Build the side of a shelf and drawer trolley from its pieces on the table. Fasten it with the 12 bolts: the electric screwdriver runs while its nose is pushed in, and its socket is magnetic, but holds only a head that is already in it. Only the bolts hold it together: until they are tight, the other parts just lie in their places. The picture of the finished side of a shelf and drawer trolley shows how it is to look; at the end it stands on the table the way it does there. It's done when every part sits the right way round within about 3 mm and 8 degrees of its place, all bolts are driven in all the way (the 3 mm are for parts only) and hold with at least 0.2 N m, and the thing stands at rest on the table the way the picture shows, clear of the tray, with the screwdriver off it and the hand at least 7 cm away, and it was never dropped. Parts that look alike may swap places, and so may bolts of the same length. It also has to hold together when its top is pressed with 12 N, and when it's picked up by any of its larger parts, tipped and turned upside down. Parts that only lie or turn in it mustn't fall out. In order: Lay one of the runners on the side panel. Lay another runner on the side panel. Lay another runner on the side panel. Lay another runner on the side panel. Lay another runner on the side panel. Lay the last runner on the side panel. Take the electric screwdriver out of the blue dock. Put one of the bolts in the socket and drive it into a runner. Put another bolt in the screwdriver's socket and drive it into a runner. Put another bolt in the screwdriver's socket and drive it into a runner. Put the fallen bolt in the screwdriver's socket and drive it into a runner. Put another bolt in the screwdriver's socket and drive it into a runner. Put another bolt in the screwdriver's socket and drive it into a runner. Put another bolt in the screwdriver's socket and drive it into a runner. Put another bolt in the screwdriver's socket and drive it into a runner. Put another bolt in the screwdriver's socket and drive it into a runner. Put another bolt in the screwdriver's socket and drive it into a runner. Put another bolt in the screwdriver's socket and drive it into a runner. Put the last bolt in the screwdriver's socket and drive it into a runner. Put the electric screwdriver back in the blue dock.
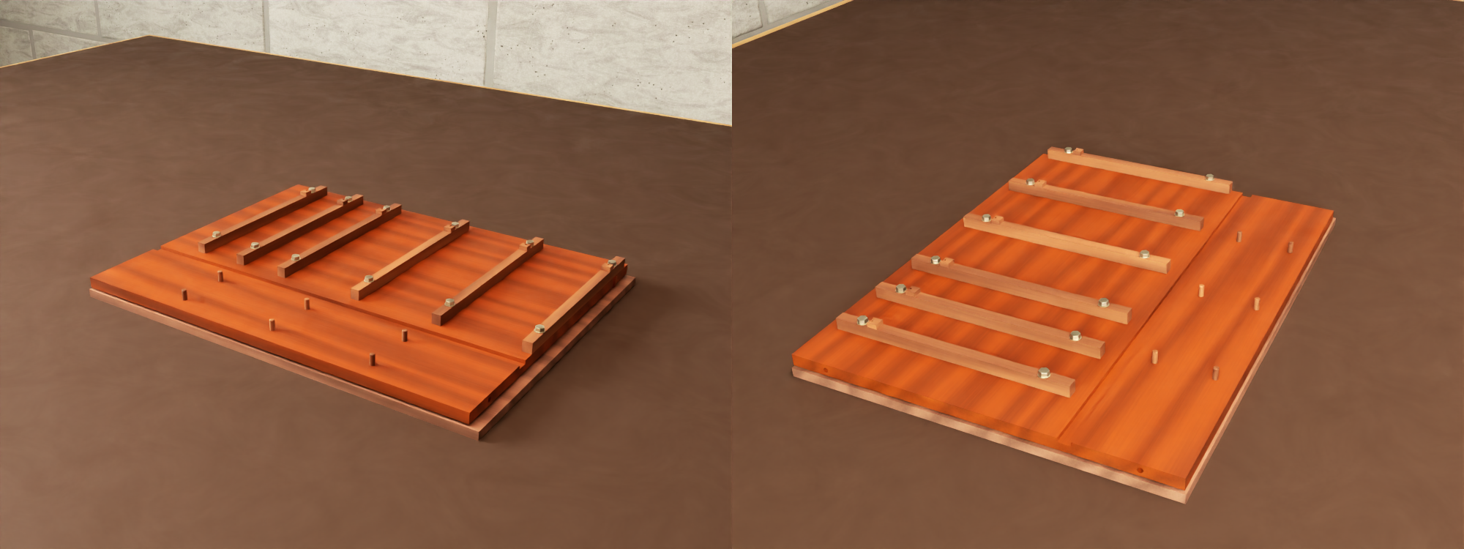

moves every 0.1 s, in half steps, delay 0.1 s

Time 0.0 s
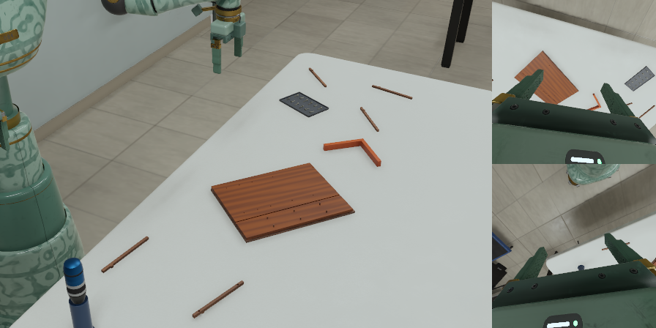C534 R360705550499600500564501576110e309677594 L493697658499600500545500589110e421653665

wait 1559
B500501500
B502506501
B505512503
B507520504
B509527506
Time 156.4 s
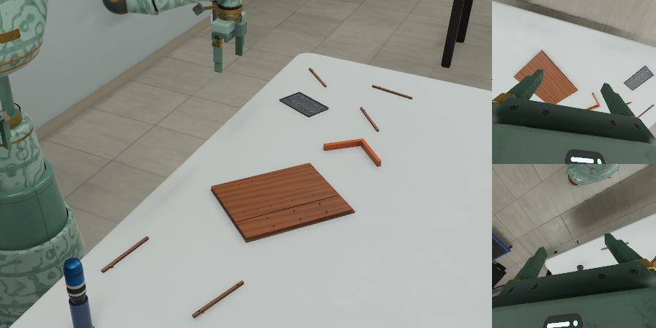C534 R363705551499600500564501577110e314677596 L495696660499600500544500590110e426653668

B512533507
B514539508
R500500500 L500500500 B516546509
B518551511
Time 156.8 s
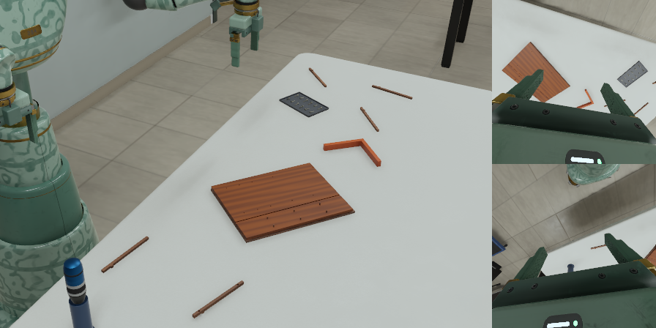C534 R379705560499600500562501578110e330677605 L508697672499600500543500590110e440653678

B520556512
B521561513
B522564513
B523567514
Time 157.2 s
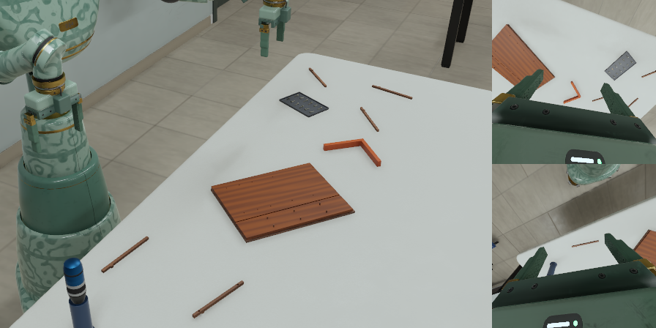C534 R404705575499600500560501580110e354677618 L530697691499600500539500592110e461653696

B524570515
B524571515
B525572515
B525571515
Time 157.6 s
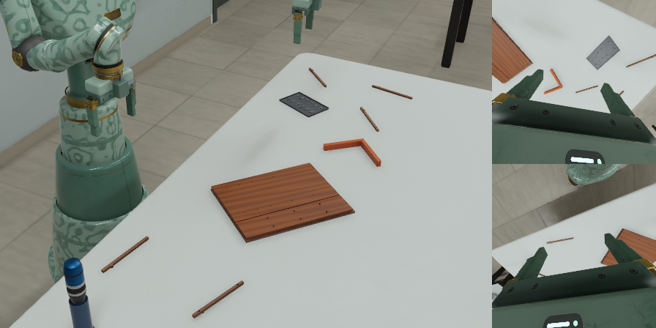C534 R434705594499600500556501583110e382677635 L554697716499600500535500594110e486653717

B524571515
B524570515
B523567514
B522563513
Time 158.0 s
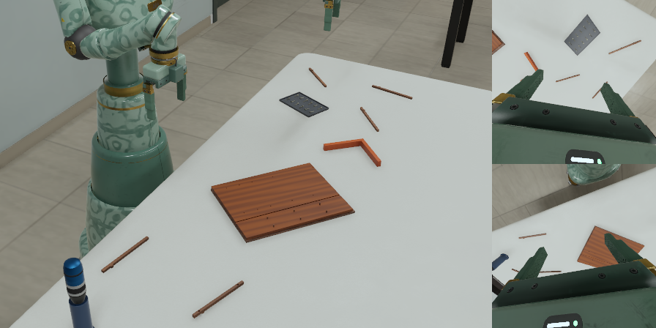C534 R463705615499600499553501585110e408677653 L578697741499600500531500595110e509653740

B521560512
B520556512
B518551511
B515545510
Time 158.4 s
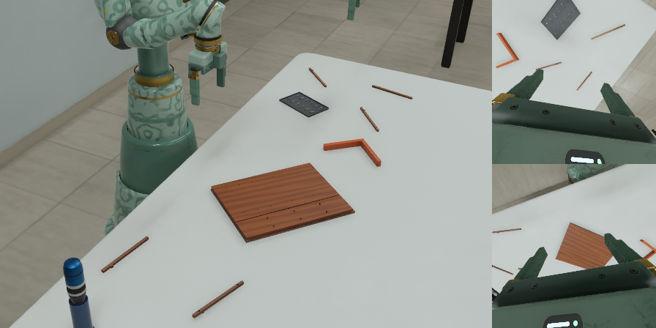C534 R486705633499600499549501587110e430677669 L597697763499600500528500596110e527653759

B513539508
B512533507
B509526505
B507519504
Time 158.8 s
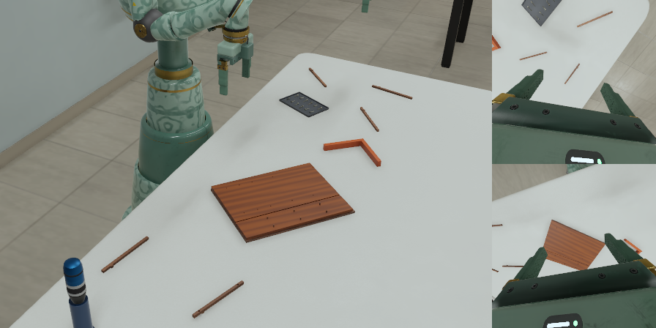C534 R500705645499600499547501588110e442677678 L608697778499600500526501597110e538653770

B504512502
hold
hold
hold
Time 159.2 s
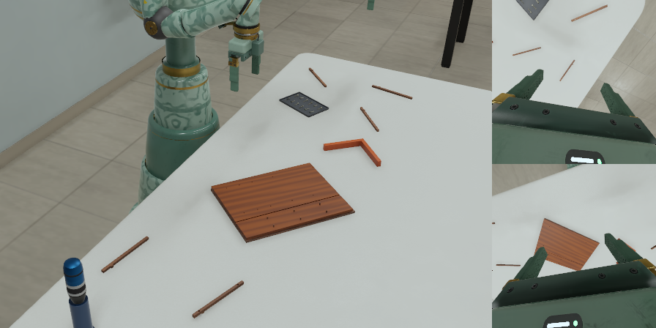C534 R504705648499600499547501588110e445677681 L611697782499600500525501597110e540653773

hold
hold
hold
hold
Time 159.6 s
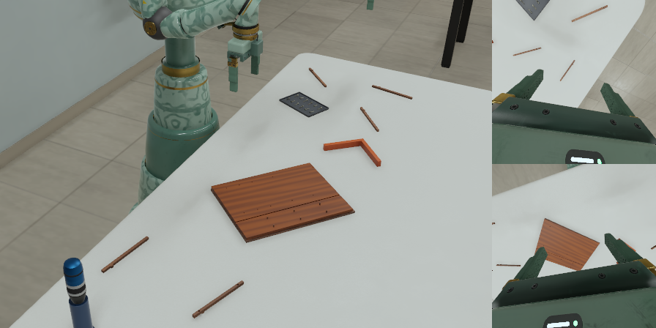C534 R504705648499600499547501588110e445677681 L611697782499600500525500597110e540653773

hold
hold
hold
hold
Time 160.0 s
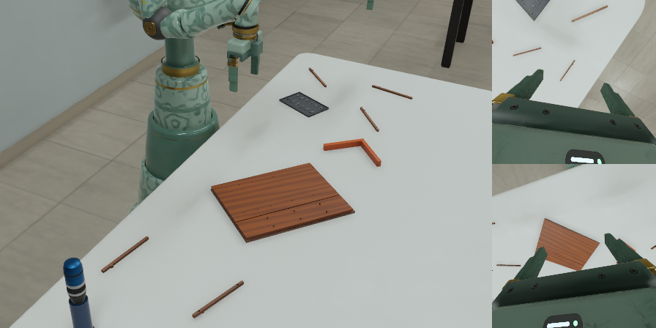C534 R504705648499600499547501588110e445677680 L611697781499600500525500597110e540653773

hold
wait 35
L502498499
L507494496500502496500
L516488492500502491500
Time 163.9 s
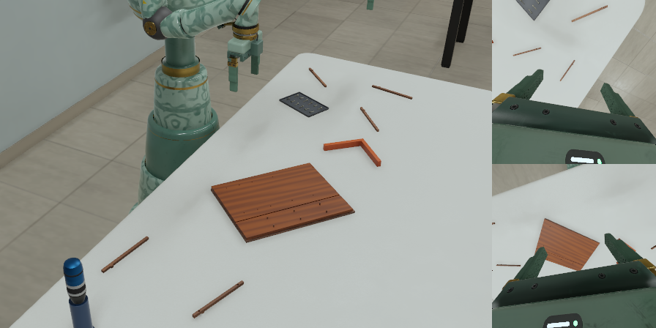C534 R504705648499600499547501588110e445677680 L611697781499600500525500597110e540653773

L526482484498504488500e505500509
L534474475499506485500
L543468466499508480500e507498517
L546462455499512476500e507498521
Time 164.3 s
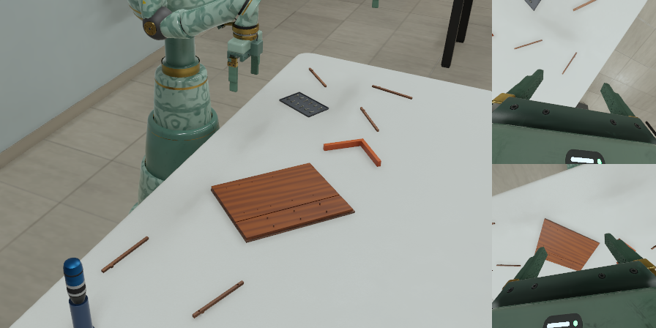C534 R504705648499600499547501588110e445677680 L617693777508600499529498596110e541652775

L546462446495514473500e508500523
L544462434493518474500e508500523
L537466421493520474500e510500527
L527472413491524475500e508498528
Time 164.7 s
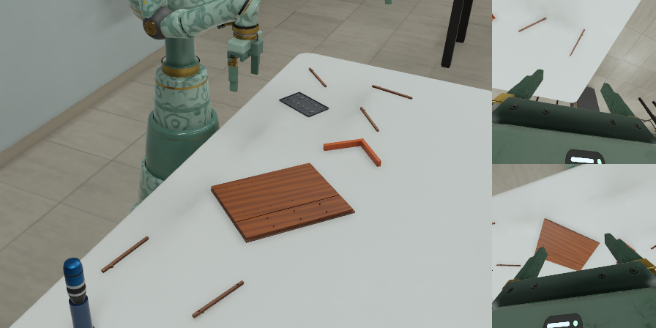C534 R504705648499600499547501588110e445677680 L627685765526597495538495592110e544652779

L515482404491526478500e505498531
L499496401491528482500e507498535
L481512399492530489500e510498536
L465524405492530493500e510496536
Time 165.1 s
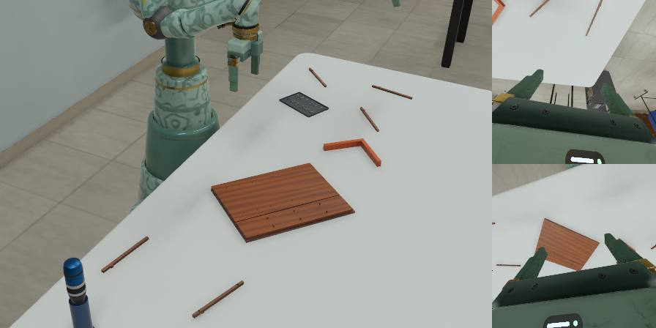C534 R504705648499600499547501588110e445677681 L629683746537592484554493584110e545651786

L454536413493528499500e510492536
L447546431496524505500e514486535
L442556451500520509500e517482536
L440562473502516512500e517480536
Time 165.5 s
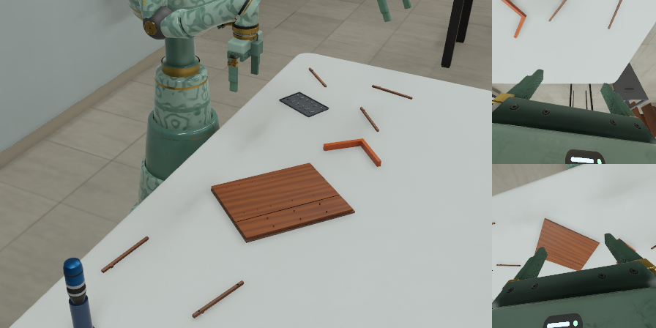C534 R504705648499600499547501588110e445677680 L620691729533591476568495573110e548648792

L441568495505512513500e517476536
L441574518508508516500e515476537
L443578537510504519500e514476535
L444580552511498521500e513476534
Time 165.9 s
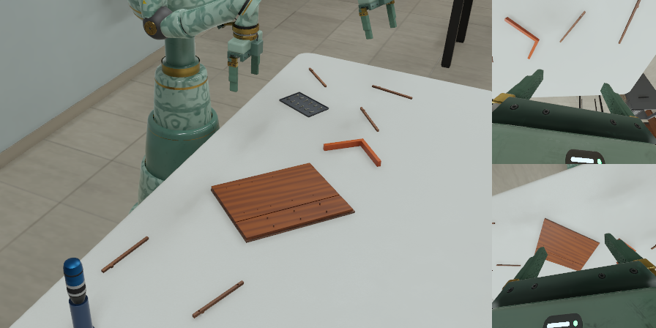C534 R504705648499600499547501588110e445677681 L608705729523595478574498568110e551644799

L449578566513494520500e512476535
L454572574512492518500e509478534
L455566583514490518500e506482533
L462554581513488516500e505482527
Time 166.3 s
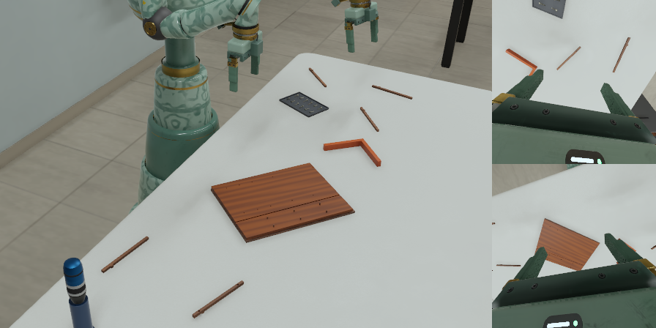C534 R504705648499600499547501588110e445677680 L598721743511599488571501571110e553640806

L464548578512488514500e503484523
L470540572511488512500e502486521
L475532563510488510500e502490517
L480524551508490507500
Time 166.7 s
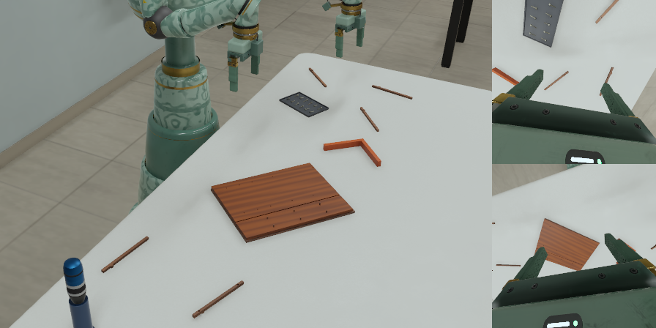C534 R504705648499600499547501588110e445677681 L591731759503600497564501577110e554637811

L486514537506494506500e501492511
L490510524505496504500
hold
hold
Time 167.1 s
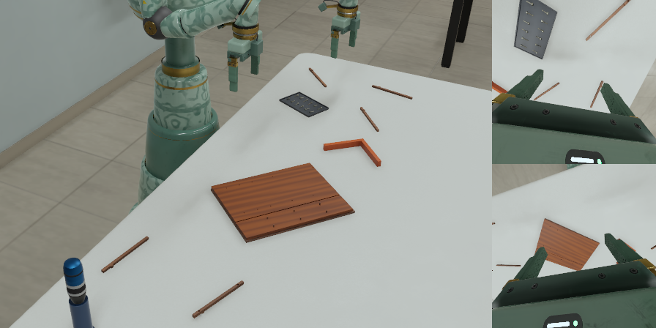C534 R504705648499600499547501588110e445677681 L588734766499600500560500580110e554636812

L498500501
hold
hold
hold
hold
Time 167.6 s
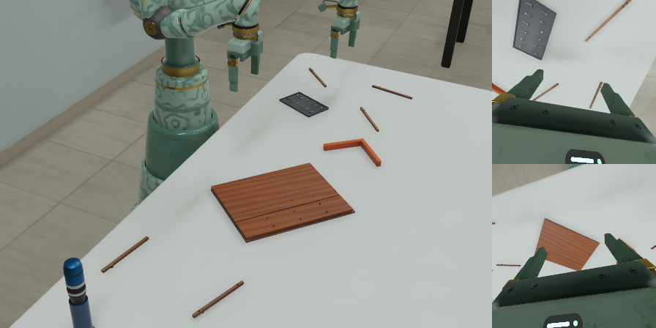C534 R504705648499600499547501588110e445677681 L588734766499600501560500580110e554636812

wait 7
R499500498498496501500
R497502495496492502500
R497506490495486503500
R498508488491478505500
R498510483487470505500e493500495
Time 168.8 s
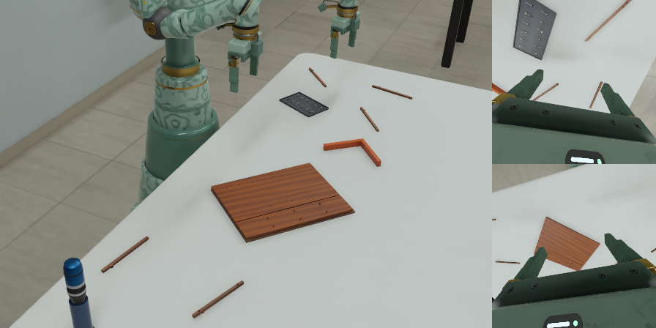C534 R504706646498600496540504591110e445677680 L588734766499600501560500580110e554636812

R499512480485464506500
R500516475483458507500
R505516470481452508500
R511516469480446509500e489502488
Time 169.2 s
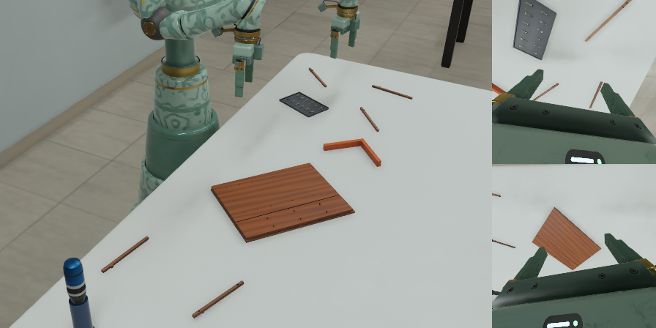C534 R504709642496599484513516598110e443677679 L588734766499600501560500580110e554636812

R517516468477440508500
R523518467475436509500 L500498500
R531520468472430508500
R540520472472426506500
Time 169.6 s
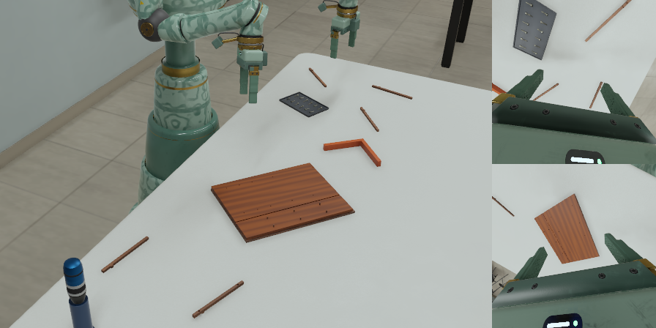C534 R507712636498595469475529592110e442677677 L588734766499600501560500580110e554636812

R549520481472420506500
R557518488469418505500
R563520496468416503500
R567522507469414501500
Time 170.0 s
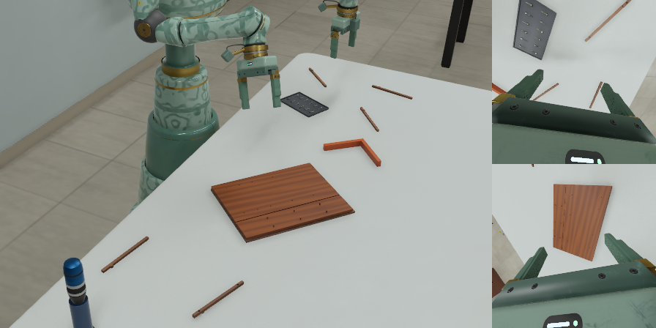C534 R519717631518586452425543551110e439677675 L588734766499600501560500580110e554636812

R569522520469414496500
R571520535466414495500
R570516547464414492500
R573506556459414488500e484498483
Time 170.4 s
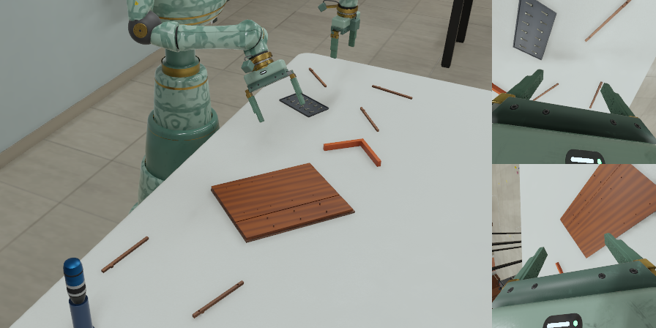C534 R533722636548574453413548488110e435676671 L588734766499600501560500580110e554636812

R576494566455414483500e490496485
R579478576449412480500e499494480
R582460586439410474500
R580444596429410470500e520490469
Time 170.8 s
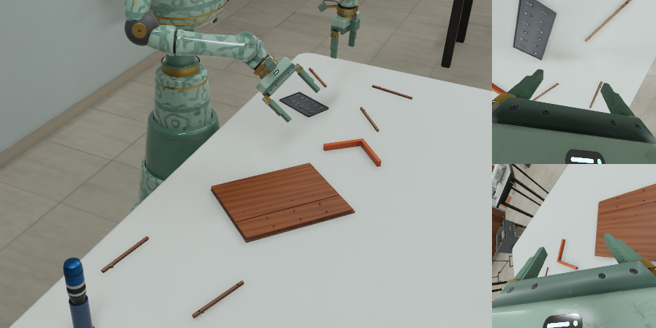C534 R549720650579554471446540426110e435675667 L588734766499600501560500580110e554636812

R575430612419406463500
R562426626415406459500
R542432634410406455500
R519448637409406453500e547476464
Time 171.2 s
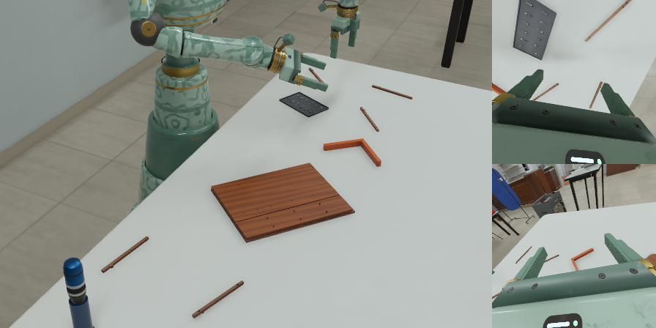C534 R564706673597524509511491401110e443672660 L588734766499600501560500580110e554636812

R493468633409404453500
R468488619414406453500
R445512602417406455500e546466462
R428532577426410458500
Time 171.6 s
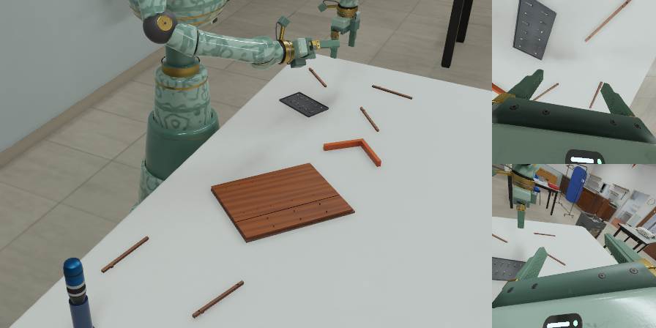C534 R561702699580516558550429451110e452666652 L588734766499600501560500580110e554636812

R417546549430412462500e541464467
R410556523437416468500
R412558497445420473500e536462470
R412558479449424477500
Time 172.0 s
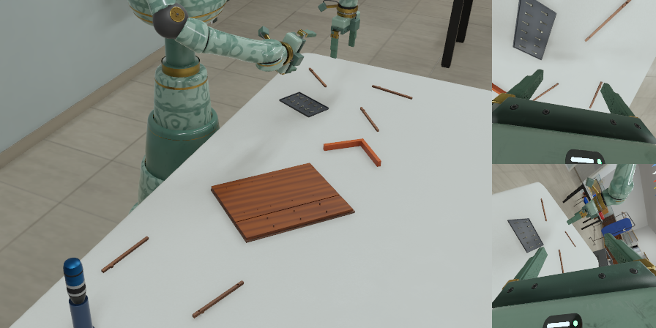C534 R544711708542535584537409520110e458660646 L588734766499600501560500580110e554636812

R419554462454430481500
R425548452461436487500
R435540446468442490500e526472484
R445532443472452494500
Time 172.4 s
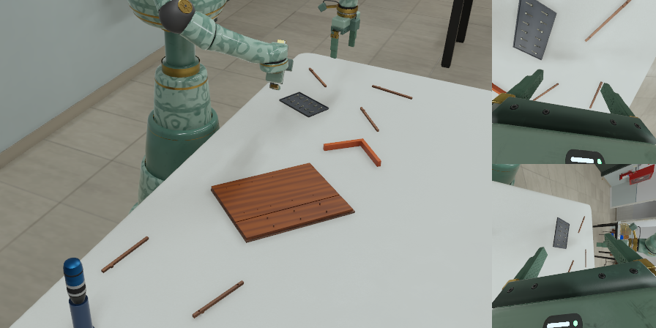C534 R530721702511555583510417555110e461656643 L588734766499600501560500580110e554636812

R454526447478460496500
R462518454481466499500
R472512465486474499500
R482508475491484500500
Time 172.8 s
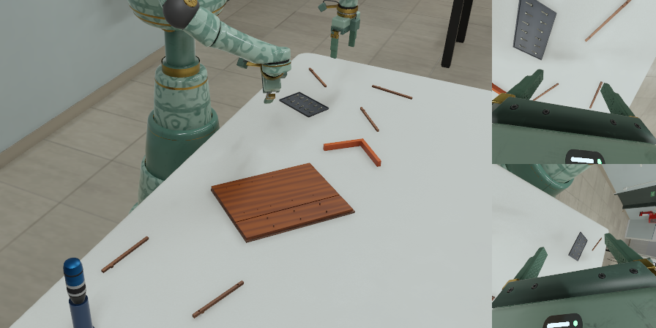C534 R519727690488569571488428568110e465651640 L588734766499600501560500580110e554636813

R491504487496492500500
R498500496
hold
hold
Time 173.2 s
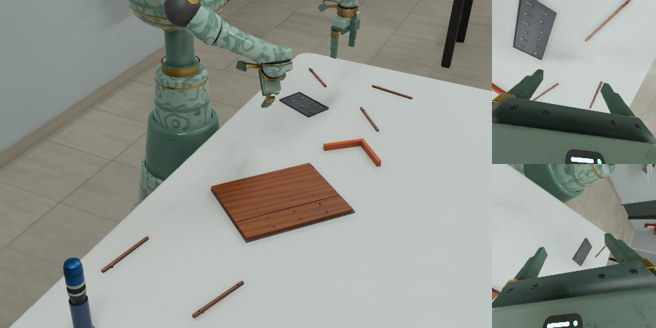C534 R517728688484571568484430569110e465651640 L588734766499600501560500580110e554636813

hold
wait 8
R498498501e502500490 L500498500
hold
Re497508486 Le504506512
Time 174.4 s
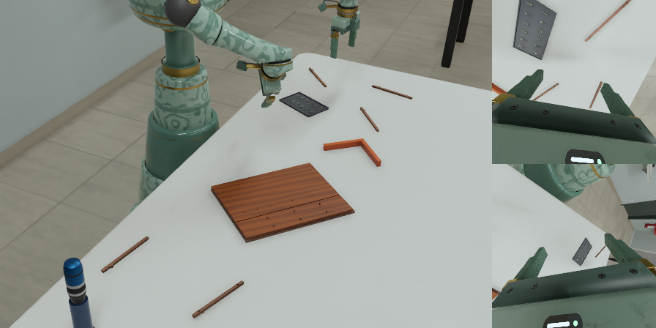C534 R517728688484571568484430569110e465651639 L588734766499600501560500580110e554637813

Re496512484
Re495516482
R502496499e496512484 L500496500
Re496514484
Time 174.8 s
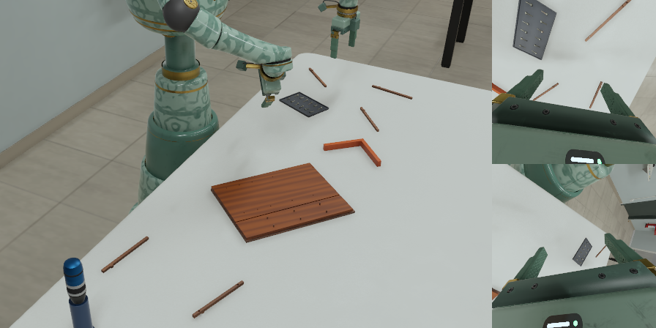C534 R517728688484571568484430569110e464653635 L588734766499600501560500580110e555639816

Re495516482
Re495518482 Le506514515
Re497518481 Le506514515
Re496520480 Le506516515
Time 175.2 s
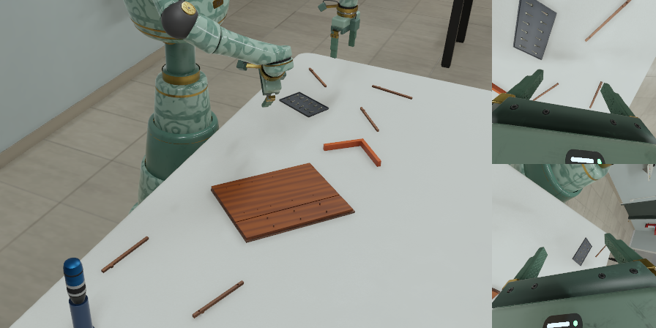C534 R518728688484571568484430570110e463657631 L588734766499600500560500580110e556641819

Re496522480 Le504520516
Re496522480 Le505520518
R498498501e498522479 Le504520516
Re498524479 L500498500e504522516
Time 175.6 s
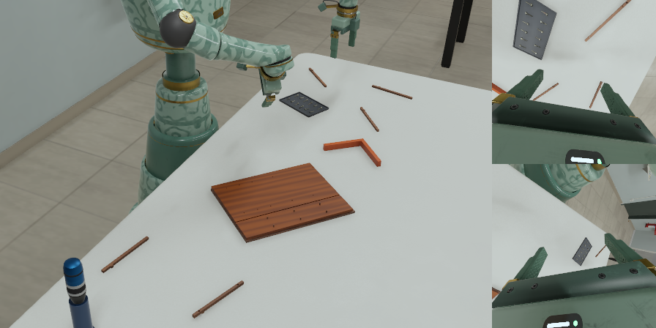C534 R518728688484571568484430570110e462661627 L588734766499600500560500580110e557646822

Re499526480 Le504524516
Re499526480 Le504524516
Re500526479 Le506524515
Re500526479 Le506526515
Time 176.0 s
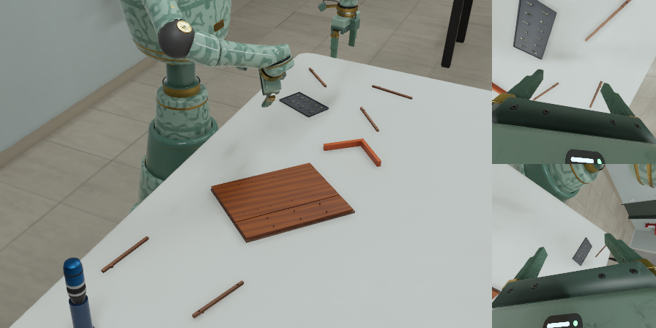C534 R517728688485572568484430570110e462667623 L588734766499600500560500580110e558651825

Re501526481 Le505528513
Re501528481 Le505528513
Re503528480 Le505528513
Re504526482 Le505528513
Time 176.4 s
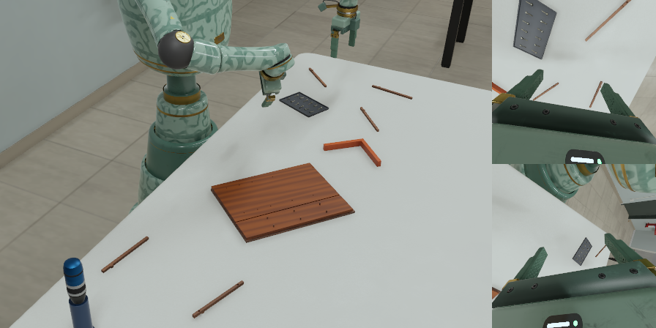C534 R517728688485572568484430570110e462672619 L588734766499600500560500580110e559656828

Re504526482 Le506528511
Re504526482 Le506528511
Re505526484 Le506528511
Re505526484 Le505528509
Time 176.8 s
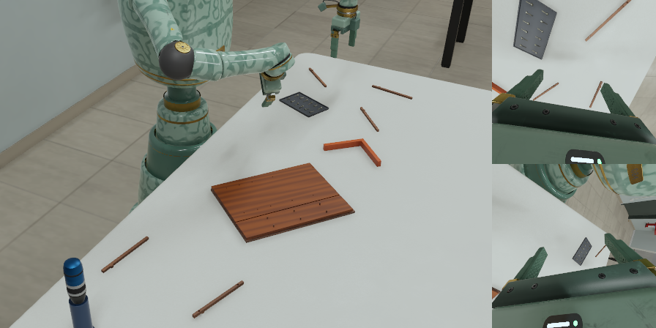C534 R517728688485572568484430570110e463677615 L588734766500600500560500580110e560662830

Re506526486 Le505528509
Re506524486 Le504526507
Re507522487 Le504526507
Re506522490 Le505524504
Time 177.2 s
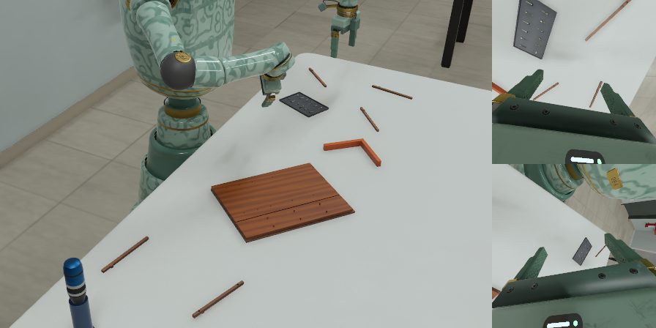C534 R518728688485571568484430570110e464682612 L588734766500600500560500580110e561668832

Re506520490 Le505524504
R498500501e506518490
R498502501e506518490 L498502501
hold
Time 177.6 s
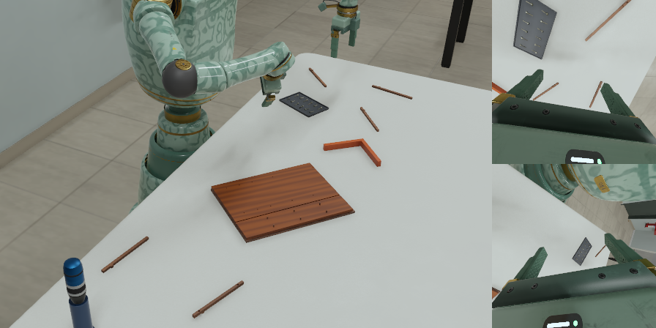C534 R517728688485571568484430570110e465686610 L588734766499600500560500580110e562673833

Re505516493 Le504516503
hold
Re505518493 L498504501e504518503
R502500499
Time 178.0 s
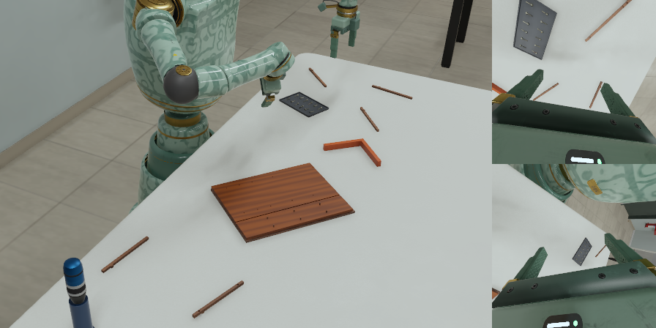C534 R517728688485571568484430569110e466689609 L589734766499600500560500580110e563675833

hold
Re503506496 Le503508501
hold
hold
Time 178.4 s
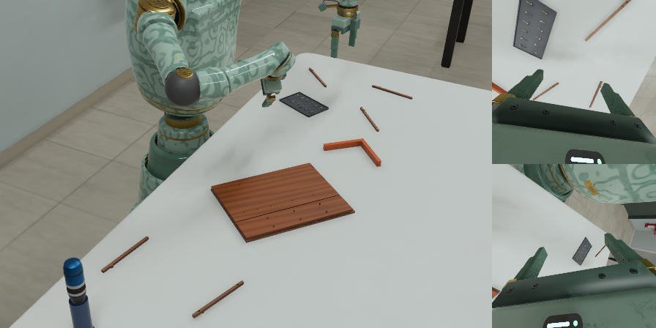C534 R517728688485571568484430569110e466691608 L588734766499600501560500580110e563677833

hold
hold
hold
hold
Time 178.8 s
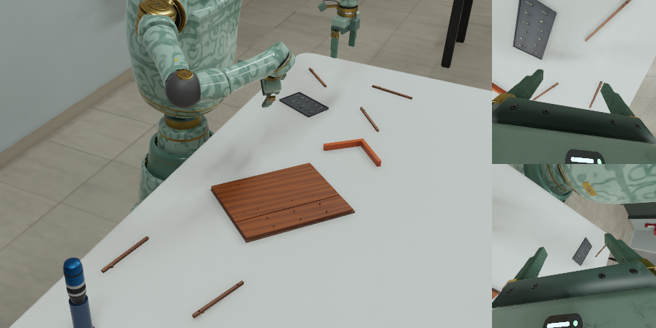C534 R517728688484571568484430569110e466690608 L588734766499600500560500580110e563677833

hold
hold
hold
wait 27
L500500500500500500490
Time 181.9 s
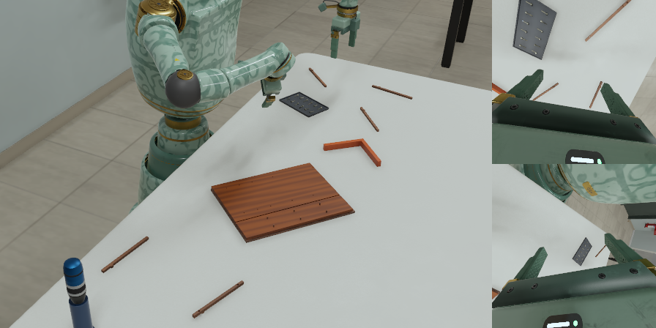C534 R518728688484571568484430569110e466690608 L588734766499600501560500580110e563677833

L515508503
L533518507500500500467
L559530514
L579540521500500500473
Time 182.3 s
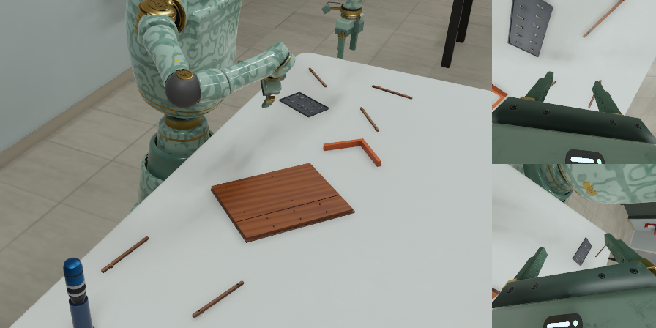C534 R518728688484571568484430569110e466690608 L595738767499600501560500580076e564679832

L590546520
L594548516499500498476
L593548517
L591552522
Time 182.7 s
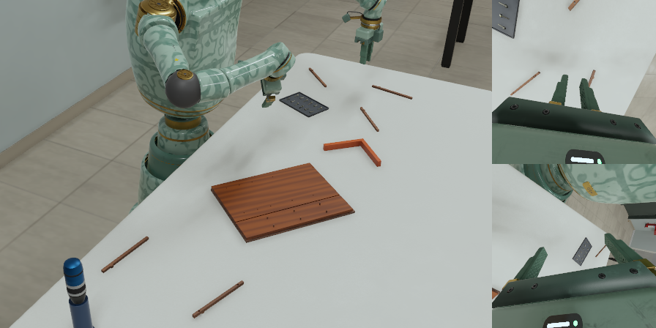C534 R518728688484571568484430569110e466690608 L614748770498600500560501580024e568684825

L585560523
L577570521
L554574512
L532572505
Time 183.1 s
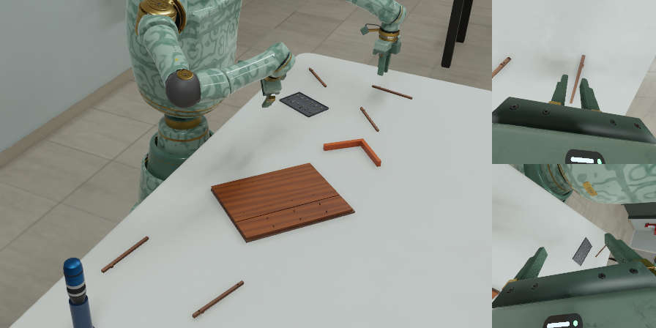C534 R518728688484571568484430569110e466690608 L629761774498600500560501580024e571691814

L517558502
L507538501
L501520502
hold
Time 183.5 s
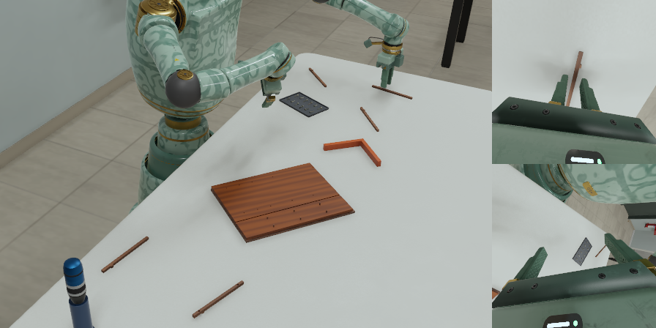C534 R518728688484571568484430569110e466690608 L631771775498600500560501580024e572695810

hold
L500498500
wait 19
L498500501
L494508506
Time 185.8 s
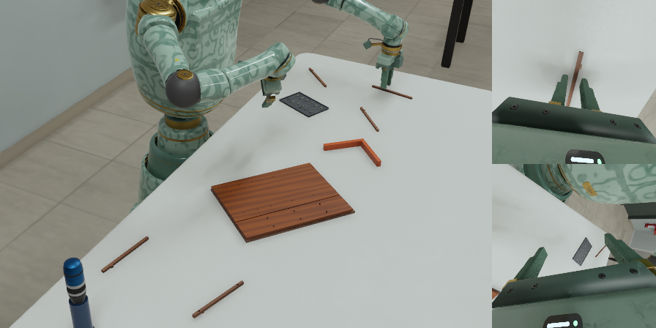C534 R518728688484571568484430569110e466690608 L631771775499600500560500580024e572696810

L491516509500498500500
L493518508
L496516505
L498510501
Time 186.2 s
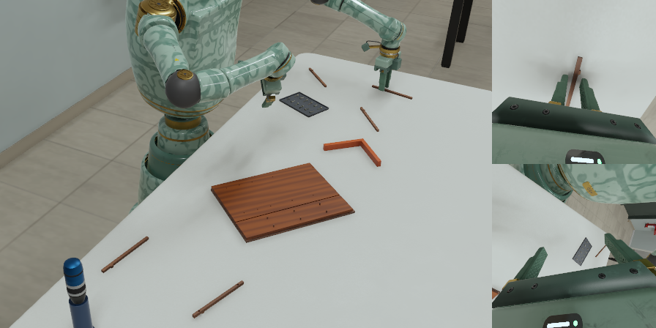C534 R518728688484571568484430569110e466690608 L630774776499600500560500580024e571697811

hold
hold
L497500499499498498476
hold
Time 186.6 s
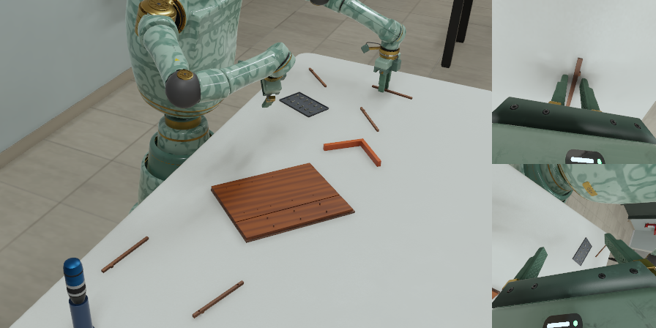C534 R518728688484571568484430569110e466690608 L630775776499600500559500581022e571697811

L500500500500500500500
hold
hold
L498498501
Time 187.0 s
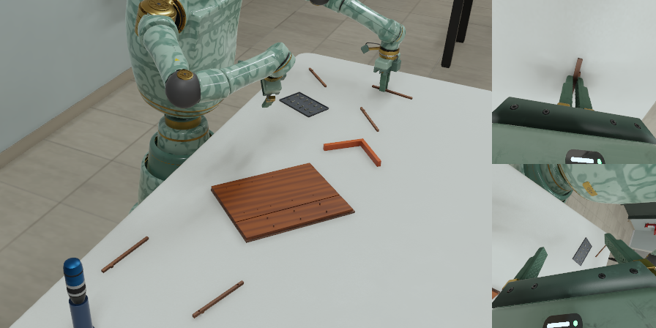C534 R518728688484571568484430569110e466690608 L630775776499600500559500581007e571697811

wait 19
L500494500
L497474499497504499500
R504498503500500500493 L492452493495514498500
R514498504 L474434480489534497500
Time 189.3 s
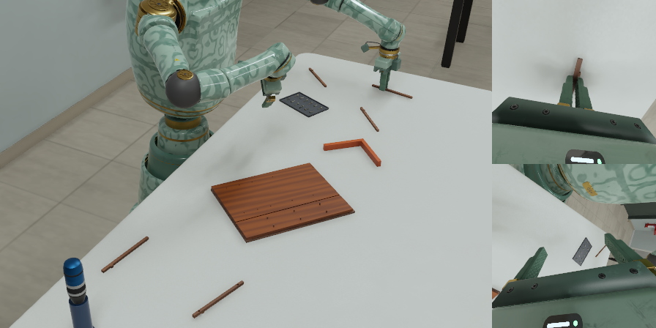C534 R518728688484571568484430569106e467690608 L630772776500600499561501579007e570695814

R528496506500500500484 L456428464484552495500
R544492506 L443438456482560491500e481472558
R559488505500500500480 L435450451480564488500
R566488506 L432462448480564488500
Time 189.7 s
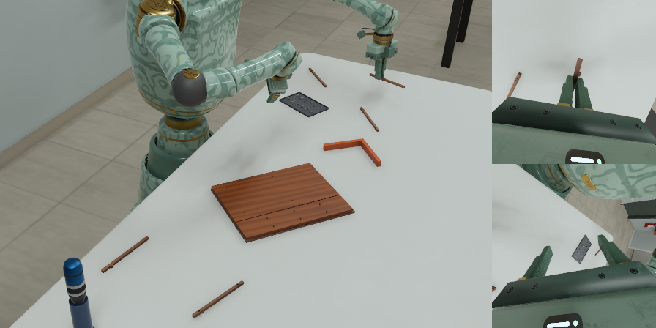C534 R525727689484571569484430569073e474690611 L621759768503599488585504552007e566690826

R571488505499500498478 L429464447481564485500
R571490505 L428468445481562481500
R572490507500502500477 L428468445482562478500
R573490509 L430472444483562477500
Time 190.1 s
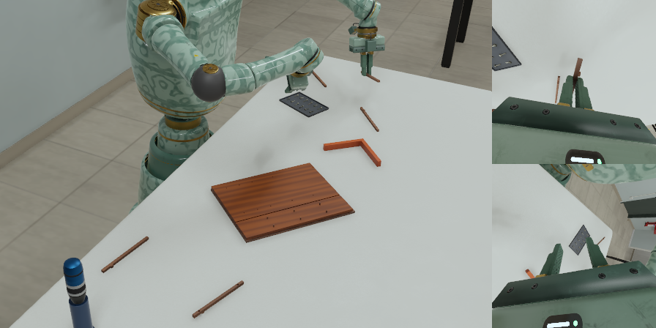C534 R540725689484571568484430569031e486689618 L606751757507596473599496510007e562689833

R572492512 L430474444484560474500
R568496518 L429474443483560473500
R563504525 L429474443484560470500
R551516532 L431476439485558467500
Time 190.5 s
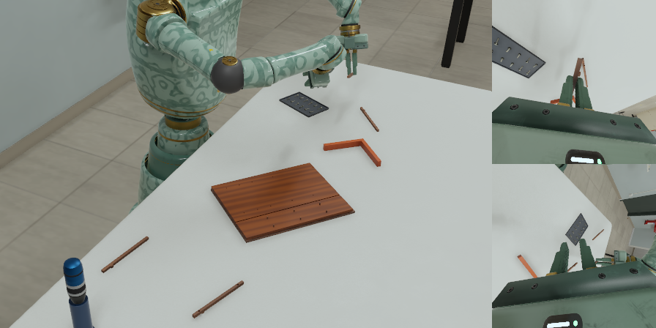C534 R554724692484571569484429569022e498688627 L592746746509591459592476468007e560689836

R537526535499500498503 L432480436484556465500
R519530535 L433478434485554463500
R503528532499502498495 L434476431486552460500e510512481
R496526527 L433480425486552457500
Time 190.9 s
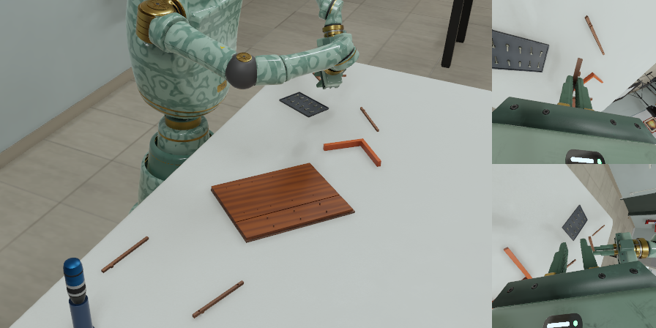C534 R561729699483571568484430569024e503691634 L578742733513583446563451440007e561692834

R493522522 L442484420487548459500
R492522520 L457490419488542461500
R494520519 L477494426491532466500
R496518518 L491500444494520480500
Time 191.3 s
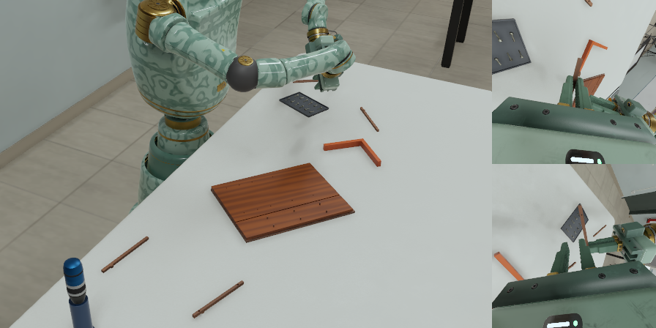C534 R560734704484571568484430570020e503694635 L568739716516574434525433430007e565699823

R497514515 L499502464498508492500
R498508508 L501502486499502498500
hold
hold
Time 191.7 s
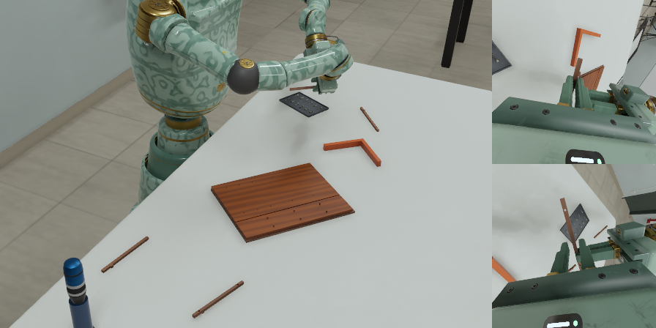C534 R559736706484571568484430570020e503695636 L567739710516572432516430430007e566701819

hold
R500500500
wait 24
R499500503
R498506508502498499500
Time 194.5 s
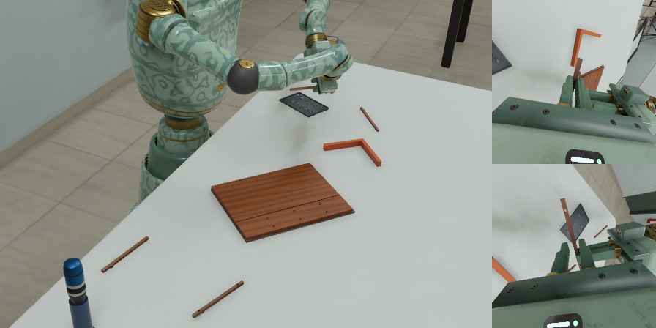C534 R560736706485571568484430570020e503695636 L567739710516572432516430430007e566701819

R496510514
R498512513
R498508510
hold
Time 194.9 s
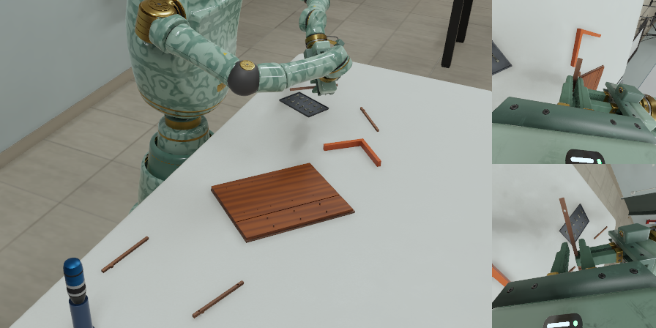C534 R559739709484571569483429569020e503697637 L567739710516572432516430430007e566701819

hold
R498498501500500500480
hold
hold
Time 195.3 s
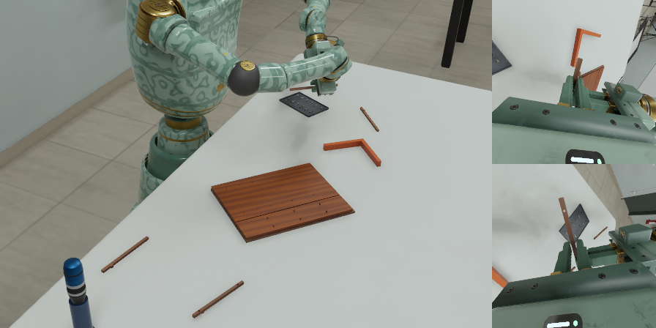C534 R559739709484571569483429569006e503697637 L567739710516572432516430430007e566701819

hold
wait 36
L499500498500500500517
hold
hold
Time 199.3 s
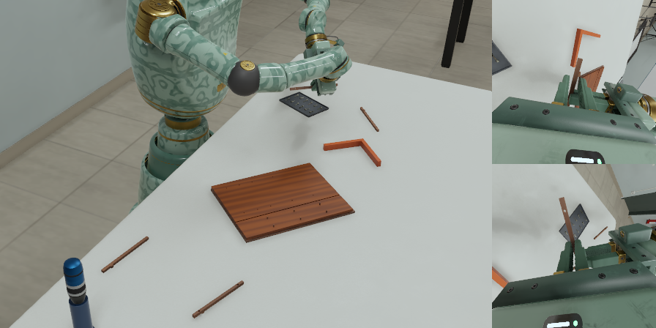C534 R559739709484571569483429569006e503697637 L567740710516572432516430430024e566701819

L498498501
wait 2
L499494503
L498484513
R500500496 L496474527501498502500
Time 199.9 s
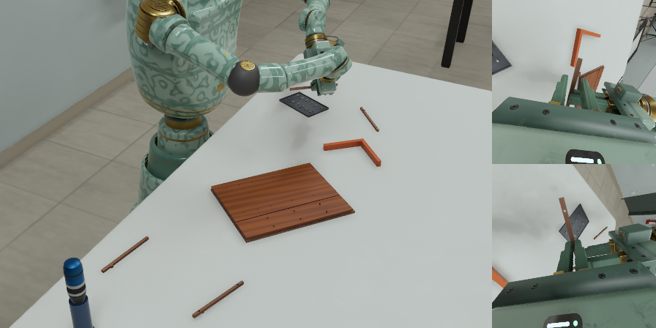C534 R559739709484571569483429569006e503697637 L567739710516572432516430430024e566700820

R502498487499498498500 L498464539502494508500
R505498470497494495500 L516462539507484517500
R508502439493484483500 L551476523513472529500
R507510410489472472500 L580496505520460537500
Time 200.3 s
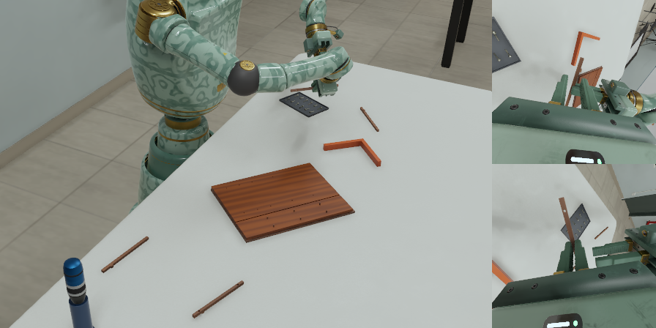C534 R560739705484572567479431569006e503696636 L569732718515575436527434430024e566693825

R501516391486462465500 L594512493523452542500
R490520388483456459500 L595520491523448540500
R483520391480450458500 L588528492524446537500
R480520393479446461500e464494462 L580534494525444534500
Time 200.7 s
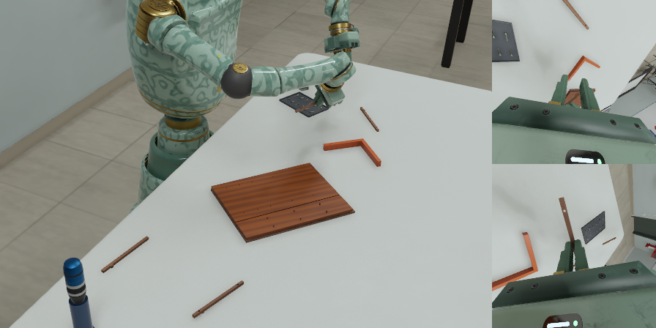C534 R559742683488582555444448565006e496696628 L588735716511588453566458438024e572690812

R479520391479444464500 L575540496525442530500
R480520390478442467500 L571546501526442527500
R480518393477442469500 L561554508527440524500
R478520394475440470500 L550566517529438521500
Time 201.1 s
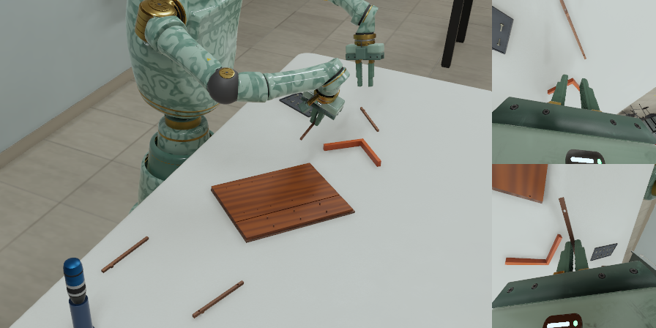C534 R555746660491592538412475540006e489696621 L604744716505596473593486466024e576690797

R474524396475440475500 L529580521529438516500
R472530400474438477500 L512588523529442512500
R470540401474438480500 L501590522524450507500
R474548408474438485500 L496576518518464504500
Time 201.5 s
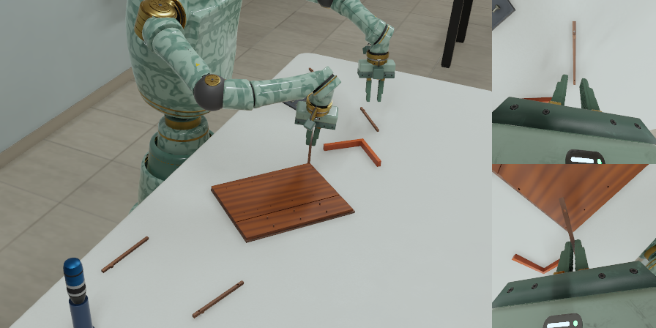C534 R550752639496598518400496501006e479699616 L609760720500600495600501507024e575694785

R479556423476444488500 L497556511510480502500
R487556446479454491500 L500534504504492500500
R496548471486470494500 L498516501
R500536491492484498500
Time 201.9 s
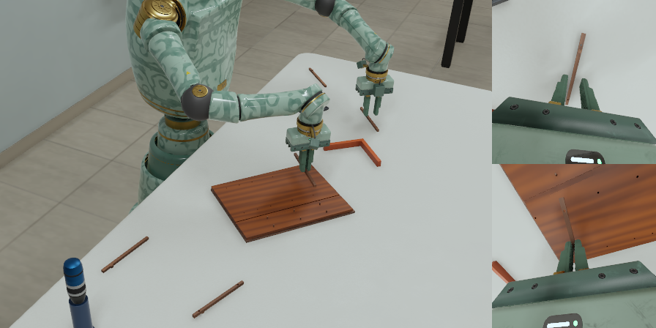C534 R546763624500600502406501465006e474705616 L609771721499600501598501520024e574698782

R501528502
R499520503
hold
hold
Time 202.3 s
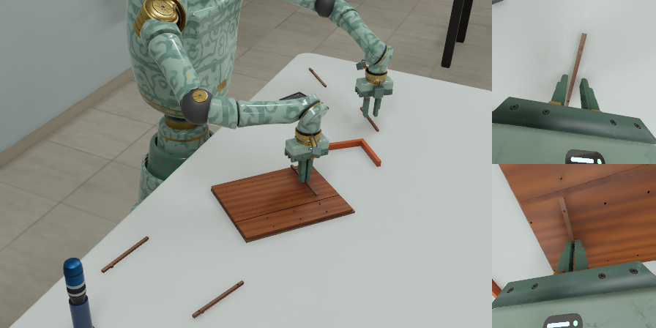C534 R546769624500600499408500461006e474707617 L609771722499600501598501520024e574698782

hold
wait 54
R498502501 L500502500
R497504504500498500500 L499510503499498498500
R497506506502498499500 L498516501e500500500
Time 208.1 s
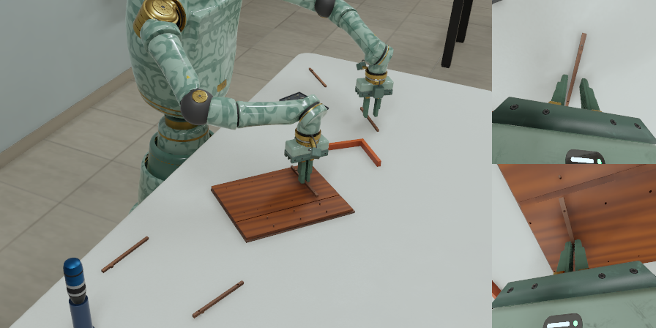C534 R546769624500600499408500460006e474708617 L609772722499600501598501520024e574698782

R496506509501498497500 L498516501
R496506505 L499510498
R496508502 L497506499
hold
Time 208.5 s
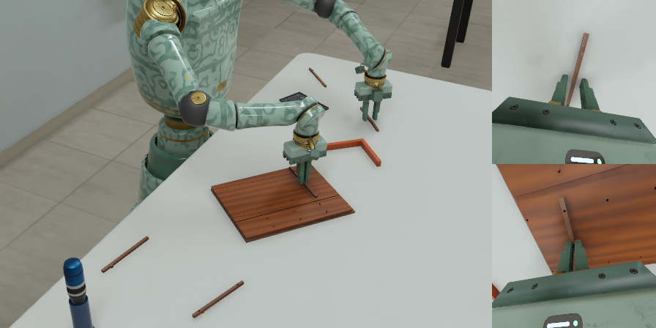C534 R545770625501600500409501460006e473709617 L609775721500600501598500521024e574698782

R499502503
R499502503500500500514 L500500500500500500476
R499502503500500500511
hold
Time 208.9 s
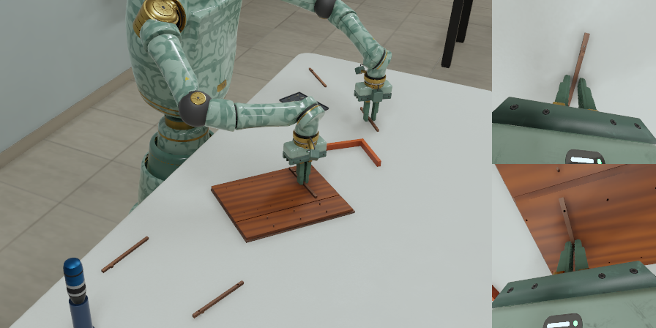C534 R545771625501600500409501460006e473709617 L609775721500600501598500521006e574698781

hold
hold
hold
hold
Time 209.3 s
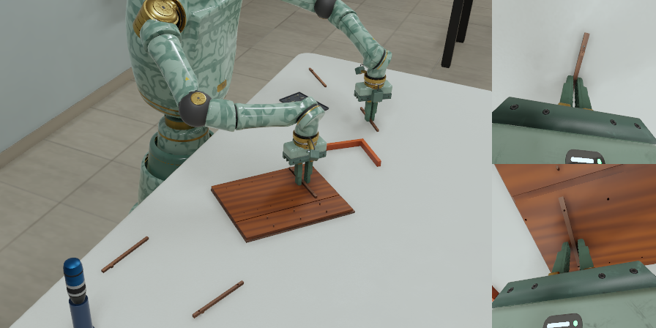C534 R545771625501600500409501460017e473709617 L609775721500600501598500521006e574698781

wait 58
R500496500 L498496501
R499482498 L498480501
R497462499500500500505 L498462501500498500500
R487440500 L493440488500494500500
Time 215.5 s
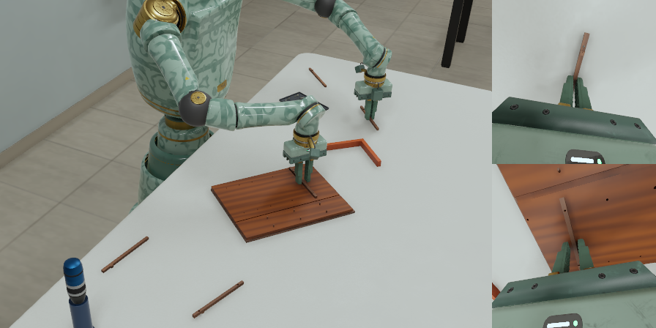C534 R545767625502600500408501460022e473707616 L609771721500600500598500521006e575696783

R474424502 L483426473501488502500
R461414503 L471424450501484502500
R450414504 L463436434500482500500
R442418506 L462464429500484500500
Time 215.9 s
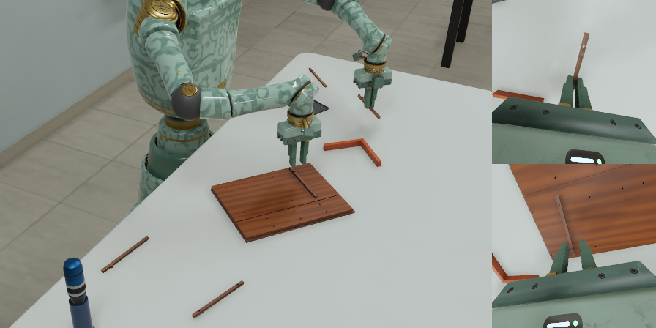C534 R538751626502600499409502460022e467699610 L604757712500600500595500531006e576689778

R436422507501500502505 L468490435500486500500
R430424508 L478514455500488500500
R426428510 L491524478500492500500
R427438512500500504497 L496520493
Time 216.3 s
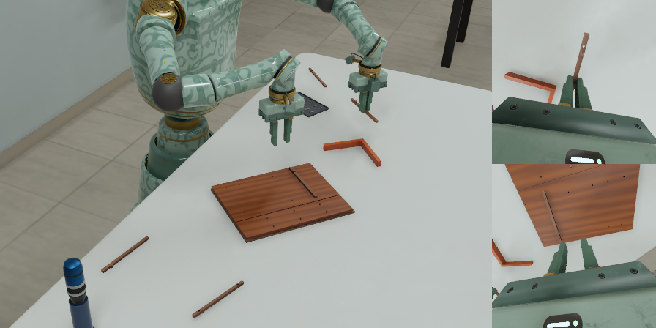C534 R524735627502600499409502460027e455689605 L599758702499600501592500539006e574690769

R434454512
R452480507
R471506502
R487514500
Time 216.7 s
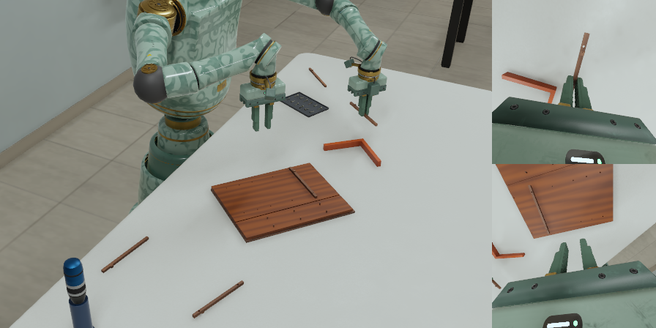C534 R514731629501600499408501460024e447685604 L599759702499600501592500539006e574690768

hold
hold
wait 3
B500496500
B500489500
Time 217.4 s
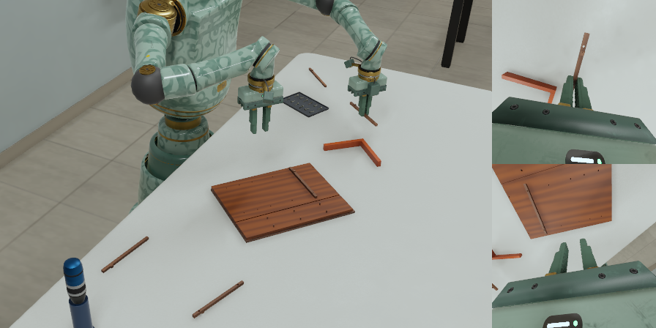C534 R514731629500600499408500460024e446686603 L599759702499600501592500539006e573690768

B500479500
B500471499
B500463499
B499456499
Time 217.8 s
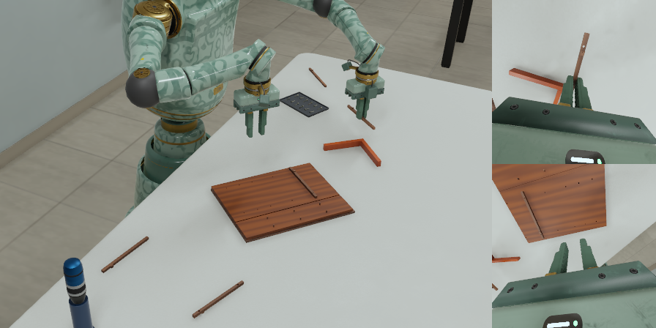C534 R509731620500600499408500460024e441686593 L594759693499600501592500539006e568690758

B499449499
L497498499 B500445498
B500441498
B500439499
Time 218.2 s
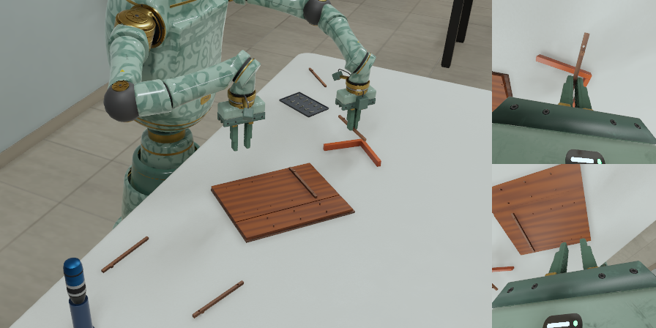C534 R498731601500600499408500460024e429686574 L584759674499600501592500539006e557690738

B499439499
B499440498
B500443498
B500446499
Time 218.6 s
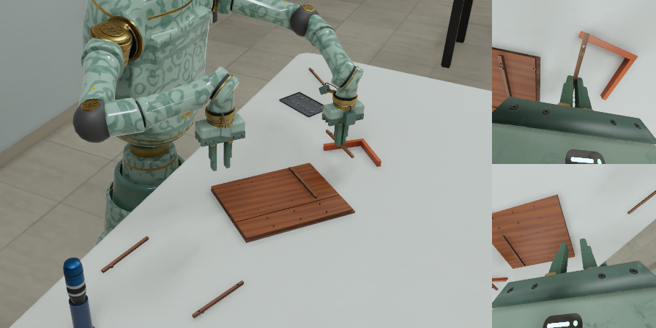C534 R486731579501600499408500461024e417686552 L571759652499600501592500538006e546690716

B500452499
B500459499
B500466499
B499475499
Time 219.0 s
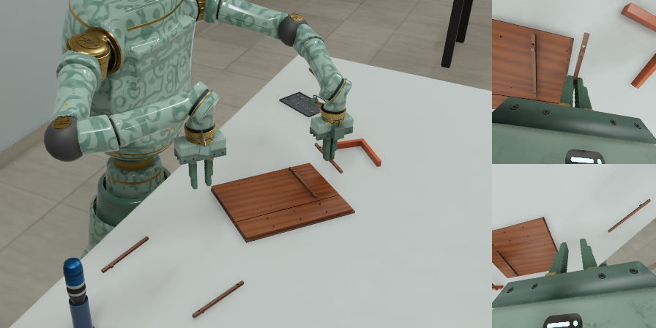C534 R476731562501600499408500461024e408686537 L562759635499600501592500538006e537690700

B500484499
hold
hold
hold
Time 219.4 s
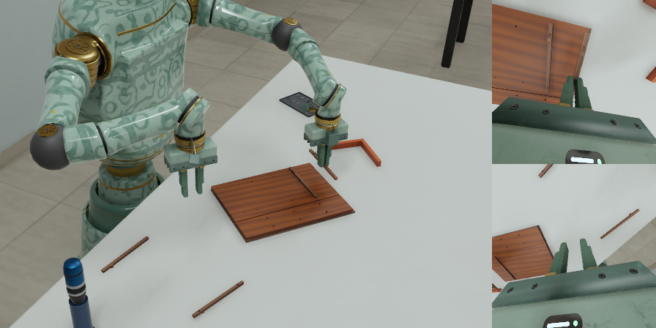C534 R473732557501600499408500461024e406686533 L559759629499600501593500538006e535690696

hold
hold
hold
hold
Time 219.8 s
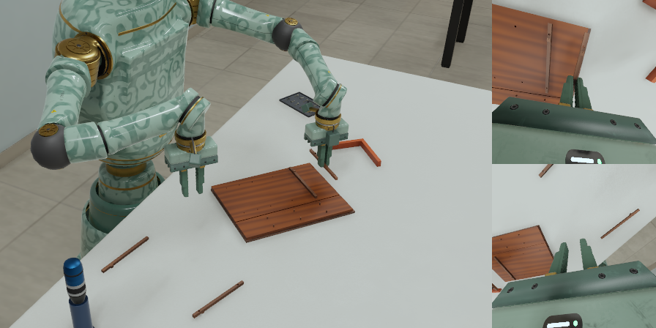C534 R473731557500600499408500461024e406686533 L559759630499600501593500538006e535690696

hold
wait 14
L501498502
L502498504
L504514507500498500500
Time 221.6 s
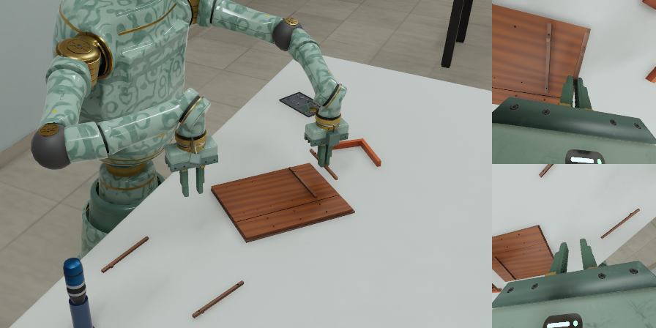C534 R474731557500600499408500461024e406686533 L560759630499600501593500538006e535690697

L505536509
L504544507500498500500
L502536504
L498526501
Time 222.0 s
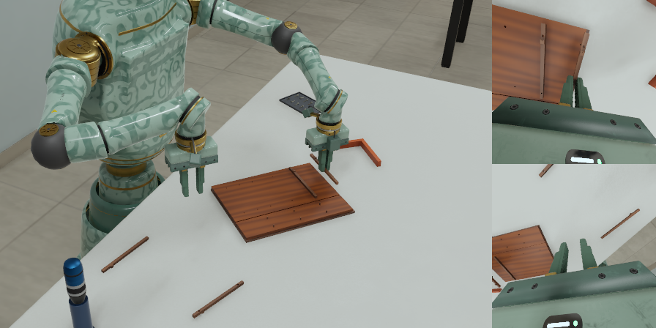C534 R474731557500600499408500461024e406686533 L561766631499600501592501539006e534695696

L498520501
L498512501
hold
hold
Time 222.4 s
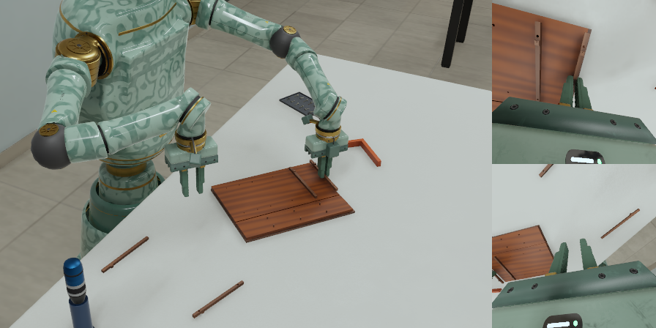C534 R474731557500600499408500461024e406686533 L560770631499600501592500539006e534696696

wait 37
L500500500
L499502498500498500500
L499506498497496499500
L499506498
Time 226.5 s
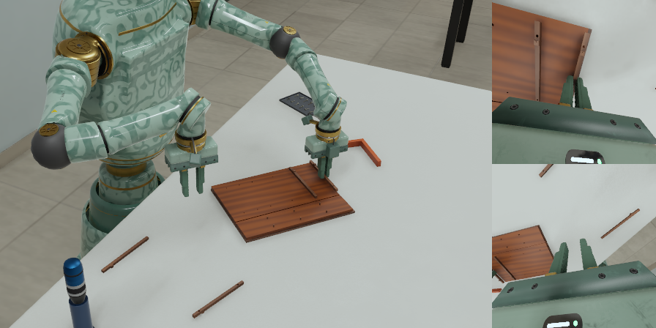C534 R474731557500600499408500461024e406686533 L560770631499600501592500540006e534697696

L500504500
L499502498
L500500500500500500514
L500500500500500500511
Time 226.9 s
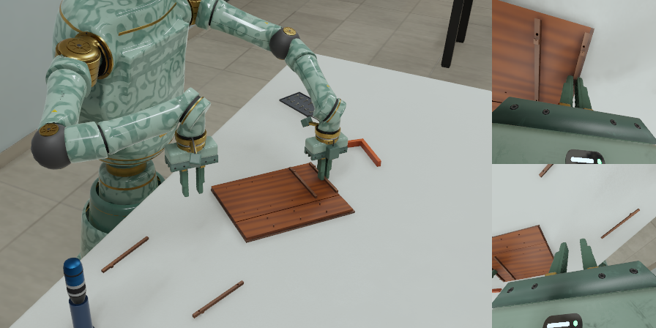C534 R474731557500600499408500461024e406686533 L560771631499600500591500541006e533697695

hold
hold
L498500501
hold
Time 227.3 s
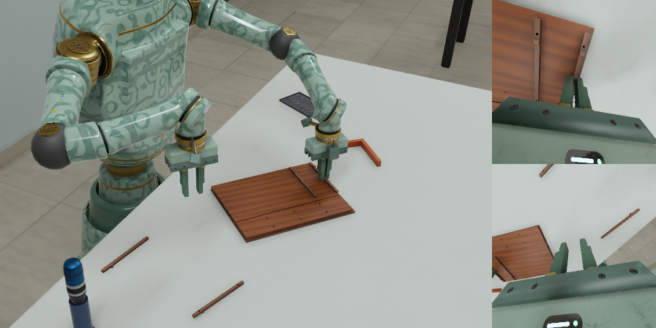C534 R474731557500600499408500461024e406686533 L560771631499600500591501541017e533697695

hold
hold
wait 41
L498486501
L499464503500500500505
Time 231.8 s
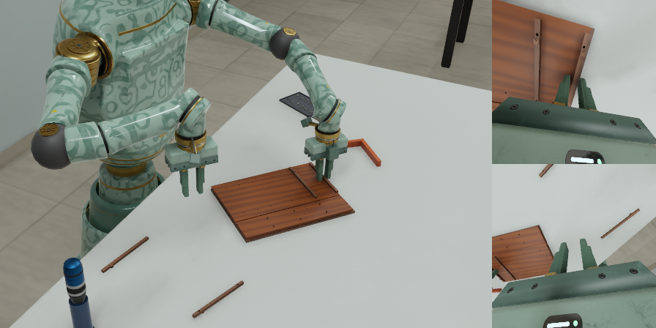C534 R474731557500600499408500461024e406686533 L560771631499600500591501541017e534697696

L510452519501502502500
L526454545500502504500
L542468571501502506500
L549484587502502508500
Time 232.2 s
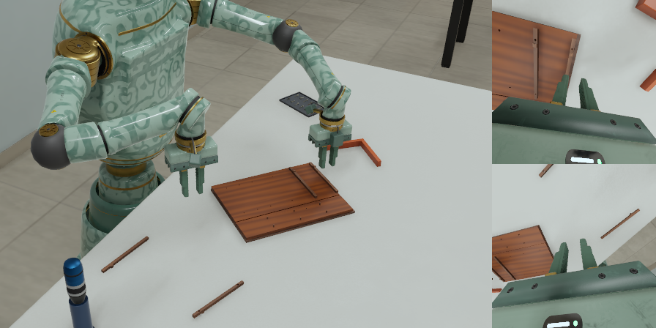C534 R474731557500600499408500461024e406686533 L565762639497600500592502540022e536692703

L547494597502504508500
L543498602501504506503
L537498603500502504500
L536494606500502504496e501490570
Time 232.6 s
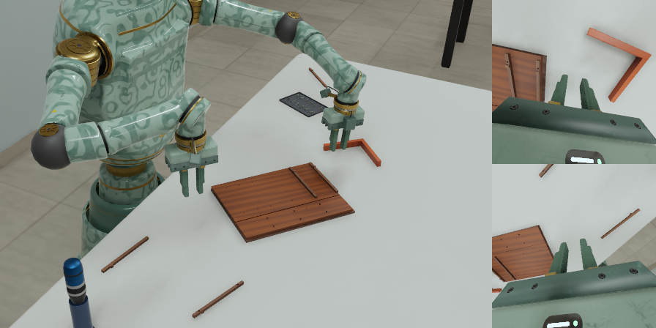C534 R474731557500600499408500461024e406686533 L574761659493600501592507538025e538692718

L534492607498502505500
L534492607498502505500
L528498603
L525500602499502503500
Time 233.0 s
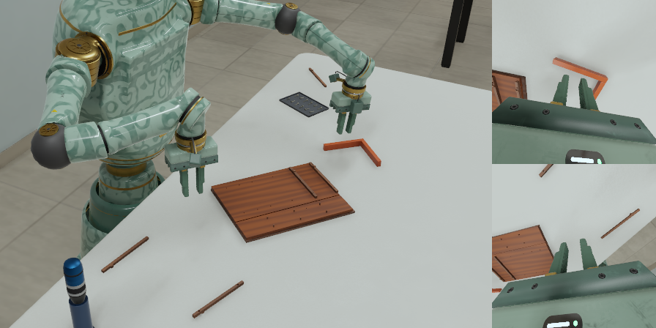C534 R474731557500600499408500461024e406686533 L581760681489599500593510536021e537691732

L519502603
L515500610499502503504
L513498611498502501500
L511498614
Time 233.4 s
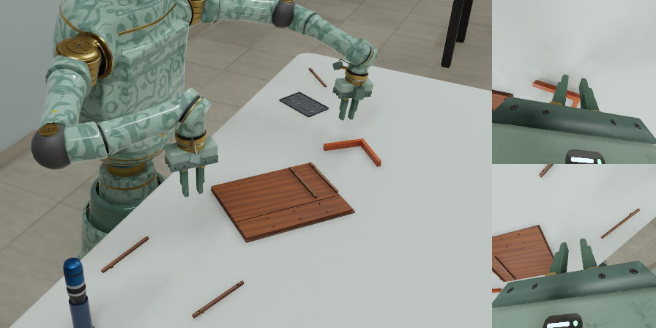C534 R474731557500600499408500461024e406686533 L585760703487599499593512535025e533690744

L506500614
L503500612497502499500
L499502609
L497502606499502498500e473486548
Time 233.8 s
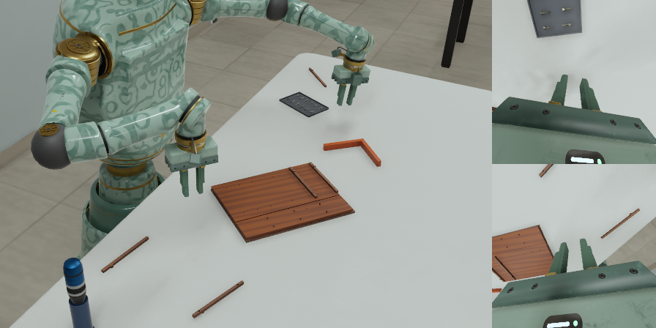C534 R474731557500600499408500461024e406686533 L586760724488599498593512534025e529690753

L495502607
L494498608500500496500
L490500609500502496500
L487502609500502496500
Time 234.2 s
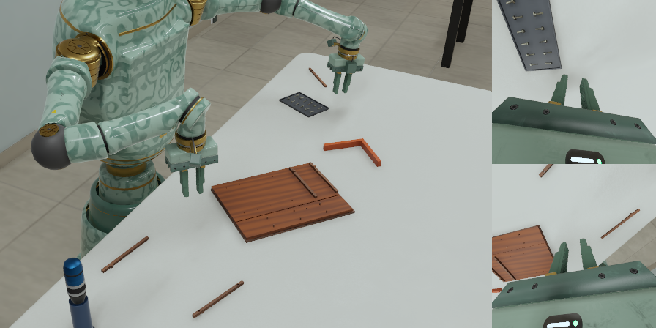C534 R474731557500600499408500461024e406686533 L585761749490599497594510533025e522687765

L485504608500502496500
L482506607502502495500
L478506609502502495500
L473506607502502495500
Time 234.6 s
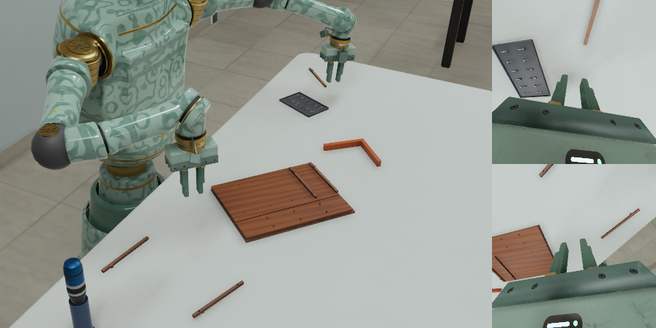C534 R474731557500600499408500461024e406686533 L581762771493600498595508531025e516686772

L470506609503502494500
L467506608505502493500
L467514599503502494500
L470526579504502495500
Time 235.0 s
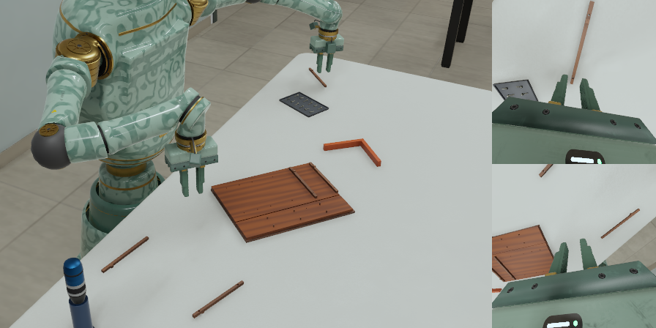C534 R473731557501600499408500461024e406686533 L575764793497600500595503530025e510684777

L479534550
L492532520
L498522505
L500510500
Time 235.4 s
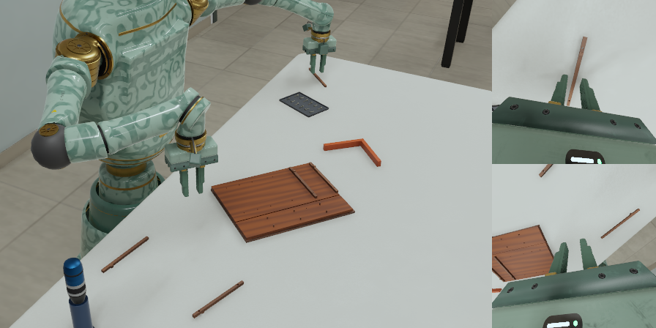C534 R474731557500600499408500461024e406686533 L573770799498600501596502529025e510687777

hold
hold
L500498500499500498500
hold
hold
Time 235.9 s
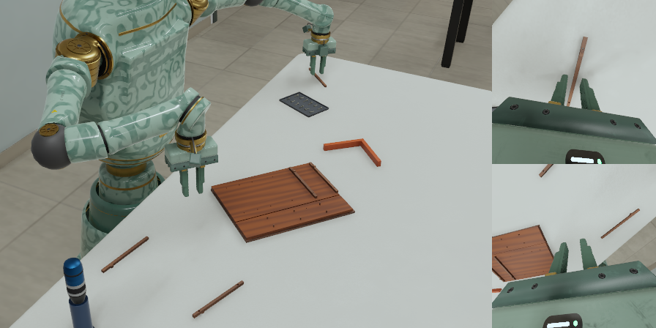C534 R474731557500600499408500461024e406686533 L573771799499600501596501529025e510687777

hold
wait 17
L501506497500498500500
L503514494
L503518494501498502500
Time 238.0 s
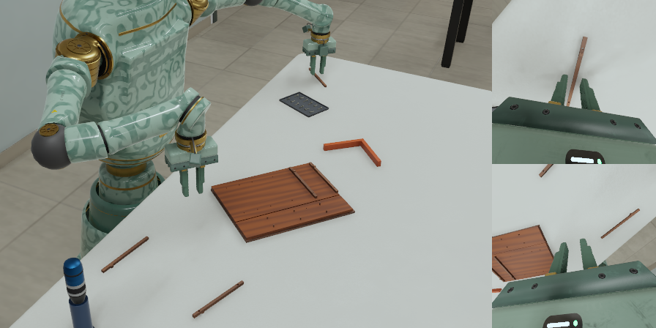C534 R473731557500600499408500461024e406686533 L573772799499600501595501530025e511688776

L502518495
L501512497
hold
hold
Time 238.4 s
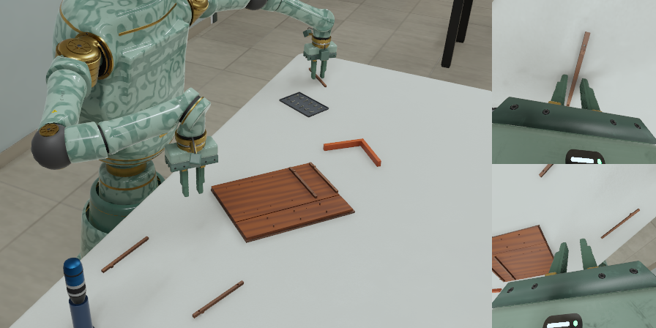C534 R474731557500600499408500461024e406686533 L573775798498600501595502530025e512690774

L500500500502500499475
hold
hold
hold
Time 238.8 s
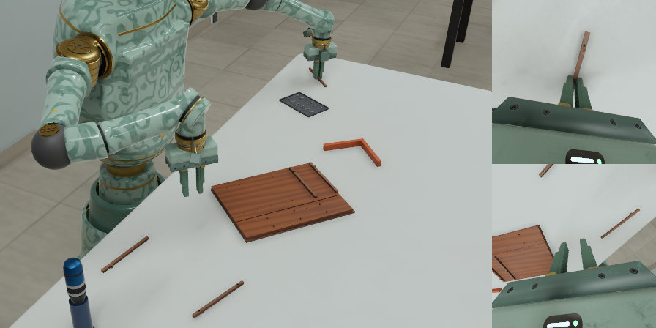C534 R474731557500600499408500461024e406686533 L573775798498600502595501530006e512689775

L497498499
hold
hold
hold
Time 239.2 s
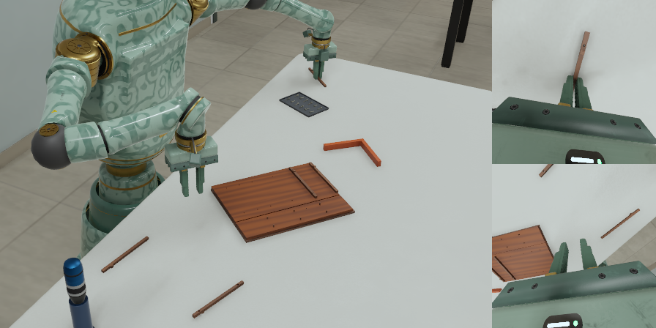C534 R474731557500600499408500461024e406686533 L573775798498600502595501530006e512689775

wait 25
L500498500
R500496491500514500500 L501482497
R503492480500532500500 L502462492
R505480470500550500500 L509448470
R507468467500562500500 L519448442497498499500
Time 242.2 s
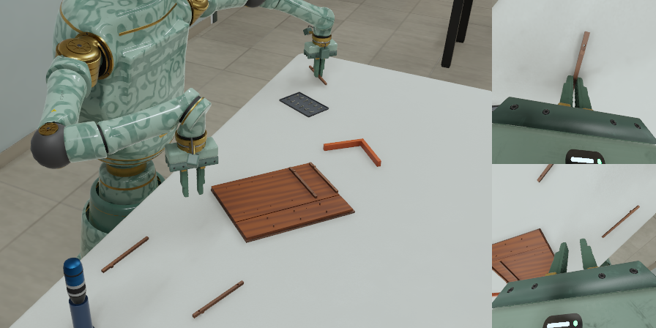C534 R474730555500600499403500475024e406684533 L574770797499600502595501530006e510685777

R510460463500570500500 L523452420
R507462462500570500500 L521458412
R505462463500570500500 L523462402
R504464464498570501500 L522464396501498502500
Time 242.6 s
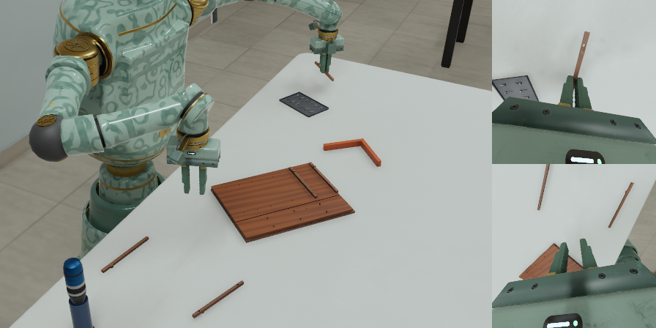C534 R476723547500600499403500524024e406679533 L578760780499600501595500531006e510682778

R505468463498570501500 L521468394
R508474464499570498500 L517474396e525498478
R510482463499570498500 L514476395
R510488463500570500500 L510476391497498499500
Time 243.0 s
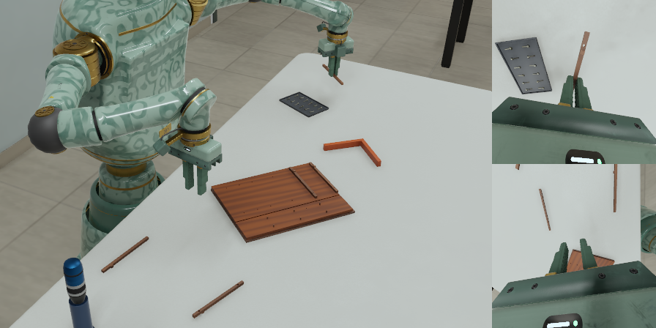C534 R477717540500600499427501568024e406674533 L583754759499600502595500532006e515682773

R510496463500570500500 L504480389
R510502463500570500500 L502480393
R508508464498570501500 L498482394
R508516464498570501500 L496486391500498500500
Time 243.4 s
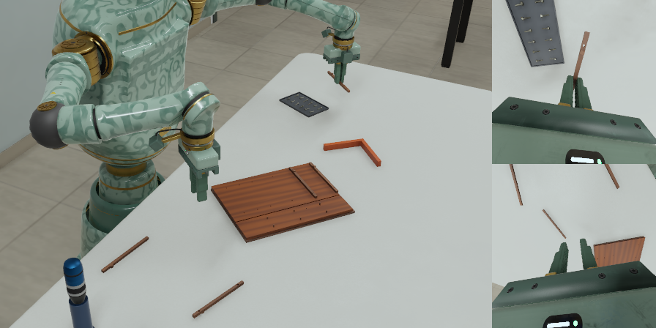C534 R479716532499600500470500595024e408672533 L584750736499600501594500533006e520684767

R506520465499570498500 L495488392
R504524469499570498500 L492488391
R503530471499570498500 L488490391498498501500
R504534473500570500500 L488492391e534500444
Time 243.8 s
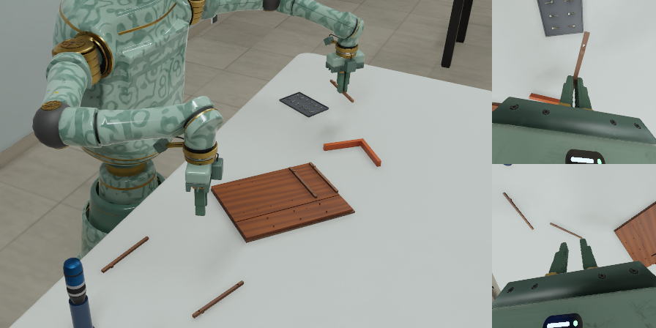C534 R481721525499600500520501598024e409673533 L582747714499600502594500534006e527686757

R505538475500570500500 L482496389
R502540478500568500500 L477498392
R501540477497570499500 L469500394500498500500
R503538476497570499500 L466500398
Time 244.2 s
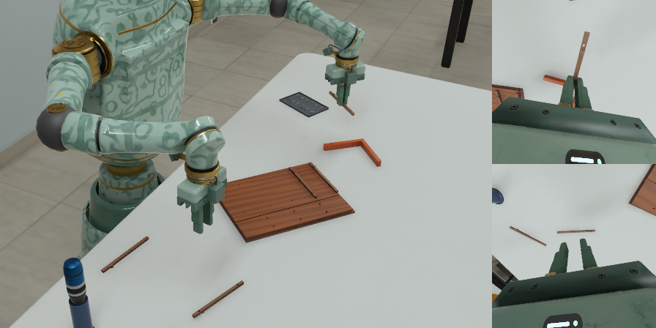C534 R482729519499600500565501576024e411675533 L578747691499600501594500535006e533686745

R504542478499570498500 L463500397
R503548480500570500500 L462500398
R502550483500570500500 L457504398498498501500
R502552483499570498500 L455508399
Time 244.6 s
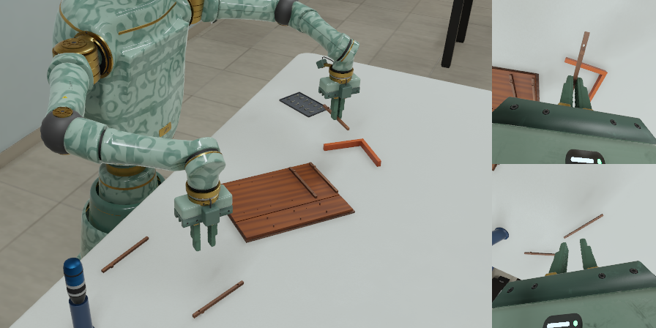C534 R482739515499600500594501534024e413678534 L571747669499600501593500536006e537687731

R503552485499568498500 L453510403
R502556487499570498500 L449508405
R505558488500570500500 L443510410499498498500
R505562488500570500500 L437514416
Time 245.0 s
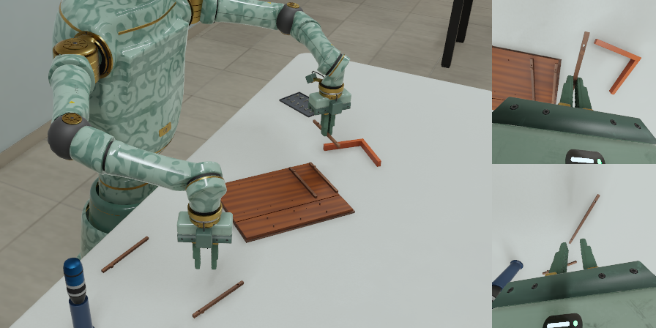C534 R483751512499600500599501485024e416682534 L561749649499600501593500537006e538689716

R505564488499568498500 L432520418
R501566488497568499500 L429524418
R498556492497556499500 L428526420500498500500
R498544496499538498500e514512504 L430528424
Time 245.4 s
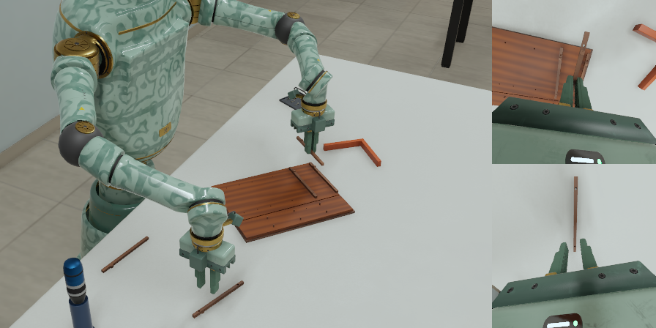C534 R484764509499600500580501440024e421687536 L547754632500600501592500538006e536691701

R500530500499520498500 L431538435
R500516500 L433550447
R498506501 L452550469
L474540485
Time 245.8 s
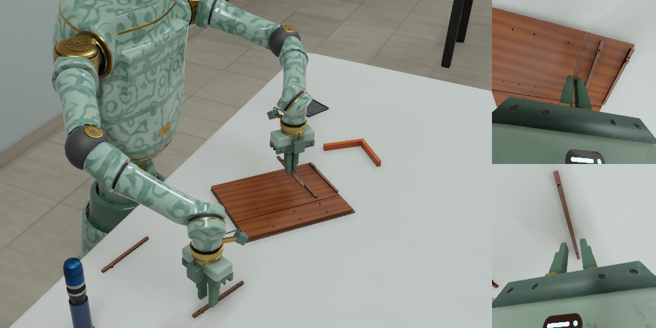C534 R484770509500600500571500430024e422688536 L533763619500600501592500539006e531697689

R501500502500500500500 L491530496498498501500
L496526500
R500498500 L499516503
hold
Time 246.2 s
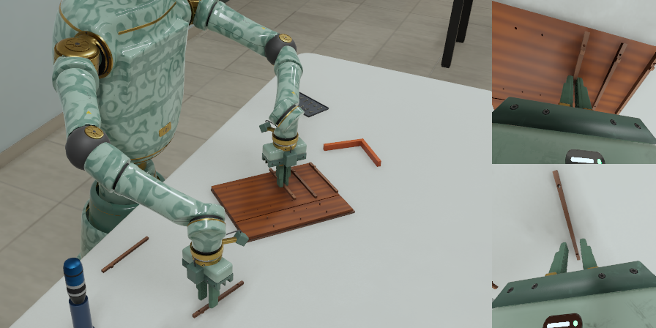C534 R484770509500600500571500430024e422688536 L531769618499600501592500540006e530700689

R498498501
hold
hold
hold
hold
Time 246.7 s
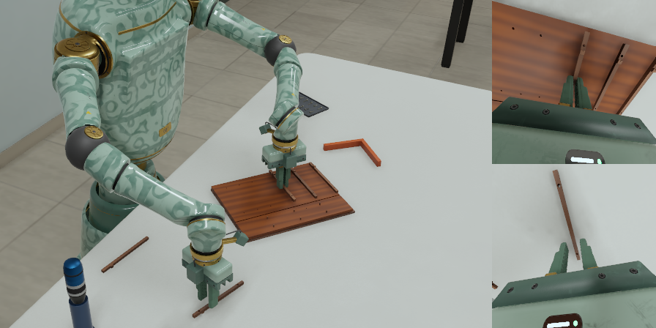C534 R484770509500600500571500430024e422688536 L531770618499600501592500540006e530700689

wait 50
R500502500 L500500500
R500510500500498500500 L501504497
R501518502 L501506497
R499520503 L501506497
R498516501 L502504499
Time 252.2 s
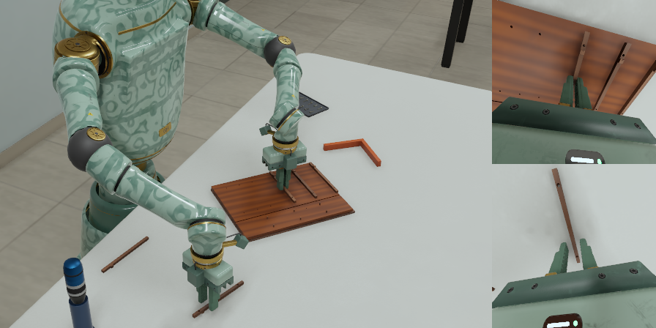C534 R484773509500600500572500431024e423690537 L531771618499600501592500540006e529701688

R498510501 L500502500
L498502501
hold
R498498501500500500476 L498500501498500501514
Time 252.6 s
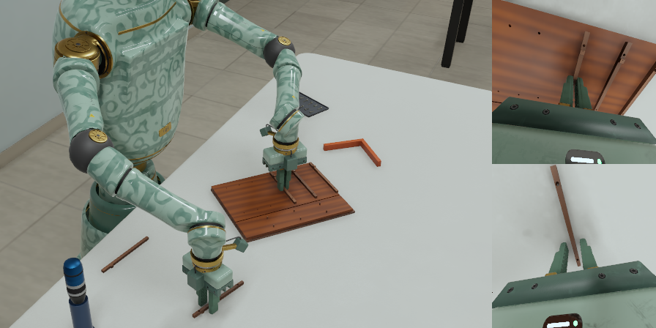C534 R484775509500600500572500431024e424691537 L531771618499600501592500540006e529701688

L498500501498500501511
hold
hold
hold
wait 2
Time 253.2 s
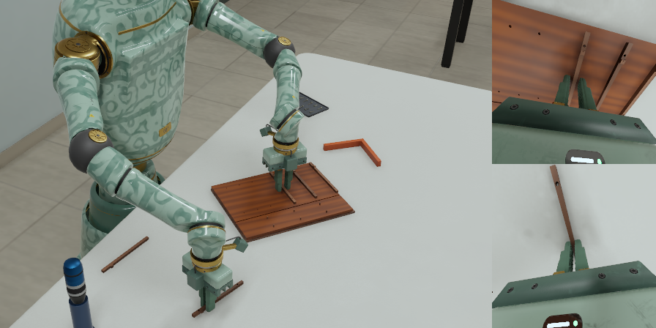C534 R484775509500600500572500431006e423691537 L531771618499600501592501540017e529701688

hold
hold
hold
R501500502
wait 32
R498496501
R498478501502494499500
R497458504505484497500
R499446516510464493500 L500496500
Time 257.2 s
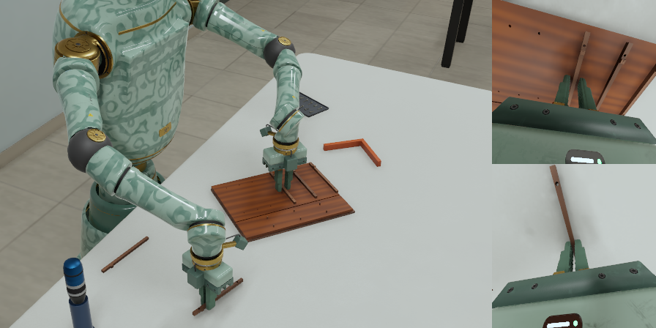C534 R484771509501600502575500434006e422689536 L531771618499600501592501540017e529701688

R503444530515446490500 L500490500
R506448542516434487500 L498476501498504501500
R508452550516432483500 L497462504495510503500
R510458553515432481500 L493450508487522505500e523478535
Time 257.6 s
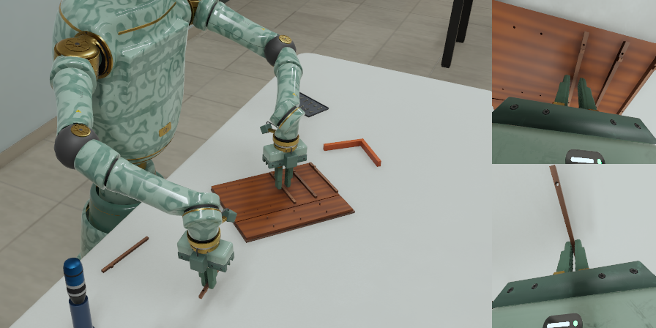C534 R485760517507599513596497472006e416686535 L531767618498600499593502537017e530699690

R511462555514432479500 L488444511479534507504
R512466557513432477500 L484444513474540507500
R510470558511434474500e486496499 L482448512472542506497
R510470558510436472500 L479454511472542506500
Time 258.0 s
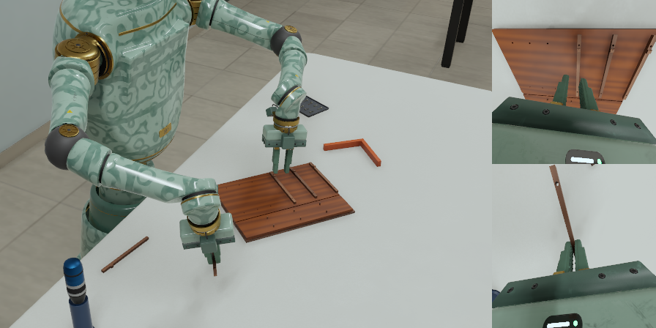C534 R488753528513596526597482518006e412686534 L528756620491598483599510510018e535697702

R509470559509436470500 L480458513471542504500
R506472558508436468500 L481462515470540500500
R505472556506438465500 L481462515470538498500
R504472554505440463500 L482460517470538498500
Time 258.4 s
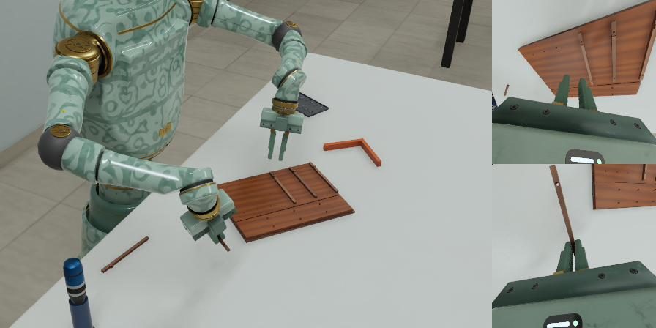C534 R489747540520590538572460557006e408687534 L524748623483593467597510479018e535699714

R505472556506440460500 L483462520469538496504
R507474555505442459500 L485464519468538495500
R509478556502442456500 L487464518465536494497
R509478556501444454500 L487466518464534492500
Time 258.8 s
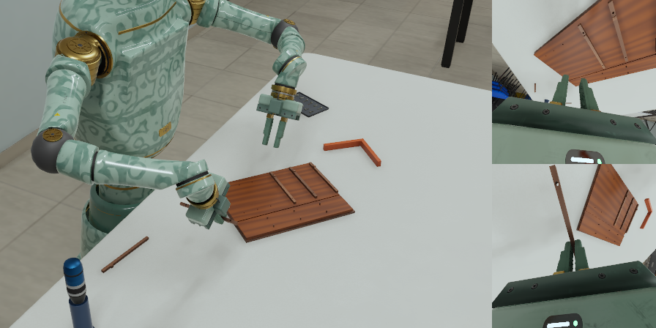C534 R491742552526582550529444577006e405689534 L521740626475584452588498453019e534702725

R510478558500446453500 L486466521465534489500
R508476557500448453500 L485466519464532487500
R508476557498450449500 L487466518463530486500
R509476556497452447500 L489468517462528484500
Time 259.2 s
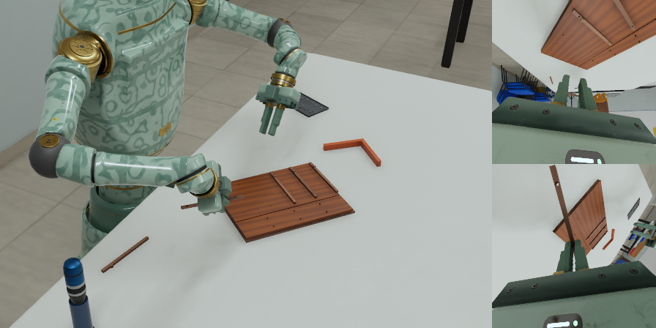C534 R493738563532573561478443579006e403693535 L518733630469572438574477437019e530706736

R509478556497452447500e496516502 L490468519462528484500
R511478555496454446500 L491466521461528482500
R511478555497458443500 L492466523461526482500
R509476556496460441500 L492464520460522480500
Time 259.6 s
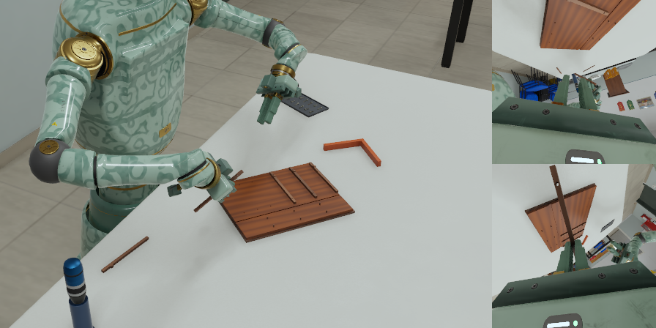C534 R496733575537561570434464566006e403697536 L517726635464557426556450434019e526710746

R507476555493462440500 L492468520459520479500
R507478555492464438500 L497470520458520477500
R507478555491466437500 L500470521458520477500
R506478554491468437500 L505472518458516477500
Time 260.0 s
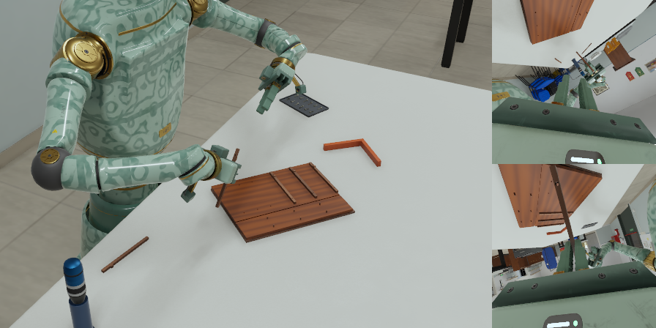C534 R497729587541548577411501546006e402704538 L516720639460540417537425446019e520714753

R509476556492470434500 L508476516458514477500
R510476558492472434500e508538519 L512482510458512477500
R511476560489476433500 L514486501461510478500
R511476560489478433500 L515492490460508476500
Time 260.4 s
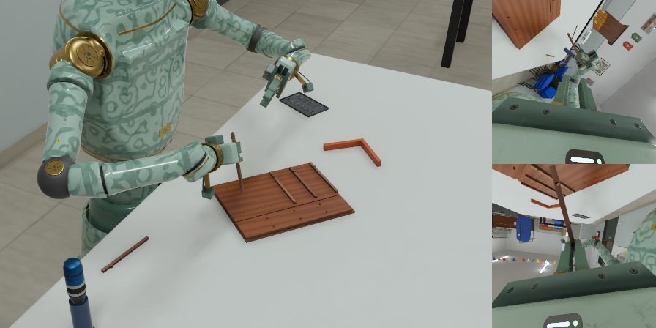C534 R499724598544534583415546526006e404712542 L518715641458522412520407468019e513721754

R511478560491480432500 L512496480459506474500
R511478560490484430500 L505500470460504476500
R512476561488486431500 L496500463465502480500
R514476560488488431500 L488500465477500487500
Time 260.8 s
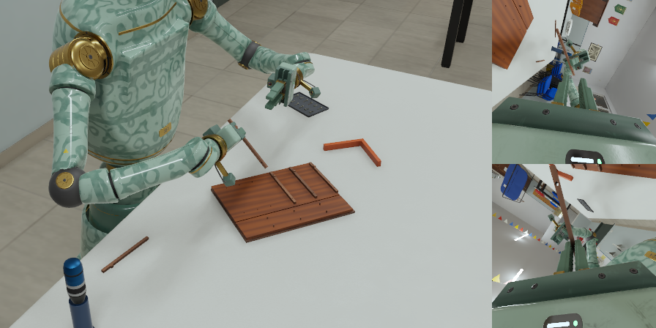C534 R502719611546518587445583512006e407723549 L520715635457504410503400494019e508732744

R517478561488492430500e524558550 L486498469490500494500
R518482560488494431500 L485500472
R519484558490496435500 L486500474
R518490547494498454500 L488500477
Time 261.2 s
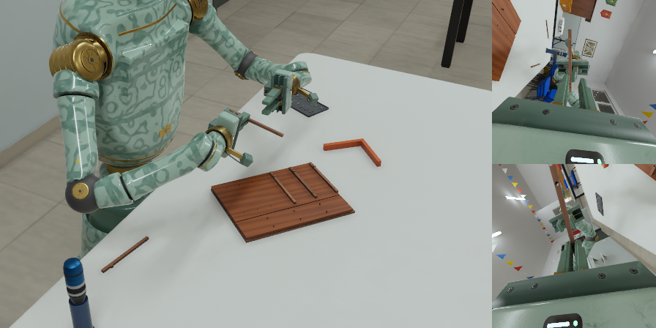C534 R506716623546503589490599502006e413735561 L517715629457501410500400499019e507736739

R513494536496500475500 L490498481
R506496520 L495498487
L497500495
hold
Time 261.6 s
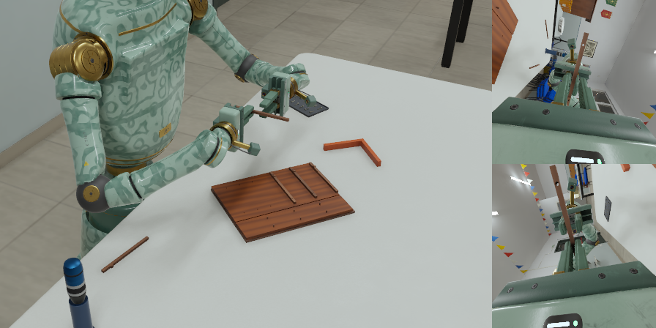C534 R508715628546500589501600500006e416738565 L516715626457501410500400499019e507736736

hold
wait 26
L498498496
L495496487
L493494483500498500500
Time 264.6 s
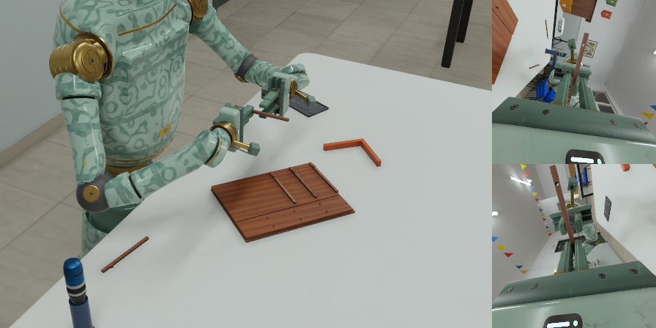C534 R508715628546500589500600500006e416738565 L515715625457501410500400499019e507736735

L493496483
L494498489
hold
hold
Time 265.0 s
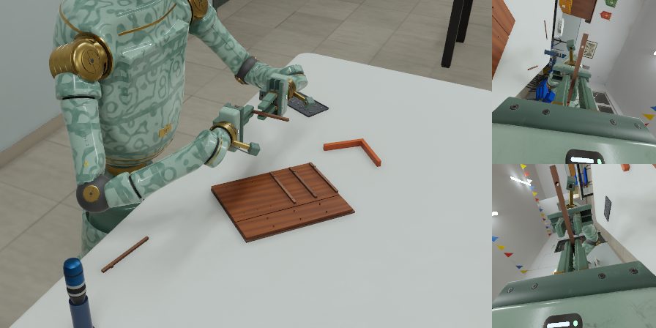C534 R508715628546500589500600500006e416738565 L514715622458501409500400499019e507737734

L500498500500500500481
hold
hold
L498498501
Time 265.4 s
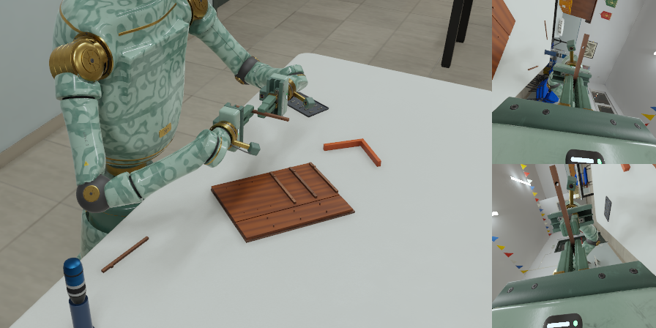C534 R508715628546500589501600500006e416738565 L514715622458501409500400499006e507737734

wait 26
R500500500500500500518
hold
hold
R498500501
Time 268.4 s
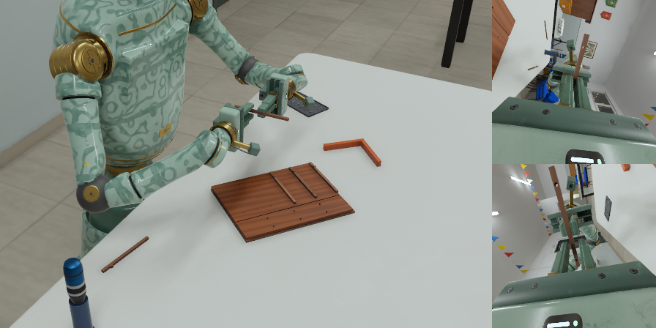C534 R508715628546500589500600500024e416738565 L514715623458501409500400499006e507737734

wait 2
R497498495 L502500504501500497500
R489500483 L507500512503500496500
R482502466498500505500 L511506521509500491500
R481508447493502522500 L519522531519502476500
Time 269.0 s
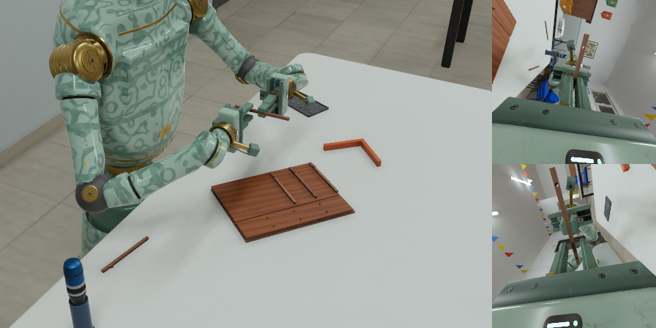C534 R506715626546500589500600500024e413737564 L515715624458503409498400497006e509735736

R487516437489502540500 L519540526532504463500
R495528435486506555500 L511558503541506453500
R500538436482510564500 L503570480545510449500
R499544442480514565500 L497572470547514448500
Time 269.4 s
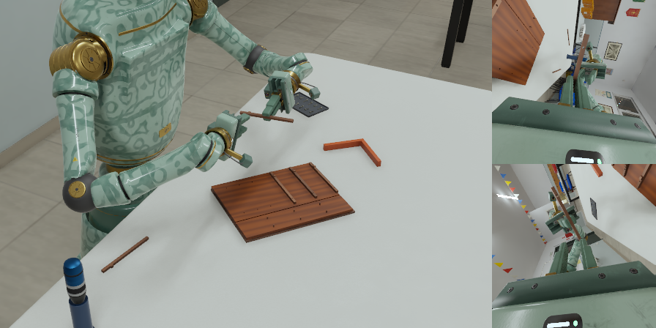C534 R504719613546521586470595493024e411725550 L518725627460535415471407475006e518727736

R496546446480518565500 L495570469549516447500
R487548450478522566500 L492566468548516450500
R478548455476526562500 L492564468550520453500
R469548462476532561500 L494564467551522455500
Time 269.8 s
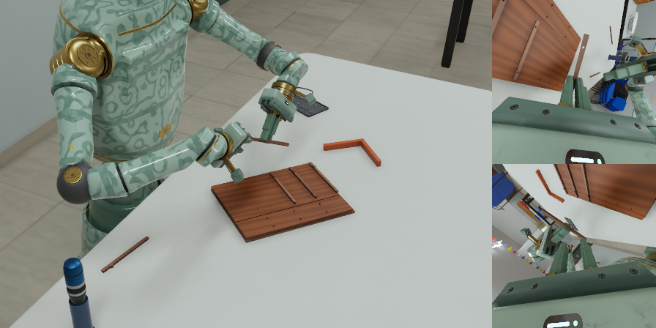C534 R503729602540553575429569488024e412712542 L517739620471573438438436454006e527719720

R459548470476536558500 L495566469552524457500
R454544477474538554500 L498570474554526460500
R450542483473540551500 L498572479553528463500
R445542486470544550500 L499576485549526469500
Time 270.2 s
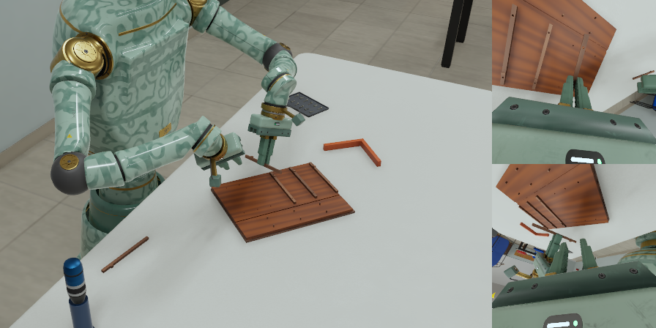C534 R494739596530579554406535501024e412703538 L517754614489596475416477451006e528711696

R440542489470546545500 L497568490540522477500
R437540493468548542500 L498550496524514485500
R435540496466550538500 L497534499510506493500
R436544495464550535500 L496526502
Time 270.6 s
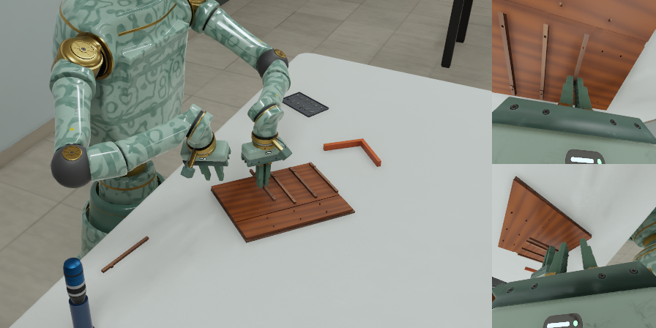C534 R482748594516595527405508530024e415699537 L517766612502600500408502461006e523710684

R442548497464548530500 L496518502
R458546497469540523500
R473536501478528514500
R487518500
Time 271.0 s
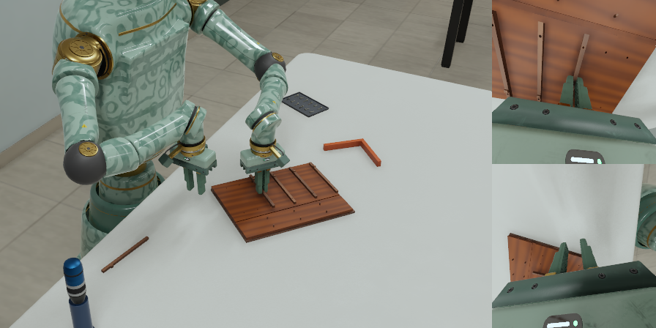C534 R472757593503600502418501557024e422699539 L517770612502600500408502461006e523712684

hold
R498500501
hold
L500500500
hold
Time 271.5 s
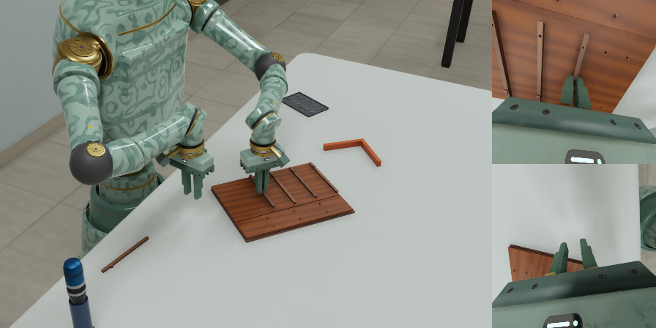C534 R471759593501600499420501560024e422699539 L517770612502600500408502461006e523712684

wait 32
L498500501
L498504501
L498506501500498500500
L497504499
L497502499
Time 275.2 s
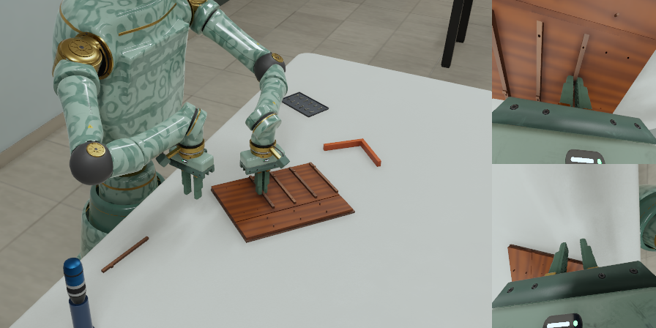C534 R471759593501600499420501560024e422699539 L516771612502600500408501460006e522712684

L498502501
L498502501498500501515
L500500500498500501511
hold
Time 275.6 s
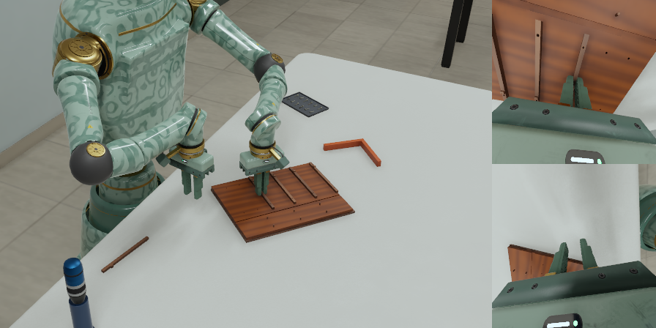C534 R471759593501600499420501560024e422699539 L516771612501600499408501460021e522713684

hold
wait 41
L498486501501496502500
R497498504 L498466501501490502500
L498450501498474505500
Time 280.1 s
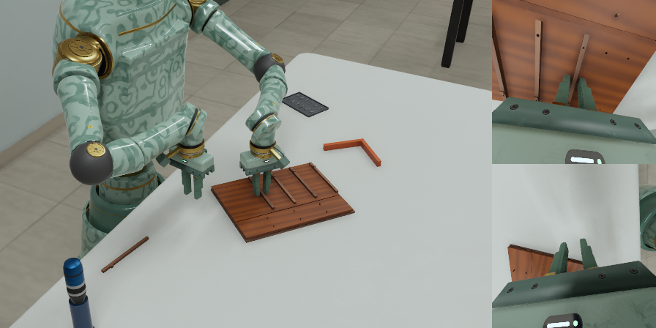C534 R471759593501600499420501560024e422699539 L516770612501600499409500459017e522712684

R498498501499500503500 L495446503498450513504
L493446504498436517500
L488448504499430519500
R498500501 L488452507501430520497
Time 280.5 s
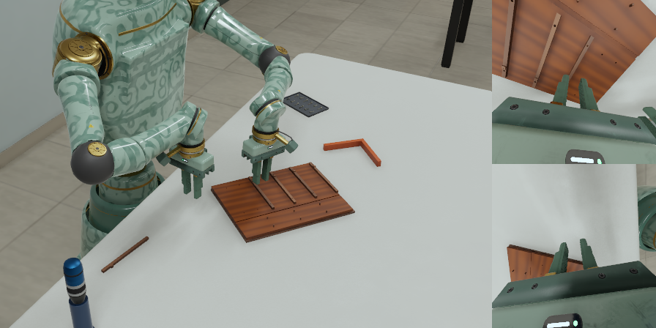C534 R471759593500600499420501560024e423699539 L515758613493600496430492429021e527705687

L488454507504432520500
L489456508505432522500
L488456507508432523500
L488458507510432524500
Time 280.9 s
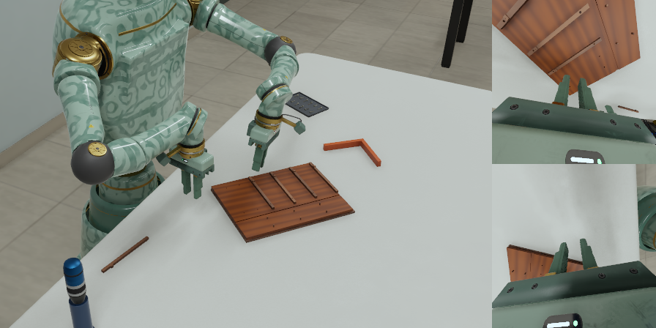C534 R471759593500600499420501560024e423699539 L512749614481598492475487404018e531699691

L488458507510432524500
L489458508513434525505
L489460508516434526500
L488460507517436527500
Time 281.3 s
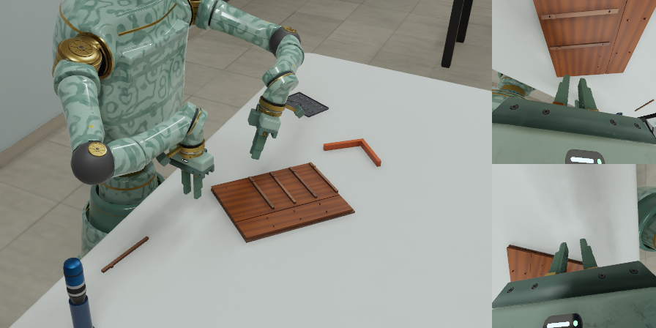C534 R471759593500600499420501560024e423699539 L510740615470594488524495403023e534693695

L488460507519436528497
L488458507519438528500
L486460508522438529500
L487462509525440530500
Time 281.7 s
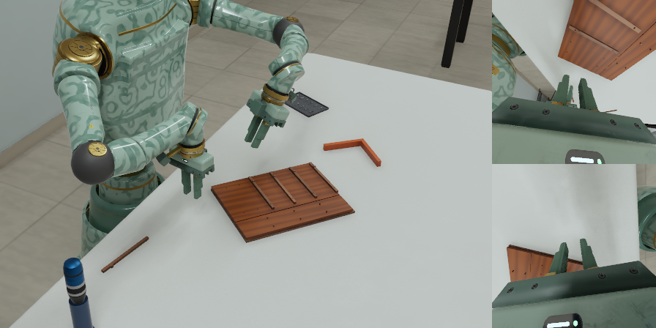C534 R471759593500600499420501560024e423699539 L507732616458589483564516425020e536688699

L489462508526440532500
L489462508528442531500
L486460508530442531500
L486458508531444533500
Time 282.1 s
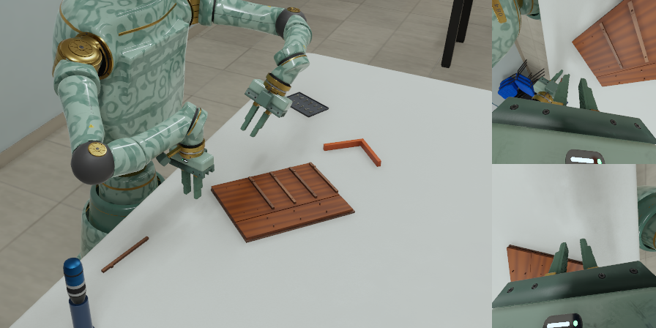C534 R471759593500600499420501560024e423699539 L505725618448583479582543463020e538682702

L485460510531446533500
L486466512530450531500
L486476512528458528500
L489492508526466523500
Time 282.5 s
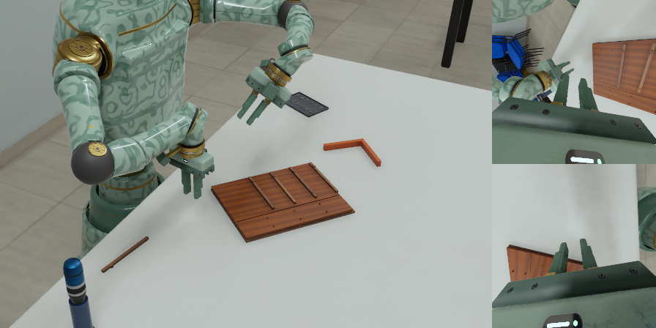C534 R471759593500600499420501560024e423699539 L502717620439575475576565506020e539678707

L493504504521472518500
L496510502514482513500
L499506503506492506500
hold
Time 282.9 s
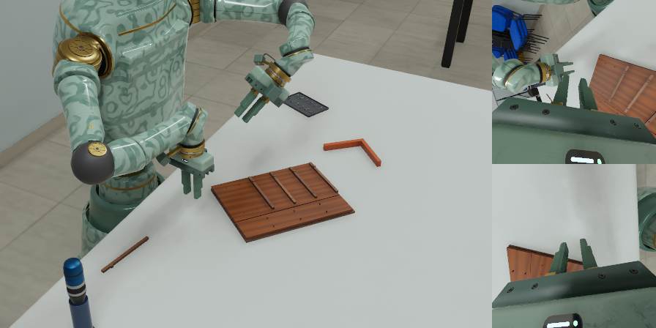C534 R471759593500600499420501560024e423699539 L501718621434571474565571527020e539678708

hold
hold
hold
B500497500
B500490501
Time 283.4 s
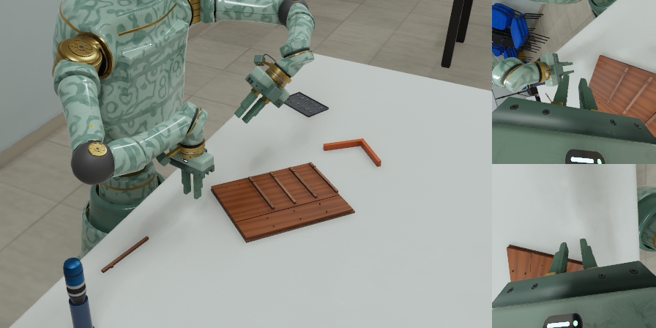C534 R471759593500600499420501560024e423699539 L501718621434571473565571527020e539678708

B501479502
B501468502
B501459503
B502451504
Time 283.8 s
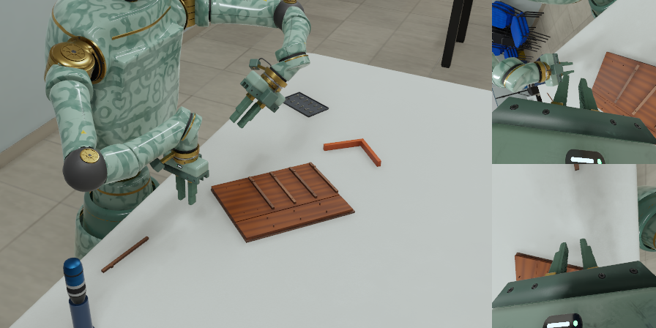C534 R466759583500600499419501559024e418699528 L496718611435571473565571528020e533678698

B502445505
B502441505
B502439505
B502441505
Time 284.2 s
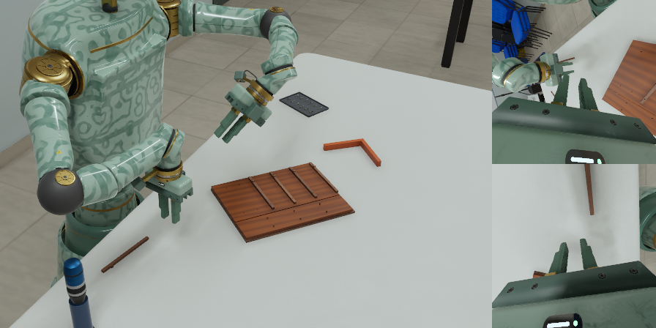C534 R456759562500600499419501558024e410699507 L486718590435571472565571529020e522678678

B501445504
B501451504
B501459503
B501469502
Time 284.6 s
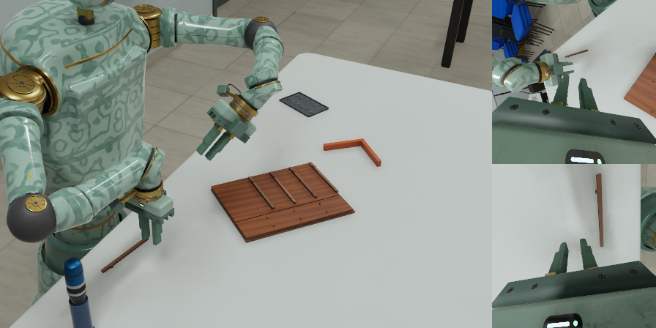C534 R448759544500600499418501557024e402699489 L477718573436571471564571530020e513678661

B501480502
B501490501
hold
hold
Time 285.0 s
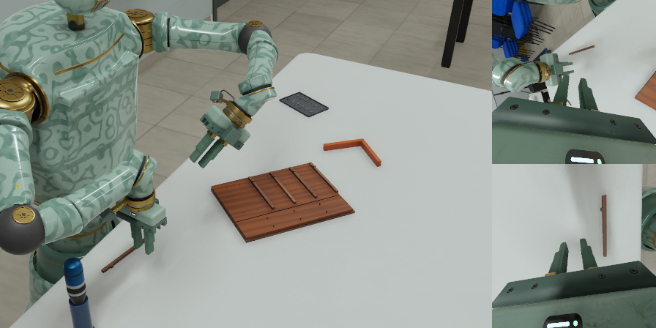C534 R446759540500600499418501557024e400699484 L475718568436571471564571530020e510678657

hold
hold
hold
hold
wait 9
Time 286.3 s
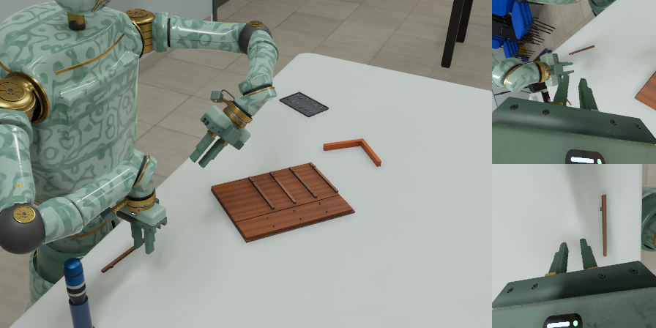C534 R446759540500600499418501557024e400699484 L475718568435571471564571530020e510678657

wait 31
B497500500
B486500500
B472500499
B463500499
B464500499
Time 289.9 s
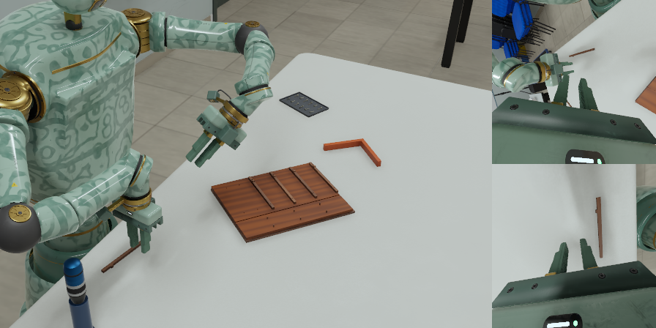C534 R439759543500600499418500557024e392699488 L469718572435571471564571530020e502678661

B476500500
hold
hold
hold
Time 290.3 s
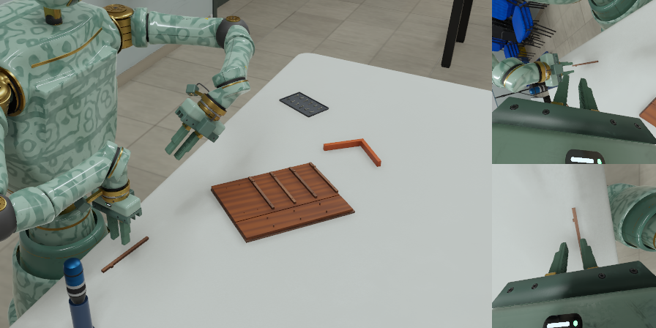C534 R432759547500600499418501557024e386699491 L461718575436571471564571530020e496678664

hold
hold
hold
hold
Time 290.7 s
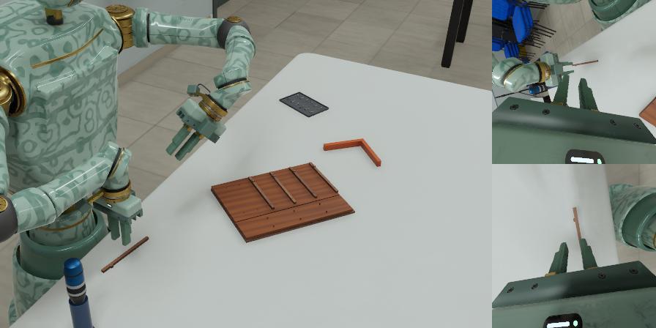C534 R432759547500600499418501557024e386699491 L461718575436571471564571530020e496678664

hold
hold
hold
hold
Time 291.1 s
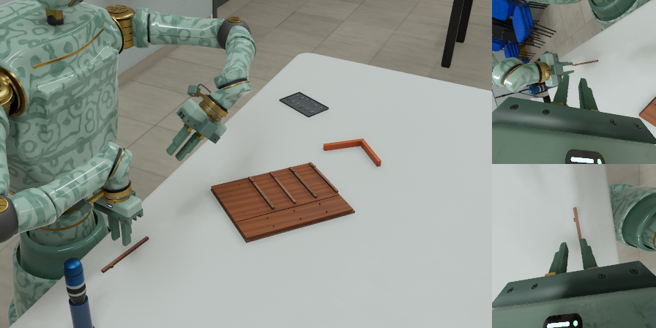C534 R432759547500600499418501557024e386699491 L461718575435571471564571530020e496678664

hold
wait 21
R500494504
R503482510
R509482525500502500500
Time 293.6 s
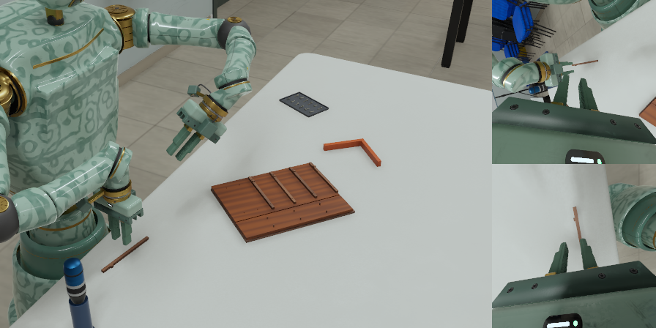C534 R432758548500600499418501557024e387698491 L461718575435571471564571530020e496678664

R518506547500504500500
R524536558500504500500
R523556551501504497500
R513560536501504497500
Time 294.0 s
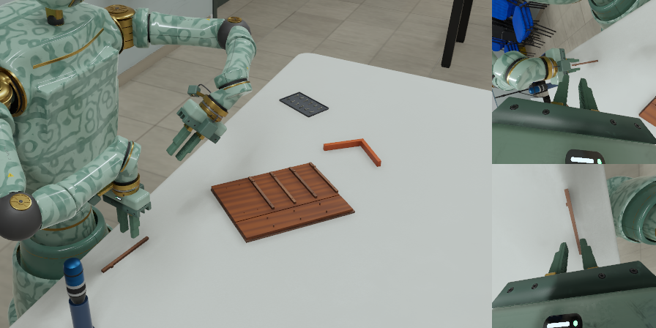C534 R437763557500600499419501559024e397703497 L461718575435571471564571530020e496678664

R505548518
R500530504
R500514500
R499504498
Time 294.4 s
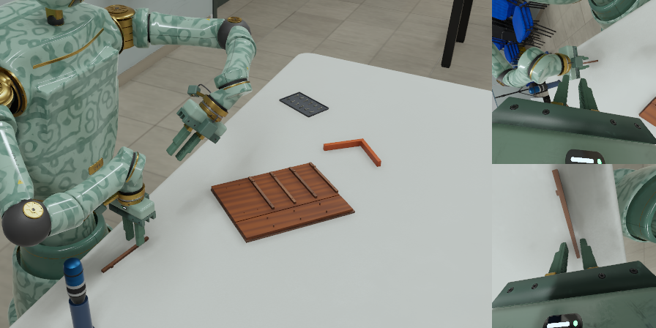C534 R437770560501600499420501560024e397708500 L461718575435571471564571530020e496678664

R499500498500500500500
hold
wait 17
R498502501
R497510499500498500500
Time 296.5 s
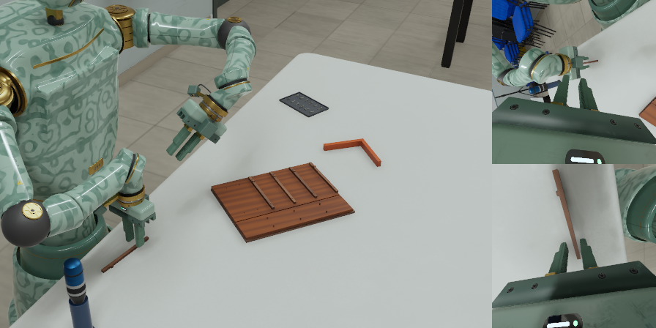C534 R437771559501600499420501560024e397708500 L461718575435571471564571530020e496678664

R496516500
R497518499
R498514501
hold
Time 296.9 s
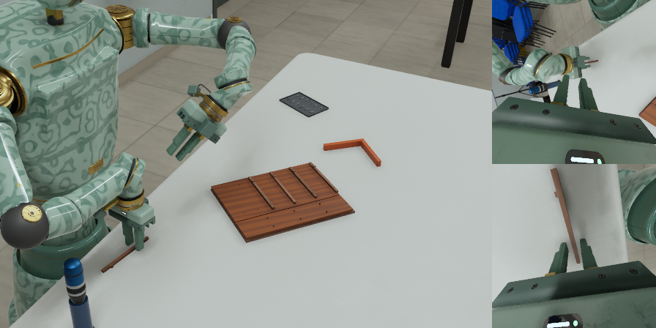C534 R437774559500600499420501559024e396710500 L461718575435571471564571530020e496678664

hold
R500498500500500500476
hold
hold
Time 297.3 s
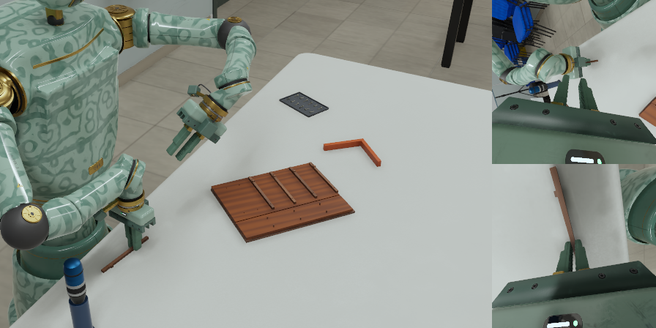C534 R437774559500600499420501559007e396710500 L461718575435571471564571530020e496678664

R498500501
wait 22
R500486500502498499500 L501500506492506493500
R498470501502494499500 L503500514478516484500
R501450502508478498500 L504498520465526473500
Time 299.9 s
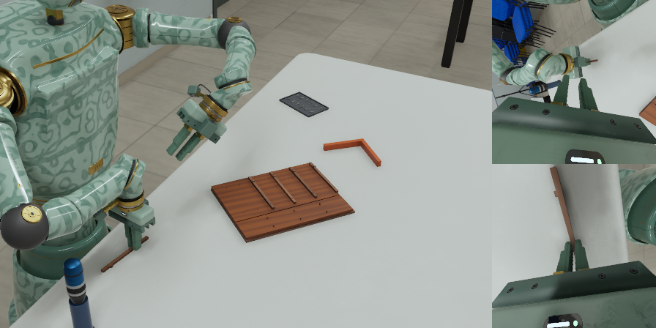C534 R437774559501600499419501559007e396710500 L461718576436571471566570527020e496678664

R504438503514460497500 L505498522457534466500
R508436502520448494500 L505496522455538463500
R513442502521442493500 L505496522456540460500
R518448504521442489500e480492488 L507494521457542457500
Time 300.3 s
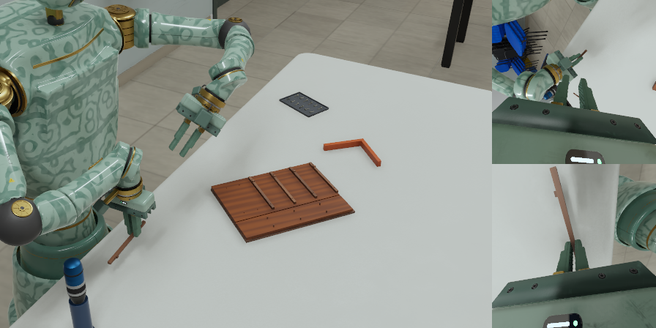C534 R438761560502599511405499532007e393703495 L463717581446576462584553487020e496683675

R519450506520444487500 L506496520459540456500
R516452505519444485500 L504500520460540455500
R517452507520444483500 L503504519462542454500
R518458509519446481500 L505510518464542453500
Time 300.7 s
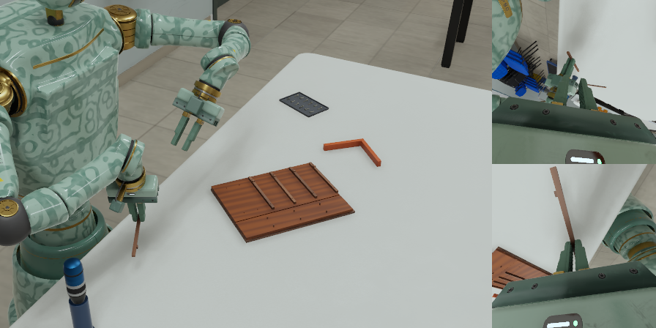C534 R442750560504597526401506492007e390702493 L464717585458578453585516451020e495687682

R523460508520446478500 L505512518466540453500
R524464507519446476500 L504514516467540450500
R523466508520448474500 L505516513468540449500
R523470508519448472500 L504520512470540448500
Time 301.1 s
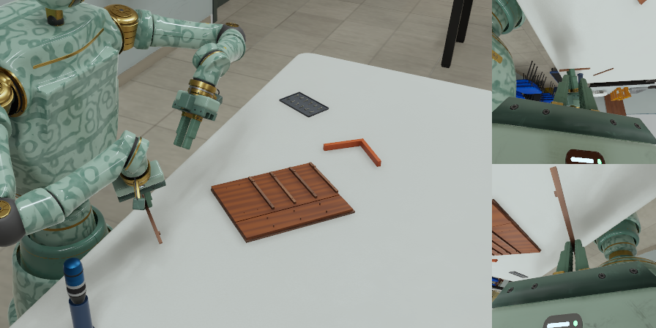C534 R446742562506591541413525457007e388703493 L465720588471578445565474429020e492694690

R524474512518448470500 L505522509472540447500
R528480519517450468500 L505526504475540445500
R528486523518454466500 L505528497477538444500
R528492531517454464500 L502530492480536445500
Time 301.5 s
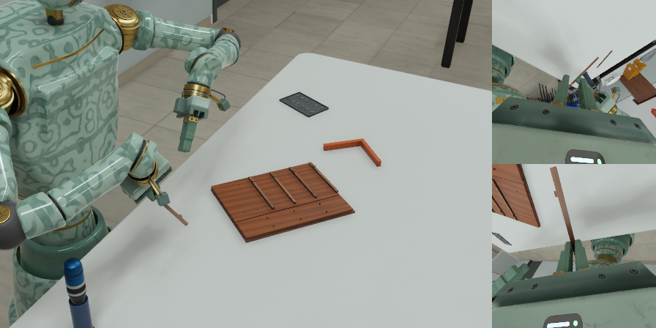C534 R452737565507583555441548435007e390708496 L467725589483575436526441424020e489700694

R522498538518456461500 L501530484483532450500
R518504547516458462500e508552536 L499530476488522465500
R514510552515464465500 L497530470494510485500
R511510546511474474500 L497530470
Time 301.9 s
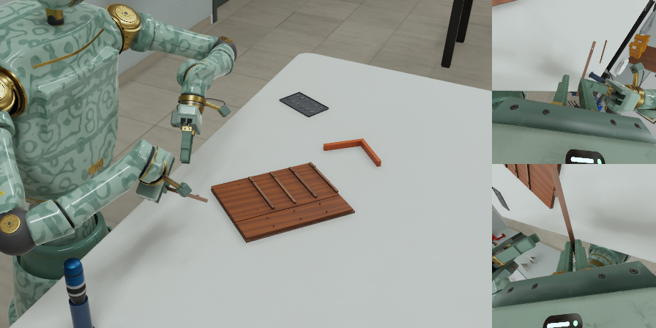C534 R456737573509574567478567429007e392718503 L467732585492572431491430429020e487707692

R506510533506488486500 L498528474
R503504519502496495500 L498518483
hold
R499498503
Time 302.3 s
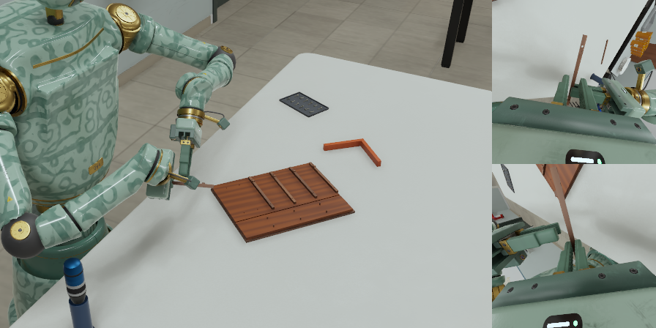C534 R458739579510570570491571430007e393721506 L467736581492572431491430429020e486710688

L498500501
hold
hold
hold
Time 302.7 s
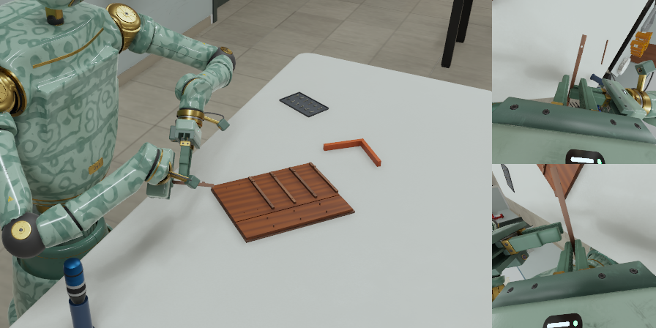C534 R458739579510570570491571430007e393721506 L466737581492572431491430429020e486710689

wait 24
L498502496
L497508490
L495512487
L493512488
L495510491
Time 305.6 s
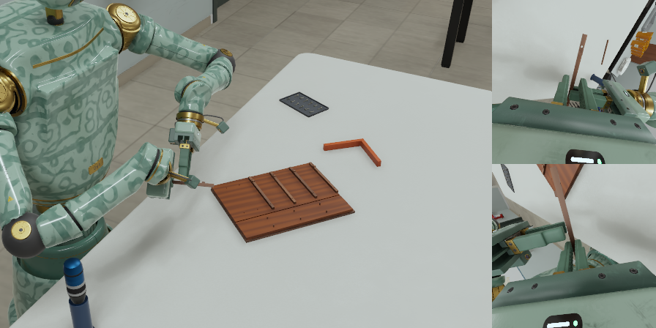C534 R458739579510570570491571430007e393721506 L466738579492572431491430429020e486712686

hold
hold
L498498501500500500480
hold
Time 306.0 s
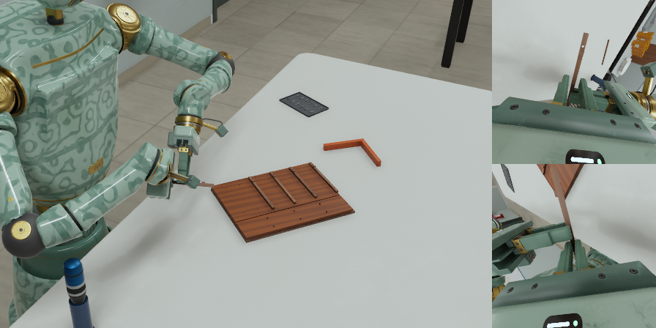C534 R458739579510570570491571430007e393721506 L466739578492572431491430429020e486712686

hold
hold
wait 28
R498500501499500498518
hold
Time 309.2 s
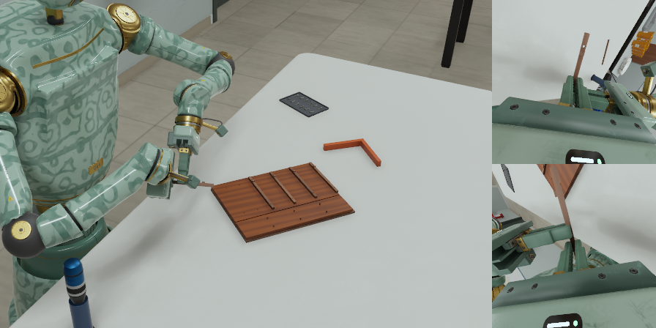C534 R458739579509570570491571430007e393721506 L466739578492572431491430429006e486712686

hold
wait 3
R499498498
R499488489
R498474479499502503500
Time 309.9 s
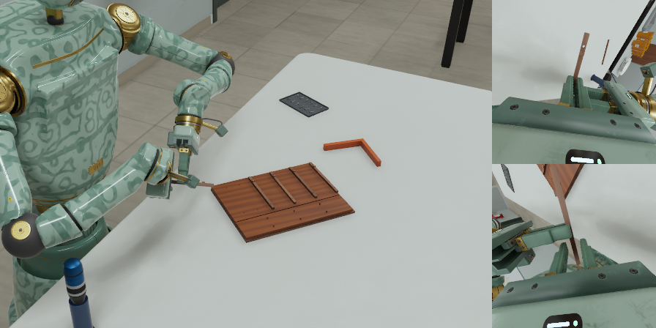C534 R458739579510571570492571430025e393721505 L466739578492572431491430429006e486712686

R495464457497510511500 L500498509501498502500
R495462435493522522500 L504500520503494505500
R496470416491536534500 L514504540511480517500
R499484405489546542500 L526508557522464529500
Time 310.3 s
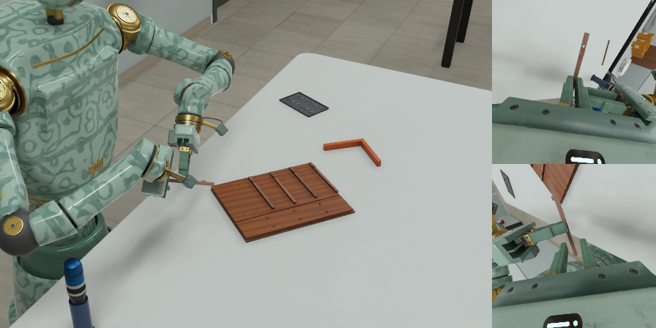C534 R457732569510574567477567429025e390711498 L466740581492572431496431428006e486711689

R503498403488552545500 L535510561529452537500
R506506404488554545500 L542514557530448539500
R509512409486554542500 L546514548530446536500
R510514413485556540500 L549514542531444533500
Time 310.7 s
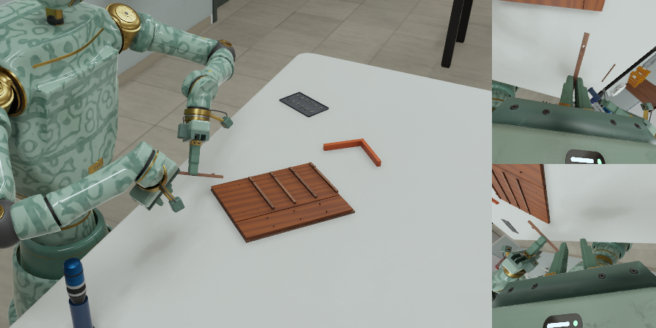C534 R458732549508582557433547442025e387701492 L474742592493582444537450422006e487705695

R511518415484558538500 L550516535529442530500
R513520418484560538500 L552518529530442527500
R513522418485562535500 L554518526529440525500
R514524420485562531500 L553518524528438523500
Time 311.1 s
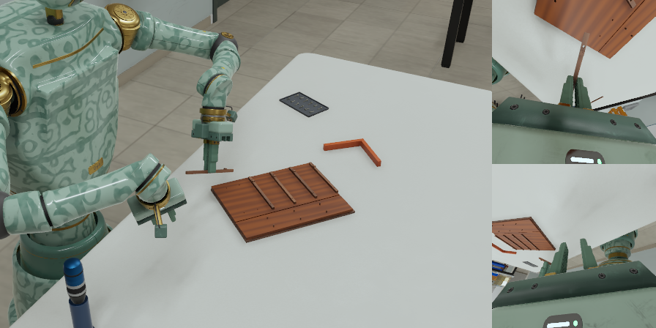C534 R460736531506589545406520474025e387695490 L484745599495592460575477438006e489700693

R511526417484562529500 L553518524528436519500
R509526418483564527500 L552520525528436515500
R505528420482564525500 L551528523527436513500
R504530423483564523500 L550534521526436511500
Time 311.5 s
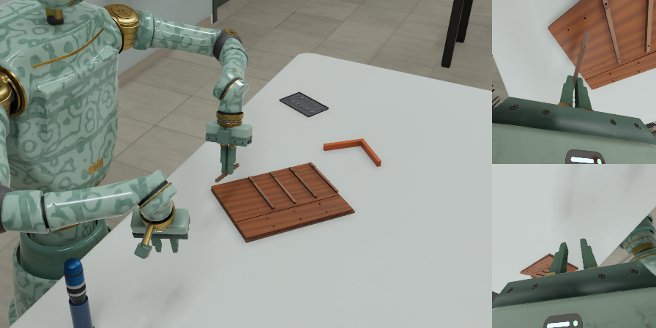C534 R463741514505594532402499518025e388691490 L496750604497597477597498476006e492696688

R505534425482566521500 L546542519526434507500
R505538425483568518500 L541550517527434504500
R507542424482568517500 L530554514523442501500
R507544424482568514500 L519554510518454500500
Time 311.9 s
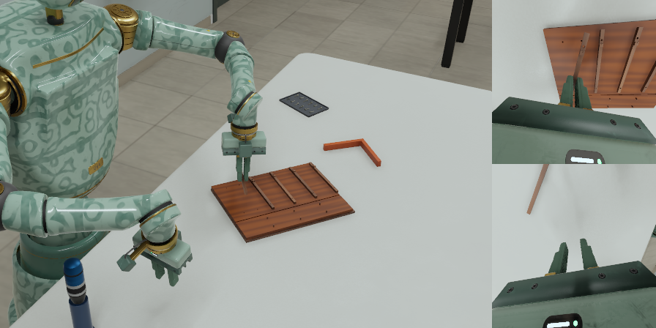C534 R464749498503598519422490562025e390691491 L505760608498600495597503523006e493696681

R509550427481568510500 L507546505510472497500
R510556429480566509500 L501532502
R507560440482560505500 L499518498
R502562453484554504500 L499510498
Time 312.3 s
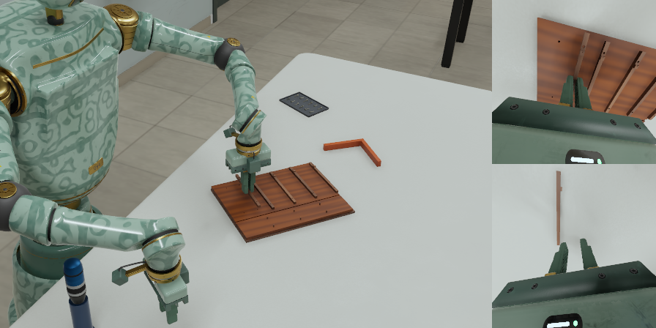C534 R466760483500600506461495592025e395694493 L507768609500600501592500540006e493699678

R500554475489536501500 L500504500500500500500
R502538495494516501500
R499520503497504499500
hold
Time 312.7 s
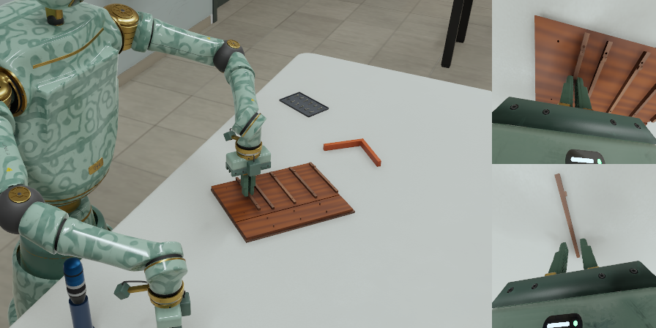C534 R466770478499600499482500598025e398697495 L507769608499600501592500540006e492700678

hold
hold
R500500500
hold
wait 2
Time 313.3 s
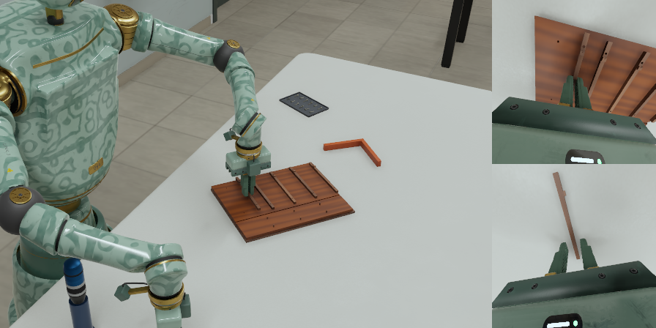C534 R466770478500600499482501598025e397697495 L507769608499600501592500539006e492700678

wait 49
R498500501
R500508500 L501502497
R500518500 L502508495501498502500
R502520499 L500508496
R502518499 L501506497
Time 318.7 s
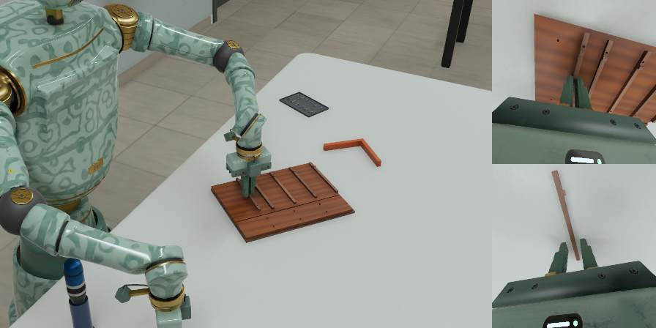C534 R466773478499600499482501598025e398699496 L507770608499600501592501540006e492700676

R500510500 L500502500
R498506501
L498500501
hold
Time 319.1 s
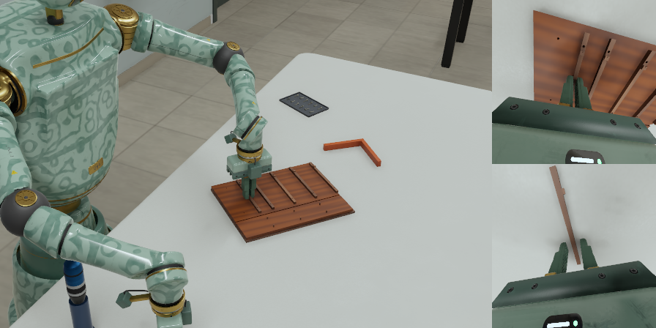C534 R466775478500600499482501598025e399700497 L507771607499600501592501540006e492701676

R499498503500498500476 L498500501498500501514
L498500501498500501511
R498498501500500500500 L498500501500500500500
hold
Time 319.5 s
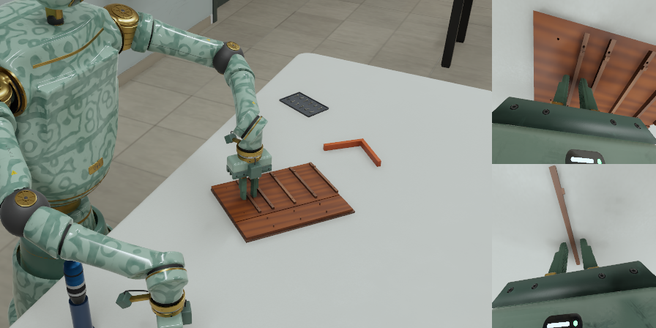C534 R466775478499600499481501598025e399700497 L507771608498600500591501540017e492701677

hold
hold
hold
hold
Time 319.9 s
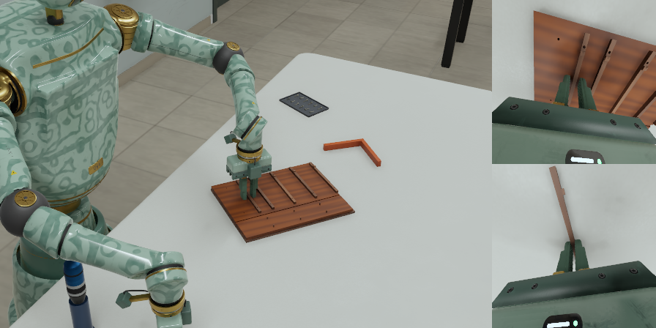C534 R466775478499600499481501598007e399700497 L507771607499600501592501540017e492701677

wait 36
R500490500 L500490500
R502470499502502499500 L500470500
R500448509504508495500 L494446494496498505504
R494430528510518490500e458464468 L489424483489494513500
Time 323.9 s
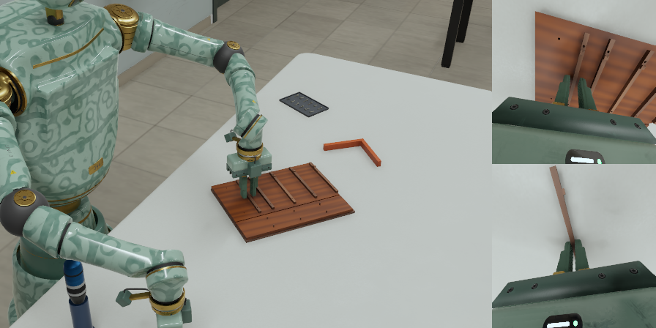C534 R466771478500600500483500598007e397697495 L507767607498600500591501540017e493698677

R489426551515528485500 L477414469484490517500
R487430573521532484500 L464416458483486523500
R488436588526534484500 L450418449480486526500
R488444592528536485500 L443422444479486529500
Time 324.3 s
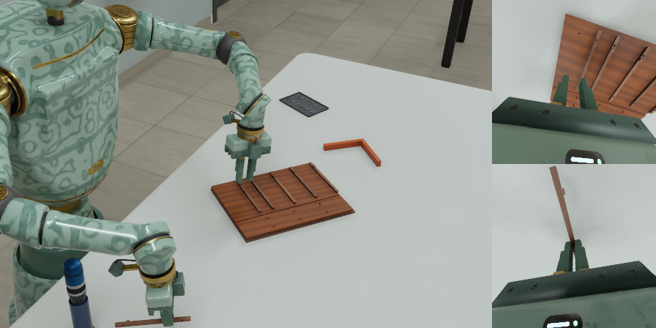C534 R465757490512599509502490600007e385691488 L501750600485598488587518546021e495692678

R487450595529536487500 L440424442477486530500
R485456601531536486500 L438426434478484532500
R485462603534536487500 L436434430478486532500
R486464602535536488500 L436442427478486532500
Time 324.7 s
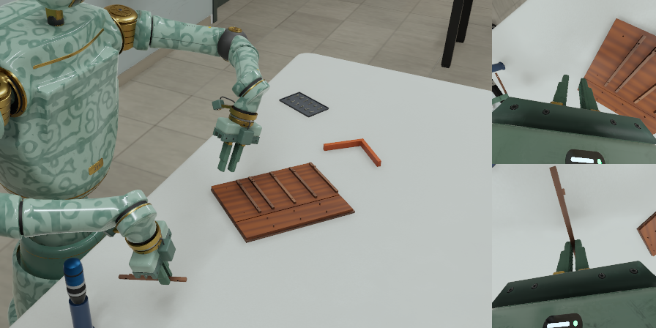C534 R462747509527594523525470592007e374689486 L489735587467590471575543551021e495690674

R489466603536534490500 L436456426481486533500
R494470608536532492500 L432476423483488532500
R502474610536532492500 L433498429485490526500
R511472610536530492500 L446518445488494520500
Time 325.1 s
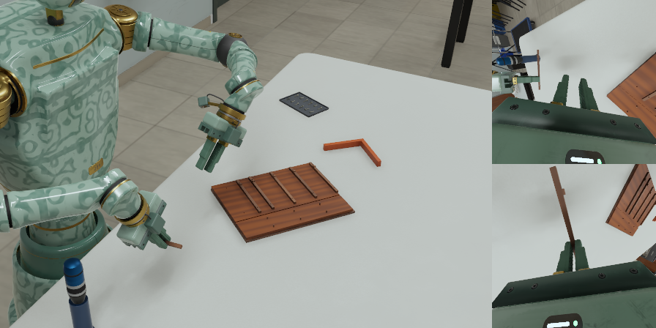C534 R461740530540584537542448574007e370690486 L475727572452577457558564550021e494694666

R520476605535526493500e523514506 L460528463491496514500
R531488592529520496500 L472530477
R533498571521514498500 L479528482
R528502544512508498500 L483526484
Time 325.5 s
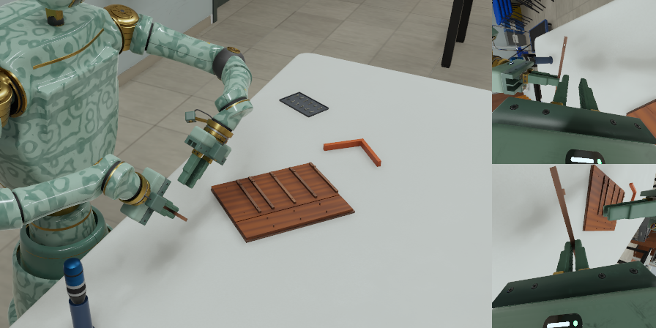C534 R465737548549574545550433555007e375693487 L468732565447570453551571548021e493700663

R518504522 L486520487
R509502509
hold
hold
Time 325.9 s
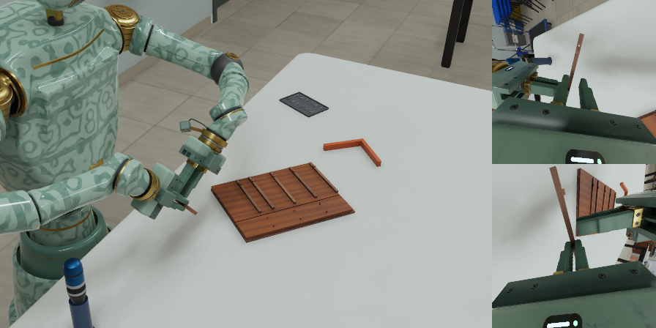C534 R469738554552571548552430549007e380696488 L465736562447570453552571548021e492702661

hold
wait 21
L497500499
L492500493
L485502485499500498500
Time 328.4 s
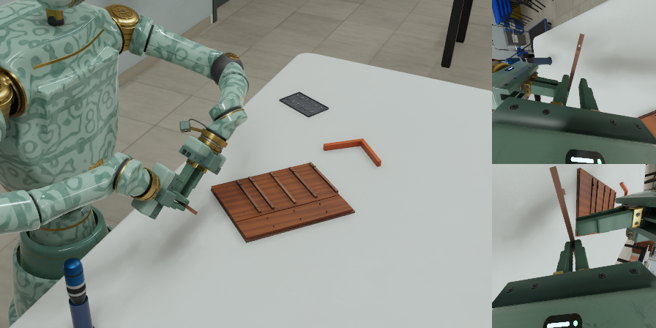C534 R469738554552571548552430549007e380696488 L465736562447570452552571548021e492702660

L485506485
L487510489
hold
hold
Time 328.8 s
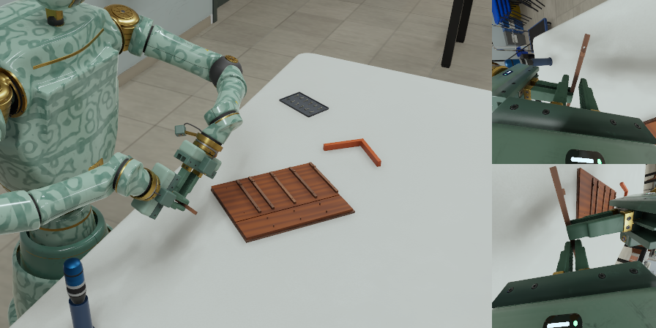C534 R469738554552571548552430549007e380696488 L462738559448571452552571548021e491703658

hold
L498498501500500500479
hold
hold
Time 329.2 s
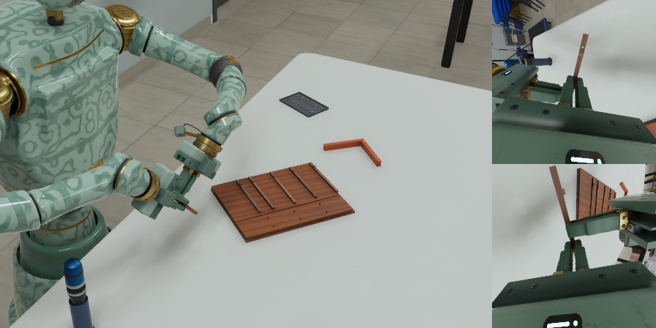C534 R469738554552571547552430549007e380696488 L462738559448571452552571548006e491703658

hold
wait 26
R500500500500500500518
hold
hold
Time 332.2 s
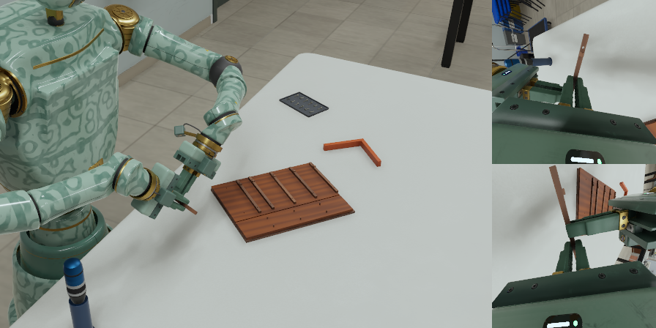C534 R469738554552571547552430549025e380696488 L462738559448571452552571548006e491703658

R499500503
hold
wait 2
R496494497
R490486494500500500505
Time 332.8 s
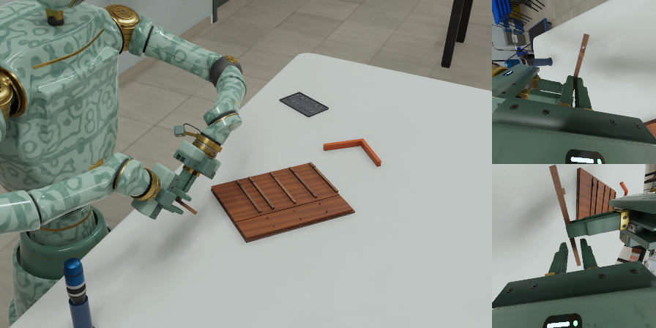C534 R469738554552571548552430549025e380696488 L462738559448571452552571548006e491703658

R479472482497498499500 L502500504
R468460469493492499504 L506500506
R460452451481482499500 L517500520502502495500
R454452431468472499508 L532502539505504488500
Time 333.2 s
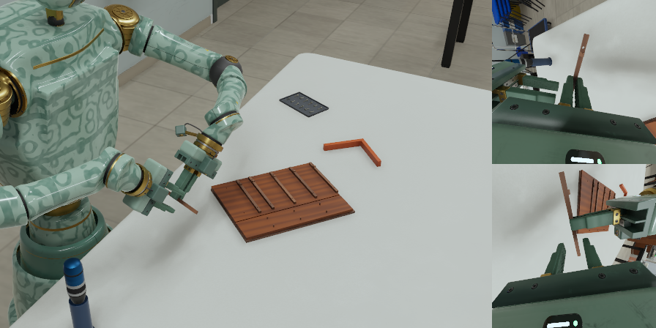C534 R463730548550574546548433556034e373690486 L464738561448571453553570548006e491703659

R451454420462464500500 L551510561510506481500
R445458414458458502509 L563516575515510474500
R446460411456454503500 L568522582519514467500
R450462411457452505509 L567530584521516464500
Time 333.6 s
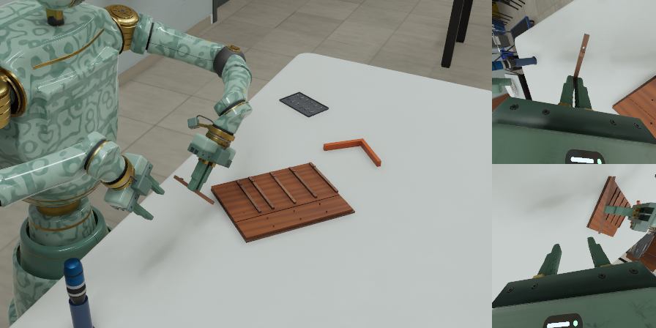C534 R454723533540584537532450581051e366683484 L474740573457581461565558549006e493699666

R451462408459448508500 L568536586525516462500
R451462408460446510504 L566542585527518461500
R452460405463446511500 L561552585528518463500
R454462404464446513500 L556562584529518464500
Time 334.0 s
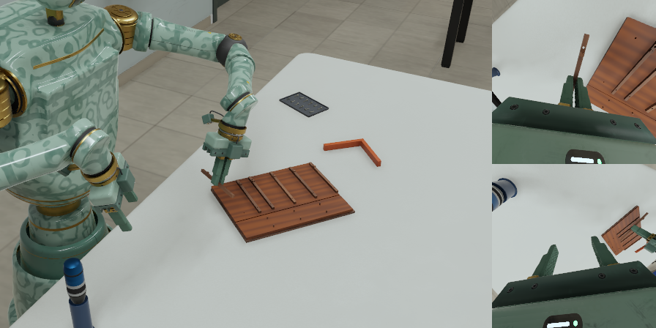C534 R442714512523595521496480598064e360676484 L490750592480596482584526547006e495693675

R454468404467444515500 L546570570526516468500
R453476403469444519500 L534576552524514473500
R453490412474448519500 L520566530517510482500
R459504422477454517500 L509548513510506488500
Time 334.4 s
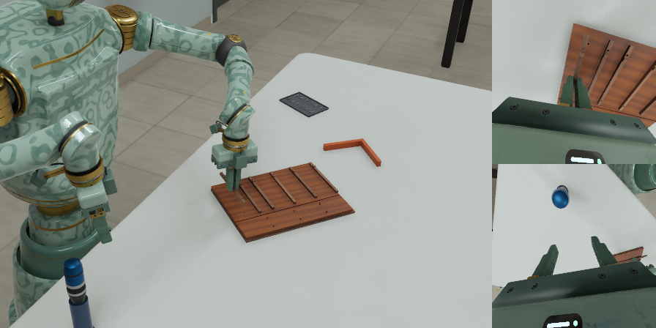C534 R433709493507600506460497591064e359674484 L497764604497600499591503541006e494696675

R469512446484468513500 L504532503
R483514473491482509500 L501522502
R494510494496492505500 L501514502
hold
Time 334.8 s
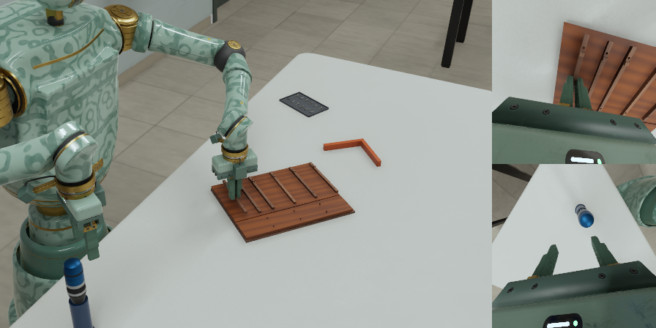C534 R429711486500600500446500584064e358674484 L498770604499600501592500540006e493699675

hold
hold
hold
R500498500
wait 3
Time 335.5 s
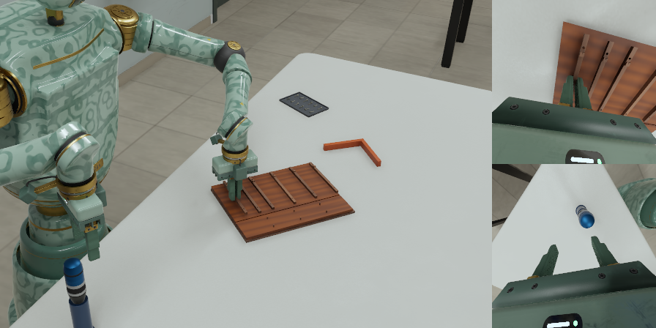C534 R429711486500600499445501584064e358674484 L498770604499600500592500540006e493699675

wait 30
L498500501
L500504500
L500506500501500502500
L500506500
L498504501
L498502501
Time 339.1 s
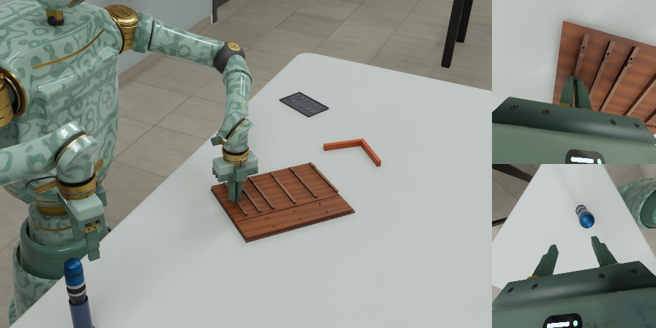C534 R429711486500600499445500584064e358674484 L498771604498600501592501540006e493700674

L498500501500500500515
L500500500500500500511
hold
hold
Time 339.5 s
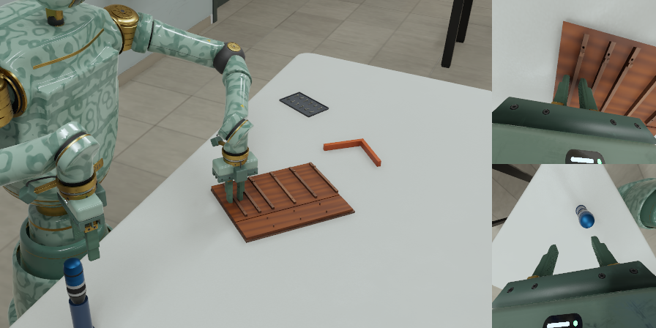C534 R429711486500600499445501584064e358674484 L498771604498600501592501540017e493700674

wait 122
R498498501 L499496503
R488488504500488500500 L499478503
R475476509500470500500 L499454507500500500503
R457492518500452500500 L500428521
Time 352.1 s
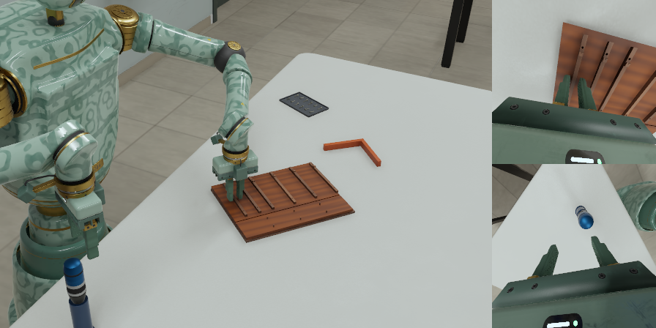C534 R427709486500600499438500578064e357674484 L498767604499600501592501540020e494698675

R447522524500440500500 L499412541500500500493
R459556522500452500500 L502410560
R482578512500472500500 L506416571
R497592506 L508422579
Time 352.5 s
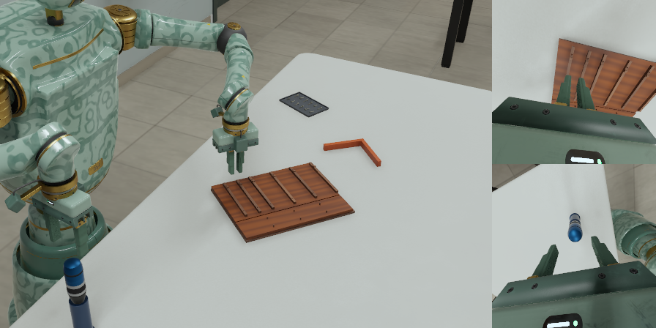C534 R419719490500600499416501554064e348677485 L499749616499600500592501540013e494687688

R501592502 L507424582
R498580501 L504424584502500499500
R496564502 L499430584502500499503
R498550501 L501448583
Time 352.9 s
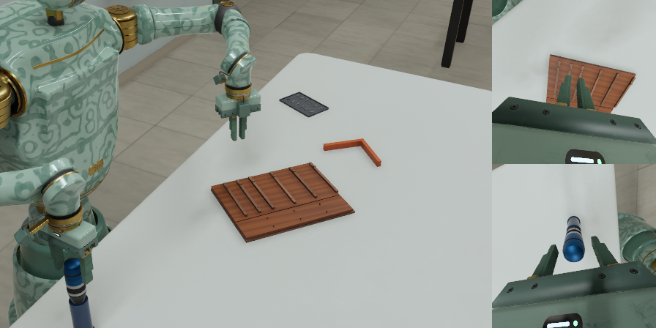C534 R419736491500600499415500553064e347681486 L500734632500600500592500540015e489678704

R499542498 L503466578501500502495
R501526497 L504490554
R499512498500500500460 L502506529
R500504500500500500460 L500510509
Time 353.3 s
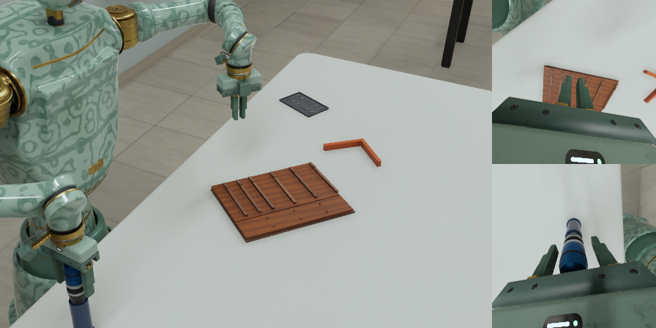C534 R419742490500600499415500553053e347682486 L500731644499600500592501540010e483677714

R500500500500500500460
R498500501500500500490
R498500501500500500490
R500500500500500500490
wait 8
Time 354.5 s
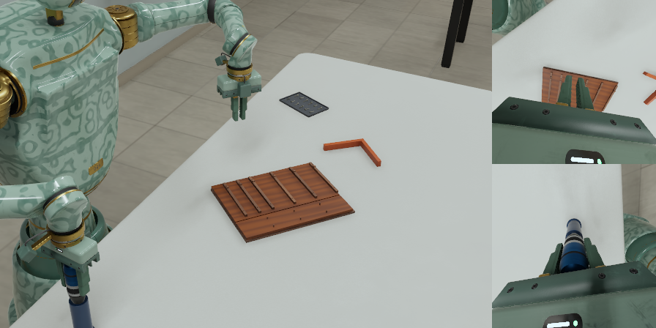C534 R419742490500600499415500553038e347682486 L500731644499600501592501540010e483677714

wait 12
R500498500 L500502500500498500500
R500480500e498488501 L508510494500482500500
R501458497 L518520486500464500500
R501436497 L529528478500448500500
R500428500 L538532473500436500500
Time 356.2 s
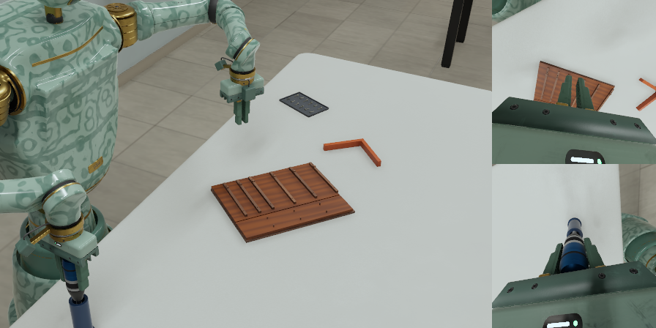C534 R419735490500600499415500553038e347680486 L504735641499600501580501559010e485677711

R503422501 L538530473499430498500
R503422501 L529530478499428498500
R500422500 L511530487499428498500
R500422500500502500500 L494532494500430500500
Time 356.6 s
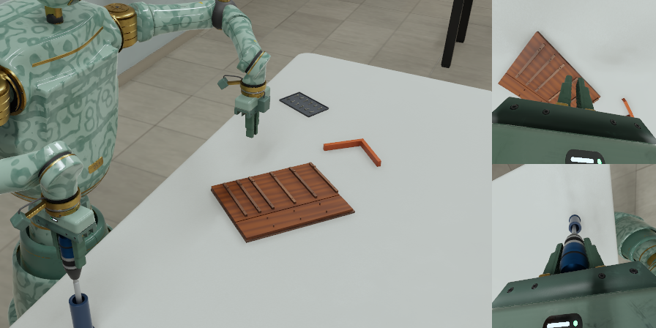C534 R419720490500600499415500553038e348677486 L510742637499600500541500591010e488679705

R515428524500506500500 L480534504500430500500
R534438552500512500500 L470534511499430498500
R551452575500516500500 L462532518499428498500
R560466584500518500500 L457528521500428500500
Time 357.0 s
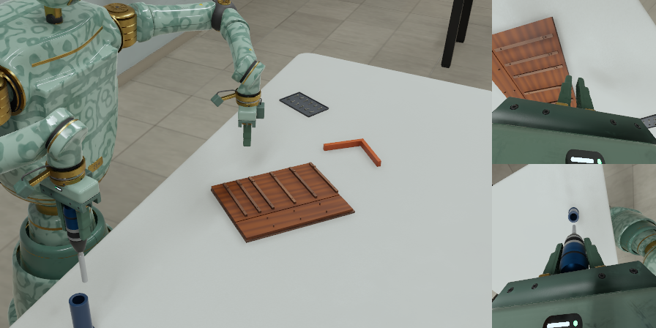C534 R426707498500600499420501560038e357673484 L504749638500600500491500600010e487680707

R564476586500520500500 L453530523500428500500
R566480590500520500500e592468508 L452534521500430500500
R565486592500520500500 L462536518498444501500
R566490594501520497500 L473534512498458501500
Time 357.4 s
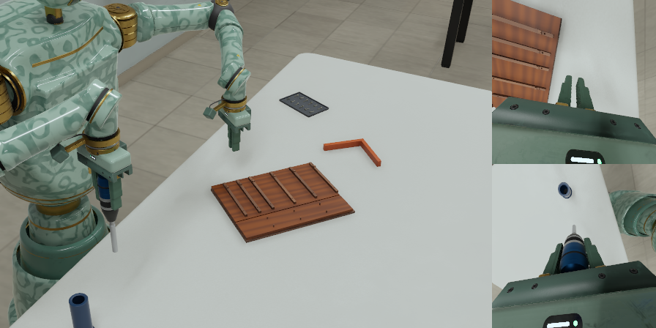C534 R439704516499600498429501570038e377667486 L496756642500600499447501585010e484682711

R563496593501520497500 L485522506500476500500
R563502593502520499500
R562512592502518499500
R560520588502516499500
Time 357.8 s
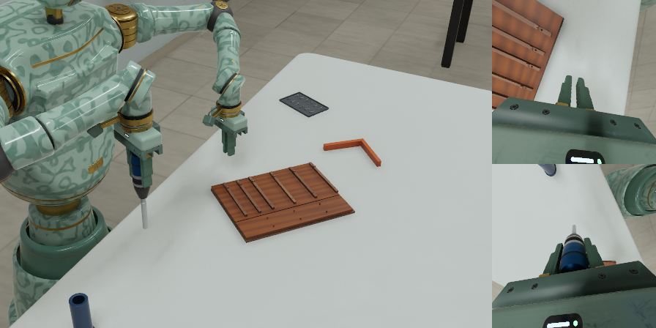C534 R453705535499600499440501580038e396663492 L494759643500600500438501578010e484684712

R545526567501514497500
R524528541501510497500
R508520516
hold
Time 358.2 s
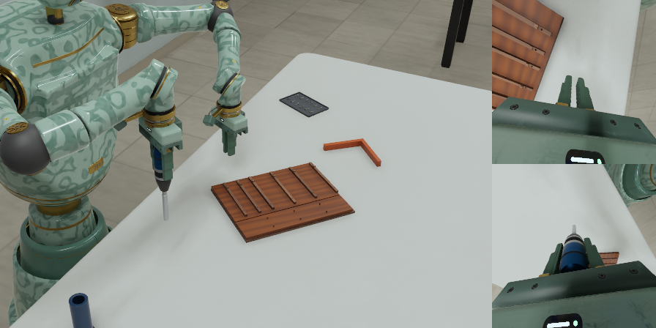C534 R459710545500600499445501584038e405665497 L494759643500600500438501579010e484684712

hold
hold
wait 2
B500503500
B501510500
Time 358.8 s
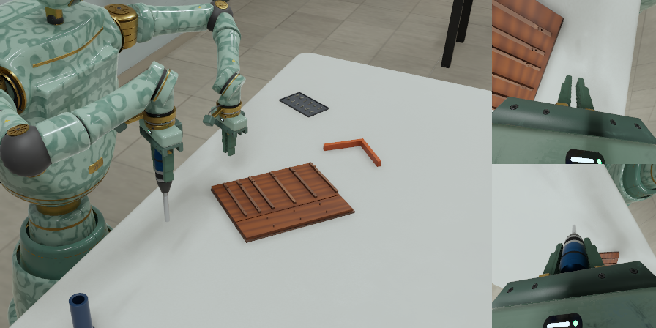C534 R459710545500600499445501584038e405665497 L494759643500600500438501579010e484684712

B503519500
B504527500
B505534500
B505541499
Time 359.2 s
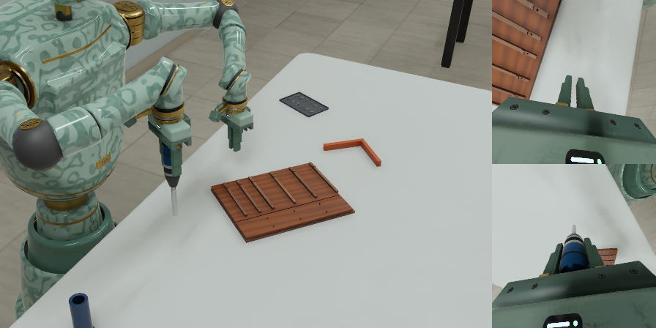C534 R465711554500600499445501584038e411665506 L500759652500600500438501579010e490684720

R499496503 B506547499
B507553499
B508558500
B509563500
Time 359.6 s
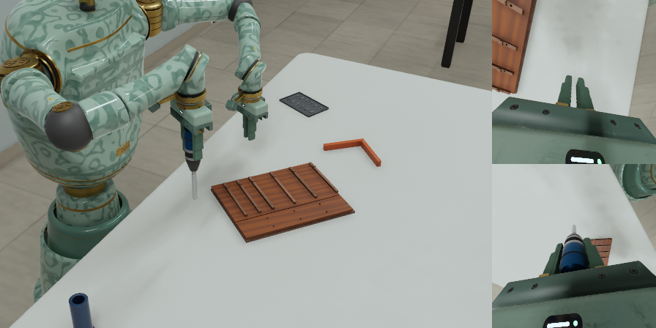C534 R476710569500600499446501584038e420665518 L510759667500600500438501579010e499684733

B509565500
B509567499
B509568499
B510568499
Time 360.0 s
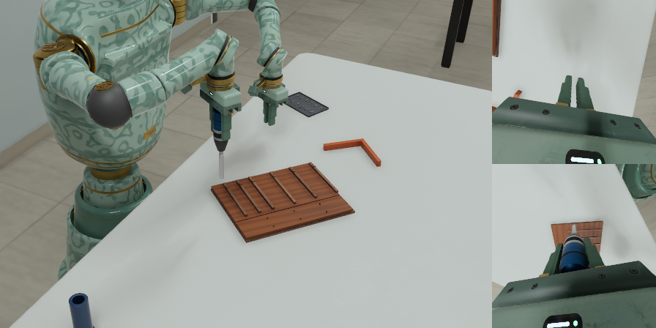C534 R493710594500600499446501584038e439665546 L528759692500600500438501579010e519684760

B510568499
B509565500
B508561500
B508558500
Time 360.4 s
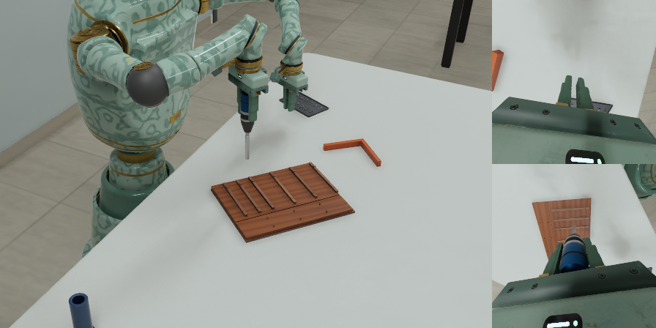C534 R509710616500600499446501584038e455665569 L544759714500600499439501579010e535684783

B507552499
B506546499
B505540500
B504532500
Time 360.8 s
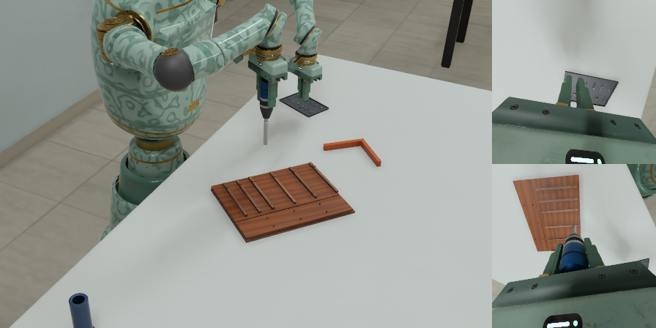C534 R520710632500600499446501584038e466665585 L556759730500600499439501579010e546684799

B504524500
B503517500
hold
hold
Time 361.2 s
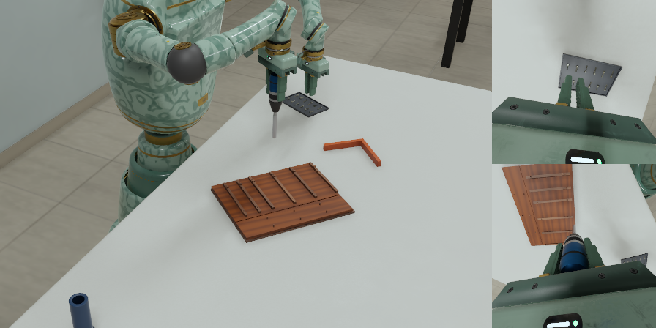C534 R525711639500600499446501584038e470665591 L560759736500600499439501579010e551684805

hold
hold
hold
hold
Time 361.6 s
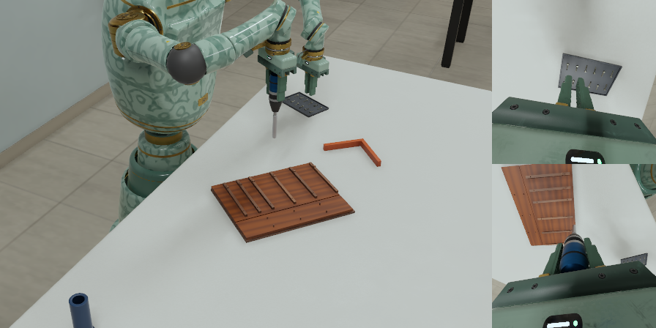C534 R525710638500600499446501584038e470665591 L560759736500600499439501579010e551684805

hold
hold
hold
hold
hold
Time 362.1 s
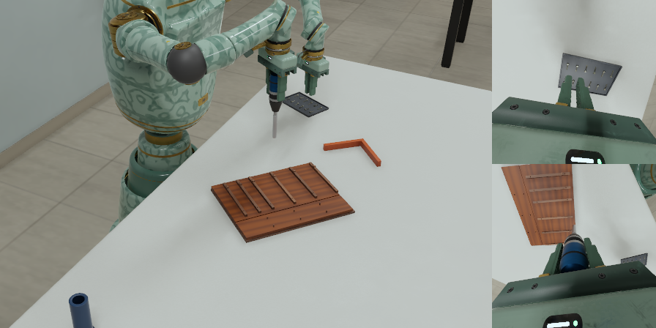C534 R525710638500600499446501584038e470665591 L560759736500600500439501579010e550684805

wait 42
L498498501
L499494503
L500498504
L499520507
L498544508500498500500
L496554505
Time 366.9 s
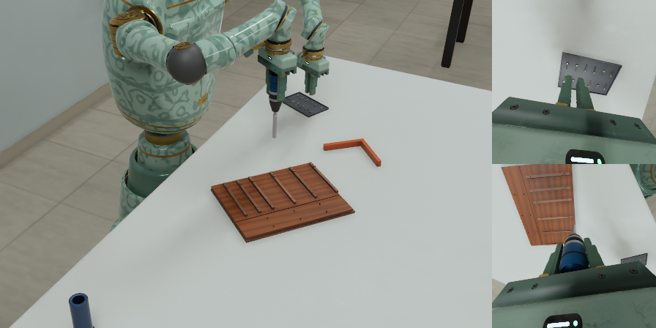C534 R525710638500600499446501584038e470665591 L560761737500600500439501579010e550685805

L495550503
L495538503
L497524504
hold
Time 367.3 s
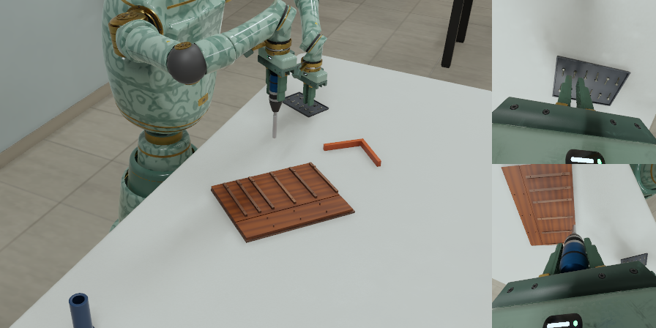C534 R525710638500600499446501584038e470665591 L559771738500600500438500578010e550689804

hold
hold
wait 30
L500502500
L502510499
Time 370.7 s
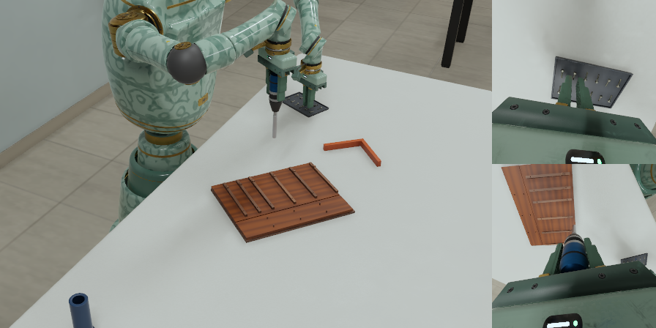C534 R525710638500600499446501584038e470665591 L559771738500600499438501579010e550689804

L502514499498502501500
L500512500
L500508500
hold
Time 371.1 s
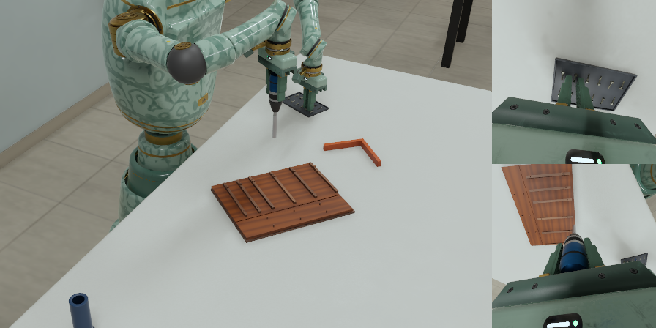C534 R525710638500600499446501584038e470665591 L560774737500600499439501579010e550690803

hold
L498498501500500500490
hold
hold
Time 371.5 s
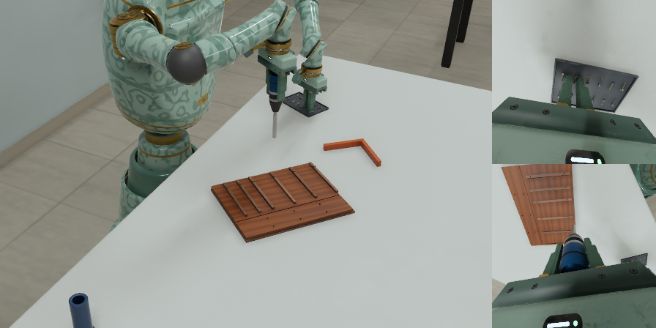C534 R525710638500600499446501584038e470665591 L560774737500600499439501579002e550690803

L500500500
hold
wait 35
L498498501
L500484500498498501500
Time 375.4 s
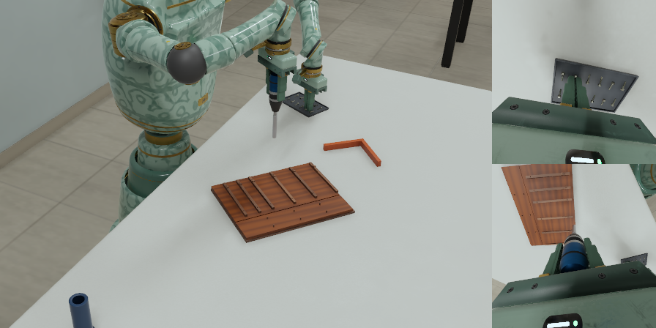C534 R525710638500600499446501584038e470665591 L560774737500600499439501579002e550690803

L501462497496498502500
L488444477488498511500
L472436447477498521500
L456442421469496530500
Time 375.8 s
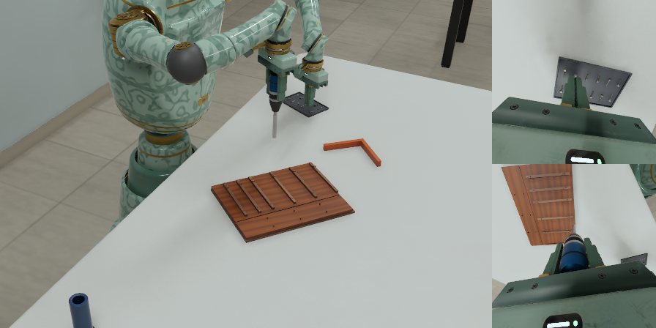C534 R525710638500600499446501584038e470665591 L559768736497600495438502578002e550688805

L449452407466494534500
L447464399462494536500
L446472395462494536500
R498494501500498500500 L446478393462494539500
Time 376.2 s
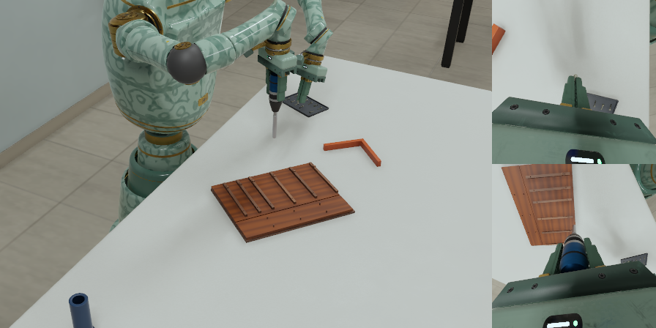C534 R525710638500600499446501584038e470665591 L548757715473591469434505575002e552690800

R498490501500496500500 L446482393462494539500
R496478505500488500500 L446486395462494539500
R492466511500478500500 L446488398462494539500
R487464523500468500500 L447490399463496538500
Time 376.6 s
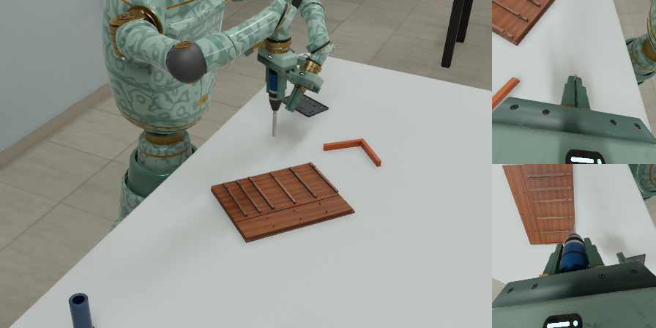C534 R524708639500600499441501581038e470663591 L537754694452570447430505571002e554700791

R479468534500458500500 L445490400463496538500
R475476538500454500500 L445492400465496537500
R471484540500454500500 L444494403467496536500
R473494539500454500500 L443494406470496534500
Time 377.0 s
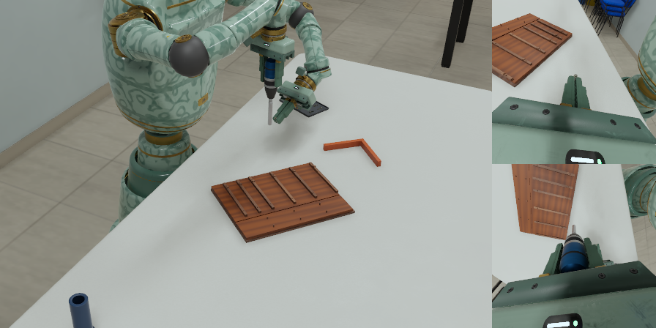C534 R520702645501600499420501560038e472661593 L526752673438540433427503569002e550716778

R472504537500452500500 L447496413473496530500
R473516535500454500500e516530505 L454498430477496526500e449572443
R476526531500456500500 L459500449484498517500
R484532522500466500500 L470502469491498509500e463540472
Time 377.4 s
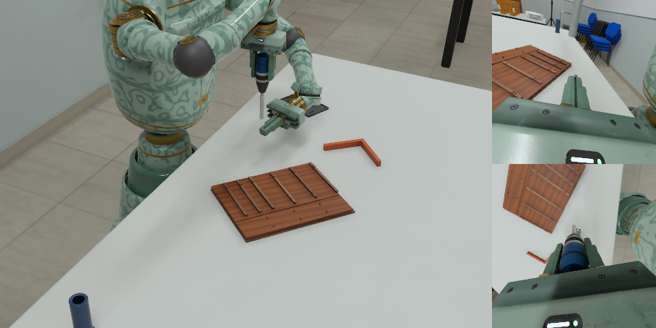C534 R515704652501600499406501534038e475664594 L517751658434517427426500567002e543727768

R490530512500478500500 L480502479
R496524505500490500500 L488502490
R497520504
R499518503
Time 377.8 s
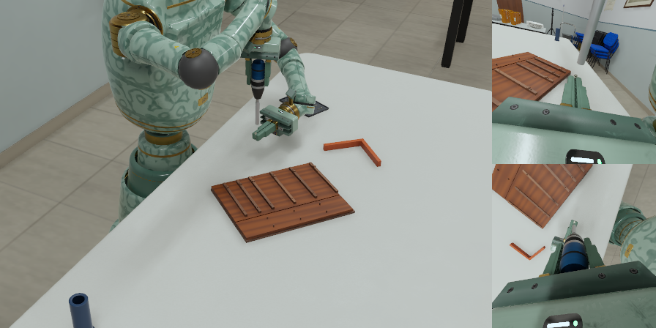C534 R513711655501600499401501516038e477672594 L512752653434511426426500567002e538732764

R500514500
R500508500
R500502500
hold
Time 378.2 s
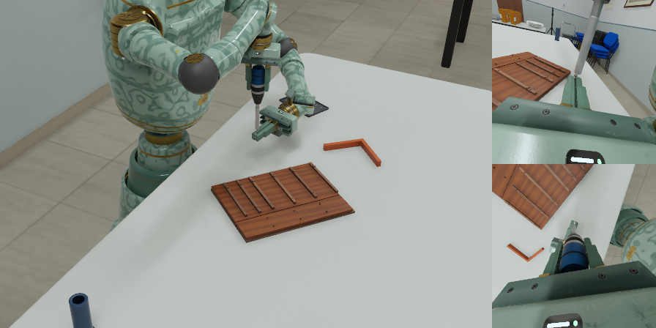C534 R513714655501600499401501516038e477674594 L512752653434511426426500567002e538732764

hold
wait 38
R496500497
R494504494
R494506492
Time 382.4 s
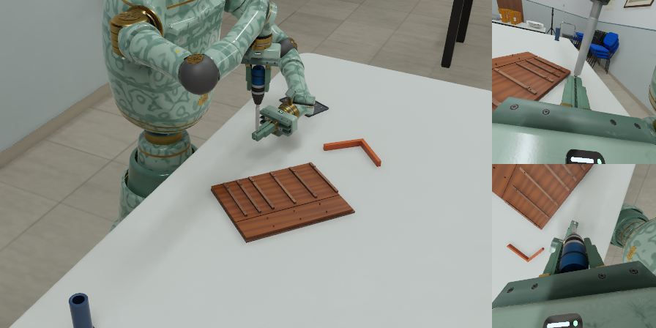C534 R513714655501600499401501516038e476674594 L512752653434511426426500567002e538732764

R494506492
R495504496
R497504499
R500500500500504500500
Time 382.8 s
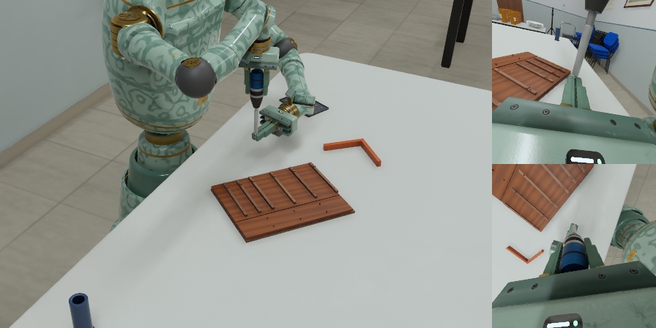C534 R512716653501600499401501516038e475676593 L512752653434511426426500567002e538732764

R500498500500508500500
R499498498500510500500
R497498499500510500500
R496498500500512500500
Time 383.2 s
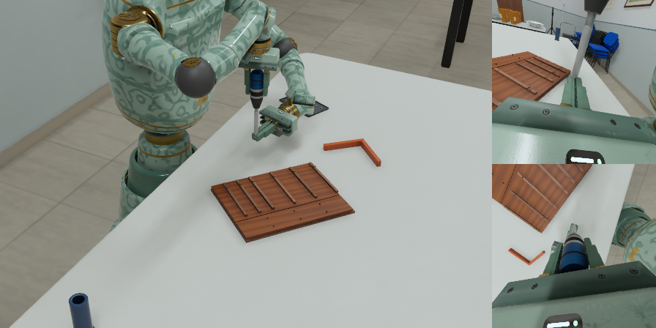C534 R512716653501600500402501522038e474675593 L512752653434511426426500567002e538732764

R496500502500512500500
R500500504500510500500
R502500504500510500500
R503500501500512500500
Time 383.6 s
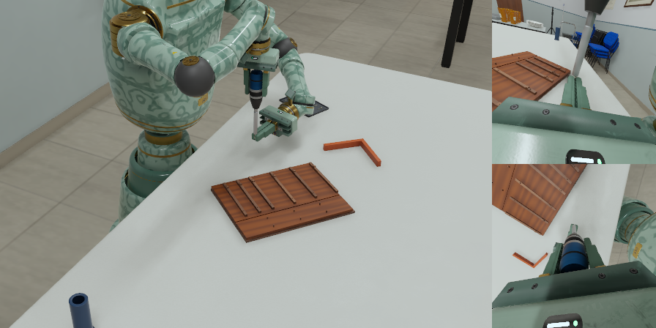C534 R512717653501600499404501529038e475674593 L512752653434512426426500567002e538732764

R503500496500512500500
R497500495500510500500
R493500495499510498500
R493500499499510498500
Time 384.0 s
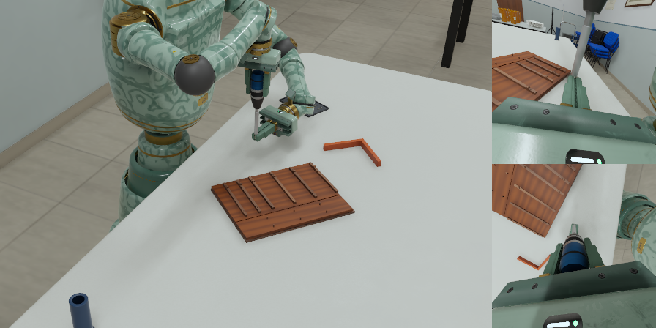C534 R513717653501600500407501537038e473673592 L512752653434512426426500567002e538732764

R494500506498514501500 L500496500498500501500
R498500505499532503500e505494504 L500496500
R502500504501554502500
R501500502502568499500
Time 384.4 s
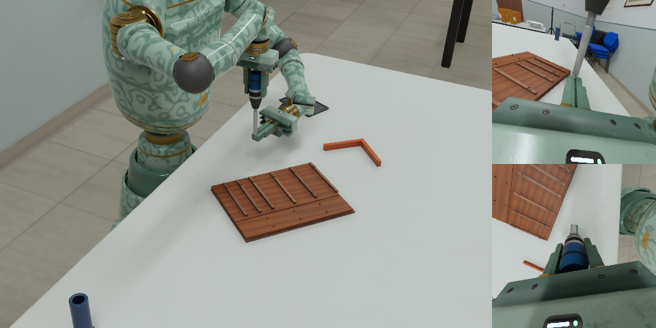C534 R512716653500600499415501553038e474671592 L512752653434511426426500567002e538732764

R500500500499570498500
R500500500499570498500
R501498502500570500500
R498498501499568498500e498478501
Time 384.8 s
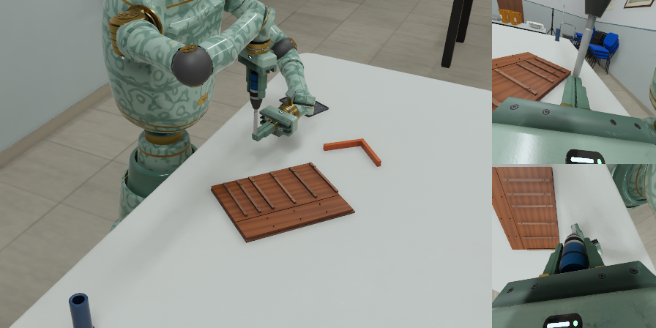C534 R512717653500600500451500587038e473665592 L512752653434511426425500567002e538732764

R498498501499568498500 Le498506501
R500498500499570498500
R500496500498568501500
R498500501498560501500
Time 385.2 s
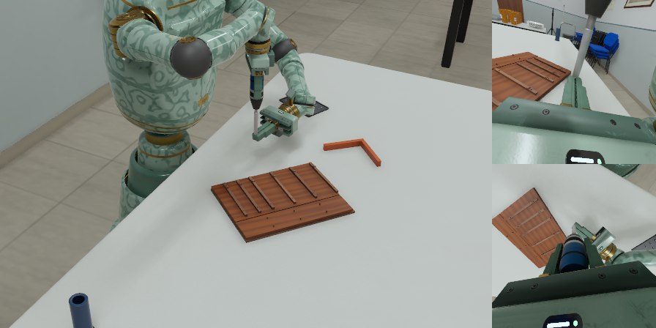C534 R512717653500600500499500600038e472660593 L512752653434511426425500567002e537733764

R500498500497546499500
R499498498499512498500
R497496499499480498500
R497498499497476499500
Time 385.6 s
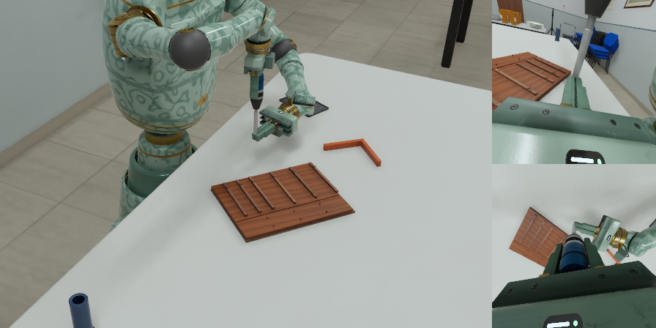C534 R512717653499600500520500598038e471658593 L512752653434511426425500567002e538733764

R500498500
hold
hold
hold
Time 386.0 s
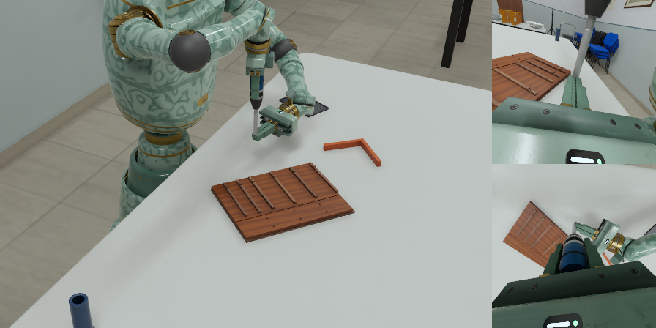C534 R512717653499600500513500599038e472659593 L512752653434511426425500567001e538733764

hold
hold
hold
hold
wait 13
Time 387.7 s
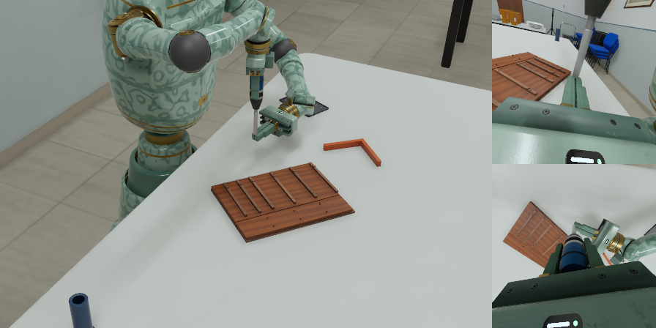C534 R512717653499600500513500599038e472659593 L512752653434511426425500567001e537733764

hold
hold
hold
hold
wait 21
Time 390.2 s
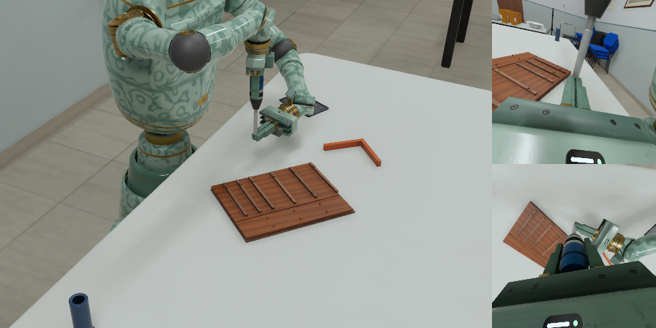C534 R512717653499600500513500599038e472659593 L512752653434511426425500567002e537733764

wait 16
L498500501500500500514
L498500501500500500508
hold
R496496500
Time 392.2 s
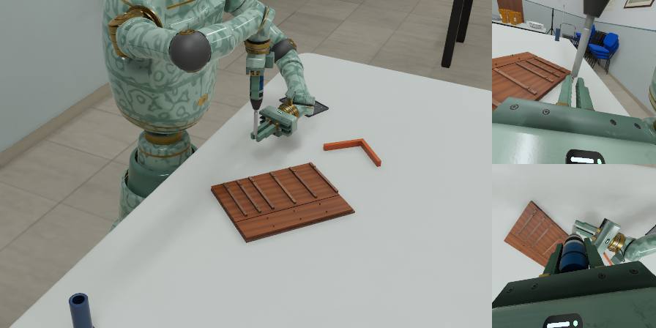C534 R512717653500600499513501599038e472658593 L512752653434511426425500567009e537733764

R495496496502498499500 L502498504
R491496480502496499500 L509496513499500498500
R496498463500490500500 L520496521497500490500
R526500447500482500500e482528483 L535498527493502465505
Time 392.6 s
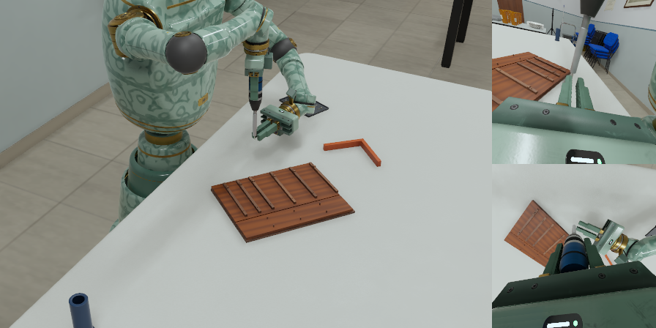C534 R511717649500600500509500600038e468660591 L514752655434512426425502567009e538732766

R561502440500476500500 L547500525488504439503
R585508439500472500500 L556502516486508422500
R594510443497470499500 L556500502485512417500
R600508449497468499500 L551500493486516419500
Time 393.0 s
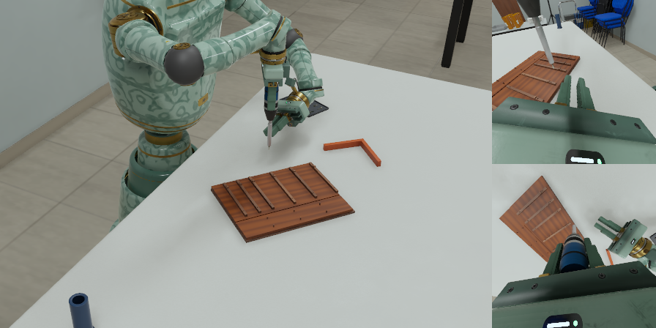C534 R527719637499600500490500599038e471667591 L525752658442536427441544568012e545725770

R602508453499468498500 L546502489489520420500
R600508454499468498500 L543504484493524418500
R596510454498468496500 L543506479496528420503
R595514457498468496500 L543506479497530422500
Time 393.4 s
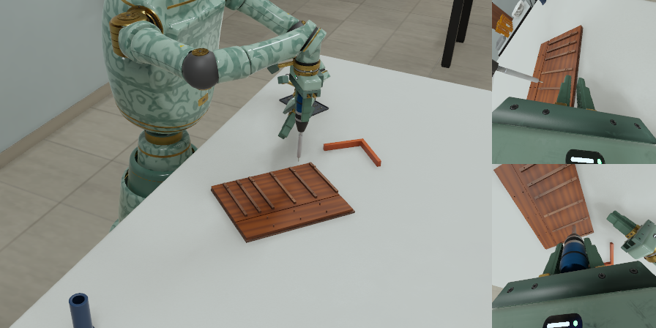C534 R547721627499600499467500595038e481672598 L534753655458560432487570570016e551717764

R593520462499470498500 L543506479500534423500
R586528466499472498500 L543506482505536425500
R574534472498476496500 L542508480508538426500
R546534480498484496500 L541510478511542426500
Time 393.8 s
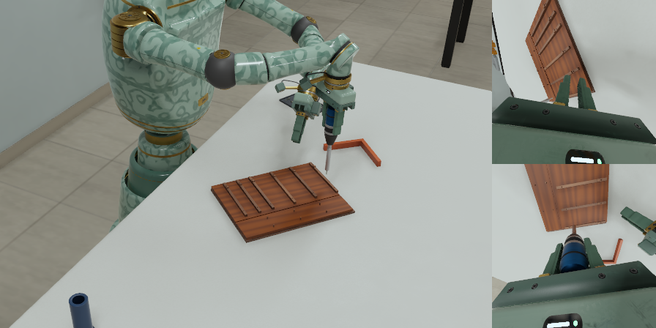C534 R565727619499600500449500586038e493678611 L544755650480579441543561567015e554710755

R522528491498490496500 L540514481514544429500
R506518499 L536520483518544432500
R501512502 L534530487520544435500
R498504501 L524536490521538446500
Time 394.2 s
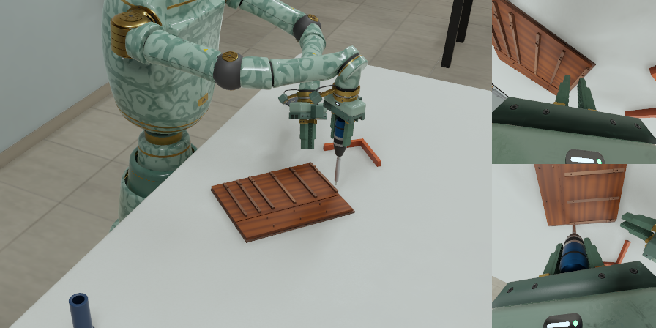C534 R567733617500600499446501584038e495681614 L552759646505589454584522551015e554706744

L513538495519530458500
R499496503 L506532499510516476500
L503524501504506491500
L501514502
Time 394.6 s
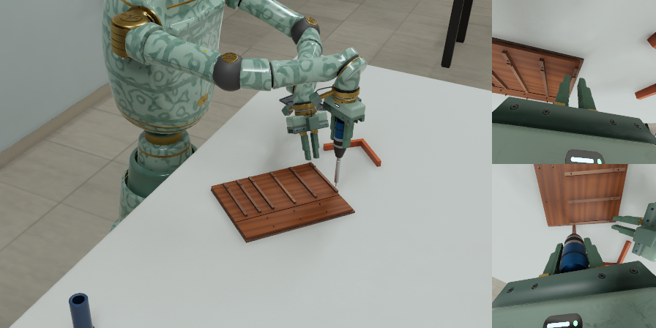C534 R567733618500600499446501584038e494681614 L554765646516590460592501539015e552706739

hold
hold
hold
hold
hold
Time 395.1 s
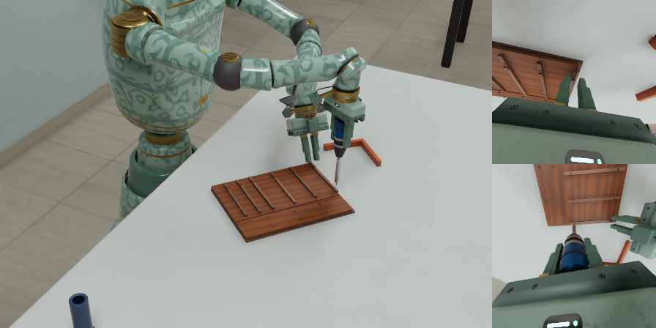C534 R567733618500600499446501584038e495681614 L554767646516590460592500539015e552707739

hold
hold
hold
hold
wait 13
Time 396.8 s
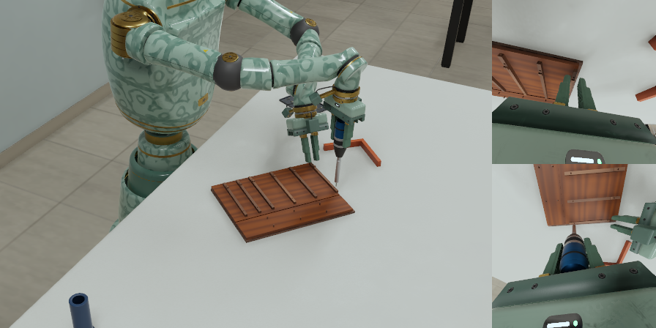C534 R567733618500600499446501584038e495681614 L554767646516590460592500539015e552707739

hold
hold
hold
hold
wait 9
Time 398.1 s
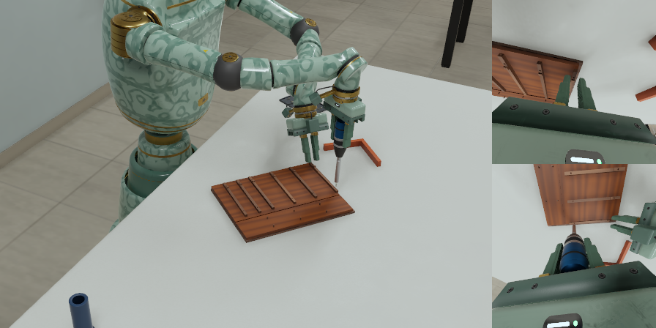C534 R567733618500600499446501584038e495681614 L554767646516590460592500539015e552707739

hold
hold
hold
hold
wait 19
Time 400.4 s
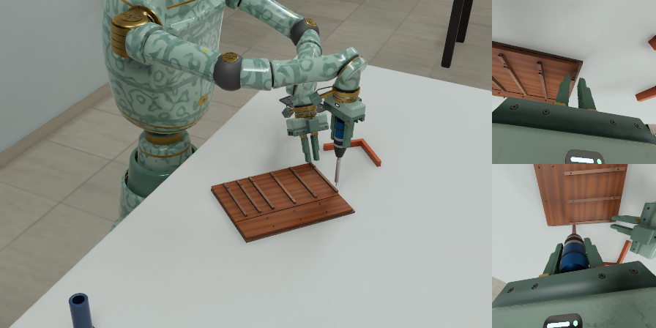C534 R567733618500600499446501584038e495681614 L554767646516590460592500539015e552707739

hold
hold
hold
hold
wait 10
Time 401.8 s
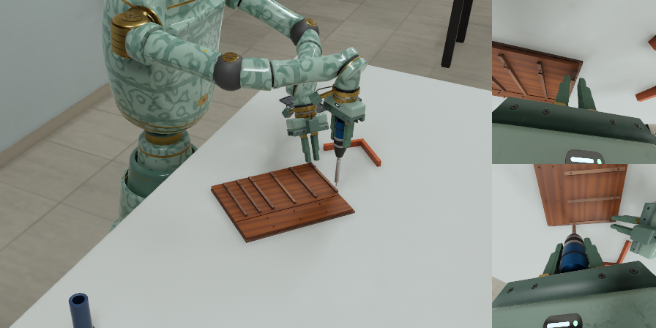C534 R567733618500600499446501584038e495681614 L554767646516590460592500539015e552707739

hold
hold
hold
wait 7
R497496499 L499502498
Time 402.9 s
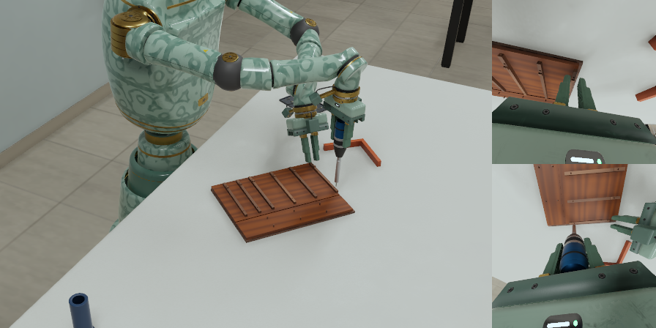C534 R567733618500600499446501584038e495681614 L554767646516590460592500539015e552707739

R496498500 L501508497
R495500498 L499510498
R495500498 L497510499
R496498500 L497506499
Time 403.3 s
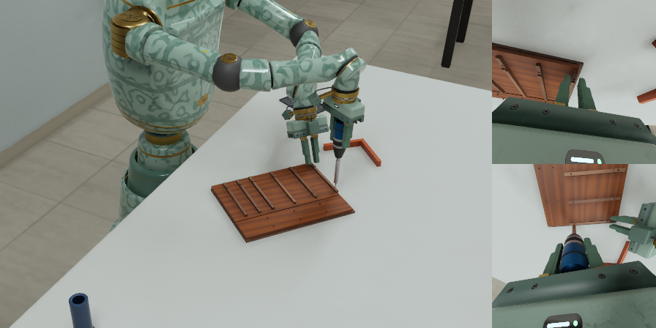C534 R567734617500600499446501584038e494682613 L554769645516590460592500539015e551708738

R494498501
R496500500 L498500501
R497502499
hold
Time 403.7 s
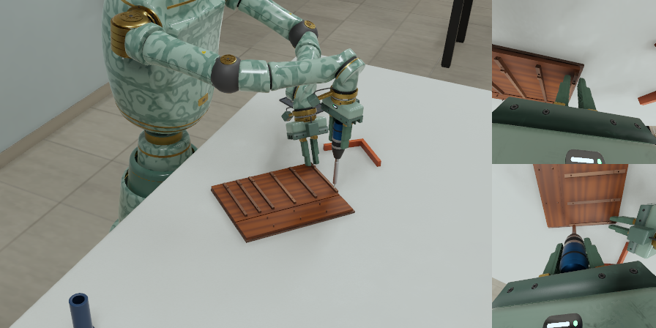C534 R566734617500600499446501584038e493682613 L554769645516590460592500539015e551708738

hold
R498502501
R496502502
R497500504
R500500504
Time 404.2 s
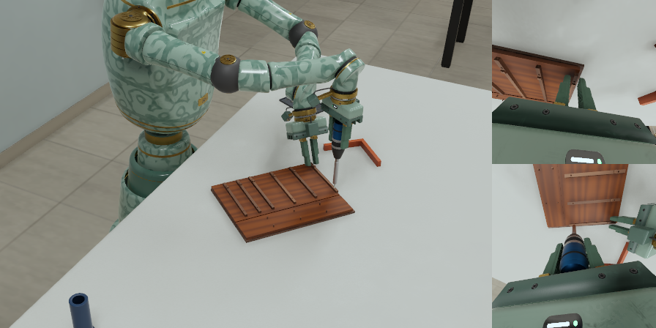C534 R566734617501600499446502584038e493682612 L554769645516590460592500539015e551708738

R501502502
R502502499
R501502497
R499500498
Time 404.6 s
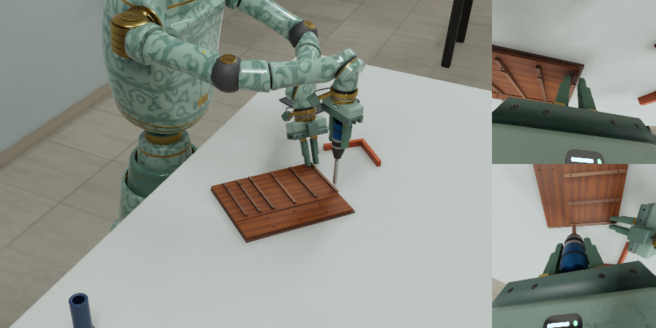C534 R566734617500600499446501584038e494682613 L554769645516590460592500539015e551708738

R498500501500500500500
R497502504
R500502504
R502502504
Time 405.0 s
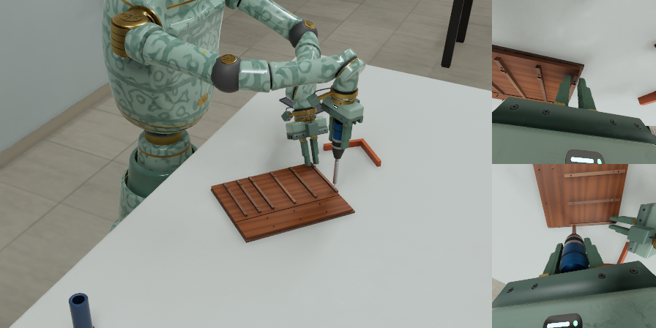C534 R566734617500600498446501584038e494682613 L554769645516590460592500539015e551708738

hold
R500502500
hold
hold
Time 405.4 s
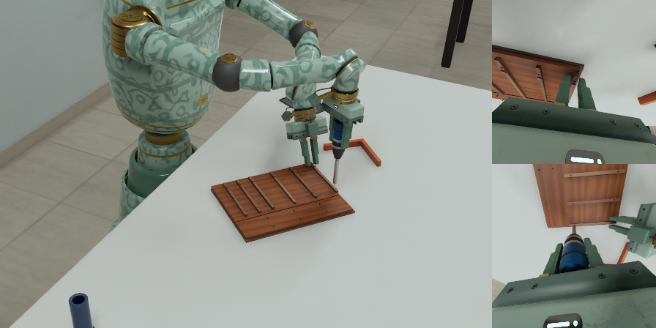C534 R566734617500600498446501584038e494682614 L554769645516590460592500539015e551708738

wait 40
R500500500
R498498501
hold
R499496503
R499494503
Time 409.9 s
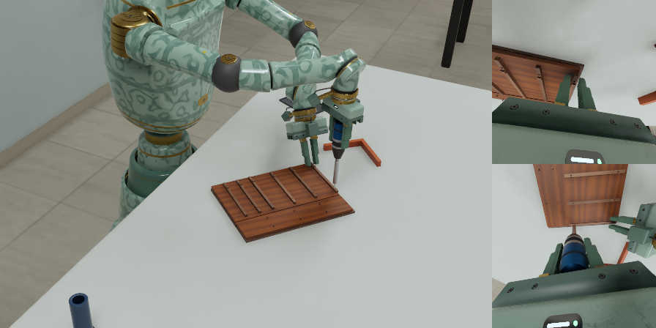C534 R566734617500600499446501584038e494682613 L554769645516590460592500539015e551708738

hold
R498498501
hold
R499498503
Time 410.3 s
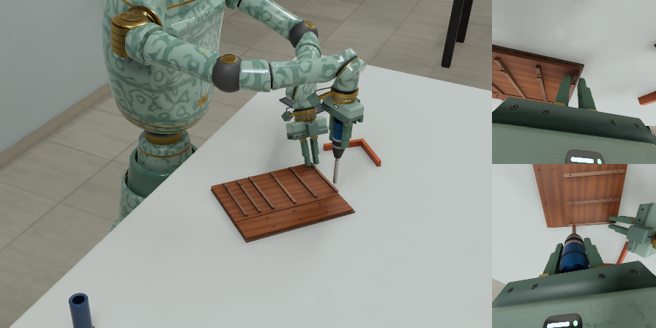C534 R566734618500600499446501584038e494682613 L554769645516590460592500539015e551708738

R501496502
R502496499
R498498496
R495498496
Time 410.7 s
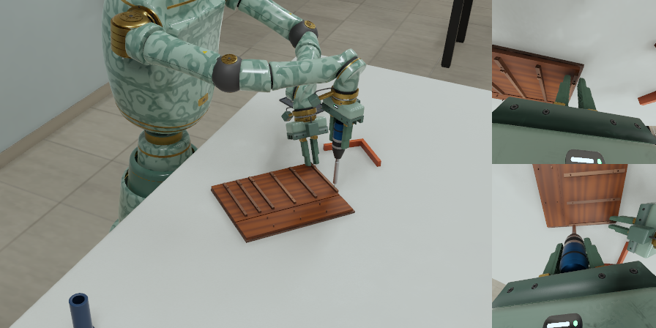C534 R567734617500600499446501584038e494682614 L554769645516590460592500539015e551708738

R493498499
R493496504
R497496506
R501496506
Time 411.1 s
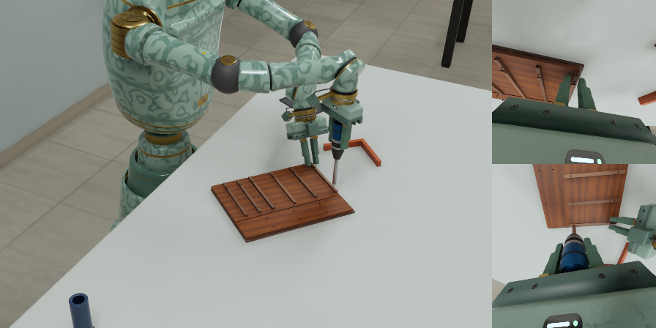C534 R566734617500600499446501584038e493682612 L554769645516590460592500539015e551708738

R505496502
R504498495
R499498494
R494498497
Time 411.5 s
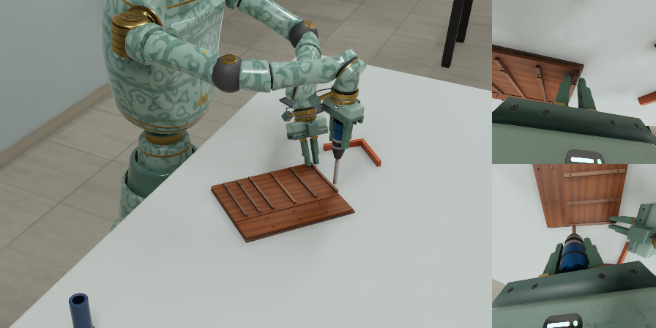C534 R567734617500600499446501584038e494682614 L554769645516590460592500539015e551708738

hold
R497496504
R500496504
hold
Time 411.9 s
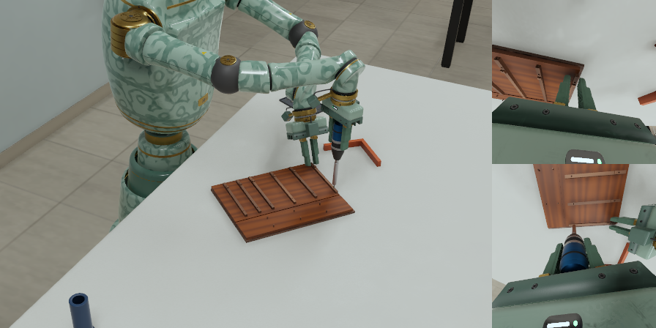C534 R566735617500600499446501584038e494682613 L554769645516590460592500539015e551708738

hold
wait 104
R499498503
R499500503 L500498500
R498504501
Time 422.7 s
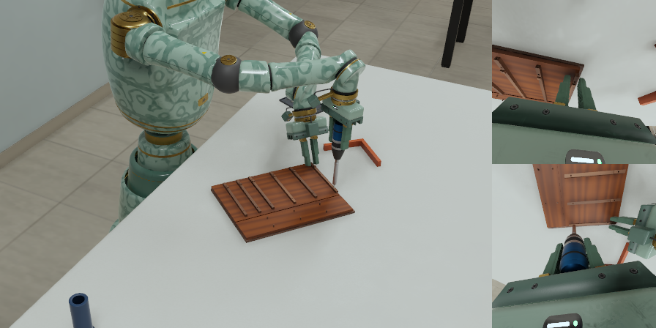C534 R566735617500600499446501584038e494682613 L554769645516590460592500539015e551708738

R496506502
R496504500
hold
R496498500
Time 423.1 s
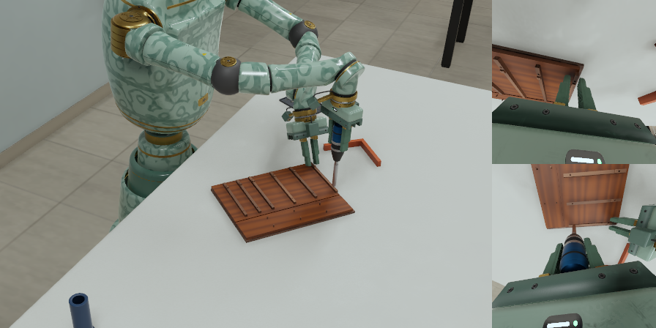C534 R566736617500600499446501584038e493683613 L554769645516590460592500539015e551708738

L501500502
R495498503
R498498505
R500498504 L498498501
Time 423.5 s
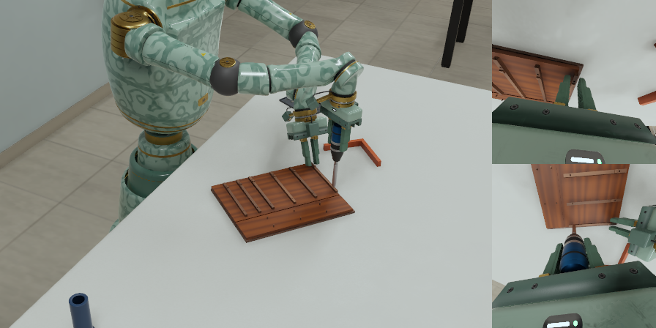C534 R566736618501600499446501584038e493683612 L554770645516590460592500539015e551708738

R503498501
R504500498
R501500497
R495500498
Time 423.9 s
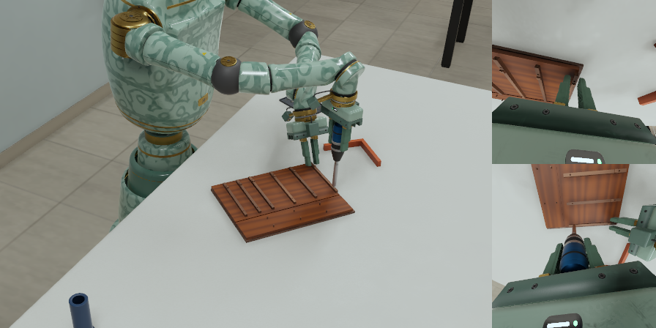C534 R566736617500600499446501584038e494683614 L554769645516590460592500539015e551708738

R494500501
R495500503
R498500505
R501500506
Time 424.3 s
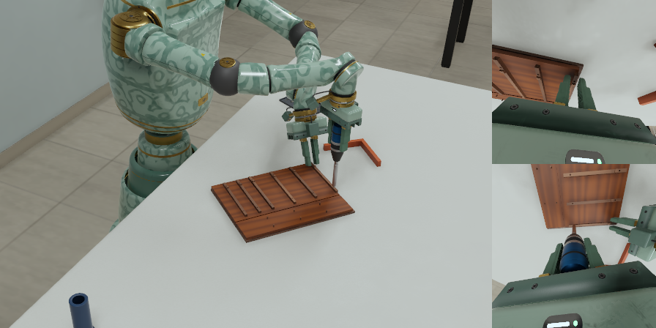C534 R566736618501600499446502584038e493683612 L554769645516590460592500539015e551708738

R502500504
R502500499
R499500498
hold
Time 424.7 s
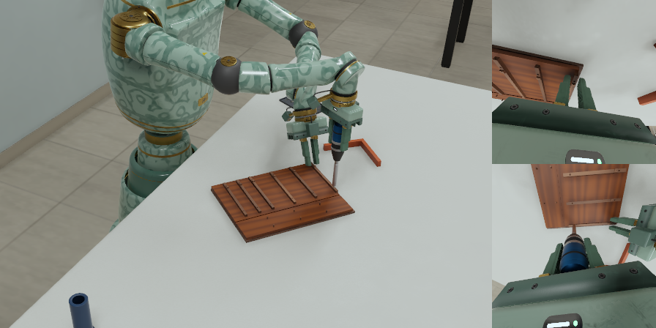C534 R566736618500600499446501584038e494683613 L554769645516590460592500539015e551708738

hold
hold
L500498500500500500485
R500502500
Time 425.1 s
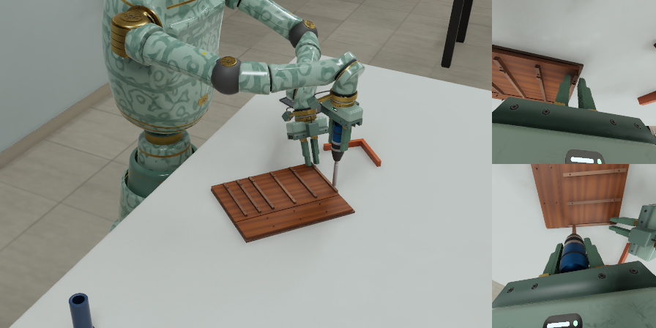C534 R566736618500600499446501584038e494683613 L554769645516590460592500539011e551708738

hold
L498500501
hold
hold
hold
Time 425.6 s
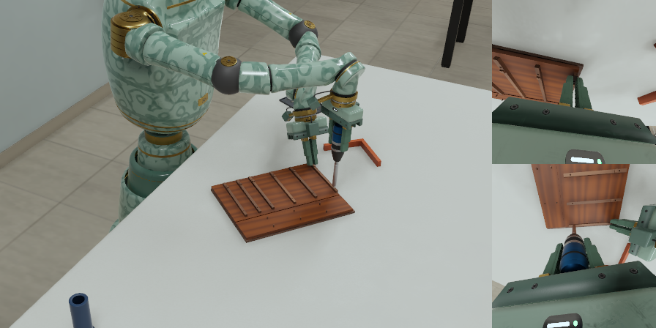C534 R566736618500600499446501584038e494683613 L554769645516590460592500539006e551708738

hold
hold
L500500500
L500502500
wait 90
R498502501
R500504500
R500506500
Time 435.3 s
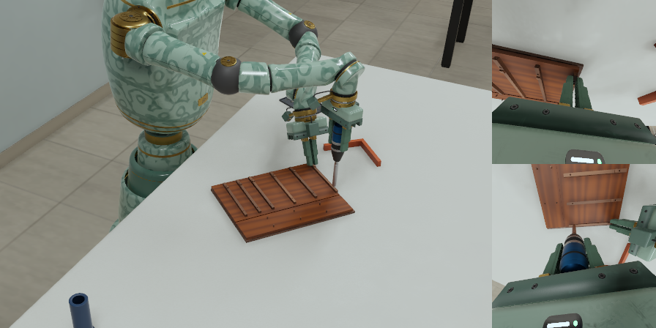C534 R566736618500600499446501584038e494683613 L554770645516590460592500539006e551708738

R500506500
R500506500
R500506500
hold
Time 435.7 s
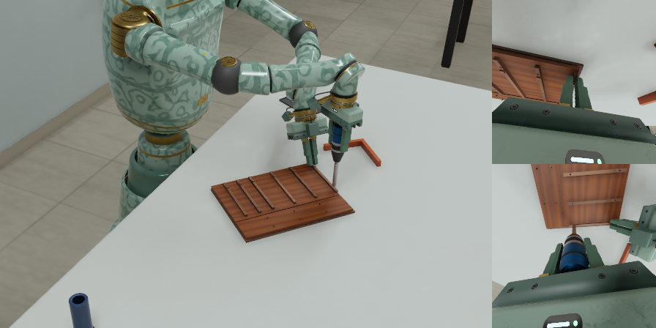C534 R566737617500600499446501584038e494684614 L554770645516590460592500539006e551708738

R500506500
R500508500
hold
R498506501
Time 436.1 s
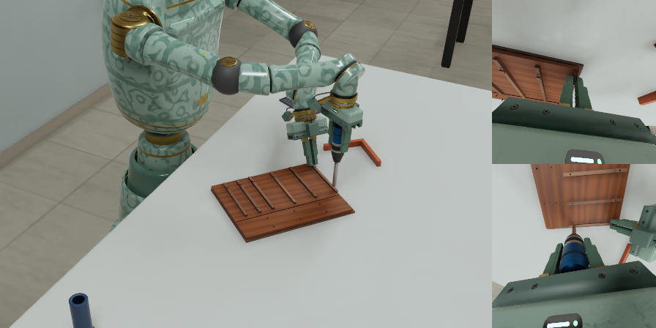C534 R566737617500600499446501584038e494684614 L554770645517590460592500539006e551708738

R498506501
hold
R498508501
hold
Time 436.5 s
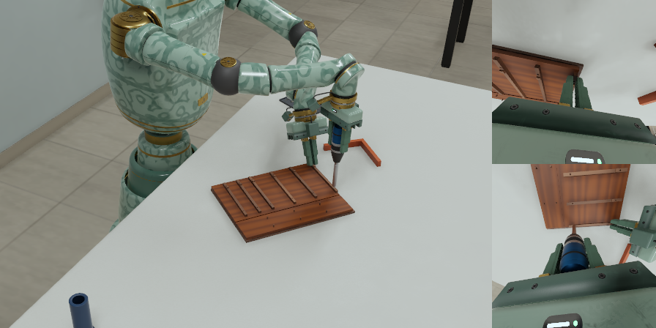C534 R566737618500600499446501584038e494684613 L554770645516590460592500539006e551708738

hold
hold
hold
hold
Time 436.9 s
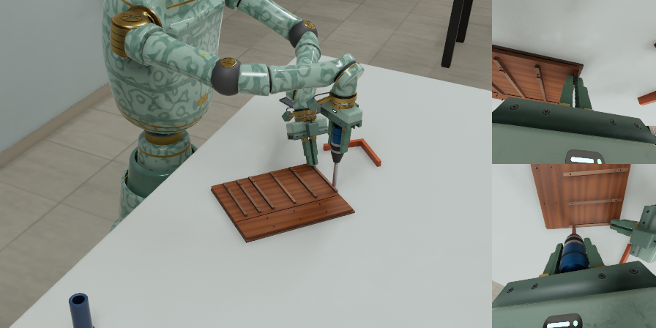C534 R566737618500600499446501584038e493684613 L554770645516590460592500539006e551708738

hold
R499506503
R498506501
hold
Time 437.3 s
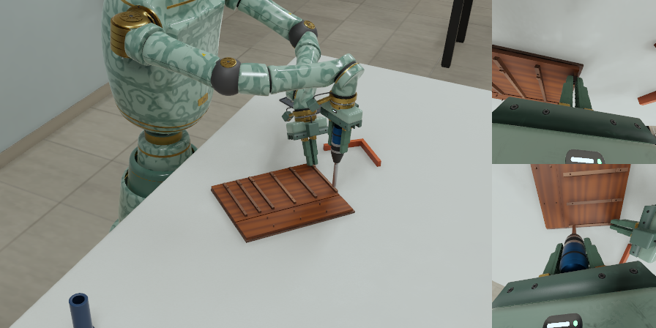C534 R566737618500600498446502584038e493684613 L554770645516590460592500539006e551708738

hold
hold
R500506500
hold
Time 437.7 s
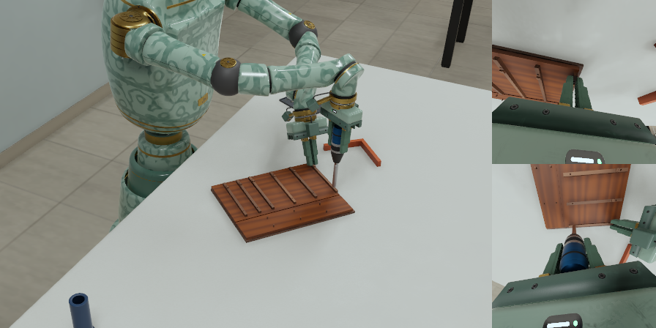C534 R566738618500600499446501584038e493684613 L554770645516590460592500539006e551708738

R498506501
hold
hold
hold
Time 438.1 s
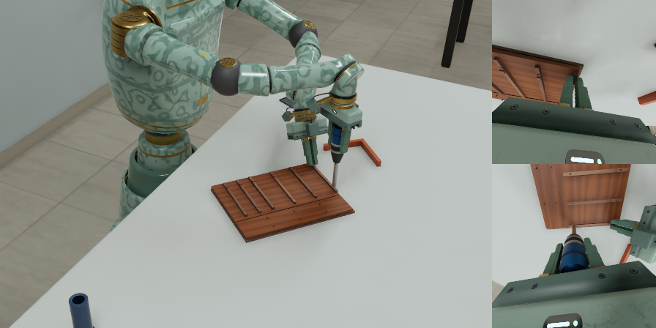C534 R566738618500600498446501584038e493684613 L554770645516590460592500539006e551708738

R498506501
hold
hold
R498506501
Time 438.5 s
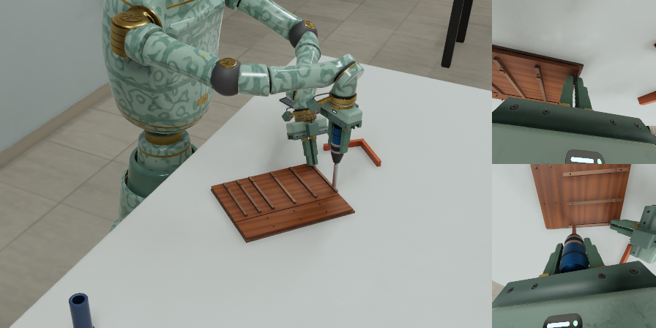C534 R566738618500600498446502584038e493684613 L554770645516590460592500539006e551708738

hold
hold
R498506501
R498508501
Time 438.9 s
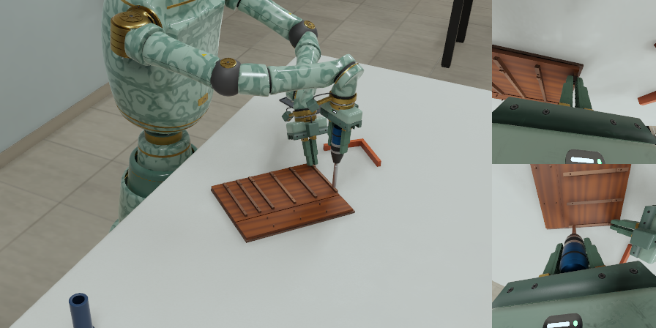C534 R566738618500600498446502584038e493684613 L554770645516590460592500539006e551708738

hold
hold
hold
hold
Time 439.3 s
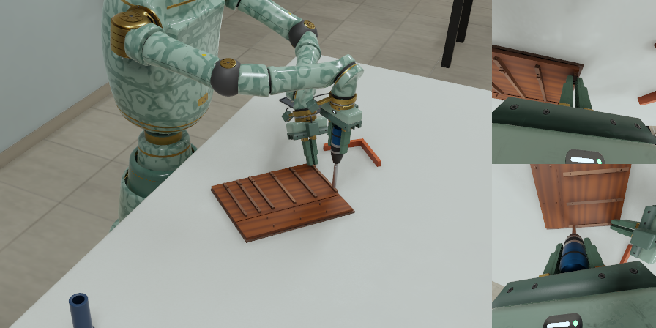C534 R566738618501600498446502584038e493684613 L554770645516590460592500539006e551708738

hold
hold
hold
hold
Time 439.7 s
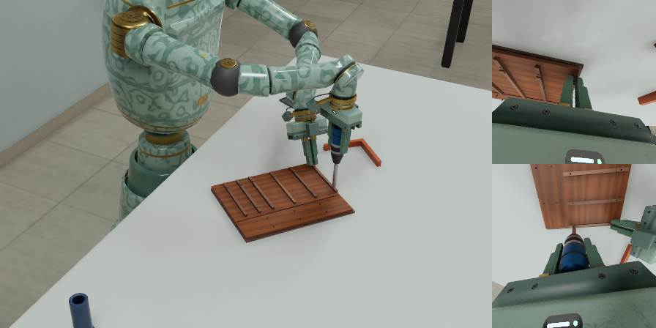C534 R566738618500600498446502584038e493684613 L554770645516590460592500539006e551708738

R498506501
hold
hold
hold
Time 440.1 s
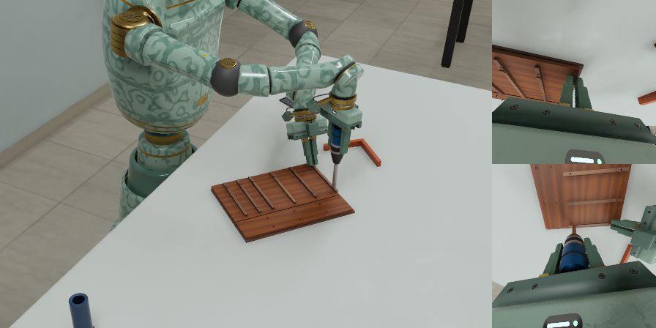C534 R566738618501600498445502583038e493685613 L554770645516590460592500539006e551708738

hold
hold
hold
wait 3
R498504501501496502500
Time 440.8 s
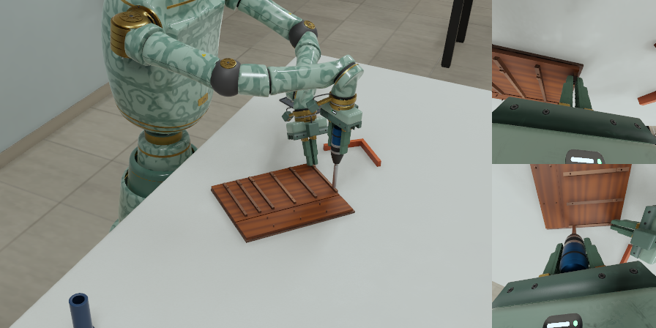C534 R566738618501600498446502584038e493685613 L554770645516590460592500539006e551708738

R498502501501492502500
R498500501501488502500
R498496501501488502500
R498488501
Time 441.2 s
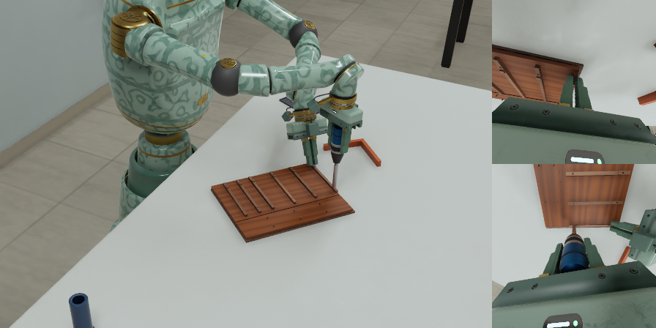C534 R566738618500600498440502580038e493684613 L554770645516590460592500539006e551708738

R498486501
hold
hold
hold
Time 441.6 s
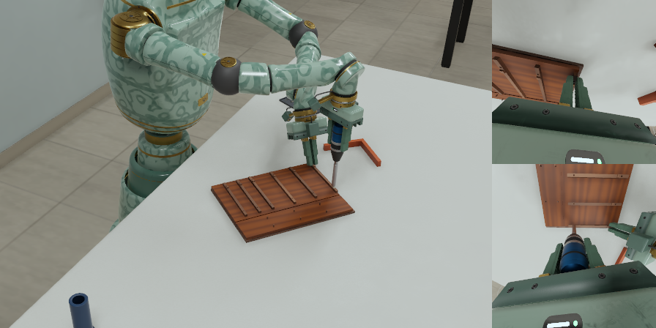C534 R566736618500600499439501579038e494684613 L554770645516590460592501539006e551708738

hold
hold
R498496501
hold
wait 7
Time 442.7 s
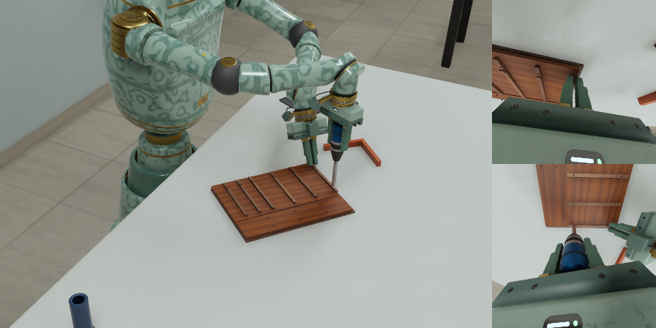C534 R566736618500600499439501579038e494684613 L554770645516590460592501539006e551708738

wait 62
R500486500 L500502500500500500514
R498466501 L500502500500500500510
R498452501
R498456501 L498496501
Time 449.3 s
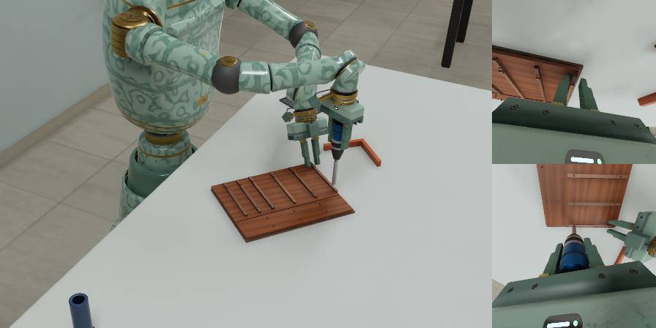C534 R566732618500600499439501579038e494681613 L554770645516590460592501539016e551709738

R500470500 L498490501
R501484502 L498478501
L498462510500490504500
L499442532502474512503
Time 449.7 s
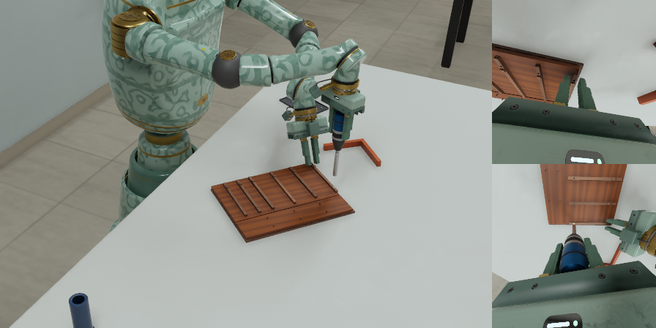C534 R566727618500600499439501579038e494679613 L554767645516590460592501540016e552707739

L502438560504460520497
L509446586504450525500e531462563
R498498501 L511464603505444527492
L511476610505442527500
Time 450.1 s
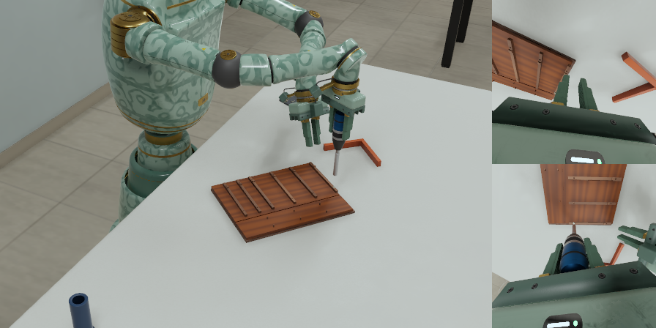C534 R566727618500600499439501579038e494679613 L555757656514593465579511561019e556702747

L508486609507442526500
L509494611509440525500
L508500609509438522500
R498496501 L507502612509436522500
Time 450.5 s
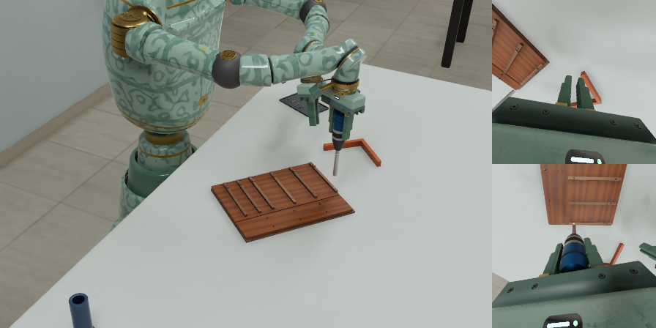C534 R566728618500600499439501579038e494679613 L558753681510596475539519590011e560696768

L508502613511434521500
L510506617512436518503
L512510616511438517500
L510516617512438514494
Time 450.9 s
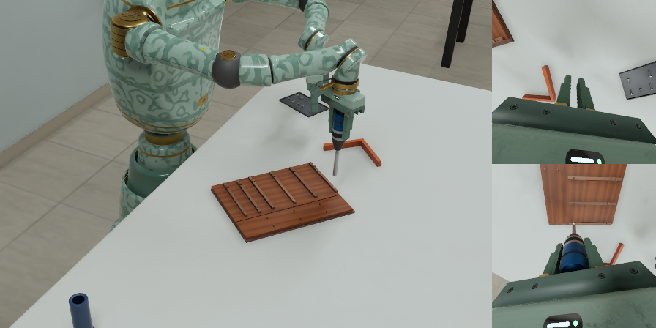C534 R566728618500600499439501579038e494679613 L560754704506599485493515599014e558692786

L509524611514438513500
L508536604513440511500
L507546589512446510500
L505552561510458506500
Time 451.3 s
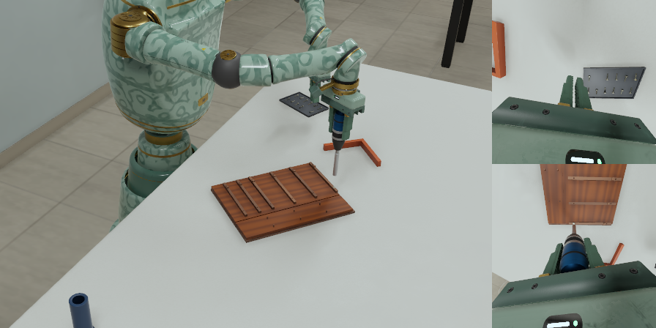C534 R566728618500600499439501579038e494679613 L563760726502600495451505587006e552691800

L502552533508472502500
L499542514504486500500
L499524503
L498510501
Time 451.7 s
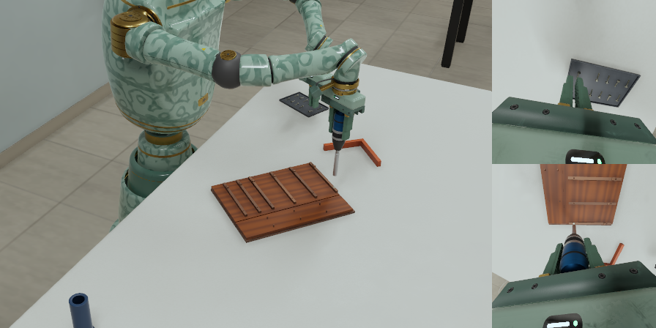C534 R566728618500600499439501579038e494679613 L563770732500600499437501577006e551694800

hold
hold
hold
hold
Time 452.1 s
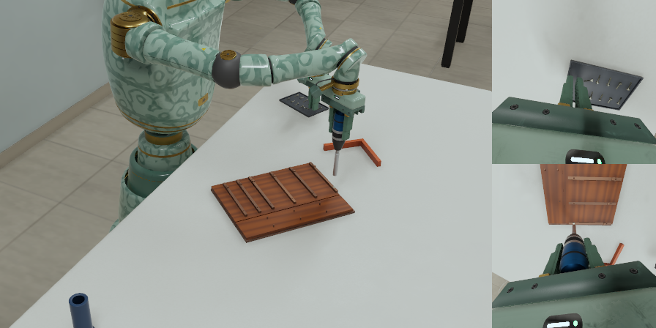C534 R566728618500600499439501579038e494679613 L563771732500600499437501578006e551694800

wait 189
L498498501500502500500
L498490501500512500500
L497484504500526500503
L495482507500548500500
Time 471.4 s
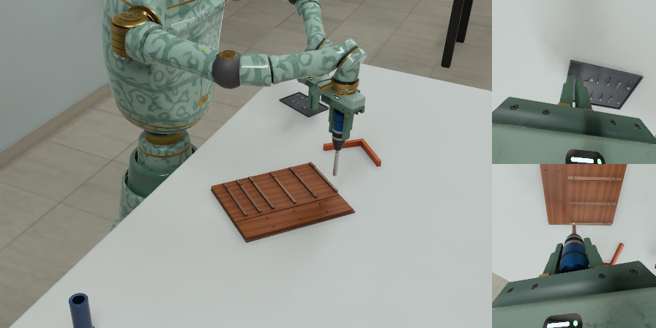C534 R566728618500600499439501579038e494679613 L563770732500600499441501581008e551693801

L490484510500566500500
L489488513500576500500
L489494513500580500500
L490498515500580500500
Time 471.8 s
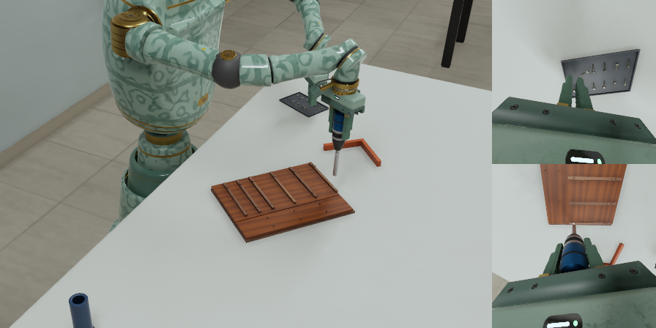C534 R566728618500600499439501579038e494679613 L561767734500600499485501599008e550692804

L491502514500576500500
L491506509500566500500
L494512506500552500500
L497516504500528500500
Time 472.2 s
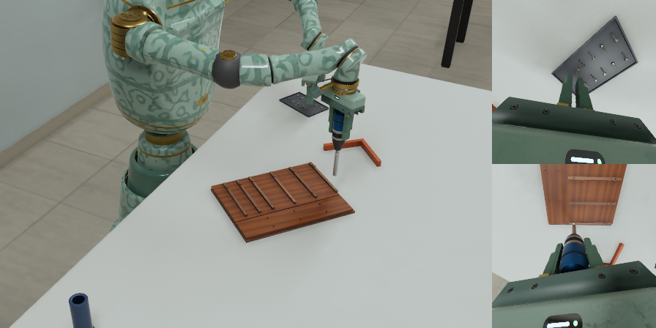C534 R566728618500600499439501579038e494679613 L560768737499600500535501594008e548693805

L499518503500510500500
L498512501
L498504501
hold
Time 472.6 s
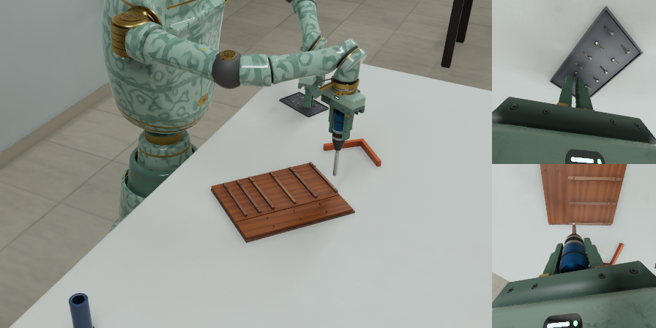C534 R566728618500600499439501579038e494679613 L560771737499600500543501590008e548694805

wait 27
L498500501
L496506502
L496512502
L496514502
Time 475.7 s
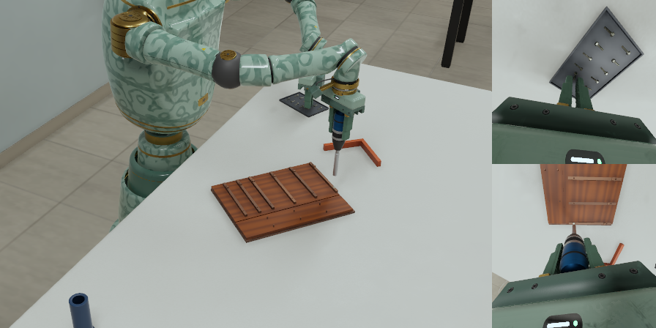C534 R566728618500600499439501579038e494679613 L559772737499600500543501590008e548695805

L498512501
hold
hold
L498500501500500500492
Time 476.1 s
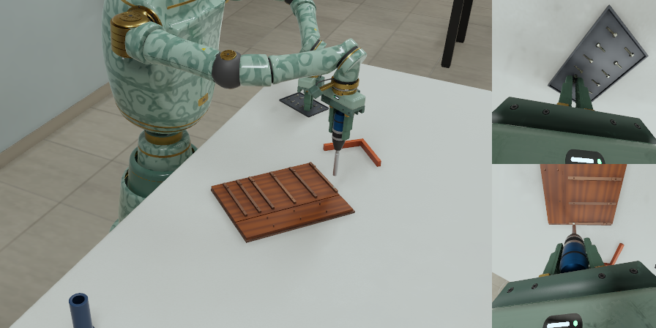C534 R566728618500600499439501579038e494679613 L559774737499600500543501590008e548695805

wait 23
L500498500
hold
hold
hold
hold
hold
hold
hold
hold
hold
hold
hold
hold
hold
hold
R496488502500498500500 L499486498498500501500
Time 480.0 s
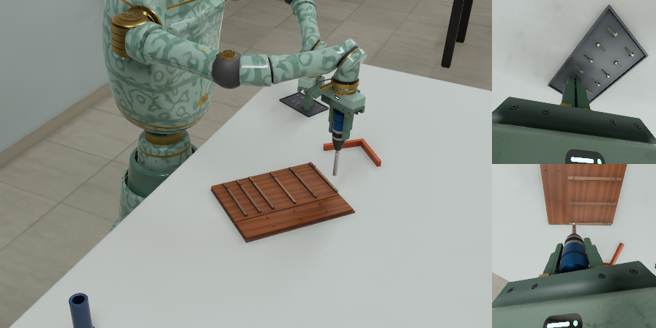C534 R566728618500600499439501579038e494679613 L559774737499600500543501590002e548695805

R493478504500496500500 L498466496497496504500
R482466509499492498500 L490446481489486513500
R470460516500486500500 L476434454478472523500e505472504
R459456524500482500500 L462438429474464532500
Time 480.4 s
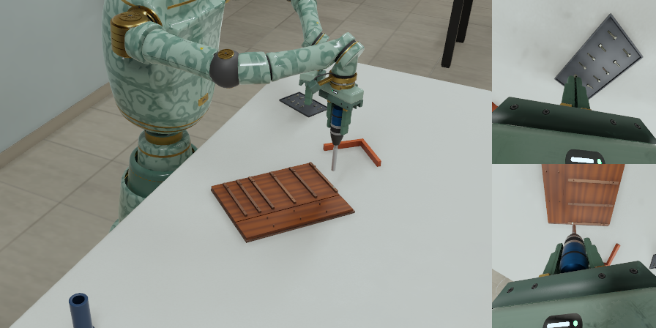C534 R563722620500600498434502576038e491677609 L557765733491599491533511594002e548691806

R452458532501480502500 L455456411472460537500
R445460538501478502500 L448472398471458543500
R444466543501478502500 L444480394471458547500
R443468542501478502500 L446482395474460550500
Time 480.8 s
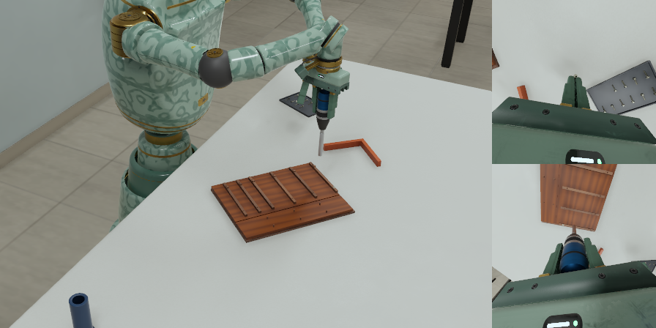C534 R553715627501600498424502565038e486673602 L547758713469589467498534594002e551694801

R443468542501476502500 L450484397477460555500
R441472543501476502500 L450484397478462557500
R438478546501476502500 L449486400481466558500
R436482545501476502500 L447486401484470559500
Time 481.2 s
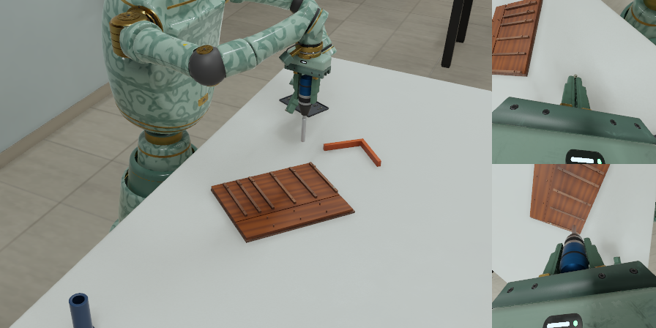C534 R541710636501600498414501551038e481669598 L537754692449567445460538583002e552702792

R434482542501476502500 L447488399487472561500
R435484539501476502500 L445490400489476560500
R436486541501476502500 L439494403489480560500
R436486545501476502500 L436496405490484558500
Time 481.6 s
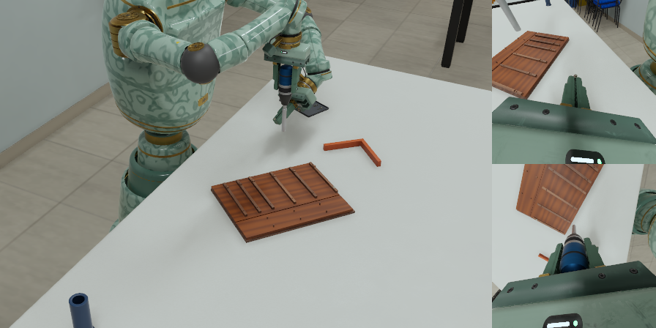C534 R528707644501600499407501536038e477666595 L525752672437537432434520572002e550716779

R438488544501478502500e493496495 L437498411491486552500
R438498542503478501500 L445500423494490544500e448574440
R443508537503480501500 L458500443496494531500e448564453
R458518527501484502500 L470502464498498517500
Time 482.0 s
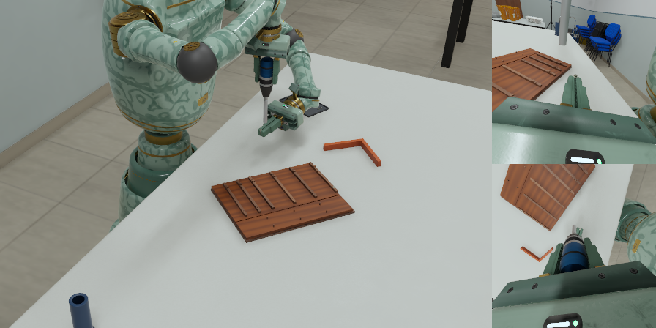C534 R516707653501600500402501521038e475667594 L515752656433514427426501567002e541730766

R476522515501490502500 L481500481499498507500
R490524507501494502500 L488500490
R496518502
R498516501
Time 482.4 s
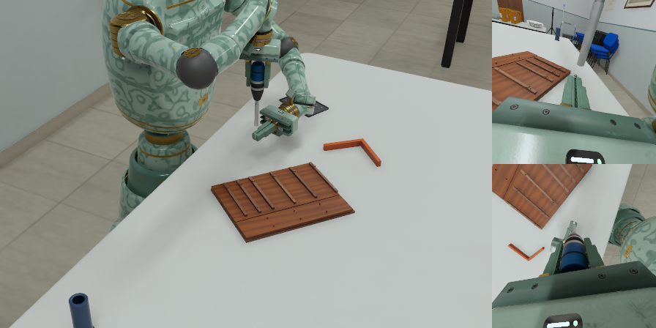C534 R513712655500600500401500516038e476670594 L512752653434511426425499567002e539732764

R499516498
R499512498
hold
R498498501
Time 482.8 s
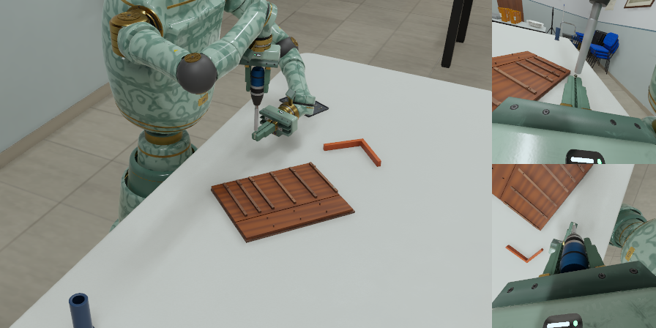C534 R513715654500600500401500516038e475673593 L512752653434511426425499567002e539732764

hold
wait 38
R497498499
R495502496
R494504494
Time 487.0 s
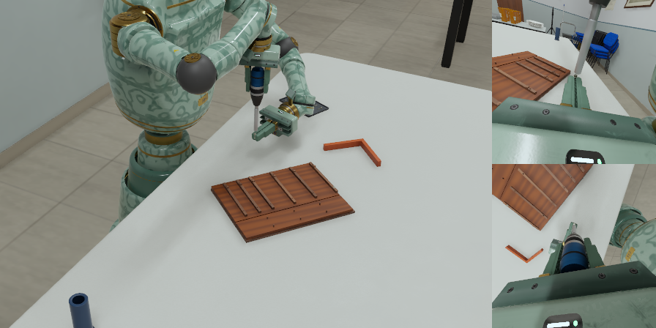C534 R512715654500600500401500516038e475673593 L512752653434511426426499567002e539732764

R495504496 L498498501
R497502499
R498502501 L500498500
R501500502500504500500
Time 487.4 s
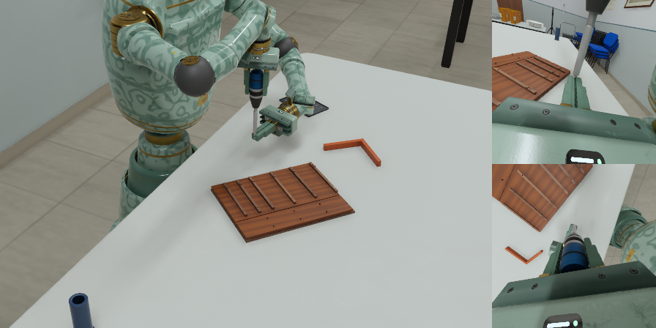C534 R512716653500600500401500516038e474674593 L512752653434511426425499567002e539732764

R502500499500508500500
R499498498499510498500 L498498501
R496498500499512498500
R496498500500512500500
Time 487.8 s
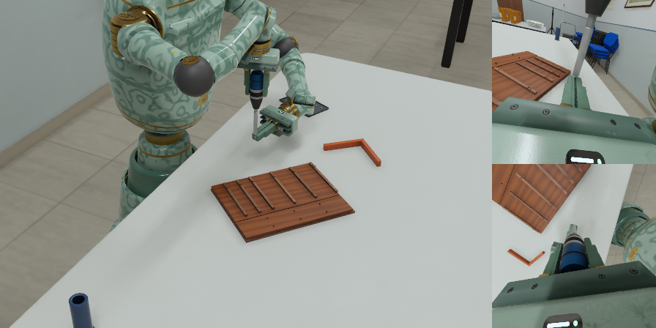C534 R512717653500600500403500523038e474674592 L512752653434511426425499567002e539732764

R496498502498512501500
R500498504498510501500
R502498504498510501500
R504498500500510500500
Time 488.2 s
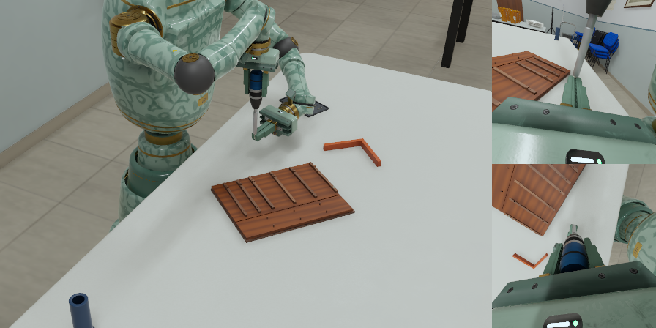C534 R512717653500600499404500529038e474673593 L512752653434511426426499567002e539732764

R503498496502512499500
R498498496501512497500
R495498498499512498500
R495498503497510499500
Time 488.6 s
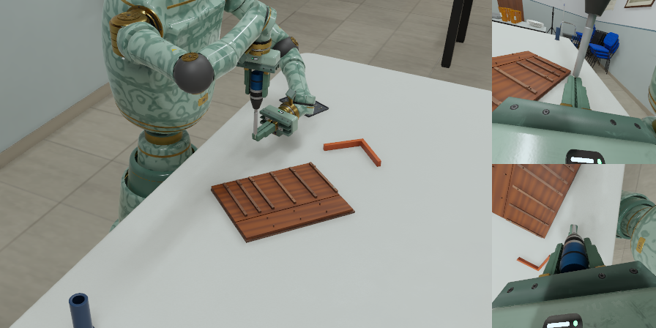C534 R512717653500600500408500538038e473672592 L512752653434511426425499567002e539732764

R496498505497514499500
R497498504498534501500
R501496502500556500500
R500496500500568500500e498478501
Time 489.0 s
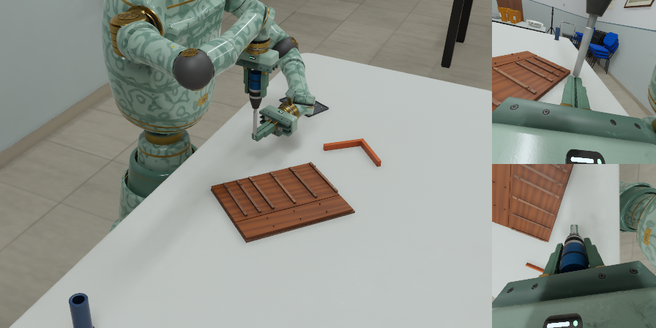C534 R512717653500600499419500559038e473668592 L512752653434511426426499567002e539732764

R498498501500568500500
R498498501500570500500
R500498500500570500500
R500498500498568501500
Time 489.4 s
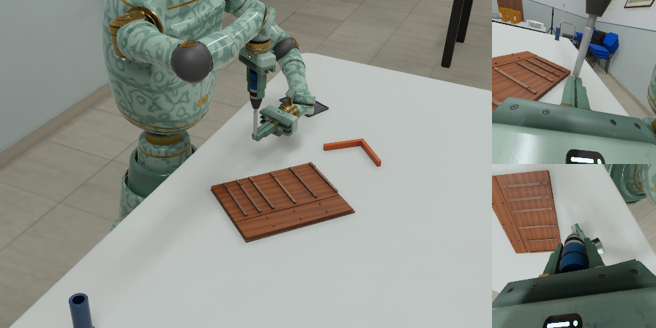C534 R512717653499600500458500591038e473663592 L512752653434511426425499567002e539732764

R499498498498568501500
R499498498497570499500
R497498499497568499500e495478503
R498498501497560499500 Le493500499
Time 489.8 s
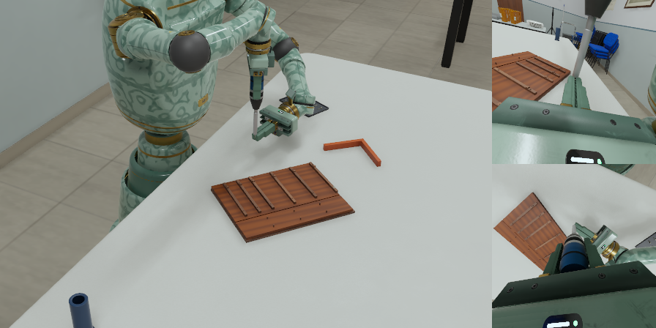C534 R512717653499600500500500600038e472659593 L512752653434511426425499567002e539732764

R498498501497544499500
R499500498498508501500
R499496498497478499500
R497496499497476499500
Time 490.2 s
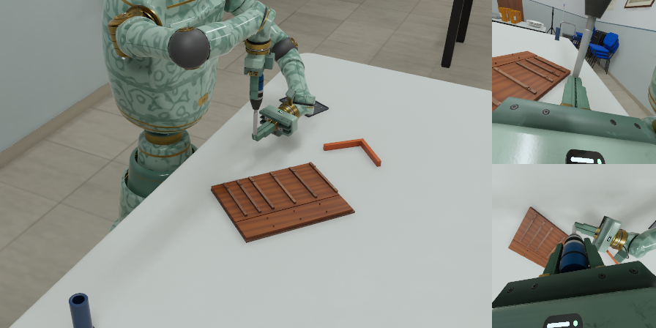C534 R512717653499600500517500599038e471657593 L512752653434511426425499567001e538732764

hold
R500498500
hold
hold
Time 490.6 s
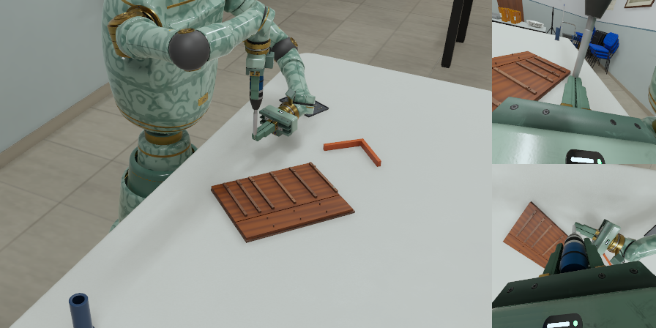C534 R512717653499600500512500599038e472658593 L512752653434511426425499567001e538732764

hold
hold
hold
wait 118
L498500501500500500514
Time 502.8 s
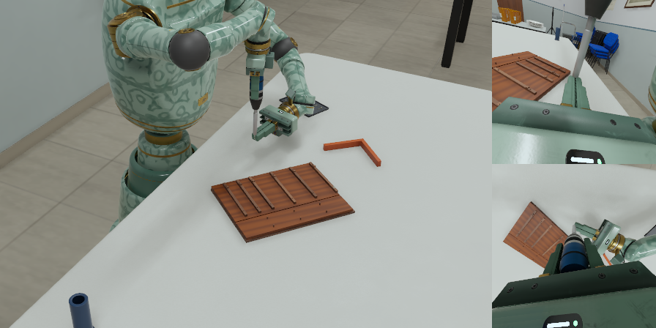C534 R512717653499600500512500599038e472658593 L512752653434511426425499567001e538732764

L498500501500500500509
hold
hold
hold
R497496499
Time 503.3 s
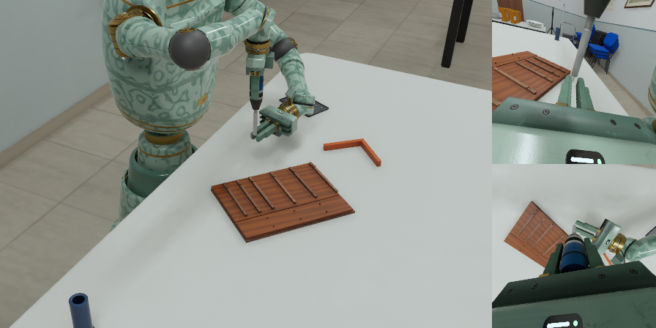C534 R512717653499600499512501599038e472657593 L512752653434511426425499567010e538732764

R496496497 L501498502
R492498484502496499500 L508496511
R491500471502490499500 L520496525501500497500
R522500465500480500500 L539498552510500488500
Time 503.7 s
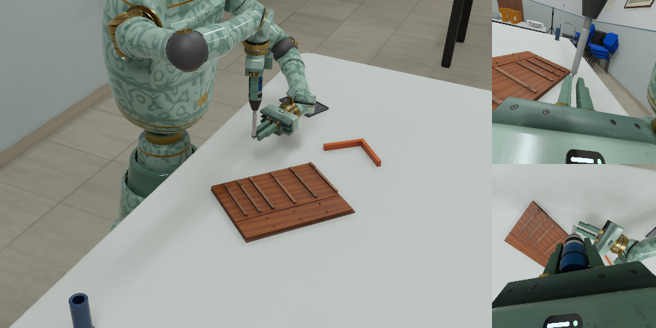C534 R511717650499600500509500600038e468659591 L514752656434512426425499567010e539731766

R562502472500470500500 L554500576519502481500
R594508484499462498500 L562502592525502475500
R606514491499456498500 L563504598530502471500
R613516495498454496500 L561502601532502467500
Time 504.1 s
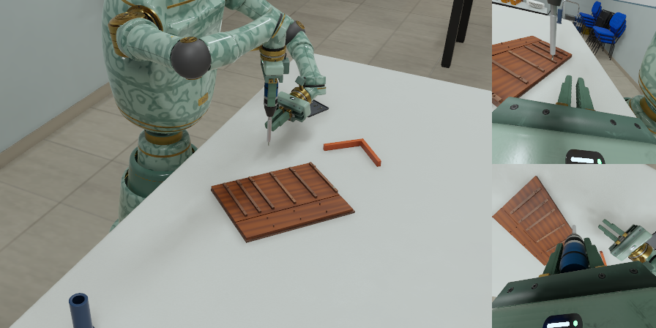C534 R527719645499600500483500599038e476665595 L526752673438535430426501567010e547719781

R614516496498454496500 L560502604534502466500
R606524498498458496500 L559504602534502466500
R598534500500460496500 L560508604536502465500
R569540502500468496500 L559510602539504466500
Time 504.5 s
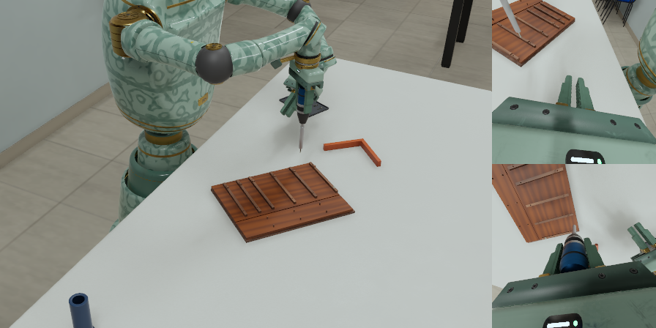C534 R549725645500600499454501589038e488673605 L539753694450564442426503568010e551703794

R538540503499478498500 L559508602540504465500
R514530501499488498500 L558508605539502463500
R504520503 L556512606538502464500
R500510504e501518502 L562514612538504464500
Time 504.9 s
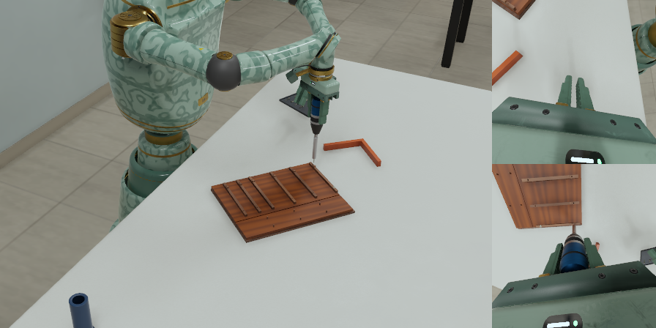C534 R554732645501600499445501584038e491679609 L551755715468587463428503569010e550692803

R500504504 L564518611539504466500
L563530609537504467500
L562542603537504467500
L545552580531502472500
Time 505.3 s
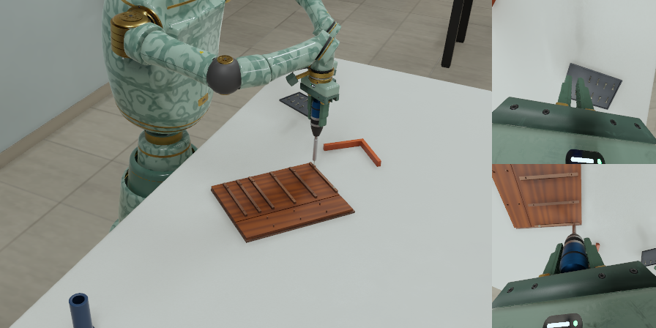C534 R555733645501600499445501584038e491681609 L565761737490599487431502572010e546689810

L529552550525502480500
L513544525516502487500
L503532510
L497518504
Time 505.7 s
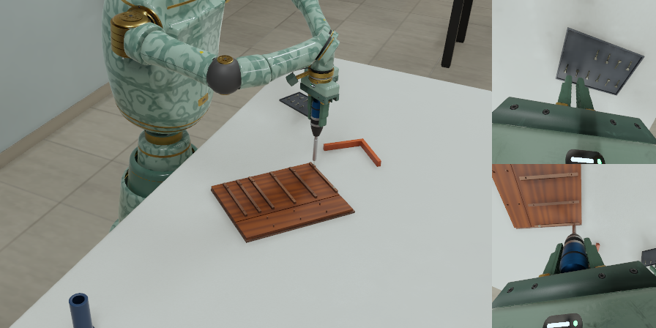C534 R555733645501600499445501584038e491681609 L569770744500600499431501573010e546691809

hold
hold
hold
hold
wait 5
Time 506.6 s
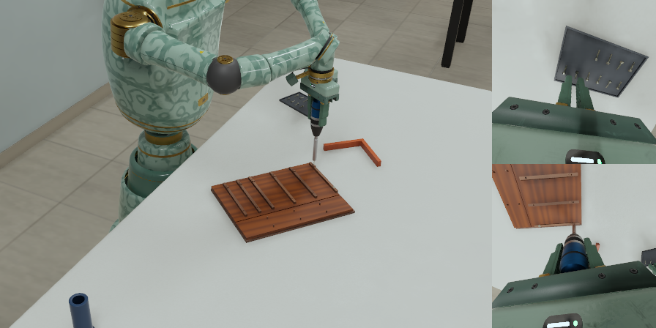C534 R555733645501600499445501584038e491681609 L568771744500600499432501573010e546692809

hold
hold
hold
hold
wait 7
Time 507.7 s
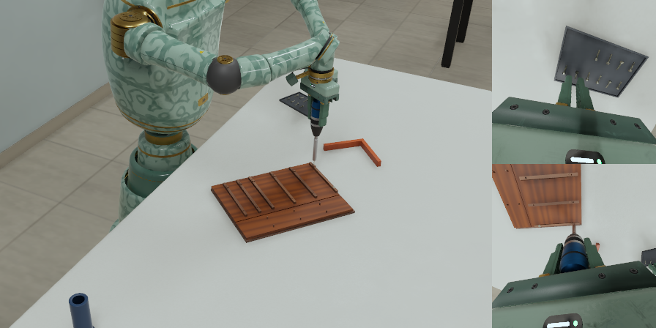C534 R555733645501600499445501584038e491681609 L568771744500600499432501573010e546692809

hold
hold
hold
hold
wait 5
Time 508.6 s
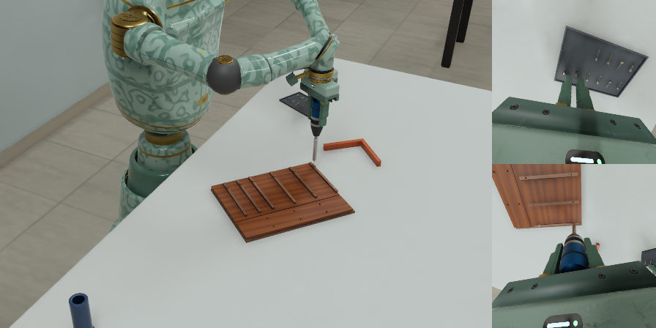C534 R555733645501600499445501584038e491681609 L568771744500600499432501573010e546692809

hold
hold
hold
hold
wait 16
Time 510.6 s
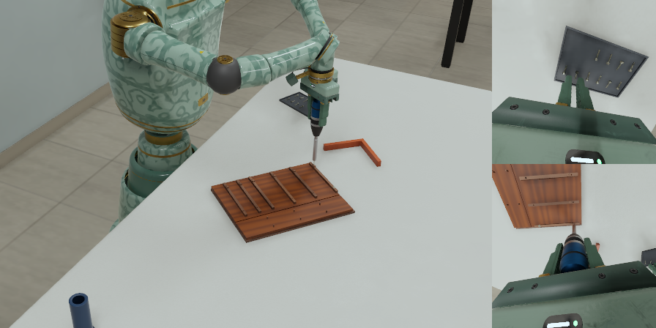C534 R555733645501600499445501584038e491681609 L568771744500600499432501573010e546692809

hold
hold
hold
hold
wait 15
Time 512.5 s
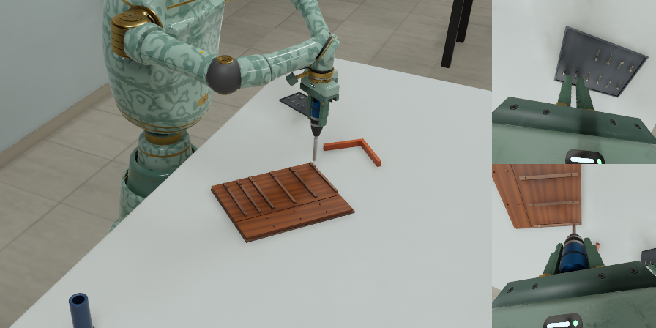C534 R555733645501600499445501584038e491681609 L568771744500600499432501573010e546692809

hold
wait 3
R498496501 L496502502
R496496502 L494508501
R496498500 L492514502500502500500
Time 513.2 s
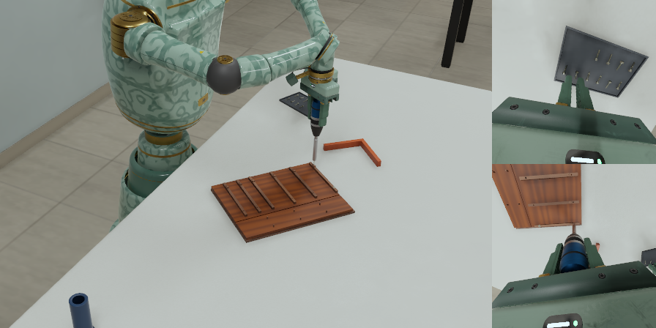C534 R555733645501600499445501584038e491681609 L568771744500600499432501573010e546692809

R496498500 L494514501
L496510502
R498500501
L498500501500500500490
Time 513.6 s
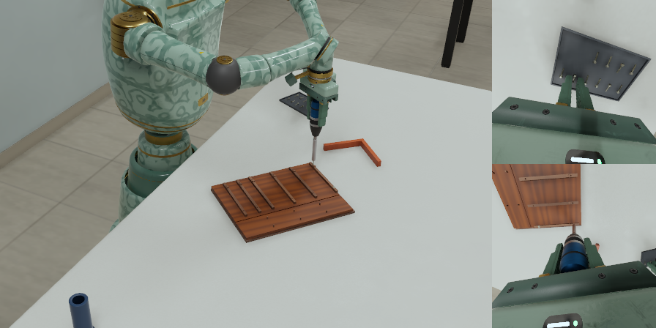C534 R554734645501600499445501584038e491681609 L567774744500600499432501573010e546693809

R499500498
hold
R498498496
hold
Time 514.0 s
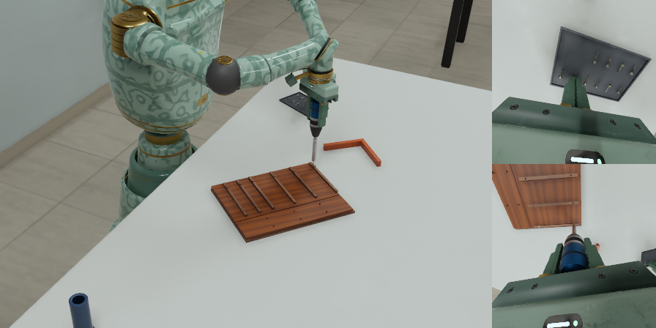C534 R554734645501600499445501584038e491681609 L567774744500600499432501573002e546693809

R496498502
R496498505
R498498505
R502496504
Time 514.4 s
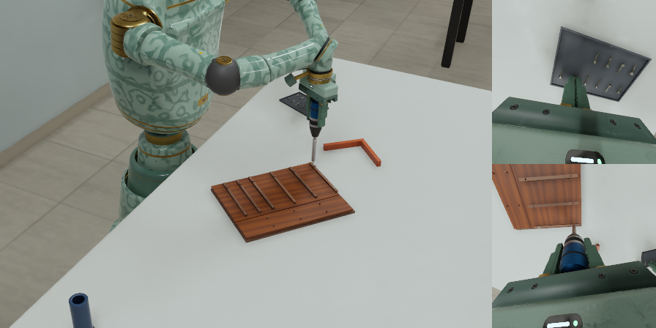C534 R554734645501600499445502584038e491681609 L567774744500600499432501573002e546693809

R503496501
R501496497
R497498495
R494498497
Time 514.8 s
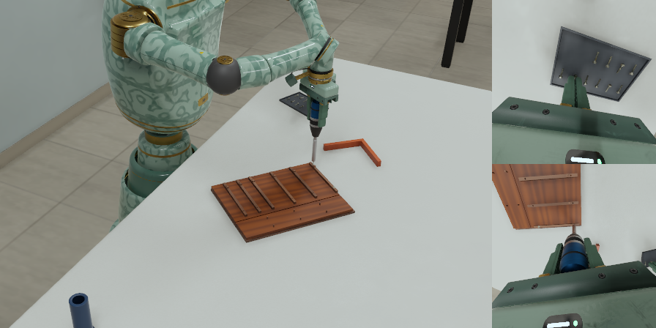C534 R554734645500600499445501584038e491681609 L567774744500600499432501573002e546693809

R495498503
R497498506
R500498504
hold
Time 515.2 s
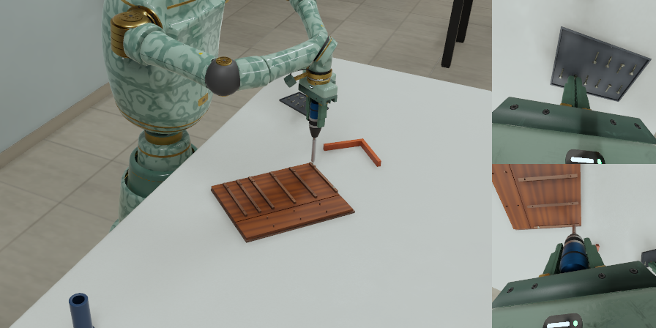C534 R554735645501600499445502584038e491682609 L567774744500600499432501573002e546693809

R502496499
hold
hold
hold
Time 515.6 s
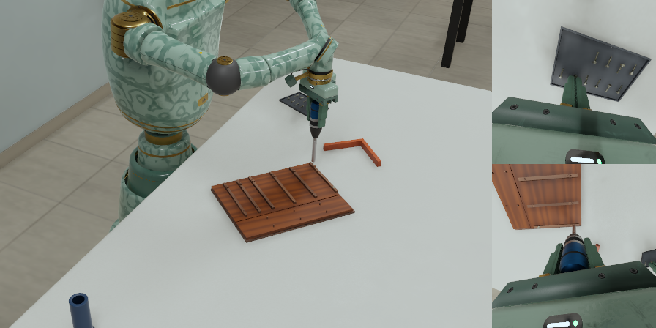C534 R554734645501600499445501584038e491682609 L567774744500600499432501573002e546693809

hold
hold
hold
hold
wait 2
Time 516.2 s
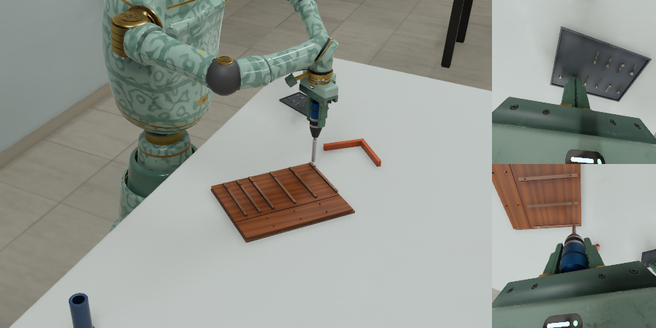C534 R554734645501600499445501584038e491682609 L567774744500600499432501573002e546693809

hold
hold
hold
hold
hold
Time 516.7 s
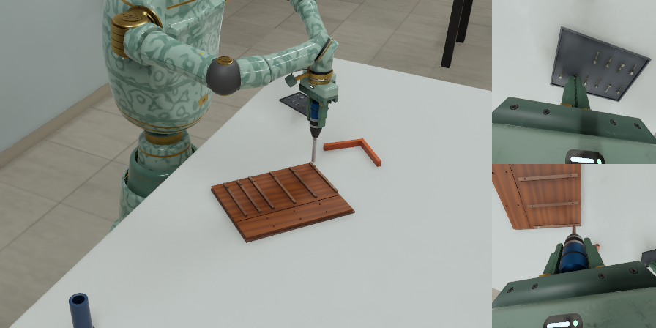C534 R554734645501600499445501584038e491682609 L567774744500600499432501573002e546693809

hold
hold
hold
hold
hold
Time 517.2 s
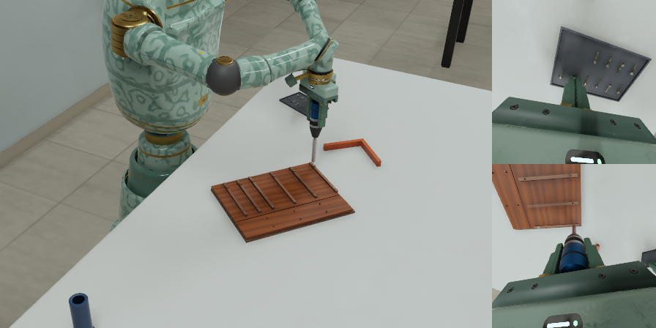C534 R554734645501600499445501584038e491682609 L567774744500600499432501573002e546693809

hold
hold
hold
hold
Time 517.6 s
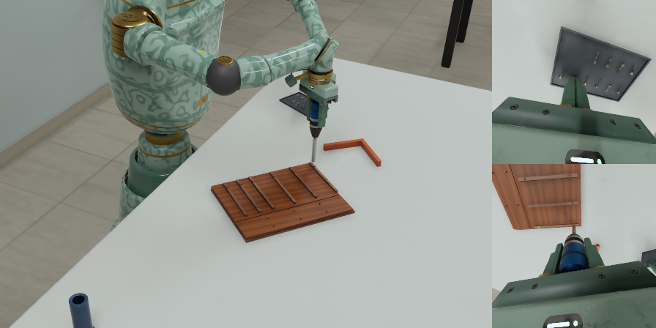C534 R554734645501600499445501584038e491682609 L567774744500600499432501573002e546693809

hold
hold
R498496501
hold
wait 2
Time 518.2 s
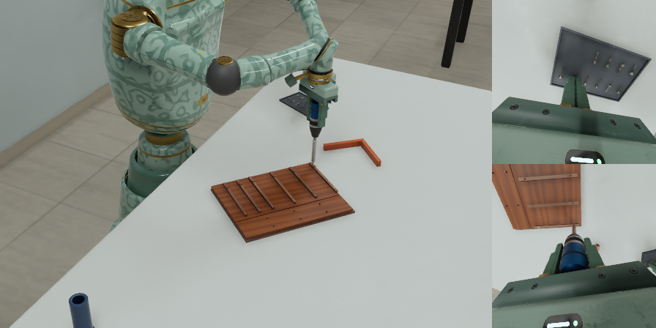C534 R554734645501600499445501584038e491682609 L567774744500600499432501573002e546693809

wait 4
R498500501 L500486500
R498504501 L499464498496500502500
R498504501 L487446480488498511500e500474509
R496504502 L467438450477498521500
L454442422471498527500
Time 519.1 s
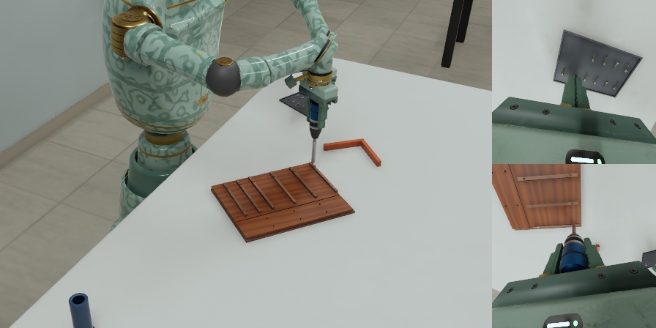C534 R554736645501600499445502584038e491682609 L566766742495600493432501573002e546689810

R499500503 L448454406467498531500
R501496502 L443464397466496534500
R502496499 L440470391464496535500
L438476392462496536500
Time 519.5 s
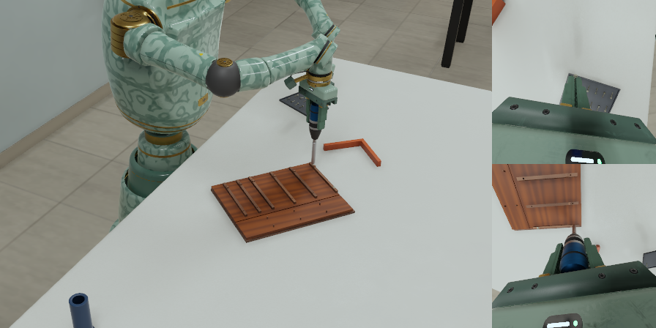C534 R554736645501600498445502584038e491683609 L555758722474592471430502571002e549691804

R497498499 L439484394462496536500
L441486393461498534500
R496498502 L437486391461498534500
R497500504 L435486390462496536500
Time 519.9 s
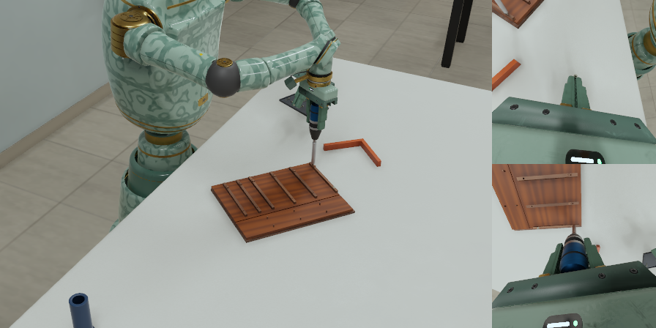C534 R554736645501600499445502584038e491683609 L542754700454573449428503569002e552700795

R498502501 L435490390464496535500
R498504501 L437492393464496535500
R500506500 L439492401466496534500
R500508500 L440494405468498533500
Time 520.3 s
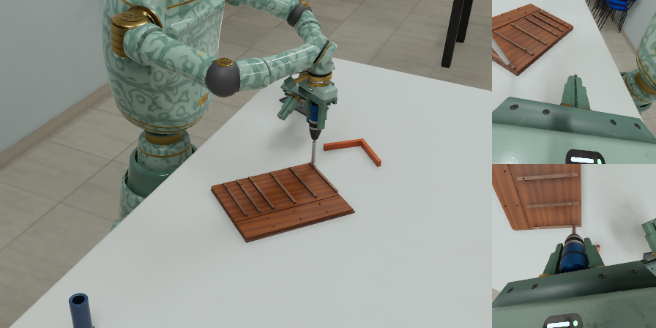C534 R554736645501600498445502584038e491683609 L529752678440545434426501568002e549715783

R497508499 L438496404469498530500
L439500410473498526500
R499506498 L445502427479498520500
R500506500 L459504449485498515500
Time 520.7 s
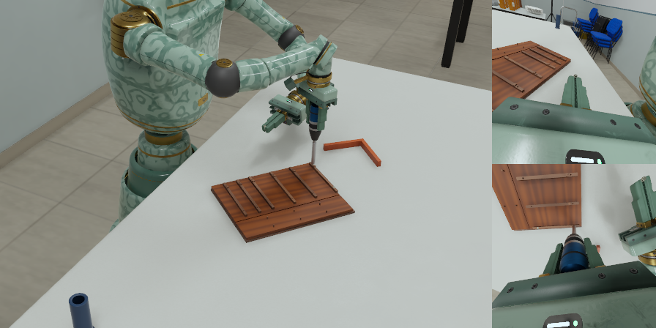C534 R554737645501600499445502584038e490683609 L517751660434518427426500568002e541729768

L473504467493498508500
R500506500 L485502481
R500508500
hold
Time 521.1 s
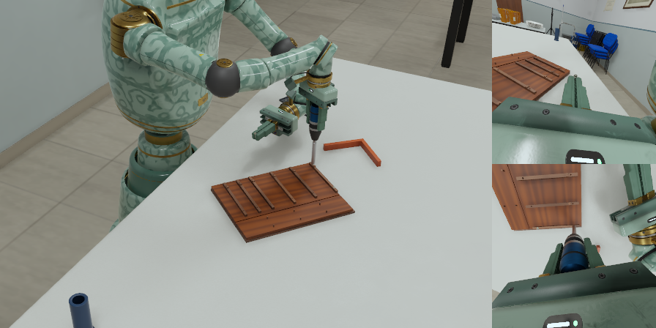C534 R554737645501600499445501584038e491683609 L512752653433511426426499567002e538732764

L500500500
hold
hold
hold
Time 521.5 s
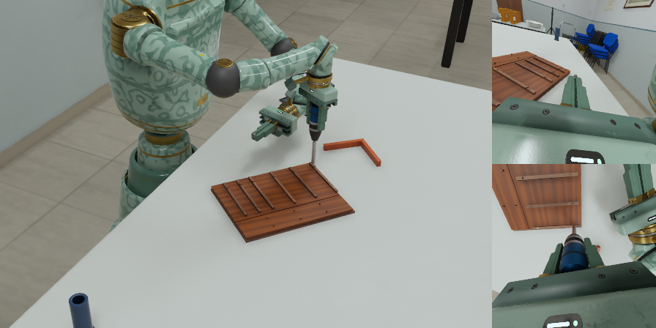C534 R554737645501600499445501584038e491683609 L512752653433511426426499567002e538733764

hold
hold
hold
hold
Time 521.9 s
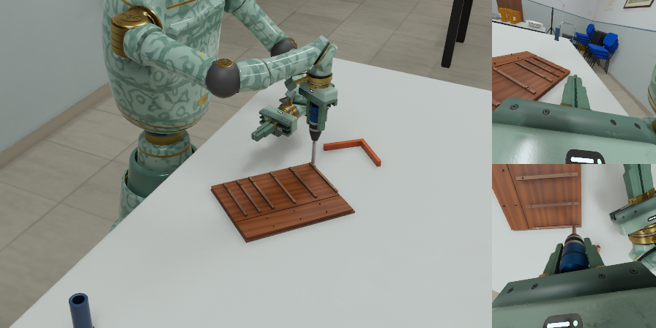C534 R554737645501600499445501584038e491683609 L512752653433511426426499567002e538733764

R500508500
hold
R500506500
hold
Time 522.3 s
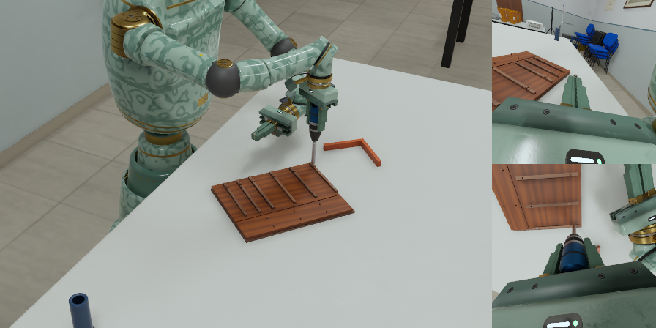C534 R554737645501600499445501584038e491684609 L512752653433511426426499567002e538733764

R498506501
hold
R499506503
hold
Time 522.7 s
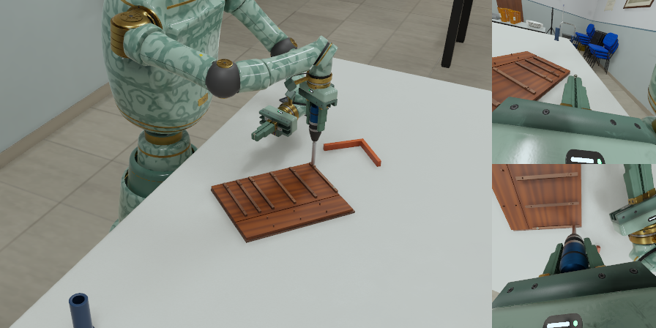C534 R554738645501600498445502584038e491684609 L512752653433511426426499567002e538733764

hold
R500508500
hold
hold
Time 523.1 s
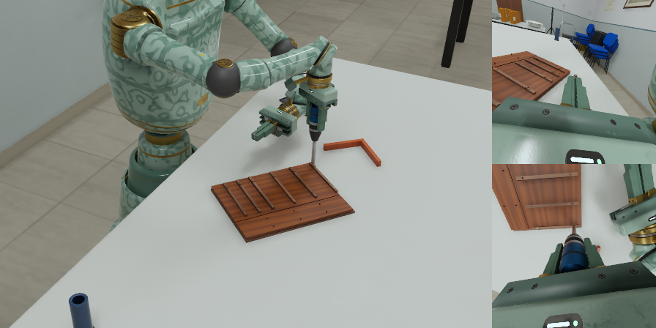C534 R554738645501600498445502584038e491684609 L512752653433511426426499567002e538733764

hold
hold
hold
hold
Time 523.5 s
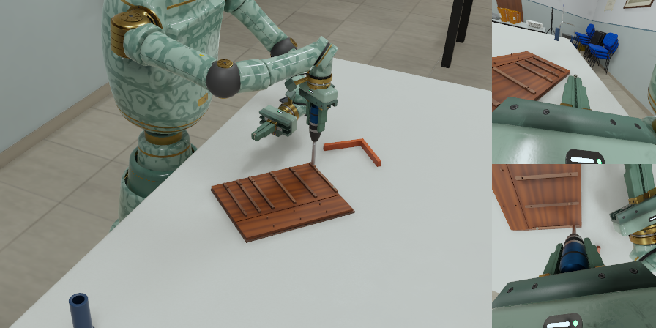C534 R554738645501600498445502584038e491684609 L512752653433511426426499567002e538733764

hold
hold
hold
R498506501
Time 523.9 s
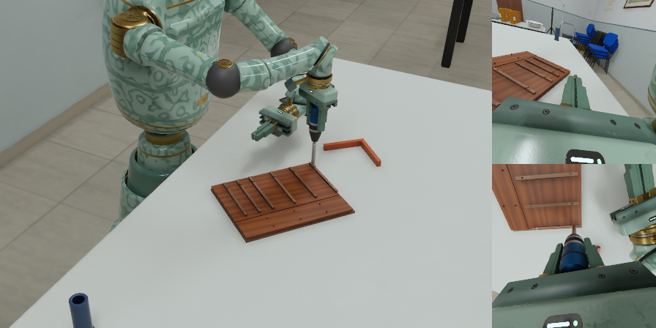C534 R554738645501600498445502584038e491684609 L512752653433511426426499567002e538733764

hold
hold
R499506503
hold
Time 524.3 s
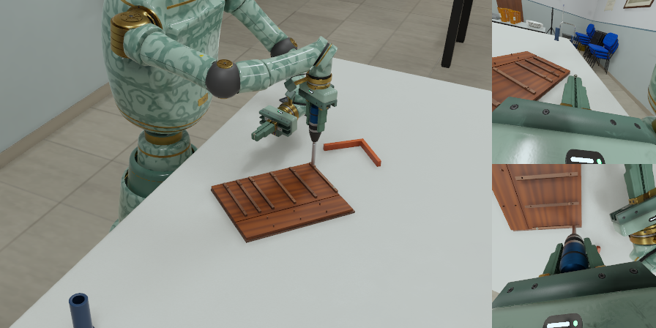C534 R554738645501600498445502584038e491684609 L512752653433511426426499567002e538733764

hold
R498506501
hold
hold
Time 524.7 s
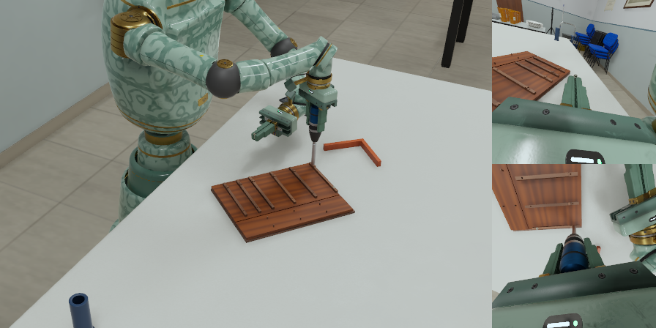C534 R554738645501600498445502584038e491684609 L512752653433511426426499567002e538733764

hold
hold
hold
hold
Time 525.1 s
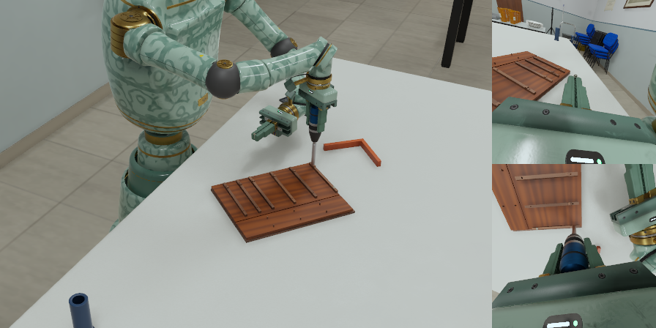C534 R554738645501600498445502583038e491684609 L512752653433511426426499567002e538733764

hold
hold
hold
hold
R498502501502496499500
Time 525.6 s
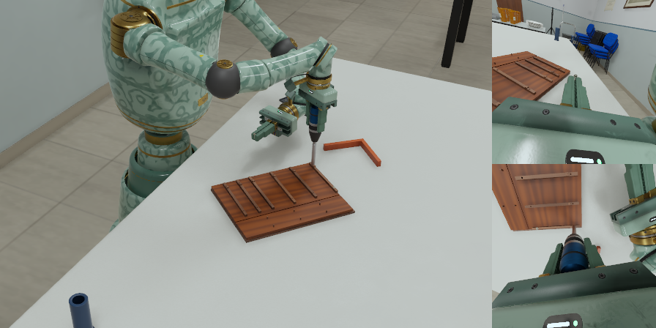C534 R554738645501600498445502584038e491684609 L512752653433511426426499567002e538733764

R498500501502492499500
R498498501502488499500
R498492501500490500500
R500486500
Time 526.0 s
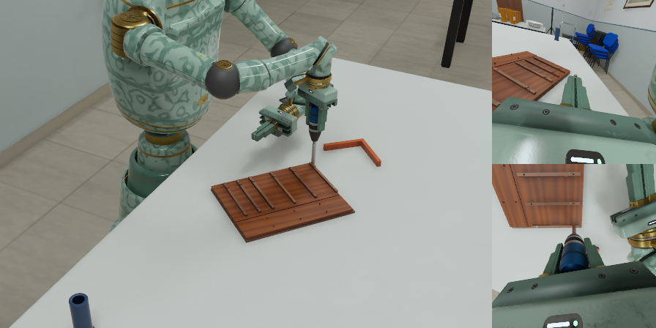C534 R554738645501600498440502580038e490684609 L512752653433511426426499567002e538733764

R500482500
hold
R497496499500498500500
hold
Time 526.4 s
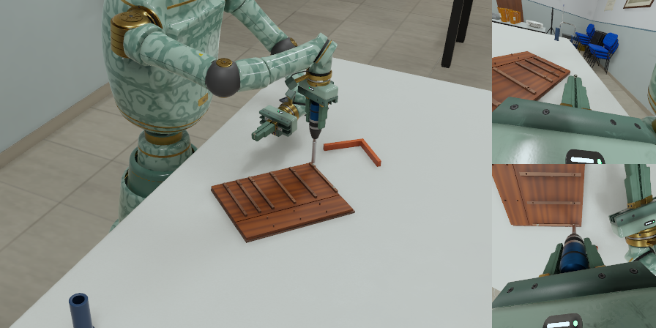C534 R554736645501600499439502579038e490683609 L512752653433511426426499567002e538732764

hold
hold
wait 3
R496484502500498500500
R492468502500494500500
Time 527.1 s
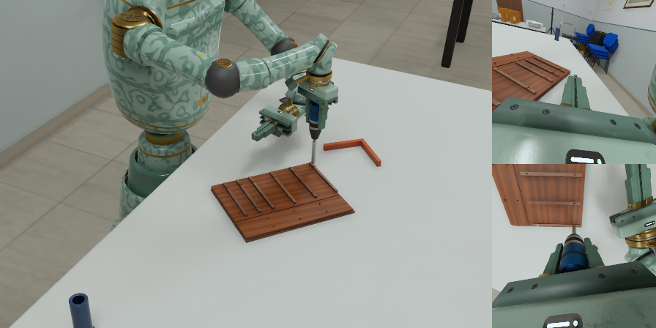C534 R554735645501600499438502579038e490683609 L512752653433511426426499567002e538733764

R477446503500484500500
R456428507500472500500
R438420515501464502500
R425422522501460502500
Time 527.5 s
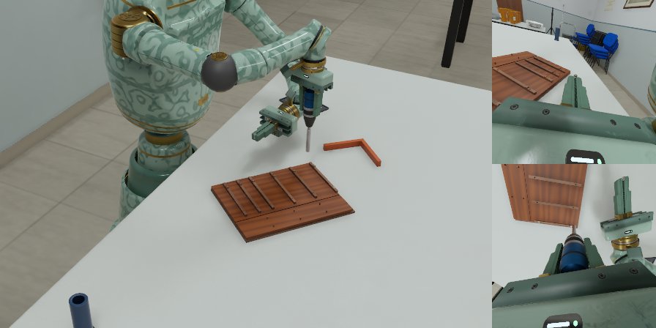C534 R546722647502600499426502567038e487675604 L512752653433511426426499567002e538733764

R419430523499458503500
R415438518499456503500
R412448517499456503500
R407456522502458504500
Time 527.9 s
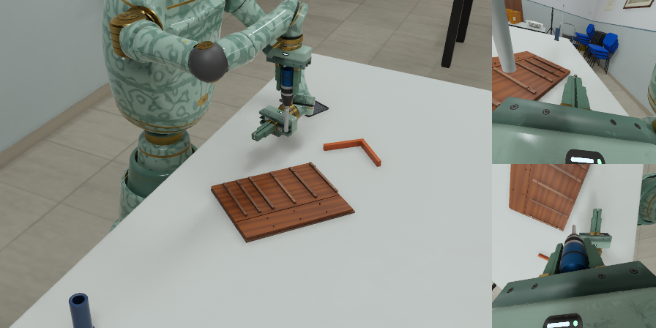C534 R529710651501600499409502541038e480666598 L512752653433511426426499567002e538733764

R413472524502460504500
R426496519499466503500e483506484
R449516511499476503500
R475526504501486502500
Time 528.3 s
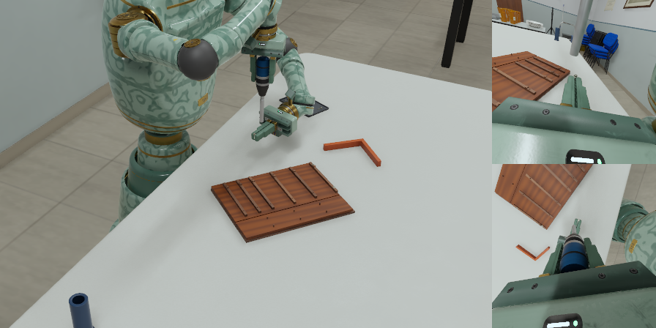C534 R514708654501600499402501519038e476666594 L512752653433511426426499567002e538733764

R492528502
R496526502
R498518501500498500500
hold
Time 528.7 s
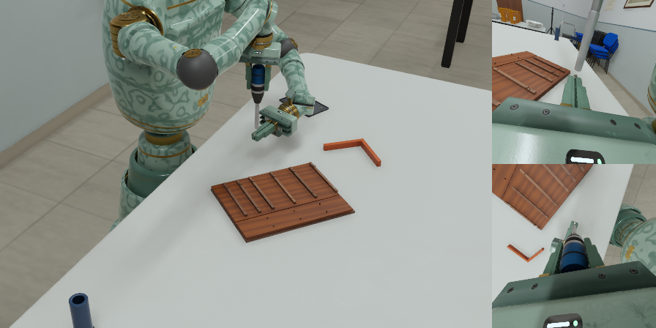C534 R513714654500600500401500516038e476671594 L512752653433511426426499567002e538733764

hold
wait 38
R497500499
R494504497
R493506495
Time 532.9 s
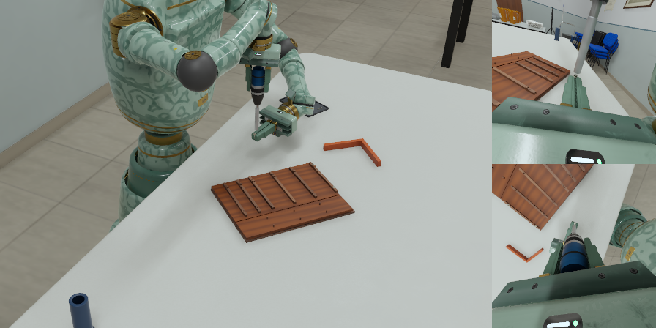C534 R513715654500600500401500516038e475672593 L512752653433511426426499567002e538733764

R493506495
R496504497 L498498501
R497504499
R500502500500504500500
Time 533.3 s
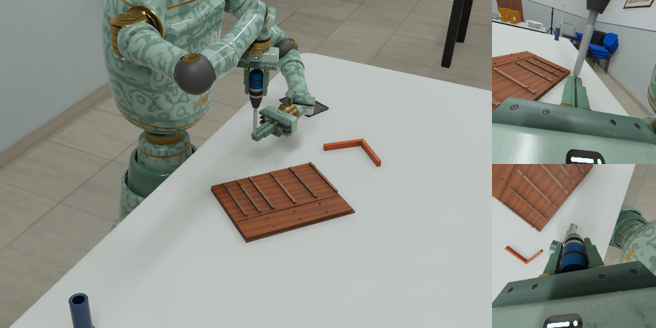C534 R512716653500600500401500516038e474673593 L512752653433511426426499567002e538733764

R500500500500508500500
R499498498500510500500
R496498497500510500500
R494498501500510500500
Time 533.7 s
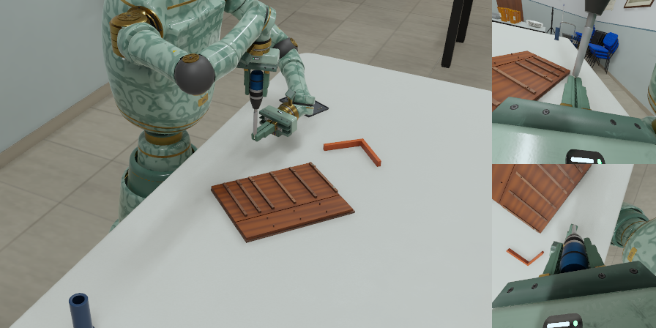C534 R512717653500600500402500521038e474673592 L512752653433511426426499567002e538733764

R493498504498510501500
R497498506498512501500
R501498506500512500500
R504498503500510500500
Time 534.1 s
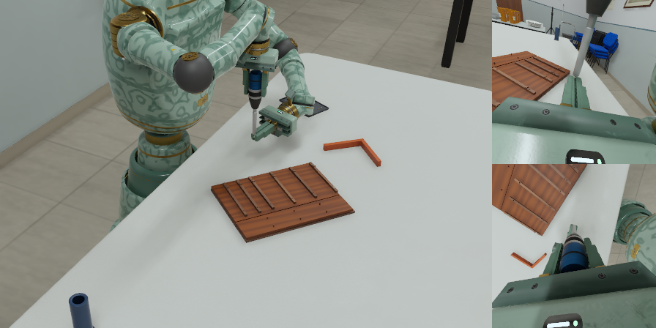C534 R512717654500600499404500529038e474671593 L512752653433511426426499567002e538733764

R504498498500510500500
R500498496502512499500
R494496494502512499500
R492496498499510498500
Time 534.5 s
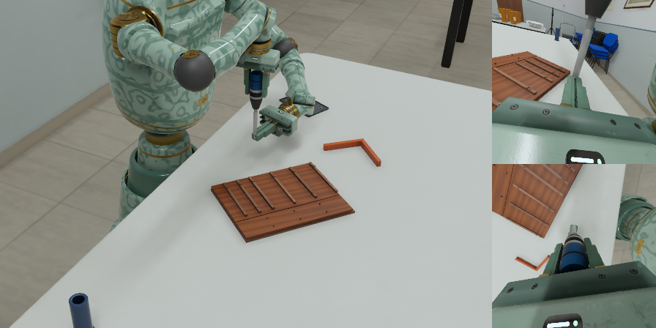C534 R512717653500600500407500536038e473671592 L512752653434511426426499567001e538733764

R493496504497510499500
R496496505498524501500
R499498503499546503500
R502498499499564503500e499480503
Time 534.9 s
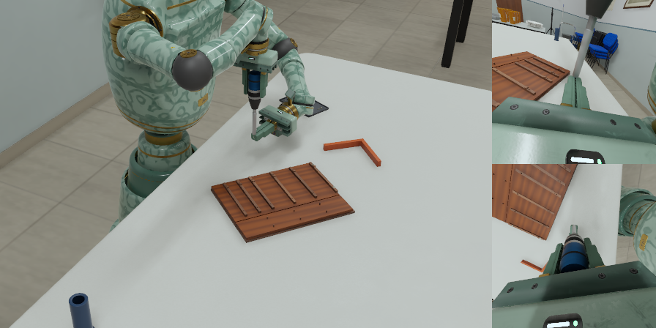C534 R511717653501600499413501549038e473668592 L512752653433511426426499567001e538733764

R502496499499570503500
R500496500498570501500
R497498499498568501500
R497498499498568501500
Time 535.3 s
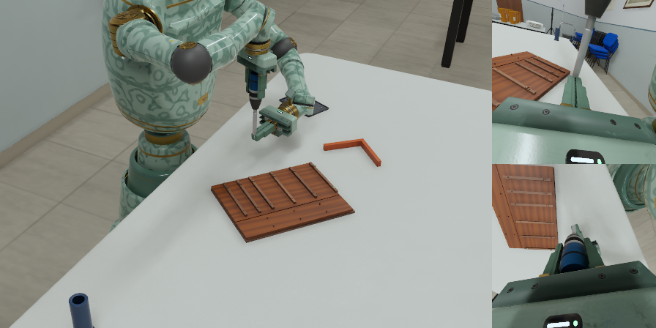C534 R512717653499600500447500585038e472663592 L512752653433511426426499567001e538732764

R498496501498570501500
R498496501498570501500
R498498501498568501500
R498498501498562501500e498482505
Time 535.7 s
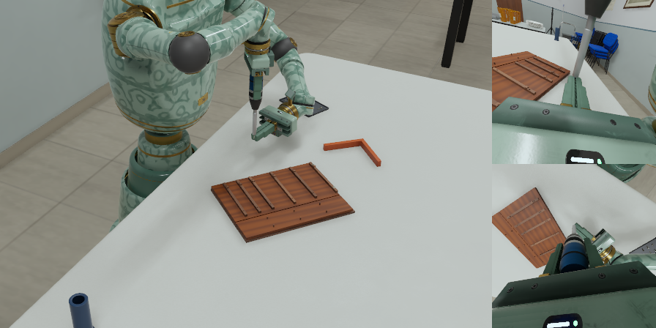C534 R512717653499600500494500600038e471657593 L512752653433511426426499567002e538732764

R498498501498554501500 Le505498502
R498498501
R500502500498492501500
R502496499499476498500
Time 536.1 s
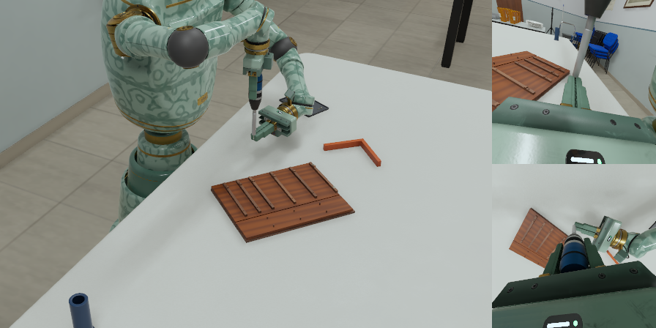C534 R511718653498600500524500597038e471657593 L511752653433511426426499567002e538732764

R497498499499482498500
R497498499
hold
hold
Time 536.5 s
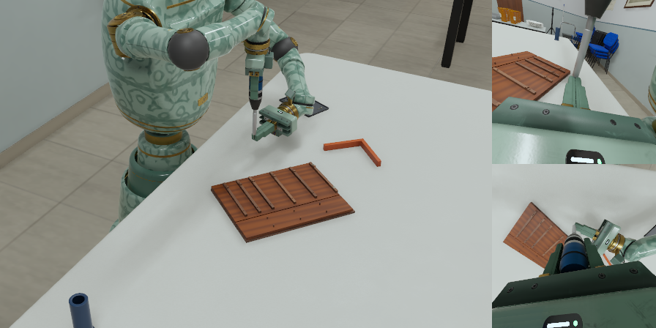C534 R512717653499600500512500599038e471658593 L512752653434511426426499567001e539732764

hold
hold
hold
hold
hold
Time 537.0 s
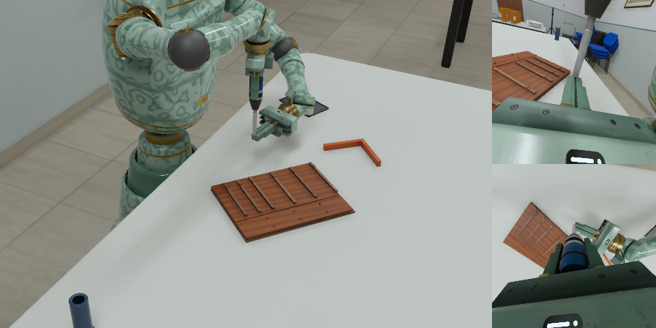C534 R512717653499600500512500599038e471658593 L512752653434511426426499567002e539732764

hold
hold
hold
hold
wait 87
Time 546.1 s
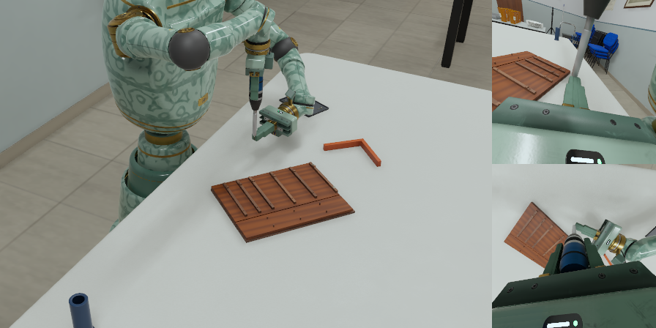C534 R512717653498600499512501599038e471657593 L512752653433511426426499567000e539732764

hold
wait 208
R499494503 L498500501500500500514
R498476501 L498500501500500500510
R497454499
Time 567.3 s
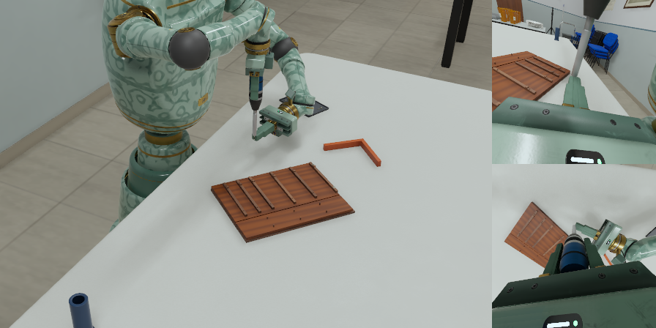C534 R512717653499600499512501599038e471656593 L512752653433511426426499567011e539732764

R499442498500500500500
R498448501 L501498502
R499466503 L508498511503500496500
L519498528507500492500
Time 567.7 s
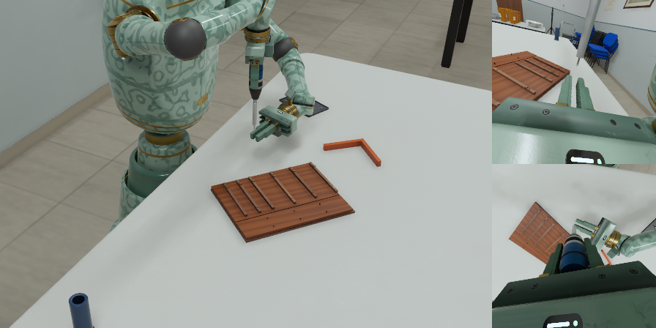C534 R511707653499600500512500599038e469650594 L512752654433511426426499567010e539731765

L534500556514500484500
L548500581522500477500
R499496503 L550500598526502473500
L545502605529502469500
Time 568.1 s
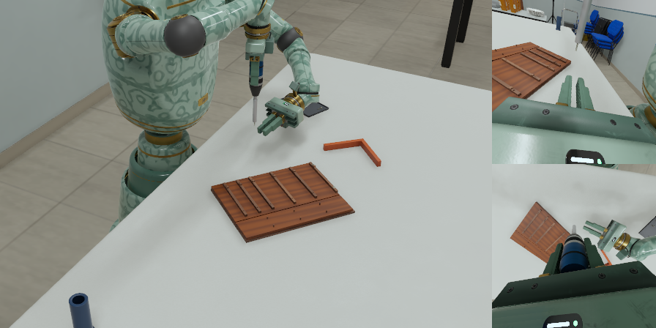C534 R512706653499600500512501599038e469650594 L520752666436528428425501567010e547721778

L540506610532502467500
L538508611534504466500
L538508614534504466500
L537508616534504466500
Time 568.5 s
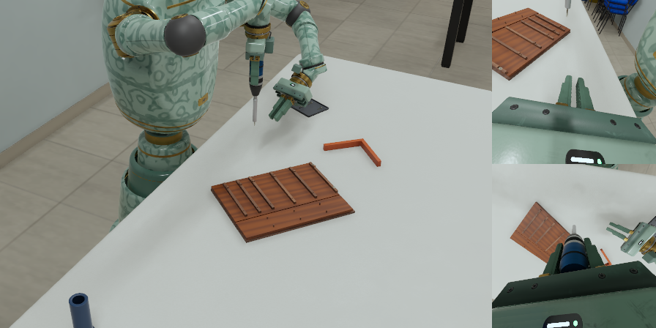C534 R512706653499600500512501599038e469650594 L529753689446557439427503568010e550704794

L535506617536504465500
L538506618538506464500
L538508618538506464500
L537510616536504465500
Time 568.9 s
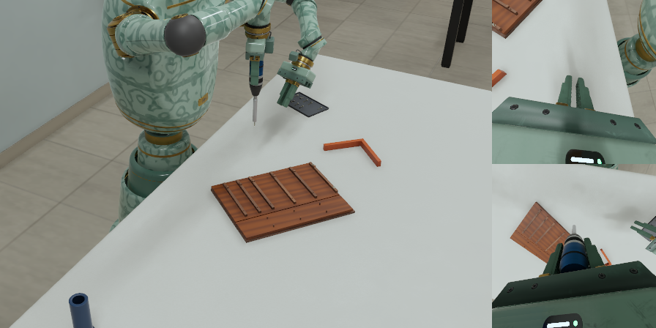C534 R511706653499600500512501599038e469650594 L537755713462582457429505571010e547692807

L536512615536504465500
L535514613537506467500
L532528612538506469500
L529540607534504471500
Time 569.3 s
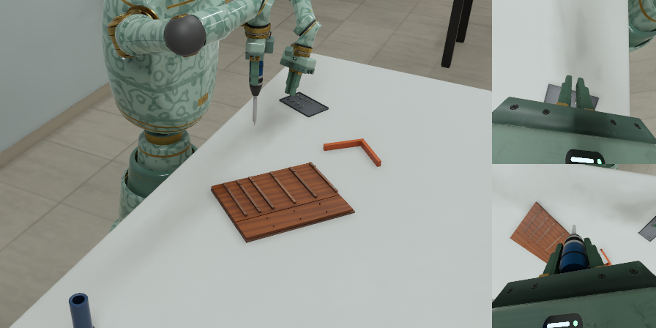C534 R511706653499600500512501599038e469650594 L544758736483596480433504574010e541686817

L523550581529504473500
L515554553523504479500
L506546524514502488500
L500532509
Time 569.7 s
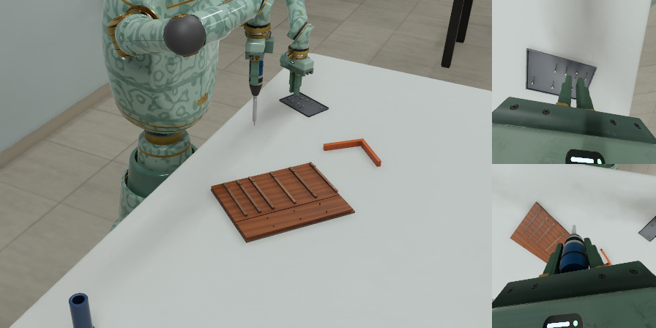C534 R511706653499600500512501599038e469650594 L548768751499600498435501576010e539688818

L496516502
hold
hold
hold
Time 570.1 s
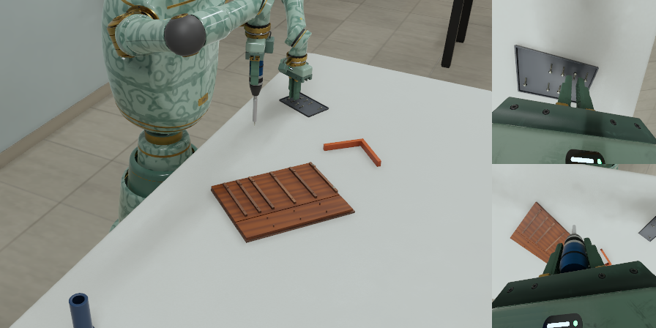C534 R512706653499600500512501599038e469650594 L548771751500600499435501576010e539689818

hold
hold
hold
hold
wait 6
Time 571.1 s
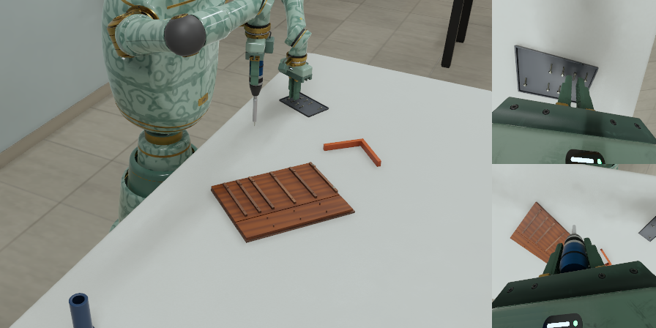C534 R512706653499600500512501599038e469650594 L548771751500600499435501576010e539689818

hold
hold
hold
hold
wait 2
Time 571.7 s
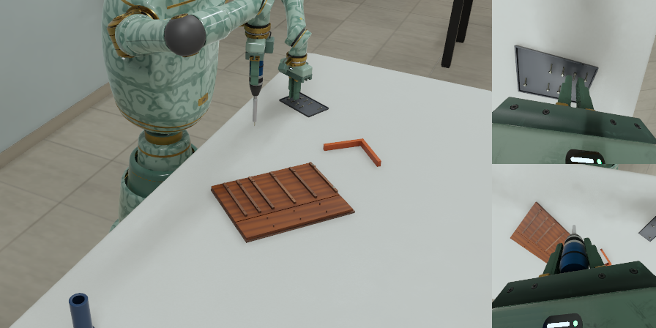C534 R512706653499600500512501599038e469650594 L548771751500600499435501576010e539689818

hold
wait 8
L500500500
L501506502
L504512503500502500500
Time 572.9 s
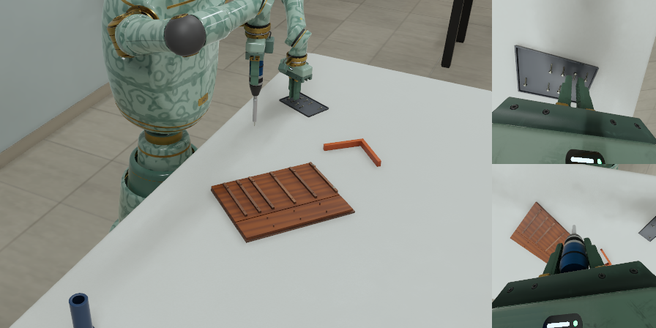C534 R512706653499600500512501599038e469650594 L549771751500600499435501576010e539689818

L503514501
L503512501
L500508500
L500504500
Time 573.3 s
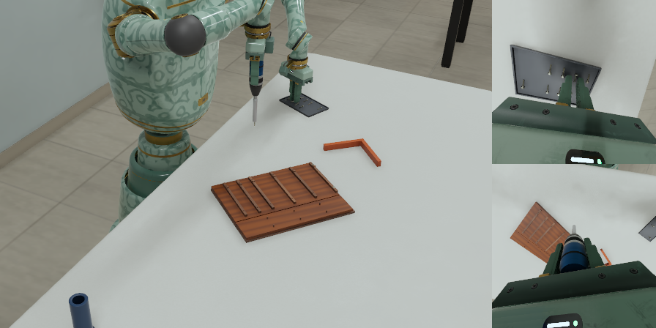C534 R512706653499600500512501599038e469650594 L549774751500600499435501576010e539690817

hold
hold
L498498501500500500490
hold
hold
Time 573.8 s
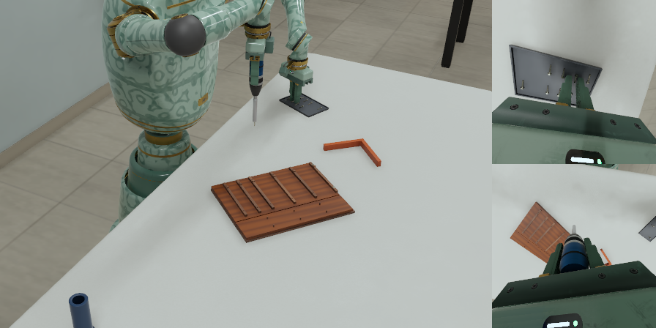C534 R512706653499600500512501599038e469650594 L549774751500600499435501576002e539690817

hold
hold
hold
hold
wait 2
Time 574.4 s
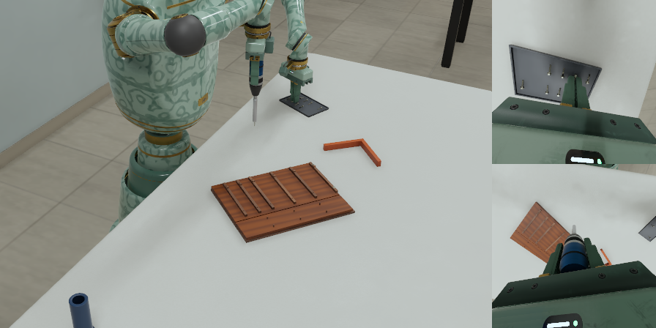C534 R512706653499600500512501599038e469650594 L549774751500600499435501576002e539690817

hold
hold
hold
hold
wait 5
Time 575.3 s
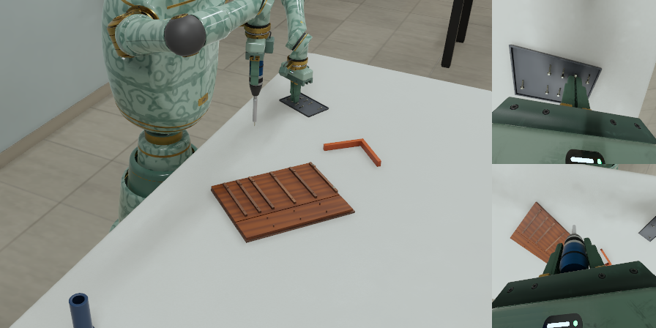C534 R512706653499600500512501599038e469650594 L549774751500600499435501576002e539690817

hold
hold
L499490498
R500496500 L495468496496500502500
R500496500500496500500 L490448481489498508500
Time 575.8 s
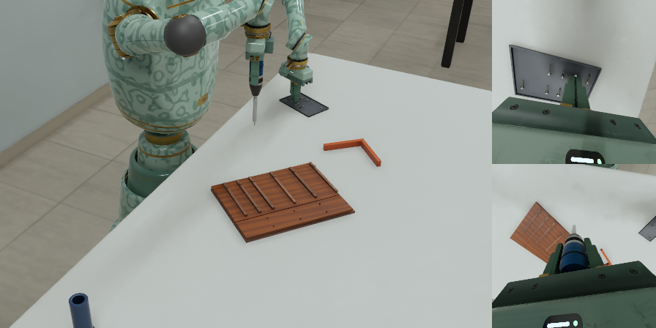C534 R512706653499600500512501599038e469650594 L549773751499600499435501576002e539689818

R500494500500486500500 L481438451479496520500
R500494500500476500500 L476444420472496528500
R500496500500472500500 L471456398467496531500e531502468
R500498500500468500500 L467468386465496532500
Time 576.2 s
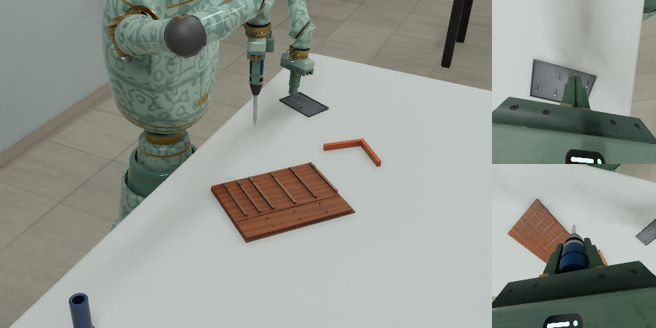C534 R512706653499600499500501600038e470651594 L545761739485597483433503574002e542688815

R499498503500462500500 L466474385464496535500
R500498504502456499500 L463476384462496536500
R502502504502454499500 L462480382462496536500
R501504502500452500500 L461484380462496536500
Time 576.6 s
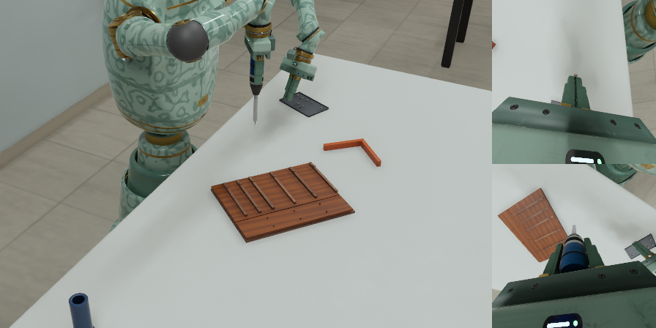C534 R512706654499600500472500596038e471655594 L538756716464584460430504572002e549693805

R501502502500450500500 L462486382462496536500
R502502504500450500500 L462484386464494535500
R501502502500452500500 L459484388465494537500
R500504500500450500500 L458486387465496537500
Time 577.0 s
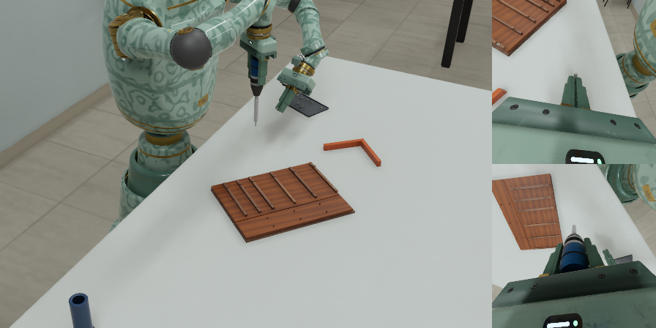C534 R513707654499600499440500580038e473659594 L530753692446560441428503569002e551705792

R498502501502450499500 L459490388466496534500
R501502502502450499500 L458492391468496533500
R501502502500452500500 L456496396469496532500
R501504502500452500500e510530502 L455500406474498527500
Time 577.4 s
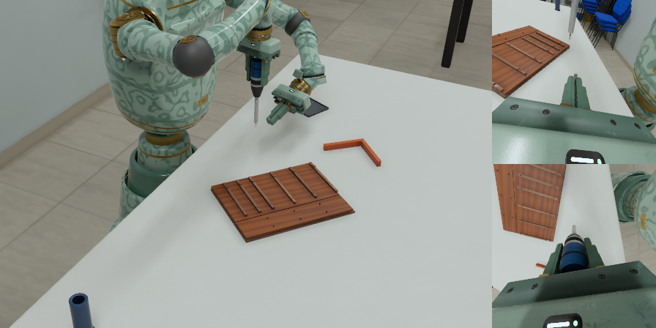C534 R513708654499600500416500554038e474664594 L521751669436530430426500568002e547722775

R499504503499452498500 L456504426479498520500e450564436
R496506502500456500500 L463506447485498515500
R496504502500464500500 L472504469e467530472
R497508504500476500500 L483504484
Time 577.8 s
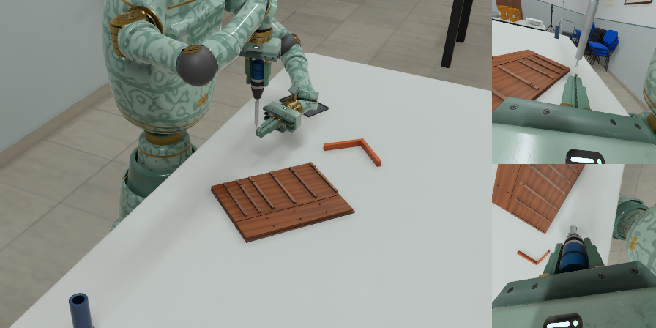C534 R513710654500600499403500524038e476669594 L513751655433511426426499567002e539732765

R499514503
R498518501500498500500
R498516501
R500514500
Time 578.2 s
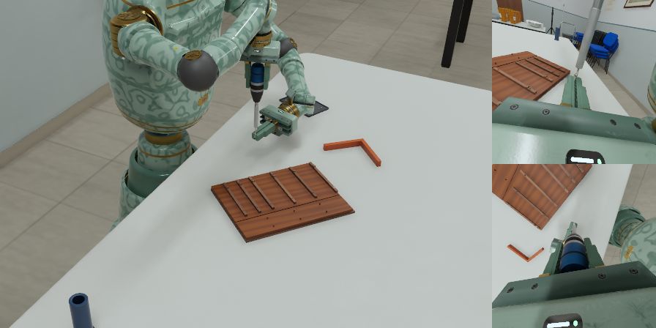C534 R513713655500600499401500516038e476672594 L512752654434512426426499567002e538733765

R500510500500500500500
hold
hold
hold
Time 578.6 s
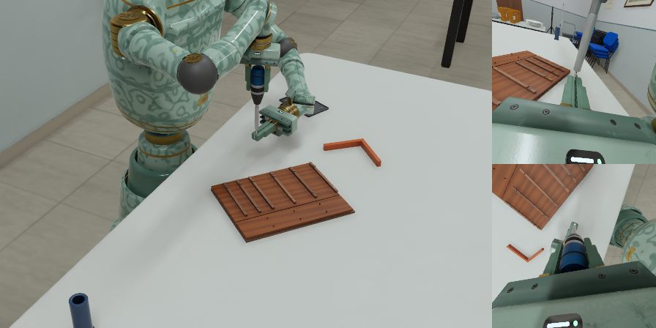C534 R513714654501600499401501516038e476673594 L512752654433512426426499567002e538732764

hold
hold
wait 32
R496504502
R496510500
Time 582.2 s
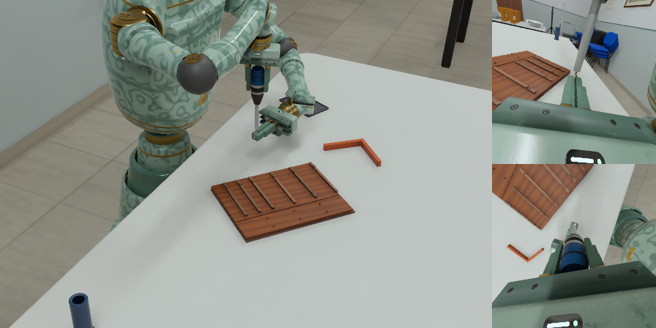C534 R513714654501600499401501516038e476673594 L512752654433512426426499567002e538732764

R493514499
R492514498
R492514498
R495514498
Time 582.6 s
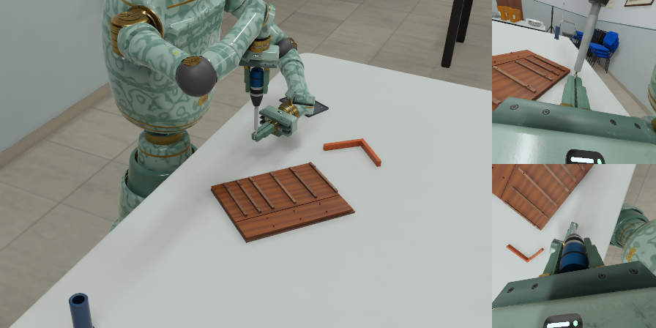C534 R512715654501600500401501516038e475675593 L512753654433512426426499567002e538732764

R497514499497502504500
R497514499497506504500 L500488500
R496512497497510504500
R494512497497512504500
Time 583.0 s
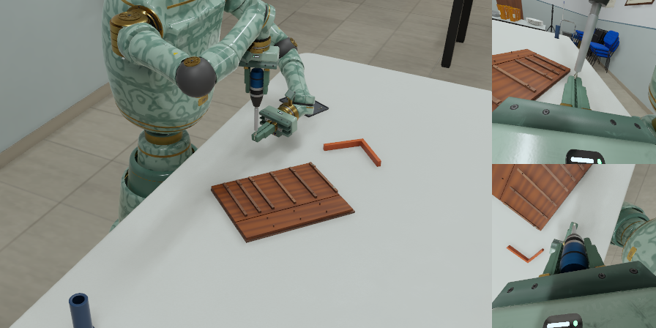C534 R512715654501600500402501519038e475674593 L512753654434513426426499567002e538732764

R492512498497512504500
R492514502496512502500
R495514503497512504500
R497514504497512504500
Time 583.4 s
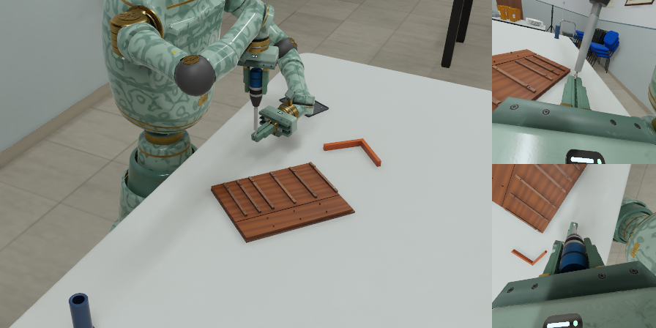C534 R512715654502600500404502527038e475673593 L512753654433513426426499567002e538732764

R500514500500512504500
R499514498499512503500
R497514495499512503500
R493516495499512503500
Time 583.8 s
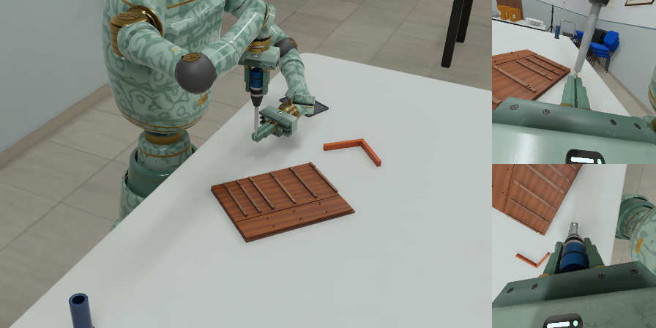C534 R513715654501600500406501535038e474672593 L512753653434513426426499567002e538732764

R489516497499512503500e499514498
R488516504496512502500
R492516506496524505500
R497514504497544504500
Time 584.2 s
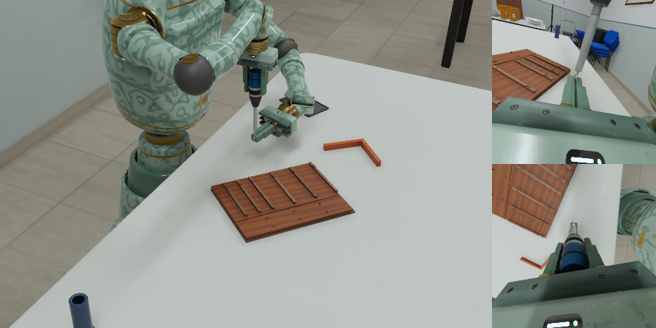C534 R512715655501600500410501544038e474672593 L512753653434513426426499567002e539733764

R500514500497562504500
R501516497498570501500
R503514496497572499500
R500514496497572499500e495488498
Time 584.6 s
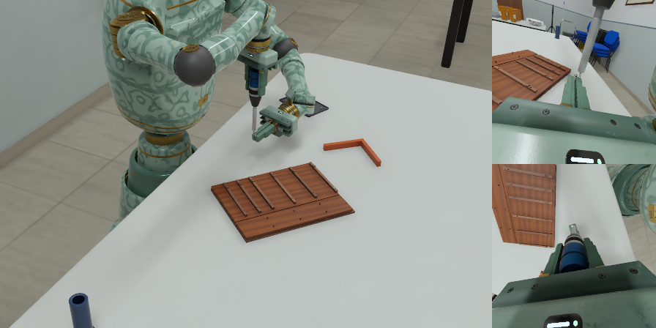C534 R512716655498600500439498579037e474666593 L512753653434513426426500567002e539733764

R500516496496572497500
R498512496496572497500 L496492500
R501512497496572497500
R502510499495574496500
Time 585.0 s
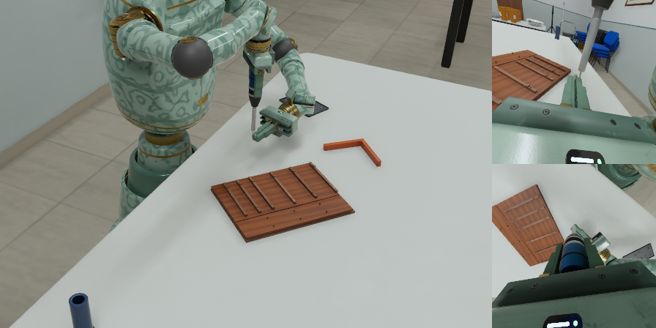C534 R512716654497600501485499599037e473661593 L512752653434512426426499567002e538733764

R502512499496568497500
R502510499496558497500e498492501
R502510499498534496500
R500512500500498496500
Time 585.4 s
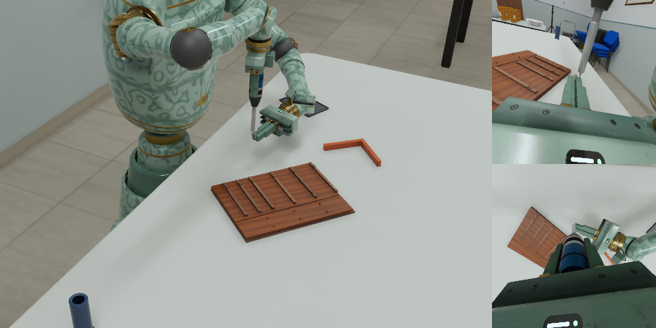C534 R512717654497600500523501597038e473658594 L512751653434511426425499567001e538732764

R500504500500478496500
R502500499500482496500
hold
hold
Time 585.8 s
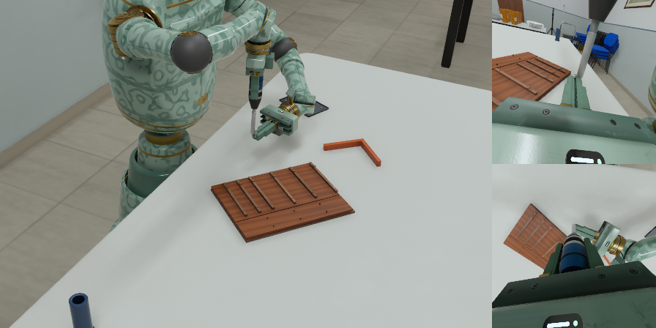C534 R512718654498600500513500599038e473659594 L512751653434511426425499566002e538732764

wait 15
R502498499
R502492499
R504488498
R508488498
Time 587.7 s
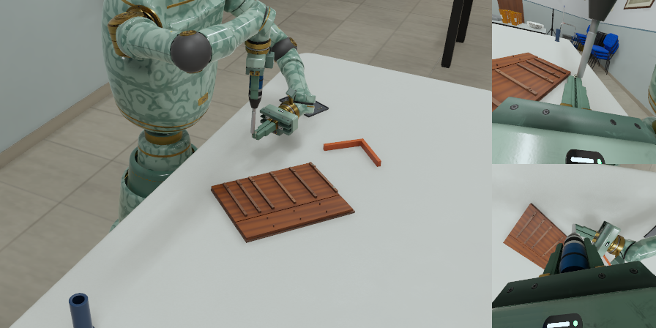C534 R512717654497600500513500599038e472659593 L512750653434510426425499566002e538732764

R510488497
hold
hold
hold
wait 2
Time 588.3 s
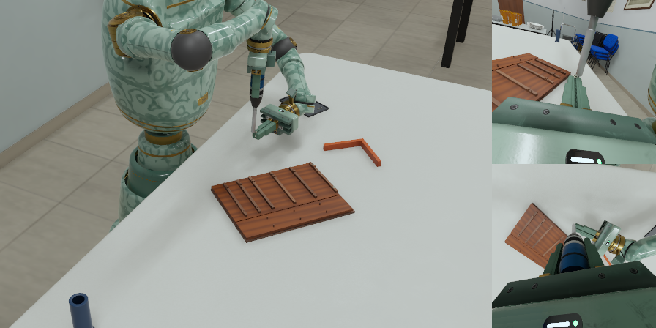C534 R512716654496600500512501599038e473658594 L513750653434510426425499566002e538732764

hold
hold
hold
hold
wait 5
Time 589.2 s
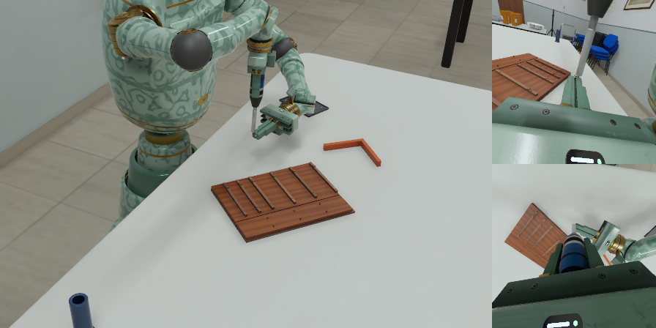C534 R512716654496600500512501599038e473658594 L513750653434510426425499566002e538732764

hold
hold
hold
hold
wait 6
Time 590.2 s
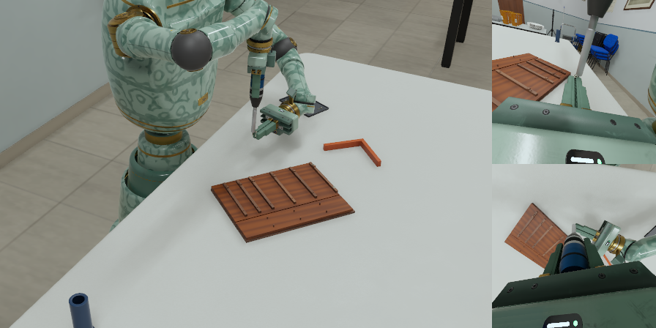C534 R512716654496600500512501599038e473658594 L513750653434510426425499566002e538732764

hold
hold
hold
hold
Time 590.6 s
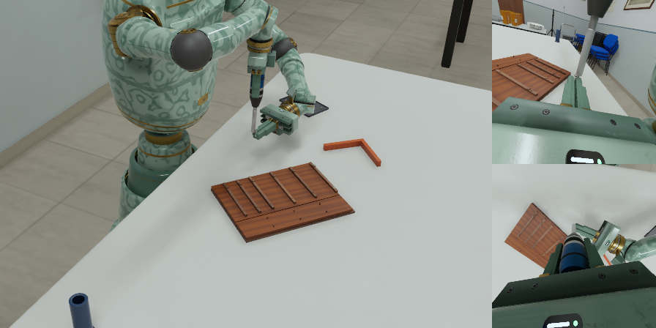C534 R512716654497600500512501599038e473658594 L512751653434510426425499566002e538732764

R503494501500500496500
hold
hold
hold
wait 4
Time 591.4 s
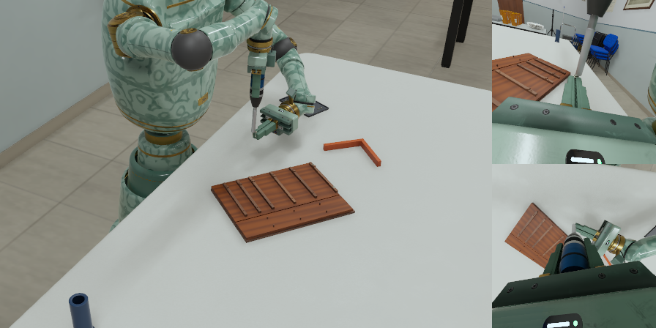C534 R512716654496600499512501599038e473658594 L512751653434510426425499566002e538732764

R504494500
R507494501498500492500
R508492502497500490500
R511490503
R512492505498502488500
hold
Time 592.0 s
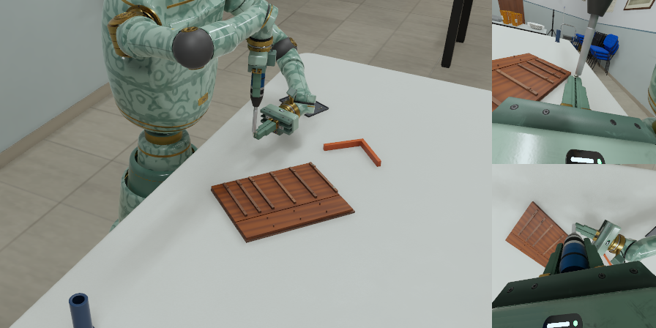C534 R513716654497600498512502599037e474657595 L513751653434510426425499566000e538732764

R505498504500498491500
R502500504503494496500
R499498498500490500500
R498496496500490500500
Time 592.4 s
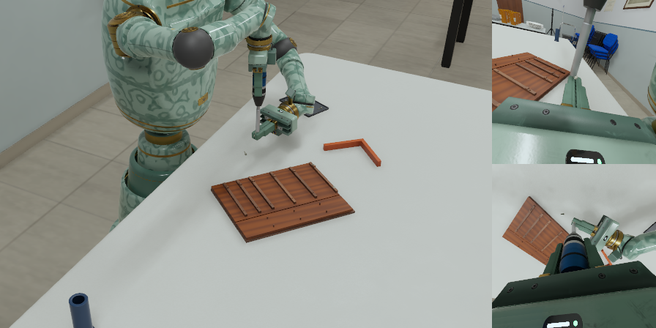C534 R514716654502600498510502600037e474658595 L512751653433511426426499567001e538732764

R495496498500490500500
R494496501500490500500
R497498504498488501500
R501498506498488501500
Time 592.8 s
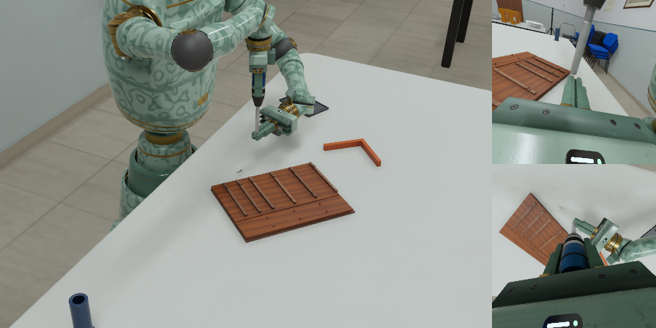C534 R514716654502600498502502600037e473659594 L512752653433511426426499567002e538732764

R505498504500490500500
R504496500500490500500
R502496495500488500500
R497496495500488500500
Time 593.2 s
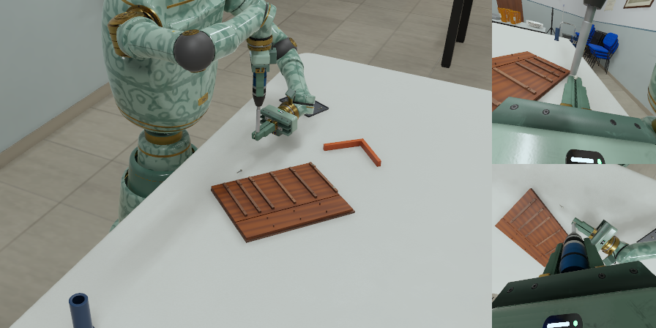C534 R515716654502600497494503600037e474659594 L512752653433511426426499567002e538732764

R492496498500490500500
R492496502500490500500
R496498505500480500500
R500498504498458501500
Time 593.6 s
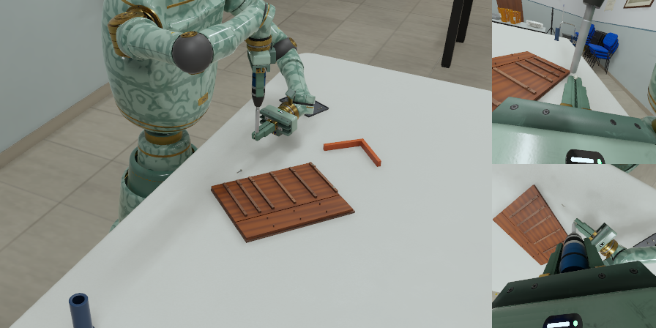C534 R514716654502600498486503599037e473660594 L512752653433511426426499567002e538732764

R503498501498440501500
R502498499499432503500e505532497
R499498498499432503500
R498498501498432501500
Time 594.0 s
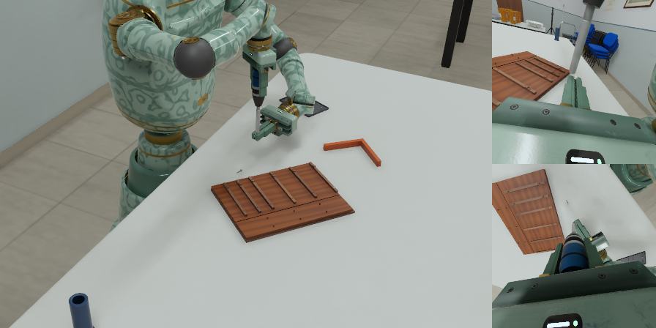C534 R514716654502600498446503584037e475666594 L512752653433511426426499567002e538732764

R498498501498430501500
R498498501498430501500
R500498500498432501500e504532500
R500498500498432501500
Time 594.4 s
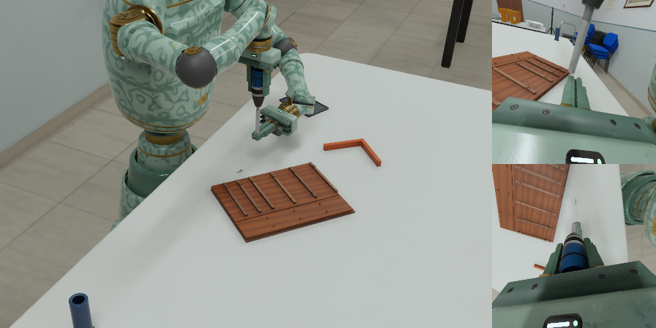C534 R514716654502600498412503547037e476672594 L512752653433511426426499567002e538732764

R500498500499436503500
R500498500501444502500
R500498500500466500500
R499498498499500498500
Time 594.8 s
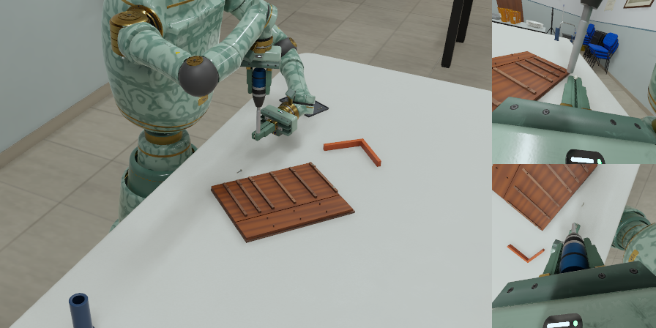C534 R514716654502600498400502506037e476676594 L512752653433511426426499567002e538732764

R498498501499524498500
R498496501500520500500
hold
hold
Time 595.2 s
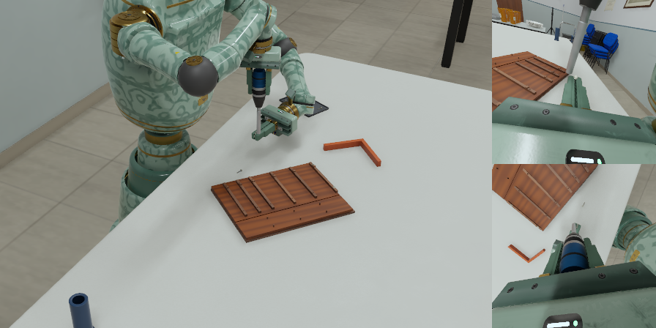C534 R514716654502600498401502516037e476674594 L512752653433511426426499567002e538732764

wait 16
R498496501
R499490503
R499486507
R500486509
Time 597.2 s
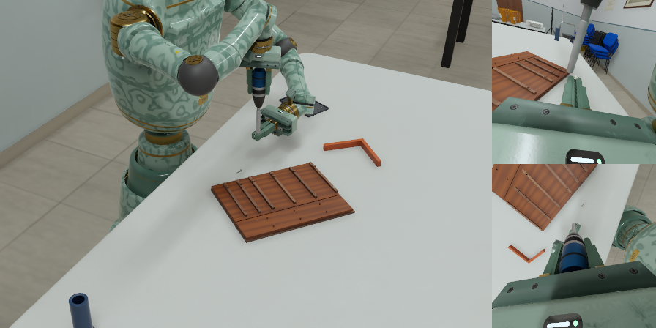C534 R514715654502600498401502516037e476673594 L512752653433511426426499567002e538732764

R502490508
hold
hold
hold
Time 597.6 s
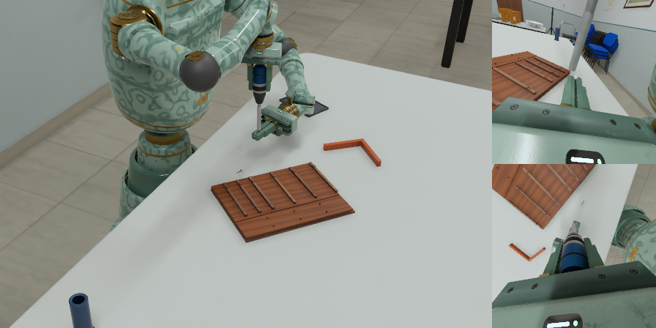C534 R514714655502600498401502516037e477672595 L512752653433511426426499567002e538732764

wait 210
R498488501 L505498509
R499466503e501482502 L518496525503500496500
R499450503 L532494548507500492500
R499446503 L543496572516502483500
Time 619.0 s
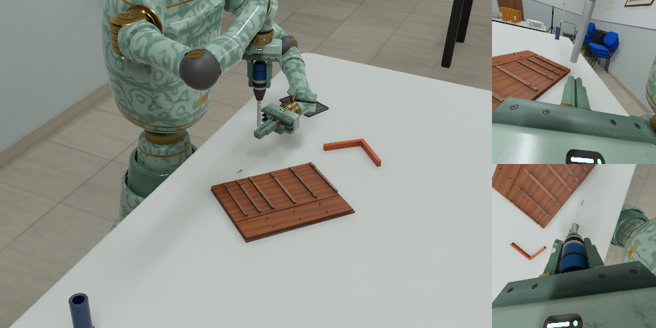C534 R514709655502600498401502516037e477669595 L516751658434515426425500567002e540730769

R499456503 L545502589524502476500
R500472500 L545504601529502469500
L540508605531502468500
L539510608532504467500
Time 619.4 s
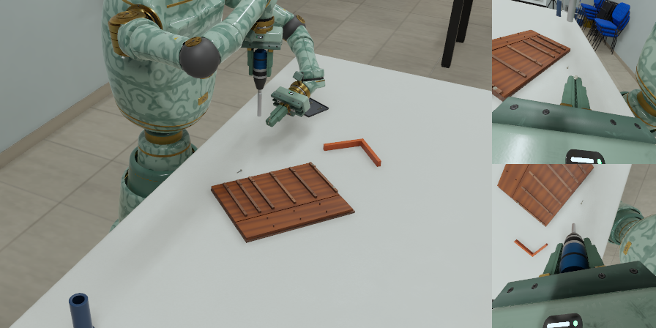C534 R515703655502600498401502516037e477664596 L525752678439541432426502567002e547716786

R498496501 L539510613533504464500
L541508616535504463500
L540506619537504462500
L540508614538504464500
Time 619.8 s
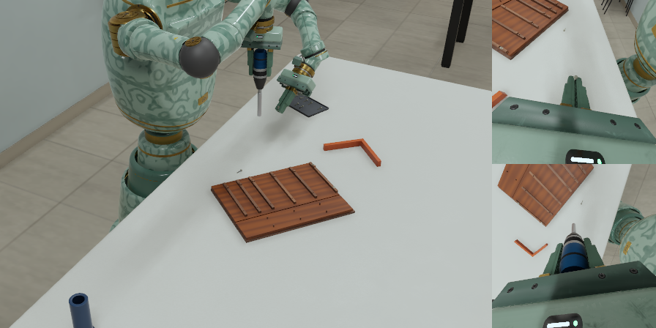C534 R514703655502600498401502516037e477664596 L534754702453569446428505569002e548700801

L538512614538506464500
L533514618539506463500
L530516620538504464500
L531524622538504464500
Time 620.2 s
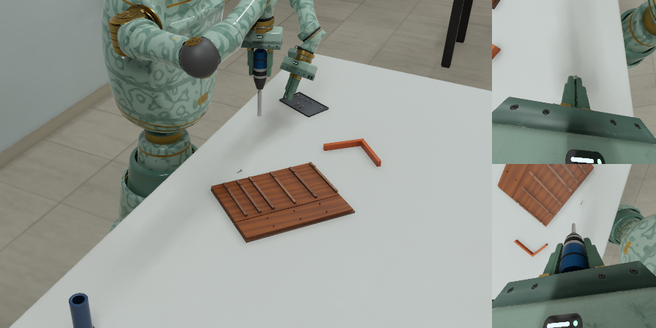C534 R514703655502600498401502516037e477664596 L541757726472590468431505572002e543690812

L533534618539506466500
L534544607537506467500
L531548588532504471500
L520548559525502478500
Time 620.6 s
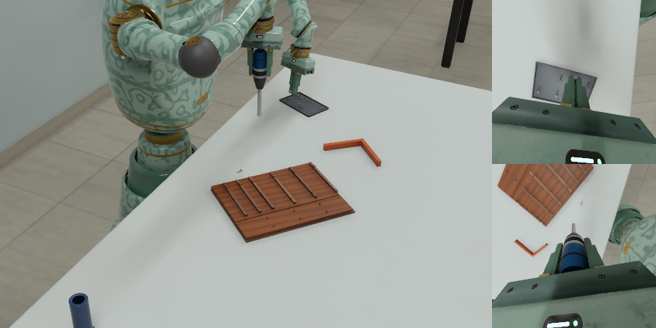C534 R514703655502600498401502516037e477664596 L548765747493599492435502576002e538687819

L511542533515502485500
L501532515507502492500
L498520505
L498514501502500499500
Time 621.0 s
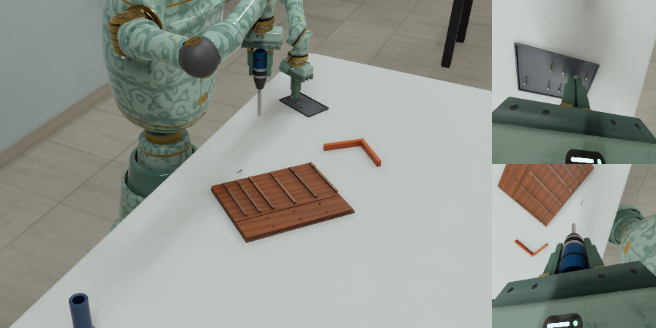C534 R514703655502600498401502516037e477664596 L549772752500600498435501576002e538690818

L499512498
hold
L500502500500500500514
L500498500500500500507
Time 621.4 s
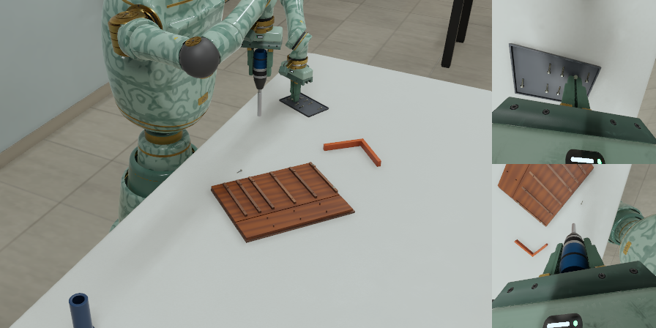C534 R514703655502600498401502516037e477664596 L549774752500600499435501576015e539691818

hold
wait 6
L498498501
L497492499
L496486497
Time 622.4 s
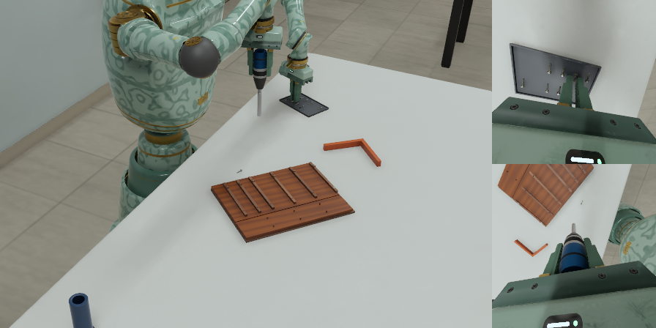C534 R514703655502600498401502516037e477664596 L549773752500600499435501576008e539690818

L498484496
L499490498
hold
hold
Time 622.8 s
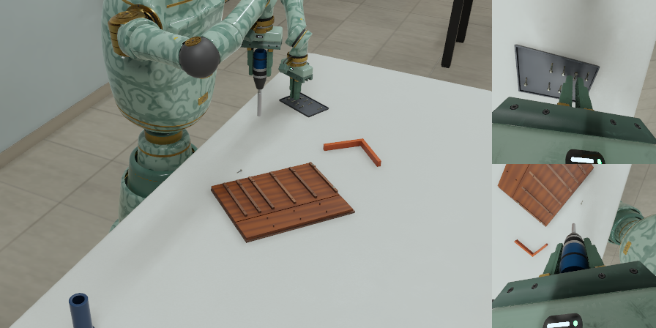C534 R514703655502600498401502516037e477664596 L549771751500600499435501576008e539690818

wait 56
L498504501
L497512504498500501500
L497516504
L499514503
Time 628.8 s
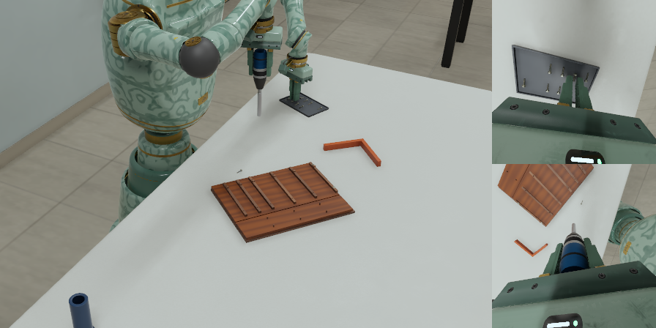C534 R514703655502600498401502516037e477664596 L549773751499600499435501576008e538690818

L498508501
hold
hold
L500498500499498498493
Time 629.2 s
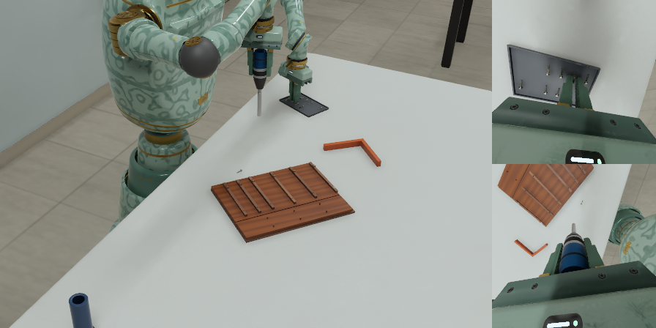C534 R514703655502600498401502516037e477664596 L549774752499600498435501576008e538691818

hold
L498500501500500500500
L498500501
hold
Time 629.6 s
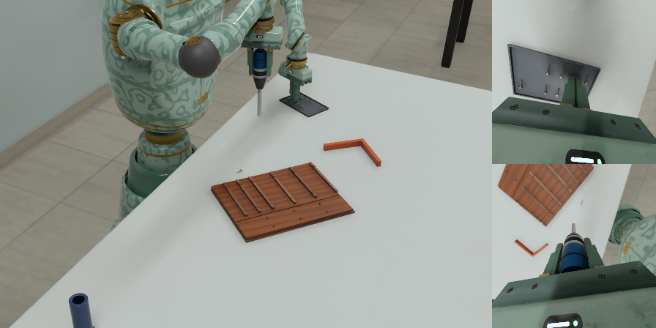C534 R514703655502600498401502516037e477664596 L549774752500600498435501576002e538691818

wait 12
L500498500
L499482498498500501500
L496460493496500505500
L487442466485498515500
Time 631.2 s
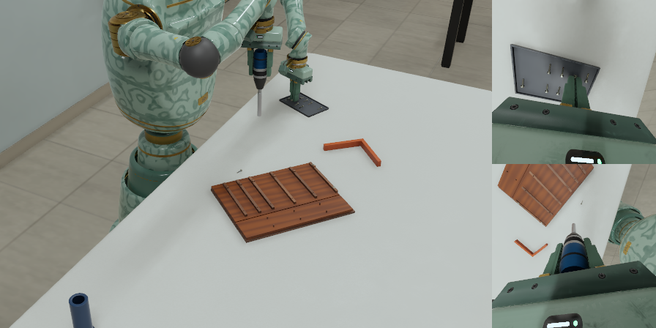C534 R515703655502600498401502516037e477664596 L548771751498600497435501576002e538689819

L478434433475496522500
L469444408468496529500
L464458394465496532500
L463470388464496535500
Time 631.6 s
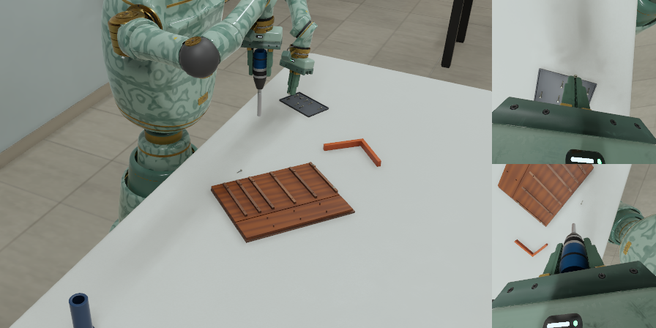C534 R514703655502600498401502516037e477664596 L543759734480595477432504574002e541689815

L465476387464496535500e533526455
L467482386464496535500
L469484385464496535500
L468484384462496536500
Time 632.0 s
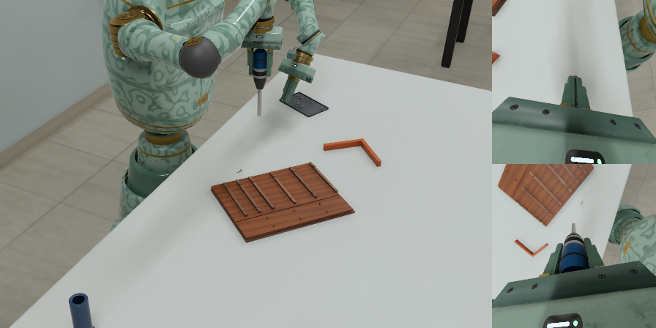C534 R515703655502600498401502516037e477664596 L536755711459579455430504571002e547696805

L464486381462496536500
L465488383464496535500
L466488385464496535500
R498494501 L465490387466496534500
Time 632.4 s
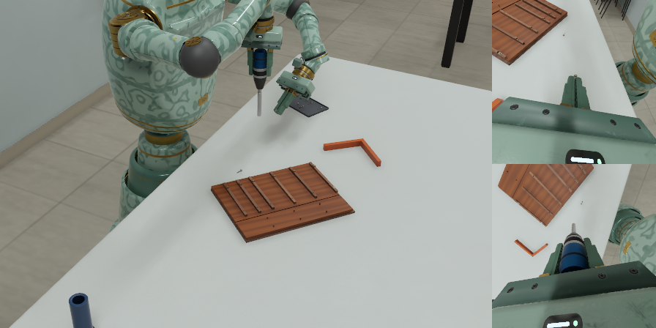C534 R515703655502600498401502516037e477664596 L529753687443553438428503569002e550709791

R498492501 L461492387467496536500
R498494501503500501500 L456494392468496533500
R496500500 L455498397471496531500
R493514499504500500500 L455500411477496526500
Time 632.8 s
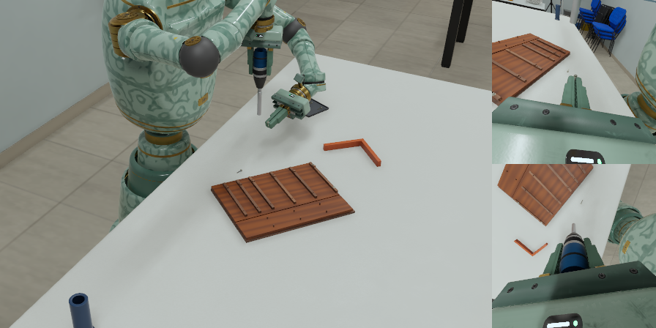C534 R514702656501600499401502516037e477663596 L521751667435527429426501568002e546721778

R492528498507500501500 L459500431483498518500
R492536498 L468502456488498511500
R493534499505502502500 L477502474
R496528500 L486500487
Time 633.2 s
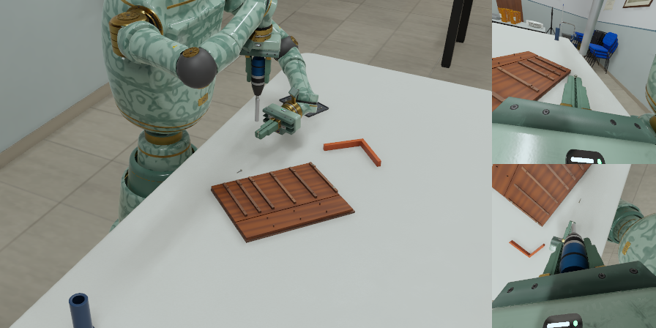C534 R513709655501600503401500516037e475671593 L513751654433510426426499567002e538732765

R497522499500500500500 L494500497
R499520498
R500516500
R500510500
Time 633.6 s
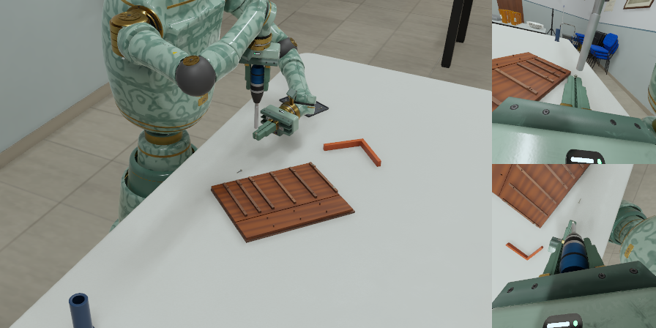C534 R513714655501600503401500516037e475675593 L513751653434510426426499567002e538732764

hold
R498498501
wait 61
R499498498
R500502496
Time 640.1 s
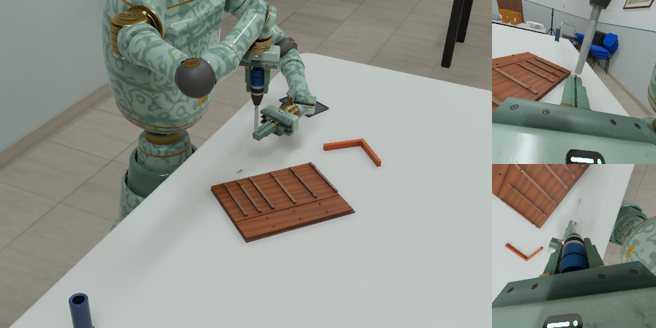C534 R513715655501600503401500516037e475675593 L513751653433511426426499567002e538732764

R500504496
R498502496
hold
hold
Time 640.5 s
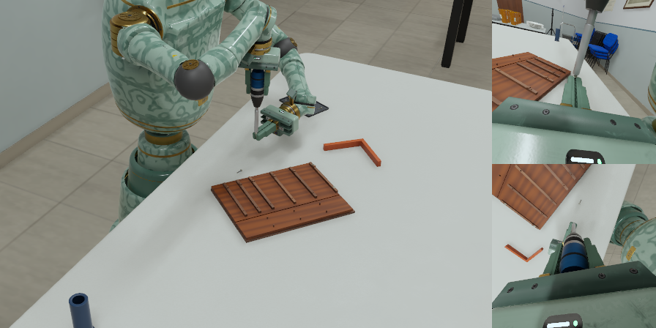C534 R513716654501600503401500516037e474676592 L513751653433511426426499567002e538732764

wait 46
R501498502
hold
R500498500
R497498499
R498500501
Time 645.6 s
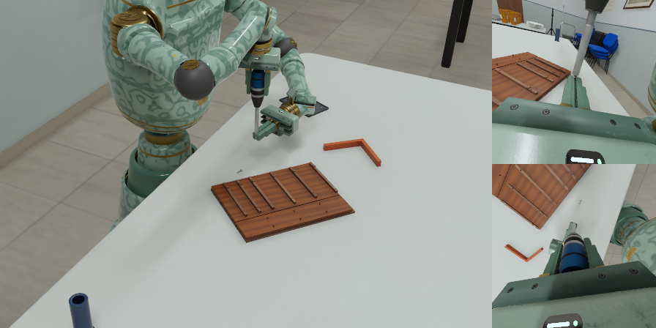C534 R513716654501600503401500516037e474676592 L513751653433511426426499567002e538732764

R498502501500502500500
R500500500500508500500
R499498498500510500500
R497496499500512500500e497504499
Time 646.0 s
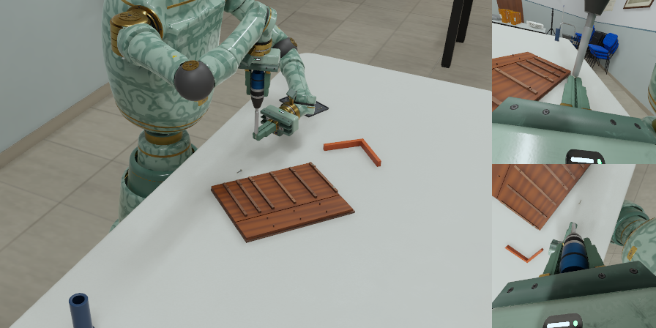C534 R513717654501600503402500520037e474676592 L513752653433511426426499567002e538732764

R494498501500510500500
R495498503500510500500
R498498505500512500500
R503496505500512500500
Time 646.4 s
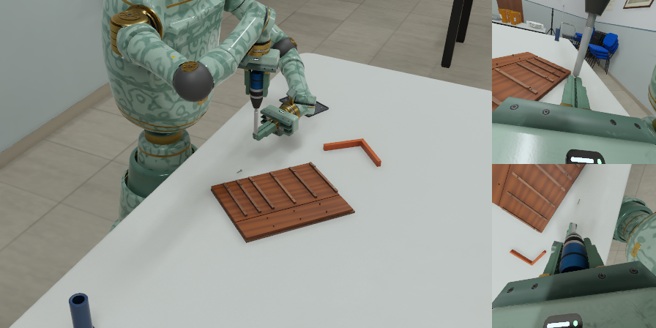C534 R513717654501600503404500527037e474677592 L513752653433511426426499567002e538732764

R504496500500510500500
R503496496500510500500
R498498496500512500500
R495498498500512500500
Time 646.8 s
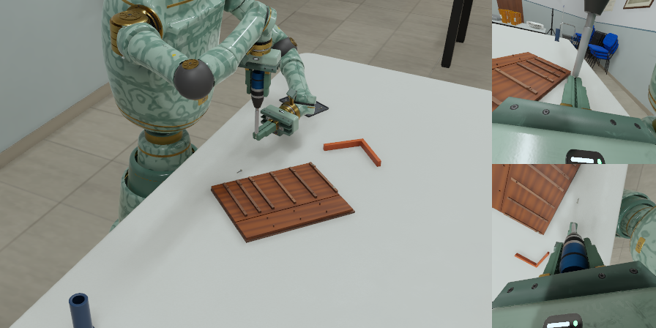C534 R513717654501600503406500535037e473676592 L513751653433511426426499567002e538732764

R494498501500510500500
R496498505500510500500
R498498505500528500500
R501498502500552500500
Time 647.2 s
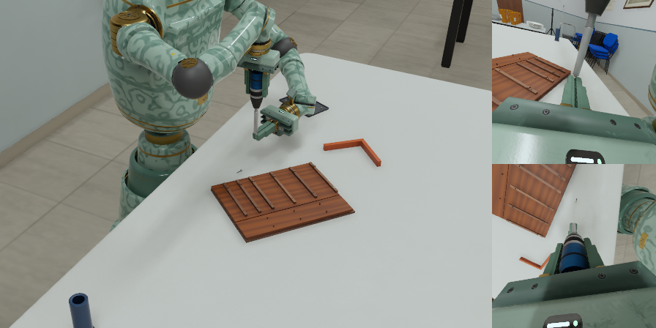C534 R513717654501600503410500543037e473674592 L513752653433511426426499567002e538732764

R502496499500566500500
R500496500498568501500
R498498501498568501500e500476500
R498498501500568500500
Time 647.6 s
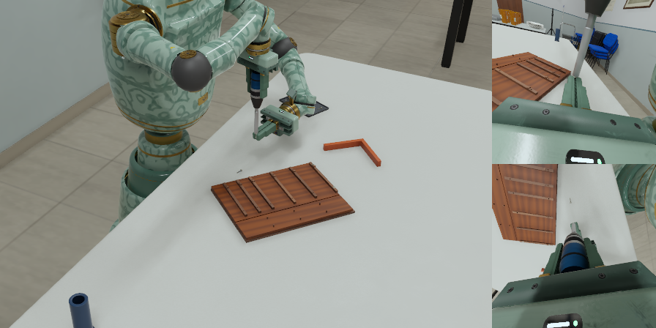C534 R513717654502600501439500579037e473668592 L513751653433510426426499567002e538732764

R500498500500570500500
R502496499500570500500
R500498500500568500500
R500500500500568500500
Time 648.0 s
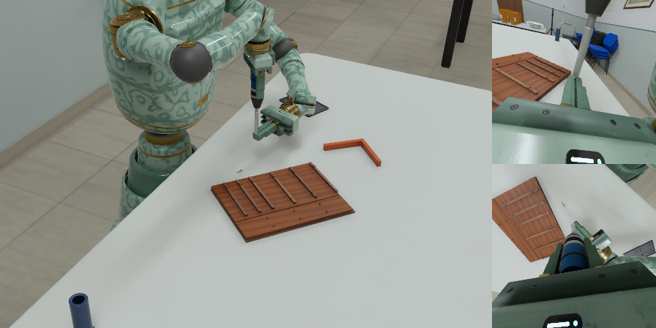C534 R513717654503600501484500599037e472663592 L513752653434511426426499567002e538733764

R499500498497562499500
R497500499497550499500e500484504
R498498501499520498500 L498496501
R500498500500486500500
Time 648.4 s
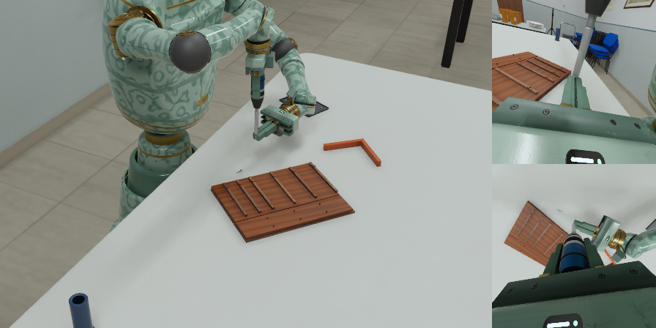C534 R513717654502600499524500597037e472659593 L513752653434511426426499567002e538732764

R500500500500476500500
R500500500499484498500
hold
hold
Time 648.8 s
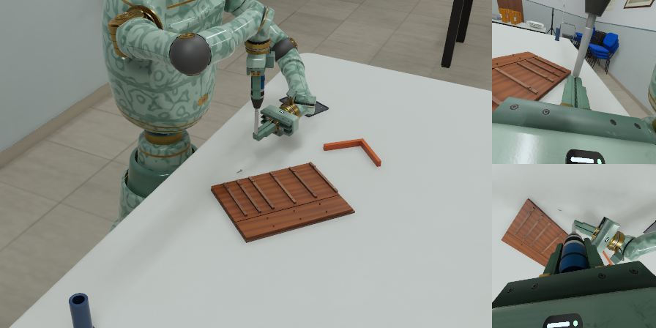C534 R513717654502600500512500599037e472660593 L513752653434511426426499567002e538732764

hold
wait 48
R499498498
R497498499499480498500
R498498501499456498500
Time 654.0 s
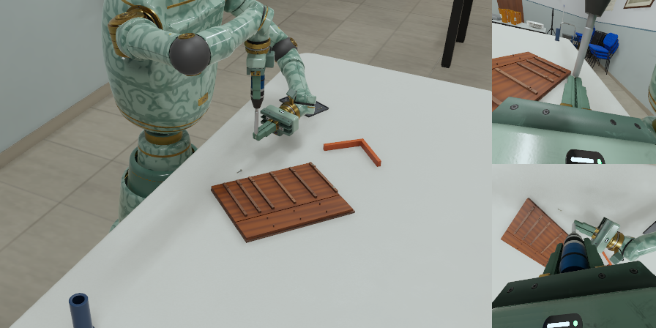C534 R513717653503600500507500600037e472661592 L513751653434511426426499567002e538732764

R501498502499444498500
R503498501500440500500
R503498501500438500500
R502500499499440498500e504530498
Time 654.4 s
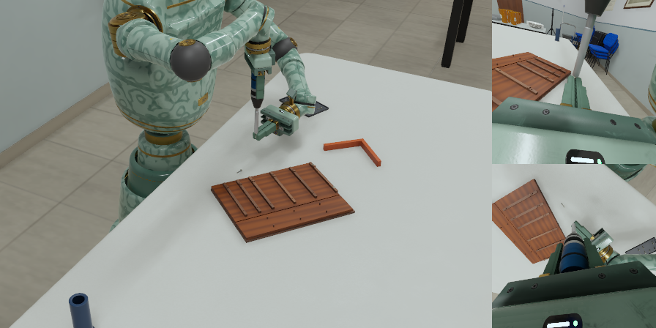C534 R513717654502600501466499594037e472665592 L513751653434511426426499567002e538732764

R500498500501440497500
R498498501501440497500
R498498501499440498500
R499498503499440498500
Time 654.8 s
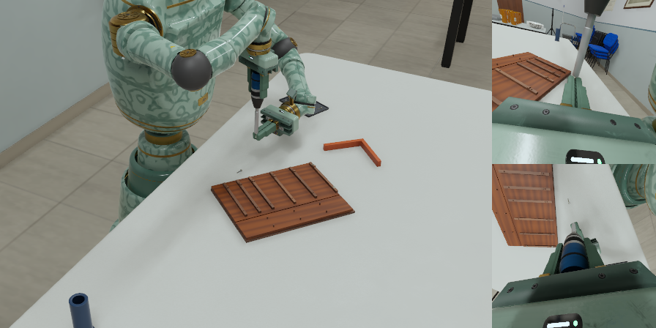C534 R513717654502600502429499570037e473671592 L513751653434511426426499567002e538732764

R501498502499440498500
R500498500501440497500e505530502
R500498500501438497500
R500500500501440497500
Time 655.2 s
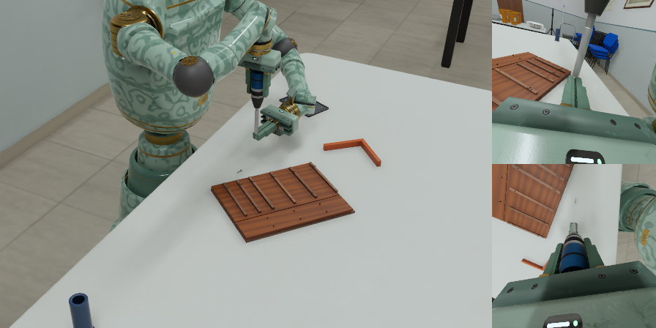C534 R513717654501600503406500534037e474676592 L513752653434511426426499567002e538733764

R499500503499446498500
R497500504499454498500
R498500501500484500500
R497500499502518499500
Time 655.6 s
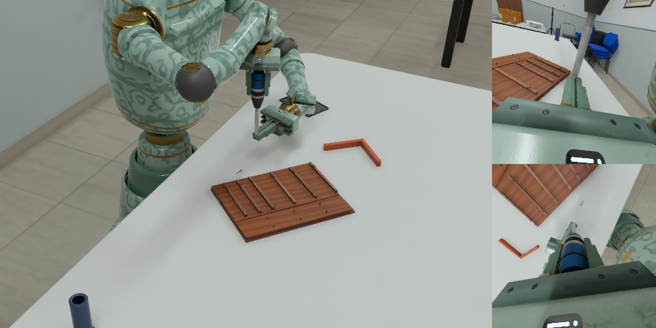C534 R513717654500600503400500505037e475678593 L513752653433511426426499567002e539733764

R497500499500524500500
R498500501500512500500
hold
hold
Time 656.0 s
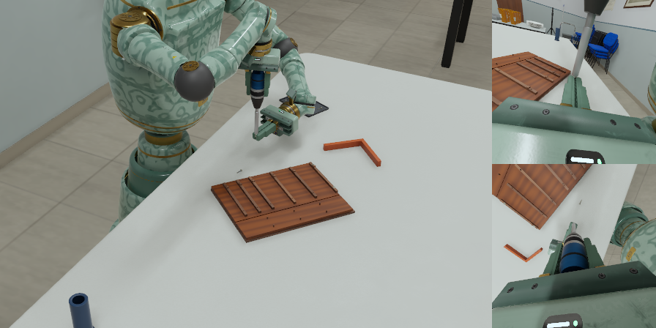C534 R513717654501600503401500516037e474677592 L513752653433511426426499567002e539733764

hold
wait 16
R499494503
R498490505
R499488507
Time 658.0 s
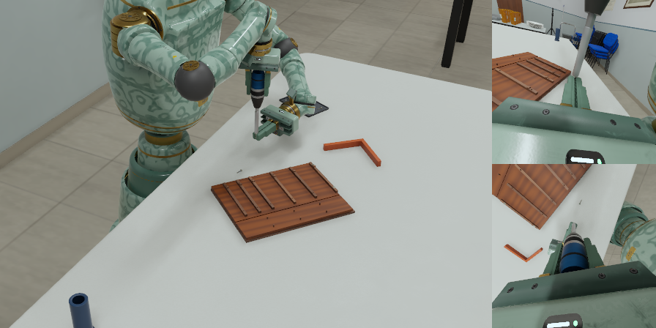C534 R513716654500600503401500516037e474676593 L513751653433511426426499567002e539733764

R502490508
hold
hold
hold
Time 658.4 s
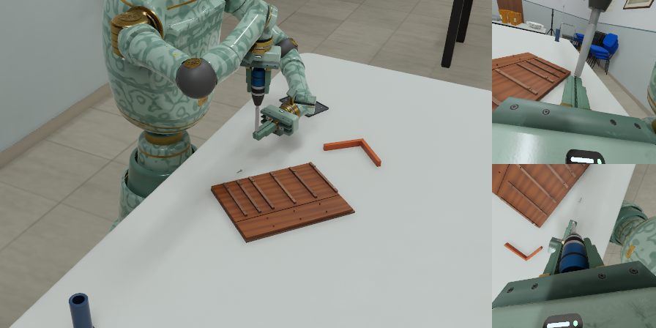C534 R513715655501600503401500516037e475676593 L513751653433510426426499567002e538733764

hold
R498496501
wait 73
R498498496
R497500495
R496502493
R495502496
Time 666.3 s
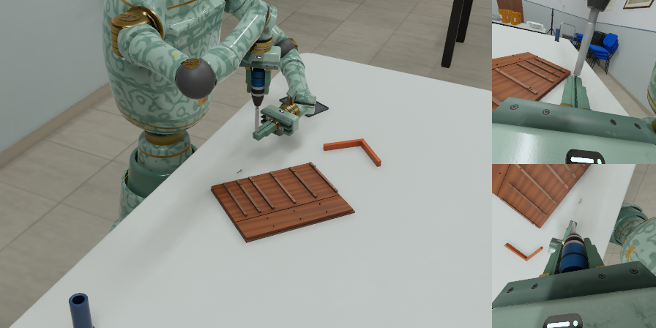C534 R513716654501600503401500516037e474676592 L513751653433511426426499567002e538733764

hold
R499500503500502500500
R501500502500506500500e501508502
R502500499500508500500
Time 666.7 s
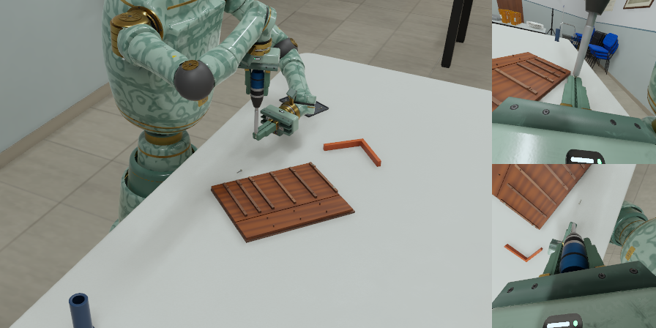C534 R513717654501600504401500517037e474677592 L513751653433511426426499567002e538733764

R499498498500510500500
R496498497500512500500
R496498500500512500500
R496498505500510500500
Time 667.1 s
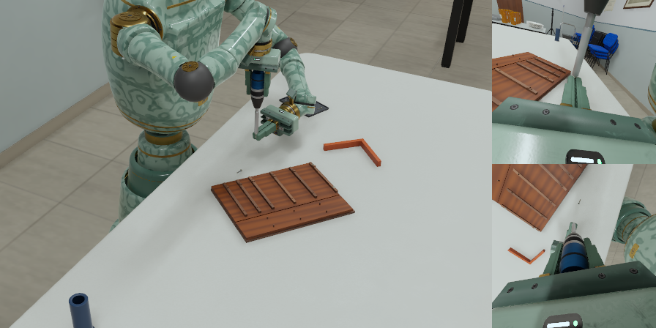C534 R513717653501600504403500524037e473677592 L513751653433511426426499567002e538732764

R499498507498510501500
R503498505500510500500
R503498501500510500500
R503498496502512499500
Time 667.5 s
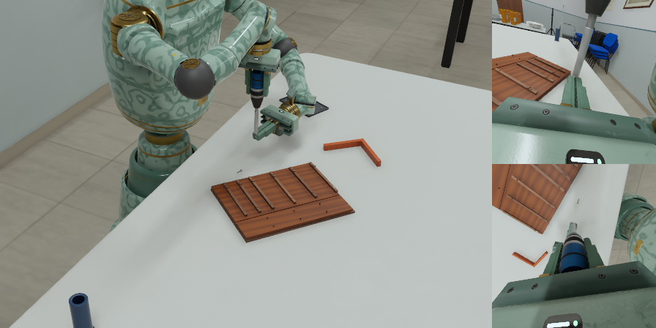C534 R513717654501600503405500531037e474676593 L513751653433511426426499567002e538732764

R498498496502512499500
R494498497499512498500
R494498501499510498500
R497498504498514501500
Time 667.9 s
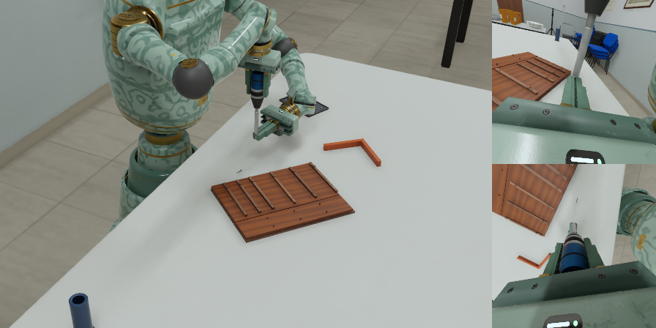C534 R513717654502600504408500539037e473675592 L513751653433511426426499567002e538732764

R499500503498532501500
R503500501498554501500
R502498499500566500500e497480499
R502498499500570500500
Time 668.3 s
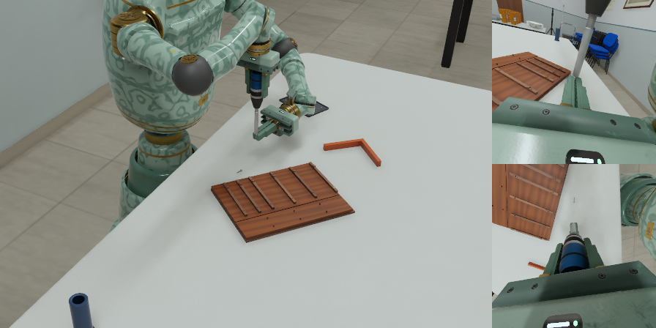C534 R513717654502600502422500563037e473671592 L513752653434511426426499567002e538732764

R500498500499570498500
R501496502498570501500
R498496501498568501500
R498496501499568498500
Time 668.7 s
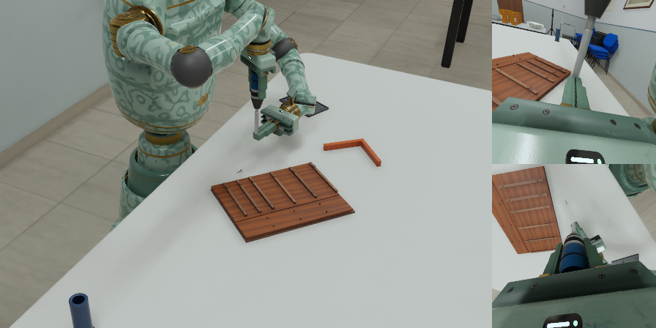C534 R513717654502600501462500593037e473665592 L513751653434510426426499567001e538732764

R498496501499570498500e497476504
R498496501498570501500
R500498500498560501500
R500498500500546500500
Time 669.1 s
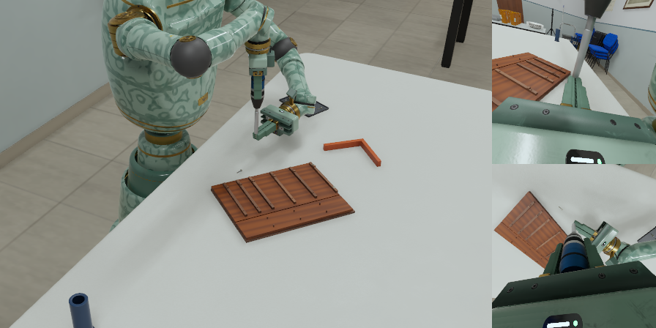C534 R513717654502600499511500599037e472660593 L513751653433510426426499567002e538732764

R500498500499512498500
R498496501499480498500
R498496501499476498500
hold
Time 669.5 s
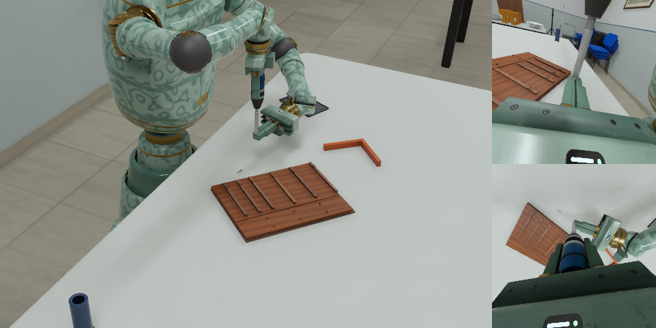C534 R513717654502600499515500599037e472660593 L513751653434510426426499567001e538732764

hold
hold
hold
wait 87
L498500501500500500514
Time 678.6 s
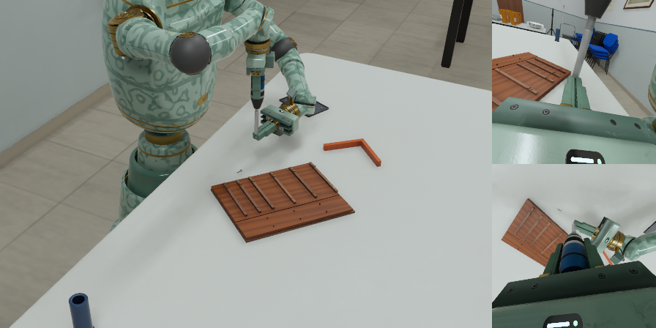C534 R513717654502600500513500599037e472660593 L513751653434510426426499567002e538732764

L498500501500500500508
hold
R497498499500498500500
hold
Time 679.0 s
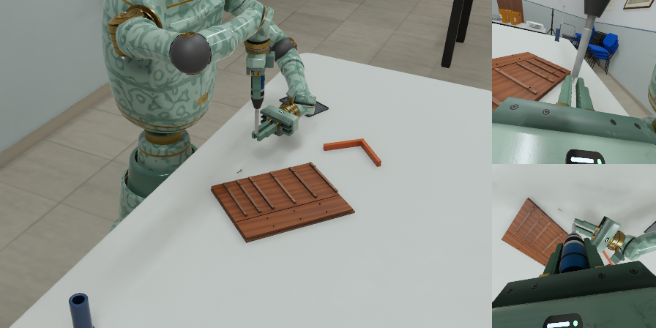C534 R513717654503600499513500599037e472660593 L513751653434510426426499567009e538732764

R492498486500496500500 L506498506
R485498467500492500500 L514498518499500498500
R500502444500484500500 L524494524496500480505
R530504425500476500500 L533490523490502451503
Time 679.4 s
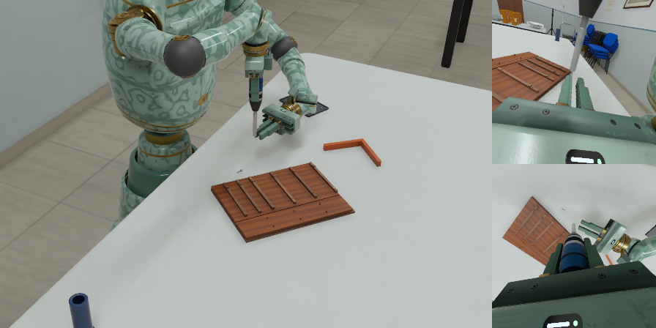C534 R512718647503600500506500600037e467662589 L515751656434513426426504567015e539731767

R559506419500468500500 L539486513485506429500
R572506423499464498500e502540495 L540484499485510420500
R579506431499464498500 L535484484485514417500
R583510431499464498500 L532486474488518418500
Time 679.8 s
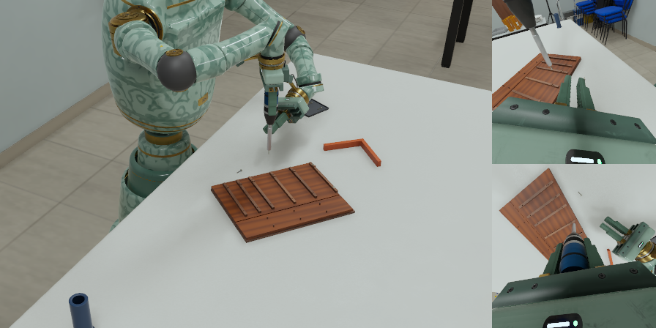C534 R526720631502600501482500598037e466670587 L523749656444539427444548568012e547722768

R586512432499462498500 L527490470491522419500
R585518434498464496500 L527498470494526420503
R583524443498466496500 L524504469496528420500
R576534451498468496500 L523508470499532421500
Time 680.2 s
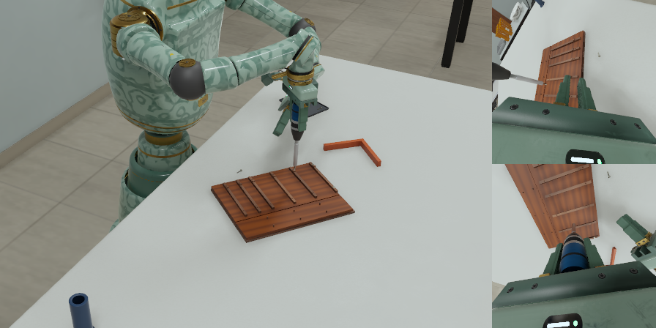C534 R543724617503600501458500591037e474677592 L529748650461563433493571570015e553713759

R557538463498474496500 L521512471503534424500
R532538479499482498500 L521516471505538425500
R512528493499490498500 L519522472509540427500e501460434
R504520500 L520528474513542427500
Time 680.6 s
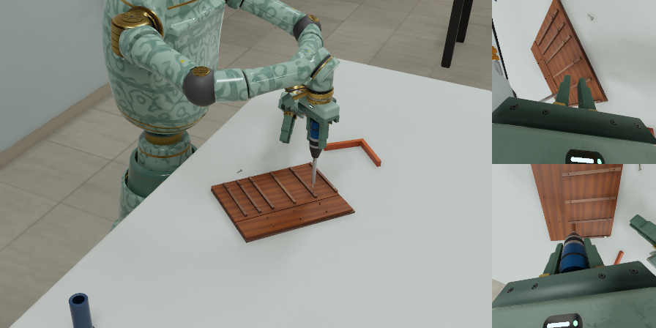C534 R551732612503600501446500584037e479683596 L534752643483580443548558566015e555706746

R501510502 L519534476517544430500
L517540482521544432500
R499498503 L513542486520542440500
L510542493519536451500
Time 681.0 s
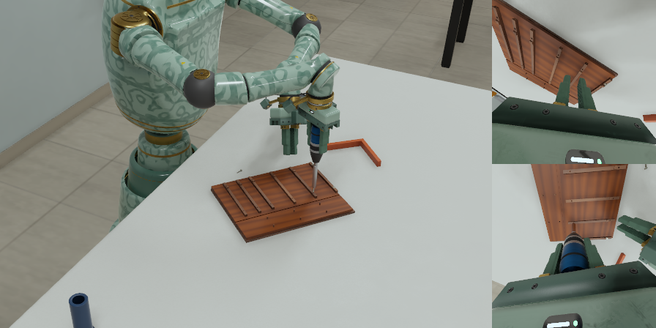C534 R552734611503600501445501584037e478684597 L538760639508589455585517549015e552701733

L505538497514524467500
L502530499508510485500
L499520503
L499508503
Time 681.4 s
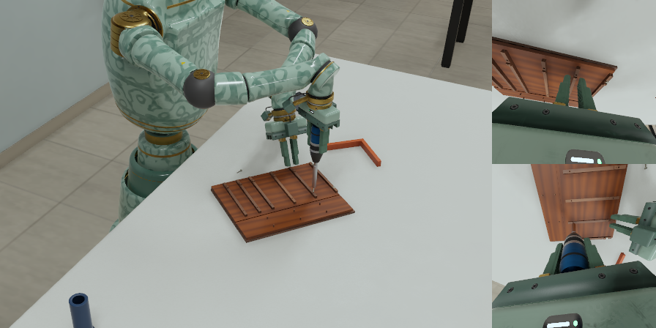C534 R552734612503600501445501584037e478684597 L538766638517590460592501540015e549702728

hold
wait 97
L501502502
R497498499 L502508504
L505512504
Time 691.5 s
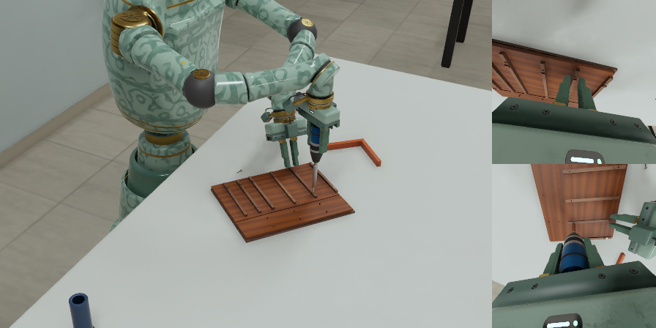C534 R552734612503600501445501584037e478684596 L539767639517590460592501540015e549703729

R499498498 L502512504
R499498498 L499510503
R500500500
R500500500
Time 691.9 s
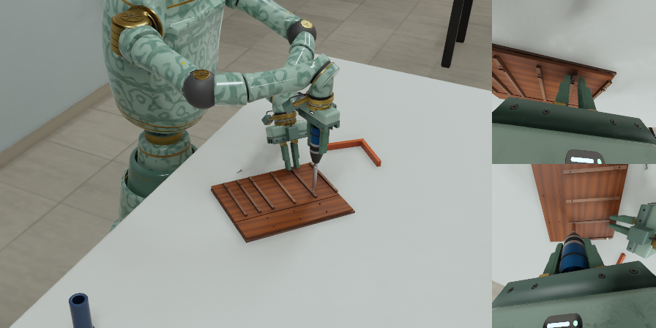C534 R551734611503600501445501584037e478684596 L539770639516590460592501540015e549704729

R502498499
R501498497 L500500500
R498498496
R496498500
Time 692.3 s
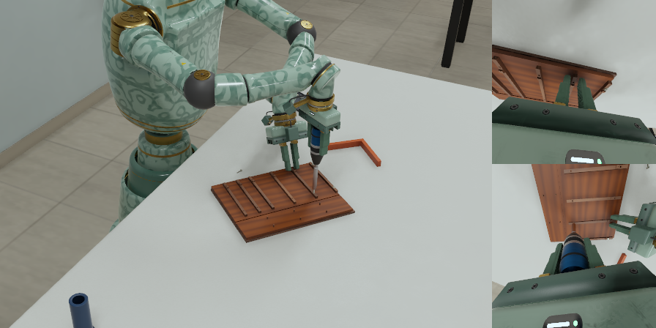C534 R552735611503600501445501584037e478685597 L539770639516590460592501540015e548704729

R495496503 L498498501
R497496506
R500496504
R504496503
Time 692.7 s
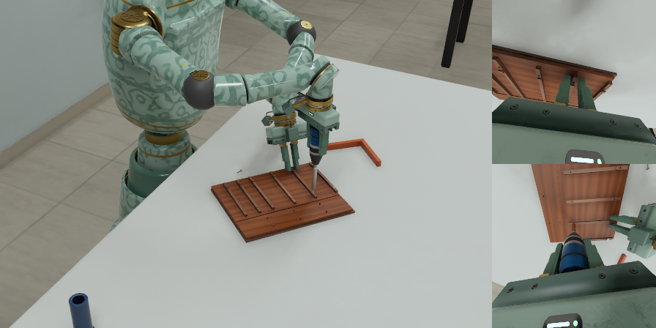C534 R551735611503600501445501584037e478685596 L539770639516590460592501540015e548704729

R504496500
R502496499
R496496497
R493496499
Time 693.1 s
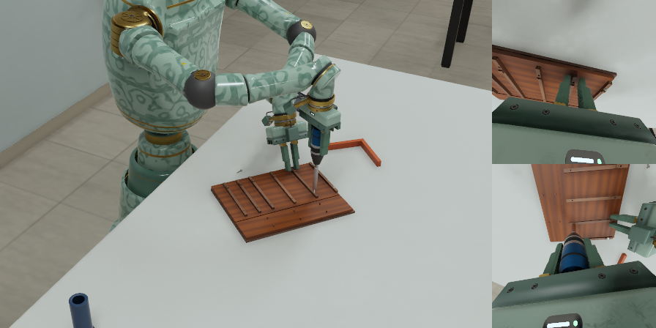C534 R552735611503600501445501584037e479685597 L539770639516590460592501540015e548704729

R493496504
R494496506
R499498503
R502498499
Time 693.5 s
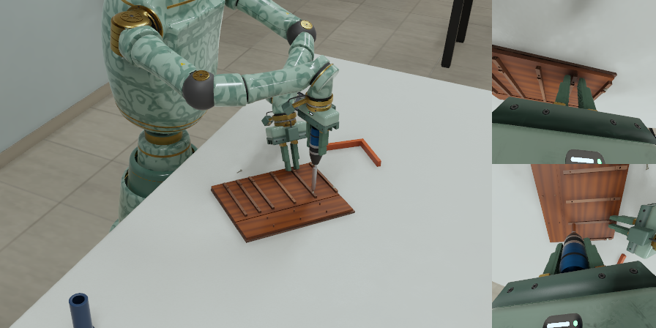C534 R551735611503600501445501584037e478685596 L539770639516590460592501540015e548704729

hold
hold
hold
hold
hold
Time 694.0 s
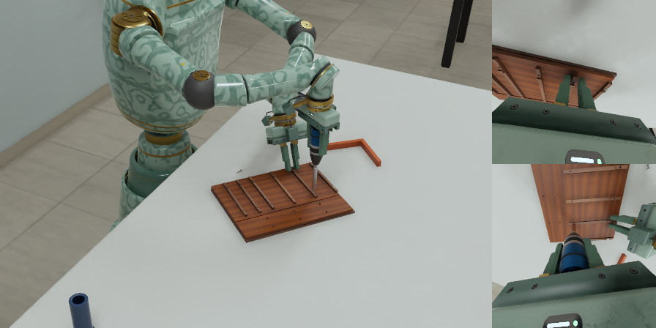C534 R551735611503600501445501584037e478685596 L539770639516590460592501540015e548704729

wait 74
R498498501
R498502501
R498504501
R500506500
hold
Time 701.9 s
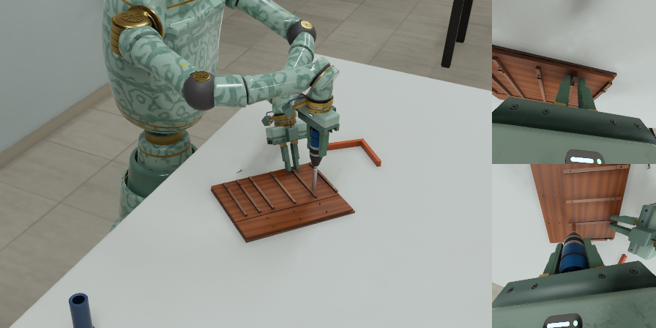C534 R551737611503600501445501584037e478686597 L539770639516590460592501540015e548704729

hold
R496500502 L500498500
R496498502
R497498504
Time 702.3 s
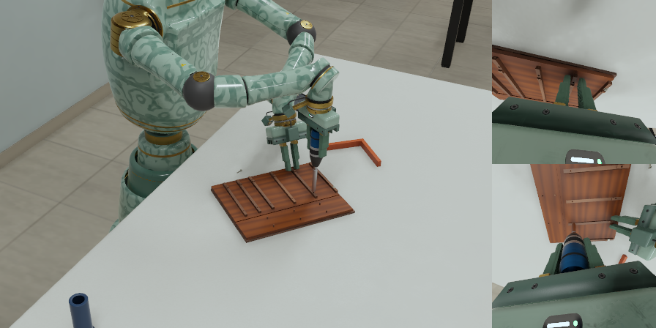C534 R551737611504600501445501584037e478686596 L539770639516590460592501540015e549704729

R502500504
R504498503
R504498498
R500496496
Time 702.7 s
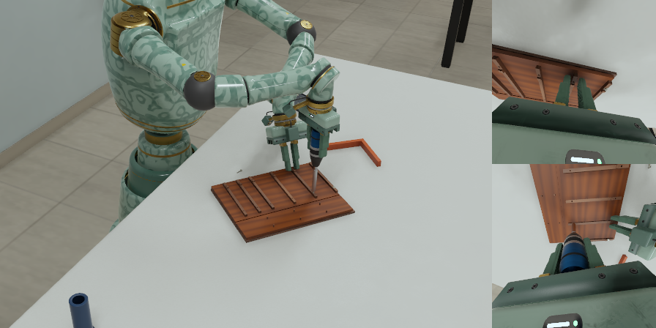C534 R552737611503600501445501584037e479686597 L539770639516590460592501540015e549704729

R495496496
R494496497
R494496501
R497496504
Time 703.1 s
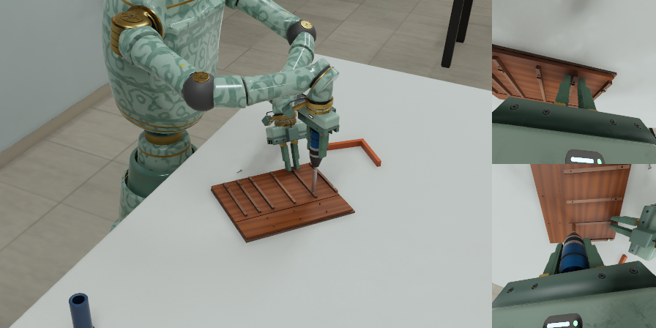C534 R551737611504600502445501584037e478686596 L539770639516590460592501540015e549704729

R501496506
R505496504
R503496501
hold
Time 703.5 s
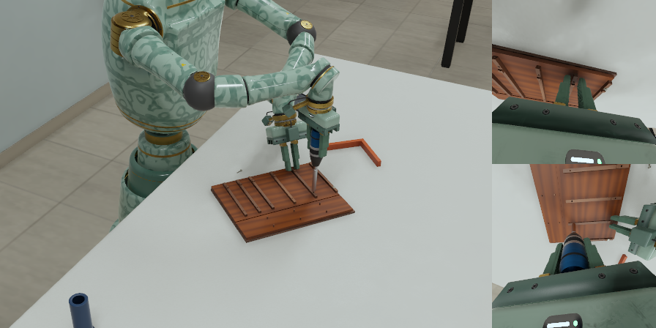C534 R552737611503600501445501584037e479686597 L539770639516590460592501540015e549704729

R498498501 L498498501
L498498501500500500485
hold
R497500499
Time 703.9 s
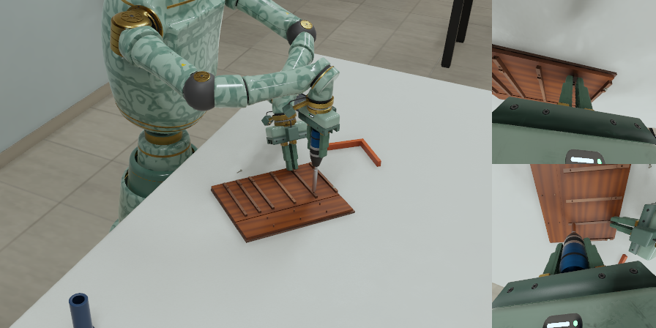C534 R552737611504600501445501584037e478686597 L539770639516590460592501540006e549704729

hold
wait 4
L498500501
L498502501
hold
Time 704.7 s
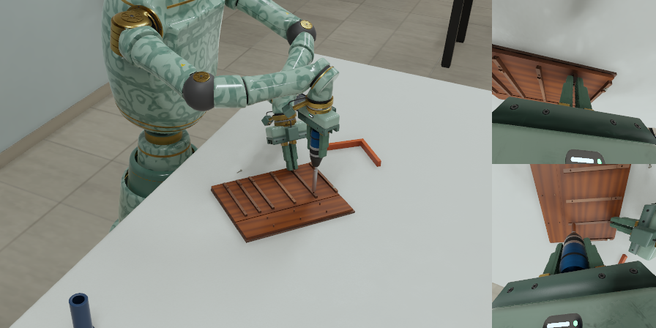C534 R552737611504600501445501584037e478686597 L539770639517590460592501540006e548704729

hold
hold
hold
hold
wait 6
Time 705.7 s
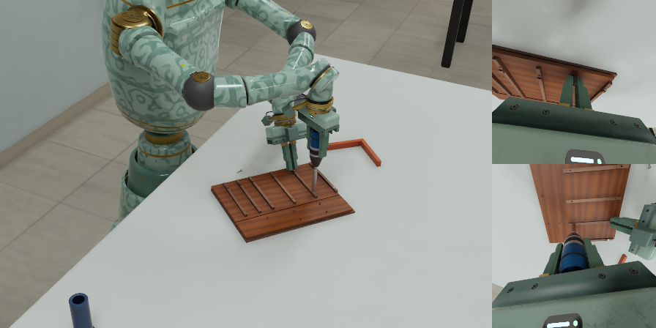C534 R551737611504600502445501584037e478686597 L539770639517590460592501540006e548704729

hold
hold
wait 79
R498502501
R500504500
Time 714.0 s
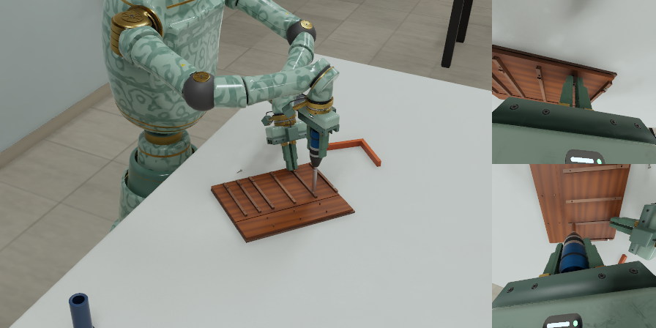C534 R551737611504600502445501584037e478686597 L539770639517590460592501540006e548704729

R500506500
R499508498
R500508500
hold
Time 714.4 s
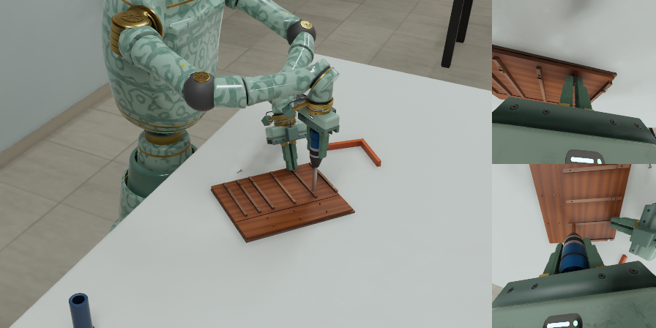C534 R551737611504600502445500584037e478686597 L539770639517590460592501540006e548705729

R500506500
hold
hold
R498506501
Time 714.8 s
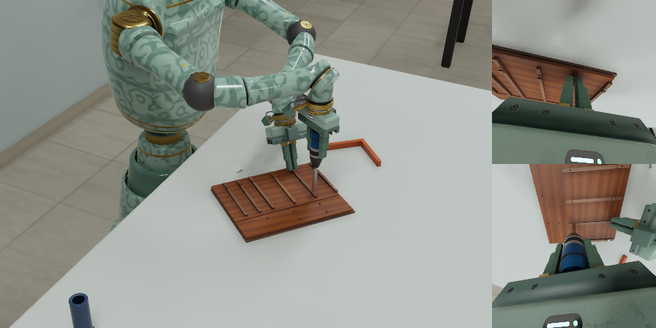C534 R552738611503600502445500584037e478686597 L539770639517590460592501540006e548705729

hold
R498508501
hold
hold
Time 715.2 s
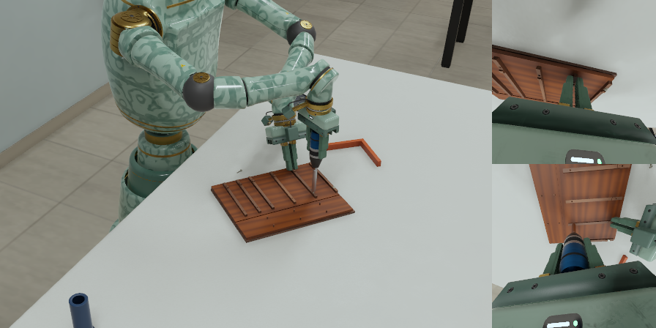C534 R551738611504600501445501584037e478686597 L539770639517590460592501540006e548705729

R500506500
hold
hold
hold
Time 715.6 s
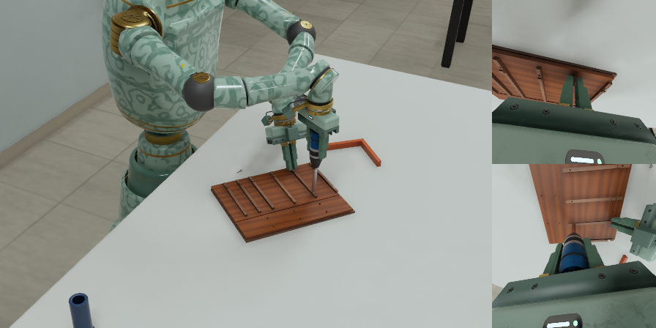C534 R551738611504600501445501584037e478686597 L539770639517590460592501540006e548705729

hold
hold
hold
hold
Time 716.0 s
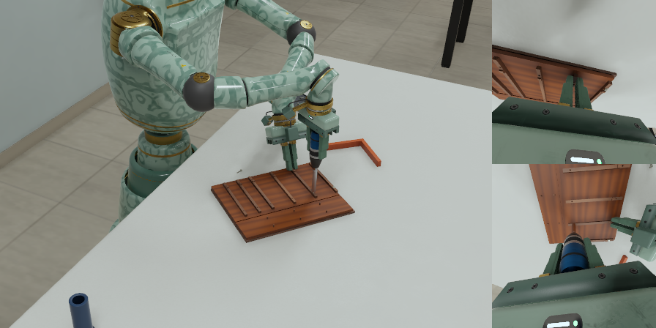C534 R551738611504600501445501584037e478686597 L539770639517590460592501540006e548705729

R500506500
R500508500
hold
R498506501
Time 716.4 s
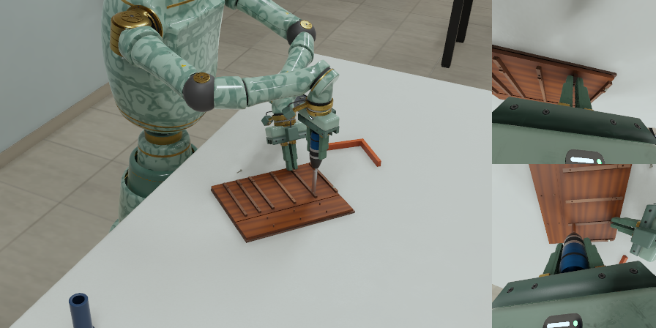C534 R552738611503600501445501584037e478687597 L539770639517590460592501540006e548705729

hold
hold
R499506498
hold
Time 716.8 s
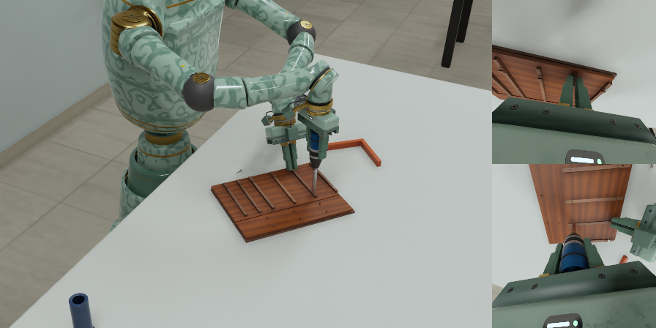C534 R551738611504600501445501584037e478687597 L539770639516590460592501540006e548705729

R500506500
hold
hold
hold
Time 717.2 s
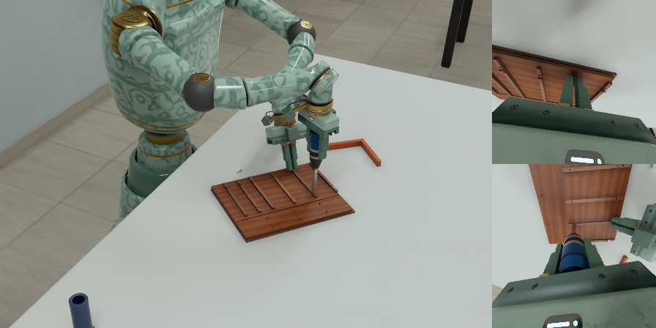C534 R551738611504600501445501584037e478687597 L539770639516590460592501540006e548705729

hold
hold
hold
hold
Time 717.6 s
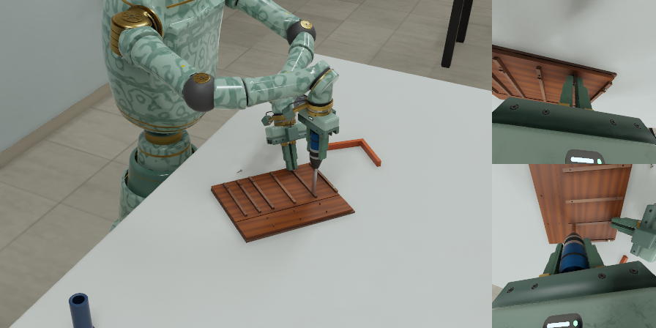C534 R551738611504600501445501584037e478687597 L539770639517590460592501540006e548705729

R501506502
hold
R499506503
R498506501
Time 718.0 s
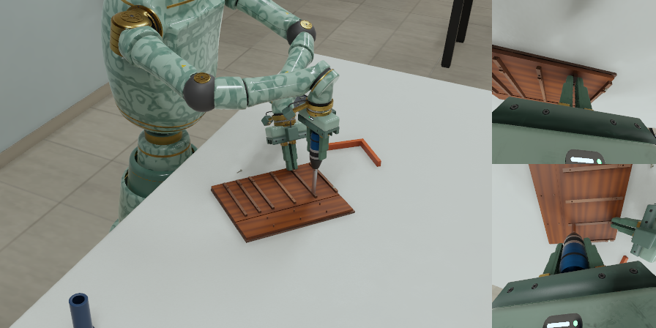C534 R552739611503600501445501584037e478687597 L539770639516590460592501540006e548705729

hold
hold
hold
hold
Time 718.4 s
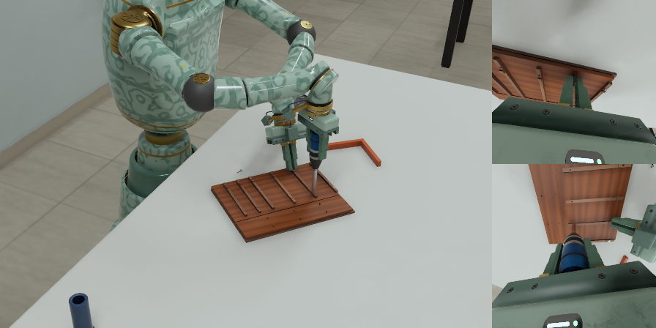C534 R551739611504600501445501584037e478687597 L539770639516590460592501540006e548705729

hold
hold
hold
hold
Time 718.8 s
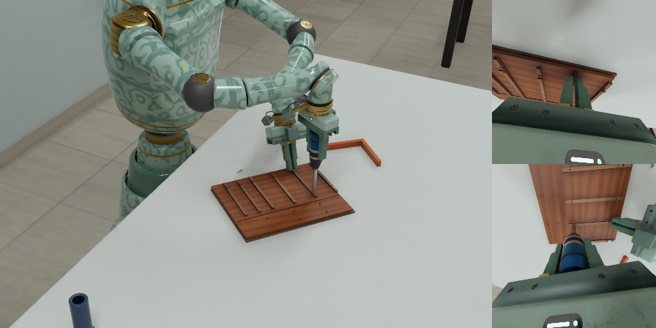C534 R551739611504600501445501584037e478687597 L539770639516590460592501540006e548705729

hold
hold
hold
hold
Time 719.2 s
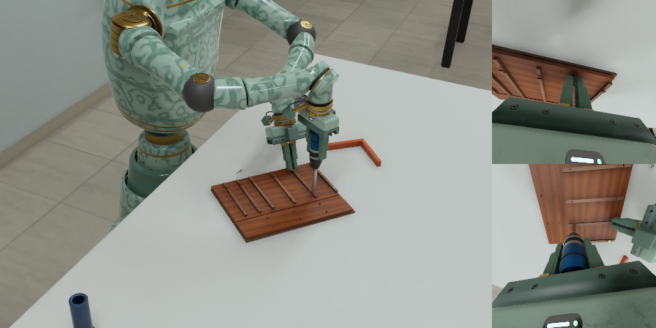C534 R551739611504600501445501584037e478687597 L539770639516590460592501540006e548705729

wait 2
R500502500500496500500
R498498501500492500500
R498496501500488500500
R498494501500488500500
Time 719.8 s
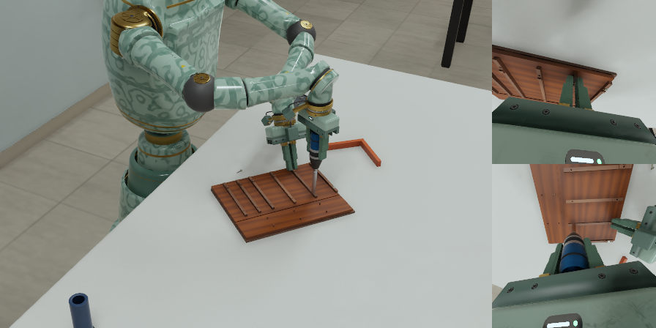C534 R551738611504600501442501582037e478687597 L539770639517590460592501540006e549705729

R498488501
R499484503
R499484503
hold
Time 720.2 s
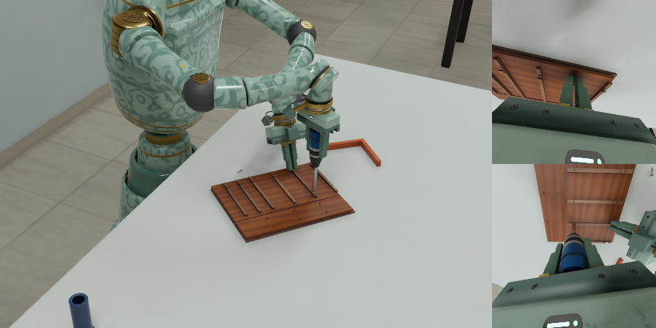C534 R551736612504600501439501579037e478686597 L539770639516590460592501540006e549705729

hold
hold
hold
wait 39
R497490499 L500502500500500500515
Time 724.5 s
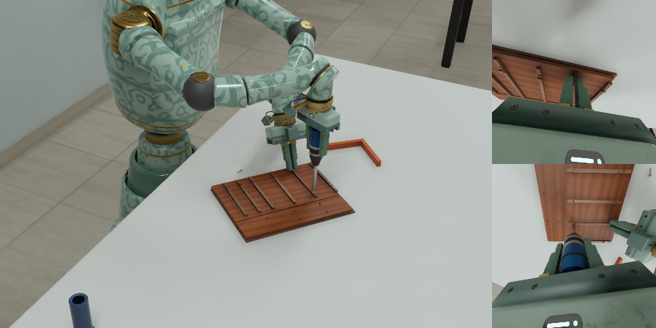C534 R551736612504600501439501579037e478686597 L539770639516590460592501540006e549704729

R490470498 L500502500500500500510
R478452496
R450440495
R423442491499500503500 L498494501
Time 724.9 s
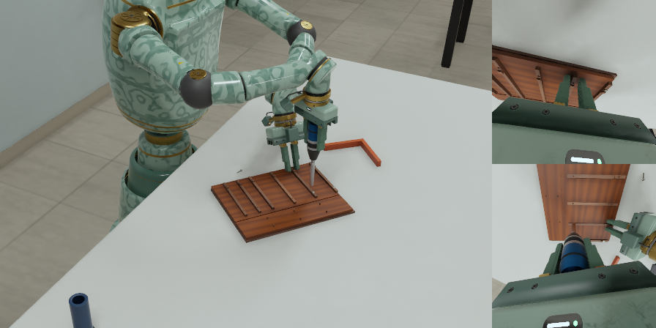C534 R547729611504600501439502579037e474682593 L539770639516590460592501540016e548705729

R405454487 L500480500500502500500
R398468486500500504500 L495464503504510498500
R393476486 L479448507514528492503
R391476487499500503500 L458442511525546487497
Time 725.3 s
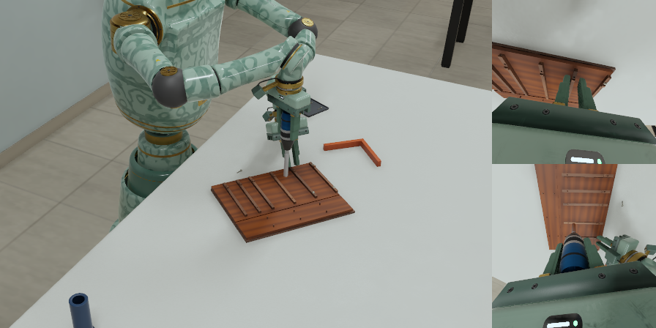C534 R526721608503600500439502579037e457677583 L538764640515592463595498532019e550700729

R390480488499500503500 L442448515529558487500
R392488489500500504500 L433462520531562490500
R401506489500500504500 L433472522530564493500
R418518491 L431480523528564494497
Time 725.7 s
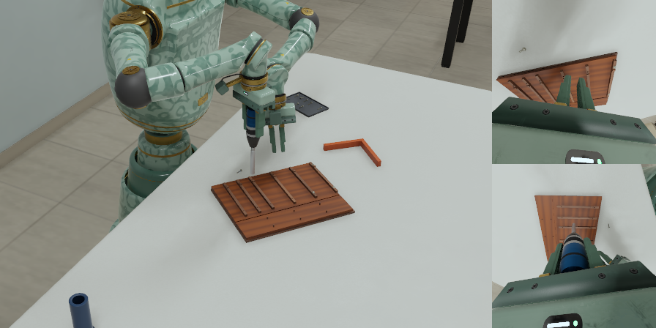C534 R505720606502600499439501579037e437675578 L525755643510597477598487488013e549691722

R452524494499500503500 L430488526528564497500
R480518497 L428494527527566499500
R496510500 L428504527526566502500
L433514524522562504500
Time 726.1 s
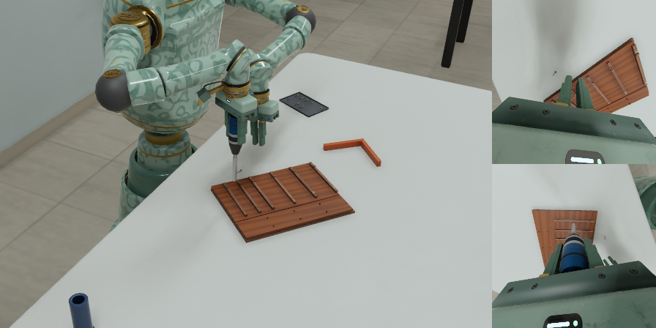C534 R499724605500600499439501579037e431676578 L511754649504600492582492443010e545689715

L453526518516550505500
L474530511511534503500
L490520507505516502500
L496506502503504501500
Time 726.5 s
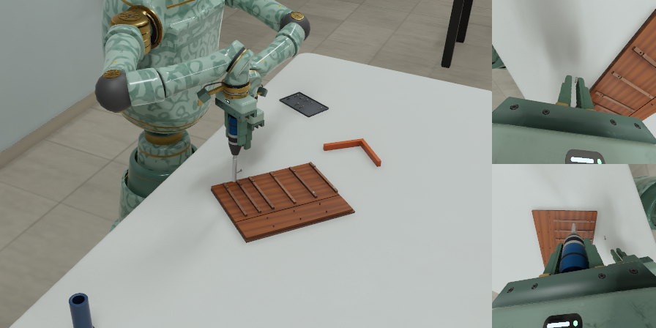C534 R498724605500600499439501579037e431677578 L505759651501600501564500423010e541693712

L498498501
hold
hold
hold
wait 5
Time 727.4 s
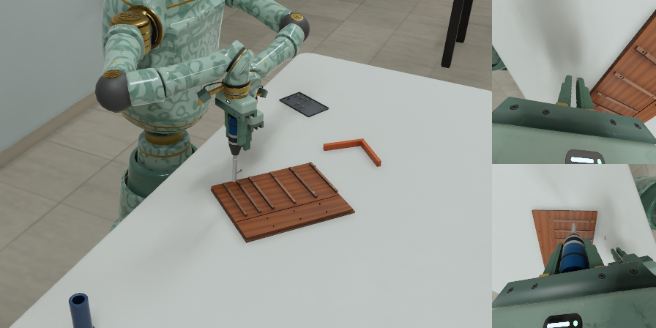C534 R498724605500600499439501579037e431677578 L504759651500600501564501423010e541693712

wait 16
B500498500
B500490500
B499479500
B499474500
B499477500
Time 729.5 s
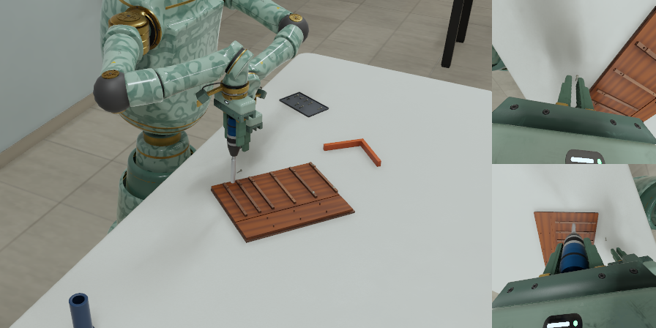C534 R496724600500600499439501579037e428676572 L502759647500600501564501423010e538693706

hold
hold
hold
hold
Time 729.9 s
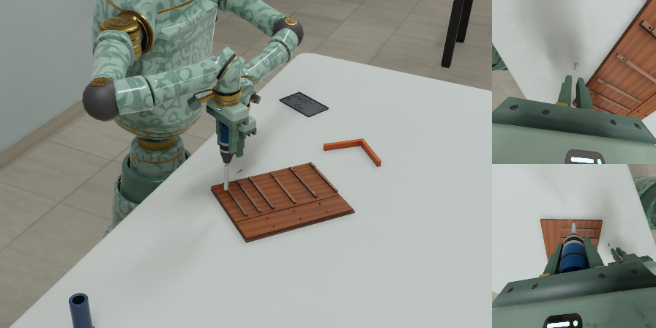C534 R494724596500600499439501579037e426677569 L500759643500600501564501423010e536693704

hold
hold
hold
hold
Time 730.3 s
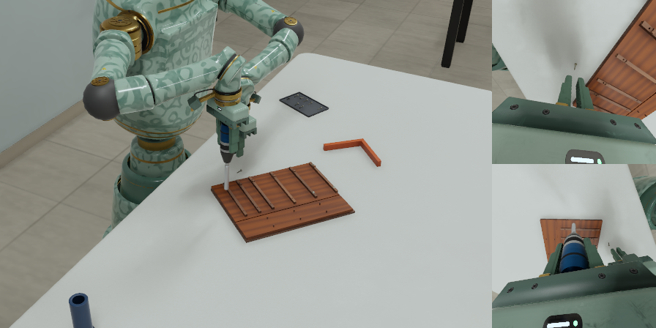C534 R494724596500600499439501579037e426677569 L500759643500600501564501423010e536693704

hold
hold
hold
hold
hold
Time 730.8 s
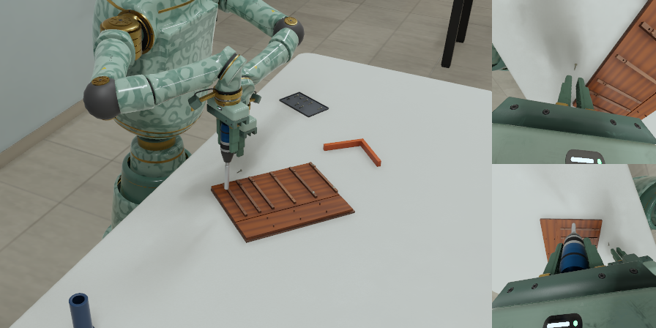C534 R494724596500600499439501579037e426677569 L500759643500600501564501423010e536693704

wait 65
L500496500
L500492500
L500504500
L500530500
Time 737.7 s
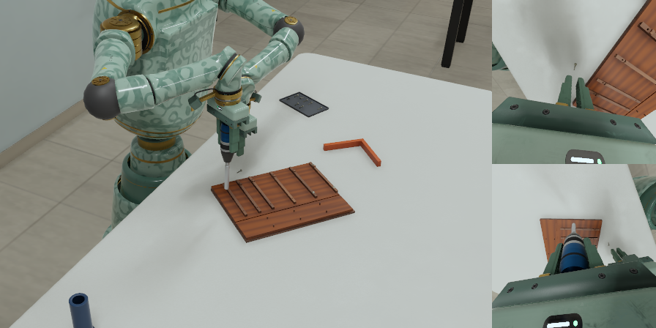C534 R494724596500600499439501579037e426676569 L500759643501600501564501423010e536692704

L500552500
L501558497
L499550498
L500534500
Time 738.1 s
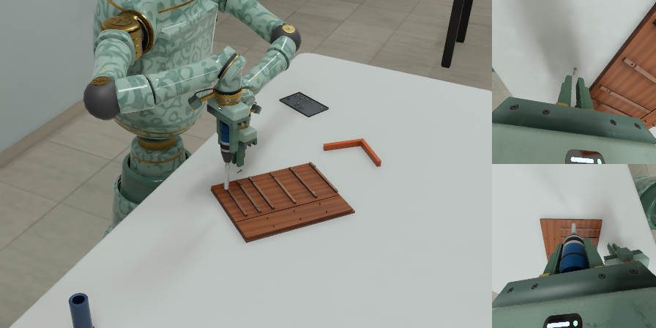C534 R494724596500600499439501579037e426677569 L500770642500600502564501423010e534700704

L500518500
hold
hold
hold
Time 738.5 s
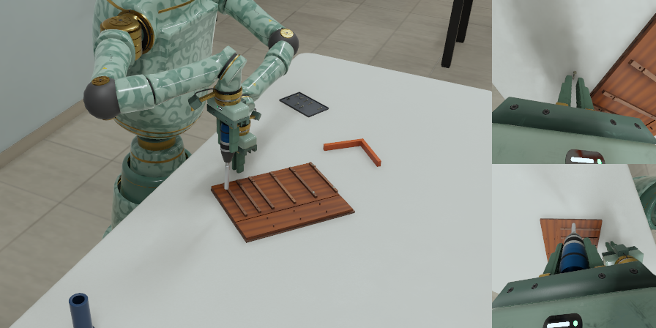C534 R494724596500600499439501579037e426677569 L500772642500600501564501423010e533701704

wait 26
L501500502
L500506504499498498500
L498512505499496498500
L497514504
L498510501
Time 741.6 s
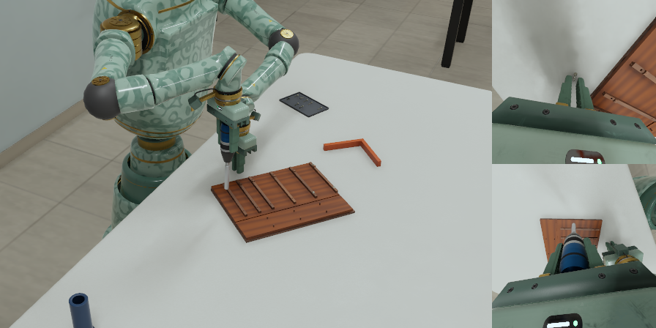C534 R494724596500600499439501579037e426677569 L500774643501600501565500424010e533702704

hold
hold
L501500502498500501490
hold
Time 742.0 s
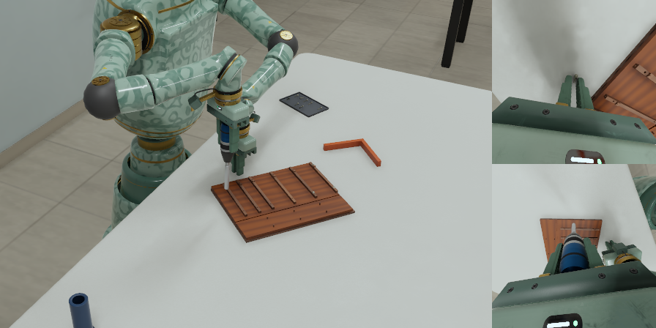C534 R494724596500600499439501579037e426677569 L500775643501600501565500424010e533703705

hold
hold
L498500501
hold
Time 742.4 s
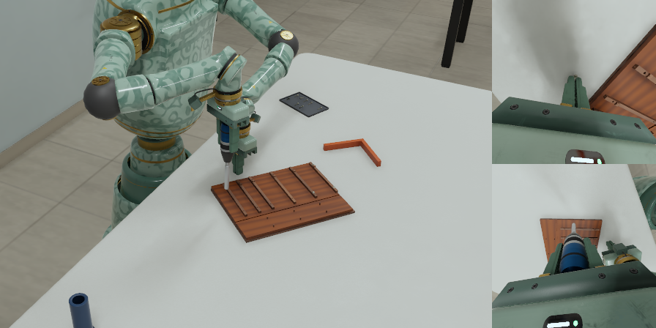C534 R494724596500600499439501579037e426677569 L500775643501600500565500424002e533703705

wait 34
L500496500
L502478499497506499500
L508460494490516498500
L532446483478534496500
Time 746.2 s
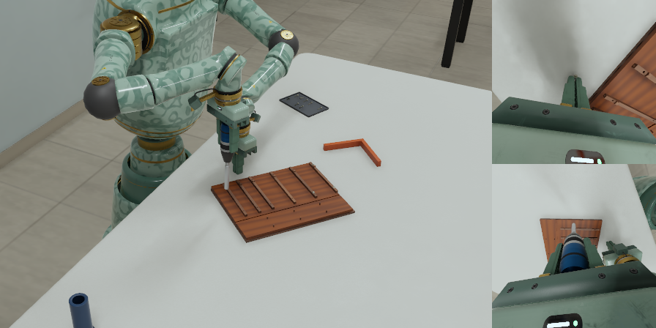C534 R494724596500600499439501579037e426677569 L500772642501600499563498422002e535701706

R499494503 L554442474467552493500
R499488503500498500500 L566444474461560487500
R501478506500494500500 L565446477458562481500
R504466516500488500500 L562450481458562477500
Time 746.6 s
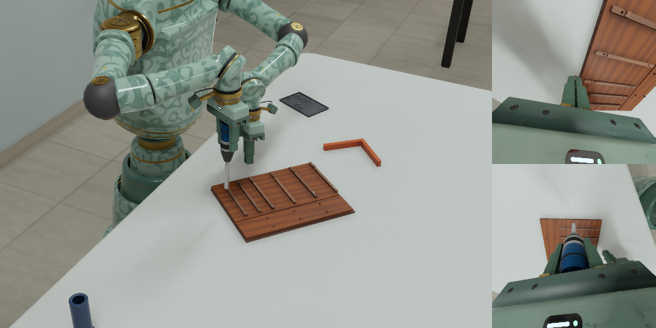C534 R494723596500600499438501579037e426676569 L511761637503597475530475408002e544699717

R509456529500484500500 L560454482459560474500
R515450544500480500500 L558458485459558470500
R517450554500476500500 L554460492459556465500
R518456560502474499500 L547460500460552458500
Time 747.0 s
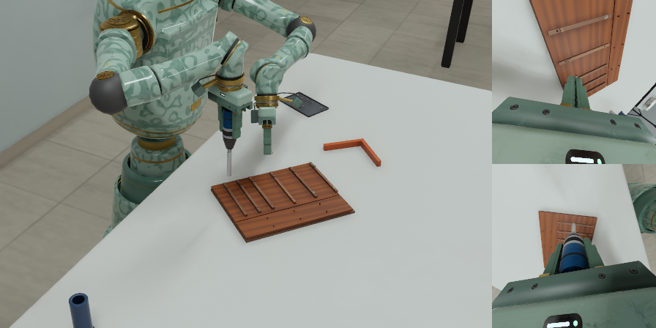C534 R496714603501600499429501570037e434671570 L523752633504585447484448416002e550701732

R517458561502474499500 L533462507460548455500
R516460564502474499500 L512468518460546454500
R517460566502474499500 L495476530460544451500
R518466568502472499500 L477482537460540446500
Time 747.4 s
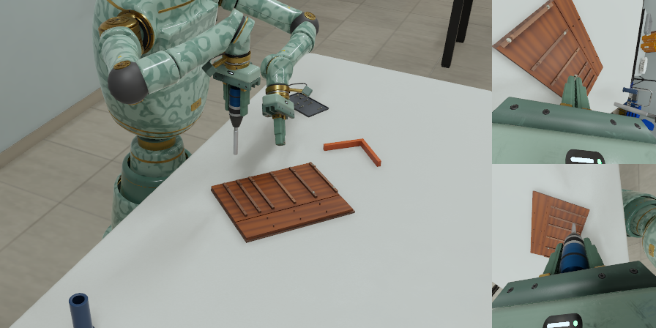C534 R500706616501600500417501556037e444666573 L529745636505565424441441445002e552704747

R516468569502472499500 L460488539461536444500
R517470570502472499500 L446492540460530442500
R518472572502474499500 L438496537462526441500
R518478572502474499500 L429502533461522439500
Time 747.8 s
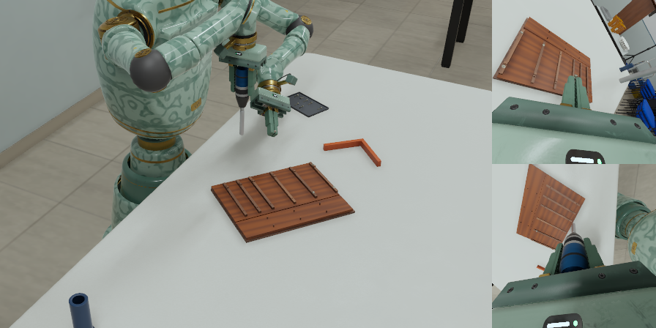C534 R504700630501600501407501538037e456661578 L521742644506539408410462478002e546716762

R519486569502476499500 L427504525462518441500
R517496561502478499500e555504532 L440504507469512451500
R513508550499480498500 L460504489479506466500e454550499
R507520530499486498500 L483504480489502483500
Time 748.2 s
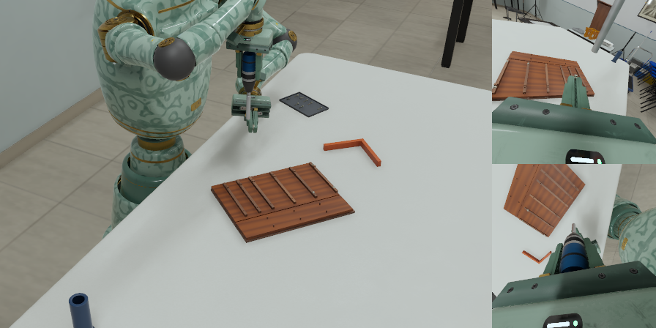C534 R507698644501600502402501522037e468660585 L509743647505514401400496494002e535730767

R503522514502492499500 L493502483
R500524504502496499500 L497502490
R502520499
R500516500
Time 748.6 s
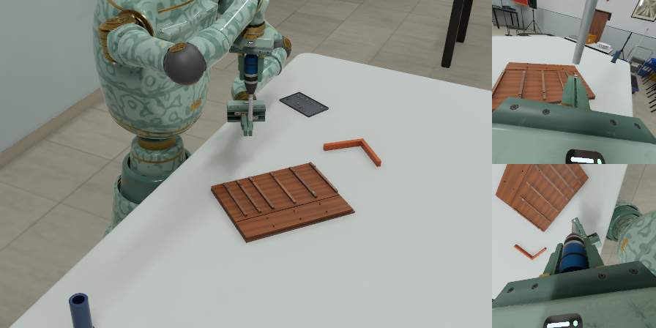C534 R508704647502600503401501516037e470665585 L507743644505511401400500494002e533732765

R498512501
R498506501
hold
R500498500
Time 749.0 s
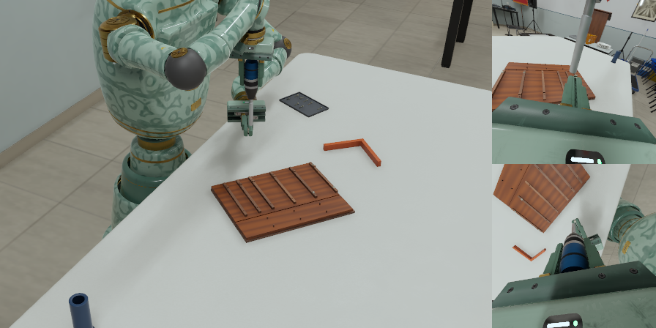C534 R509706647502600502401501516037e470666585 L507743644506511401400500494002e533732765

hold
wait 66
R496500497
R493502495
R491504491
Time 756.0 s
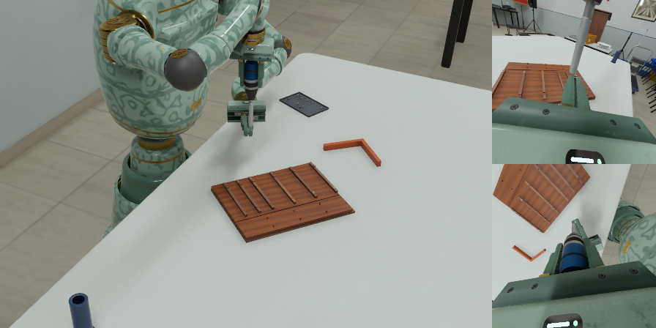C534 R508707646502600503401501516037e469667584 L507743644506511401400500494002e533732765

R490504494
R495504498
R498502501
R500502500500504500500
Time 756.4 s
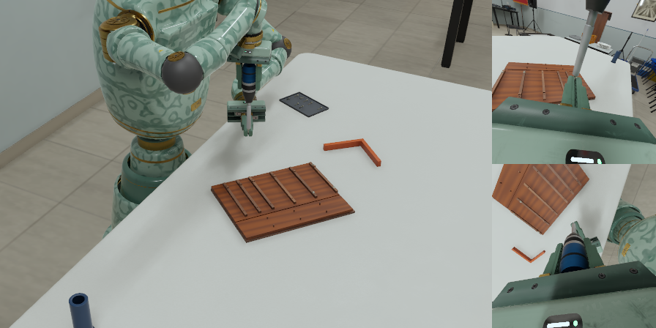C534 R507708645502600502401501516037e468668584 L507743644506511401400500494002e533732765

R500500500500508500500
R499498498500510500500
R496498497500512500500
R496498500500512500500
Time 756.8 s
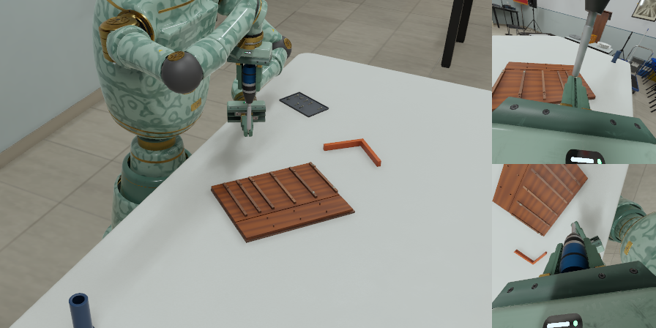C534 R507708645502600503403501523037e467667583 L507743644506511401400500494002e533732765

R496498505500512500500
R497498506500510500500
R500498504500510500500
R502498499500510500500
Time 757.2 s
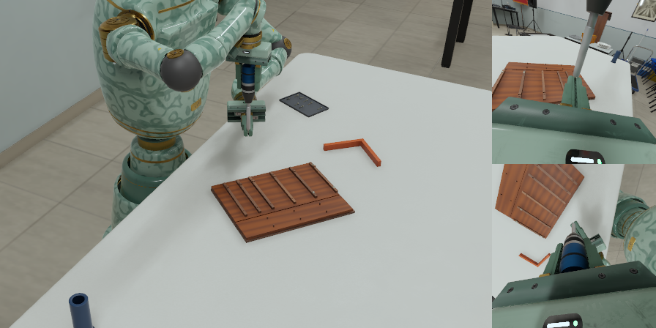C534 R507708645502600502405502530037e467666583 L507743644505511401400500495002e533732765

R503498496500512500500 L500498500
R497498495500512500500
R495498496500512500500
R493500499498510501500e499502498
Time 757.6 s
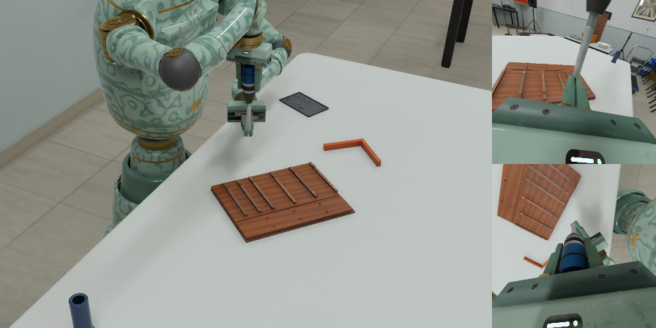C534 R507708645503600503408501538037e466665583 L507743644505511401400500495002e533731765

R493500504498514501500
R497500504498534501500
R501498502499556503500
R503498501499568503500
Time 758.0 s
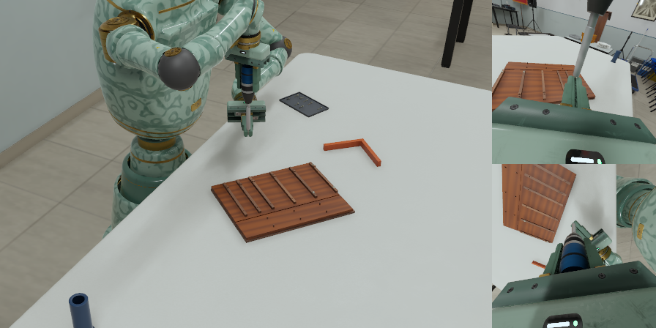C534 R507708645503600502419501559037e466663583 L507743644505511401400500495001e533732765

R500500500499570503500
R500500500500570500500
R497500499500568500500e496476505
R498500501498568501500
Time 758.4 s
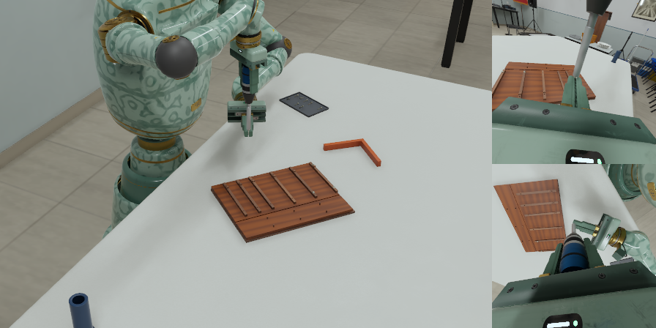C534 R507708645504600501458501591037e465657584 L507743644505511401400500495002e533732765

R498500501498568501500
R498498501498570501500
R497498499500568500500
R497498499500560500500
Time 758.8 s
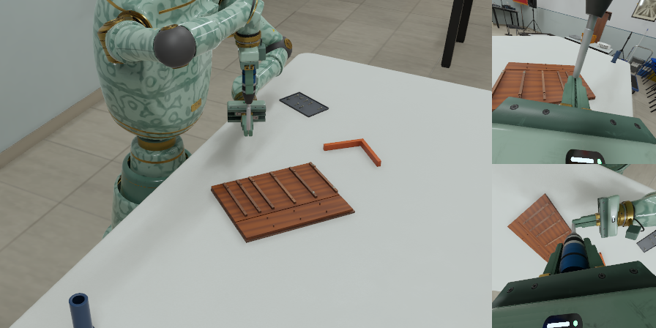C534 R507709645504600499500501600037e464652585 L507743644505511401400500495001e534732765

R497498499500544500500
R498498501498508501500
R500498500498478501500e505516497
R499500498498478501500 Le496498502
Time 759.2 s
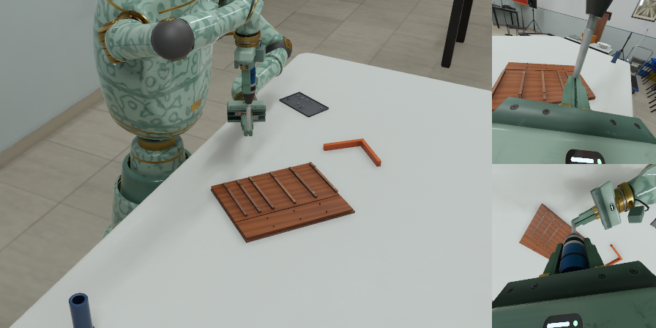C534 R507709645504600499517501599037e464649586 L507743644506511401400500494002e534732764

R499500498500490500500
hold
hold
hold
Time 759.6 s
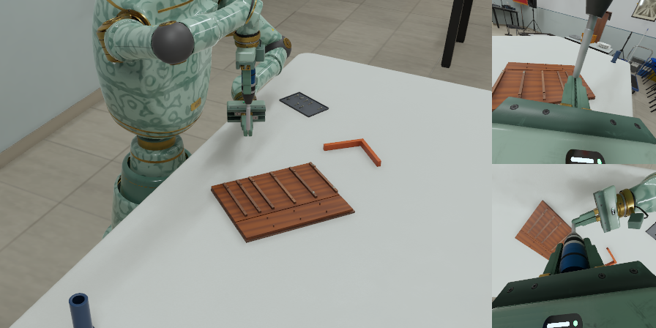C534 R507709645504600499512500599037e464650585 L507743644505511401400500494002e533731765

hold
hold
hold
hold
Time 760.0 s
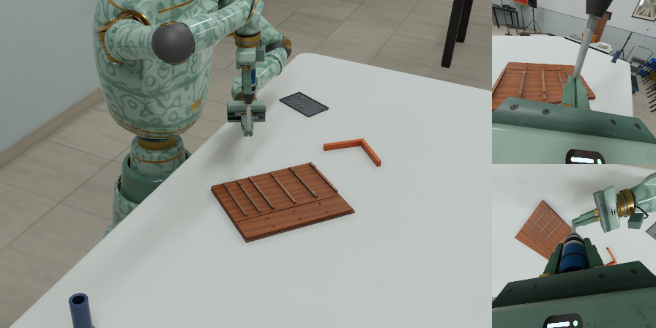C534 R507709645504600499512500599037e464650585 L507743644505511401400500494002e533731765

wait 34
L498498501500500500514
L498498501500500500508
hold
hold
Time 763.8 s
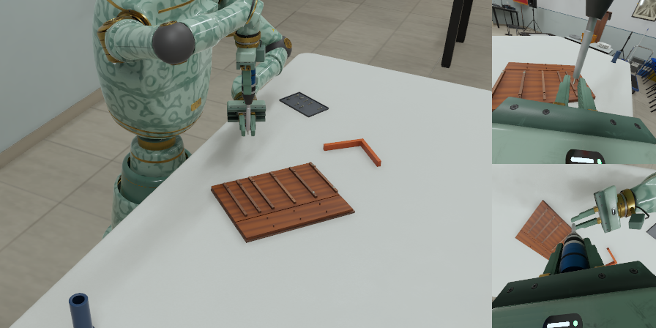C534 R507709645504600499512501599037e464650585 L507743644505511401400500495010e533731765

hold
R500496500
R502496490500498500500 L499498507
R503498471500492500500 L499498516
R517500455500482500500 L506490528504500503500
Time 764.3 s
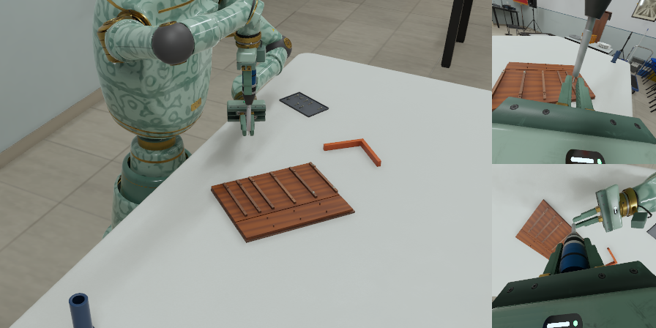C534 R507709642504600499510501599037e462651584 L507743645505511401400500495009e533731766

R546502446500466500500 L520480542513498507500
R576508451498450501500 L538468550522498511500
R593516466498442501500 L554462555528498515500
R596528481500440500500 L567454557532496517500
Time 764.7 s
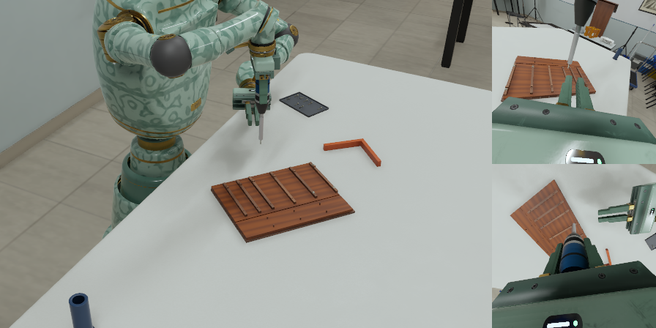C534 R521711632502600500479501598037e465659583 L514737655506524403400494493009e543718773

R588538492499444498500e555566527 L571452557534494518500
R566544497498454496500 L573456556539494518500
R537540501499470498500 L575458560542492519500
R514528501501482497500 L572458564542490519500
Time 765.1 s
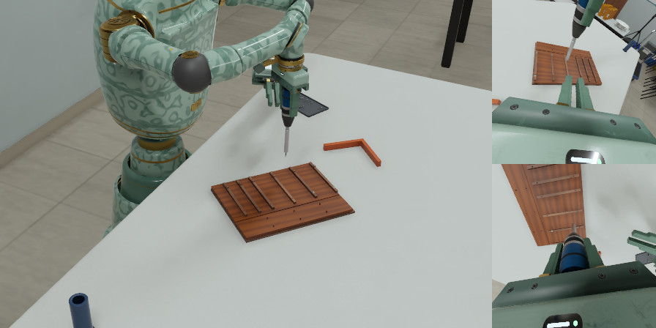C534 R535720631502600500449501586037e474671588 L530729667505549413402484485009e552689781

R503512501 L571462569542488519500
L570466572543486518500
L567466575543484518500
L563468580545484517500
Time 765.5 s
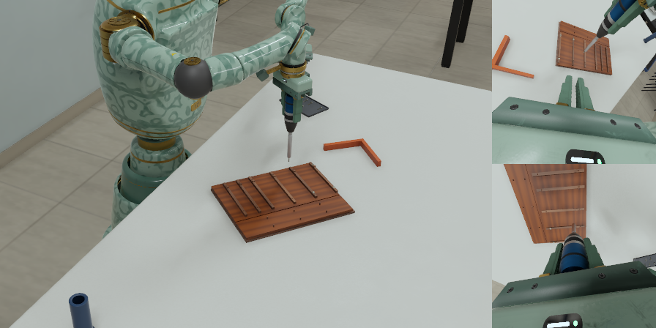C534 R535722630503600501446501584037e474673588 L544722682505573432407478470009e549664789

L561472585547484516500
L558480592546484514500
L553490601545482512500e480466517
L546504607547480511500
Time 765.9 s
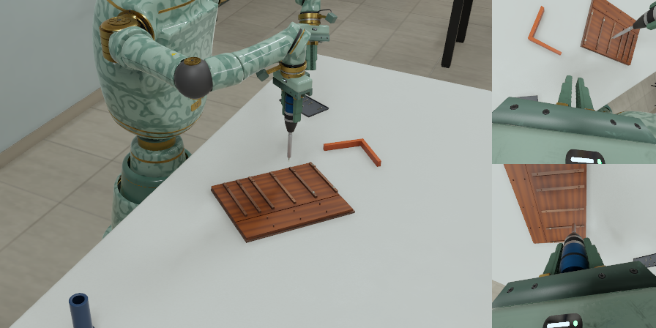C534 R535722631503600501446501584037e474673588 L556718700503591458414481453009e544656794

L538518614546480510500e487496518
L528534612545480508500
L516546603541482505500e496524518
L506548583535484502500
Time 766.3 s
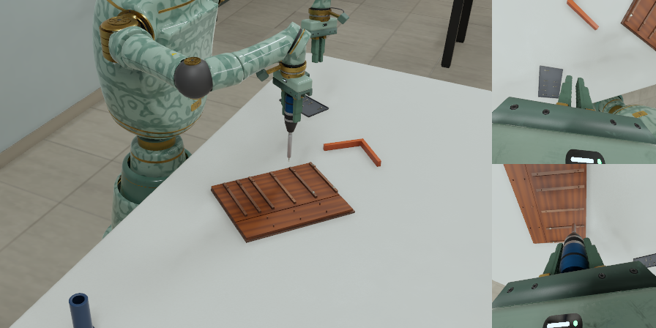C534 R535722631503600501446501584037e474673588 L562724723501599487423493437009e542657798

L500546555528488501500e507526501
L497534529519492501500
L498518510509496500500
hold
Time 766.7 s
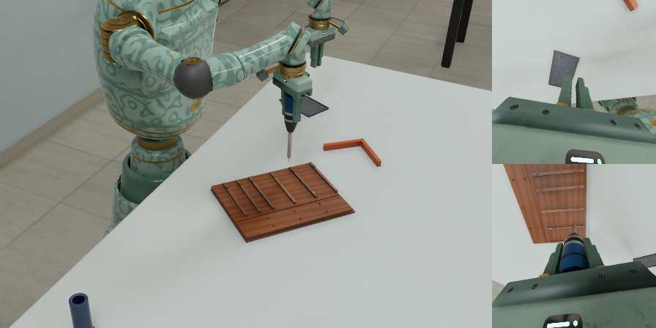C534 R536722631503600501446501584037e474673588 L562731730501600500427501432009e543661798

hold
hold
hold
hold
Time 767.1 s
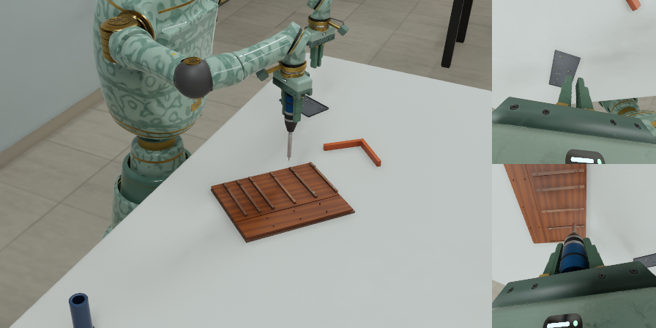C534 R535722631503600501446501584037e474673588 L562731730501600500427501432009e543661798

hold
hold
hold
hold
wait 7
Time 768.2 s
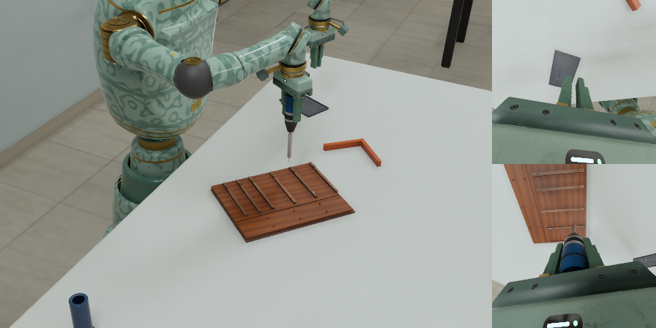C534 R535722631503600501446501584037e474673588 L562731730501600500427501432009e543661798

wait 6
R500496500
hold
hold
hold
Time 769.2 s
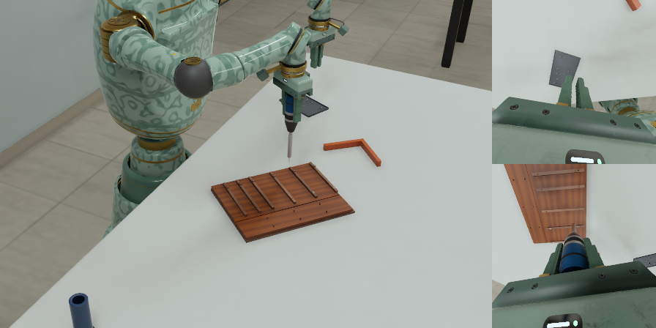C534 R536722631503600501446501584037e474673588 L562731730501600500427501432009e543661798

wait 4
B500502500
B500511500
B500521500
R501496506 B500527500
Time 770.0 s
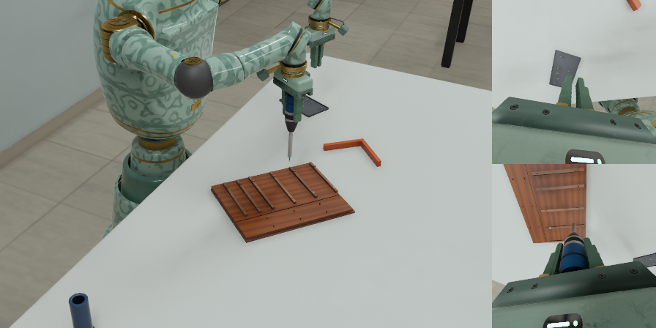C534 R536722632503600501446501584037e476673592 L563731732502600501427502432009e545661802

B500523500
hold
hold
hold
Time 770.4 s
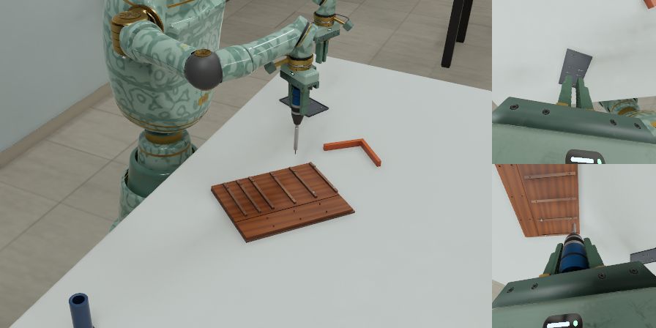C534 R540722640503600501446501584037e479673597 L567731740501600500427501432009e548661807

hold
hold
hold
hold
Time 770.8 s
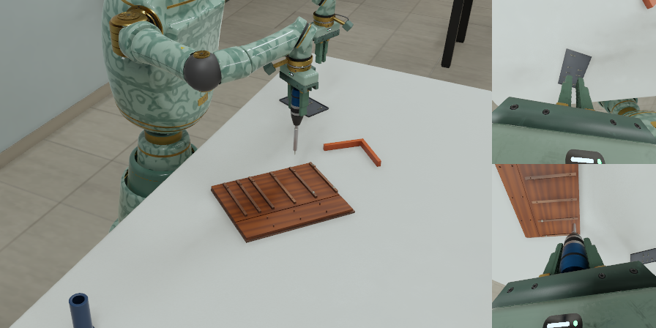C534 R540722640503600501446501584037e479673597 L567731739501600500427501432009e548661807

hold
hold
hold
hold
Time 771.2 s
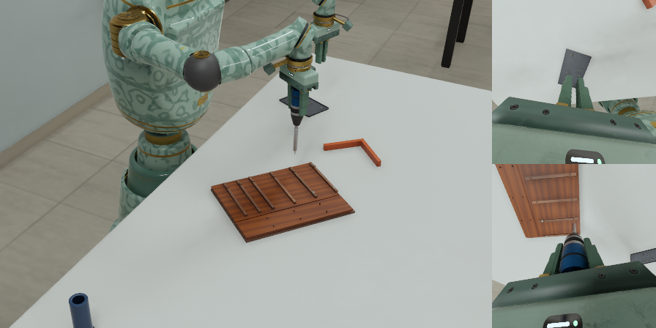C534 R540722639503600501446501584037e479673597 L566731739501600500427501432009e548661807

hold
hold
hold
hold
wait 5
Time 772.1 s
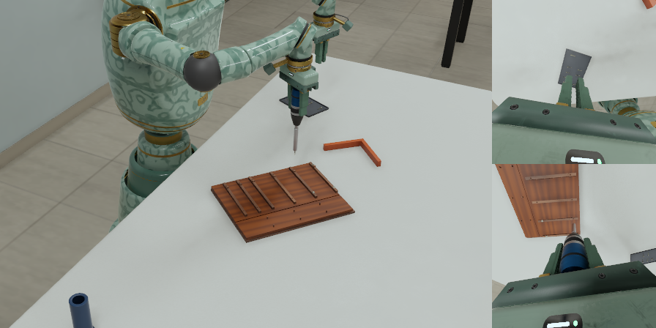C534 R540722639503600501446501584037e479673597 L566731739501600500427501432009e548661807

hold
hold
hold
hold
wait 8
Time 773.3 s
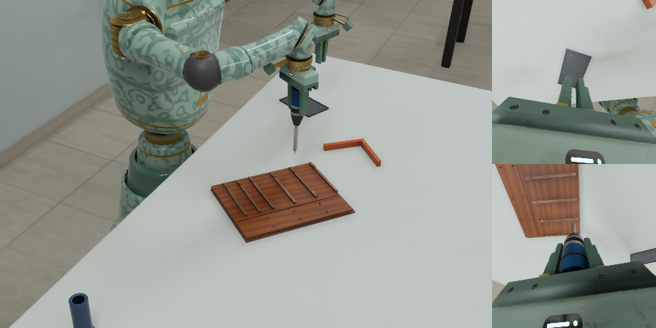C534 R540722639503600501446501584037e479673597 L566731739501600500427501432009e548661807

hold
hold
hold
hold
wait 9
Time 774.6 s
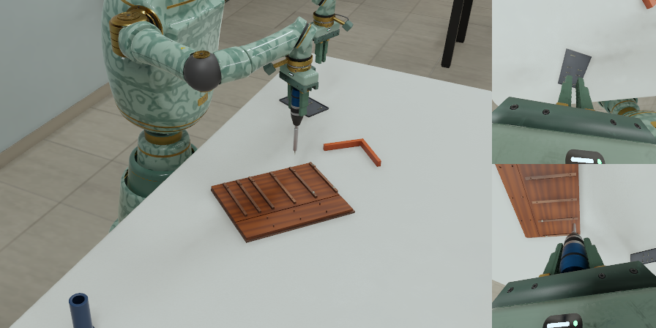C534 R540722639503600501446501584037e479673597 L566731739501600500427501432009e548661807

hold
hold
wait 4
R498494501 L500508500500492500500
R498492501 L501526497500476500500
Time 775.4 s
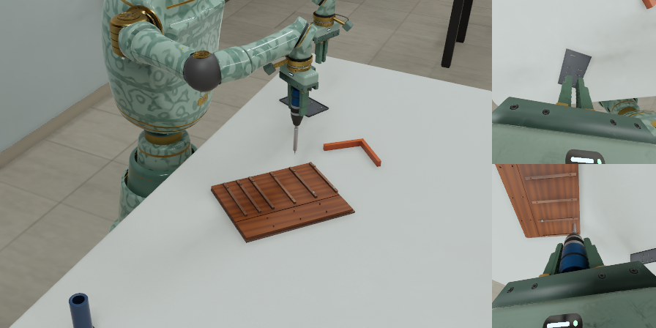C534 R540722639503600501446501584037e479673597 L567732739501600500428501431009e548661807

R501506502 L502544495500456500500e510520490
R501532502 L502554495500436500500
R501548502 L502558495500424500500
R500538500 L503554496500420500500
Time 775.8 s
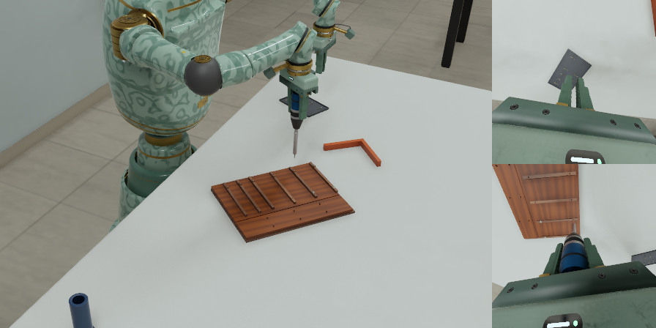C534 R541727639503600501446501584037e480677596 L567743738501600501463501407009e550665804

R498530501 L499556498500420500503e511526487
R498522501 L501558497500420500503
R498514501 L504562498499420498496e508538489
R497508499 L504568500499420498500
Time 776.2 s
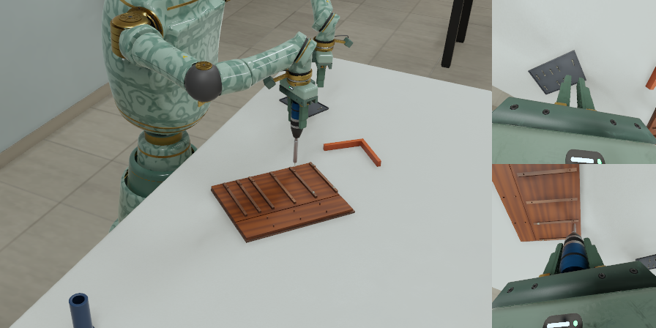C534 R540733640503600501446501584037e479680597 L568755737500600502519502402011e553670801

L501566502499428498500
L499564503500442500500
L500550500500462500500
L498534501
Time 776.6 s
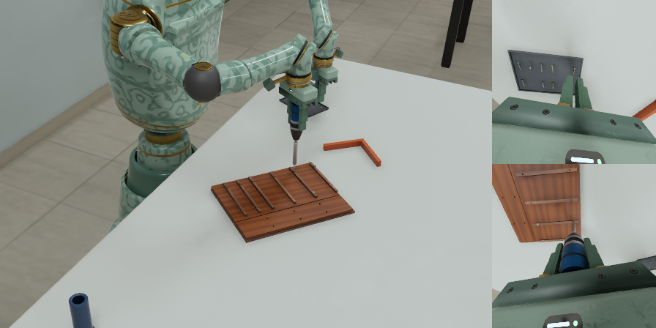C534 R541734639503600501446501584037e479680597 L568768737500600502558502418006e555676798

L496518500
L498506501499500498500
hold
hold
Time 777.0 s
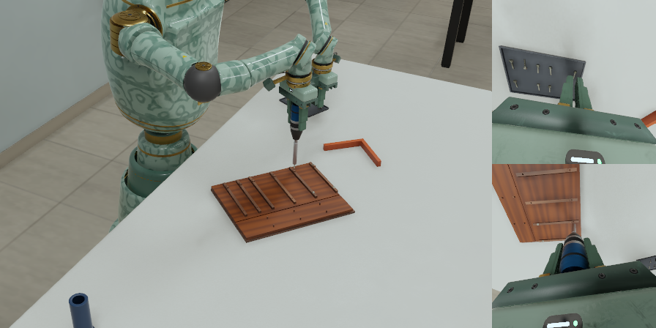C534 R540733639503600501446501584037e479680597 L568771737500600501559501419006e555678797

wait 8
L498500501
hold
hold
L498500501
hold
hold
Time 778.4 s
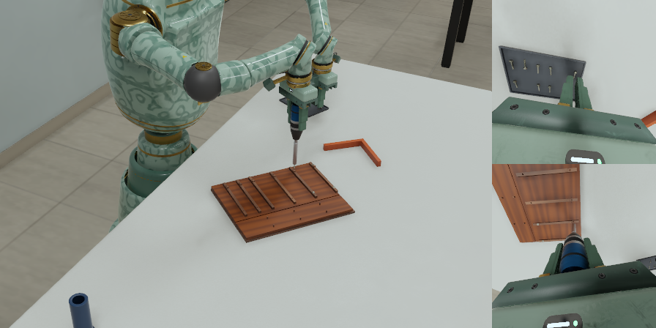C534 R540733639503600501446501584037e479680597 L568771737500600501559501419006e555678797

hold
hold
hold
hold
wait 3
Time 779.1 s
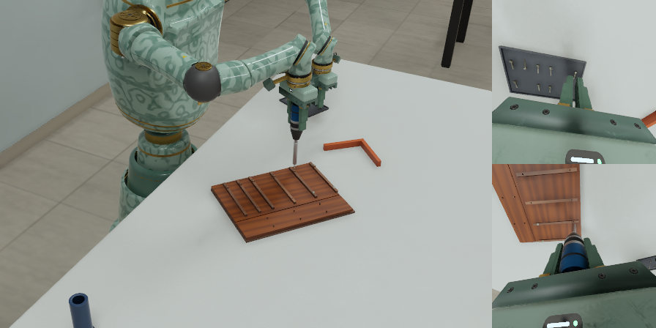C534 R540733639503600501446501584037e479680597 L568771737500600501559501419006e555678797

hold
hold
hold
hold
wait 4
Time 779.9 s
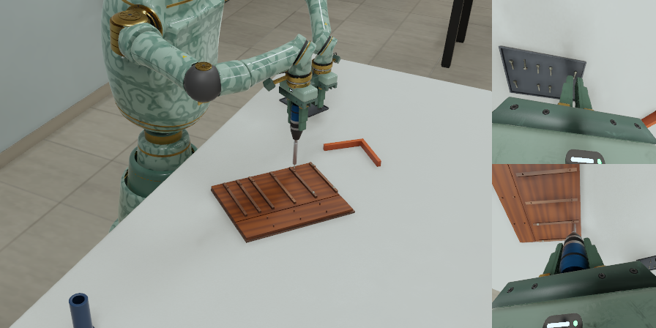C534 R540733639503600501446501584037e479680597 L568771737500600501559501419006e555678797

hold
hold
hold
hold
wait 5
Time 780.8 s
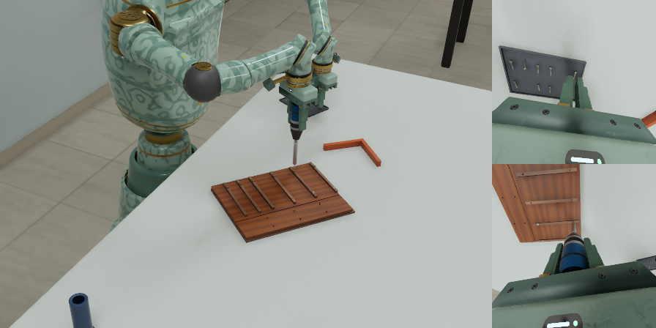C534 R540733639503600501446501584037e479680597 L568771737500600501559501419006e555678797

hold
hold
hold
hold
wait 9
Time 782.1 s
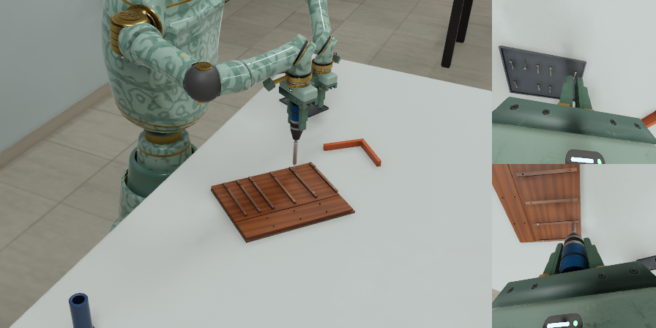C534 R540733639503600501446501584037e479680597 L568771737500600501559501419006e555678797

hold
hold
hold
hold
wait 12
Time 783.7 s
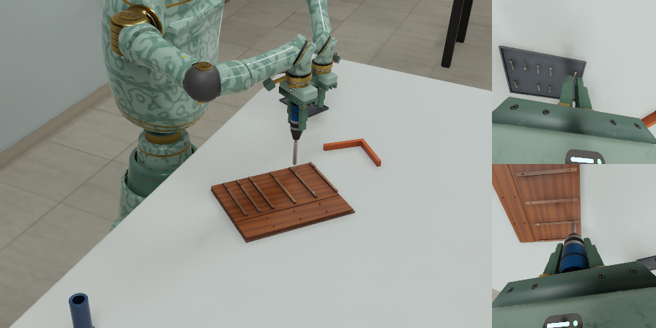C534 R540733639503600501446501584037e479680597 L568771737500600501559501419006e555678797

hold
hold
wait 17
R496498500 L498506501500494500500
L498510501498490501500
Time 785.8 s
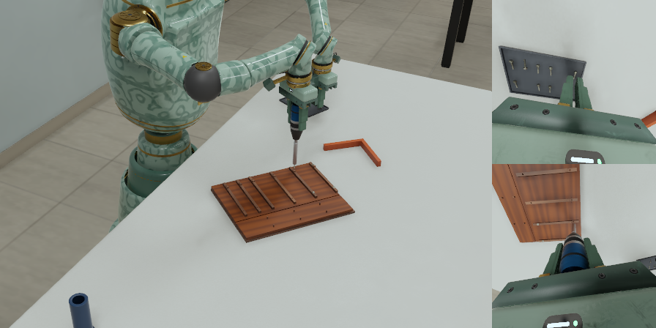C534 R540733639503600501446501584037e479680597 L568771737500600501559501419006e555678797

R495500498 L499510503
R495500498 L499508503500498500500
R495500498 L498508501
R496500500 L497506499
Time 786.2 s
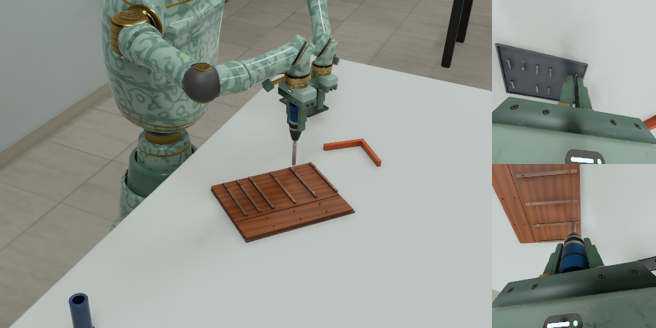C534 R539734639503600501446501584037e478680597 L568773737500600501562501422006e555679797

R498500501 L498504501
R500500500
R499500498
hold
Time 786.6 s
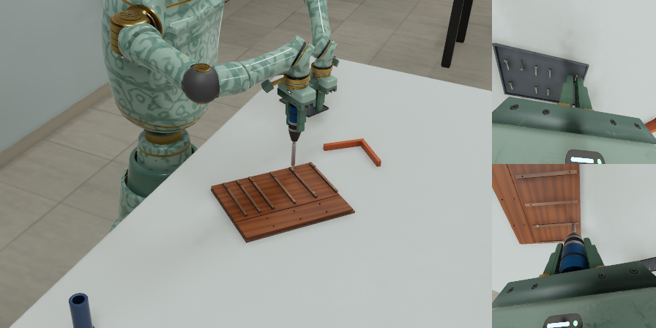C534 R539735639503600501446501584037e478681596 L567774737500600501562501422006e555680797

R496496500
R496496502
R499496503
R502498504
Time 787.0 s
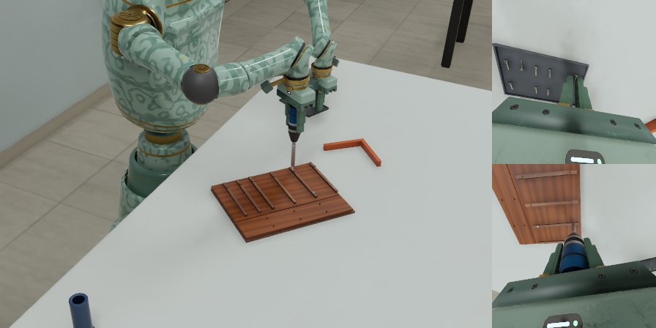C534 R539735639503600501446501584037e478681596 L567774737500600501562501422006e555680797

R503498501
R501498497
R497496495
hold
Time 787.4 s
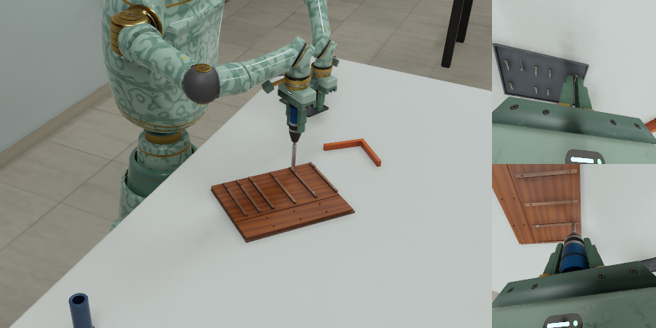C534 R540735639503600501446501584037e478681596 L567774737500600501562501422006e555680797

R494496501
R497496506
hold
R502498504
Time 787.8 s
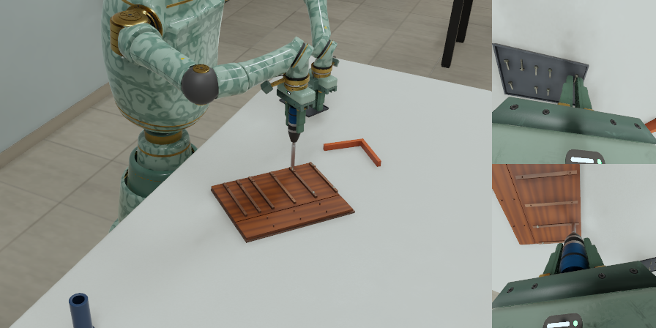C534 R539735639503600501446501584037e478681596 L567774737500600501562501422006e555680797

hold
R499498498
hold
hold
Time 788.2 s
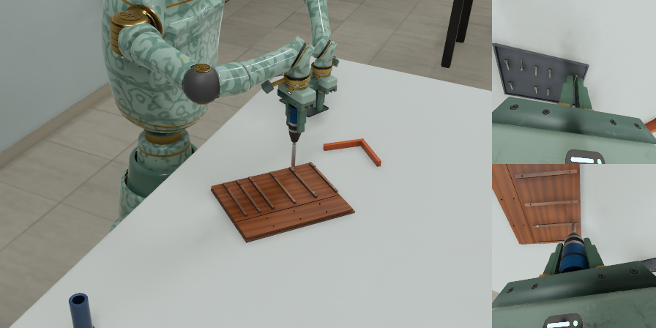C534 R539735639503600501446501584037e478681596 L567774737500600501562501422006e555680797

hold
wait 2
L498498501500500500494
R498500501
R497506499
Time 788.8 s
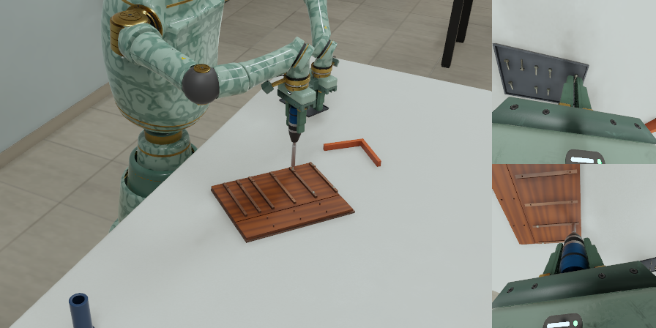C534 R539735639503600501446501584037e478681596 L567774738500600501562501422002e555680797

R497506499
R498504501
hold
R499498503
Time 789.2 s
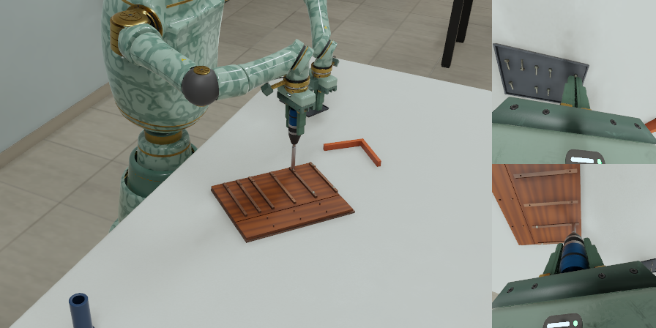C534 R539737639503600501446501584037e478682596 L567774738500600501562501422002e555679797

hold
R502500499
R499500498
R496500497
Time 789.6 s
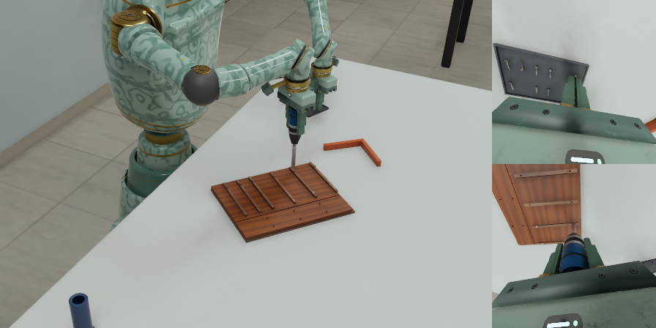C534 R540737639503600501446501584037e478682597 L567774738500600501562501422002e555679797

R496502500
R496502502
R499504503
R500506500 L500500500
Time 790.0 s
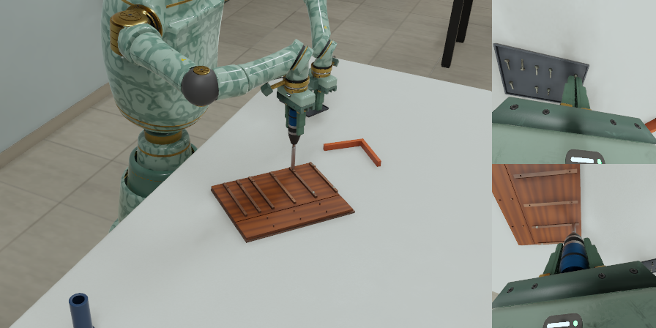C534 R539737639504600501446501584037e478682596 L567774738500600501562501422002e555680797

R500508500
R499508498
R499508498
R499508498
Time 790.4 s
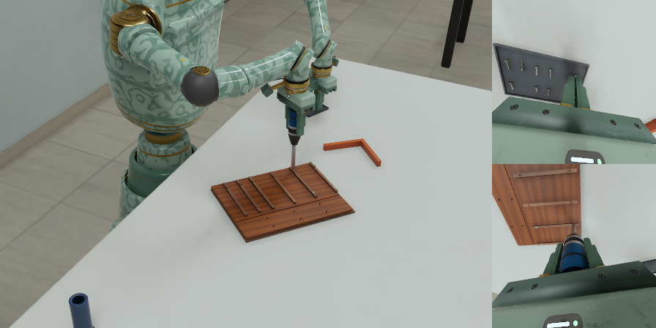C534 R539738639504600501446501584037e478683596 L567774738500600501562501422002e555680797

hold
hold
hold
hold
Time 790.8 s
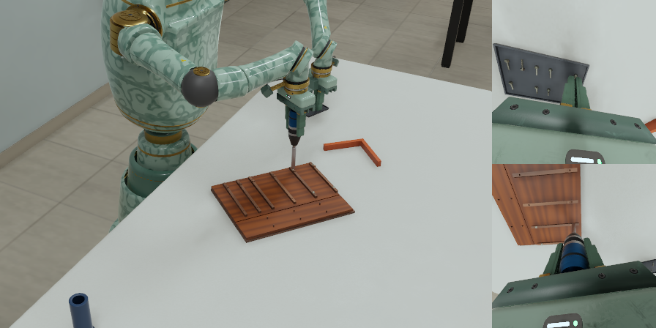C534 R539738639504600501446501584037e478683596 L567774738500600501562501422002e555680797

R498506501
hold
R498506501
hold
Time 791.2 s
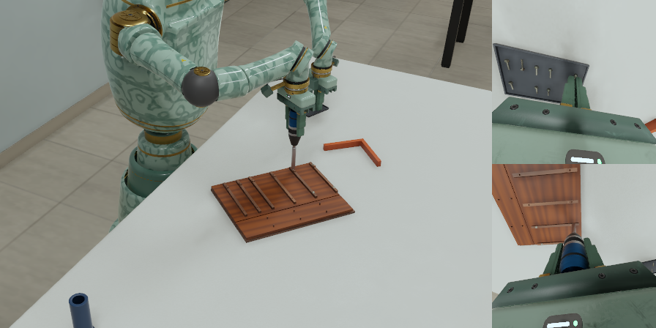C534 R539738639504600501446501584037e478683596 L567774738500600501562501422002e555680797

R499506498
hold
hold
hold
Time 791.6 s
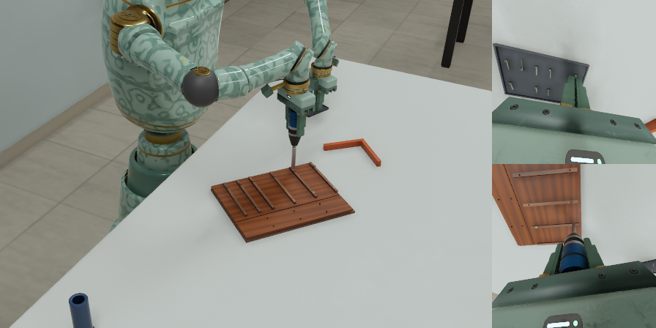C534 R539738639504600501446501584037e478683596 L567774738500600501562501422002e555680797

hold
hold
hold
hold
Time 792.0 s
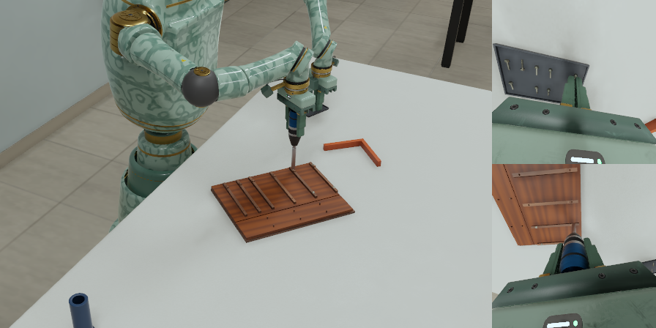C534 R539738639504600501446501584037e478683596 L567774738500600501562501422002e555680797

R497506499
hold
hold
R497506499
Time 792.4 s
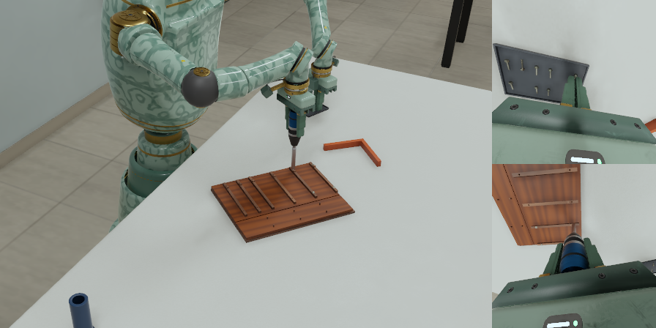C534 R539738639504600501446501584037e477683596 L567774738500600501562501422002e555680797

hold
R497508499
hold
hold
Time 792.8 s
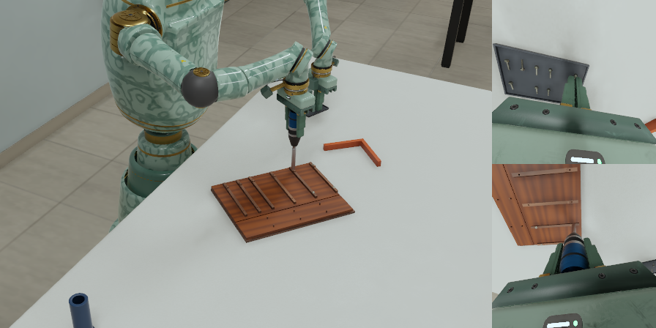C534 R539738639504600501446501584037e477683596 L567774738500600501562501422002e555680797

hold
hold
R498508501
hold
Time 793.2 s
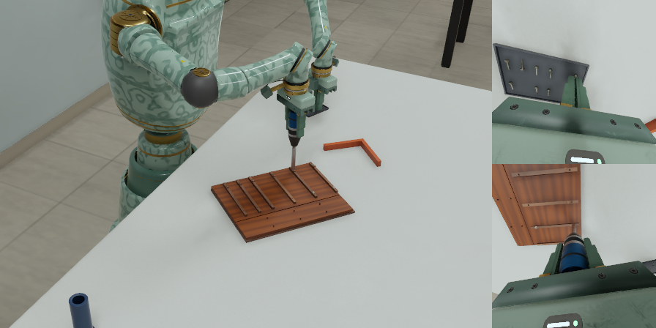C534 R539739639504600501446501584037e477683596 L567774738500600501562501422002e555680797

hold
hold
hold
hold
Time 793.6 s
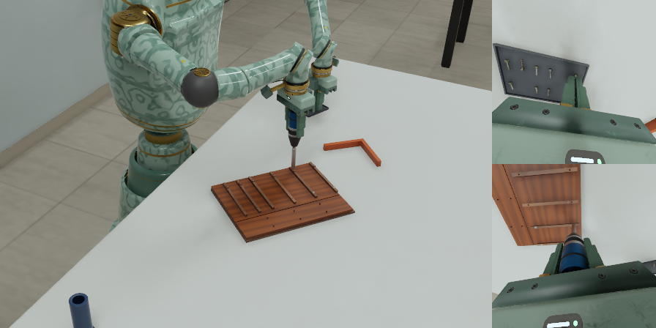C534 R539739639504600501446502584037e478683596 L567774738500600501562501422002e555680797

hold
hold
hold
hold
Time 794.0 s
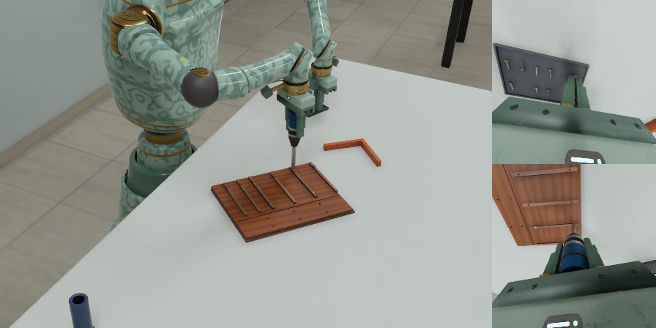C534 R539739639504600501446501584037e478684596 L567774738500600501562501422002e555680797

hold
hold
hold
hold
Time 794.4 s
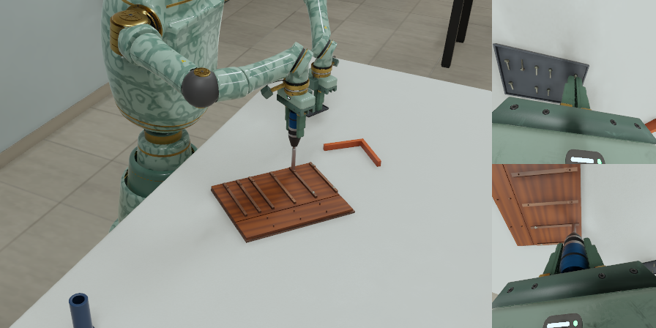C534 R539739639504600501446501584037e478684596 L567774738500600501562501422002e555680797

hold
hold
hold
hold
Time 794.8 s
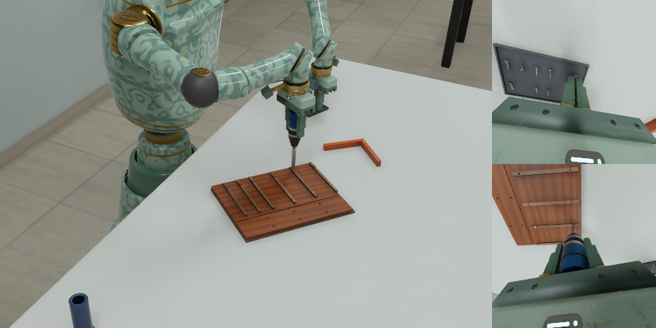C534 R539739639504600501445501584037e478684596 L567774738500600501562501422002e555680797

hold
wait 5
R497504499501498502500
R497500499501494502500
R497498499500490500500
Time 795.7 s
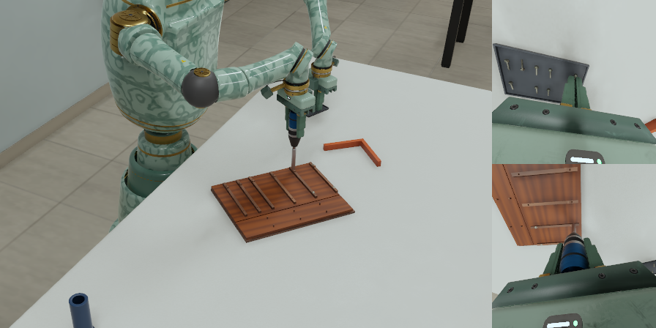C534 R539739639504600501445501584037e478684596 L567774738500600501562501422002e555680797

R498496501498488501500
R498492501499490503500
R500486500
R497484499
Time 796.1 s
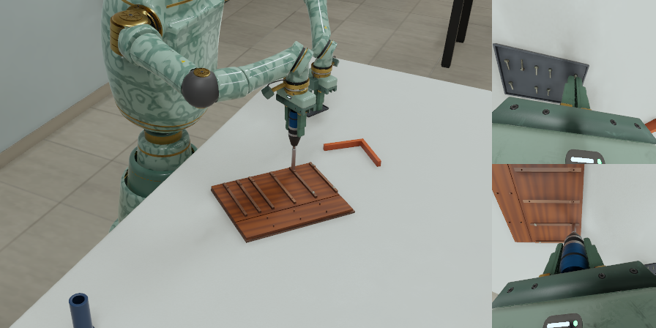C534 R539738639503600501439501579037e478683597 L568774738500600501562501422002e555680797

R498488501499500498500
R498496501
hold
hold
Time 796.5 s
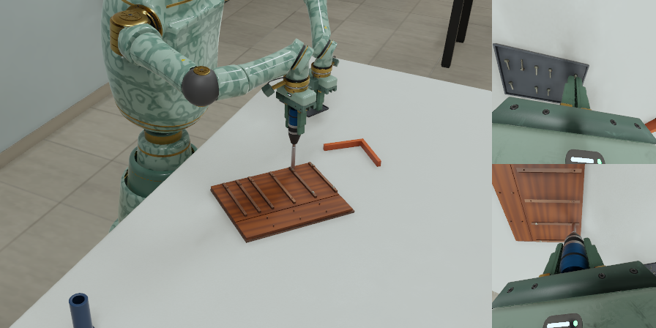C534 R539737639503600501439501579037e478682596 L567774738500600501562501422002e555680797

hold
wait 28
L499484498499502498500
L502464495497504495500
R498486501500498500500 L513446473493514483500
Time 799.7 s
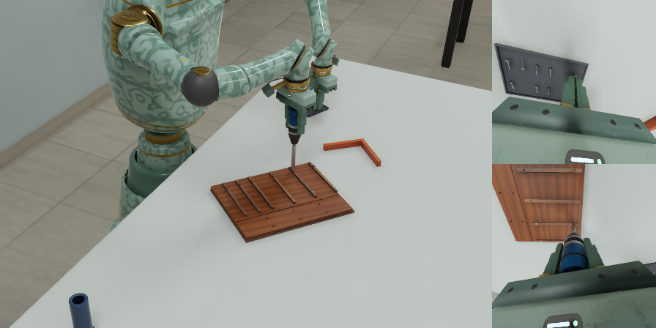C534 R539737639503600501439501579037e478682596 L568771737501600500561499421002e554678798

R499472503500496500500 L528434442488526468500
R506454508500490500500 L532436415485534458500
R516442512500482500500 L529446401485538451500
R525434518500478500500 L520460397488538448500e524498442
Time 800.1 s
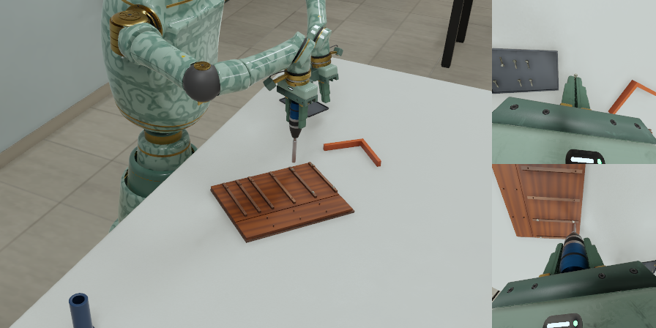C534 R541729640503600502433501575037e479678598 L574759721527596488539478411002e556675794

R531436524500474500500 L511466392491538444500
R534438530500472500500 L502466388494540438500
R536440533499470498500 L496464386497538434500
R538442534499468498500 L487466389498536433500
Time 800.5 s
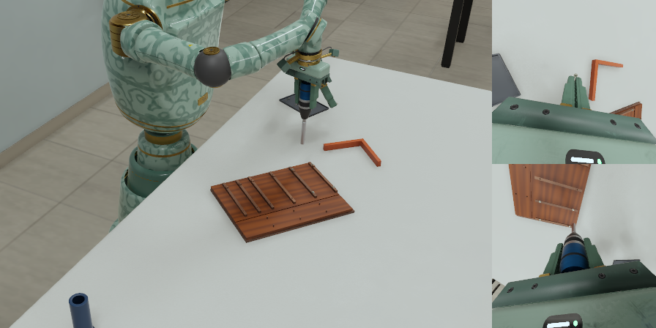C534 R548716646502600502420501560037e487671604 L575752699558577473501465406002e561678777

R539446531499468498500 L478468394503532433500
R542448532500468500500 L465470396506528431500e498546372
R545448533499468498500 L455474397506524431500
R545452537499470498500 L450476402509520432500
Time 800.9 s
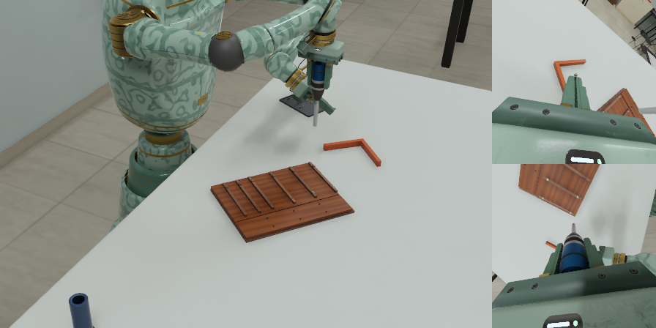C534 R557706652501600502408500539037e494666616 L569746677580544460467476408002e561687752

R544456540499472498500 L453478412508514434500
R540470537499474498500 L470482426509510445500e462544411
R534486530499478498500 L495492448506506460500
R525502521499482498500 L513498466505504475500
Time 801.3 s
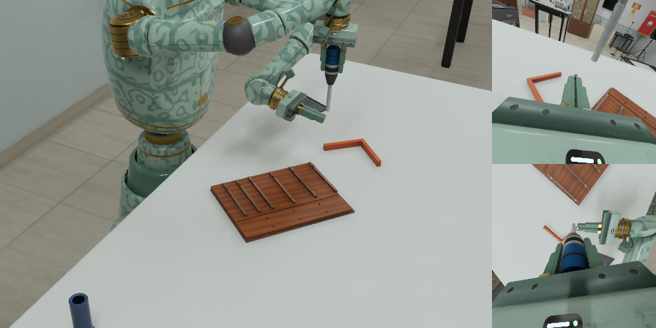C534 R565700659501600502402500521037e501663629 L563742662588514455455497411002e554696734

R513514511500488500500 L518502483
R505520504 L512502493
R497520504502498499500
R496520502
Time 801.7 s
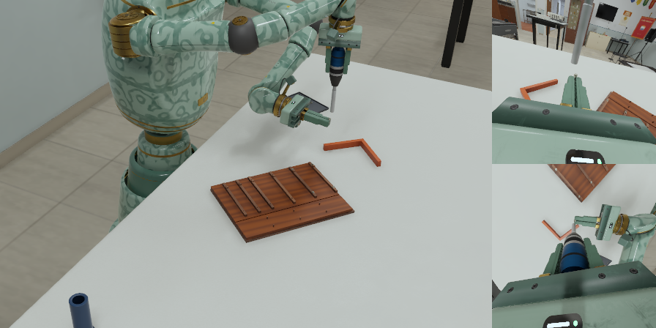C534 R567703661501600502401500516037e502665632 L566742659589510455455500411002e553695732

R497516499
R500508500
R498502501
hold
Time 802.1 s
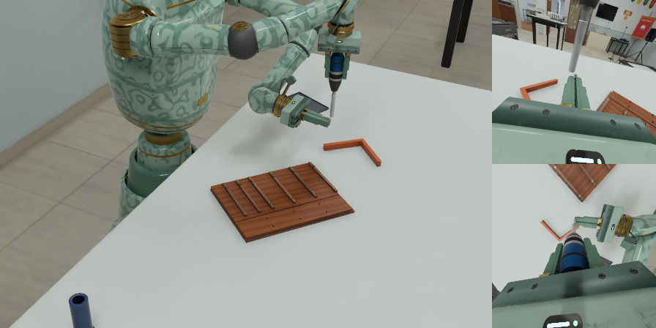C534 R567707661501600503401501516037e502668631 L566743659589510455455500411002e553695732

hold
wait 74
R497496499
R495496498
R494496497
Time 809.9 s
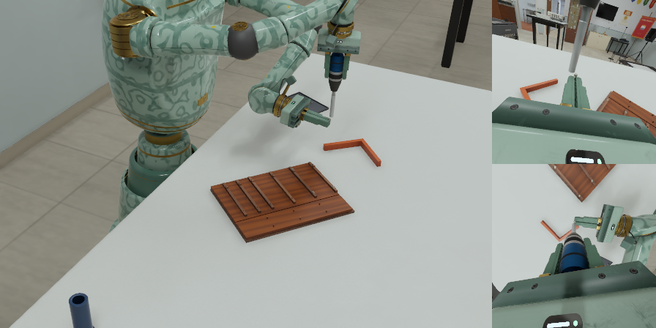C534 R567707661501600503401501516037e502668630 L566743659589510455455500411002e553695732

R494496497
R494496497
R495496496
R495496496
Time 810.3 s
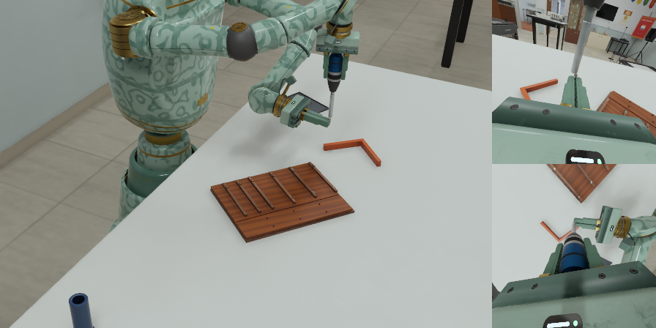C534 R566707660501600503401501516037e501668628 L566743659589510455455500411002e553695732

R495496496
hold
hold
hold
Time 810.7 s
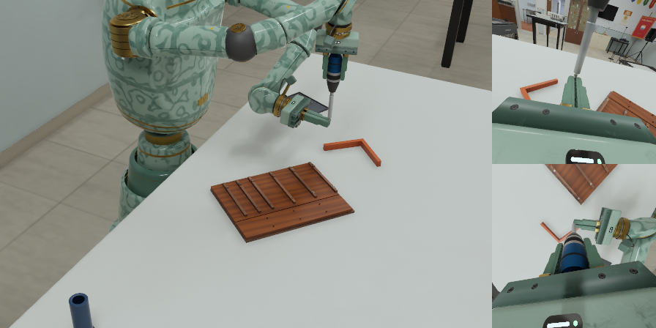C534 R565707659501600503401501516037e501668628 L566743659589510455455500411002e553695732

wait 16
R498498501
R501500502
hold
R499500503
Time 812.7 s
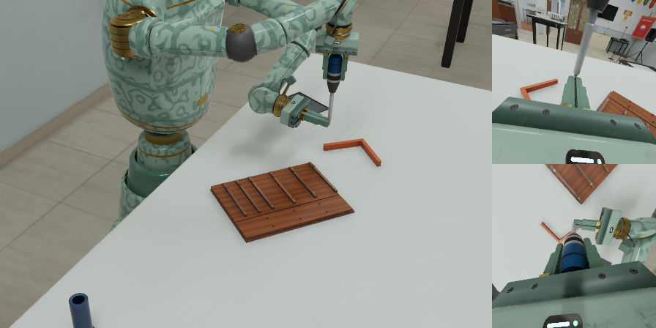C534 R566707659501600503401500516037e501668628 L566743659589510455455500411002e553695732

R498500501
R498500501499502498500
R500498500499506498500
R497498499500510500500
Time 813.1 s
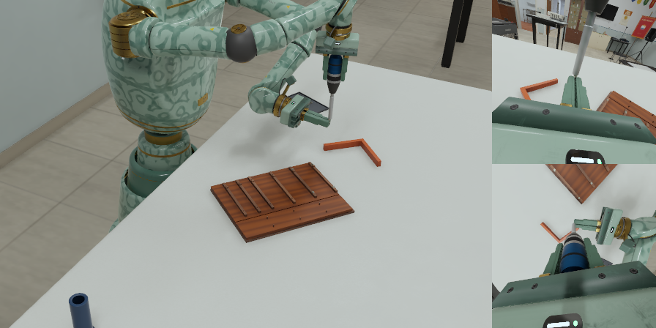C534 R566708660502600503402501518037e501668628 L566743659589510455455500411002e553695732

R497498499500512500500
R496498500500512500500
R495498503500510500500
R497498506500510500500
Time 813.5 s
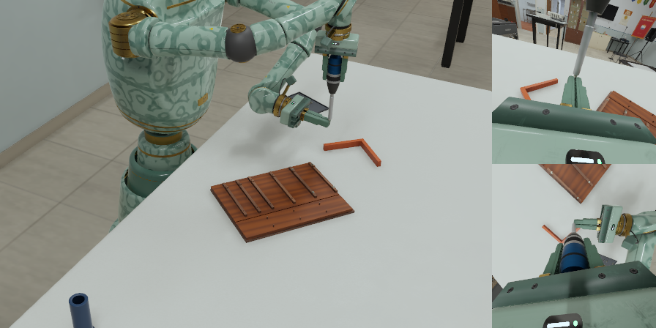C534 R565708659502600503403501526037e500668627 L566743659589510455455500411002e553695732

R501498506500510500500
R504498503500510500500
R504498498502512499500
R500498496502512499500
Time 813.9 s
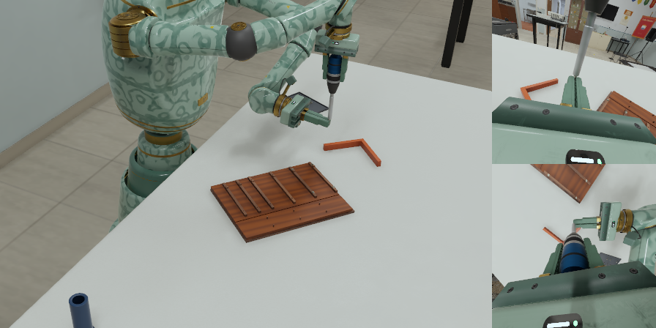C534 R566708660501600502405501532037e501667628 L566743659589510455455500411002e553695732

R497498495501512497500 L497496499
R495498498499510498500
R493498504499510498500
R496498505498524501500
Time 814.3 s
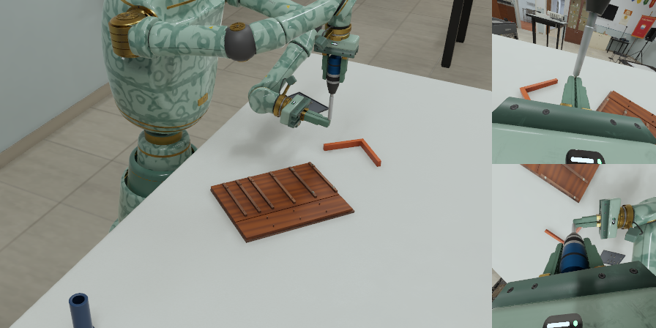C534 R565708659502600502409501540037e500667626 L566743659589511455454500411002e553695732

R499498503500546500500
R503498501500562500500
R500498500500568500500
R500496500500570500500
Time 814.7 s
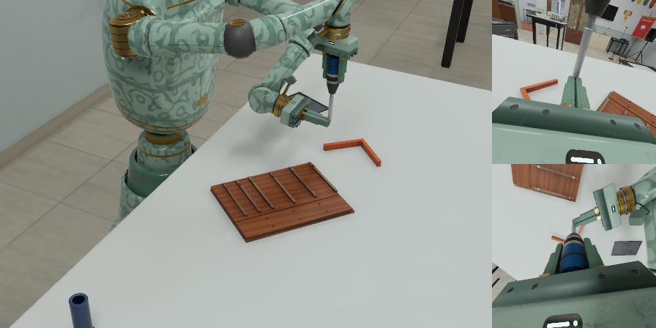C534 R566708660503600501431501573037e500664627 L566742659589510455455500411001e553695732

R497496499500570500500
R498496501500568500500
R498496501500568500500
R498496501499568498500
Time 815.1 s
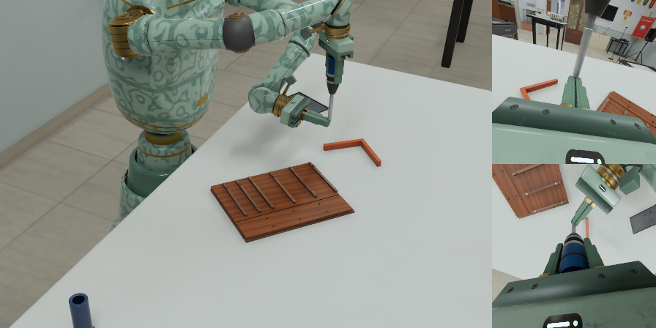C534 R566708659503600500469501595037e499661627 L566742659589510455454500411001e553695732

R500496500499570498500
R500498500500564500500
R500496500500556500500
R498496501499528498500
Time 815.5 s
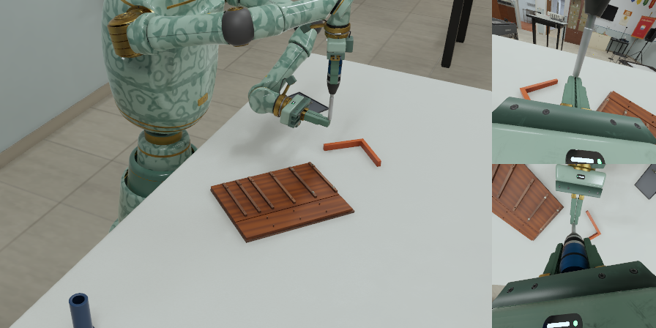C534 R566708659502600499520501598037e499657628 L566743659589510455455500411001e553695732

R498496501499490498500
R498496501499474498500
hold
hold
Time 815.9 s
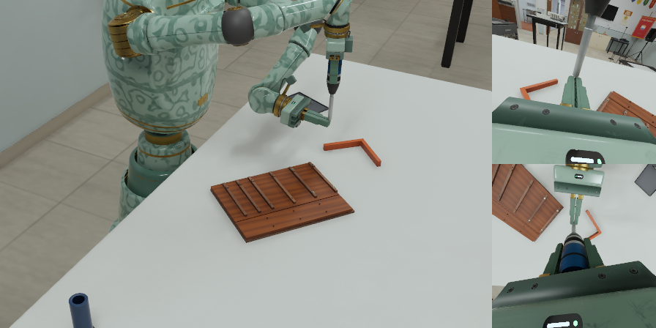C534 R566708659503600498513501599037e499657628 L566742659589510455455500411002e553695732

hold
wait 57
L498500501500500500514
L498500501500500500508
hold
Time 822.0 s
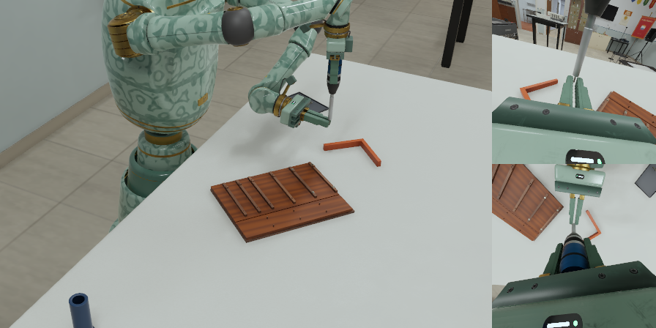C534 R566708659504600498513501599037e499657628 L566743659589510455455500411009e553695732

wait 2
R500498500
R508498494501498502500 L495498503
R520500478501494502500 L481496508498500501500
R519504458500488500500 L472492508491498509504
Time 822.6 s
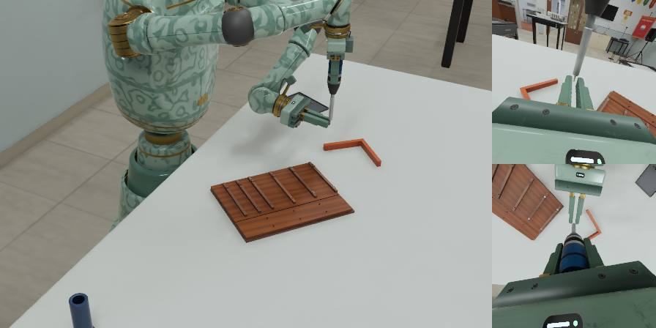C534 R567708658503600499512501599037e500658629 L565743660589510455455500411010e553696732

R495512430499480498500 L470480500477496526500e504502512
R468516410499472498500 L475470486466494543500
R447520404500468500500 L484462465455490556500
R437522407501468502500 L490462451450486563500e505488502
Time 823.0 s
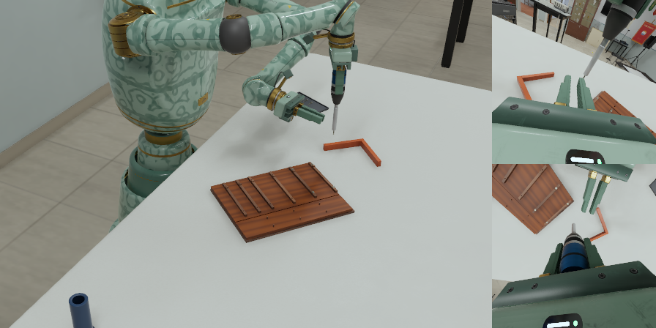C534 R566711646504600499499501600037e496661620 L560739659587519455459480411014e554696734

R433524413501468502500 L492468446448482564500
R434526415501466502500 L483476446451480565500
R438526417501466502500 L474488451452476564500e487516484
R438528417500466500500 L467498454455472565504
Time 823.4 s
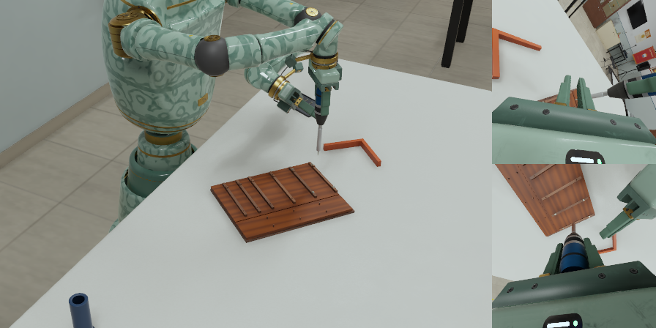C534 R552717625504600500472501596037e480668598 L557733647577544454495433426014e553697733

R436534418500468500500 L460510458458468565500
R438542422498470501500 L453520462460464565500
R448546437498474501500 L449528468461462564500
R464544458500480500500 L446538474464460564500e467546481
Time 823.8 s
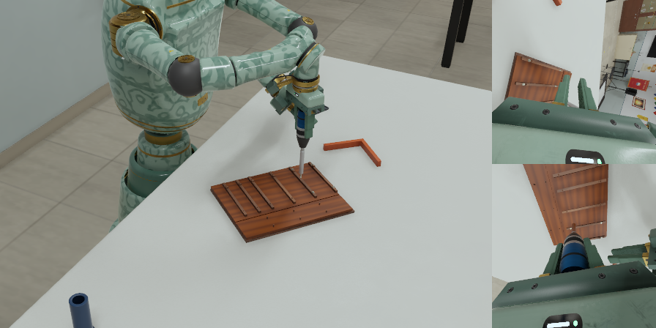C534 R541724610504600501453501588037e469674590 L550735639565561455538423449018e548703729

R483534482 L445544482468456564500
R495522496500496500500 L443550487471452565503
R501514502 L443554492475450563500
R501508502 L443558494478448561495
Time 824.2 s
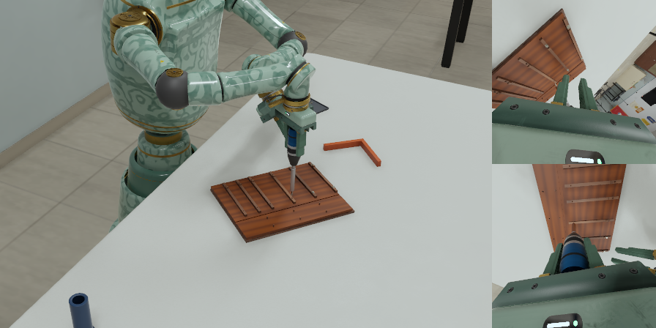C534 R536733605503600501445501584037e464680587 L538746635543579457585448491021e539717725

R500502500 L442566492483446561500
L444570493486448559500
L457564496490456549500
L472554499494466535500
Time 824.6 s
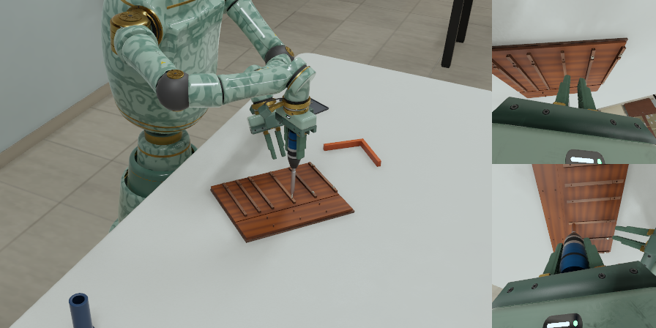C534 R536734604503600501445501584037e464680587 L526759633523589460595489530015e529726724

L487538500497482520500
L496522500
L498510501
hold
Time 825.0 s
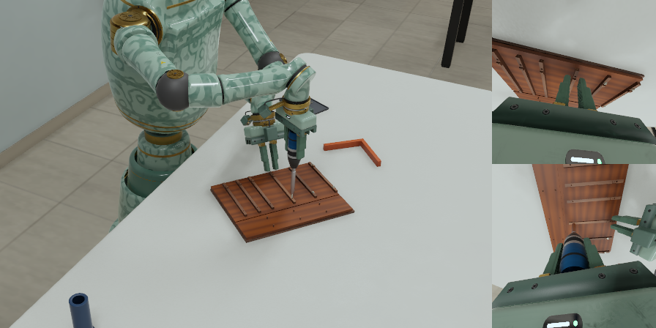C534 R536734604503600501445501584037e464680587 L524767633516590460591501541015e527729725

hold
hold
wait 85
L501504502
R498498501 L501510502
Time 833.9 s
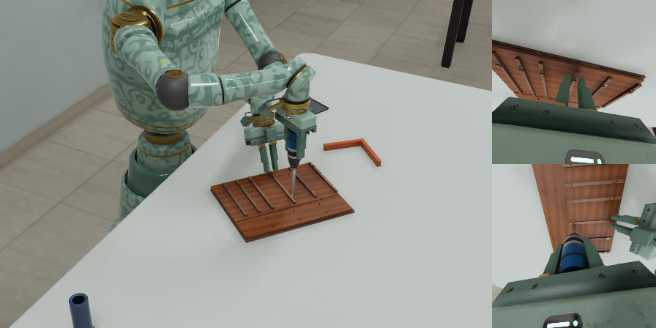C534 R536734604503600501445501584037e464680587 L524767633516590460592501540015e527729725

L501512502
R500498500 L500510500
R501498502 L500506500
R501500502 L498502501e505496502
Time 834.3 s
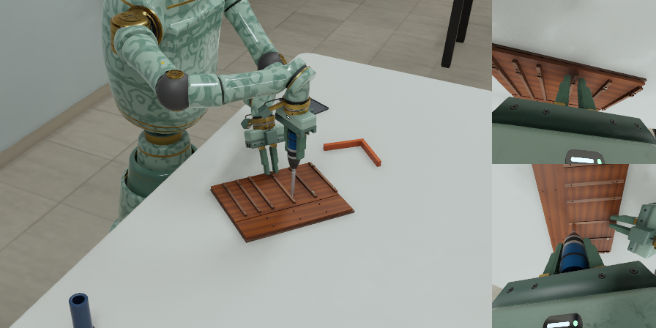C534 R536734604503600501445501584037e464680587 L524769633516590460592501540015e526730726

R501500502
R500498500
hold
R497498499
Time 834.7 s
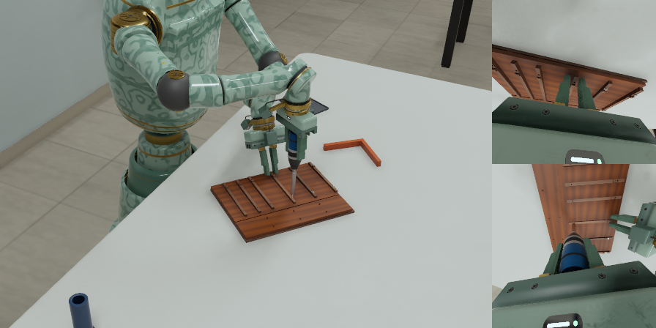C534 R537734604503600501445501584037e464681587 L524770633517590460591501540015e527729726

R496498502
R496500505
R498500505
R503498505
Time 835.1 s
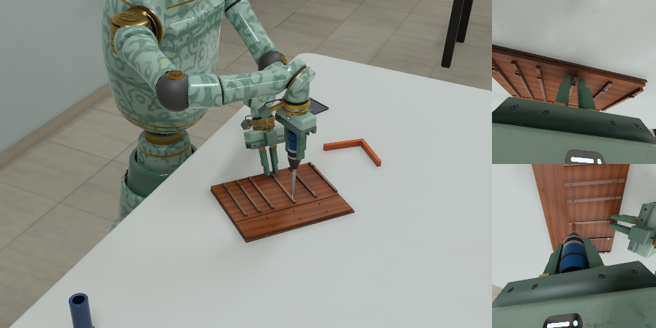C534 R536734605504600500445502584037e464681587 L524770633516590460592501540015e527729726

R504498503
R503498496
R497498495
R495498498
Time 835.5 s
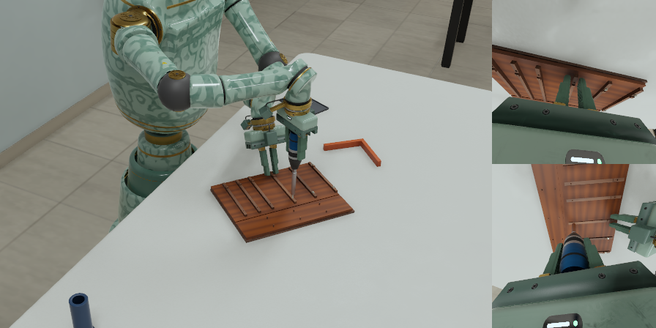C534 R537735604503600501445501584037e464681587 L524770633516590460592501540015e527729726

R493498504
R495498507
R498496505
R502496504
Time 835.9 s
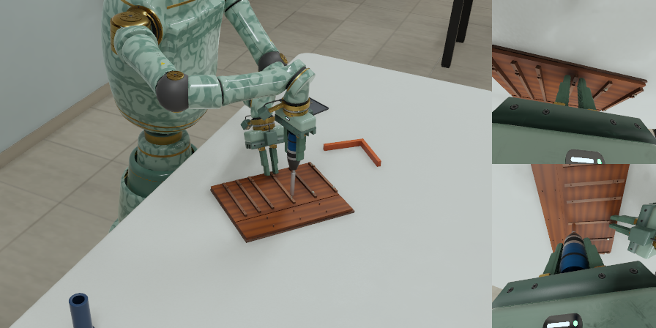C534 R536735605503600501445501584037e464681587 L524770633516590460592501540015e527729726

R503496501
hold
hold
hold
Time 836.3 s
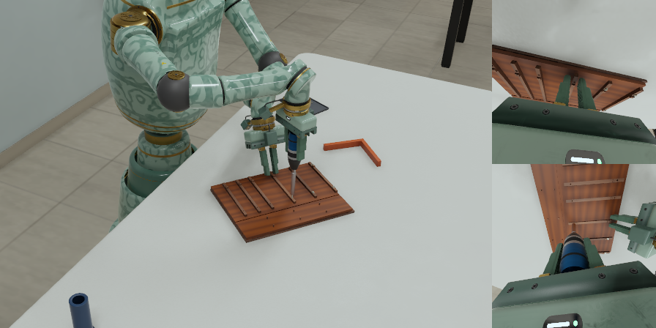C534 R537735605503600501445501584037e464681587 L524770633516590460592501540015e527729726

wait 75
R498498501
R498502501 L499498503
R498506501
R500506500
R499502498
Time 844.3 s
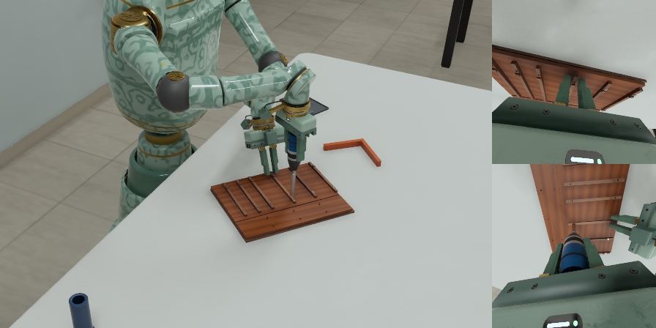C534 R537736605503600501445501584037e464682587 L524770633516590460592501540015e527729726

hold
R497498499
R496498502
R499498503
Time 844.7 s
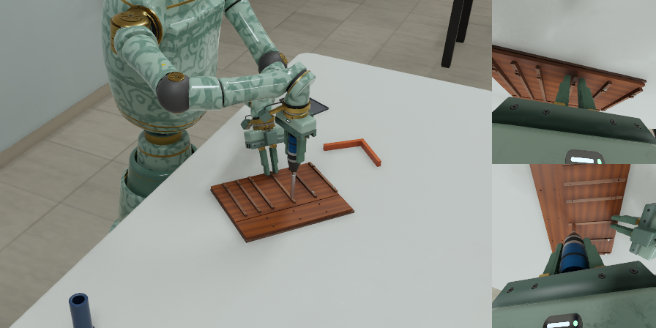C534 R536737605503600501445501584037e464682587 L524770633516590460592501540015e527729726

R502498504
R503498501
R504498498
hold
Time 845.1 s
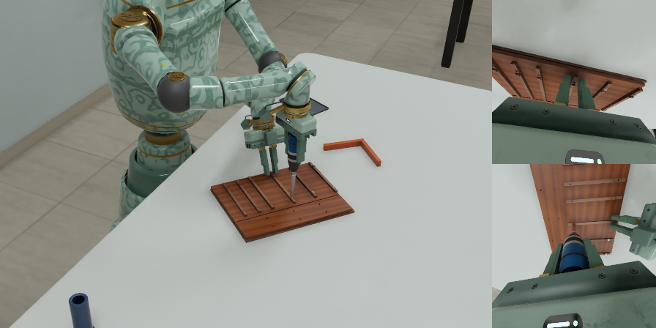C534 R537737605503600501445501584037e464682587 L524770633516590460592501540015e527729726

R498498496
R495498498
R492498502
R496498505
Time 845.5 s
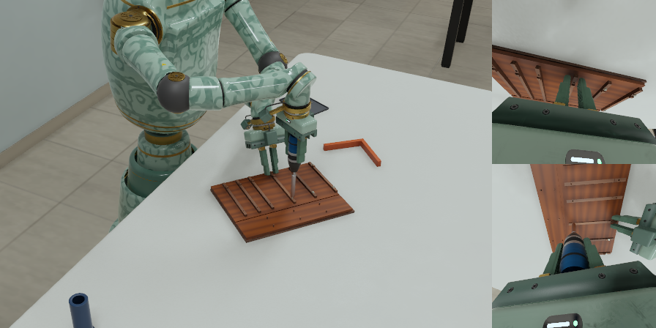C534 R536737604504600502445501584037e463682587 L524770633516590460592501540015e527729726

R501498506
R505498504
R504496500
R501496497
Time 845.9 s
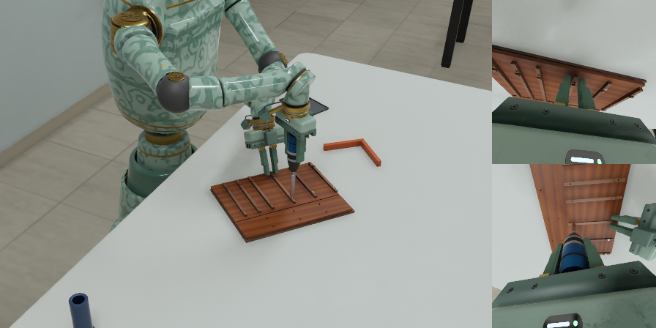C534 R537737605503600501445501584037e464682587 L524770633516590460592501540015e527729726

R499498498
R498498501
hold
hold
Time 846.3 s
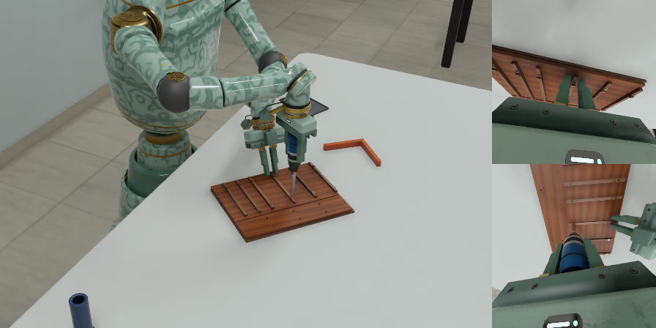C534 R537737605503600501445501584037e464682587 L524769633517590460592501540015e527729726

L500500500500500500485
hold
hold
L498498501
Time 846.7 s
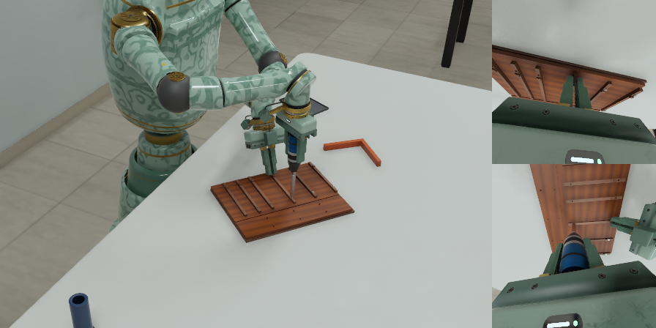C534 R537737605503600501445501584037e464682587 L524770633516590460592501540006e527729726

hold
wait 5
L498500501
hold
hold
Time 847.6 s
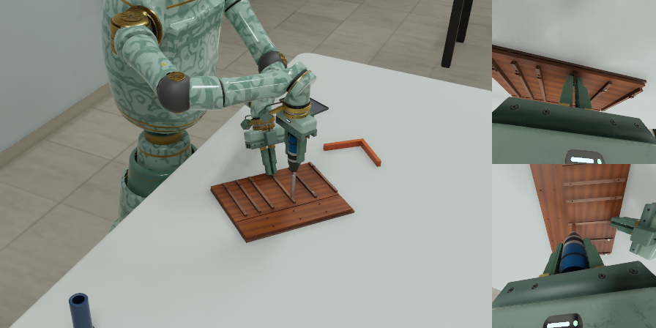C534 R537737605503600501445501584037e464682587 L524770633517590460591501541006e527729726

hold
hold
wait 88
R500502500
R498504501
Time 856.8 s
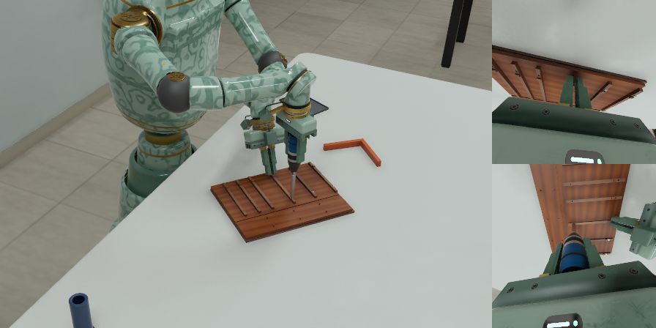C534 R537737605503600501445500584037e464682587 L524770633517590460591501540006e527729726

R498506501
R498506501
R498506501
R497506499
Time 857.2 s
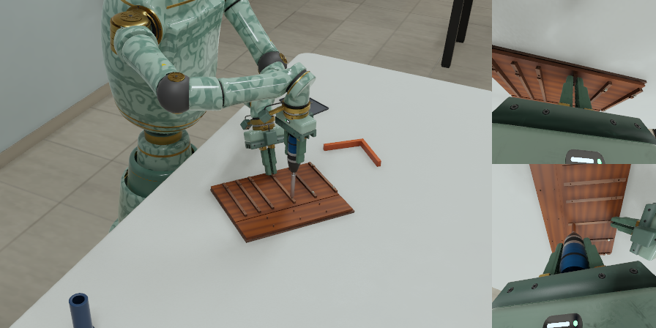C534 R537737605503600501445501584037e464682587 L524770633517590460591501540006e527729726

R497506499
hold
hold
hold
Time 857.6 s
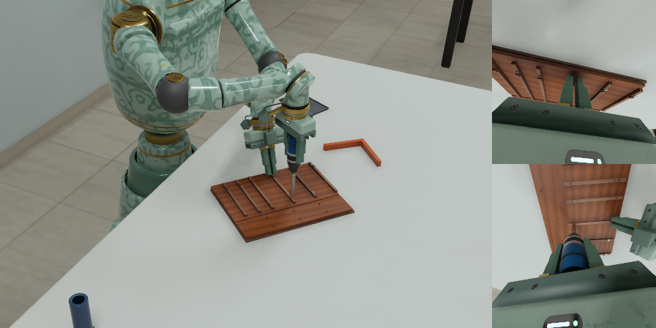C534 R536737605504600501445501584037e464682587 L524770633517590460591501540006e527729726

hold
R499506498
hold
R500506500
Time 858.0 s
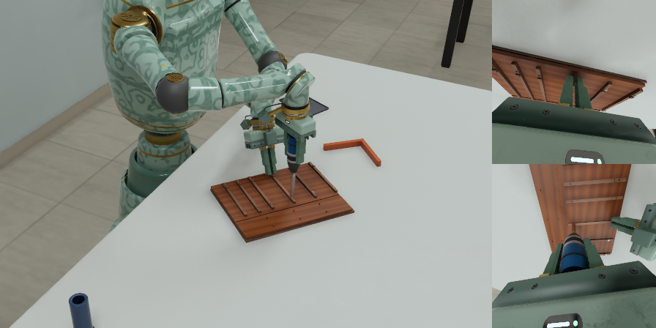C534 R536738605504600501445501584037e464683587 L524770633517590460591501540006e527729726

hold
hold
R500506500
hold
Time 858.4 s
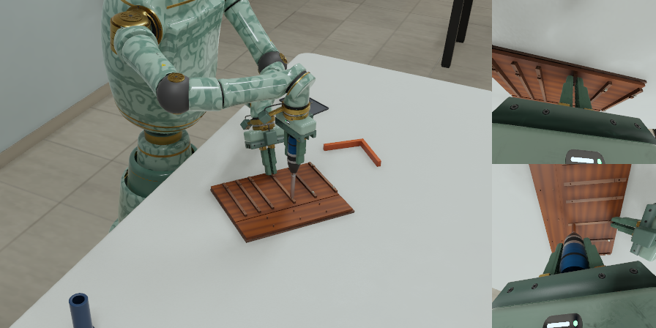C534 R537738605503600501445501584037e464683587 L524770633517590460592501540006e527729726

R501506502
hold
R500506500500500500500
R499506498
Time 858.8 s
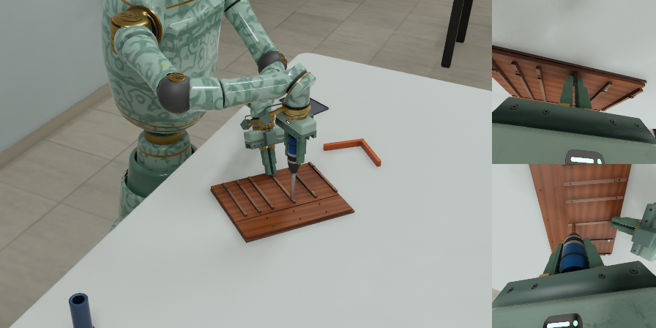C534 R537738605503600501445501584037e464683587 L524770633517590460591501540006e527729726

hold
R497506499
hold
R499506498
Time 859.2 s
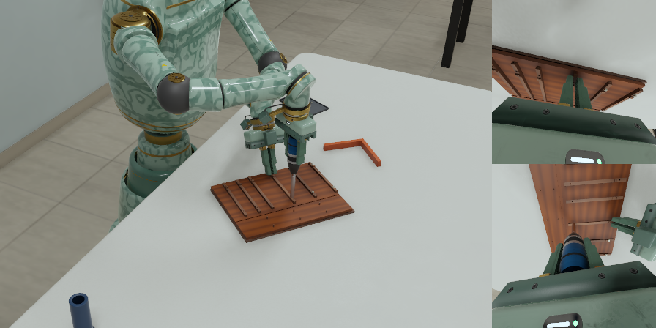C534 R537738605503600501445501584037e464683587 L524770633517590460592501540006e527729726

hold
R498508501
R498506501
R497506499
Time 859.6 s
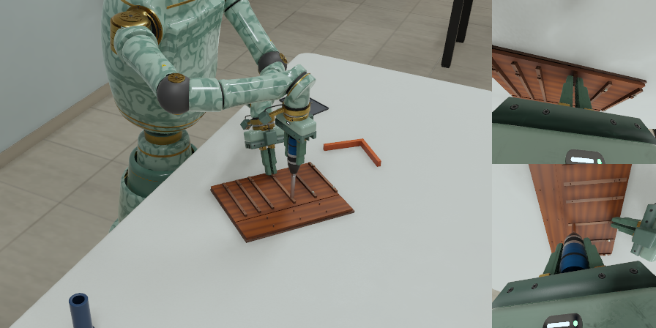C534 R537738605503600501445501584037e464683587 L524770633517590460591501540006e527729726

hold
hold
hold
hold
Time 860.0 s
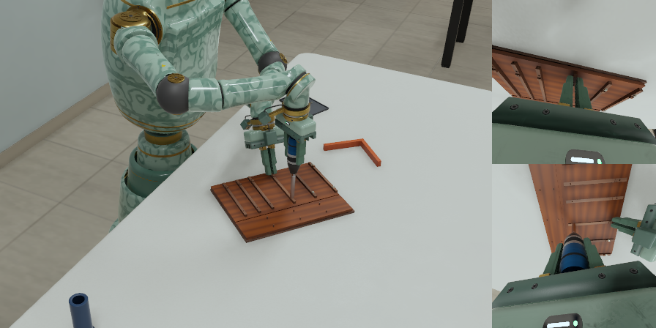C534 R536738605503600502445501584037e464683587 L524770633517590460592501540006e527729726

hold
R497506499
R497508499
hold
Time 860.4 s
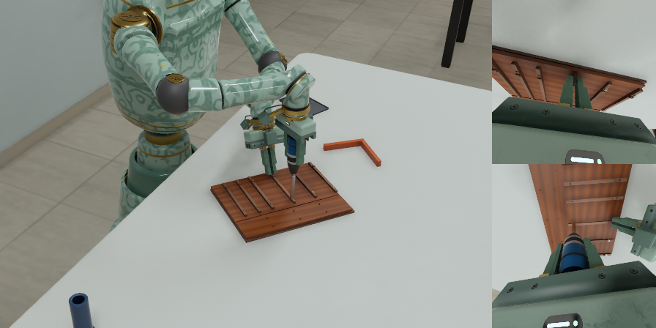C534 R536738605504600501445501584037e464683587 L524770633516590460592501540006e527729726

hold
hold
R499506498
hold
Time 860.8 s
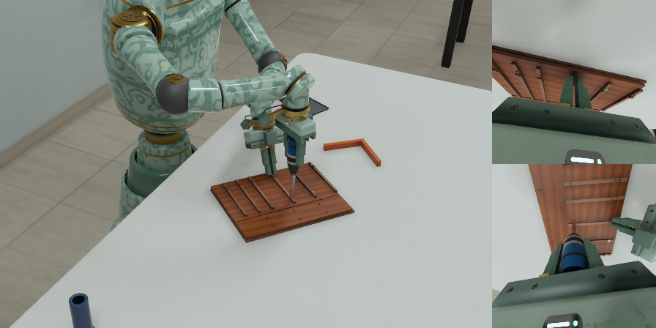C534 R536739605504600502445501584037e464683587 L524770633517590460591501540006e527729726

hold
hold
hold
hold
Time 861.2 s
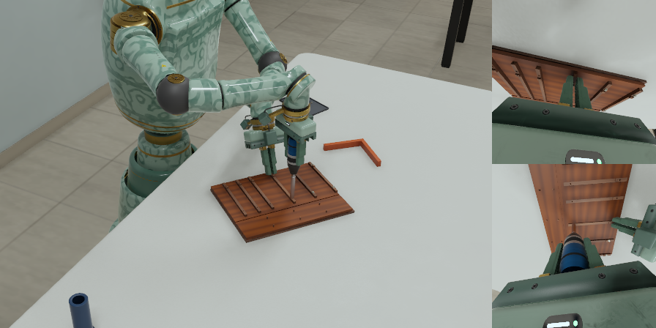C534 R537739605503600502445500584037e464683587 L524770633516590460592501540006e527729726

hold
hold
hold
hold
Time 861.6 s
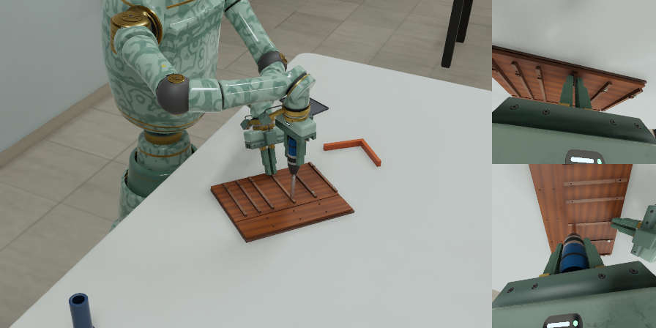C534 R537739605503600502445500583037e464683587 L524770633516590460591501540006e527729726

hold
hold
hold
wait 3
R497504499498498501500
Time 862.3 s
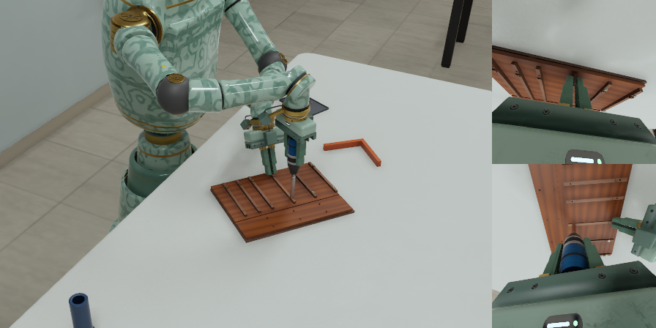C534 R537739605503600502445500584037e464683587 L524770633517590460591501540006e527729726

R498502501498494501500
R500498500498490501500
R499494498500488500500
R500490500500492500500
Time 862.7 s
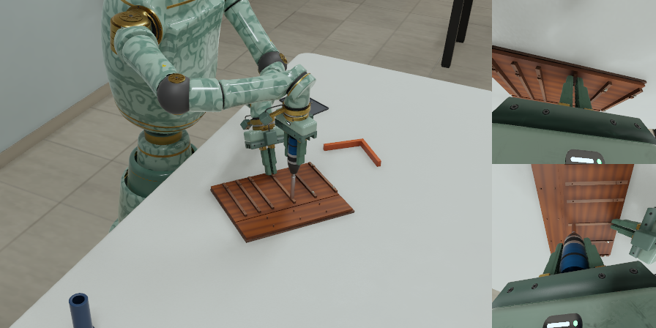C534 R537738605503600502440500580037e464683587 L524770633516590460591501540006e527729726

R498486501
R499484503
hold
hold
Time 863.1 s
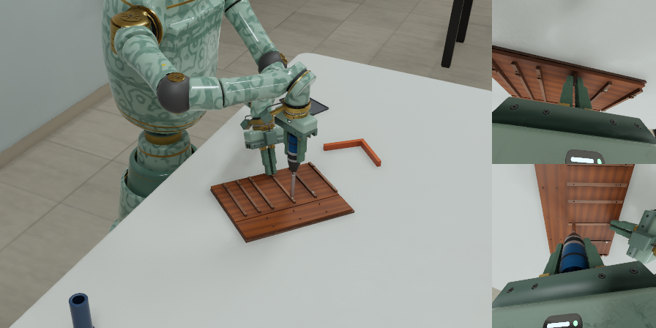C534 R536736605503600501439501579037e464682587 L524770633516590460591501540006e527729726

R500498500
hold
hold
hold
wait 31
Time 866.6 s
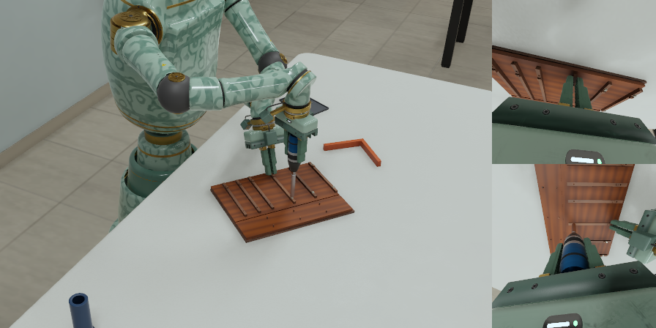C534 R537737605503600502439501579037e464682587 L524770633516590460591501540006e527729726

hold
hold
hold
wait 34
R498488501 L500498500500500500515
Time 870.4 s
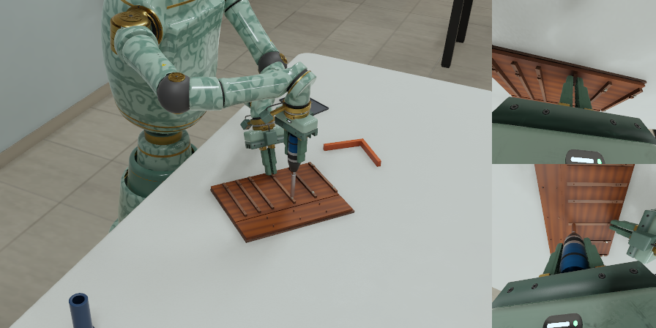C534 R537737605503600502439501579037e464682587 L524770633516590460591501540006e527729726

R499470503 L500498500500500500510
R499454503
R498454501
R500466500 L498494501
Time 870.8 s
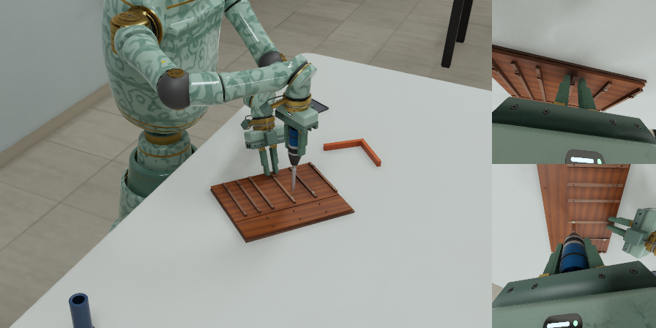C534 R537731605503600502439501579037e464680587 L524770633516590460591501540016e527729726

R499482498 L500482500
L503466510502504499500
L509448534507514496500
L516444560512522493503
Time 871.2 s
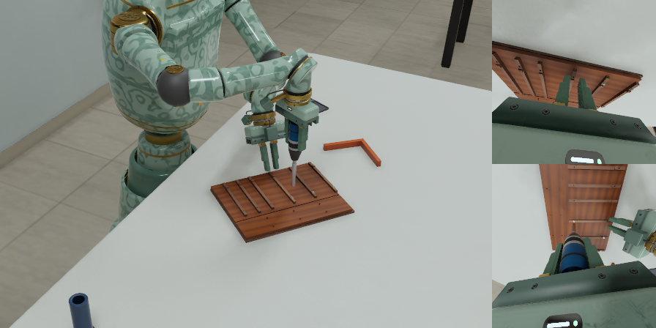C534 R537728605503600502439500579037e464677587 L525763636516591461593499537016e529728727

R499496503 L523454583514528492500
L527468599515530494494
L528476605517532493500
L528482605517532493500
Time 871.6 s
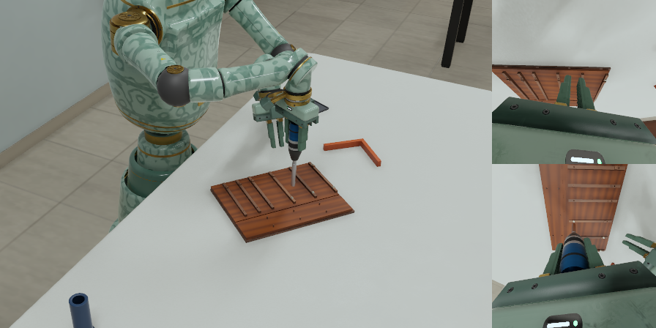C534 R537728605503600502439500579037e464677587 L530756654513594467598492516013e539726739

L530488608518532495500
L531492610518534495500
L529496609518534495500
L526498609518536495503
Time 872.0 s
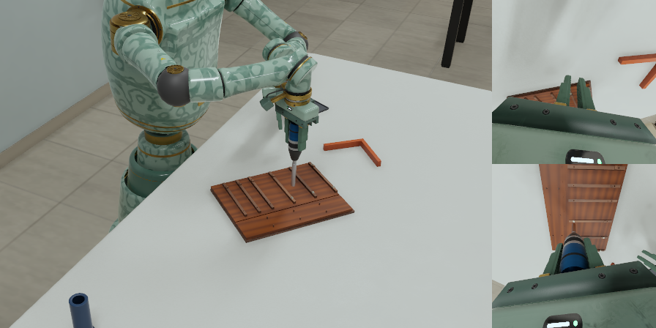C534 R537728605503600502439500579037e464677587 L536754676510596475599487491013e547722757

L524500609517536498500
L524502609518536500494e507482594
L524504609516534501500
L528508612515536499500
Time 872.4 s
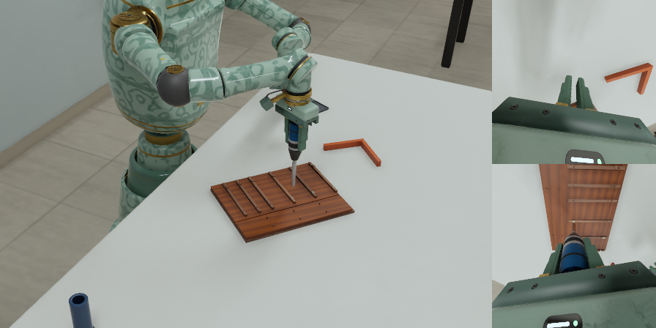C534 R537728605503600502439500579037e464677587 L541754698506598484593488465010e549718777

L528512612515536499500
L526516613514534501500
L525516611514534501500e469476596
L525520607513534502500
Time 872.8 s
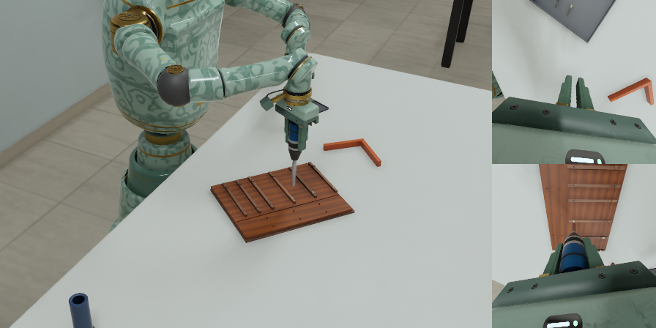C534 R537728605503600502439501579037e464677587 L547757721503600492582493443010e545713797

L523530603513534502500
L520542589511530503500
L514548560510524502500
L509546534507516501500
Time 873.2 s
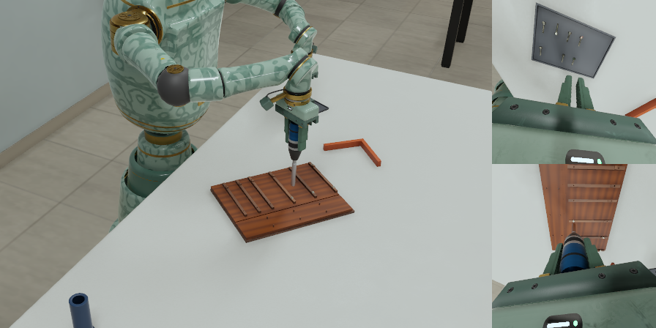C534 R537728605503600502439501579037e464677587 L551765739500600499567499426010e538709810

L504536512504508500500
L501524502
L497512499500500500500
L497502499
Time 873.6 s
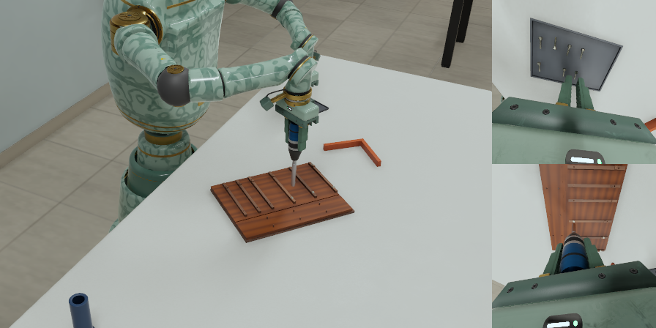C534 R537728605503600502439501579037e464677587 L552771740500600501564501424010e536711810

hold
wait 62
L500502500
L503510501500504500500
L503516501
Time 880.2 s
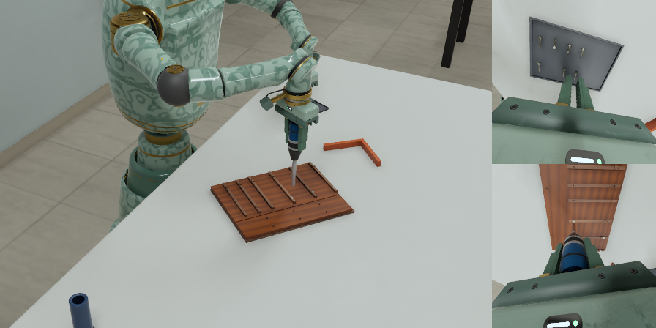C534 R537728605503600502439501579037e464677587 L552771740500600501564501423010e536711810

L501516502
L500514500
hold
hold
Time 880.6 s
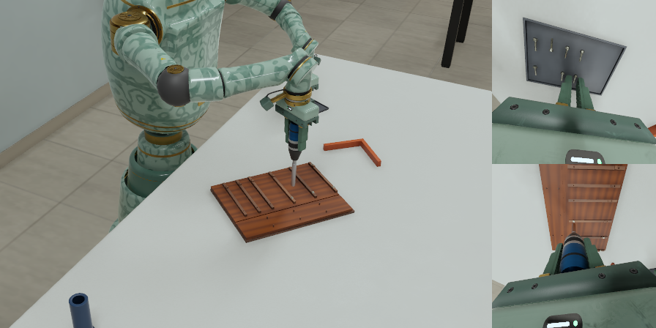C534 R537728605503600502439501579037e464677587 L553774740500600501563501423010e536712810

L498502501499502498490
hold
L498502501500500500500
hold
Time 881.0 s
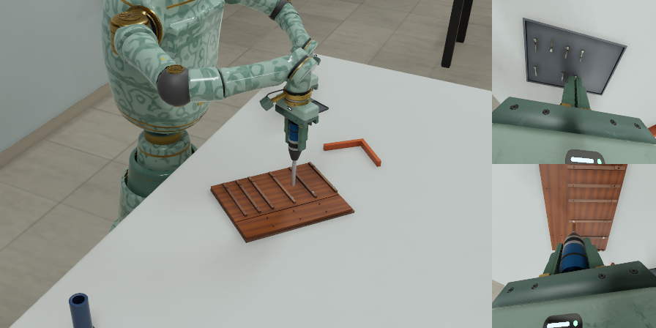C534 R537728605503600502439501579037e464677587 L552774740500600501563501422002e536712810

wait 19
R501494502500498500500 L500496500
R502484504500496500500 L501476497498502496500
R506472511500492500500 L506452490495508491500
R510460524500488500500 L515430474492516481500
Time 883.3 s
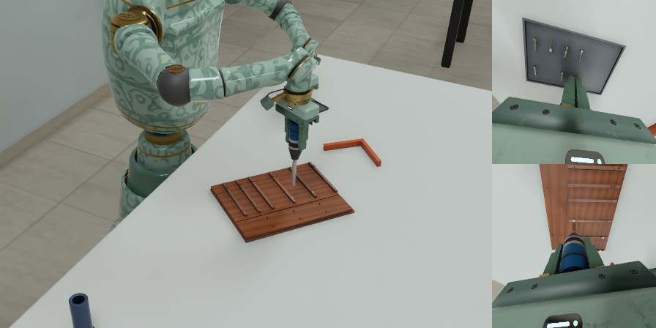C534 R537726605503600502437500578037e465676587 L553771739502600500562499422002e537711810

R520454537499486498500 L526418455489524472500
R525452548500482500500 L534416437488528465500
R526452554500480500500 L538418426488530461500
R528454557500478500500 L536426418488532456500e524524447
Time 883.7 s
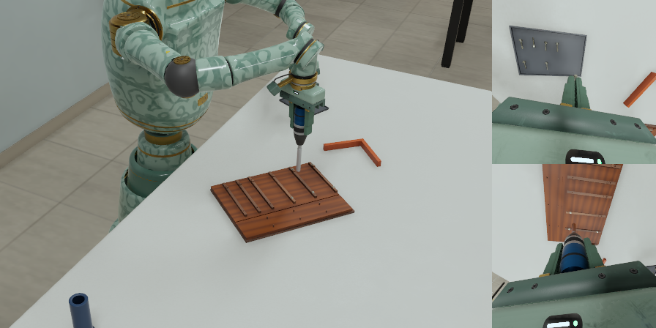C534 R541717613502600502429500570037e472671592 L559755729522597491545482413002e542710805

R528458557500478500500 L531434413491534453500
R529460559500478500500 L528440408493534449500
R529462559499478498500 L526444405494534446500
R530466561499476498500 L520452397497534443500
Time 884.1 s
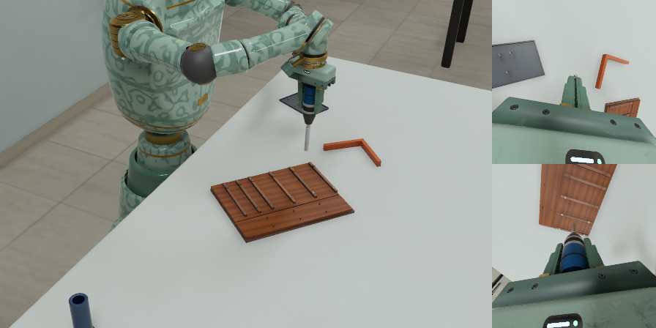C534 R548709625502600502419500558037e481666599 L566742710549584477514467407002e546716791

R531470563500476500500 L513460391500532441500
R530472565500476500500 L502474388503528437500
R527474567502478499500 L492488391505526436500
R528476566501478497500 L479502396506522435500
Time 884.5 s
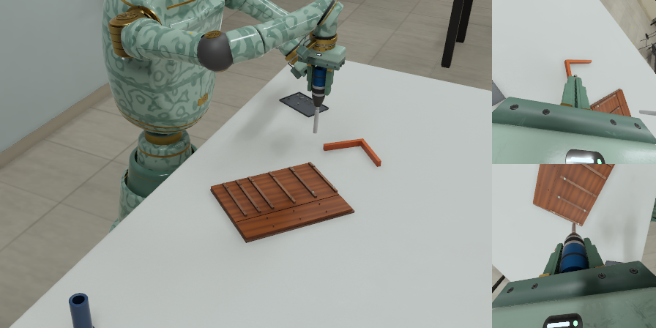C534 R554704638501600502410500543037e489663609 L568734688573559465480469407002e547722772

R532478565499478498500 L473516401507520437500
R536482563500478500500 L473536410508516439500
R536484563500478500500 L480546420508514443500
R534494559501478497500 L498540437508510455500
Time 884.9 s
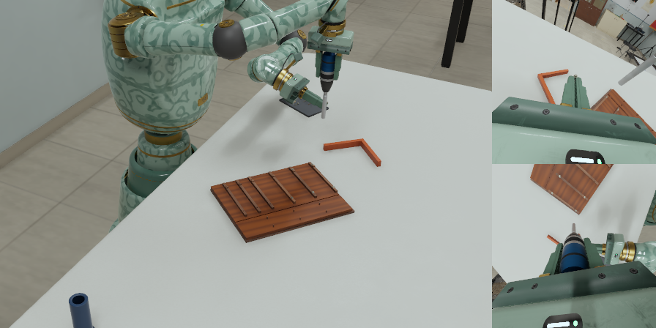C534 R561700651501600503404500528037e497661623 L563739668587525458459489409002e544726756

R526504549501482497500 L516526458506506469500
R517516532500488500500 L522514477e507484478
R507520517500492500500 L515508490503502496500
R502520508 L508502498
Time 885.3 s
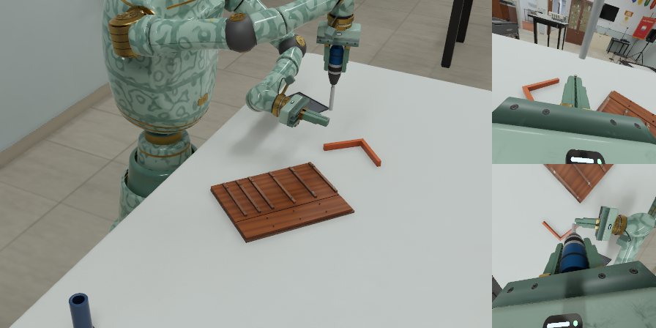C534 R566702660500600503401500517037e501663631 L566743660589510455455499411002e545723750

R499518503
R499514503
R496512502
hold
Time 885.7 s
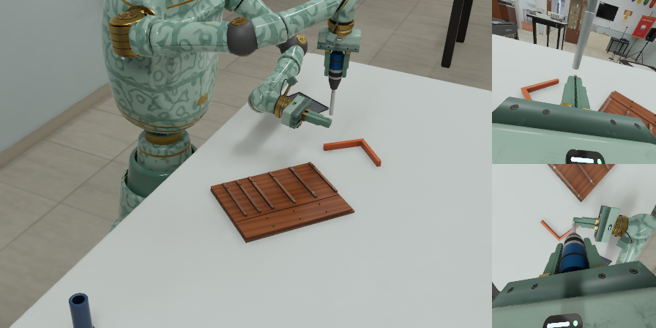C534 R567706661501600503401500516037e501666630 L567743660589510455455500411002e545723751

R497500499
hold
hold
hold
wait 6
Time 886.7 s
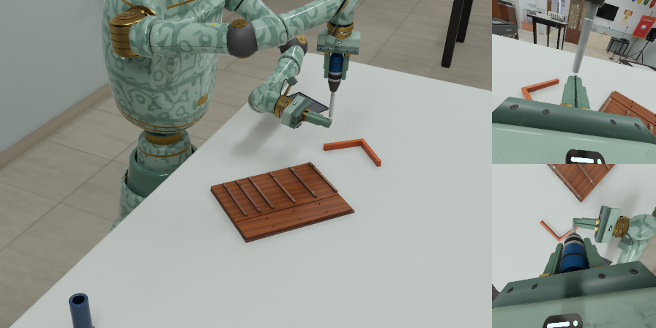C534 R566707661501600503401500516037e501666630 L567744660589510455455500411002e545723751

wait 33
R497500499
R498502496
R498504496
R499504498
R498504501
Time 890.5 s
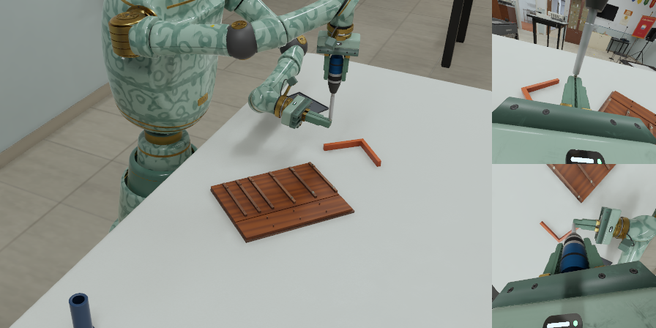C534 R566708660501600503401500516037e501667629 L567744660589510455455500411002e545723751

R500502500
R500500500499504498500
R499498498499508498500
R496498497500512500500
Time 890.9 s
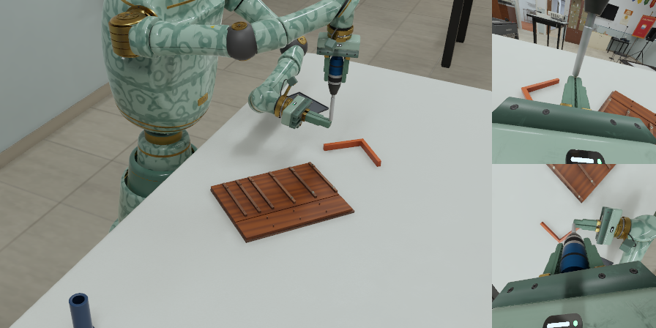C534 R567709660501600503402501519037e501667629 L567744660589510455455500411002e545723751

R495498498500512500500
R495498503500510500500
R496498505500510500500
R499498507500512500500
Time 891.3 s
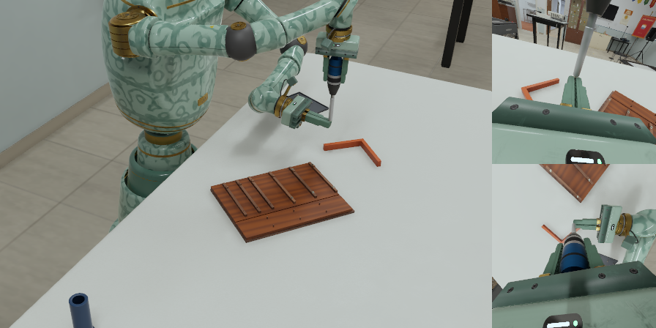C534 R566709660502600503404501527037e501667628 L567744660589510455455500411002e545723751

R502498504500512500500
R502498499501510502500
R502498495502510499500
R497498495502510499500
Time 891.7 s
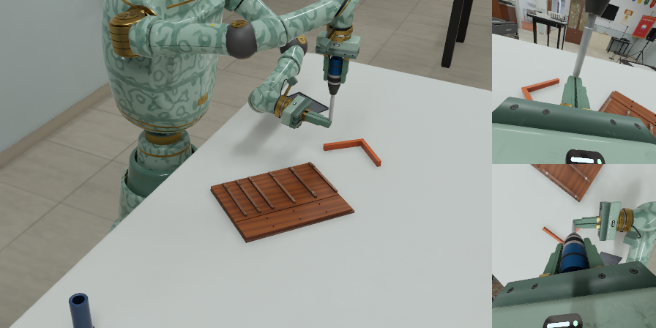C534 R567709660501600503406500534037e501666629 L567744660589510455455500411002e545723751

R494498497499512498500
R495498503497512499500
R497498506498518501500
R500498504498538501500
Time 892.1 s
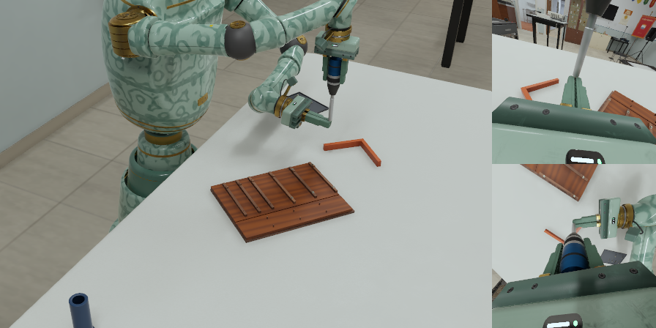C534 R566709660502600503410501543037e500666627 L567744660589510455455500411002e545723751

R501498502500558500500
R500498500500568500500
R500498500500570500500
R498498501500570500500
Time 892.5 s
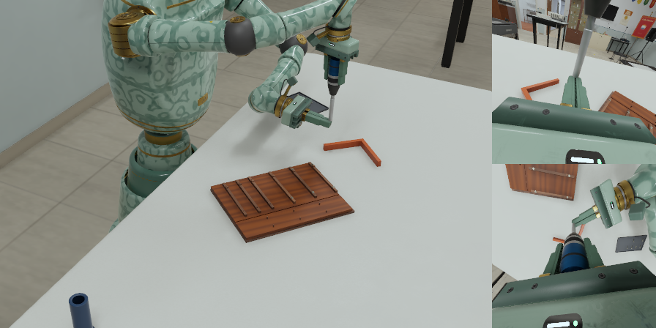C534 R566709660502600501438500578037e500663628 L567744660589510455455500411001e545723751

R498498501500570500500
R498496501500570500500
R498496501500570500500
R498498501500568500500
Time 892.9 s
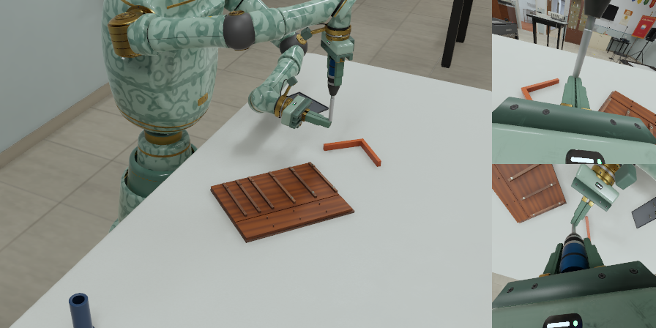C534 R566709660503600500484500599037e499659628 L567744660589510455455500411002e545723751

R498498501500564500500
R498498501500556500500
R498498501500538500500
R496496502500502500500
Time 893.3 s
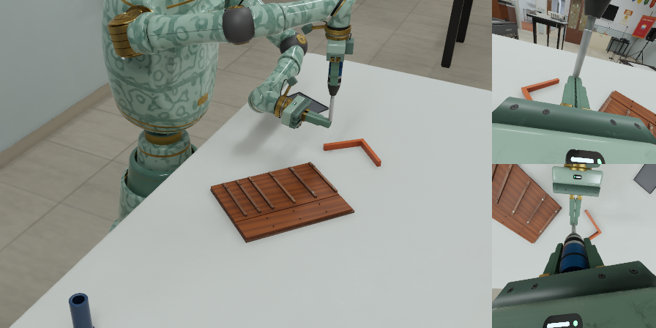C534 R566710660503600499521500598037e499657629 L567744660589510455455500411002e545723751

R496496500500478500500
R497498499500480500500
hold
hold
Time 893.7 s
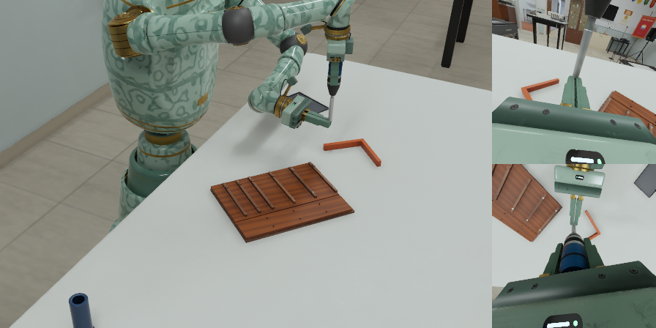C534 R566710660503600499512500599037e499657628 L567744660589510455455500411002e545723751

hold
hold
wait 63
L498498501500500500515
L498498501500500500508
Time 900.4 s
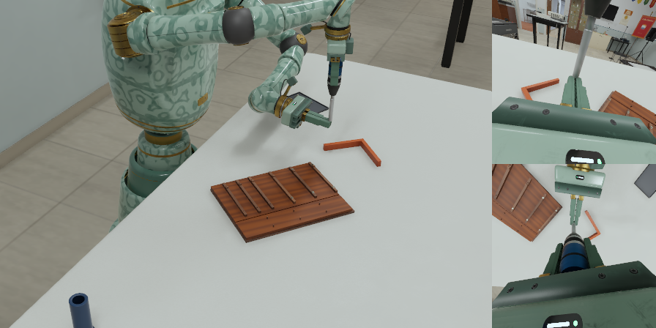C534 R566710660503600499512500599037e499657628 L567744660589510455455500411002e545723751

hold
hold
hold
R500496500
R504496498500498500500
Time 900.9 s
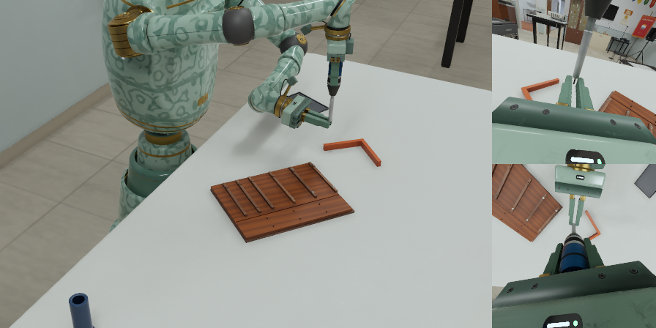C534 R566710660503600499512501599037e499657629 L567744660589510455455500411009e545723751

R512500489500496500500 L487498505
R516504475500492500500 L478496514499500503500
R493510461500484500500 L472498533497498515500
R460514451500476500500 L477500555494496531500
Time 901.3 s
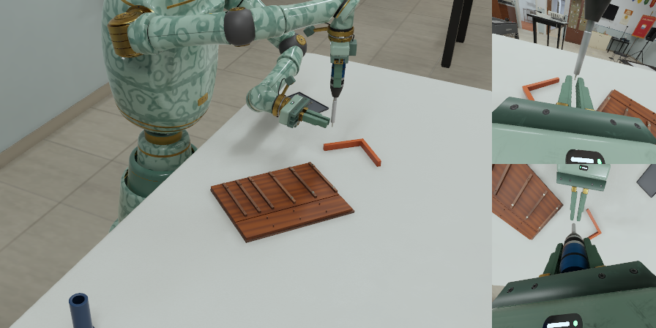C534 R569711657502600499508500600037e499659627 L564743662588512455455499411009e544725753

R430518449500470500500 L499506575490492546500
R414518453500466500500 L524510592489488556500e514486594
R406518455500464500500 L538514602489484560500
R404518456501462502500 L539518604491480564500
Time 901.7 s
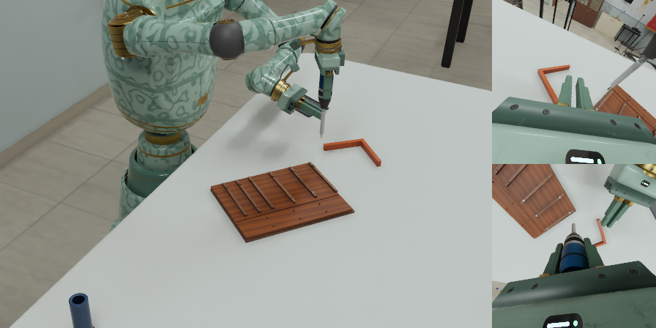C534 R554715646504600499486501599037e488662607 L565745678582539459464479409009e546723772

R405522458501462502500 L528518603491476564500
R406530459501462502500 L518518606494472565500e503454591
R410540462499466503500 L510520608497470563500
R418544464498468501500 L504522611499466562500
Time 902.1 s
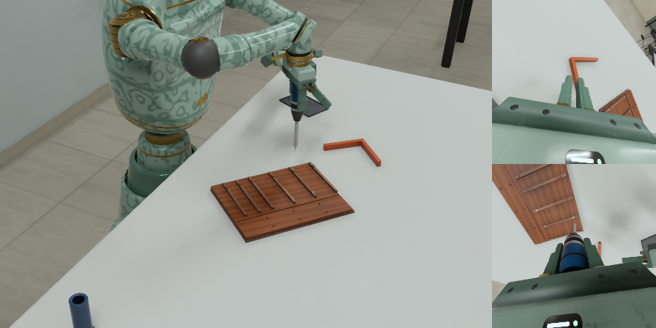C534 R535721638504600501460501592037e473667593 L571749700564570468493464407009e546714791

R440546477500474500500 L493526610502464560500
R467542488501482502500 L484528610505464556500
R486534496501490502500 L480530612508462554500
R496522500 L479532613511462551500
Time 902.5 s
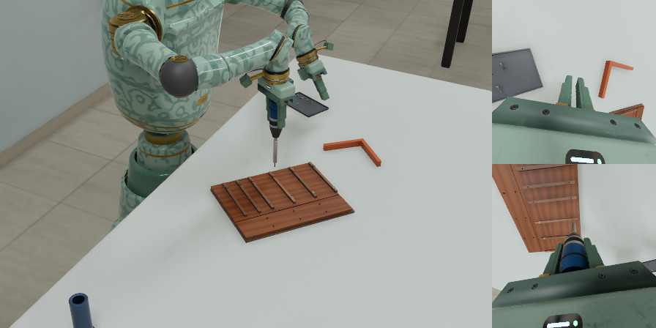C534 R525731633503600501446501584037e466674588 L569755722537591482530470409009e543704806

R498510501 L471538608512462548500
R498504501 L465546600515464544500
L468550576514470535500
L478550548511478526500
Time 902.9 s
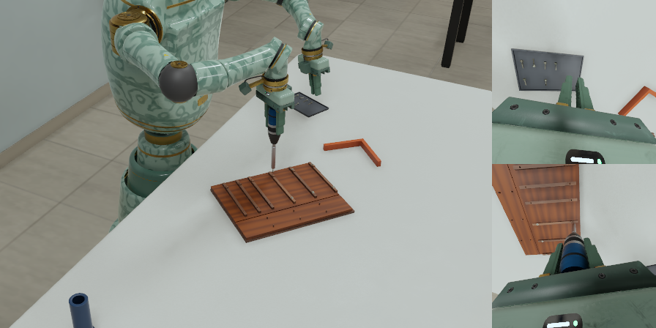C534 R525733633503600501445501583037e466675588 L563763743509600497559492419009e539699815

L488542520508488514500
L493530504
L497516499
hold
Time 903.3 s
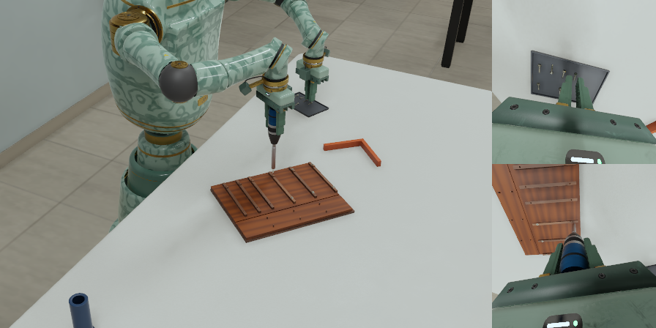C534 R525733633503600501445501584037e466675588 L561771747500600501565501424009e539701814

hold
hold
hold
hold
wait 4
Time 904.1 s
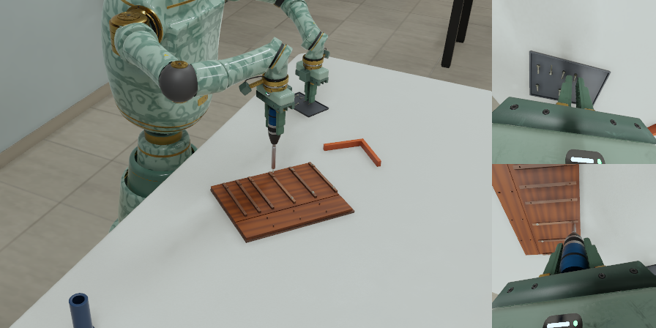C534 R525733633503600501445501584037e466675588 L561771747500600501565501424009e539701814

hold
hold
hold
hold
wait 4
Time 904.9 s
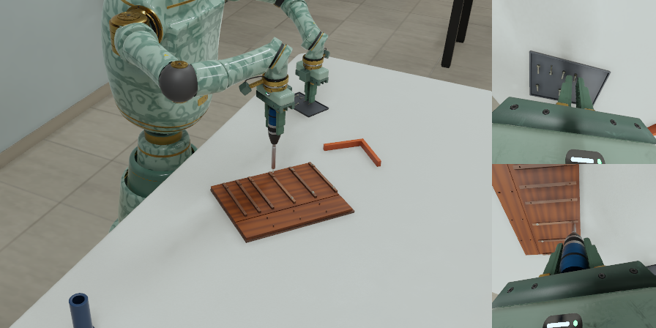C534 R525733633503600501445501584037e466675588 L561771747500600501565501424009e539701814

hold
hold
hold
hold
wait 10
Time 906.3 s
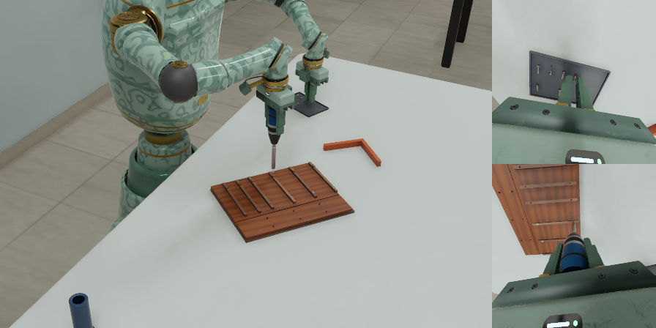C534 R525733633503600501445501584037e466675588 L561771747500600501565501424009e539701814

hold
hold
hold
hold
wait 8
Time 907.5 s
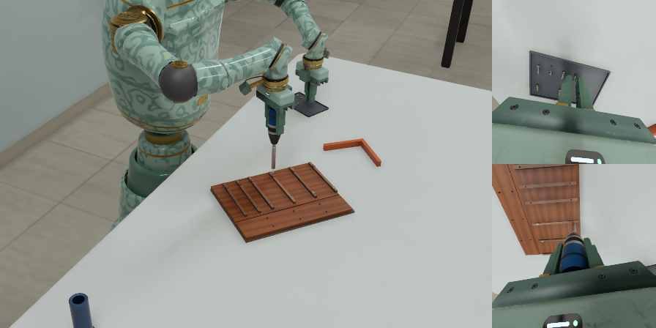C534 R525733633503600501445501584037e466675588 L561771747500600501565501424009e539701814

hold
hold
hold
hold
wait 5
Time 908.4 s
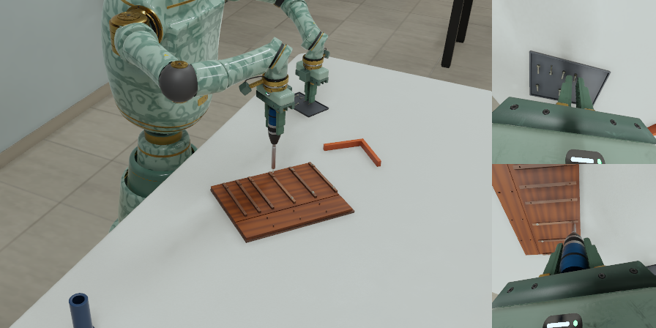C534 R525733633503600501445501584037e466675588 L561771747500600501565501424009e539701814

hold
hold
hold
hold
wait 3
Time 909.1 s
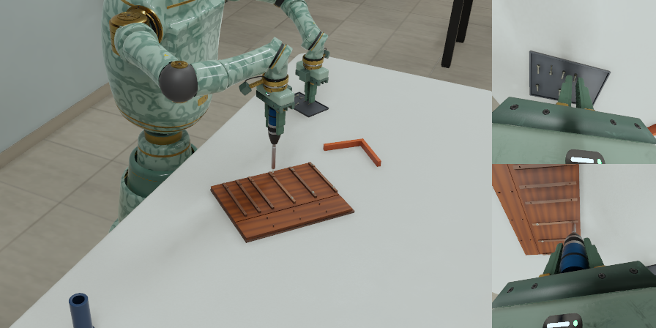C534 R525733633503600501445501584037e466675588 L561771747500600501565501424009e539701814

hold
hold
hold
hold
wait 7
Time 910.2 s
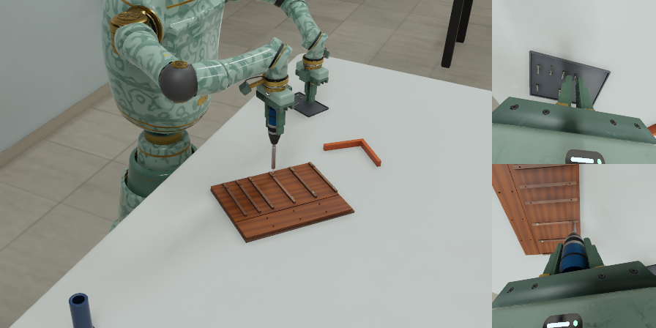C534 R525733633503600501445501584037e466675588 L561771747500600501565501424009e539701814

hold
hold
hold
R497498499 L497506499500498500500
R496498497 L496514497498496501500
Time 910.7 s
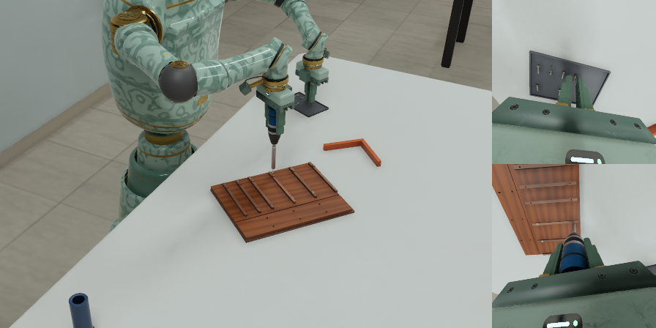C534 R525733633503600501445501584037e466675588 L561772747500600501565501424009e539701814

R496498497 L496516497
R496498497 L499512498499498498500
R495500498
R495500498 L500500500500500500491
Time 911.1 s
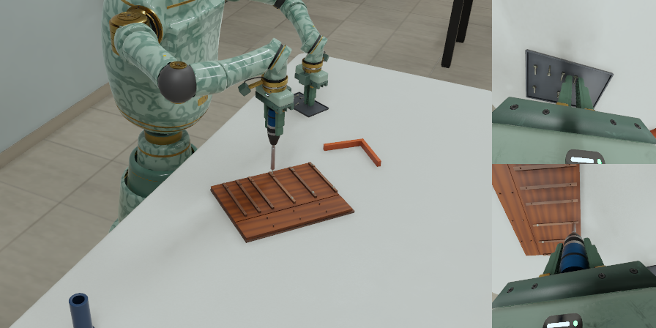C534 R524734633503600501445501584037e465675587 L561774747500600501566501425010e538702813

R499502498
R501502497
R499500498
hold
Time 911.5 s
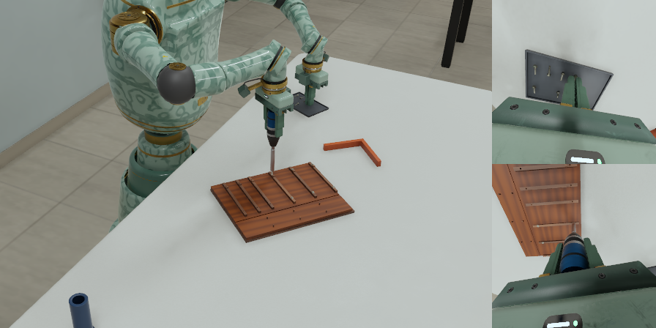C534 R524734632503600501445501584037e465676587 L561774747500600501566501425002e539702813

R496498502
R496498502498500501500
R499498503
R504498503
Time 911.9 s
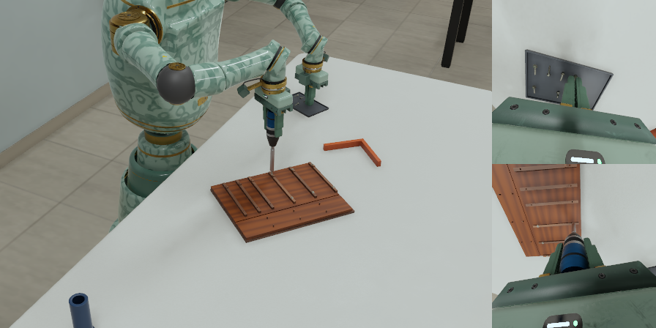C534 R524735632503600501445501584037e465676587 L561774747500600501566501425002e539702813

R504498500
R503498496
R497498495
hold
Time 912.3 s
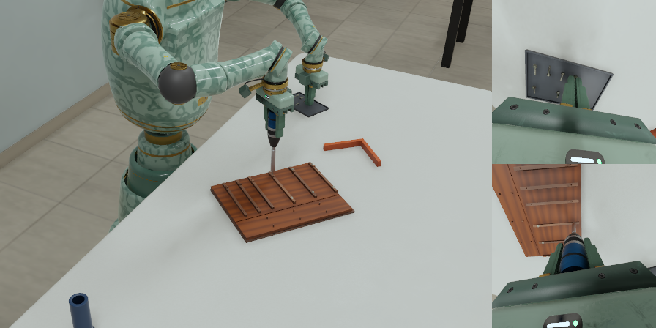C534 R524735632503600501445500584037e465676587 L561774747500600501566501425002e539702813

R496498502
R498498505
R501498506
R502498504
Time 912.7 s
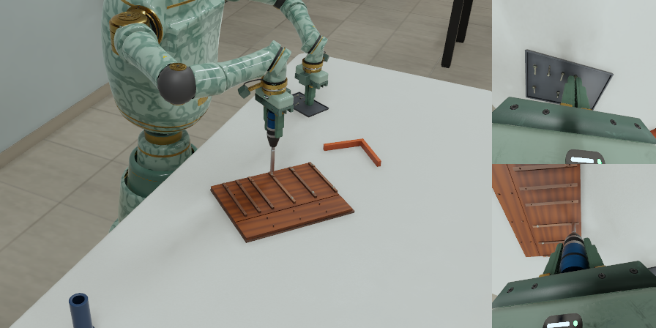C534 R524735633503600501445501583037e465676587 L561774747500600501566501425002e539702813

R500498500
R499498498
hold
R499496498
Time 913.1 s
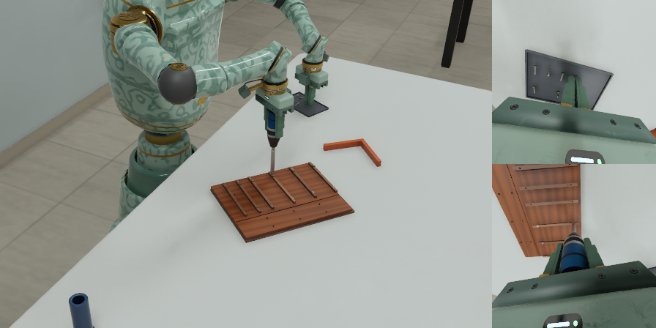C534 R524735632503600501445501584037e465676587 L561774747500600501566501425002e539702813

hold
R498496501499500498500
hold
hold
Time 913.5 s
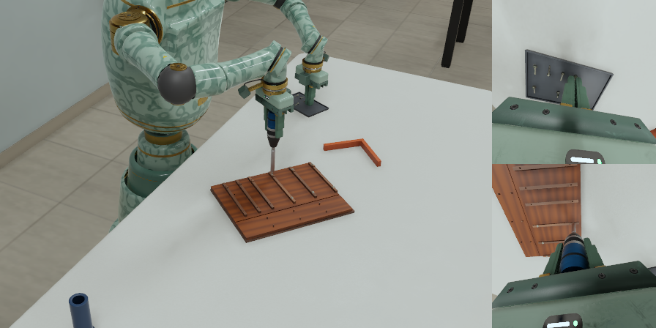C534 R524735632503600501445501584037e465676587 L561774747500600501566501425002e539702813

hold
hold
hold
hold
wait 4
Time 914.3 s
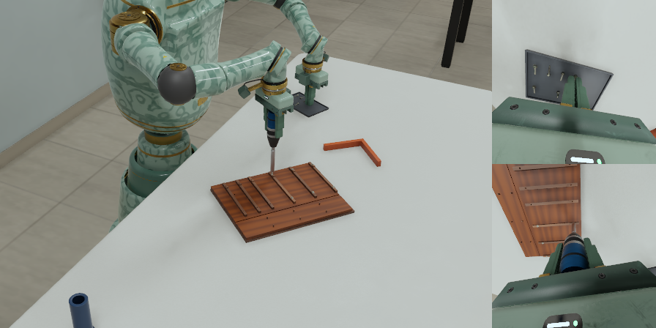C534 R524735632503600501445501584037e465676587 L561774747500600501566501425002e539702813

hold
hold
R500500500 L500488500499502498500
R500504500 L503466496497504495500
R499506498 L513446477494512485500
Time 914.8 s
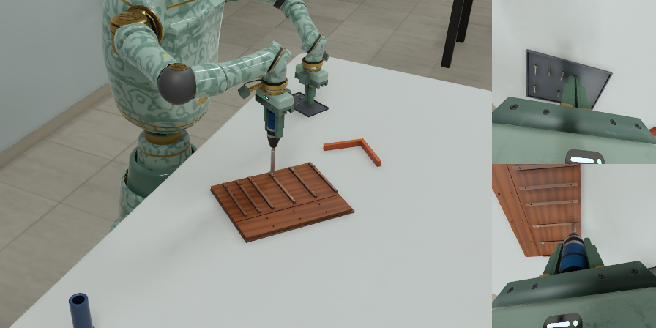C534 R524736632503600501445501584037e465677587 L561771746502600500565499424002e539701814

R497504499 L526438450489524472500
R496502502 L533440421487534462500
R498500501 L534448403485538456500
R500500500 L531456393487538450500
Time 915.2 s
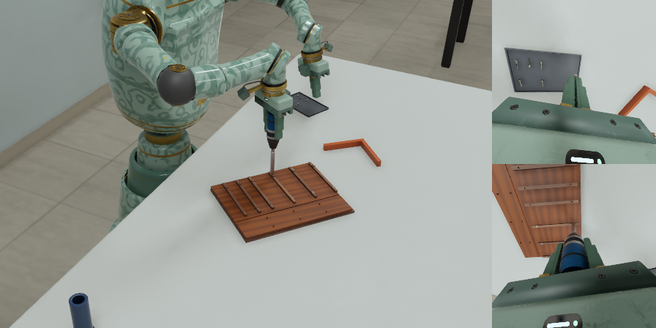C534 R524737632504600501445502584037e465677587 L567760732524596489545479413002e542703809

R502500499 L523462390490538447500
R501500497 L518466389492538443500
R498500496 L512468385495536439500
R496502497 L503472383500534436500
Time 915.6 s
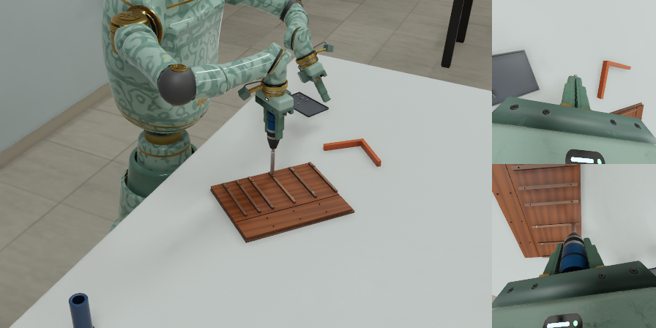C534 R524737632503600501445501584037e465677587 L572752709554580474509463407002e545713796

R496502500 L491474380504532435500
R498502501 L480476381506530434500
R500504500 L470478384507526433500e497540397
R500506500 L463480388510522434500
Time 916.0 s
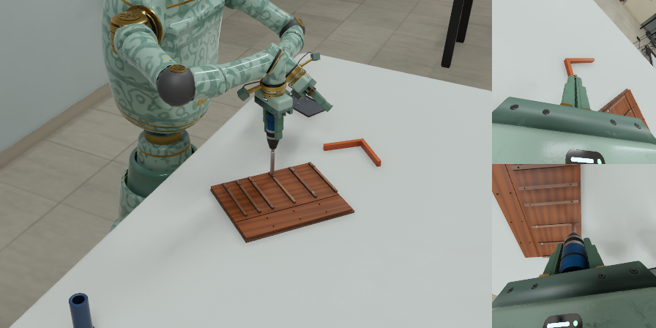C534 R524737632504600501445501584037e465677587 L569747685578550462473472408002e545723775

R499506498 L457482389511518435500
R499508498 L467486400511514440500
R499508498 L490488417510510447500
R500508500 L509492441507508462500
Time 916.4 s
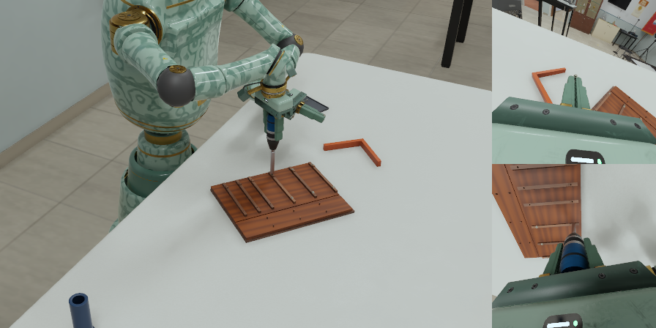C534 R524737632504600501445501584037e464678587 L563744664589517457457494410002e542727754

R500508500 L521498466504504482500
L518502486502502495500
L511502494
hold
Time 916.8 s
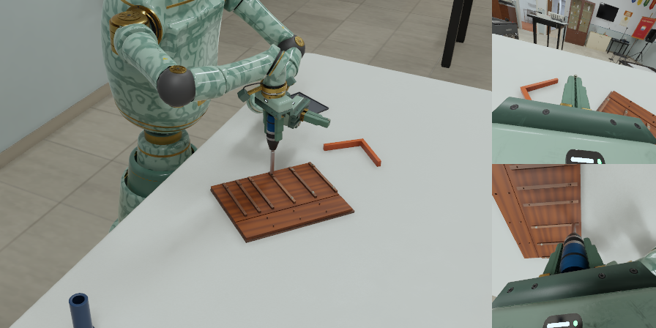C534 R524738632504600501445501583037e465678587 L566743659589510455455499411002e543725751

hold
hold
hold
hold
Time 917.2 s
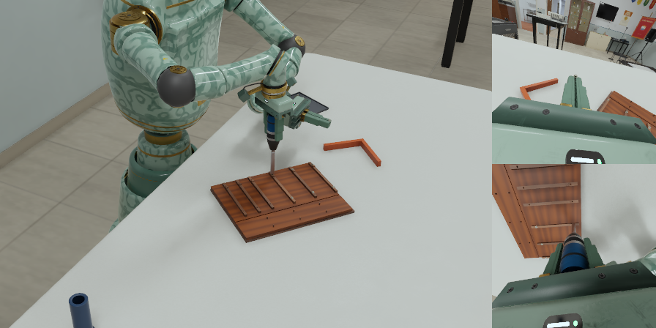C534 R524738632504600501445501583037e465678587 L566743659589510455455499411002e543725751

R499508498
R500508500
hold
hold
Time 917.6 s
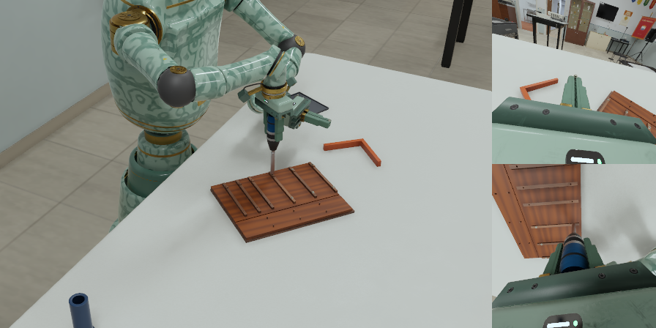C534 R524738632504600501445501583037e465678587 L566744659589510455455499411002e543725751

hold
hold
R498508501
hold
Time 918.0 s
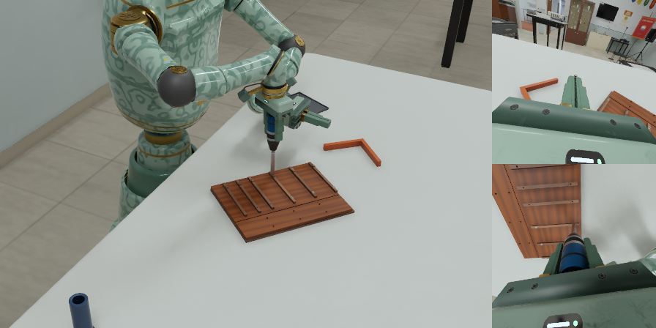C534 R524738632504600501445501584037e465678587 L566744659589510455455499411002e543725751

R499506498
R499506498
hold
hold
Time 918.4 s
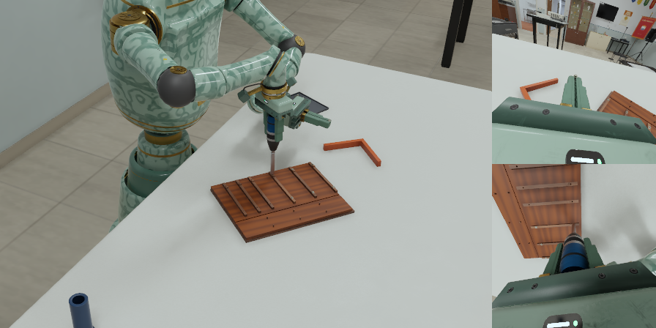C534 R524738632504600501445501583037e465678587 L566744659589510455455499411002e543725751

hold
hold
hold
hold
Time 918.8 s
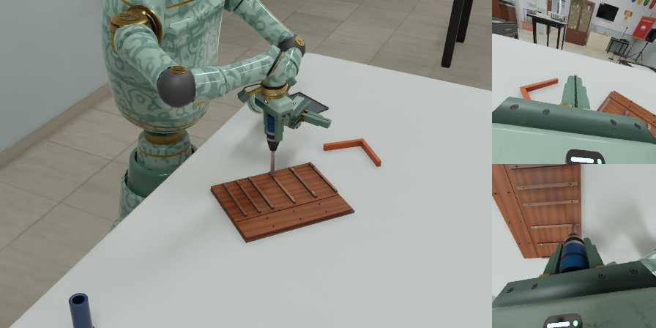C534 R524738632504600501445501583037e465678587 L566744659589510455455499411002e543725751

hold
hold
R499506498
R499508498
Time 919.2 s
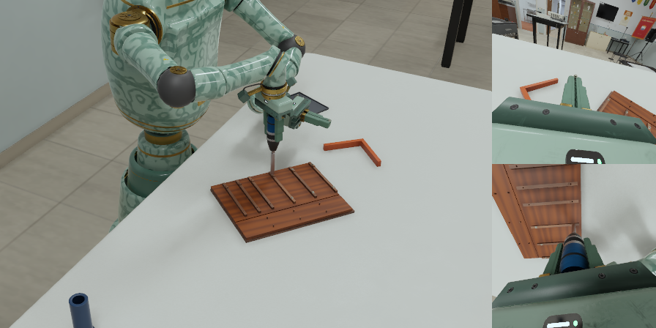C534 R524738632504600501445501583037e465678587 L566744659589510455455499411002e543725751

hold
hold
hold
hold
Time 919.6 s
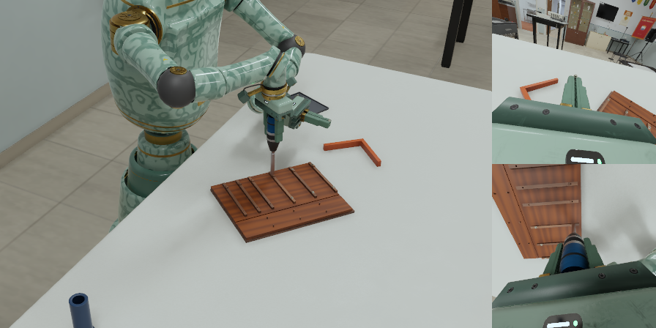C534 R524739632504600501445501583037e465679587 L566744659589510455455499411002e543725751

R498506501
hold
hold
R499506498
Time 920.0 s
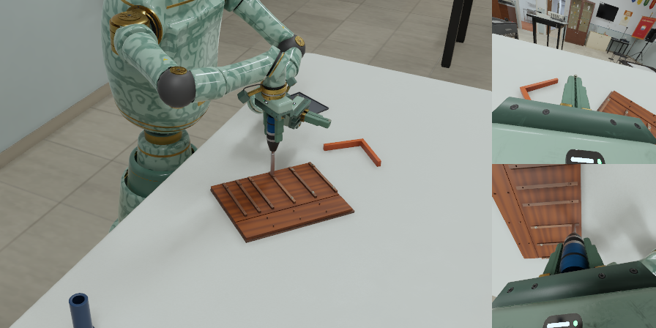C534 R524739632504600501445501583037e465679587 L566744659589510455455499411002e543725751

hold
hold
hold
hold
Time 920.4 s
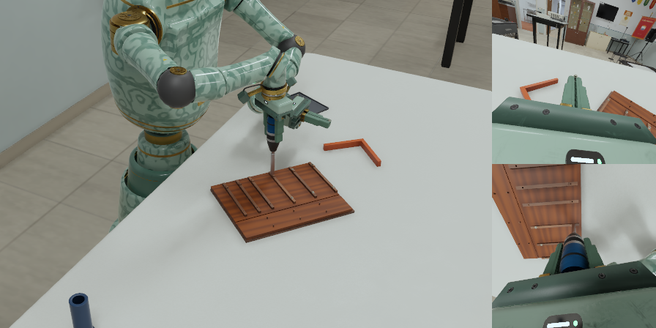C534 R524739632504600501445501584037e465679587 L566744659589510455455499411002e543725751

hold
hold
hold
hold
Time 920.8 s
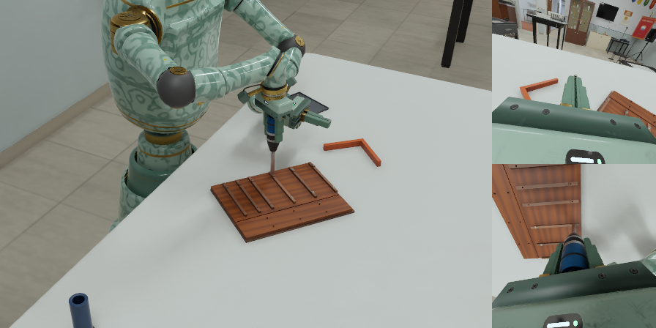C534 R524739632504600501445501583037e465679587 L566744659589510455455499411002e543725751

hold
hold
hold
hold
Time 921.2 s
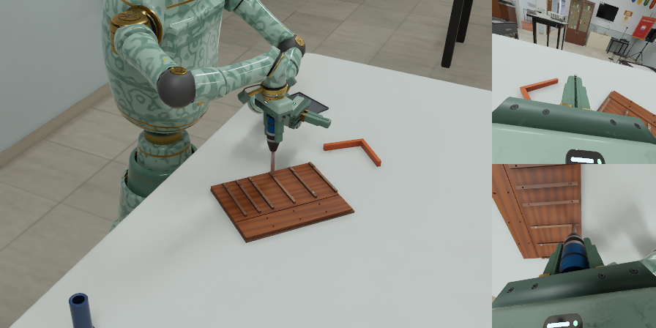C534 R524739632504600501445501583037e465679587 L566744659589510455455499411002e543725751

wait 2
R499504498498496501500
R499500498498492501500
R497496499498488501500
R497492499497488499500
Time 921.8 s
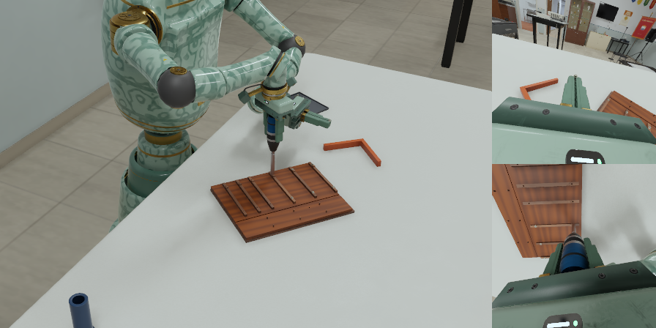C534 R524738632504600502441501581037e465679587 L566744659589510455455499411002e543725751

R496486500
R497482499
L499498503
hold
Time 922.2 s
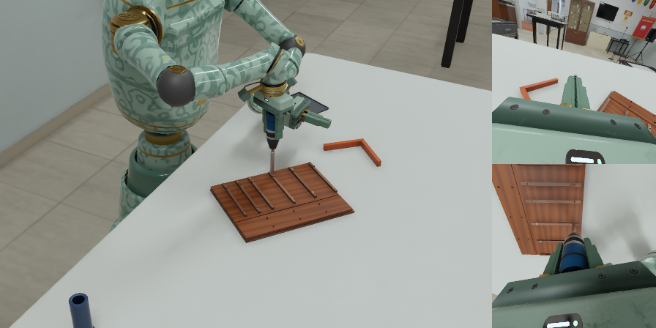C534 R524736632504600500438502579037e464677587 L566743659589510455455499411002e543725751

hold
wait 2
R498496501501500502500
hold
hold
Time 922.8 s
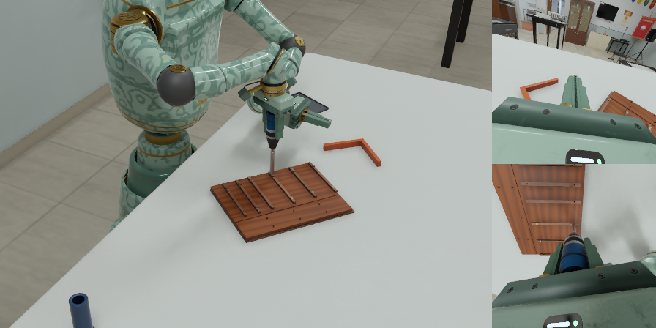C534 R524736632503600501438501579037e465677587 L566744659589510455455499411002e543725751

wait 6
R499494503
R504476503500496500500
R510454506500490500500
R528436519500482500500
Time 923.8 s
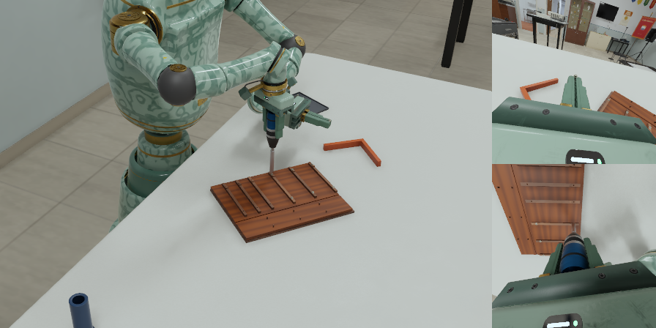C534 R524733632503600501437501578037e465675588 L566744659589510455455499411002e543725751

R545426533500474500500
R558422542500468500500
R563426546500466500500
R565430549499466498500
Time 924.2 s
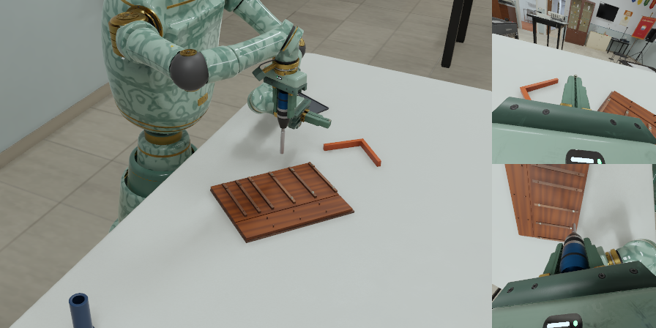C534 R534719639502600502423500564037e477667596 L566744659589510455455499411002e543725751

R567434553501466497500
R571438553501464497500
R573446552499464498500
R573452552499466498500
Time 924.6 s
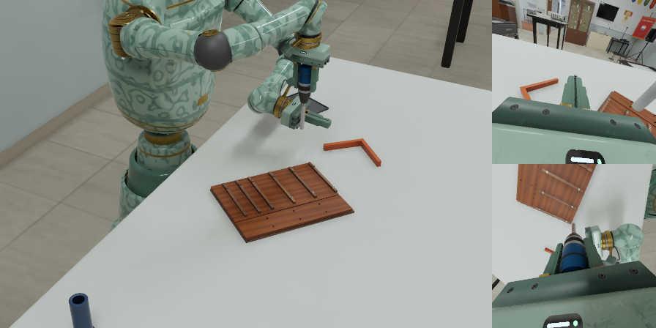C534 R549706649501600503409500542037e490661610 L566744659589510455455499411002e543725751

R572458550501466497500
R566474544501470497500
R554494537501476497500
R530516523499486498500
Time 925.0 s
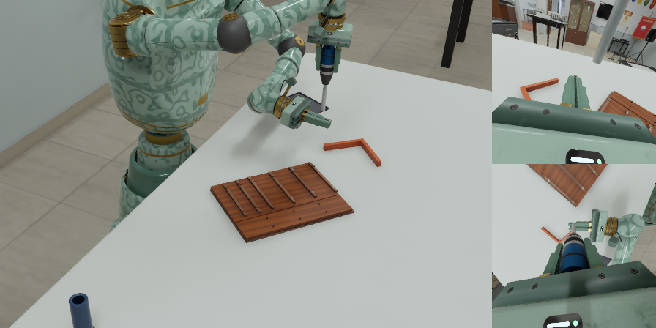C534 R561699658501600503403500523037e498660624 L566744659589510455455499411002e543725751

R511528508499492498500
R502530499
R500524500
hold
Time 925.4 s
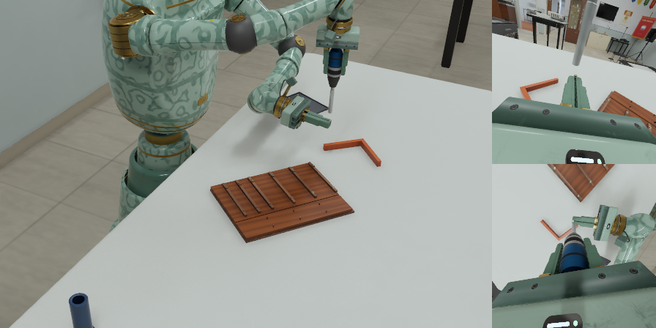C534 R566705661501600503401501515037e501664629 L566744659589510455455499411002e543725751

R498502501
hold
hold
hold
hold
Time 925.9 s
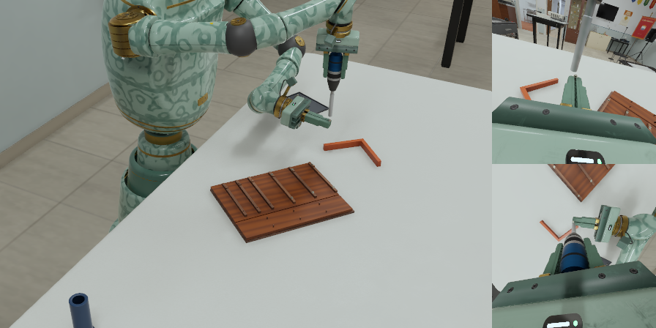C534 R566706661501600503401501515037e501665629 L566744659589510455455499411002e543725751

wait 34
R499498498
R498502496
R496506493
R496506493
R497506495
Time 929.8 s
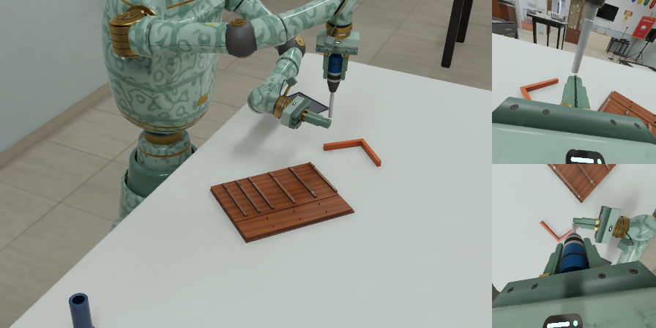C534 R566708660501600503401501515037e500666628 L566744659589510455455499411002e543725751

R499504498
R501502502500502500500 L498498501
R501500502500506500500
R500498500500510500500
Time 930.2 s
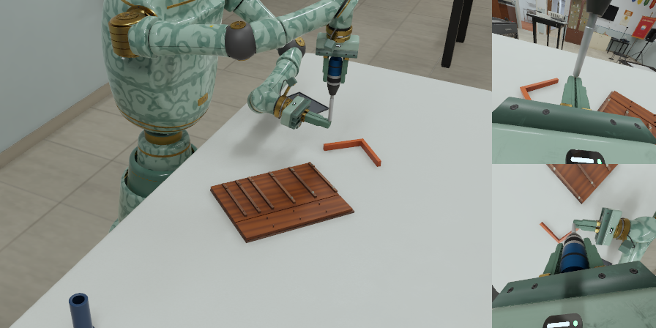C534 R566709660501600503401500516037e501666628 L566744659589510455455499411002e543725751

R496498497500512500500
R495498498499512498500
R495500503499510498500
R498500505498510501500
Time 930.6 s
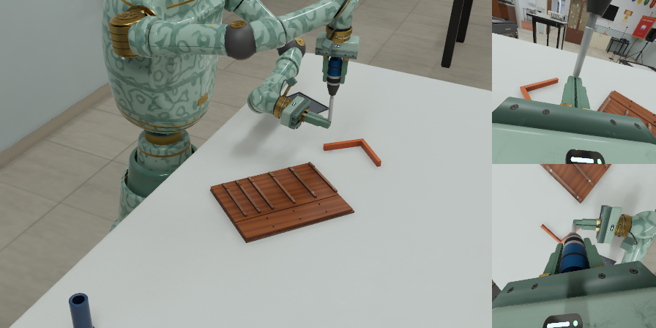C534 R566709659502600503403501524037e500666627 L566744659589511455455499411002e543725751

R503500505501512502500
R504500503500512500500
R502500499502510499500
R500500496502510499500
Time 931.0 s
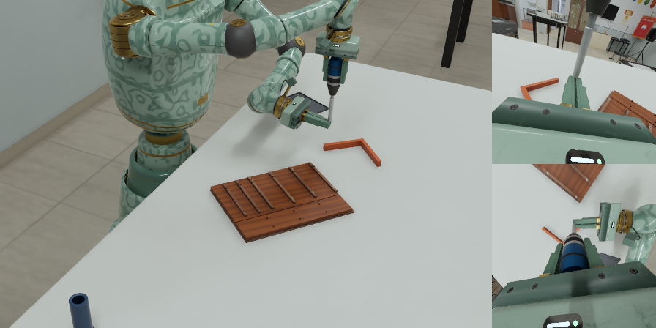C534 R566709660501600502405500532037e501665628 L567744660589511455455499411002e543725751

R495500496502512499500
R493500499499512498500
R493500504497510499500
R497500506498522501500
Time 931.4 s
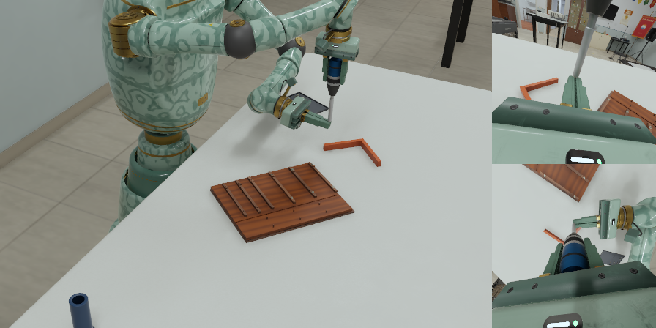C534 R566709659502600503408501539037e500665626 L566744659589511455455499411002e543725751

R502500504501544502500
R503500501501562502500
R502500499500568500500
R499498498500568500500
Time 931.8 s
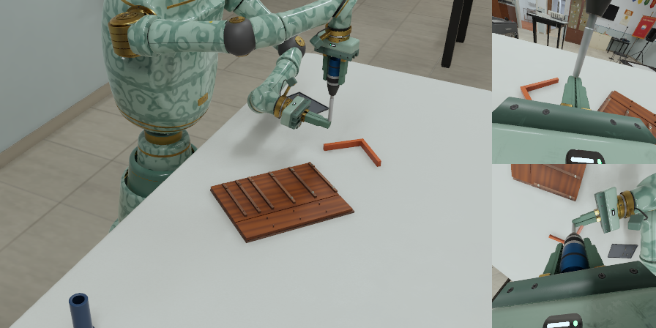C534 R566710660502600502426500568037e500662627 L566744659589511455455499411001e543725751

R497496499500570500500
R497498499500570500500
R500498500498570501500
R500498500498570501500
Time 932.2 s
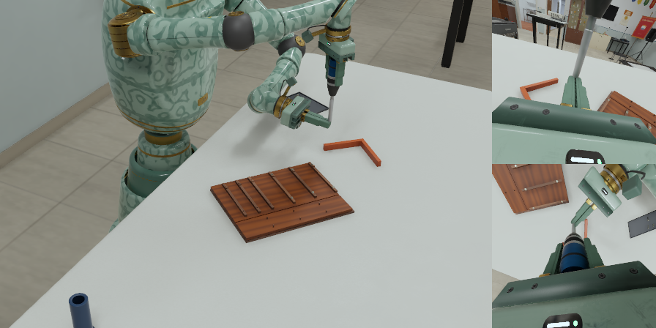C534 R566710659502600501468500595037e499659627 L566744659589510455455499411001e543725751

R500498500497570499500
R497498499499564498500
R497498499499554498500 L498496501
R498498501500532500500
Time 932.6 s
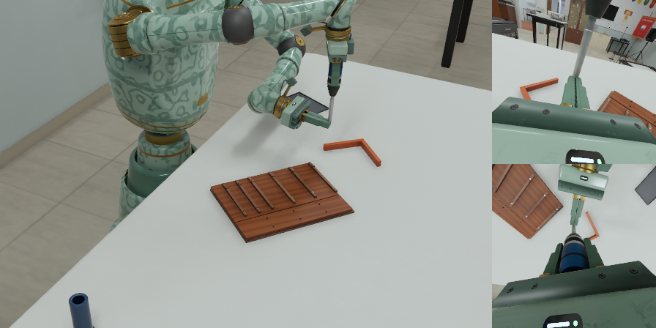C534 R566710659503600500515500599037e498655628 L566744659589510455455499411002e544725751

R498498501498494501500
R498498501497476499500
R498500501500482500500
hold
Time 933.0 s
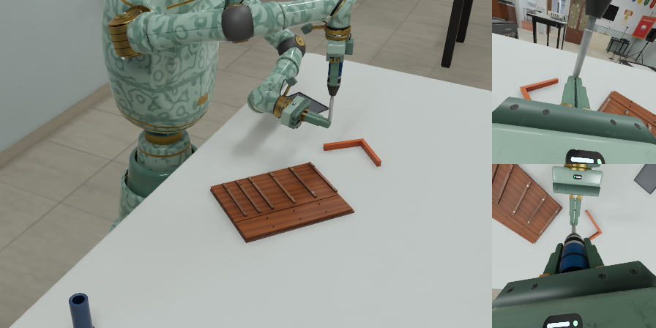C534 R566709659503600499513500599037e499656628 L566744659589511455455499411002e544725751

R498500501500498500500
R498498501 L498496501499500498500
hold
hold
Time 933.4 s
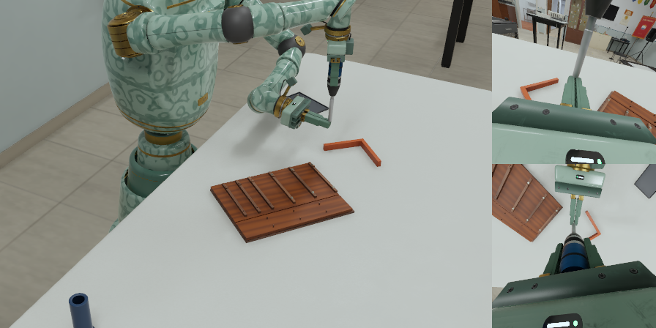C534 R566709659502600500512500599037e499656628 L566744659589510455455499411002e543725751

hold
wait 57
L500498500500500500514
L500498500500500500508
L498500501
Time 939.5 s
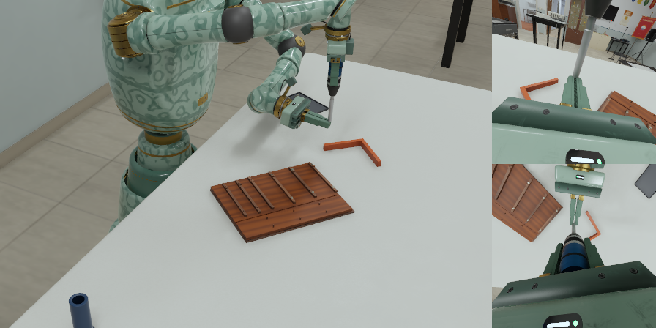C534 R566710659502600500512500599037e499656628 L566743659589510455455499411016e544725751

hold
R500496500
hold
R504496498 L493500504
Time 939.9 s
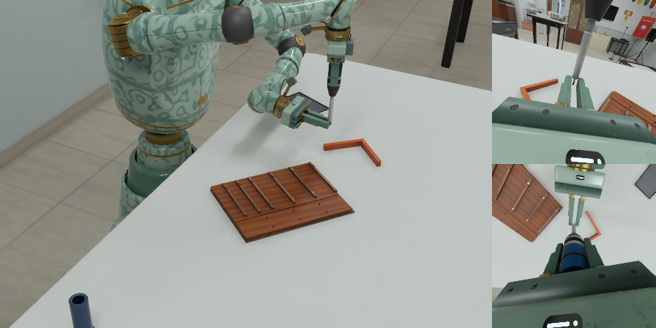C534 R566710659502600500512500599037e499656628 L566743659589510455455499411011e544725751

R509496495 L481496510
R511496494 L470490507496500505500
L466478487485498515500e488510486
L466464457473498526500
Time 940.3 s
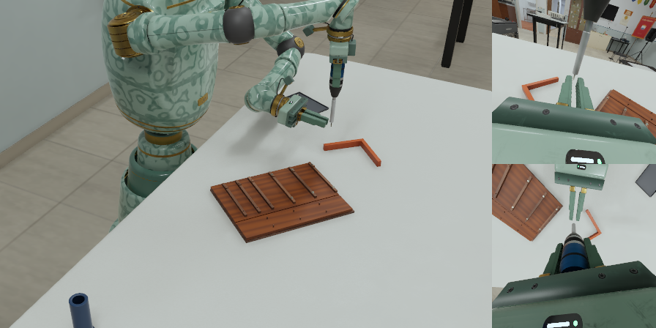C534 R568710658502600500512500599037e500657630 L562742660588512455455496411010e542727750

L466456432466498534500
L469452417463496540500
R501496497 L471452407458494545505
R502498487499496498500 L471452402457492548503e458494412
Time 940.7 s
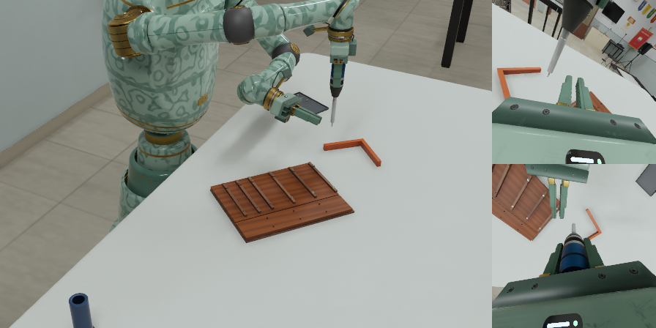C534 R568710658502600500512500599037e500657630 L556734646585523453463464415010e535728736

R500504466500490500500 L468454401456490550500
R488508443500484500500 L465454401456488553500
R466508423500480500500 L465458396453486557500
R444508416500476500500 L462464398452482559500e441460411
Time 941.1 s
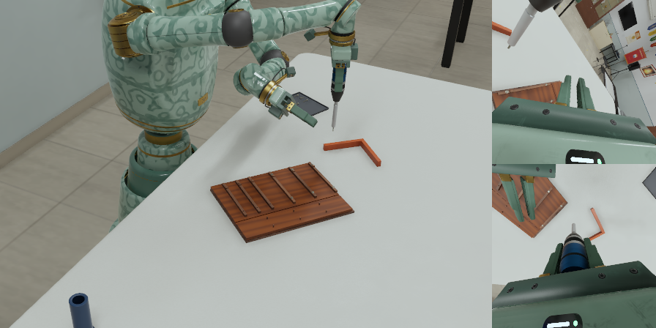C534 R567712650503600500504500600037e496659621 L550725625578538450490430430013e523725717

R432512414500474500500 L457476405451478562500e458444421
R425516415500472500500 L445490418452474564503e487428437
R428518416500472500500 L435508437455472565500e519412456
R429518418501472502500 L427528462457470568500e531422472
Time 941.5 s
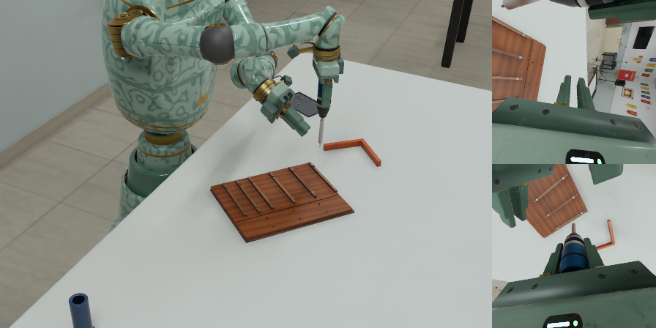C534 R553715632504600500485500599037e482662601 L540721606566553447535416459016e519711703

R429518422499472503500 L428552493460466569500e512482496
R428522425499472503500 L429570520463466567500
R429522422500472500500e423520448 L433580540467466565500
R428522420500472500500 L440582552472466562500
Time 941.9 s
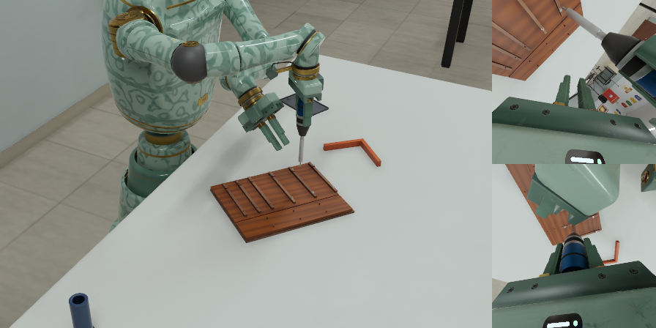C534 R539720615503600500465501594037e466667589 L525733605550565443577436495016e518715706

R426524424500474500500 L445584559476466558500
R433532434498478501500 L449588561480466556500
R451536451498482501500 L455588560482468552500e470580563
R471540470500486500500 L462584556486470546500
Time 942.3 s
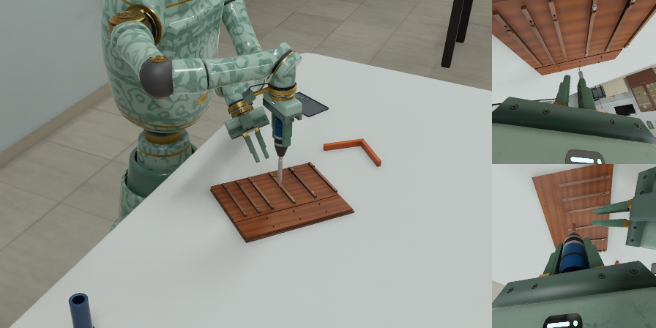C534 R525726600503600501449501586037e451673582 L514750617535574442594475524016e512733718

R488532490500492500500 L473572544488476538500
R497522499 L483556532493482529500
R499512503 L491538518497490515500
R499504503 L496524509
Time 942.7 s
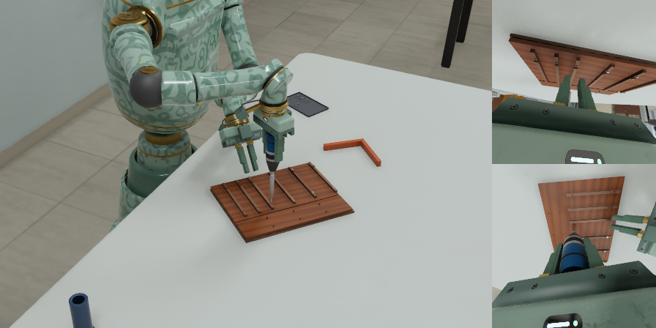C534 R522733598503600501445501583037e450676581 L509764625525577441592500540016e508741727

hold
L499502503
hold
hold
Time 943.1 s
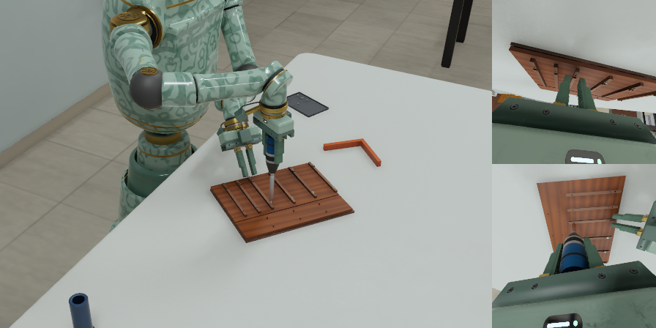C534 R522733598503600501445501584037e450676581 L509766626525577441591501541016e508741728

hold
hold
hold
hold
hold
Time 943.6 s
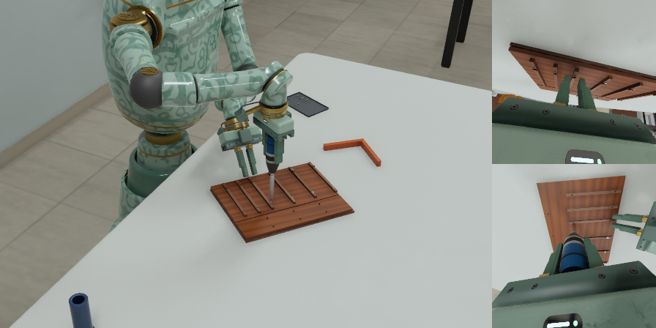C534 R522733598503600501445501584037e450676581 L509766626525577441591501540016e508741728

hold
hold
hold
hold
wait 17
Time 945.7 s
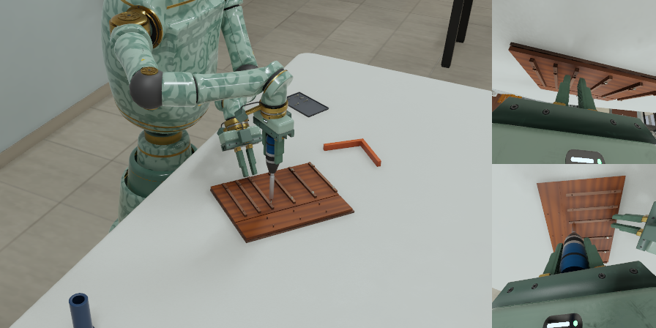C534 R522733598503600501445501584037e450676581 L509766626525577441591501540016e508741728

hold
hold
hold
hold
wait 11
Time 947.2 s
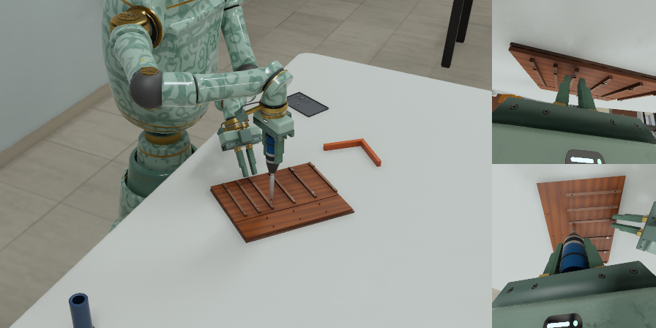C534 R522733598503600501445501584037e450676581 L509766626525577441591501540016e508741728

hold
hold
hold
hold
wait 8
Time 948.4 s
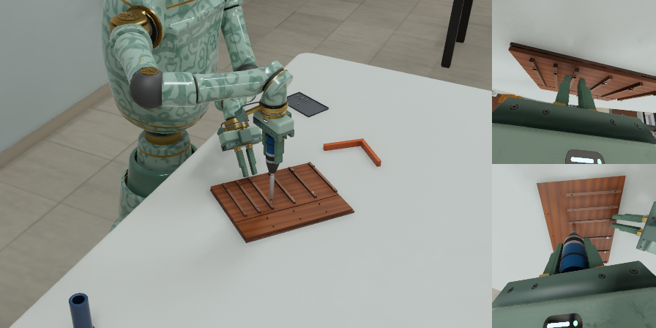C534 R522733598503600501445501584037e450676581 L509766626525577441591501540016e508741728

hold
hold
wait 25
R498500501 L501504502
R497502499 L502510504e509500504
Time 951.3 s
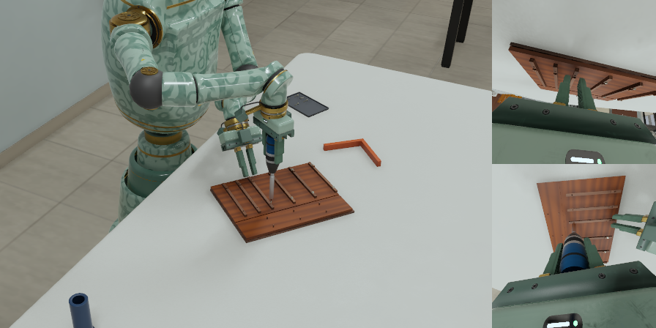C534 R522733598503600501445501584037e450676581 L509766626525577441591501540016e508741728

R496502500 L500512504
R496500500 L499510503
R496500502 L499508503
R497500504 L500504500
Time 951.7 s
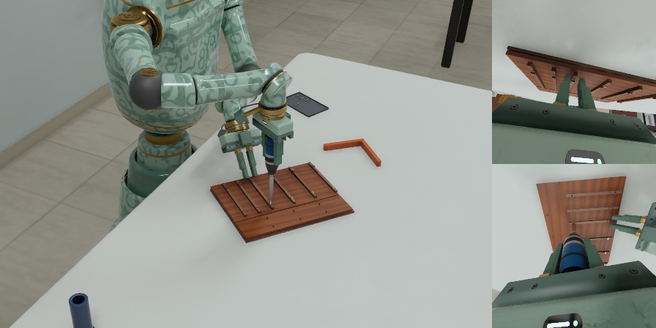C534 R522734598503600501445501584037e449677581 L509769626525577441591501540016e509741728

R499502503 L500502500
R500502500
R499502498
R496502497
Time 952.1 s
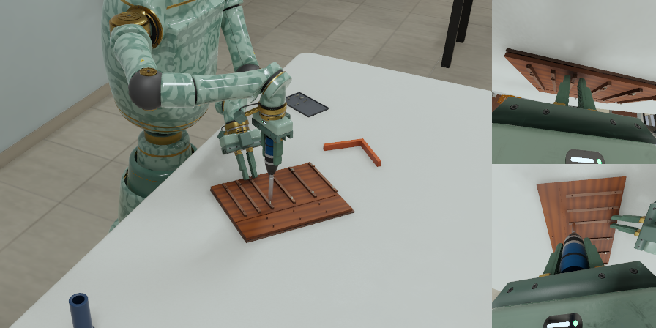C534 R522734598503600501445501584037e449677581 L509769626525577441591501540016e509741728

R496502500
R496502505
R498504505
R503504505
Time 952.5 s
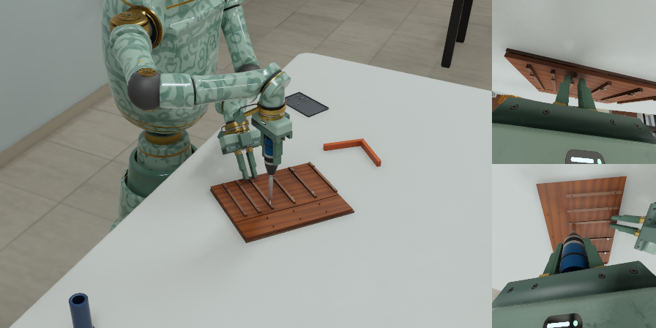C534 R521734598504600500445502584037e449677581 L509769626525577441591501540016e509741728

R504504503
R502502499
R497502495
R493496495
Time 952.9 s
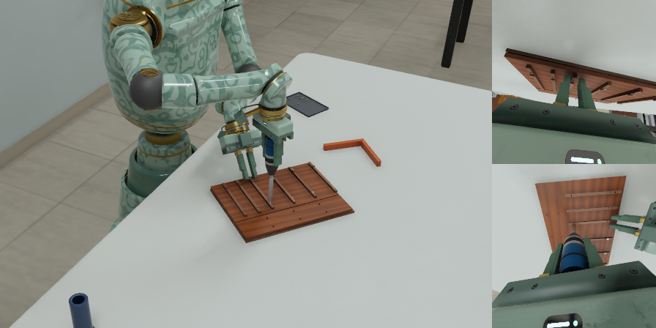C534 R522736598503600501445501584037e449677581 L509769626525577441591501540016e509741728

R494494501
R497494506
R500496504
R503498501
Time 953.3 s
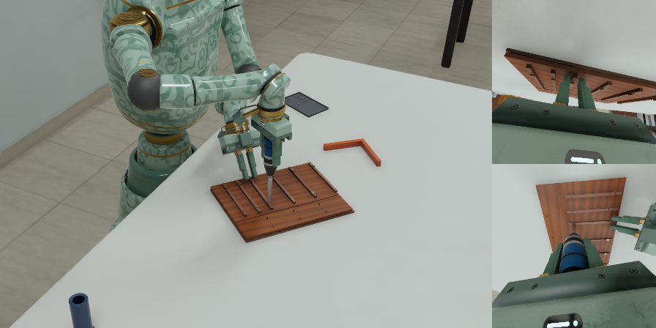C534 R521735598503600501445501584037e449677581 L509769626525577441591501540016e509741728

hold
hold
R500496500
hold
hold
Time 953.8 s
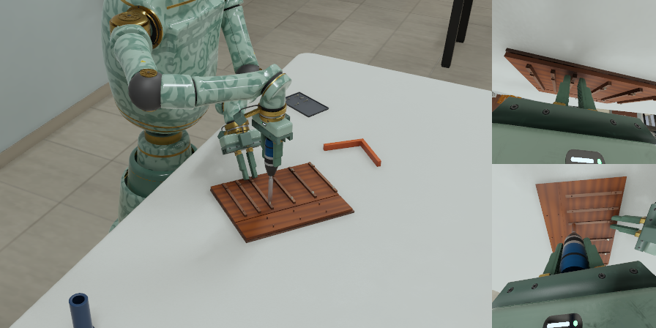C534 R521735598503600501445501584037e449677581 L509769626525577441591501540016e509741728

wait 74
R498498501
R500502500 L497498499
R501504502
R501504502
R498502501
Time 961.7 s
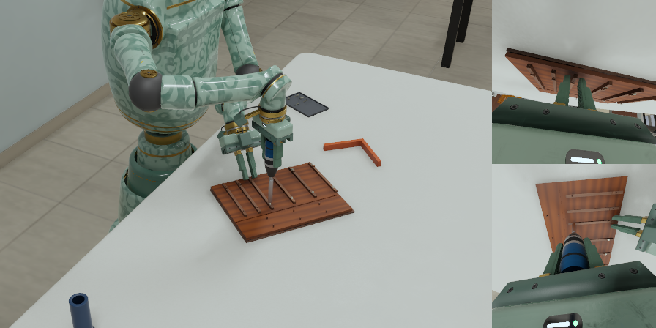C534 R522736598503600501445501584037e449678581 L509769626525577441591501540016e509741728

hold
hold
R496500502
R497500504
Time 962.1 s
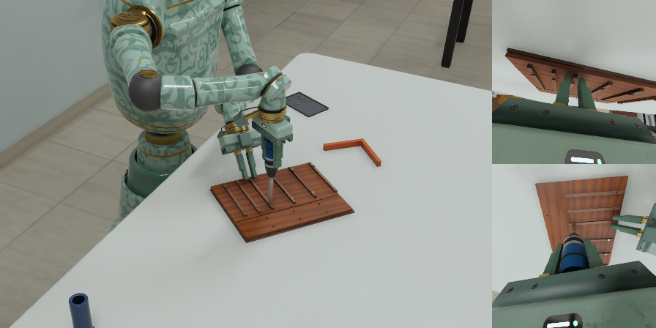C534 R521737598503600501445501584037e449678581 L509769626525577441591501540016e509741728

R500500504
R502500504
R503500501
R501500497
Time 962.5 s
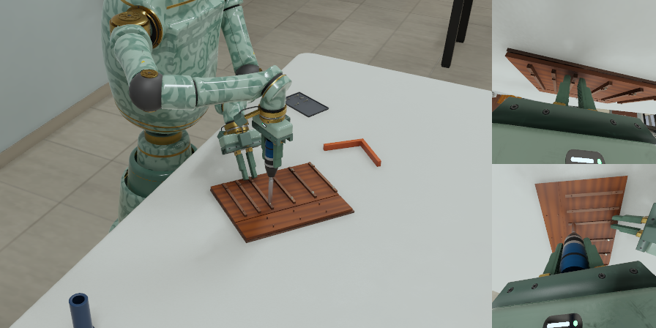C534 R522737598503600501445501584037e449678581 L509769626525577441591501540016e509741728

R498500496
R495500498
R494500501
R496500505
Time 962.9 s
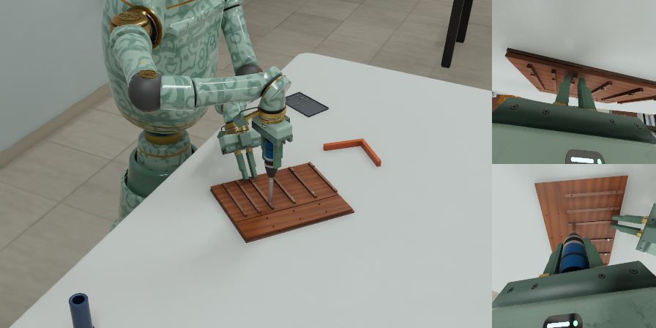C534 R521737598504600501445501584037e448678581 L509769626525577441591501540016e509741728

R501500506
R503500505
R503500501
hold
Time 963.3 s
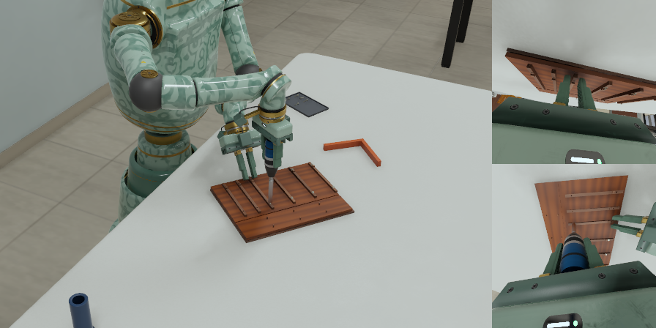C534 R522737599503600500445502584037e449678581 L509769626525577441591501540016e509741728

R498502501
R498502501
L498500501500500500485
hold
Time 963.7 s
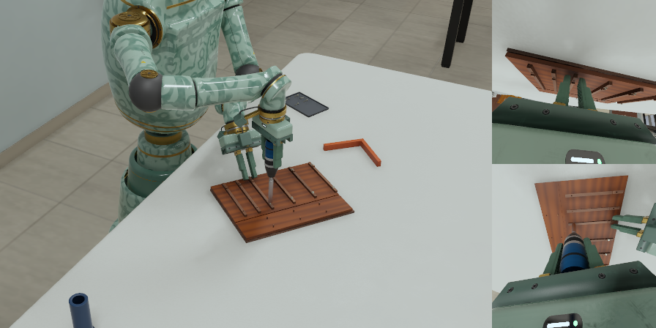C534 R522737598503600500445501584037e449678581 L509769626525577441591501540011e509741728

hold
L500498500
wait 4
L501500502
hold
hold
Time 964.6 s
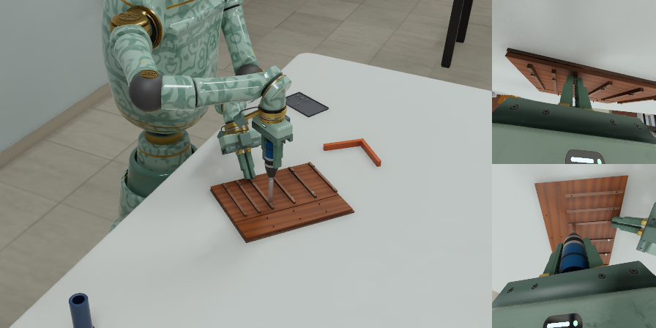C534 R522737598503600500445501584037e449678581 L509769626525577441591501540006e509741728

L498500501
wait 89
L501500502
hold
hold
hold
hold
hold
hold
L500502500
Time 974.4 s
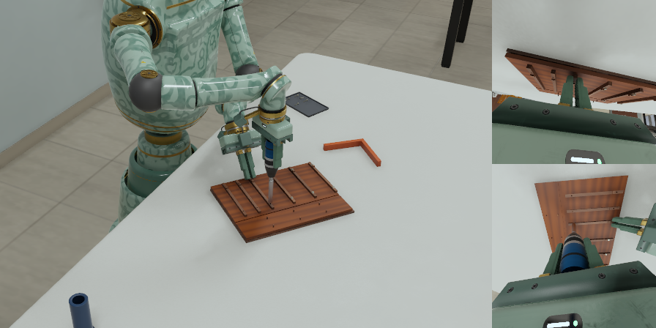C534 R522737598503600500445502584037e449678581 L509769626525577441591501540006e509741728

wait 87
R498504501
R498506501
R498506501
R500506500
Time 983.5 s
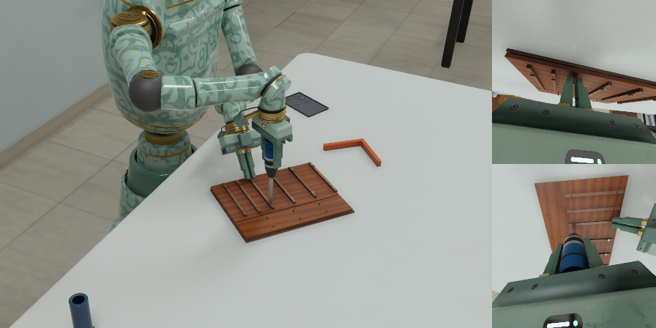C534 R522737598504600500445502584037e449678581 L509769626525577441591501540006e509741728

R500508500
R500508500
R500508500
hold
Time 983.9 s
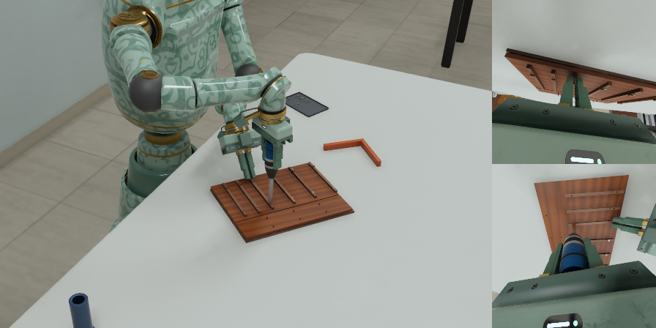C534 R522738598503600500445501584037e449678581 L509769626525577441591501540006e509741728

hold
R500508500
hold
hold
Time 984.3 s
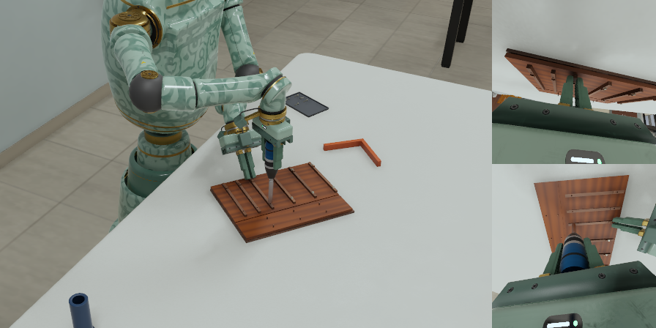C534 R522738598503600500445501584037e449679581 L509769626525577441591501540006e509741728

hold
hold
R502506499
hold
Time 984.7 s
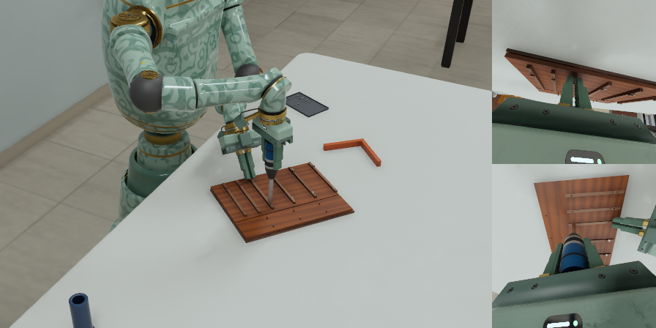C534 R522738598503600500445501584037e450679581 L509769626525577441591501540006e509741728

R500506500
hold
R499506498
hold
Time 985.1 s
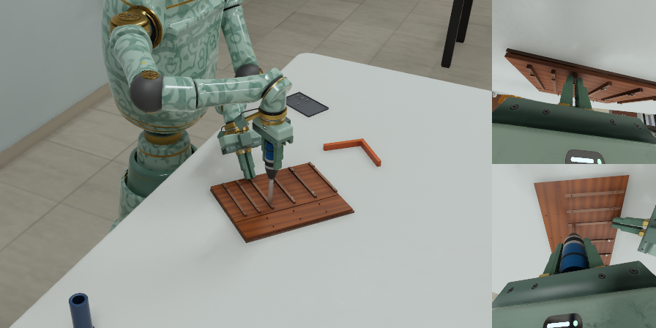C534 R522738598503600500445501583037e450679581 L509769626525577441591501540006e509741728

hold
hold
hold
R500506500
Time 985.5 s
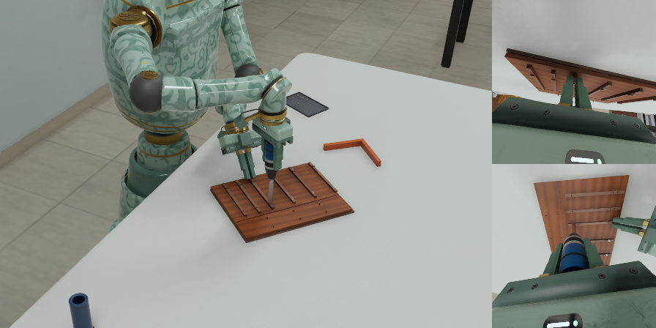C534 R522738598503600501445501583037e449679581 L509769626525577441591501540006e509741728

hold
R499506498
R499506498
hold
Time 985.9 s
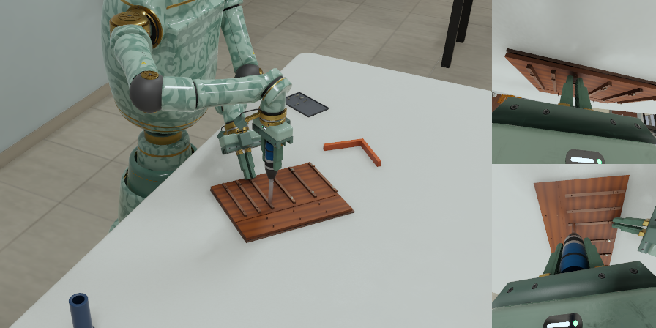C534 R522738598503600501445501583037e449679581 L509769626525577441591501540006e509741728

R500508500
hold
R502506499
hold
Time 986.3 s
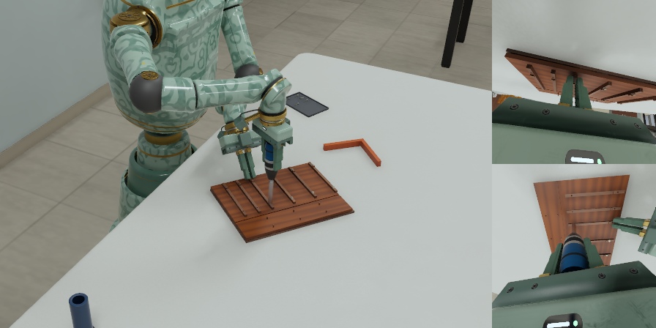C534 R522739598503600501445501584037e450679581 L509769626525577441591501540006e509741728

hold
R500506500
hold
R500506500
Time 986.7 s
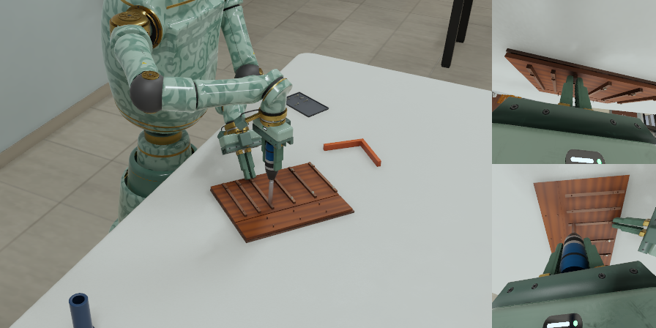C534 R522739598503600501445501583037e450679581 L509769626525577441591501540006e509741728

hold
hold
hold
hold
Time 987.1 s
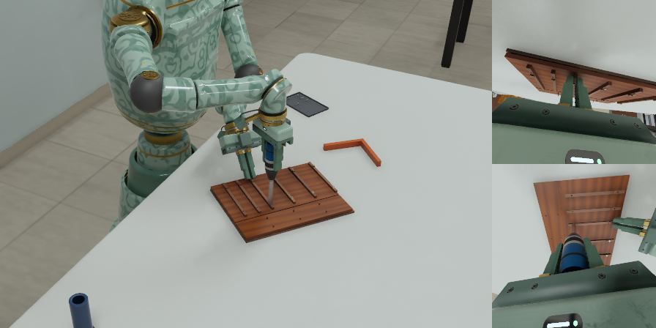C534 R522739598503600501445501583037e450679581 L509769626525577441591501540006e509741728

R499506498
hold
hold
R500504500
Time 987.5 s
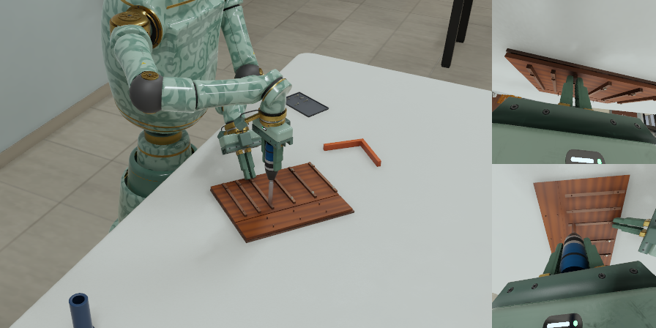C534 R522739598503600501445501584037e449679581 L509769626525577441591501540006e509741728

hold
hold
hold
hold
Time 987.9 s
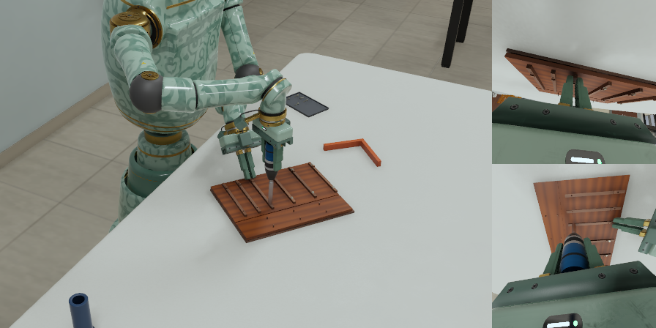C534 R522739598503600501444501583037e450679581 L509769626525577441591501540006e509741728

hold
hold
hold
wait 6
R499504498500496500500
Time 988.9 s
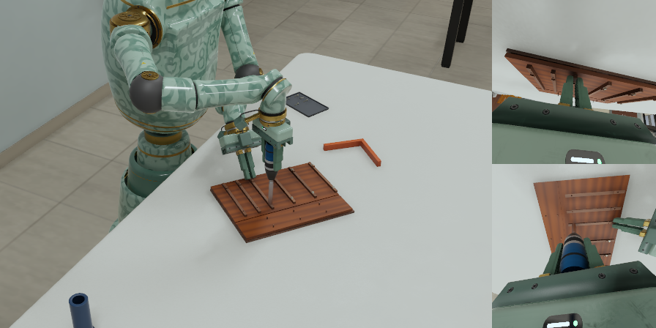C534 R522739598503600501445501583037e450679581 L509769626525577441591501540006e509741728

R499502498500494500500
R500498500500490500500
R500494500500488500500
R498490501
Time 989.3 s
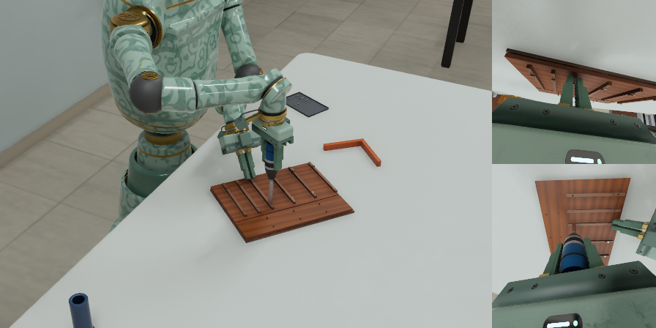C534 R522738598503600501440501580037e450679581 L509769626525577441591501540006e509741728

R498488501
R498486501
hold
hold
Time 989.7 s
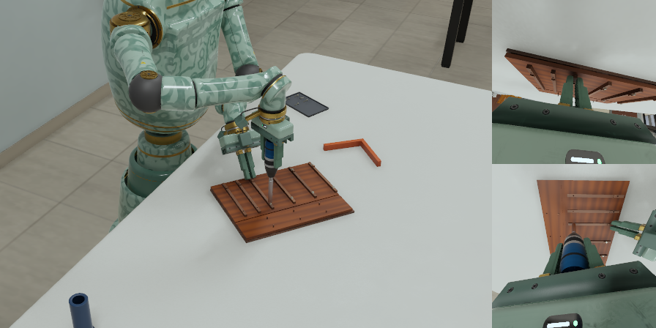C534 R521737598503600501439501579037e449678581 L509769626525577441591501540006e509741728

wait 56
L500500500
hold
hold
hold
hold
hold
hold
hold
hold
hold
hold
hold
hold
hold
hold
R500486500 L500500500500500500514
R501466497 L500500500500500500510
R501454497
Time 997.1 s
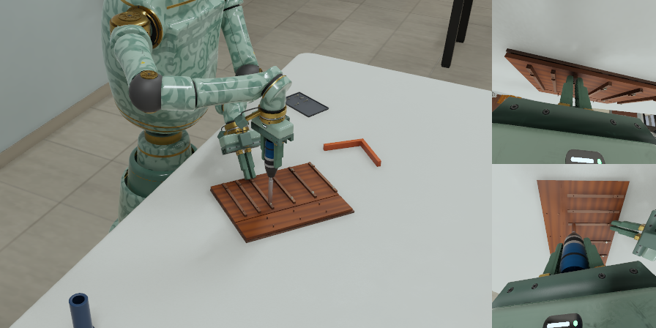C534 R522735598503600501439501579037e449677581 L509769626525577441591501540019e509741728

R498458501
R496470502 L498492501
L498478501
L503462514505506497500
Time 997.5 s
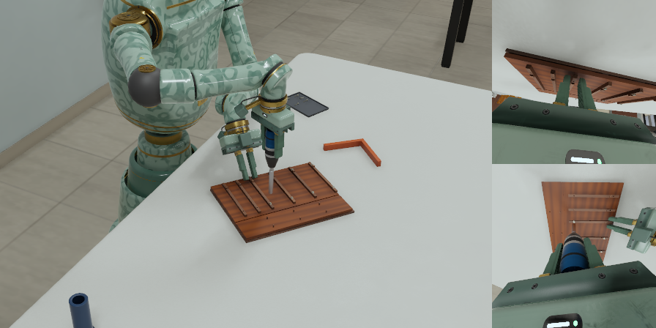C534 R521728598503600501439501579037e449674581 L509769626525577441591501540016e509741728

L512448539512512493500
L522444567518518491503e525502525
L529456589520522491500
L536470601522524491495
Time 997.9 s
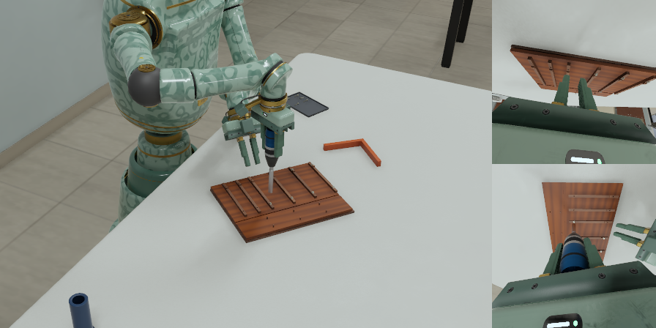C534 R521728598503600501439501579037e449674581 L512758636523581446595494531019e513742733

L534482607523524492500
L531486606523526492500e529506559
L533488605523526492500
L536492606523526492500
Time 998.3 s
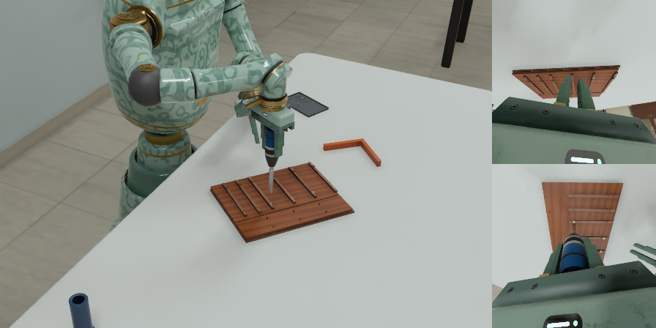C534 R521728598503600501439501579037e449674581 L519754657519587455598485512014e519743746

L537496607524528494500
L539500608525530496503
L540500610523530497500
L538504611523530497494
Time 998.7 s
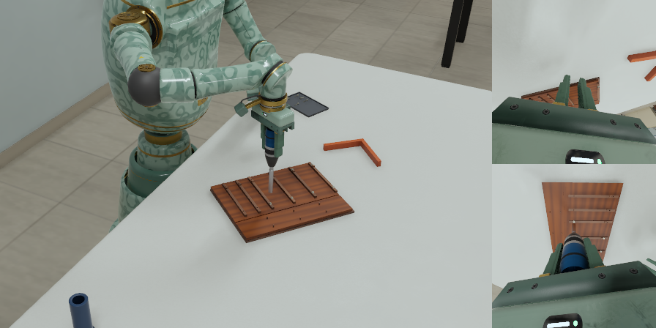C534 R521728598503600501439501579037e449674581 L527754679515593465597481489017e527741761

L537506612523530497500e535470592
L537510607522530499500
L535512604521530500500
R500496500 L535512604521530500500e507468589
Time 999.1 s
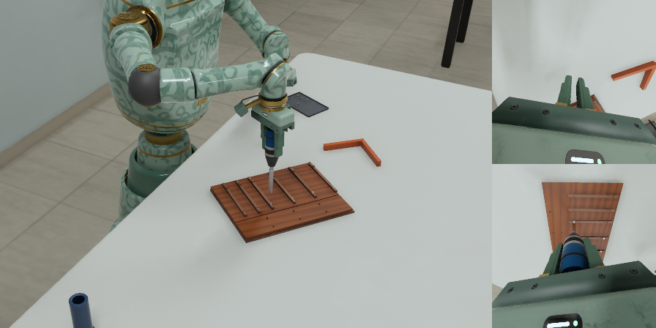C534 R521728598503600501439501579037e449674581 L535755701510597477592482466011e532735781

L535510608521530500500
L534512611519530501500e487466591
L530516608518530504500
L531524606518530504500e469474578
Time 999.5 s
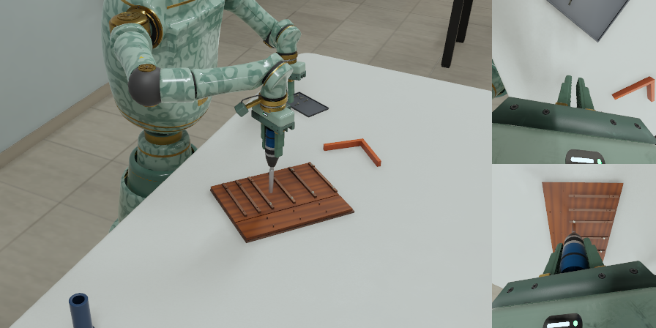C534 R522728598503600501439501579037e449674581 L541757720506599487584488447011e531730795

L537532600516528505500
L533542584515526503500
L524548558513520502500
L511544533508514502500e472518503
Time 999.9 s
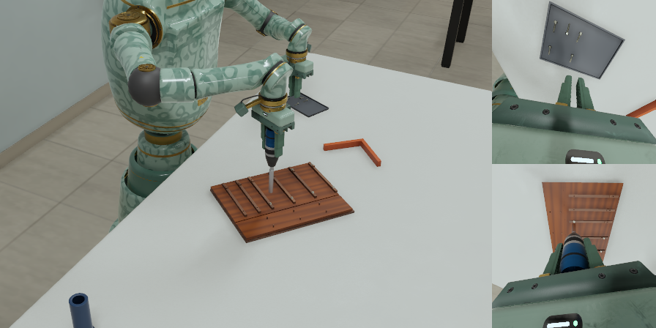C534 R522728598503600501439501579037e449674581 L548765741501600498570498429011e523726809

L503532514
L500518504502502499500
L498508501
hold
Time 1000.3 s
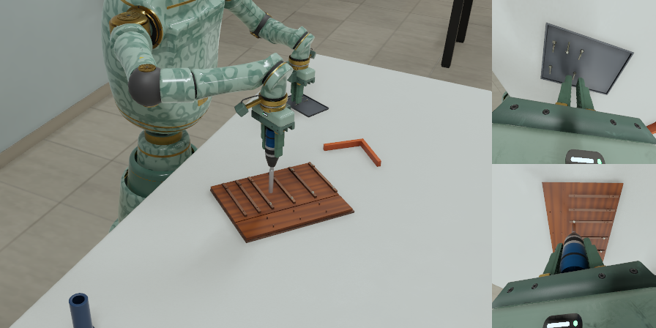C534 R522728598503600501439501579037e449674581 L549771744500600501567501425011e520729809

hold
hold
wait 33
L498506501
L497512499500502500500
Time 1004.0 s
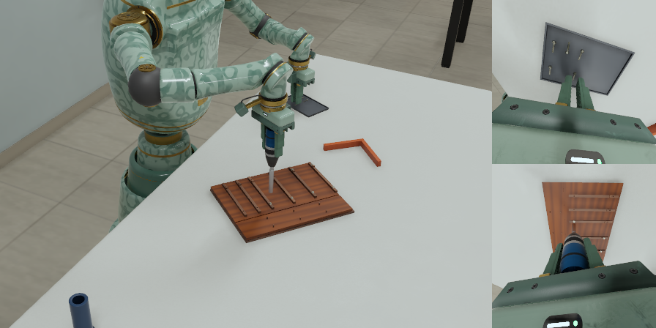C534 R522728598503600501439501579037e449674581 L549772744500600501567501426011e520729809

L496514500
L496510502
hold
hold
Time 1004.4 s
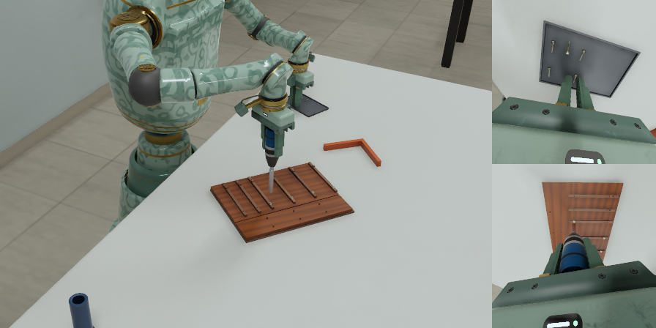C534 R522728598503600501439501579037e449674581 L549774744500600501566501425011e518730809

L500500500
L500500500502500499489
hold
hold
hold
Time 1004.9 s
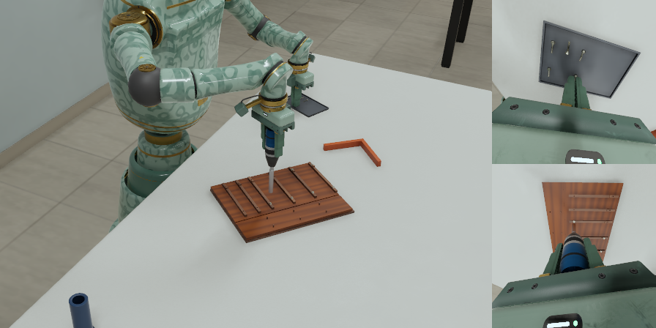C534 R522728598503600501439501579037e449674581 L549774744500600502566501425002e518730808

hold
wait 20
R500486504500496500500 L500484500498502496500
R506472511500492500500 L504462498496506493500
R519456526500488500500 L516444475492516484500e518492495
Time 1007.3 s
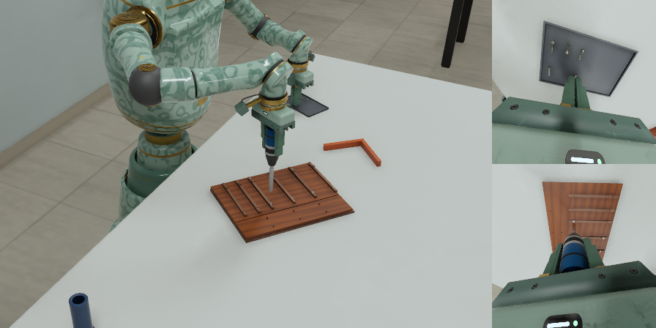C534 R522726599503600501437501578037e450673581 L549771744503600501565499424002e520728810

R532448544500484500500 L534436444488526473500
R543446559500480500500 L544440416486534460500
R545448567500480500500 L544450400486536453500e506546426
R546450570500478500500 L542460392488538448500
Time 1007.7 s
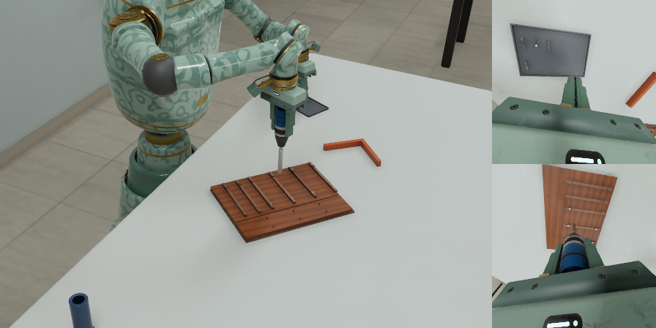C534 R530716610502600502427500569037e460667585 L557759728526596489543478413002e523733799

R546456569500478500500 L538464389491540444500
R546462570500476500500 L533470387493540440500
R548462574499476498500 L527470384496538437500
R549466576499476498500 L515470383499536435500
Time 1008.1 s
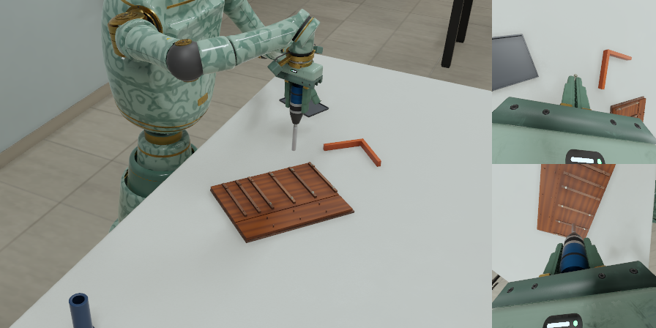C534 R540708624501600502417500556037e473662594 L564753705557578474506465407002e524739785

R548470574501476497500 L503470385501534434500
R549472571502476499500 L492474387505530432500
R549474567502476499500 L484476389507526433500
R549474567499476498500 L478476390511522431500
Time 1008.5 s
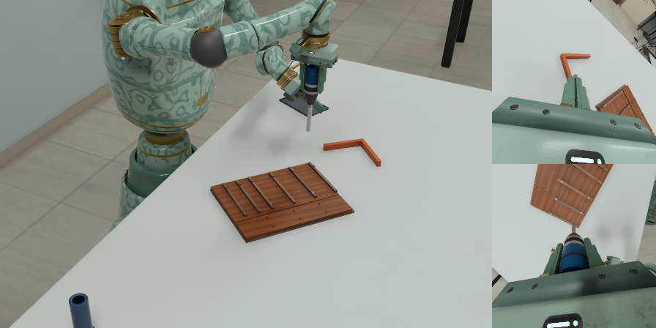C534 R551703639501600503409500540037e486660606 L564747682580547462472474408002e528740772

R546476570499476498500 L475476389511520431500
R547480572502478499500 L487482407511514440500
R548484574502478499500 L509490432510510454500
R544498565499480498500 L521498459506506472500
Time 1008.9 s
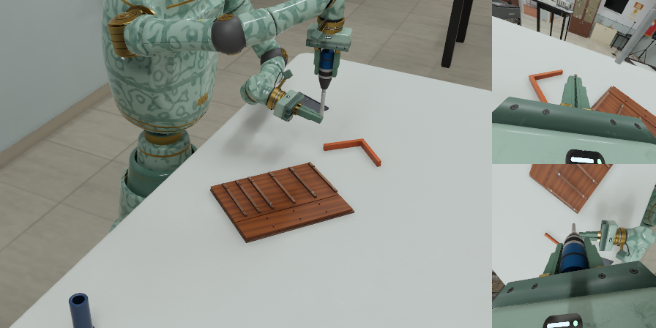C534 R561699653500600504403499525037e496658622 L562743663589514456456497410002e531738757

R536514551499482498500 L523502479
R519524528501488497500 L514502492
R507524512 L505500497
R498522501
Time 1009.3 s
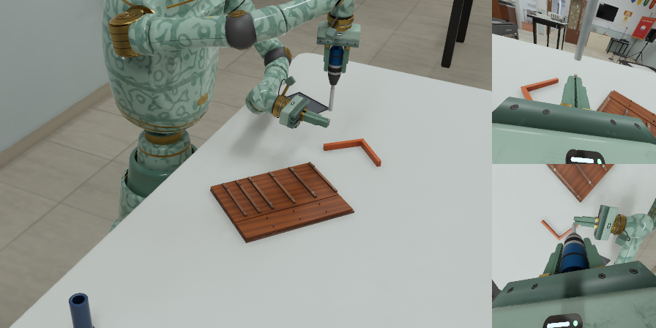C534 R566703661501600503401500515037e500662630 L566743660589510455455500411002e533736755

R499522498
R499514498
hold
hold
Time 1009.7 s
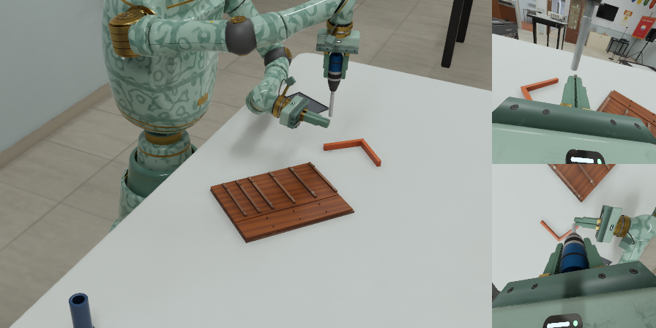C534 R566707661501600503401501516037e501664629 L566744660589510455455500411002e533736755

R498496501
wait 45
R497498499
R495502498
R494506497
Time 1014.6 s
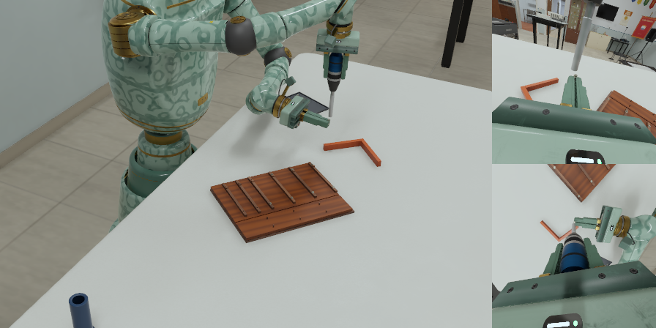C534 R566707660501600503401501516037e500664628 L566743660589510455455500411002e533736755

R495506496
R496504497
R498504501
R500502500498502501500
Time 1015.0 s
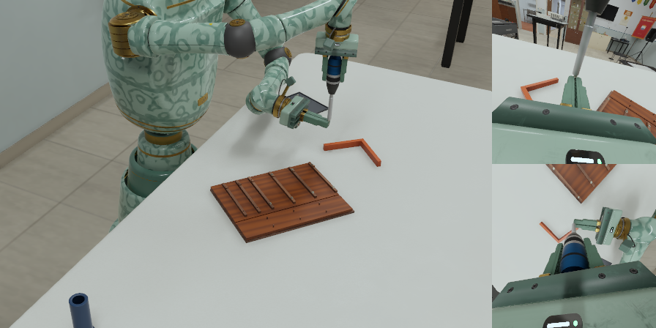C534 R565709660501600504401501516037e500665627 L565744660589510455455500411002e533736755

R500500500500506500500
R497498499500510500500
R496498500500512500500
R496498500500512500500
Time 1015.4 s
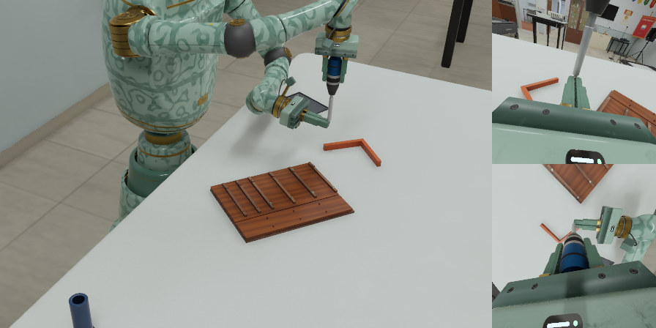C534 R565709660501600503402500522037e500665627 L565744660589510455455500411002e533736755

R496498502500512500500
R497496504500512500500 L500496500
R502496504500510500500
R504498503501510502500
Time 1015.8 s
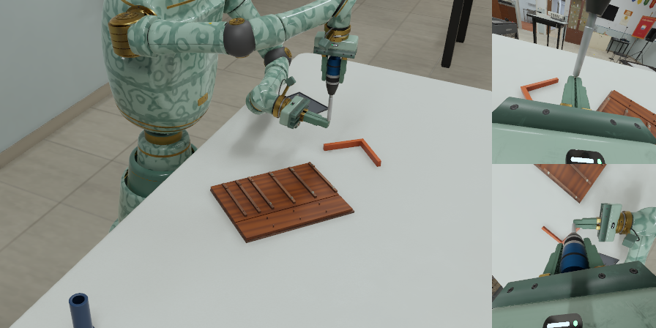C534 R565709660501600503404501529037e500664627 L566743660589510455455500411002e533736755

R502498499501510502500 L498498501
R498498496502510499500
R494498497501512497500
R493500499499512498500
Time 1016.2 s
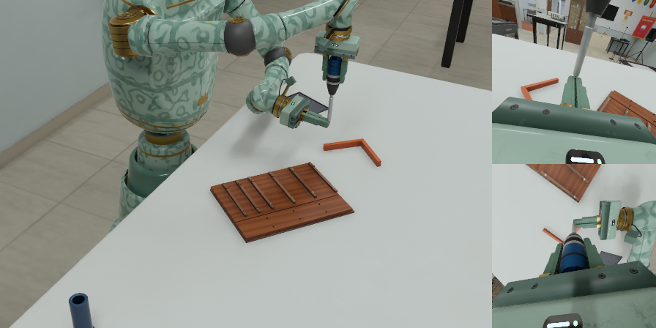C534 R565709659501600504407500537037e500664626 L566743660589510455455500411002e533736755

R493500504498512501500
R496500505498526501500
R501498502499548503500
R502498499501564502500
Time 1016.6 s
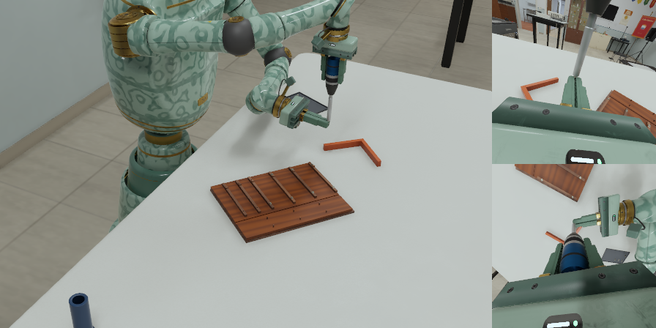C534 R565709660502600502416500555037e499662626 L565744660589510455455500411002e533736755

R500500500501568502500
R498498501500568500500
R498498501498570501500
R498498501498570501500e498474508
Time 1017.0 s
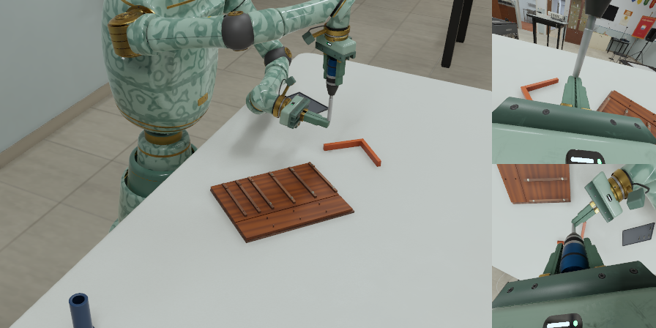C534 R565709660503600501453500588037e499659627 L566743660589510455455500411002e533736755

R498498501500570500500
R498498501500568500500
R498498501500568500500
R498498501498562501500
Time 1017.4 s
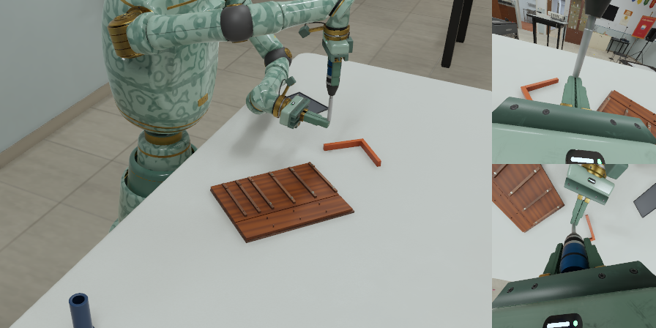C534 R565709660503600500501500600037e498654628 L566743660589510455455500411002e533737755

R498500501500552500500
R498500501500524500500
R498498501500488500500
R499498503500474500500
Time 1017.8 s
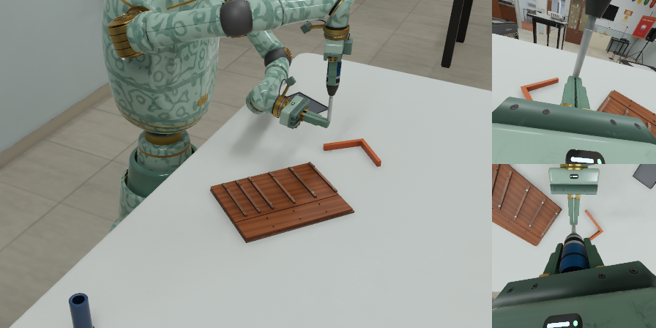C534 R565709660503600499519500598037e498653629 L566744660589510455455500411001e533737755

hold
L498498501499500498500
hold
hold
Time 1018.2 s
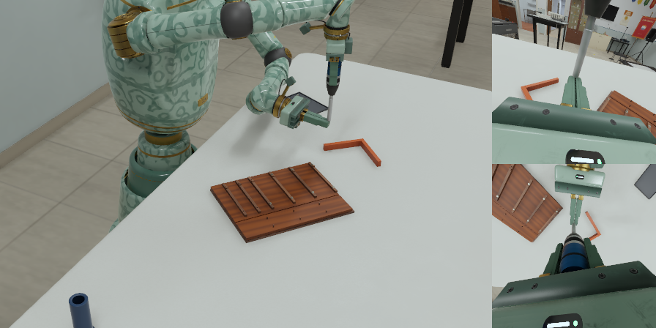C534 R565709660502600499512500599037e498654629 L566744660589510455455500411001e533737755

hold
hold
hold
R498498501
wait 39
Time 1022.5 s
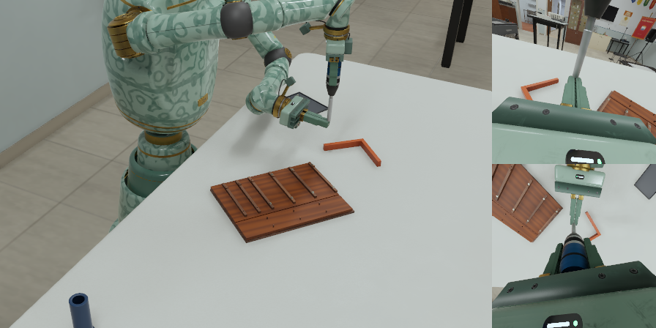C534 R565709660502600499512500599037e498654629 L566744660589510455455500411001e533737755

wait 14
L499498498500500500514
L499498498500500500509
hold
hold
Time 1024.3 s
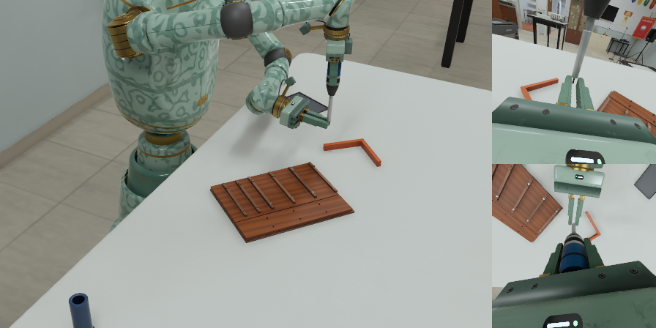C534 R565710660502600500512500599037e498654629 L566743660589510455455500411010e533737755

hold
R500496500
R503496496 L496498502
R510498488500496500500 L488498507
R513500477500492500500 L479498516499500503500e495502512
R489502463500486500500 L474498536498498517500
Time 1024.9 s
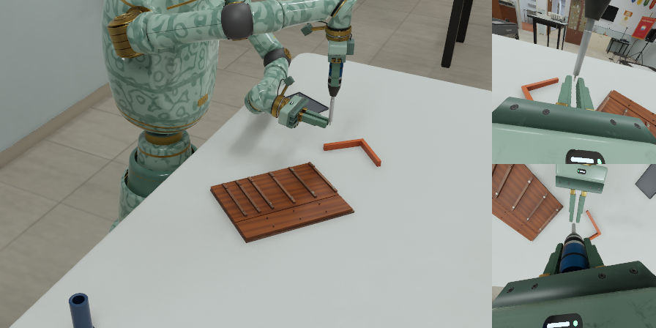C534 R567710657502600500509500600037e499655629 L563743661589510455455499411010e532737756

R458506450499480498500 L477502560495496534500
R430508444499474498500 L497508583493492547500
R416510449500472500500e441492411 L518514597492488554500
R409514453501470502500 L530518608492486558500e496494586
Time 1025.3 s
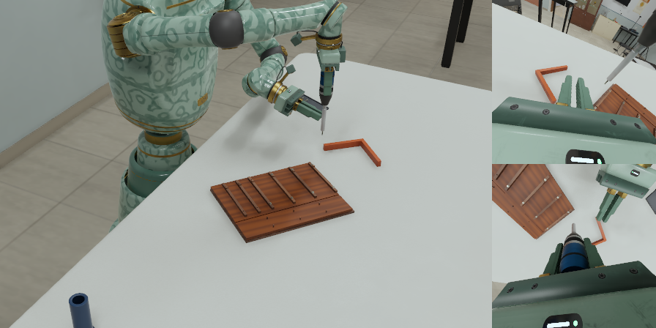C534 R556712647504600500493500600037e489654612 L563745676584535458462483409010e529738770

R402518452501470502500e430506415 L531518610492482561500
R400530451499470503500 L526524609494478562500
R405522453498468501500 L522514606496474561500
R401526459501468502500 L506518610501472561500
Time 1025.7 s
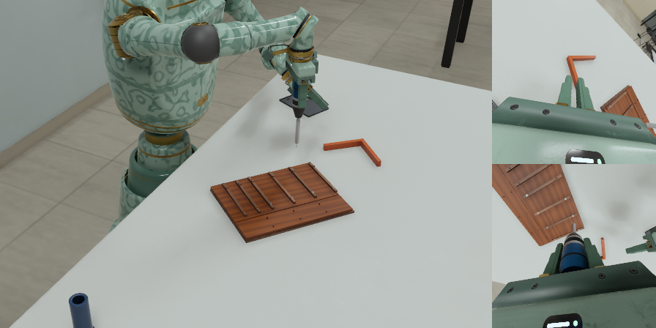C534 R536718637504600500471501596037e474657596 L569749698567566467487467407010e529737785

R402528457501470502500 L495520614502470560500e495476559
R404536456499472503500 L490524614505468556500
R410540459498472501500 L487526616507466555500
R432542470500478500500 L482528616510466553500
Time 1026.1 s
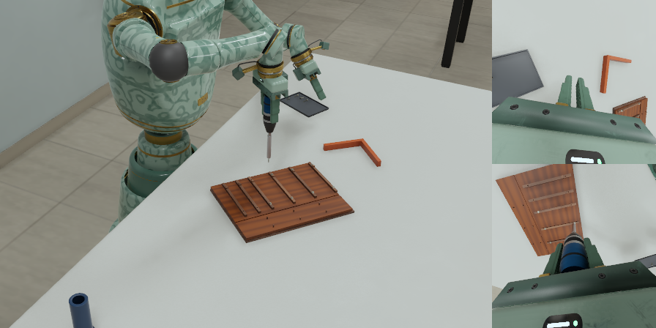C534 R517725629504600501452501587037e457664585 L567754721541589480520470407010e528731798

R456542481501484502500 L477528614511466551500
R478534489 L470536611514466547500
R491522496498496501500 L463544606516466543500e487452561
R496510502 L463548581515472537500
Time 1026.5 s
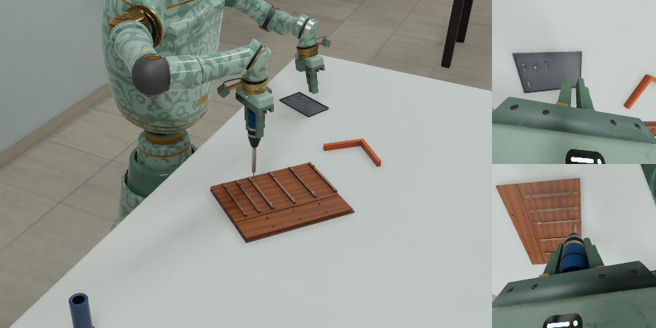C534 R511732626503600501445501584037e451669582 L561761744513599495548489413010e526720813

L470550554512478527500
R498500501 L483542527508486516500
R498498501 L493532513504494507500
L497518504
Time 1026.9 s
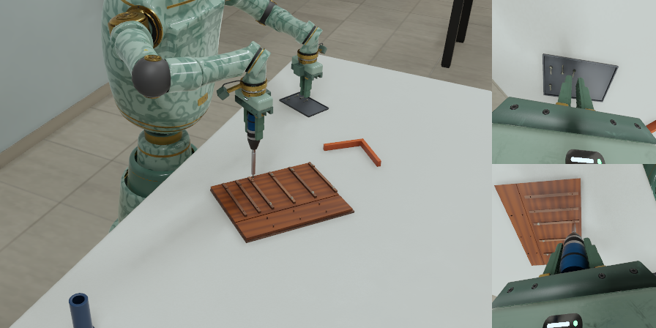C534 R511733626503600501445501583037e451669582 L557770751500600501558501418010e524719815

hold
hold
hold
hold
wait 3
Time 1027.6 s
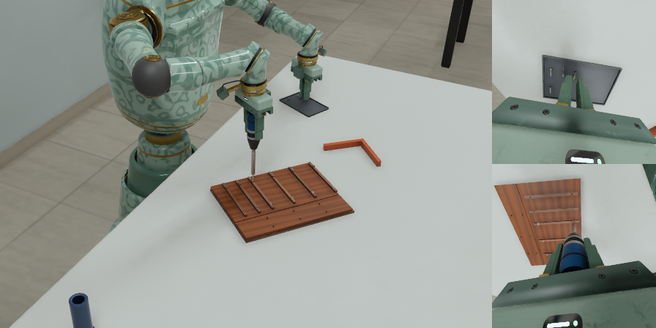C534 R511733626503600501445501583037e451669582 L557771751500600501558501418010e524719815

hold
hold
hold
hold
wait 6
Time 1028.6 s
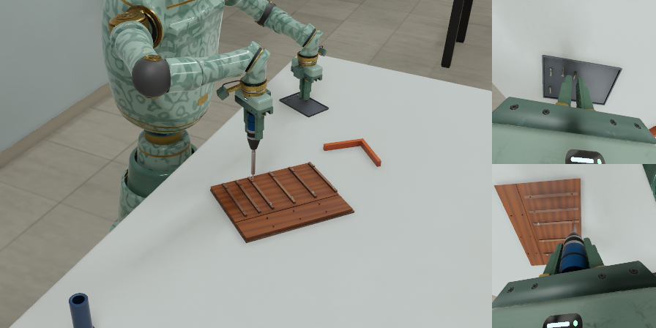C534 R511733626503600501445501583037e451669582 L557771751500600501558501418010e524719815

hold
hold
hold
hold
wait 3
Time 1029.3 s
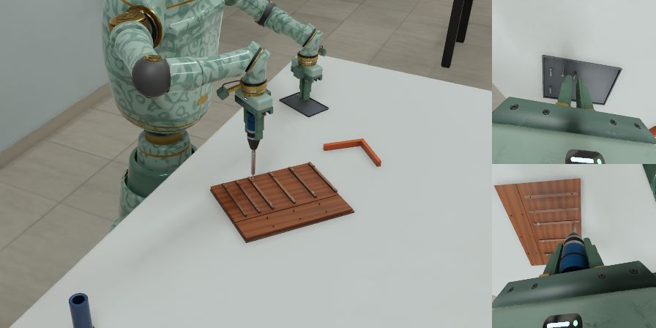C534 R511733626503600501445501583037e451669582 L557771751500600501558501418010e524719815

hold
hold
hold
hold
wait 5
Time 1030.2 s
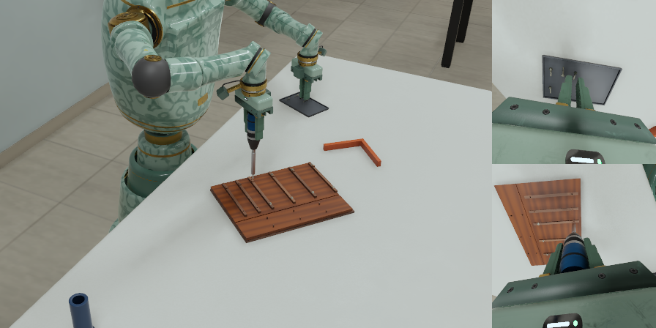C534 R511733626503600501445501583037e451669582 L557771751500600501558501418010e524719815

hold
hold
hold
hold
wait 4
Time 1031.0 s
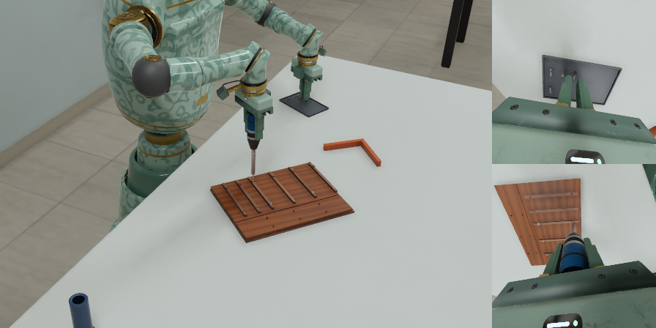C534 R511733626503600501445501583037e451669582 L557771751500600501558501418010e524719815

hold
hold
hold
hold
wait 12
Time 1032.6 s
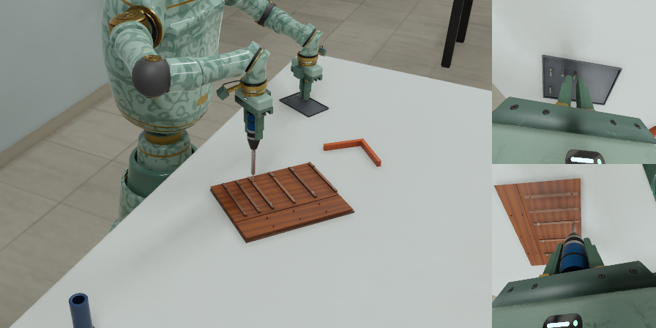C534 R511733626503600501445501583037e451669582 L557771751500600501558501418010e524719815

hold
hold
hold
hold
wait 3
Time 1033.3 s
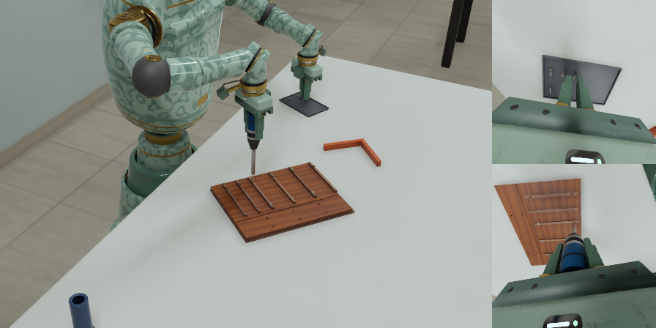C534 R511733626503600501445501583037e451669582 L557771751500600501558501418010e524719815

hold
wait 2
R498498501 L500502500
R496500500 L500512500
R495502498 L498518501500502500500
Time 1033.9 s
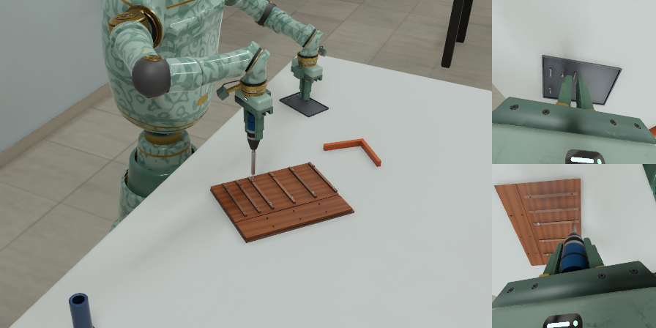C534 R510733626503600501445501583037e451669582 L557772751500600501558501418010e523720815

R495502498 L499516503e488516495
R496502500 L499510503
R497502504 L498506501
R499502503 L499502498500500500490
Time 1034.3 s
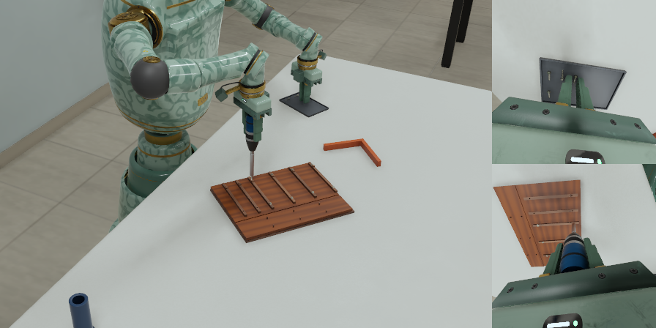C534 R510735626503600501445501584037e451670582 L557774751500600501557501418010e522722814

hold
R499498498502500499500
hold
R497496499
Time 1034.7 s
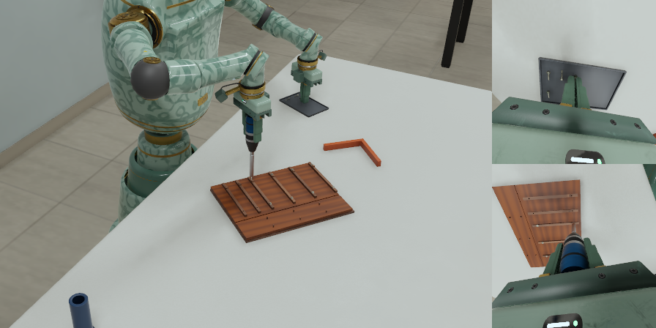C534 R510735626503600501445501583037e450670581 L557774751500600501557501418002e522722814

R496496502
hold
R500496504
R504496503
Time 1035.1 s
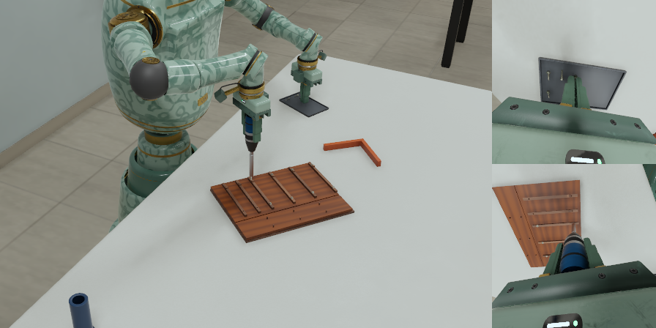C534 R509735626503600501445501584037e450670581 L557774751500600501557501418002e522722814

R502498499
R498498496
R494498497
R493498499
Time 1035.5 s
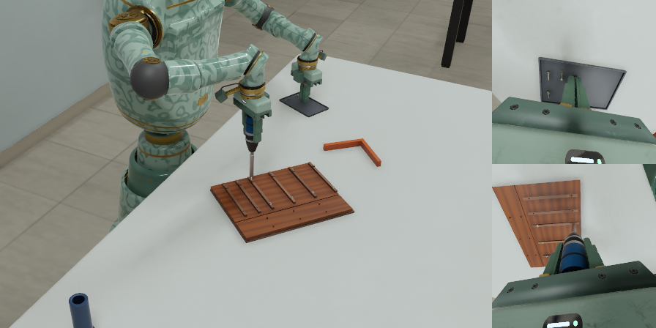C534 R509735626503600501445501584037e450670581 L557774751500600501557501418002e522722814

R495498503
R497498504
R501498502
R503500501
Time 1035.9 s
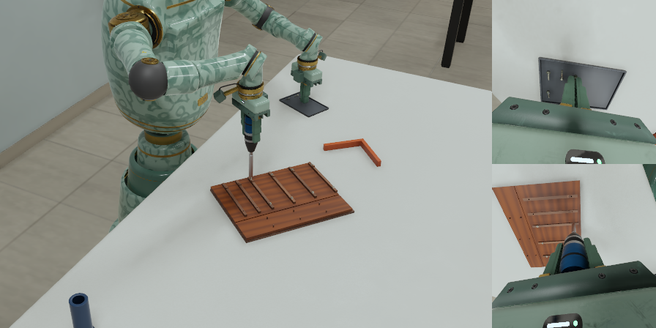C534 R509735626504600501445501584037e450671581 L557774751500600501557501418002e522722814

hold
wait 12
L498498501
R498500501 L500482500498502496500
R498506501 L502462495496504493500
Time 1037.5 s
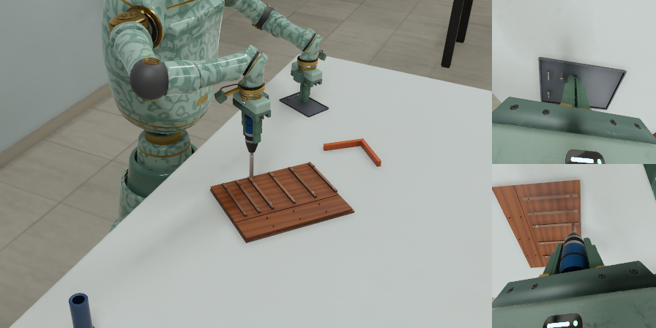C534 R509736626503600501445501584037e450671581 L557774751500600501557501418002e522722814

R498506501 L514444470493512483500
R496504502 L530438437489522472500
R499502503 L539444411487530462500e517536450
R501502502 L541454399486532457500
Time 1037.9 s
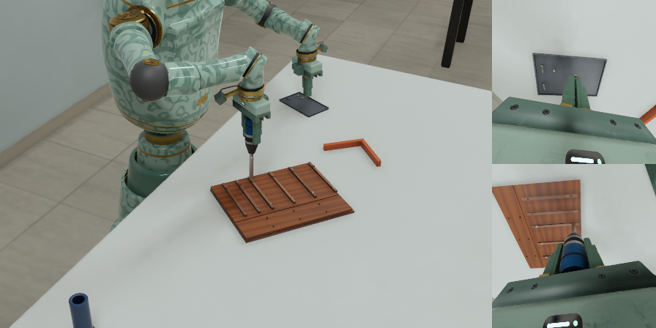C534 R509737626504600501445501584037e450671581 L561763742514599495546488412002e526723810

R503502501 L538462392486532453500
R504502498 L535462386489534449500
R501502497 L528464386492534446500
R498502496 L519464386492532443500
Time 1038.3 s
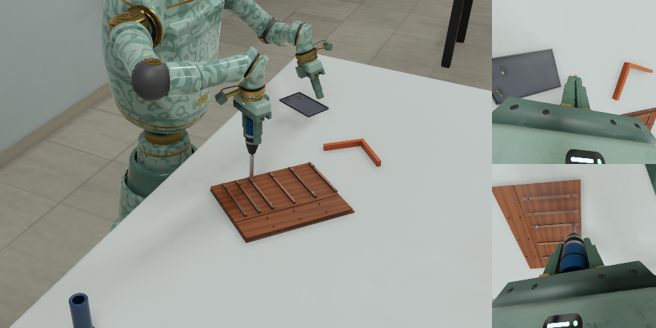C534 R510737626503600501445501583037e451671582 L569755720543588480517471406002e528733795

R496502500 L508470387496530441500
R496500502 L497476388498530440500
R496502502 L487478387501528438500
R498506501 L480474386503524437500
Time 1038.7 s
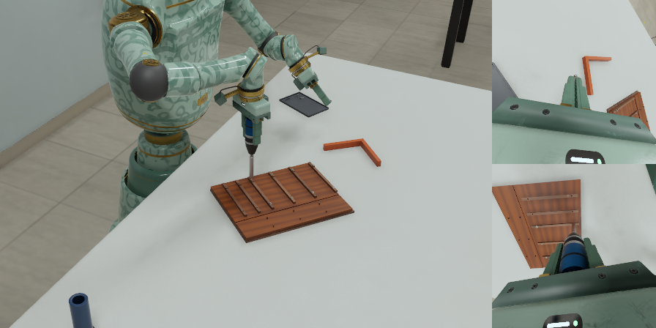C534 R509737626504600501445501584037e450671581 L570749697569564467484469406002e528738781

R498508501 L472476388506520438500
R501508502 L466480389506518438500
R501508502 L469484394507516440500
R498508501 L480486402507512444500
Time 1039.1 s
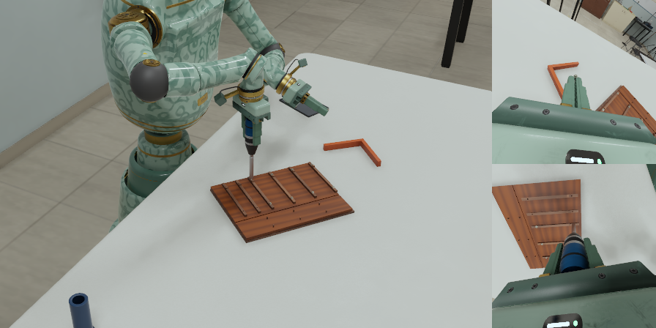C534 R509737626503600501445501584037e451672582 L565744674585532459461485409002e528740765

R498508501 L498490424507508458500
L514496454505504475500
L518502479
R500506500 L514504492501502497500
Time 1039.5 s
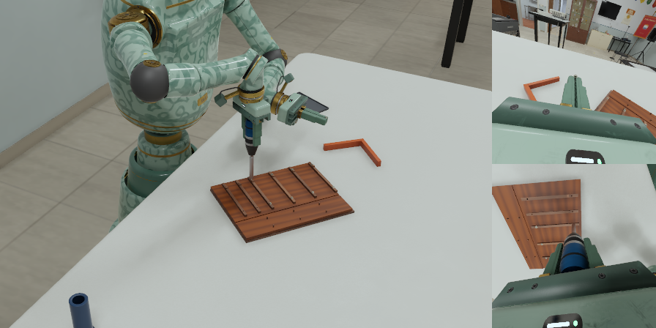C534 R509738626503600501445501584037e450672581 L565742660589510456456499410002e530738756

L505504497
hold
R498506501 L500500500
hold
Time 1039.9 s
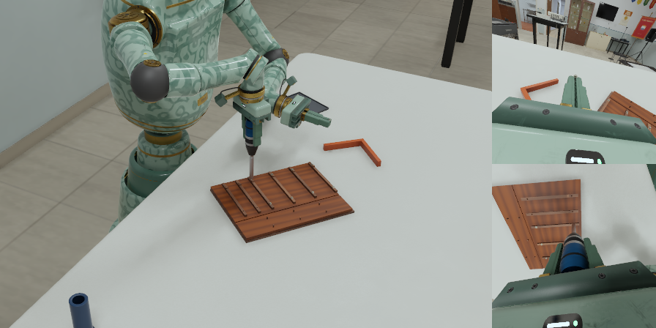C534 R509738626503600501445501583037e450672581 L566743659589510455455500411002e531738756

R498508501
hold
hold
hold
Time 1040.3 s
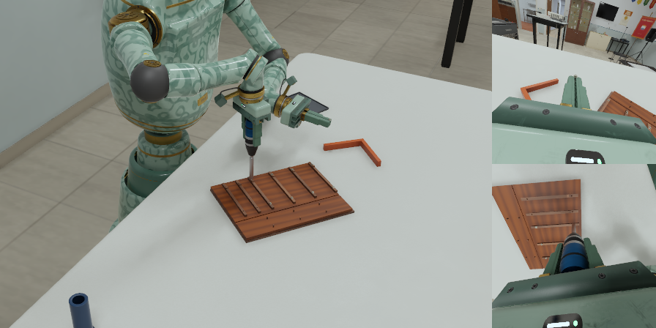C534 R509738626503600501445501583037e450672581 L566743660589510455455500411002e531738756

hold
hold
hold
hold
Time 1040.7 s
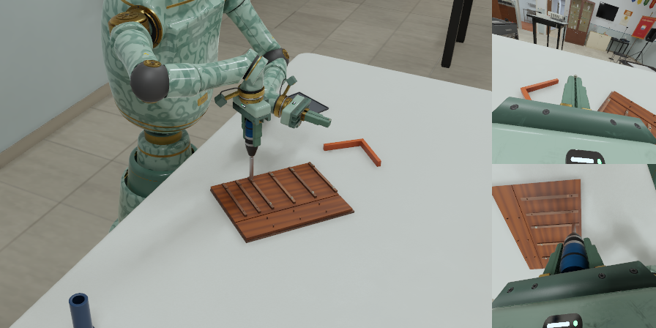C534 R509738626503600501445501583037e450672581 L566743660589510455455500411002e531738756

hold
hold
hold
hold
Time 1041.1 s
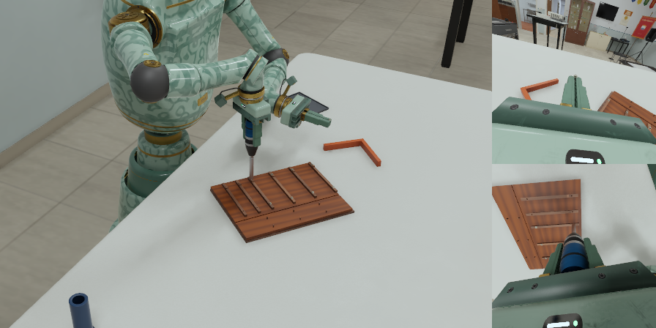C534 R509738626503600501445501584037e450672581 L566743660589510455455500411002e531738756

R497508499
R500508500
hold
R500506500
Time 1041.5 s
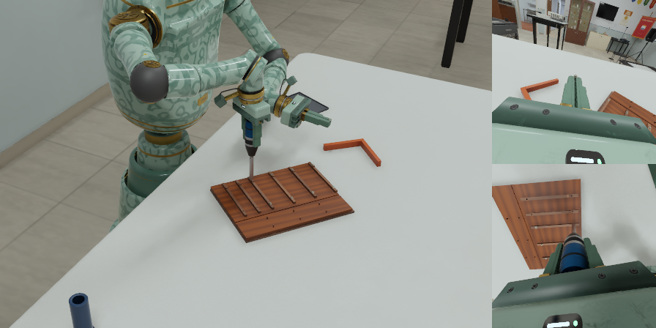C534 R509738626503600501445501584037e451672582 L566743660589510455455500411002e531738756

hold
R497508499
hold
hold
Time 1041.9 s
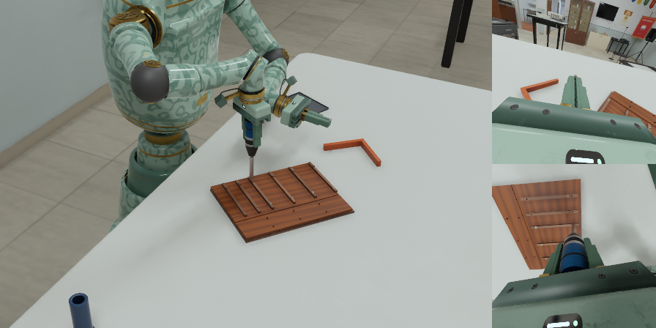C534 R509739626504600501445501584037e450673581 L566743660589510455455500411002e531738756

hold
hold
hold
hold
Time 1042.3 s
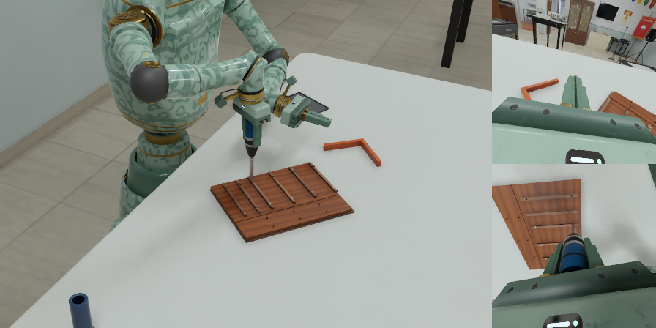C534 R509739626504600501445501584037e450673581 L566743660589510455455500411002e531738756

R498508501
hold
hold
hold
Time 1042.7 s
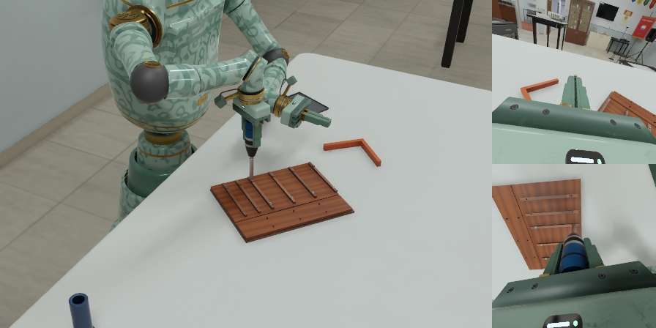C534 R509739626504600501445501584037e450673581 L566743660589510455455500411002e531738756

hold
hold
hold
hold
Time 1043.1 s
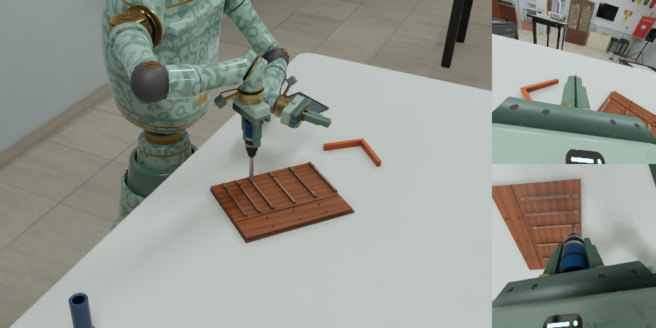C534 R509739626504600501445501584037e450673581 L566743660589510455455500411002e531738756

hold
hold
hold
hold
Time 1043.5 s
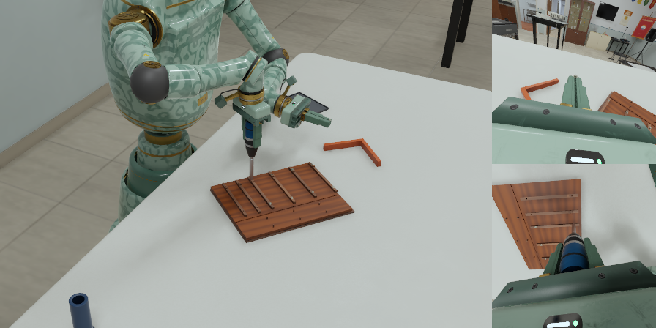C534 R509739626504600501445501583037e450673581 L566743660589510455455500411002e531738756

hold
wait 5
R498506501501498502500
R498504501501496502500
R498500501501492502500
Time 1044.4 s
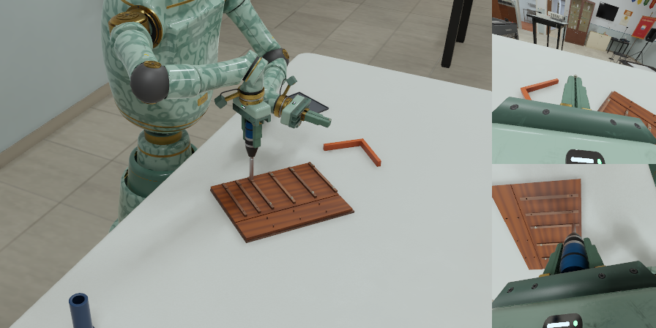C534 R509739626503600501444501583037e450673581 L566743660589510455455500411002e531738756

R498498501500488500500
R498494501500490500500
R498488501
R498488501501498502500
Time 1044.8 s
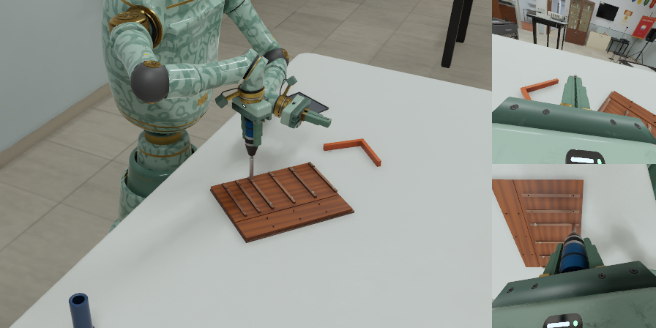C534 R509738626503600501439501579037e450672581 L566743659589510455455500411002e531738756

hold
hold
hold
hold
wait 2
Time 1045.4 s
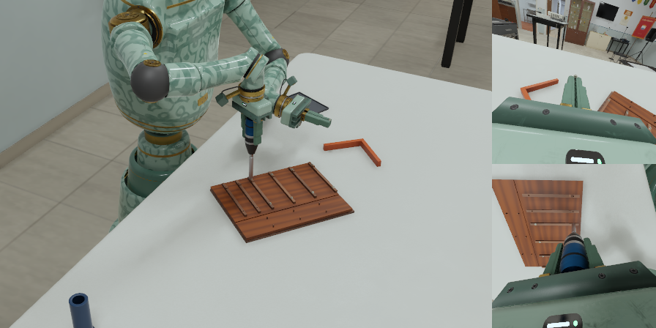C534 R509737626502600501439500579037e450672581 L566743659589510455455500411002e531738756

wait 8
R504486503499498498500
R508466507499494498500
R523446517500488500500
R542432532500480500500
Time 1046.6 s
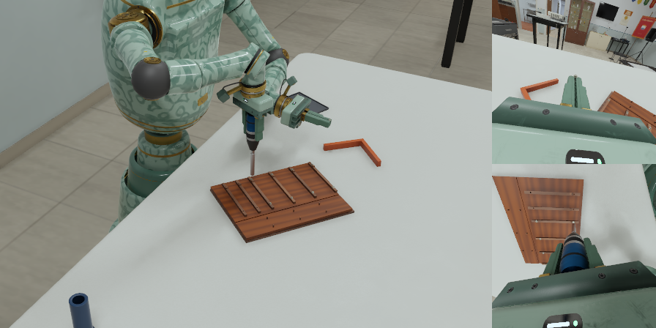C534 R510733627503600501436501577037e451670582 L566743659589510455455500411002e531738756

R559428543500476500500
R566432547500474500500
R570440547500472500500
R575444544499470498500
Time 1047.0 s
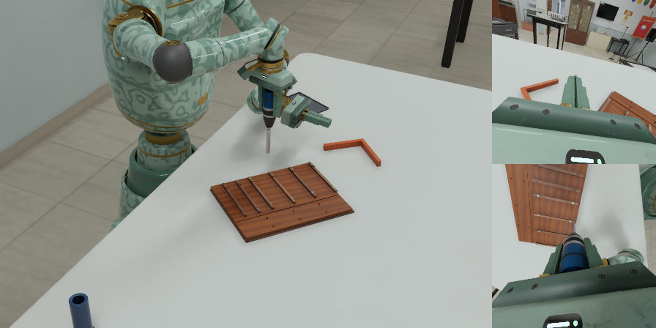C534 R525718636502600502422500563037e467661590 L566743660589510455455500411002e531738756

R579448546499470498500
R582452547502470499500
R584454551502470499500
R583456549501472497500
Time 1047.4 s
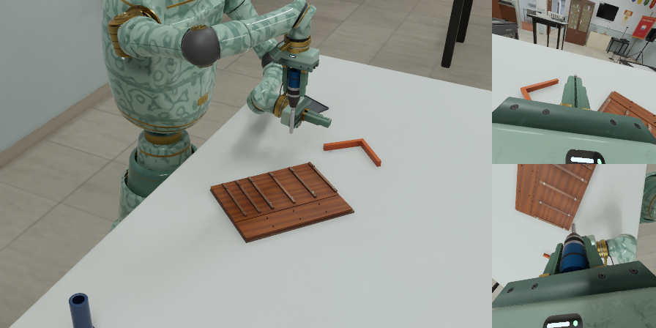C534 R542708646501600503410499544037e482657602 L566743660589510455455500411002e531738756

R582458552501472497500
R584462553499472498500
R582474552498472496500
R573492547500476496500
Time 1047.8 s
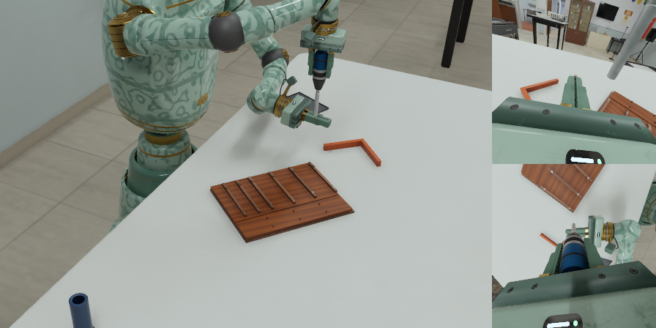C534 R559701657500600503403499525037e496656621 L566743660589510455455500411002e531738756

R552510534501482497500
R525520518499488498500
R507526505
R498526501
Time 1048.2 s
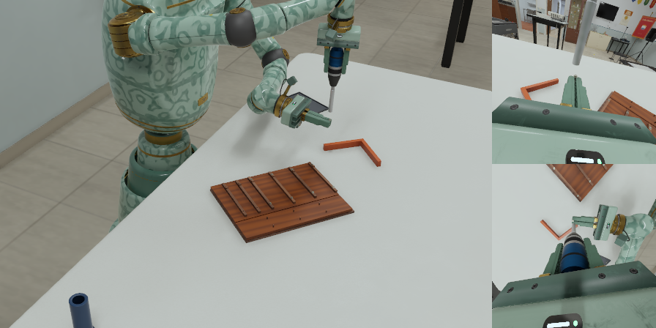C534 R566704661501600503401500516037e500660630 L566743660589510455455500411002e531738756

R497518499
hold
R498500501
hold
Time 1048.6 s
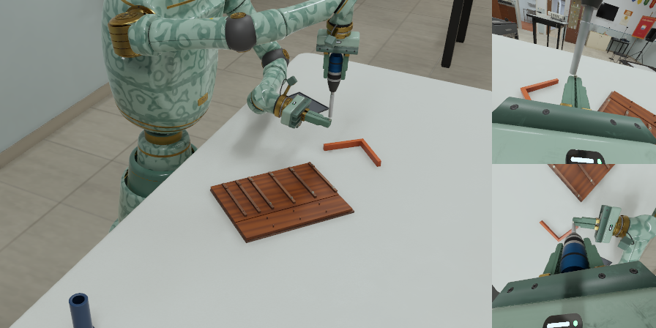C534 R566707661501600503401500516037e500662629 L566743660589510455455500411002e531738756

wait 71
R498496496
R497494495
R496494493
R497496495
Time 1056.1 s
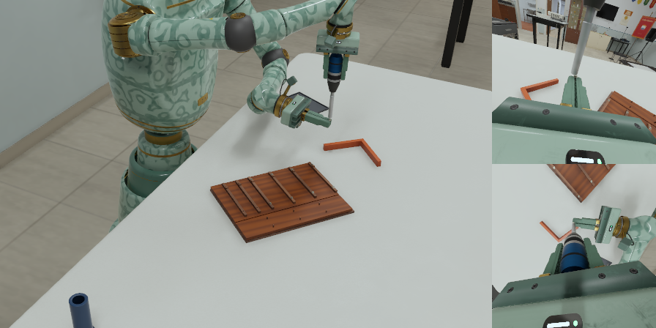C534 R566707661501600503401500516037e500662629 L566743660589510455455500411002e531738756

R498498496
R499498498
hold
hold
hold
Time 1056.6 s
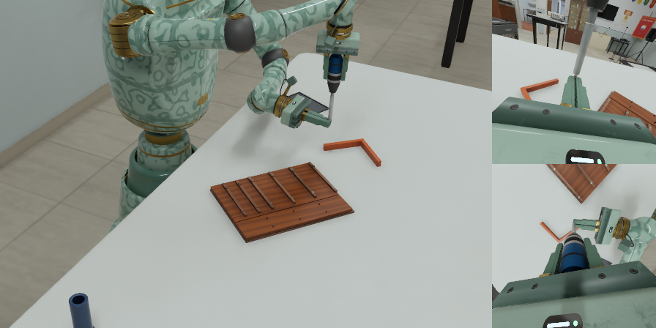C534 R566707660501600503401500516037e500662628 L566743660589510455455500411002e531738756

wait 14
R499498498
hold
R498500501
R499502503
R499502503
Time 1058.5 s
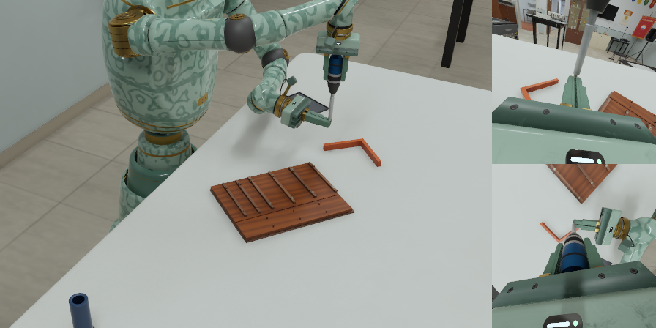C534 R566708660501600503401500516037e500662628 L566743660589510455455500411002e531738756

R498500501500504500500
R500498500500508500500
R497496499502510499500
R496496497502512499500
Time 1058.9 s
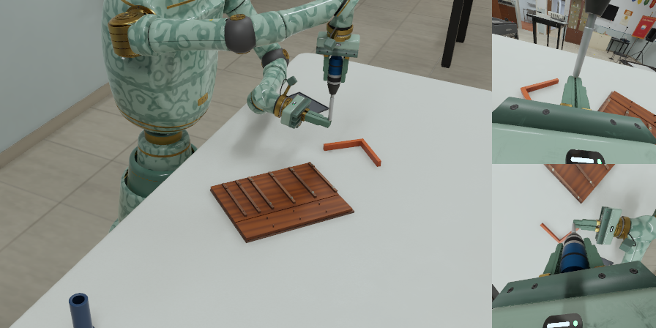C534 R566708660501600503402500520037e500662628 L567743660589510455455500411002e531738756

R496496500500512500500
R497496504500510500500
R499498507498510501500
R500498504500510500500
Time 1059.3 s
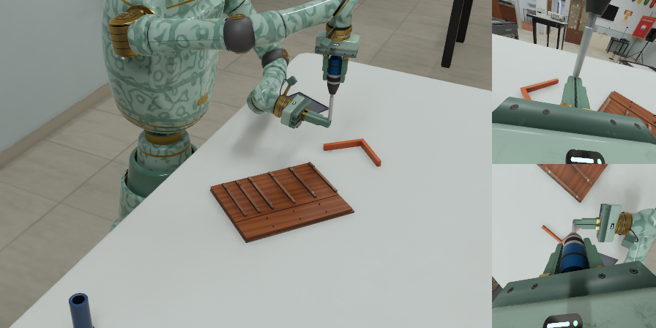C534 R566708660501600503404500528037e500662628 L566743660589510455455500411002e531738756

R501498502500512500500
R501498497502512499500
R498498496502510499500
R494496497502510499500
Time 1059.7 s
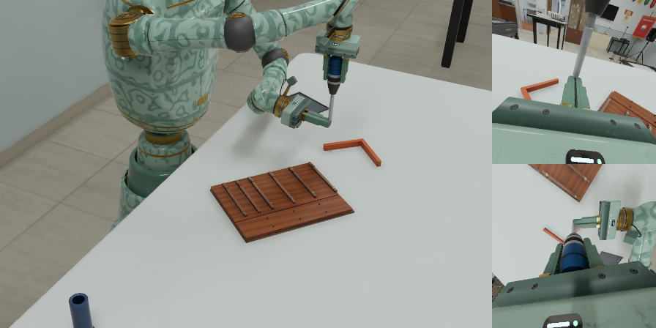C534 R566708660501600503406500535037e500661628 L567743660589510455455500411002e531738756

R493496499500512500500
R493498504498514501500
R497498504499532503500
R501498502499554503500
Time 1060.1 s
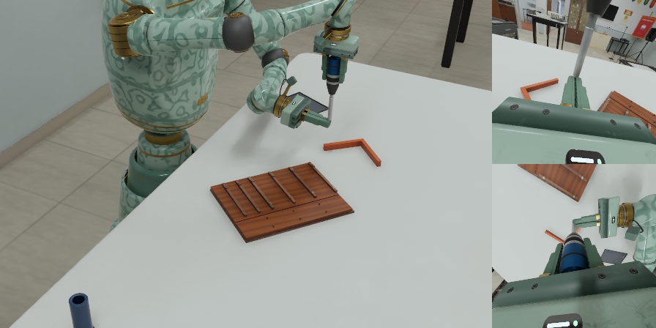C534 R565708660502600502412501548037e499660627 L566743660589510455455500411002e531738756

R500498500501566502500 L500496500
R500498500500568500500
R498498501500570500500
R499498503498570501500e498476508
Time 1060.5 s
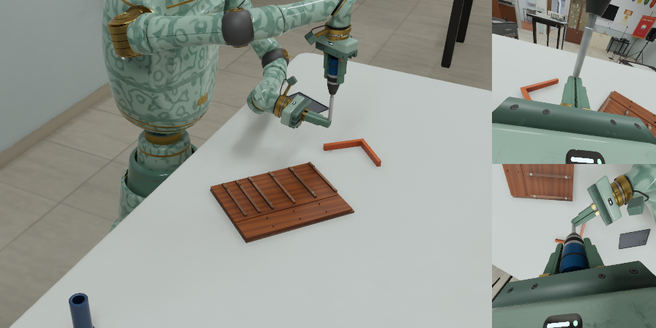C534 R566708660503600502445500584037e499657628 L566743659589511455455500411001e531738756

R499498503498570501500 L498496501499500498500e502500499
R501500502501568502500
R498494501500570500500 L500490500
R494506501500568500500
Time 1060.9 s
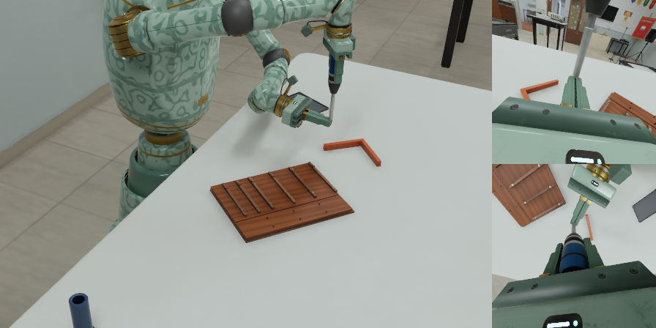C534 R566708660502600500493500600037e498652630 L566743660589510455455500411002e531738756

R500502500500560500500
R500500500500546500500e502506499
R498498501500512500500 Le499500498
R500500500500480500500
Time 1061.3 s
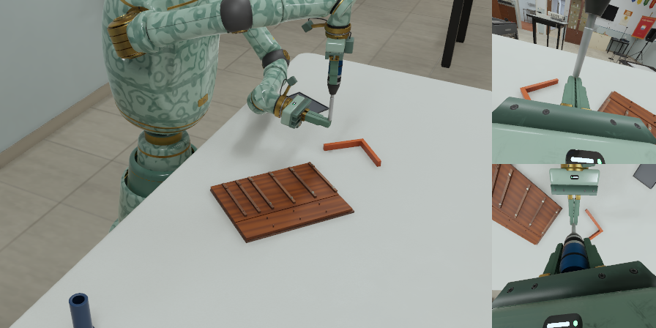C534 R566709660502600499523501597037e498652631 L566744660589511455455500411001e531739755

R500496500502476499500
R496504502500488500500
hold
hold
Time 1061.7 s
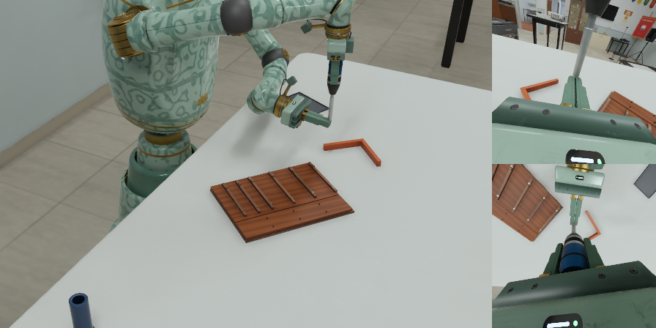C534 R566709660502600499512500599037e498652630 L567743659589510455455500411001e531738756

L498496501
hold
hold
hold
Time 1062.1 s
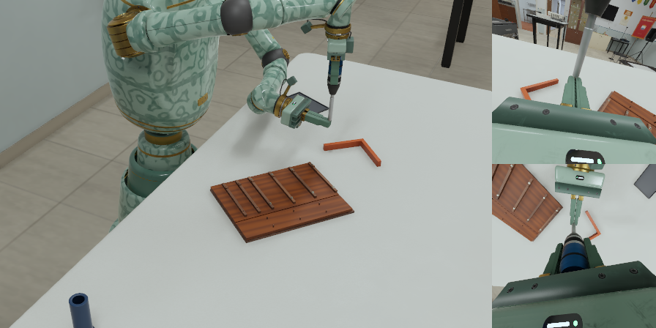C534 R566709660502600499512500599037e498652630 L567743659589510455455500411001e531738756

hold
hold
hold
hold
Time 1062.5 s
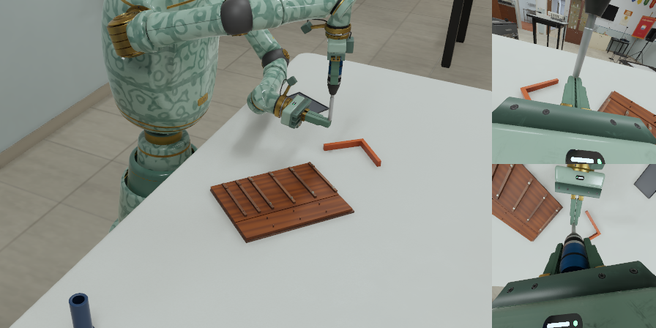C534 R566709660502600499512500599037e498652630 L567743659589510455455500411001e531738756

hold
hold
hold
hold
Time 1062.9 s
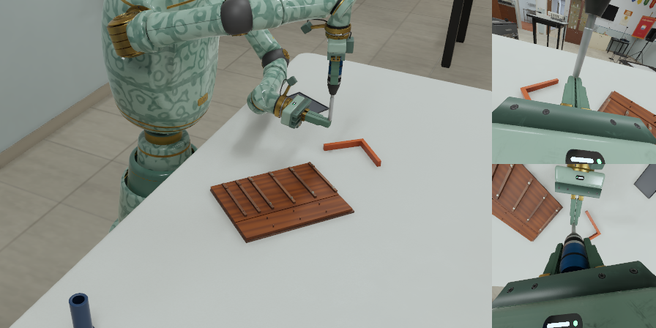C534 R566709660502600499512500599037e498652630 L567743659589510455455500411001e531738756

hold
hold
hold
hold
R497498499
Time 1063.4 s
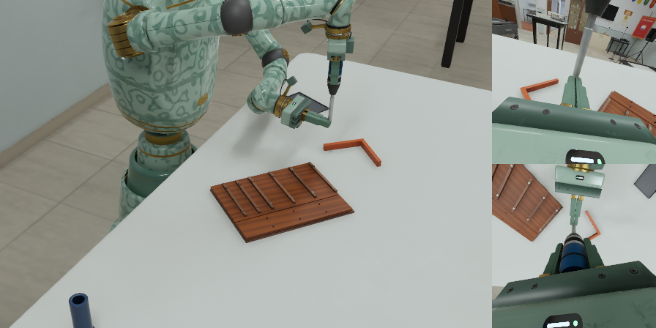C534 R566709660502600499512500599037e498652630 L567743659589510455455500411001e531738756

R497496499500492500500
R498498501500470500500
R499498503500450500500
R501498502500442500500
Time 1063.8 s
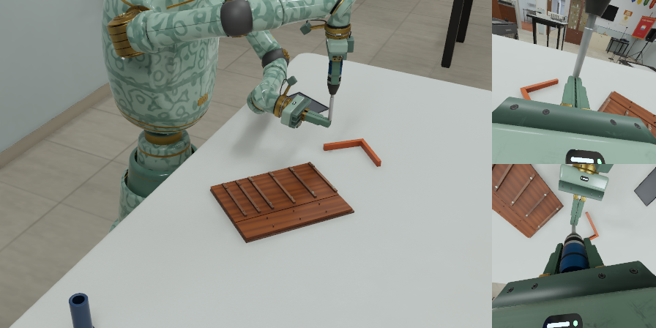C534 R566708660502600500493501600037e498653629 L566743659589510455455500411001e531738756

R500498500502440499500
R502498499502438499500
R499498498502440499500
R498500501501440497500
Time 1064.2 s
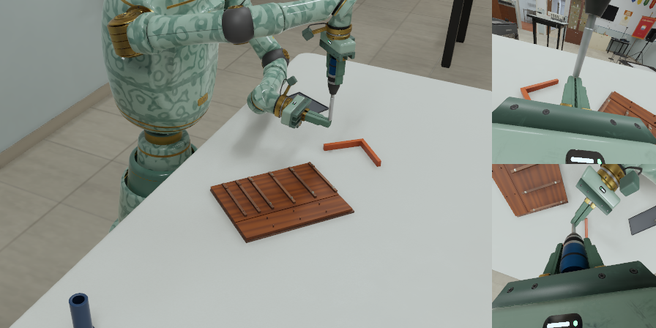C534 R566708659502600502451499587037e499658628 L567743659589510455455500411002e531738756

R496500502499440498500
R498498501500440500500
R498496501500440500500
R498498501502440499500
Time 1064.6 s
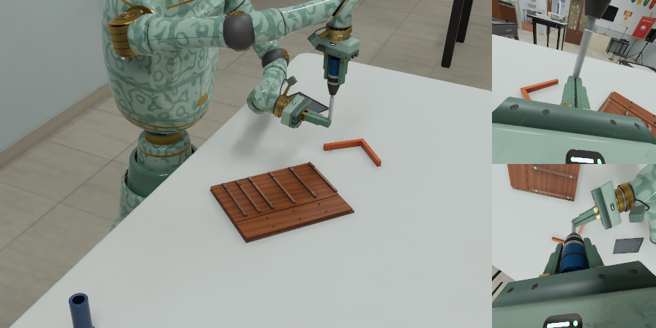C534 R566709660501600503419500558037e500661628 L566743659589510455455500411002e531738755

R498496501502440499500
R498498501500438500500
R497498504499440498500
R497498504500448500500
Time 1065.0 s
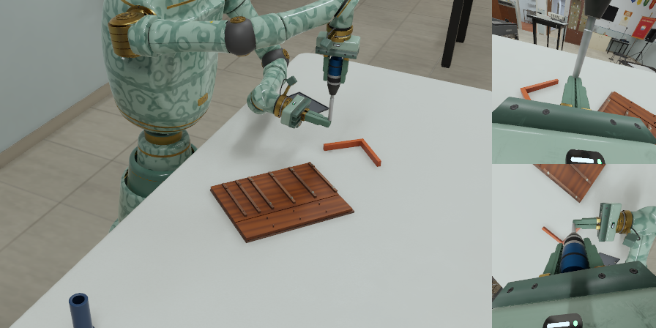C534 R566709660501600503402500519037e500665628 L567743660589510455455500411001e531738756

R498498501502464499500
R498498501502498499500
R498498501500524500500
R498498501500522500500
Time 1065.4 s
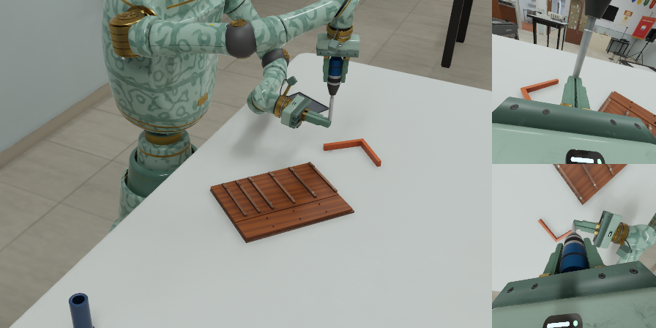C534 R566709660500600503401500512037e501665628 L566743659589510455455500411001e531738756

hold
hold
hold
hold
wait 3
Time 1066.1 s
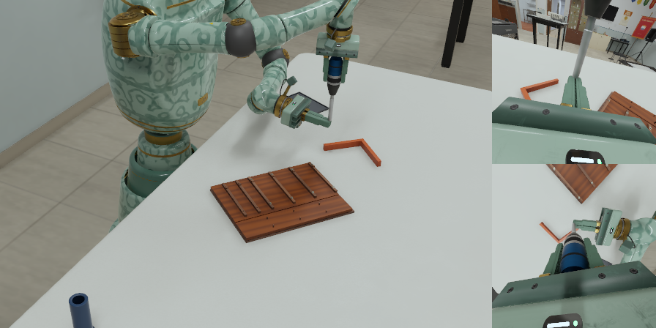C534 R566709660501600503401500515037e501665628 L567743659589510455455500411001e531738756

hold
hold
hold
hold
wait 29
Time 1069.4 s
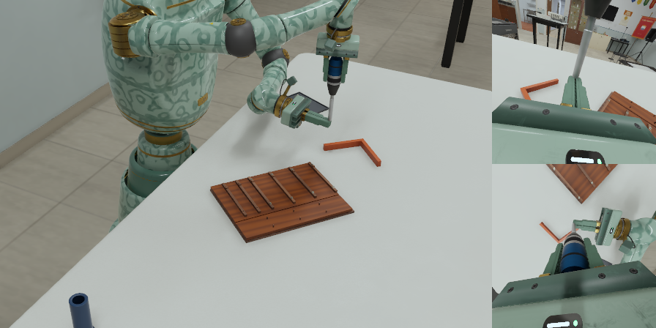C534 R566709660501600503401500515037e501665628 L567743659589510455455500411001e531738756

hold
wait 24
L498498501500500500514
L498498501500500500509
hold
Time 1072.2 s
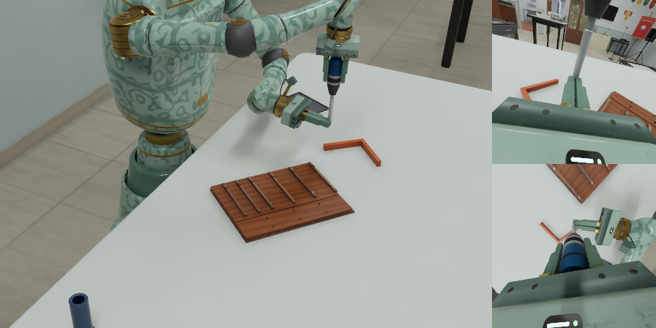C534 R566709660500600503401500515037e501665628 L566743660589510455455500411015e531738756

R498498501
hold
R500496500
R504496498
R517494489500506500500 L491498505
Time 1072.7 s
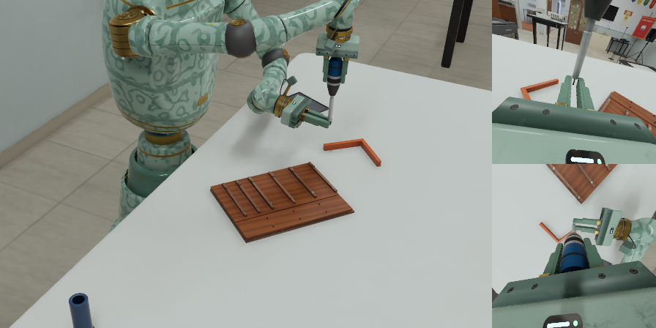C534 R566709660500600503401500515037e501665628 L567743660589510455455500411011e531738756

R528490476499516498500 L482498512
R514478454497532499500 L482498512
R486468440496550500500 L488498507
R461464430496562500500 L491498500
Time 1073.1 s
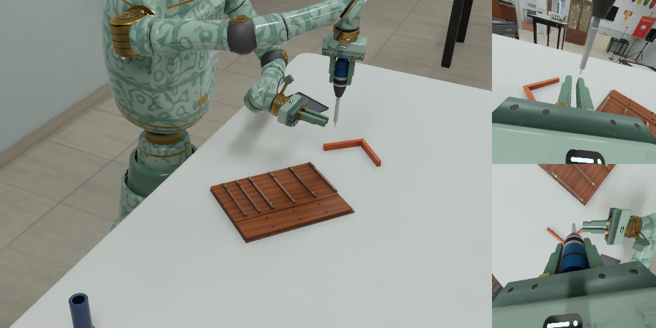C534 R568706651500600502407500537037e500663628 L564743661589510455455500411010e530739757

R448470432498566501500
R439480437499566503500e447462422 L498498501
R437492441499564503500 Le502498499
R451510456496550502500
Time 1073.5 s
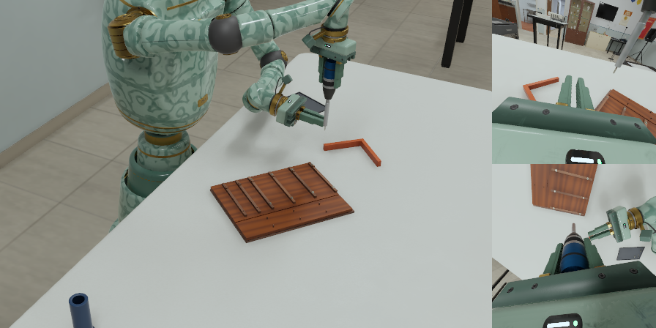C534 R559703640501600500429501571037e492657615 L563743661589510455455500411010e530740757

R470518477498532501500
R486524494499516503500
R496508497500506500500
hold
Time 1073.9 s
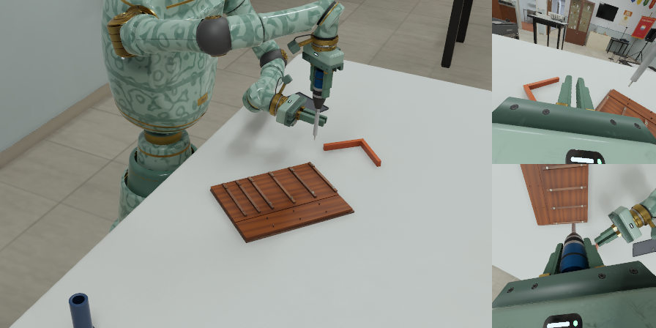C534 R554707635500600499445501584037e486655608 L564743661589510455455500411010e530739757

R496494502
R499494503500500500500
hold
hold
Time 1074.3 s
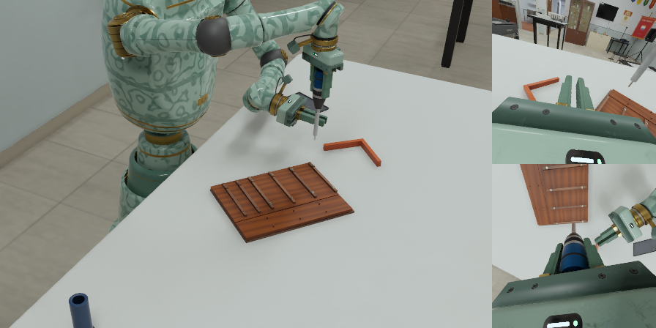C534 R554706635500600499446501584037e486655608 L563743661589510455455500411010e530739757

hold
hold
hold
hold
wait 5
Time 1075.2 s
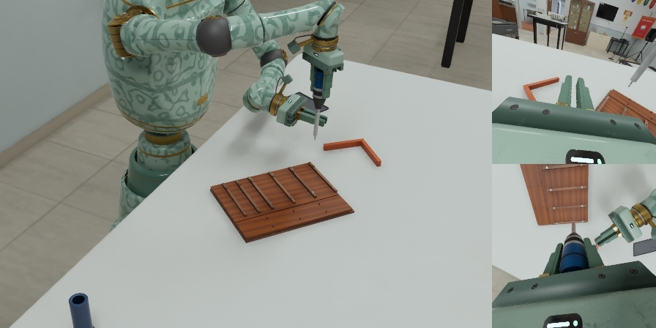C534 R554706635500600499446501584037e486655608 L563743661589510455455500411010e530739757

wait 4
L501500502
L506502503497498504500
L515508510497498511500e516490505
L522514516495496516500e528480510
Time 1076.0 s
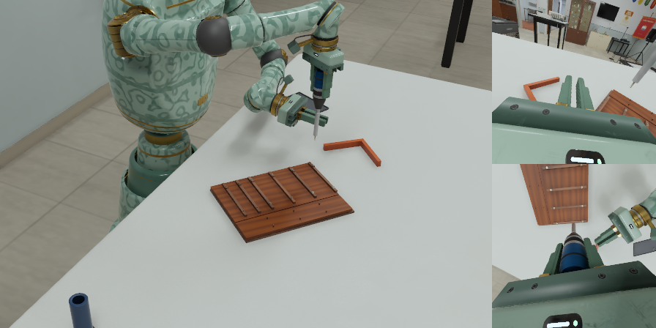C534 R554706635500600499446501584037e486655608 L565744662589513456456497410010e531738758

L533518523493496522500e533474516
L541520530493492529500e536470521
L546522539493490533500e544462527
L549522549490484537500e547454529
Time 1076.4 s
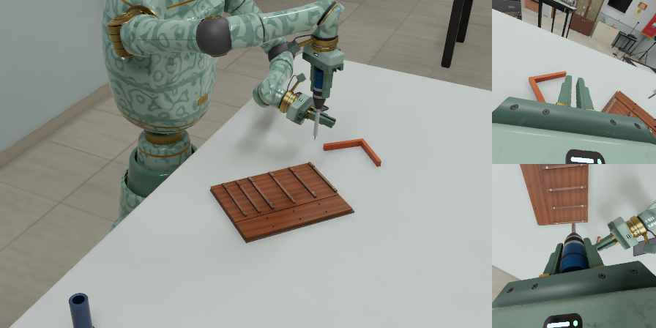C534 R554706635500600499446501584037e486655608 L573748668587527459462485409010e539732762

L549520558489480542500e547446534
Re502506499 L550518569488474545500e548440540
L547514579487470548500e546434544
L542508588486462550500e543428547
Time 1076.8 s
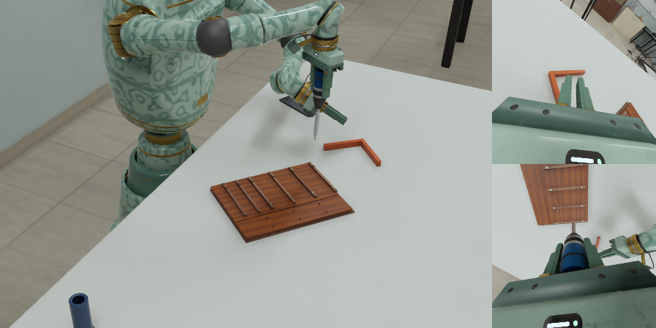C534 R554706635500600499446501584037e486656608 L582752679582547468481469407010e546723768

L533500596486458550500e538424550
L522492601486452550500e533422553
L510486604486448550500e525422555
L498478603486444550500e516422555
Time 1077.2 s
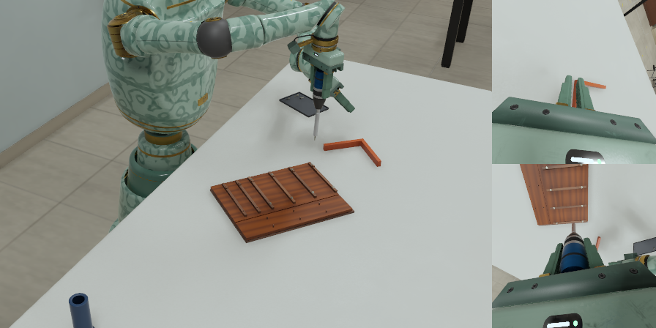C534 R554706635500600499446501584037e486656607 L589752702566574487529460413010e555704781

L485472601487442548500e508426557
L473468594486442546500e500432556
L462464586488444545500
L454460576489444542500e489442551
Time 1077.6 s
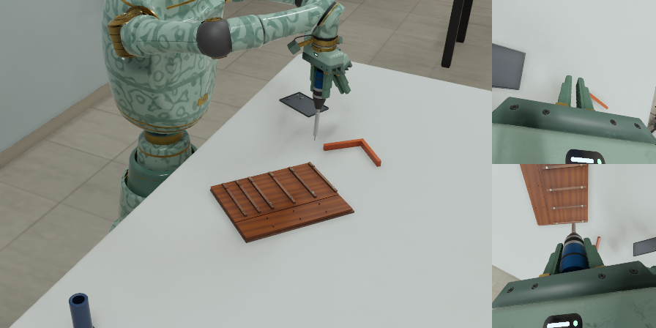C534 R554706635500600499446501584037e486656607 L584745722540592500572469438010e555690794

L451460565491448539500
L448460555492452536500
L449462545493458533500
L453464536493464529500
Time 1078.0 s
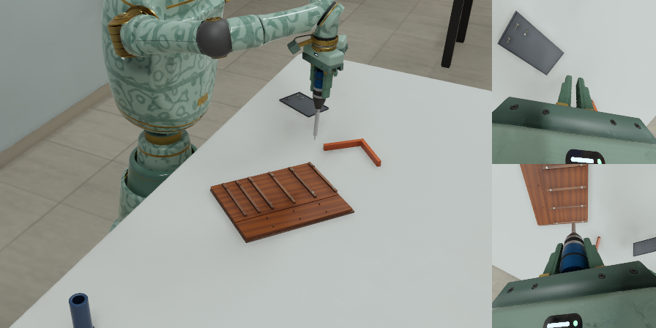C534 R554706635500600499446501584037e486656607 L574737733515599503594487469010e552682803

L460470528494472523500e485472528
L467476520496478518500
L477482512499484514500
L486488508500492509500
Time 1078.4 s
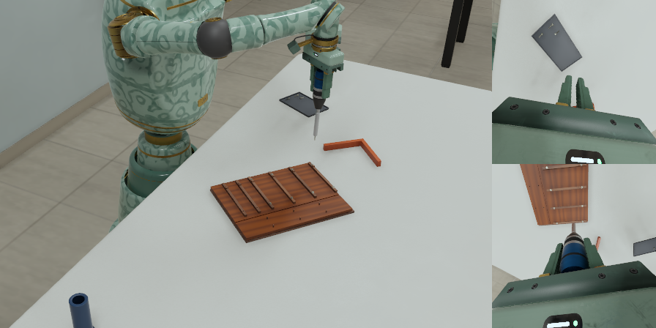C534 R554706635500600499446501584037e486656607 L567732738501600501599499486010e549677808

hold
L498498501500500500500
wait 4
L498500501
hold
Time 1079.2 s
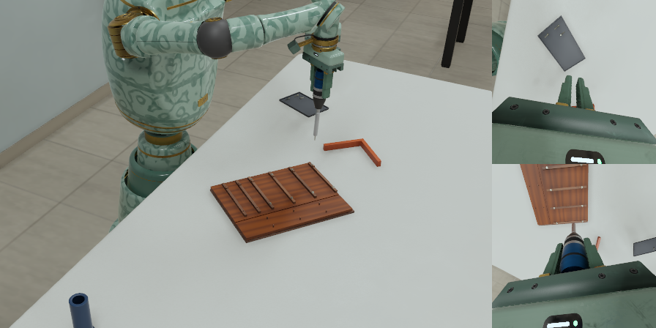C534 R554706635500600499446501584037e486656607 L566732738500600501599500488010e549677808

hold
hold
hold
hold
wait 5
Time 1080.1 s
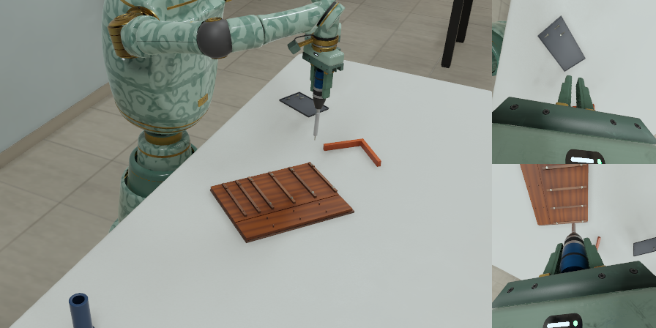C534 R554706635500600499446501584037e486656607 L566732738500600501599500488010e549677808

hold
hold
hold
hold
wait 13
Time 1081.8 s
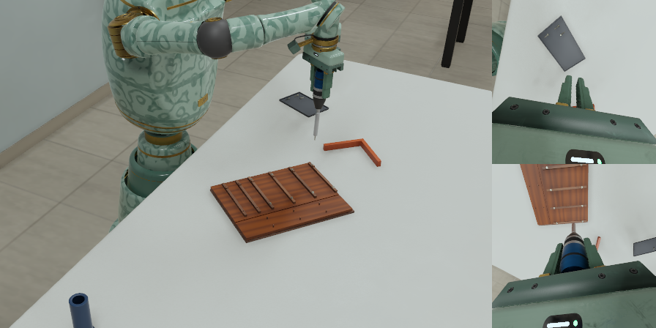C534 R554706635500600499446501584037e486656607 L566732738500600501599500487010e549677808

hold
hold
hold
hold
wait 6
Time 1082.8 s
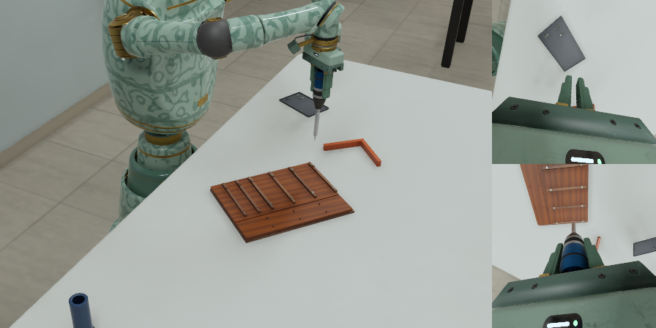C534 R554706635500600499446501584037e486656607 L566732738500600501599500487010e549677808

hold
hold
hold
hold
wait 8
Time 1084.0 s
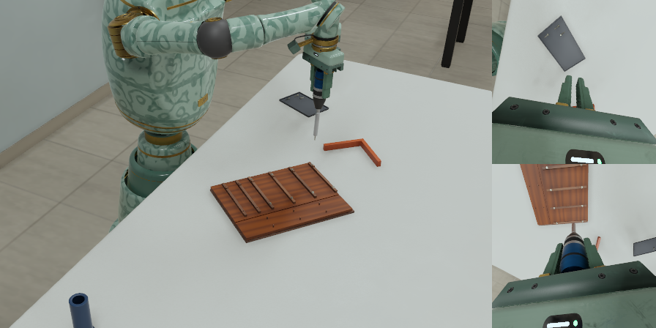C534 R554706635500600499446501584037e486656607 L566732738500600501599500487010e549677808

hold
hold
hold
hold
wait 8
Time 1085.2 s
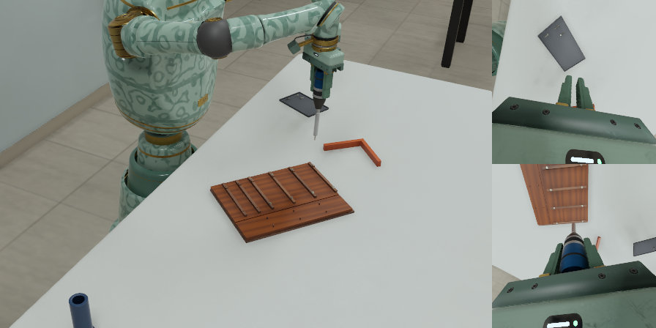C534 R554706635500600499446501584037e486656607 L566732738500600501599500487010e549677808

hold
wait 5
R490500494 L497500490497498499500
R475508479 L493502470495496498500
R458516459 L486506444492494498504
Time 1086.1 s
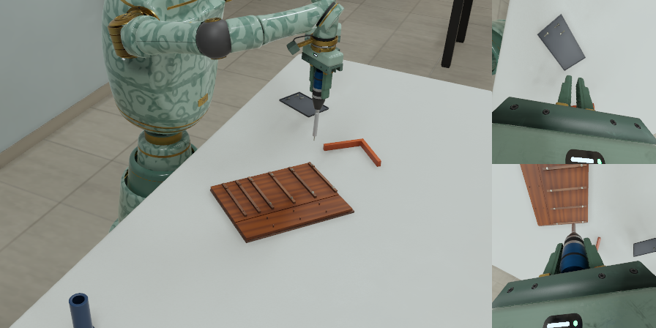C534 R552707633500600499446501584037e484657605 L566732736500600499599500489010e550677807

R440520443502500499500 L480510415491492496500
R430524433 L477514397488490495500
R425526427 L479516391486488494500
R424530425500500500500 L478520390484488495500
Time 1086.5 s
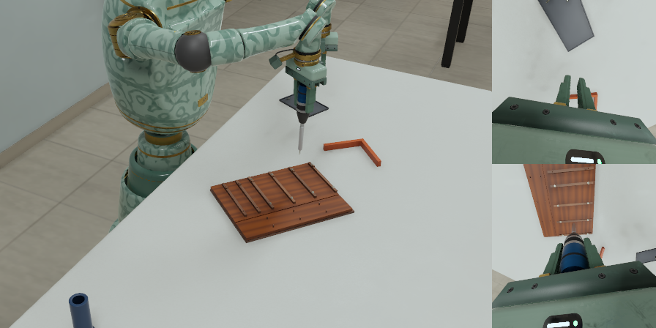C534 R538713620501600500445501584037e470661592 L562735716504600492600496496014e557680793

R424530425502500499500 L473522390484488495500
R424530425 L469520390482488496500
R422530426 L463518388481486494500
R428536432 L457516389481486494500
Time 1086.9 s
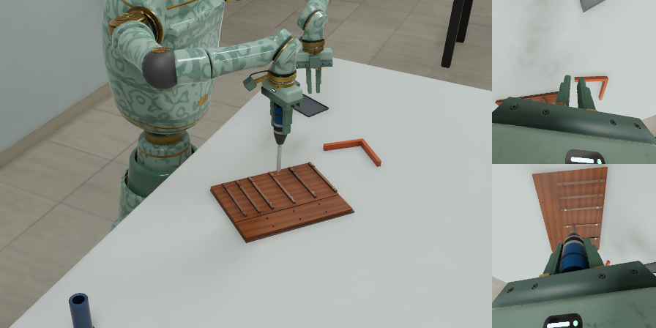C534 R523720605502600501445501584037e452667582 L556740693508598481600493506014e561684775

R439550440502498499500 L452516396482488496500
R452556453 L447516399482488496500
R473546476500500500500 L446514402480488497500
R489530492 L442516404480488497505
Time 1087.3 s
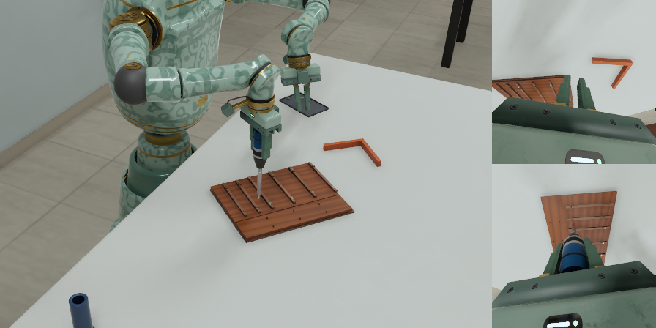C534 R513731595503600501445500583037e440674579 L545743672513595471598492515014e561689757

R498518501 L441520409480488497500
R500510500 L435520412480488497497
L431520412480488497500
L429520413481488499500
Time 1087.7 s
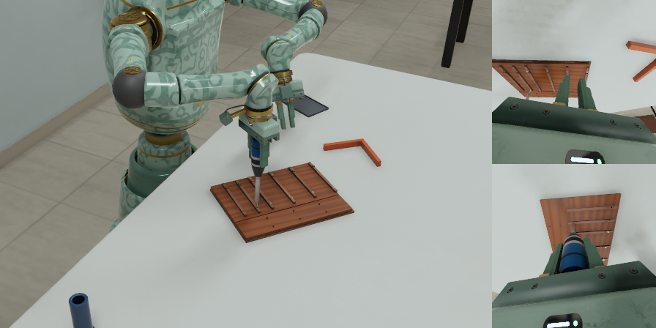C534 R513734595502600501445501584037e440675579 L534747655517591461597492524016e558694744

L426524417481488499500
L423526419481490499500
L420528422481490499500
L420528427481490499500
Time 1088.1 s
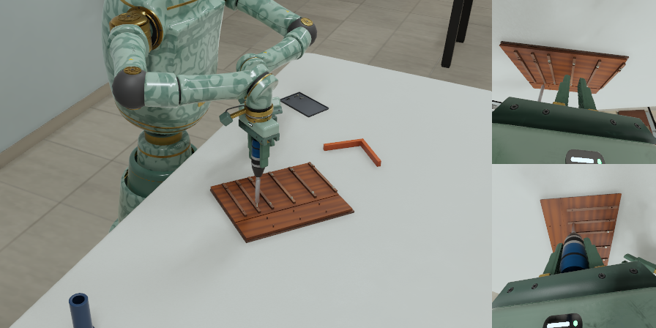C534 R513734595503600501445501584037e440675579 L517753636521584451594496533016e545704723

L419530432482490500500
L424534443482492500500
L441540461485494501500
L463540477488494499500
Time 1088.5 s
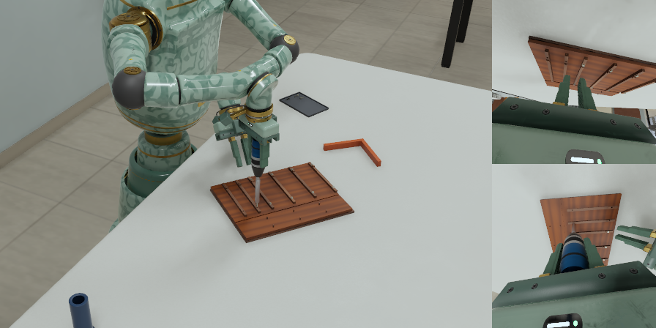C534 R513734594503600501445501584037e440675579 L502760624524578443592500539016e532712713

L484536491
L496526497
hold
L502504504
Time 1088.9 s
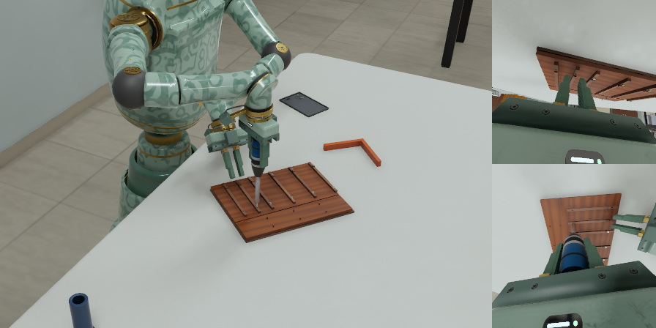C534 R513734595503600501445501584037e440675579 L500766622525577441591501541016e529716712

hold
hold
L500498500
hold
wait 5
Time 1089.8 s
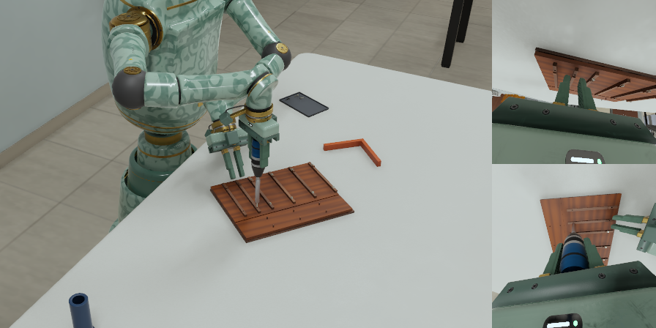C534 R513734595503600501445501584037e440675579 L500766622525577441591501540016e529716713

hold
hold
hold
hold
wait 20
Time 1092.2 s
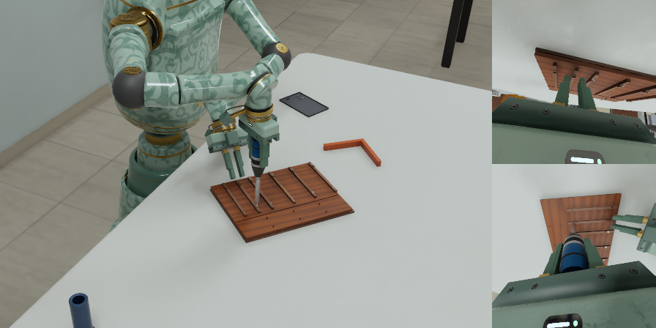C534 R513734595503600501445501584037e440675579 L500766622525577441591501540016e529716713

hold
hold
hold
hold
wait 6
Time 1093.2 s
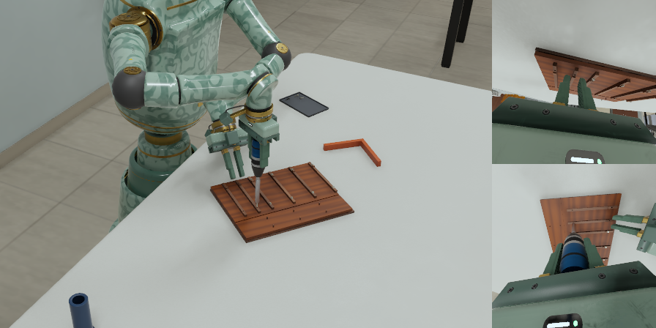C534 R513734595503600501445501584037e440675579 L500766622525577441591501540016e529716713

hold
hold
hold
hold
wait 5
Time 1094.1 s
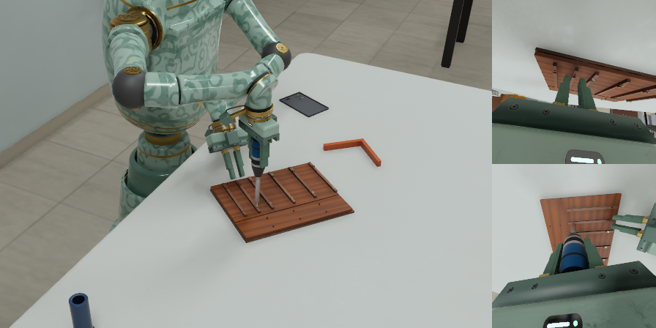C534 R513734595503600501445501584037e440675579 L500766622525577441591501540016e529716713

hold
hold
hold
hold
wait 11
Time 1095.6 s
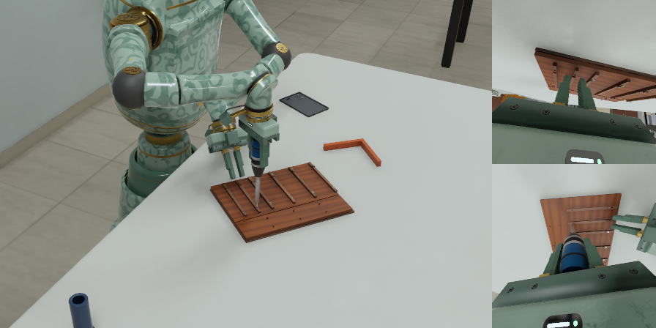C534 R513734595503600501445501584037e440675579 L500766622525577441591501540016e529716713

hold
hold
hold
hold
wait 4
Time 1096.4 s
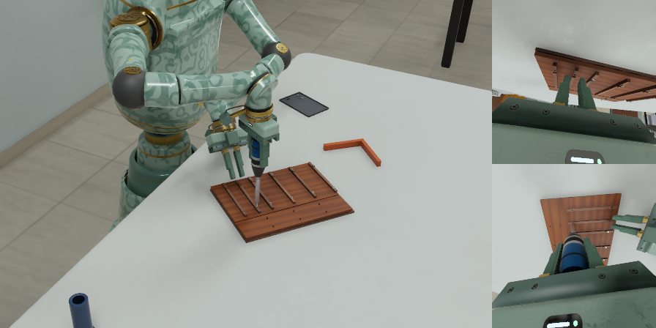C534 R513734595503600501445501584037e440675579 L500766622525577441591501540016e529716713

hold
hold
hold
hold
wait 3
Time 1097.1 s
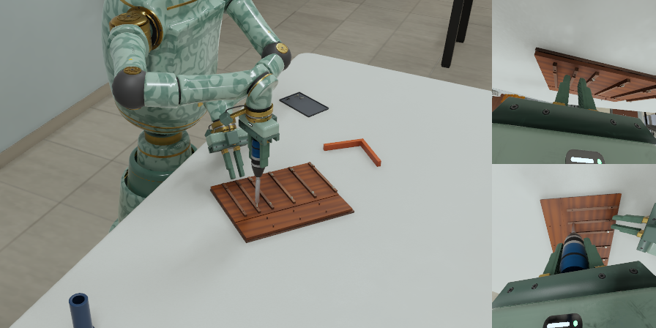C534 R513734595503600501445501584037e440675579 L500766622525577441591501540016e529716713

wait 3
L498500501
L498506501
R498498501 L498512501
R499498498 L500514500
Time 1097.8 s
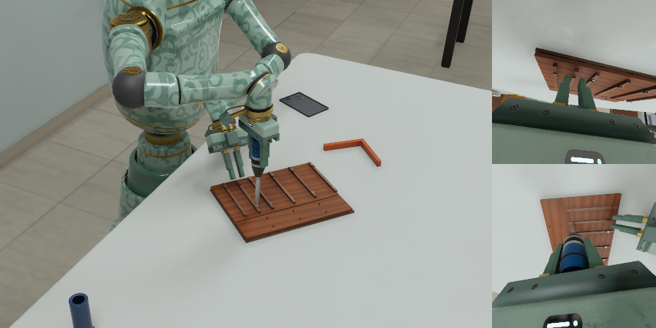C534 R513734595503600501445501584037e440675579 L500767622525577441591501540016e528716713

L500512500
R500500500 L500508500
R501502502 L498506501
hold
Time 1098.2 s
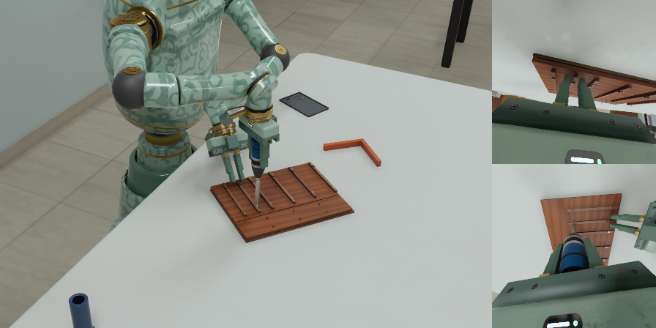C534 R513734594503600501445501584037e441675579 L500769622525577441591501540016e528717713

R500498500
R499496498
R496496497
R496496500
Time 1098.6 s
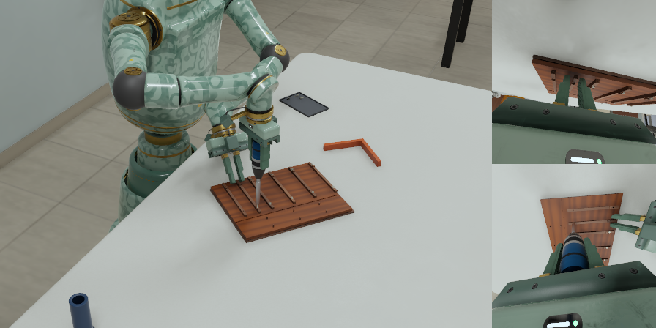C534 R513735594503600501445501584037e440675579 L500769622525577441591501540016e528717713

R496498505
R499498507
R502496504
R504496498
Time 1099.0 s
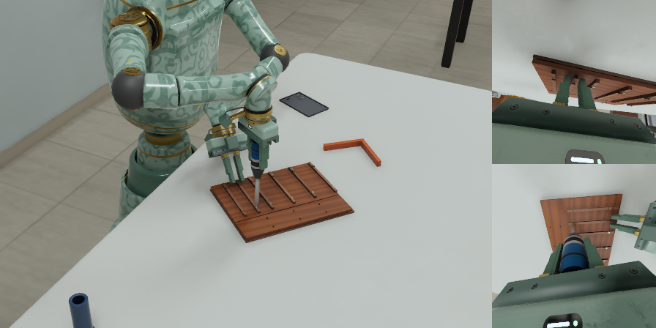C534 R513735594503600501445501584037e440676579 L500769622525577441591501540016e528717713

R503496496
R498496496
R495494498
R495494503
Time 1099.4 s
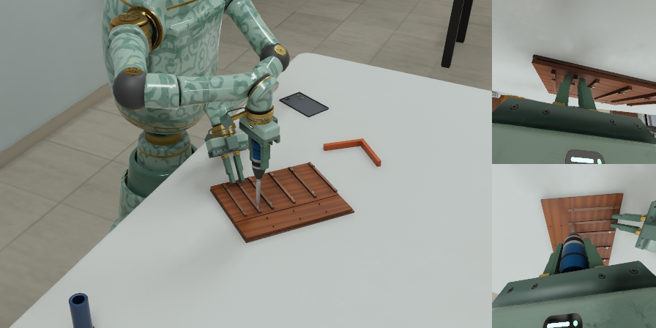C534 R513735593503600501445501584037e440675579 L500769622525577441591501540016e528717713

R497496506
hold
R501498502
hold
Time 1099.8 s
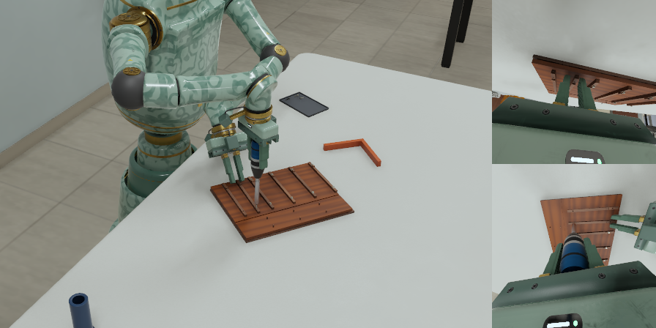C534 R513735594503600501445501584037e440675579 L500769622525577441591501540016e528717713

R500498500
hold
hold
hold
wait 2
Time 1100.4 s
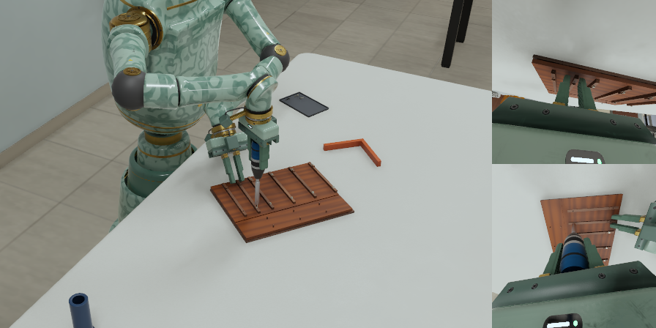C534 R513735594503600501445501584037e440676579 L500769622525577441591501540016e528717713

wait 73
R499498503 L501498502
R499502503 L503500501
R499504503
R498506501
L498498501
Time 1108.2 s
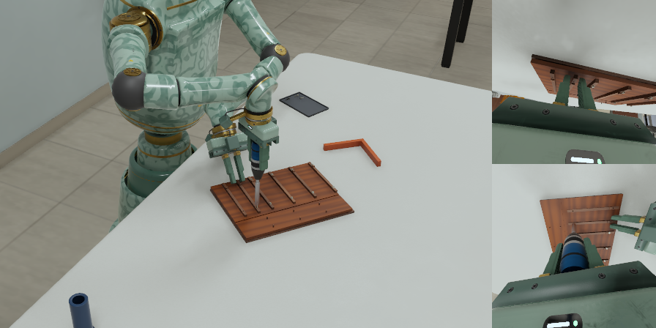C534 R513736594503600501445501584037e440676579 L500770622525577441591501540016e528717713

R497500499
R498498501
hold
R500498504
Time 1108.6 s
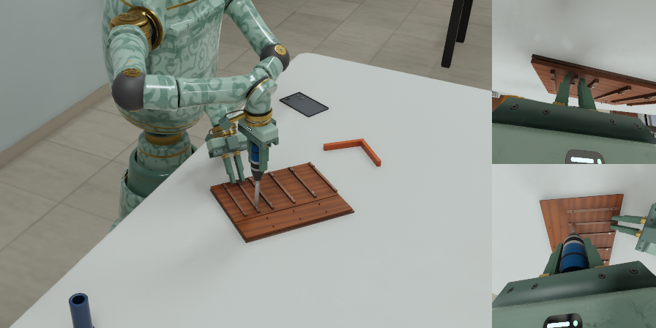C534 R513736594503600501445501584037e440676579 L500769622525577441591501540016e528717713

R503498505
R504498503
R503496496
R499496494
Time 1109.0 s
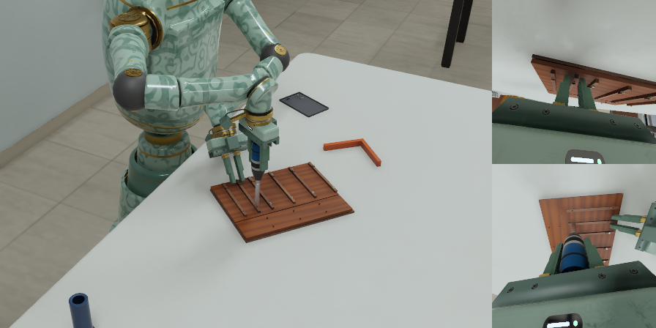C534 R513736594502600501445501583037e441676579 L500769622525577441591501540016e528717713

R497498495
R496498502
R495498507
R499500507
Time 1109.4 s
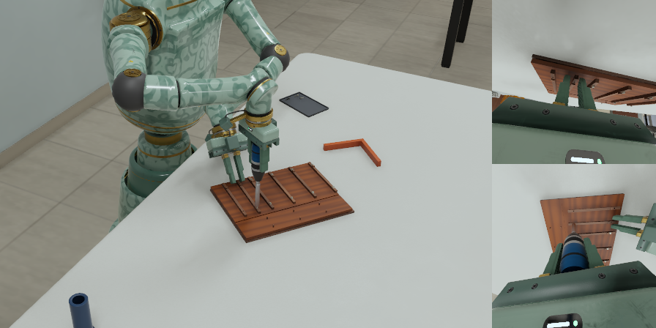C534 R513736594503600501445501584037e440676579 L500769622525577441591501540016e528717713

R503500505
R504500503
R502500499
R499502498
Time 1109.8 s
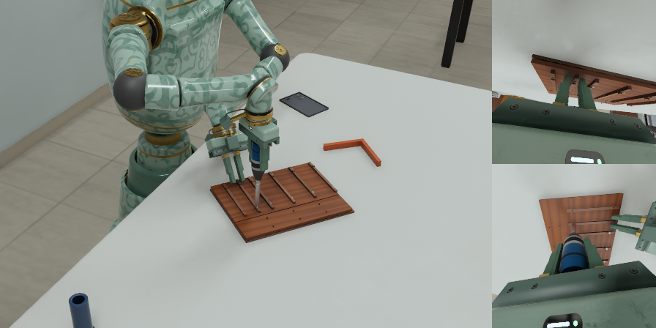C534 R513736595502600501445501584037e441676579 L500769622525577441591501540016e528717713

R497502499
hold
hold
hold
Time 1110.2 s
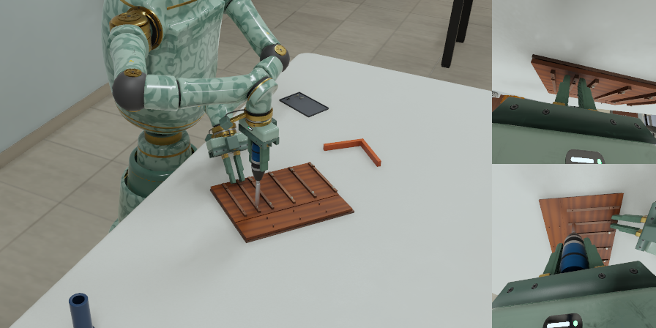C534 R513737594503600501445501584037e440676579 L500769622525577441591501540016e528717713

L500498500500500500484
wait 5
L500500500
hold
L498502501
hold
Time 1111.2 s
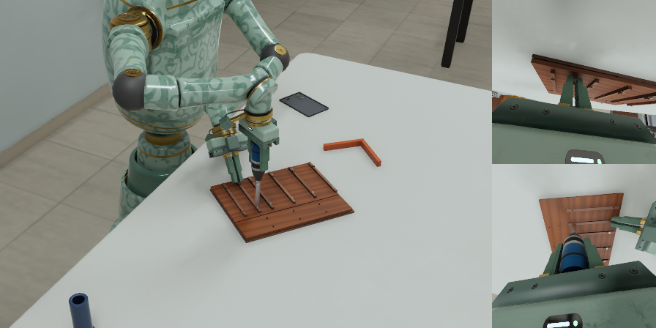C534 R513736594503600501445501584037e440676579 L500769622525577441592501540006e528717713

hold
L501502502
hold
hold
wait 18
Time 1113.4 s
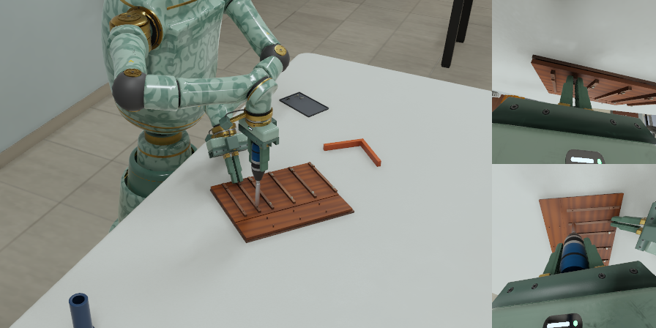C534 R513737594503600501445501584037e440676579 L500770622525577441592501540006e528717713

R498500501
R498500501
hold
hold
hold
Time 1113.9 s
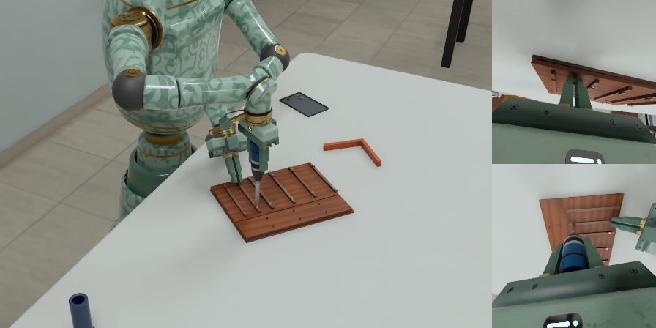C534 R513737594503600501445501584037e440676579 L500770622525577441592501540006e528717713

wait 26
L501502502500500500514
L501502502500500500510
hold
hold
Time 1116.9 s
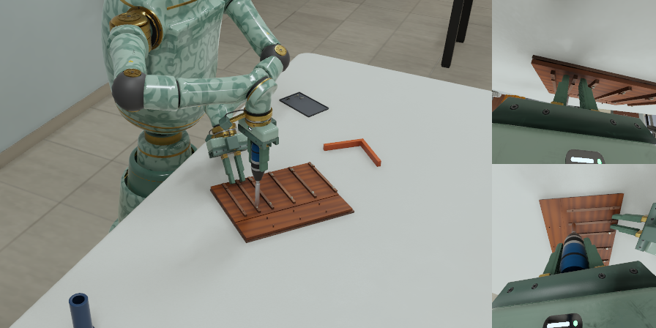C534 R513737594503600501445501584037e440676579 L500770622525576441592501540016e528717713

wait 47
R500498500 L498500501
R500496500
R500494500 L496500502
hold
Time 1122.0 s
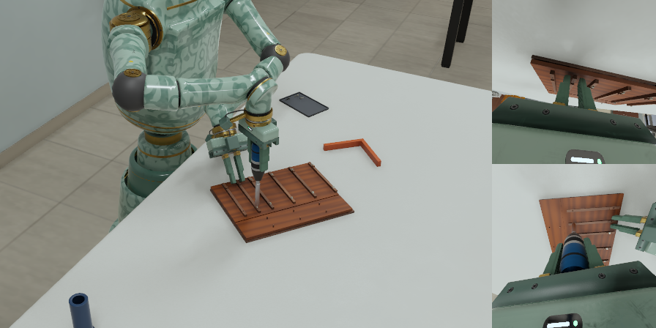C534 R513737594503600501445501584037e440676579 L500770622525577441592501540016e528718713

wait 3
R498498501
R498500501
hold
hold
R500498500
hold
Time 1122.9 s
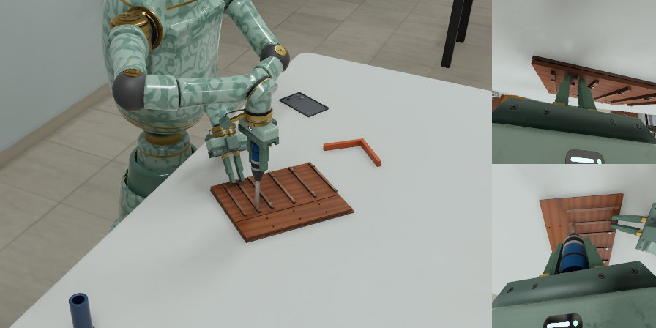C534 R513736594503600501445501584037e440676579 L500770622525577441592501540016e528718713

R499498498
R497498499
R496498502
R498498505
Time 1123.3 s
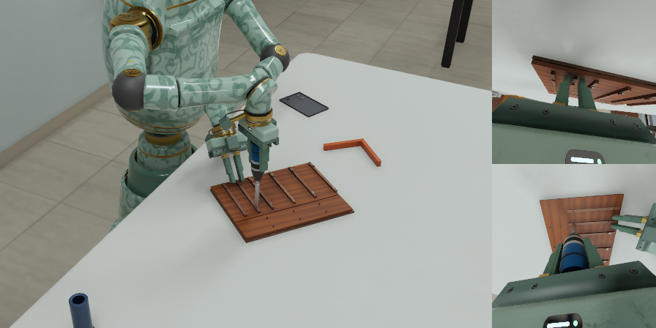C534 R513736594503600501445501584037e440676579 L500770622525577441592501540016e528718713

R501498506
R505500504
R506500499
R502500495
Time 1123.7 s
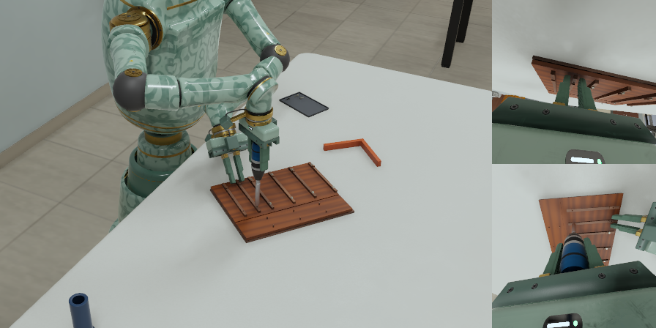C534 R513736595502600501445500584037e441676579 L500770622525577441592501540016e528718713

R498500492
R495500496
R496500502
R498500505
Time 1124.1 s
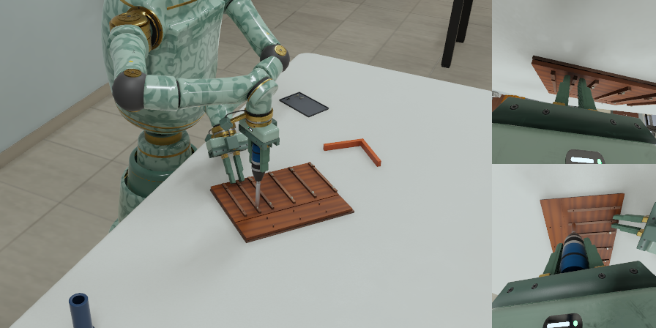C534 R513736594503600501445501584037e440676579 L500770622525577441592501540016e528718713

R500500504
hold
hold
hold
L500500500500500500484
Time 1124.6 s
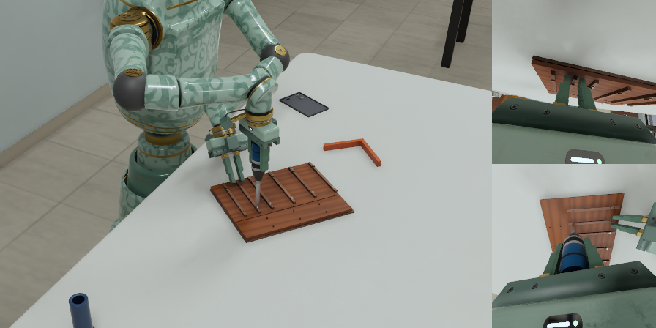C534 R513736594503600500445501584037e441676579 L500770622525577441592501540016e528718713

Le498492496
hold
hold
hold
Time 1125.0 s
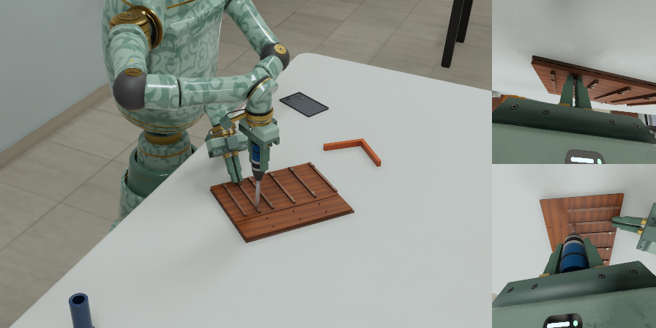C534 R513736594503600501445501584037e441676579 L500770622525577441592501540006e528717713

hold
hold
hold
L500500500
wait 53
L500500500500500500515
R499498503 L500500500500500500510
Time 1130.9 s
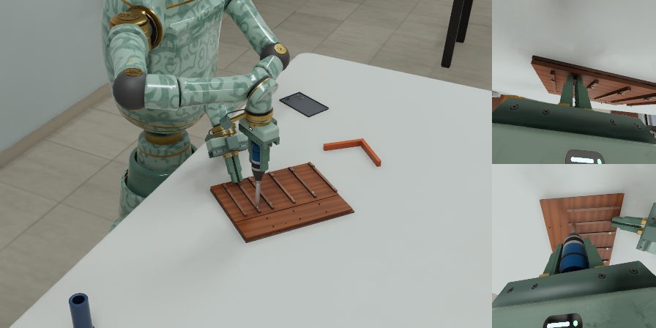C534 R513736594503600500445501584037e441676579 L500770622525577441592501540006e528717713

R498494501
R498490501
hold
R500492500
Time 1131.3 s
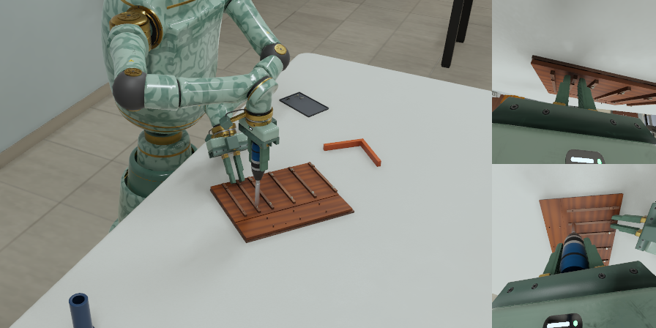C534 R513736594503600501445501584037e440676579 L500770622525577441592501540016e528717713

hold
hold
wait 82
R498498501
R498500501 L498502501
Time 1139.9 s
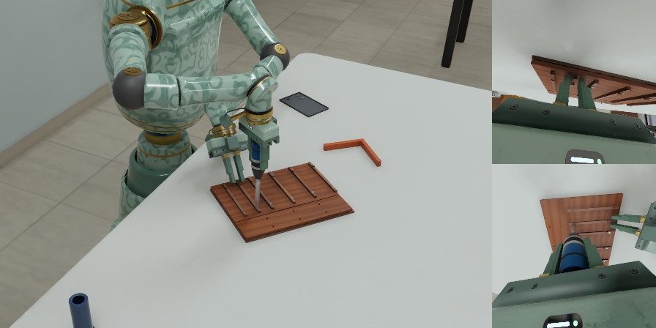C534 R513735594503600501445501584037e440676579 L500770622525577441592501540016e528717713

R498504501
R498504501
R500502500
R499500498
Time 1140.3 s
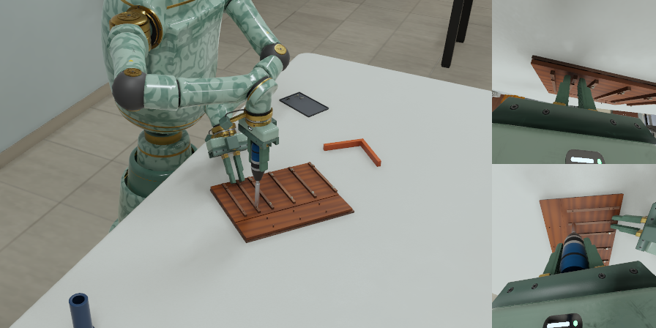C534 R513736594503600501445501584037e440676579 L500770622525576441592501540016e528717713

R497500499
R496500500
R497500504
R500500504
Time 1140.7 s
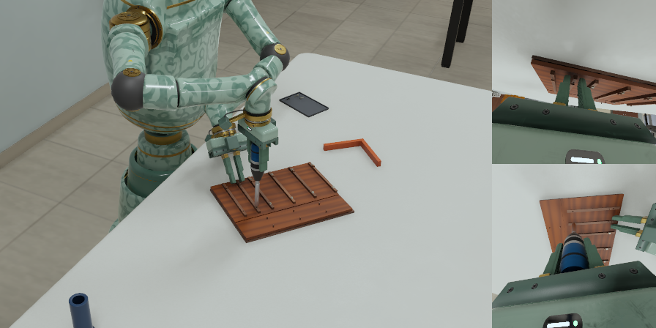C534 R512736594503600501445501584037e440676579 L500770622525576441591501540016e528717713

R504502503
R504502500
R503500496
R498500496
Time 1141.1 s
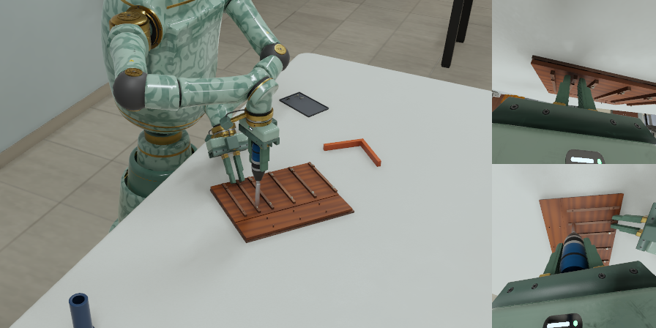C534 R513737594502600501445500584037e441676579 L500770622525576441591501540016e528717713

R496500497
R494500501
R497500504
R501500506
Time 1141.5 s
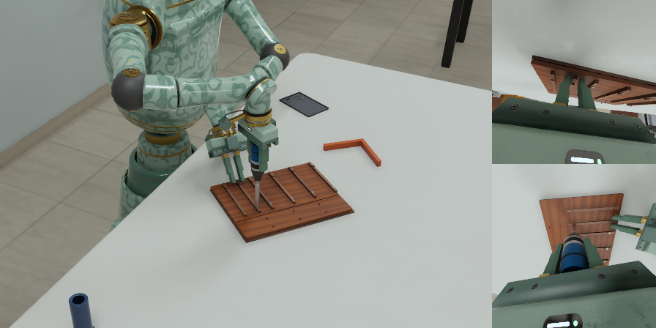C534 R513737594503600501445501584037e440676579 L500770622525576441592501540016e528717713

R504500503
R504500498
hold
R500502500
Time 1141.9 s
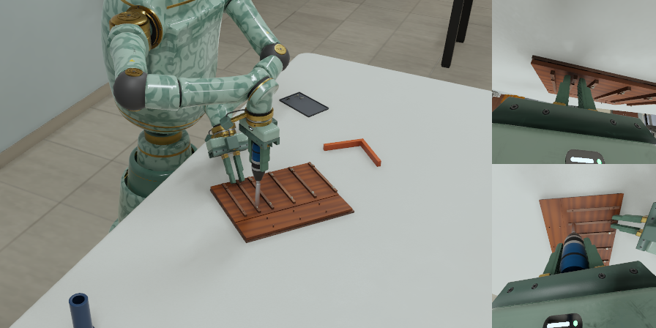C534 R513737594502600501445500584037e441676579 L500770622525576441592501540016e528717713

L497502499501500502484
hold
hold
hold
hold
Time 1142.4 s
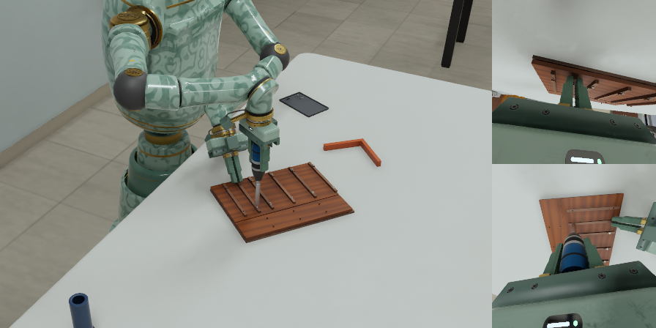C534 R513737594502600501445501584037e441676579 L500770622525577441591501540006e528717713

hold
hold
L500502500
hold
hold
L500504500
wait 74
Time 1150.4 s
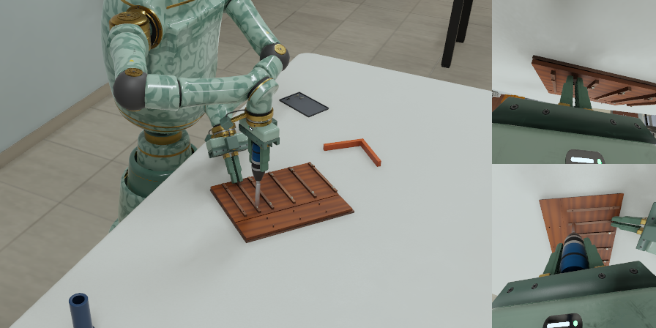C534 R513737594502600501445501584037e441676579 L500770622525577441591501540006e528717713

hold
hold
hold
hold
hold
hold
hold
hold
hold
hold
hold
hold
hold
hold
hold
hold
hold
hold
L500502500
hold
L500500500
L500502500
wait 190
L501502502
hold
hold
hold
hold
hold
L500504500
hold
hold
hold
hold
hold
hold
hold
hold
hold
hold
hold
hold
hold
hold
hold
hold
hold
hold
hold
hold
hold
hold
hold
hold
hold
hold
hold
hold
hold
hold
hold
hold
hold
hold
hold
hold
hold
hold
hold
hold
hold
hold
hold
hold
hold
hold
hold
hold
hold
hold
hold
hold
hold
hold
hold
hold
hold
hold
hold
hold
hold
hold
hold
hold
hold
hold
hold
hold
hold
hold
hold
hold
hold
hold
hold
hold
hold
hold
hold
hold
hold
hold
hold
hold
hold
hold
hold
hold
hold
hold
R498502501
R498504501
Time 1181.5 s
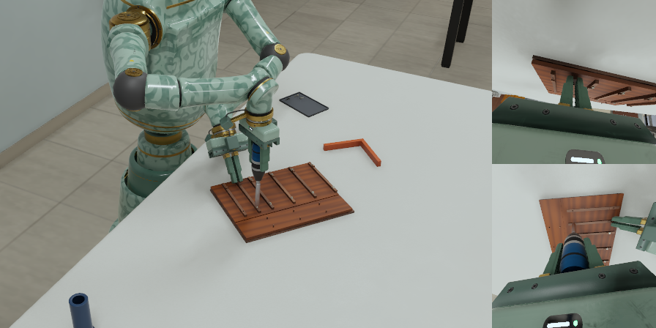C534 R513737594502600501445501584037e441676579 L500770622525577441592501540006e528717713

R497506499
R499508498
R500508500
R498506501
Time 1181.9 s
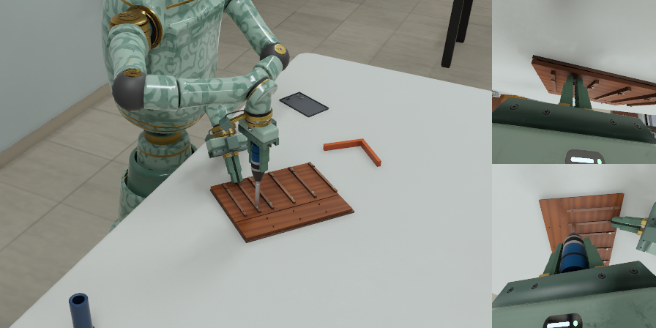C534 R513737594503600501445501584037e441677579 L500770622525577441592501540006e528717713

R498506501
hold
hold
R498508501
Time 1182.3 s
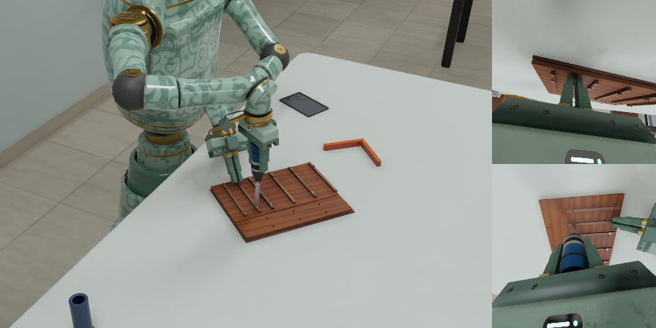C534 R513737594503600501445501584037e440677579 L500770622525576441592501540006e528717713

hold
R500508500
hold
hold
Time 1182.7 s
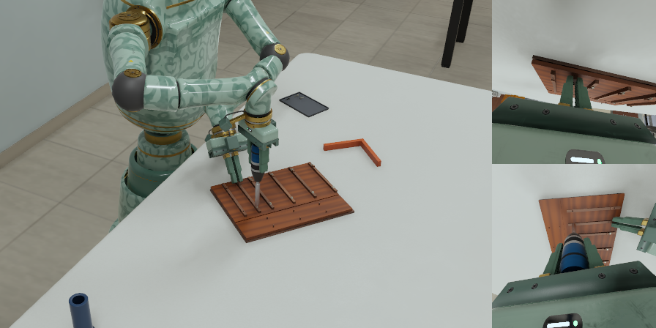C534 R513738594503600501445501584037e441677579 L500770622525576441592501540006e528717713

hold
hold
R497506499
hold
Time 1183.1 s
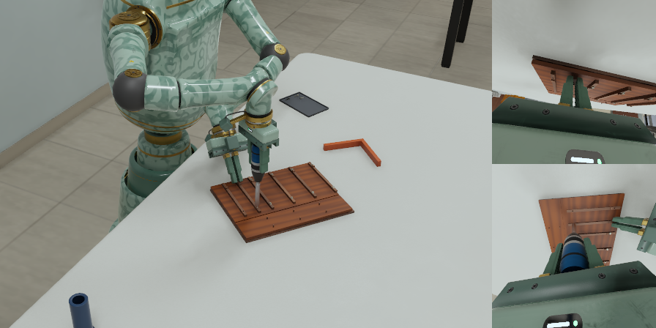C534 R513738594503600501445501583037e441677579 L500770622525577441592501540006e528717713

R499506498
hold
hold
R498508501
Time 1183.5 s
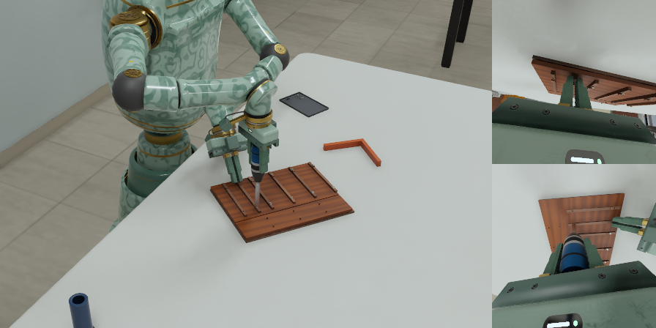C534 R513738594503600501445501584037e440677579 L500770622525577441592501540006e528717713

hold
hold
R499504498
hold
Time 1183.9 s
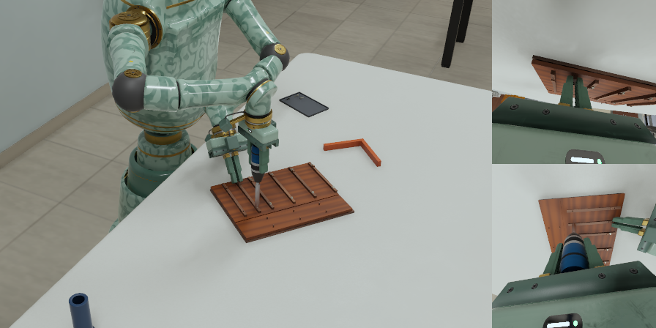C534 R513738594503600501445501584037e440677579 L500770622525577441592501540006e528717713

R499506498
hold
hold
hold
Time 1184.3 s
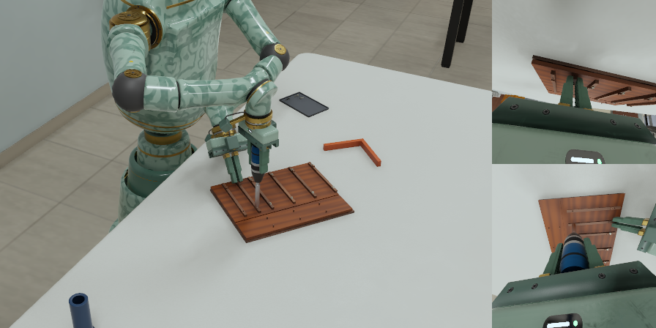C534 R513738594503600501445501584037e440677579 L500770622525577441592501540006e528717713

hold
R499508498
hold
R500506500
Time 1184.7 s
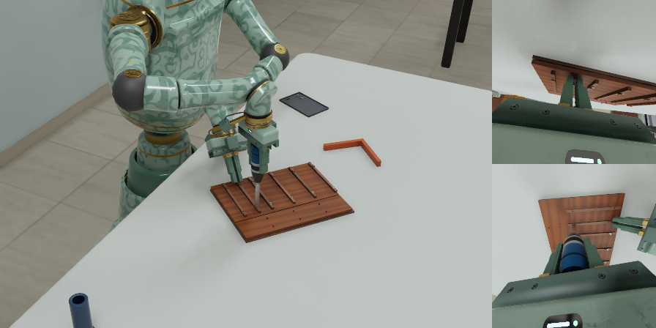C534 R513738594503600501445501584037e440677579 L500770622525577441592501540006e528717713

R500506500
hold
hold
hold
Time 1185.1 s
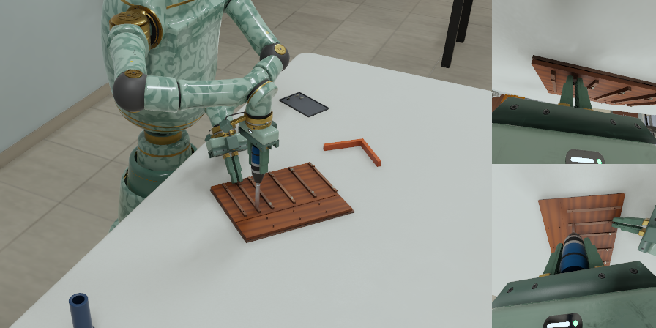C534 R513738594503600501445501584037e441677579 L500770622525577441592501540006e528717713

R499508498
hold
R499506498
hold
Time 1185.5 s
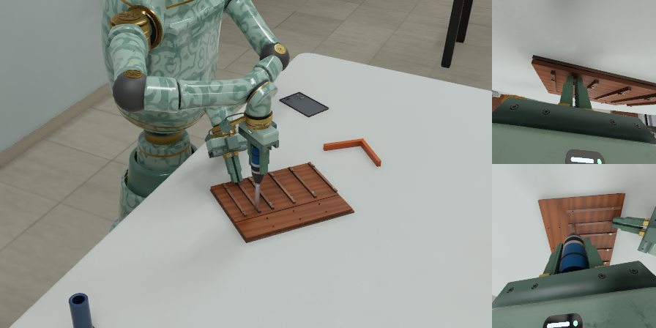C534 R513739594503600501445501584037e441677579 L500770622525577441592501540006e528717713

hold
hold
hold
R500504500
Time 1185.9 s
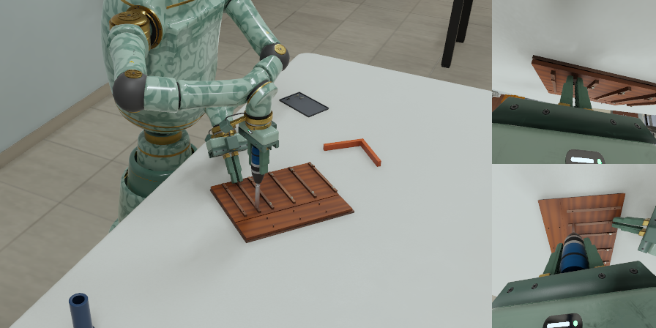C534 R513739594503600501445501584037e441677579 L500770622525577441592501540006e528717713

hold
hold
hold
hold
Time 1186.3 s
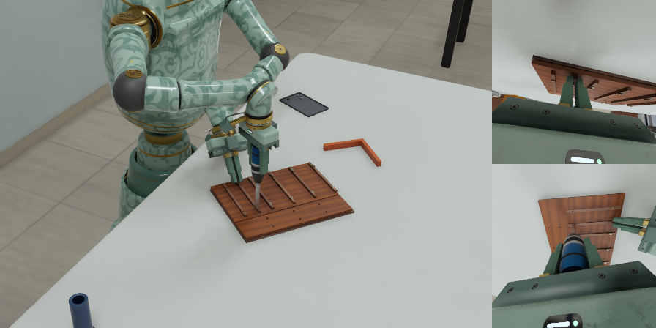C534 R513739594503600501445501584037e441677579 L500770622525577441592501540006e528717713

hold
hold
hold
hold
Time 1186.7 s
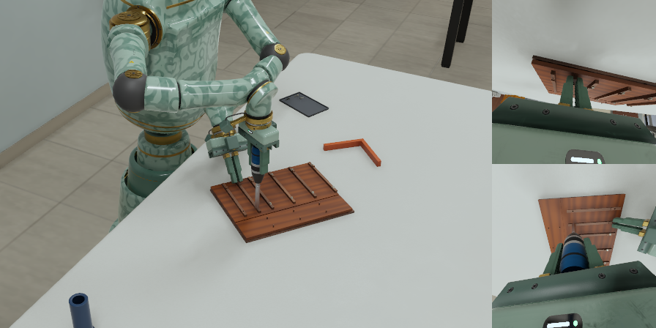C534 R513739594503600501445501583037e441677579 L500770622525577441592501540006e528717713

hold
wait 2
R498502501500496500500
R498500501500492500500
R498498501500488500500
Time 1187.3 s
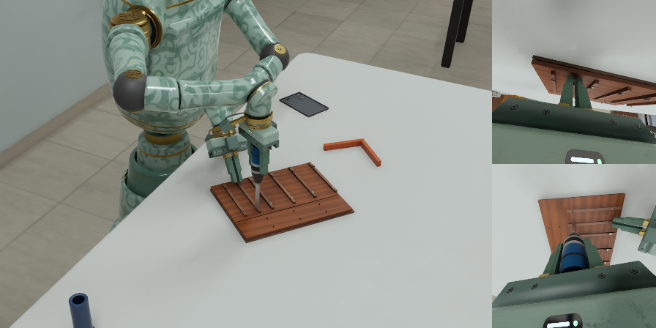C534 R513738594503600501444501583037e440677579 L500770622525576441592501540006e528717713

R499494498500488500500
R499488498
R500484500
R500486500
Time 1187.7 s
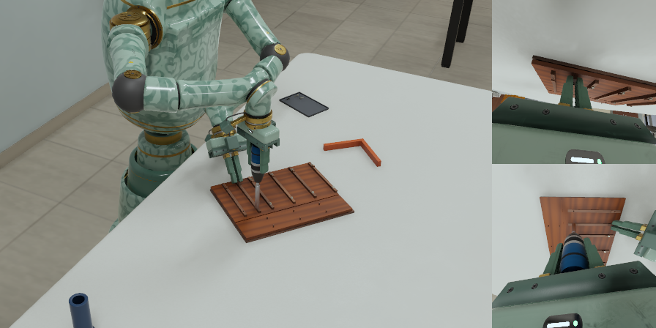C534 R513737594503600501439501579037e440677579 L500770622525577441592501540006e528717713

hold
hold
hold
hold
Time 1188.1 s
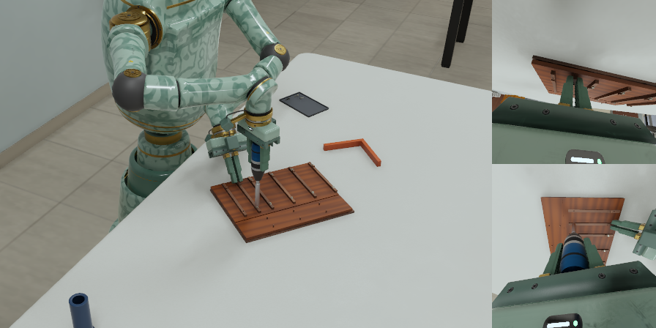C534 R513736594503600501439501579037e440677579 L500770622525577441592501540006e528717713

hold
hold
hold
hold
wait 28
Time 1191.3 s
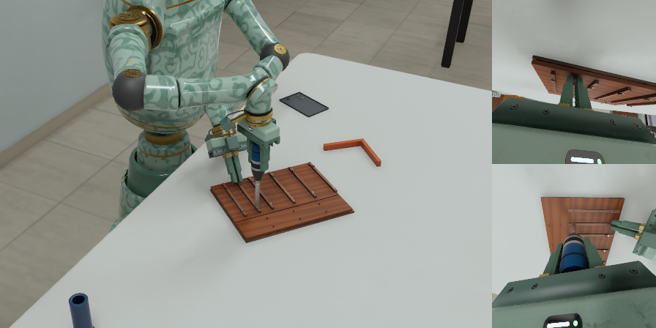C534 R513736594503600501439501579037e440677579 L500770622525577441592501540006e528717713

hold
hold
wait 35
R500488500 L500504500500500500514
R500466500 L500504500500500500510
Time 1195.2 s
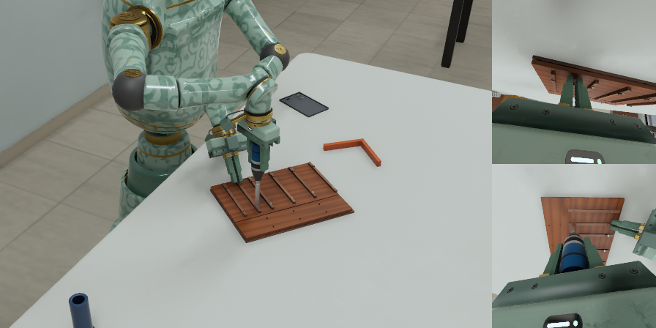C534 R513736594503600501439501579037e440676579 L500770622525576441592501540006e528717713

R498452501
R498456501
R498472501 L501496502
R500486500 L503480501503502501500
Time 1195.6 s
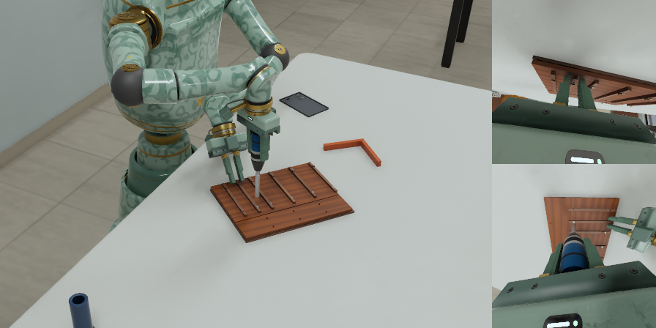C534 R513728594503600501439501579037e440673579 L500770623525577441592501540016e528717713

R501494502 L512460510505506497500
L529446530511512494500
L549448553517516493500e564454532
L563458571520520491503
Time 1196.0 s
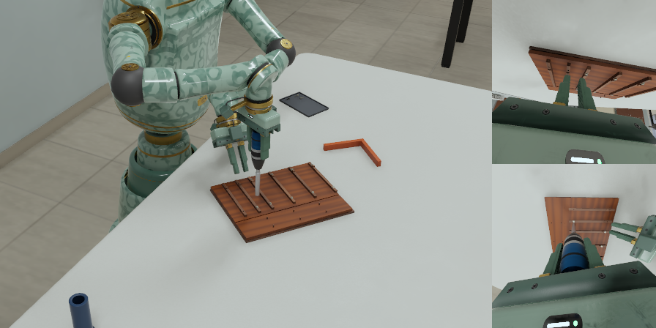C534 R513728594503600501439501579037e440673579 L506760628523580445594496533016e536711716

L565470583520522491497
L567478591520524491500
L564484595520524491500
L561488601521524493500e557454581
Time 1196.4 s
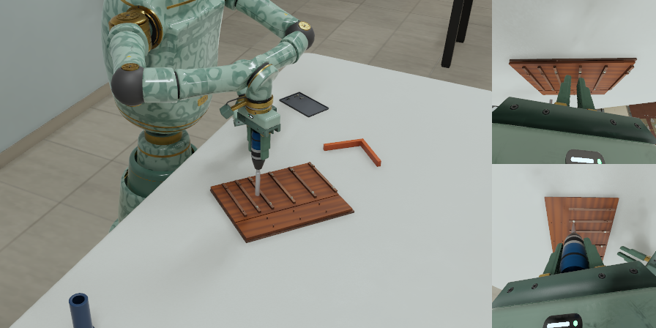C534 R513728594503600501439501579037e440673579 L519756646520586452598486516013e550702731

L554492605521524493500
L546494609522526495500
L538496609522526495497
L538498611522528495507
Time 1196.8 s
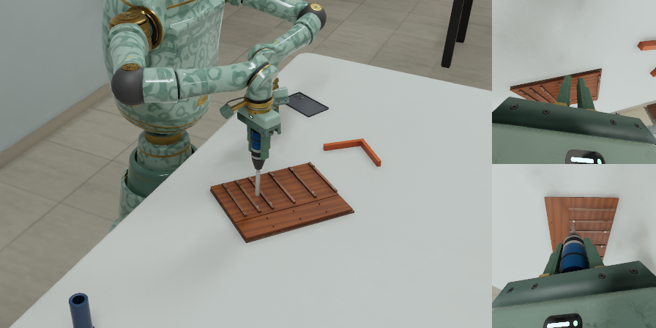C534 R513728594503600501439501579037e440673579 L529754668516591462598481496009e559694749

L539502613520528496500
L539504615521528498500
L531506615520528499500
L527506615520528499500
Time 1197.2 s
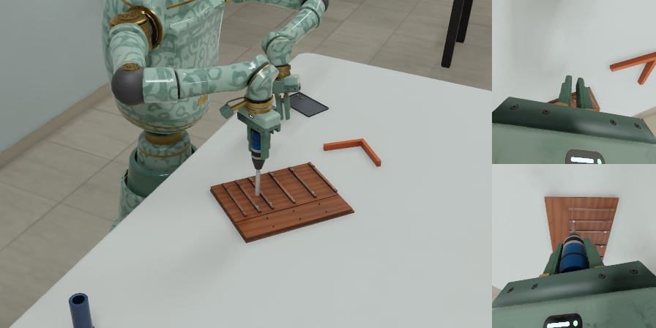C534 R513728594503600501439501579037e440673579 L537755691511595472595481474010e561689770

L522506615520528499503
L522508615520528499503
L519508617519530501496
L513506618517528502500
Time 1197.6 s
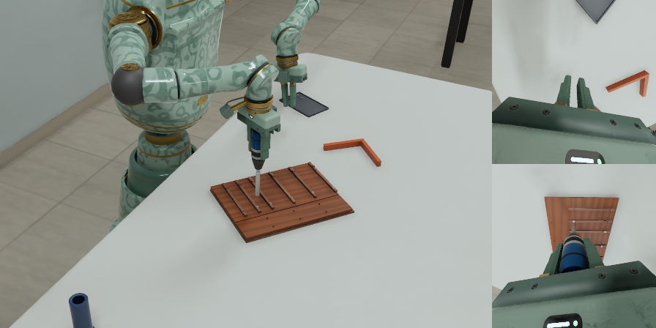C534 R513728594503600501439501579037e440673579 L542756714507598483587485453008e557685792

L507510616517528502500
L502516614517526502500
L498524612517526502500
L495532607515526503500
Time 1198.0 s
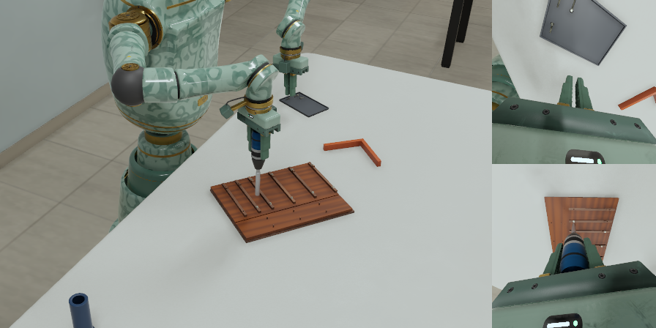C534 R513728594503600501439501579037e440673579 L543759737503600493576493436008e546684811

L495538593514524504500
L493544572512520505500
L493544547508516502500
L496538522
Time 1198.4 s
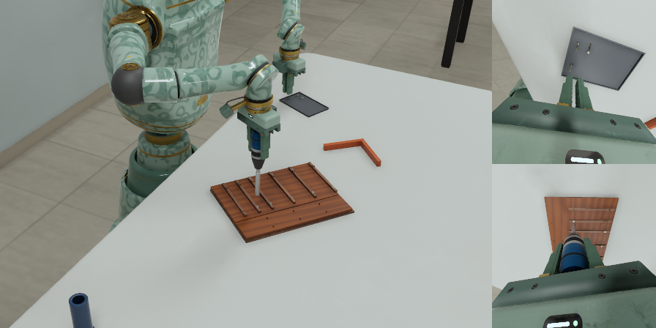C534 R513728594503600501439501579037e440673579 L542768752500600500566500425008e539684819

L499524507
L499510503
L498502501
hold
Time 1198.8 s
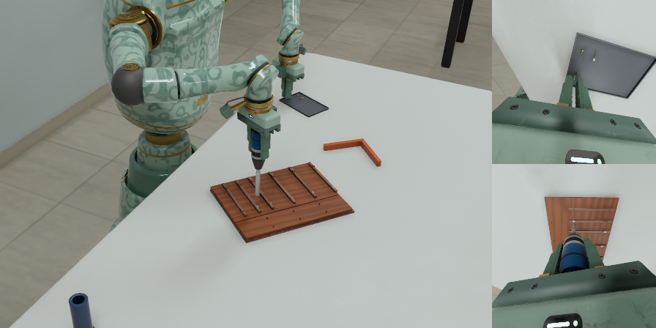C534 R513728594503600501439501579037e440673579 L542771753500600501565501424008e539685819

hold
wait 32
L500502500503502501500
L501508497503504501500
L501510497503506501500
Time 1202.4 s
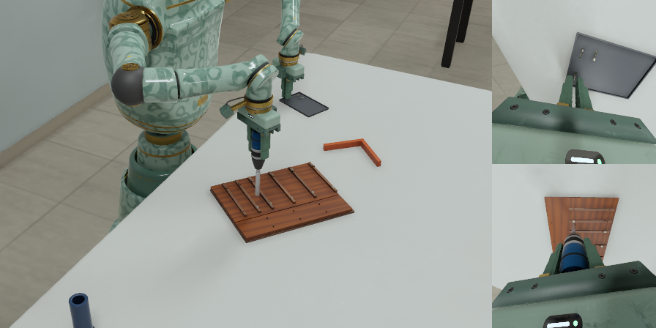C534 R513728594503600501439501579037e440673579 L542772753500600502564502423008e540686818

L500508500
L501506502
L500504500
L500504500
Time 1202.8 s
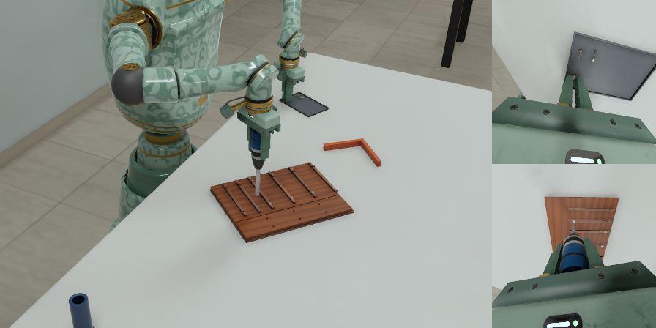C534 R513728594503600501439501579037e440673579 L542774753499600503563502422008e540686817

hold
L500502500
hold
hold
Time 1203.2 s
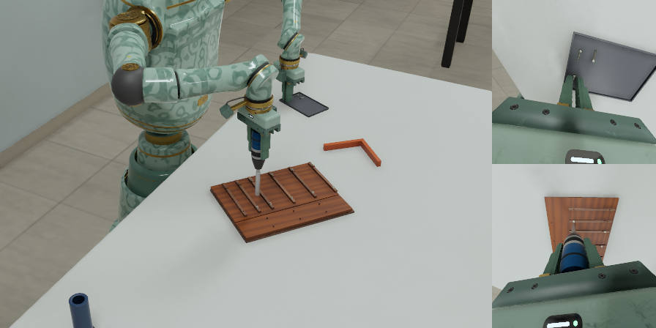C534 R513728594503600501439501579037e440673579 L542774753499600503563502422008e541687817

hold
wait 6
L498500501500500500492
hold
hold
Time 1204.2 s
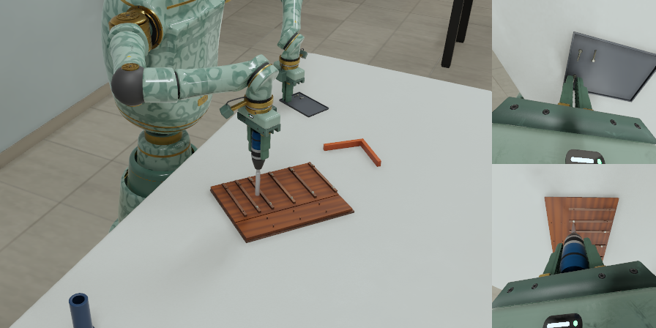C534 R513728594503600501439501579037e440673579 L542774753499600503563502422002e541687817

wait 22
L500496500
R502484504500498500500 L502480499499502498500
R507472510500494500500e511482503 L506460494497506495500
R518460525500490500500 L525444475492514486500
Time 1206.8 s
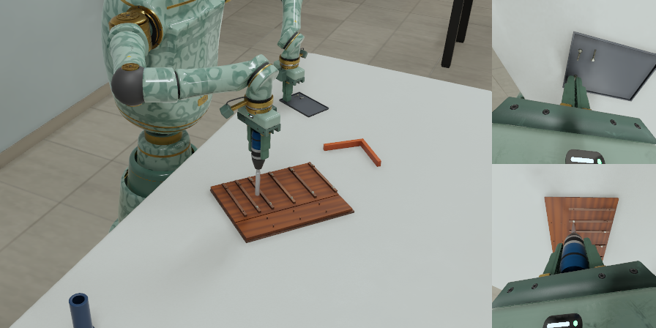C534 R513726594503600501438501578037e441672579 L542772753500600502562502422002e540685818

R529456541500486500500 L546440451490520476500
R540456554500484500500 L560446430489524470500e530488471
R545458555500482500500 L566452420488526465500
R548462556500482500500 L566456415487528464500
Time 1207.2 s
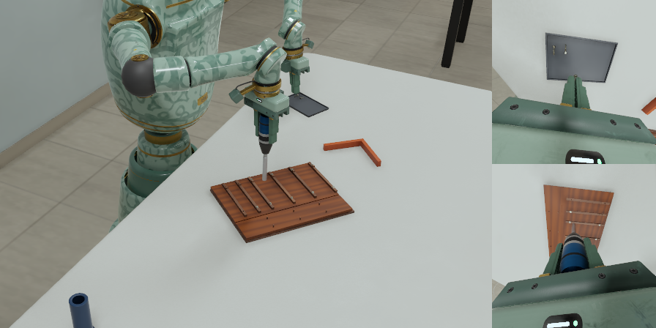C534 R520718603502600501430501572037e451667582 L552760742517598494549486414002e545683813

R548462561502480499500 L563458410488530461500
R549466562502480499500 L559458406491530457500
R551470561500480500500 L554460401493530456500
R550472564500480500500 L551462396495530453500e540508422
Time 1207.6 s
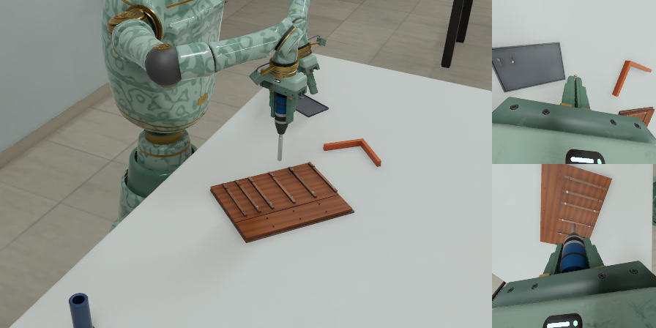C534 R530711615502600502421500561037e464663588 L565752722541589481523470407002e553684801

R550470564499480498500 L548466395496528450500
R547470563501480497500 L538466392497528447500
R546470566502480499500 L527466388500526445500
R546472569500480500500 L514470386503524442500
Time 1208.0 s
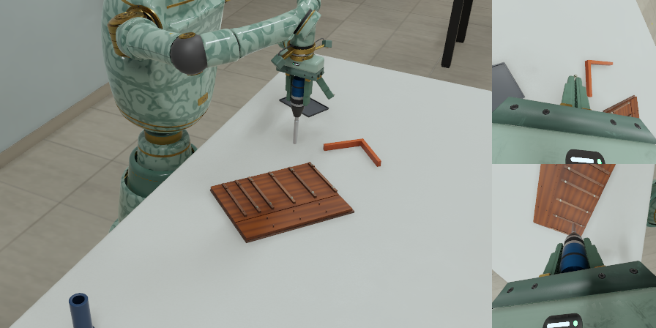C534 R541706629501600503413500549037e477659597 L574745700564570469492466406002e559687781

R545474564499480498500 L502476388504522444500
R546476566501480497500 L480484390506520443500e500540380
R549480567501480497500 L461490396508518442500
R554482567500480500500 L447502408508514443500
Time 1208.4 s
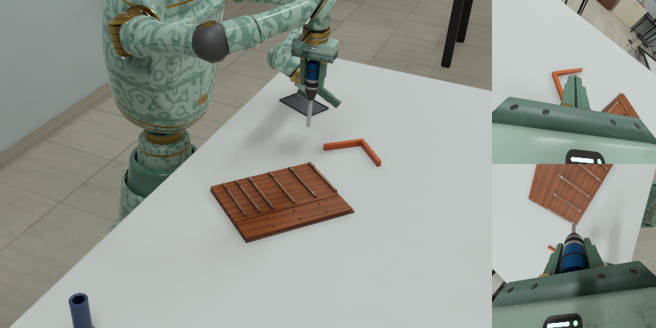C534 R551701642501600503407500536037e488657609 L574740677582542460467478408002e560695757

R557484565500482500500 L443512422508512446500
R554488564501482497500 L459516440506508456500
R548496561501482497500 L483514455505506468500
R536508547499486498500 L503510471504502482500
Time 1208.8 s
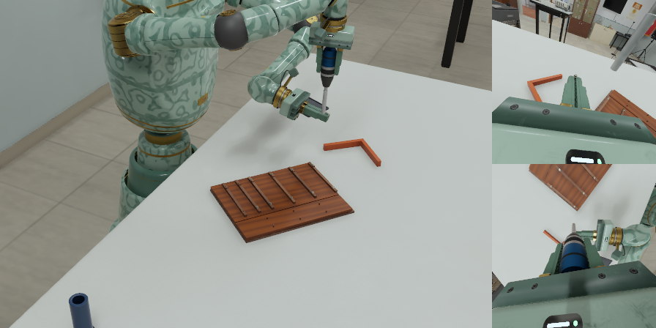C534 R562699656500600504403499522037e498657626 L565742662589514456456496410002e552706741

R523520531499490498500 L511504487501502493500e500492482
R510522515501494497500 L510502497
R500522504 L504500498500500500500
R496516500
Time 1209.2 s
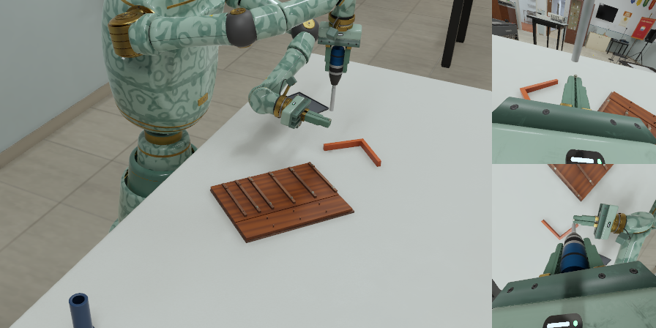C534 R567703661501600504401500516037e501661631 L567743659589510455455500411002e552704738

R494514501500500500500
R496508502
hold
hold
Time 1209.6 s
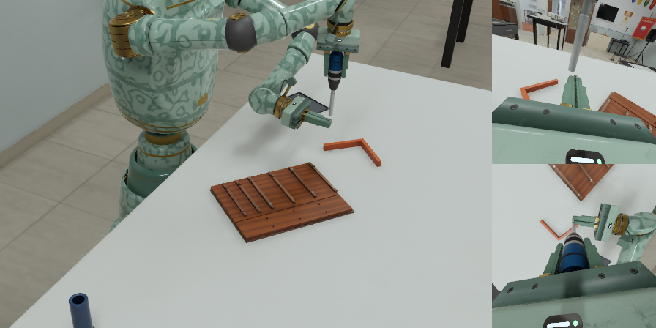C534 R566706661501600504401500516037e501662630 L567743659589510455455500411002e552705738

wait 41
R497498499
R498502496
R498504492
R499506489
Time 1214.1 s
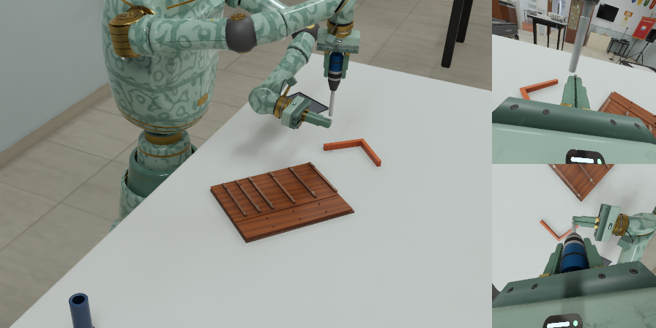C534 R566707661501600504401500516037e501663629 L567743659589510455455500411002e552705738

R496504488
R496504493
R497502499
R499502503500504500500
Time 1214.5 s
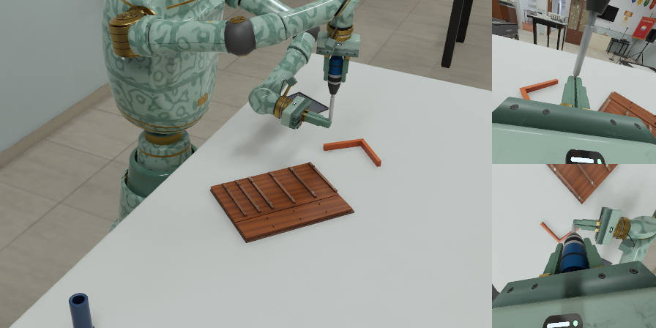C534 R566708659501600504401500516037e500664628 L567743659589510455455500411002e552705738

R501500502500508500500
R499498498500510500500 L498496501
R496498497500512500500
R495498498499512498500
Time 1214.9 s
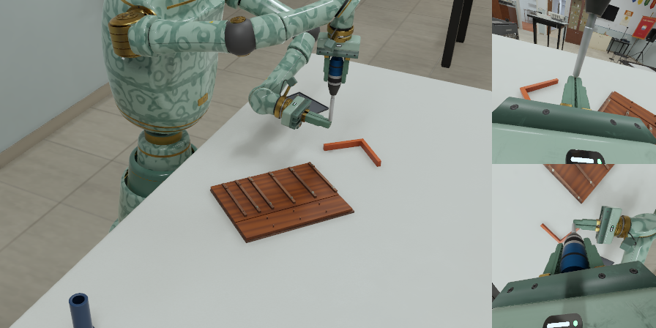C534 R566709659501600504402500521037e500664627 L567743659589510455455500411002e552705738

R495500503497510499500
R497500504498510501500
R502500504499512503500
R503500501500512500500
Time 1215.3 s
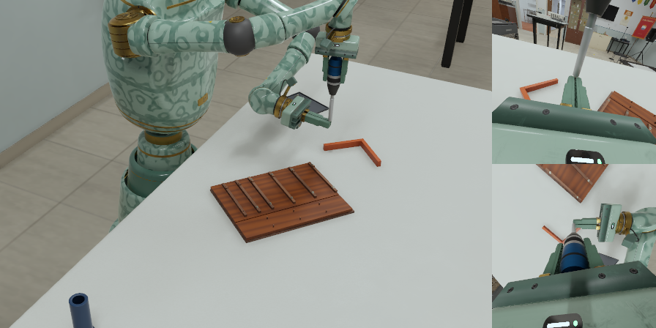C534 R566709659501600503404500529037e500663628 L566743659589510455455500411002e552705738

R501500497500510500500
R497498495500510500500
R495498496500512500500
R496500500497512499500
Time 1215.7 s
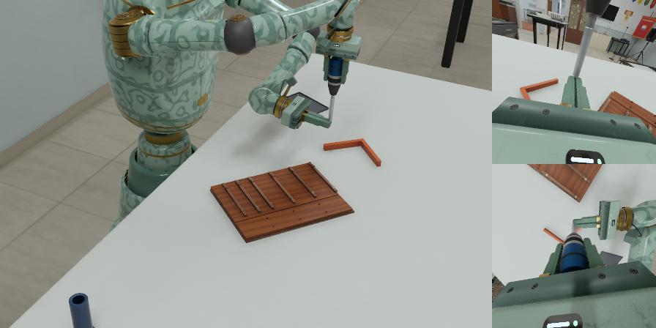C534 R566709659501600504407499537037e500663627 L567743659589510455455500411002e552705738

R495500503497514499500
R497500504498532501500
R500500500499554503500
R500500500499566503500e498478505
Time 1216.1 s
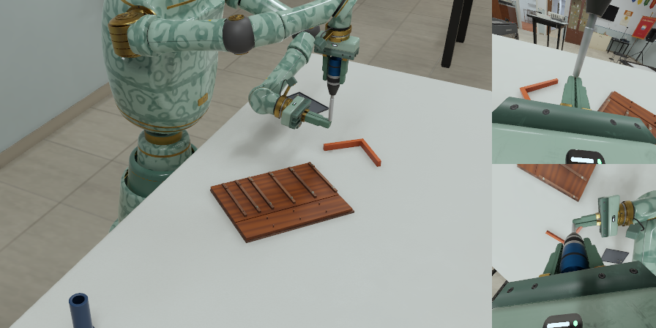C534 R566709659502600503415500553037e499661627 L566743659589510455455500411002e552705738

R500500500498568501500 Le500498500
R498498501498570501500
R498494501497570499500
R496502502498570501500
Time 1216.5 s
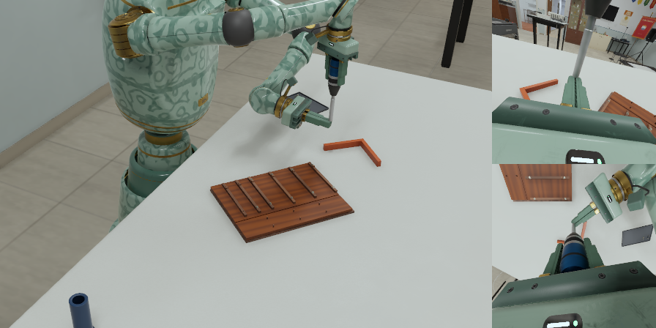C534 R566709659503600502451500587037e499656628 L567743659589510455455500411002e552704738

R500498500500570500500
R497498499500570500500
R496498500498568501500
R496498500498560501500
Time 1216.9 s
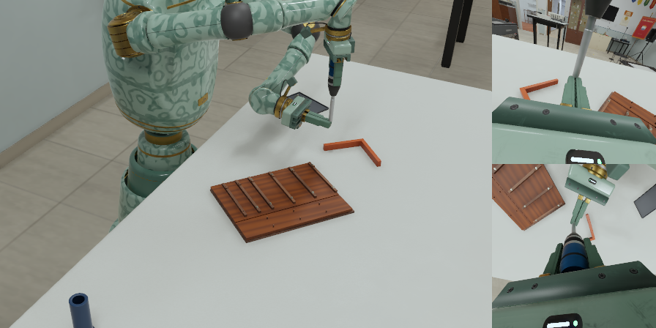C534 R566709659503600501499499600037e498653629 L567743659589510455455500411001e552704738

R498500501498546501500
R497500499500512500500
R497498499500480500500
R497498499498476501500
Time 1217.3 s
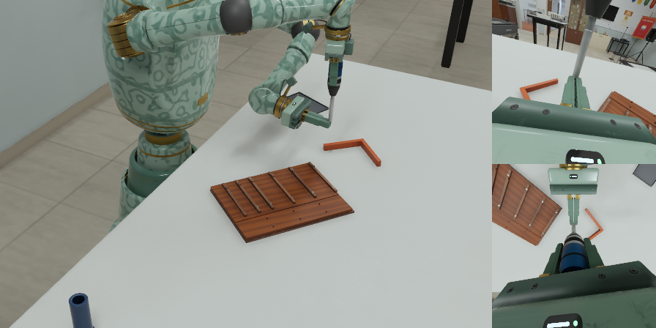C534 R566709659503600500520499598037e498652629 L567743659589510455455500411002e552704738

R499500498498488501500
hold
R497498499
hold
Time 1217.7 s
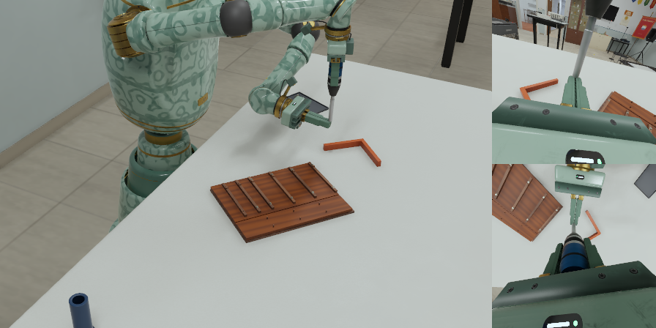C534 R566709659503600501512499599037e498652629 L567743659589510455455500411001e552704738

hold
hold
hold
hold
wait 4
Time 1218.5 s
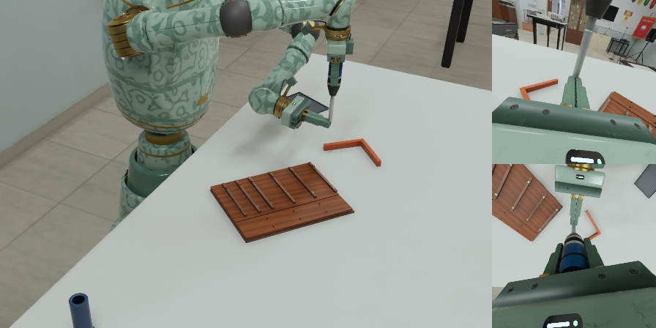C534 R566709659503600500512499599037e498652629 L567743659589510455455500411001e552704738

hold
hold
hold
hold
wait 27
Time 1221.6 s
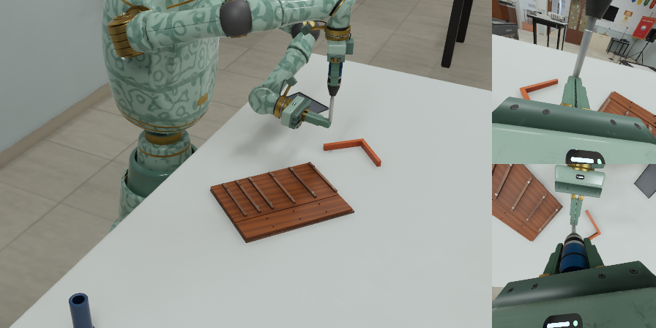C534 R566709659503600500512499599037e498652629 L567743659589510455455500411001e552704738

hold
hold
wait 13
L499498503500500500514
L499498503500500500508
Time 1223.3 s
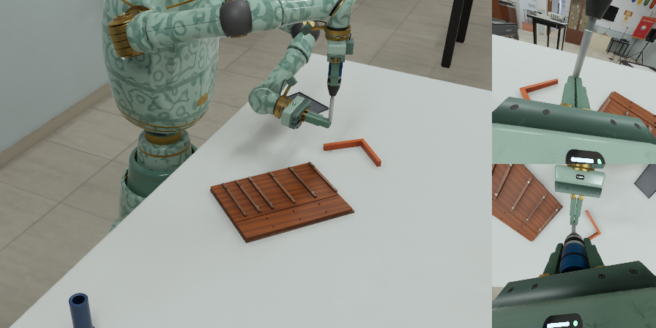C534 R566709659503600500512500599037e498652629 L567743659589510455455500411015e552704738

R498498501
L500500500
R499498498
R500498500
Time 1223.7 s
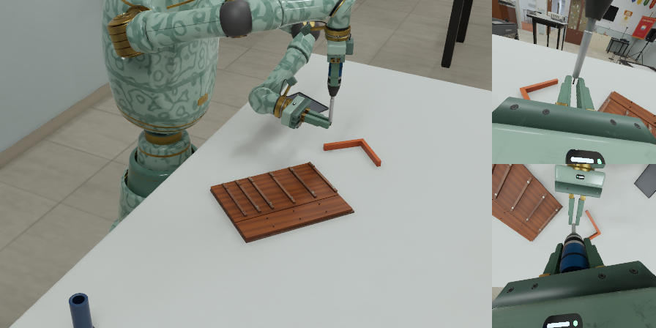C534 R566709659503600500512499599037e498653629 L567743659589510455455500411011e552704738

R503498496 L496498505
R510500485498496501500 L483494511496500502500
R507502471500492500500 L470494520490498507500
R476508459499484498500 L470498537472494528500
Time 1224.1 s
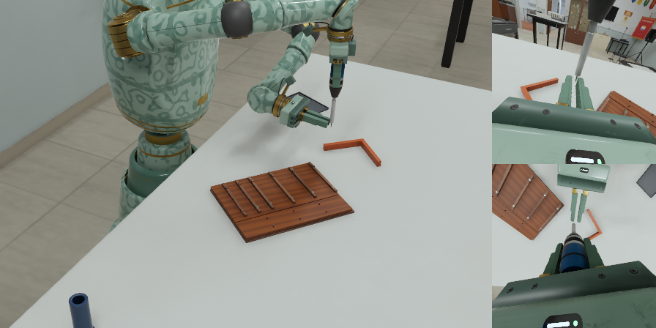C534 R568710656502600500509500600037e498654629 L564743661589511455455496411009e552706740

R439510449499480498500 L476502549455488547500
R412512445500476500500e438486400 L491504559444482557500e505526577
R403514450501474502500 L505506561442478558500
R400518453501472502500 L516508564441476559500
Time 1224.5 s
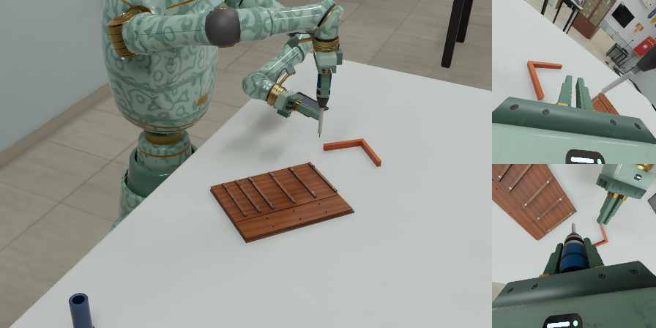C534 R553713645504600500493501600037e487653610 L562744672586529458476451417009e553712755

R400518456501472502500 L520510564442472558500e499508589
R397520455501472502500 L519508565445468559500
R397520455499472503500 L516508564447464558500
R396520453499472503500 L512510566449460557500e487504577
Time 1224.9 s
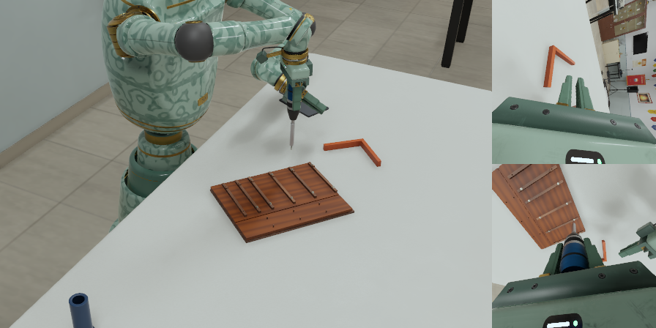C534 R532718636504600501473500596037e471655594 L565746685579548461520420443009e552714773

R395520452501470502500 L511512567450456556500
R395524452501472502500 L507512564454454554500
R400530456500474500500 L505512565456450553500e481492567
R414536466498476501500 L505510565457446552500
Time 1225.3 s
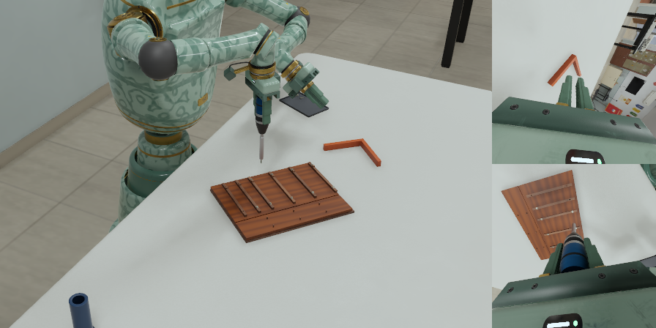C534 R513723627504600501456500590037e455660585 L567748697569563465560422480009e549714785

R435540476499480503500 L505508565459444551500
R460538485501488502500 L503512566463440549500
R483530493501494502500 L501512565464438548500
R495518498 L498512564466436547500
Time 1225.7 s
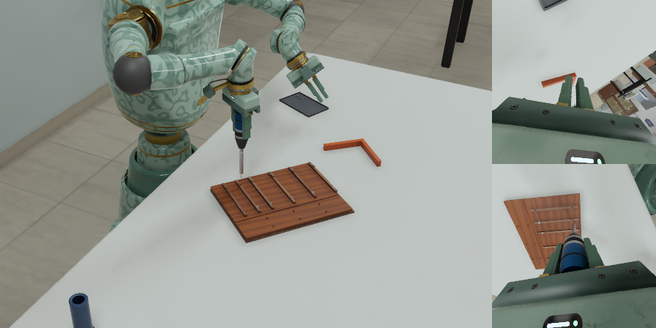C534 R502732622503600502446500584037e441667580 L568751712555578472582455535009e544710800

R500510500 L496512565470434545500e485468549
L491514568474430545500
L488512567478428543500
L486512568480426543500
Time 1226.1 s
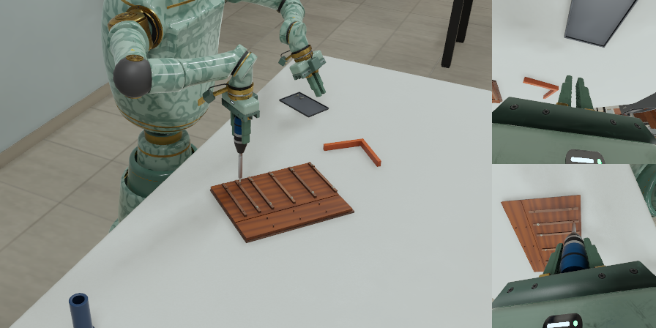C534 R502734622503600501445500584037e441668580 L567754726540589479562491578009e541703810

L485512569482426539500
L482514568486422537500
L479518568490422537500
L480522565494422535500
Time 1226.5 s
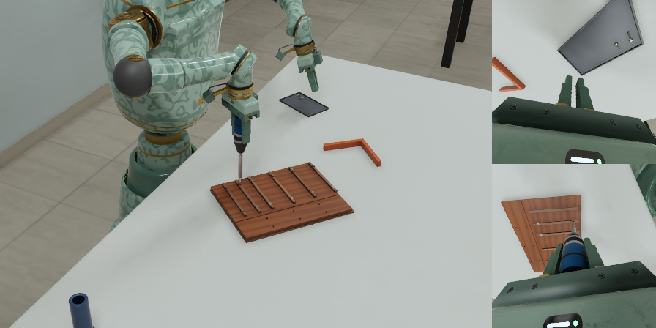C534 R502733622503600501445500584037e441668580 L563757740524596486511511599009e537696818

L479526568497420533500
L473534569501418531500
L471542565503420528500
L476544549506432524500
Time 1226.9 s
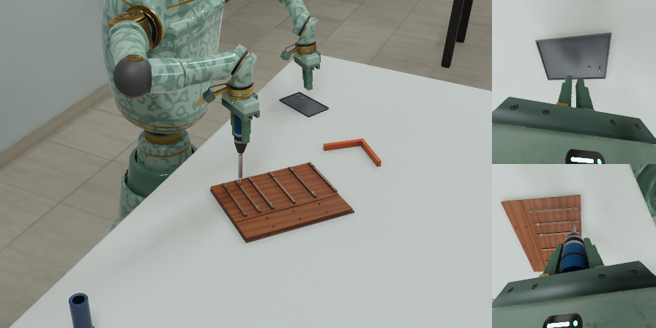C534 R502733622503600501445500584037e441668580 L558764754508600495453508588009e533692823

L485540531507446517500
L492532515506468511500
L497522504
L499512498
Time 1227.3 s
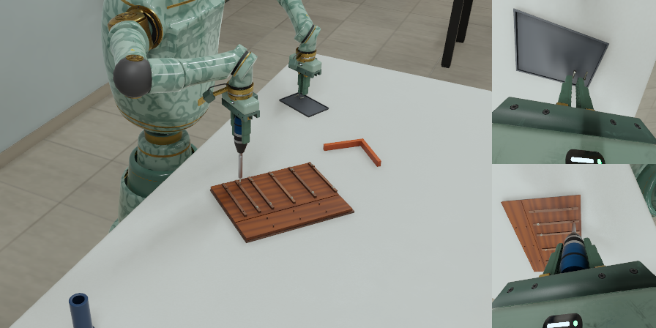C534 R502733622503600501445500584037e441668580 L557771758499600500431500573009e533694822

hold
hold
hold
hold
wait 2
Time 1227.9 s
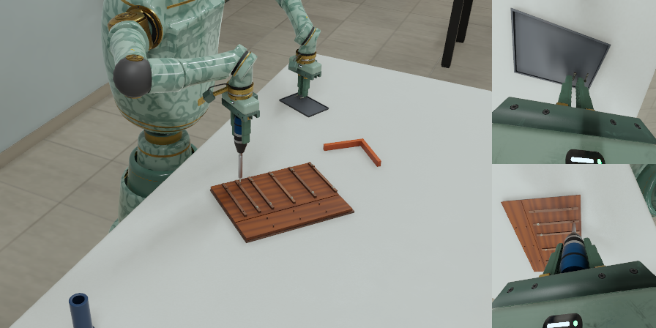C534 R502733622503600501445500584037e441668580 L557772758500600500432500573009e533694822

hold
hold
hold
hold
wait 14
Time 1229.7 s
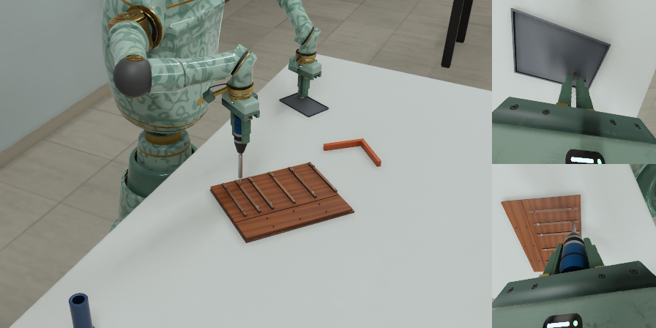C534 R502733622503600501445500584037e441668580 L557772758500600500432500573009e533694822

hold
hold
hold
hold
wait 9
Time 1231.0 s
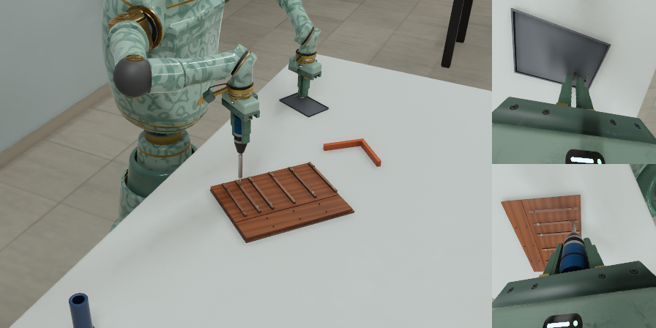C534 R502733622503600501445500584037e441668580 L557772758500600500432500573009e533694822

hold
hold
hold
hold
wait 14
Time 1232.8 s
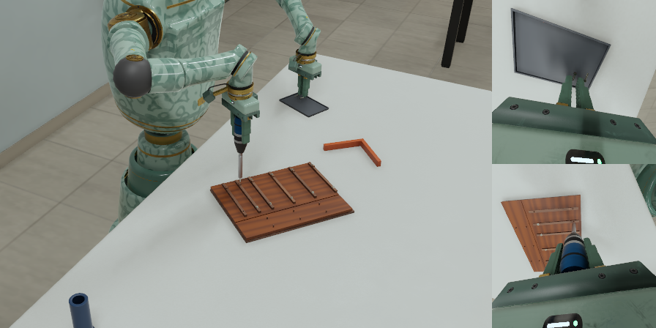C534 R502733622503600501445500584037e441668580 L557772758500600500432500573009e533694822

hold
hold
hold
hold
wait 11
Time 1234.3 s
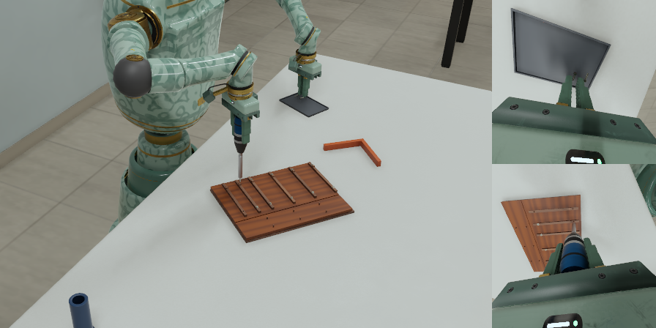C534 R502733622503600501445500584037e441668580 L557772758500600500432500573009e533694822

hold
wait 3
R498498501 L498504501500502500500
R496498502 L500510500497506499500
R494498501 L500514500
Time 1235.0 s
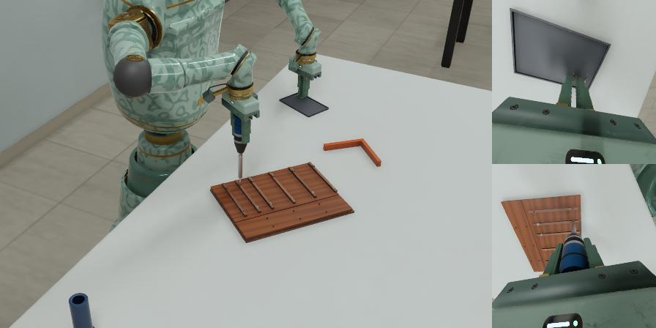C534 R502734622503600501445500584037e441668580 L557773758500600499433501574009e533695822

R496498500 L502512499
R495500498 L502506499
R495500498 L500502500500500500491
R495502498
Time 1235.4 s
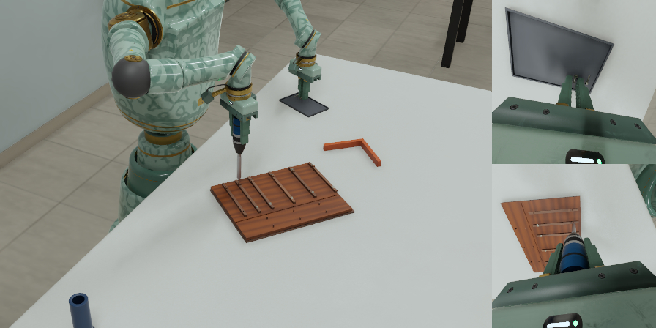C534 R501734622503600501445500584037e440669579 L557774758500600499434501575002e533695822

R497502499
hold
R497498499
R496496500
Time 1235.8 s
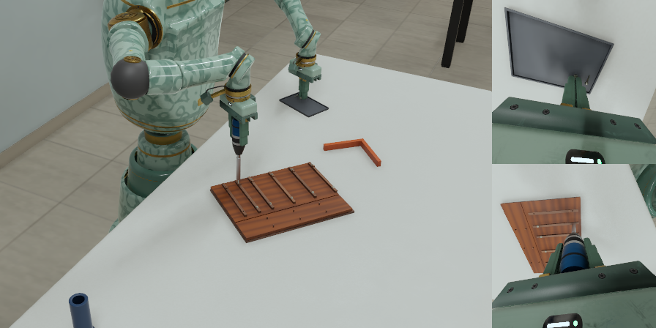C534 R501735622503600501445500584037e440669579 L557774758500600499434501575001e533695822

R495496503
R499496503
R502498504
R504498500
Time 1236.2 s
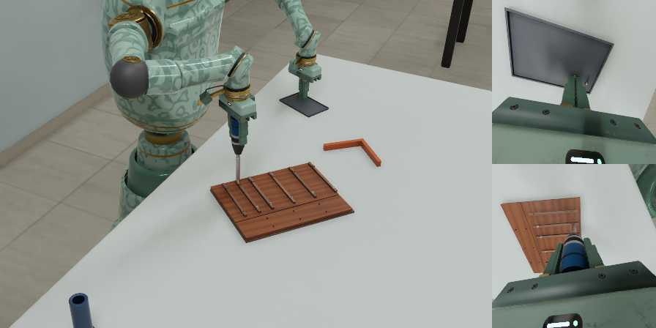C534 R500735622503600501445501584037e440669579 L557774758500600499434501575002e533695822

R501498497
R498498496
R494496497
R494496501
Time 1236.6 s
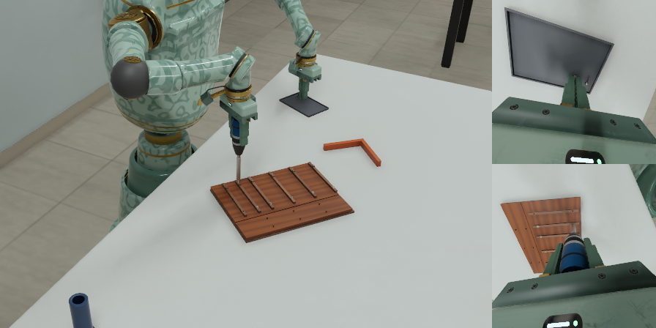C534 R500735621503600502445500584037e439669579 L557774758500600499434501575002e533695822

R496498505
R498498505
R503498505
R502498504
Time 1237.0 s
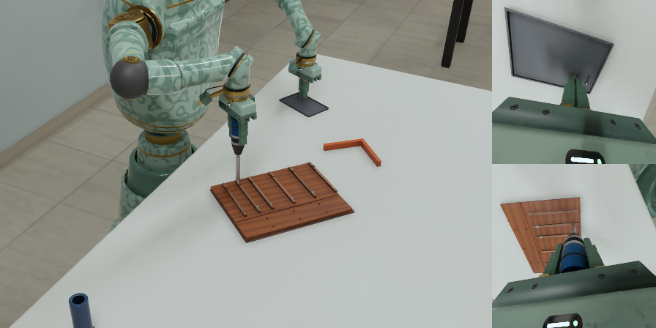C534 R500735622503600501445501584037e440669579 L557774758500600499434501575002e533695822

R500500500
R497498499
hold
hold
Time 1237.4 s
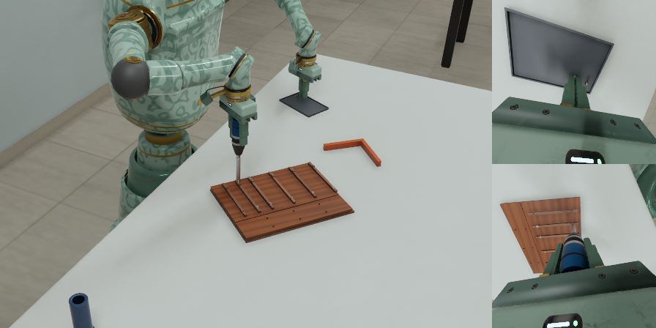C534 R500735622503600501445501584037e440669579 L557774758500600499434501575002e533695822

hold
hold
hold
hold
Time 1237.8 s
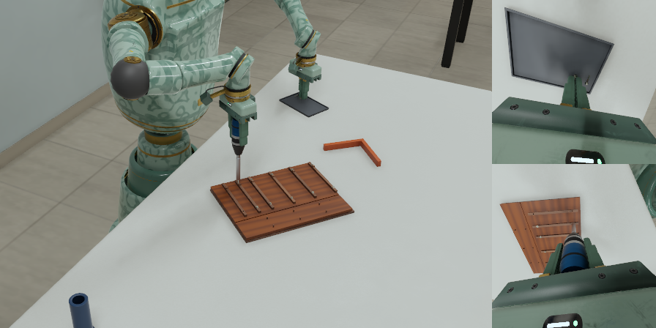C534 R500735622503600501445501584037e440669579 L557774758500600499434501575002e533695822

hold
hold
hold
hold
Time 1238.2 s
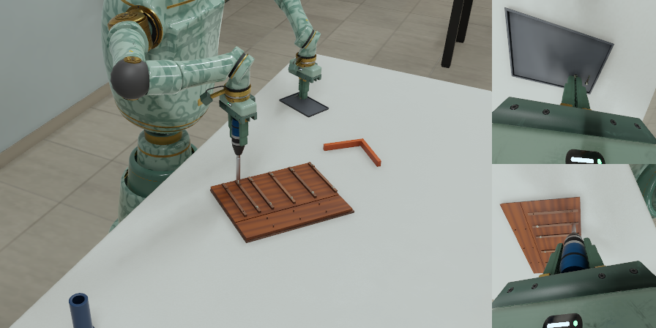C534 R500735622503600501445500584037e440669579 L557774758500600499434501575002e533695822

hold
L500496500
R497502499 L501476497496500502500
R497506499 L501456488494500506500
R498506501 L504442457487500514500
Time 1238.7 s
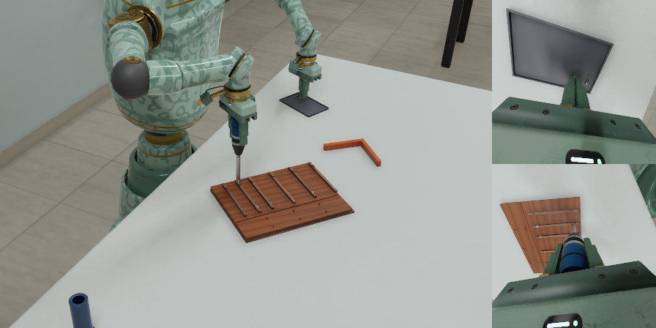C534 R500736622503600501445501584037e440670579 L557771757499600497434502575002e533693823

R498504501 L508444426479498520500
R499502503 L511454401473496526500
R502500504 L505466391471496527500
L496474386471498527500
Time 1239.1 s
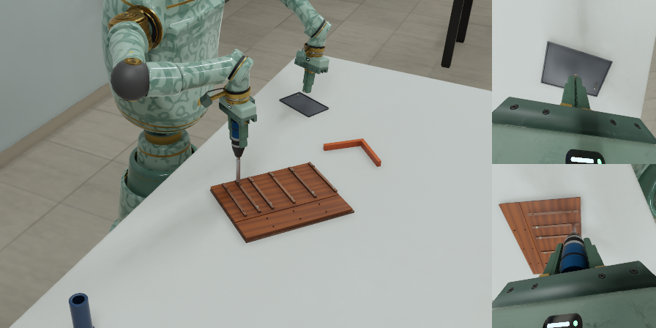C534 R500737622503600501445501584037e441670579 L559761741484597482432502573002e539699814

R502500499 L487478387469496528500
R499500498 L482480385468496529500
R497500499 L478482385466496529500
R496500502 L470486384469496530500
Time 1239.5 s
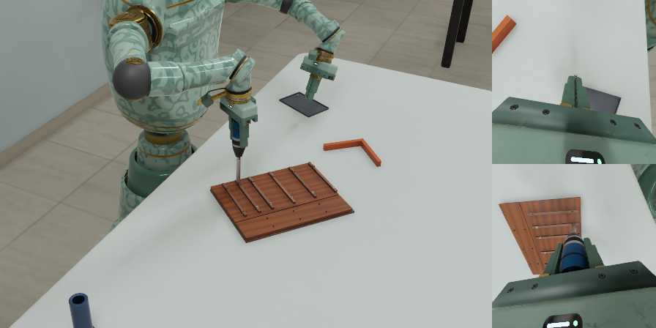C534 R501737622502600501445500584037e440670579 L556757717466586462430504571002e545708802

R497500504 L464486385469496530500
R499502503 L455488386467496531500
R499504503 L449490391467496531500
R501506502 L440492400469496530500
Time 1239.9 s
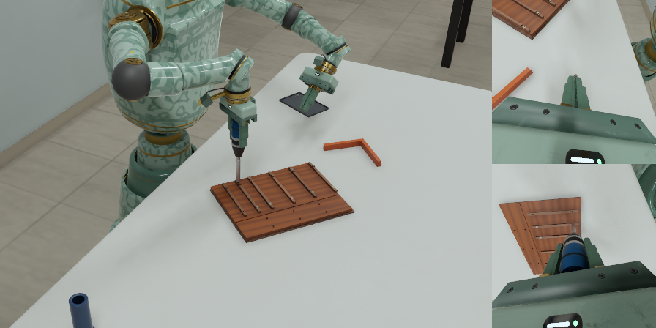C534 R500737622503600501445501584037e441670579 L548754693449565444428503569002e545718788

R500506500 L435492408470496529500
R500506500 L430494410470498529500
R498506501 L426496412470498529500
R498506501 L422496417474498527500
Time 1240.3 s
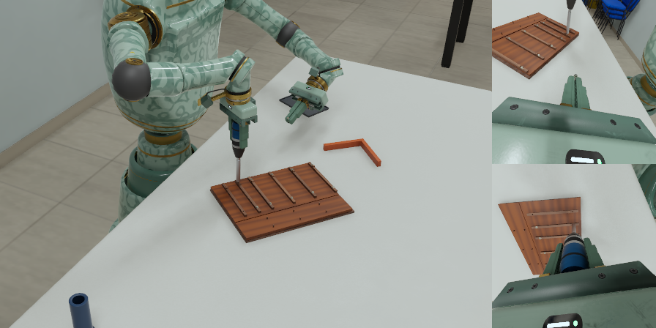C534 R501737622503600501445501584037e441670579 L534752674438540432426502568002e539730776

L417494424476496527500
L417494433478498523500
L430498444483498518500
R498506501 L451500458488498511500
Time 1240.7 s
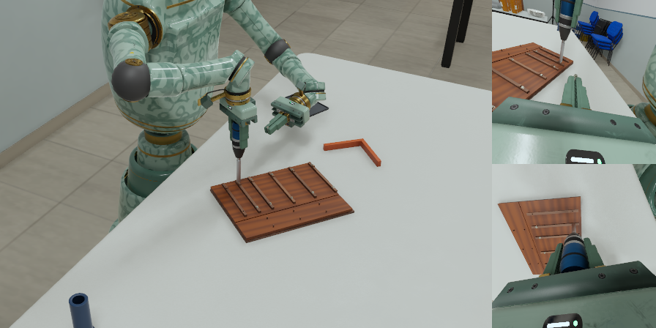C534 R501737622503600501445501584037e441670579 L518751659434516427426499567002e530739766

L472502472
R498506501 L486502487498500501500e486510487
L495502496
hold
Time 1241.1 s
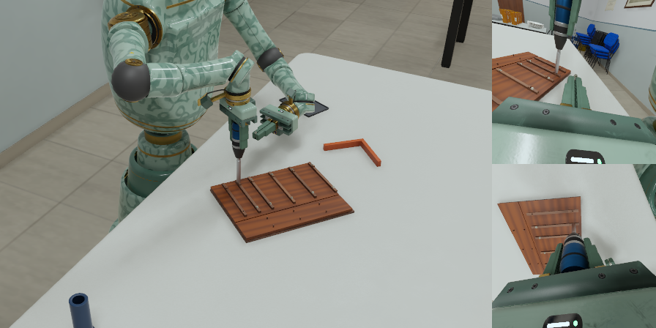C534 R501738622503600501445501584037e441671579 L512752653434511426425499566002e526742763

R497506499
hold
R498506501
hold
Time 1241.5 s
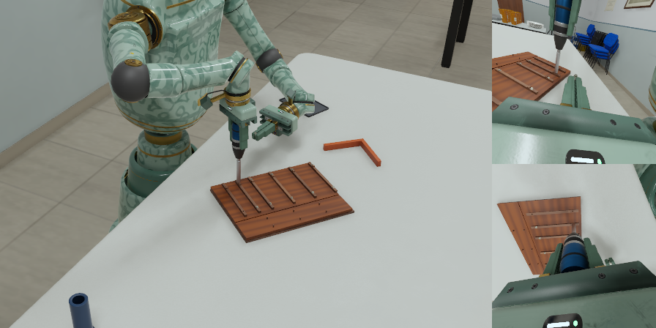C534 R501738622503600501445501584037e440671579 L512752653434511426425499567002e526742763

R498506501
hold
L499498498
hold
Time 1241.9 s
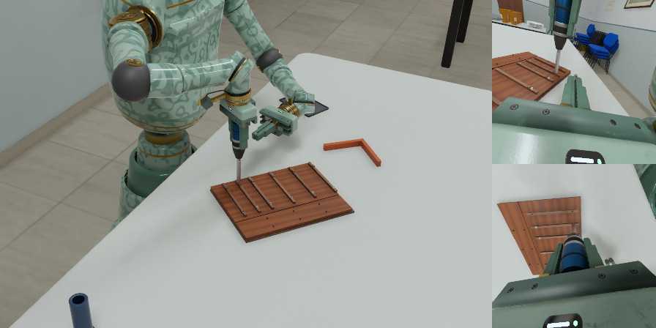C534 R501738622503600501445501584037e440671579 L512752653434511426425499567002e526742763

R498506501
hold
R497506499
hold
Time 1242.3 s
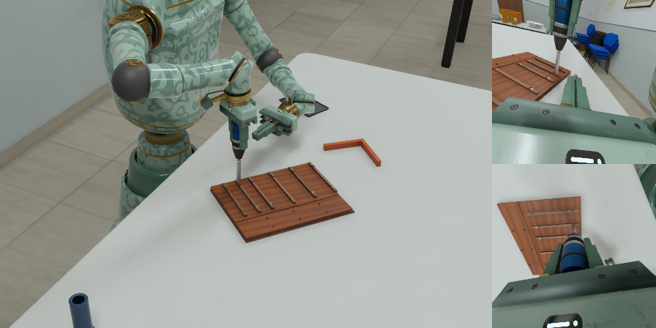C534 R501738622503600501445501584037e440671579 L512751653434511426425499567002e526742762

R498506501
R498506501
R497506499
hold
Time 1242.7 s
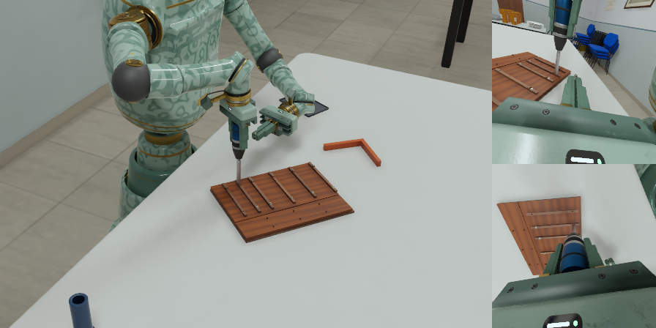C534 R501738622503600501445501584037e440671579 L512751653434511426425499567002e526742762

R497506499
hold
R498508501
hold
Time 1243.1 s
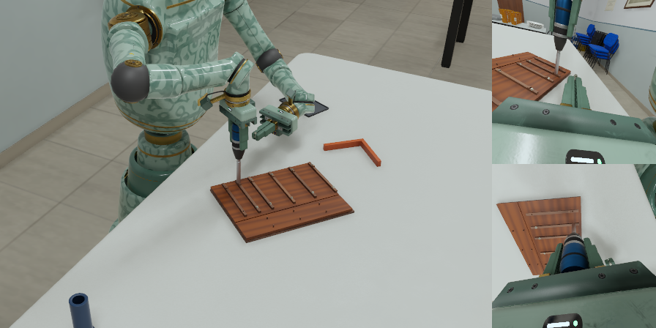C534 R501738622503600501445501584037e440671579 L512751653434511426425499567002e526742762

hold
hold
R496506500
R497506499
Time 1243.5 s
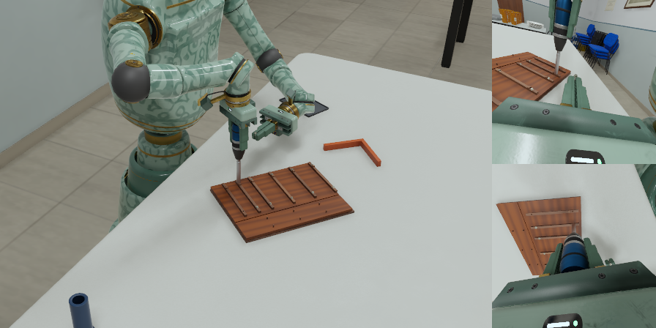C534 R501739622503600501445501584037e440671579 L512751653434511426425499567002e526742762

hold
hold
hold
hold
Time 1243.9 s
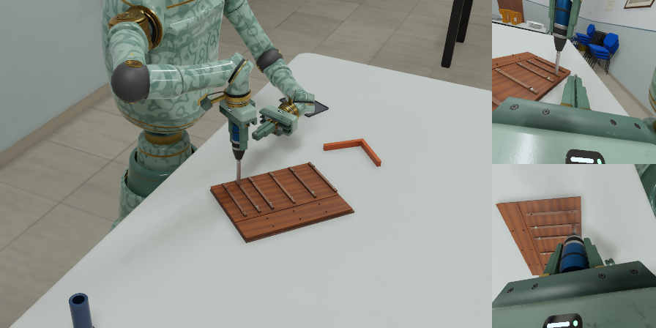C534 R501739622503600501445501584037e440671579 L512751653434511426425499567002e526742762

hold
hold
hold
hold
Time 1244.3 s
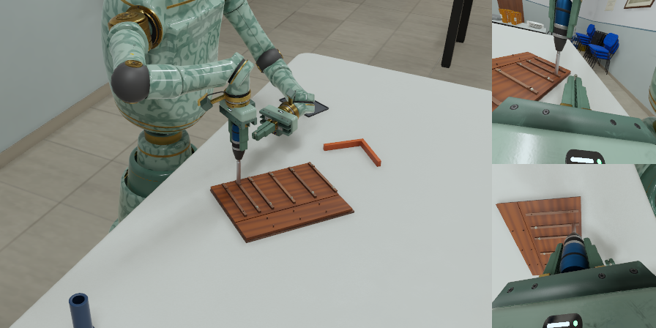C534 R501739622503600501445501584037e440671579 L512751653434511426425499567002e526742762

hold
hold
hold
hold
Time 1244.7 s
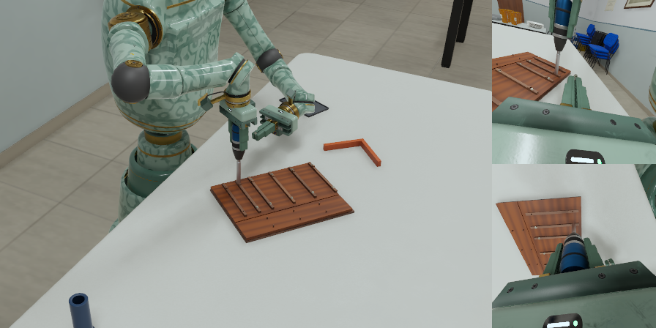C534 R501739622503600501445501584037e440671579 L512751653434511426425499567002e526742762

hold
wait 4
R498504501501496502500
R498502501501494502500
R498500501501490502500
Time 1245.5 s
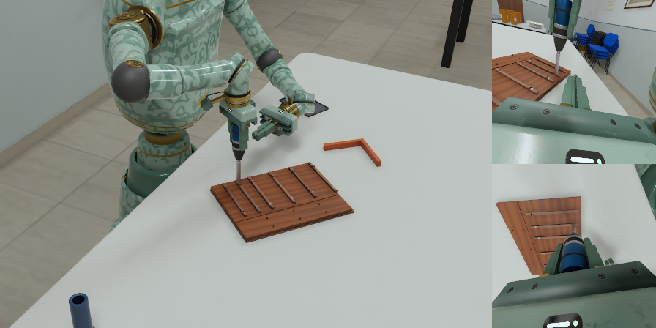C534 R501739622503600502444501583037e440671579 L512751653434511426425499567002e526742762

R496496502501488502500
R496490502
R496486502501496502500 L498500501
R498484501
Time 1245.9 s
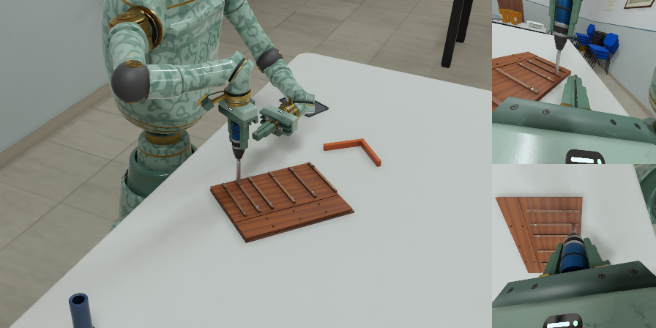C534 R500737622503600502439500579037e440671579 L512752653434511426425499567002e526742762

hold
hold
R500498500499500498500
hold
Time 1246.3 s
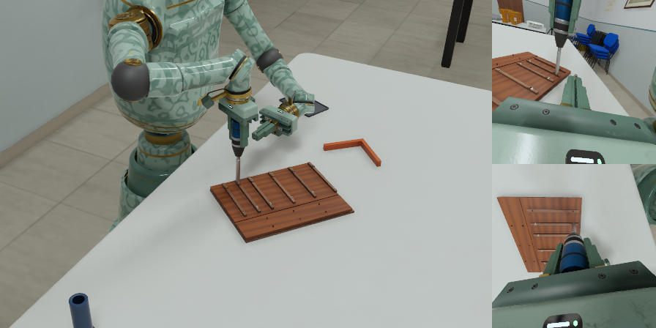C534 R500736622502600502439500579037e440670579 L512752653434511426425499567002e526742762

hold
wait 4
R499490503500498500500
R501470506500492500500
R506446515500484500500
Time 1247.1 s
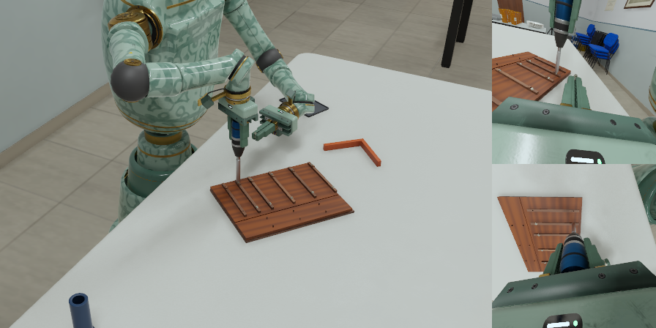C534 R500736622503600502438500579037e440670579 L512752653434511426425499567002e526742762

R515422533500472500500
R525410552500460500500e551444518
R531414572500452500500 Le500500500
R531426583500450500500
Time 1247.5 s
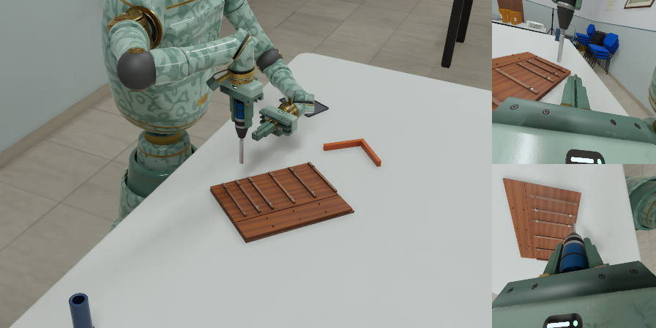C534 R504720630502600502422500562037e449659583 L512752653434511426425499567002e527742763

R528434587500448500500
R525448586500450500500
R528470583502454499500
R523494569502464499500
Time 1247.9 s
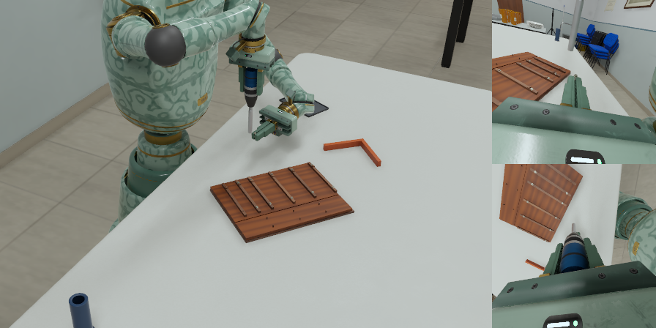C534 R510708647501600502405500531037e465652591 L512752653434511426425499567002e526742762

R511514542502476499500
R502526517502488499500
R499530503
R500524500
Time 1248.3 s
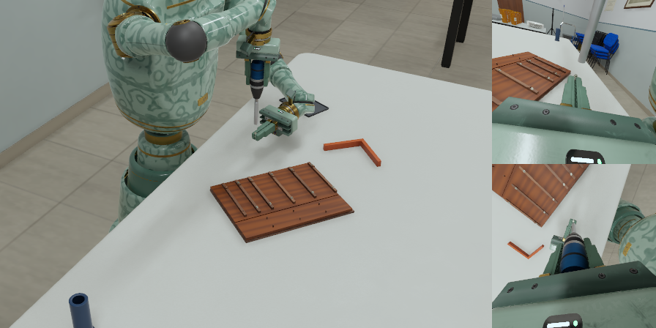C534 R513712655501600503401500516037e470655594 L512752653434511426425499567002e526742762

R500512500
hold
hold
hold
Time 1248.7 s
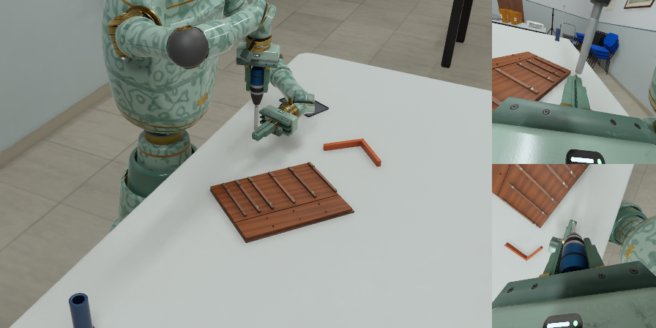C534 R513714655501600504401500516037e471656593 L512752653434511426425499567002e526742762

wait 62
R499500498
R498504496
R497506495
R497506495 L500498500
R499506498
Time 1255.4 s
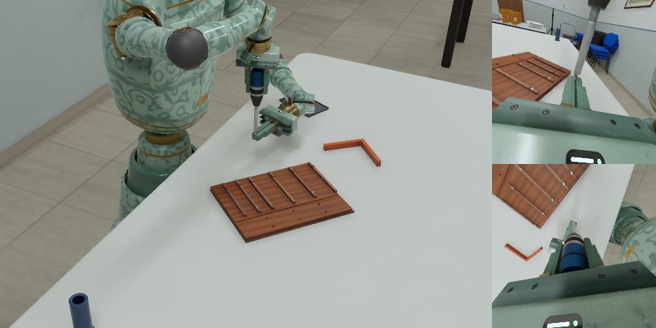C534 R513716654501600504401500516037e470658593 L512752653434511426425499567002e526742762

R500504500
R500500500500504500500
R499500498500510500500
R496500497499512498500
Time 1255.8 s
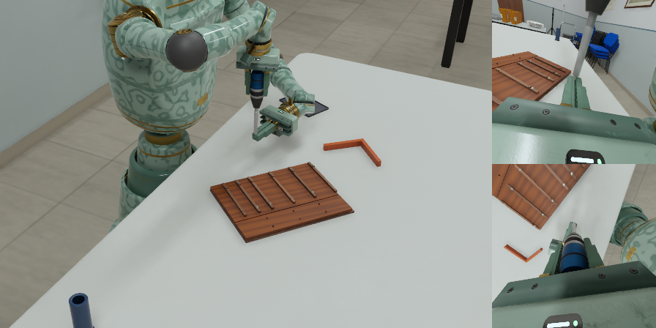C534 R513717654500600504402500518037e470658593 L512752653434511426425499566002e526742762

R495500498497510499500
R496500502497510499500
R498500505498512501500
R501500506498512501500
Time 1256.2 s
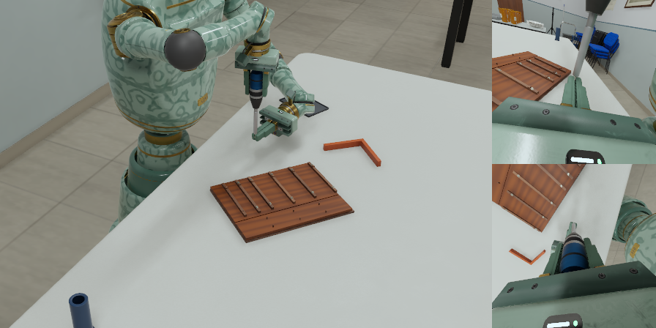C534 R512717654502600503403501526037e470657593 L512752653434511426425499567001e526742762

R503500505500510500500
R503498501500510500500
R503498496502512499500
R497498495502512499500
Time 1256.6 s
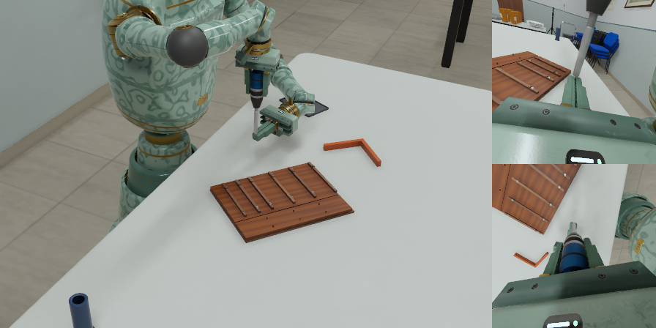C534 R513717654501600502406500533037e470656593 L512752653434511426425499566001e526742762

R495498498499510498500
R495498503499510498500
R497498506498518501500
R500498504498540501500
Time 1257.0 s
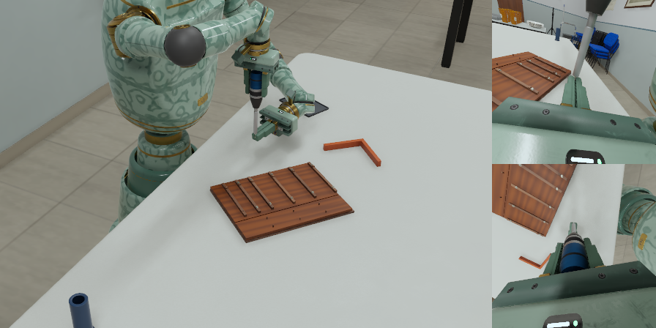C534 R512717654502600503409501541037e469654593 L512752653434511426425499567001e526742762

R501500502500558500500
R500500500503568501500
R499500498500570500500
R500500500500570500500
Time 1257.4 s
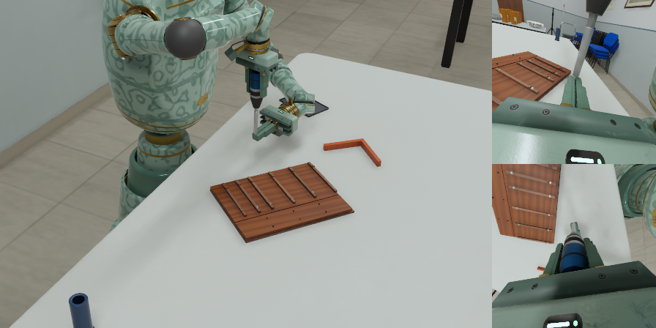C534 R513717654502600502434500575037e469649595 L512752653434511426425499567002e526742762

R498500501500568500500
R498500501500568500500
R498500501500570500500
R498500501498570501500e503478514
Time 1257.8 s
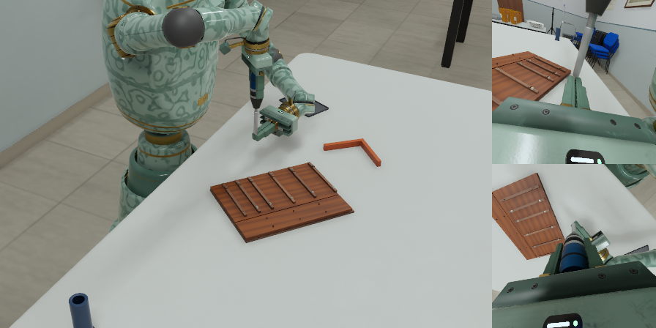C534 R513717654503600501477500597037e468643597 L512752653434511426425499567001e526742762

R499500503498566501500
R498500501500556500500
R498498501500538500500
R500498500500502500500
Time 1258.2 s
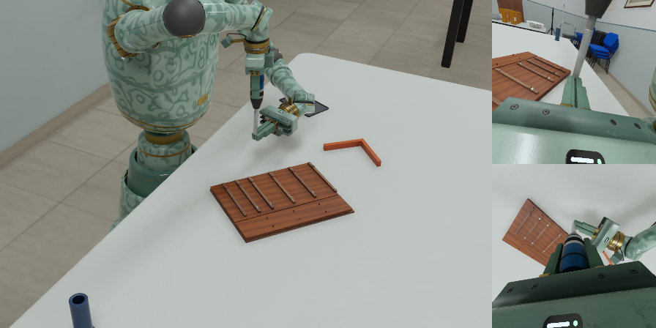C534 R513717654503600499521500598037e468640600 L512752653434511426425499567002e526741762

R500498500500478500500
R499498498500478500500
hold
hold
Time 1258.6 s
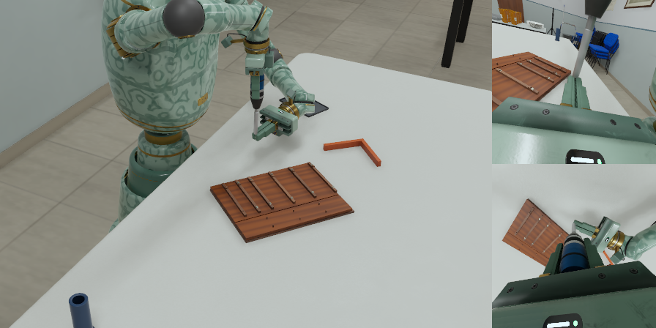C534 R513717653503600499512500599037e468641599 L512752653434511426425499566002e526741762

hold
hold
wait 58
L499500503500500500514
L499500503500500500508
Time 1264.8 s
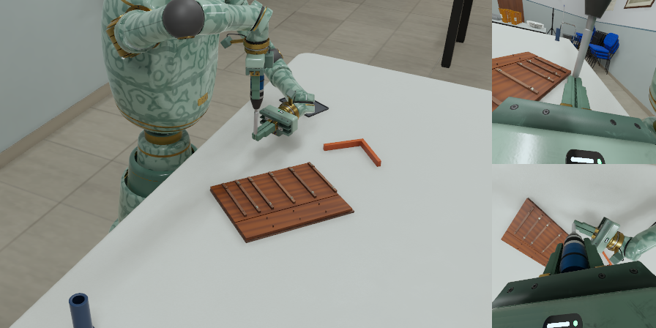C534 R513717654503600500512500599037e468641599 L512752653434511426425499566003e526741762

hold
hold
hold
R497498499
R492498493500498500500 L502498504
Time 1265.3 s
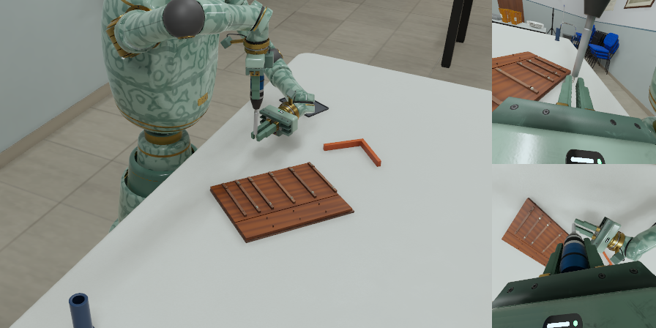C534 R513717653503600499512501599037e468641599 L512752653434511426425499566010e526741763

R481498476500492500500 L511498512
R475494452500484500500 L517492520497500490504
R482488423500470500500 L521482523492502468500
R495484405500456500500 L517472516490502447500
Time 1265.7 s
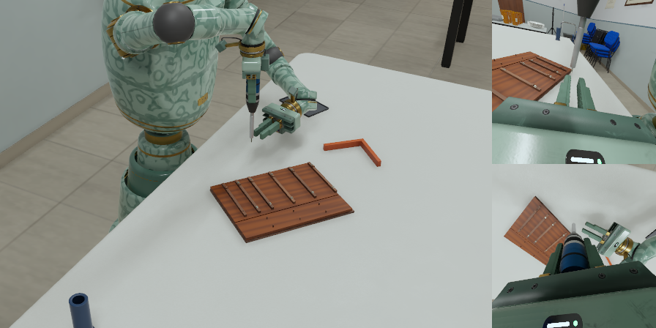C534 R509717644503600500500500600037e459644592 L515750657435515426426508567014e529740766

R512482399500448500500 L508468502489506436500
R522488396500446500500 L497466495487508432500
R530498398499446498500 L490468490487512432500
R531512409497450499500 L484472486489514433500e526480477
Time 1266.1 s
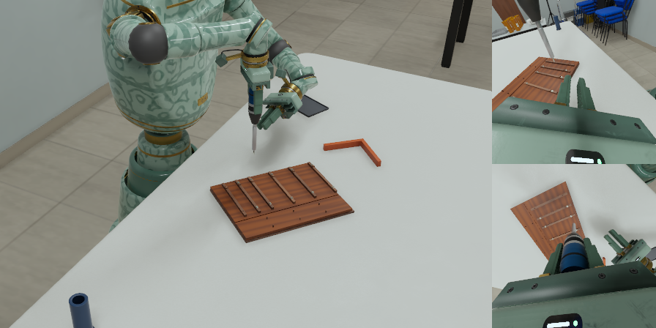C534 R513715623503600501463500593037e449653584 L516744656444538426443546568014e535735767

R523528433497462499500 L482476483491516432500
R513534461499476498500 L481482481494520433500
R506522486499488498500 L480488479497522434500
L479494477498524436505
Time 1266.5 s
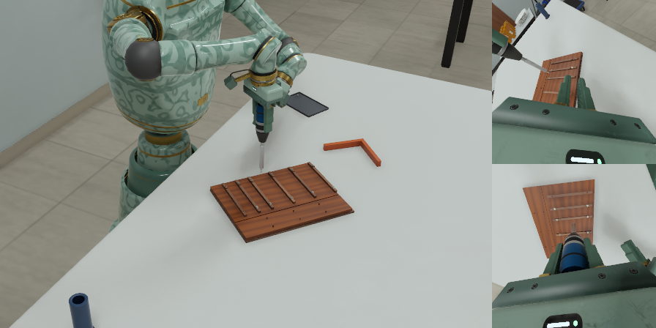C534 R516721613503600501446501584037e448660582 L512740652457558431481569570014e541730759

L480500475498526436500
L481506476500528436497
L481512476505530436500e506474434
L480518479508532439500
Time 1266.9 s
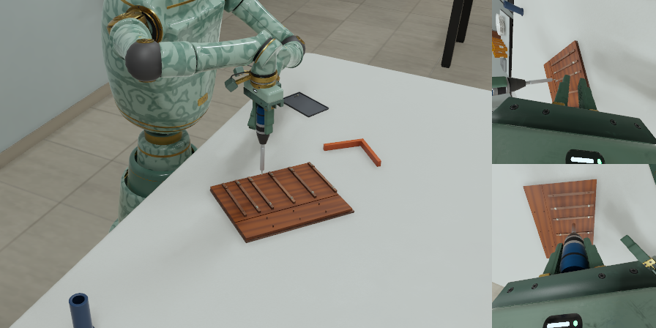C534 R516721613503600501446501584037e448660582 L508741647475574438527567569016e543724746

L482522483509534441500
L484528486510536442500
L484534486513536443500
L484538488516536444500
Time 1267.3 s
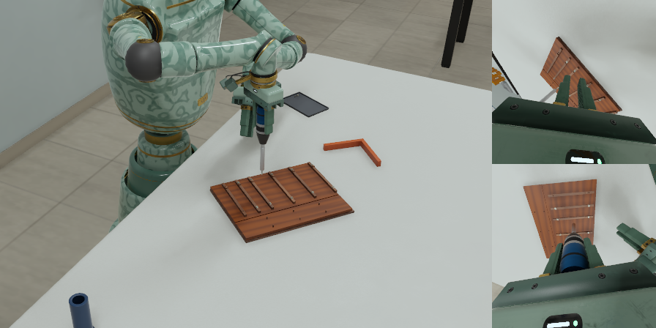C534 R516721613503600501446501584037e448660582 L505746643491584446563547562016e543719736

L485542490518538445500
L489544492518536449500
L495538496517528459500
L501530497513520473500
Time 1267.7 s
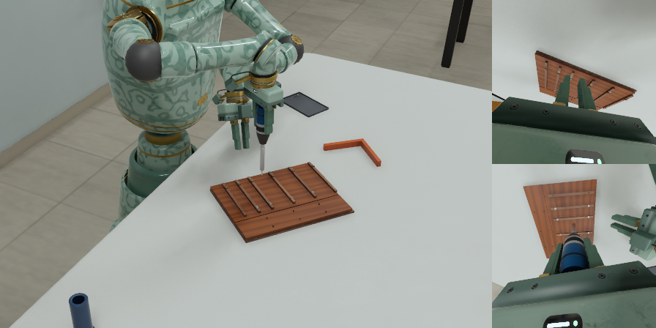C534 R516721613503600501446501584037e448660582 L503756641514590458590507544016e538714722

L502514499507510487500
hold
hold
hold
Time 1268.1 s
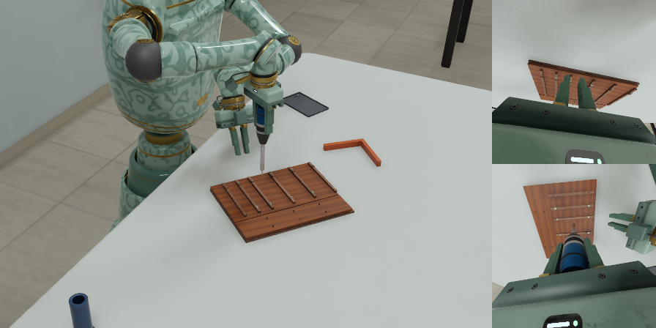C534 R516721613503600501446501584037e448660582 L503758641517590460592501540016e537714720

hold
hold
hold
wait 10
B500495500
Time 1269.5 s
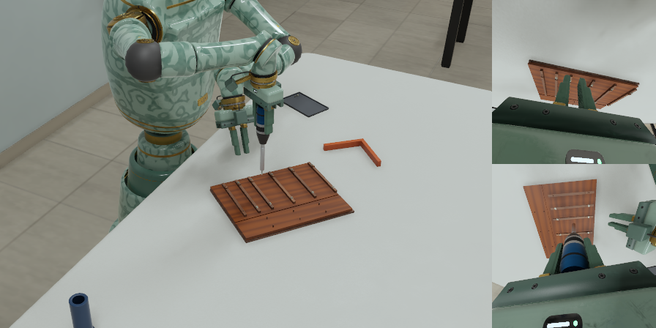C534 R516721613503600501446501584037e448660582 L503758641517590460592501540016e537714720

B500485500
B500472501
B500463501
B500457501
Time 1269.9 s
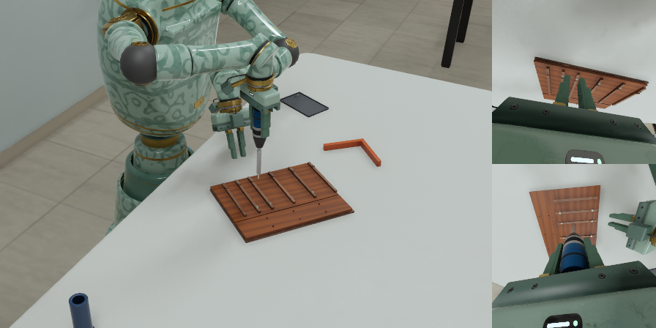C534 R512721604503600500446501584037e444660574 L499758632517590460592501540016e533714712

R498498501 B500459501
B501464501
B501475500
hold
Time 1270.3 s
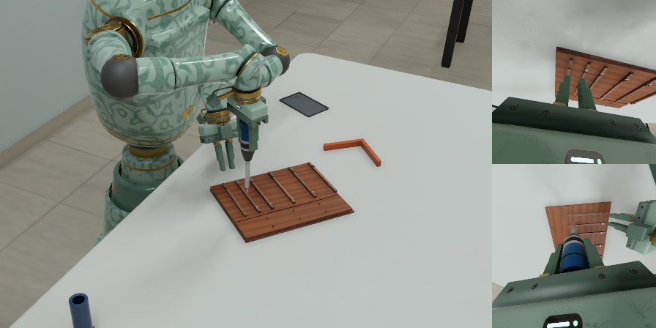C534 R505721591503600501445501584037e438660561 L492758619517590460592501540016e526714699

L500498504
hold
hold
hold
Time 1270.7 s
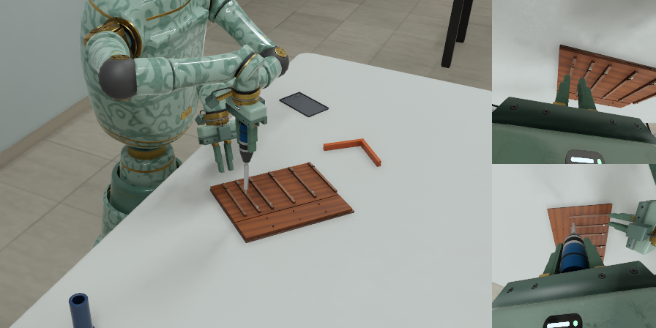C534 R505721591503600501445501584037e438660560 L492758619517590460592501540016e526714698

hold
hold
hold
hold
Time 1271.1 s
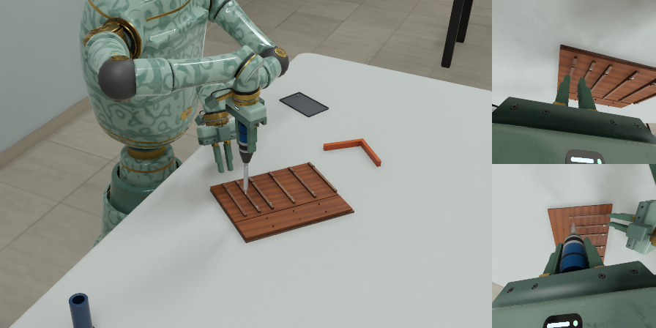C534 R505721591503600501445501584037e437660560 L492758619517590460592501540016e526714698

hold
hold
hold
hold
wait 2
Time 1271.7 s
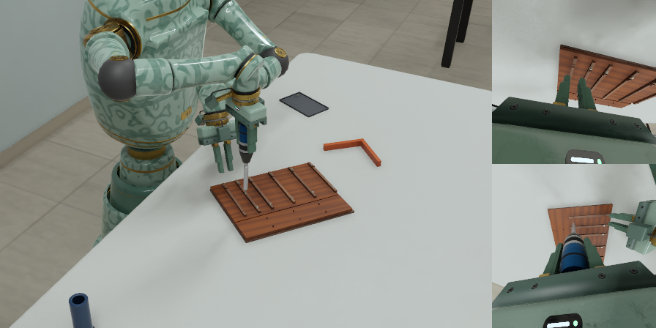C534 R505721591503600501445501584037e437660560 L492758619517590460592501540016e526714698

hold
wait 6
R498496501 L498500501
R498492501 L496500500
R496504500 L495510498
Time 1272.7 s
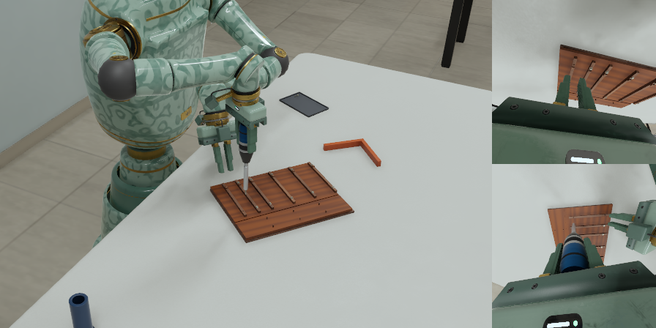C534 R505721591503600501445501584037e437660560 L492758619517590460592501540016e526714698

R495530498 L496530497
R494552497 L497542499
R496552497503498501500 L499536498
R497536499 L500520500
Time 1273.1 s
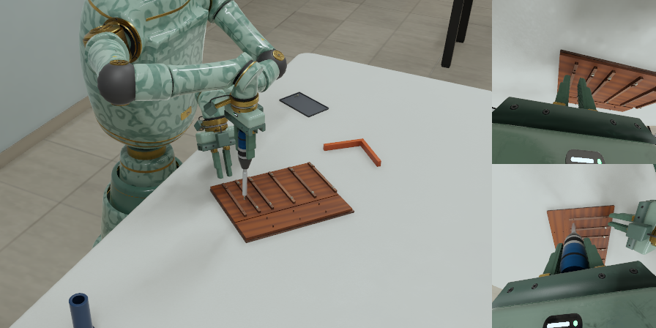C534 R504728590503600501445501584037e437664559 L491765618517590460592501540016e524717699

R498522501500500500500 L498508501
R499512503
L498500501
R499498503
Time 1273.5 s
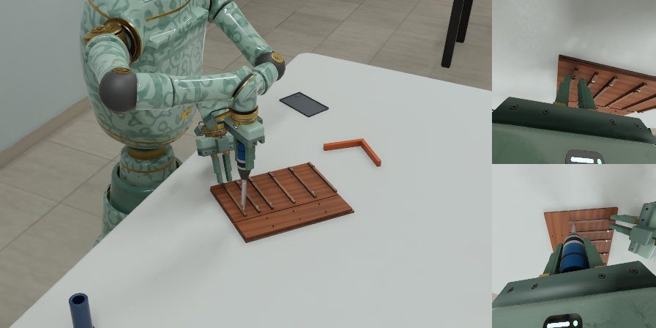C534 R504733590503600501445500584037e438666559 L491766618517590460592501540016e523718699

hold
hold
hold
hold
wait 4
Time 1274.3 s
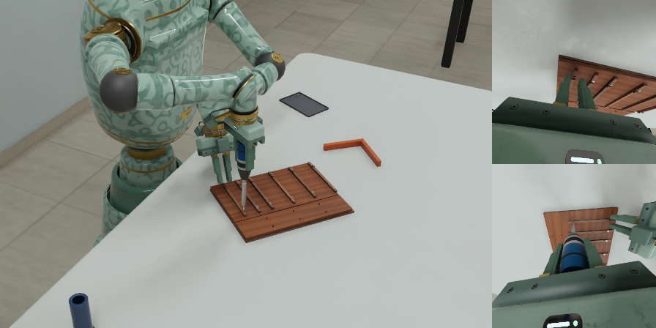C534 R504733591503600501445500584037e438666559 L491766618517590460592501540016e523718699

hold
hold
hold
hold
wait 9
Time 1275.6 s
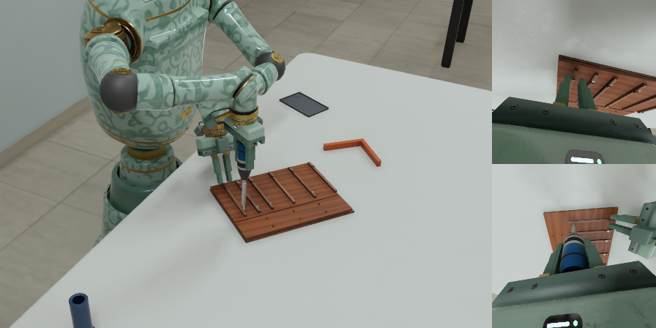C534 R504733591503600501445500584037e438666559 L491766618517590460592501540016e523718699

hold
hold
hold
hold
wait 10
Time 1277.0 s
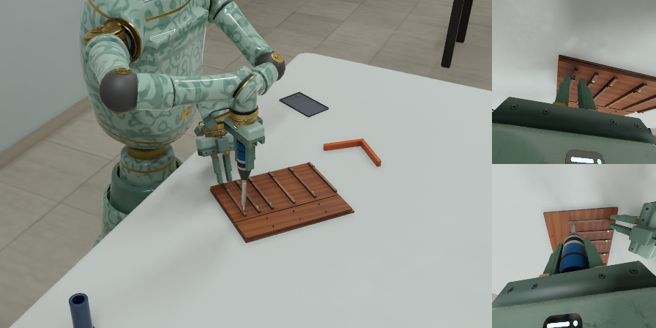C534 R504733591503600501445500584037e438666559 L491766618517590460592501540016e523718699

hold
hold
hold
hold
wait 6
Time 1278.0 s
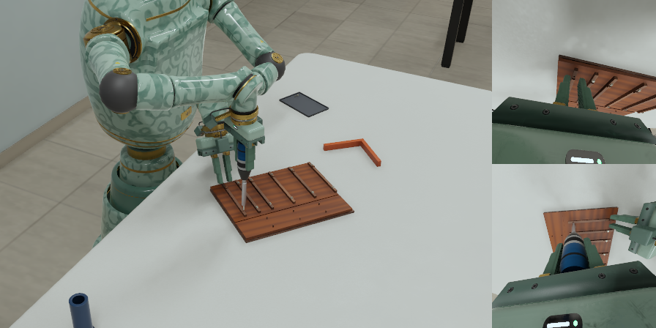C534 R504733591503600501445500584037e438666559 L491766618517590460592501540016e523718699

hold
hold
hold
hold
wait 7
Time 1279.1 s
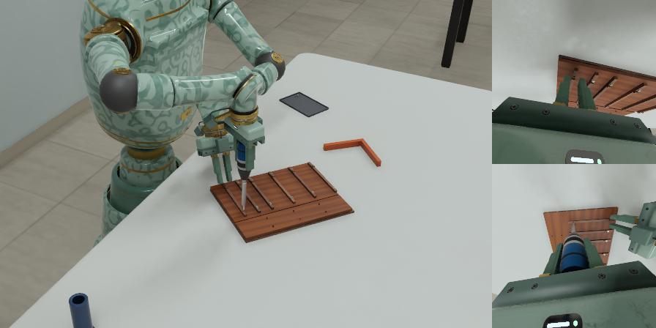C534 R504733591503600501445500584037e438666559 L491766618517590460592501540016e523718699

hold
hold
hold
hold
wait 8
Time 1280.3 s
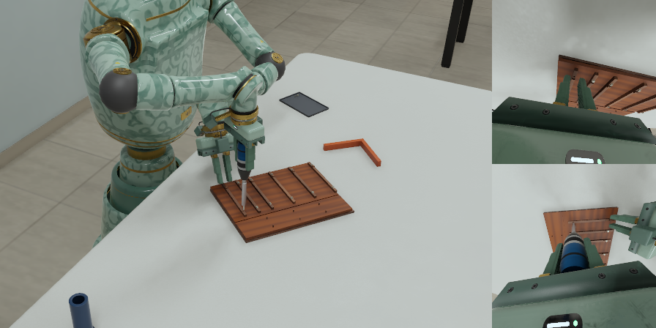C534 R504733591503600501445500584037e438666559 L491766618517590460592501540016e523718699

hold
hold
hold
hold
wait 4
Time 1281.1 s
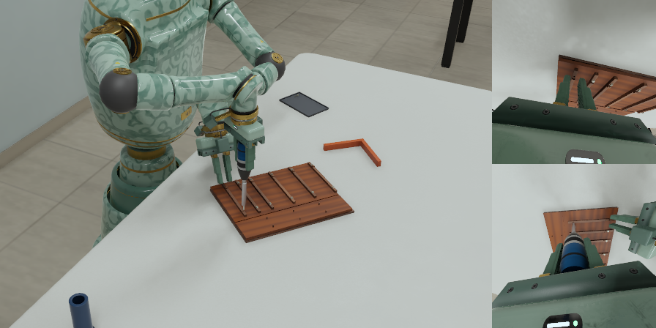C534 R504733591503600501445500584037e438666559 L491766618517590460592501540016e523718699

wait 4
L498500501
R497498499 L498508501
R496500497 L498514501
R496500497 L498512501
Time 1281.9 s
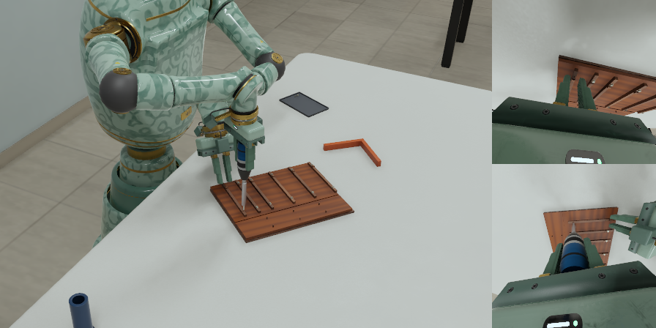C534 R504734590503600501445500584037e437667559 L491768618517590460592501540016e523718699

L499508503
R498500501 L498506501
R498502501
R499500498
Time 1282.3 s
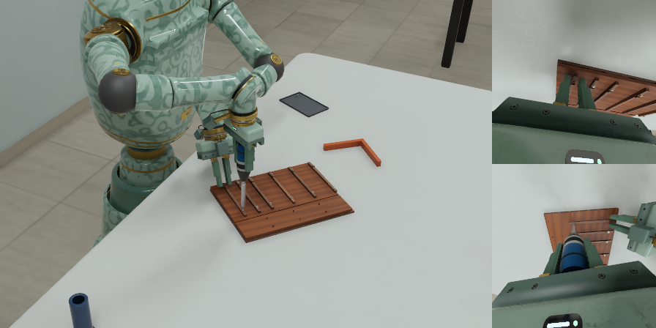C534 R504734590503600501445500584037e437667559 L491770618517590460592501540016e522719700

hold
R499496498
R498498501
R497498504
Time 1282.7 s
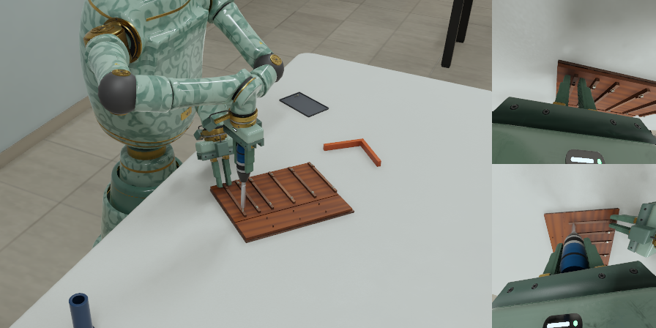C534 R504735590503600501445500584037e437667559 L491770618517590460592501540016e522719700

R497498506
R501496506
hold
R503496501
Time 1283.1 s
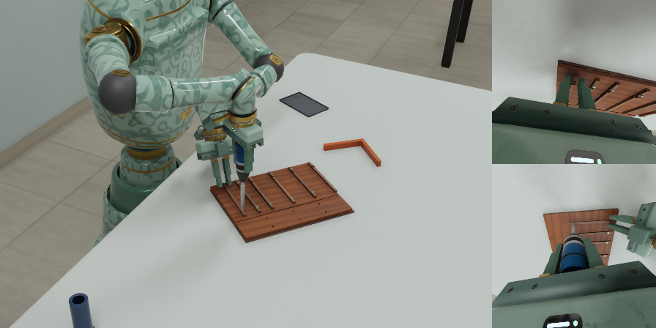C534 R504735590503600501445500584037e437667559 L491770618517590460592501540016e523719700

R501498497
R498498496
R495498498
R495496503
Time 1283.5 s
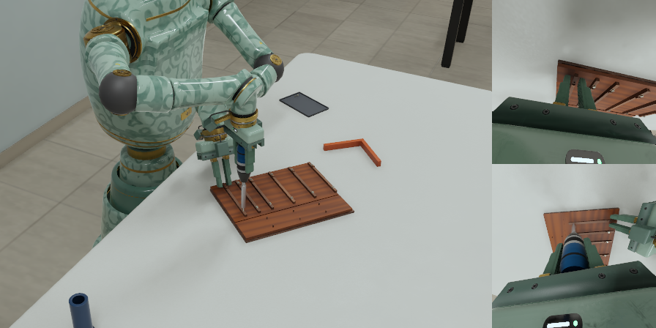C534 R504735590503600501445500584037e437667559 L491770618517590460592501540016e523719700

R497498506
R502498504
hold
R502498499
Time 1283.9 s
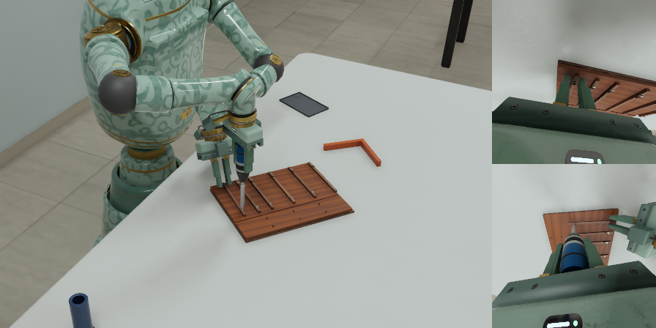C534 R504735590503600501445500584037e437667559 L491770618517590460592501540016e523719700

hold
hold
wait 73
R500500500
R500504500 L501500502
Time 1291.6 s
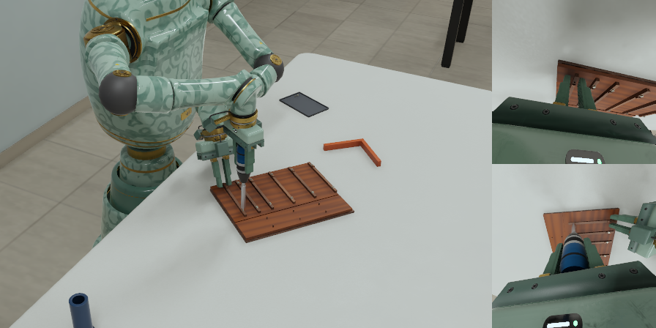C534 R504736590503600501445500584037e437668559 L491770618517590460592501540016e523719700

R501504502
R501502502
R500500500
R498500496
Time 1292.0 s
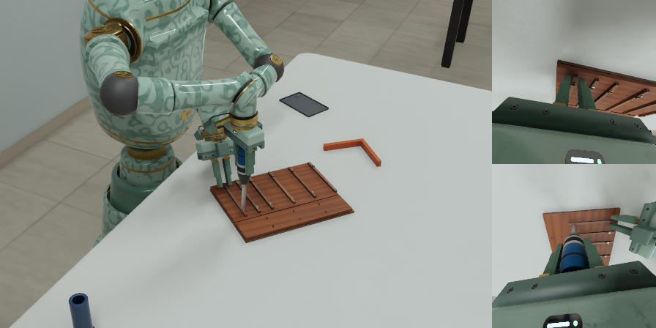C534 R504737590503600502445500583037e438668559 L491770618517590460592501540016e523719700

R496500497
R496500500
R499498503
hold
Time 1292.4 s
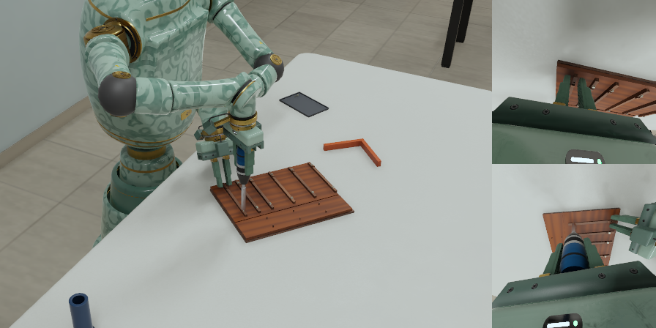C534 R504737590503600502445500584037e437668559 L491770618517590460592501540016e523719700

R503498501
R503498496
R500498496
R495498496
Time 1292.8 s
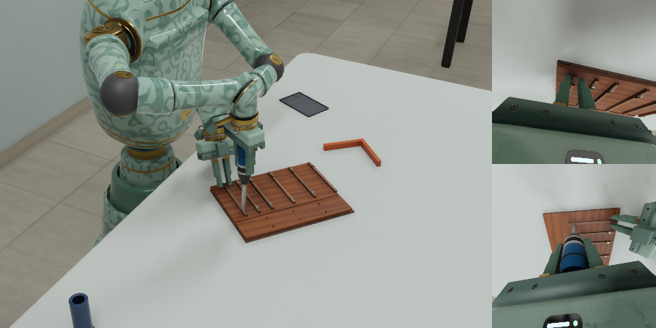C534 R504736590503600502445500584037e438668559 L491770618517590460592501540016e523719700

R493498499
R493498504
R497498506
R501498506
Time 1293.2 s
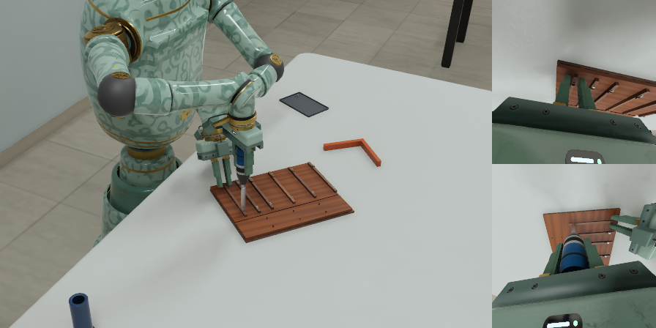C534 R503736590503600501445501584037e437668559 L491770618517590460592501540016e523719700

R504498503
R502498499
R499498498
R497498499
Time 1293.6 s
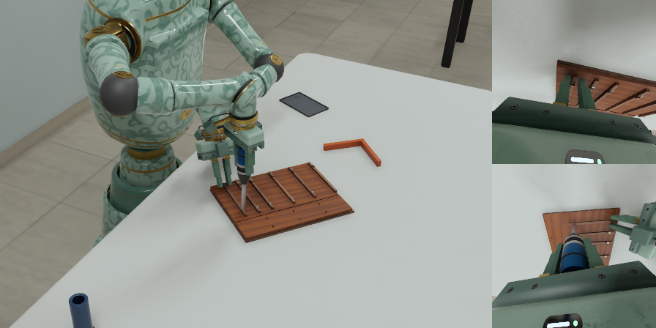C534 R504737590503600502445500584037e437668559 L491770618517590460592501540016e523719700

hold
hold
hold
L500498500500500500484
R498500501
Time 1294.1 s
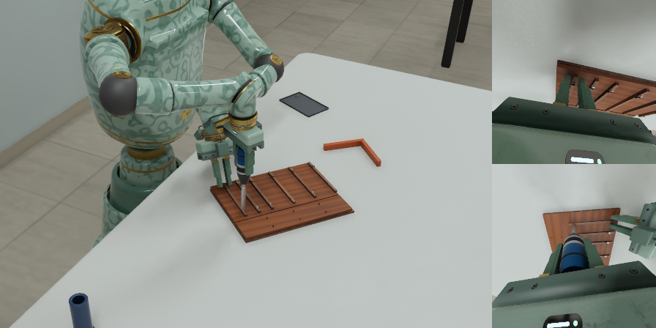C534 R504737590503600502445500584037e437668559 L491770618517590460592501540016e523719700

hold
R497500499
hold
hold
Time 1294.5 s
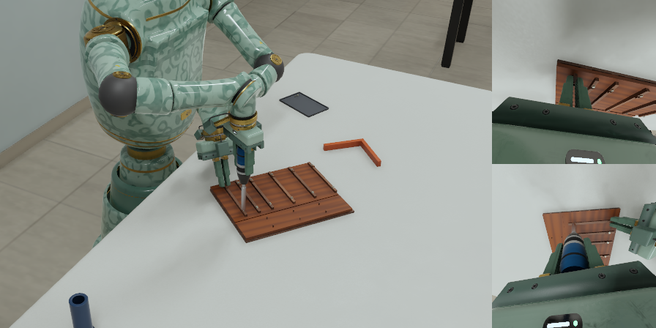C534 R504737590503600502445500584037e437668559 L491770618517590460592501540006e523719700

hold
hold
hold
L500500500
L500502500
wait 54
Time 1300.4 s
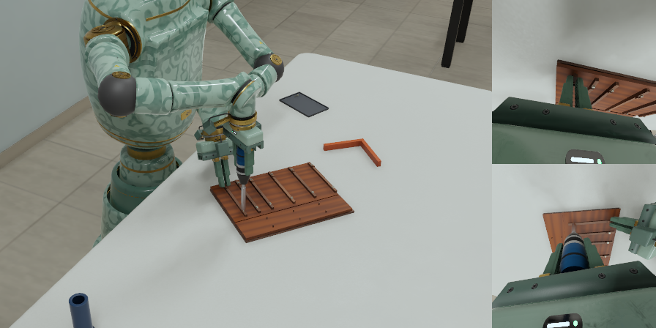C534 R504737590503600502445500584037e437668559 L491770618517590460592501540006e523719700

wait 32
R500502500
R500504500
R500506500
R501506502
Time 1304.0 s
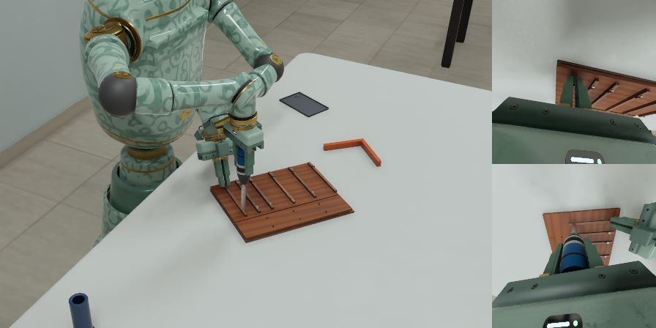C534 R504737590503600502445500584037e437669559 L491770618517590460592501540006e523719700

R500506500
R500506500
hold
R499506498
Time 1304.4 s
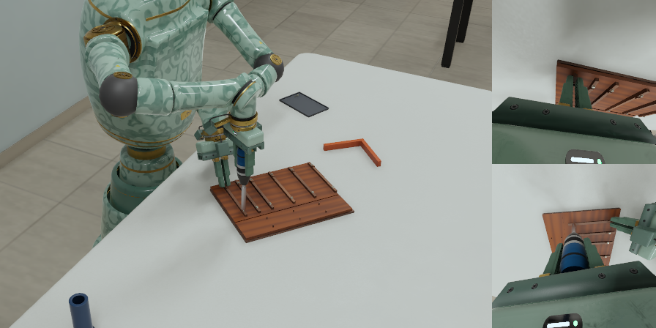C534 R504737590503600502445500584037e438669559 L491770618517590460592501540006e523719700

R500506500
hold
hold
hold
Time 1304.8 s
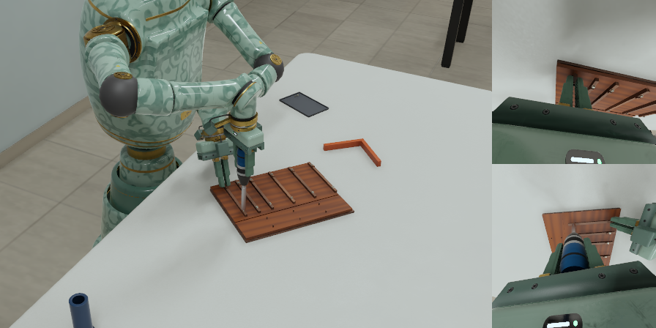C534 R504737590503600502445500584037e438669559 L491770618517590460592501540006e523719700

R500506500
hold
hold
hold
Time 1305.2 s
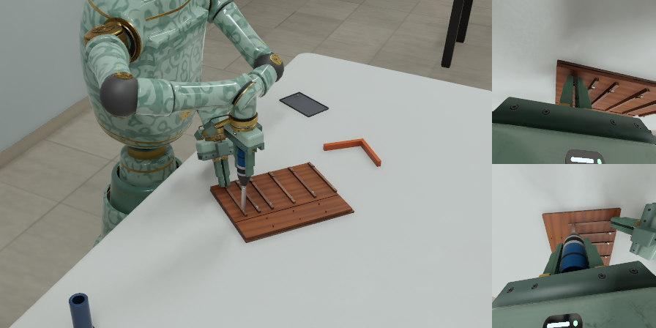C534 R504738590503600502445500584037e438669559 L491770618517590460592501540006e523719700

R497506499
hold
R499504498
hold
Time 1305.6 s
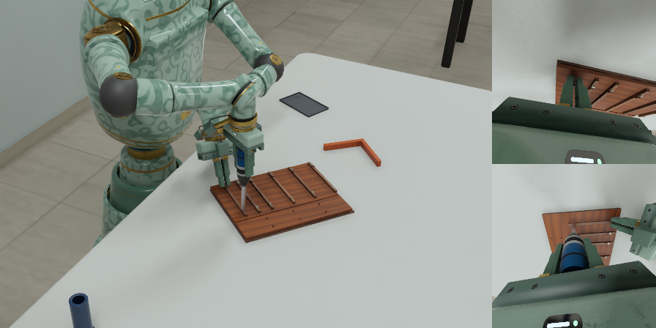C534 R504738590503600502445500584037e437669559 L491770618517590460592501540006e523719700

R500504500
hold
R500506500
hold
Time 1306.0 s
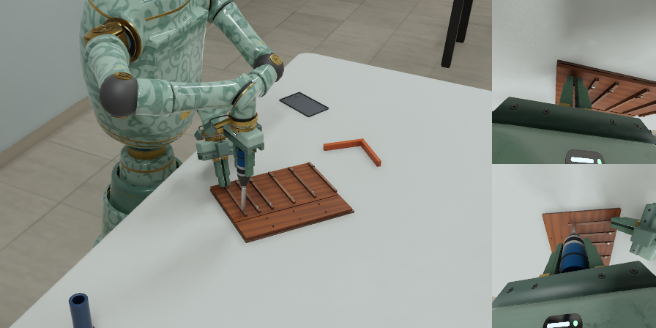C534 R504738590503600502445500584037e438669559 L491770618517590460592501540006e523719700

R500506500
hold
R500506500
hold
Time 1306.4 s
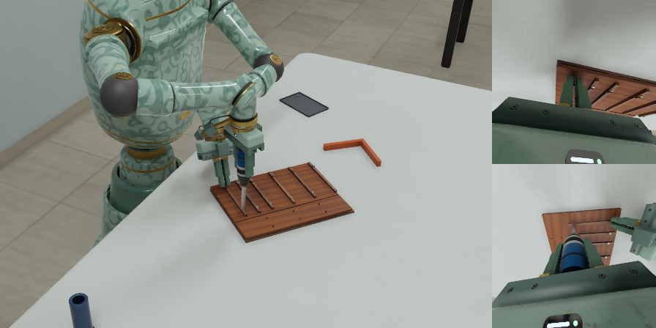C534 R504738590503600502445500584037e438669559 L491770618517590460592501540006e523719700

hold
R497506499
hold
R500506500
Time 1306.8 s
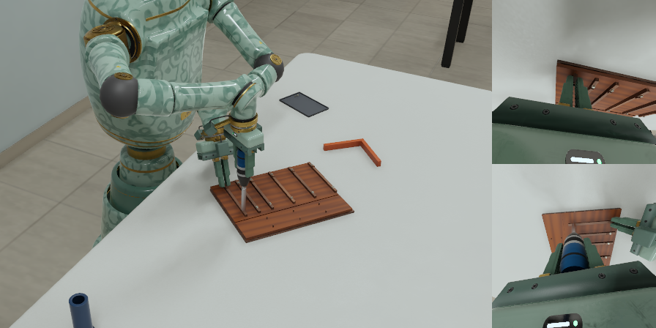C534 R504738590503600502445500584037e437669559 L491770618517590460592501540006e523719700

R500506500
R500506500
hold
hold
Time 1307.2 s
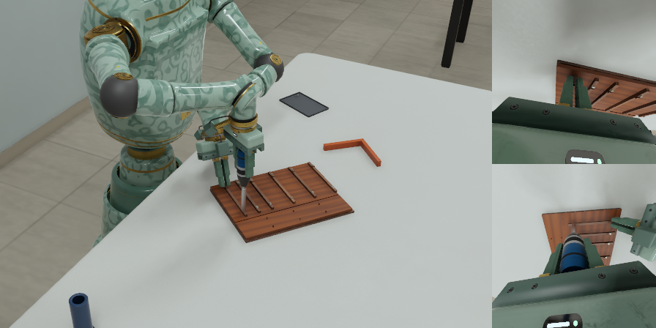C534 R504738590503600502445500584037e438669559 L491770618517590460592501540006e523719700

R500506500
hold
hold
hold
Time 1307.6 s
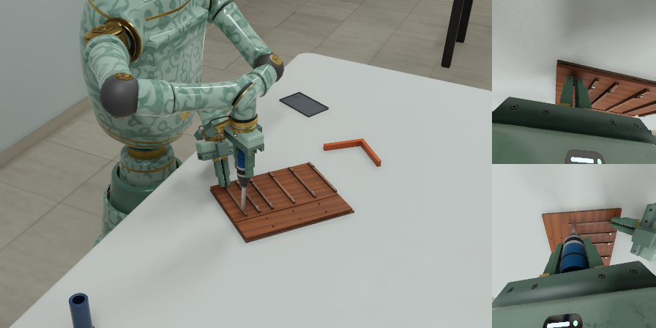C534 R504738590503600502445500584037e438669559 L491770618517590460592501540006e523719700

hold
hold
hold
hold
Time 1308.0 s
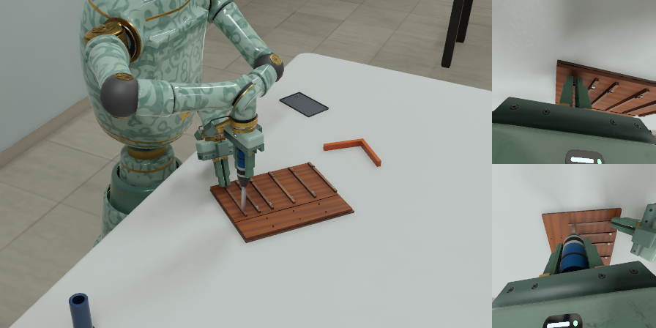C534 R504739590503600502445500584037e438669559 L491770618517590460592501540006e523719700

hold
hold
hold
hold
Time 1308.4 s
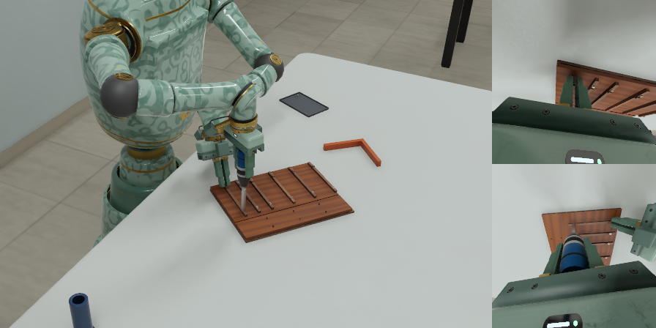C534 R504739590503600502445500584037e438669559 L491770618517590460592501540006e523719700

hold
hold
hold
hold
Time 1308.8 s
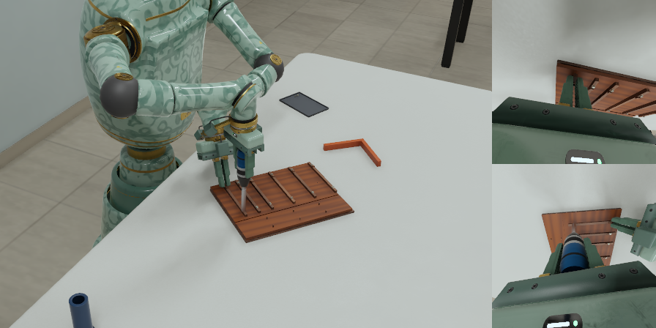C534 R504739590503600502444500583037e438669559 L491770618517590460592501540006e523719700

hold
hold
hold
hold
R500502500500496500500
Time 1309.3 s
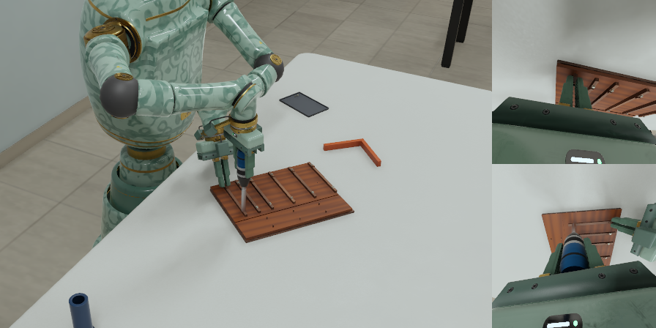C534 R504739590503600502445500583037e438669559 L491770618517590460592501540006e523719700

R500500500500494500500
R500498500500490500500
R500496500500488500500
R500490500
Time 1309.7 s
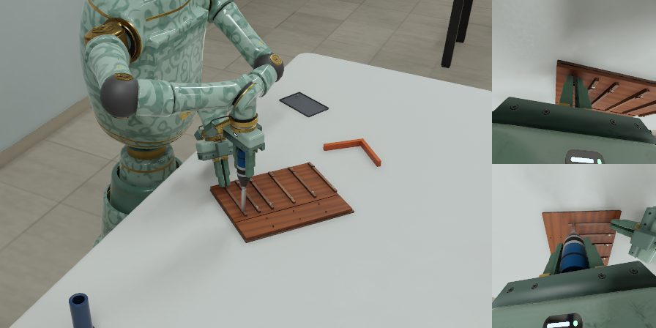C534 R504738590503600502440500580037e438669559 L491770618517590460592501540006e523719700

R498486501
hold
hold
R500496500
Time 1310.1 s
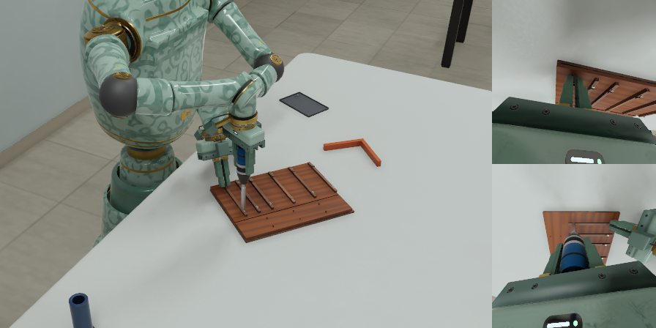C534 R504737590503600502439500579037e437669559 L491770618517590460592501540006e523719700

hold
hold
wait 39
R501490502 L500500500500500500514
R501472506 L500500500500500500510
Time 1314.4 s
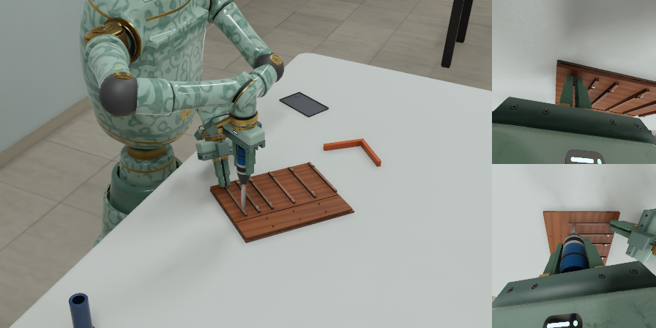C534 R504736590503600502439500579037e438669559 L491770618517590460592501540006e523719700

R506448515
R513424534499502498500
R519412553497506499500 L498494501
R520408567498506501500 L501480502
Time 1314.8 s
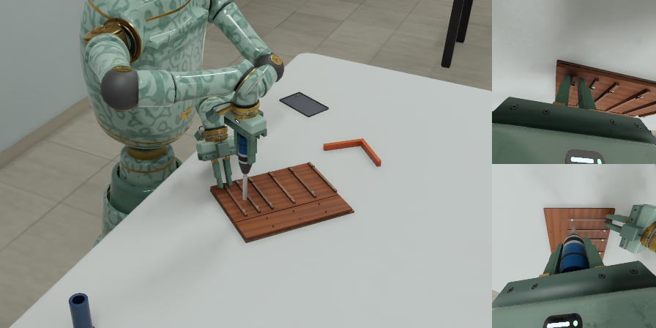C534 R506725595503600501440501580037e441661561 L491770618517590460592501540016e523719700

R519414574500506500500 L506468508502504499500
R518426577502506499500e542438537 L521462532507512496500
R518446572500506500500 L534462556511522494503e551466536
R518478559500504500500 L544462579512526493500
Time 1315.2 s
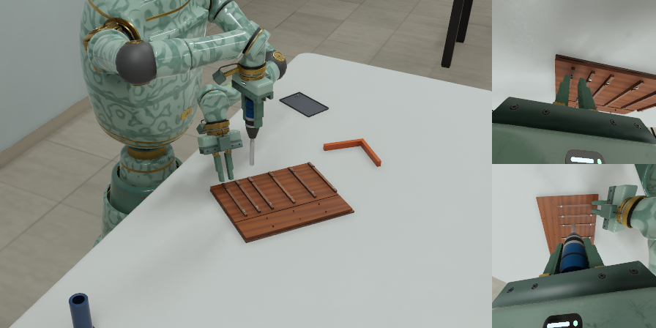C534 R510709609503600501444501583037e450649568 L494763622516591462594498535017e528713703

R515508542500504500500 L548472595517528493495
R510510519 L554474598517528493500
R501506506 L552480602515530494500
L555484604515530494500
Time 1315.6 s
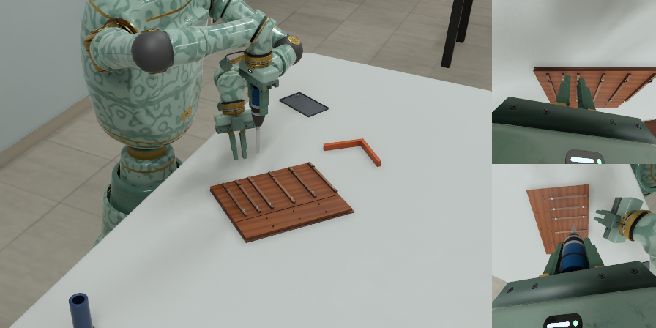C534 R513710616503600501446501584037e454649570 L505758641513594468598491515014e541707719

L558486605518532495500
L556490602518532495500
L553490599516532496497
L553492601514532497500
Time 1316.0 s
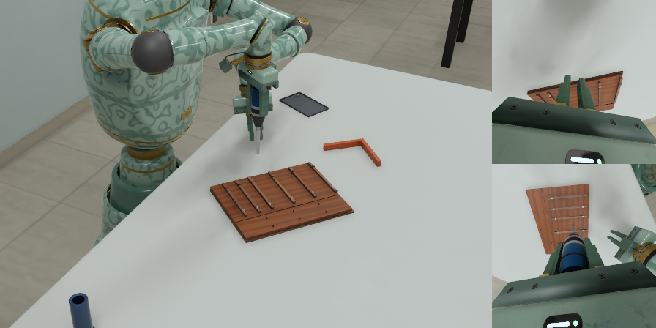C534 R513710616503600501446501584037e454649570 L516755661511596475599487491014e547701741

L557492603515532499500e498476612
Re499492503 L557494599515534499500
L553494596515534499500
L553496599514534497500
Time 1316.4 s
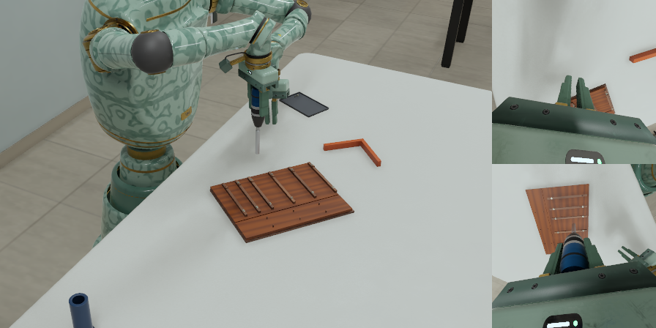C534 R513710616503600501445501584037e454648571 L528753682507598483593488467011e545695763

L549502601515532499500
L548504599513532500500
L550504598512532501500
L553504599513532502500
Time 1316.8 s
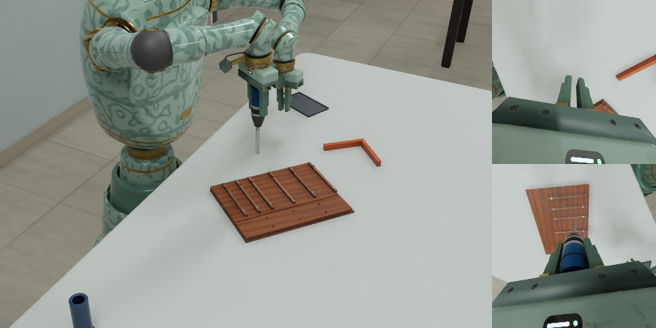C534 R513710616503600501446501584037e454648571 L538754702504599491583491445011e538690782

L555506600513530502500
L555512595510530502500
L550522586510528502500
L537526562508522502500
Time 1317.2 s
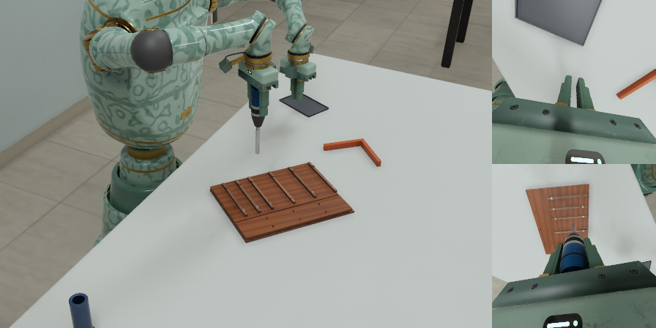C534 R513710616503600501446501584037e454648571 L550756722501600498569498427011e530687793

L521524536507516501500
hold
L502504504
hold
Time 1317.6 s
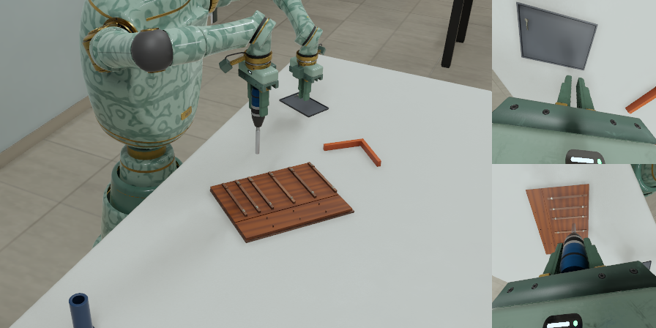C534 R513710616503600501446501584037e454648571 L554760729500600502562501421011e529687794

hold
L498498501
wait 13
B500504500
B500514500
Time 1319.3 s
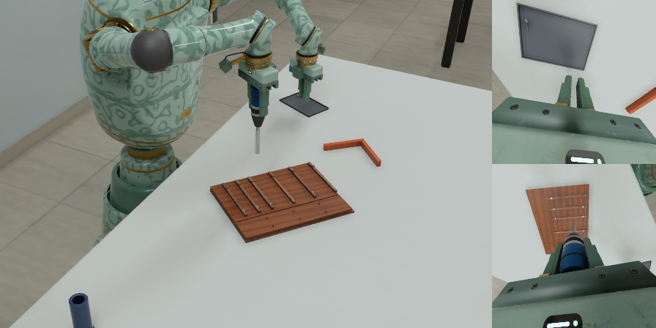C534 R513710617503600501446501584037e454648571 L554760729500600502562501421011e530687795

B500527500
B500538500
B499544500
B499543500
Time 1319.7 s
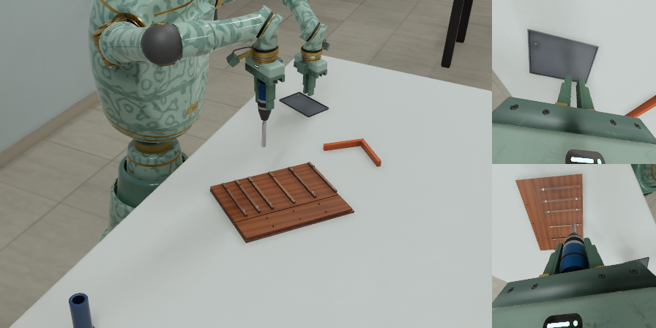C534 R519710630503600501446501584037e461648584 L561760742500600502562501421011e536687807

B500535500
B500524500
B500511500
hold
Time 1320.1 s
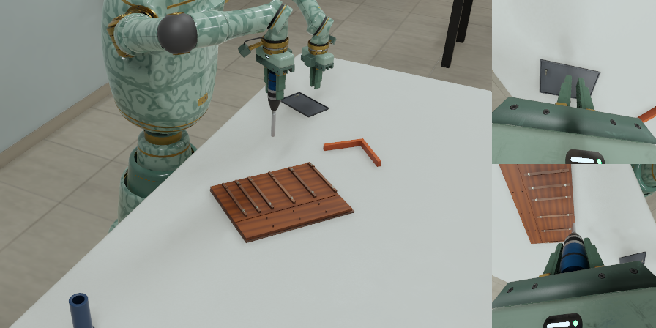C534 R524710639503600500446501584037e466648593 L566760752500600502562501421011e541687817

hold
hold
hold
hold
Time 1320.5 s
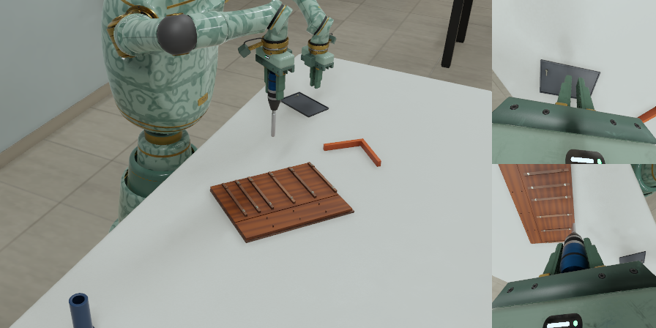C534 R524710639503600501446501584037e466648593 L565760752500600502562501421011e541687817

hold
hold
hold
hold
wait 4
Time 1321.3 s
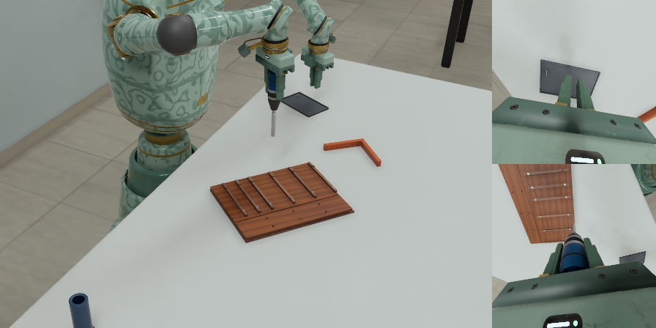C534 R524710639503600501446501584037e465648593 L565760751500600502562501421011e541687817

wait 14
L498494501500500500503
L493480504
L482472509500500500495
L461484521
L446510531
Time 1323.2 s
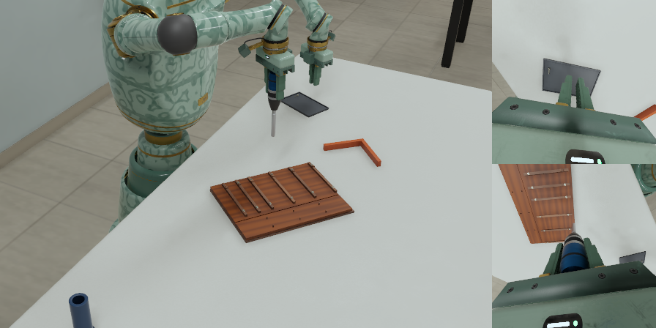C534 R524710639503600501446501584037e465648593 L563756753500600502562501421008e538685820

L437540536
L443556530
L461556521
L481544510498500501500
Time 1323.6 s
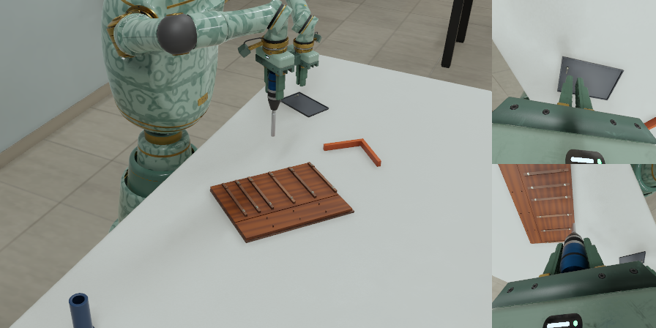C534 R524710639503600501446501584037e465648593 L551765759500600502562501421008e533685824

L493532504
L496520502
L498510501
hold
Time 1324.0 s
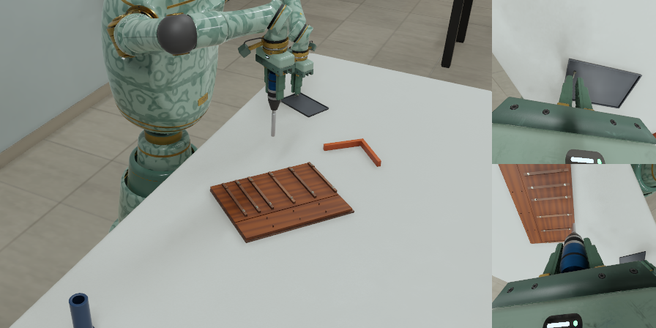C534 R524710639503600501446501584037e465648593 L550771760500600501562501421008e533687824

hold
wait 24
L497504499500498500500
L496510497
L498510496500498500500
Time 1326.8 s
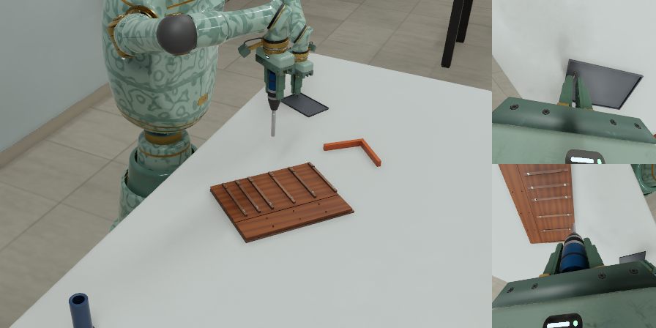C534 R524710639503600501446501584037e465648593 L550771760500600501562501422008e533687824

L502506499
L500506500
L498508501
hold
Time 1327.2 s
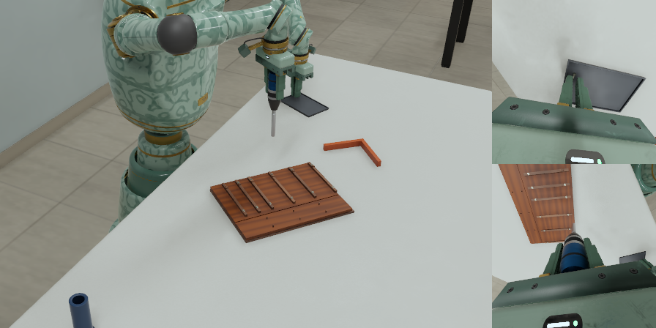C534 R524710639503600501446501584037e465648593 L550774759500600501563501422008e534688823

L500502500
hold
hold
hold
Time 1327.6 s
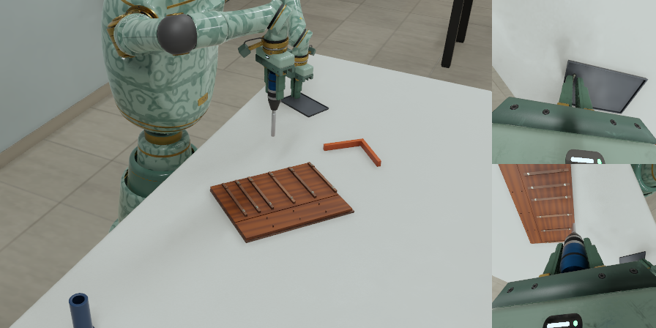C534 R524710639503600501446501584037e465648593 L550774759500600501563501422008e534688823

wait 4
L498500501500500500492
hold
hold
hold
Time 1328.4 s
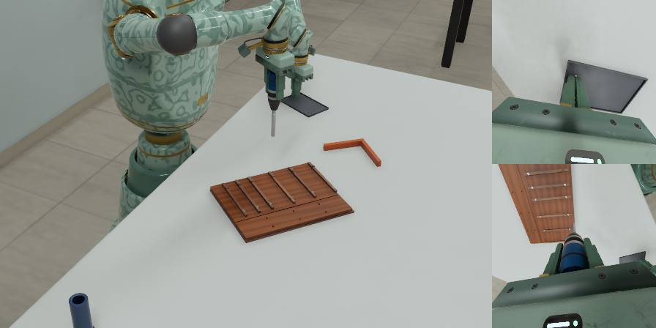C534 R524710639503600501446501584037e465648593 L550774759500600501563501422002e534688823

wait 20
L502490499499500498500
L504468498497504495500
L510450481495510487500
L524440447490520476500
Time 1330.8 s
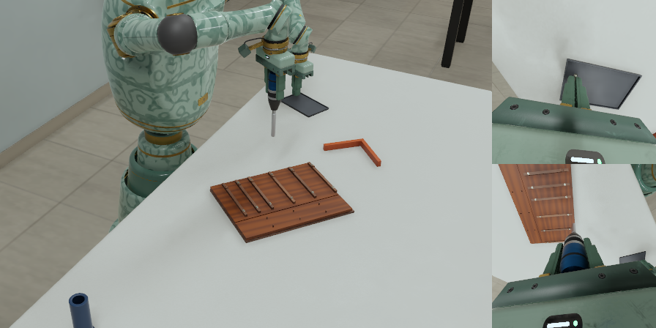C534 R524710639503600501446501584037e465648593 L551769758504600499560497420002e533686824

L534442414487528466500
R500496500 L538452401488530461500
R503488501500496500500 L539460393488532456500
R507474505500492500500 L535468391490532456500e547534439
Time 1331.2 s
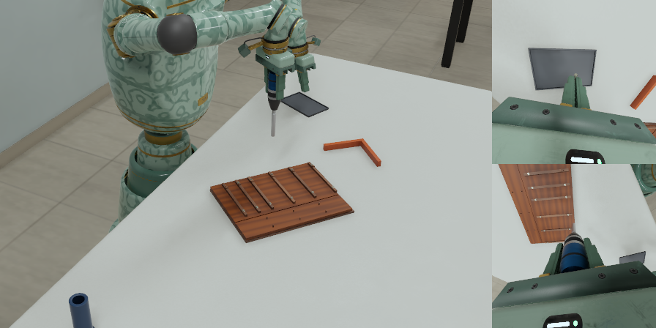C534 R524709639503600501445501583037e466648593 L559759739528595488539477411002e540691816

R518464513500484500500 L530470387490534451500
R534458521500476500500 L527470384493534449500
R547460529500470500500 L521474382496532446500
R556466534500468500500 L520478383500530444500
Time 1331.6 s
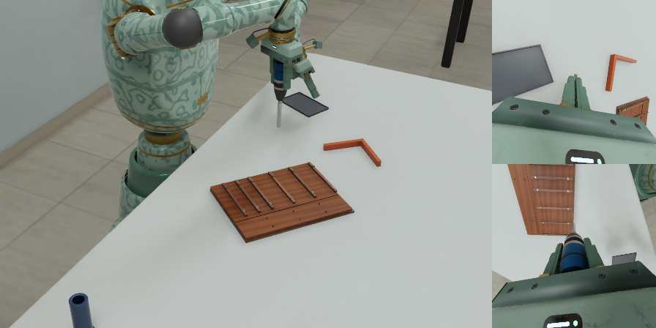C534 R531702643503600501432501574037e471645598 L565753715555579474506465407002e549700800

R560472536500466500500 L512480385501528443500
R563476537499464498500 L503478383503526442500e517550391
R565480538501462497500 L494480383505524441500
R567486537502462499500 L486478385507522440500
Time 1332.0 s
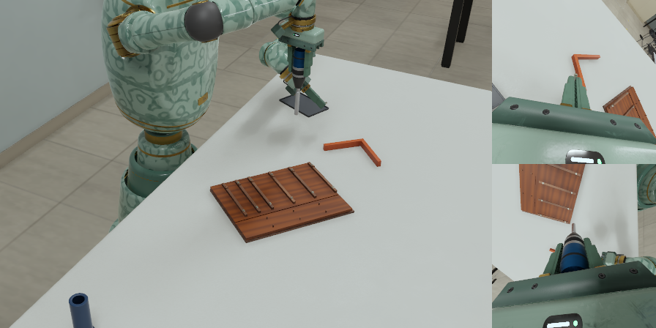C534 R544697650502600502416500554037e483646608 L566748691576553463475471408002e552711777

R567490537502464499500 L481480388507518440500
R570496538499464498500 L478480390509514441500e486530380
R570504538499466498500 L482482398509512445500
R566514535501468497500 L502490418508508455500
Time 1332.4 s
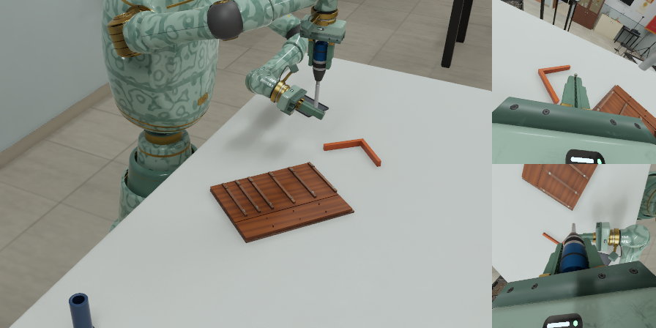C534 R558697657500600503405499531037e495651622 L562744668587521456458490410002e550717754

R552524529501472497500 L517498443505504468500
R532528517501480497500 L521500471505502484500
R514528504499488498500 L515500490
R502524499 L508500498
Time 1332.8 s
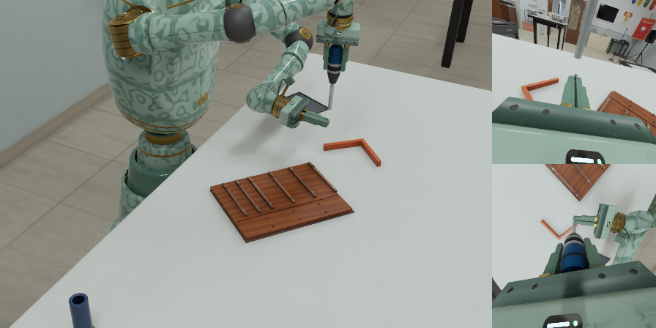C534 R566702661500600504401500516037e500657630 L566743660589510455455499411002e549716746

R498520501
R500514500
R500510500
hold
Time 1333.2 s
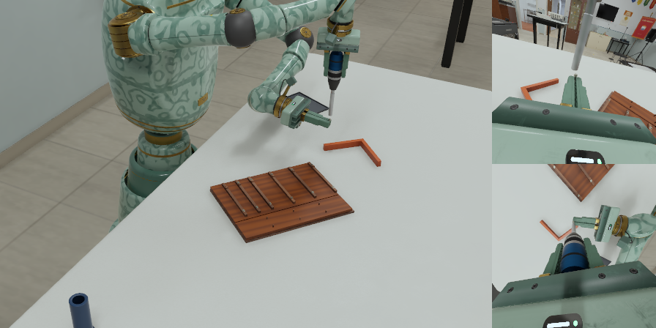C534 R566706661500600503401500516037e500660630 L566744660589510455455500411002e549715746

L500500500499500498500
hold
hold
hold
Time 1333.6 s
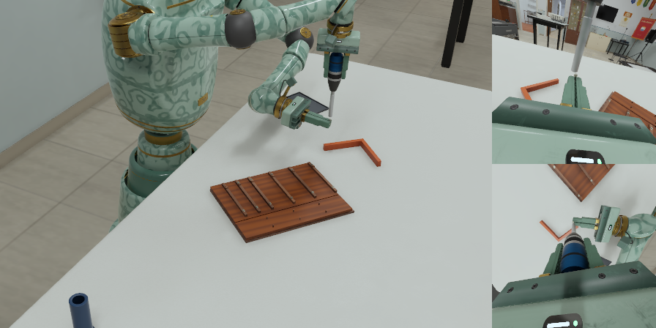C534 R566707661501600503401500516037e500660629 L566744660589509455455499411002e549715746

hold
hold
R498498501
L498498501
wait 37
R498500496
R497504495
R496504493
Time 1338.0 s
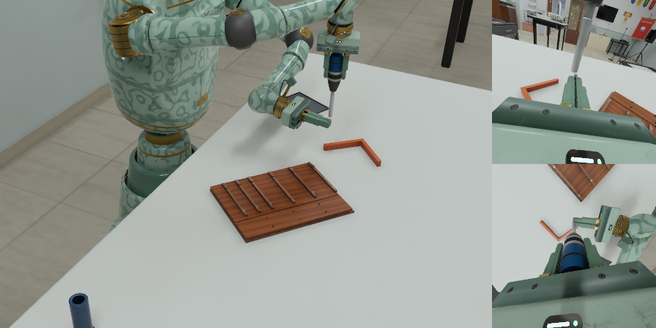C534 R566707661501600503401500516037e500660629 L566744660589509455455499411002e549716746

R495502496 L498498501
R497502499
R500502500
R502500499500504500500
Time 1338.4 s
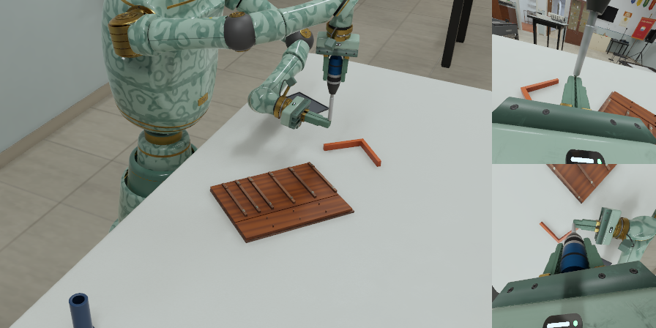C534 R566708660501600503401500516037e500661628 L566744660589510455455499411002e549716746

R500498500500510500500
R497496499499512498500
R495496498499512498500
R496498500500510500500
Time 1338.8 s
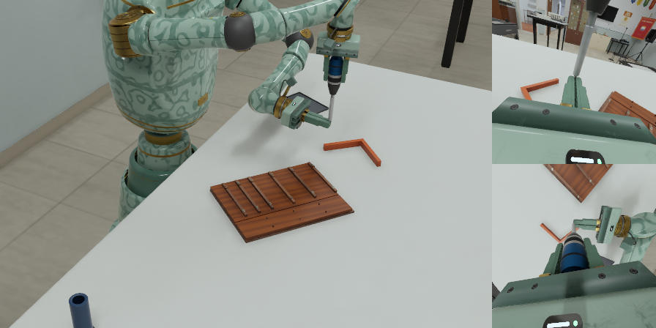C534 R566708660501600504402500522037e500661627 L566744660589509455455499411002e549715746

R497498504498510501500
R503498505498512501500
R505498504500512500500
R504498500500510500500
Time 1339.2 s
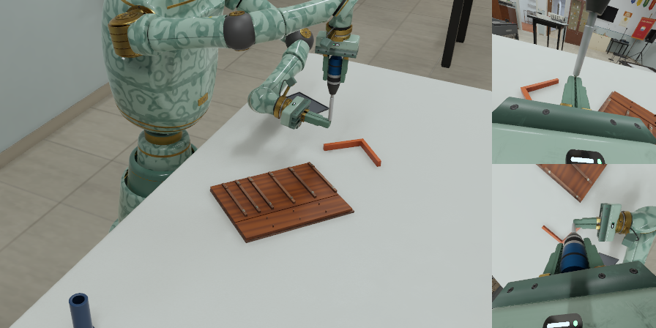C534 R566708660501600503405500530037e500660629 L566744660589509455455499411002e549716746

R503498496501510497500
R497498495501512497500
R494498497499512498500
R494498501499510498500
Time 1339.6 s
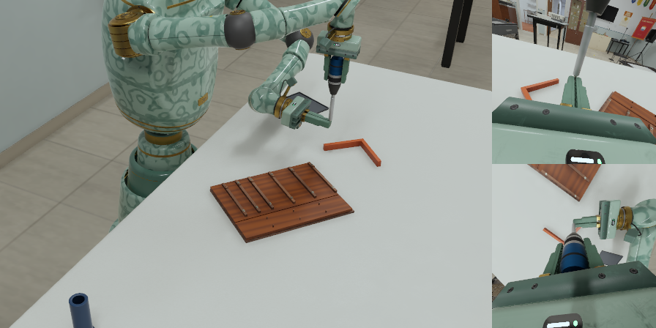C534 R566709660501600504407499537037e500660628 L567744660589509455455500411002e549715746

R496498505497516499500
R499500503498536501500
R501498502500558500500
R500498500500568500500
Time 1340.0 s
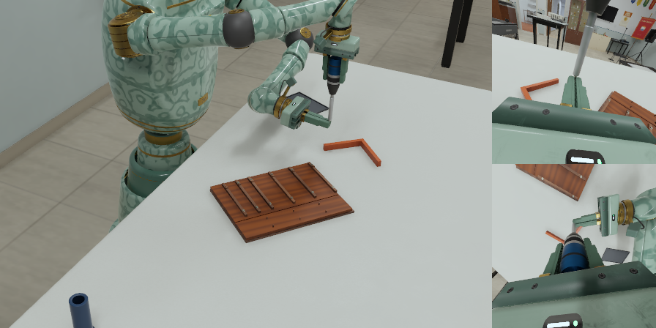C534 R566709660502600503416500554037e499658628 L566744660589509455455499411002e549715746

R498496501500570500500e496474505
R498496501500568500500
R500496500499570498500
R500496500497570499500
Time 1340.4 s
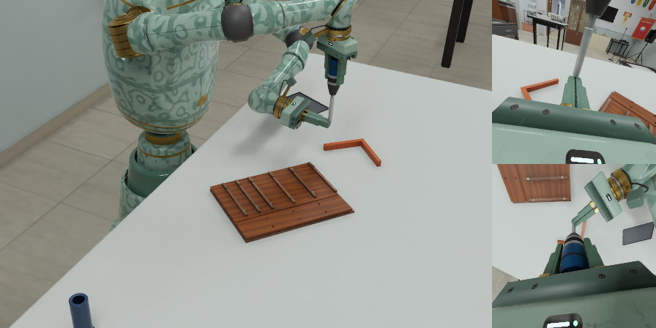C534 R566709660503600502452500588037e498653629 L566744660589509455455499411002e549716746

R500498500500570500500
R498498501500568500500
R498498501499566498500e500494504
R498498501497558499500 Le501492497
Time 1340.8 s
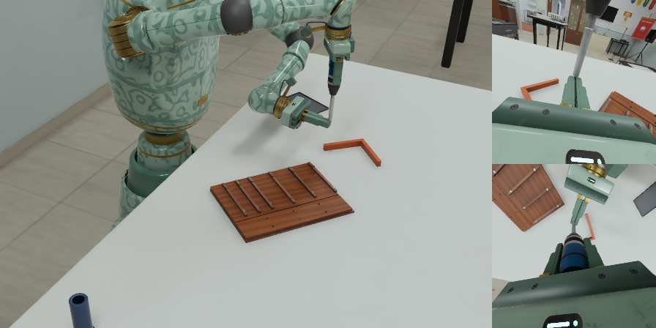C534 R566709660503600500501500600037e498651630 L566744660589509455455499411001e550717746

R500500500500542500500e503504501
R499492498499506498500 Le496484497
R496504500500478500500e504524486
R499494498500478500500 Le497492499
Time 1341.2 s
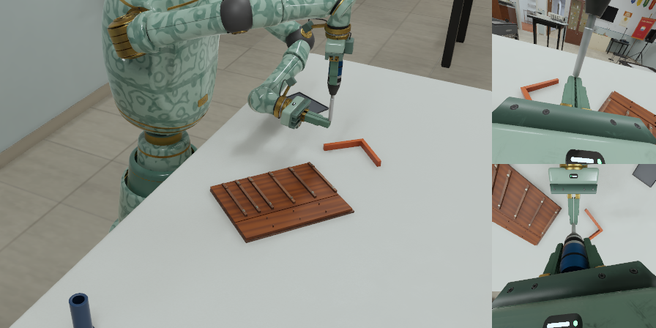C534 R566709660503600499519500598037e498652630 L566743660589509455455500411002e550715745

R497502499500490500500e502510495
R497490499 Le496488500
hold
hold
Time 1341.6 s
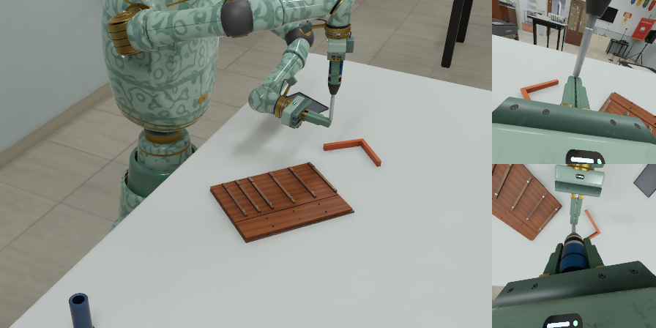C534 R566709660503600500512500599037e498654629 L566743660589509455455499411001e549715746

hold
hold
hold
hold
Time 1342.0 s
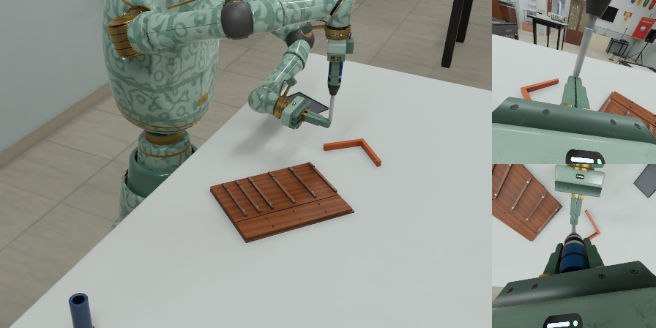C534 R566709660503600500512500599037e498653629 L566743660589509455455500411001e549715746

hold
hold
hold
hold
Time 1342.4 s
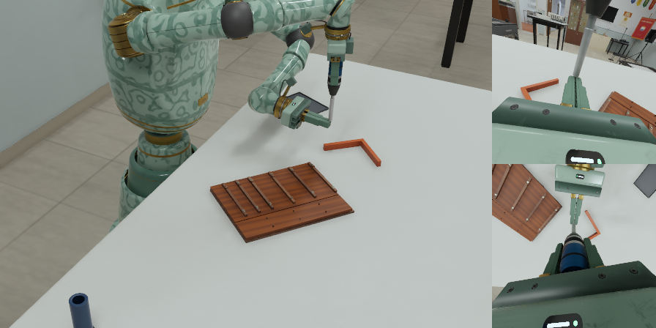C534 R566709660503600500512500599037e498654629 L566744660589509455455500411002e549715746

hold
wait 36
L498500501500500500514
L498500501500500500508
hold
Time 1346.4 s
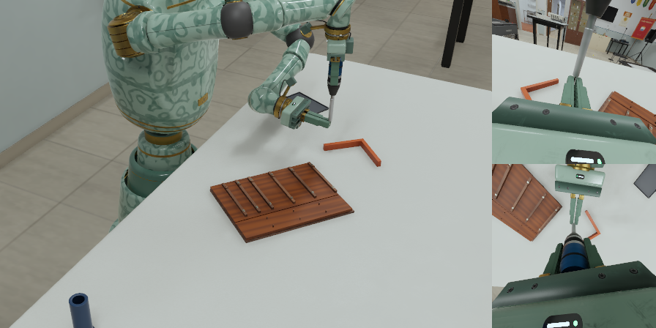C534 R566709659503600499512500599037e498654629 L566744660589509455455500411010e549715746

hold
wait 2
R500498500
R508498494500498500500 L489496506
R516498483500494500500 L478494514501500502503
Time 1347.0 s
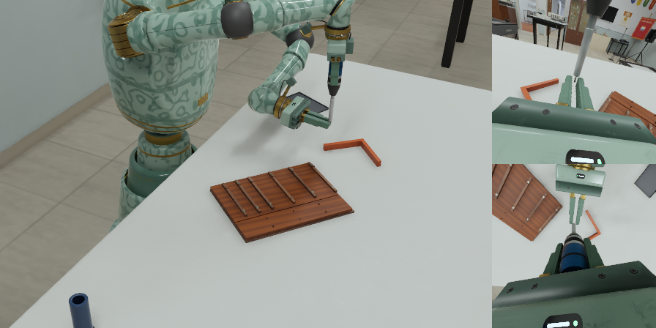C534 R567709659503600499512500599037e499654629 L566744660589509455455500411009e549715746

R497502468500490500500 L475490534505500513500
R462506454500486500500 L480484556511498528505
R431508446500482500500e449484409 L497480576515498542500
R411506448500478500500 L518480590519498549503e535452595
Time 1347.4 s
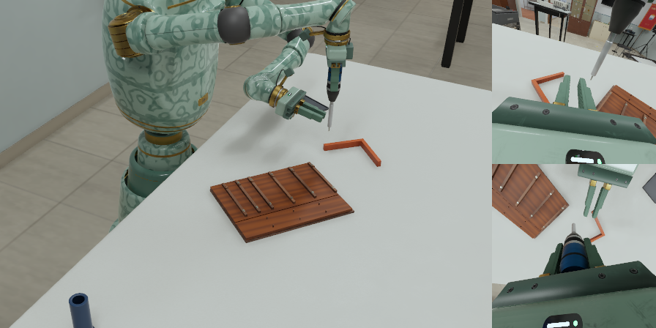C534 R563711652503600500504500600037e497655624 L562742668587524456456498410016e550716752

R403508450500476500500 L534480598522498554500
R402506452501476502500 L538476597521496557503
R400516453499478503500 L537482596523494560500
R400518453499476503500 L542480596525494559500
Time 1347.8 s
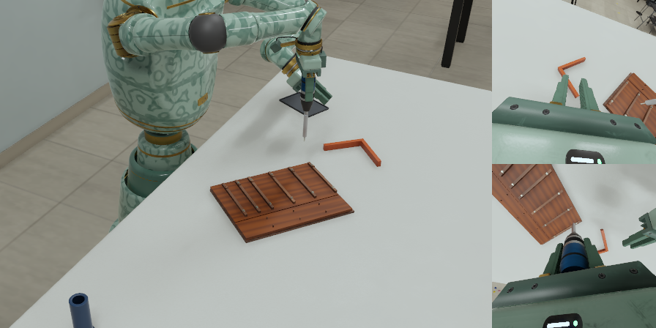C534 R542714640504600500485501599037e479653601 L570738690568565466459495409022e557700777

R399518454501476502500 L543480602525494559500
R396516458501476502500 L539480608525492559500
R400516460501476502500 L540480605526492558500
R401518459499474503500 L543480602526492558505
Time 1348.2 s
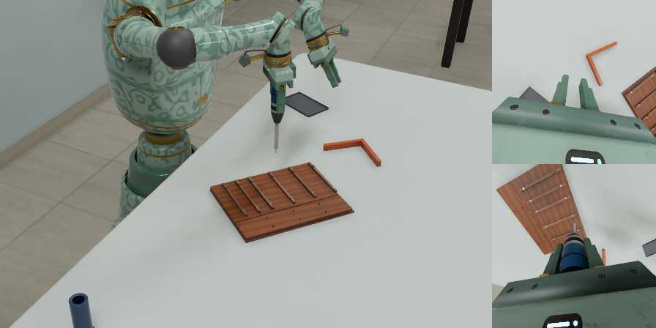C534 R521718632504600501469501595037e461657588 L579734712537591483466497406022e556686793

R404522456498476501500 L540490592524492553500
R404524456500478500500 L533504580521494548497
R406528459501478502500 L520514555516496535500
R411534461501478502500 L509516525510496519500
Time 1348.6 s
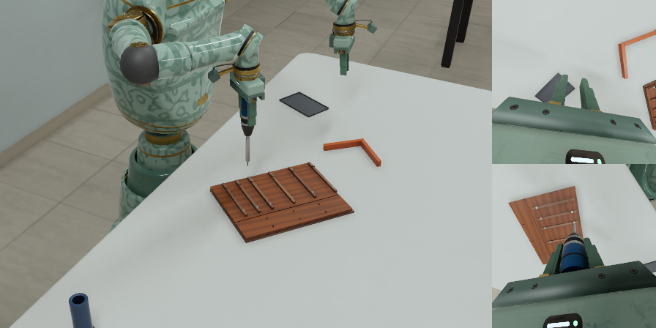C534 R502723623504600501453501588037e440663580 L586735728505600498470500405024e555682796

R435536471499484503500 L501512506506498508500
R462536484498490501500
R486530494498494501500
R495522498
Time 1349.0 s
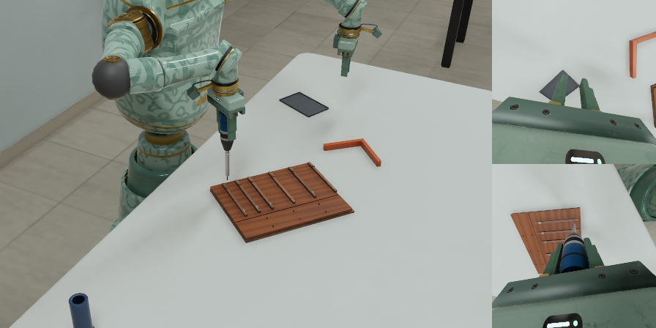C534 R493731618503600501446501584037e430669578 L586737729501600501471502404024e556682794

R497510499
hold
R498498501
hold
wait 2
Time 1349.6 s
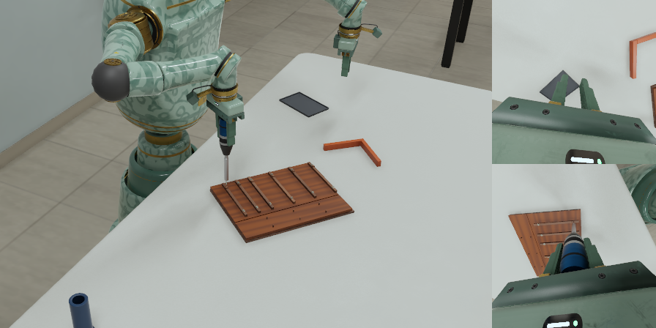C534 R492733618503600501445501584037e430670578 L586736728501600501471502404024e556682794

hold
hold
hold
hold
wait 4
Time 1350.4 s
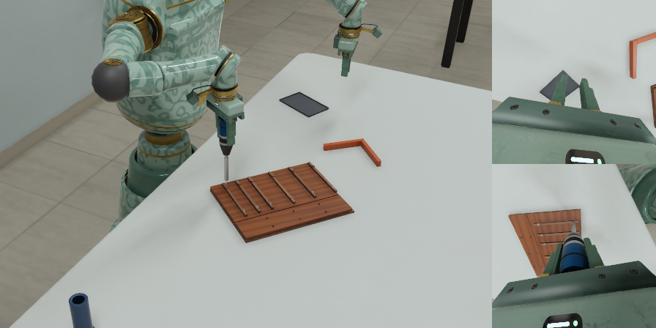C534 R492733618503600501445501584037e430670578 L586736729501600501471502404024e556682794

hold
hold
hold
hold
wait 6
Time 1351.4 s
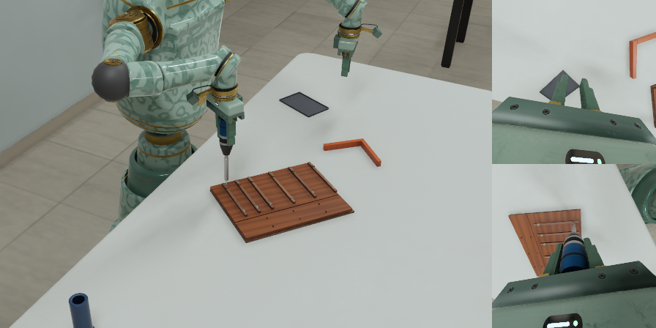C534 R492733618503600501445501584037e430670578 L586736729501600501471502404024e556682794

hold
hold
hold
hold
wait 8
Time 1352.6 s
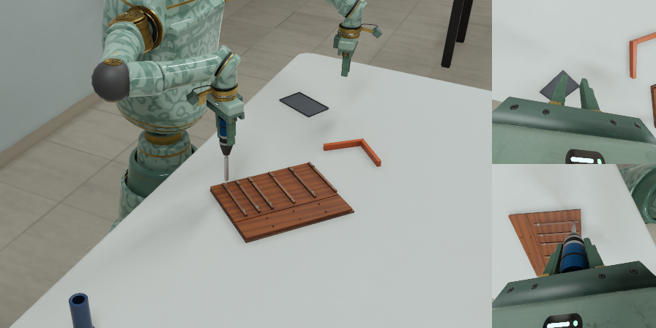C534 R492733618503600501445501584037e430670578 L586736729501600501471502404024e556682794

hold
hold
hold
hold
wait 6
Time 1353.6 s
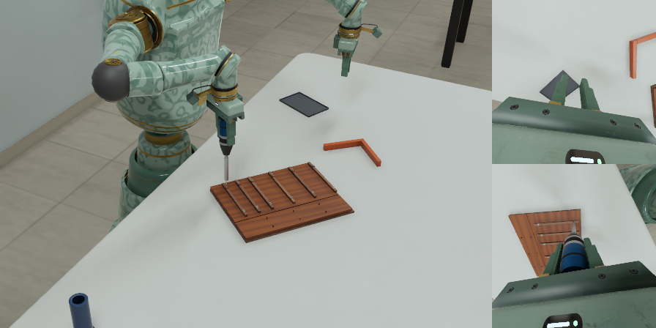C534 R492733618503600501445501584037e430670578 L586736729501600501471502404024e556682794

hold
hold
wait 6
R498498501
R496500500
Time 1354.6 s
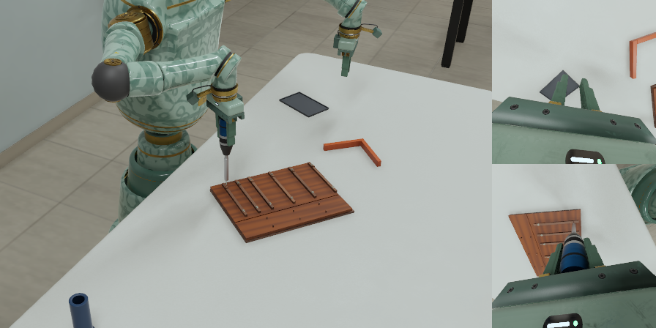C534 R492733618503600501445501584037e430670578 L586736729501600501471502404024e556682794

R495502498
R495502498
R496502500
R496502502
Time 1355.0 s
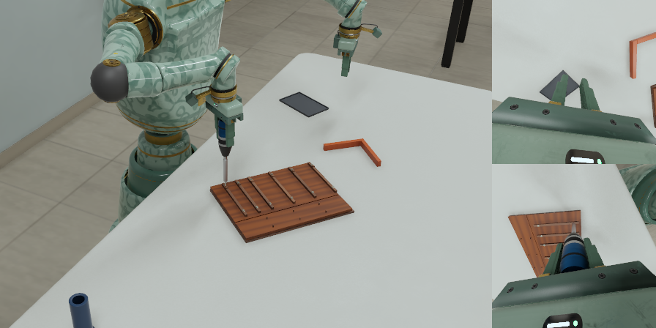C534 R491734618503600501445501584037e429671578 L586736728501600501471502404024e556682794

R498502501
R502500499
R501502497
hold
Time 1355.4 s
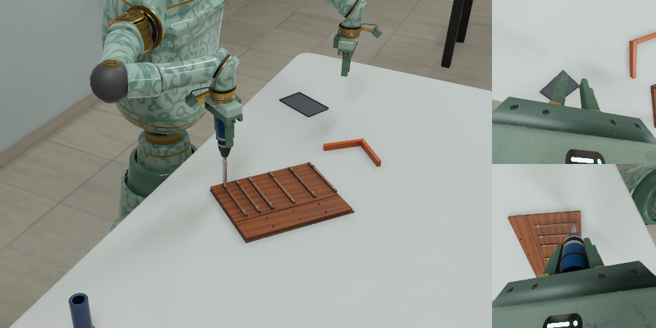C534 R492734618503600501445501584037e429671578 L586736729501600501471502404024e556682794

R497498499
R496496502
R497496504
R500498504
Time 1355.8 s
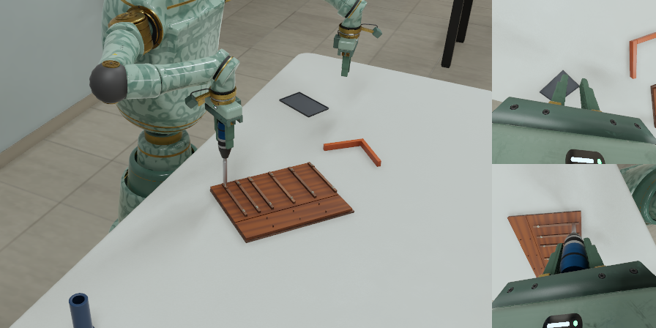C534 R491735618503600501445501584037e428671578 L586736729501600501471502404024e556682794

R503498501
R503498496
R500496496
R495496496
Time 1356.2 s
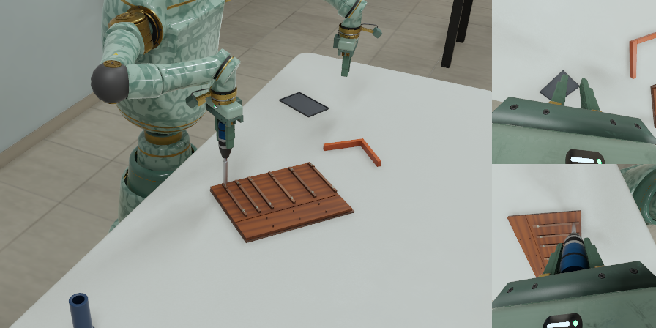C534 R492735618503600501445501584037e429671578 L586736729501600501471502404024e556682794

R495496498
R495496503
R498498505
hold
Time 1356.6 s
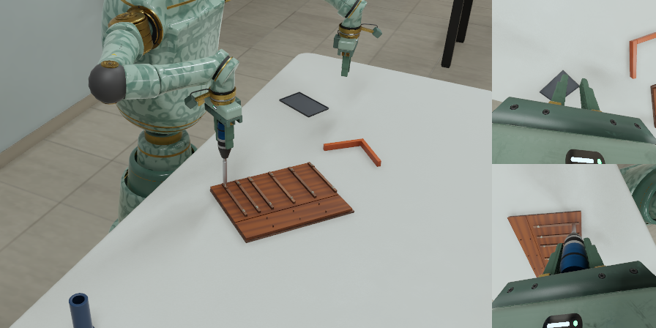C534 R491735618504600501445501584037e428671578 L586736729501600501471502404024e556682794

R503500501
hold
hold
hold
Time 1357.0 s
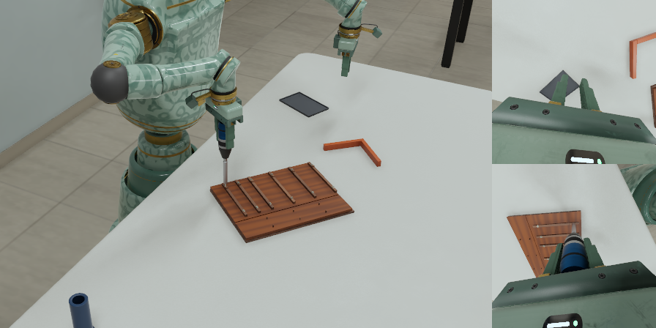C534 R492735618503600501445501584037e429671578 L586736729501600501471502404024e556682794

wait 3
R500502500
R499504498
R497504499
R496502500
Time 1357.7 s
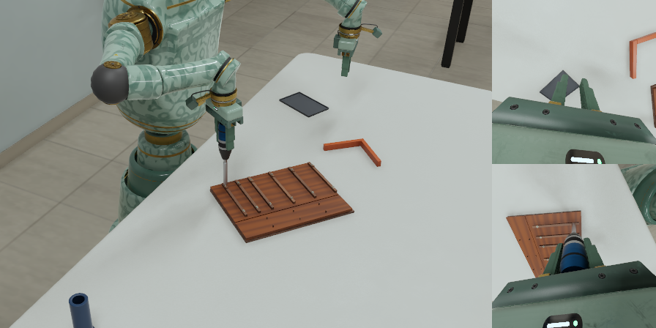C534 R492736618503600501445501584037e429672578 L586736729501600501471502404024e556682794

R499500503
R501500502
R502500499
R501500497
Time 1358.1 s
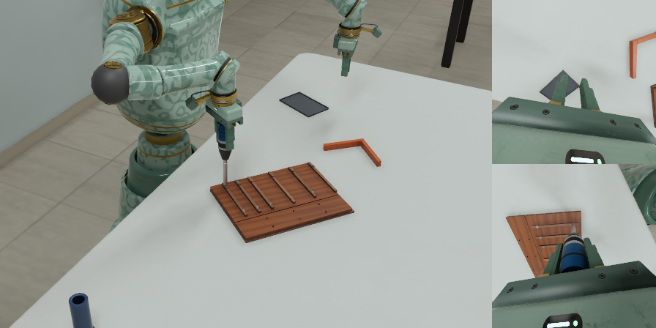C534 R492736618503600501445501584037e429672578 L586736729501600501471502404024e556682794

R498500496
R496500497
hold
R496502502
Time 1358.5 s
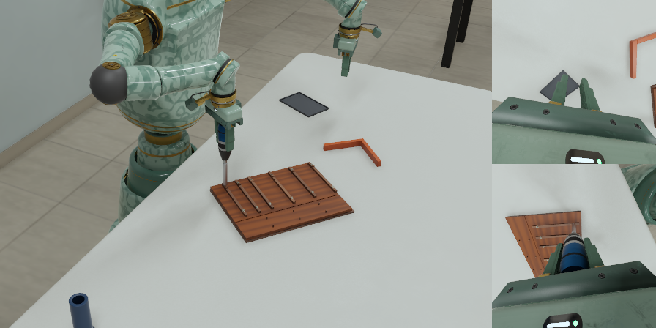C534 R491736618503600501445501584037e428672578 L586736729501600501471502404024e556682794

R498504501
R500506500
R500508500
R500508500
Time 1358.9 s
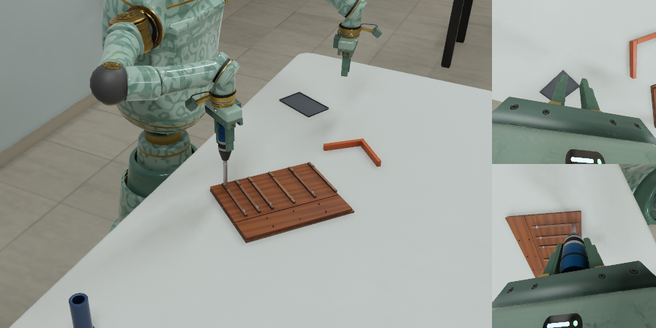C534 R491737618503600501445501584037e429672578 L586736729501600501471502404024e556682794

R498508501
hold
hold
hold
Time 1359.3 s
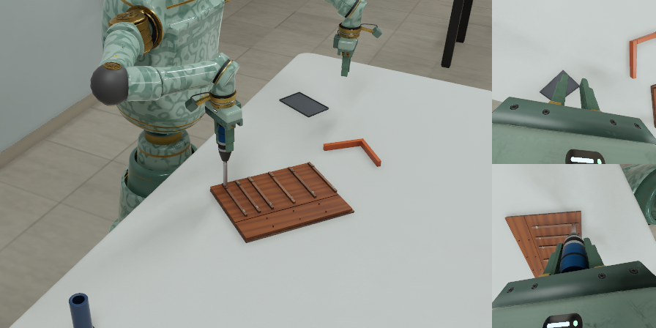C534 R491737618503600501445501584037e429672578 L586736729501600501471502404024e556682794

R499506498
hold
hold
R497508499
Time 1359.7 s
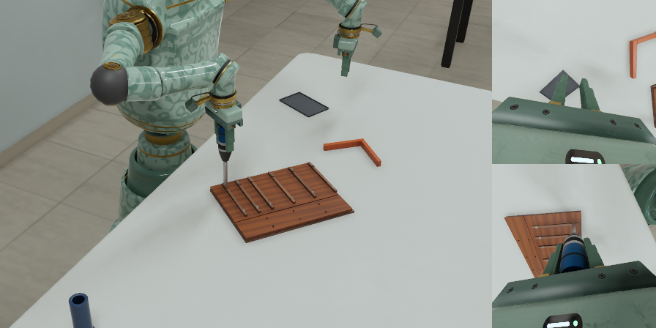C534 R492738618503600501445501584037e429672578 L586736729501600501471502404024e556682794

hold
hold
hold
hold
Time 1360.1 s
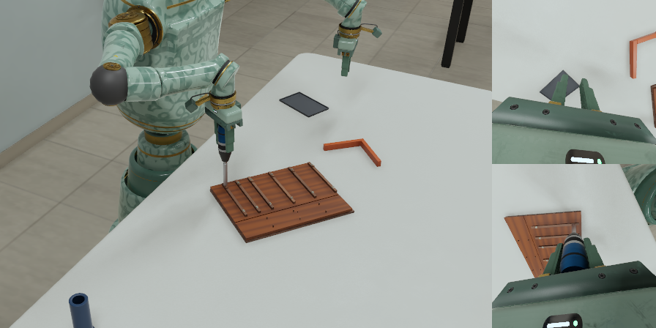C534 R491738618504600501445501584037e429673578 L586736729501600501471502404024e556682794

hold
R499506498
hold
R499508498
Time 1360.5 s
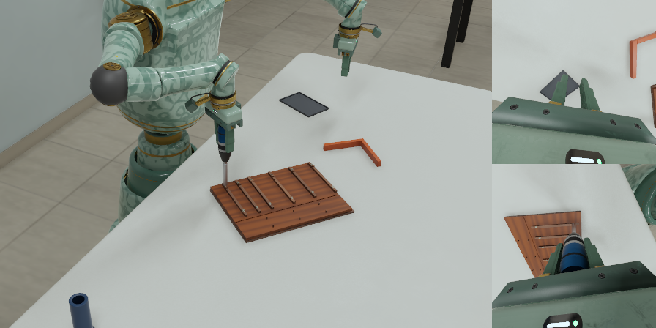C534 R492738618503600501445501584037e429673578 L586736729501600501471502404024e556682794

hold
hold
hold
R497506499
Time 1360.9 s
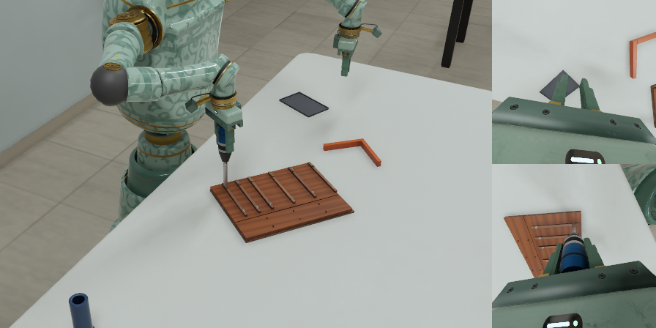C534 R492738618503600501445501584037e429673578 L586736729501600501471502404024e556682794

hold
R498506501
hold
hold
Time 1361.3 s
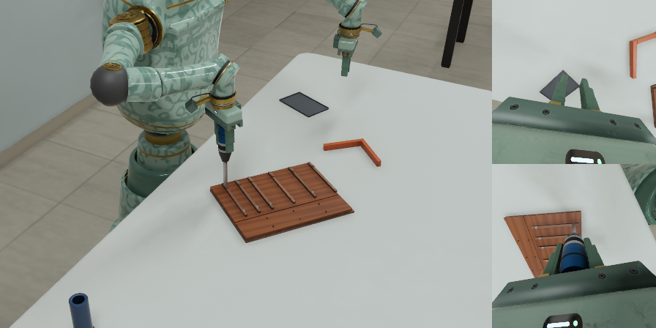C534 R492738618504600501445501584037e429673578 L586736729501600501471502404024e556682794

hold
hold
R500506500
hold
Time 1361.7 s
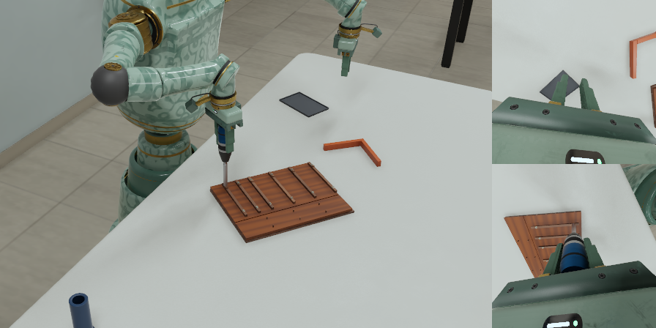C534 R492738618503600501445501584037e429673578 L586736729501600501471502404024e556682794

hold
hold
hold
hold
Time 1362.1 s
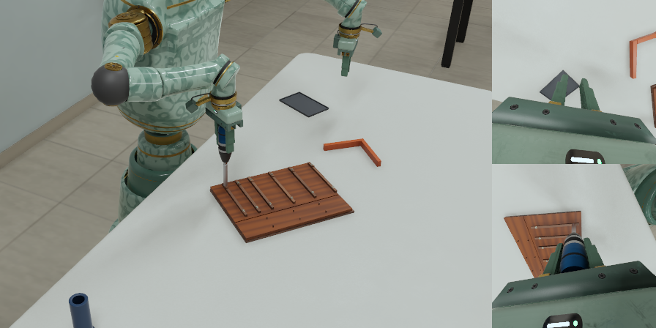C534 R492738618503600501445501584037e429673578 L586736729501600501471502404024e556682794

R499506498
hold
R497506499
hold
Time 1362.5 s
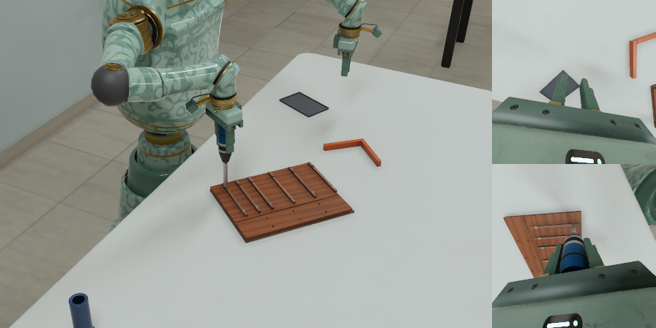C534 R492738618503600501445501584037e429673578 L586736729501600501471502404024e556682794

hold
R500506500
hold
hold
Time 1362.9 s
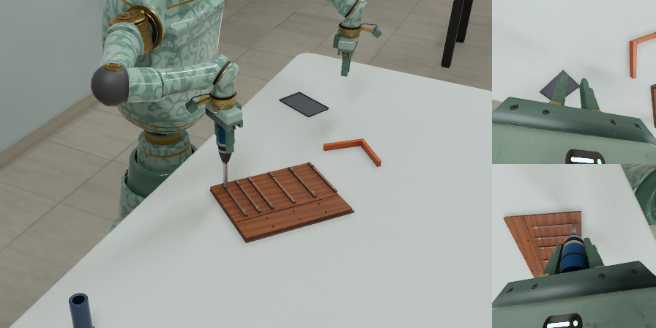C534 R492739618503600501445501584037e429673578 L586736729501600501471502404024e556682794

hold
hold
hold
hold
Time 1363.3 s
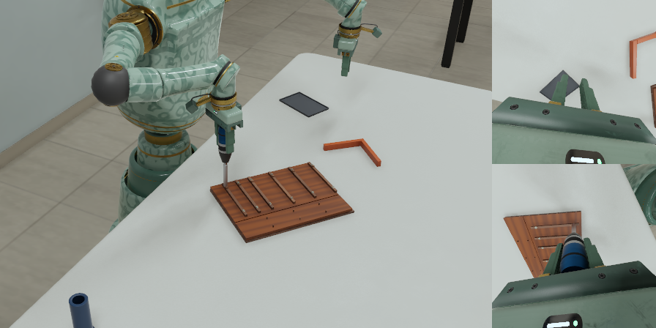C534 R492739618503600501445501584037e429673578 L586736729501600501471502404024e556682794

hold
hold
hold
hold
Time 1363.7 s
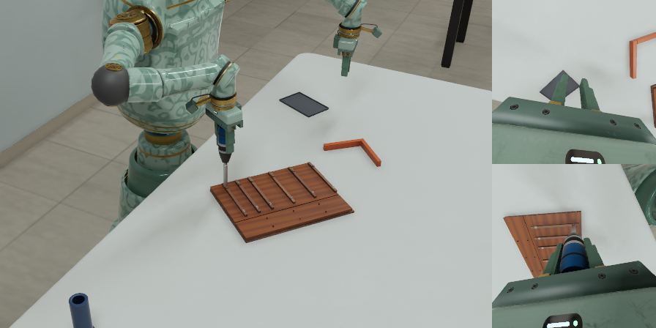C534 R492739618503600501444501583037e429673578 L586736729501600501471502404024e556682794

hold
hold
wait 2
R500504500500496500500
R500502500500494500500
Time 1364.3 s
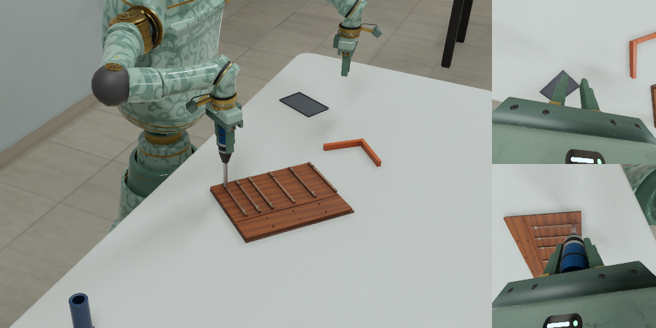C534 R492739618503600501445501584037e429673578 L586736729501600501471502404024e556682794

R499498498500490500500
R497494499500488500500
R497490499
R499486498
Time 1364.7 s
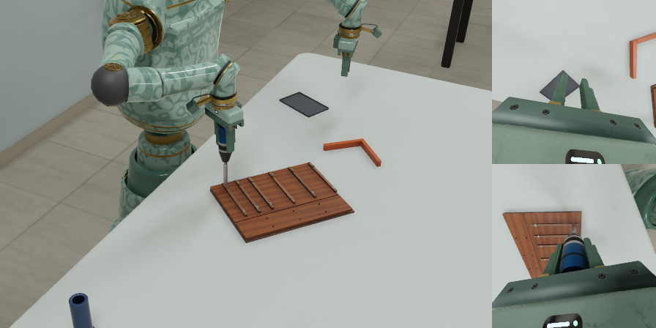C534 R492738618503600502439501579037e429673578 L586737729501600501471502404024e556682794

R500486500
hold
hold
hold
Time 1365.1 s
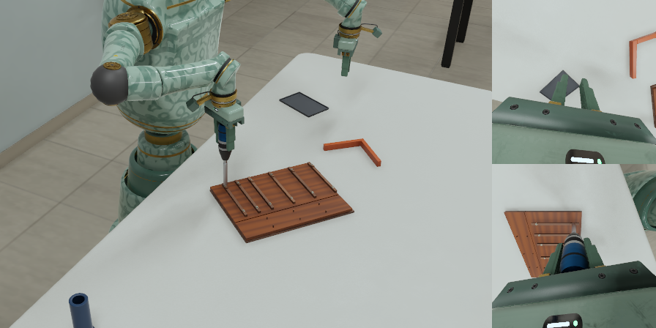C534 R492736618503600501439501579037e429672578 L586736728501600501471502404024e556682794

hold
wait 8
R498492501
R499476498
R501456488
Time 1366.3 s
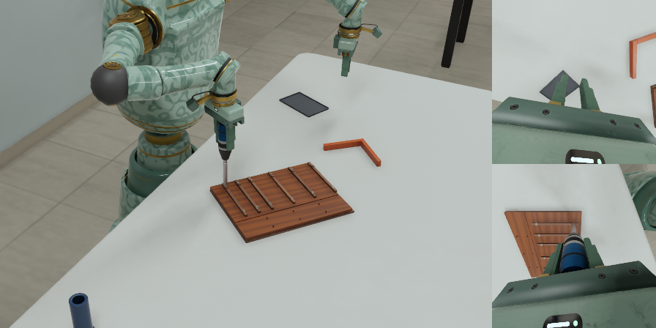C534 R491735617503600501439501579037e429672578 L586736728501600501471502404024e556682794

R504436469500502500500
R508428451500504500500
R513430434500504500500
R516436424500504500500
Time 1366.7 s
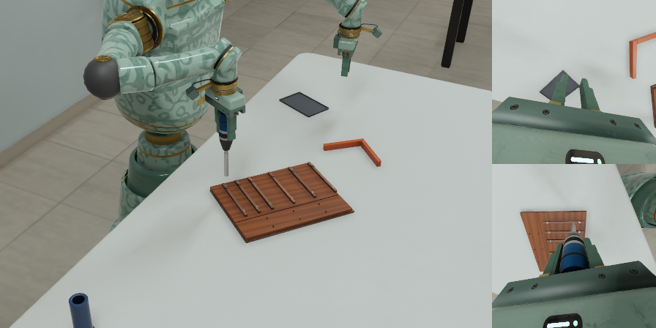C534 R493722608503600502441500581037e424668579 L586736729501600501471502404024e556682794

R516440419499504498500
R517442416497504499500
R519446415497504499500
R519452417498506501500
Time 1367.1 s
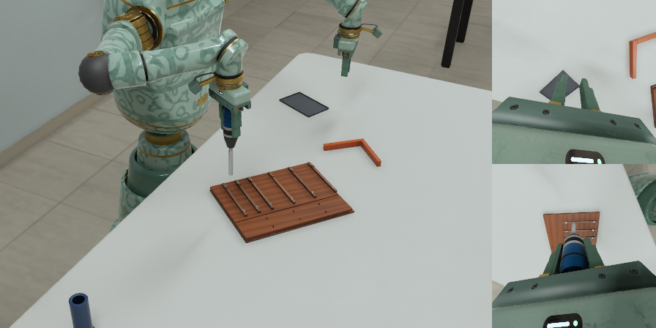C534 R496710591503600501443501582037e424665579 L586736729501600501471502404024e556682794

R520462422
R516478433497504499500
R511500453
R506516477
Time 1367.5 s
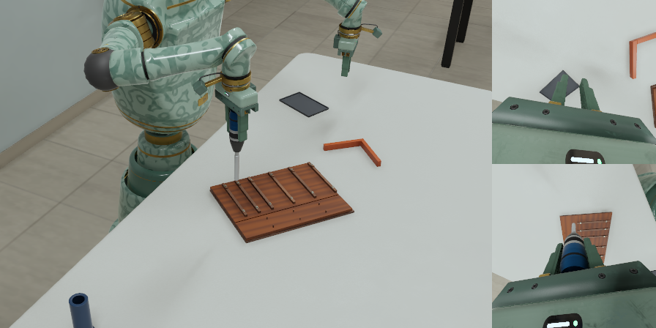C534 R500706577503600501445501584037e426664579 L586736728501600501471502404024e556682794

R502512492
R499502498
hold
hold
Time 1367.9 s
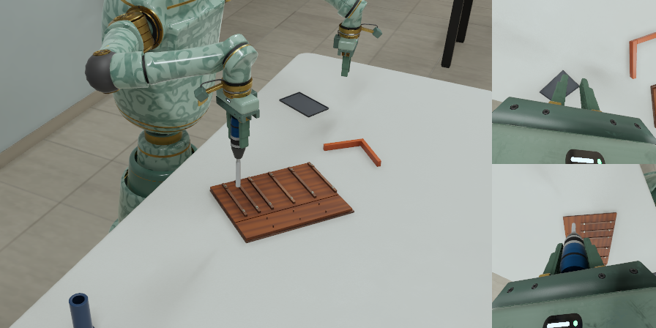C534 R500708576503600500445501584037e426665579 L586736728501600501471502404024e556682794

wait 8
B499497500
B499491500
B498484500
B497478500
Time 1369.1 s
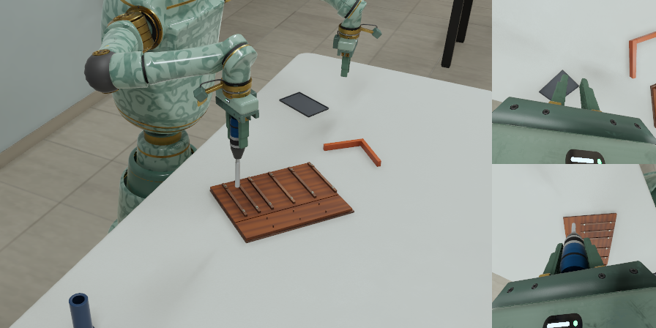C534 R499708575503600500445501584037e425665576 L585737727501600501471501404024e554682791

B496471500
B495466500
B495461500
B494456500
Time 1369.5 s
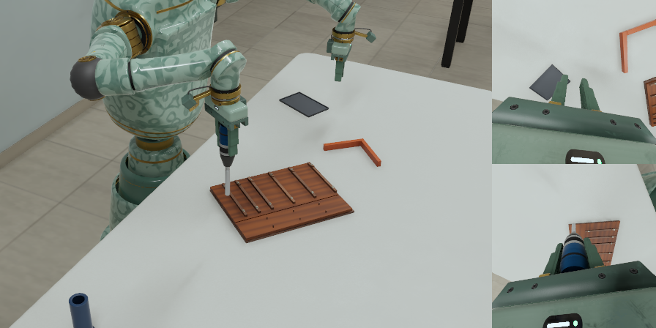C534 R491708564503600500445501584037e417665565 L577737716501600501471502404024e546682780

B493451500
B493448500
B492445500
B492442500
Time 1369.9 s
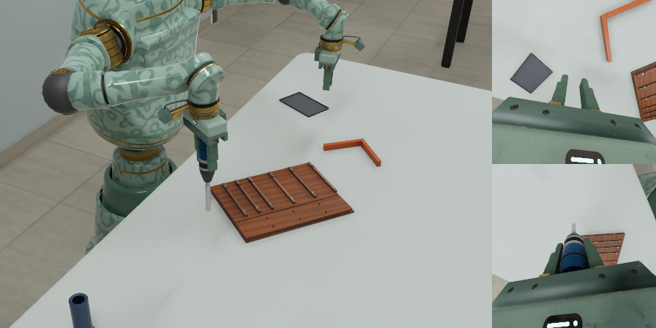C534 R479708547503600500445501584037e404665548 L565736700501600501471502404024e534682763

B492440500
B492440500
B491439500
B491440500
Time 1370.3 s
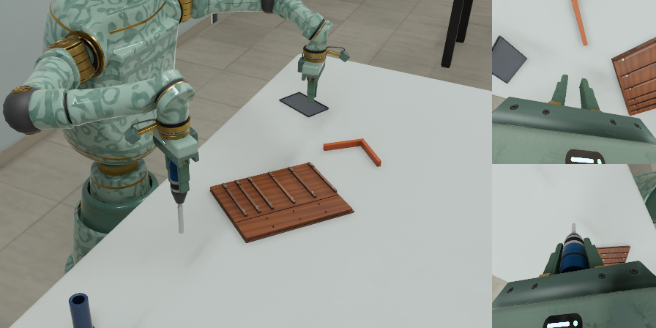C534 R465708527503600500445501584037e390665527 L551737679501600501471502404024e519682742

B492441499
B492443499
B492446500
B493449500
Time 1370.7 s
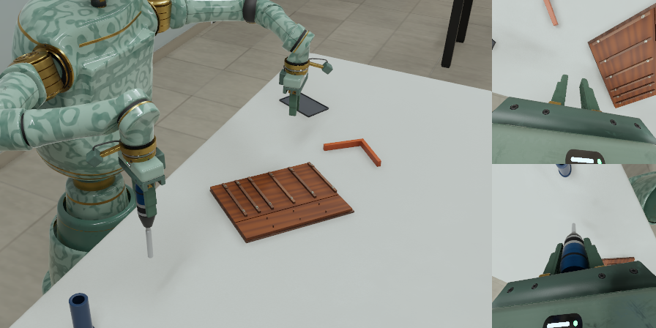C534 R451708507503600501446501584037e376665508 L537737659501600501471502404024e506682723

B494452500
B494457500
B495463500
B496468500
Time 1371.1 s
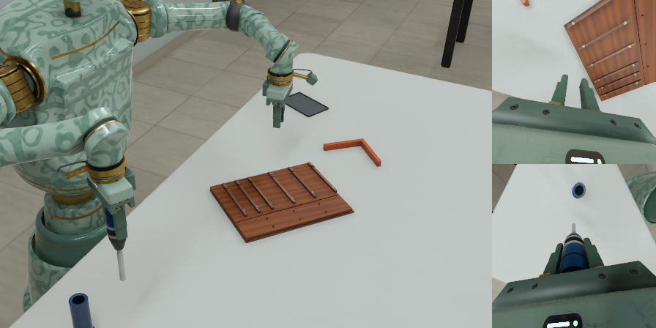C534 R440708491503600501446501584037e365665493 L526736643502600502471502404024e495682708

B496474500
B497480500
B498486500
B499492500
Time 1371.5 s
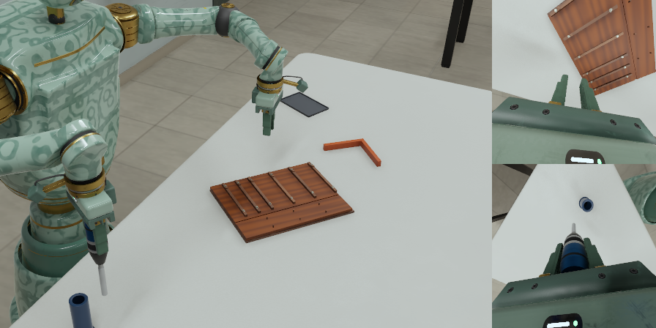C534 R434708483503600501446501584037e360665485 L520736635502600501471502404024e490682700

R501496502
hold
hold
hold
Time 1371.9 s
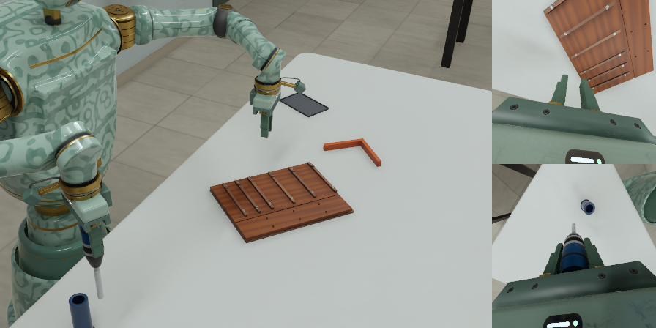C534 R433708482503600500446501584037e360665485 L519737634501600501471502404024e489682700

hold
hold
hold
hold
hold
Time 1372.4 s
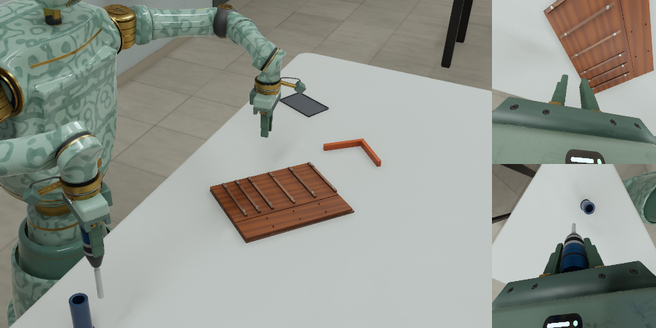C534 R433708482503600500446501584037e360665485 L519736634501600501471502404024e489682700

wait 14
R489496508
R474496516
R455492526
R438488533
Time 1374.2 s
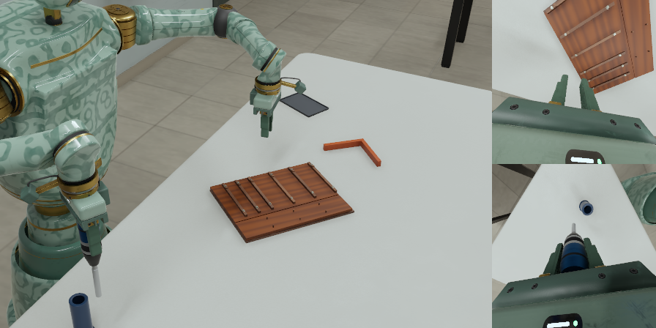C534 R430708484503600500446502584037e355666485 L519737634501600501471502404024e489682700

R441500534
R454520529
R474530519
R488526507
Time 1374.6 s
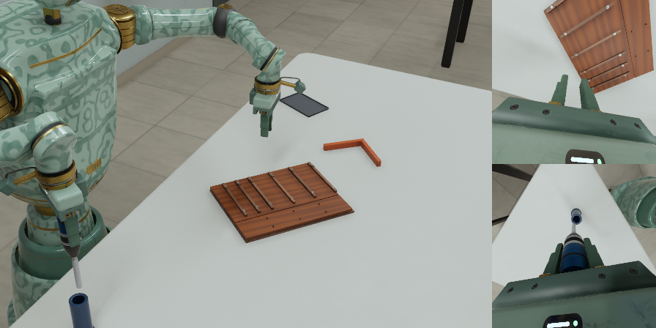C534 R419710490504600500446502584037e346669486 L519736634501600501471502404024e489682700

R496516502
R498504501
hold
hold
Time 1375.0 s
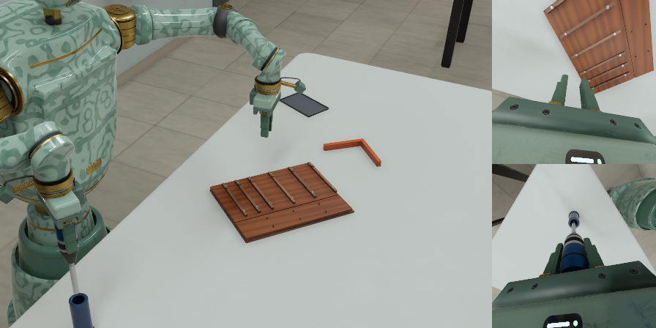C534 R419713490503600500446501584037e345670486 L519736634501600501471502404024e489682700

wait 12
R501504502501500502500
R505514502502500504500
R506526499
R504534498
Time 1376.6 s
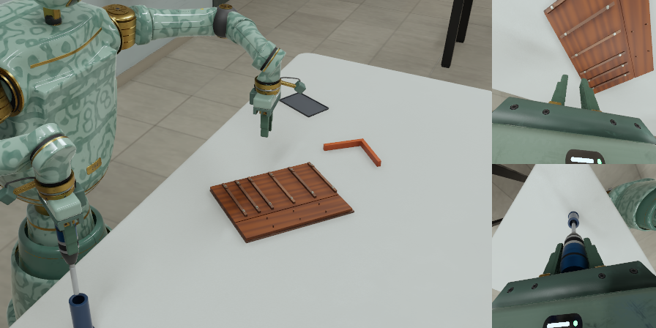C534 R419716491501600501445500584037e347670486 L519736634501600501471502404024e489682700

R500548500
R499562503500500500500
R499568503
R499564503
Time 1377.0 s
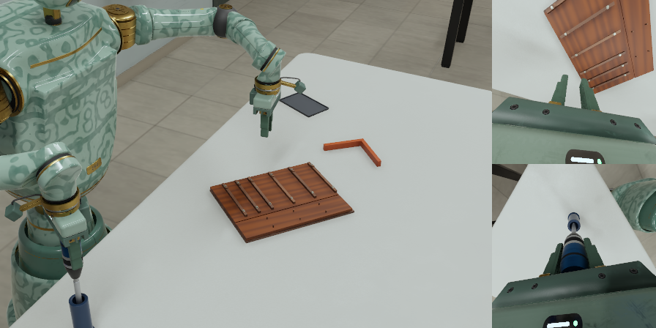C534 R420727490501600501446499584037e347673485 L519736634501600501471502404024e489682700

R497548504
R496530502
R496520502
R497518499
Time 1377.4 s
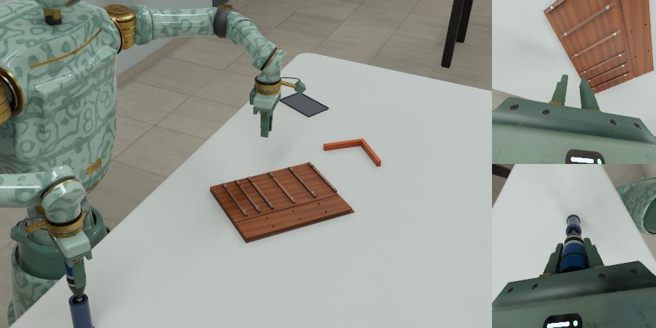C534 R420737491501600501445499584037e347675485 L519736634501600501471502404024e489682700

R498516501
R500516500
R500510500
R498502501
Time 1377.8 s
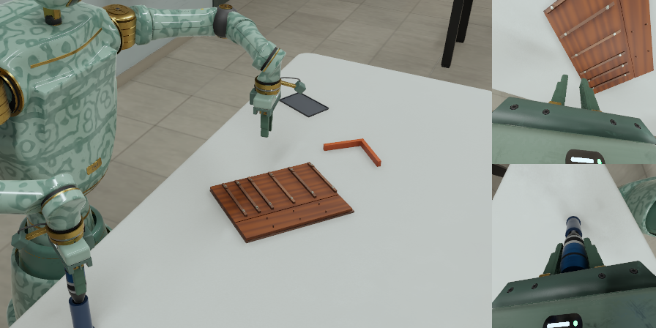C534 R420741490501600501445499584037e347676485 L519736634501600501471502404024e489682700

hold
hold
hold
R500500500500500500527
hold
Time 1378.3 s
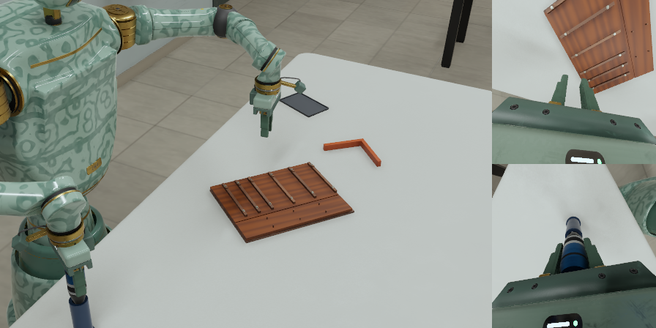C534 R420742490501600501445500584048e347676485 L519736634501600501471502404024e489682700

hold
R498498501
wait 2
R501496502
R501480502
R501460502
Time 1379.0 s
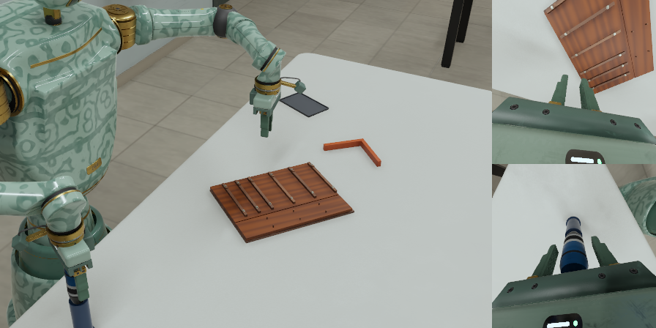C534 R420741491501600501445499584064e347676485 L519736634501600501471502404024e489682700

R500444500
R499434498
R497428499
R496428502
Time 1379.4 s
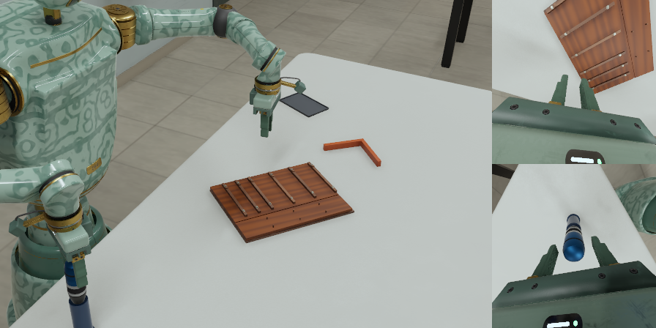C534 R420729490501600501445500584064e346673486 L519736634501600501471502404024e489682700

R497440504e503478501
R499454503
R498472501
hold
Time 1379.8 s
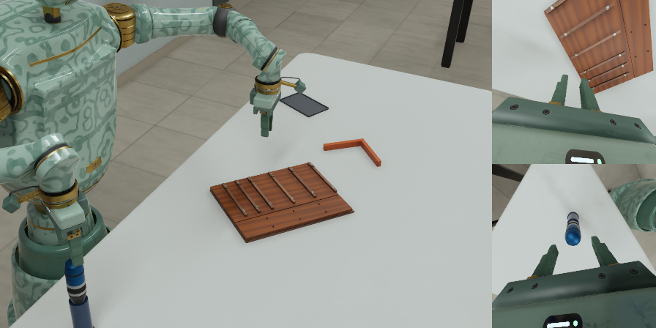C534 R419718491501600501445500584064e346670486 L519736634502600501471502404024e489682700

hold
hold
hold
hold
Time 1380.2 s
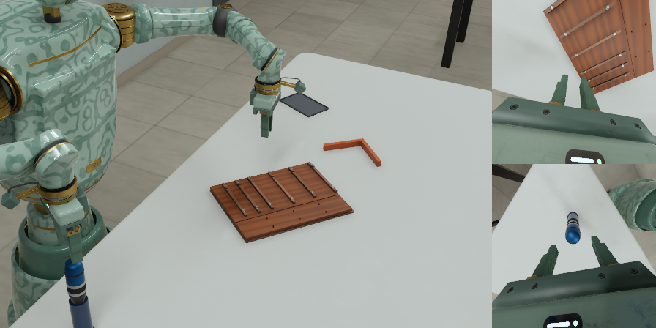C534 R419717491501600501445499584064e346670486 L519736634501600501471502404024e489682700

hold
hold
hold
hold
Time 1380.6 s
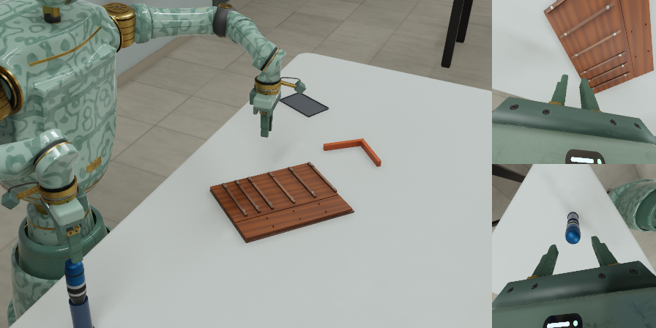C534 R419717491501600501445499584064e346670486 L519736634501600501471502404024e489682700

hold
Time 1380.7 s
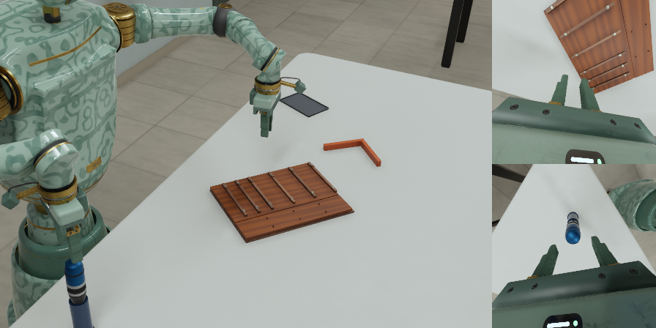C534 R419717491501600501445499584064e346670486 L519736634501600501471502404024e489682700

hold
R500498500
done
